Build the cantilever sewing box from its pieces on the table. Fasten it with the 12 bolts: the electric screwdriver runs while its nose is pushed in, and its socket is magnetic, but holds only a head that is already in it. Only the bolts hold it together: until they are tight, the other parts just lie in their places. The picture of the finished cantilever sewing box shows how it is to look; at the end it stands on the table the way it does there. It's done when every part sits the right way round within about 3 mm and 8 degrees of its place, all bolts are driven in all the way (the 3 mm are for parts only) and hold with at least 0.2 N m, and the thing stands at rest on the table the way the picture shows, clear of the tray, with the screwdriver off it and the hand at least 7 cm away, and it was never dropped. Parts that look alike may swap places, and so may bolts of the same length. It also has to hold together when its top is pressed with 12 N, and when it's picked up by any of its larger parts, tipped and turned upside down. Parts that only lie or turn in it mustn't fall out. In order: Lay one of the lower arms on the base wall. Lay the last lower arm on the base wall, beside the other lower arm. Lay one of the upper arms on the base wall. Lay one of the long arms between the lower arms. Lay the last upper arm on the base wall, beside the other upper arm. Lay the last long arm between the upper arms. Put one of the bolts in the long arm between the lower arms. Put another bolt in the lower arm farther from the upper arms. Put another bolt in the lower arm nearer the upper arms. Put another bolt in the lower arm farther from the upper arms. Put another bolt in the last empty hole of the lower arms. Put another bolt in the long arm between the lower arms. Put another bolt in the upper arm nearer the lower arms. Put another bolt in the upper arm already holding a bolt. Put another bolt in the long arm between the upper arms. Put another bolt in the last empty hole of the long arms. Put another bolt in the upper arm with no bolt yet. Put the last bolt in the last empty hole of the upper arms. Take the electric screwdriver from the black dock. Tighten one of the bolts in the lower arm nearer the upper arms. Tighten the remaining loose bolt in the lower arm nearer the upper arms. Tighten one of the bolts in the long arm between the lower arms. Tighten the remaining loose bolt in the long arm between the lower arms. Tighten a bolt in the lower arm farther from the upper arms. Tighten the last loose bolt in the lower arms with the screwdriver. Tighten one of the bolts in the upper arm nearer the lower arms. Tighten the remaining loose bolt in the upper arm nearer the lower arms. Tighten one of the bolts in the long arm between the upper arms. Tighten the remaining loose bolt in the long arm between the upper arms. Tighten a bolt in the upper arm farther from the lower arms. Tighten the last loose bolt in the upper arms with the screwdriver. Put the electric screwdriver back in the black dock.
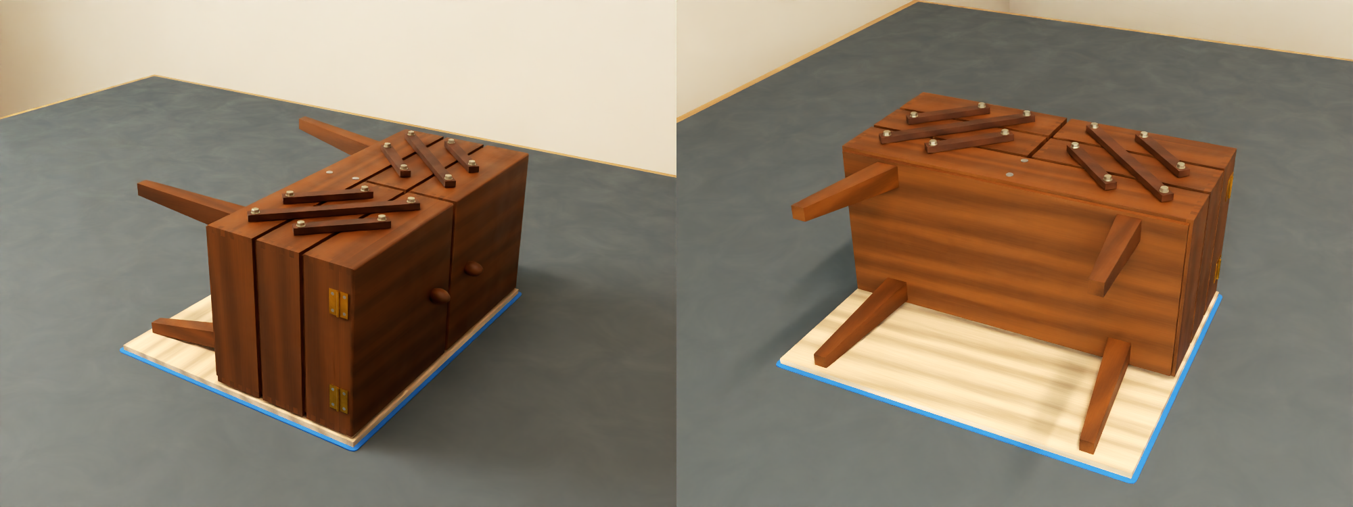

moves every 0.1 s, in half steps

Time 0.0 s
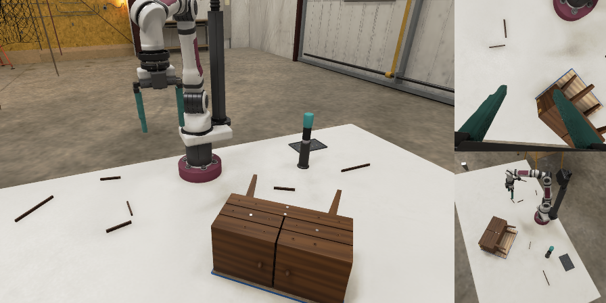C527 R458572416500600500594500534080

hold
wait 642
R500500500500500500496
R496506501500504502500
R492516499502510502488
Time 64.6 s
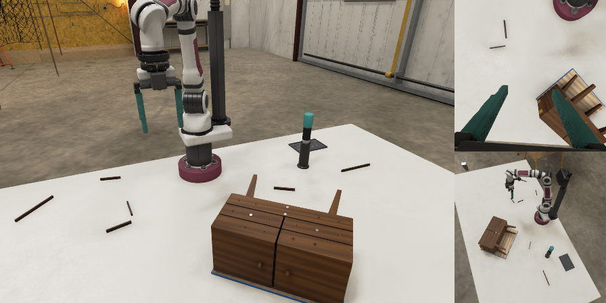C527 R457574416500600501595500531066

R483532496505518505500
R473548496505530507485
R463566493508540511500
R454582491508548515484
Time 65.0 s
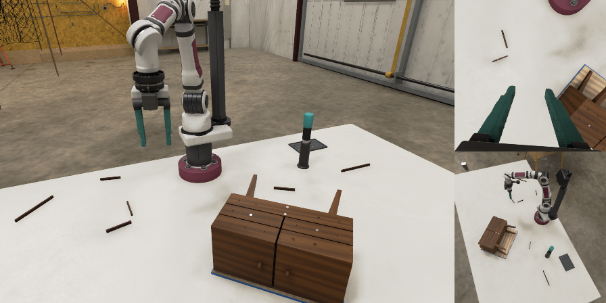C527 R451585414494600506599505509045

R450592491509552517500
R447594494507552517491
R445592496507552517500
R445592498505550518500
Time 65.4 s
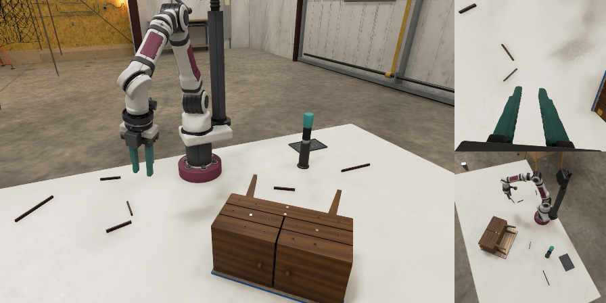C527 R440605413487598517594517472028

R445590500503550518500
R446590502503548518500
R446592504503546518500
R444594504501546518503
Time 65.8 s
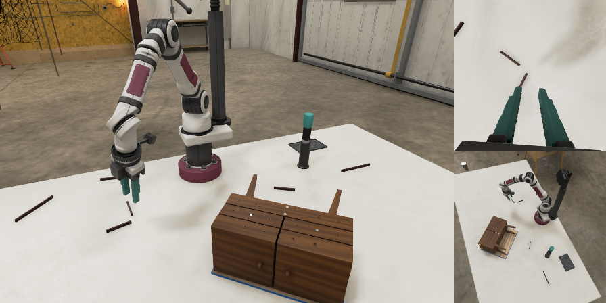C527 R428625414482595525576530442028

R446590504501544518500
R450584505500538516500
R456572506498530512497
R465556507497522510500
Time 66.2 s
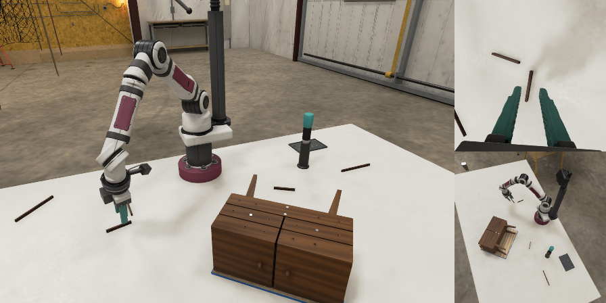C527 R419642415481593531555537425026

R477538507499512506500
R488524504499506504500
R494510501
R498504500
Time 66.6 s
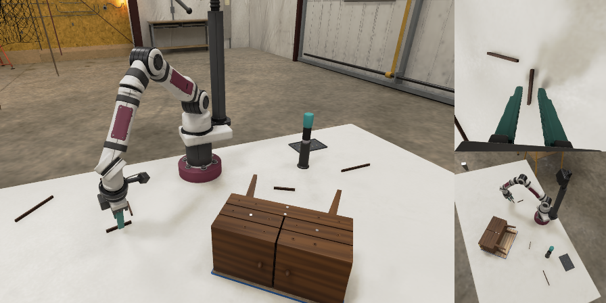C527 R416646416480593532550538422026

hold
hold
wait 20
R500500500498500498500
R496504503489500494500
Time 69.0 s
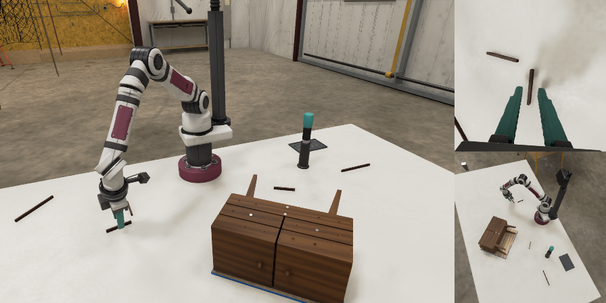C527 R416646416480593531551537422026

R495508505480500487500
R495510505475498481500
R495510505471498480500
R493508507469500480500
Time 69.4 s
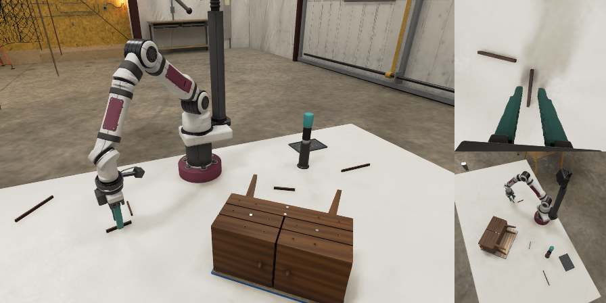C527 R415649417493599511555513417026

R493510507473500482500
R493512505482500488500
R495514505
R495510509498500498500
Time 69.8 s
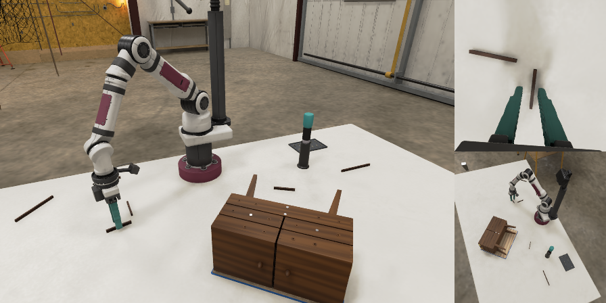C527 R413651418500600500555500417026

R495502509
R495496509
R495496509
R495496507
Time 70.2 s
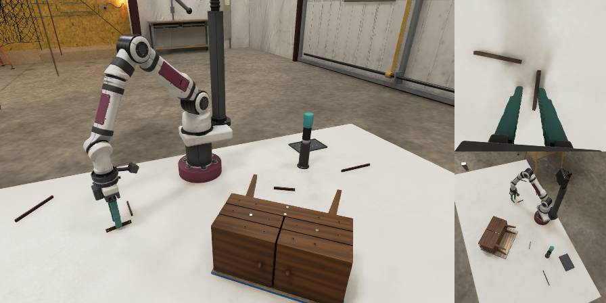C527 R413651420501600500555499417026

R495498507
R495498507
hold
R502500498
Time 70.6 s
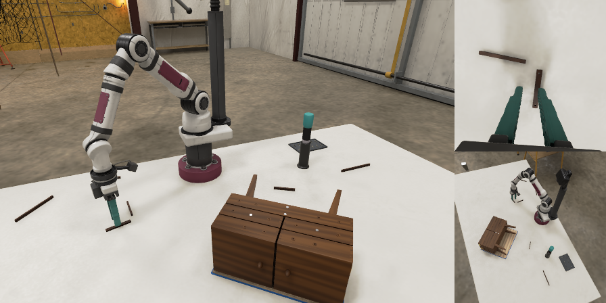C527 R412650421501600500555500417026

R507504491
R507506491
R505508491
R503508493
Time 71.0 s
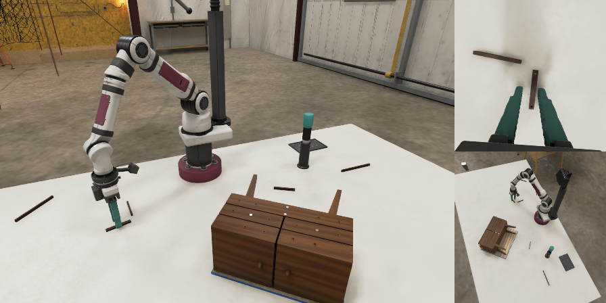C527 R413652420500600500555500417026

R503508495
hold
hold
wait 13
R500500500500500500474
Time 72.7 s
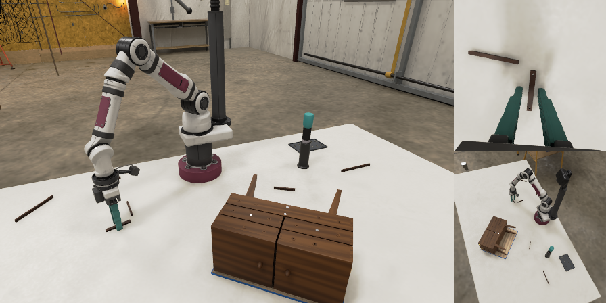C527 R413653419500600500555500417026

hold
hold
hold
hold
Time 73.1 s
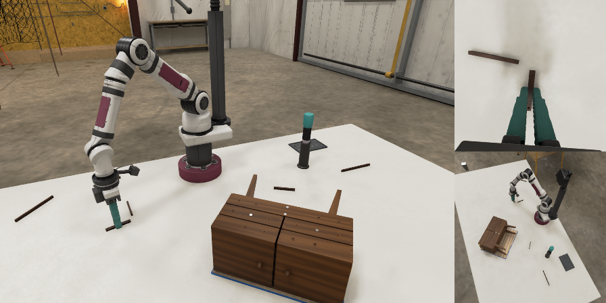C527 R413653419500600500555500417009

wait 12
R500494498
R505486493500498500500
R514476486500492500500
R525466476500484500500
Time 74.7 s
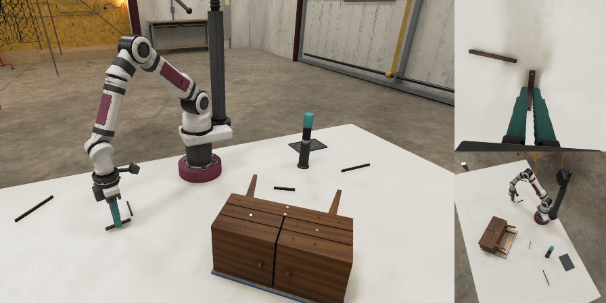C527 R415650418500600500557500418009

R537456464500476500500
R550450452502470500500
R559446445502466498500
R564444442500462498500
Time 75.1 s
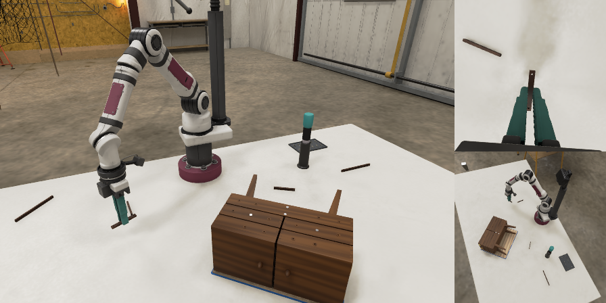C527 R424639408499600501573501432009

R569446444500460498500
R571448447500462498500
R573448449500462498500
R576448453500462498500
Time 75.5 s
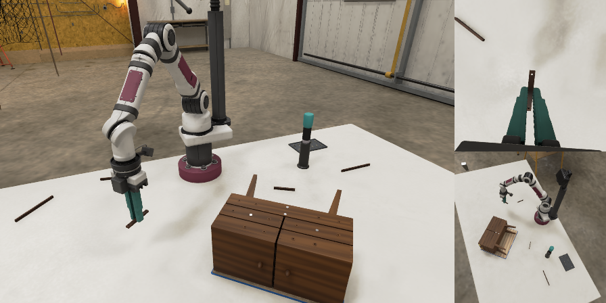C527 R439628397499600501589501455008

R580446456500462498500
R585446457500464498500
R587446461500464498500
R588448467500464498500
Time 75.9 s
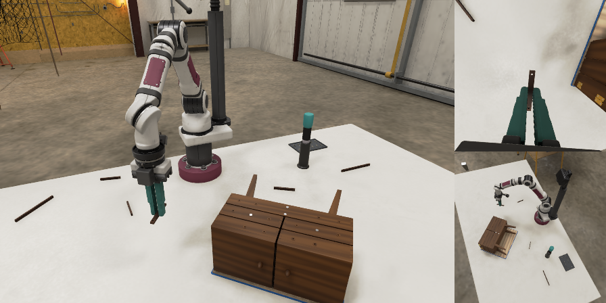C527 R457616388499600501598502481008

R591450471500464498500
R593454474500464498500
R598464478500464498500
R598478482500464498500
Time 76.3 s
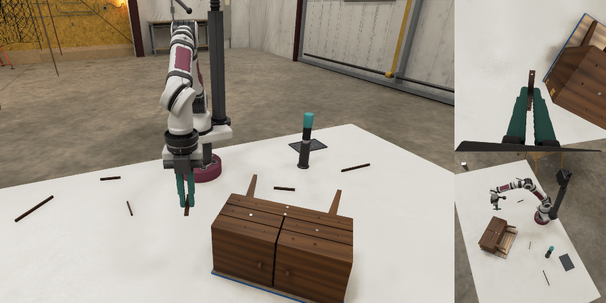C527 R476606383498600500600502507008

R597496486499466496500
R594510490499466496500
R584524494500470498500
R570532496500476498500
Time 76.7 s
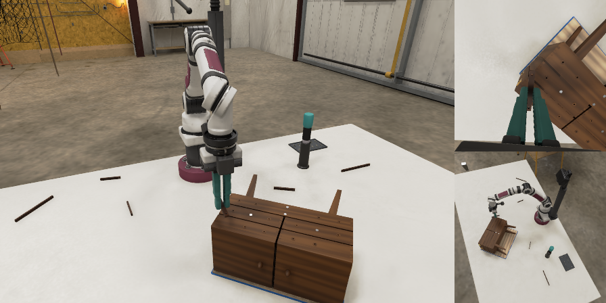C527 R496608381499600500595501531008

R550532497500484498500
R530524498500490498500
R514516500500494498500
R506508499
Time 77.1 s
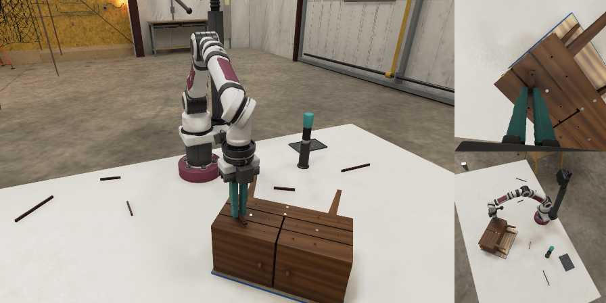C527 R503613381500600500592500539008

R502504500
hold
hold
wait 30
R500504498
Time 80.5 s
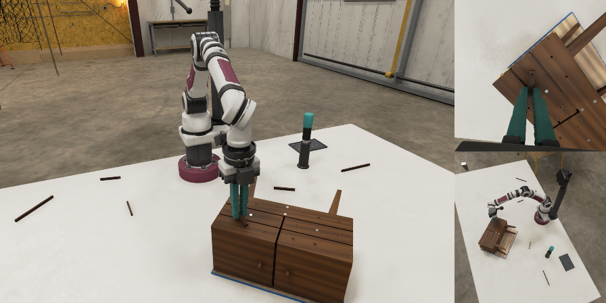C527 R504613381500600500592500539008

R500508498
R498506498
hold
hold
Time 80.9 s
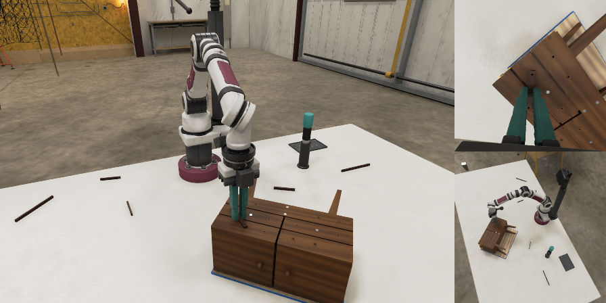C527 R503614380500600500592500539008

hold
hold
hold
R500502500
hold
R500502500
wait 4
R500500500500500500515
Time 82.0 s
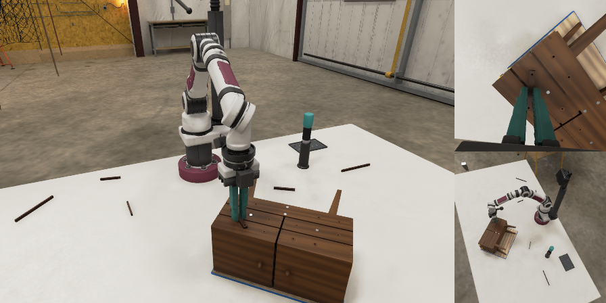C527 R503615380500600500592500539008

R500500500500500500510
hold
hold
hold
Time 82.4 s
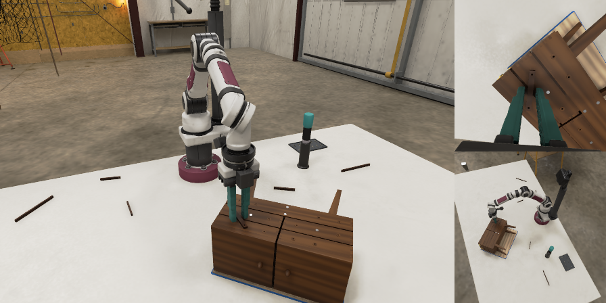C527 R503615380500600500592500539018

hold
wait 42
R500496500
R502488502
R507478503500498500500
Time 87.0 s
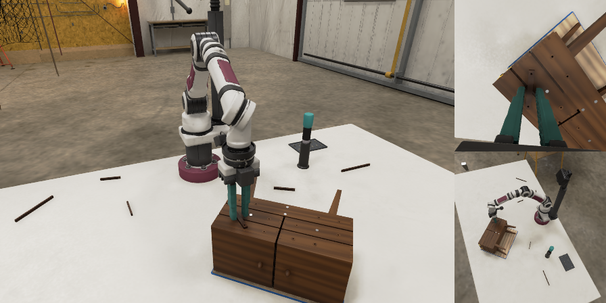C527 R504613381500600500592500539018

R516472512502492498500
R527468522504488497500
R542466536505482495505
R558470550507474493500
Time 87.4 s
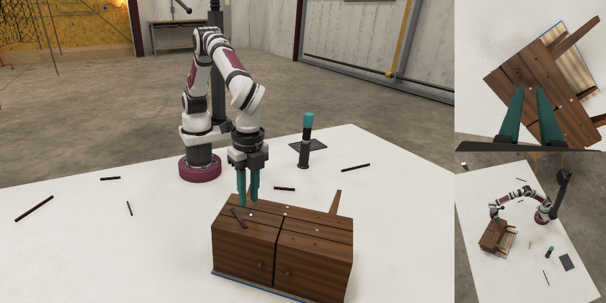C527 R511606386502600503587496549024

R570476565509470491500
R574484578511466490500
R575490588513464490500
R574494592513466490500
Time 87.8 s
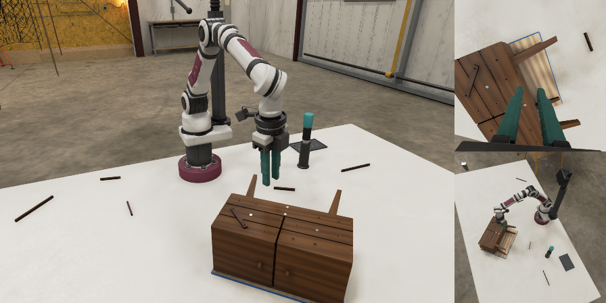C527 R526603403507599511572488568023

R568498593511466490500
R561500596511466490505
R555504597511468490503
R548512594511470492500
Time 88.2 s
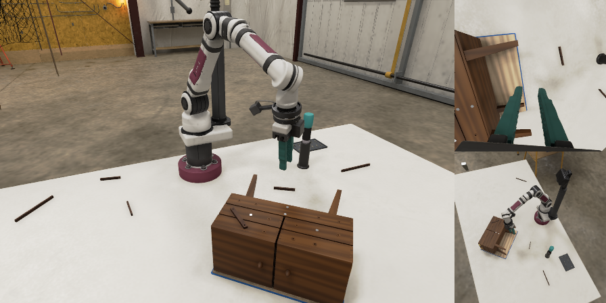C527 R538603423509598519553479583026

R539528587511472492500
R530546583509474493500
R523562575507478495500
R518576568508480497500
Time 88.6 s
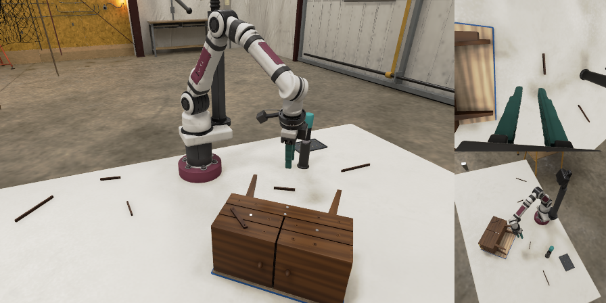C527 R545616442508596526534472590026

R515586562508482497500
R511590559505484495500
R504590558503484495500
R502586554504486497500
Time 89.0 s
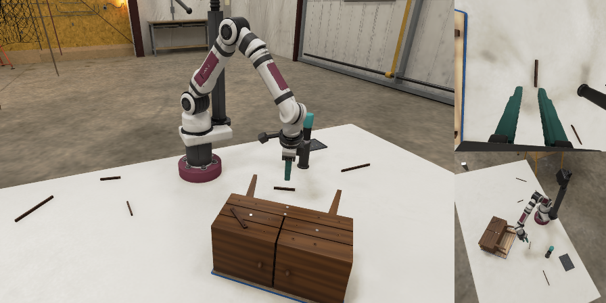C527 R546633453507595530524469592026

R503578546504488497500
R503562536502492498500
R501544524500494498500
R500528514
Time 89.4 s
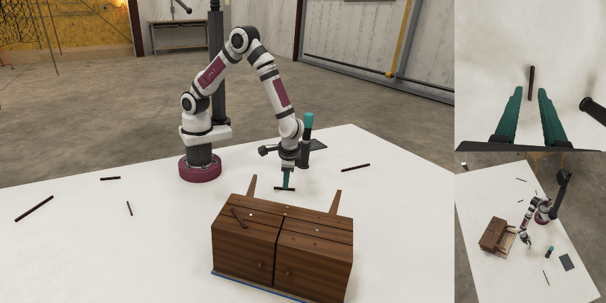C527 R547645459506595531518468593026

R499514508
hold
hold
R502500500
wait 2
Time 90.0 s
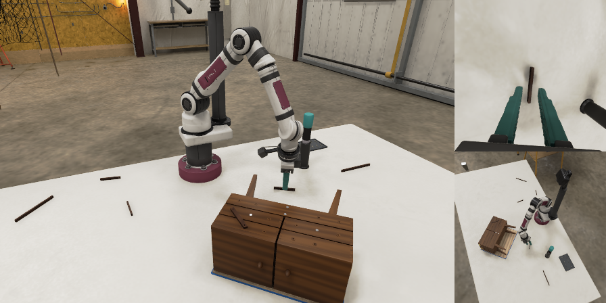C527 R547646460506595531518468593026

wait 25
R500502500498500500500
R498506502488500504500
R498510502479500505500
R499510504471500506500
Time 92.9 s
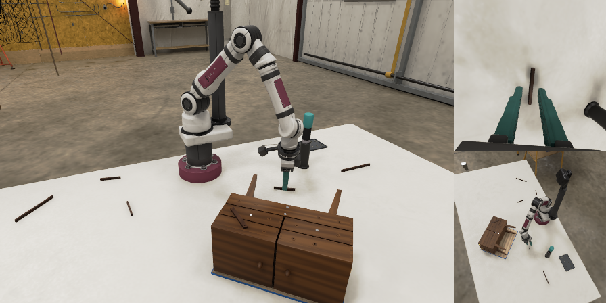C527 R547647460504597524519476595026

R501510504469500507500
R501510504471500506500
R498512502476500503500
R500514498486500502500
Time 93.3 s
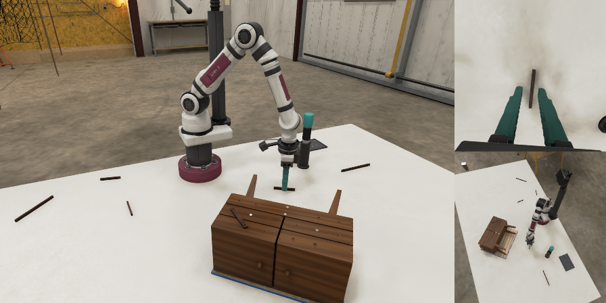C527 R547650461500600503520497598026

R499514494494500501500
R499508492
R499500492
R499496490
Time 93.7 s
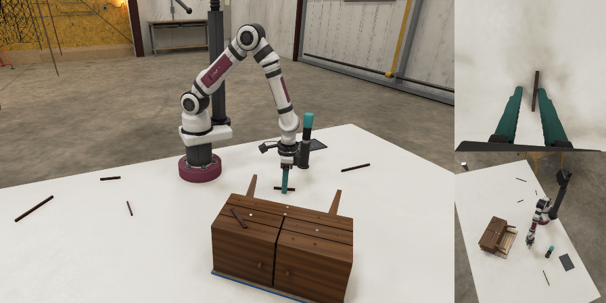C527 R546651460500600500519500598026

R497496490
R497496490
R499498490
R499498492
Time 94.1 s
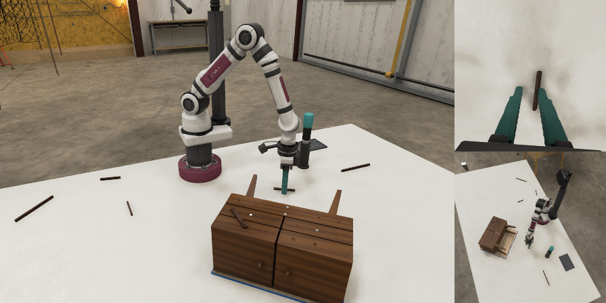C527 R546651458500600500519500598026

R500500498
R501502506
R501504510
R502506512
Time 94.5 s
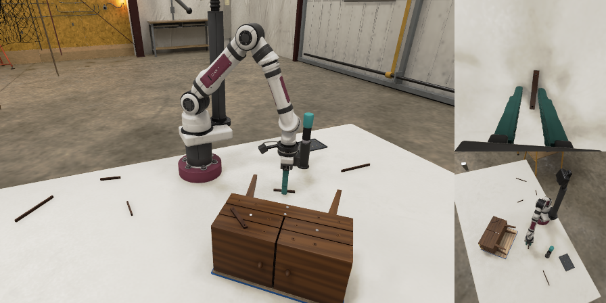C527 R546651458500600500520500598026

R501508510
R501508506
R501508504
hold
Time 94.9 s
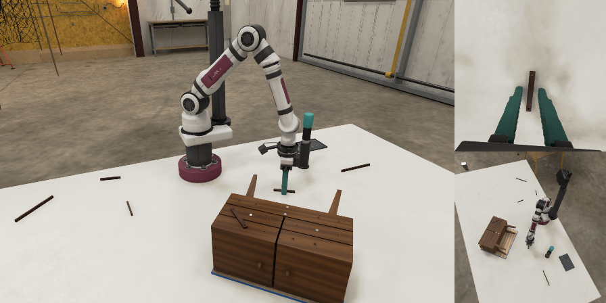C527 R546653460500600500520500598026

hold
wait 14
R500500500500500500474
hold
hold
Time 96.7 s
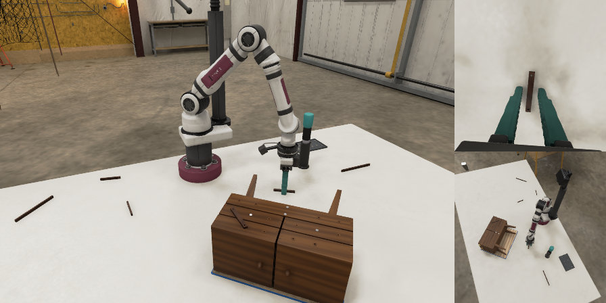C527 R546653460500600500520500598020

hold
hold
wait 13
R500498500
R500494498
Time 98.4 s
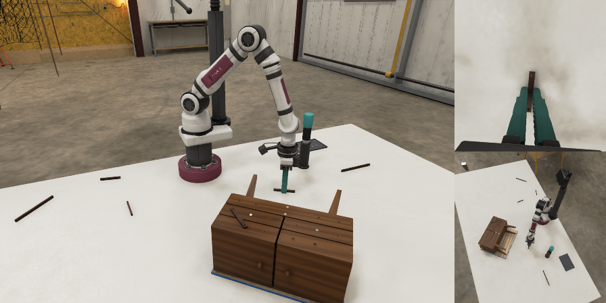C527 R546653460500600500520500598008

R501486496
R500472488500504500500
R501456480500508500500
R501440467500512502500
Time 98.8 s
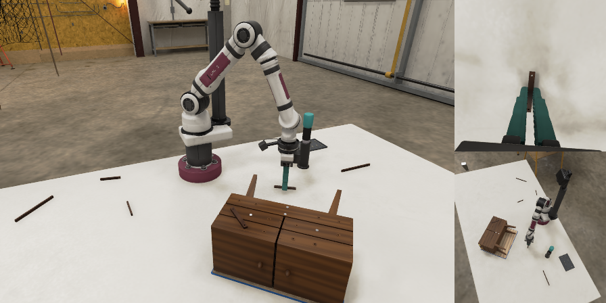C527 R546647457500600500522500597008

R500428456500516502500
R498418448500520502500
R496414444498522502500
R491412441498522502500
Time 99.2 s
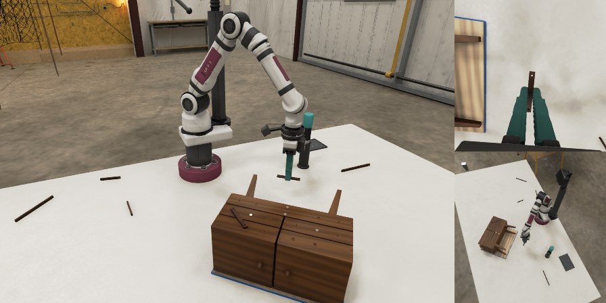C527 R546630447500600501535499594008

R489412437498522502500
R489416435500522502500
R488422433500524502500
R481434428498526502500
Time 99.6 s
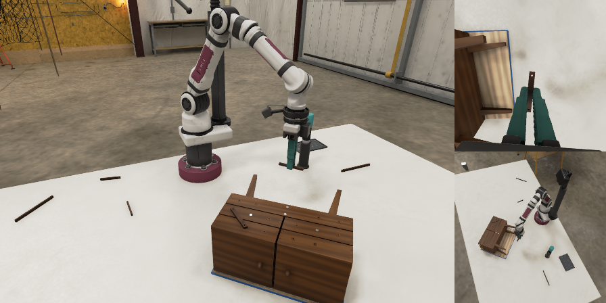C527 R544612434500600501550499586008

R474448421498528502500
R467466414498532500500
R460482409498534500500
R452494408498536502500
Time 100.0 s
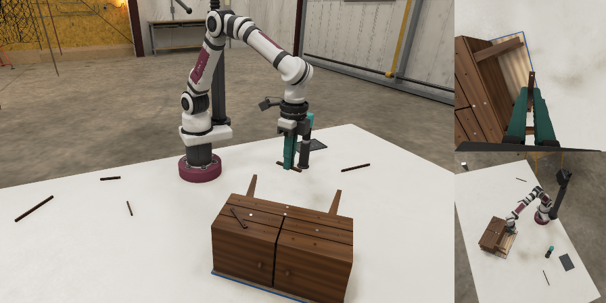C527 R536603414500600501571499571008

R448502409498536502500
R445510411496536501500
R443518413496534501500
R447526425498530500500
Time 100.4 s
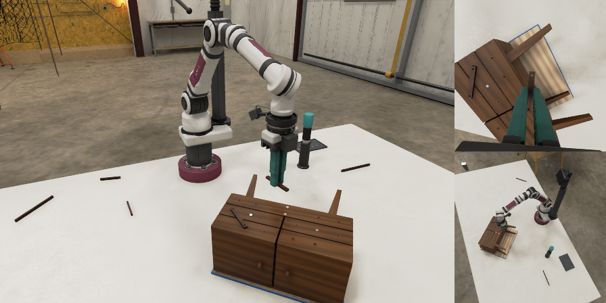C527 R526605397500600501585500553008

R455532438498526500500
R465532455498518500500
R474528472498512500500
R486522486
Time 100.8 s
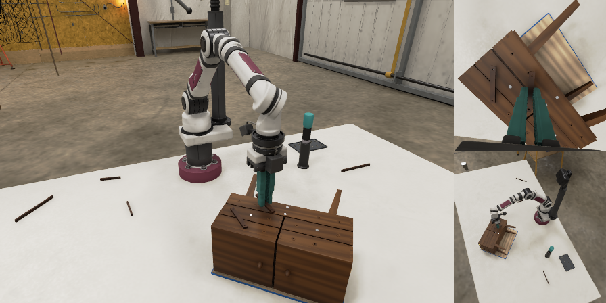C527 R518611387500600501591500541008

R495514495498502500500
hold
R500502500
hold
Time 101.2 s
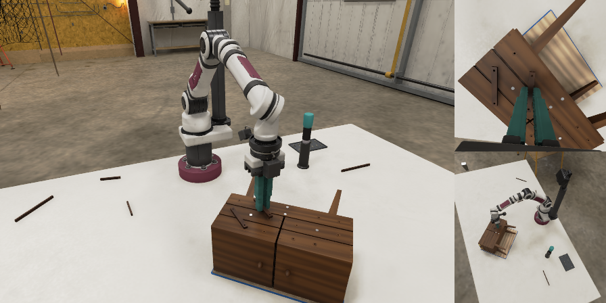C527 R518613387500600500592500540008

hold
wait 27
R500504500
R498510500
R498510500
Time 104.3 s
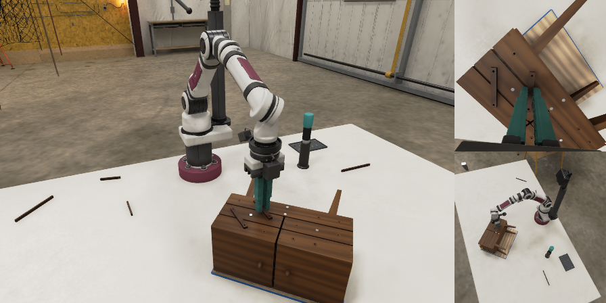C527 R518614387500600500592500540008

hold
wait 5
R500502500
hold
R500502500
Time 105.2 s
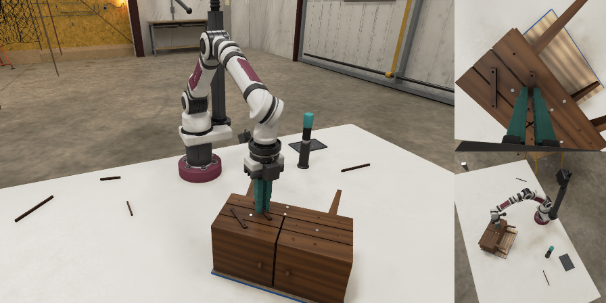C527 R517615387500600500592500540008

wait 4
R500500500500500500514
R500500500500500500510
hold
hold
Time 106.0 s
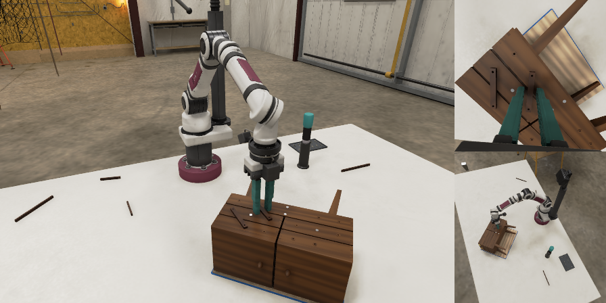C527 R517615387500600500592500540018

hold
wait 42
R500498500
R500494500
R496486501
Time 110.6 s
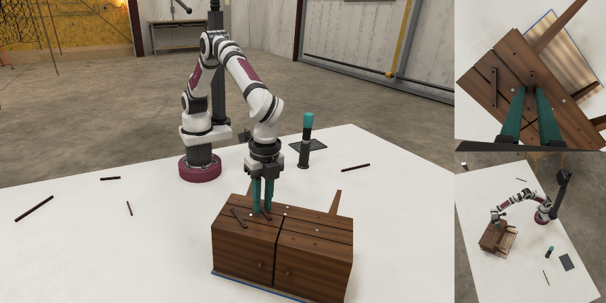C527 R517614387500600500592500540018

R490478501
R476472500502500500500
R459468498504500501505
R439468495506500501500
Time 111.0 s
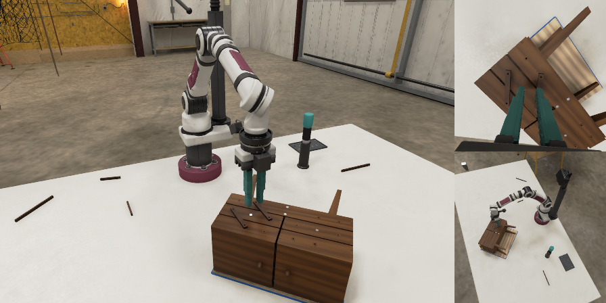C527 R511608387500600502592499540018

R422470495506498499503
R407476499506498499500
R395482503508498499500
R394494507508498499500
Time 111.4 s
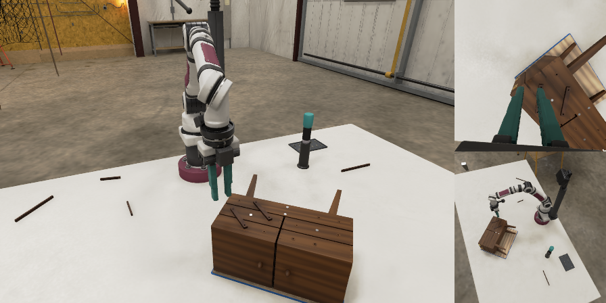C527 R491603386502600506591496541021

R394504509508498499500
R397516515508498499500
R401528525508498499504
R403536530506498497500
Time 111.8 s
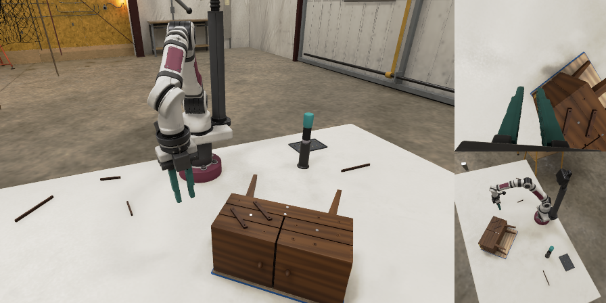C527 R467608391505599512590490542026

R406542534505498495500
R406544538505498495500
R409544542505498495500
R414544547505500495500
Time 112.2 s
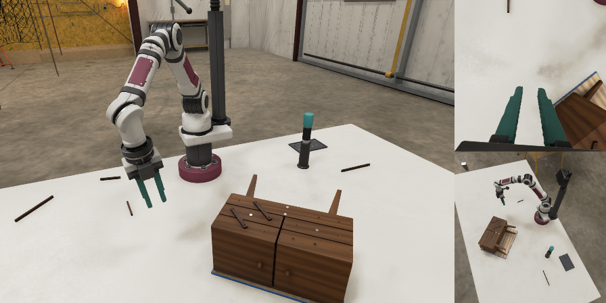C527 R450616398510598515589485543025

R419546554505500493500
R422546558505498493500
R424548560503498493500
R427548565501500492500
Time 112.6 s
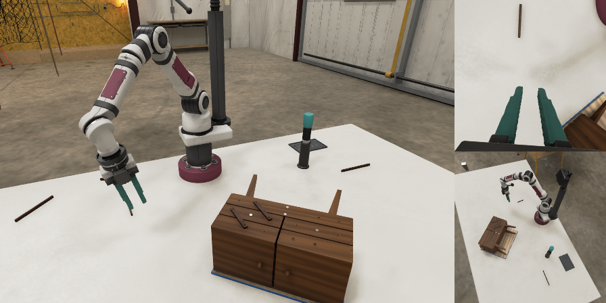C527 R433626410516597517588478543025

R432546573501500492500
R438546576501500492500
R442548575501500490500
R448548572499500490500
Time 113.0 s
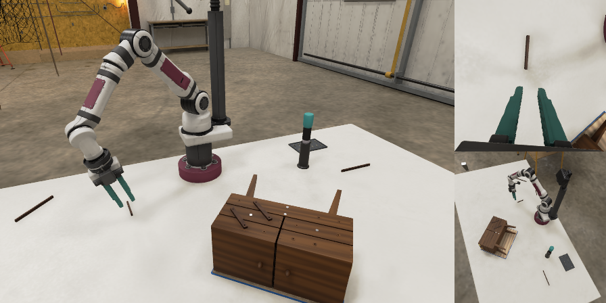C527 R420636426524596516586471542025

R457546569499500492500
R470542557499500494500
R480536543499500496500
R490526528
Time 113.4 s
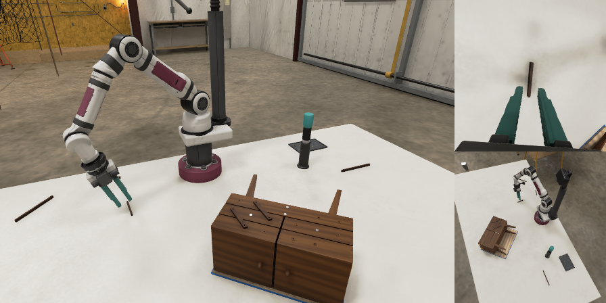C527 R415644437529594515584467542025

R496518515
hold
hold
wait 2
R500502500
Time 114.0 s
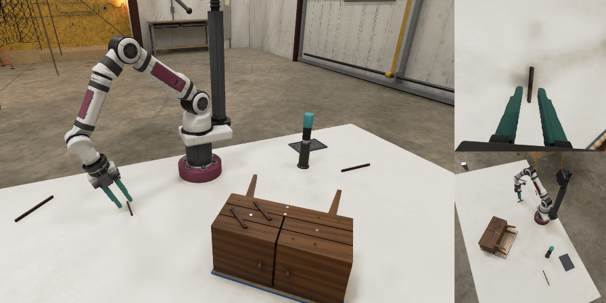C527 R414646438529595515585468543025

hold
R500500500
hold
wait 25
R500500500498500502500
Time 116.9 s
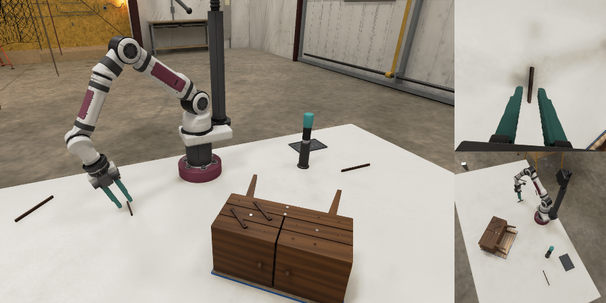C527 R414646438528595515585468543025

R500504502495500509500
R503508504490500518500
R504512501487498524500
R504512501486498528500
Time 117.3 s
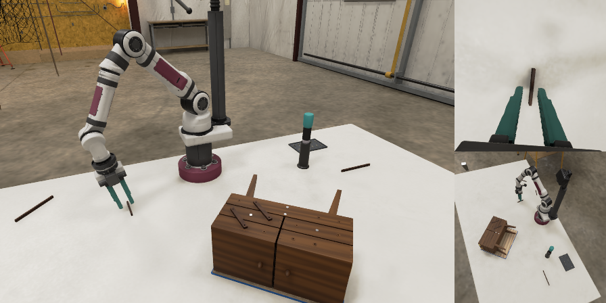C527 R415648438515599508588483545025

R503512504486500528500
R502510502487500524500
R500512500492500515500
R496514499
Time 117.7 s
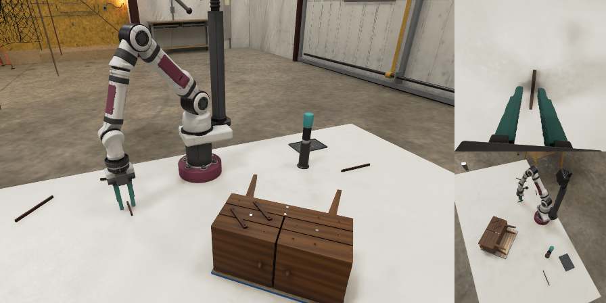C527 R415651439500600500589500546025

R493510497
R491502495
R491496495
R491494495
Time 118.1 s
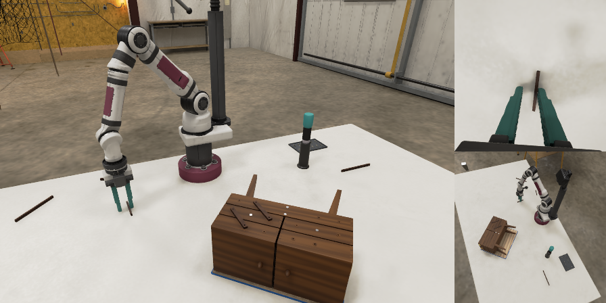C527 R413651438500600501589500546025

R491496495
R492498497
R493500497
R496500499
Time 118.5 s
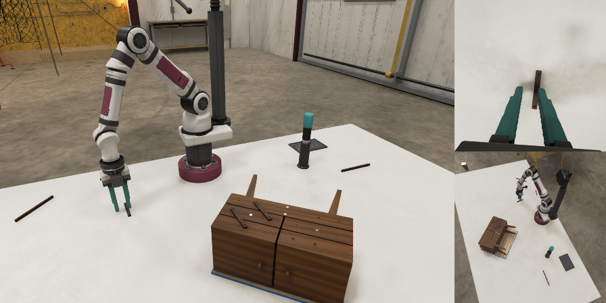C527 R412651437500600501589500546025

R502500502
R509502505
R511506504
R509508505
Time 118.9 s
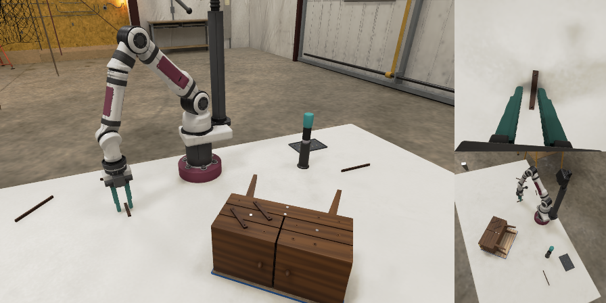C527 R413651438500600500589500546025

R507508503
R504508501
hold
hold
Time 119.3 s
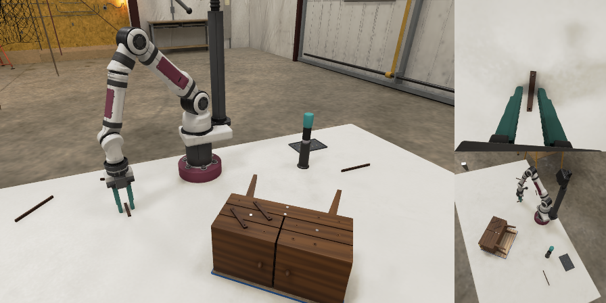C527 R414653438500600501589500546025

R500500500
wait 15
R500500500498500500475
hold
hold
hold
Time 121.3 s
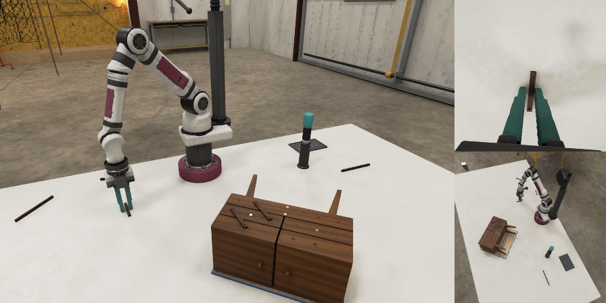C527 R414653438500600500589500546009

hold
hold
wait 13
R502494500
R503488495500498500500
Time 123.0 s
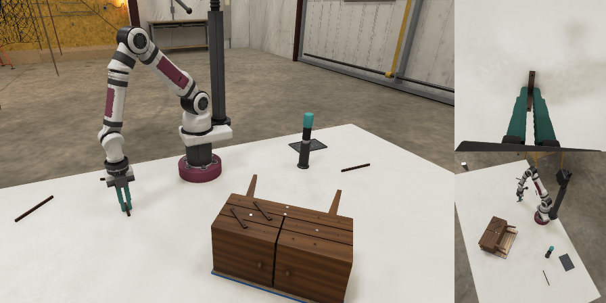C527 R414652438500600500589500546008

R506478485502492500500
R512468470502486500500
R520458455500480500500
R526454444500476500500
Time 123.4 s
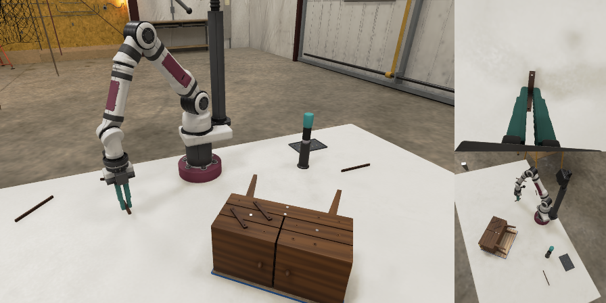C527 R417644431499600501583500556008

R533450433500472500500
R539446424500468498500
R547448422500468498500
R554450423500468498500
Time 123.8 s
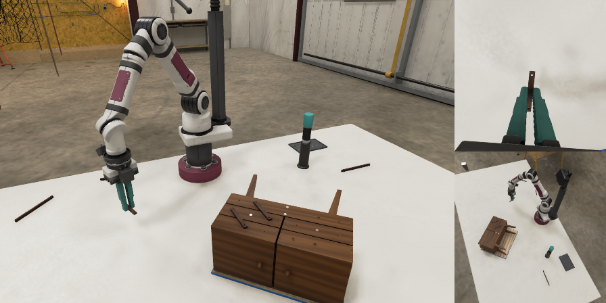C527 R426633415498600502568500573008

R558452427498468498500
R561452431498470498500
R563450432500470500500
R567450436500470500500
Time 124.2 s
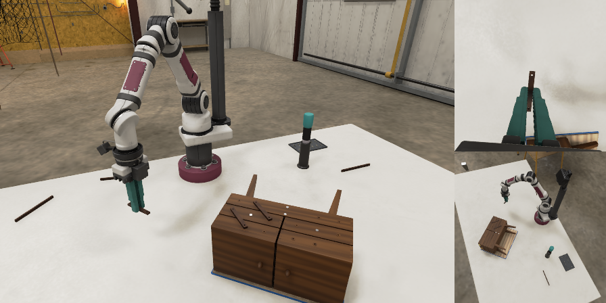C527 R439623401497600502550500587008

R572452439500472498500
R575456443498472498500
R575456447498472498500
R577454448500474498500
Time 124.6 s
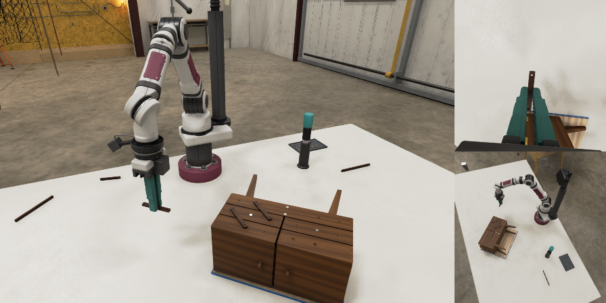C527 R455613389497600501532500595008

R582454454500474500500
R585460457498474500500
R591470460498474498500
R596480464500474498500
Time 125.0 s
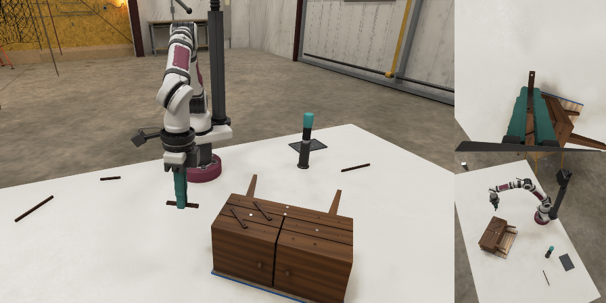C527 R474605380496600500513501599008

R599488469500474498500
R601492473498474498500
R602494477497474496500
R602496481497476496500
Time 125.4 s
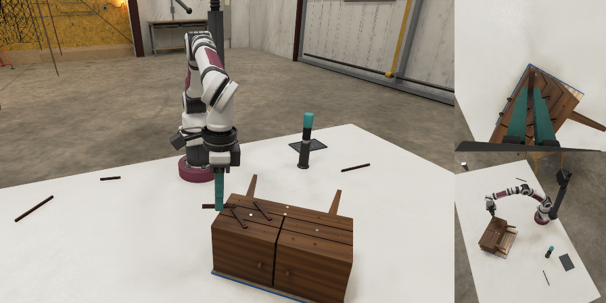C527 R497603375496600499492501600008

R605502487497476496500
R606506491498476498500
R606508495499476496500
R607512499499478496500
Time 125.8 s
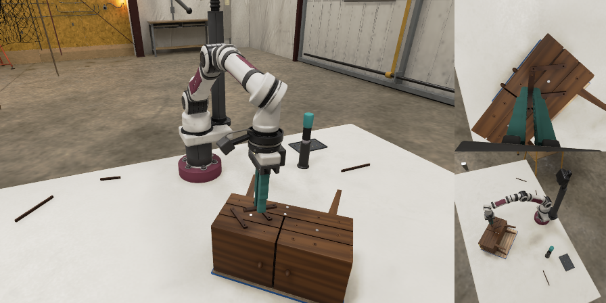C527 R517604374497600498477501597008

R603516501497478496500
R598522504497480496500
R586528506499482496500
R572532508499486496500
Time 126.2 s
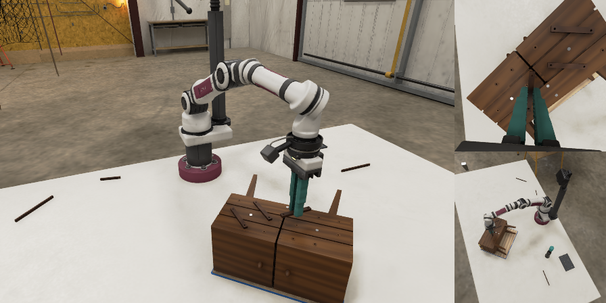C527 R536608375499600497464502593008

R551530507499490496500
R533526503499494496500
R518518501500496498500
R506510501
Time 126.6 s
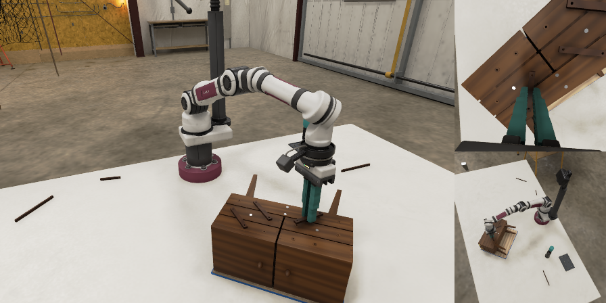C527 R542613376500600497460503592008

hold
hold
hold
R500500500
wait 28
R500502500
R500504500
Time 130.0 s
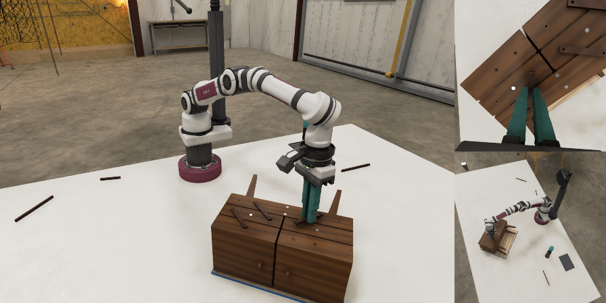C527 R542613376500600497460503592008

R500506500500502498500
R498506500
R498502500
hold
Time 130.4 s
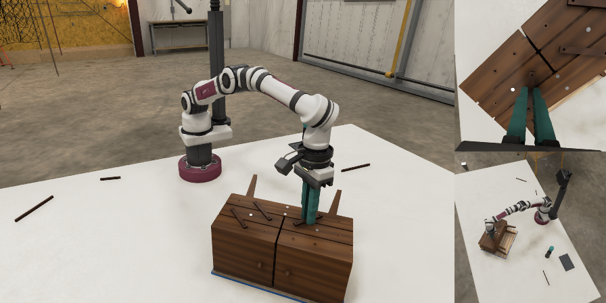C527 R542614376501600496461504592008

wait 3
R500502500
R500504500
hold
hold
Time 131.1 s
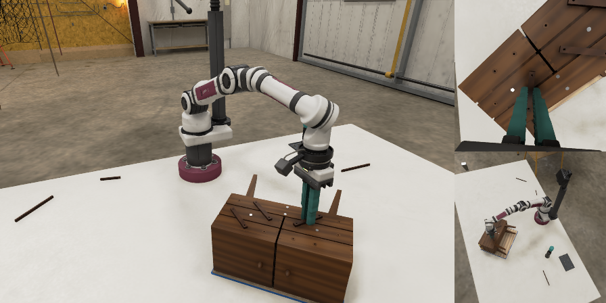C527 R542615376501600496461504592008

hold
hold
hold
R500500500500500500515
R500500500500500500510
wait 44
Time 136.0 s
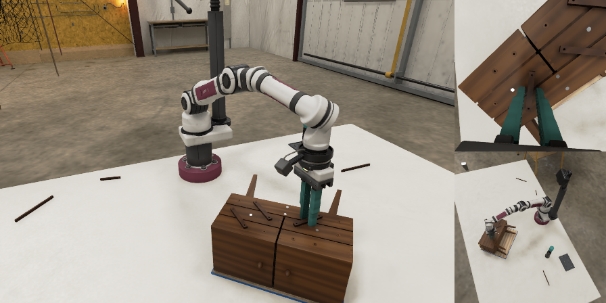C527 R542615376501600496461504592018

R500496500
R498492500
R494482501
R484474500500504502500
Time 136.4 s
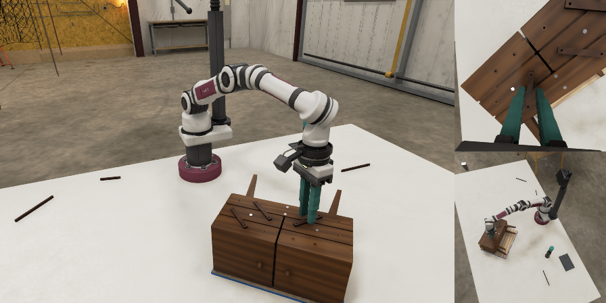C527 R541612377501600496461504592018

R465468499498508502500
R447466500496514503500
R428470502496520503500
R409474503497526505504
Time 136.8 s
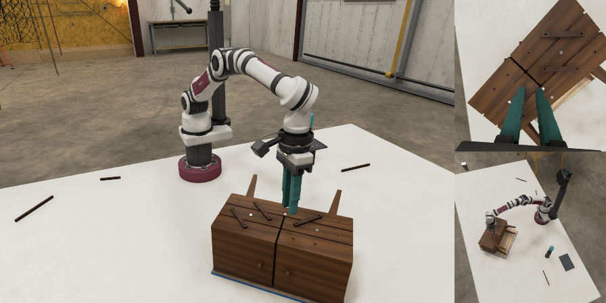C527 R529606376499600494473506596018

R398480507497530505500
R392486510497530507500
R389492512497532507500
R387496514495534507500
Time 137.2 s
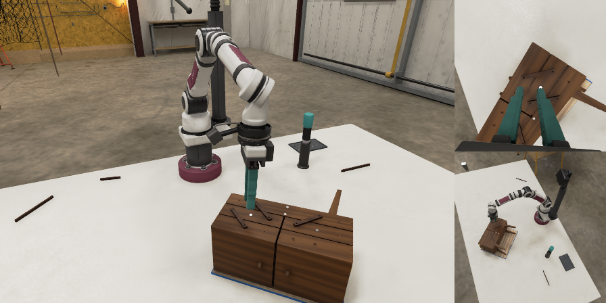C527 R506603378495599491495509600022

R387498514495534507500
R389500516495534509500
R392504520497536508500
R392510522497536507500
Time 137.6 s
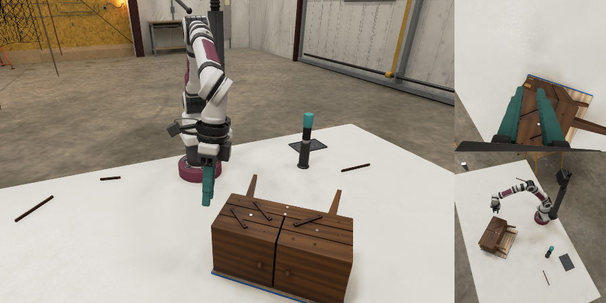C527 R483603382489599490520513597022

R394518523495536507500
R395524525495538507505
R397528527495538507500
R397530529495538507503
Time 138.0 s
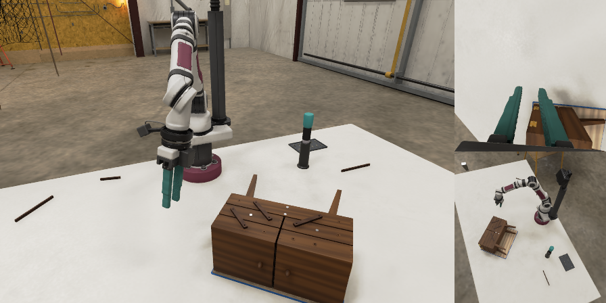C527 R458610388482598489548518586027

R397530529495538507500
R399530531495538507500
R400530533495538507500
R400532533495538507500
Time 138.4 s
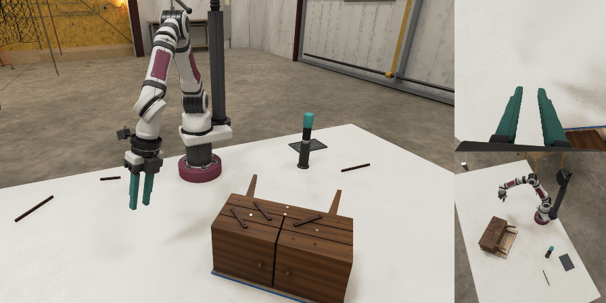C527 R437616395476597491569523569025

R398532533493538507500
R396532535493538507500
R396532537495538507500
R396530537495538507500
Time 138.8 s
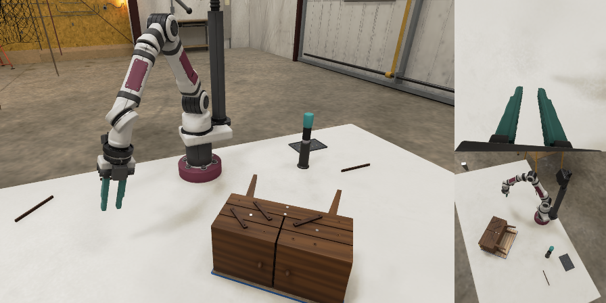C527 R417622402472596494582528549025

R396528537493538507500
R398528537493536507500
R399526539495534507500
R397524541495534507500
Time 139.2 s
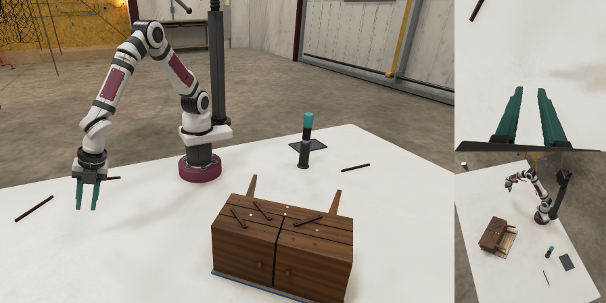C527 R393629411467594498592532522025

R398524547493534505500
R400526551493532505500
R400526551493530505500
R400526551495530507500
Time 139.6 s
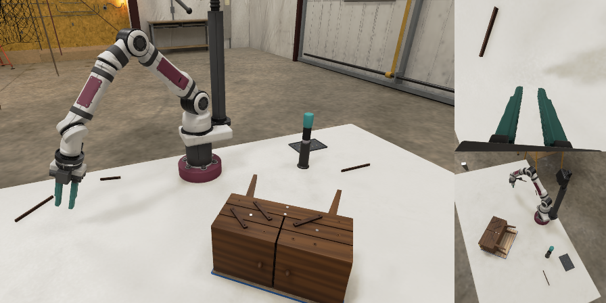C527 R375634420465594500594534502025

R402526551495530507500
R404526550493530505500
R407524554493528505500
R409524556495526505500
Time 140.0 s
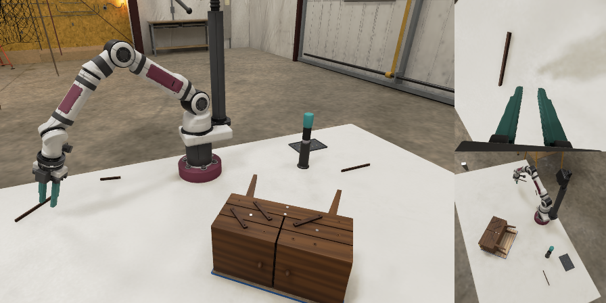C527 R355639431464593503591536481025

R414524551495524505500
R424524545497520505500
R441522537497514505500
R457520526499510504500
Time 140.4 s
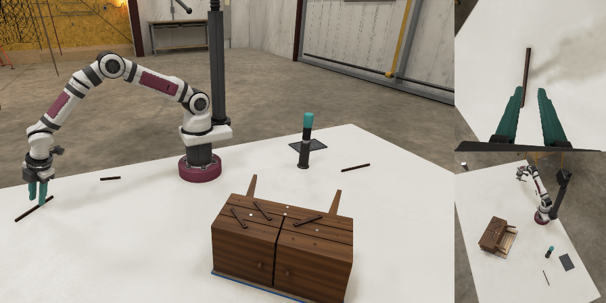C527 R341644440463593505587536468025

R474516514499506504500
R487512506
hold
R500502500
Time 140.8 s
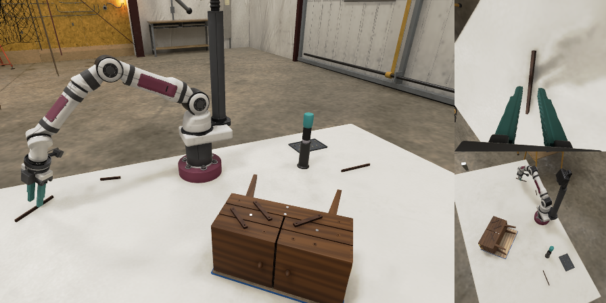C527 R339646442462592506586538466025

hold
R500500500
hold
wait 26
R498502500497500492500
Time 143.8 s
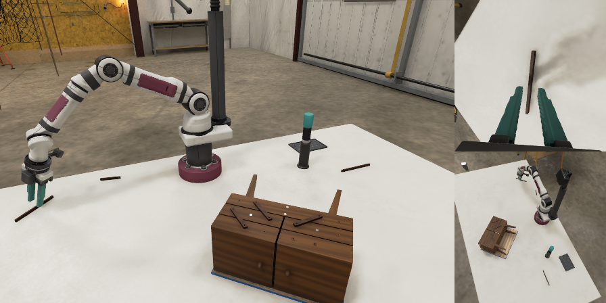C527 R339646442462592505586537466025

R494506503493500483500
R492510503490500473500
R490512503487500468500
R490512501487500466500
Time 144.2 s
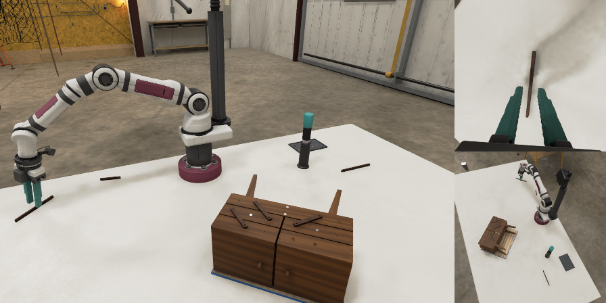C527 R337648442482598498592516464025

R490510501487500468500
R490512501488500475500
R492516503492500487500
R492514503
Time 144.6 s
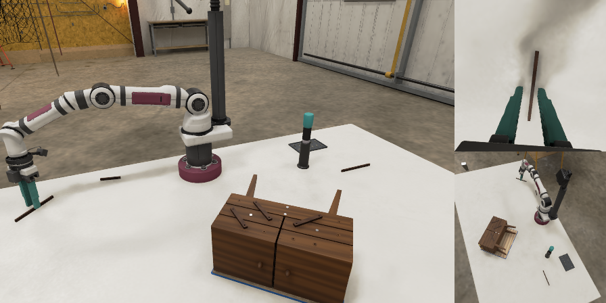C527 R336651442497600492593499464025

R490506503
R488498504
R490496503
R490496503
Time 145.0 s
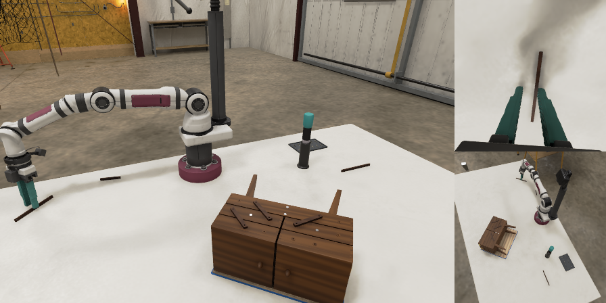C527 R334651443497600492593500464025

R490498503
R492498503
R492498501
R498500500
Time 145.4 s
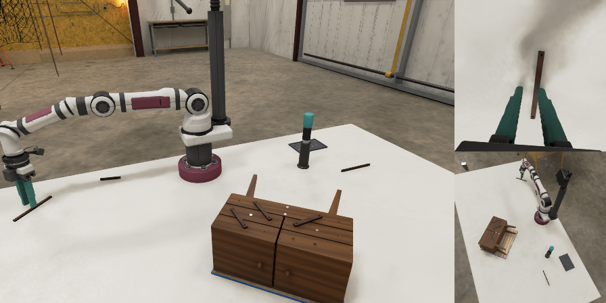C527 R332650444497600492593500464025

R506504497
R510504497
R512506496
R510506497
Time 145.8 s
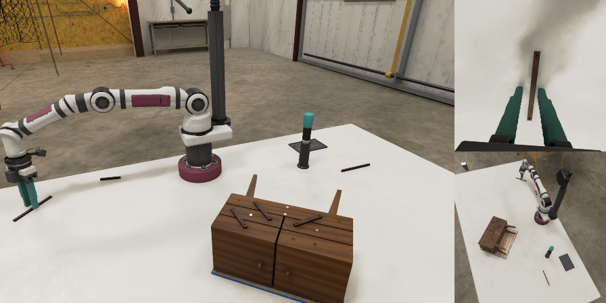C527 R334652443497600492593500463025

R506508497
R502506498
hold
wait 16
R500500500500500500475
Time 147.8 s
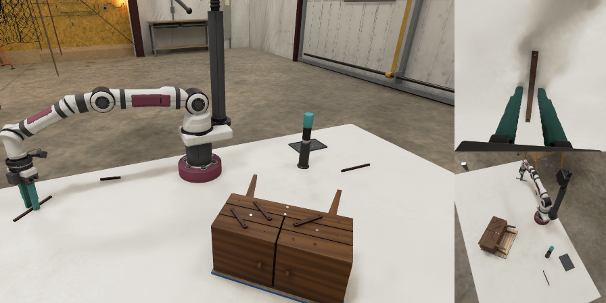C527 R334652443497600492593500464025

hold
hold
hold
hold
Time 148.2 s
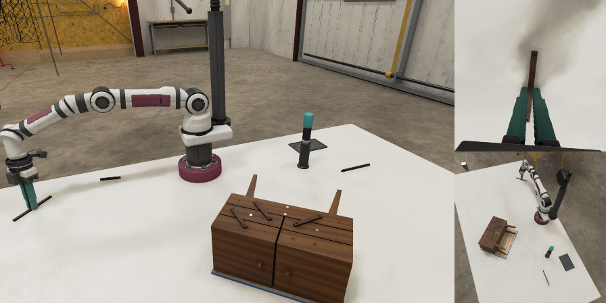C527 R334652443497600492593500464008

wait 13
R502494500
R505488495
R514480484500498500500
R527476474500496498500
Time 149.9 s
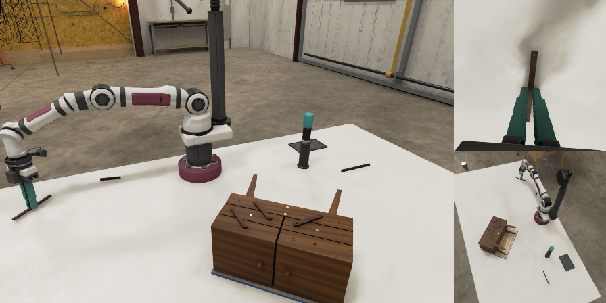C527 R336650441497600492593500464008

R541466460500494498500
R555462446502494498500
R568464438502492500500
R577468432500490498500
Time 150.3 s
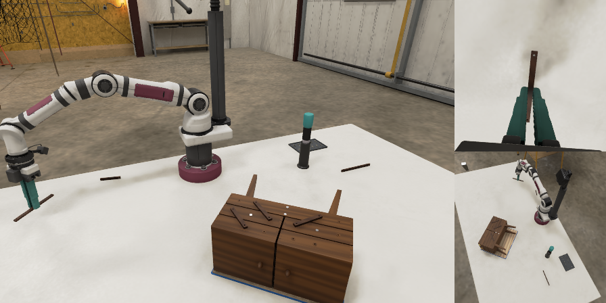C527 R347643430497600492595501468008

R579472432500488498500
R581474434500488498500
R586474437500490498500
R588474441500490498500
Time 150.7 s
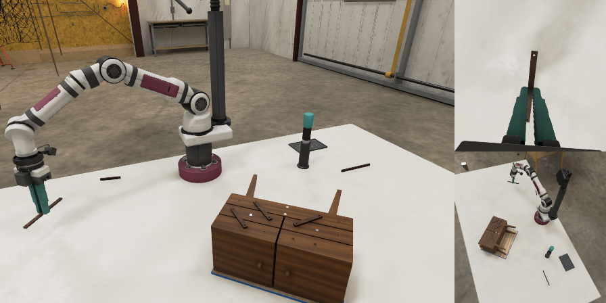C527 R364637417497600492597501476008

R591474442500488498500
R593474444502488498500
R593472446502488498500
R591472448499488496500
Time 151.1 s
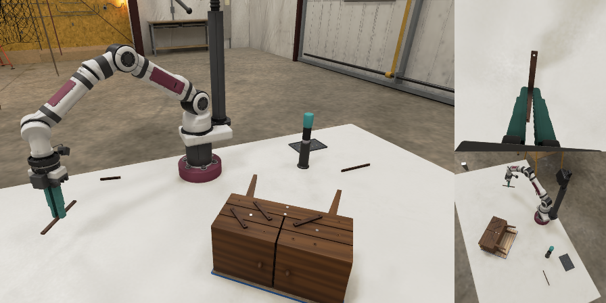C527 R383631405498600493599501484008

R592472452499488496500
R595472456500488498500
R597472460500488498500
R599472461500486498500
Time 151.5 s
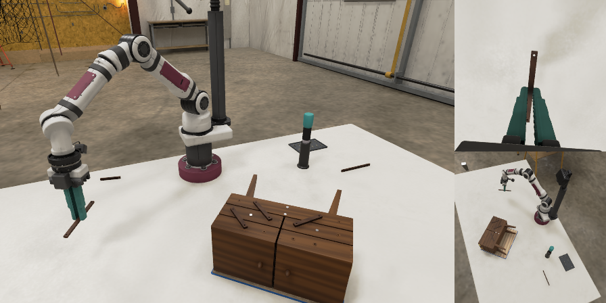C527 R403625396499600492600501493008

R602472463500486498500
R604470465500488498500
R604470467500488498500
R605472473500486498500
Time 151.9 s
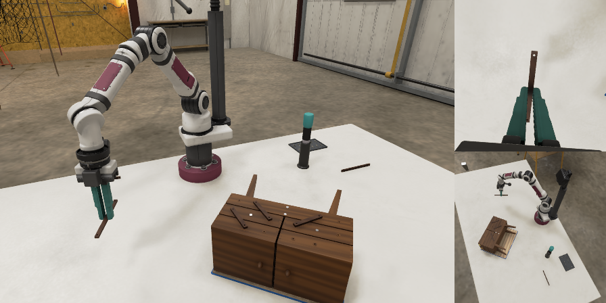C527 R425619388499600492600501503008

R606472477500486498500
R604472479502486498500
R604470481501486496500
R605470483499486496500
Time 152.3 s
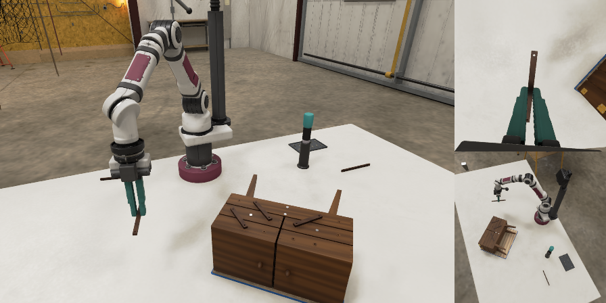C527 R447613384500600493599501513008

R605470485500486498500
R605472487500488498500
R607472488500488498500
R608476492500486498500
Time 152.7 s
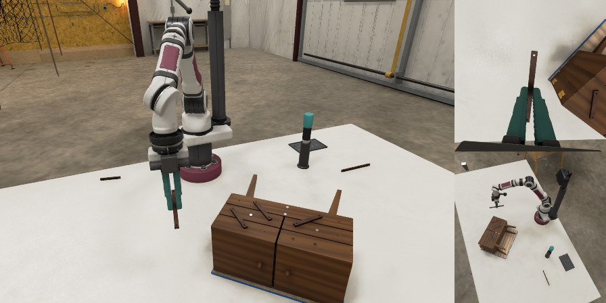C527 R472606381501600492597501523008

R611484498500486498500
R611492500499486496500
R609502502499486496500
R604514505500488498500
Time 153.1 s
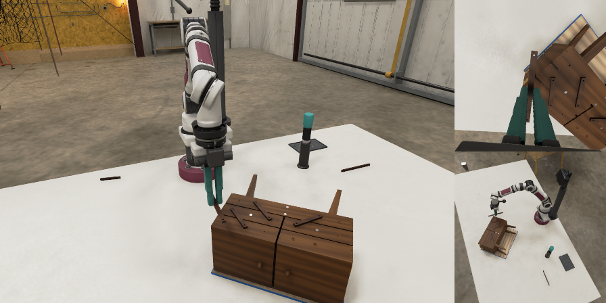C527 R495605382502600492594501533008

R592526507500488498500
R578532507500490498500
R555528504500494498500
R535522503500496498500
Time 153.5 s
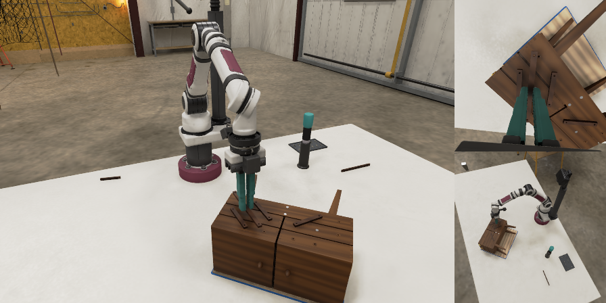C527 R509611383502600493592501538008

R518516501
R506510499
hold
R500502500
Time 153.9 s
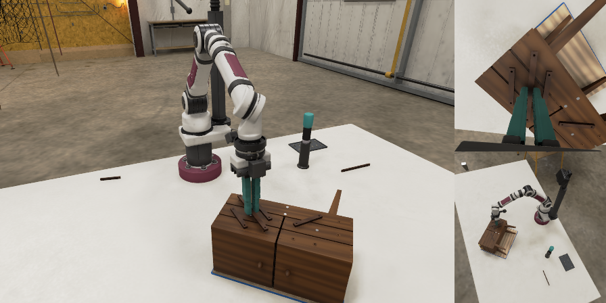C527 R511613383503600493592500539008

hold
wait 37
R498504498
R496508499
R498506498498498500500
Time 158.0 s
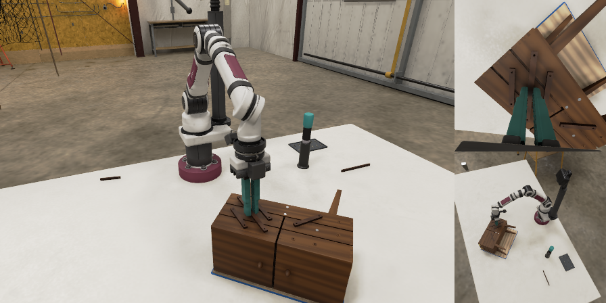C527 R511614383503600493592500539008

hold
R500500500500500500500
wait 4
R500502500
hold
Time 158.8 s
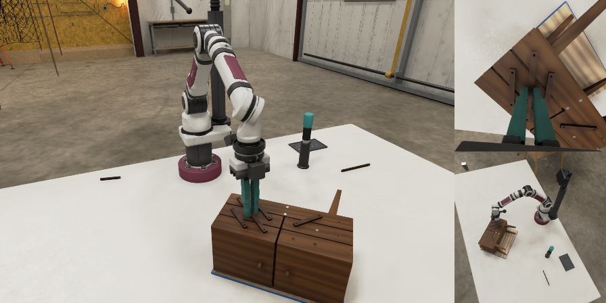C527 R511614383503600492592500540008

R500502500
hold
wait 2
R500500500500500500515
R500500500500500500510
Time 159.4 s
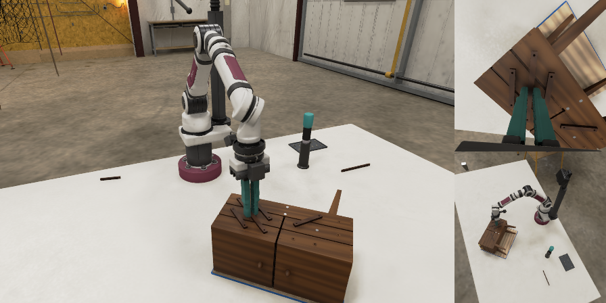C527 R511615383503600492592500540021

hold
hold
hold
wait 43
R500496500
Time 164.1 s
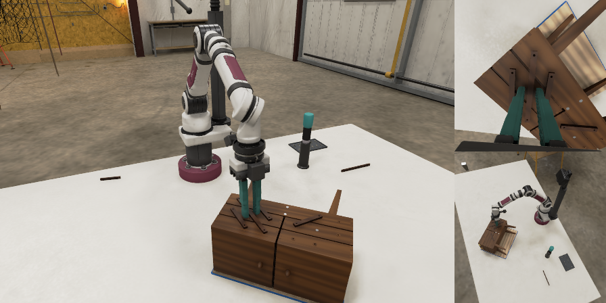C527 R511615383503600492592500540018

R498488500
R494480499500502500500
R483474496500504500500
R467470495502510502500
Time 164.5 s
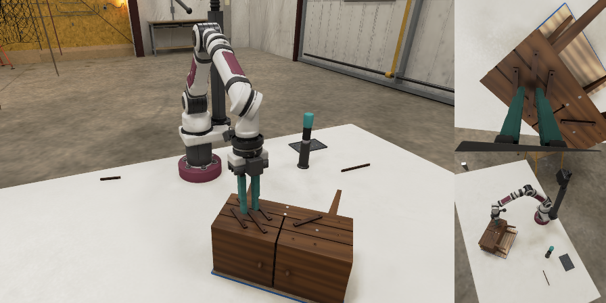C527 R509611383503600492592500538018

R447468496503514504500
R426470495503520506500
R410478495503524508505
R401488498503528508500
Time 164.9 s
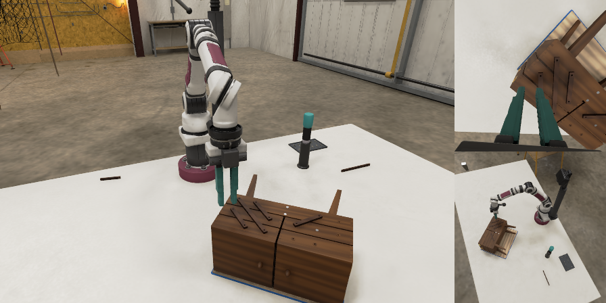C527 R492604382499600494597503523024

R397498503503530508500
R398508507505530507500
R398516511505528509500
R397520517505528509500
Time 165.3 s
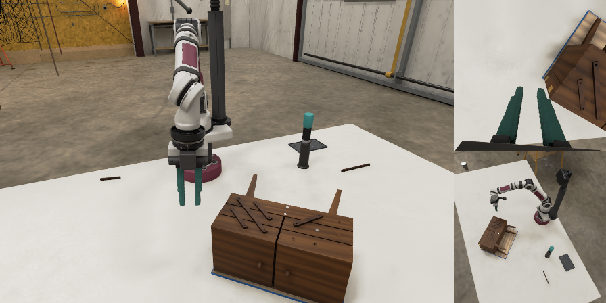C527 R473606383494600497600506504023

R396520523505530507500
R399522527505530507500
R400524533505530509500
R400526537505530509500
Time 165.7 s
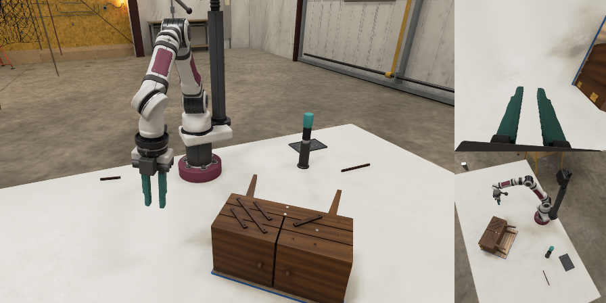C527 R451610388489599503598511483023

R401528541505530507504
R404526546505530507500
R409526554505530507500
R414528559507530507500
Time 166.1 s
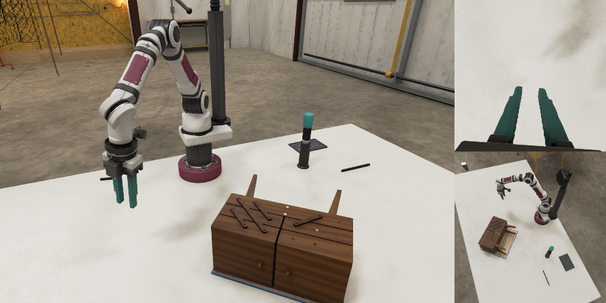C527 R431616398487599508591515462027

R416528565507530507500
R419528568507530507500
R422528572507530507500
R426528573507530505500
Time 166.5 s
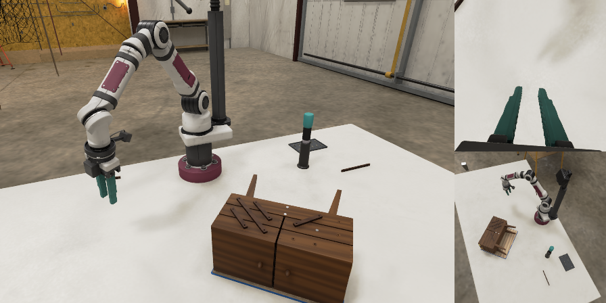C527 R412622414486598517579521442027

R429526579507530505503
R433524581507530505500
R437526584507530505500
R444526587509530505500
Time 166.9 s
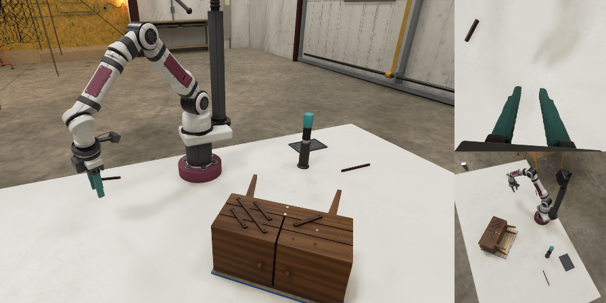C527 R399627429488597523565525429030

R450526590509530505496
R455528591509530505500
R459528593509530505500
R467528596508532503500
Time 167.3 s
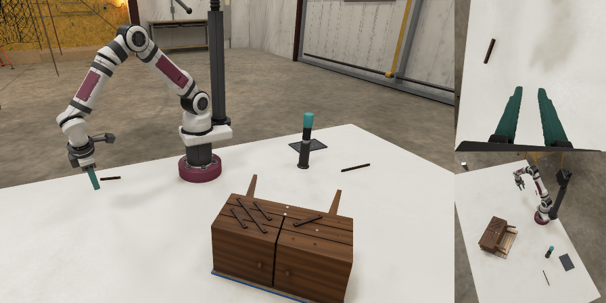C527 R390633448492595530547530417026

R472528599507532503500
R478528600507532503500
R484530599508530501500
R491532590508526501500
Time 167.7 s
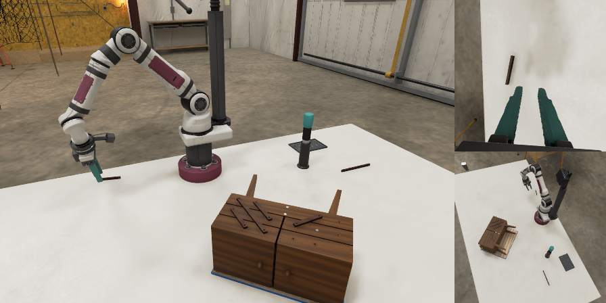C527 R385639469499594535527534410026

R495532578506522501500
R499530561504516501500
R500524542504510501500
R501518524504506501500
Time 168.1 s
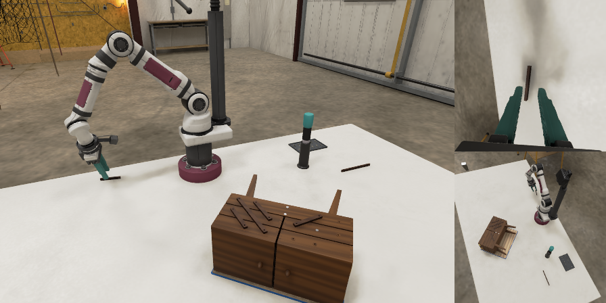C527 R384645482503593537515537408026

R501510510
R501504504
hold
hold
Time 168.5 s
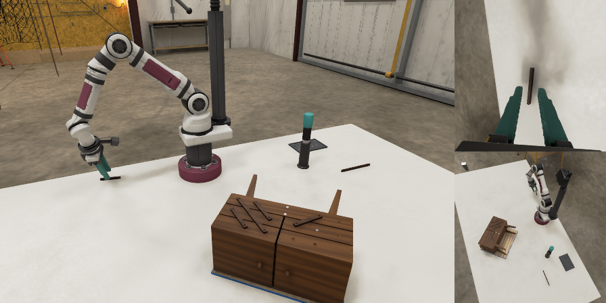C527 R384646483503592539514538409026

hold
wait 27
R500502500494500499500
R500506502481500497500
R501508504473500496500
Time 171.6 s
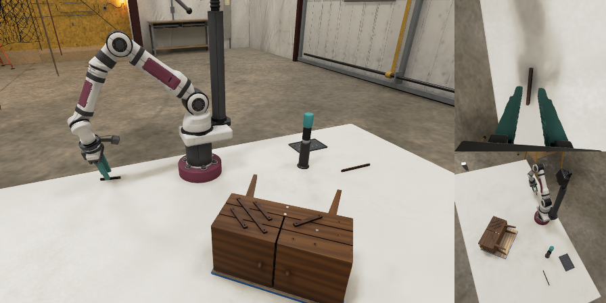C527 R384647484505595530515529406026

R501510504467500495500
R501510504465500495500
R501510506465500495500
R500510502471500496500
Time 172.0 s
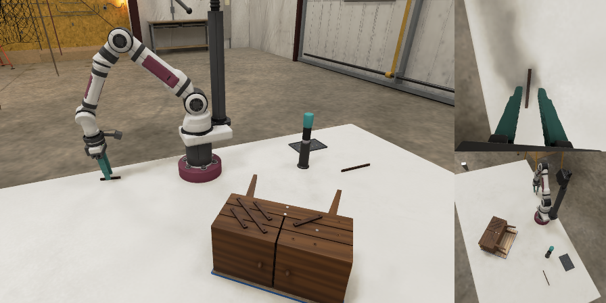C527 R384649485508599506515505401026

R500514498484500498500
R501512494494500499500
R501506492
R501500490
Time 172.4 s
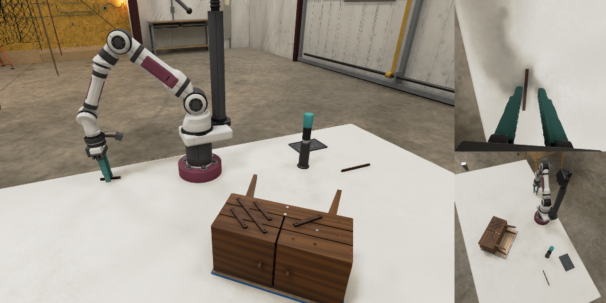C527 R384651483509600501515500401026

R503496490
R503496490
R503498492
R501498492
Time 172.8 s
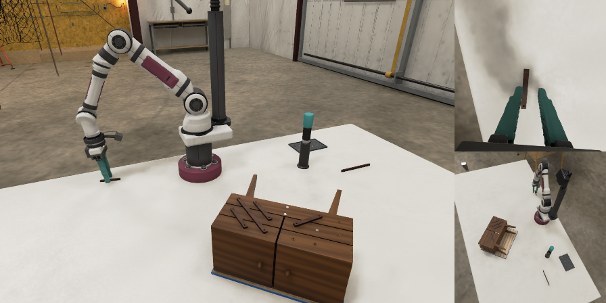C527 R385650481509600501515500401026

R501498494
R500500500
R499502506
R497504510
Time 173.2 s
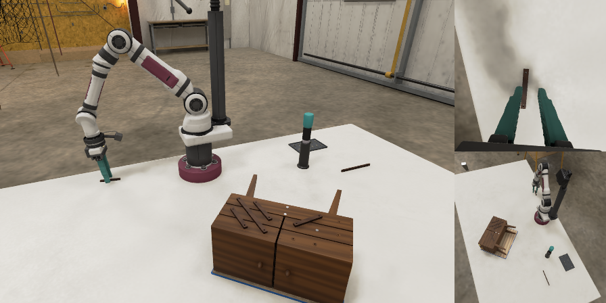C527 R385651481509600501515500401026

R497506510
R499508508
R499508506
R501506504
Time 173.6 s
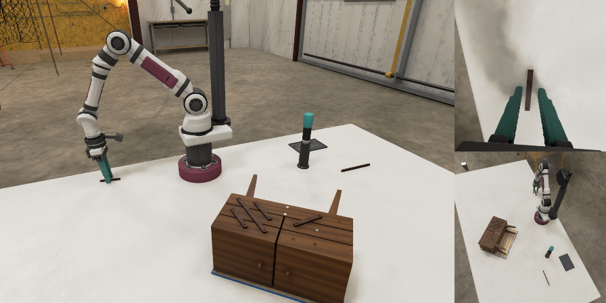C527 R384652483509600501515500401026

R500504502
hold
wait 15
R500500500500500500474
hold
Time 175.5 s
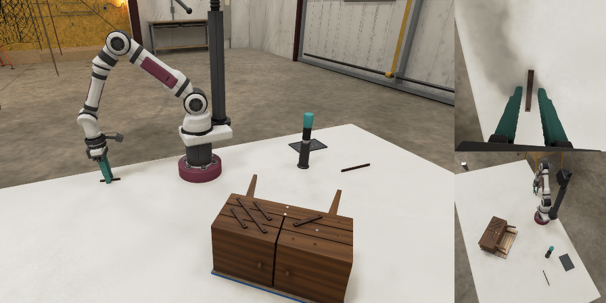C527 R384653483509600501515500401026

hold
hold
hold
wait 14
R500496498
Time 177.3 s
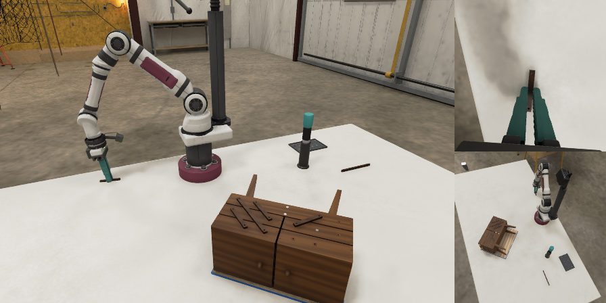C527 R384652483509600501515500401008

R499492496
R498484488
R496478474500498502500
R493470454
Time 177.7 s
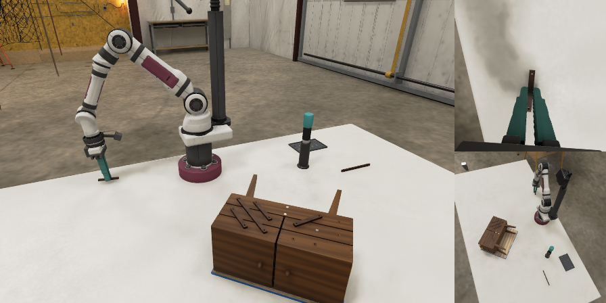C527 R384649480508600502516500401008

R493464436498496502500
R495464422499496504500
R497468409499496504500
R500470403499496504500
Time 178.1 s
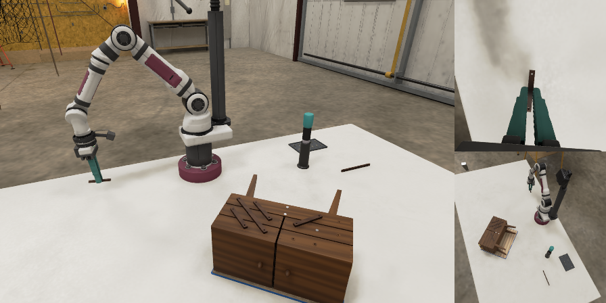C527 R383642464505600502518501402008

R506470400496496503500
R512470399494496503500
R518474400494496503500
R524476402494496503500
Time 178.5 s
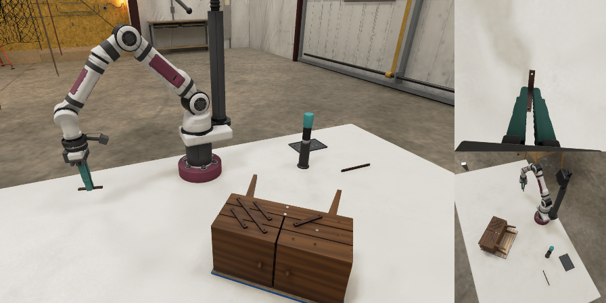C527 R385636443503600501521501402008

R528476399494496503500
R534476400494496503500
R540474403494496503500
R545474407
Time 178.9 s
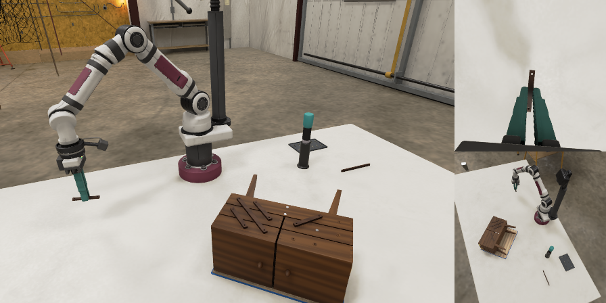C527 R392630423500600499524499403008

R552474410494496501500
R556474411494496501500
R556474413494496501500
R560474414494496499500
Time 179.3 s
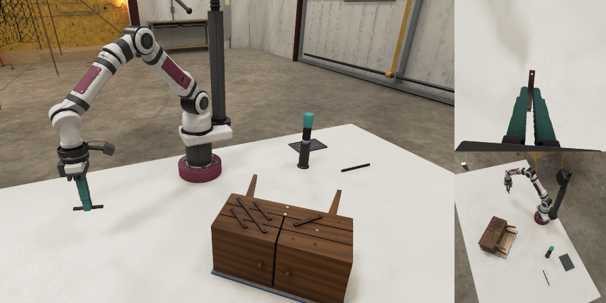C527 R404625404498600497527497404008

R565476418494496499500
R569478421494496499500
R572476427494498499500
R577476430493498497500
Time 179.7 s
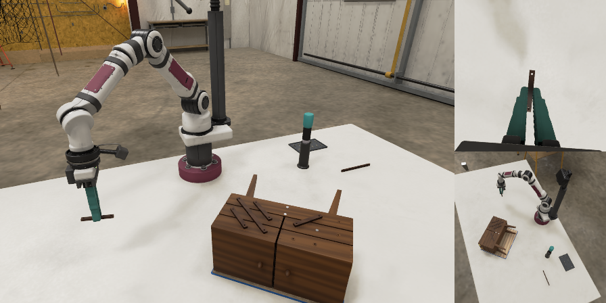C527 R418619387498600493529494404008

R580476436493496497500
R584478439
R588478441495496497500
R591480444493496497500
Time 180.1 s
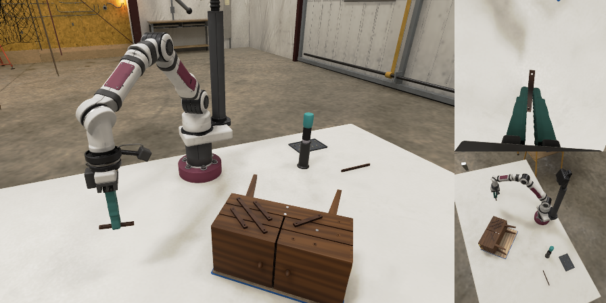C527 R436614374499600491531491405008

R594480450493496497500
R596478454495496497500
R599476457495496495500
R600478463495498495500
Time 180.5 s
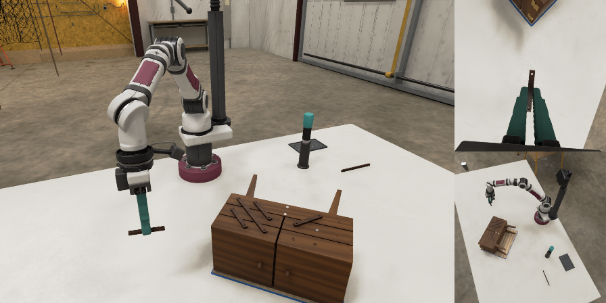C527 R457609364501599487533488406008

R600480467495498495500
R601480471495496495500
R601480475495496495500
R604484479495496495500
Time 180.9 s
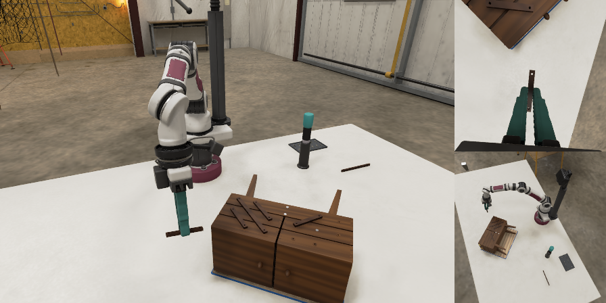C527 R478605359504599485535484408008

R605486483497496494500
R605490487497498492500
R607492488497498492500
R608494492497496492500
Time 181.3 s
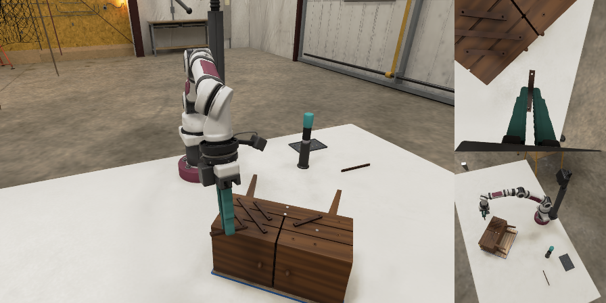C527 R500602356508598483536481408008

R609498498497496494500
R608502506497496494500
R607508511497496492500
R605516511499496492500
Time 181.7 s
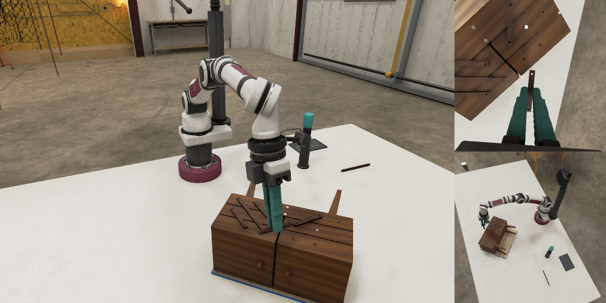C527 R523602357512598482538479410008

R603522511499498492500
R595526512499498492500
R581530514499496494500
R561530513
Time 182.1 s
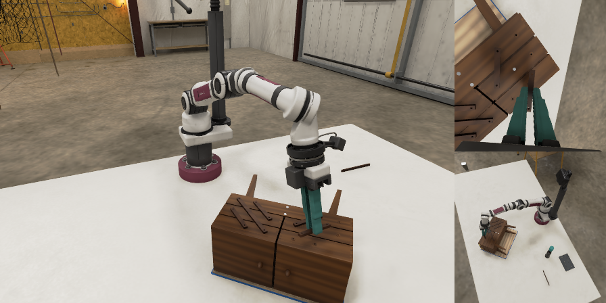C527 R543608360516597482538477411008

R542528510499498496500
R525522506
R510514503
R502508502
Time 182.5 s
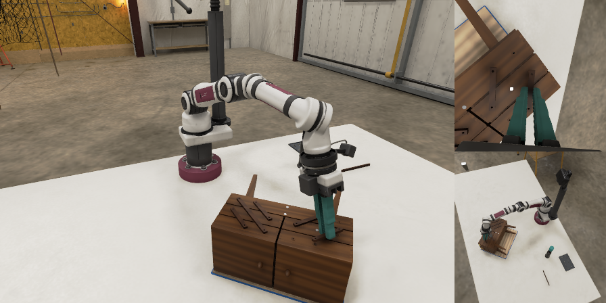C527 R549612362518597482539476411008

hold
hold
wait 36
R500502500
R500506500
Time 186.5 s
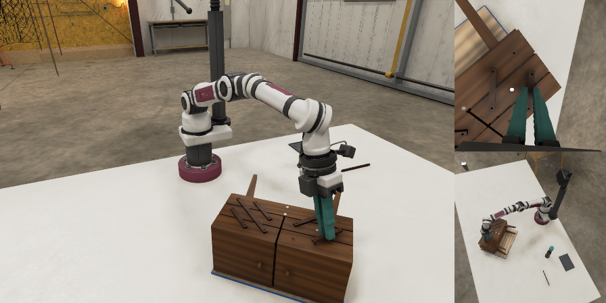C527 R549613362518597482539476411008

R500508500
R500506500
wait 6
R500502500
hold
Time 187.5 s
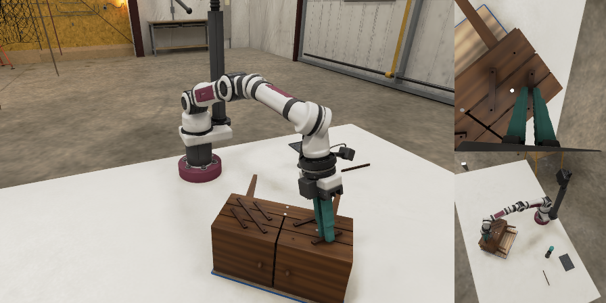C527 R549614362518597482539476411008

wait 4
R500502500500502500514
R500502500500502500510
R500502500500500500500
hold
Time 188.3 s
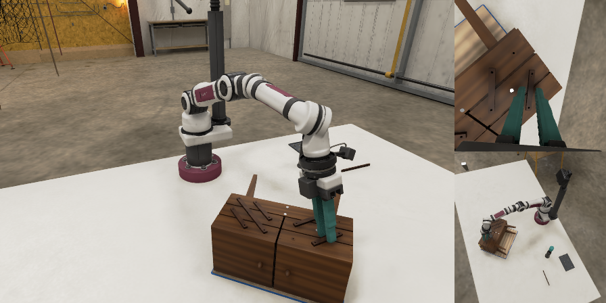C527 R549614362518597481538476411017

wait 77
R500502502
R500500502
R501492504
R503482506
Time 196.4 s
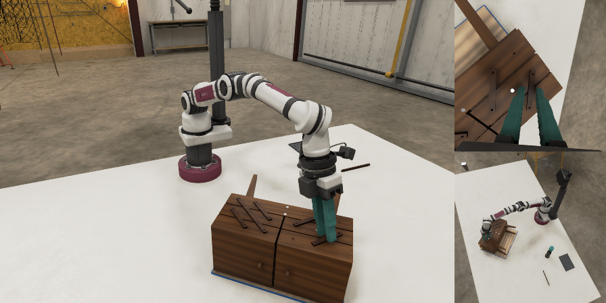C527 R549613363518597482538476411018

R511472517502500498500
R519466532504500497500
R531466548505498495504
R541468563507498495500
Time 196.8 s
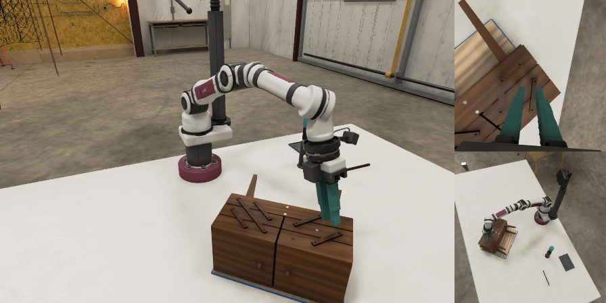C527 R554606370521597484538477410022

R550474578511498494500
R553482585513498492500
R554490591513498492500
R554496593515500492500
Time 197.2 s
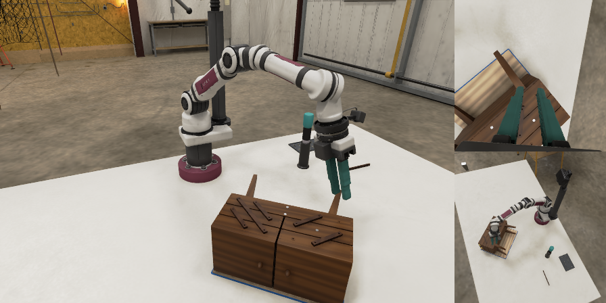C527 R564603386525596491538482409022

R554500593517500493504
R556502595517498493500
R557508597518498495500
R554514595518500495500
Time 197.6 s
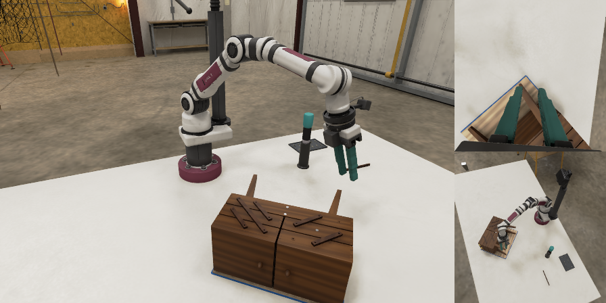C527 R576603406529596502538490408026

R550524592518500495500
R547532588518500495500
R547540586516500498500
R547546586516500498500
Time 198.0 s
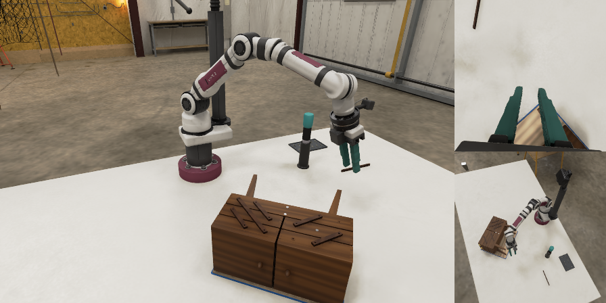C527 R586610425531594513537500407026

R547550586516500500500
R545550584518502499500
R547546584518502499500
R551546584516502502500
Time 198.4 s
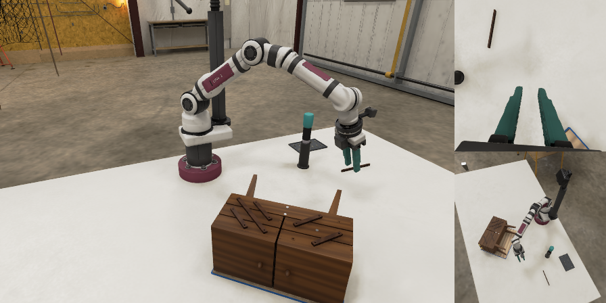C527 R596620444531592523537511408026

R553544585514500502500
R553544585514502502500
R551544586516502502500
R549546586516502502500
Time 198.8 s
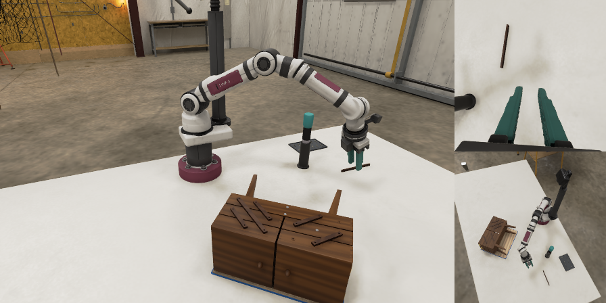C527 R606629462528590533535522409026

R549546588515502504500
R551544588513502504500
R549542584513504504500
R541542575512504502500
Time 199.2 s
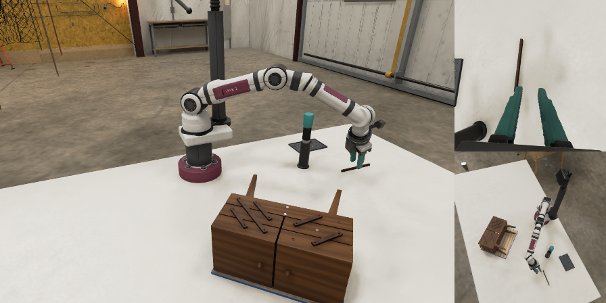C527 R616638480525588541533532411026

R536538564510502503500
R530532550506502501500
R521526535504502499500
R513520520
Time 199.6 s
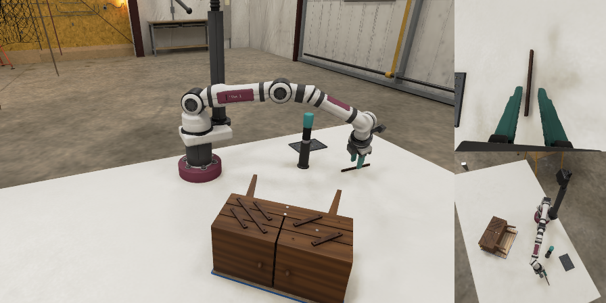C527 R622645492524586545531537413026

R507512509502500500500
R505504503
hold
hold
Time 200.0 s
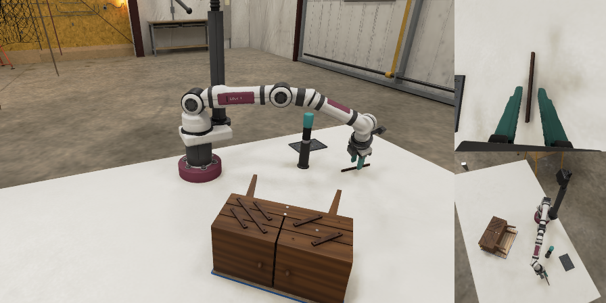C527 R623647493524586546531538413026

hold
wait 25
R500500500498500500500
R503502504488500500500
R503506508477498497500
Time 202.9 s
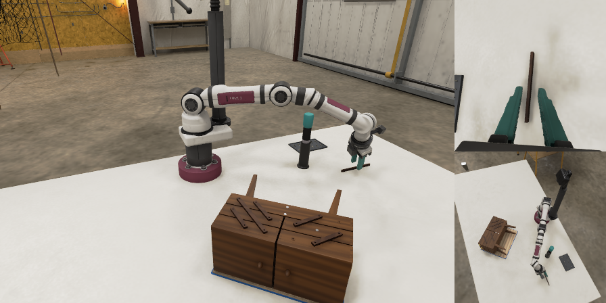C527 R623647493524587543531535412026

R503508510467498497500
R503506510463498497500
R504504512461498498500
R504506512463498497500
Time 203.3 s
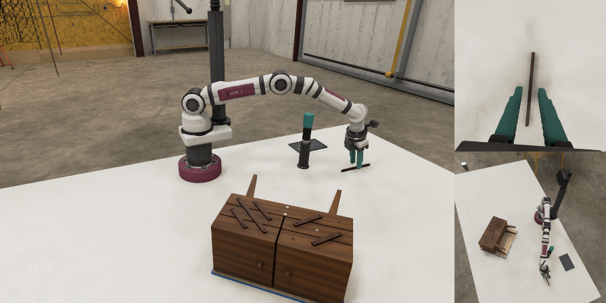C527 R624649495525595520533511406026

R501510510475500498500
R501512508
R499510508
R497504508498500500500
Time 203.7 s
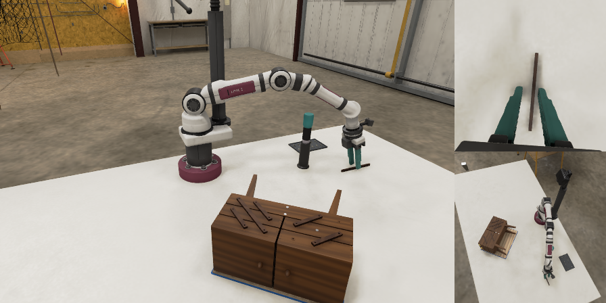C527 R624651497526596510533501406026

R495498509
R495494509
R497496510
R497498510
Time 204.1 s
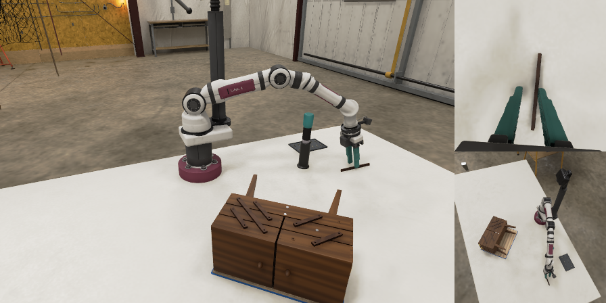C527 R623650499526596509533500406026

R497498507
R499498504
R502502498
R503504492
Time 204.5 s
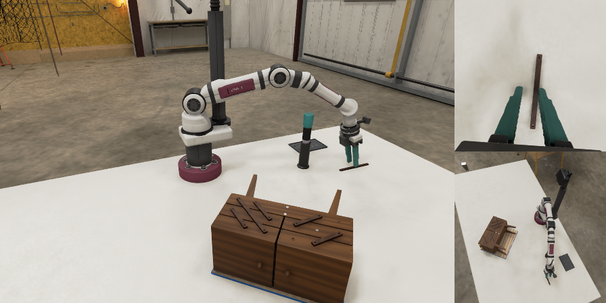C527 R623650500526596509533500406026

R502506488
R503506490
R503508493
R501508496
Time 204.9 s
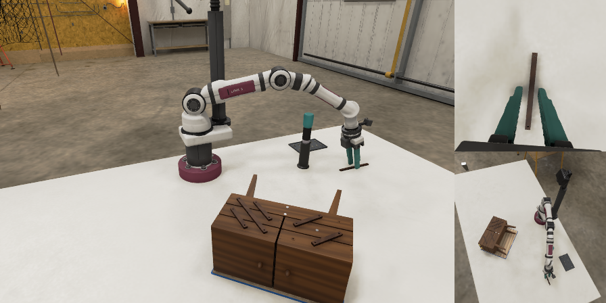C527 R624651498526596509533500406026

R502506498
hold
hold
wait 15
R500500500500500500474
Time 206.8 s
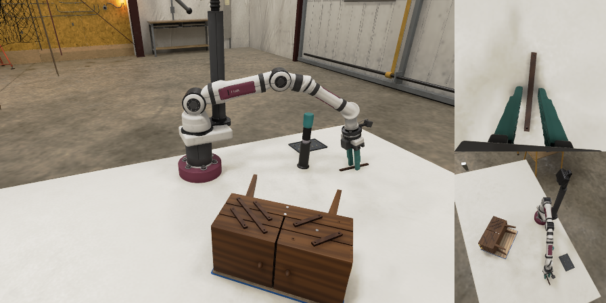C527 R624652498526596509533500406026

hold
hold
hold
hold
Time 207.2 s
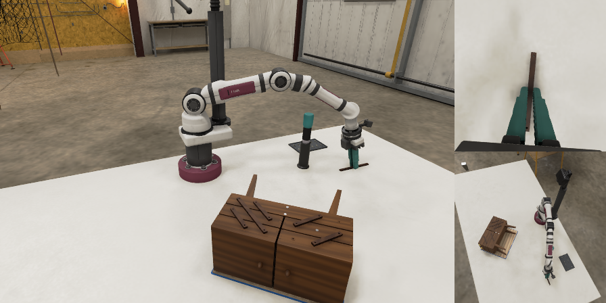C527 R624652498526596509533500406008

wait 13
R498498500
R498492498
R495484491
R487478478
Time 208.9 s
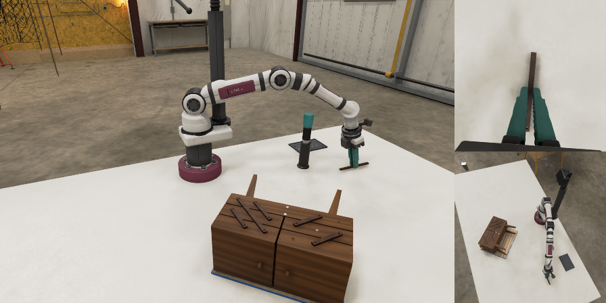C527 R623650497526596509533500406008

R478468461
R470460446498498502500
R460456433
R452456422
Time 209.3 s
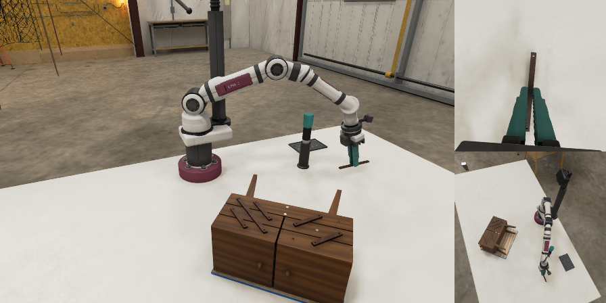C527 R617642486527596509534499406008

R449454416496500503500
R451452416
R452452418497498505500
R450452418
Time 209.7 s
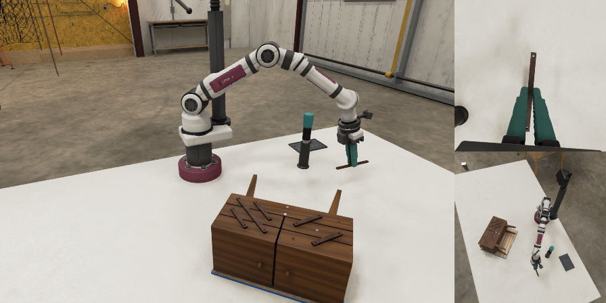C527 R607632468526596507534498406008

R448450419
R448450421496498503500
R448450421
R448450421
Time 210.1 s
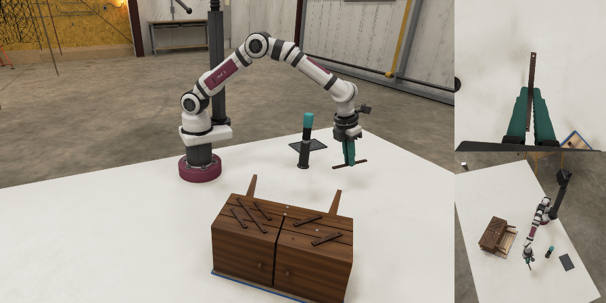C527 R595620449526596506536497407008

R448448421
R452446422498498502500
R452446420
R452452418498498502500
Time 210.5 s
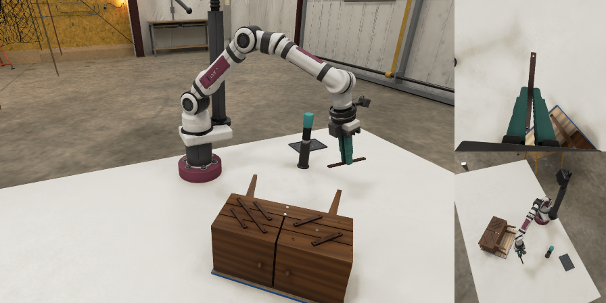C527 R586610435525597506536496407008

R449460414
R449470412496498501500
R447480411
R446488409
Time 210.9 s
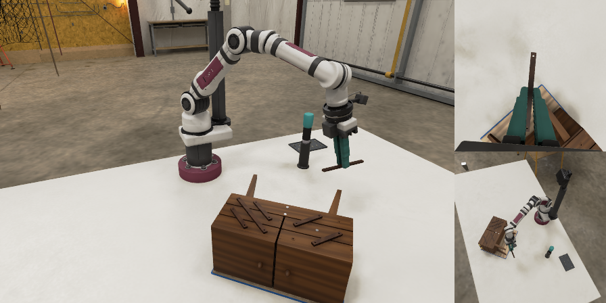C527 R575603417525597505538495408008

R446492407498498498500
R444496407
R442502407498500498500
R442510409495500497500
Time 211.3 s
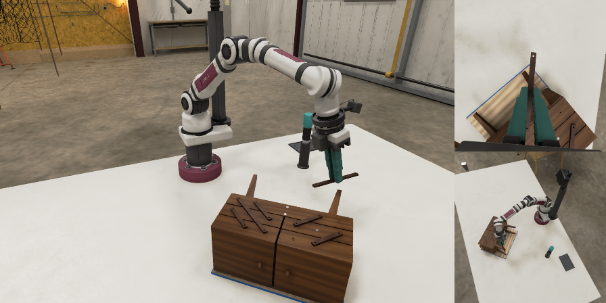C527 R563602397527596505539494408008

R444516409
R447518411496498499500
R450524418
R455530430497500496500
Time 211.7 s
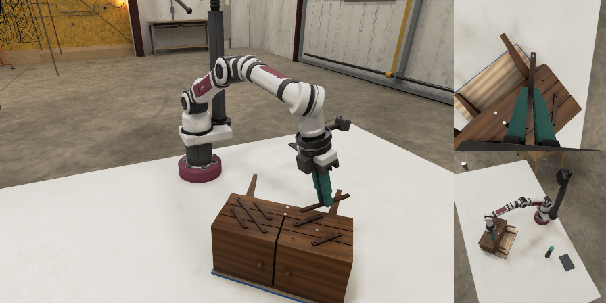C527 R552606379528596504540492409008

R466532444
R476528461496500499500
R486522476
R494512489
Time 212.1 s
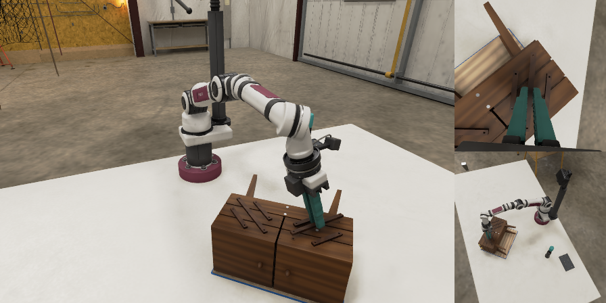C527 R546612370530595502540490409008

R499506496500500500500
hold
hold
hold
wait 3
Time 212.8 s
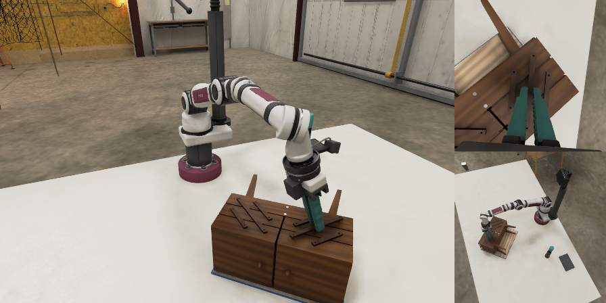C527 R546613369530595502540490409008

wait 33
R500504500
R500508500
R500506500
R500502500
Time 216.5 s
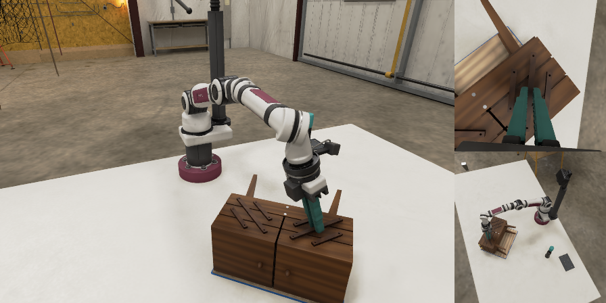C527 R546614369530595502540490409008

hold
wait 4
R500502500
R500504500
hold
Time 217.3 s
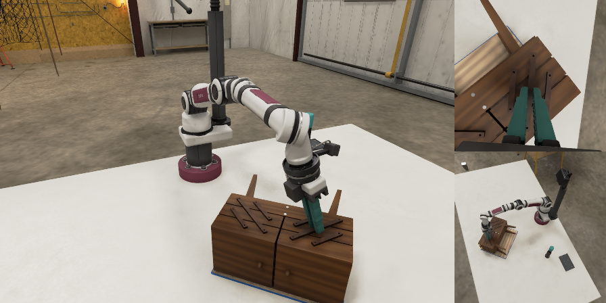C527 R546614369530596502540490409008

hold
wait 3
R500500500500502500514
R500500500500502500510
R500500500500500500500
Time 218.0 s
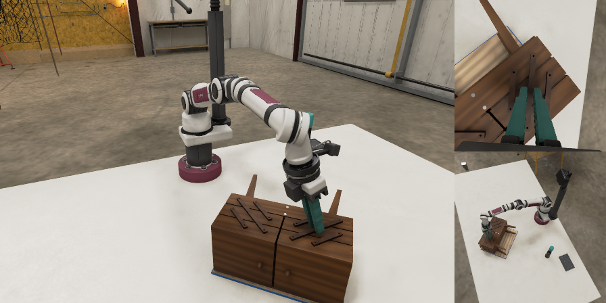C527 R546614369530596502539490409018

hold
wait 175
R500498500
R500494500
R501486504
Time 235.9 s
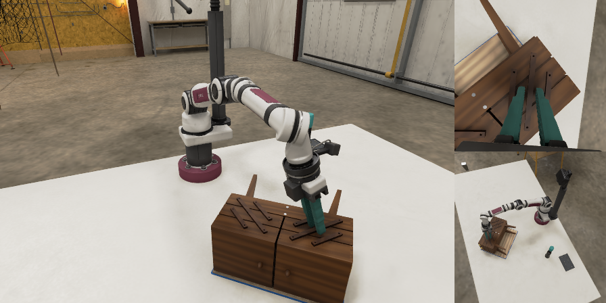C527 R546613369529596502539490409018

R503480510500498500500
R511472521500496502500
R517466536500494502503
R523466557501490504500
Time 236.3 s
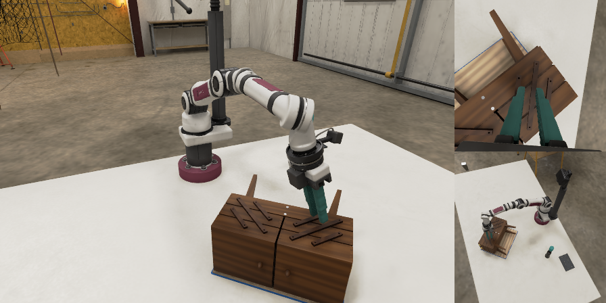C527 R549607375528596503542490410019

R529466575499484504500
R535472588499482506495
R539478599501482506494
R537482604501480506500
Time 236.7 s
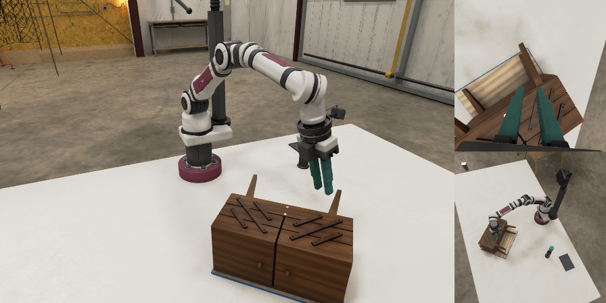C527 R555602392525597504552490415016

R534486606501478506500
R532488609501478508500
R532488610501478508500
R532486609499476506500
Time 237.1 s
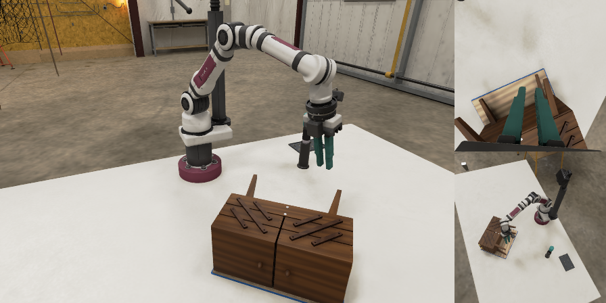C527 R562599414519598506565492425015

R530484607499474506503
R529482605499474506500
R529482603499474508496
R529484603497472508500
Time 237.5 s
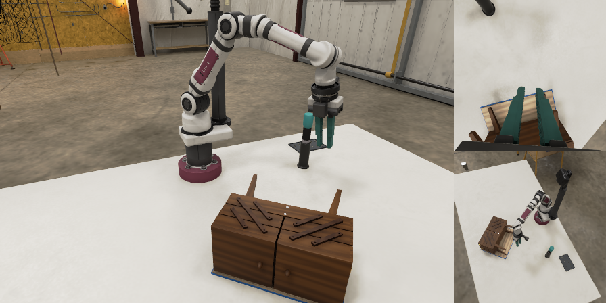C527 R568596437513599507578494438018

R529486603497472507500
R527484605497472505500
R528484609497470505500
R530484609497470507500
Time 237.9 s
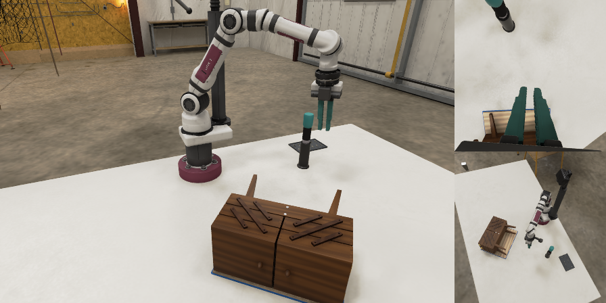C527 R574592459508600504590495456011

R533484604497470507500
R535486602497470505500
R535486602496470503500
R533488602496470503500
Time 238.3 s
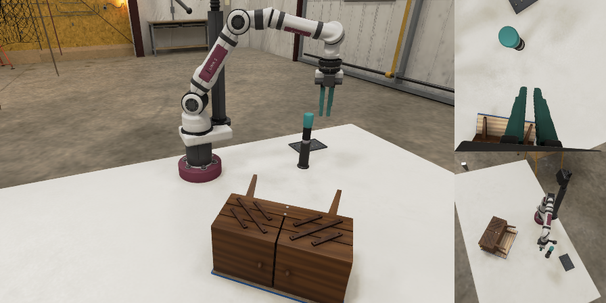C527 R580589481503600501597497477011

R533492602496470503500
R535496602494472501500
R537500604494472501500
R536512598496474501500
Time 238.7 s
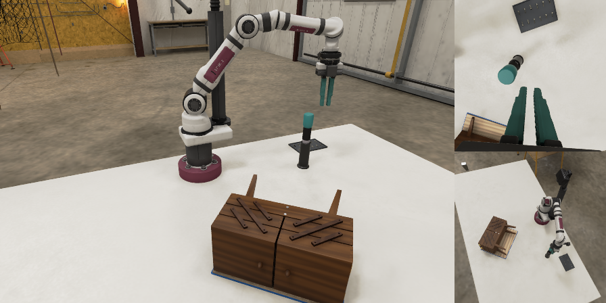C527 R587588503501600496600499498011

R533528588498476500500
R530548579498480500500
R527564571498482500500
R521580564498486498500
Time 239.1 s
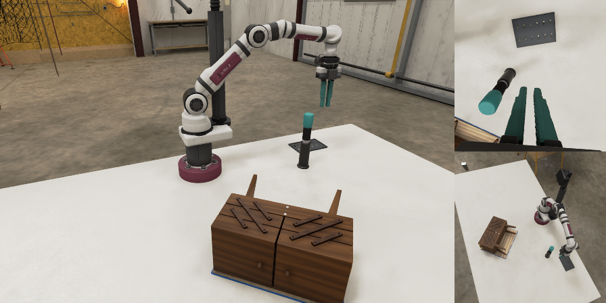C527 R593597520500600493599501513011

R519592558500488498500
R516596554500488498500
R514598553500488498500
R514598555500488498500
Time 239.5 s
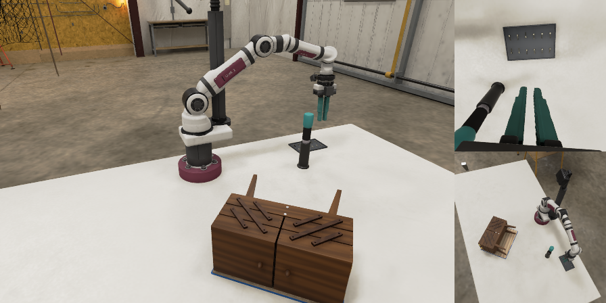C527 R596617531501600492598501522011

R514596555500488498500
R511592551498488498500
R511588545500490498500
R509576535500492498500
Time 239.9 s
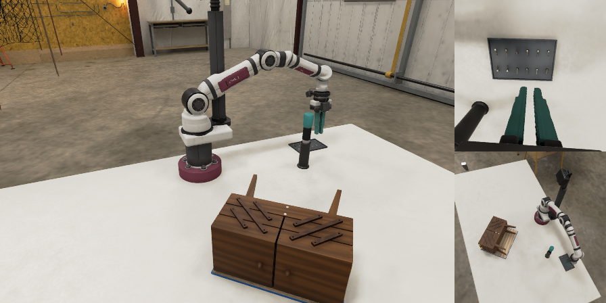C527 R598638543502599490595501530011

R508560527
R509542517502496498500
R505528507
R502514502
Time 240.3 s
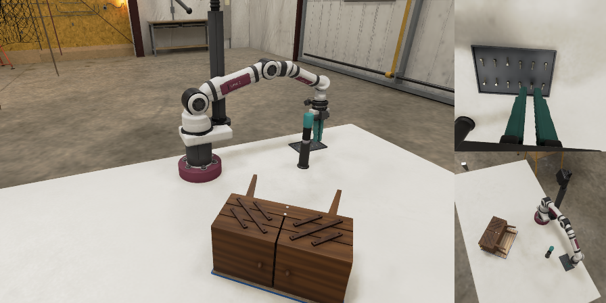C527 R599646545503599490594501533011

hold
hold
hold
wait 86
R500506502
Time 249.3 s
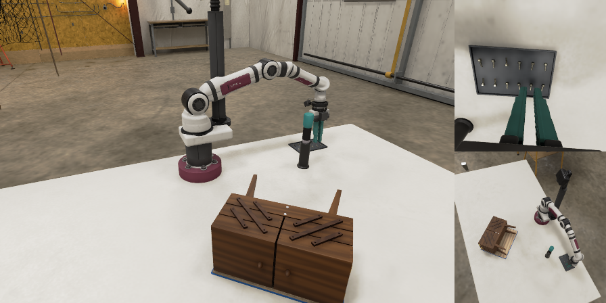C527 R600646545503600491594500533011

R499512506498502500500
R499516510
R497518510
R499518508
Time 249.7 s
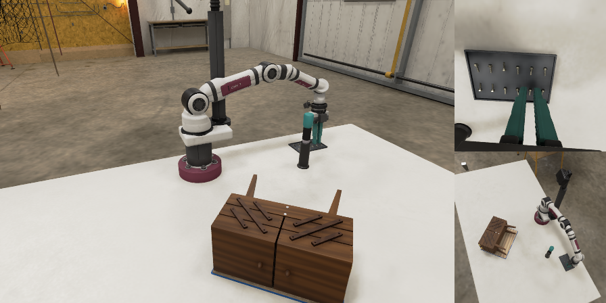C527 R599649547503599490595501532011

R501514504
R500512500
R500510500
R500506500
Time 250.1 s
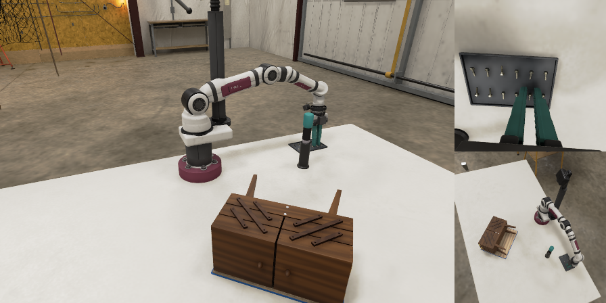C527 R599652548503599490595501532011

hold
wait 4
R500504500500500500489
hold
hold
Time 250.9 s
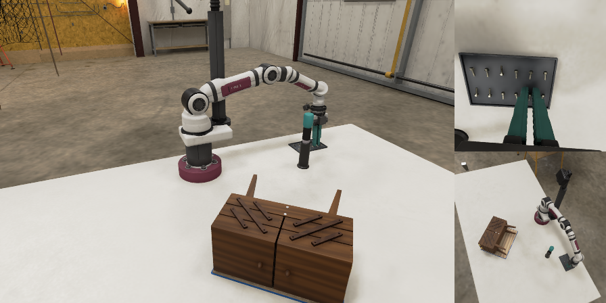C527 R599652548503599490595500532007

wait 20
R500500498
R499496496
R502484488498498500500
R504472475494494503500
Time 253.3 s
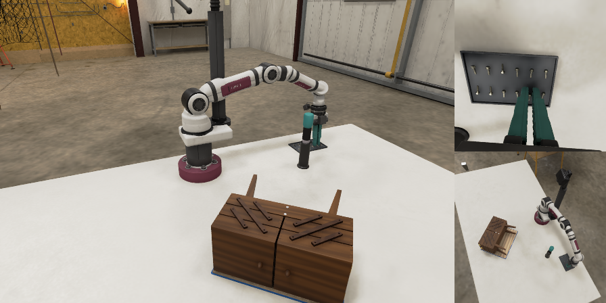C527 R600651546503599489595500532006

R506460457491492505500
R507450438487488506500
R507442424483484507500
R505438412481482509500
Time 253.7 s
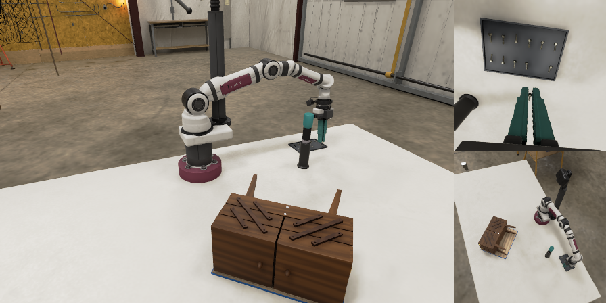C527 R601640535501598482591507540006

R505438406479482511500
R501438407480482513500
R497438408480482515500
R495438408480480515500
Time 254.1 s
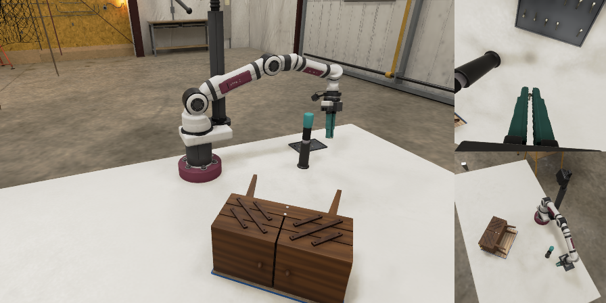C527 R602627515496595469584520551006

R492444406480480517500
R488450405481480519500
R484458401481480521500
R477464400481478523500
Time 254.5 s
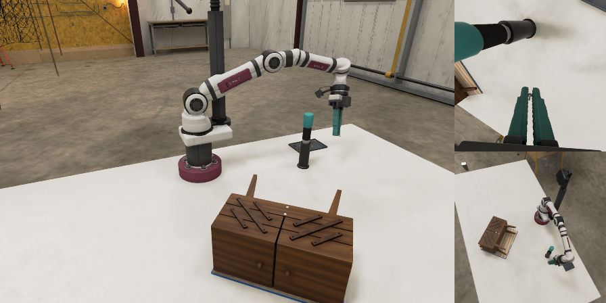C527 R599616492490589455570539560006

R471470399481476525500
R469472395482476527500
R464476394484478531500
R458480395485478533500
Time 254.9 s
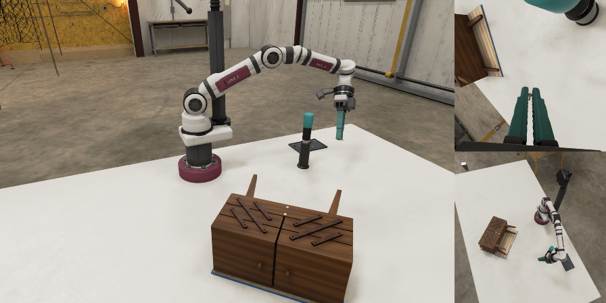C527 R593611473483581444552555565006

R453482398487476532500
R447482403487476534500
R444482405487478536500
R444482407489478538500
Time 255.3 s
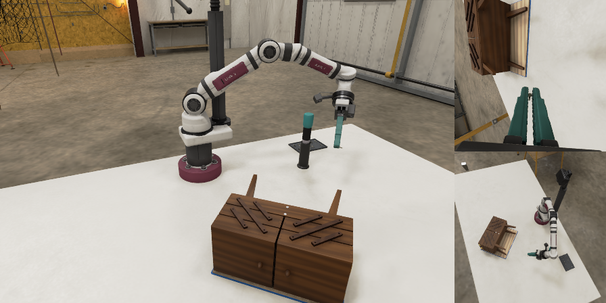C527 R583607452475571434526570566006

R440484408492478540500
R432486411494478539500
R427484416494478541500
R425484418496478543500
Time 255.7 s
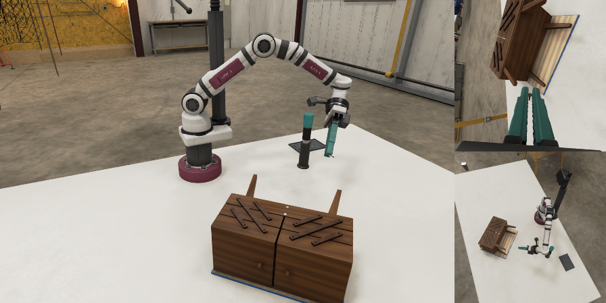C527 R567603431468558426489576564006

R422486424498480545500
R417488429499480547500
R414488434501480546500
R412490436503480546500
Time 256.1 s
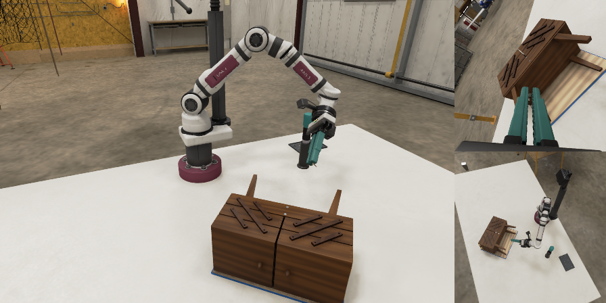C527 R552601417463549421460569561006

R406494441503482548500
R403494447505482550500
R402496452507482549500
R403502456509482549500
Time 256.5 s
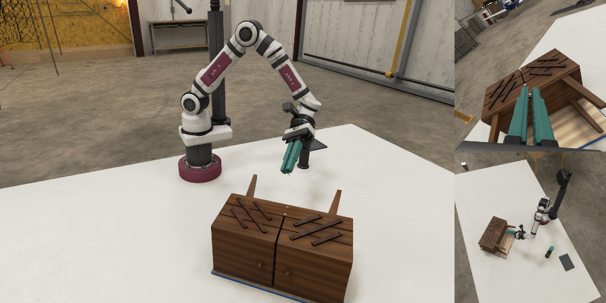C527 R532600405460538417431547555006

R403510462509482551500
R405514469511482549500
R416520476510486543500
R429524482509488537500
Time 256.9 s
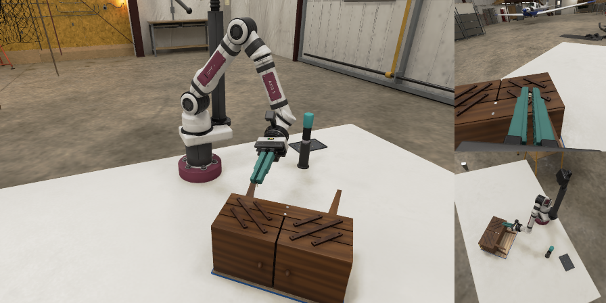C527 R512602398459531414413517547006

R448526489508492527500
R465524495507494517500
R480518499503498510500
R492512499
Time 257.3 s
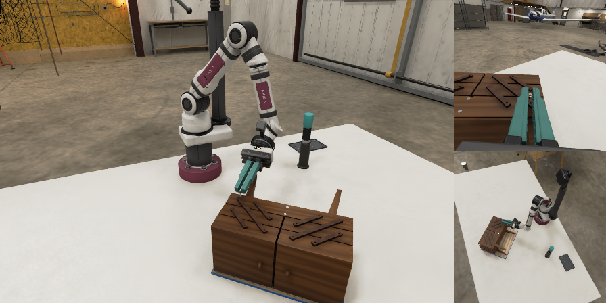C527 R504607396459528413410502543006

R498506500
hold
hold
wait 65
R500502500502500502500
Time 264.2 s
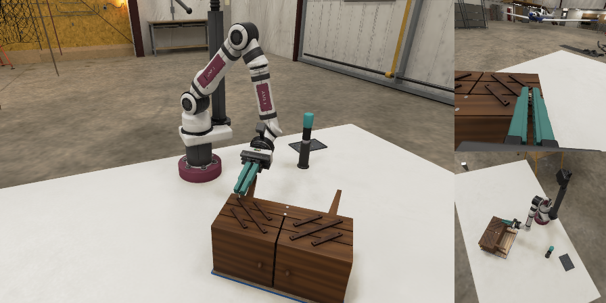C527 R504608396458528414410501544006

R498504500505500503500
hold
hold
hold
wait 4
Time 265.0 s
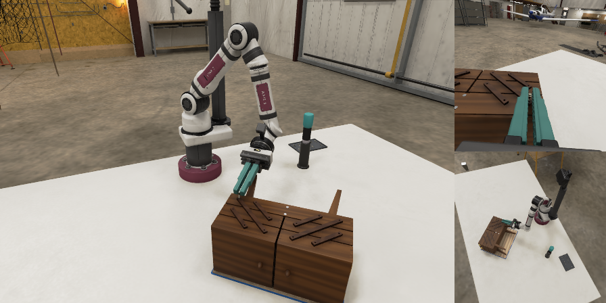C527 R504608396458529414410499544006

R500502500498500498500
R500504500497502496500
R500506500
R500508500
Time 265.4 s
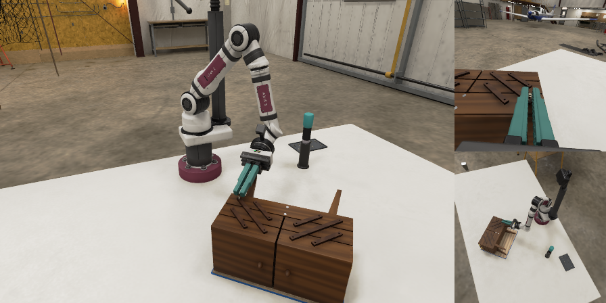C527 R504609396458529414410501545006

R500508500502500498500
R500508500504500497500
R500506500
R500504500
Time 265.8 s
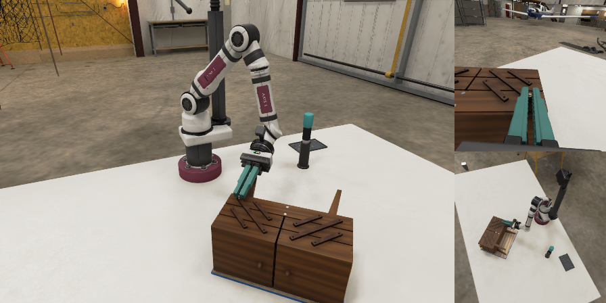C527 R503611397458530415411501545006

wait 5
R502502500500500500514
R502502500500500500508
hold
R500502500
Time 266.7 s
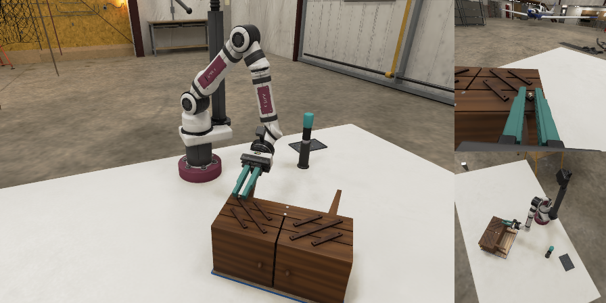C527 R504611397458530415411501545014

hold
hold
hold
hold
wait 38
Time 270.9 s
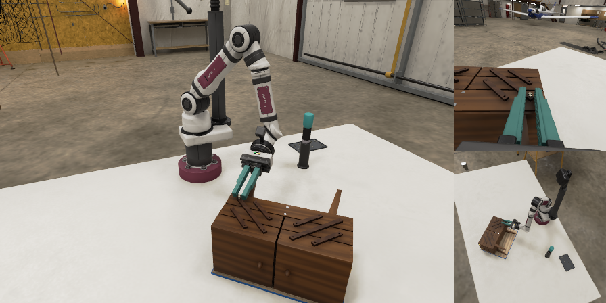C527 R504611397458530415411501545014

R500496500
R500492500
R502486502
R507480505500500498500
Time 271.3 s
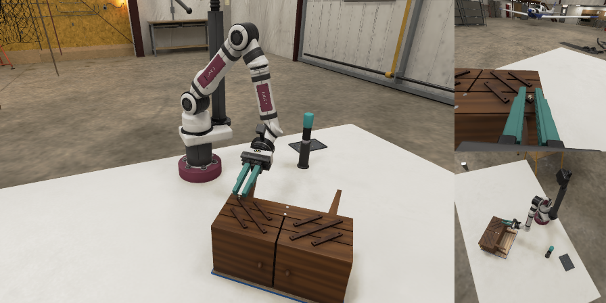C527 R504609397458531415411502545014

R520474511499502492500
R537470515496506484500
R555470520494510475500
R572472526493512467503
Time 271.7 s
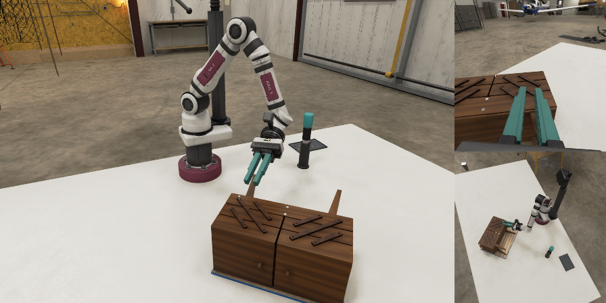C527 R513603401458534416414516549014

R585478530492514461500
R592484533492516457500
R595490539493518454500
R593494545493518453495
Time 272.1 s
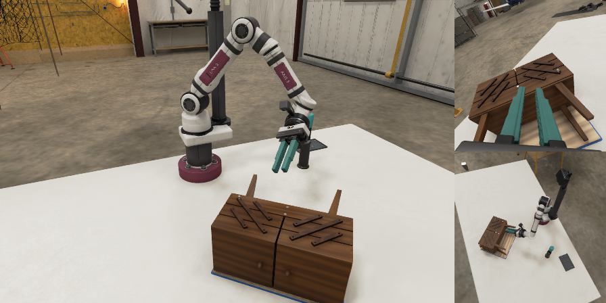C527 R535600410460544419433547558017

R592498551495518454500
R591500557497520454500
R588502562497520454500
R582504567500520456500
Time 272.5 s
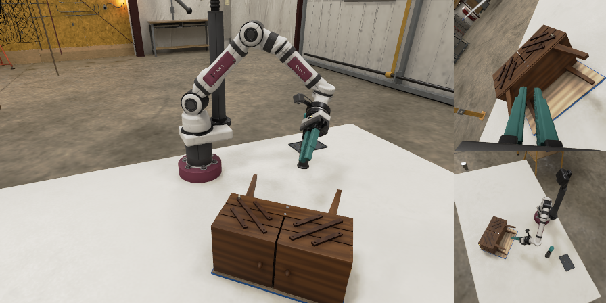C527 R552600422464553423458564564012

R579508571502520457500
R578512576502520457500
R576512578504520459500
R574512578506522461503
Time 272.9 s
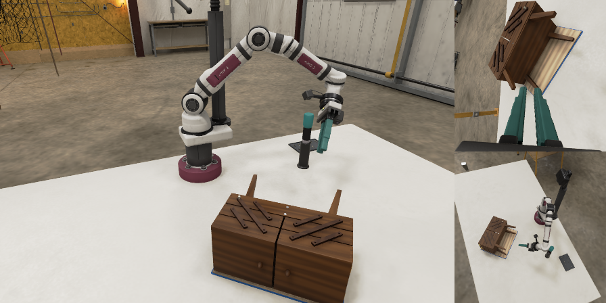C527 R568602438470565430488571570012

R567514583506522461500
R561514588509522462496
R558512593509522464500
R554512593511524464500
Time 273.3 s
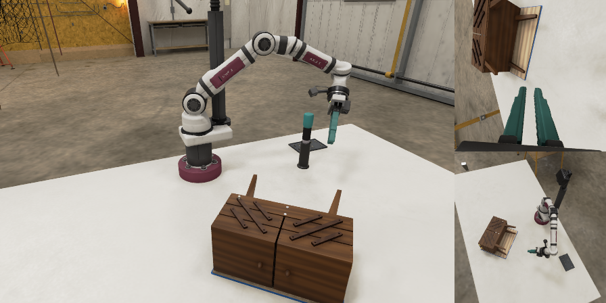C527 R582604460479576439522564573011

R548512594513524466500
R542512597513524468500
R541512601514524470500
R537512604516524471500
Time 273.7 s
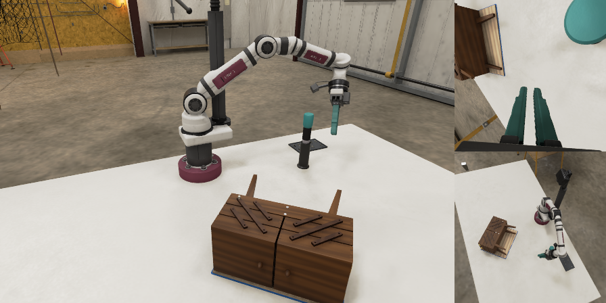C527 R591607482487586450548550572011

R529516605518524473500
R525520605519524475500
R521526602519524477500
R516534597519522479500
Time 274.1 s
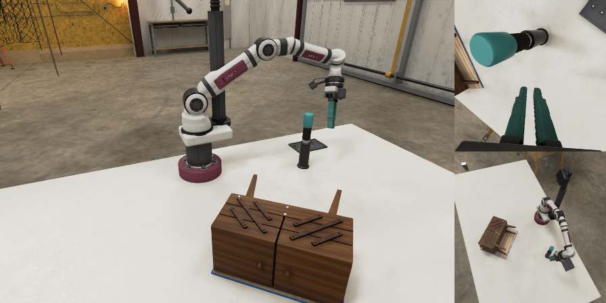C527 R595611501493592461565534568011

R514546593519520481500
R511554591518520483500
R507562588518520485500
R504568584518520487500
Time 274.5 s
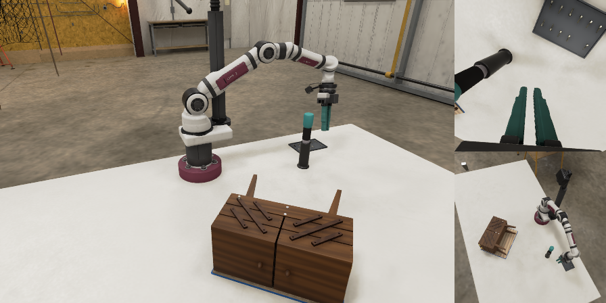C527 R596622520499596473577518561011

R498572583520520487500
R494574582519518489500
R495570574517516491500
R497566561515514494500
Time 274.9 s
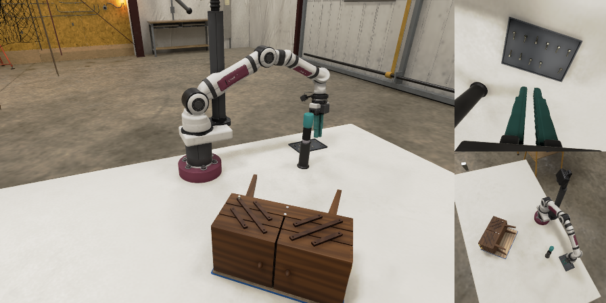C527 R595639538503599485586505551011

R497554547513510494500
R495542535511508494500
R495530519
R497518508
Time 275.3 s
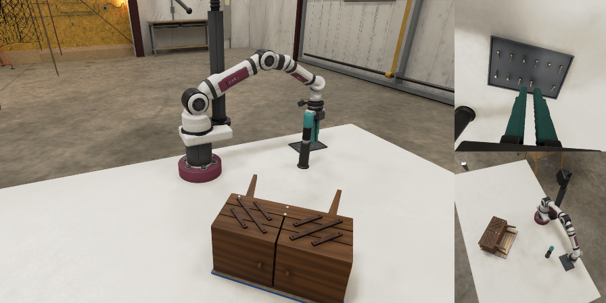C527 R595645543505599490588501548011

hold
R500502500
hold
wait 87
R500502502
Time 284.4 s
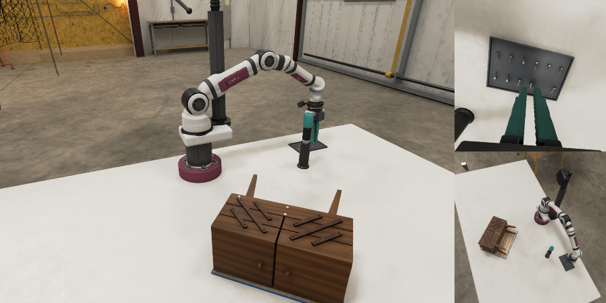C527 R595646543505599490588501548011

R499506504500502500500
R497512508502502500500
R496518511502502500500
R494520511
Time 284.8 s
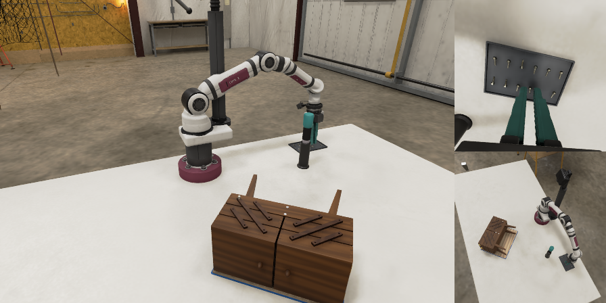C527 R594649545505599491588500547011

R495518509
R499514504
R500512500
R500510500
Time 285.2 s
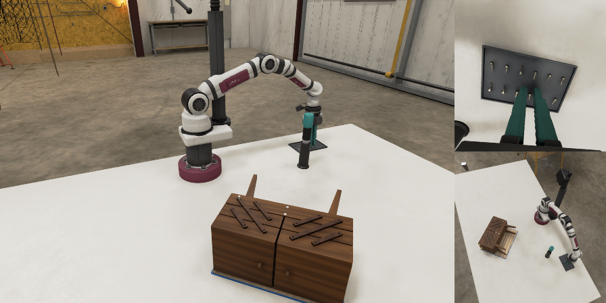C527 R593652545505599491588500547011

hold
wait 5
R500502500500500500489
hold
hold
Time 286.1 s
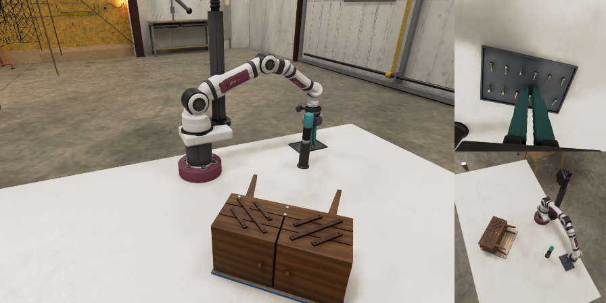C527 R593652546505599491588500547007

hold
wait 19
R500498498
R502494498
R501482494
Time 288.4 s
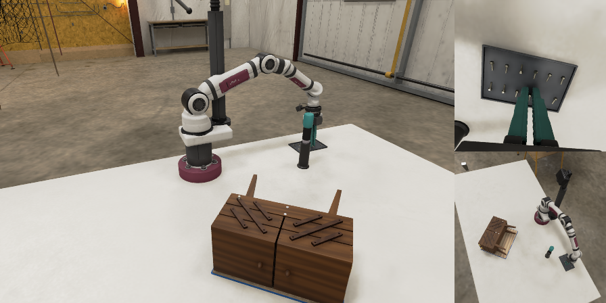C527 R594651545505599491588500547006

R502468486498498502500
R502450475495494505500
R505436465493492505500
R503424453491490505500
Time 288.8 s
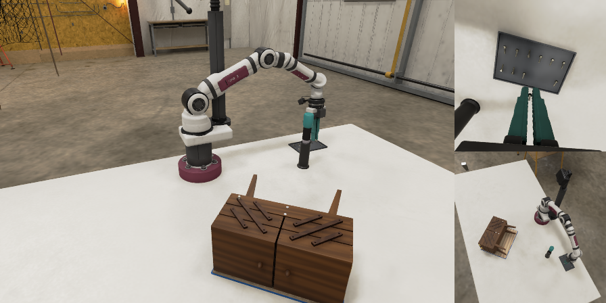C527 R594640539503599488586504551006

R500416445491488507500
R498412444489488508500
R500412441489488508500
R497412440489488510500
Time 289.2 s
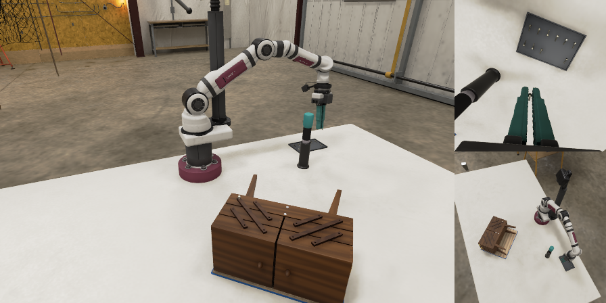C527 R594621527500598482581511558006

R497410438490488512500
R495410436488488512500
R495412436487488510500
R495418436490486512500
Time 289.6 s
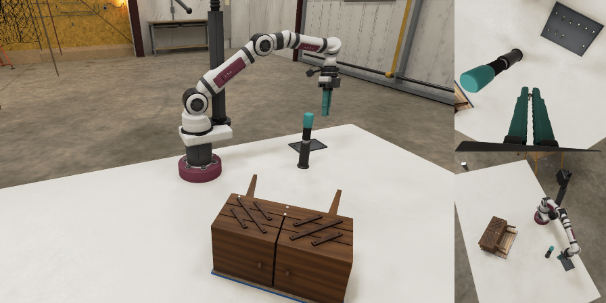C527 R593600512494597475573522565006

R494426432490486514500
R489442425488486516500
R483460413486484518500
R478476404487482520500
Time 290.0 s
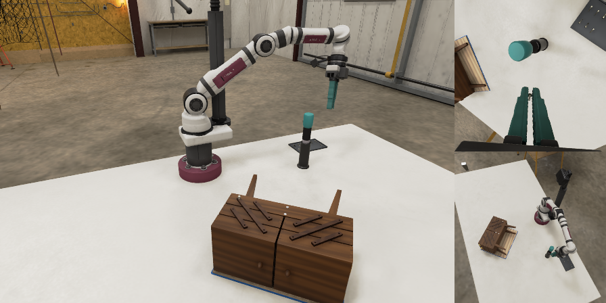C527 R591591497488594467563533570006

R475490397487480524500
R470500393488480526500
R468506393488482528500
R465508396490482530500
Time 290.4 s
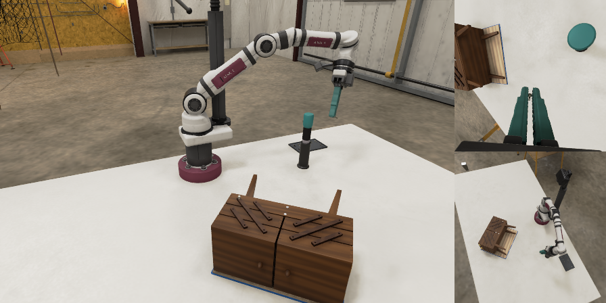C527 R585591475476588458545548575006

R461508397492482531500
R457508399494482531500
R453508402497484533500
R449506402497486535500
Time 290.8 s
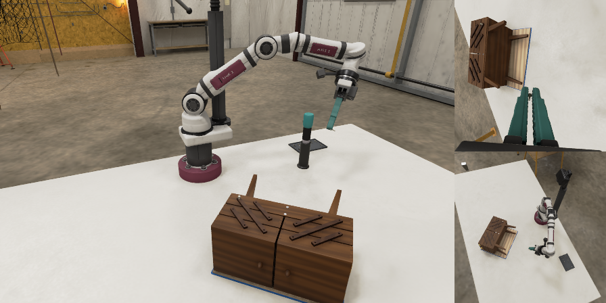C527 R575593454462580453524558578006

R444506405499488535500
R440508408501488534500
R438510410503488536500
R434512411505490538500
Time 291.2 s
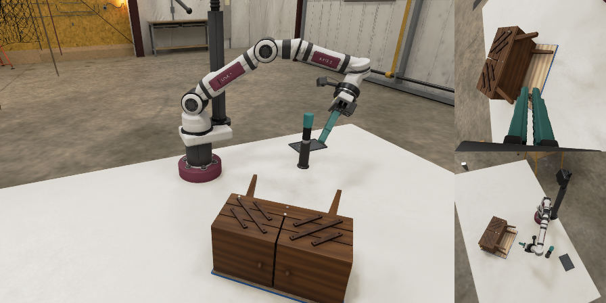C527 R563595434447569451502559581006

R429510413507492535500
R425510416509494535500
R424508420511494537500
R421508427513496536500
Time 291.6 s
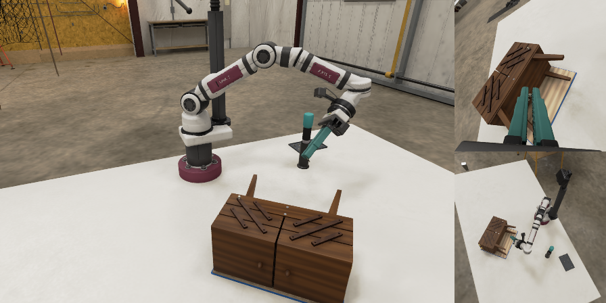C527 R545597415431556454483549586006

R416506433513498534500
R414508436515500534500
R414510436519500534500
R414510438521502533500
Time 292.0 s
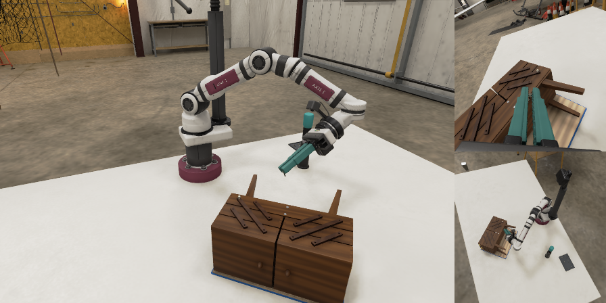C527 R529598403421546460474534590006

R412510440523504531500
R411514444522504529500
R412518448522504529500
R419520455522506525500
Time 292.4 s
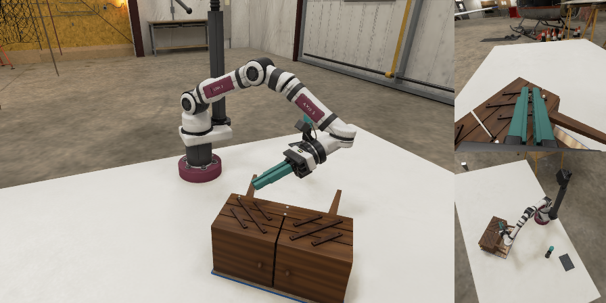C527 R510601392411534470473513595006

R430524464519506521500
R446526474514504516500
R463524481510502511500
R480518491
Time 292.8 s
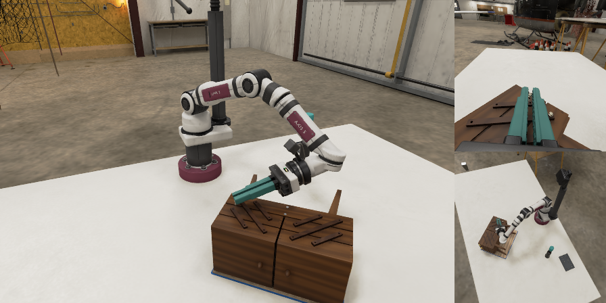C527 R500606387407527476476501597006

R491512495
R498508498500500500500
hold
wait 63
R498502502502500500500
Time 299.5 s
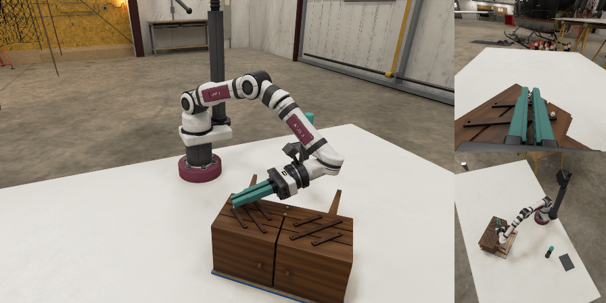C527 R499608386407527476476501597006

R498504502504500499500
R497504505506500499500
hold
hold
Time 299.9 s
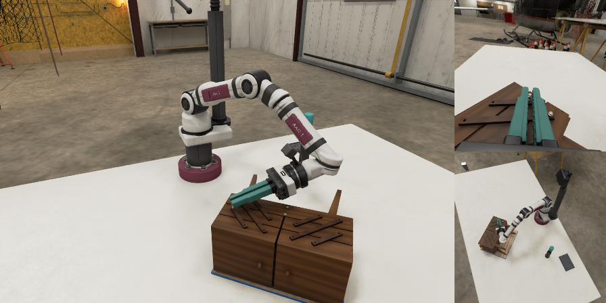C527 R499608387407528477476498597006

hold
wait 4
R500502500498500500500
R500504500496502501500
R500508500
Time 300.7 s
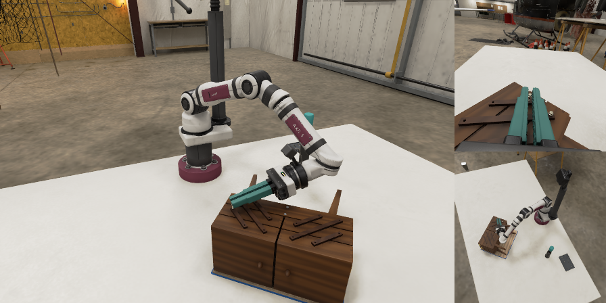C527 R499609387407528477476499597006

R500510500500500498500
R500510500501500496500
R502506500499500496500
R500506500
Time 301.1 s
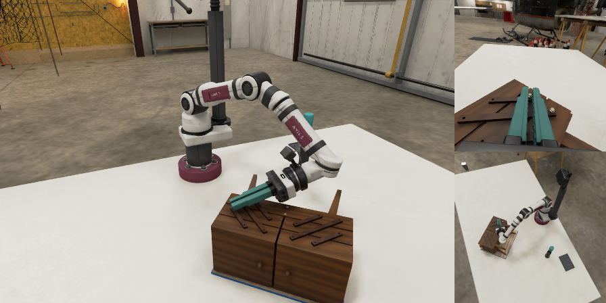C527 R499610387407529477476500597006

R500504500500500498500
R500504500
hold
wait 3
R500504500502500500515
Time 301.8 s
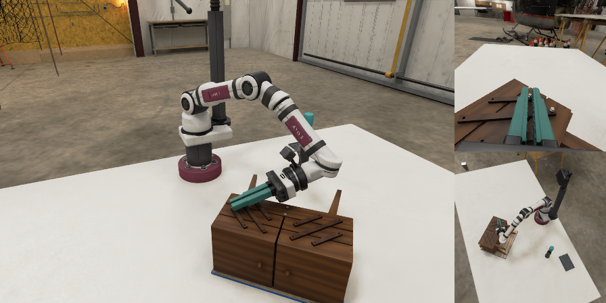C527 R499611387407529477476500597006

R500504500502500500508
hold
hold
hold
hold
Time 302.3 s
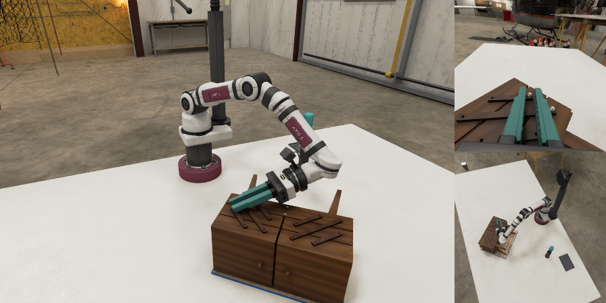C527 R499611387407530478476500597014

hold
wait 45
R500498500
R500496500
R504490499
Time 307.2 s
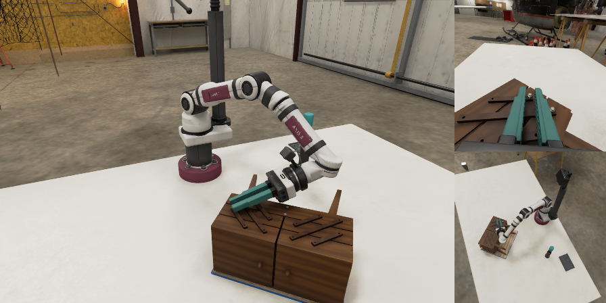C527 R499611387407530478476500597014

R508484503500498500500
R519478507502496498500
R533472515506494497500
R550470523509490495500
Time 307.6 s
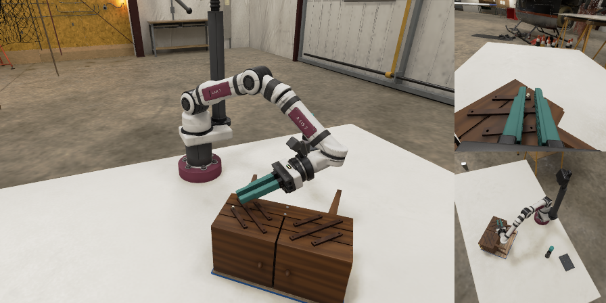C527 R504605389409532475473497596014

R565470531515486492500
R577474543519482491500
R587478554521478489500
R590482560523476489503
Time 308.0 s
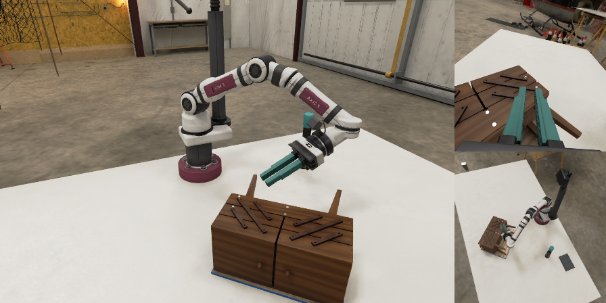C527 R522600399416543467458487590014

R588486562525476488500
R584490565524476486496
R581492567524476486500
R579494571524476486500
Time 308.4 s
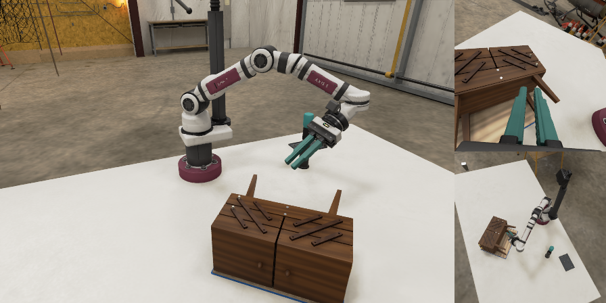C527 R539598413427556461441477577012

R578494576525474488500
R574492578525474488500
R572490580524476486500
R571490587524476486500
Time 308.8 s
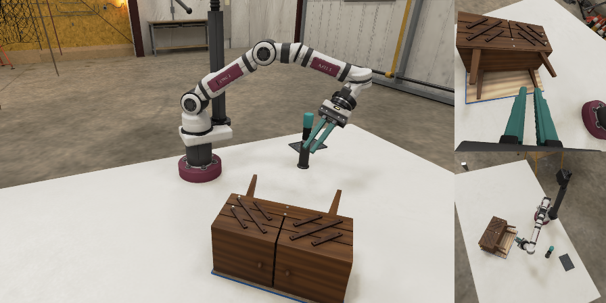C527 R557596433442570459424471558012

R568490591525474488500
R562490594525474488500
R558490595524476486500
R554490595524478486500
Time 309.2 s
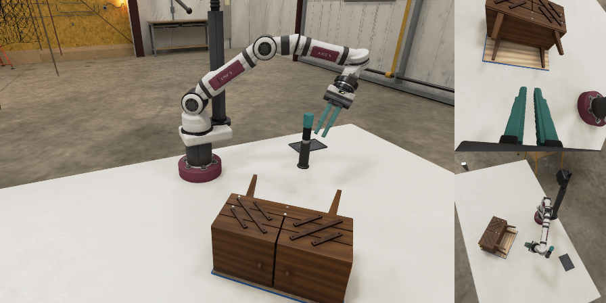C527 R570593453456581462412470537012

R551490598525478488500
R549490602525476488500
R543490603525476488500
R537490604523478489500
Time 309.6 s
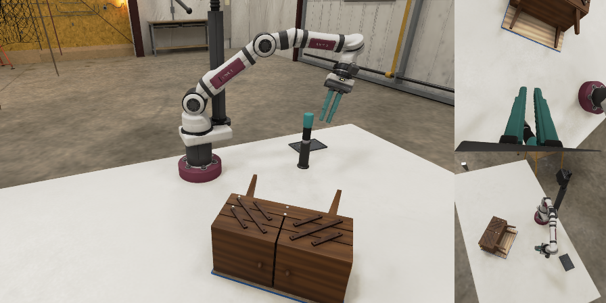C527 R578591472467589469406472518012

R536488608523478489500
R532490610525478488500
R526492609525480488500
R524496608523480489500
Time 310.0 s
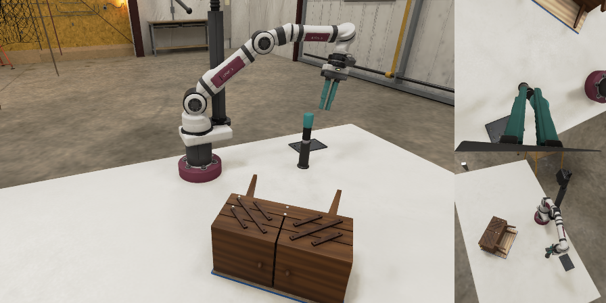C527 R584589495479595479403478499012

R522500606523482489500
R517508605523482489500
R513518601521484491500
R510536594519486491500
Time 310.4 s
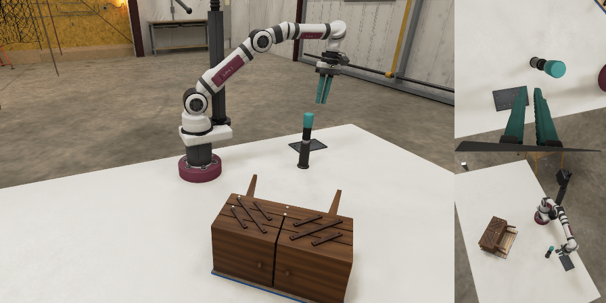C527 R587592517487599490402486483012

R506560582515488492500
R502578570513490494500
R501588563513492494500
R500594559513492494500
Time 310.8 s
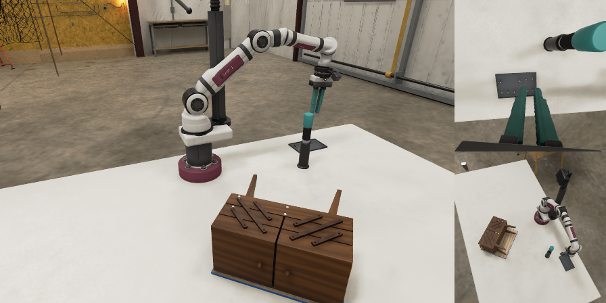C527 R587608532492600498404491475012

R498594559511492494500
R495594559511494494500
R493592560511494494500
R494590553511494494500
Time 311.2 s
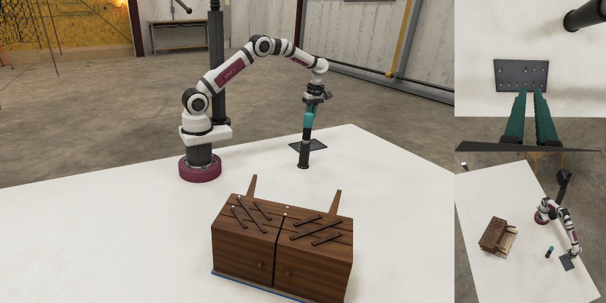C527 R586628544494600504405496469012

R494584545509494495500
R497576537510496497500
R498566527508496497500
R498550516
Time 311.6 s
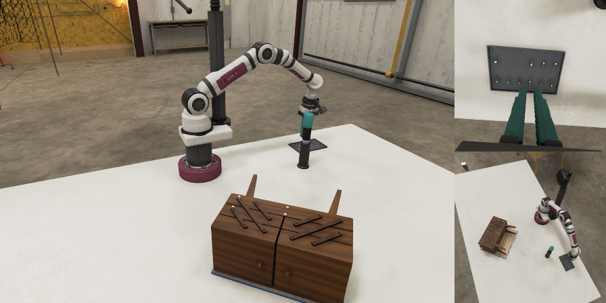C527 R585643551496599509406499465012

R499532508
R500516502
hold
hold
R502500500
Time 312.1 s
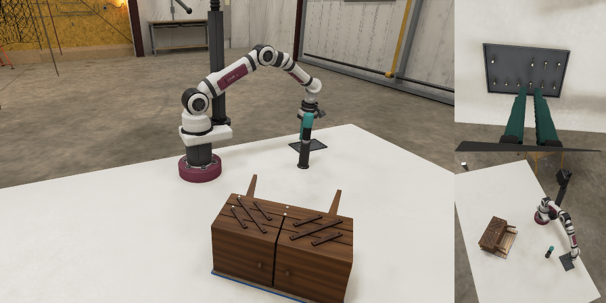C527 R585646552497599510406500466012

hold
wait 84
R500502498
R501506496500496500500
R503512492500492500500
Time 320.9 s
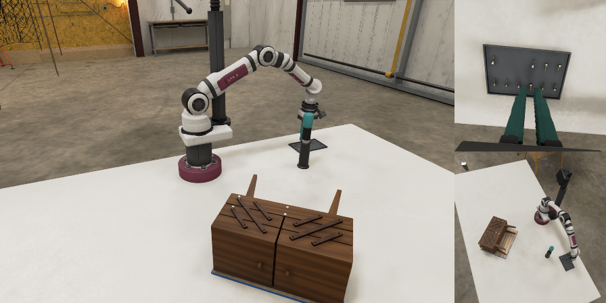C527 R585647551496599510407500464012

R503516490502490500500
R503518490502490500500
R501518492500494500500
R501514496
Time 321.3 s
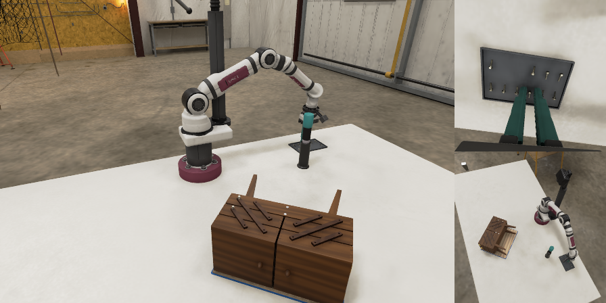C527 R586651549496599510409500459012

R502510500
R500508500
R500506500
hold
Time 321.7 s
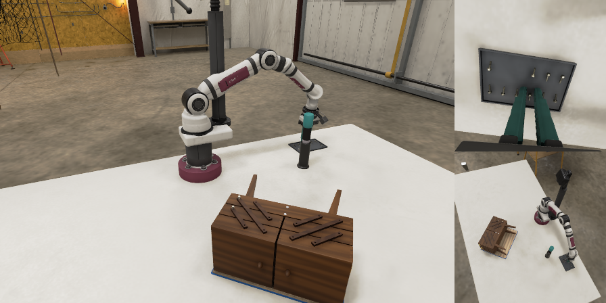C527 R586652549496599510409500459012

R500502500
hold
hold
hold
R500502500500500500488
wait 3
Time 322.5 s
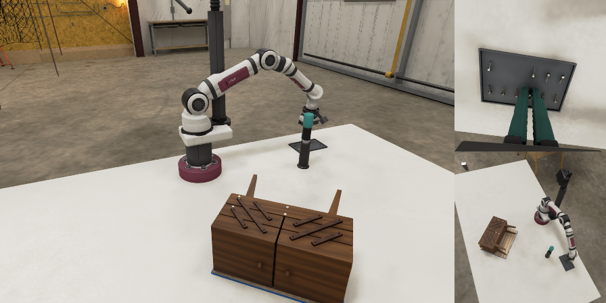C527 R586652549496599510409500459006

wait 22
R500498500
R500490498
R501474490498500500500
R501460482496502503500
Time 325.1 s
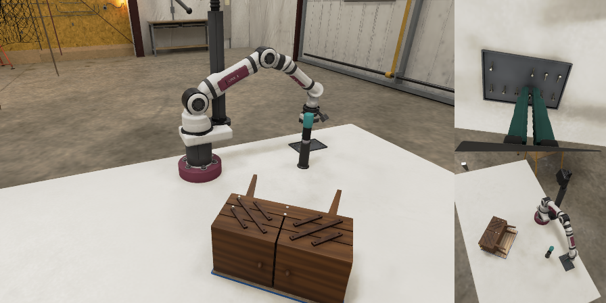C527 R586648548496599509409500459006

R504442473494504503500
R505428463493504505500
R505418453491504505500
R506410445489506506500
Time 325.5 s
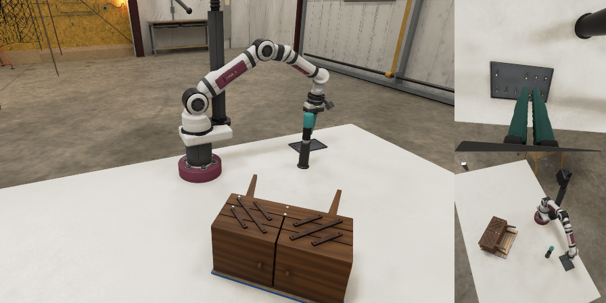C527 R587630538494600504407495463006

R504408443489506508500
R500410445489506508500
R500412445487506508500
R500410445487508506500
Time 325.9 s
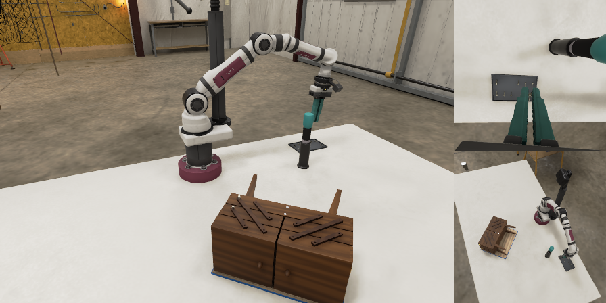C527 R588611526489599496406489468006

R498410444487508506500
R496410442487508508500
R493420438487508508500
R492430432485510508500
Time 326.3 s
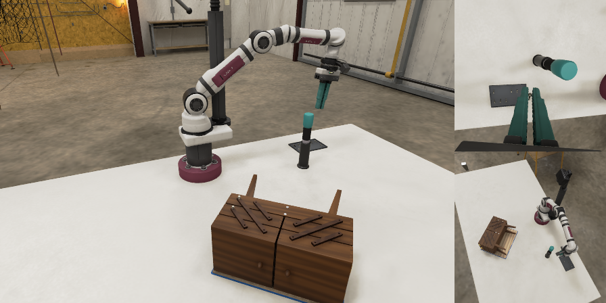C527 R587595515486598490405483474006

R490444419481512511500
R487460409479516511500
R482480404478518513500
R479494398476518514500
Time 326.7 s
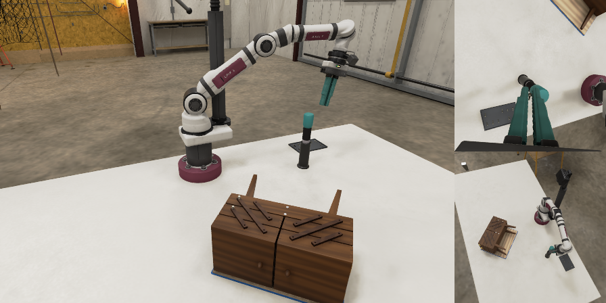C527 R584587496476595479404473488006

R477504394474520514500
R473508395471522512500
R469510395471522512500
R465512396474522514500
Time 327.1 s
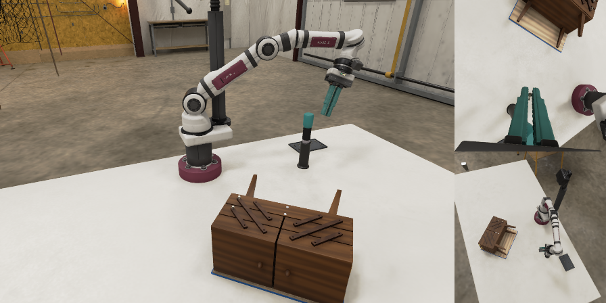C527 R577589471462586466408464512006

R461514399474524514500
R457512399471524512500
R453512400471524512500
R452512404471526512500
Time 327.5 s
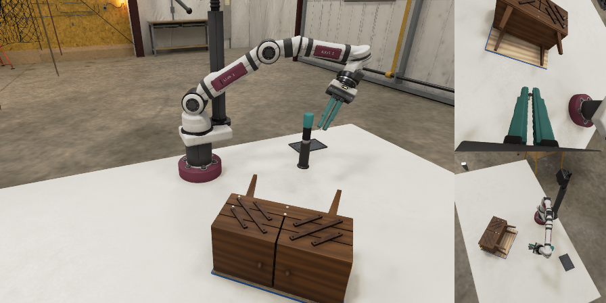C527 R569592452450576459414461533006

R446512407471528512500
R442510407471528512500
R438512410471526512500
R437514412471526510500
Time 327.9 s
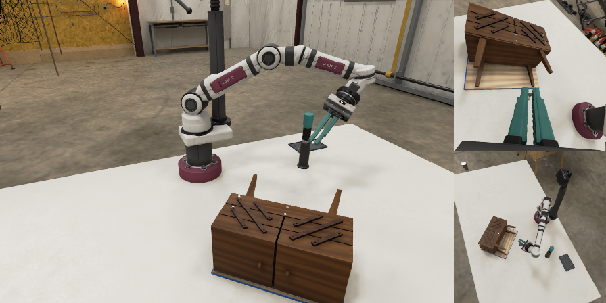C527 R557594433435563457427464557006

R433514415471528510500
R429514417471528512500
R428512420471528512500
R426514424471528510500
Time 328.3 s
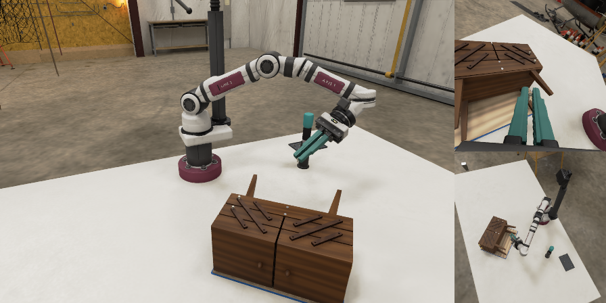C527 R542597415422549461444472578006

R427514430469528511500
R426516434469528511500
R424518438471528510500
R425522440473526508500
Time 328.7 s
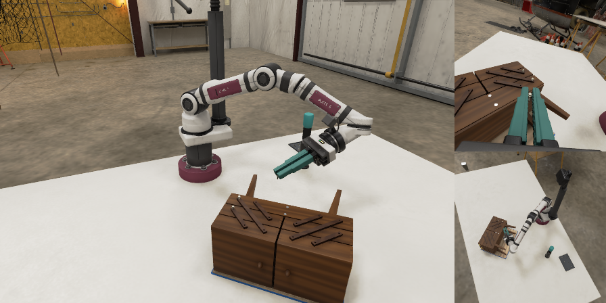C527 R526600402412536470463487592006

R432526447475522508500
R443528456479516507500
R459526470484512504500
R473522482490508503500
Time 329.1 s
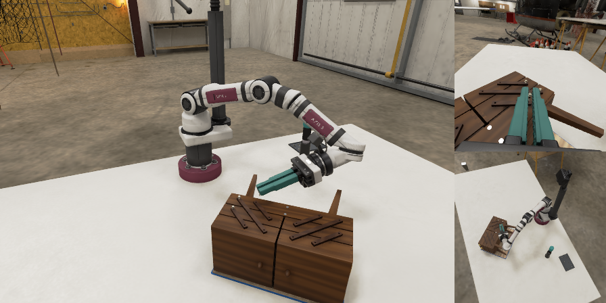C527 R514606393407528477475499597006

R489516492
R497510494
R500506498
hold
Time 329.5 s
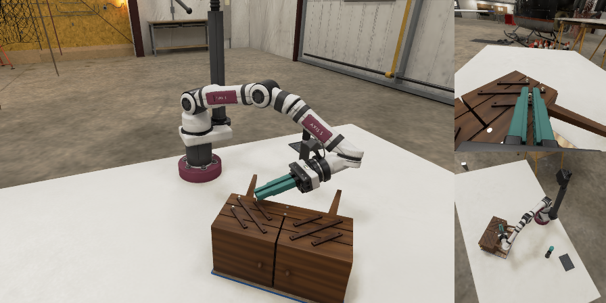C527 R514608393407527477476500597006

hold
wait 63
R498502500502500500500
R496504503504500499500
R496506503506500499500
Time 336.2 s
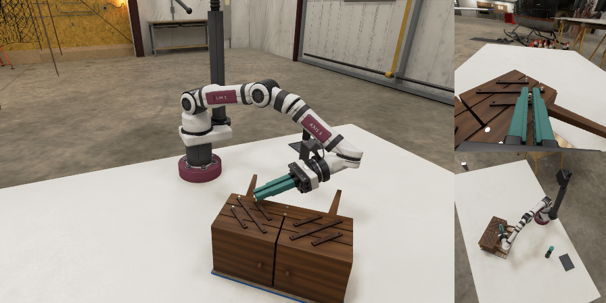C527 R513608393407528477475498597006

hold
hold
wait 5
R500504500502500502500
R500506500
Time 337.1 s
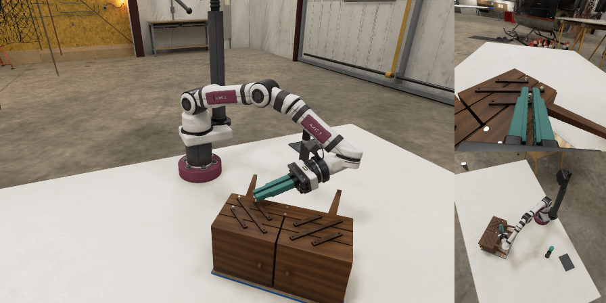C527 R513609393407528478476496597006

R500508500
R500508500501498496500
R502508500503498495500
R502506500
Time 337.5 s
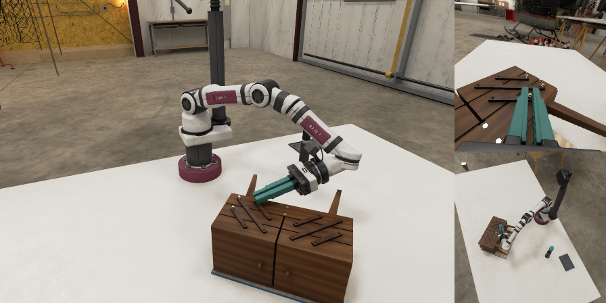C527 R513610393407530477475495597006

R500506500
hold
hold
hold
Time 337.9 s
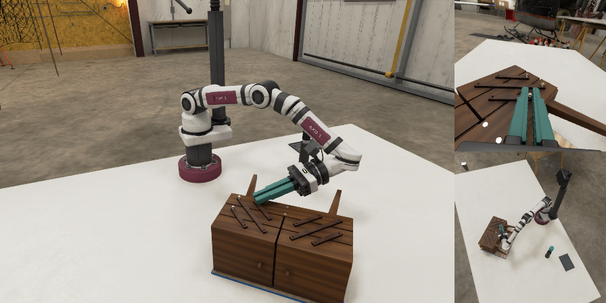C527 R513611393407530477475495597006

hold
hold
R500504500500500498514
R500504500500500498508
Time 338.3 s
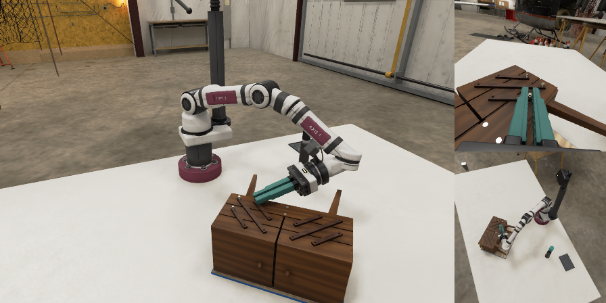C527 R513611393407530477475495597016

hold
hold
hold
hold
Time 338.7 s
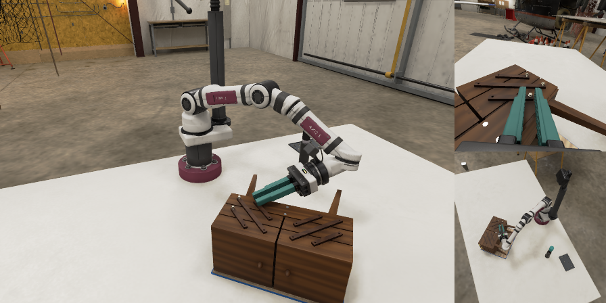C527 R513611393407530477475495597014

hold
hold
hold
hold
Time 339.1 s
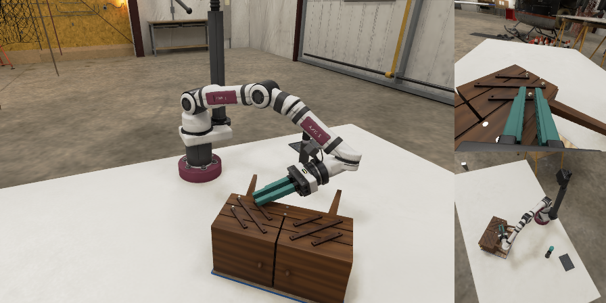C527 R513611393407530477475495597014

hold
hold
hold
hold
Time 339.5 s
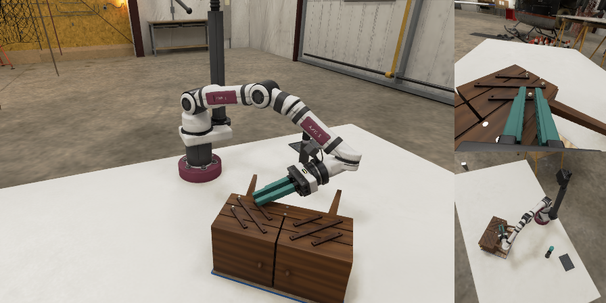C527 R513611393407530477475495597014

hold
hold
hold
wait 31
R500498500
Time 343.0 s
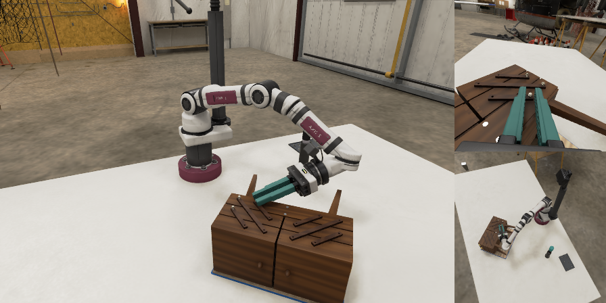C527 R513611393407530477475495597014

R500496502
R502490502502500500500
R509482505
R520476511504496499500
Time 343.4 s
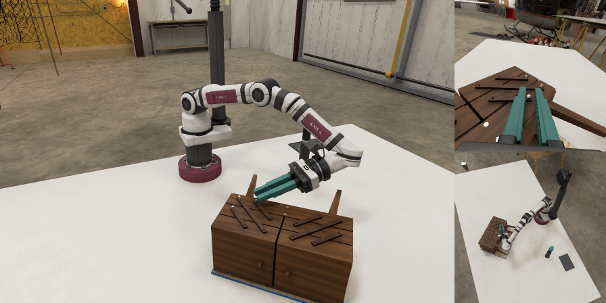C527 R515608394408531477474494596014

R533470521508492499500
R549468533514486496500
R563468545520480495500
R571472558525476492503
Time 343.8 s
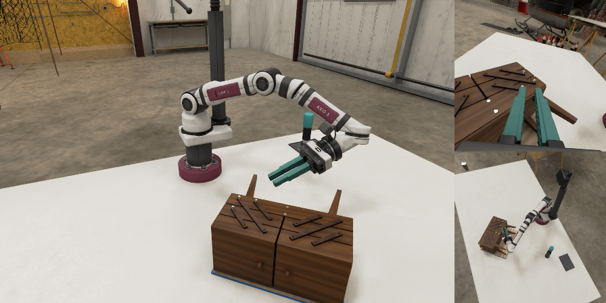C527 R526602402412537470462484591014

R572478566529474492500
R571482571529472492500
R571482574529470490497
R570484579531470489495
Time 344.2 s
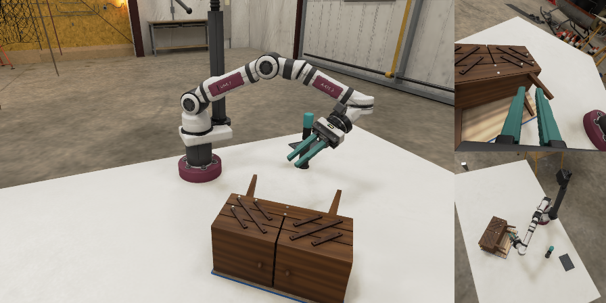C527 R542598417423550461442469576017

R569486583531470489500
R565486586531472487500
R564486590531472487500
R562486592531472487500
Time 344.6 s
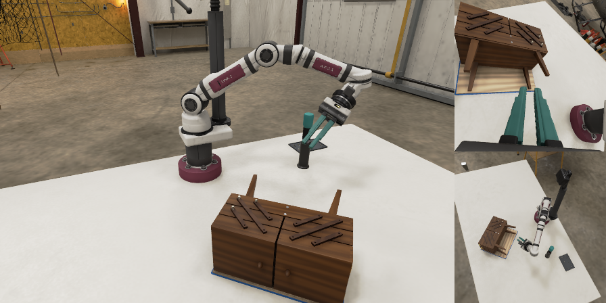C527 R555595436436564457425460553012

R558488593531472487500
R556486593530472485500
R552486595530474485500
R549486598530474485500
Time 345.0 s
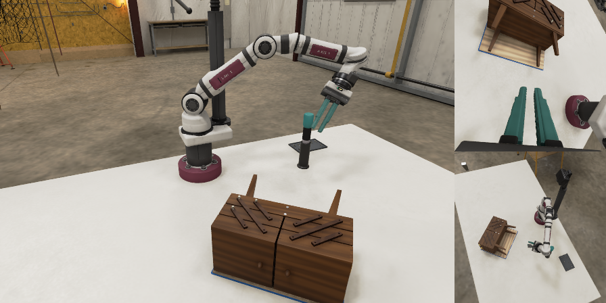C527 R567592456452578461413460527012

R547486602528476486500
R544488605528476484500
R540486605530478484500
R536488608530478485500
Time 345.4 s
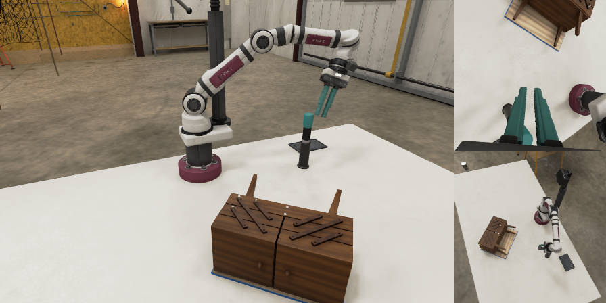C527 R577588481468591472406467501012

R535490612528480486500
R529494615528482484500
R525500614528482484500
R522508608526484484500
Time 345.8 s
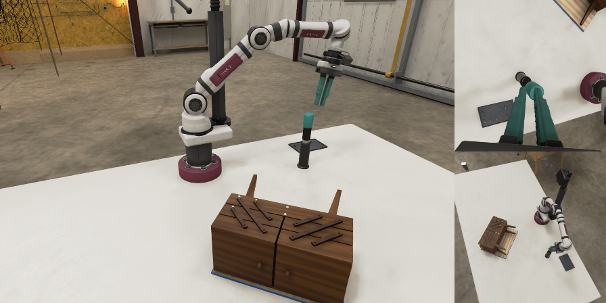C527 R582588505481597486404479483012

R519518604526486486500
R514532593522488487500
R507550578519492489500
R505570564517494491500
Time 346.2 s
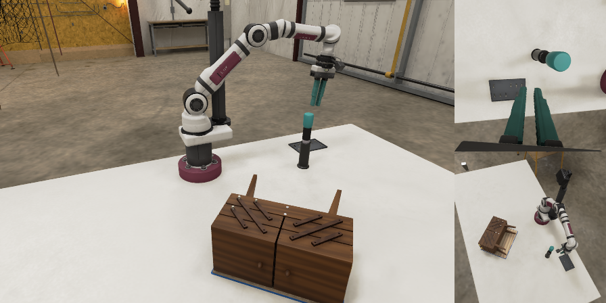C527 R583596521488599496404488474012

R504586552515496492500
R502596544511496492500
R504602540509498495500
R504604538509498495500
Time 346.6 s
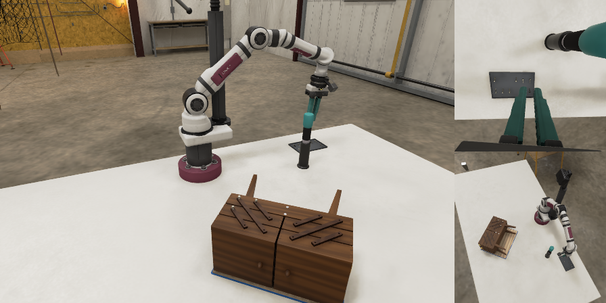C527 R584617530492600503405493470012

R501604536509498493500
R501600534509498493500
R500594530507498495500
R500580526505498495500
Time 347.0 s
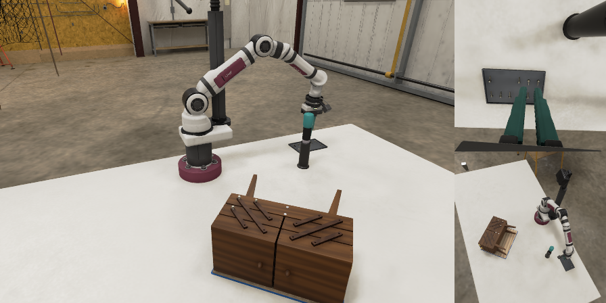C527 R584637537495600508405498468012

R499564520505500495500
R498548512504500497500
R499530504
R500514502
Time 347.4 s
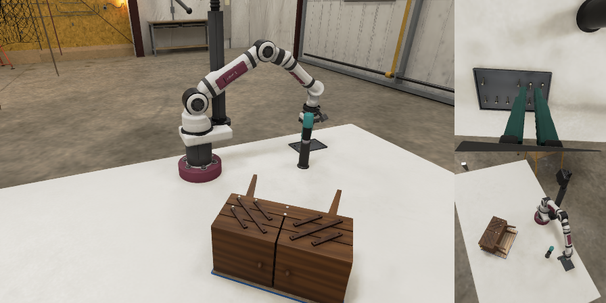C527 R584646540496599510405499468012

hold
hold
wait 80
R500504498500498500500
R501510494502496500500
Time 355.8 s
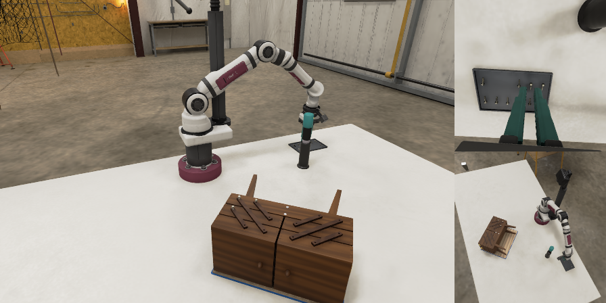C527 R584647540496599510406500467012

R503514490502492500500
R504516489500490498500
R503516492
R501516496500498500500
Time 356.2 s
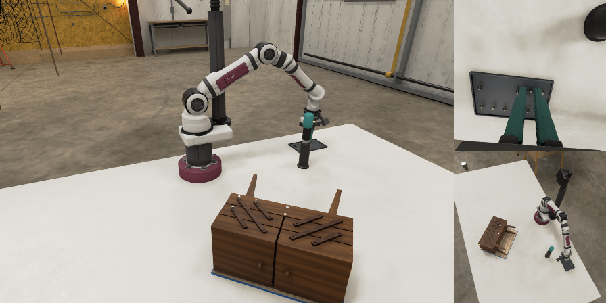C527 R584650538497599510407501462012

R500512498
R500510500
hold
R500502500
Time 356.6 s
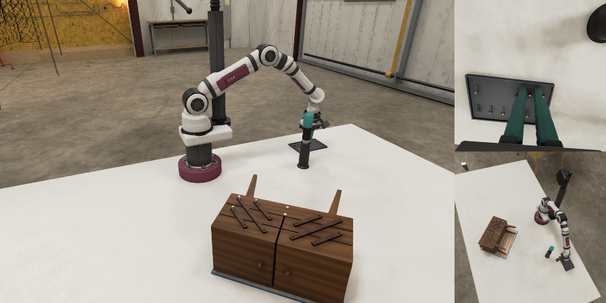C527 R584652537496599510407500462012

R500502500
hold
hold
hold
hold
R500502500500500500488
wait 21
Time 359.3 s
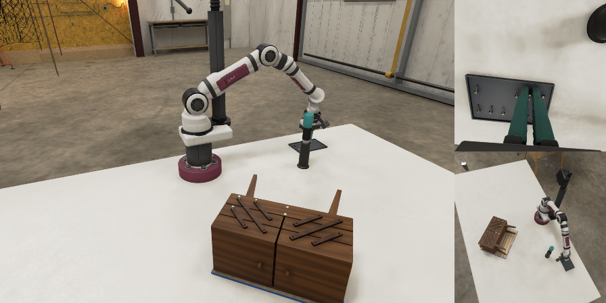C527 R584652537496599510407500462006

R500496500
R500490498
R499476494
R500458488498500500500
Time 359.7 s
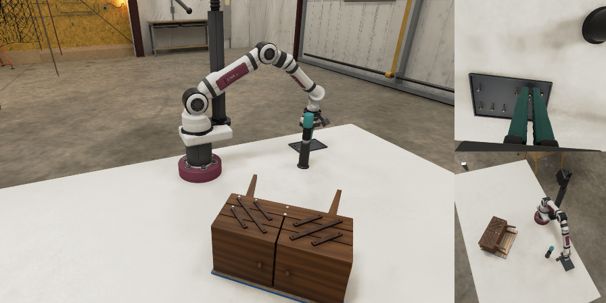C527 R584648536497599510407501462006

R501440482496502501500
R500426476496502503500
R500412472494502503500
R499402468493504505500
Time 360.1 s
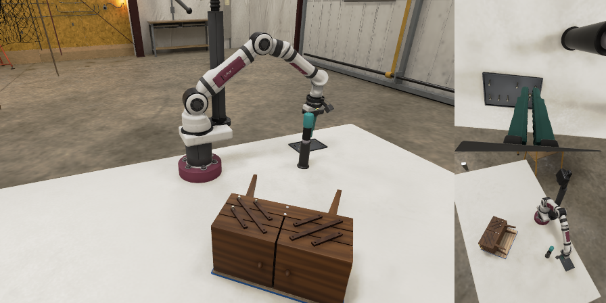C527 R584631531496600507407499464006

R499398466493504505500
R497400466493504505500
R497400466493504505500
R497398464493504505500
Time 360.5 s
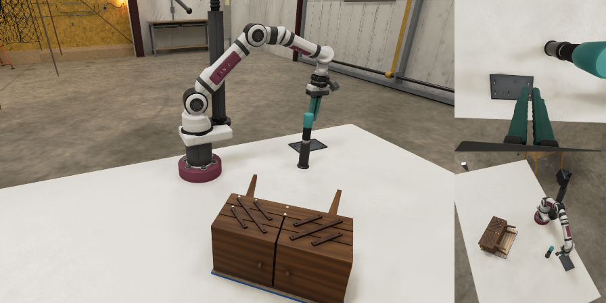C527 R584610524494600503406495467006

R498402458493506505500
R497408454491506505500
R494424444489508506500
R490442433487510506500
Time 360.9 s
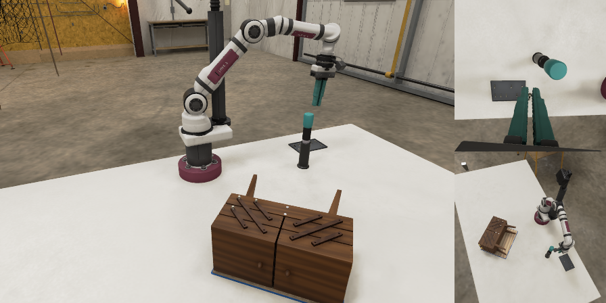C527 R583592513491600497404491472006

R490462417483512509500
R488476403479514509500
R482488393477516509500
R476494390475518510500
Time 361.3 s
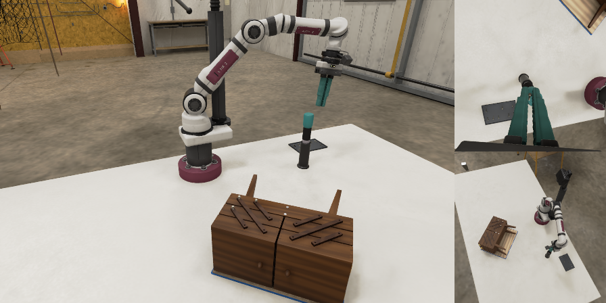C527 R580587492484598485403482484006

R474500389475520510500
R472506389473520510500
R466510392473520512500
R462510392473522512500
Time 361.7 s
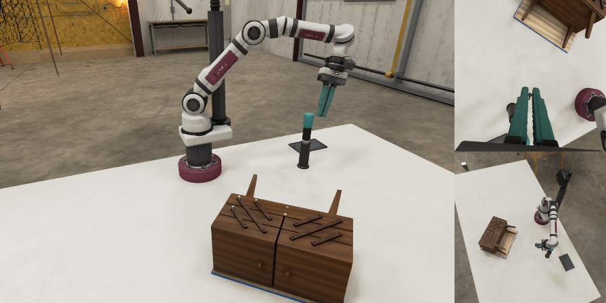C527 R573588469474592471404474503006

R460512391473522512500
R458514393473522510500
R456516395471522510500
R455518397471522510500
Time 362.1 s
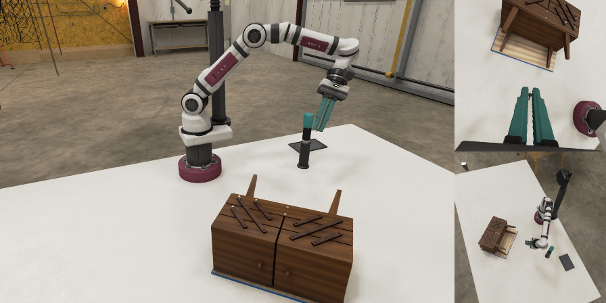C527 R564591447462583460408469524006

R451516400471524512500
R447514403473524512500
R445510403471524510500
R444510405471524510500
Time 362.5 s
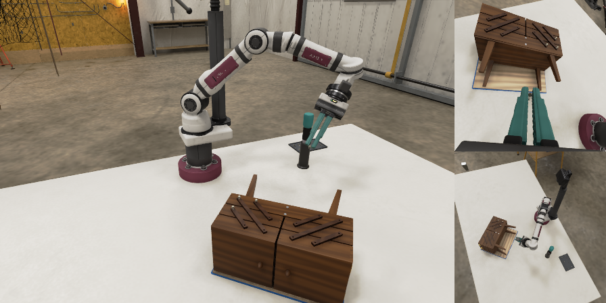C527 R553594426448571453417470546006

R442510405471524510500
R442510405473524510500
R438510410473522510500
R435512416471522510500
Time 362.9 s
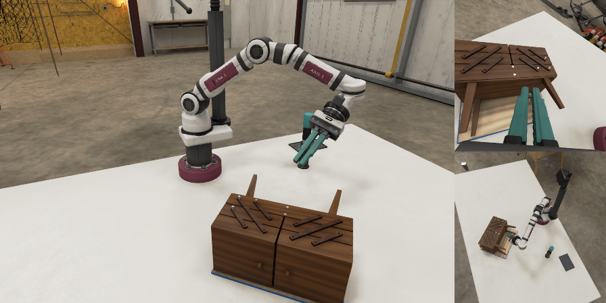C527 R540596407435558451429475565006

R432512419471522510500
R428512420473524510500
R426512420473522510500
R426512424473520510500
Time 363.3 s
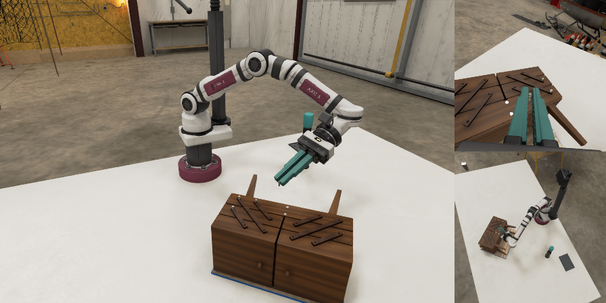C527 R525598390423544454443485580006

R425516426475520510500
R425522430475520510500
R433528439477516509500
R444530452483512507500
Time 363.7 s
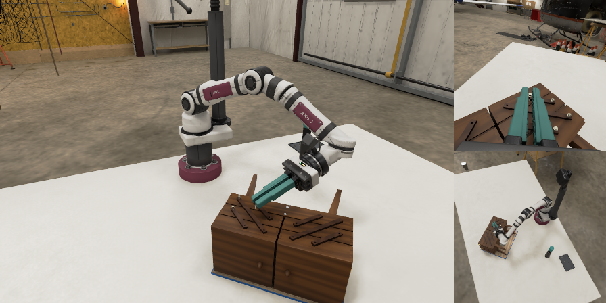C527 R510603376415532459455495589006

R459528466487510506500
R474524477490506503500
R486518488
R495512495
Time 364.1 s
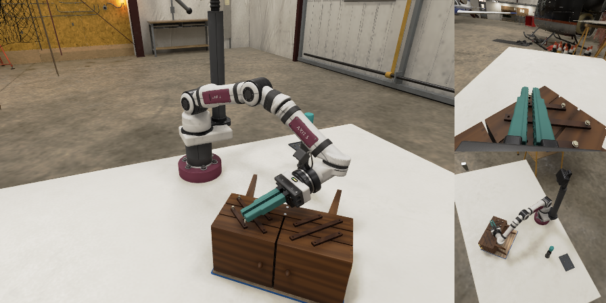C527 R505607372413528460459499591006

R500508498
hold
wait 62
R500502502502500500500
R498504502504500499500
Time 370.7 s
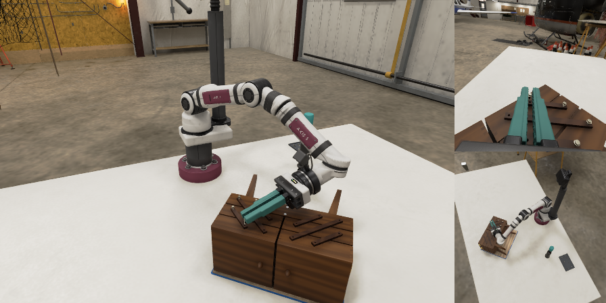C527 R505608372413528461459499591006

R498504502504500499500
hold
hold
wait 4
R500502500498502498500
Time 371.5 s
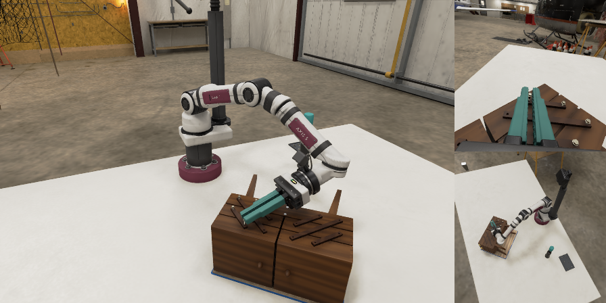C527 R505608373413529461459497591006

R500504500495502497500
R500506500
R500508500
R500510500502500498500
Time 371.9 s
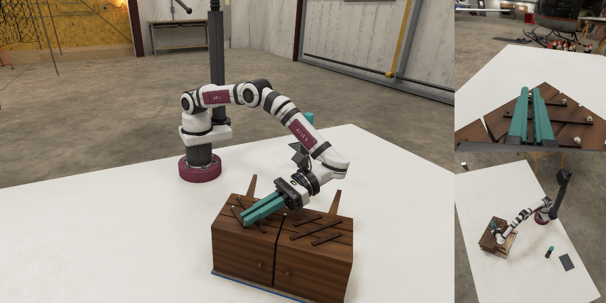C527 R505610373413530461459500591006

R502508500503500495500
R500506500501500496500
R500504500
hold
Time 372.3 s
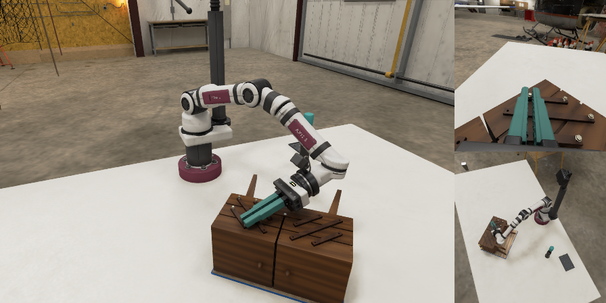C527 R505611373413532462459500591006

hold
hold
hold
hold
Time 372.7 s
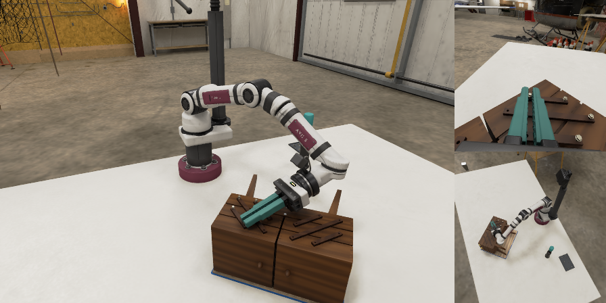C527 R505611373413532462459500591006

R500504500500500500515
R500504500500500500508
hold
hold
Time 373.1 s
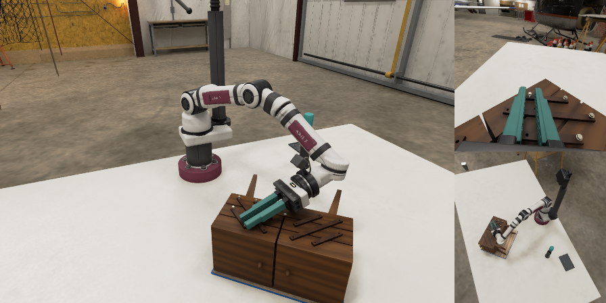C527 R505611373413532462459500591014

hold
hold
hold
hold
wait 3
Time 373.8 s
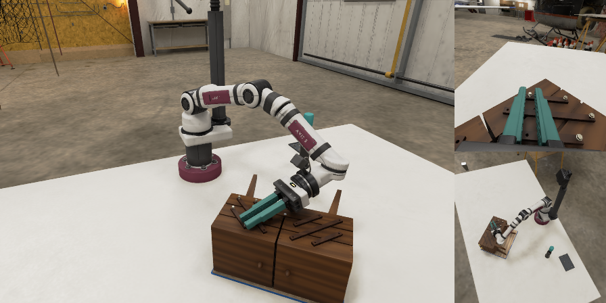C527 R505611373413532462459500591014

hold
hold
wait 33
R500498500
R500494500
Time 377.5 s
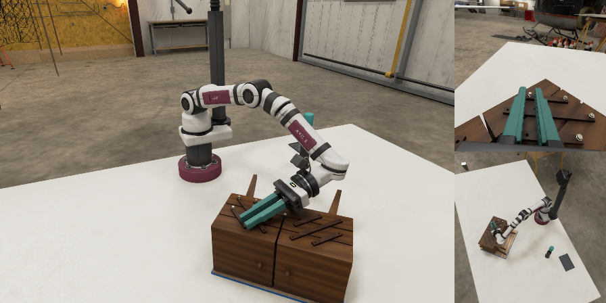C527 R505611373413532462459500591014

R504486501
R511478506500500498500
R523472517497498494500
R534468527493498491500
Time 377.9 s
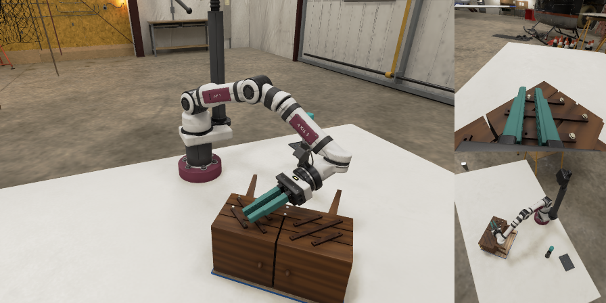C527 R509606375415533460458502591014

R550468541488498486500
R560470552485498480500
R568476563482498476500
R571482571482498472500
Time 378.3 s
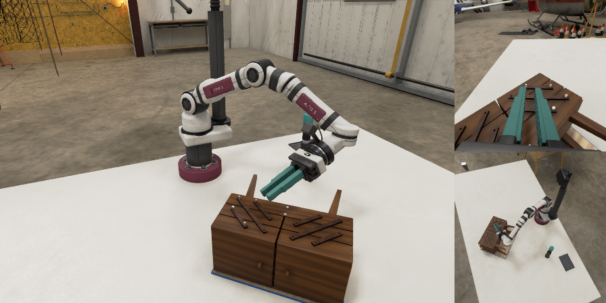C527 R520601385420540455458517589014

R570484575482500470500
R568486579481502468503
R566488581481502466500
R567488583483502466500
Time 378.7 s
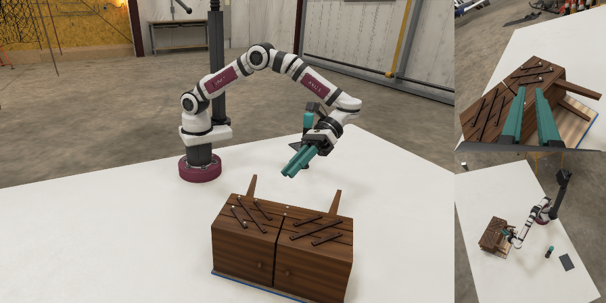C527 R535598401431550448464539585017

R565486584485504466495
R563486584487506464500
R561486586488508461500
R561488588491508463500
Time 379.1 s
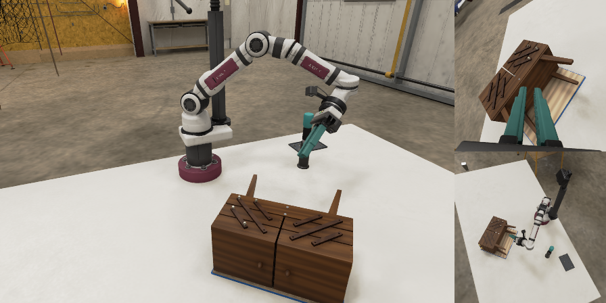C527 R548594420444560443479556580012

R557488589493510463500
R556490591494512460500
R554490593496512460500
R554488595498514462503
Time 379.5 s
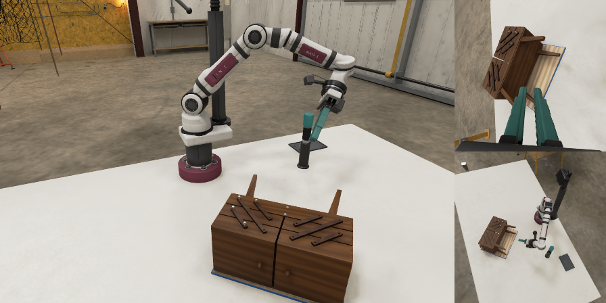C527 R560592439458571443501563578012

R551488598501516464500
R549490600501516464500
R547490598503518463500
R545490599505518465496
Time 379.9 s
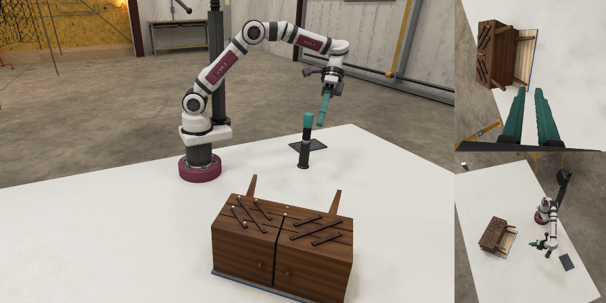C527 R570589460471580447527560576015

R542488597507520467500
R540488597510522468500
R539492599512522470500
R537496602512522470500
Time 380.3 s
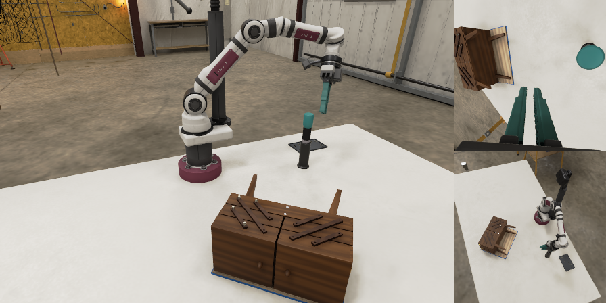C527 R579587481483588455550547573011

R535498604512522472500
R532502607515524476500
R528510607515524478500
R525520605515524480500
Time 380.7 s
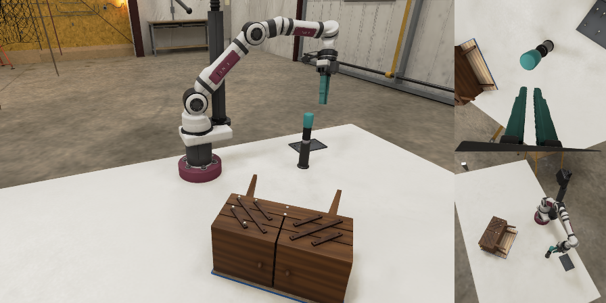C527 R586588506493594466571529564011

R522534596516522482500
R516546585514520484500
R513562575514516488500
R510576569513514490500
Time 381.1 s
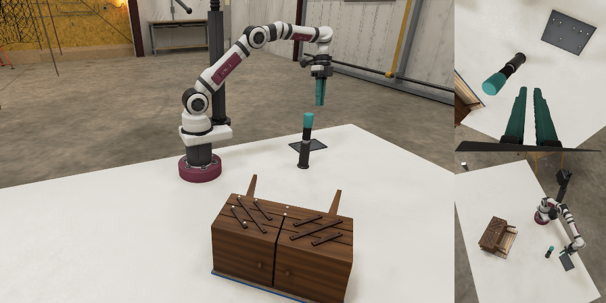C527 R588597522498596474581517557011

R507586564511514490500
R505592560511514492500
R506592558511514492500
R509592559511512492500
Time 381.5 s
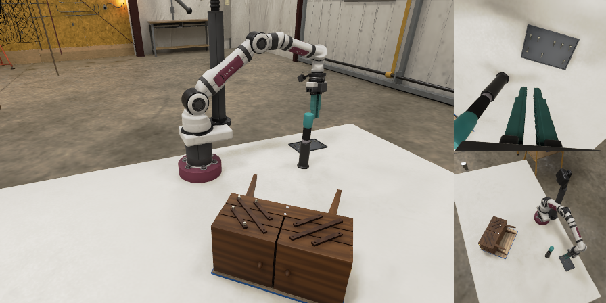C527 R590618536501598481588508548011

R509592559511512494500
R507590562511514494500
R506584556509512495500
R505578550509510495500
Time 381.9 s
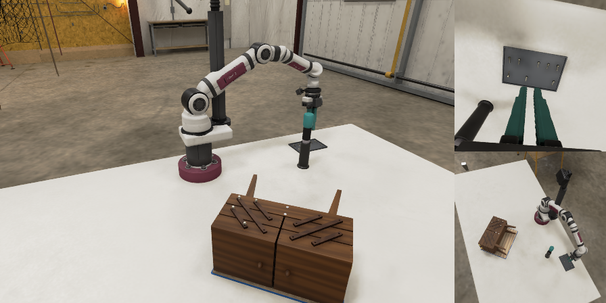C527 R591636548502599486592503540011

R504566538508508497500
R502552526506506497500
R502534514
R501520506
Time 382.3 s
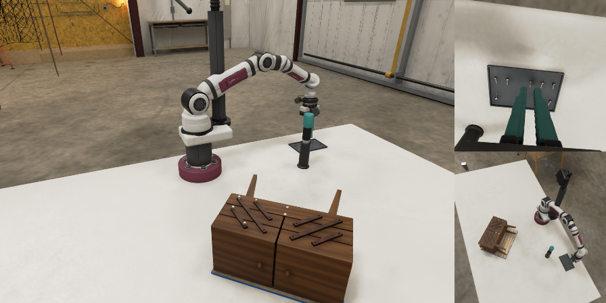C527 R591645553503599489593501536011

R502510502
R502504500502500500500
hold
hold
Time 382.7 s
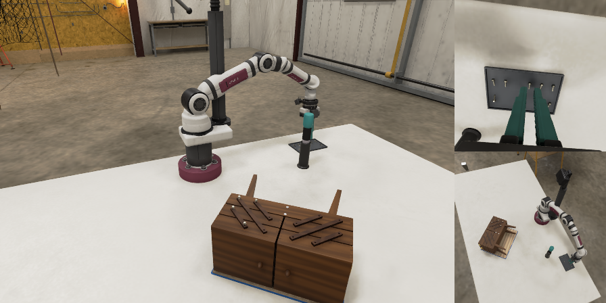C527 R591646553503599490593501536011

hold
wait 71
R498504502
R495510507
R493516509
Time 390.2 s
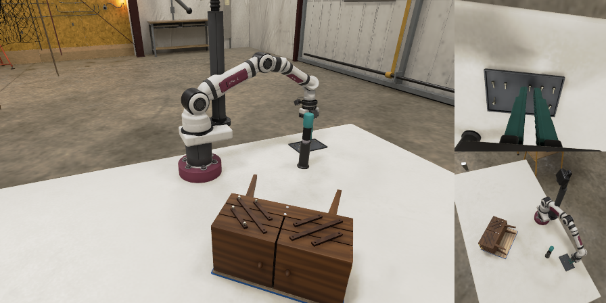C527 R591648554503599490593501536011

R494518511502500500500
R495516509
R499512504
R500510500
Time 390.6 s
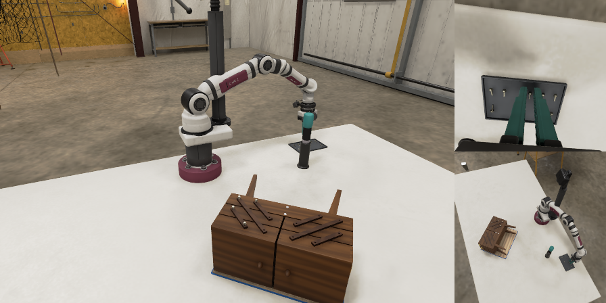C527 R590651555504599491593500536011

R500510500
hold
R500502500
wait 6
R500500500500500500489
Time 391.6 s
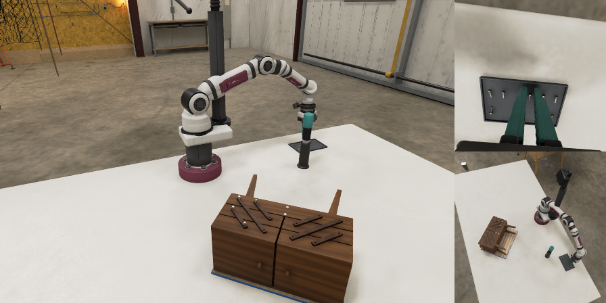C527 R590652555504599491593500536011

hold
hold
hold
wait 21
R500496500
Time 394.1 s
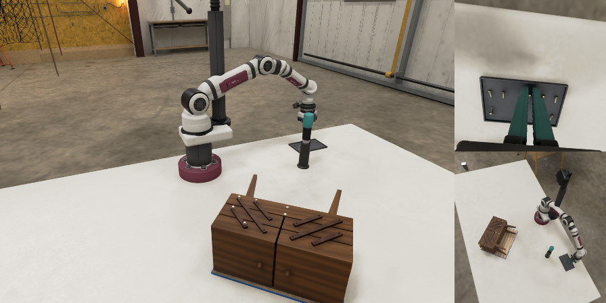C527 R590652555504599491593500536006

R500490498
R501476490498498500500
R501460478496494501500
R499444466494490503500
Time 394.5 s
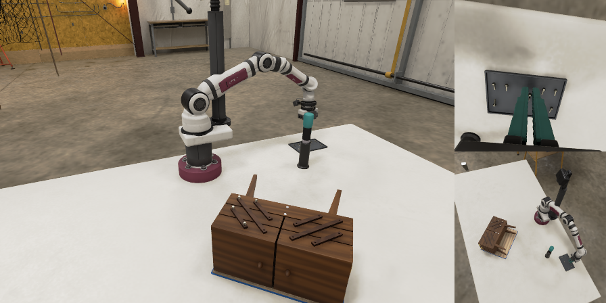C527 R590647553504599490592500538006

R498430458493488505500
R498418448489488506500
R499412437487484506500
R496408434487484508500
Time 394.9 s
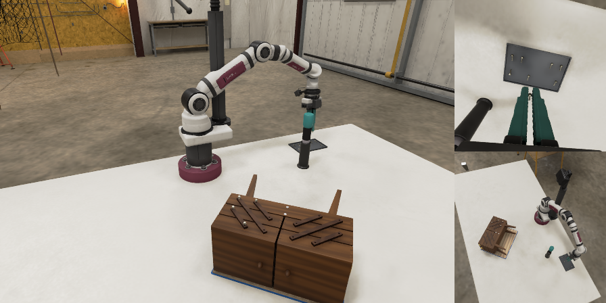C527 R590630542503599484588505547006

R493406436487484508500
R491404439487484508500
R491404439487484510500
R491406439487484510500
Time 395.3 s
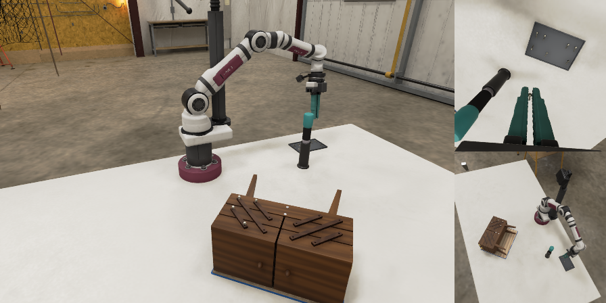C527 R588610529500597477581513557006

R491410439487484510500
R488418433486482512500
R483428428486480516500
R480444416484478518500
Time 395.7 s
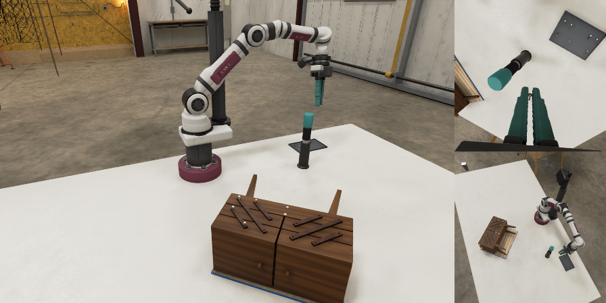C527 R586593515496595469571524566006

R479460408483476521500
R475476399481474525500
R470492389482474529500
R467502388484474531500
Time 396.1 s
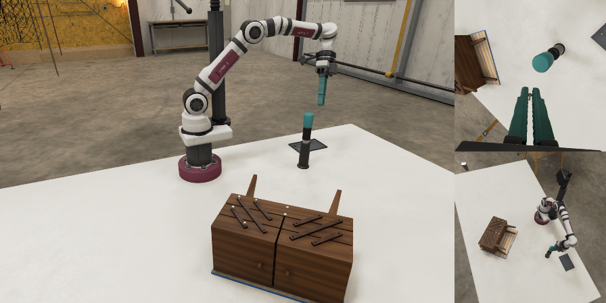C527 R581587494488590457552542574006

R468508390485474535500
R466510390487476536500
R463512388487478538500
R460514391490478540500
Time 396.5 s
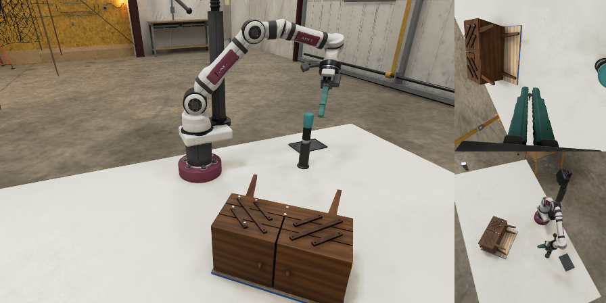C527 R573589470475581447526559577006

R456516393494480541500
R454514395496484543500
R457512397498486543500
R457514399500486544500
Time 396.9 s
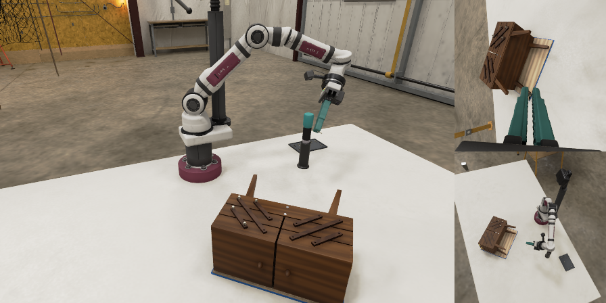C527 R564592448459570441498564577006

R453514400502488544500
R449514402506492544500
R447514403508494543500
R446512405510494543500
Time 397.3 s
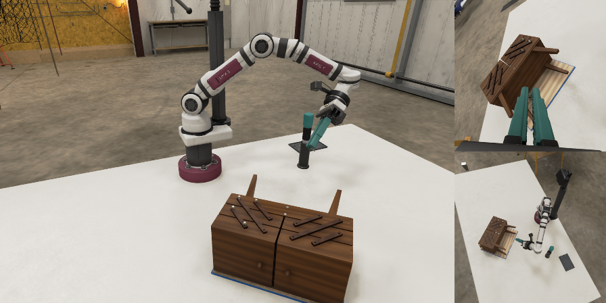C527 R554595427443557441474555579006

R444508405512496541500
R442508405514498538500
R442508407516500538500
R440510408517502536500
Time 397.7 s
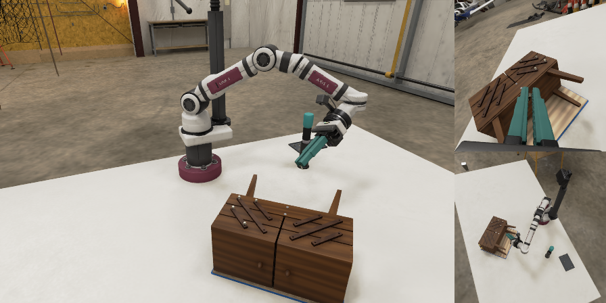C527 R542597407429545446460536584006

R438516408517504536500
R439520412519504534500
R438522418518504530500
R443526429518504524500
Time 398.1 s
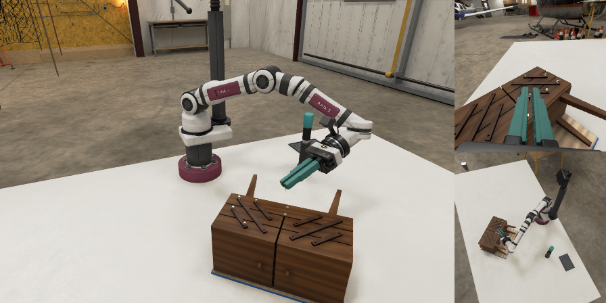C527 R528600389417534455457514589006

R449528441515504520500
R461526455510504515500
R475524469508502511500
R489520483
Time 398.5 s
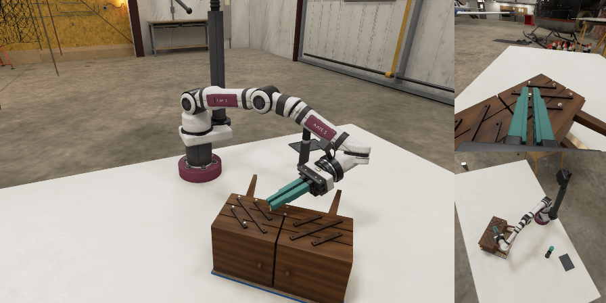C527 R520606379412528461459501591006

R497514494
R500508498
hold
hold
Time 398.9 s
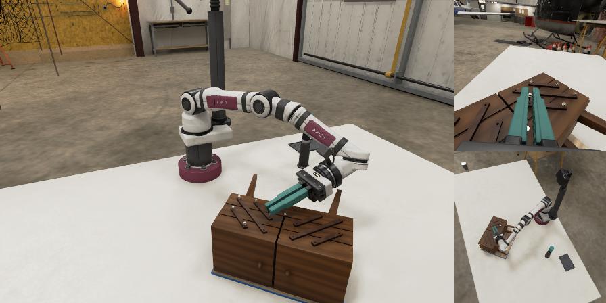C527 R519607378412528461459500591006

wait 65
R502504502
R503506504502500498500
R500506502
hold
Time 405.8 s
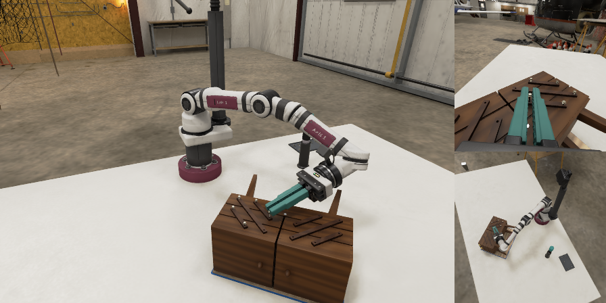C527 R520608379413529461459500591006

hold
hold
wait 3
R500500500502500502500
R500502500504500501500
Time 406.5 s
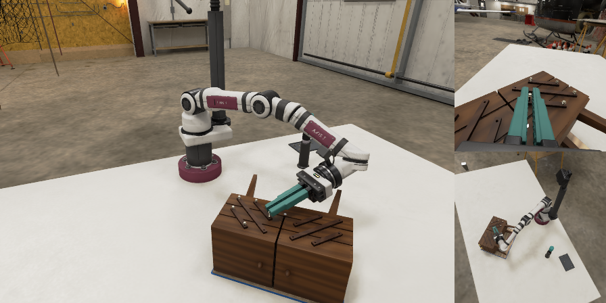C527 R520609379412529461459499591006

R500506500
R500508500
R500508500502498502500
R500508500
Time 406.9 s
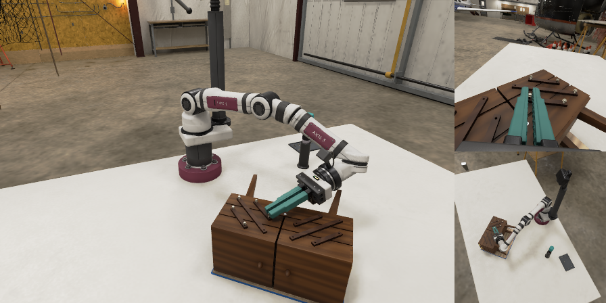C527 R520610379412529461458497591006

R500506500
R500504500
hold
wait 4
R500502502502500500515
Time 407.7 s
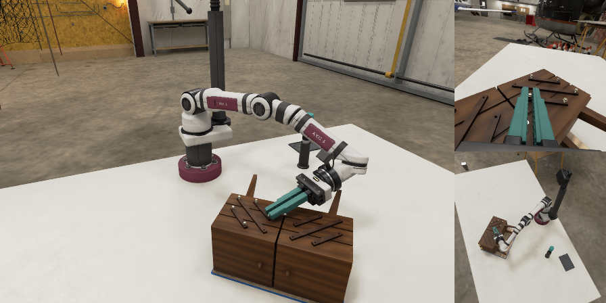C527 R520611379413528461458497591006

R500502502502500500508
hold
hold
hold
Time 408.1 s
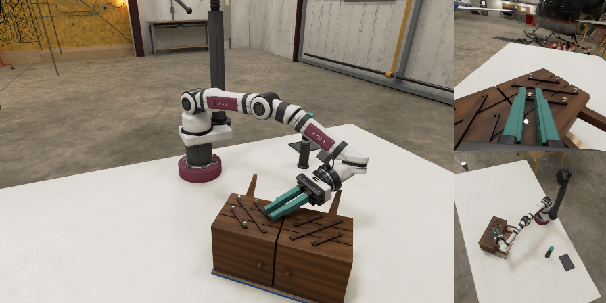C527 R520611379413529461458496591014

hold
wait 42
R500496498
R502490500
R507484505498500498500
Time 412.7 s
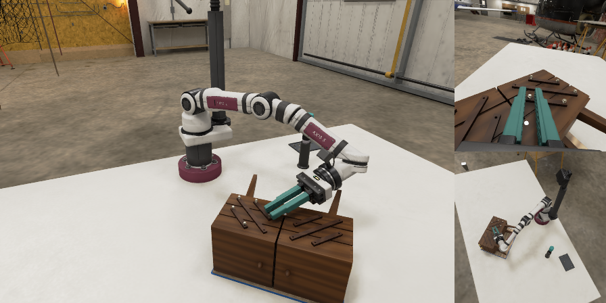C527 R520610379413529461458496591014

R514476512495500497500
R524470523495498493500
R534468538490496489500
R544468554486496484500
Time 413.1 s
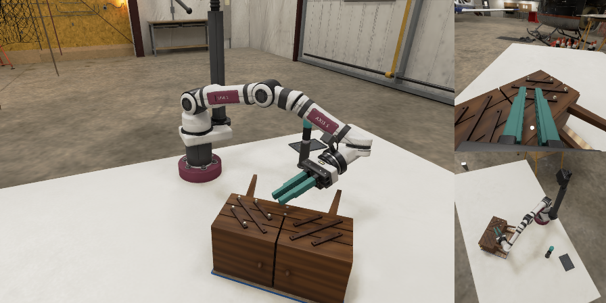C527 R526603385416532457456505590014

R550472567483494478500
R556478579480494473500
R557482585479496469503
R555484589481498466500
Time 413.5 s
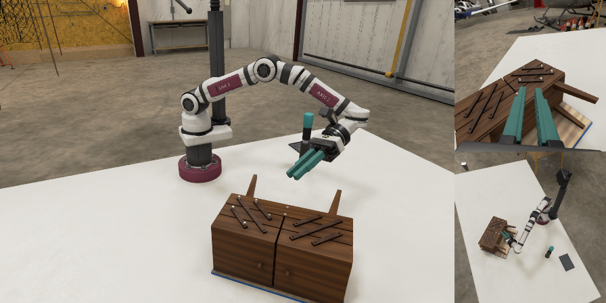C527 R538599402425541448455527585015

R553486589483500464500
R554486591482500462495
R554484593484502460500
R552484593486504458500
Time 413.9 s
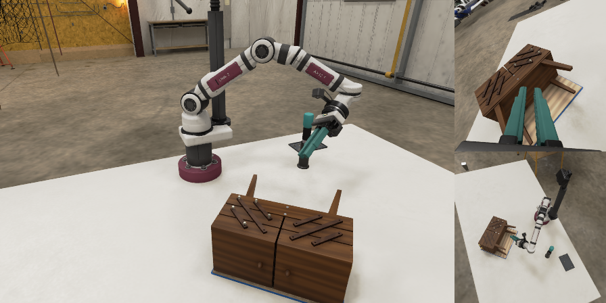C527 R550595424441554440468552579012

R552486593488508457500
R550486594491510455500
R548486596493512454500
R546486596495514454500
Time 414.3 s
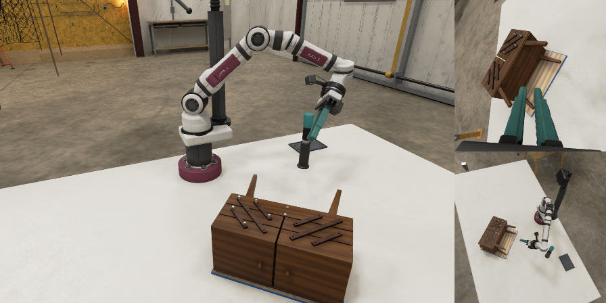C527 R559592442454566440489563577012

R546486596497516454503
R544484597501518453500
R545482601504522455500
R543482601506524457496
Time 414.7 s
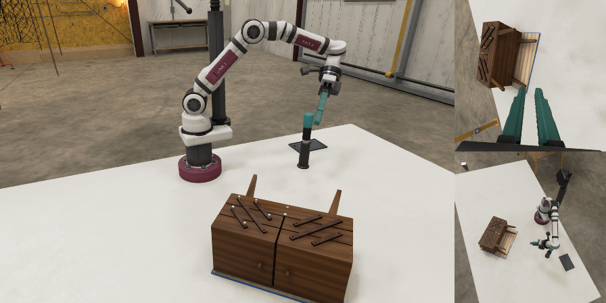C527 R569589463470578445520561576015

R541484601508526458500
R539486603510528460500
R540490605513530462500
R538496608515532463500
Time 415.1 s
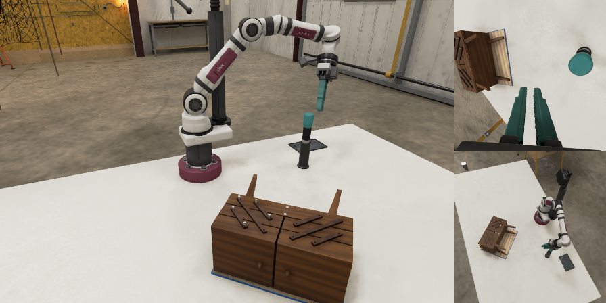C527 R578586488485589457555543571011

R538504610517534465500
R537508612518534469500
R532514610518534473500
R527524601519534477500
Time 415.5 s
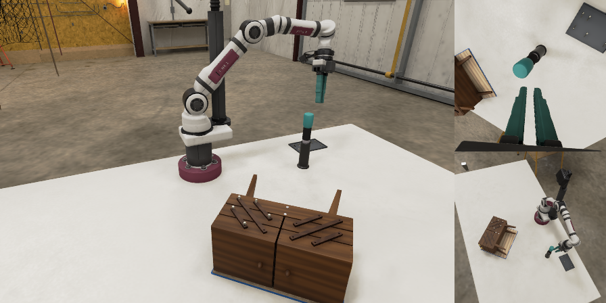C527 R584588508493595469576525560011

R521538588517530479500
R519554574516526484500
R515570564514522488500
R509584551513518490500
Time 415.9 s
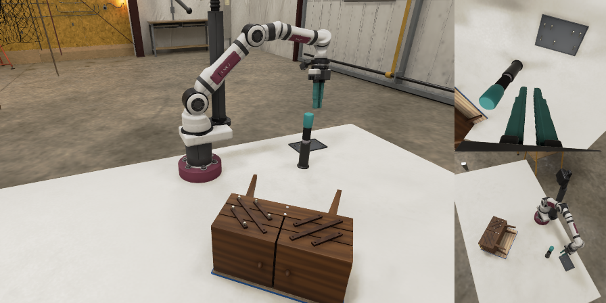C527 R587603525498598479588511546011

R504594544511514492500
R504600542509512493500
R506604542509514493500
R508604541509514493500
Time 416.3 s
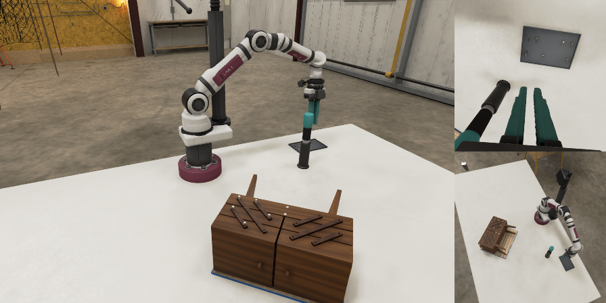C527 R588622532501599484592506538011

R508600539509512495500
R505592538509512495500
R505582534507510495500
R505566523506508497500
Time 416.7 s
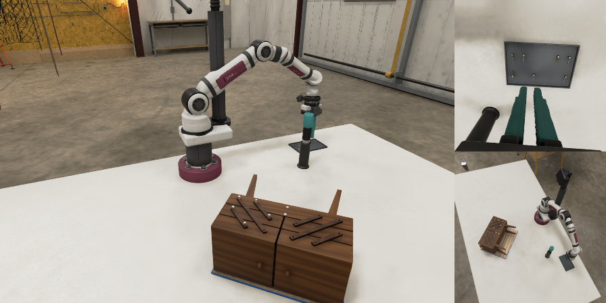C527 R588640540502599488595502530011

R504548514506504497500
R503532508504502497500
R503518504
R502506502
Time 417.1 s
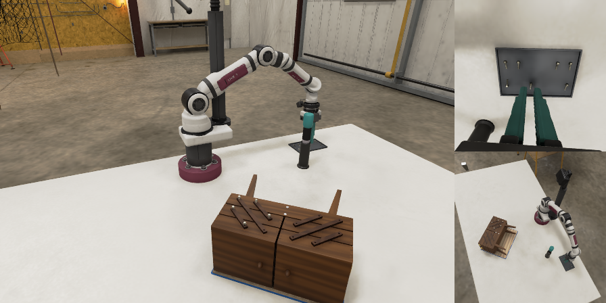C527 R589646541502599490596501529011

hold
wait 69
R500502500
R498506502
R499510506
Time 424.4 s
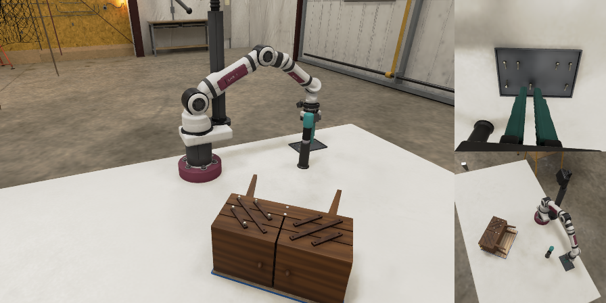C527 R589647541503599490596500529011

R497514510
R497518510
R497518508
R499514504500498498500
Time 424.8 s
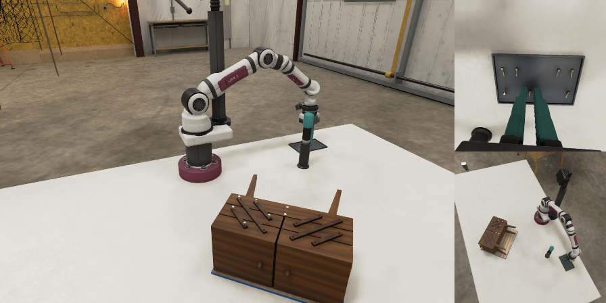C527 R588650543502599490596500529011

R500512500
R500510500500500500500
R500506500
hold
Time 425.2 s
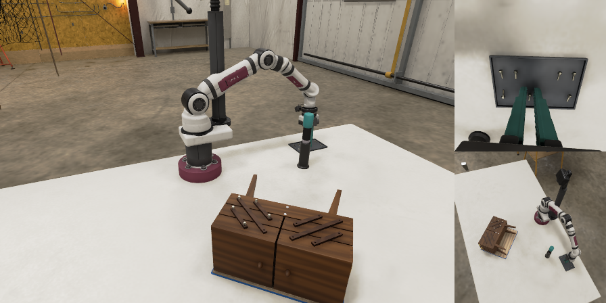C527 R588652544503599490596500529011

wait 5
R500502500500500500489
hold
hold
hold
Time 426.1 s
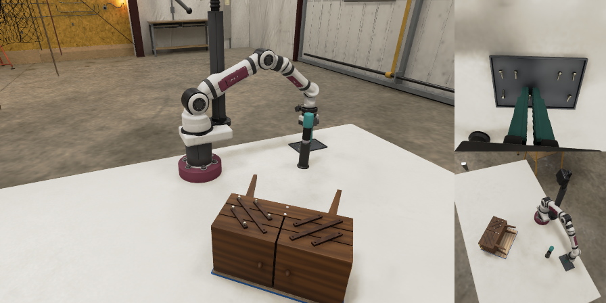C527 R588652544503599490596500529006

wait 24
R500498500
R500494498
R499482494498498500500
R498466488
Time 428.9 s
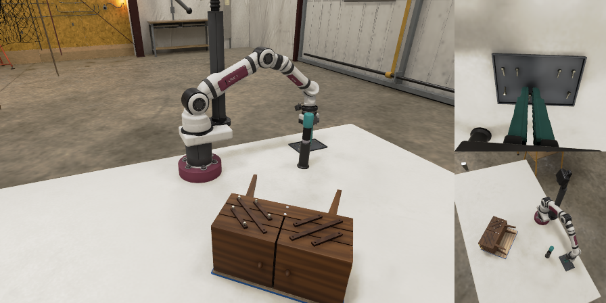C527 R588649543503599489595500530006

R499446480496494501500
R500430470494492503500
R498416460492490503500
R497406454490488503500
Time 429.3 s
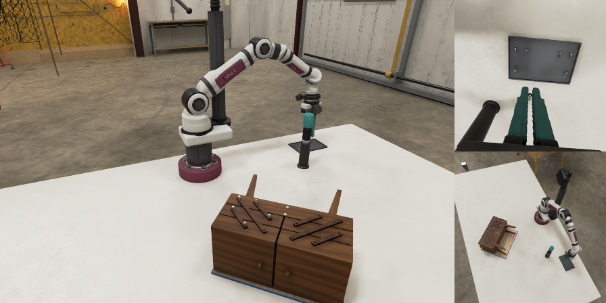C527 R588634536504599486593502536006

R497404452488488504500
R499404450489486506500
R497404450489486506500
R495404450489486506500
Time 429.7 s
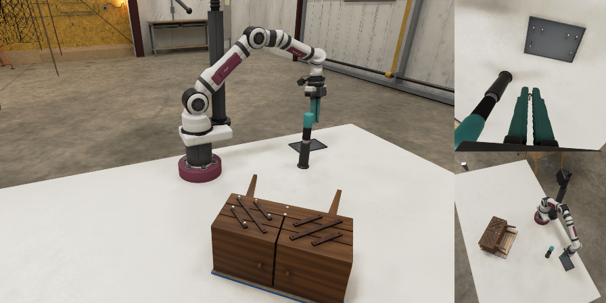C527 R587613525503598480589507545006

R495406450489486506500
R495408450487486506500
R492416447487484508500
R487428439485482510500
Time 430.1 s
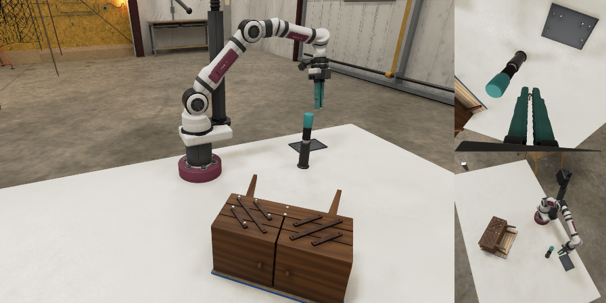C527 R586594514502596473583514555006

R485446423484478512500
R483464410480474515500
R477482400479472519500
R475494395477470522500
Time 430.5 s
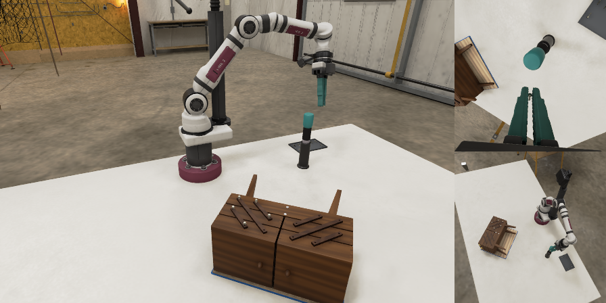C527 R582588495498592460568530566006

R470500391477468524500
R466502392480468527500
R466506392480468531500
R466512394481468533500
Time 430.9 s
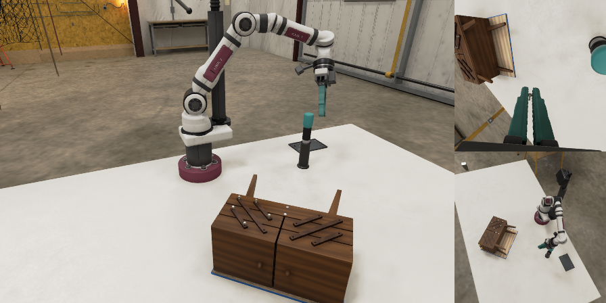C527 R575589472491584447543551574006

R467514398481468533500
R465514398481468535500
R463512398483470539500
R459510399486472540500
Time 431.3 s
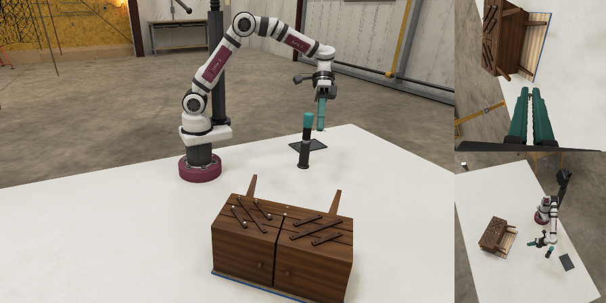C527 R567592450484574435511567574006

R457508399486472542500
R455510401488472542500
R454510404490474544500
R452510404491476546500
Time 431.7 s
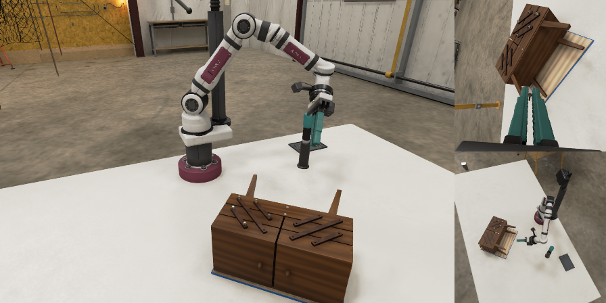C527 R556594426475561425471569566006

R450510406492478546500
R450512408494480545500
R449512410496480545500
R446512409496480545500
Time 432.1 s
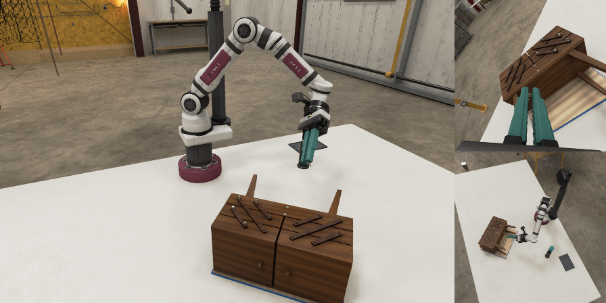C527 R547596409469552420444558559006

R444510409498482545500
R442510409499484547500
R439510412501484546500
R439510414500486544500
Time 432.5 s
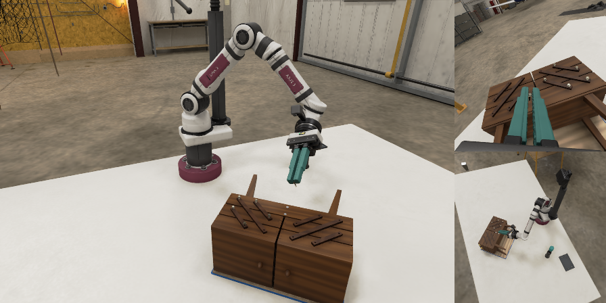C527 R534598390463541417422535552006

R437512416502488542500
R438516420504488542500
R441522428504488538500
R449528441503490532500
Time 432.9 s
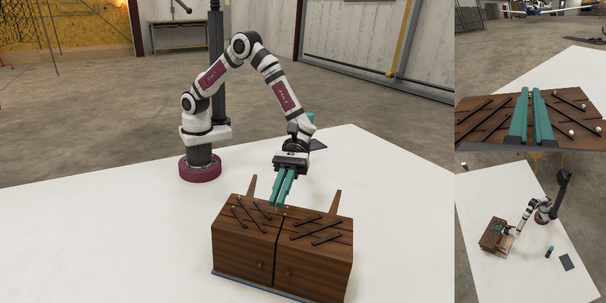C527 R521602374459532414412511546006

R461528455501494524500
R473524470502496516500
R485520482501498508500
R495514493501498504500
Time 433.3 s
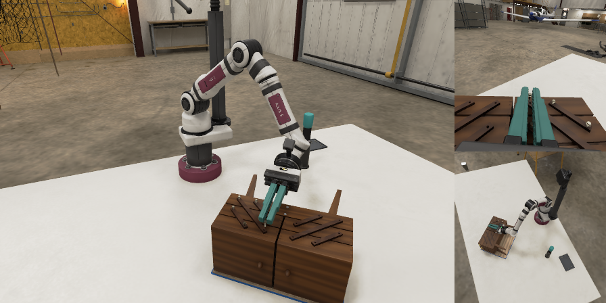C527 R516607368458528414410501544006

R500508498
hold
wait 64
R498502500
R496504501
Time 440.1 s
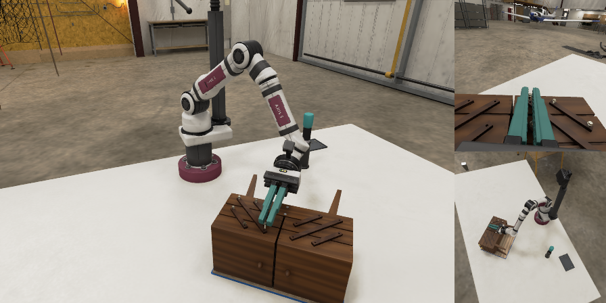C527 R516608368458528414410501544006

R496504501502500500500
hold
hold
R500500500
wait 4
R500502500500500498500
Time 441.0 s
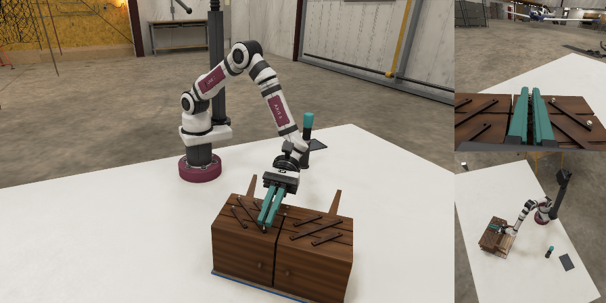C527 R516608368458529414410500544006

R500504500
R500506500498502498500
R500508500500502498500
R500508500501500496500
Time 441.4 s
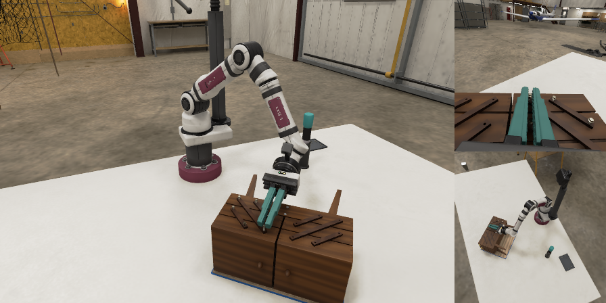C527 R516610368458529414410502544006

R500508500503500495500
R500506500
R500506500
hold
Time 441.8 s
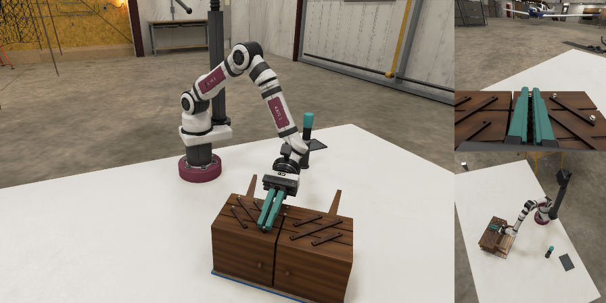C527 R516611368458531414411503545006

hold
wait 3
R500504500500500498514
R500504500500500498508
hold
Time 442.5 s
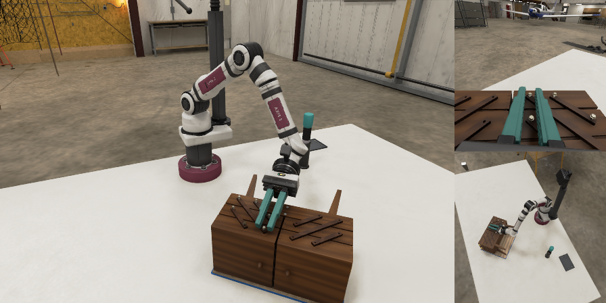C527 R516611368459531414411504545020

hold
hold
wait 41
R500498500
R500496500
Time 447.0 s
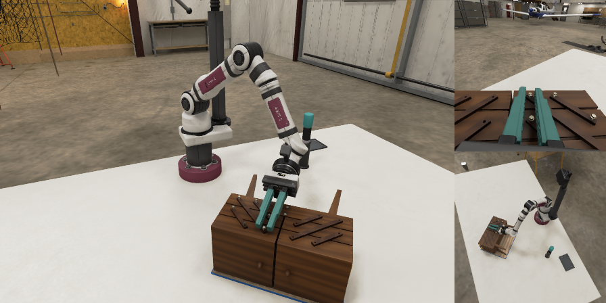C527 R516611368459531414411504545014

R502490500
R505482503
R510476513499500496500
R520470527499502490500
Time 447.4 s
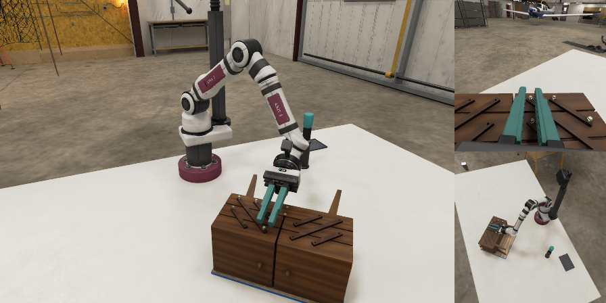C527 R517608369459531414411505545014

R534468541500504484500
R548470554499506476500
R560474564497510468503
R567478571496512462500
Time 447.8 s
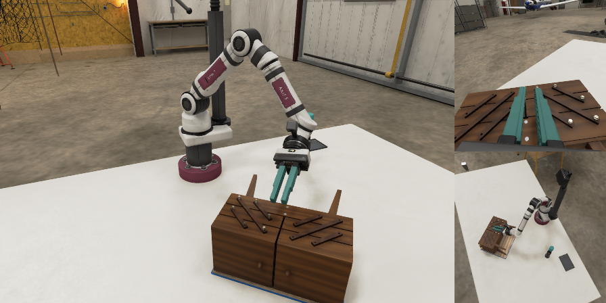C527 R527601380461537415415520548014

R570480577496512458500
R571480583498512456497
R569482585500514456500
R565486587500516456500
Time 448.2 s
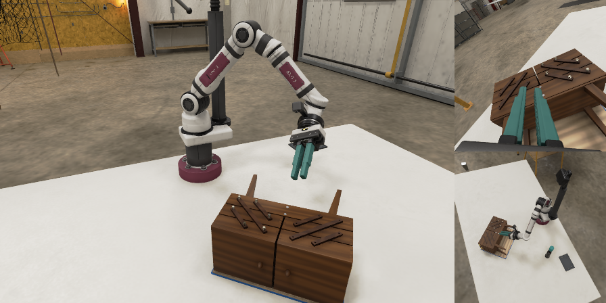C527 R541597398467546418430546554013

R562488590502516455500
R558488593504518455500
R556488595504520457500
R554490595506520457503
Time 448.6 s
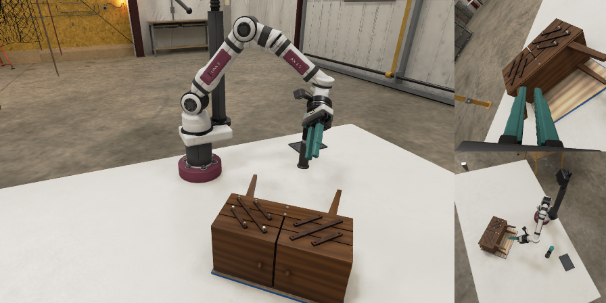C527 R554594417473557422455564562013

R552490595506520457500
R549492598508522456500
R547490600510524456495
R545490603512526458500
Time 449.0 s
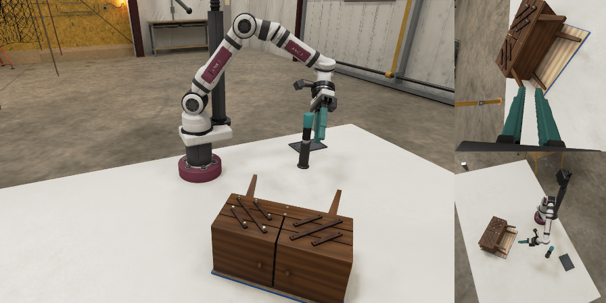C527 R564592438481567428487571570016

R544488605512526460500
R540486605515526461500
R538484606515528463500
R536482608517530465500
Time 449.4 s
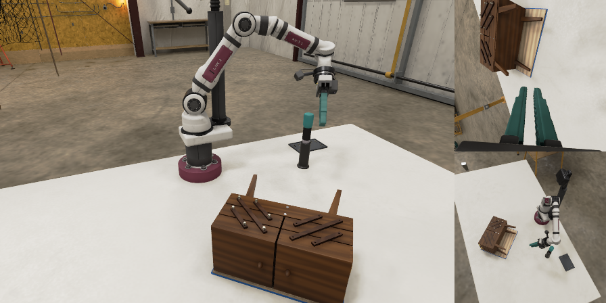C527 R574589464490578439524562575011

R532482610519530467500
R528486609519530467500
R522492610520532469500
R518496613520532473500
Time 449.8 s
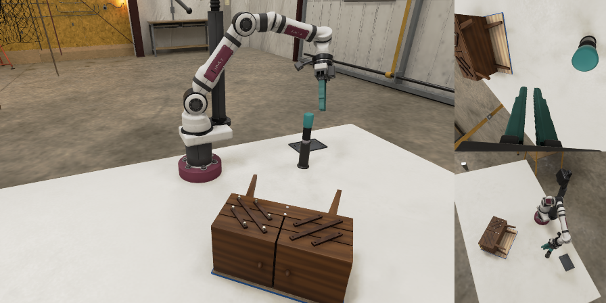C527 R579586484496586450550545574011

R514502613521532477500
R512508611523532476500
R509518606523532478500
R506534598522530483500
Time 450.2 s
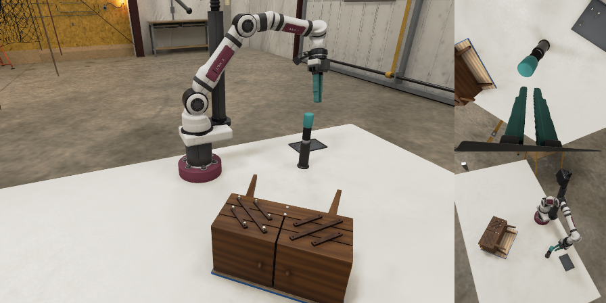C527 R581587507501593463572525564011

R503550591520528487500
R503564578519524489500
R502576566515520492500
R501586561513518494500
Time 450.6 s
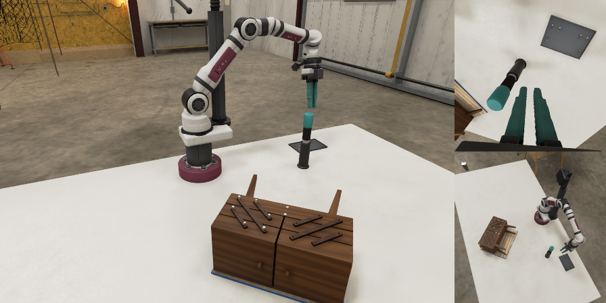C527 R582600524502596474584512552011

R500592559513516494500
R500596557513514494500
R498596555514514496500
R498596555514516496500
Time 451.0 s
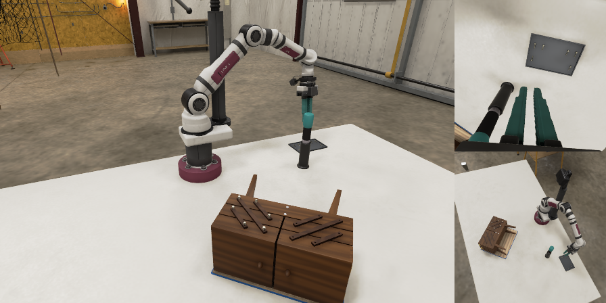C527 R582620536503598481590506543011

R498596553512516496500
R497590547510514497500
R496580539510510497500
R496566529508508497500
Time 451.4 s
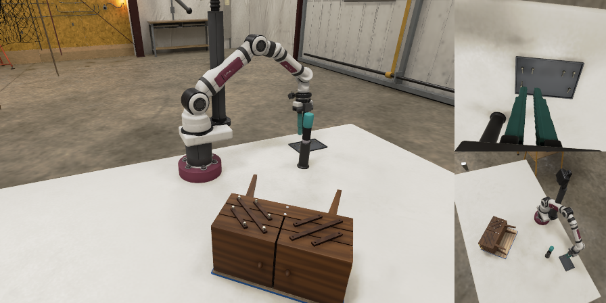C527 R581638546503599487594502534011

R497550521506506499500
R498532512
R499516506
R498506500
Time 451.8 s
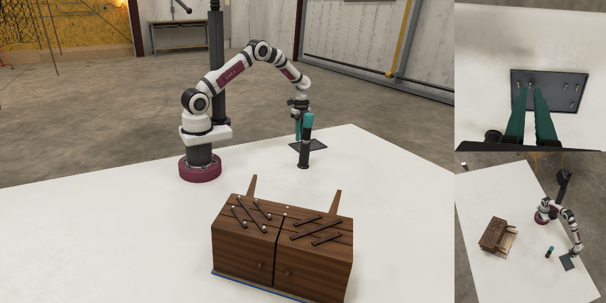C527 R580646549503599489595501532011

R500502500
hold
hold
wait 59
R498504502
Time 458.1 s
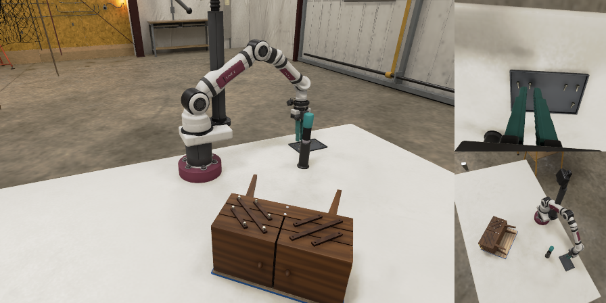C527 R580646549503599489595501532011

R497510507502502500500
R495514509
R496518511
R497518510
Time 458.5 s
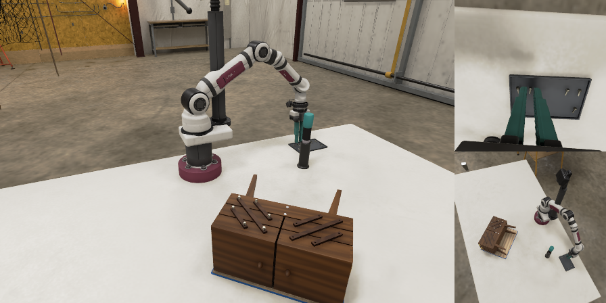C527 R579649550503599490595500531011

R499514506
R498512502
R500510500
R500508498
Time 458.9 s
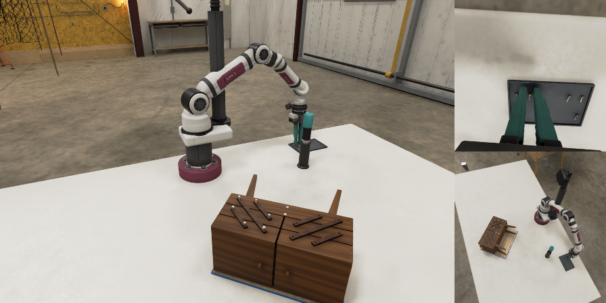C527 R579652551503599490595500531011

hold
hold
R500502500
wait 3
R500502500500500500489
hold
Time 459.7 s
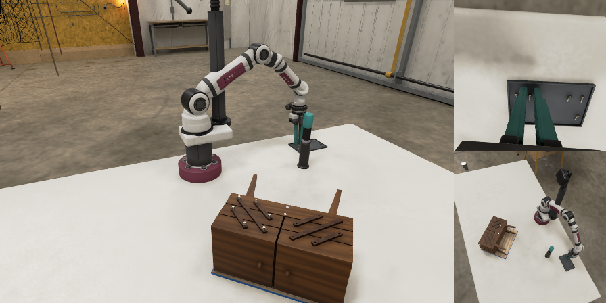C527 R579652551503599490595500531011

hold
hold
hold
hold
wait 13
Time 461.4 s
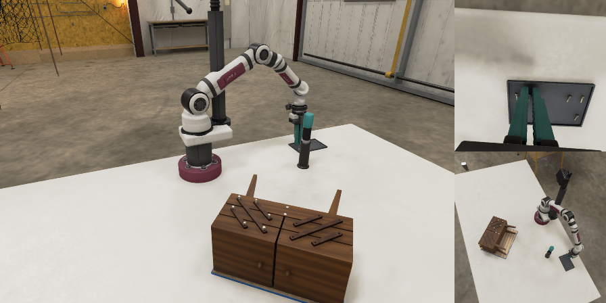C527 R579652551503599490595500531006

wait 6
R500498500
R500492498
R501480494500498500500
R502466486498494500500
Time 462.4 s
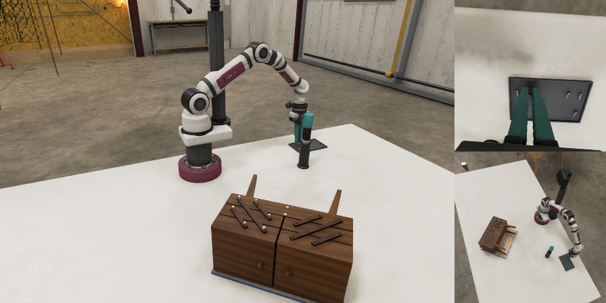C527 R579649550503599490595500532006

R503448477496492501500
R503432467492488501500
R506418459490486503500
R507408450489484506500
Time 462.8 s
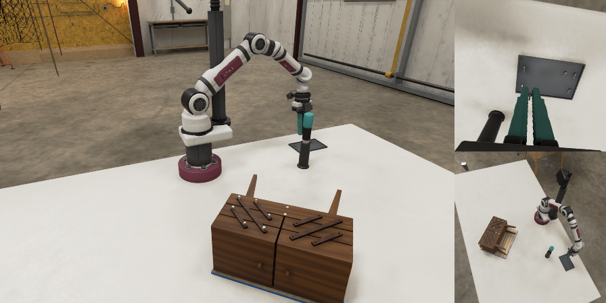C527 R580634543503599486591502541006

R508402444489482506500
R508402442489480506500
R508404442489480506500
R505406441487482506500
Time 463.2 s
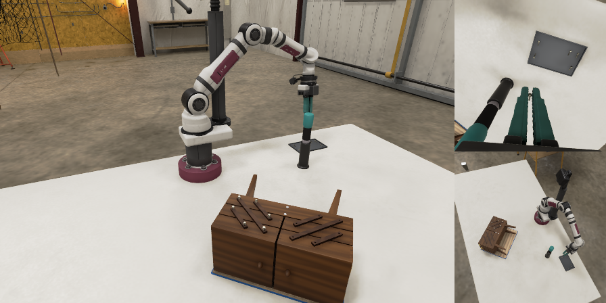C527 R582613531503598480584508553006

R505406441487482506500
R504406441487482508500
R503414437485480510500
R502428429484476512500
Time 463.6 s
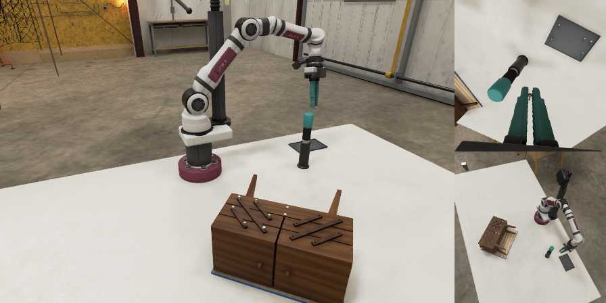C527 R583594518501596472575518564006

R498446419484472514500
R495462408482470517500
R493476398479466521500
R492488390477464526500
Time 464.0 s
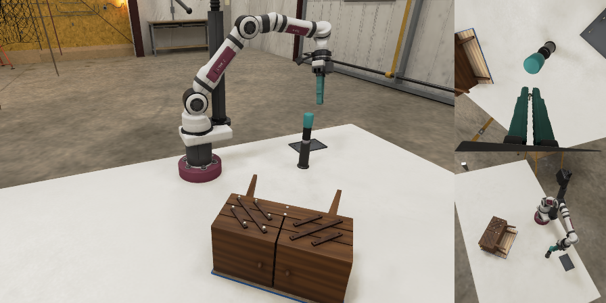C527 R582587498497592460555535576006

R491498386478464527500
R487504385480466529500
R484508387480466531500
R482512387481466533500
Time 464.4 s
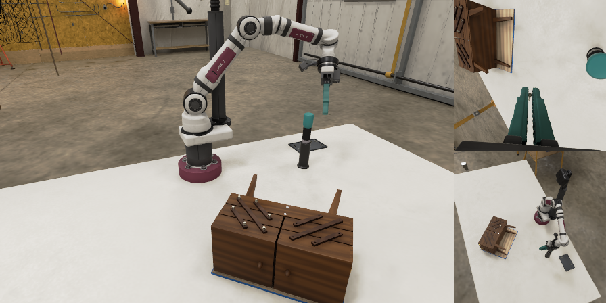C527 R579588474490584447525554581006

R478516388483470537500
R476518390483472539500
R474518393485472539500
R470516393488474540500
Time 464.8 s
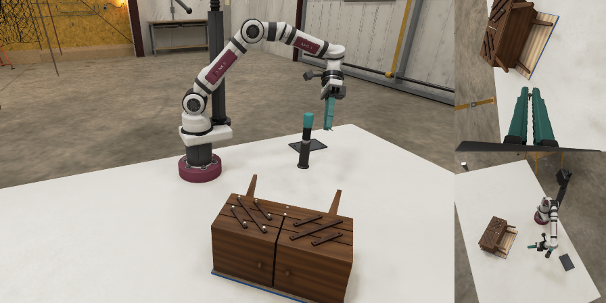C527 R574592451480574436492564577006

R468512391490476542500
R464510394490476542500
R465510396492478542500
R464510394492482544500
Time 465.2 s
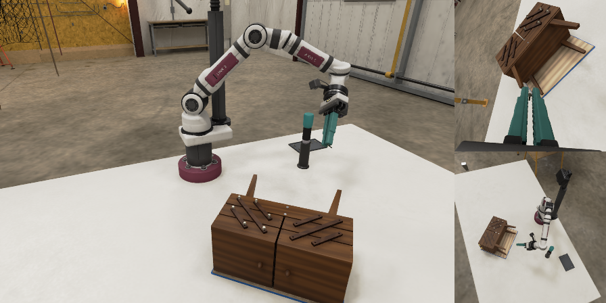C527 R566594428470563428461560569006

R460512395494484545500
R457514397496484545500
R453514400498486545500
R451514400498488545500
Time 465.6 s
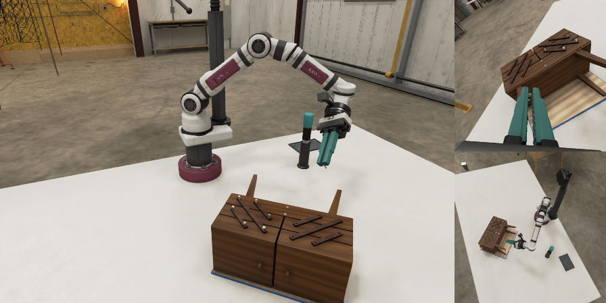C527 R557597406459550424437544564006

R449514400500490544500
R448514405502490542500
R444516409502492542500
R439518414502494542500
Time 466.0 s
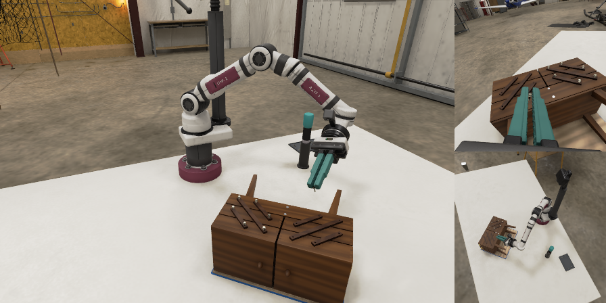C527 R545600386449538423423521561006

R442522424504496538500
R454526432505496532500
R466526446503498524500
R476524463502498516500
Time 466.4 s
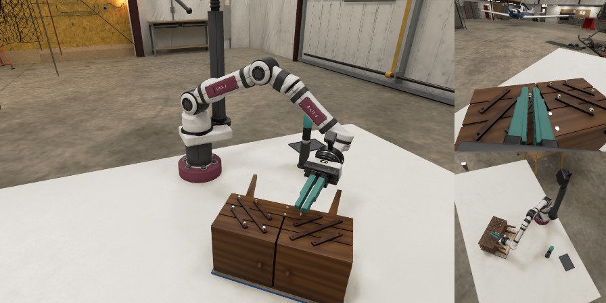C527 R536605373443529423420503560006

R485520480501498508500
R495514493
R498508500
hold
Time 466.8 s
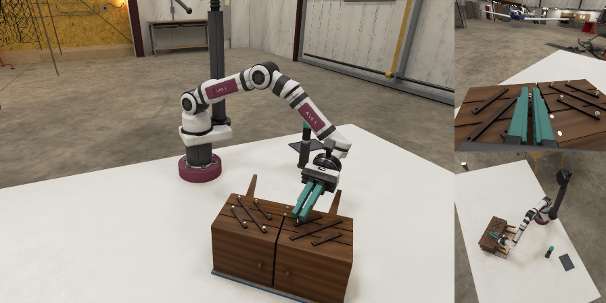C527 R535608372443528422419501559006

hold
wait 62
R498502502500500502500
R498506502
R498504502
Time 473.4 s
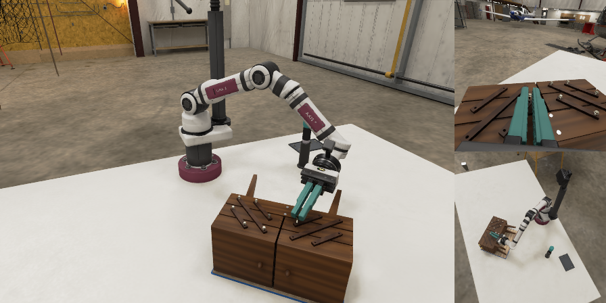C527 R534608372443528422419500559006

hold
R500500500
hold
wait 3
R500502500
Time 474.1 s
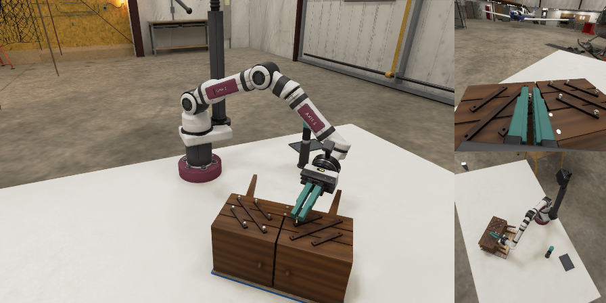C527 R534608372443528423419500559006

R500506500
R500508500
R500508500499500496500
R500508500499502492500
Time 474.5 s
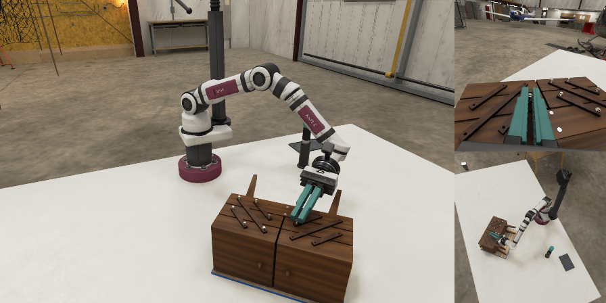C527 R534610372443528422419501559006

R500506500
R500506500
R500504500500500498500
hold
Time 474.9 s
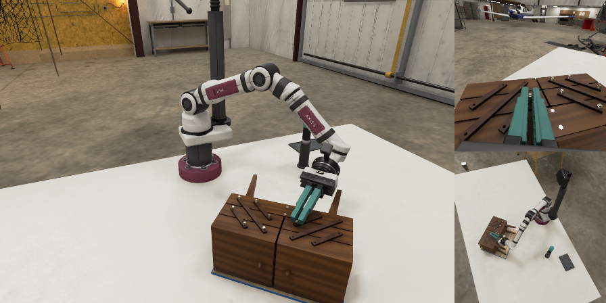C527 R534611372443529423420504560006

hold
hold
hold
R500504500502500500514
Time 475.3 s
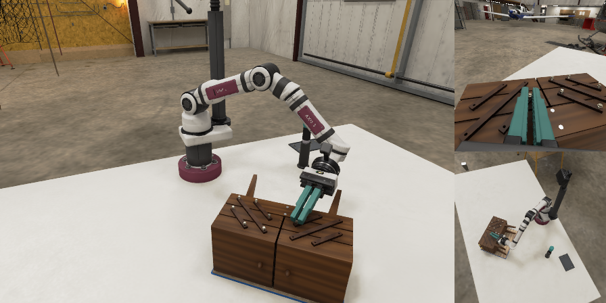C527 R534611372443529423420504560006

R500504500500500500508
hold
hold
hold
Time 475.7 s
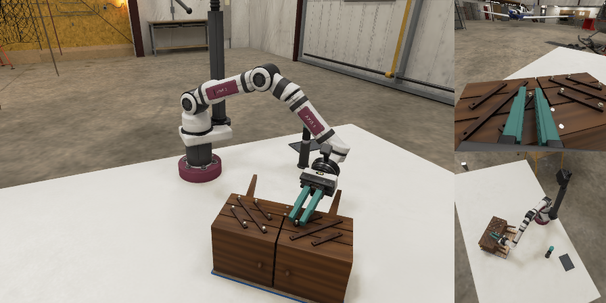C527 R534611372443529423420504560014

hold
hold
hold
hold
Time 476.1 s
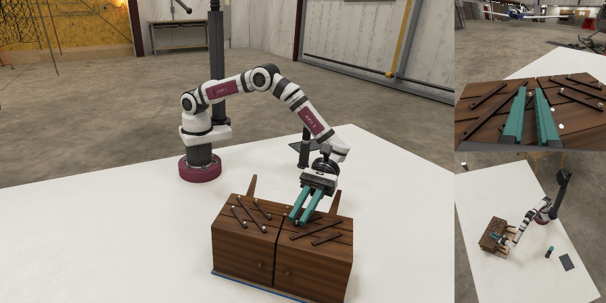C527 R534611372443529423420504560014

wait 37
R500498500
R500494500
R503488504
R505480509500500498500
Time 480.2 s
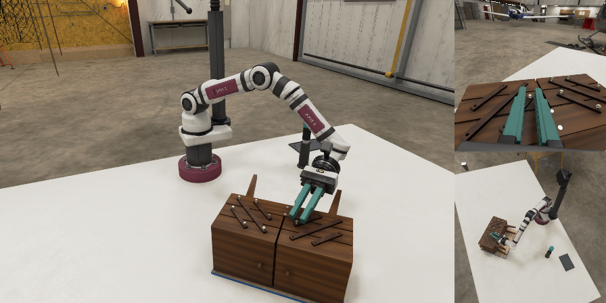C527 R535609373444529423420504560014

R513474520499500494500
R521470533498502488500
R528468555495504480500
R533468574492506473503
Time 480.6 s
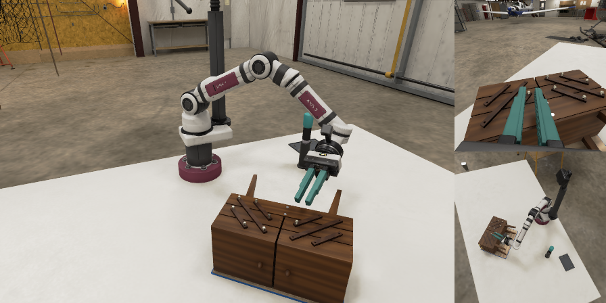C527 R540603382446533423422515561014

R537472588491508465500
R540476595492508461500
R541482599492510457500
R543484601491512455503
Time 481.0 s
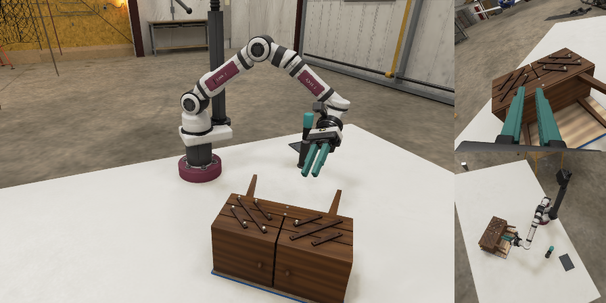C527 R548598403453543423434541563017

R543486603493514454495
R541486603497516454500
R539488601497518452500
R539486599499518452500
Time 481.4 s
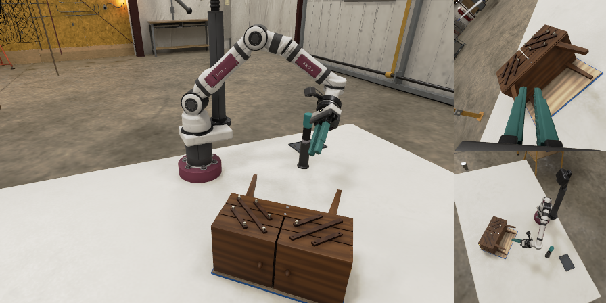C527 R557595424462555425459562567012

R539486599501520451500
R537488600501522451500
R535486600503524451500
R535484602507526450503
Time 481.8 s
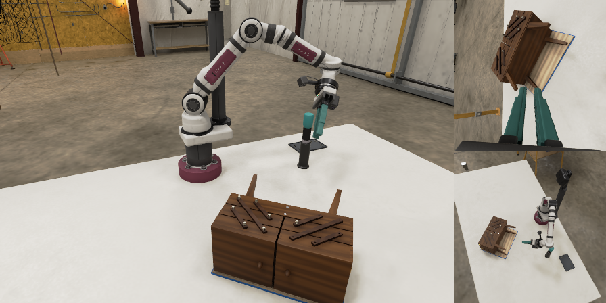C527 R565592446473567431493570571012

R535484604509528452500
R535486604509528454500
R536486606512530456496
R538486610514532458500
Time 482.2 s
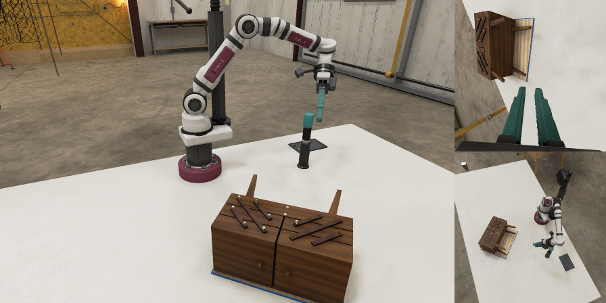C527 R572589468483579441531561573012

R540488609515532461500
R542490607517532463500
R540494607517532465500
R538498608520532469500
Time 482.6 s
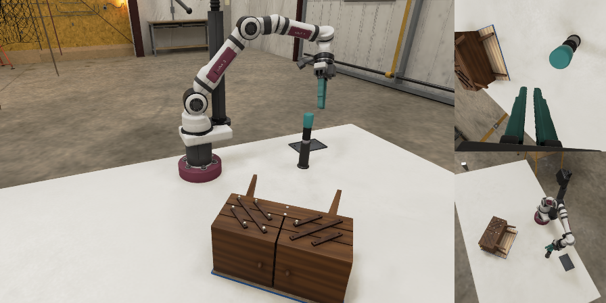C527 R580587491492588452561542567011

R536506606520532473500
R534516606521532475500
R533530598519528479500
R529546591518526483500
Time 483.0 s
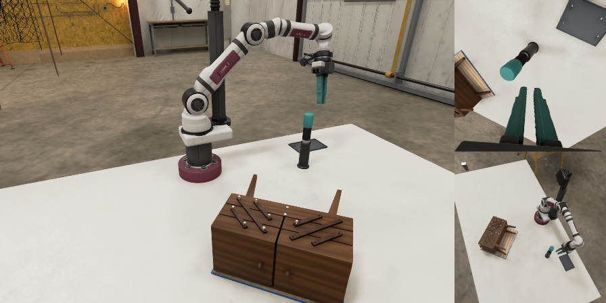C527 R587591513498594465580523556011

R526562581516522486500
R521574574514520488500
R520584570515518490500
R522590566513518492500
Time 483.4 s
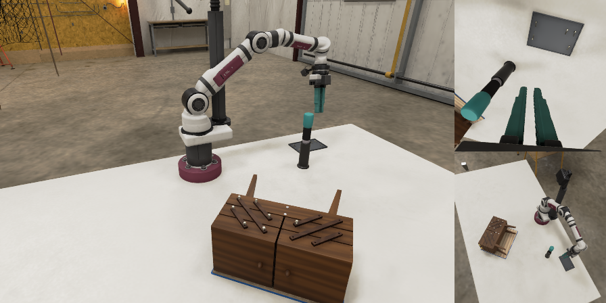C527 R591607528500597474589512545011

R521590562513518492500
R517588562513516492500
R513588565513516492500
R514590569513516494500
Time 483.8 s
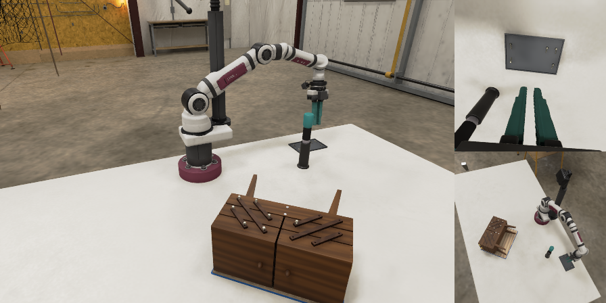C527 R594626542501598481594505534011

R511588565513516494500
R511582561512514496500
R509570549510510497500
R509558533508508497500
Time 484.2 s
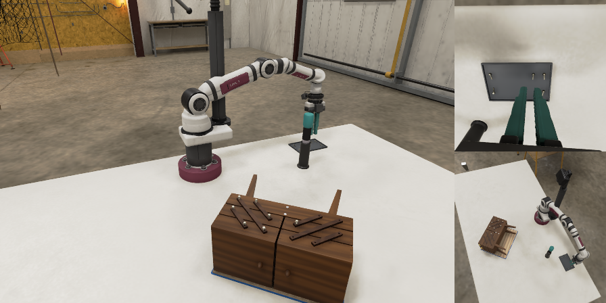C527 R596642553501599487597502525011

R505542520
R503526510504502497500
hold
hold
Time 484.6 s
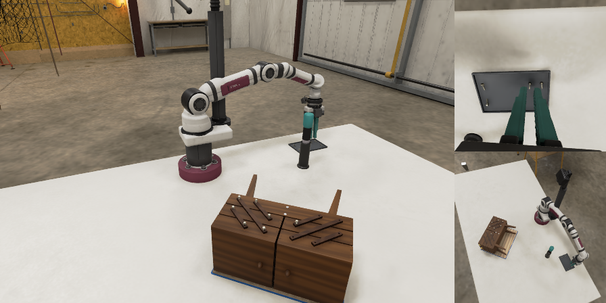C527 R597646555503599489597500523011

R500502500
hold
R500500500
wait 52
R498504502
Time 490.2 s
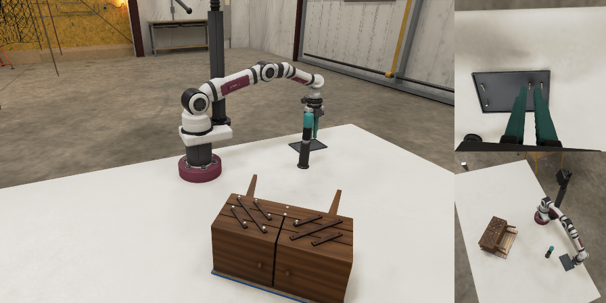C527 R597646555503599490597500523011

R497510507500498500500
R497514508500494502500
R496518511500494502500
R497518508500496500500
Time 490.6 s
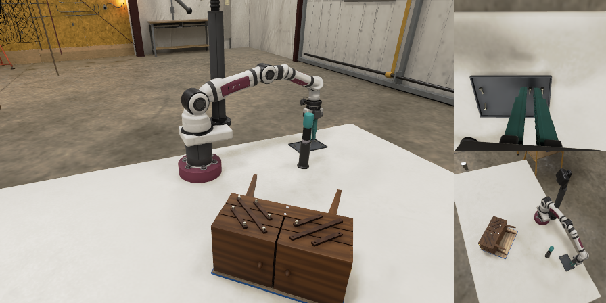C527 R596649557502599490596501526011

R499514504
R500512502
R500510500
R500508500
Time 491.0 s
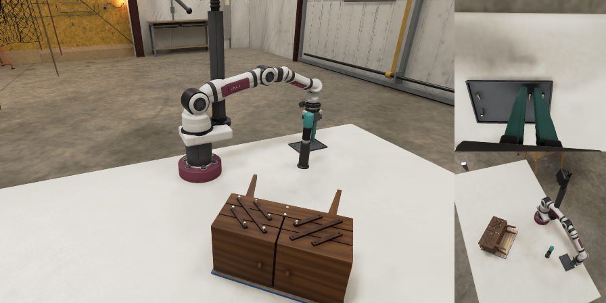C527 R596652557502599490596501527011

hold
hold
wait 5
R500502500500500500489
hold
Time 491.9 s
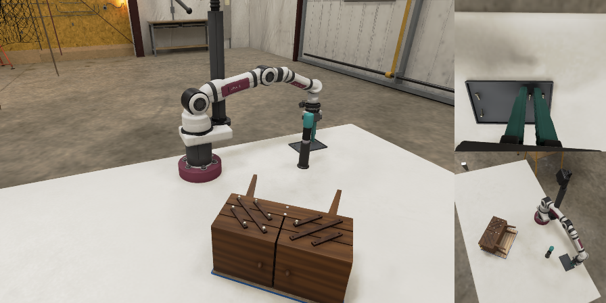C527 R596652557502599490596500527010

hold
hold
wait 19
R500498500
R500492498
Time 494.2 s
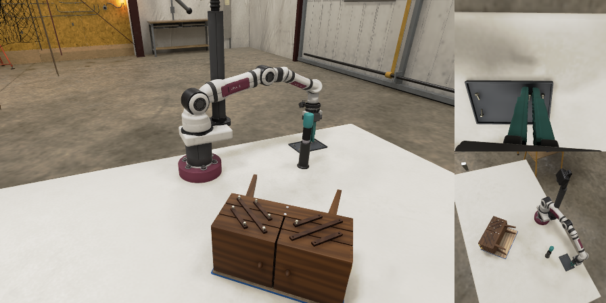C527 R596652557502599490596500527006

R499480492500498500500
R497466480498494500500
R493450467494490503500
R489434453490488503500
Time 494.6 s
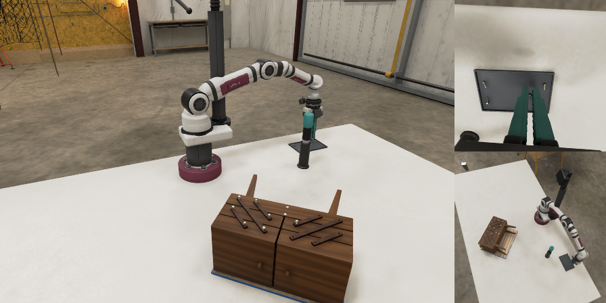C527 R595645553503599489595501531006

R488422443488484504500
R487416435489482506500
R486414431487482506500
R486414431485482506500
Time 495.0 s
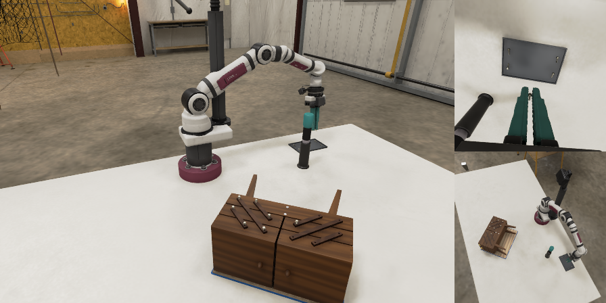C527 R593628541503598482590505543006

R484412432485480508500
R482410434487480510500
R482410434487480510500
R482408434485480510500
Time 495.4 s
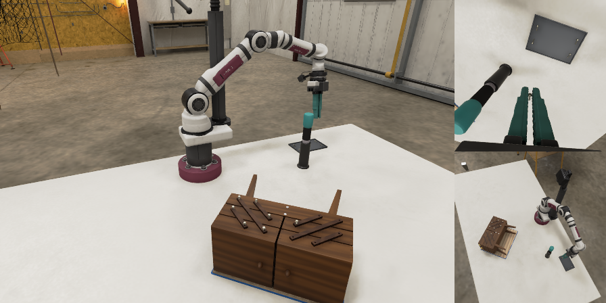C527 R590609526502597474583513555006

R482412432483480511500
R484418430484478512500
R481432422484476516500
R477448412483472519500
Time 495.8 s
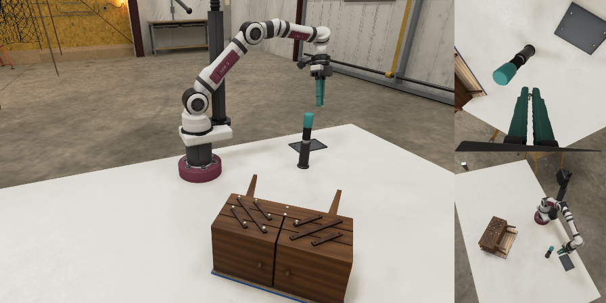C527 R586592511499594465571525566006

R472468405479468523500
R469484397478466527500
R466496392478466531500
R468506391479466535500
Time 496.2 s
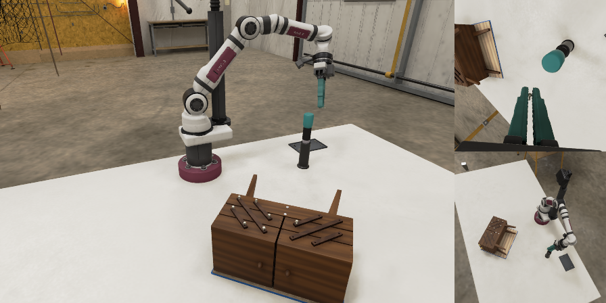C527 R579588490493587451547546576006

R470512393479466539500
R472512391482466543500
R470514389484466545500
R470516389487468546500
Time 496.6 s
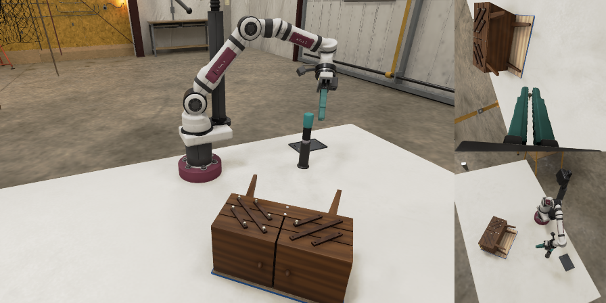C527 R573590467482577439511564576006

R470516391487470548500
R470516391489474548500
R472514391491476550500
R474512393493476551500
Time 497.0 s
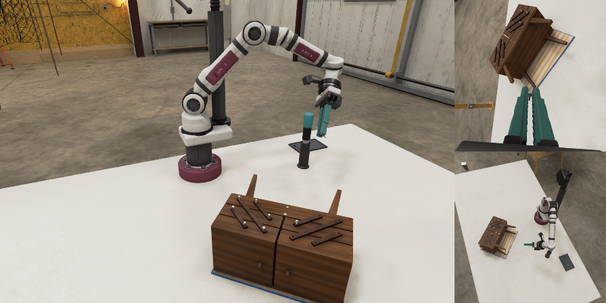C527 R567594443471564429473565571006

R474514393495478551500
R472516393499482551500
R472516391501484550500
R474516389501486548500
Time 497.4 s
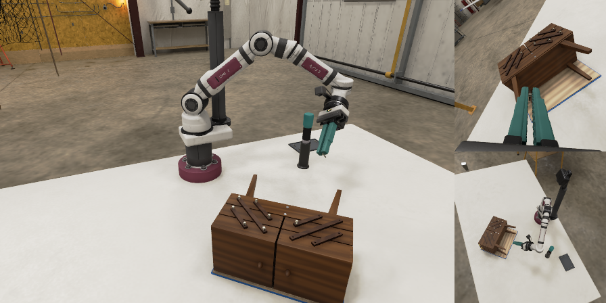C527 R561597420459551424442549565006

R474516389503486546500
R472514389505488546500
R472516393505490546500
R471520397504492544500
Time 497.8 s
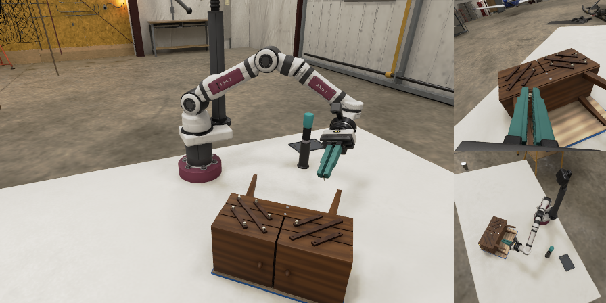C527 R555600397449539423425524561006

R473524409505492538500
R477526427505494532500
R482526446503496524500
R486524462502498516500
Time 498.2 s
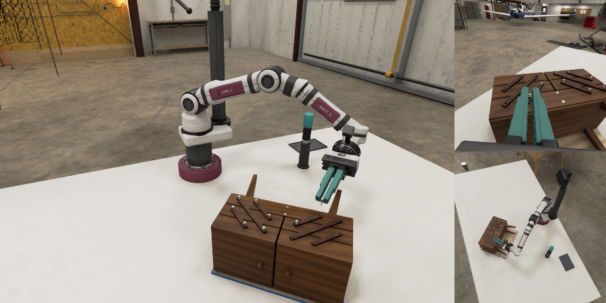C527 R550605381444529423420503559006

R493518477501498508500
R499512492
R500506500
hold
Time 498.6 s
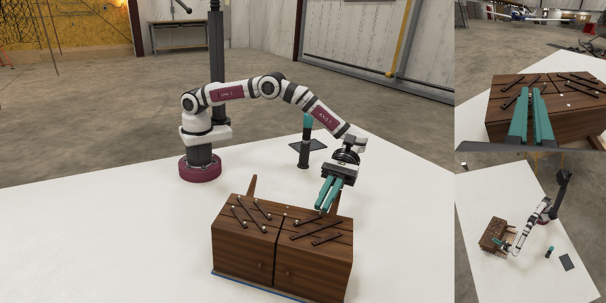C527 R549608378444528422419500559006

hold
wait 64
R500502500
R498504500502500500500
hold
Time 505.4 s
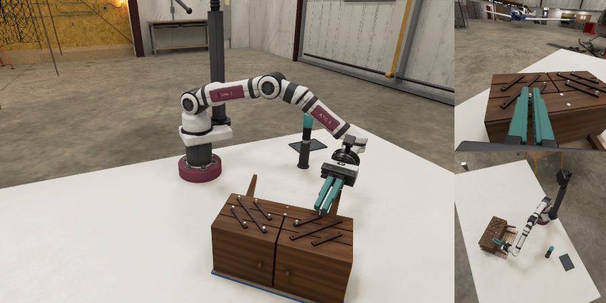C527 R549608379444528422419500559006

hold
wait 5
R500502500500500498500
R500504500
R500506500
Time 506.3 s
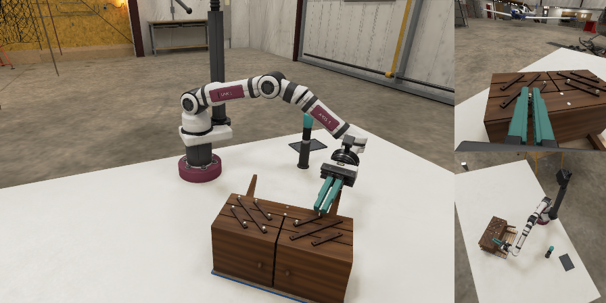C527 R549609379444529422419500559006

R500508500500502498500
R500508500499502496500
R500508500
R500506500
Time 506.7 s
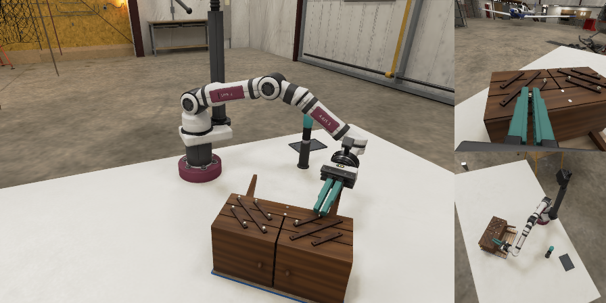C527 R549610379444529423420502559006

R500506500
hold
hold
hold
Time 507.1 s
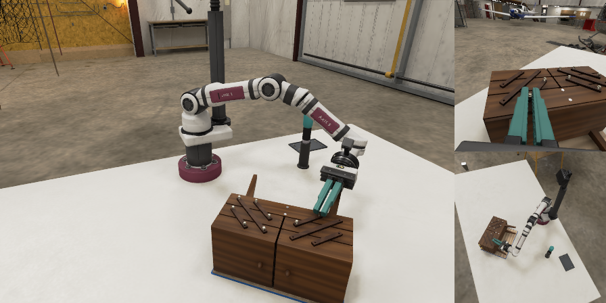C527 R549611379444529423420502559006

hold
hold
R500502500502500498514
R500502500502500498508
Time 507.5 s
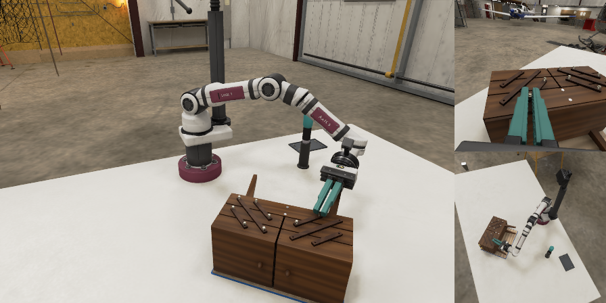C527 R549611379444530423420502560006

R500502500500500500500
hold
hold
hold
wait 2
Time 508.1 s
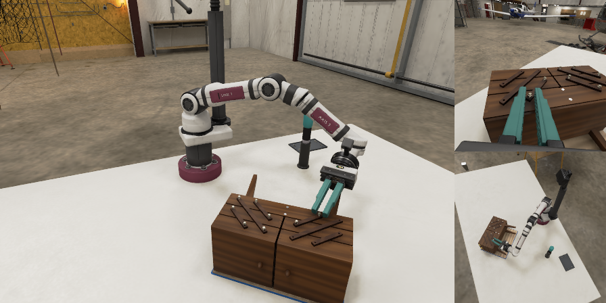C527 R549611379444530423420502560014

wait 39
R500498500
R502492502
R505486505
R508480511502498500500
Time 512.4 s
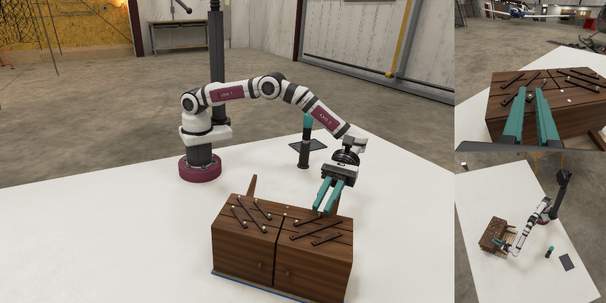C527 R549609379444530423420502559014

R516476524506496499500
R526472541508496499500
R533472560514494498500
R541476575518490497503
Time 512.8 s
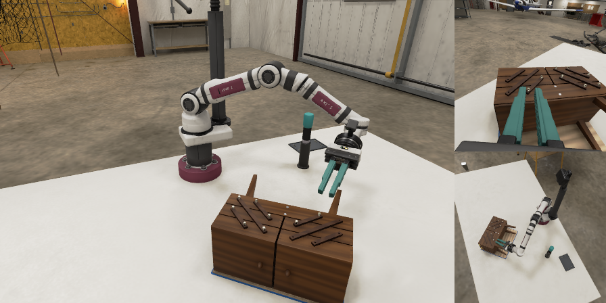C527 R557603392449538423416498554016

R547478586520488499500
R548482592524488499496
R546484594526486498500
R542486595526486496500
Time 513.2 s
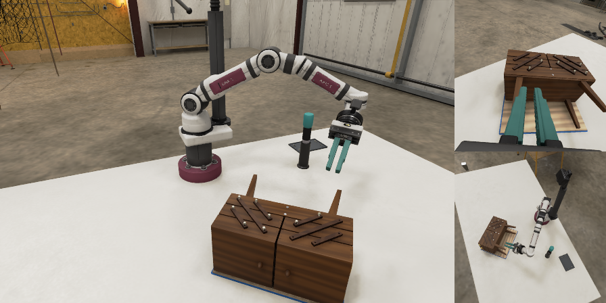C527 R565599409457550425411491545012

R540486597526486496500
R537486602526486498500
R535486604526486498500
R534484606526484498500
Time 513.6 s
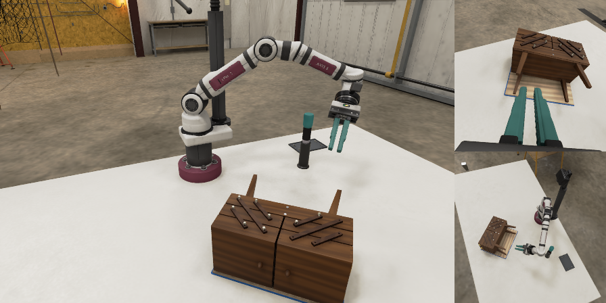C527 R574596434467565432406485531012

R530484607528484498503
R525486605528484498500
R523486606528484498500
R524484608528484498496
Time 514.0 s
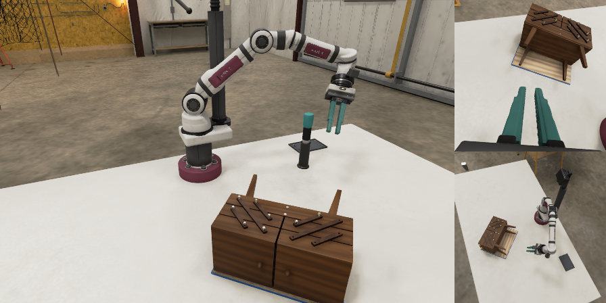C527 R579593454475576441403482518015

R518484609528484498500
R514484609528484498500
R510484608528486498506
R510484608528486500500
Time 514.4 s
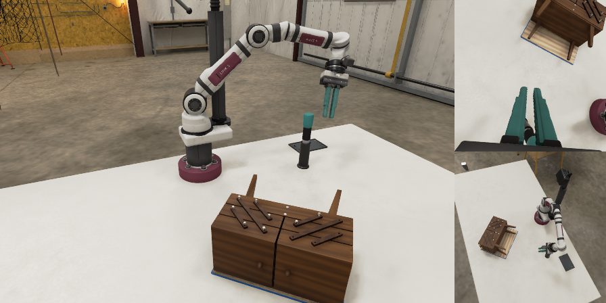C527 R581589477482587454402481503010

R508486608528484500500
R506490608528484498500
R504494609528486498500
R502502609528486500500
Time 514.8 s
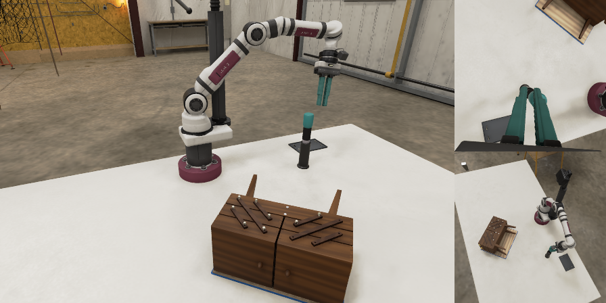C527 R582587500487594469402483488010

R499514607528486500500
R497528602526488498500
R493546588522490499500
R492562570518492499500
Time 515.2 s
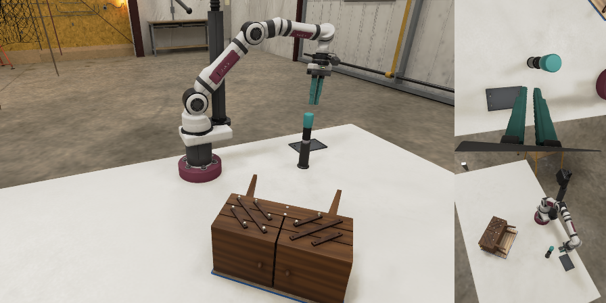C527 R581595520489598484404486477010

R494580553514494500500
R496592543512496498500
R497600537510496499500
R497602535508496499500
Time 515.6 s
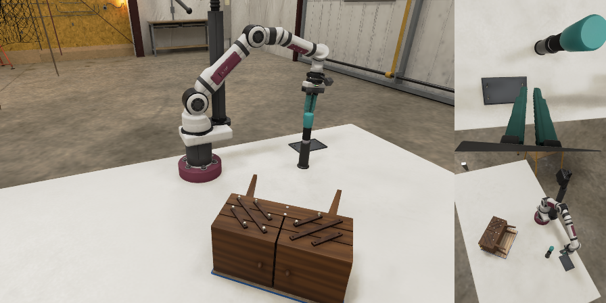C527 R580614529490599490405487473010

R496602531508496499500
R494600529510498499500
R494596527508498499500
R495590523506498499500
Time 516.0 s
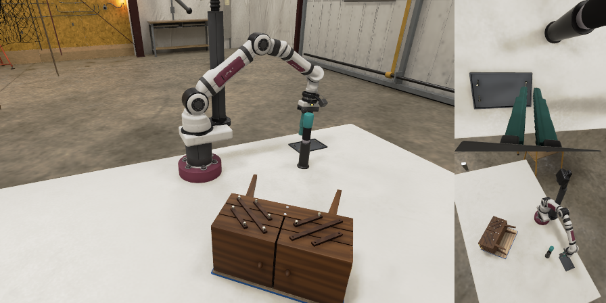C527 R578637535489599495405488470010

R497574519506498497500
R496556515
R497536508
R498520502502500500500
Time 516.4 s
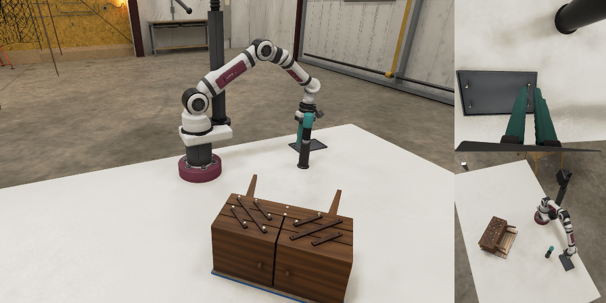C527 R578645537491599496405490469010

R500510500
hold
R500500500
hold
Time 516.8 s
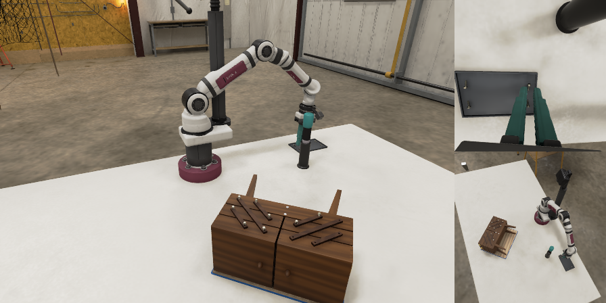C527 R578646537490599497405490469010

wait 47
R500502498
R503508493
R504514489500502500500
R504516489
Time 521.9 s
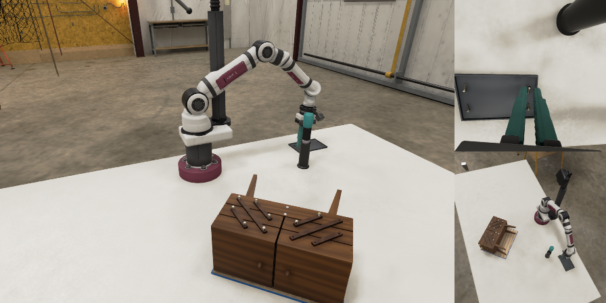C527 R578648536490600497405490470010

R503516492
R501516496
R500512500500498500500
R502506502500492500500
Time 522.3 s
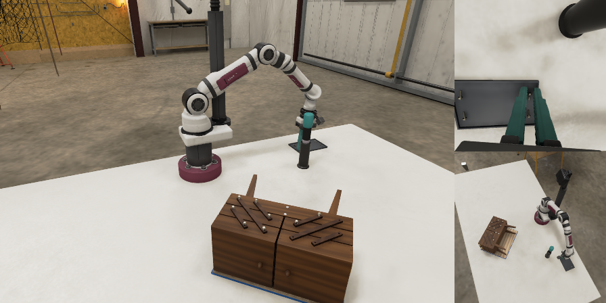C527 R579651535490599497405490470010

R504504501500486500500
R505502503500482500500
R505500503502480500500
R502502502510486497500
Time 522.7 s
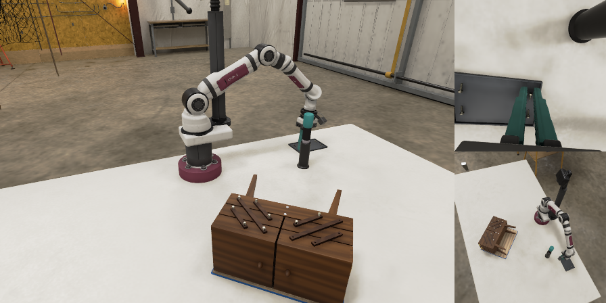C527 R580651536491599496410490458010

R502504500515494494500
R500502500517498493500
R500504500517500493500
hold
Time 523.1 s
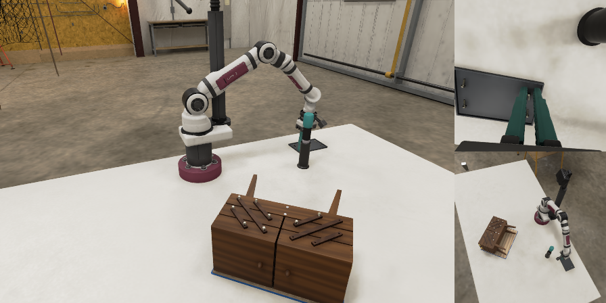C527 R580652536495600508411499455010

R500500498
hold
hold
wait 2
R500500500500500500490
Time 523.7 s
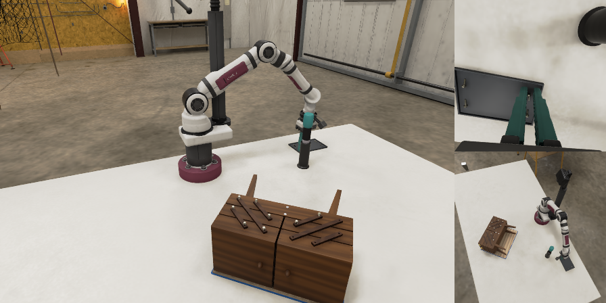C527 R580652536496599509411500455010

hold
hold
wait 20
R500498500
R500492500
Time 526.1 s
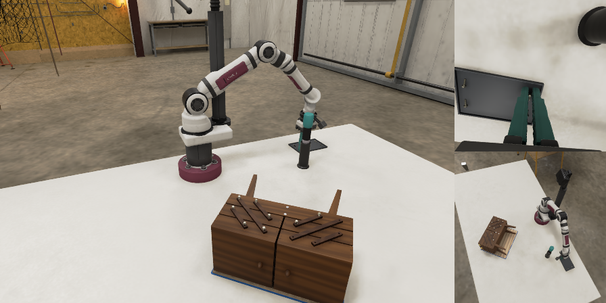C527 R580652536496599509411500455006

R499482496
R501468490
R502448486498502502500
R503428479496502503500
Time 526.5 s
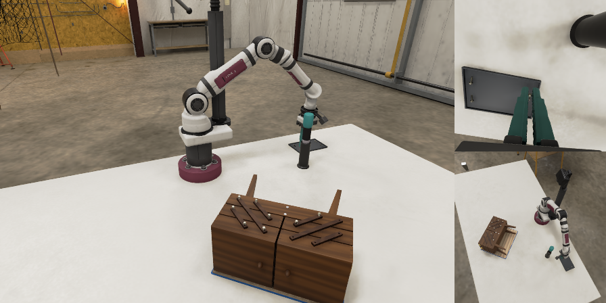C527 R580645534496599509410500456006

R504414475494502501500
R506406473492504501500
R506400471492504503500
R504398471492504503500
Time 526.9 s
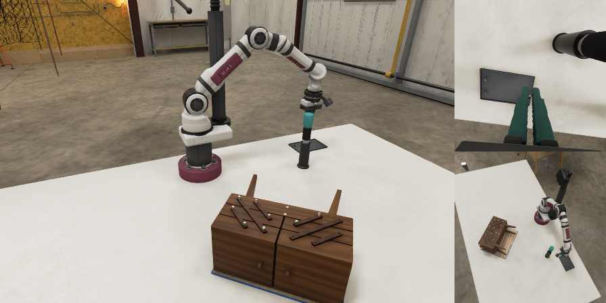C527 R581625528496600505409498458006

R504398471492504503500
R506400469492504503500
R505404465492504503500
R504408459492504503500
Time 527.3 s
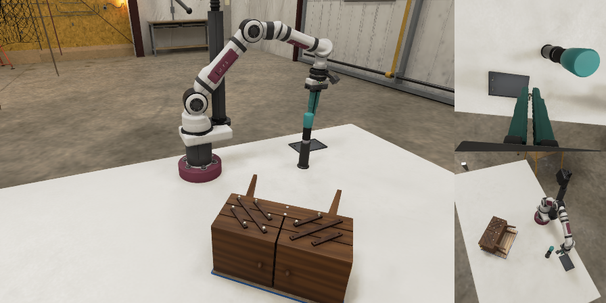C527 R582601521495600500408495461006

R505418449488506504500
R505434437486508502500
R505454421482510503500
R505472406478512503500
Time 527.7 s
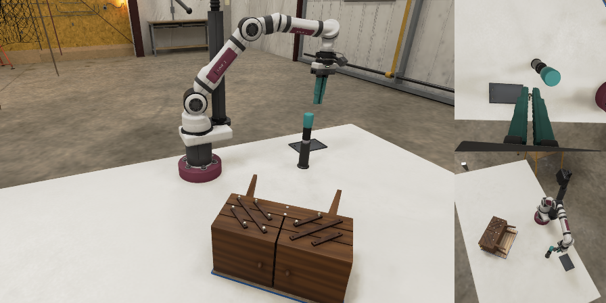C527 R583589509493599492406491466006

R503486396477514505500
R500496391475514506500
R496502387472514504500
R491504386472516502500
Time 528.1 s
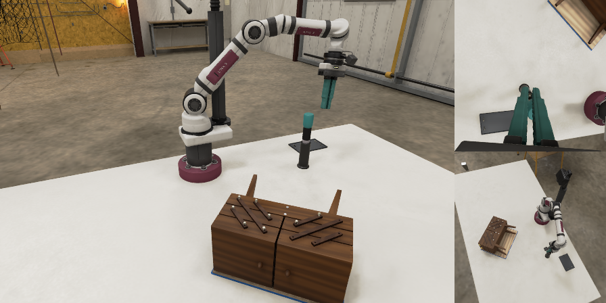C527 R583587486489597477404483478006

R490508388472516504500
R488514391472516504500
R486516389472516504500
R482514389472516502500
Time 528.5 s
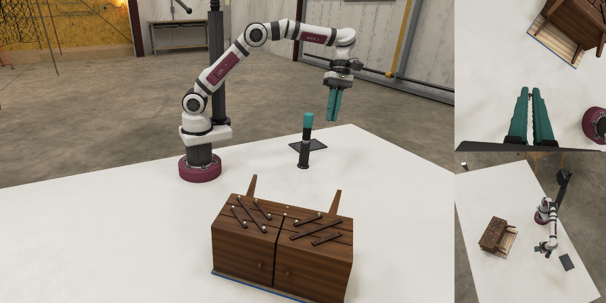C527 R581590463483591461403478493006

R478512390472516502500
R476512388472516504500
R473512387472516504500
R472514389472516504500
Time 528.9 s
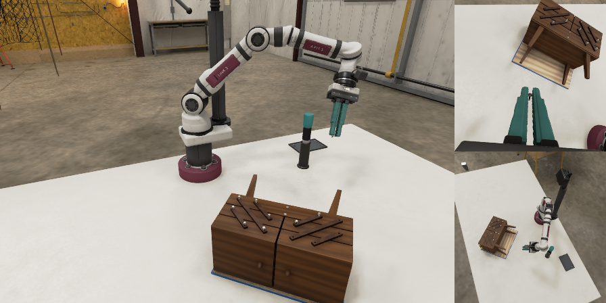C527 R575593436474580446403476511006

R468514391470516504500
R462512394470516502500
R459512397472516502500
R455512401474514504500
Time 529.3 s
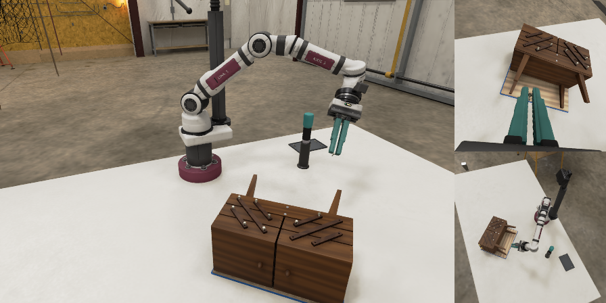C527 R568595417466570436406478526006

R451512402472514504500
R449510402472514504500
R448510405472514504500
R444510407474514504500
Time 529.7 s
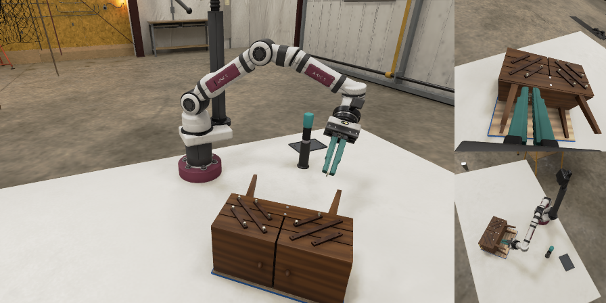C527 R557597396457556429410482540006

R440510408474512502500
R438510410474512502500
R437514414474512504500
R437518416474512504500
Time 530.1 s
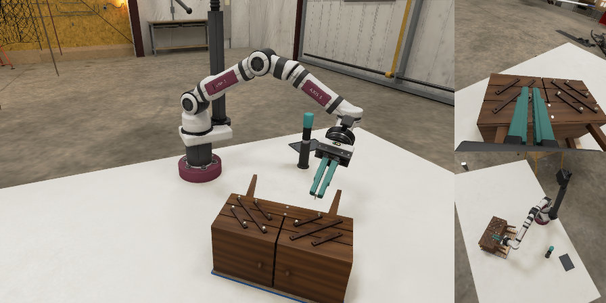C527 R544599377449542425415488551006

R440522424476510503500
R449526439480508503500
R461528453486506502500
R473524468490504503500
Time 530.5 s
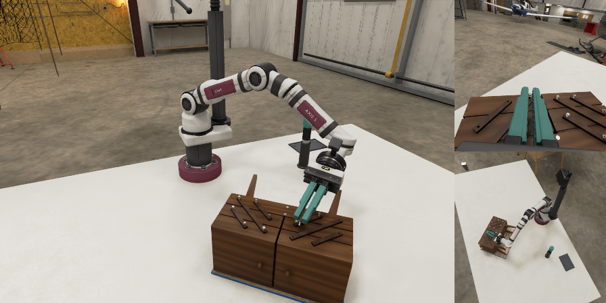C527 R533604364443530424419494558006

R485520482
R493514493496500501500
R498508498
R500504500
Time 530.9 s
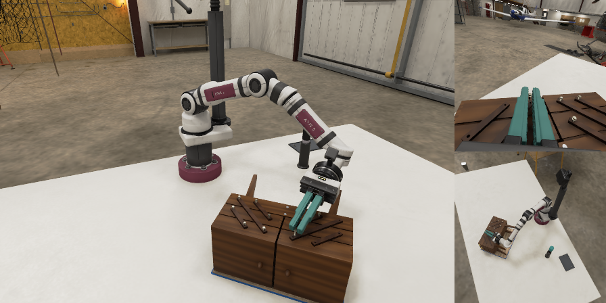C527 R531608362442527423419495559006

hold
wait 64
R500500500500500498500
R498502502497500494500
R494504503497500492500
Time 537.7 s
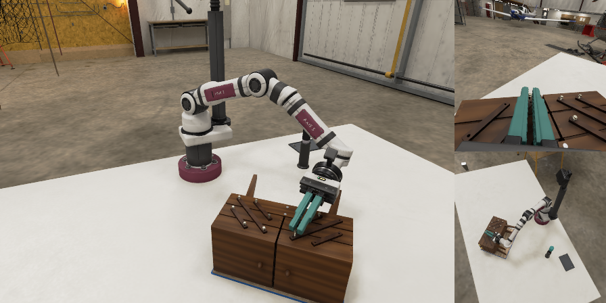C527 R531608362443528423419497559006

R494504503497500492500
hold
hold
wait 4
R500502500
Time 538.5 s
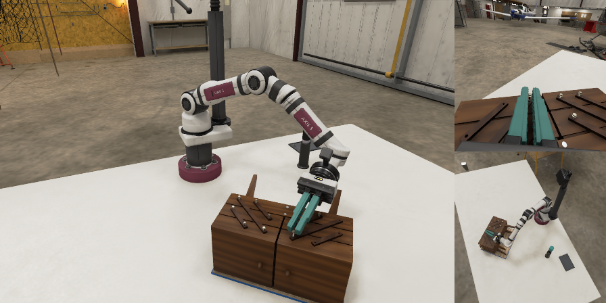C527 R530608362444529422419501559006

hold
R500506500
R500508500
R500508500499502496500
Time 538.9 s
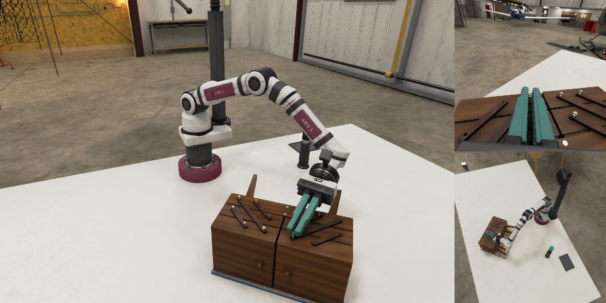C527 R530610362444529422419501559006

R500508500499502494500
R500506500
R500506500
hold
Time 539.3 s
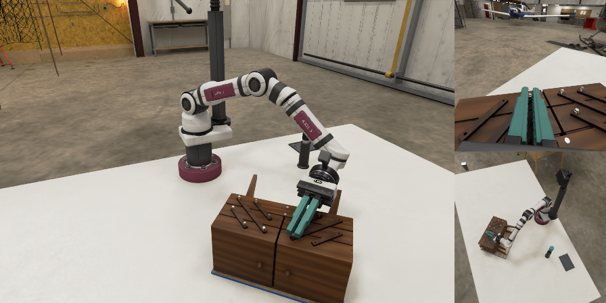C527 R530611362444530423420503560006

hold
hold
hold
hold
R500504500502500500514
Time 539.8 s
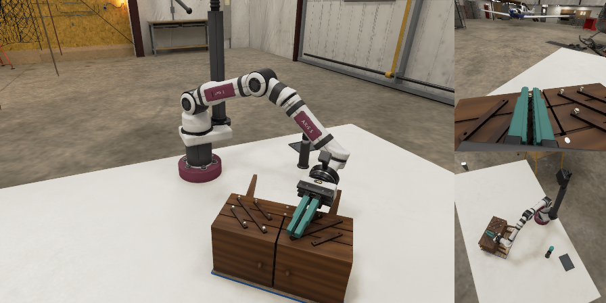C527 R530611362444529423420503560006

R500504500502500500508
hold
R500500500500500498500
hold
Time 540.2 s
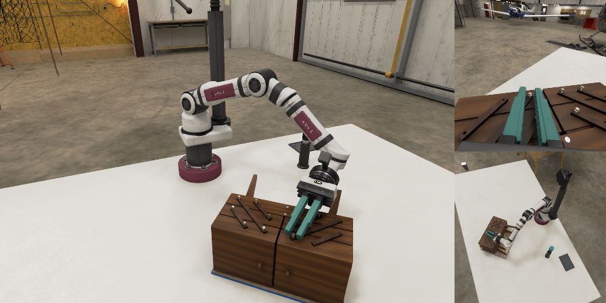C527 R530611362444530423420503560014

hold
hold
hold
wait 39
R500496500
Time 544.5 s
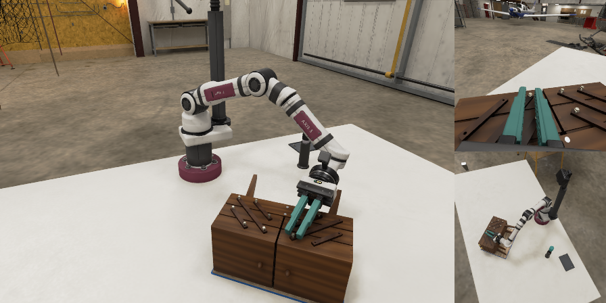C527 R530611362444530423420503560014

R502488502
R505482507
R513476520499500494500
R521470535496502488500
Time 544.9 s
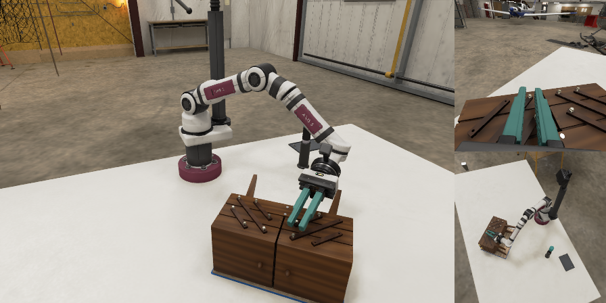C527 R532607365445531423420506559014

R530466550495504482500
R536468567494504475503
R540472581493506469500
R543478589495508464500
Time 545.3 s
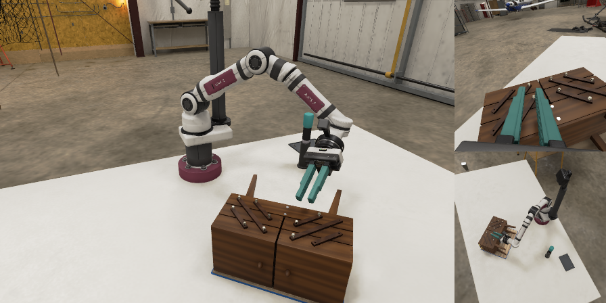C527 R540600380449538423425524561017

R544484595494510460496
R542488597496510458495
R541490599496512456500
R539490599498514456500
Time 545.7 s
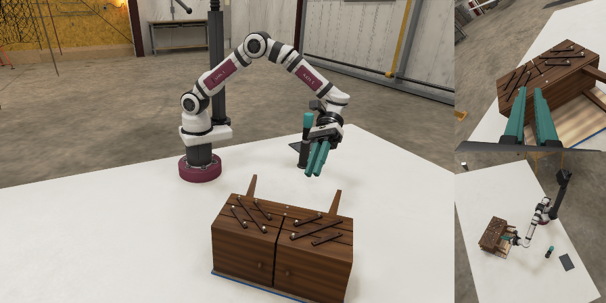C527 R549598401458549424440548564012

R539490599500516456500
R539490599501518453500
R537490600501520453500
R537490600503522453503
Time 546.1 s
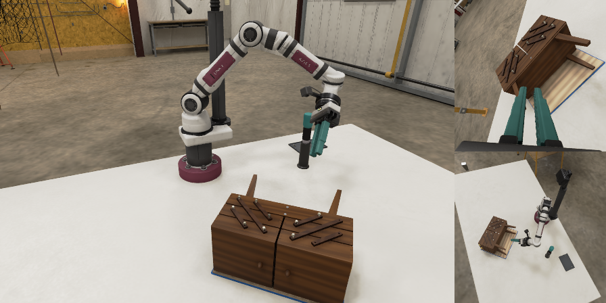C527 R557595423467562428468564570012

R537490602505522453500
R537488604507524452500
R537486602511528452495
R538486597513530454500
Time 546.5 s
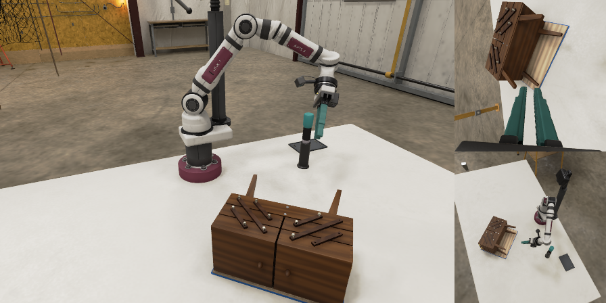C527 R566592447480576438509564576010

R543486599514530456500
R543488603516530457500
R545490603518532459500
R547490602519534461500
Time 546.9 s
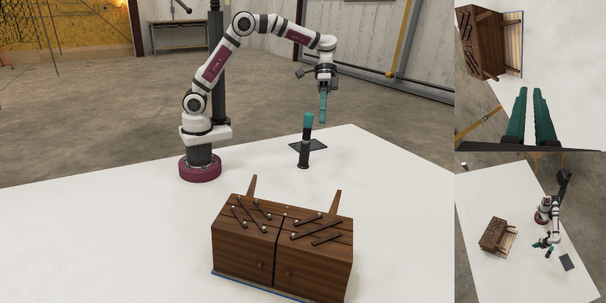C527 R574590466490585449539551577010

R547490602521534465500
R547488600522534469500
R547490598522534471500
R545494599522534473500
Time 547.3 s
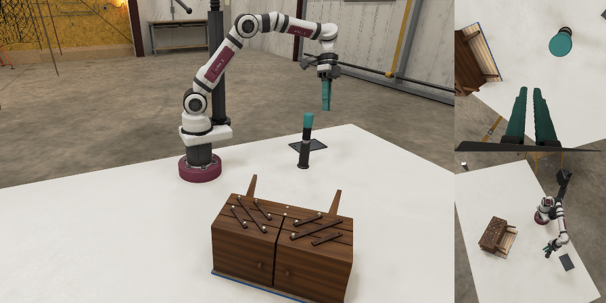C527 R585587490500593464569526567010

R542504597523532476500
R542516595523532480500
R539532589522528483500
R534550584520526485500
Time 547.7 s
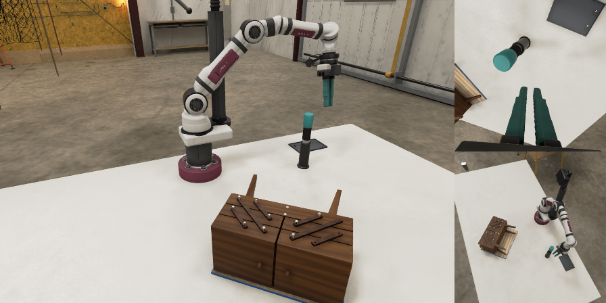C527 R592592507504597476583510555010

R529566577518522487500
R526580567517520489500
R523588563515518492500
R523588563515518494500
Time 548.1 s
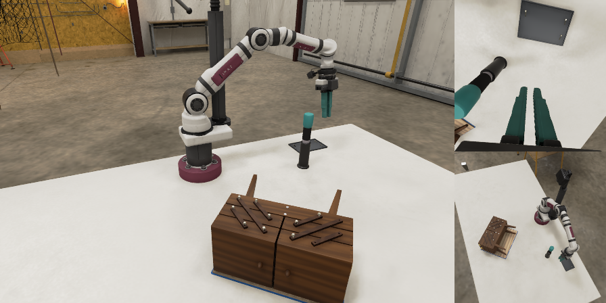C527 R597609521507599485591500542010

R521586564515518494500
R521584562515518494500
R521584562515516494500
R523586563516516496500
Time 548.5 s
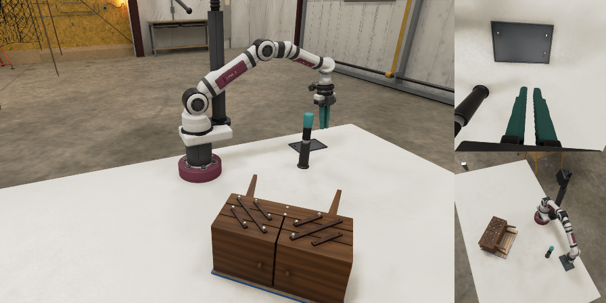C527 R601627534508599494595494530010

R523582561514516496500
R521576558512514496500
R515566546512512496500
R509554535510508497500
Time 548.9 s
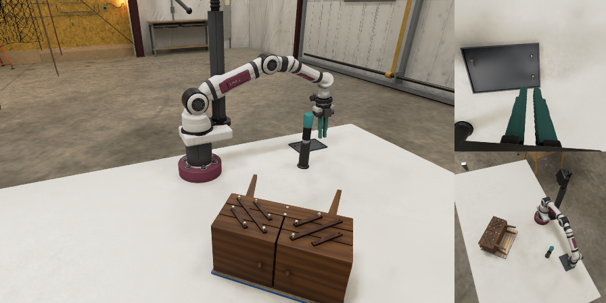C527 R604642545509600500598491520010

R507536521506504497500
R505522509
R503512504
R502504502
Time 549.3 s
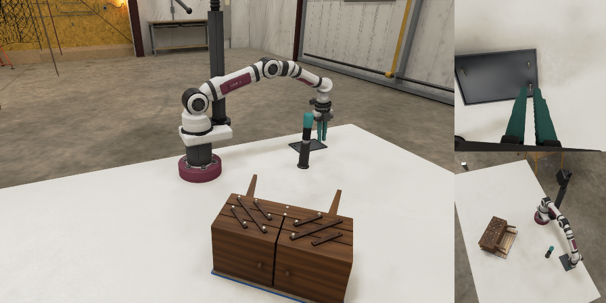C527 R605646547510600502598490519010

hold
hold
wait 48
R499506504500498500500
R499514510500492500500
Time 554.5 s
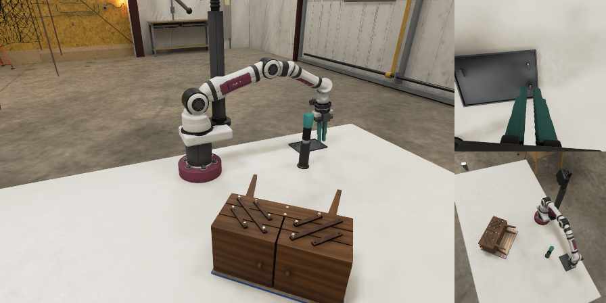C527 R605647548510599502597490521010

R500518512500490500500
R499518510500492500500
R499516506
R500514502502496500500
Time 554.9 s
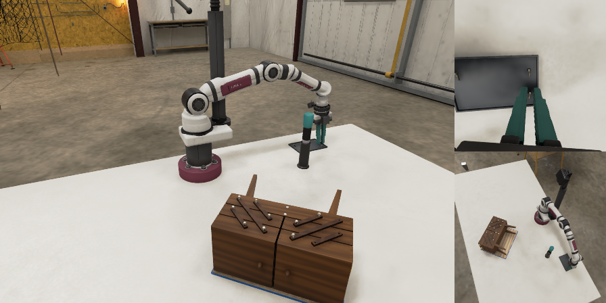C527 R605651550510600503596490525010

R498510500502490500500
R496504499500484500500
R496500499500480500500
R493500497500478500500
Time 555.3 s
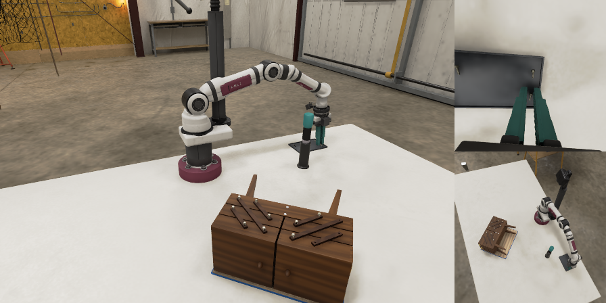C527 R604651549509599505592490538010

R495500497494480501500
R498502498486488504500
R498504500483496507500
R500504500481498507500
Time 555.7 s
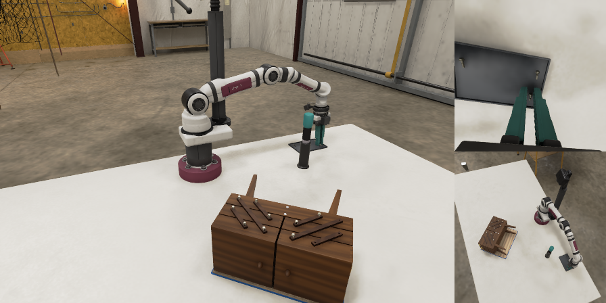C527 R603652549506600495590497544010

R500502500486500504500
R500502500
R500502500498500500500
hold
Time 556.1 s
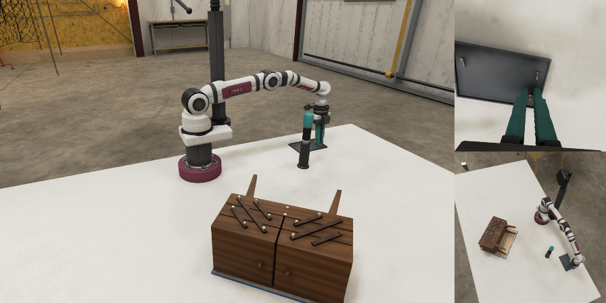C527 R603652549505599491590500544010

hold
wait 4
R500502500500500500490
hold
hold
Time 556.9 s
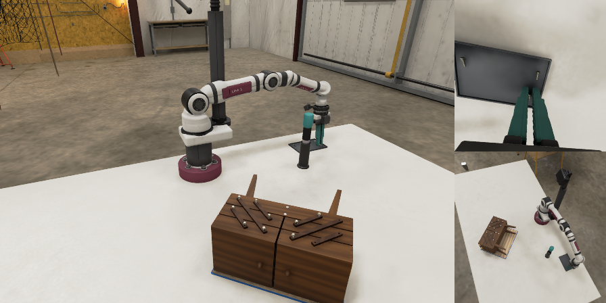C527 R603652549505599491590500544006

hold
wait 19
R500500500
R500494500
R499484494500498500500
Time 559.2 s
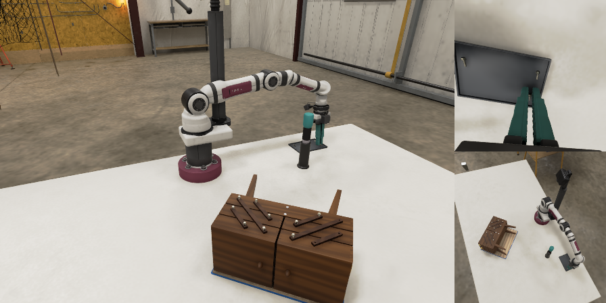C527 R603651549505599491590500544006

R498472484498496500500
R496456472494492501500
R492442459490490503500
R488430445488486504500
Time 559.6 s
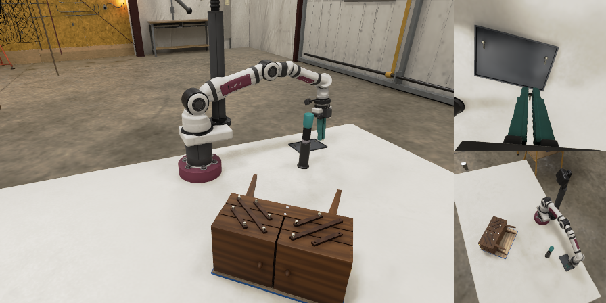C527 R602641542505599487587502550006

R486422433486482504500
R484418430485482506500
R484416430485482506500
R484416430485480506500
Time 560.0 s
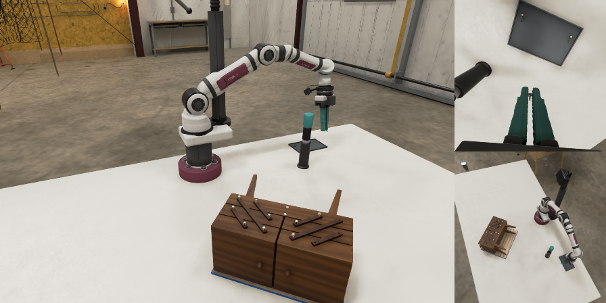C527 R599624527505598479578509561006

R484416432483480509500
R484414432483482511500
R484412434483482511500
R484414432483480511500
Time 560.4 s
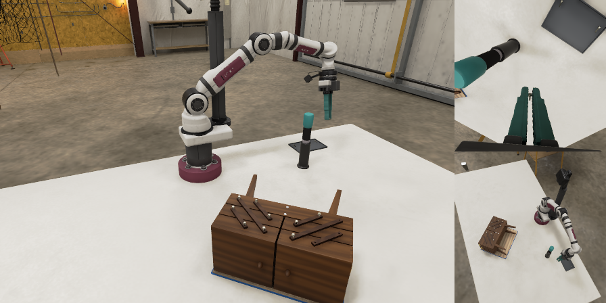C527 R596605513504595469568520570006

R484420430483480511500
R483430426482478515500
R480446420480476517500
R477466412479474519500
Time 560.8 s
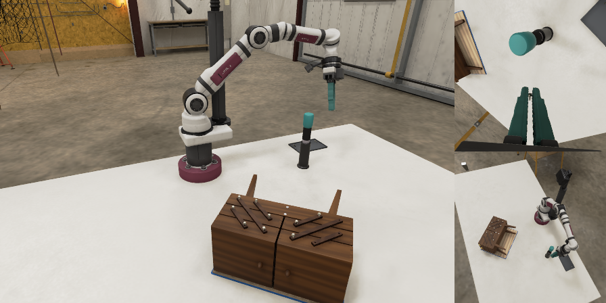C527 R592592497501591458552535578006

R474486403477470524500
R473498395478468529500
R472506393476468532500
R473510395477468534500
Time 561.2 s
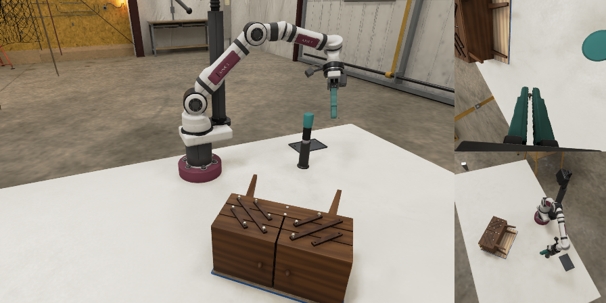C527 R587592475494583444524555580006

R471510395479468537500
R473510395479470539500
R475510395480472541500
R477510394482472543500
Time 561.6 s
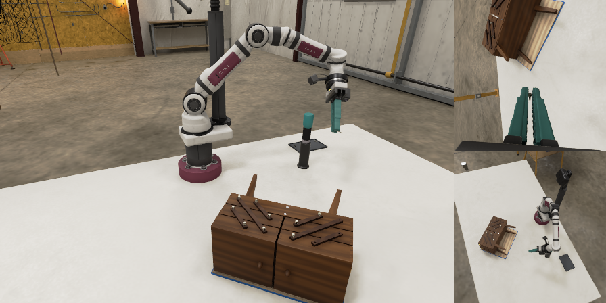C527 R581594453486572432489568573006

R477510394484474545500
R478512392487476546500
R476512392487478546500
R475512395489478546500
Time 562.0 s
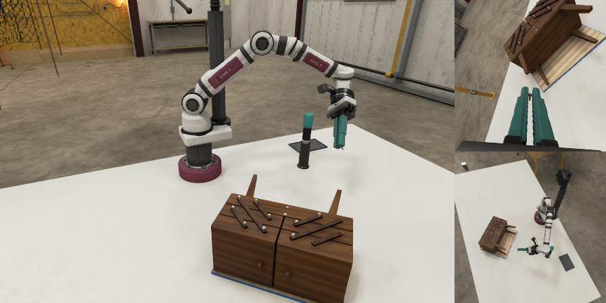C527 R576597430477559423455564562006

R473508395491480548500
R471506395493482548500
R469506395495484547500
R469506395494486545500
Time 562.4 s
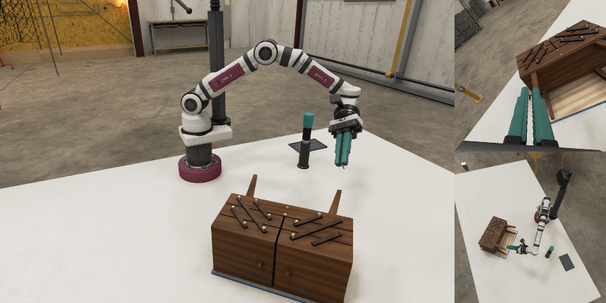C527 R570598408468546417429546553006

R469510395496488545500
R471512397496488545500
R471514399498488543500
R472518407500490538500
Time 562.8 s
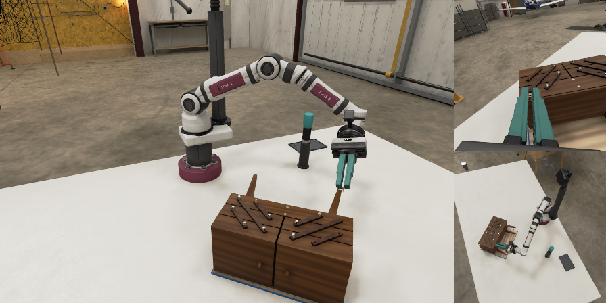C527 R563601386462535414414521547006

R475524423499494533500
R481526442500494524500
R488524459500496516500
R493520477499498510500
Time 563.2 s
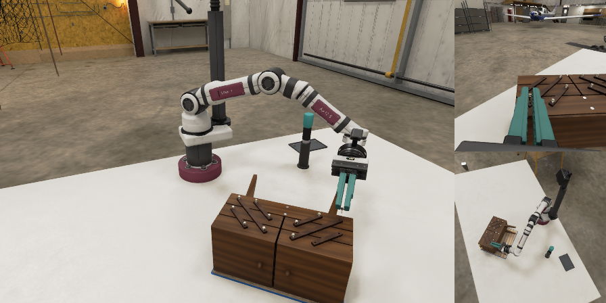C527 R560606375459528413411507544006

R497516490
R497510496
hold
R500502500
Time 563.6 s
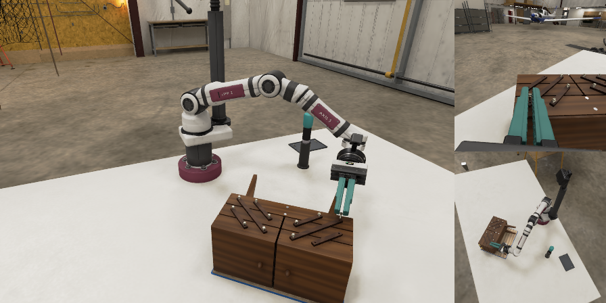C527 R559607374459527413410506544006

hold
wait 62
R498504500502500500500
R498506498
hold
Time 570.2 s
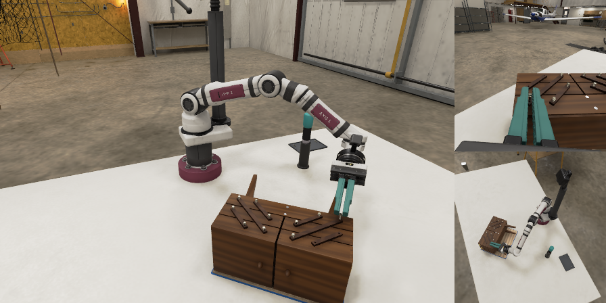C527 R559608374459528413410506544006

hold
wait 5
R500500500502500502500
R500504500503498504500
R500506500
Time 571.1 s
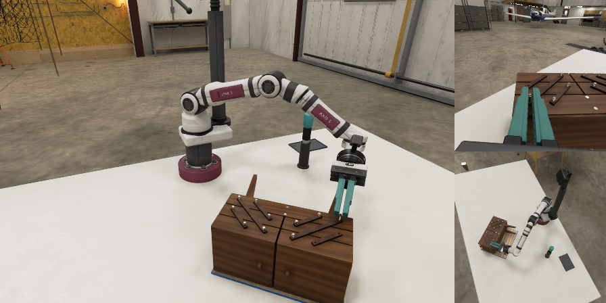C527 R559609374459529413410504544006

R500508502502500500500
R500510502503502495500
R500508500
R500506498502500498500
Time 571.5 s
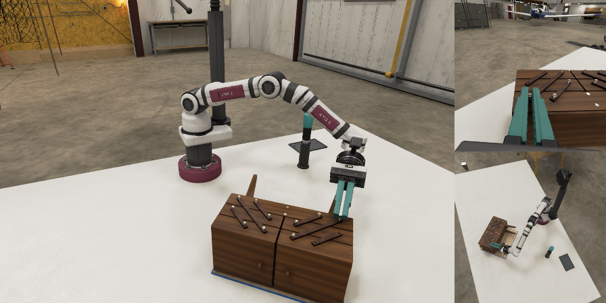C527 R559610374459531414410505544006

R500506500
hold
hold
hold
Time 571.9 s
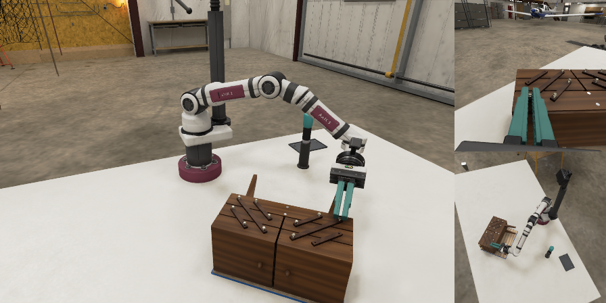C527 R559611374460531414410505544006

hold
hold
R500504500502500500514
R500504500502500500508
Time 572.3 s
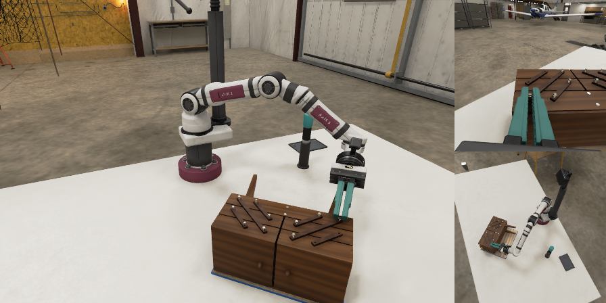C527 R559611374459531414410505544010

R500502500500500500500
hold
hold
hold
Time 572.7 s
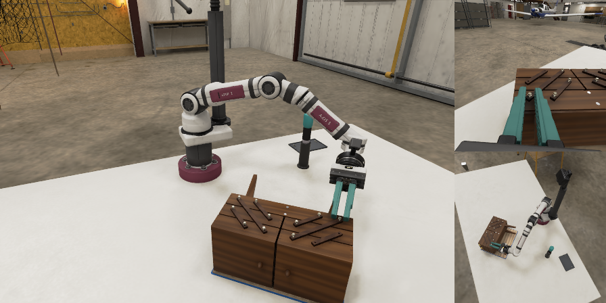C527 R559611374459531414410505544014

hold
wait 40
R500498500
R500494500
R501488504
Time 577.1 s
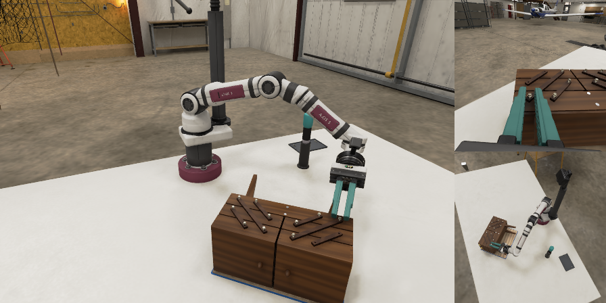C527 R559610374459531414410505544014

R503480510500500498500
R509472523501500494500
R514468540500502488500
R519468560499504480500
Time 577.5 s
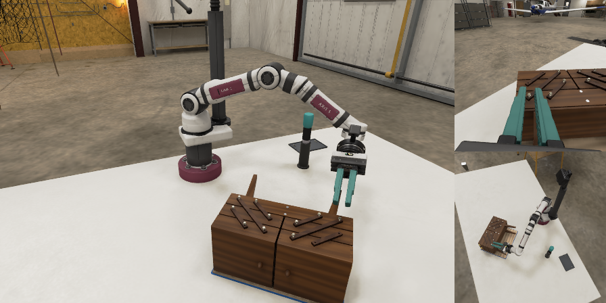C527 R562604383462534414412513545014

R523470575500506472503
R525474587503508463500
R526478595504510459500
R527482603504512457495
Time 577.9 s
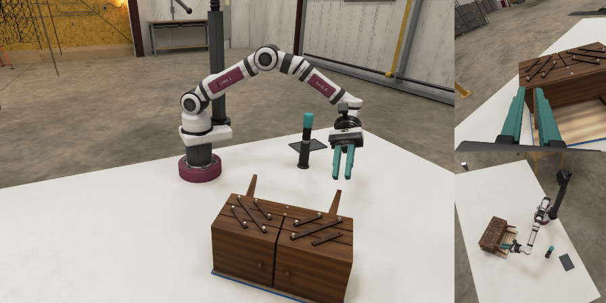C527 R568599403469546417422537550017

R526486607506512455500
R526488609508514454500
R526488609508518454505
R526490609509520454500
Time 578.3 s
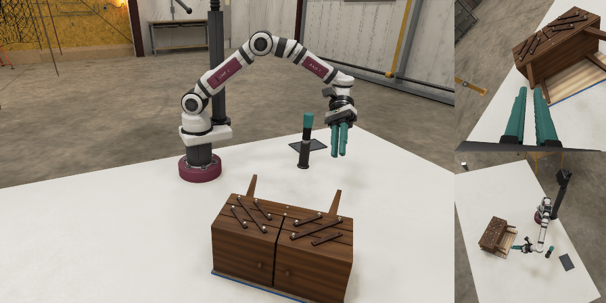C527 R573596423476557421441556558012

R524490608513520454500
R524488608515522453500
R524488610515526453500
R526488609518528455503
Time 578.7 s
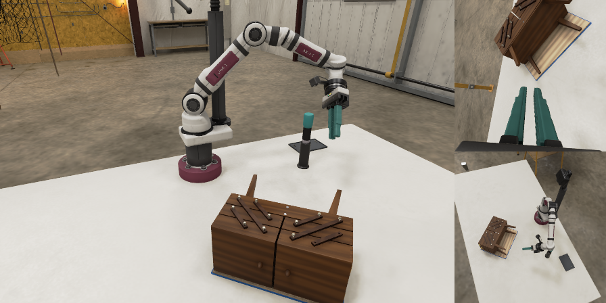C527 R578594447486571430472565571012

R526484609520528455500
R526482609522530456500
R524482612523534460495
R524484612525536462500
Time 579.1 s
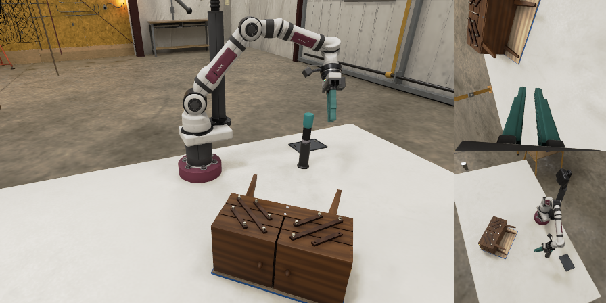C527 R583590470495583444509556582015

R524486610525536464500
R526488611528536468500
R531494613528536470500
R532506609527536474500
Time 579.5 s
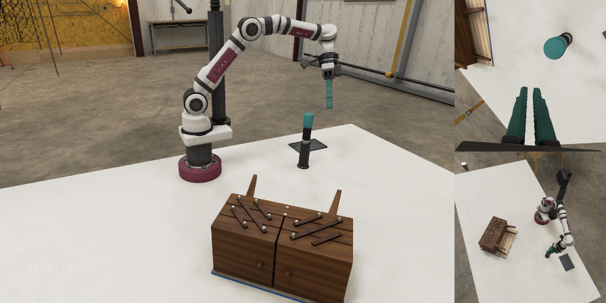C527 R589588494503592460542535584009

R529520603527534478500
R526538593526532482500
R521554588524530484500
R520568582522526487500
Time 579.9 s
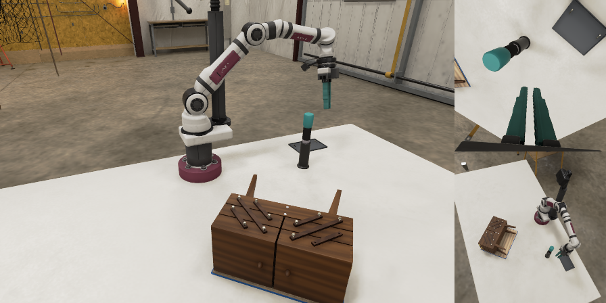C527 R593597513507596474564516576009

R517578578521524489500
R517582576521524491500
R515582579519524493500
R515582579519524493500
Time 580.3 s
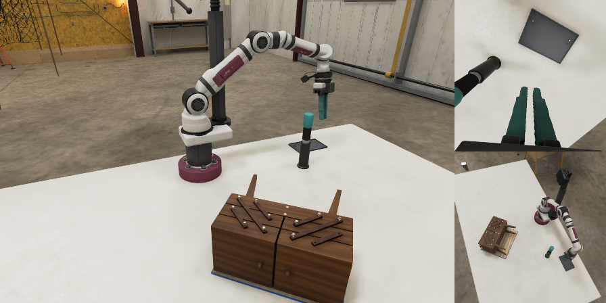C527 R596614530508599485577504564009

R519582578519524493500
R519580576520524495500
R514578581520522497500
R511574577518520497500
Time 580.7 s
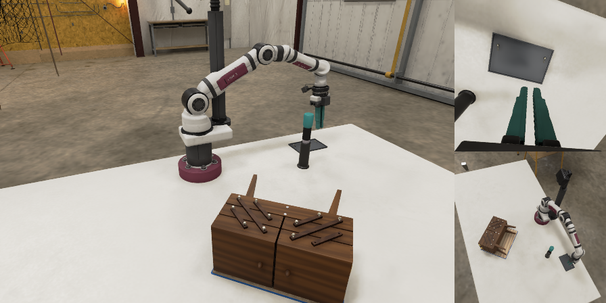C527 R599631546508600496586495550009

R512572569516520498500
R512564555514516498500
R510552539512512498500
R507536523
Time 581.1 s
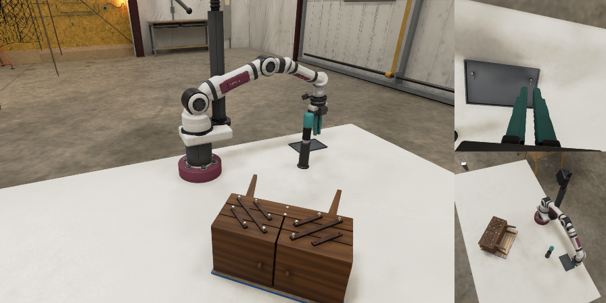C527 R601643556508600503591491540009

R503524510504502497500
R503514504
hold
hold
hold
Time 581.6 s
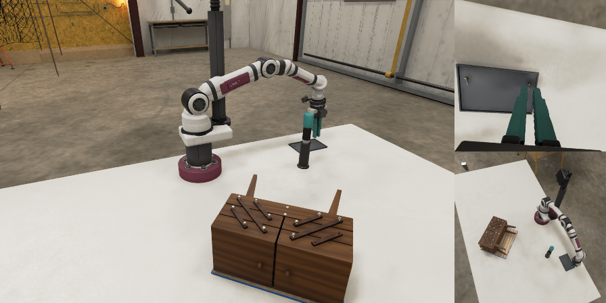C527 R602645557509599504591490539009

hold
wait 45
R499506504500498500500
R497514508500492500500
R496520511500490500500
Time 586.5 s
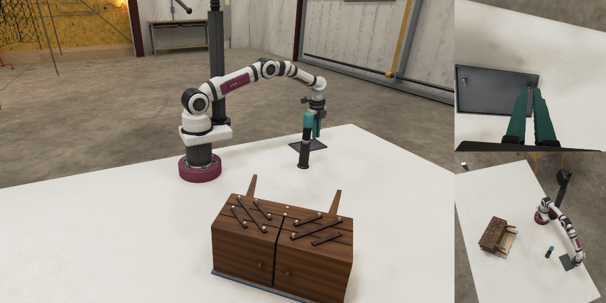C527 R601647558509599504590490543009

R496522511502492500500
R497518507502494500500
R498514502
R498510500500494500500
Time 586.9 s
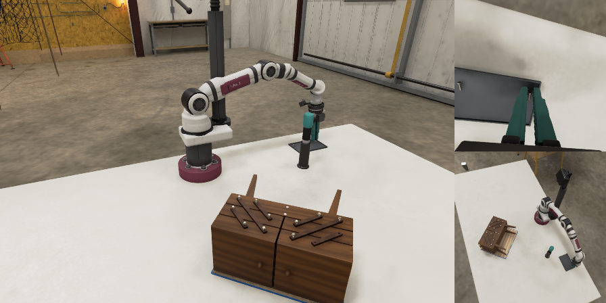C527 R601651559509599505588490546009

R498506498500486500500
R495502497500480500500
R495500495500478500500
R497502496494482501500
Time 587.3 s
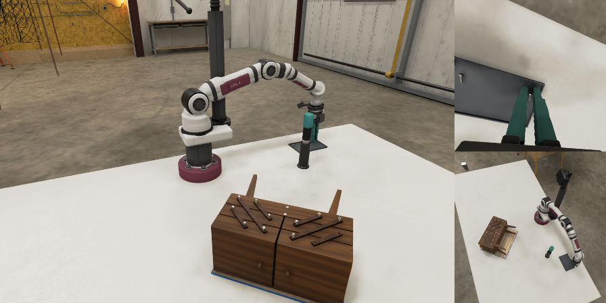C527 R600651559508599506581490558009

R498502498486490502500
R498504500480496503500
R500502500480500503500
R502502500486500502500
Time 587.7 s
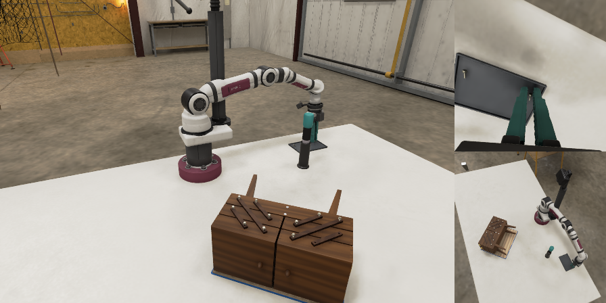C527 R599652558506600493579499561009

R502502500494500501500
hold
hold
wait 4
R500502500500500500491
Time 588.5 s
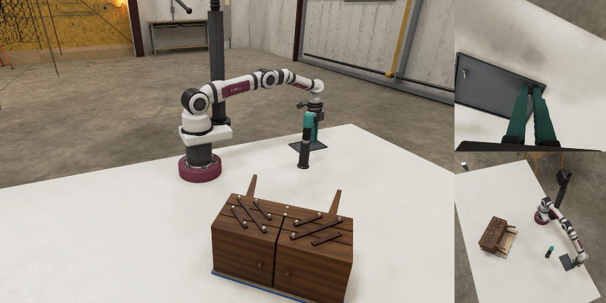C527 R600652558506600492579500561009

hold
hold
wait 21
R500498500
R500494498
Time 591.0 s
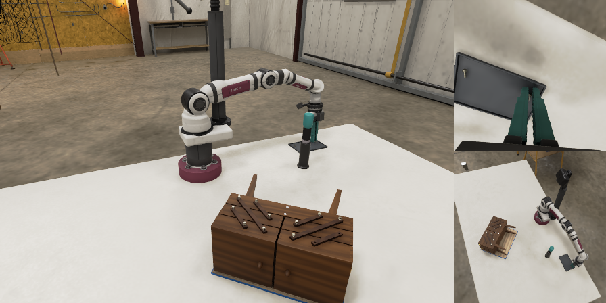C527 R600652558506600492579500561006

R499482492498498500500
R497470482496496501500
R493454469494494501500
R491438455492492501500
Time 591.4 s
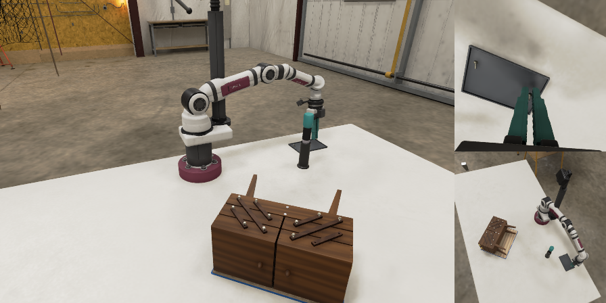C527 R599646555506599490577501563006

R488426443490488501500
R486420433488486502500
R485418427486486504500
R485416425486484504500
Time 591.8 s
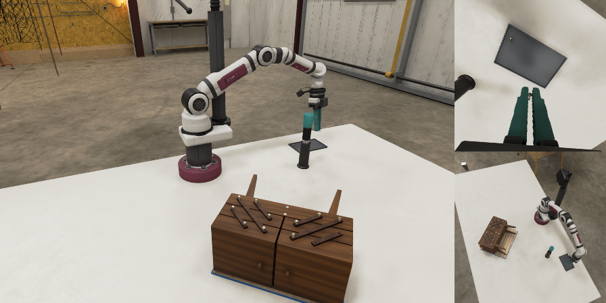C527 R597629541508598484571506570006

R485416425486484504500
R483416428485486506500
R482416430485486506500
R482414430485484506500
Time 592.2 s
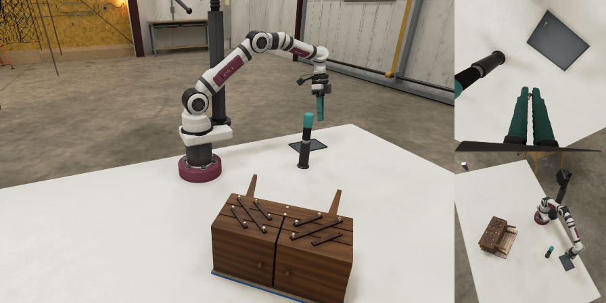C527 R593609524508597476561515578006

R479414428485484508500
R477416429483484509500
R477424425483484511500
R474438419482482513500
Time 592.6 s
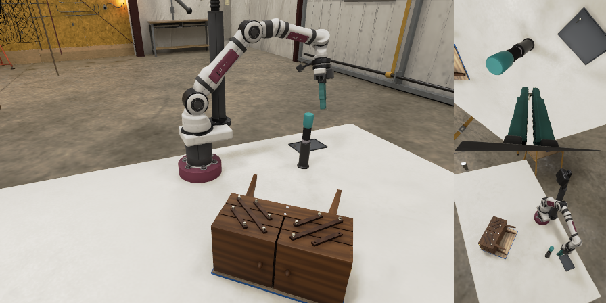C527 R589594511506594468551525582006

R473456411480478515500
R470478403477476520500
R467492396475474524500
R466498392475474526500
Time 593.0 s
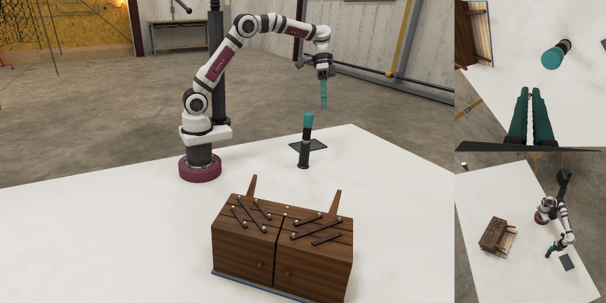C527 R583588491502589455532542585006

R466504390478474527500
R466510390478476529500
R468514390479476533500
R469514387479476535500
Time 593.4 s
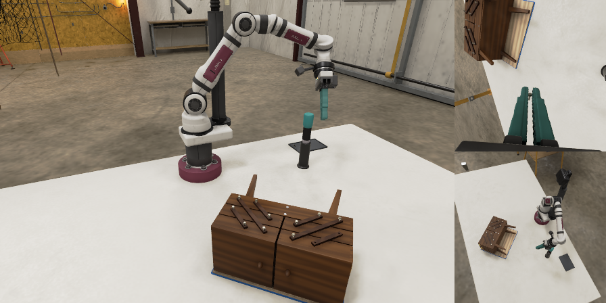C527 R576590467493581442505558581006

R472514389481478537500
R472510391483478539500
R470508391484480541500
R472510393486482542500
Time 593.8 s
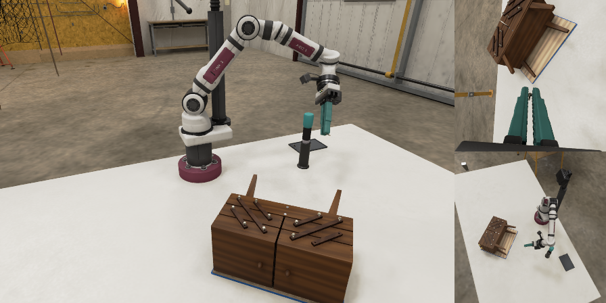C527 R570593444482571431475564573006

R472510393488484542500
R472510393490486542500
R472510393492486542500
R473512395494488541500
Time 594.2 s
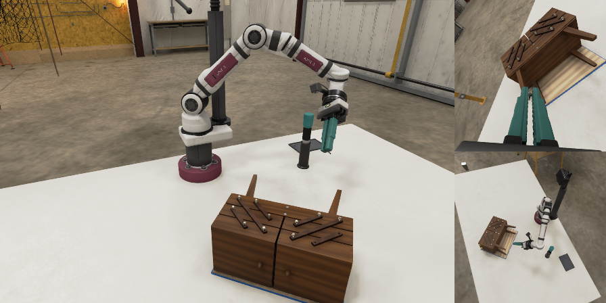C527 R564595421470559425449557565006

R471512395496490541500
R471510395498490541500
R469508395498490539500
R467510396500492538500
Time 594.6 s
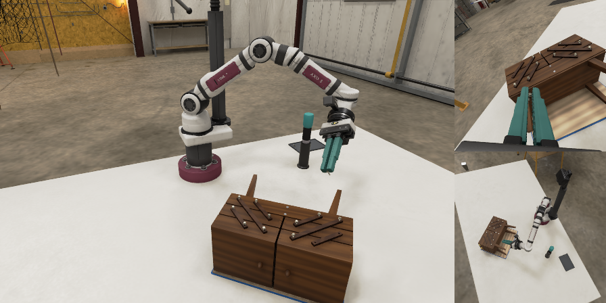C527 R557597399459548422431539560006

R465512396500494538500
R463514396501496536500
R461516399503496534500
R459518401503496534500
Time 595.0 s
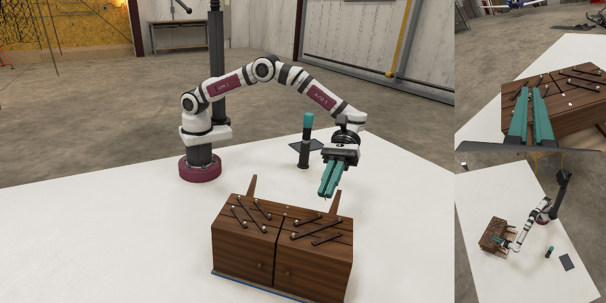C527 R549600377450537422422518559006

R461520411503498532500
R467524424502498526500
R476524443503498520500
R484522460502498514500
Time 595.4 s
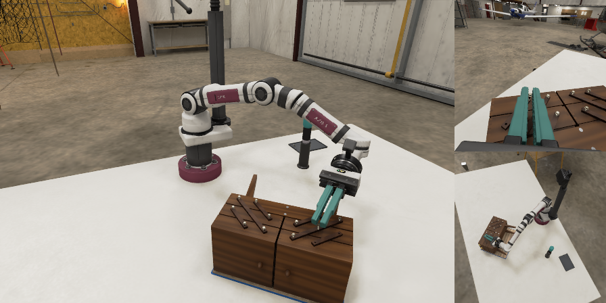C527 R542605360443529423419500559006

R490520475
R496514488
R500508498
hold
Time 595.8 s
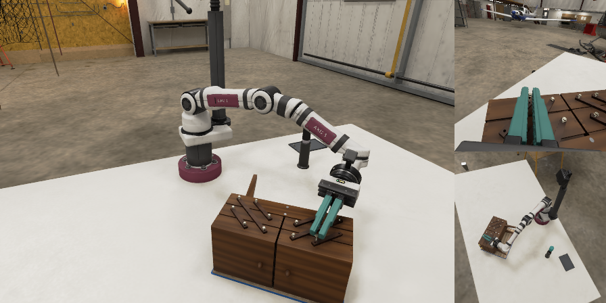C527 R541607358443528422419499559006

R500502500500500502500
hold
hold
hold
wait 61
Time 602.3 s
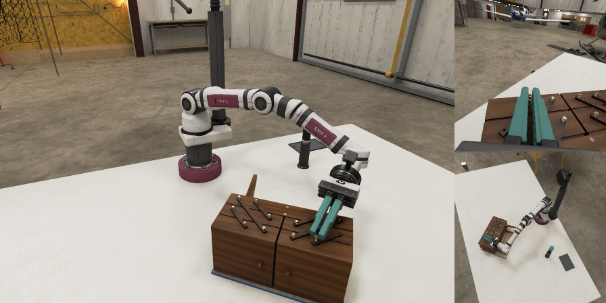C527 R541608358443527422419498559006

R500502500502500502500
R498506500503500504500
hold
hold
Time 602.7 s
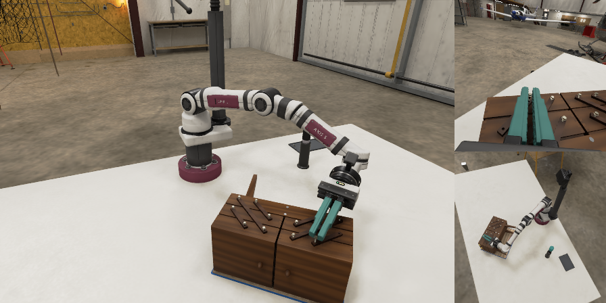C527 R541609358443527423419496559006

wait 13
R500502502
R500504502
R502506500
R502508500504500499500
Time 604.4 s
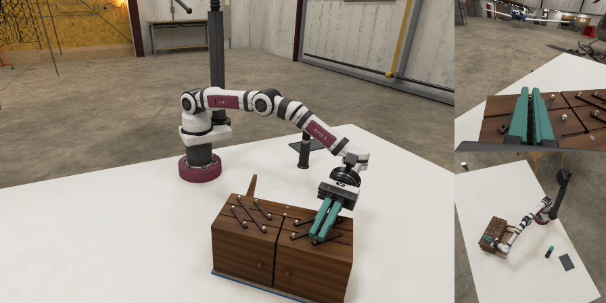C527 R541609358443528423419496559006

R500510500506498501500
R500508500506498501500
R500506500
R500506500
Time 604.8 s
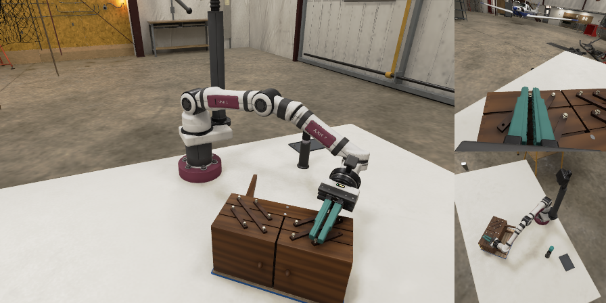C527 R541611358443530423419494558006

hold
hold
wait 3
R498504500
R498500500
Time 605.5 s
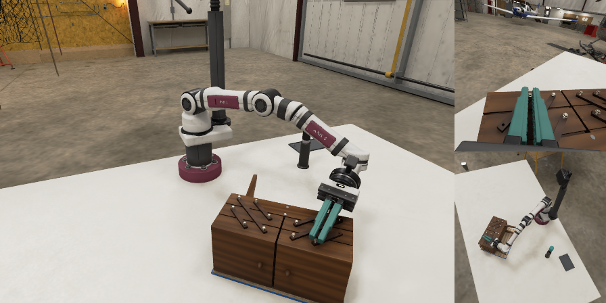C527 R541611358443529423418493558006

R498498500
hold
R500498500
hold
hold
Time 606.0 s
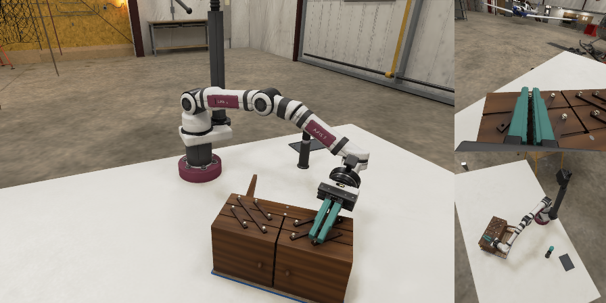C527 R541610358443530423419493558006

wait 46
R500500500498500500500
R500502500
R500504500498500502500
R500504500
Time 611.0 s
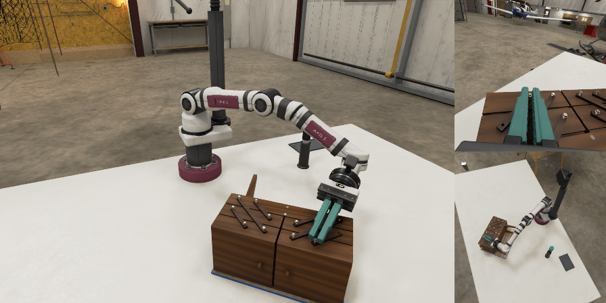C527 R541611358443529423419494558006

hold
hold
R500502500
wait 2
R500502500500500500514
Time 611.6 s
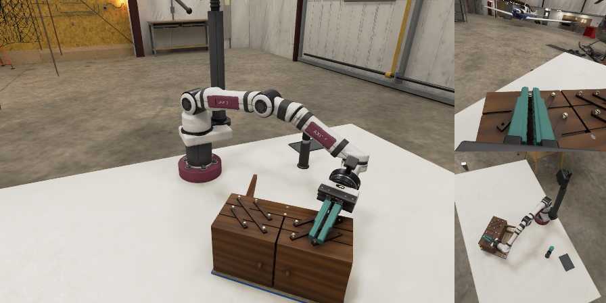C527 R541611358443528423419493558006

R500502500500500500508
hold
hold
hold
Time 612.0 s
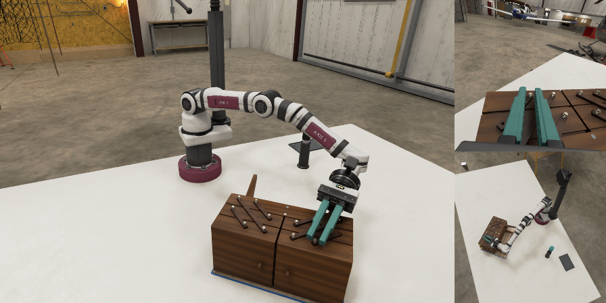C527 R541611358443528423419493558014

hold
hold
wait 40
R500496500
R502490502
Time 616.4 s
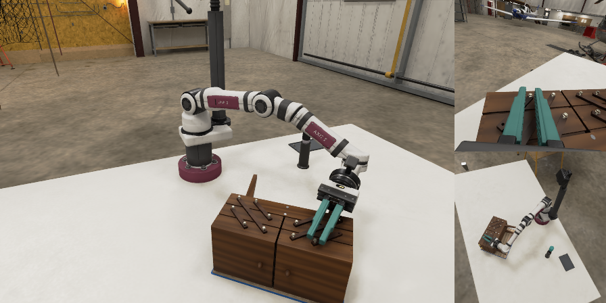C527 R541610358443528423419493558014

R505482507500500498500
R512476514499500496500
R522470529499500490500
R533468544500500484500
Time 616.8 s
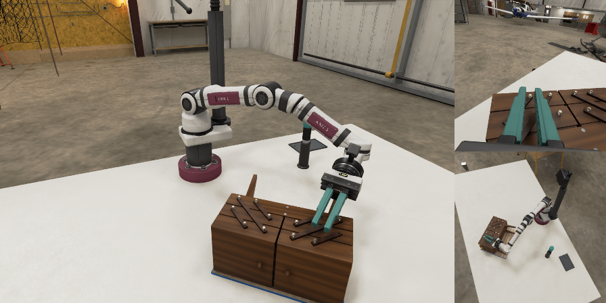C527 R546604364445532422418500557014

R545470558499500476500
R553476571498502470503
R559484584497504466500
R562488590499504464500
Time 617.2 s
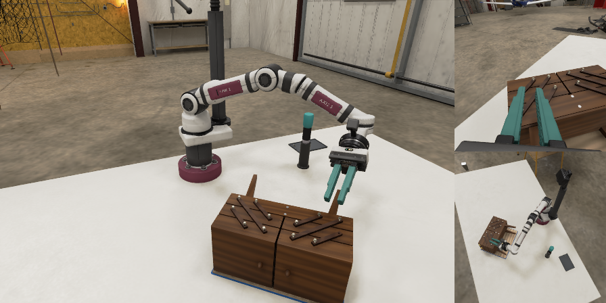C527 R556600379452540422420517558017

R558488593500506462495
R554486595500508462500
R553486597500508462500
R551486598502510461500
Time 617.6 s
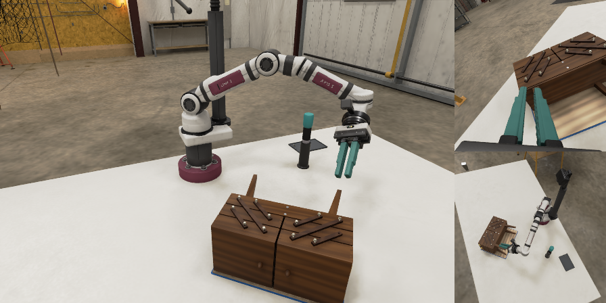C527 R568597399462552424431539561012

R547488600504512459500
R545490603506514461500
R542490605507514463500
R538490606509516462503
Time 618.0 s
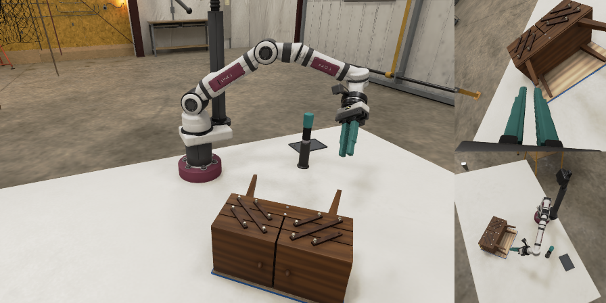C527 R577595421471564429450553568012

R531490605509518462500
R530490607511520464500
R528488609511522464495
R526488611513524466500
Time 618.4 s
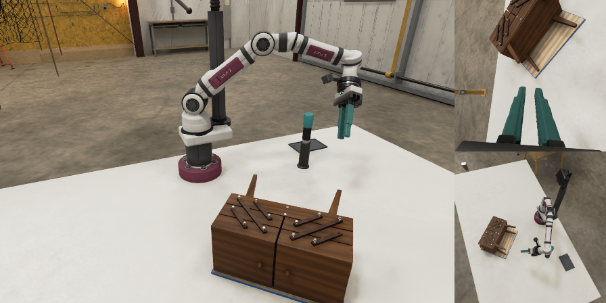C527 R583593444480575437476559577014

R522486610513526468500
R518486611513528468500
R514486613516530469500
R511488614518530471500
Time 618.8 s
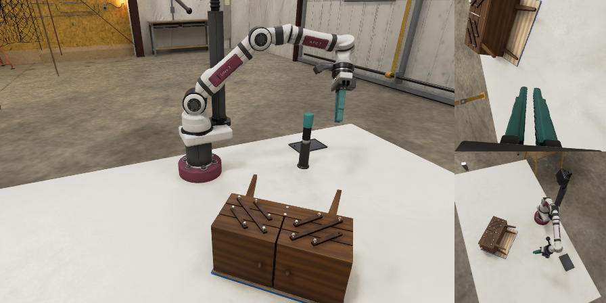C527 R587590468487584448505553585010

R506486612518532473500
R502486611519534475500
R496490612519536477500
R492494612517538479500
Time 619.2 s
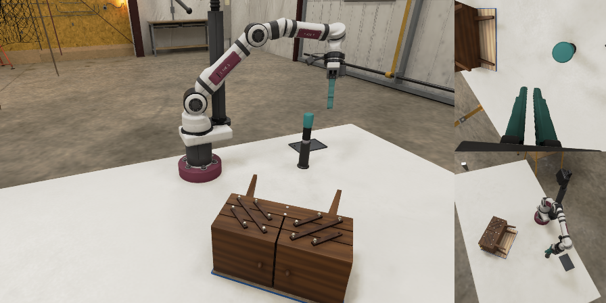C527 R586587491492592461535539585010

R488500613520538483500
R486508613520538485500
R484520610518538487500
R482534602517538489500
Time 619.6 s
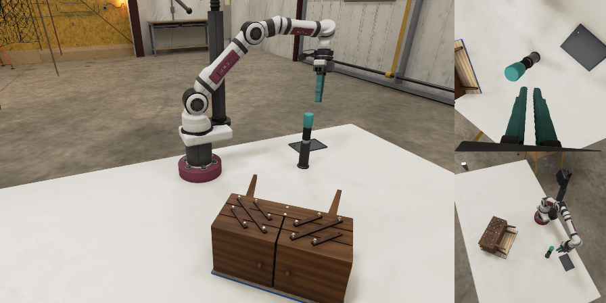C527 R583590514493596474561525575010

R483552589515534492500
R485568577513528494500
R487584563512524496500
R489594550512522496500
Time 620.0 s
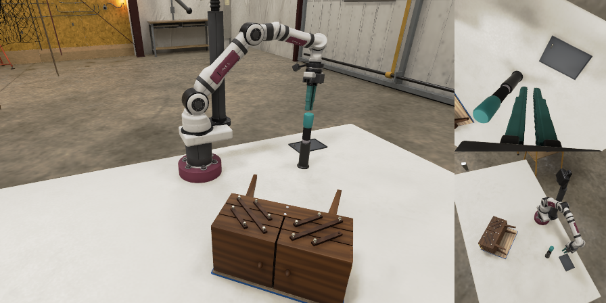C527 R580605529492598483576517563010

R489598546510520497500
R489600546510520497500
R487600546510520499500
R487598546508518499500
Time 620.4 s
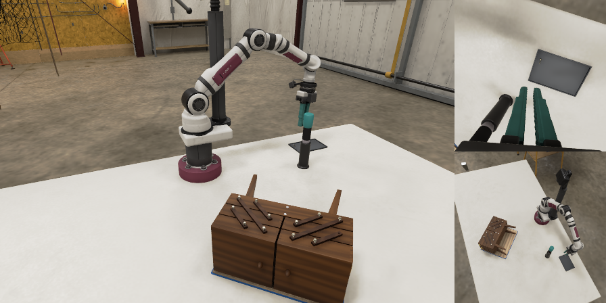C527 R577626539491599490584513552010

R488592542508516499500
R489582536508514499500
R492568527506512499500
R495552519504508499500
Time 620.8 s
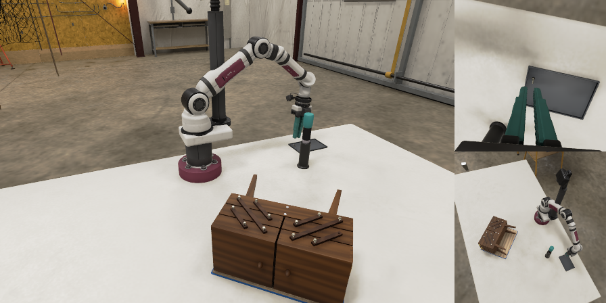C527 R575642546490599494589512544010

R497532510
R499518504502502498500
hold
hold
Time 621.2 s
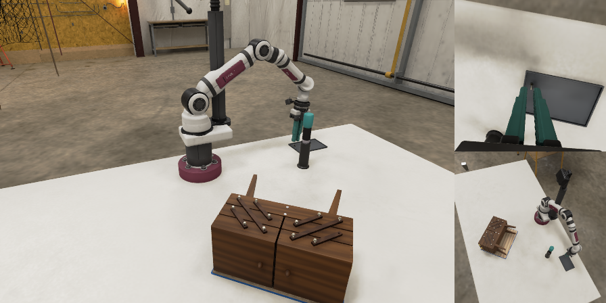C527 R575645547491599495590510543010

hold
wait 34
R498504502
R497512507500500502500
R496520511
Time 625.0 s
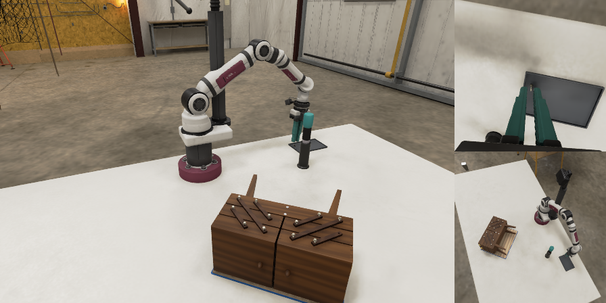C527 R574646547490599495590511543010

R496520511502502500500
R495520507502502500500
R498516502
R502510502500504500500
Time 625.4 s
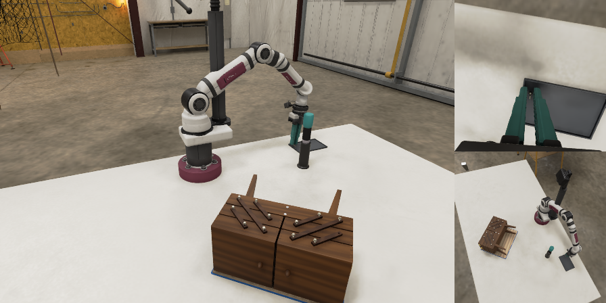C527 R573651549490599496590511542010

R504506501500512500500
R504504501500518500500
R504502501500520500500
R504500501499518496500
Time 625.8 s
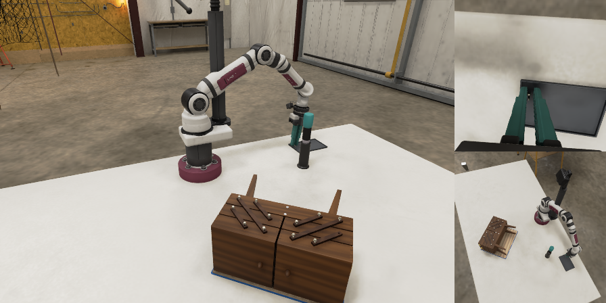C527 R574652549489599497594511532010

R504502501494514489500
R502502500491506483500
R500502500489502483500
R500502500492500487500
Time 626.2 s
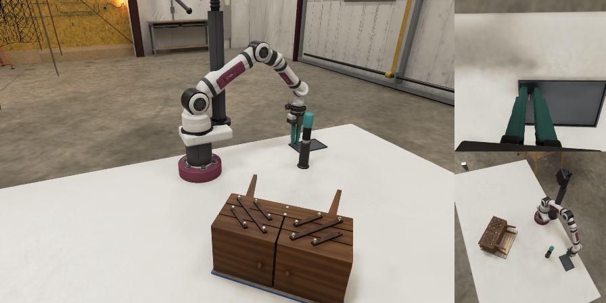C527 R575652549499600492597503525010

hold
hold
hold
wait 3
R500502500500500500490
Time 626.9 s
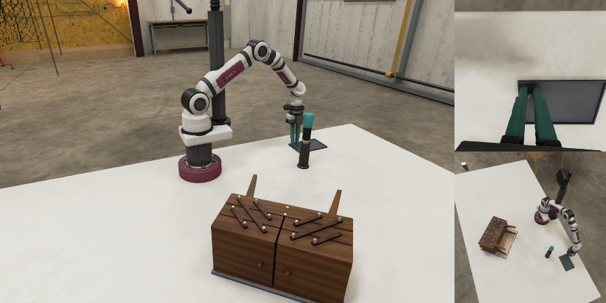C527 R575652549502600490597501526010

hold
R498502500
hold
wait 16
R500498500
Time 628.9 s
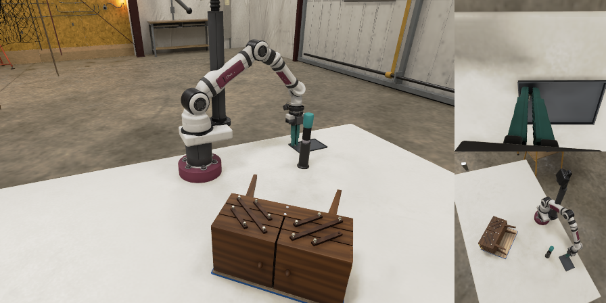C527 R575652549502600490597500526006

R500494498
R501482496
R503466490502504502500
R506448483503508504500
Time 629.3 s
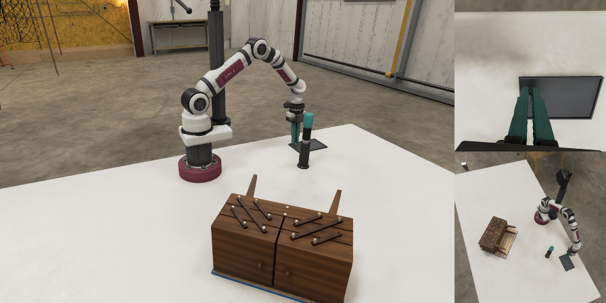C527 R575648548502600491597501525006

R506434475503510504500
R509422466505514505500
R512412458505516507500
R515406453505516507500
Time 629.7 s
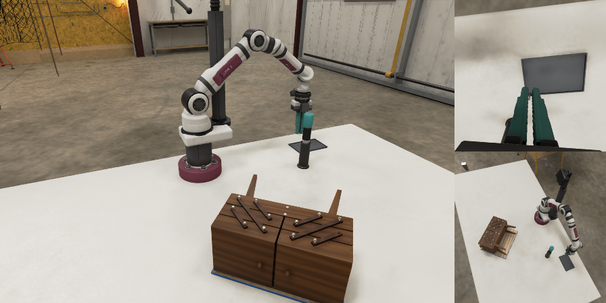C527 R578629540497600496599503514006

R515404453507516505500
R513402454507518505500
R511402452507518507500
R511402450507516507500
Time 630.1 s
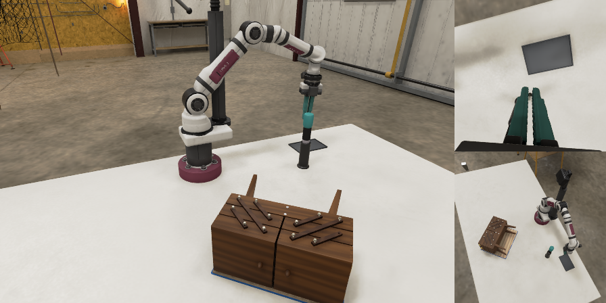C527 R580611532494600502600506503006

R511406450507516505500
R512416444509518505500
R515430437513522506500
R516448429515526506500
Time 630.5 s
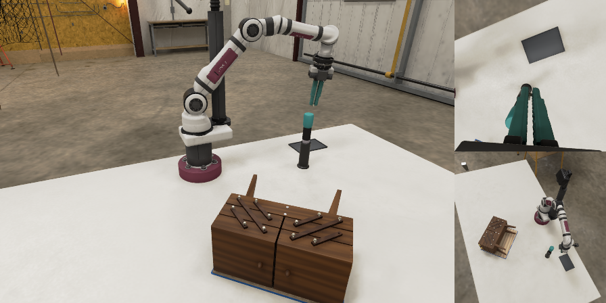C527 R583593520491599511599510490006

R516466419517528504500
R515480411518530501500
R514494403520532501500
R514504401522534499500
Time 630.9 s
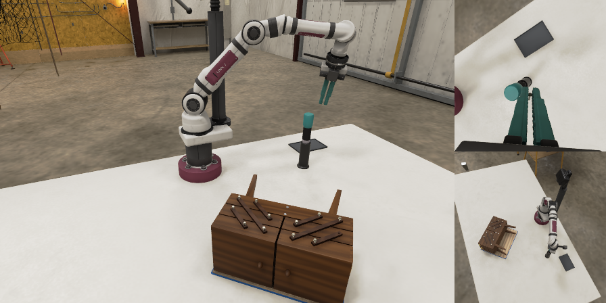C527 R586588501494596527594515471006

R514510399521534495500
R511512397521532493500
R509514398521532491500
R505516396521532489500
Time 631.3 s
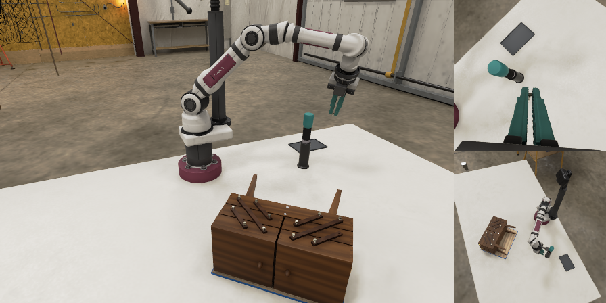C527 R589590480506590543586517451006

R501516395519532489500
R499514395516530488500
R497514395516530484500
R493512394516530482500
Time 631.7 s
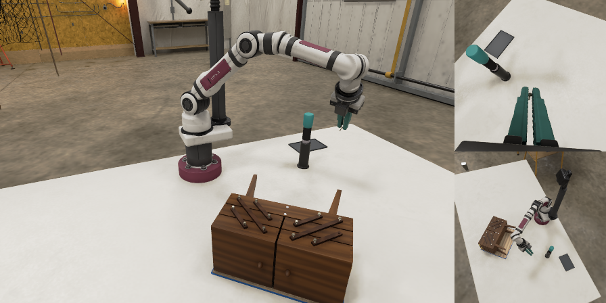C527 R589593457526581552574518436006

R489510395515530480500
R485508395511530480500
R481510396511530480500
R477510396509528478500
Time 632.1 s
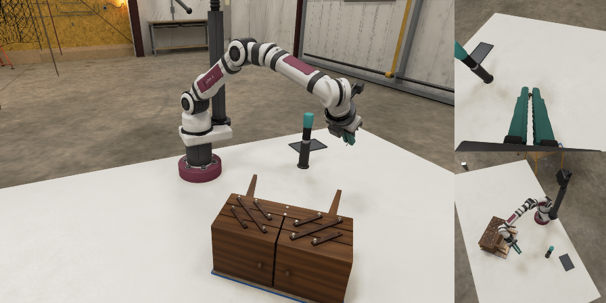C527 R586594434548570552561516423006

R475510395507528477500
R473510395505528477500
R471512395505528477500
R467512396502528475500
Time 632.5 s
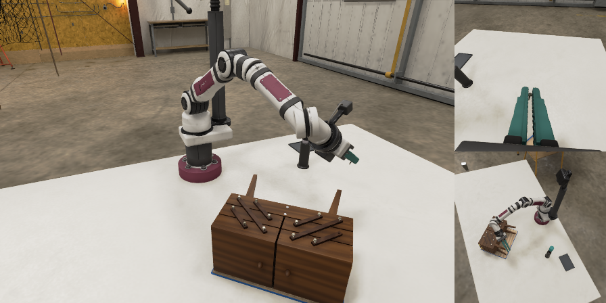C527 R580596412569558544547511412006

R465510396500528476500
R461510397499528476500
R455514399497528476500
R452516404497528476500
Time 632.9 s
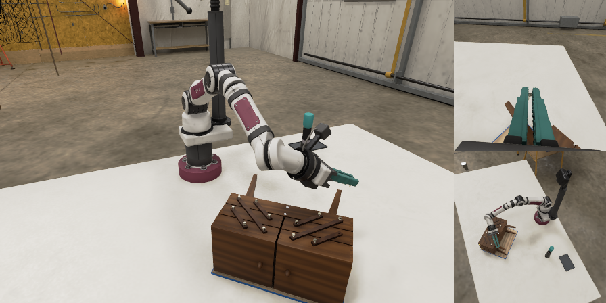C527 R571599390585544529530504405006

R450520406495528479500
R451524414495526480500
R457526427495522482500
R467528442496516486500
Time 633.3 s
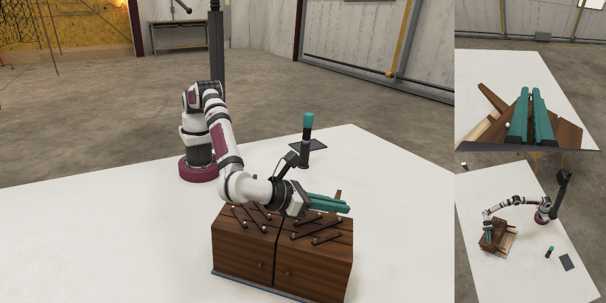C527 R560603371594531512513498401006

R478526463497512490500
R489520479497508494500
R497512492
R500508498
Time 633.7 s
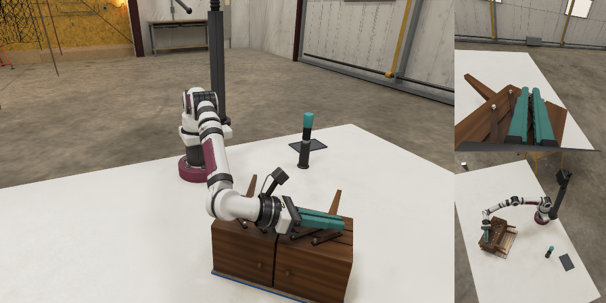C527 R557607366596527506507496400006

hold
hold
hold
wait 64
R500502498498500500500
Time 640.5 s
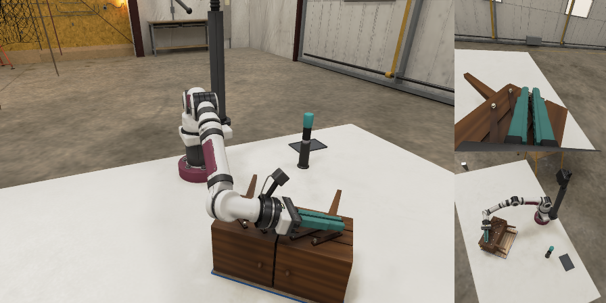C527 R557608366596527506507496400006

R501504496494500501500
R502504498
hold
hold
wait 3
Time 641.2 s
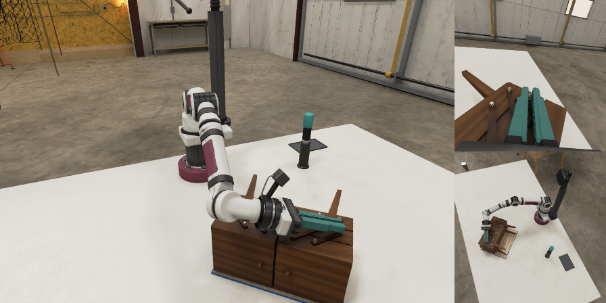C527 R557609365596527505507494400006

R500500500498500500500
R500502500496500501500
R500504500
R500506500498498500500
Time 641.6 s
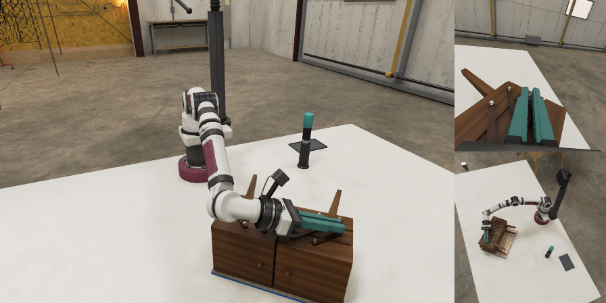C527 R557609365596528505507492401006

R500508500
R500508500501500504500
R500508500
R500508500
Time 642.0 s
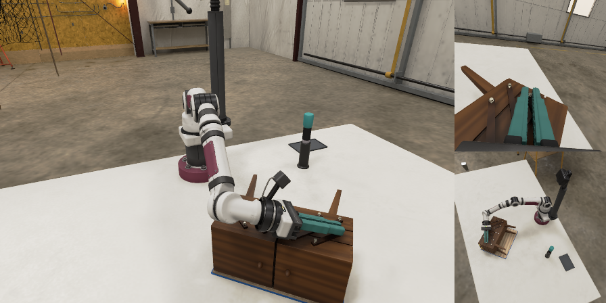C527 R557611365595529505508492401006

hold
hold
hold
hold
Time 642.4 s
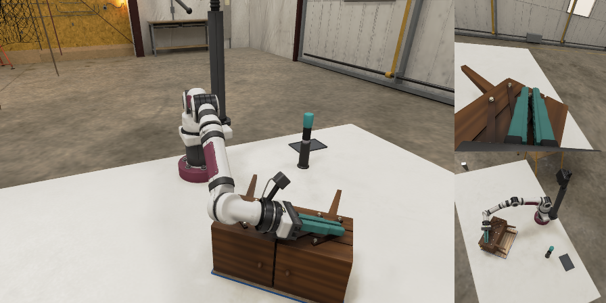C527 R557611365596529505508492401006

hold
hold
R500502498500500502514
R500502498500500502508
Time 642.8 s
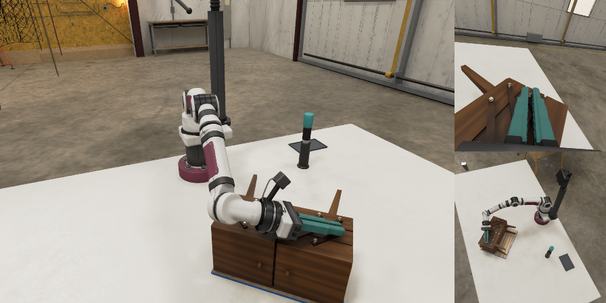C527 R557611365595530505508492401009

hold
R500502500
hold
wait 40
R500498500
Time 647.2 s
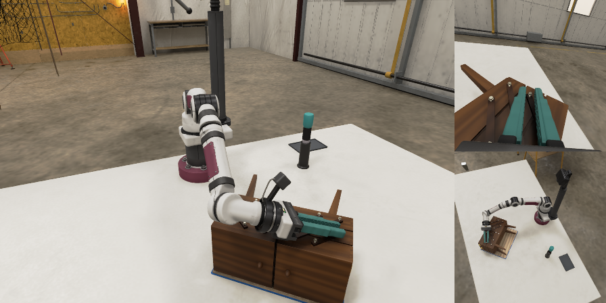C527 R557611365595530505508492401014

R500496500
R500492500
R498484502
R497476508500500500503
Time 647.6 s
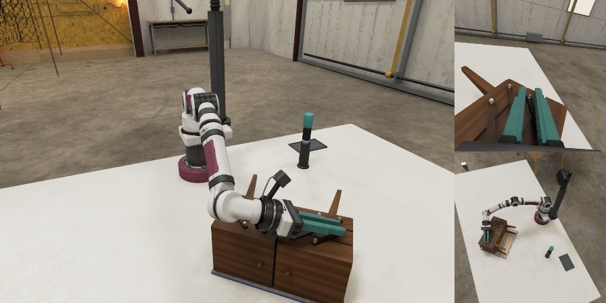C527 R557609366595530505508492401014

R503470520500496500500
R513468534500492502509
R524470553501490504500
R534474570501488504508
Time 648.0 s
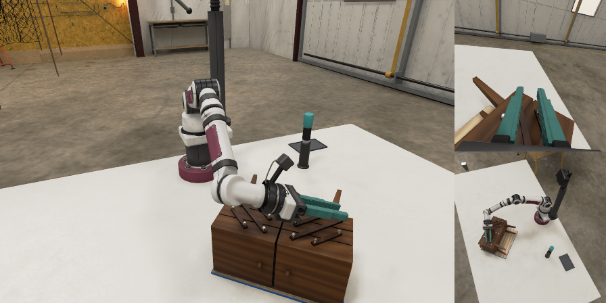C527 R559603373595531509512492401023

R545478584501484504500
R548486592501480506508
R546494596501478506500
R540498597501478506508
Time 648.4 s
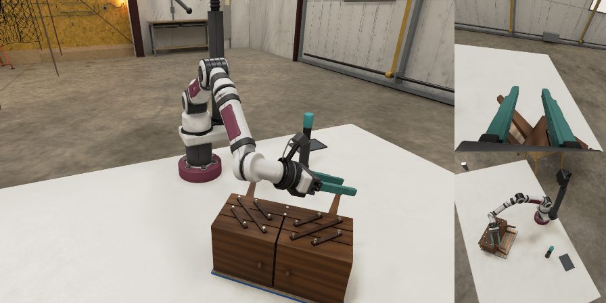C527 R569600391592535520524493403039

R537498600501478506500
R533498602501478506509
R529502603501476506500
R523506604501476506506
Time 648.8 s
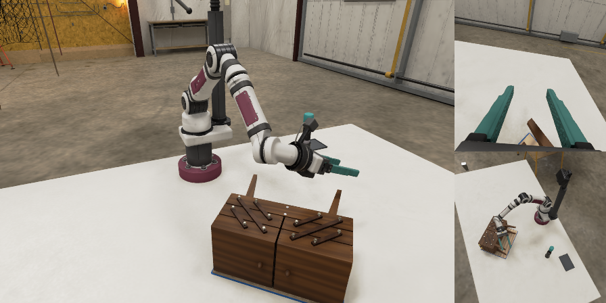C527 R576600413586539533538494408056

R518508607501476506500
R512508611499476506504
R506506612499474506500
R502506613501474506500
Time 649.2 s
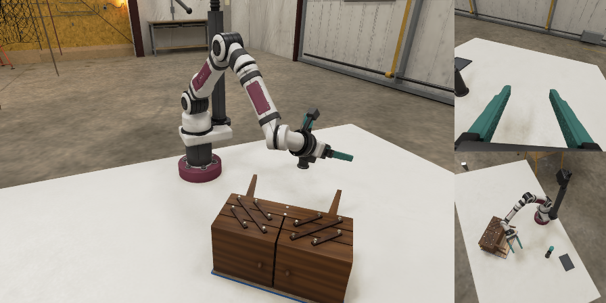C527 R579602436578543546553495415066

R498506611501474506500
R492506610501472504500
R484508610501472504500
R477508606499472506500
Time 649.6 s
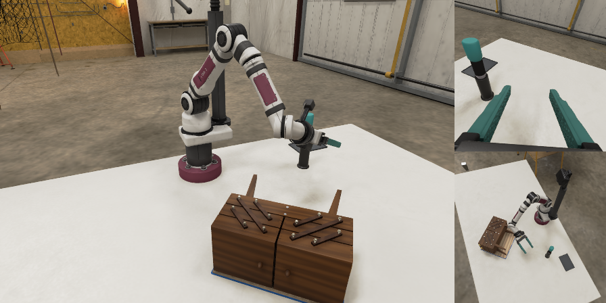C527 R577603459567545559567497426066

R473508605499472506500
R469508604499470506500
R470508597501472504500
R474510587501476504500
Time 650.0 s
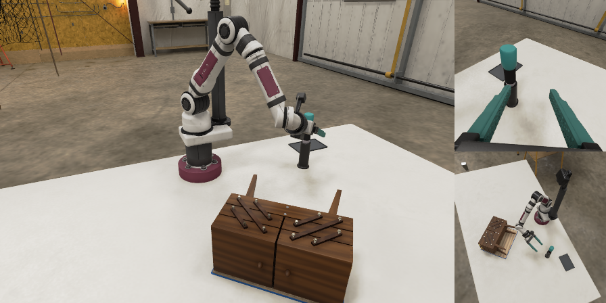C527 R571605481553549570580498440066

R481518576501480504500
R491524562500484502500
R503526546500490502500
R511522531
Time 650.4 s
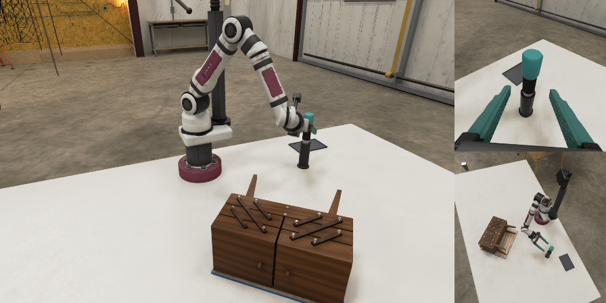C527 R569609494544550575586500449066

R509516519
R505510509
hold
hold
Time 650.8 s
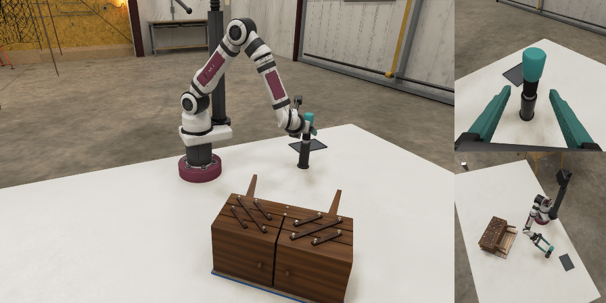C527 R570612497544550575586500450066

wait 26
R500500500500500500494
R505504507
R511510517500500500484
R516518526
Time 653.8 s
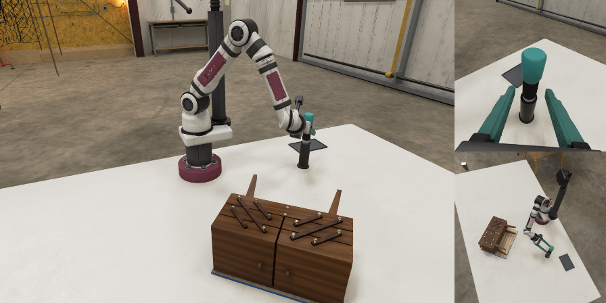C527 R572613499544550575586500450050

R521524535500498500493
R522526537
R519522532
R516516524
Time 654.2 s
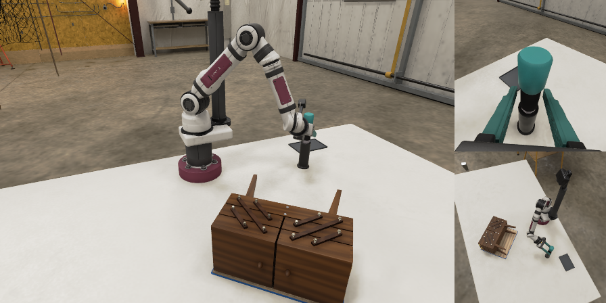C527 R576618507543550576587501451044

R511512519
R505508509
R501502504500500500503
hold
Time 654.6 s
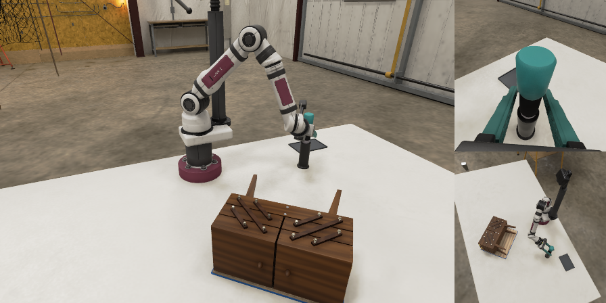C527 R577619508543550576587500451046

R500500500
R500500500500500498495
hold
hold
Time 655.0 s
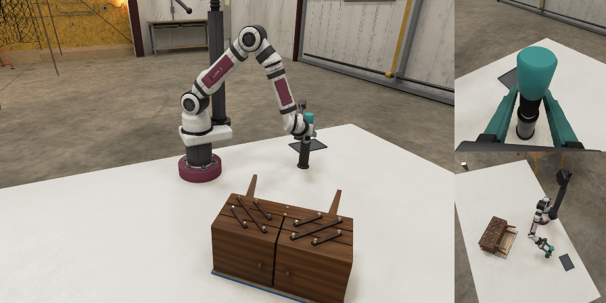C527 R577619508543550575587500451042

hold
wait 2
R500500500500500502460
R500500500500500502460
R500500500500500500490
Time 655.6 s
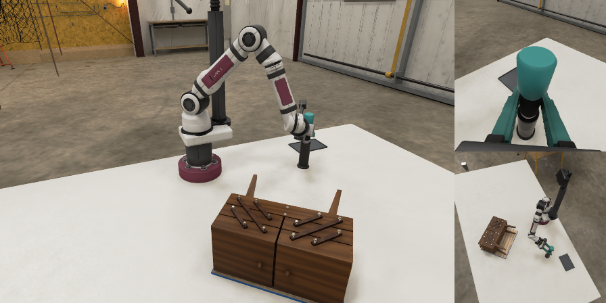C527 R577619508543550575587500451031

R500500500500500500490
R500500500500500500490
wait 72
R502496500
R502492500
R502480500
R500470500
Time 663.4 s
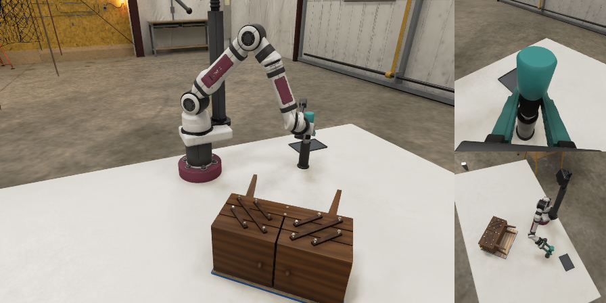C527 R577618508543550575587500451031

R498452500
R496436501
R498426500
R502420500
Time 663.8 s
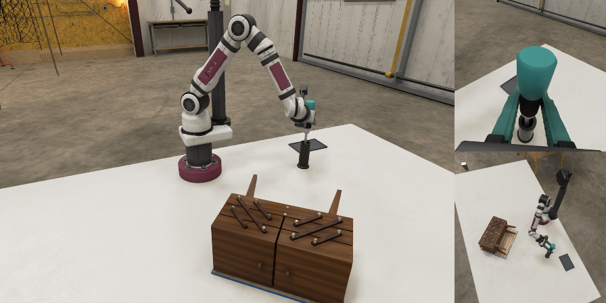C527 R577603508543550575587500450031

R505422491502504498500
R507428477502510498500
R508438454500516500500
R506450432500522500500
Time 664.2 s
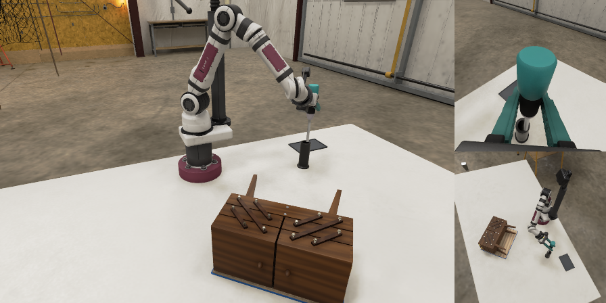C527 R578589501549550571582500443031

R506464414500528500500
R504472400500534500500
R499476393500536500500
R492478392500536500500
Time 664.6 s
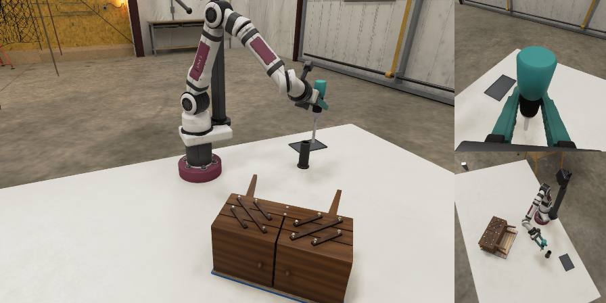C527 R578583483563549560569500427031

R488480393498538500500
R486480393498538500500
R480480394498536500500
R471480395500536500500
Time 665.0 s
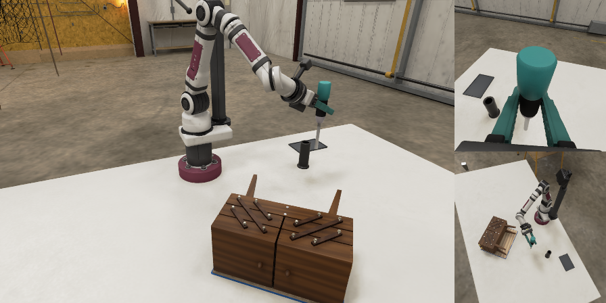C527 R575579460576550541547500412031

R465482396500538500500
R461482399498538500500
R455482401498536500500
R452482404498536500500
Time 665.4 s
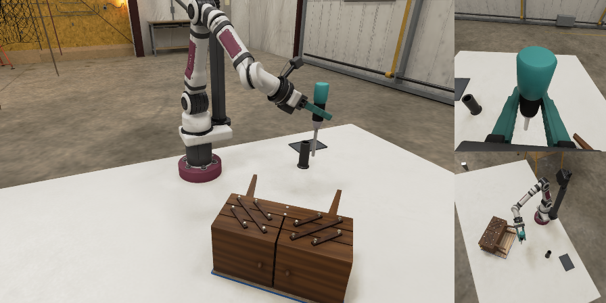C527 R565574436585549517520500402031

R448484407500536500500
R442486407500538502500
R434490411498538502500
R429496413498538500500
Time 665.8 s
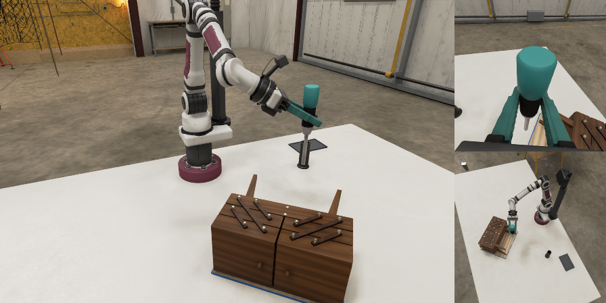C527 R552571417587550494493500400031

R423500416500536500500
R417502419500536502500
R416502425498536502500
R417504431498536502500
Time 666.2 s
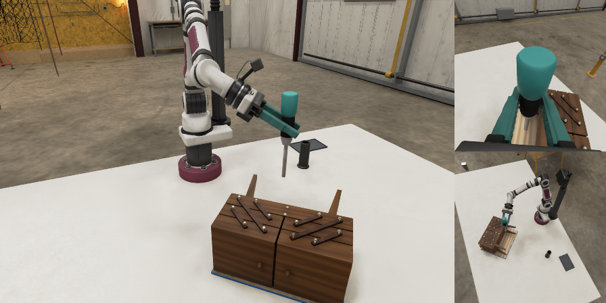C527 R537571402583550475471501404031

R423510441500532500500
R430514452500528500500
R446518465498522502500
R464520477498514502500
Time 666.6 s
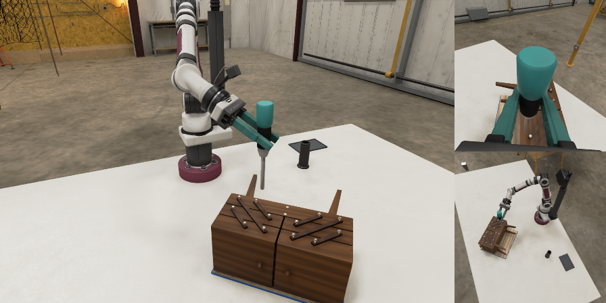C527 R523574392577549459453500412031

R480518487500508502500
R491514493
R498508498
hold
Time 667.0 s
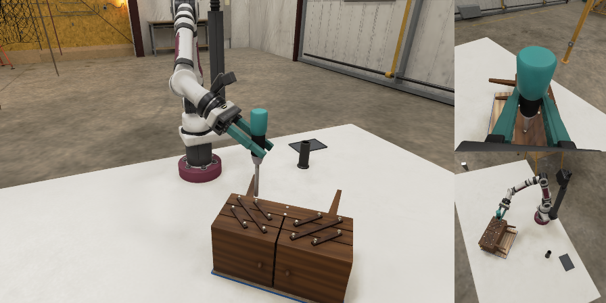C527 R520577390575550457450500414031

hold
hold
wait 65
R500502500
R500510500
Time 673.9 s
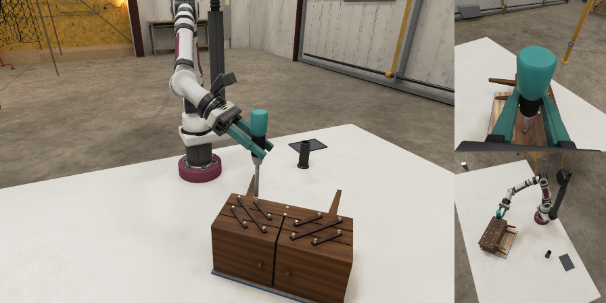C527 R520578390575550457450500413031

R500518500
R500516500
hold
R500502502
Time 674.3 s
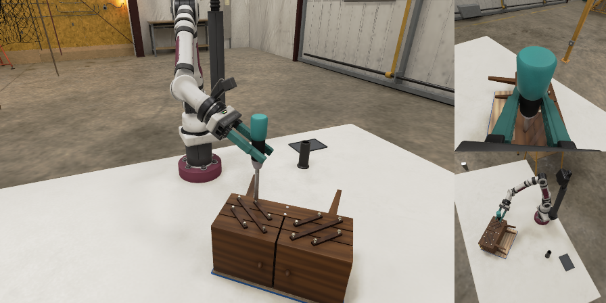C527 R520580390575550457450500413031

hold
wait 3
R500504500
R500506500
hold
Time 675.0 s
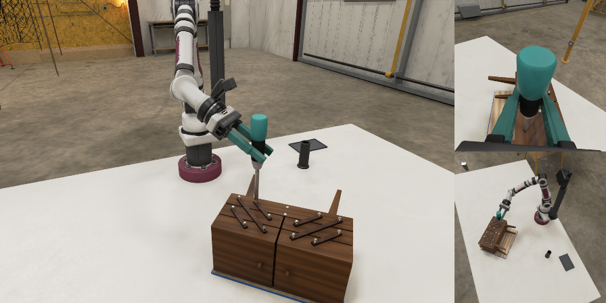C527 R520580390575550457450500414031

hold
R500504500
R500506500
hold
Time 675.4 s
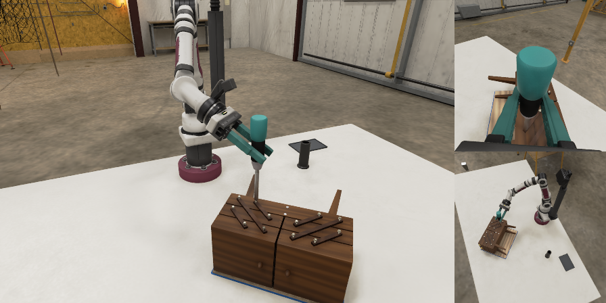C527 R520580390575550457450500414031

hold
hold
R500504500
R500506500
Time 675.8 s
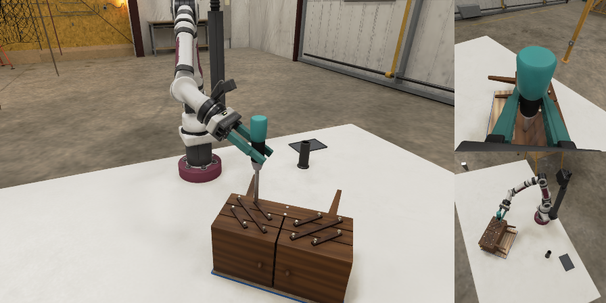C527 R520581390575550457450500414031

hold
hold
hold
hold
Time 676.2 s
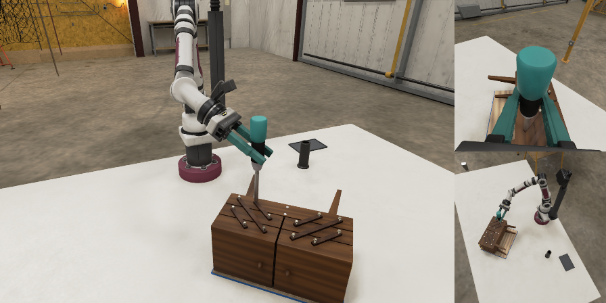C527 R520581390575550457450500413031

hold
hold
hold
hold
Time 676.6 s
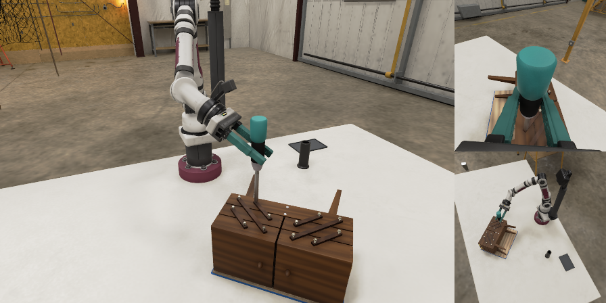C527 R520581390575550457450500413031

R502506500
hold
hold
R500504500
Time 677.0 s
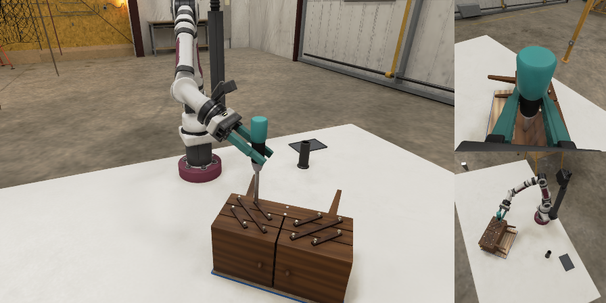C527 R520581390575550457450500413031

hold
R500506500
hold
hold
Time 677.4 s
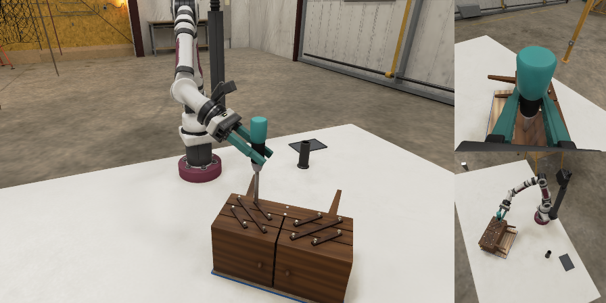C527 R520582390575550457450500414031

hold
hold
R500506500
hold
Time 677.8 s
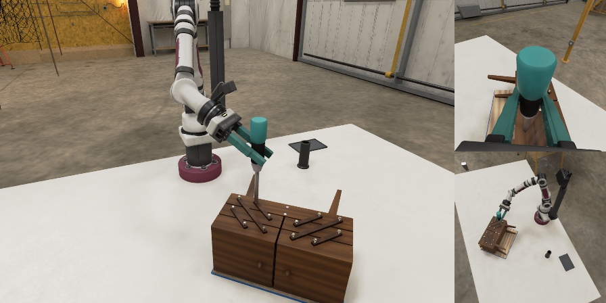C527 R520582390575550457450500414031

hold
hold
hold
R502506500
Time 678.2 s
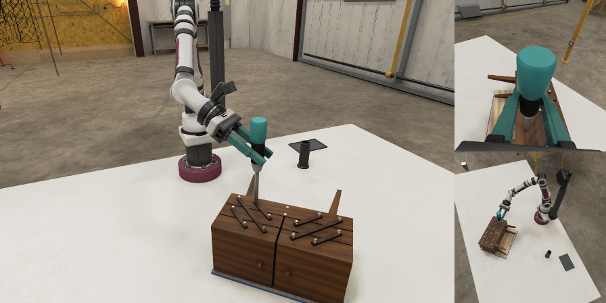C527 R520582390575550457450500414031

hold
hold
hold
R500506500
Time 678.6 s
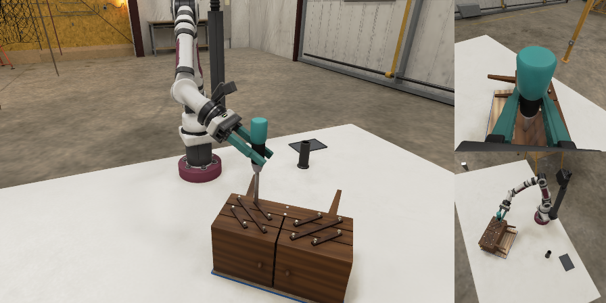C527 R520582390575550457450500413031

hold
hold
hold
R500506500
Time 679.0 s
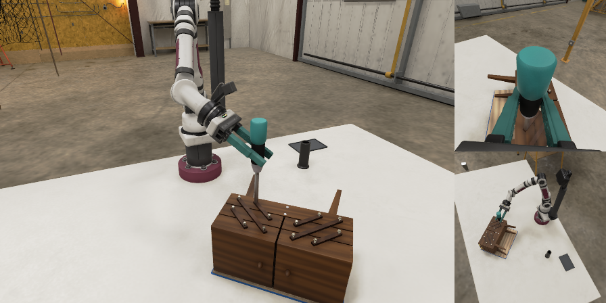C527 R520582390575550457450500414031

hold
hold
R502506500
hold
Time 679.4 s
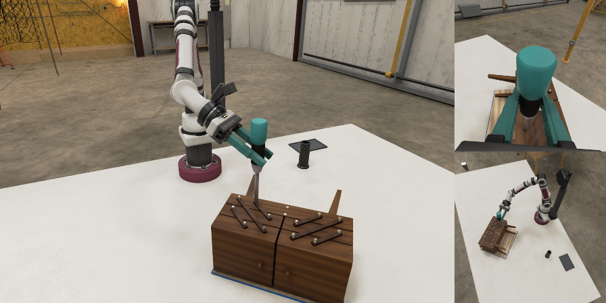C527 R521582390575550457451500413031

R500506498
hold
hold
hold
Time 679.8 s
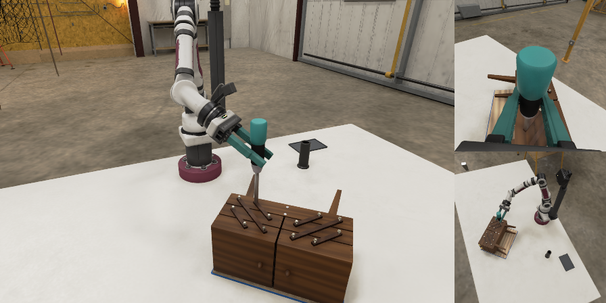C527 R520582390575550457450500413031

hold
hold
hold
hold
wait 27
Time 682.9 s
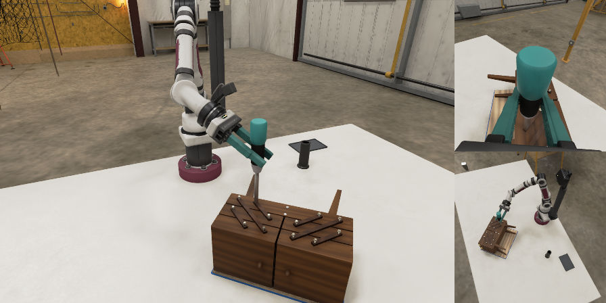C527 R520582390575550457450500414031

hold
hold
hold
hold
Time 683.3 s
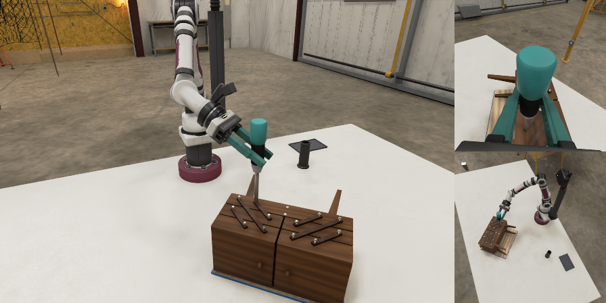C527 R520582390575550457450500414031

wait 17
R500504500
R500500500
R500494500
R500488500
R501482496
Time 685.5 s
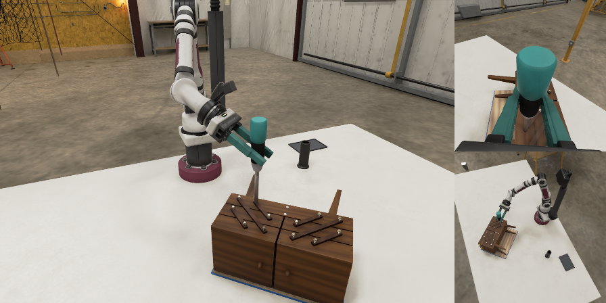C527 R520581390575550457450500413031

R504474489
R510478472
R518484455
R520494446
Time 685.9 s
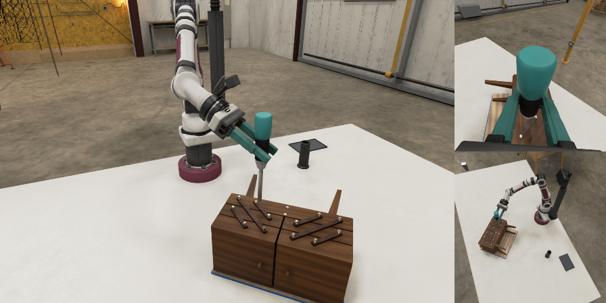C527 R523577384575551457450500413031

R519500447
R514502460
R509502478
R503500492
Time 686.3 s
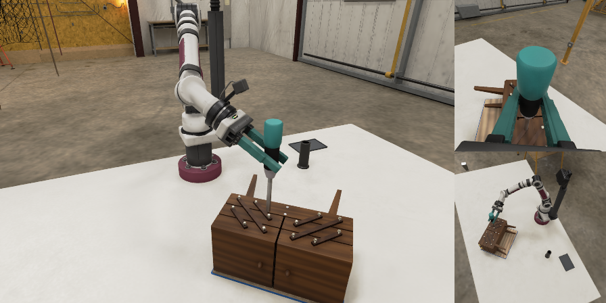C527 R526578376575550457450500413031

hold
hold
R500500500
hold
hold
hold
R500498500
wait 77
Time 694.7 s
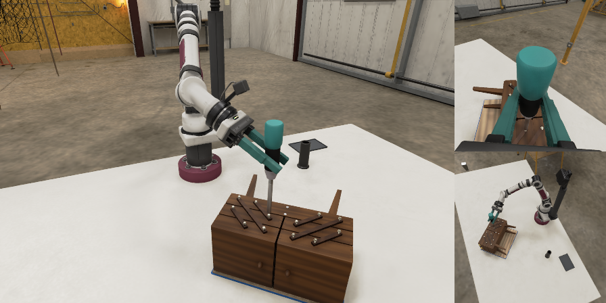C527 R526578376575550457450500413031

R500506500
R500514500
R502512500
hold
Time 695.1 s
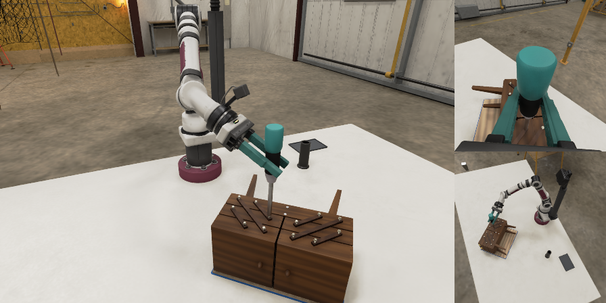C527 R527580376575550457450500413031

hold
R498500500
hold
hold
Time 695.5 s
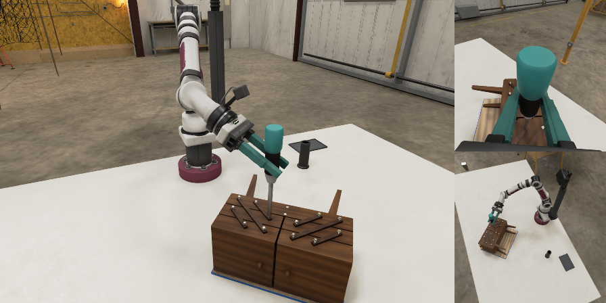C527 R526580376575550457450500413031

hold
R500502500
R500506500
R500508500
R500510500
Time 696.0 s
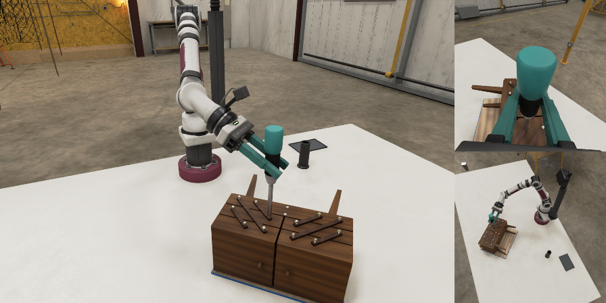C527 R526581376575550457450500413031

hold
hold
hold
hold
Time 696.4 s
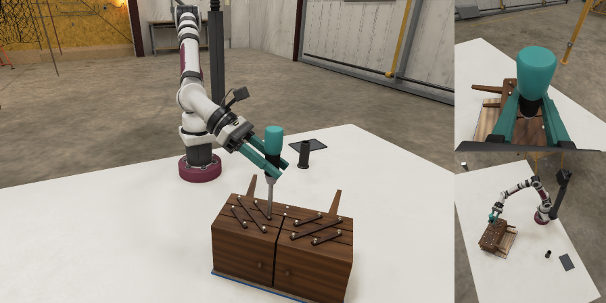C527 R526581376575550457450500413031

hold
R500506500
hold
hold
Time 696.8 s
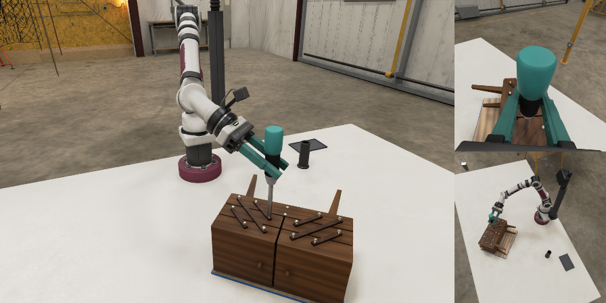C527 R526581376575550457450500413031

R500506500
hold
hold
hold
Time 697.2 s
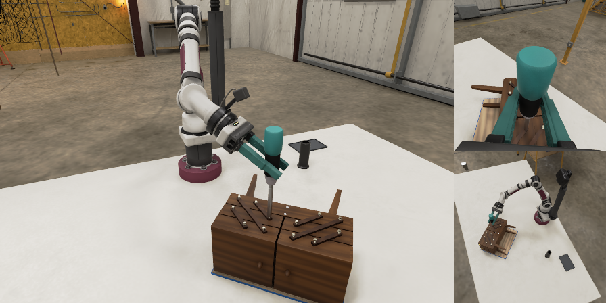C527 R526581376575550457450500413031

hold
R500506500
hold
R502506500
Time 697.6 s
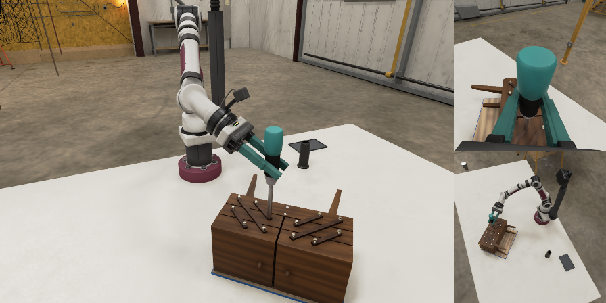C527 R526582376575550457450500413031

hold
R500506500
R500506500
hold
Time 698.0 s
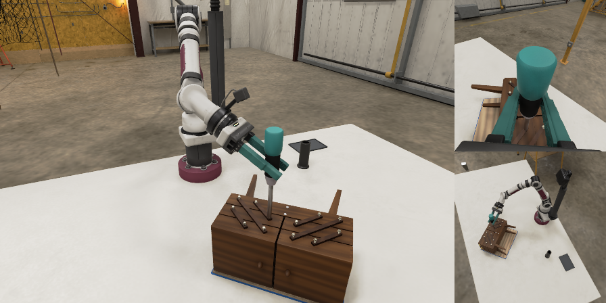C527 R527582376575550457450500414031

hold
R500506500
hold
R500508500
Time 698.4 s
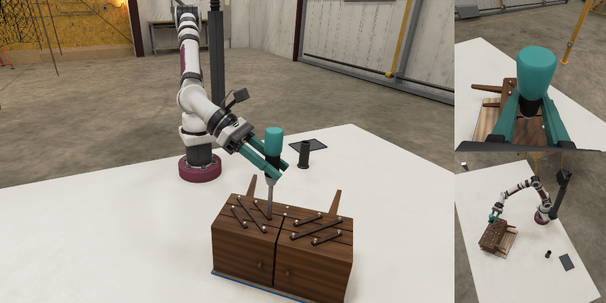C527 R526582376575550457450500413031

hold
hold
hold
hold
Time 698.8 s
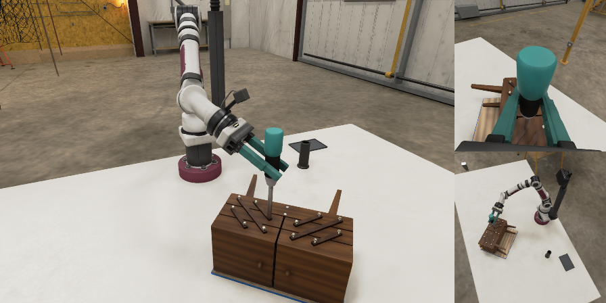C527 R526582376575550457450500413031

hold
R502506500
hold
R500508500
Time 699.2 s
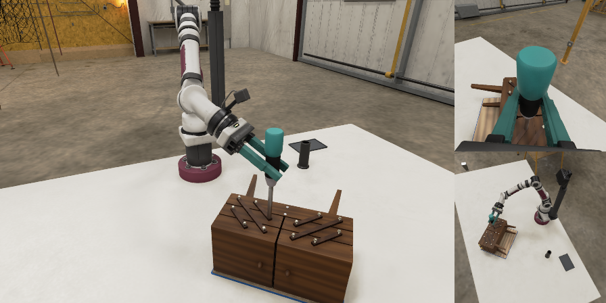C527 R527582376575550457450500413031

R500506500
hold
hold
hold
R500508500
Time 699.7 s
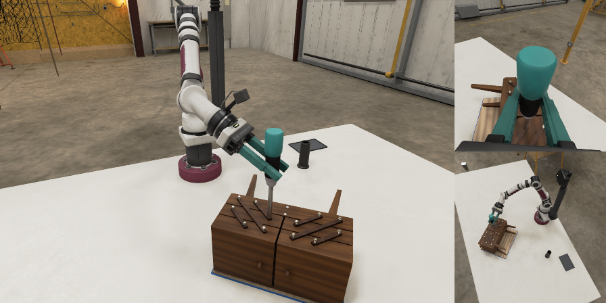C527 R527582376575550457450500413031

hold
hold
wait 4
R502508500
hold
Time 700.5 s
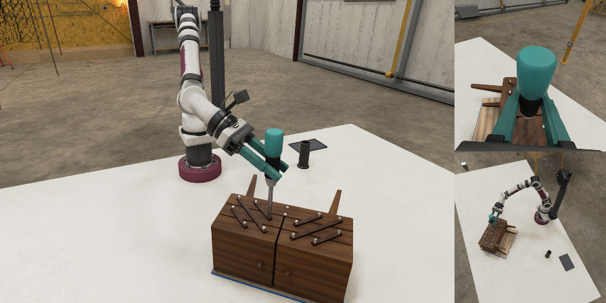C527 R527583376575550457450500413031

hold
hold
hold
hold
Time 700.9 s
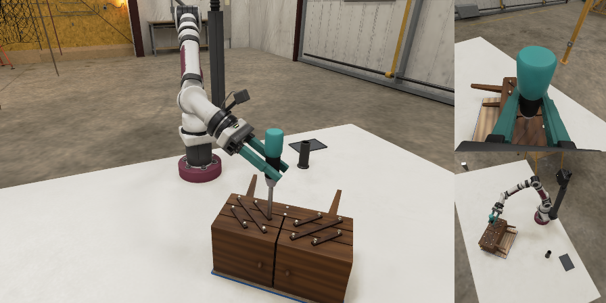C527 R527583376575550457450500413031

hold
hold
hold
hold
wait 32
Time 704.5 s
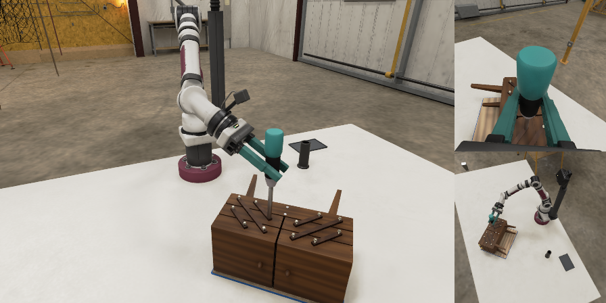C527 R527583376575550457450500413031

hold
hold
hold
hold
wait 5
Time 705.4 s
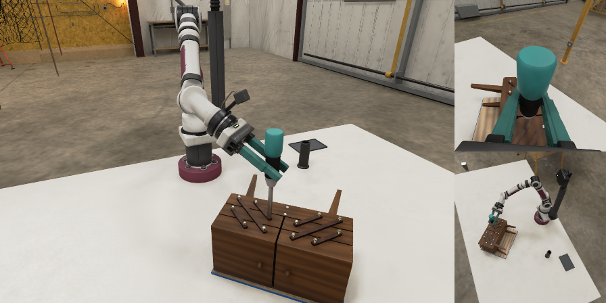C527 R527583376575550457450500413031

hold
hold
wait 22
R500506500
R500504500
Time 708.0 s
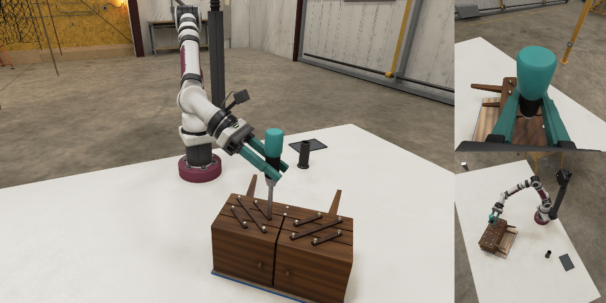C527 R526583376575550457450500413031

R500500500
R500492500
R498486502
R493480507
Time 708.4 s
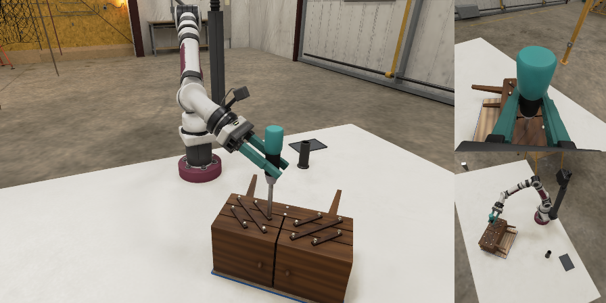C527 R526580376575550457450500413031

R484476516
R472482528
R462488542
R455492549
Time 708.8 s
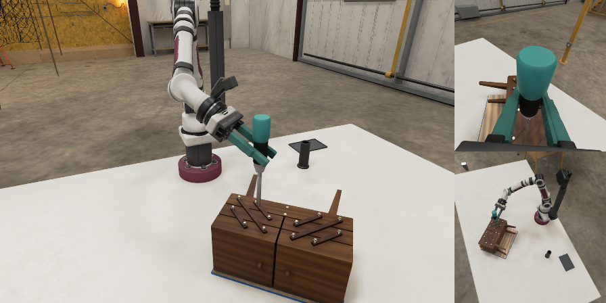C527 R520577383575550456449500414031

R453498551
R457502551
R466506541
R476506528
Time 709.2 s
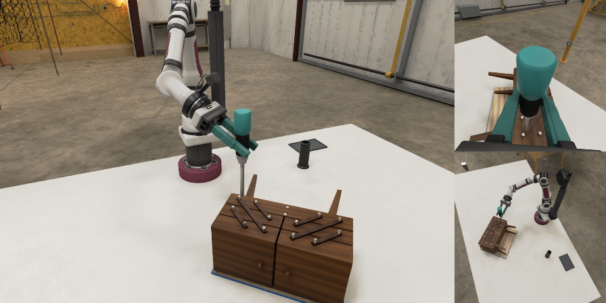C527 R511578393575550456450500414031

R488504516
R495502507
R498500502
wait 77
R500500500
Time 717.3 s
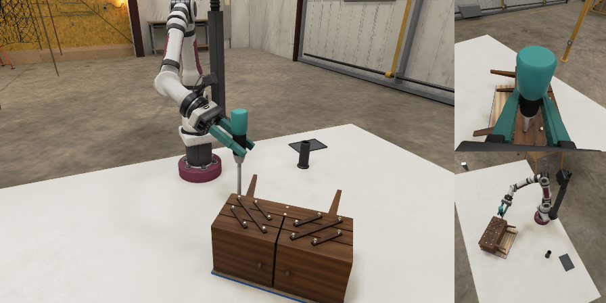C527 R510578394575550457450500413031

R500506502
R500514502
R500512500
hold
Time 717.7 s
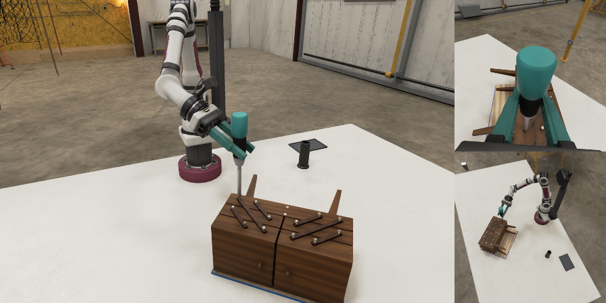C527 R510580394575550457450500413031

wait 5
R500504500
hold
R500504500
hold
R500506500
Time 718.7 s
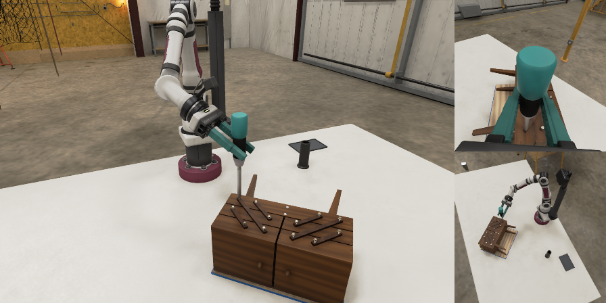C527 R510580394575550457450500414031

hold
hold
hold
R500504500
hold
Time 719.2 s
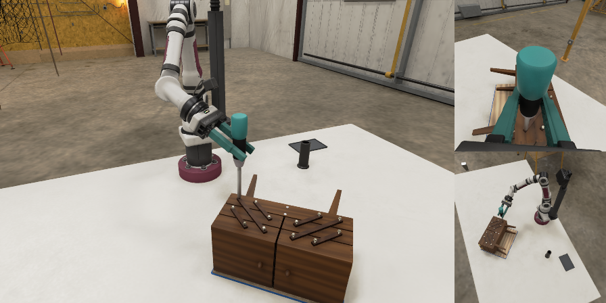C527 R510581394575550457450500414031

R500504500
hold
hold
R500504500
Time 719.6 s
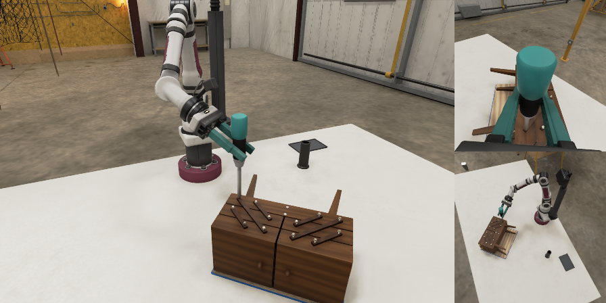C527 R510581394575550457450500414031

hold
hold
hold
hold
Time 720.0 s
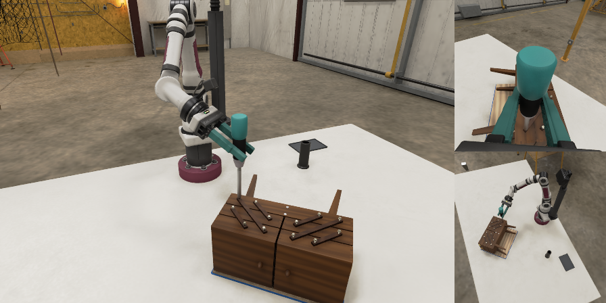C527 R510581394575550457450500414031

R502504500
R502506500
hold
R500504500
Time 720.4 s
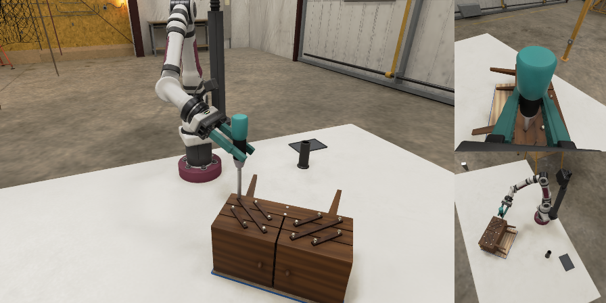C527 R510581394575550457450500414031

R500504500
hold
hold
R500506500
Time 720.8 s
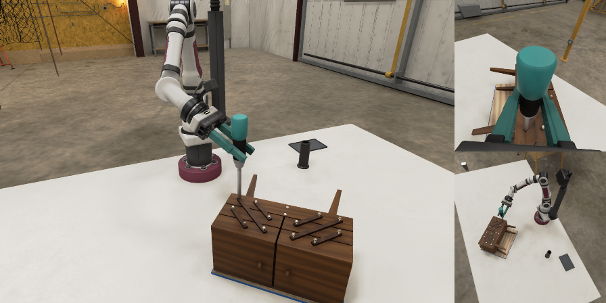C527 R510581394575550457450500414031

hold
hold
hold
hold
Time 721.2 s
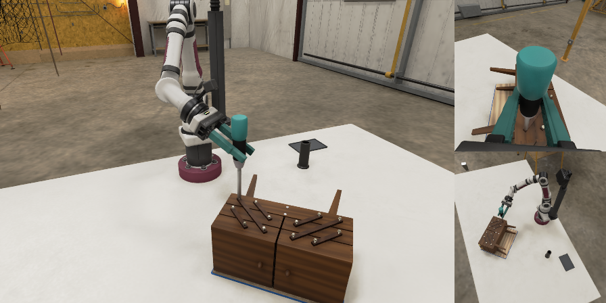C527 R510582394575550457450500414031

hold
hold
R500506500
hold
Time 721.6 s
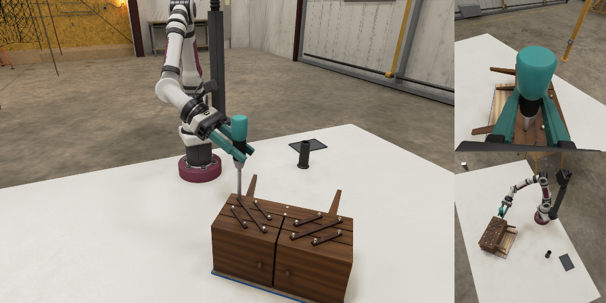C527 R510582394575550457450500413031

hold
hold
hold
hold
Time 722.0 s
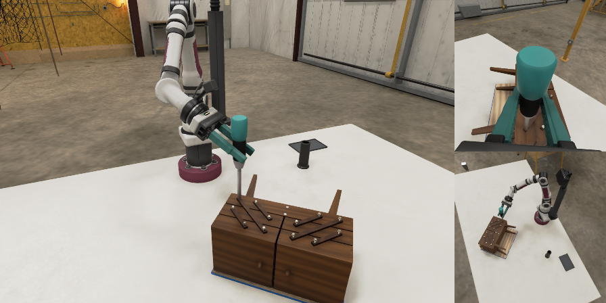C527 R510582394575550457450500413031

R502506500
hold
R500504500
hold
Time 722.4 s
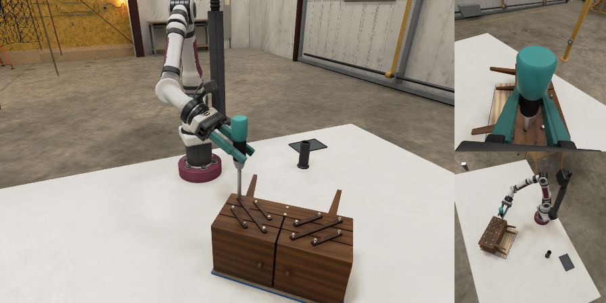C527 R510582394575550457450500413031

hold
hold
hold
hold
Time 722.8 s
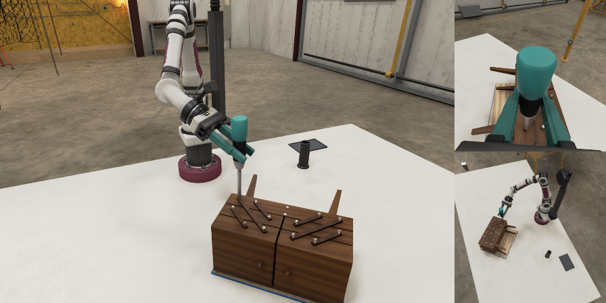C527 R510582394575550457450500413031

R500506500
hold
hold
hold
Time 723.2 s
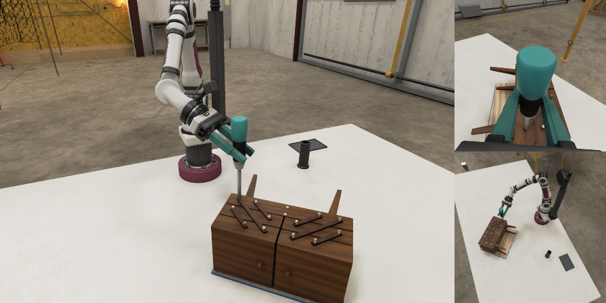C527 R510582394575550457450500413031

hold
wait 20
R502502500
R502498498
R500492498
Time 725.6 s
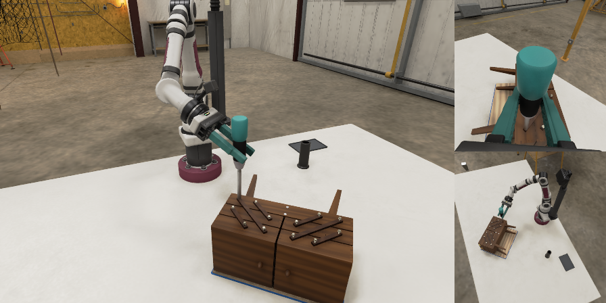C527 R510582394575550457450500413031

R500484500
R505476491
R509472476
R518480455
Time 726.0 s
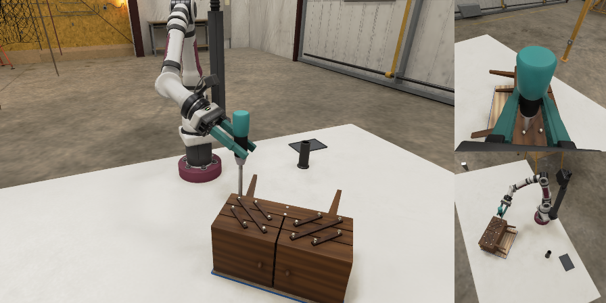C527 R511578392575551457450500413031

R527488437
R531492425
R533496420
R531498423
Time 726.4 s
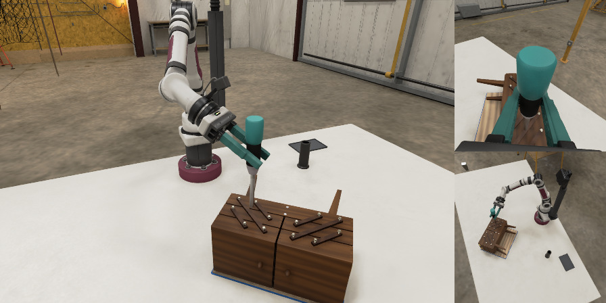C527 R518577377575551458451501413031

R528498431
R519500451
R510502470
R502500486
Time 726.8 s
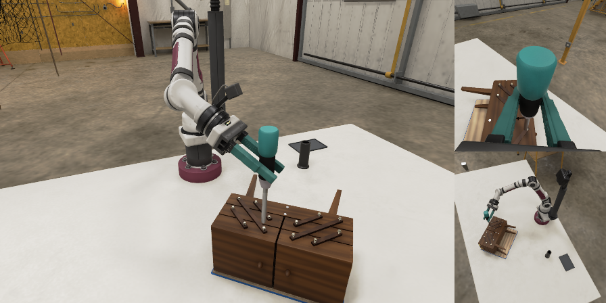C527 R522577366575550457450500413031

hold
hold
hold
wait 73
R500506500
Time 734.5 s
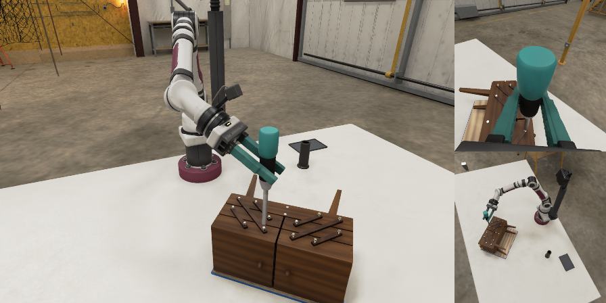C527 R522577365575550457450500413031

R500514500
R500518500
hold
R500502502
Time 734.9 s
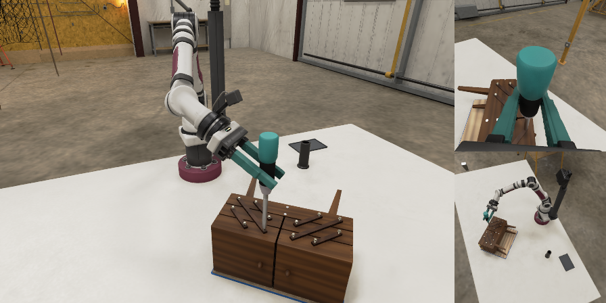C527 R522580365575550457450500413031

hold
hold
hold
hold
R500502500
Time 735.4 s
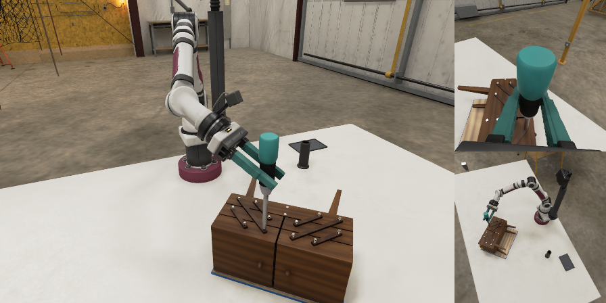C527 R522580365575550457450500413031

R502506500
R502508500
R502508500
R500508500
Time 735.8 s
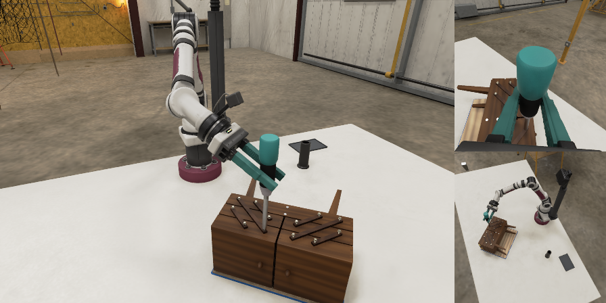C527 R523581365575550457450500414031

R500506500
hold
hold
R502506500
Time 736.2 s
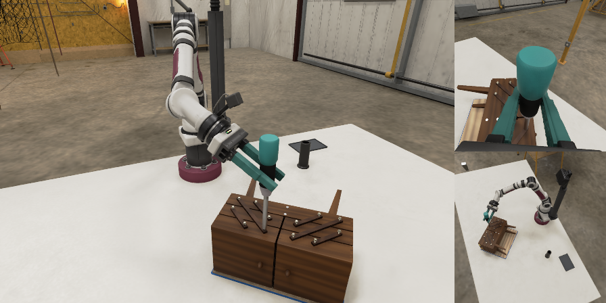C527 R523581365575550457450500413031

hold
R500506500
R500506500
hold
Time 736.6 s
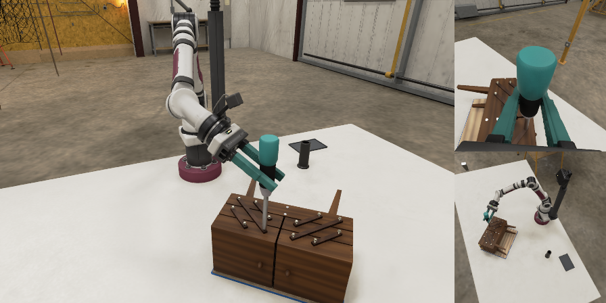C527 R523581366575550457450500413031

hold
hold
hold
hold
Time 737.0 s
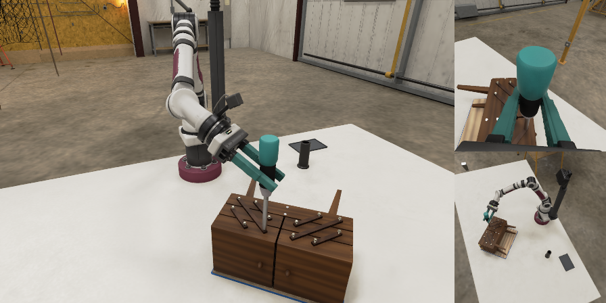C527 R523581366575550457450500413031

hold
hold
R500506500
hold
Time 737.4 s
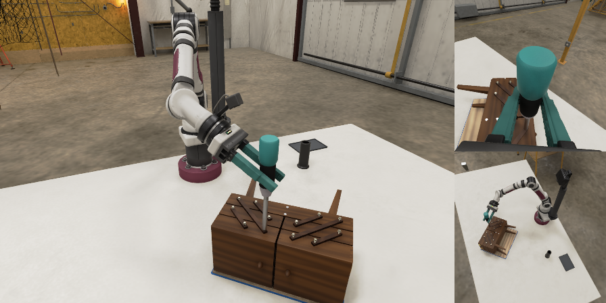C527 R523582366575550457450500413031

hold
hold
R500506500
hold
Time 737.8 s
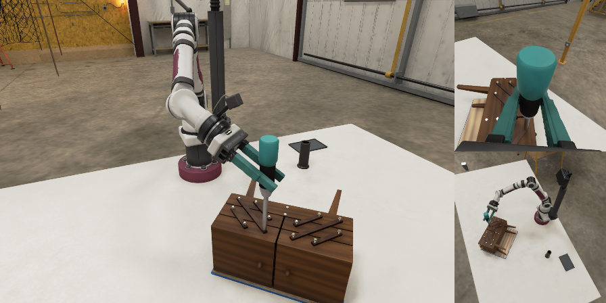C527 R522582366575550457450500413031

hold
R502506500
R502508500
hold
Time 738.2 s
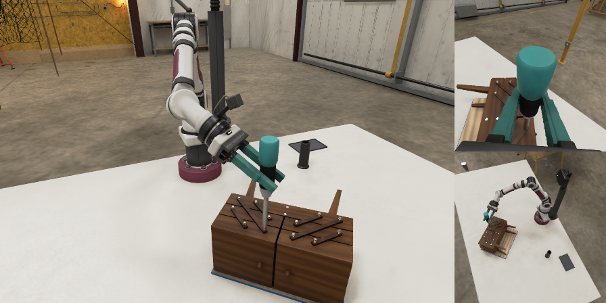C527 R523582366575550457450500413031

hold
hold
R500506500
hold
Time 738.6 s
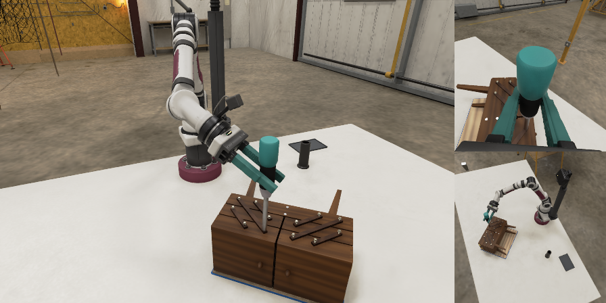C527 R523582366575550457450500413031

hold
hold
hold
R500508500
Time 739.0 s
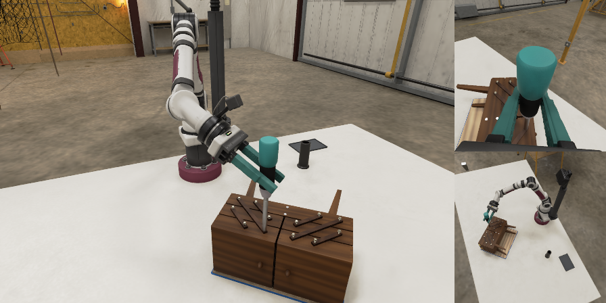C527 R523582366575550457451500413031

hold
R500506498
hold
hold
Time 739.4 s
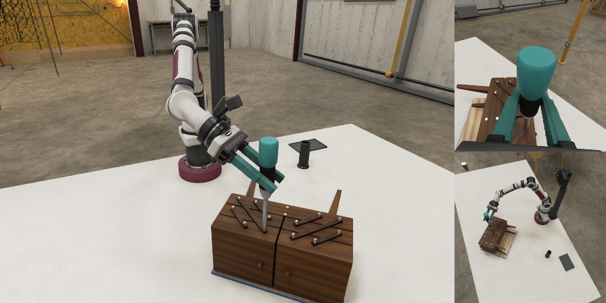C527 R522582366575550457450500413031

R502508500
hold
hold
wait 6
R500508500
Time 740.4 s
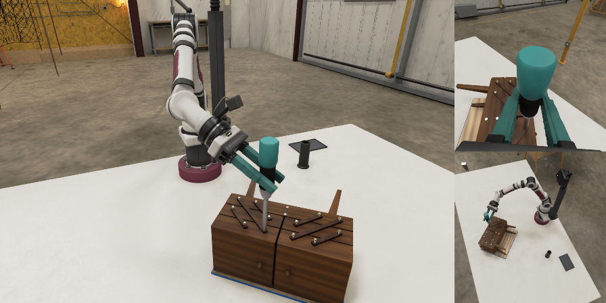C527 R523583366575550457450500413031

hold
hold
hold
hold
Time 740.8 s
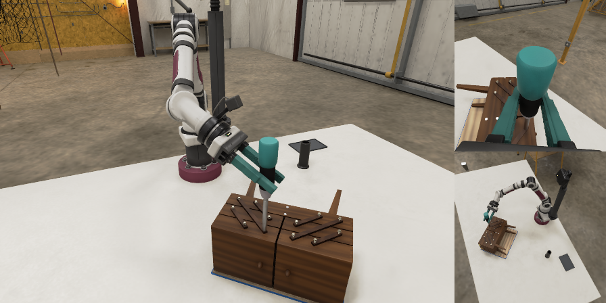C527 R522583366575550457450500413031

hold
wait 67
R500504500
R500500500
R500494500
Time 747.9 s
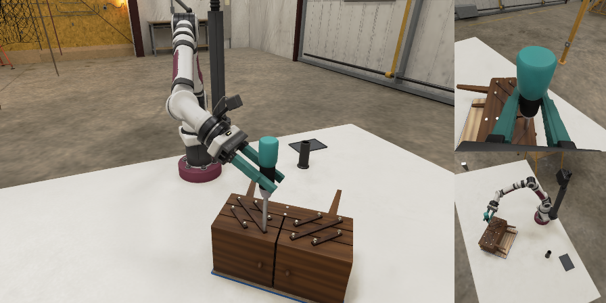C527 R522582366575550457450500413031

R500486500
R488480504
R475474510
R462482516
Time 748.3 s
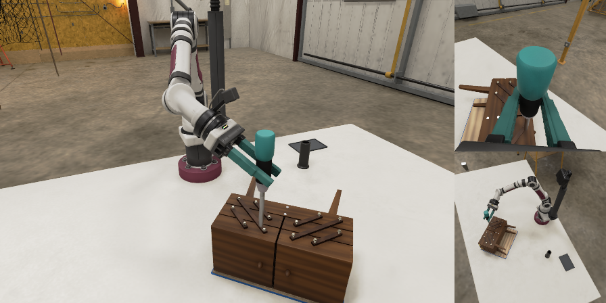C527 R520579366575550456450500414031

R456492519
R464498515
R479502509
R490502503
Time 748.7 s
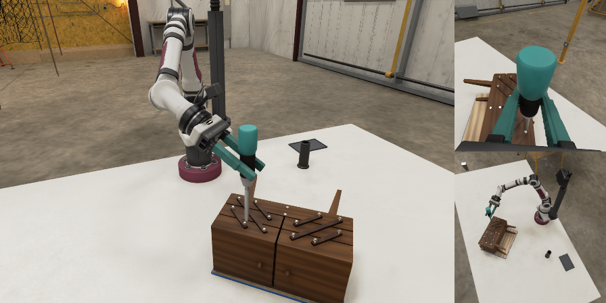C527 R513578369575550457450500413031

hold
hold
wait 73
R500504500
R498510500
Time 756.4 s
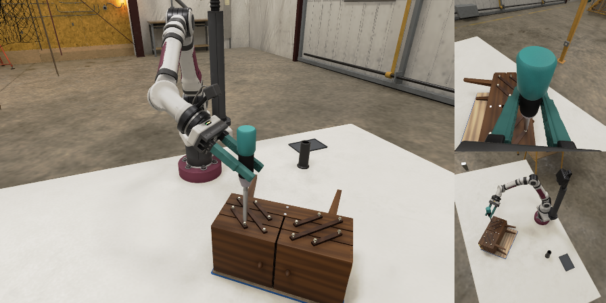C527 R512578369575550457450500413031

R498512500
R498508500
hold
R500502500
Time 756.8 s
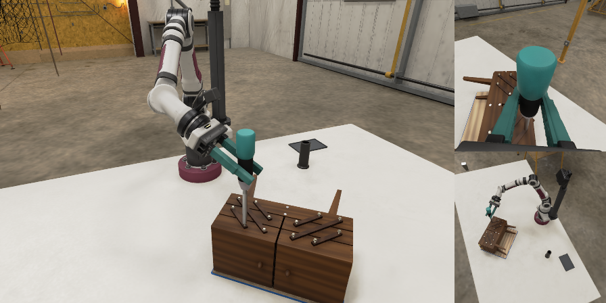C527 R512580370575550457450500413031

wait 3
R502504500
hold
R502506500
hold
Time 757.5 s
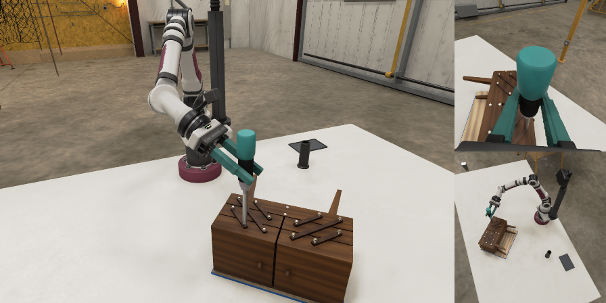C527 R512580370575550457450500413031

hold
R502506500
hold
hold
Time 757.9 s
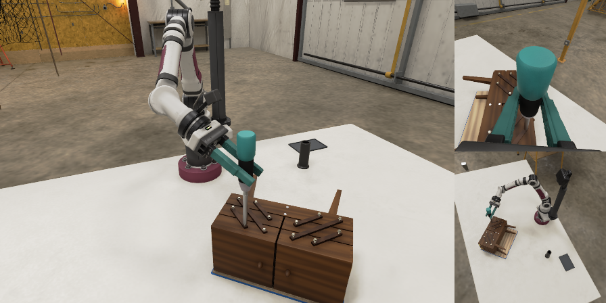C527 R512581370575550457450500413031

hold
R500506500
hold
hold
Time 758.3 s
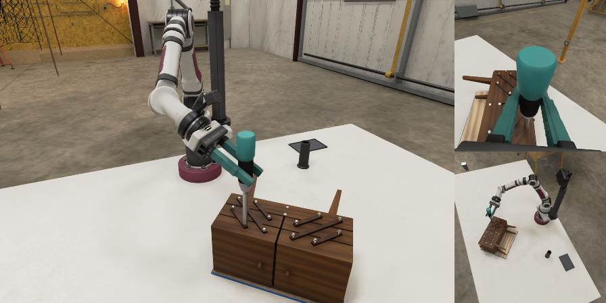C527 R512581370575550457450500414031

hold
hold
hold
hold
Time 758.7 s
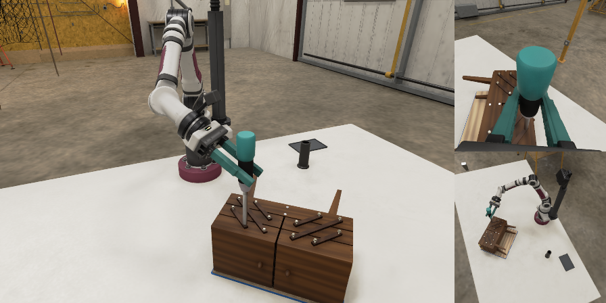C527 R512581370575550457450500414031

hold
hold
R502506500
hold
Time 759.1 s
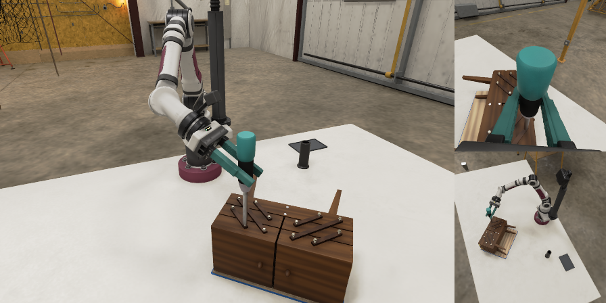C527 R512581370575550457450500414031

R502506500
hold
R500506500
R500508500
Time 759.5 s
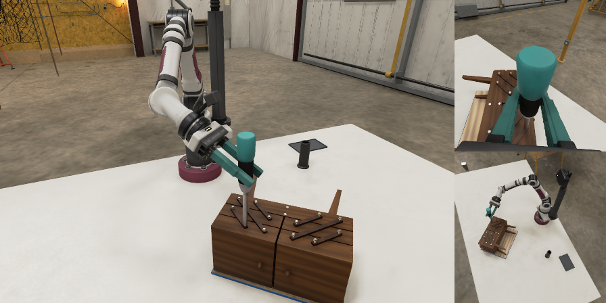C527 R512582370575550457450500414031

hold
hold
hold
R502506500
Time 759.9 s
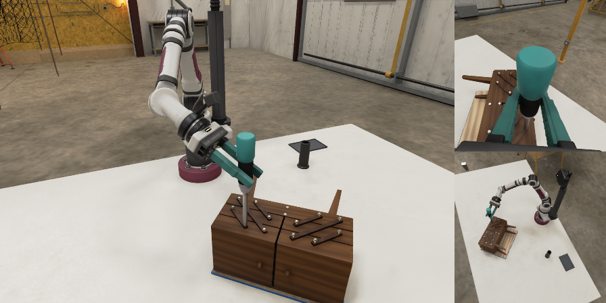C527 R512582370575550457450500414031

R502508500
hold
hold
hold
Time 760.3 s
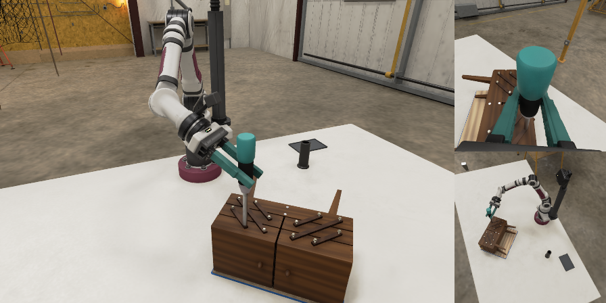C527 R512582370575550457450500414031

hold
R502508500
hold
hold
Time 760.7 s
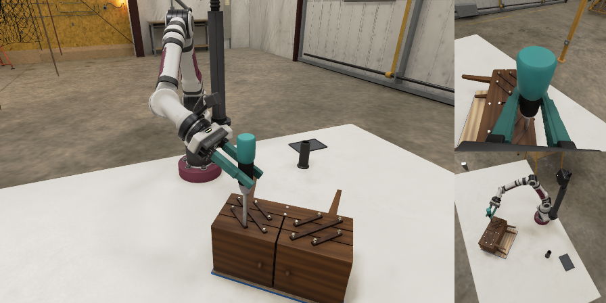C527 R512582370575550457450500414031

hold
hold
hold
R500508500
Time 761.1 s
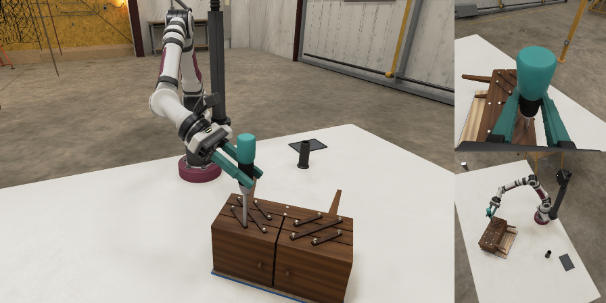C527 R512582370575550457450500414031

hold
hold
hold
hold
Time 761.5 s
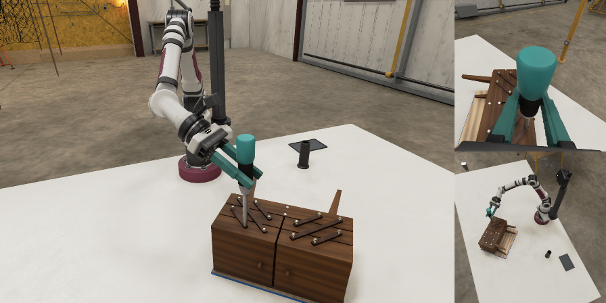C527 R512583370575550457450500414031

hold
R502508500
hold
hold
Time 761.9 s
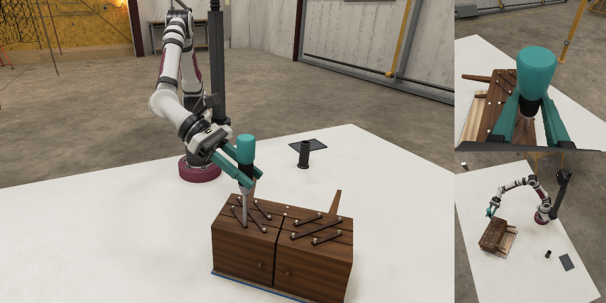C527 R512583370575550457450500414031

R502506500
hold
hold
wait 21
R500504500
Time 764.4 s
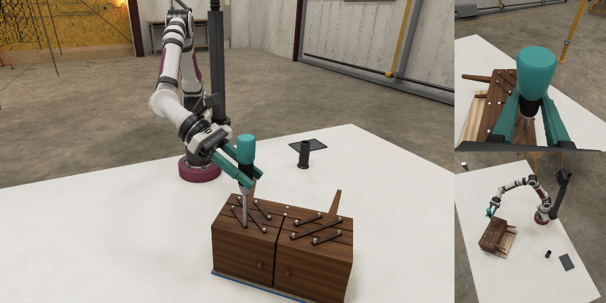C527 R512583370575550457450500414031

R500500500
R502496500
R502490500
R499484504
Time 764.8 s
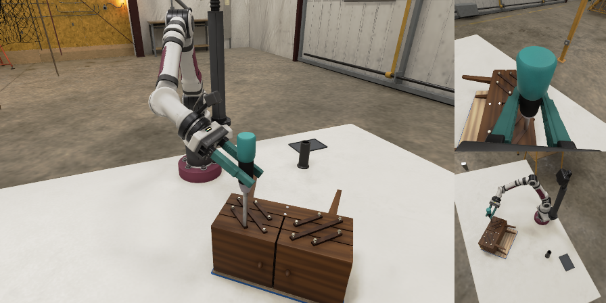C527 R512581370575550457450500413031

R494474513
R486476530
R480484545
R477492552
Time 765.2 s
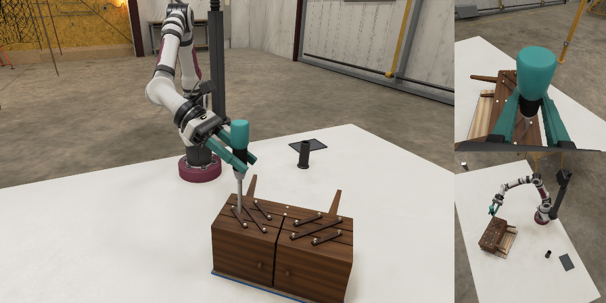C527 R508577378575550456449500414031

R479498552
R485502539
R491504522
R495502509
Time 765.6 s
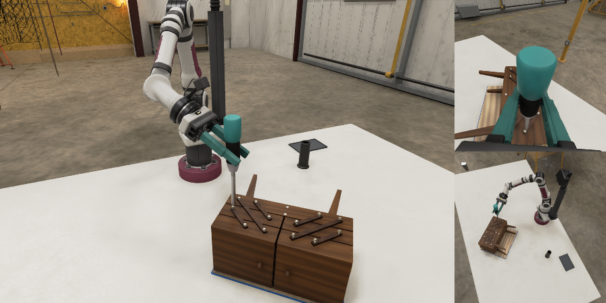C527 R506578384575550456450500414031

hold
hold
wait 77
R500506502
R500514502
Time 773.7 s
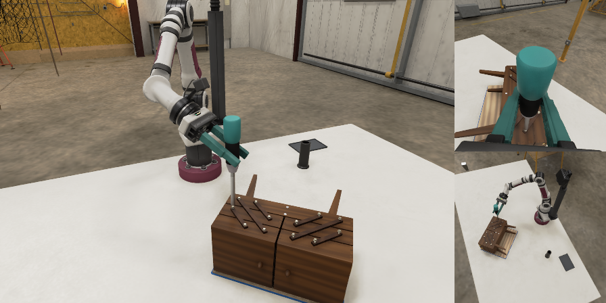C527 R506579384575550457450500413031

R498514502
hold
R500502500
hold
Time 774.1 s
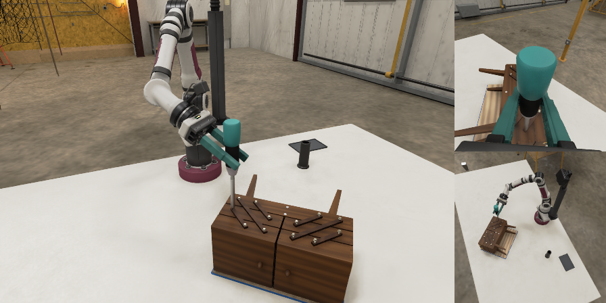C527 R506580384575550457450500413031

hold
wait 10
R500500500
R500504500
R500506500
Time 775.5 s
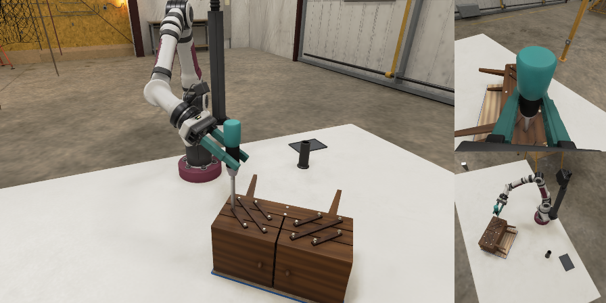C527 R506580384575550457450500413031

R500508500
R500508500
hold
R500504500
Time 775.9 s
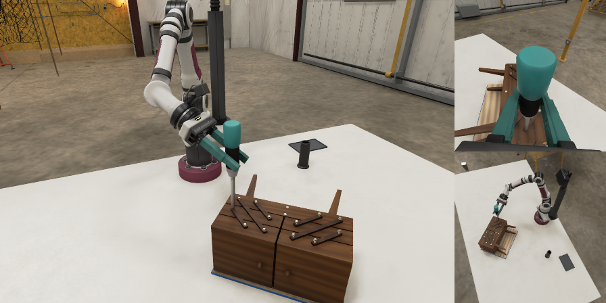C527 R506581384575550457450500414031

hold
R500506500
hold
hold
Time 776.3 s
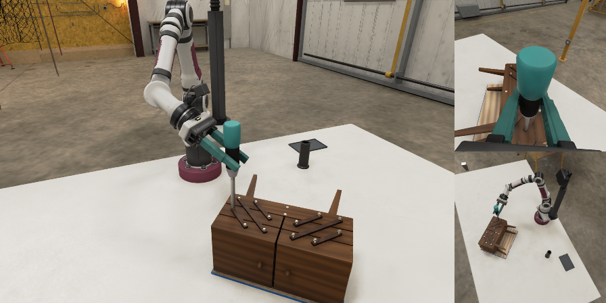C527 R506581384575550457450500414031

hold
hold
hold
hold
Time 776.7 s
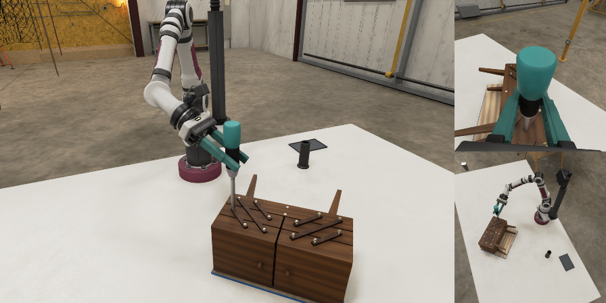C527 R506581384575550457450500414031

hold
hold
hold
R500506500
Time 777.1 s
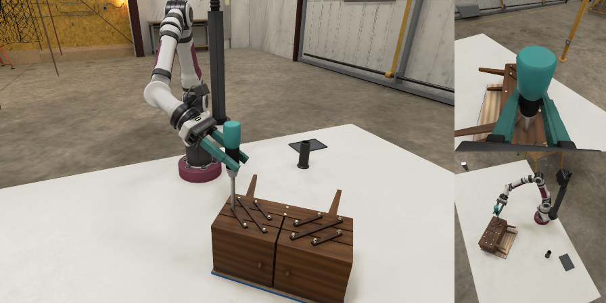C527 R506581384575550457450500414031

hold
R502506500
hold
hold
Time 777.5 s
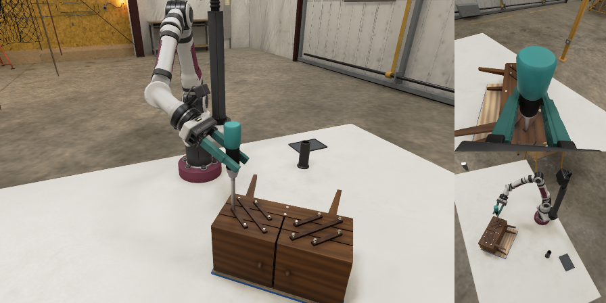C527 R506582384575550457450500414031

hold
R500506500
hold
hold
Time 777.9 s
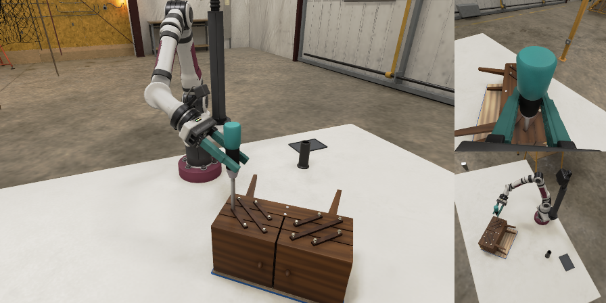C527 R506582384575550457450500414031

hold
R500506500
hold
hold
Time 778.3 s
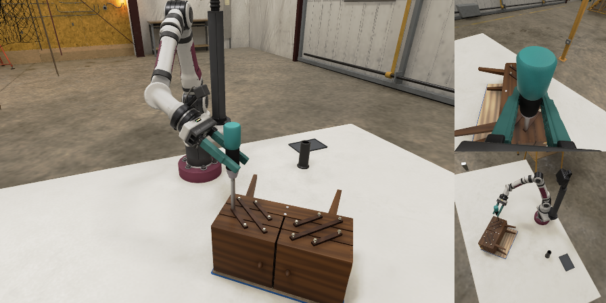C527 R506582384575550457450500414031

hold
hold
R500506500
hold
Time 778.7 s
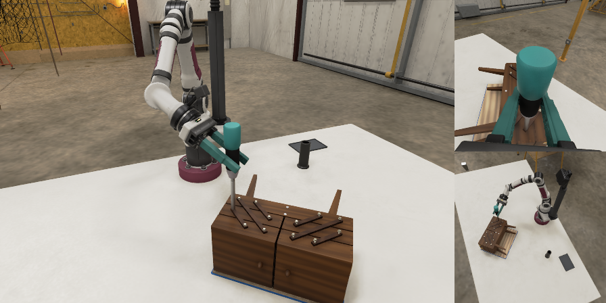C527 R506582384575550457450500414031

hold
hold
hold
R502506500
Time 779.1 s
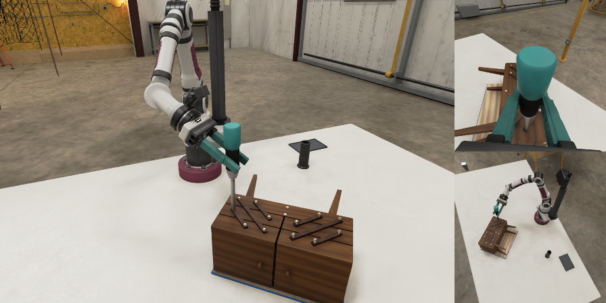C527 R506582384575550457450500414031

hold
hold
hold
hold
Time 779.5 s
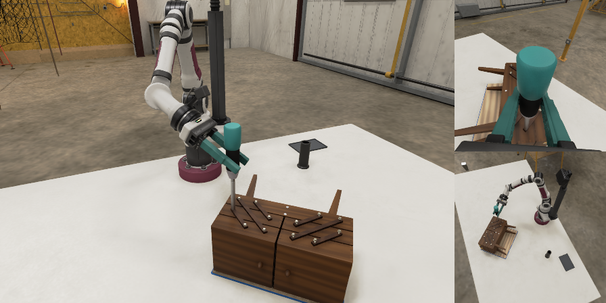C527 R506582384575550457450500413031

hold
R500506500
hold
hold
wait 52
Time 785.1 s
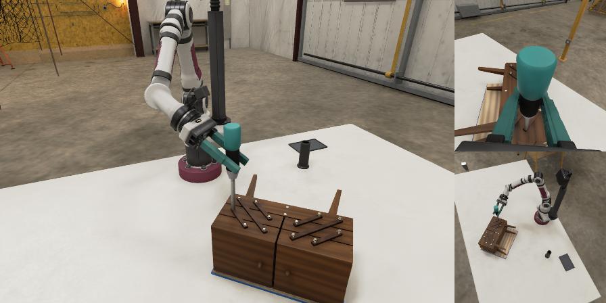C527 R506582384575550457450500414031

hold
hold
hold
hold
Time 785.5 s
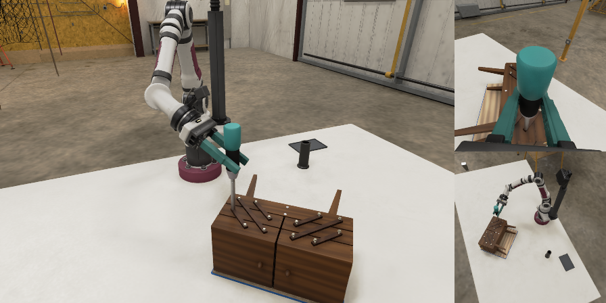C527 R506582384575550457450500414031

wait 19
R500504500
R502502500
R502496500
R502488502
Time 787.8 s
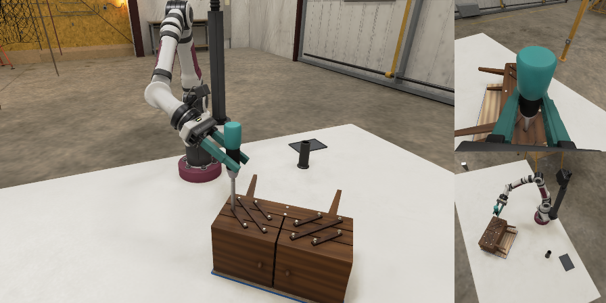C527 R506582384575550457450500413031

R508482499
R520472497
R540478494
R563486489
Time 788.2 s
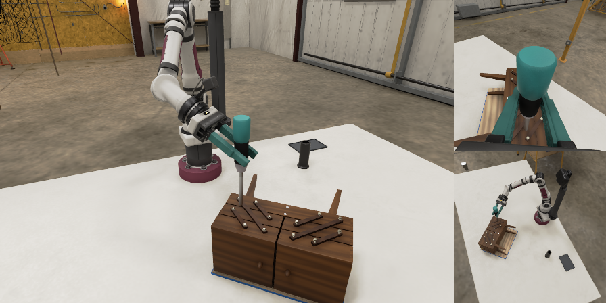C527 R512578383575551457450500413031

R579492486
R585496486
R585496488
R585496490
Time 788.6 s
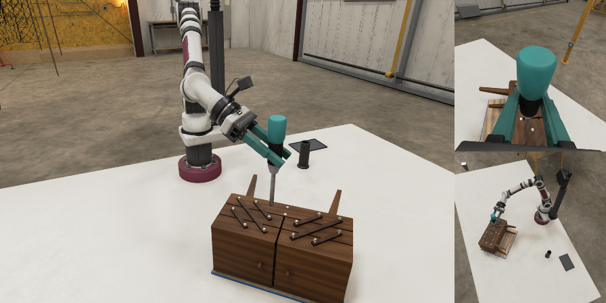C527 R531577380575551457450500413031

R585494490
R585496488
R579498486
R573502489
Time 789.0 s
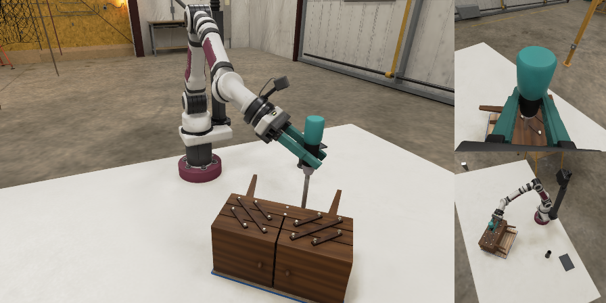C527 R548577377575551457450500413031

R557504492
R536502495
R518502497
hold
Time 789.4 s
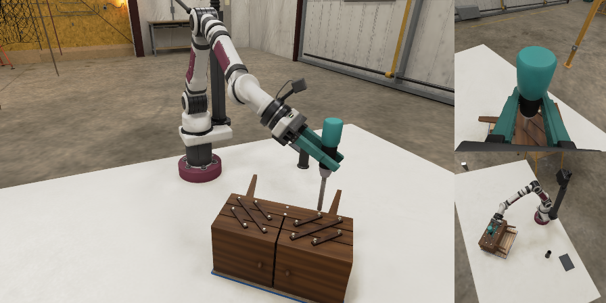C527 R555578376575550457450500413031

hold
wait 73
R500500500
R500508498
R502514498
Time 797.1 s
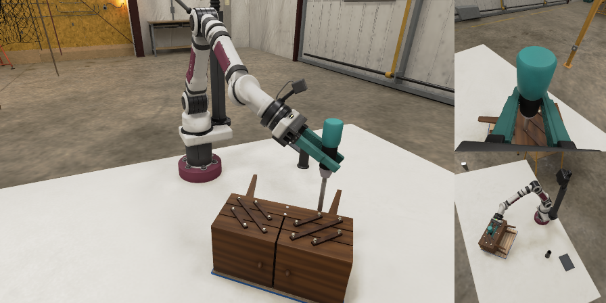C527 R555579376575550457450500413031

R500512498
hold
hold
hold
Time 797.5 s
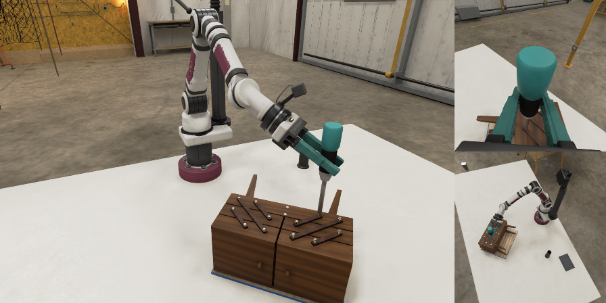C527 R555580376575550457450500413031

hold
hold
R502502500
R502504500
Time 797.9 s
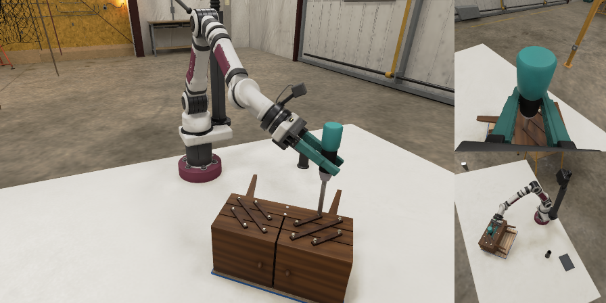C527 R555580376575550457450500413031

R502506500
hold
hold
R502504500
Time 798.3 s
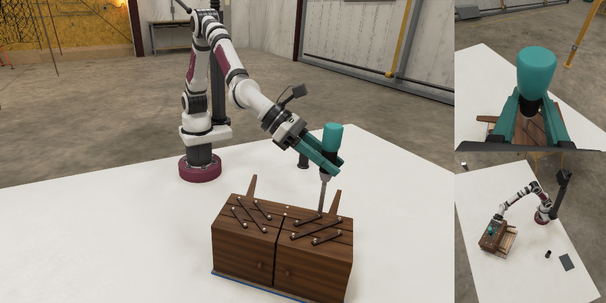C527 R556580376575550457450500413031

hold
R500504500
hold
hold
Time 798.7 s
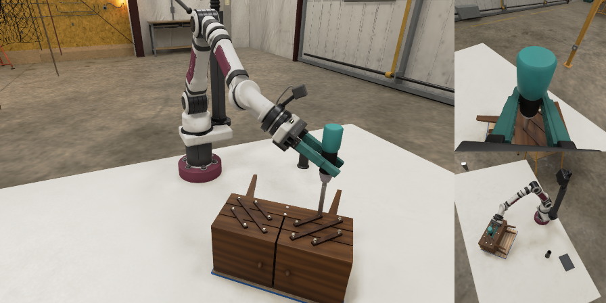C527 R556581376575550457450500413031

R500504500
hold
hold
R502504500
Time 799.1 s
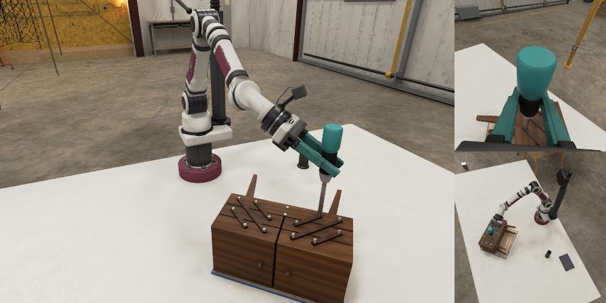C527 R556581376575550457450500413031

hold
R500504500
hold
hold
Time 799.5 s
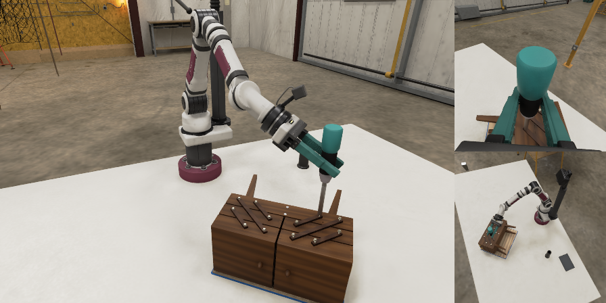C527 R556581376575550457450500413031

hold
hold
R500506500
hold
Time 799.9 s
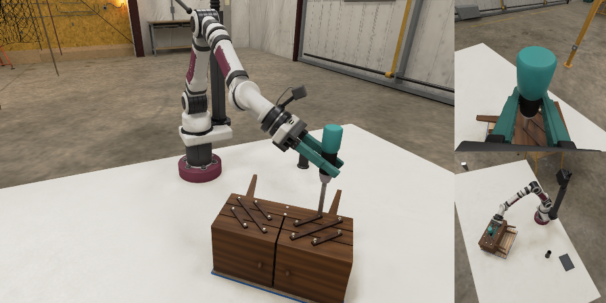C527 R556581376575550457450500413031

hold
hold
hold
hold
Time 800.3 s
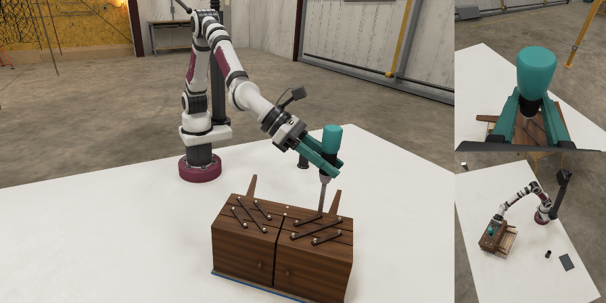C527 R556581376575550457450500413031

R502506498
hold
R500504500
hold
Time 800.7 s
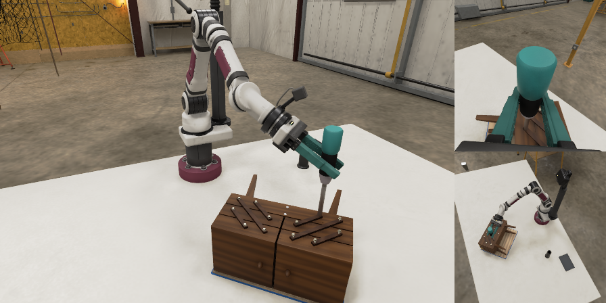C527 R556582376575550457450500413031

hold
hold
R502506500
hold
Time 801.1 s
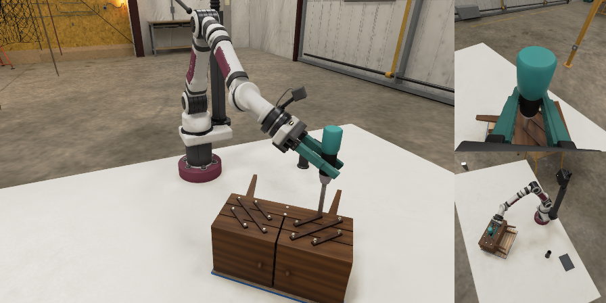C527 R556582376575550457450500413031

R500504500
hold
hold
hold
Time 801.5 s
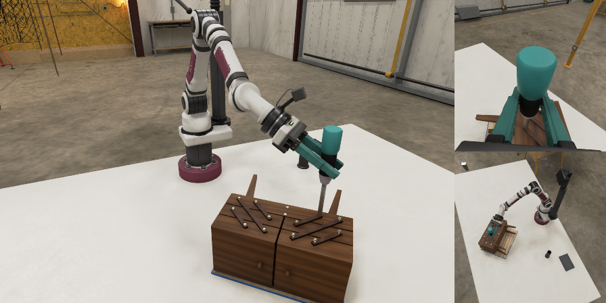C527 R556582376575550457450500413031

hold
R500506498
hold
hold
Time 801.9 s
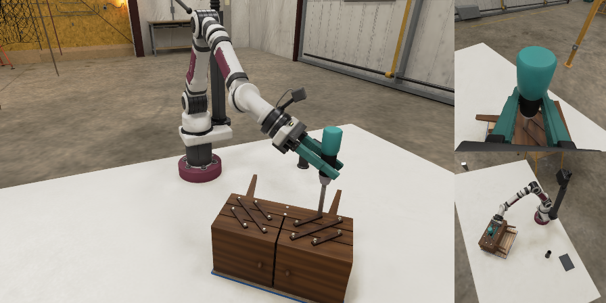C527 R556582376575550457450500413031

R502504500
hold
hold
hold
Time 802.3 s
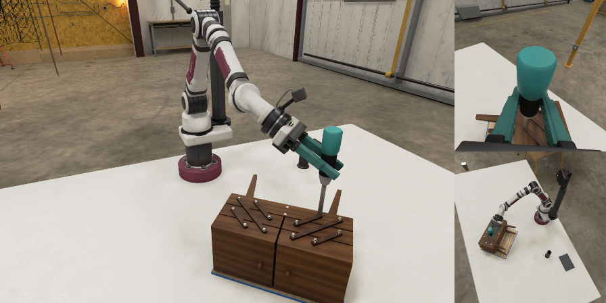C527 R556582376575550457450500413031

hold
hold
hold
hold
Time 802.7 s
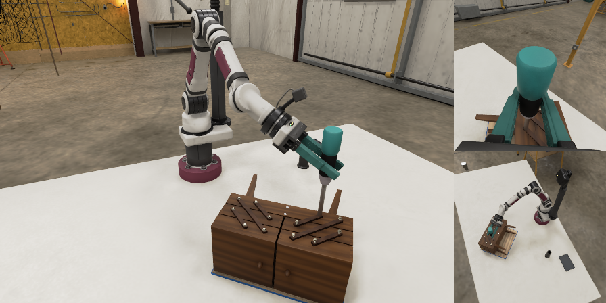C527 R556582376575550457450500413031

R500506500
hold
hold
hold
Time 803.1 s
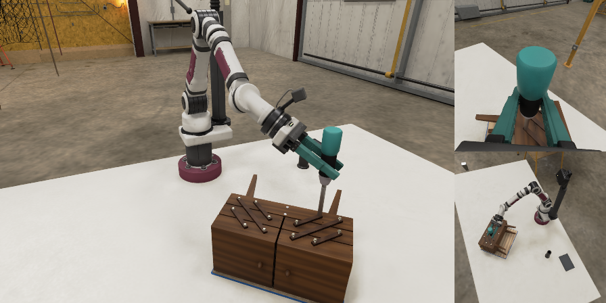C527 R556582376575550457450500413031

hold
hold
hold
hold
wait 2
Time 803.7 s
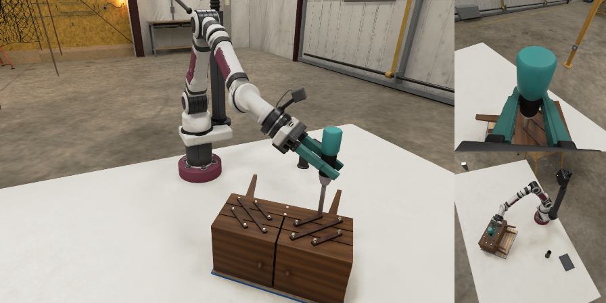C527 R556582376575550457450500413031

hold
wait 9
R500502498
R500498498
R500494498
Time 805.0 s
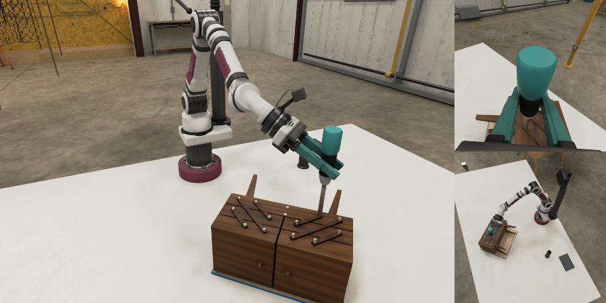C527 R556582376575550457450500413031

R500488500
R494482499
R485472496
R470478488
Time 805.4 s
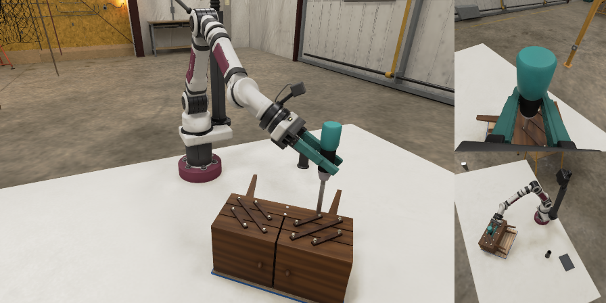C527 R554579376575550457450500413031

R457486482
R448494479
R448498479
R461502483
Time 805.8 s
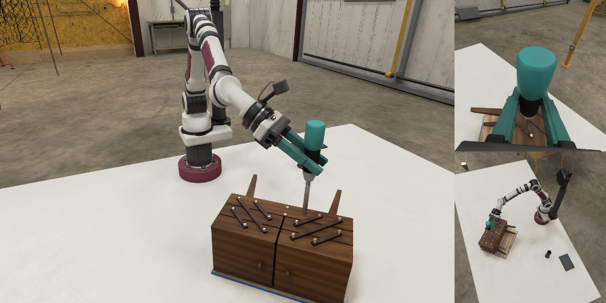C527 R544577372575550457450500413031

R478504489
R491502495
hold
hold
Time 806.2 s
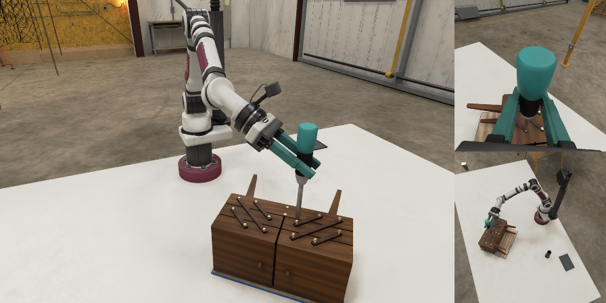C527 R541578370575550457450500413031

hold
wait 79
R500506500
R498514500
R498514498
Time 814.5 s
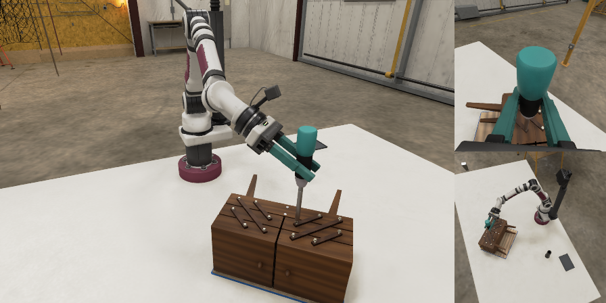C527 R541580370575550457450500413031

hold
R500502500
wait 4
R502504500
hold
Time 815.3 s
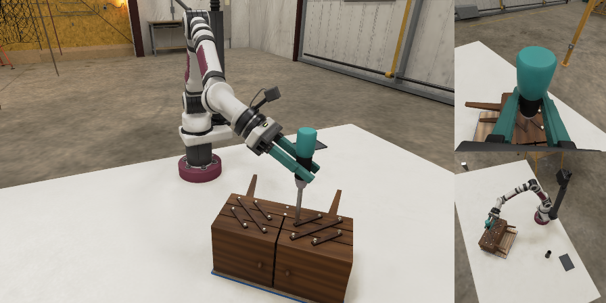C527 R541580370575550457450500413031

R502504500
R502504500
R502506500
hold
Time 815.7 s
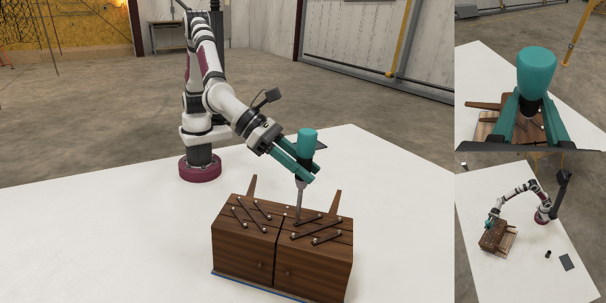C527 R541580370575550457450500413031

hold
hold
hold
R500504500
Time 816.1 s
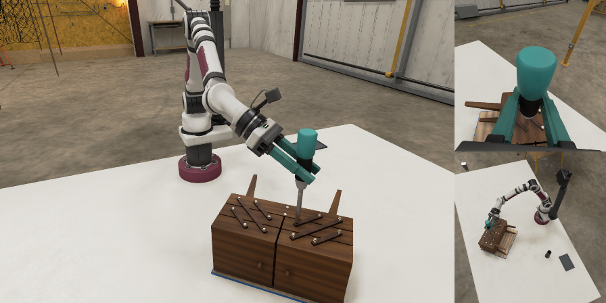C527 R541581370575550457450500413031

R500506500
hold
hold
hold
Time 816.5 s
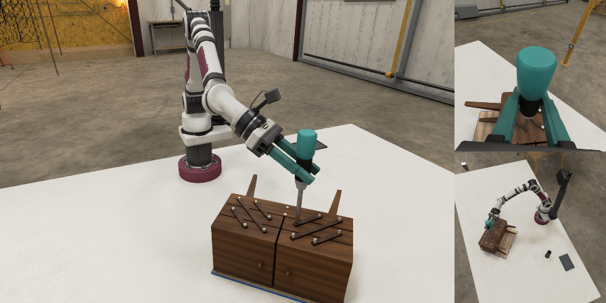C527 R541581370575550457450500413031

hold
hold
hold
hold
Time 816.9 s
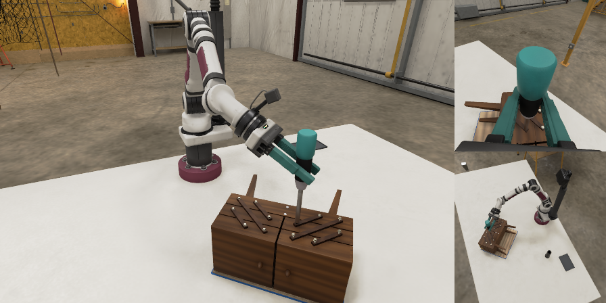C527 R541581370575550457450500413031

hold
R500506500
hold
R500506500
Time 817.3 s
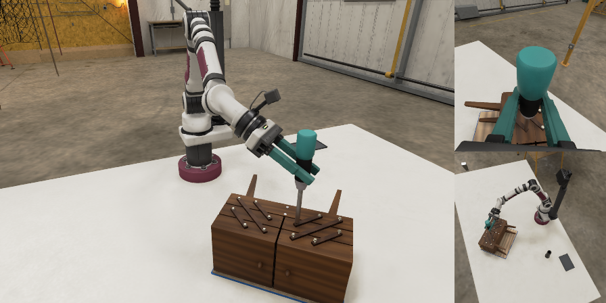C527 R541581370575550457450500414031

hold
R502506500
R502506500
R500508500
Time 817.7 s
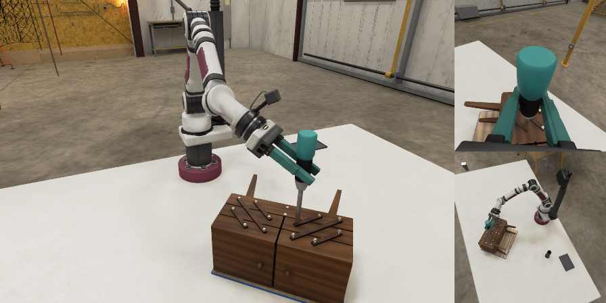C527 R541581370575550457450500413031

hold
hold
hold
hold
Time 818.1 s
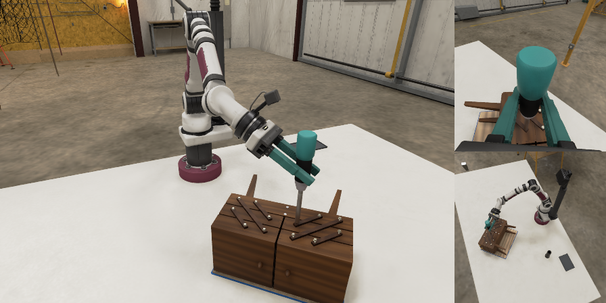C527 R541581370575550457450500413031

R500508500
hold
hold
hold
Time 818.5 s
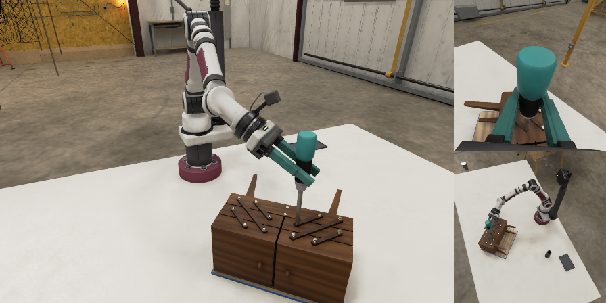C527 R541582370575550457450500413031

hold
R500508500
hold
hold
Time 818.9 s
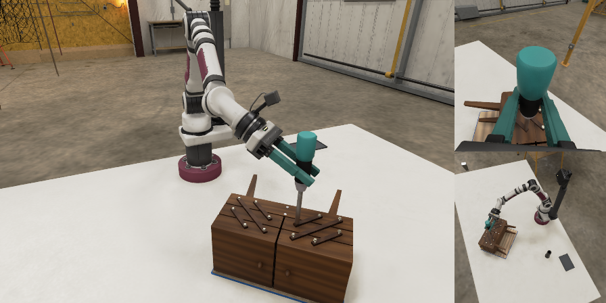C527 R541582370575550457450500413031

hold
hold
hold
hold
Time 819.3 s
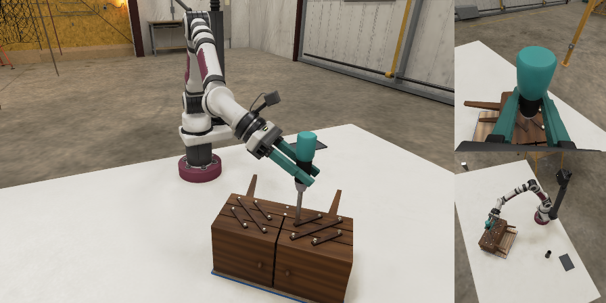C527 R541582370575550457450500413031

hold
R500508500
hold
hold
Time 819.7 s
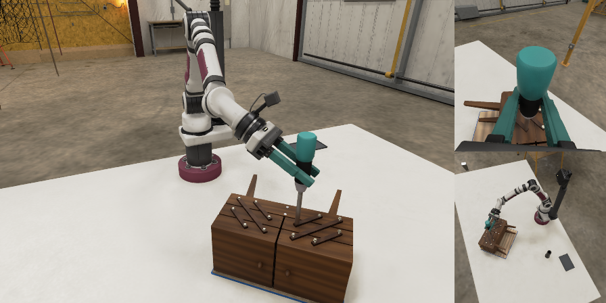C527 R541582370575550457450500413031

hold
hold
hold
hold
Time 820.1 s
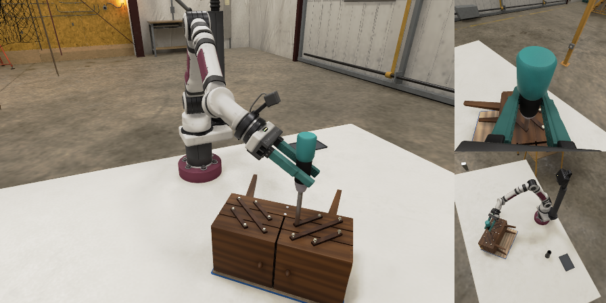C527 R541582370575550457450500413031

hold
hold
hold
hold
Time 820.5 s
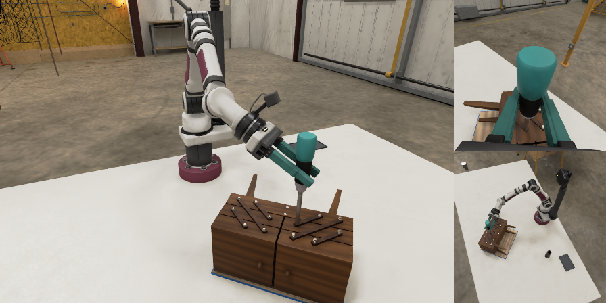C527 R541582370575550457450500413031

hold
hold
hold
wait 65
R500504500
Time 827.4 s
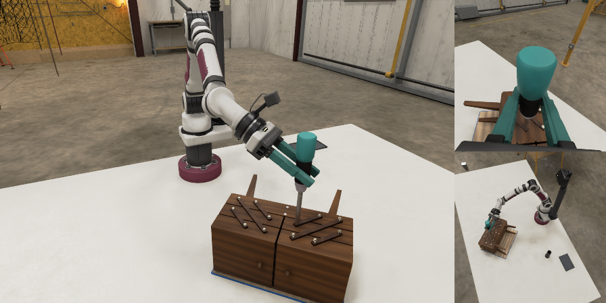C527 R541582370575550457450500413031

R500502500
R500496500
R500490500
R504484501
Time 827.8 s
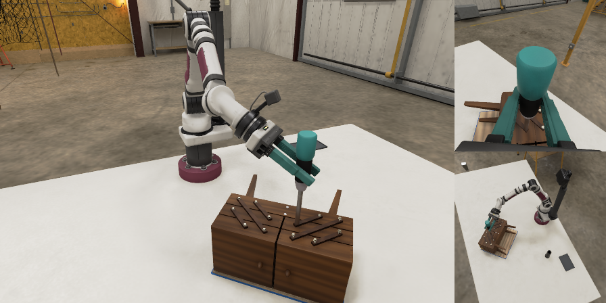C527 R541581370575550457450500413031

R513472504
R531476506
R551484505
R565490505
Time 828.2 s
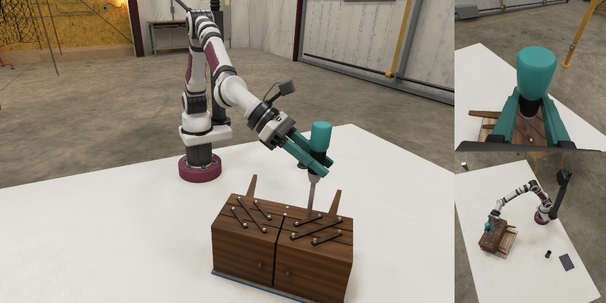C527 R550577371575551457450500413031

R572494506
R570498506
R561500505
R545500504
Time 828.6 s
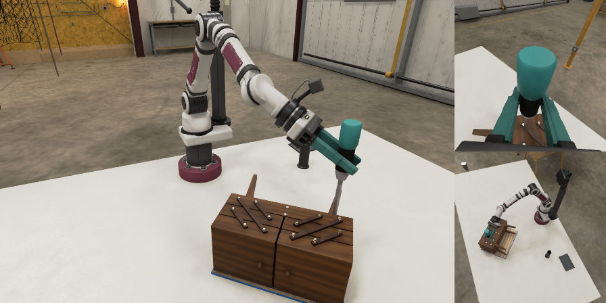C527 R563577372575551457450500413031

R527502502
R510502501
R502500500
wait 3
R500498500
hold
hold
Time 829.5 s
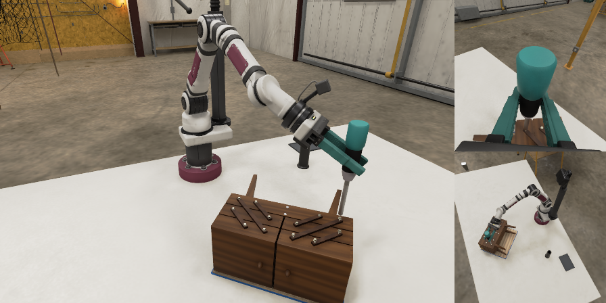C527 R566578372575550457450500413031

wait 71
R500500500
R500508500
R500516500
R500514500
hold
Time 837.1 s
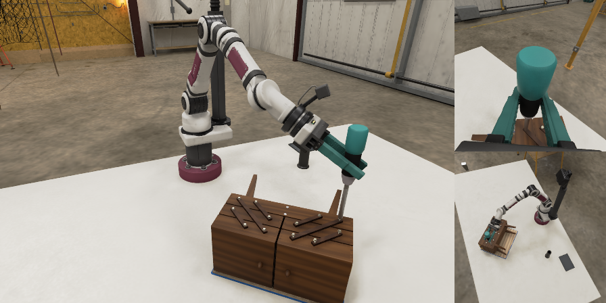C527 R566580372575550457450500413031

R500502500
hold
hold
hold
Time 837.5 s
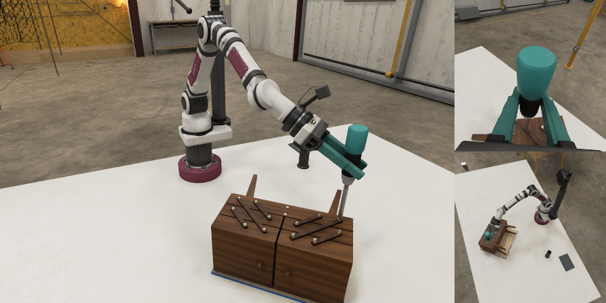C527 R566580372575550457450500413031

hold
R500504500
R502506500
hold
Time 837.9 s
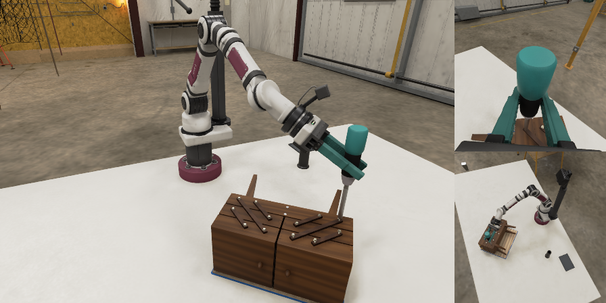C527 R566580372575550457450500413031

hold
R500504500
R500506500
hold
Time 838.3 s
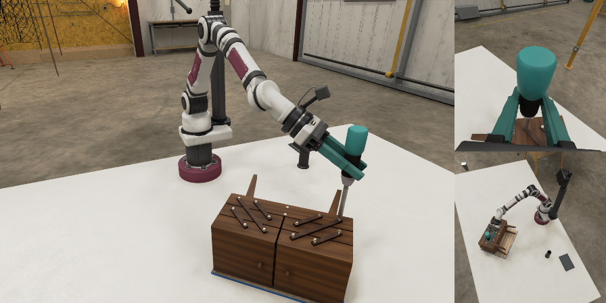C527 R566581372575550457450500413031

hold
R500504500
R500506500
hold
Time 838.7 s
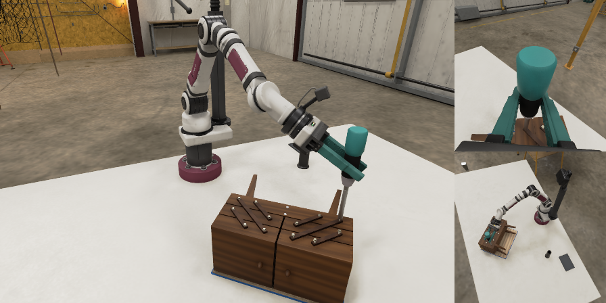C527 R566581372575550457450500413031

hold
hold
hold
hold
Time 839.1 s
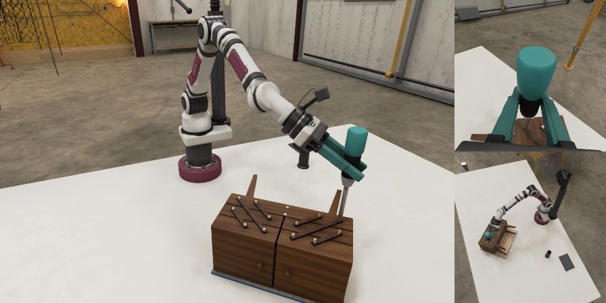C527 R566581372575550457450500413031

hold
hold
hold
R502506500
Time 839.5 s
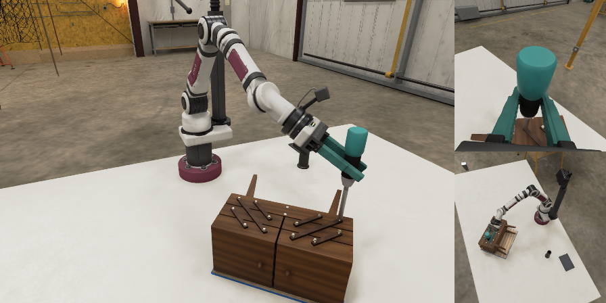C527 R566581372575550457450500413031

hold
hold
R500504500
R500506500
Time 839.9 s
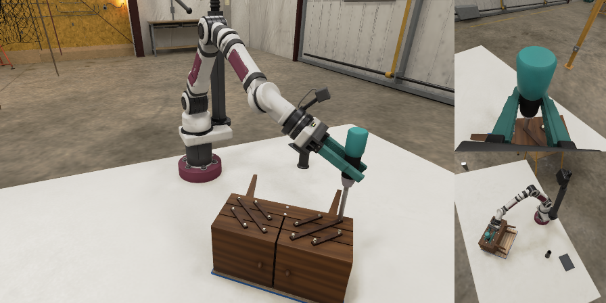C527 R566581372575550457450500413031

hold
hold
hold
hold
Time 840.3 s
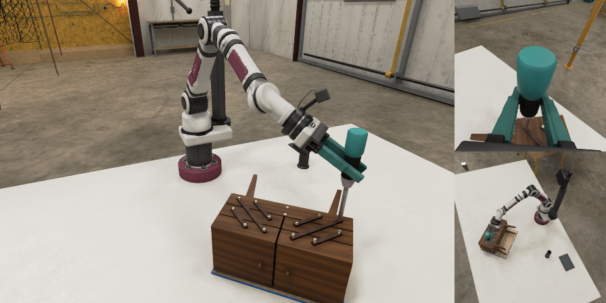C527 R566582372575550457450500413031

R500506500
hold
hold
hold
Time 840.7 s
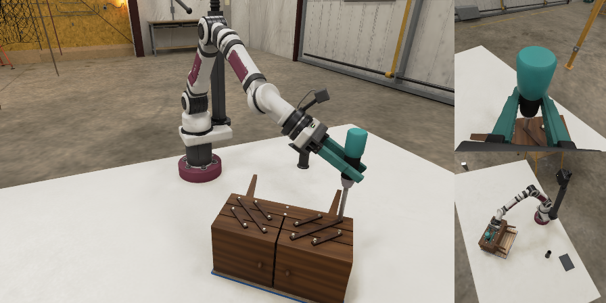C527 R566582372575550457450500413031

R502506498
hold
R500506500
hold
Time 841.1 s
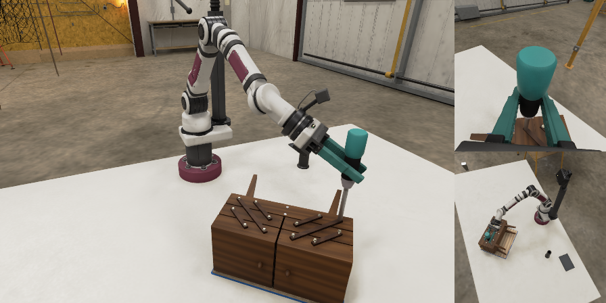C527 R566582372575550457450500413031

hold
hold
hold
hold
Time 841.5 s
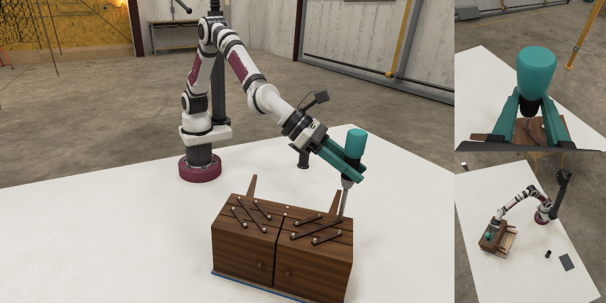C527 R566582372575550457450500413031

R500506500
hold
hold
hold
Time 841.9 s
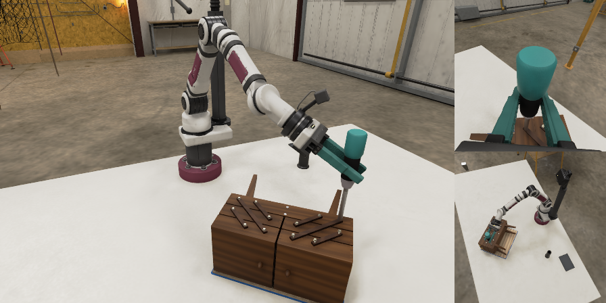C527 R566582372575550457450500413031

R502506500
hold
hold
R500506498
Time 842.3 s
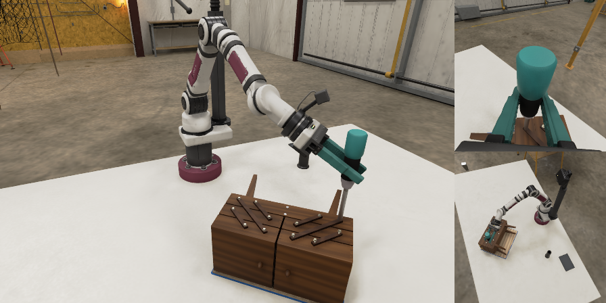C527 R566582372575550457450500413031

hold
hold
hold
hold
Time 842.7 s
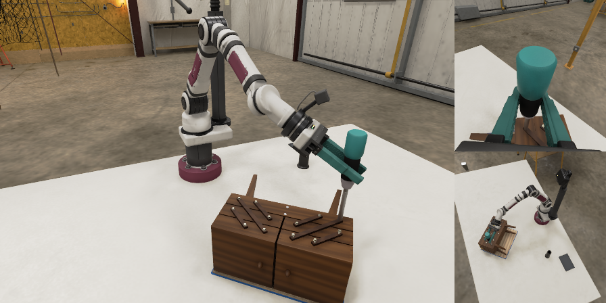C527 R566582372575550457450500413031

hold
hold
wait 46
R500502500
R500498500
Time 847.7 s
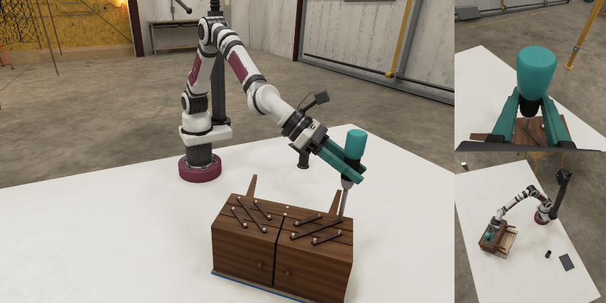C527 R566582372575550457450500413031

R500490500
R498482498
R485474494
R468472488
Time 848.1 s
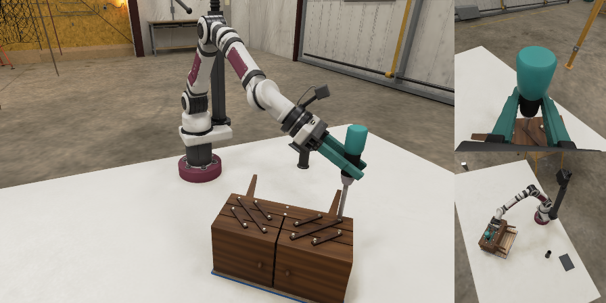C527 R565579371575550457450500413031

R448482479
R433490469
R424494467
R422496467
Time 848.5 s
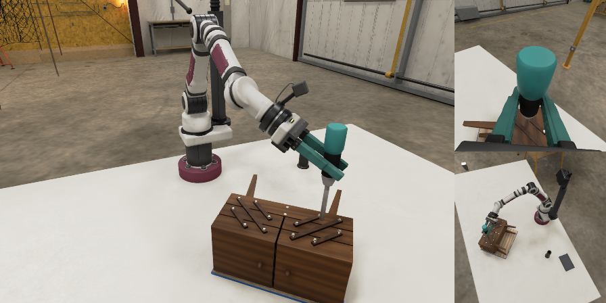C527 R549577365575550457450500413031

R429500470
R439504472
R457506480
R476504489
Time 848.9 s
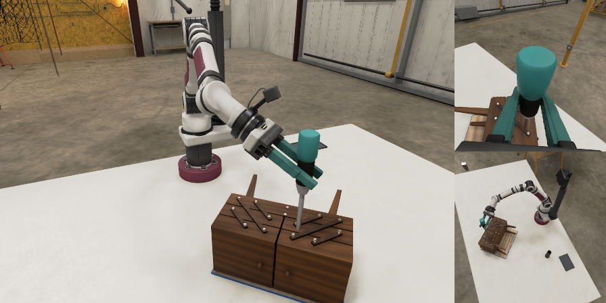C527 R539577360575550457450500413031

R489502496
hold
R500498500
hold
R500498500
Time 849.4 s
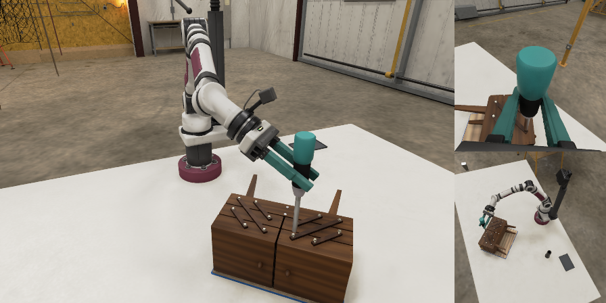C527 R537578360575550457450500413031

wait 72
R500504500
R498512500
R498516502
R498510502
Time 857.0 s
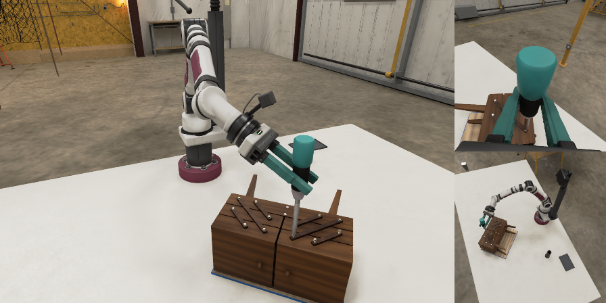C527 R537580360575550457450500413031

hold
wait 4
R500504500
R502504500
R502506500
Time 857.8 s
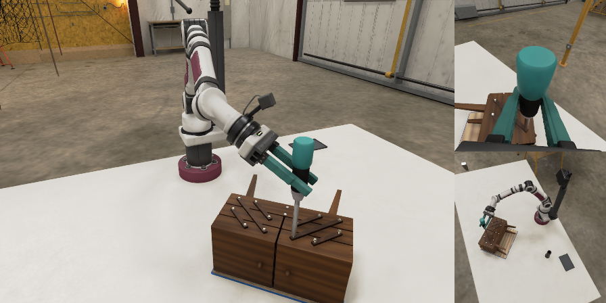C527 R537580360575550457450500413031

hold
hold
R500504500
hold
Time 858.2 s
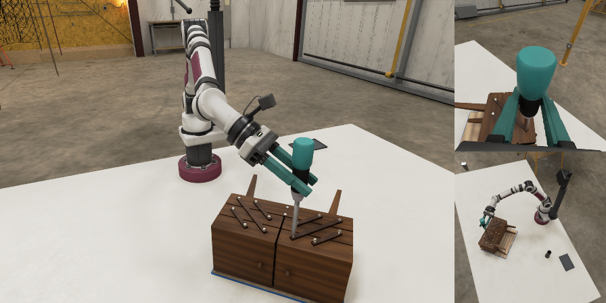C527 R537581360575550457450500413031

R502504498
hold
R500504500
R500504500
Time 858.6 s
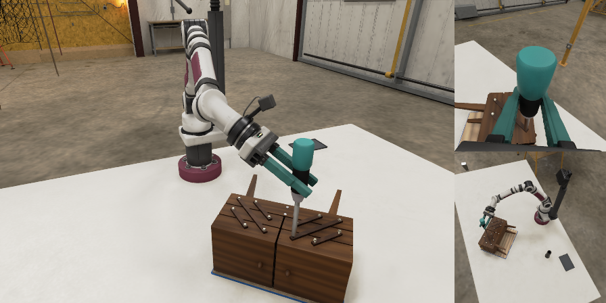C527 R537581360575550457450500413031

hold
hold
hold
R500504500
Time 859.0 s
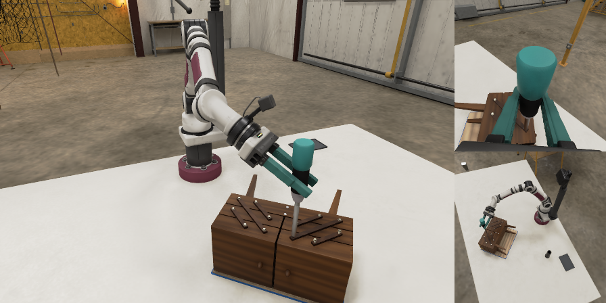C527 R537581360575550457450500413031

hold
hold
hold
hold
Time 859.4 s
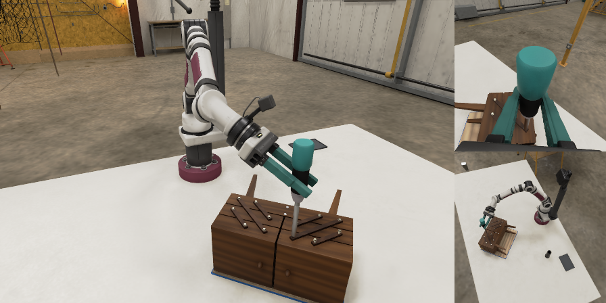C527 R537581360575550457450500413031

R502506500
hold
R500504500
hold
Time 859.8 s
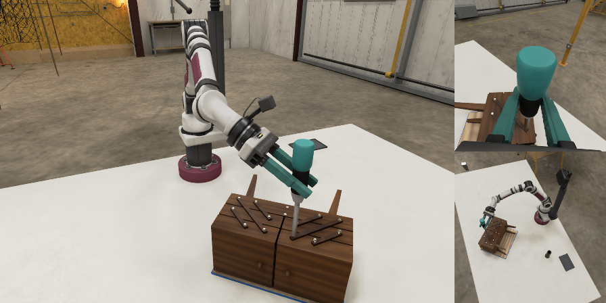C527 R537581360575550457450500413031

R500504500
R500506500
hold
hold
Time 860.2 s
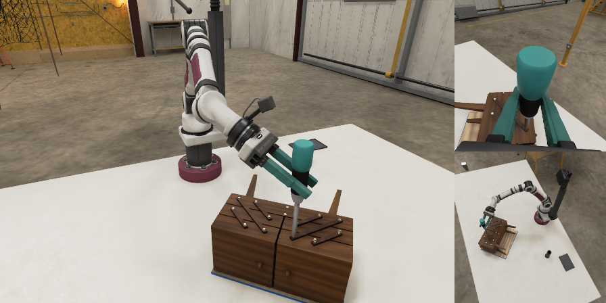C527 R537582360575550457450500413031

hold
R502506500
hold
hold
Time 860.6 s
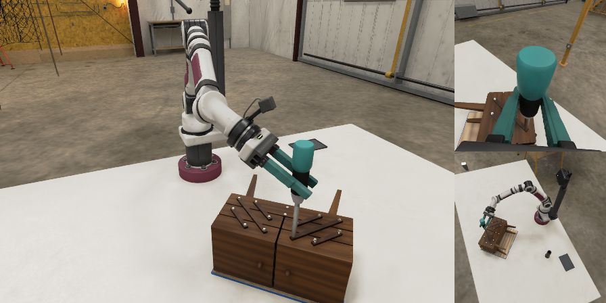C527 R537582360575550457450500413031

hold
R500506500
hold
hold
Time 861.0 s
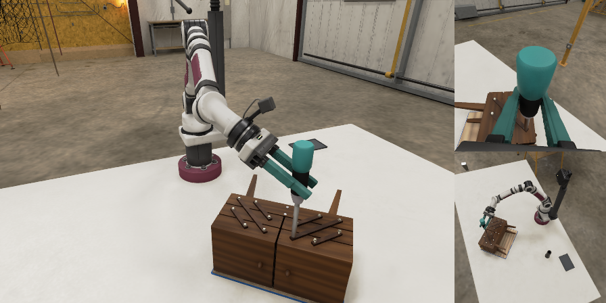C527 R537582360575550457450500413031

hold
hold
R500506500
hold
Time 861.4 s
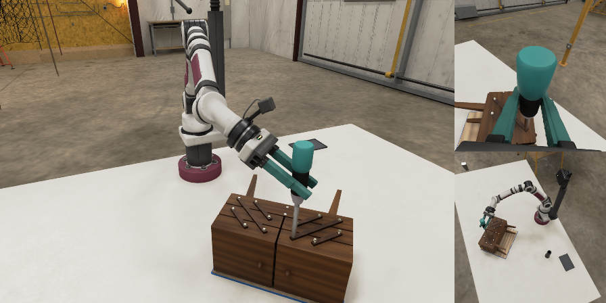C527 R537582360575550457450500413031

hold
hold
R502506500
hold
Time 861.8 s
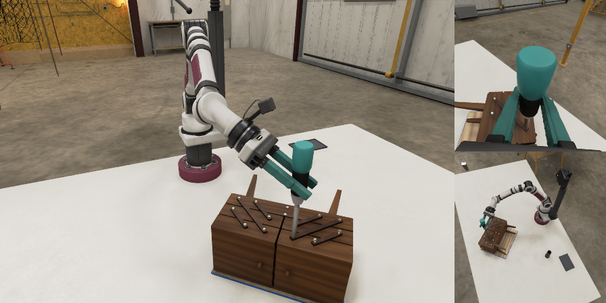C527 R537582360575550457450500413031

R500506500
hold
hold
hold
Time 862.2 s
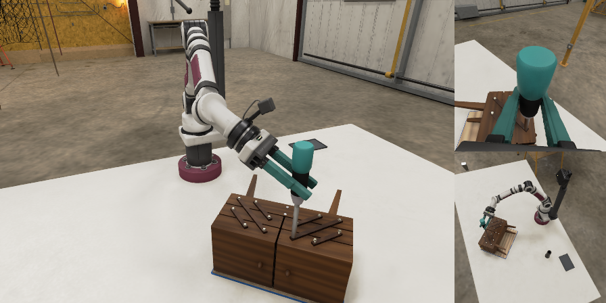C527 R537582360575550457450500413031

hold
R502506500
hold
R500506500
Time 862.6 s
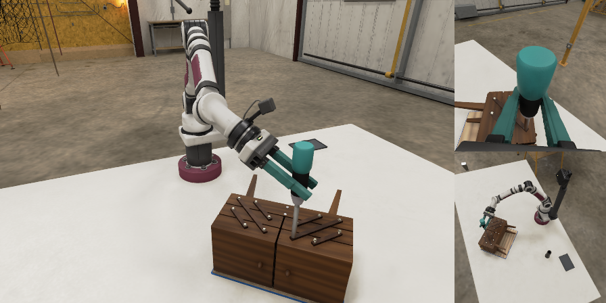C527 R537582360575550457450500413031

R500506500
hold
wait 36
R500504500
R500502500
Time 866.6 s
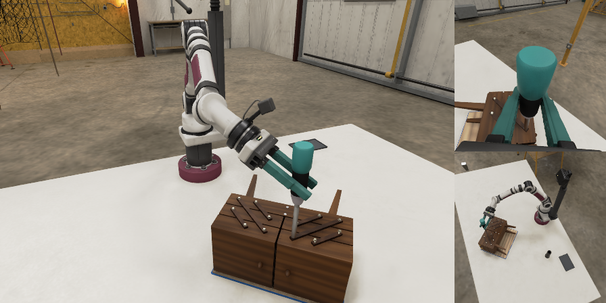C527 R537582360575550457450500413031

R500494500
R500486498
R508480497
R517472493
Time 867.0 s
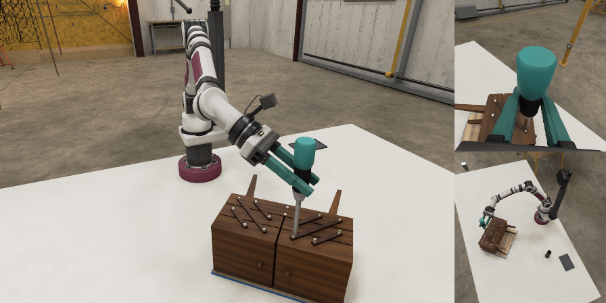C527 R538579359575550457450500413031

R531478489
R542488484
R538496484
R527500490
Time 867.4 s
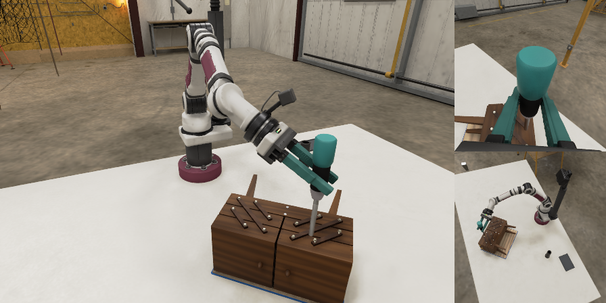C527 R546578356575550457450500413031

R513502494
R506500497
hold
hold
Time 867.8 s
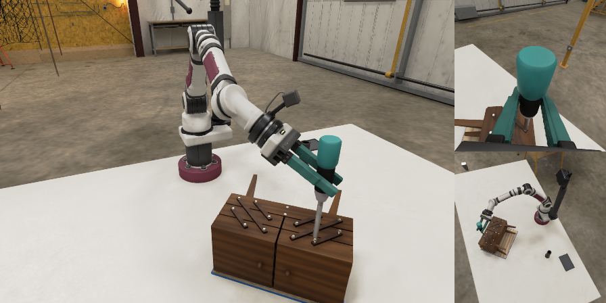C527 R547578356575550457450500413031

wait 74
R500504500
R502512500
R502514502
hold
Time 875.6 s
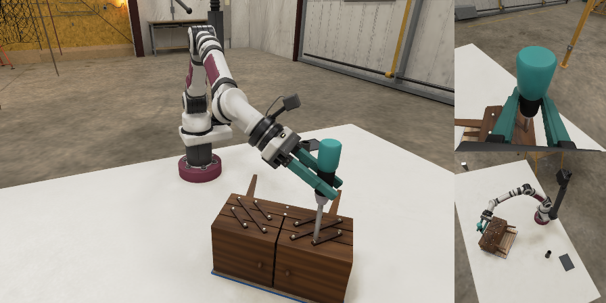C527 R547580356575550457450500413031

hold
hold
hold
hold
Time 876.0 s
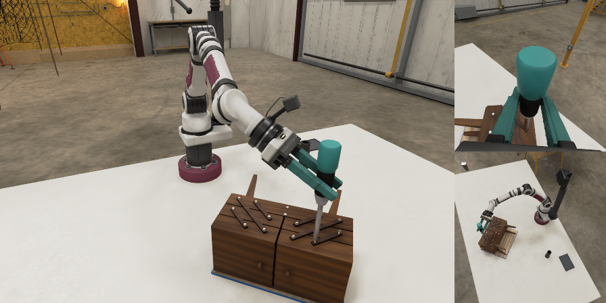C527 R547580356575550457450500413031

hold
R500500498
hold
hold
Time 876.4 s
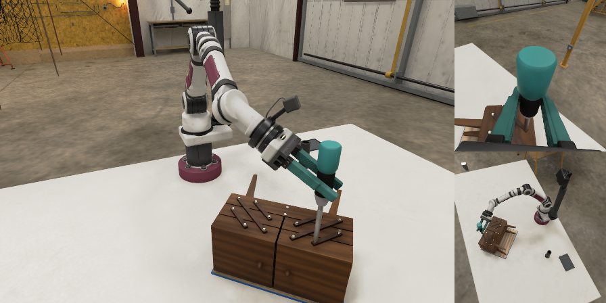C527 R547580356575550457450500413031

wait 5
R500502500
R500506500
R500508500
R500510500
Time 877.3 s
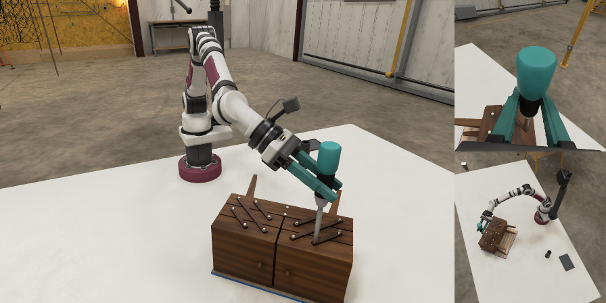C527 R547581356575550457450500413031

hold
hold
R500508500
hold
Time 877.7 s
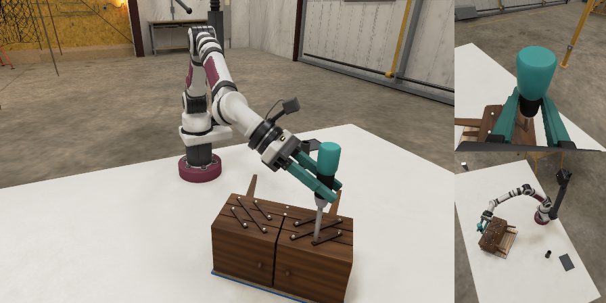C527 R547581356575550457450500413031

R500508500
hold
R500508500
hold
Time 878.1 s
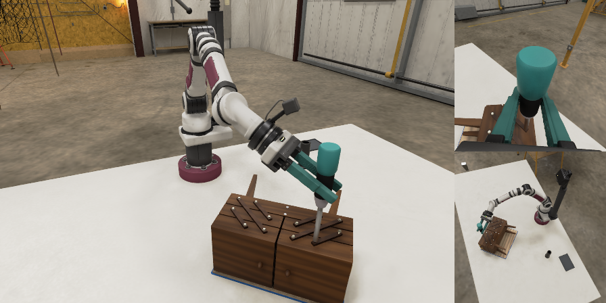C527 R547581356575550457450500413031

hold
hold
hold
hold
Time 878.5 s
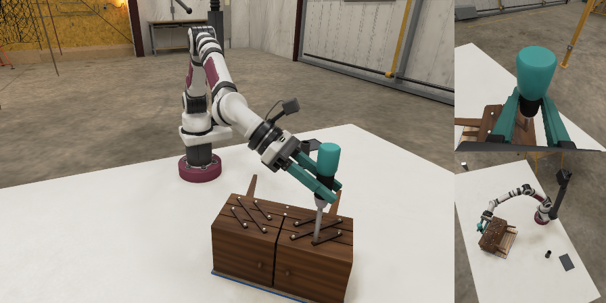C527 R547581356575550457450500413031

hold
hold
R500508500
R502508500
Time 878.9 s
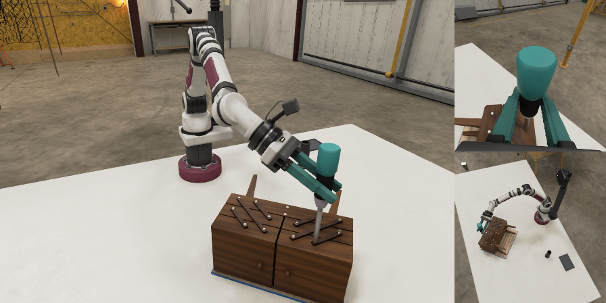C527 R547582356575550457450500413031

hold
hold
R500508500
hold
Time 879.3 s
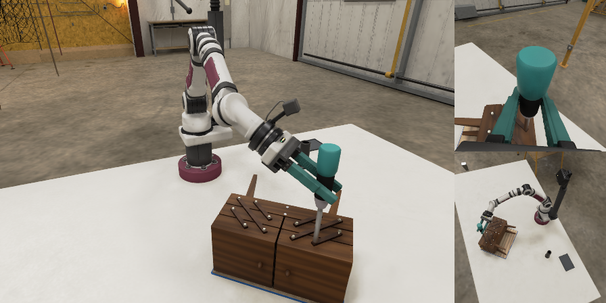C527 R547582356575550457450500413031

hold
hold
hold
R500508500
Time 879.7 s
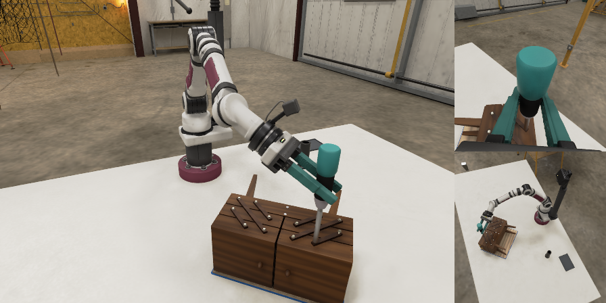C527 R547582356575550457450500413031

hold
hold
hold
R502508500
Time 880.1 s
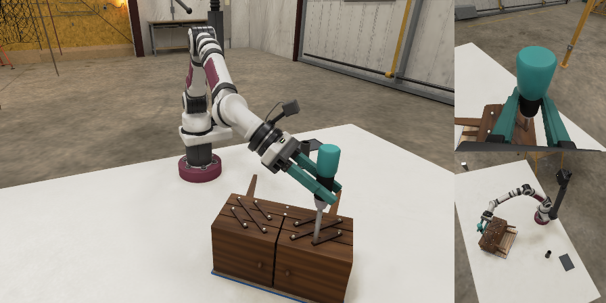C527 R547582356575550457450500413031

hold
hold
hold
R500508500
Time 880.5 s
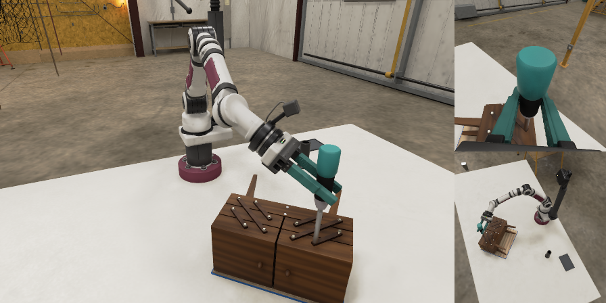C527 R547582356575550457450500413031

hold
hold
hold
hold
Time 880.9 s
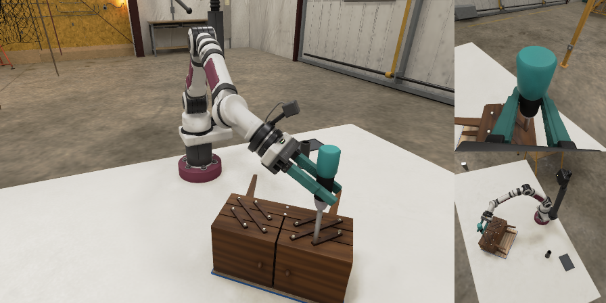C527 R547582356575550457450500413031

R500508500
hold
hold
hold
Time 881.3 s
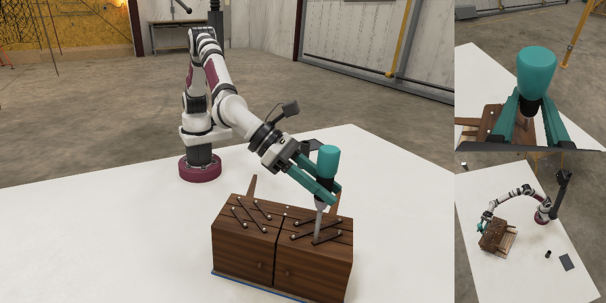C527 R547583356575550457450500413031

R502510500
hold
R500508500
hold
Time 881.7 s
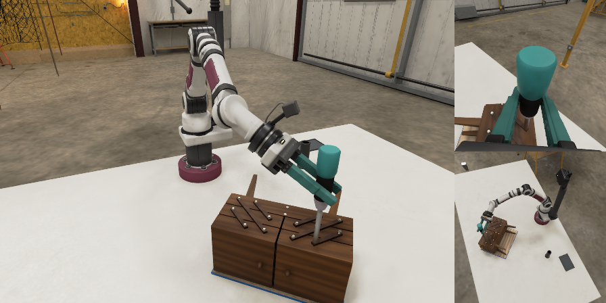C527 R547583356575550457450500413031

hold
hold
hold
hold
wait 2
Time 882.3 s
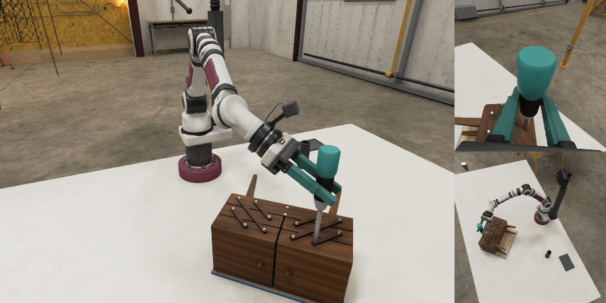C527 R547583356575550457450500413031

hold
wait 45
R502506500
R502504498
R502498498
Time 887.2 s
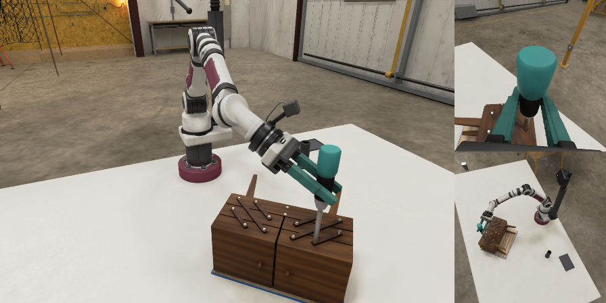C527 R547582355575550457450500413031

R502492500
R504484501
R511476504
R528474512
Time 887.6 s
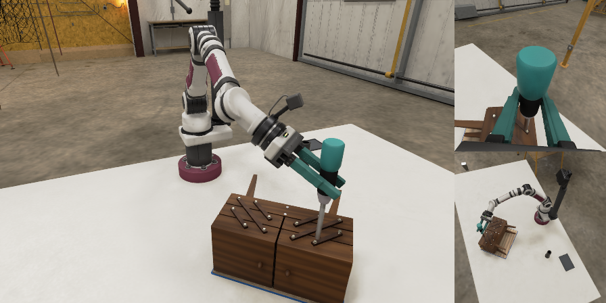C527 R550579357575550457450500413031

R545484518
R555492520
R554498520
R539502517
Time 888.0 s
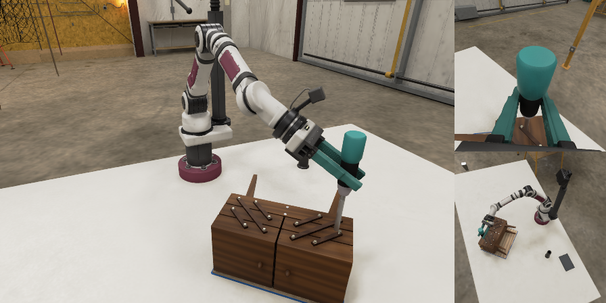C527 R560578360575550457450500414031

R522502511
R509500507
R502500502
hold
hold
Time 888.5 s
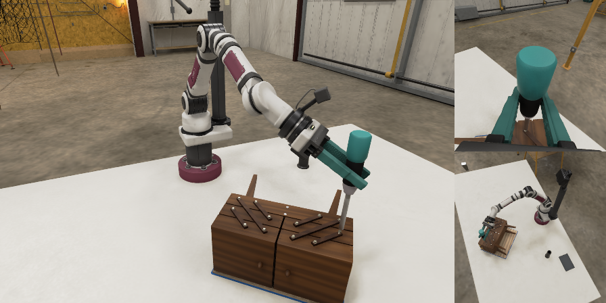C527 R562578361575550457450500413031

hold
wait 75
R498504500
R498510500
R498510500
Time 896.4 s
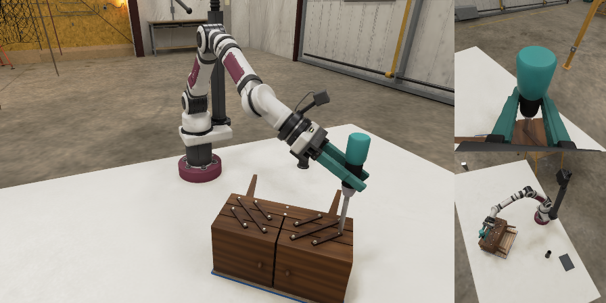C527 R562580361575550457450500413031

hold
hold
hold
R500498500
hold
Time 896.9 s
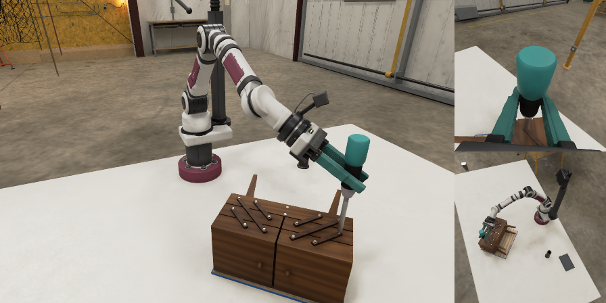C527 R562580361575550457450500413031

hold
hold
R498498502
hold
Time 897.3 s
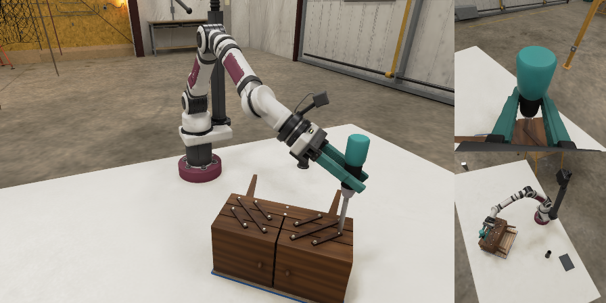C527 R562580362575550457450500413031

hold
hold
hold
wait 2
R500502500
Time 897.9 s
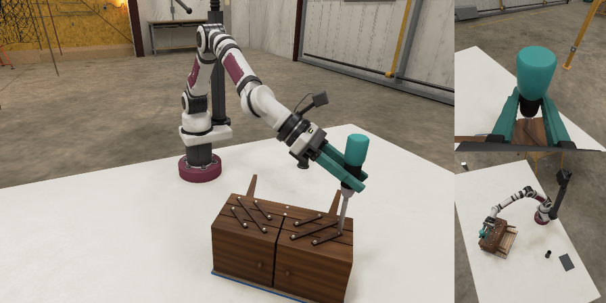C527 R562580362575550457450500413031

R500506500
R498508500
R498510500
R500510500
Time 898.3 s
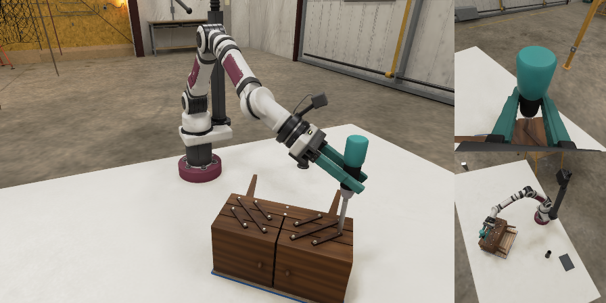C527 R562581362575550457450500413031

hold
hold
R500508500
hold
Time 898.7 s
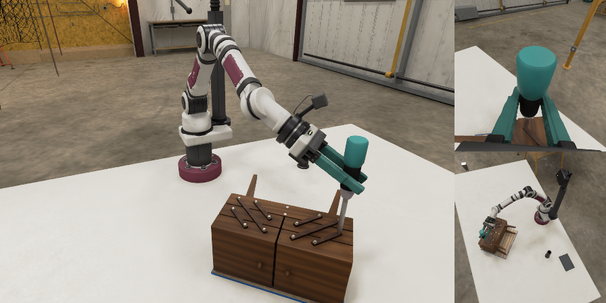C527 R562581362575550457450500413031

R500508500
R500508500
hold
R500508500
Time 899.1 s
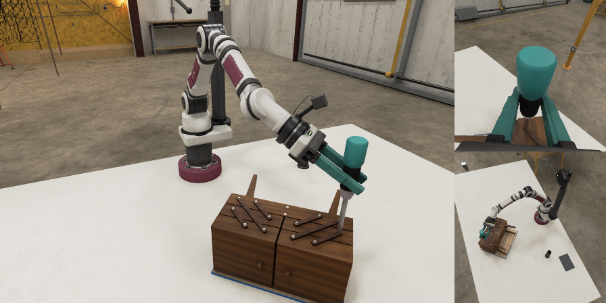C527 R562581362575550457450500413031

hold
hold
hold
hold
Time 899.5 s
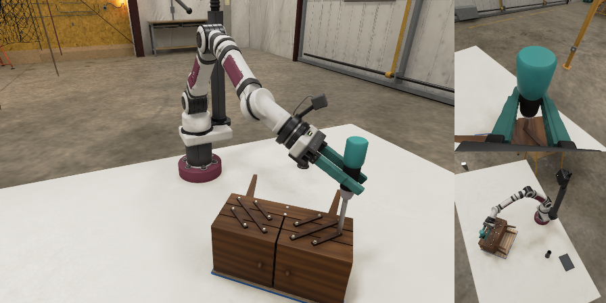C527 R562581362575550457450500413031

hold
hold
R500508500
hold
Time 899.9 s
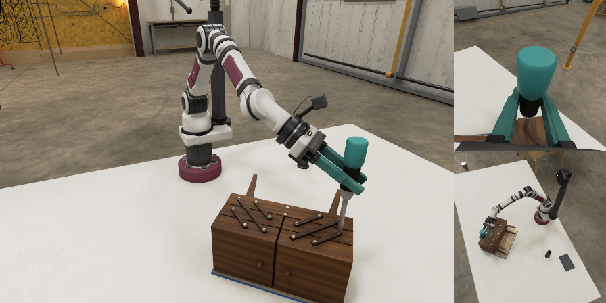C527 R562582362575550457450500413031

R502510500
hold
hold
hold
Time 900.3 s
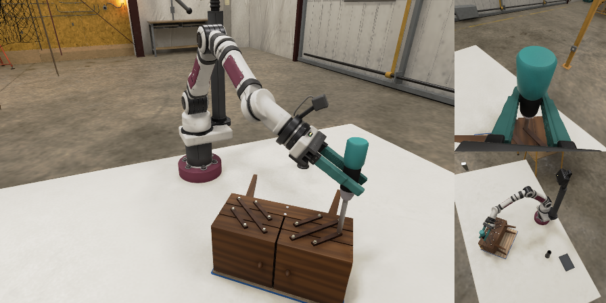C527 R562582362575550457450500413031

hold
R500508500
hold
R500510500
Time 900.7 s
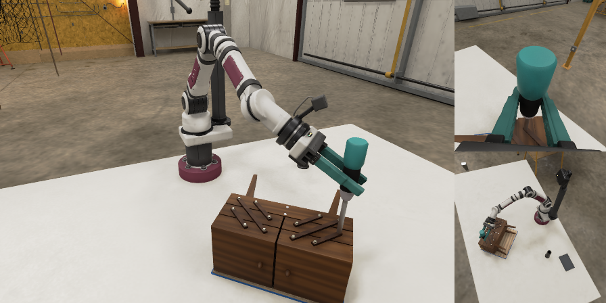C527 R562582362575550457450500413031

hold
hold
hold
hold
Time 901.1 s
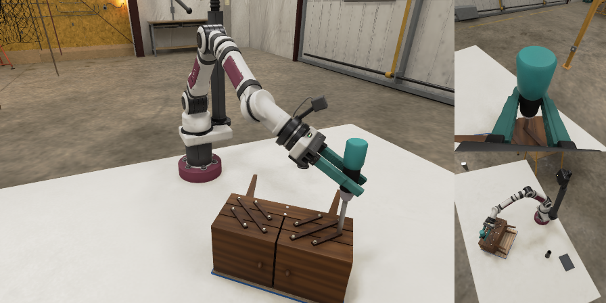C527 R562582362575550457450500414031

hold
hold
R502510500
hold
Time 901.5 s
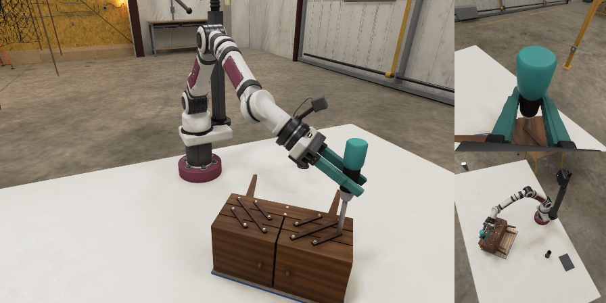C527 R562583362575550457450500414031

R500508500
hold
hold
R500510498
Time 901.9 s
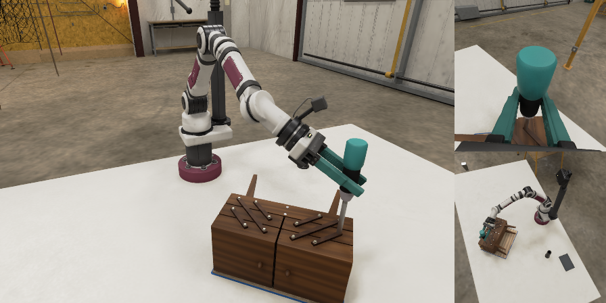C527 R562583362575550457450500413031

hold
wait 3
R502510500
hold
hold
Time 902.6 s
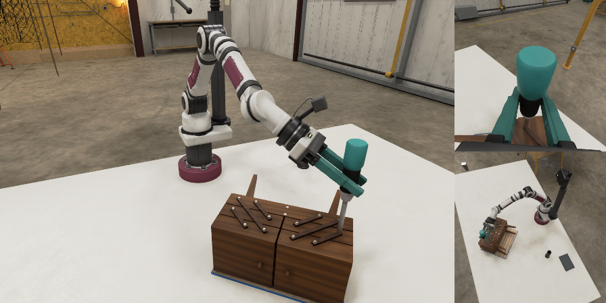C527 R562583362575550457450500414031

hold
hold
hold
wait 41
R500508500
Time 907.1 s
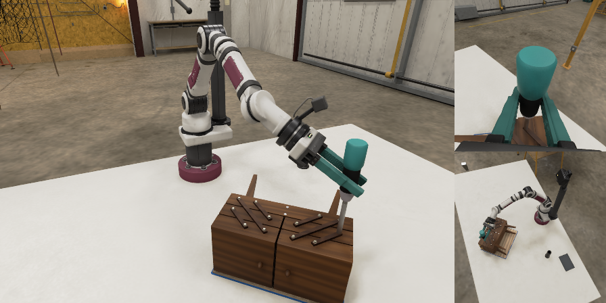C527 R562583362575550457450500414031

R500504500
R500498500
R503490504
R510482511500496500500
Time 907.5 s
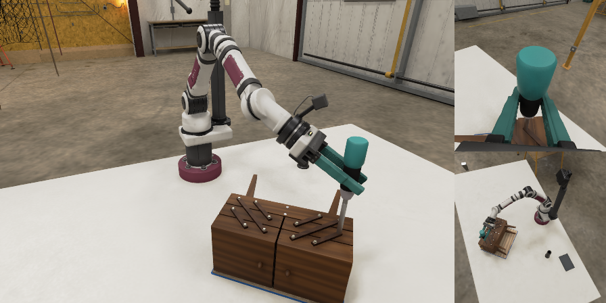C527 R562581362575550456450499413031

R518470526500492500500
R530464542502486498500
R541468559502482500500
R551472575500476500500
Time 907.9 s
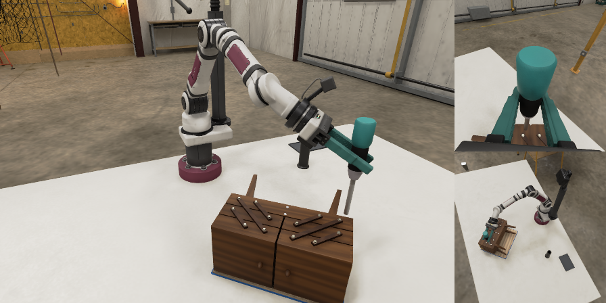C527 R569575372579550465459500409031

R553480587500472500500
R552488593500470500500
R551494598500470500500
R549498602502468500500
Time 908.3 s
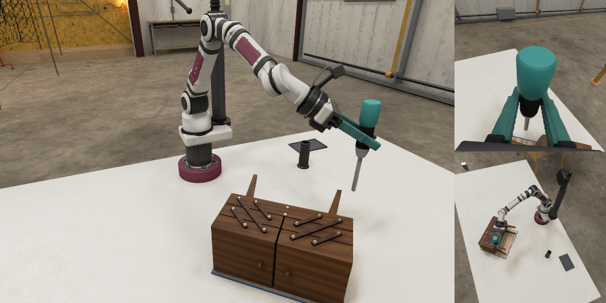C527 R580573392585550482479499402031

R548498604502468500500
R544500607502468500500
R538502610500468500500
R530508611500466500500
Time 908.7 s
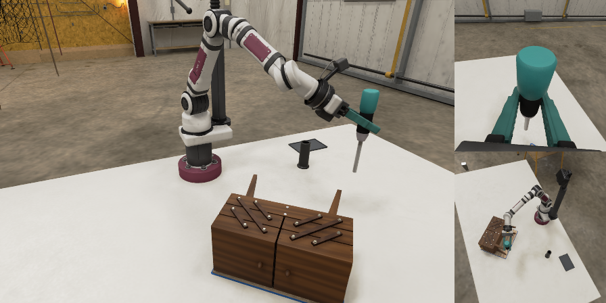C527 R589573415586550501501499400031

R525510614502466500500
R518512613502466500500
R514514613502466500500
R509514614500464500500
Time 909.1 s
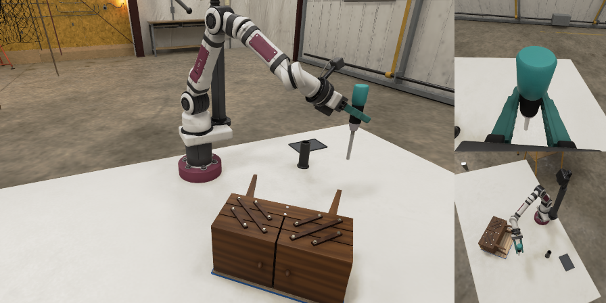C527 R593576439584550521525500403031

R503514615500464500500
R500514613502464500500
R498516613502464502500
R492516614500464502500
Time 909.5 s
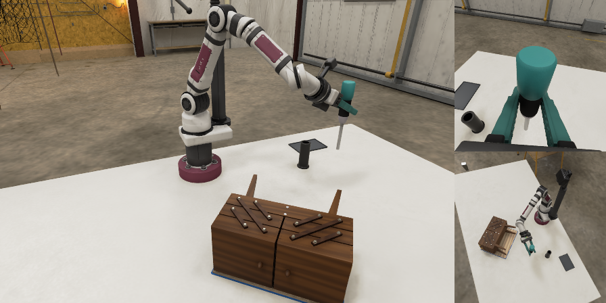C527 R592580466574551544551500414031

R484516613500462500500
R474516613502462500500
R468516610502462500500
R463516608500462500500
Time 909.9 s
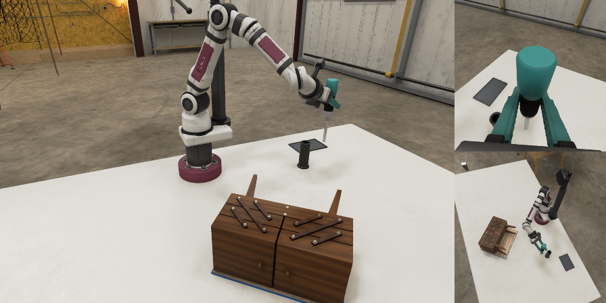C527 R587583487562550560569499428031

R462516602500462500500
R462520588502466502500
R464524572502470502500
R471526553502478500500
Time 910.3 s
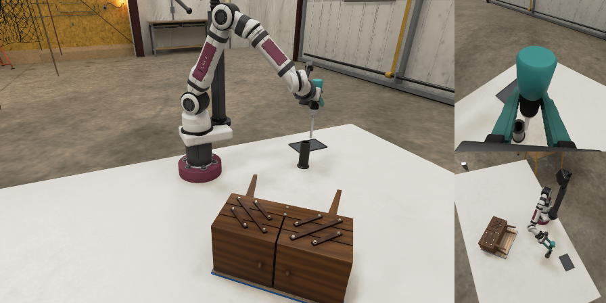C527 R579588505547550572584500446031

R479526537500484500500
R489524520
R495518507
hold
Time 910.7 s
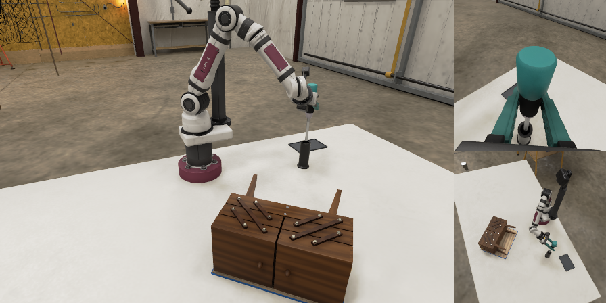C527 R577592508543550575587500450031

hold
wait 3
R500500500
R500510502502498500500
R500524502
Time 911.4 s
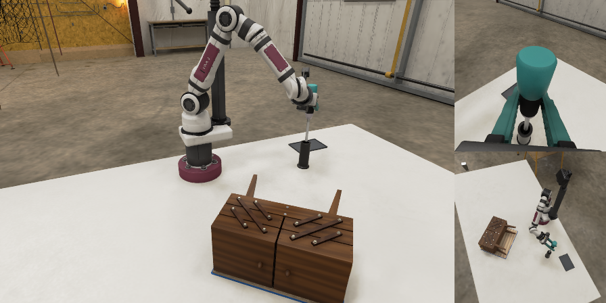C527 R577593508543550575587500450031

R500544502
R498562500
R498570500
R500572498
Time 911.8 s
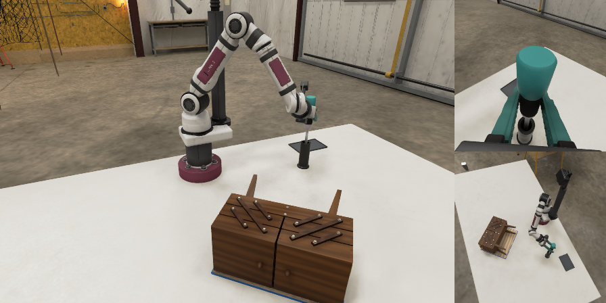C527 R577605509543549576587500451031

R500564500
R498552500
R498536498
R500524498
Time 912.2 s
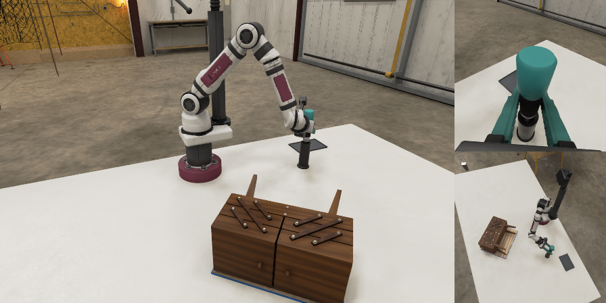C527 R577617509543550576587500451031

R500516500
R500510500
R500506500
hold
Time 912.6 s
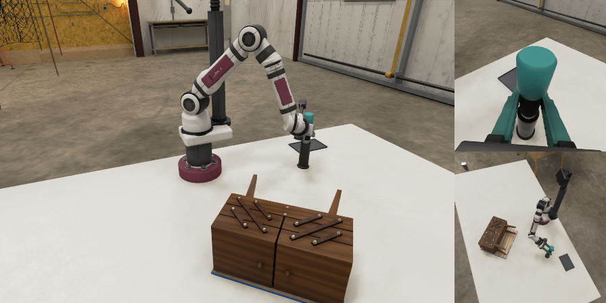C527 R577620508543550575587500450031

hold
hold
hold
R500502502502500500519
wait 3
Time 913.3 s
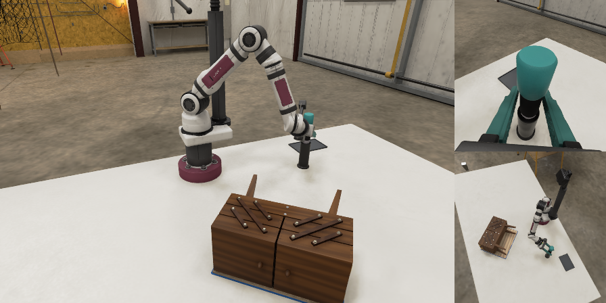C527 R577620509543549576587500450050

hold
hold
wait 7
R497498496
R495492493
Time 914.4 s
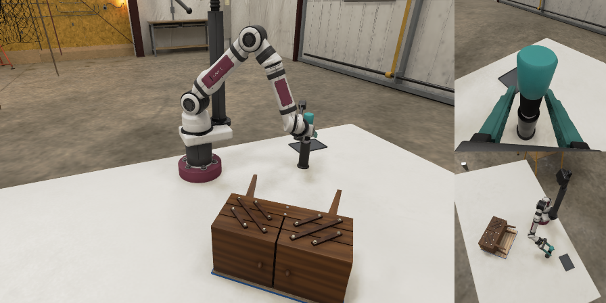C527 R577619508543549576587500450050

R491486483498500500500
R486482472
R481474464
R478466463
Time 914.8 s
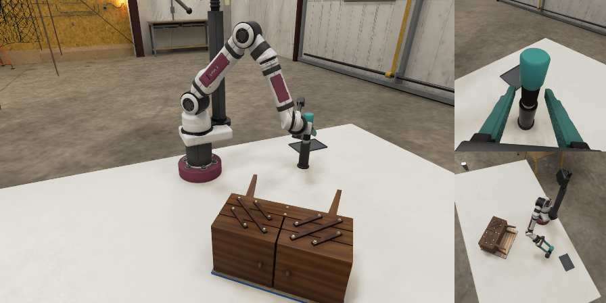C527 R573615502543550575587500450050

R479458465
R481450466
R486450472
R489460479
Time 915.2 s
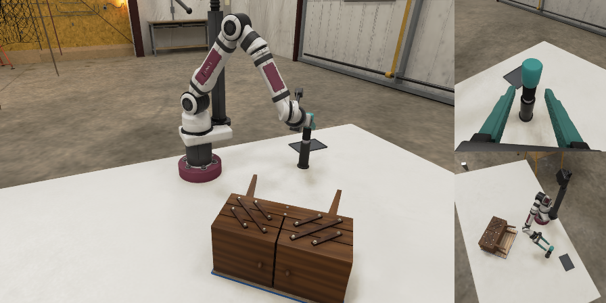C527 R570605495543550575587500450050

R494476489
R497490494
R500498500500500500500
R500500500
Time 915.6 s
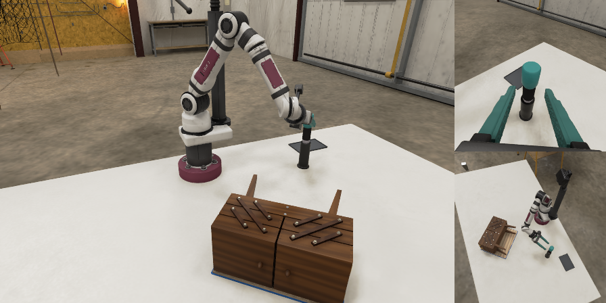C527 R569602494543550575587500450050

hold
R500500500
hold
hold
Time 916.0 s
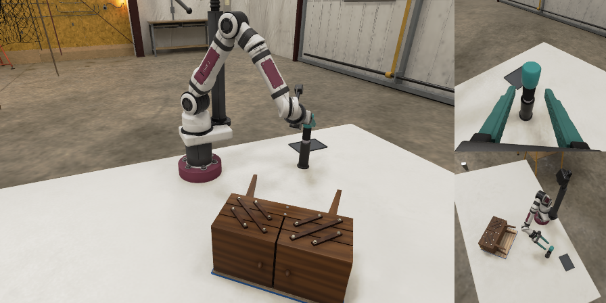C527 R569602494543550575587500450050

hold
hold
hold
hold
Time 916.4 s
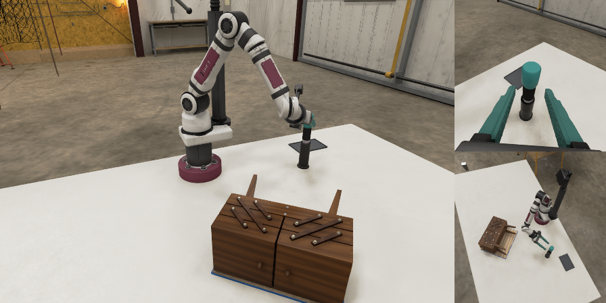C527 R569602494543550575587500450050

done
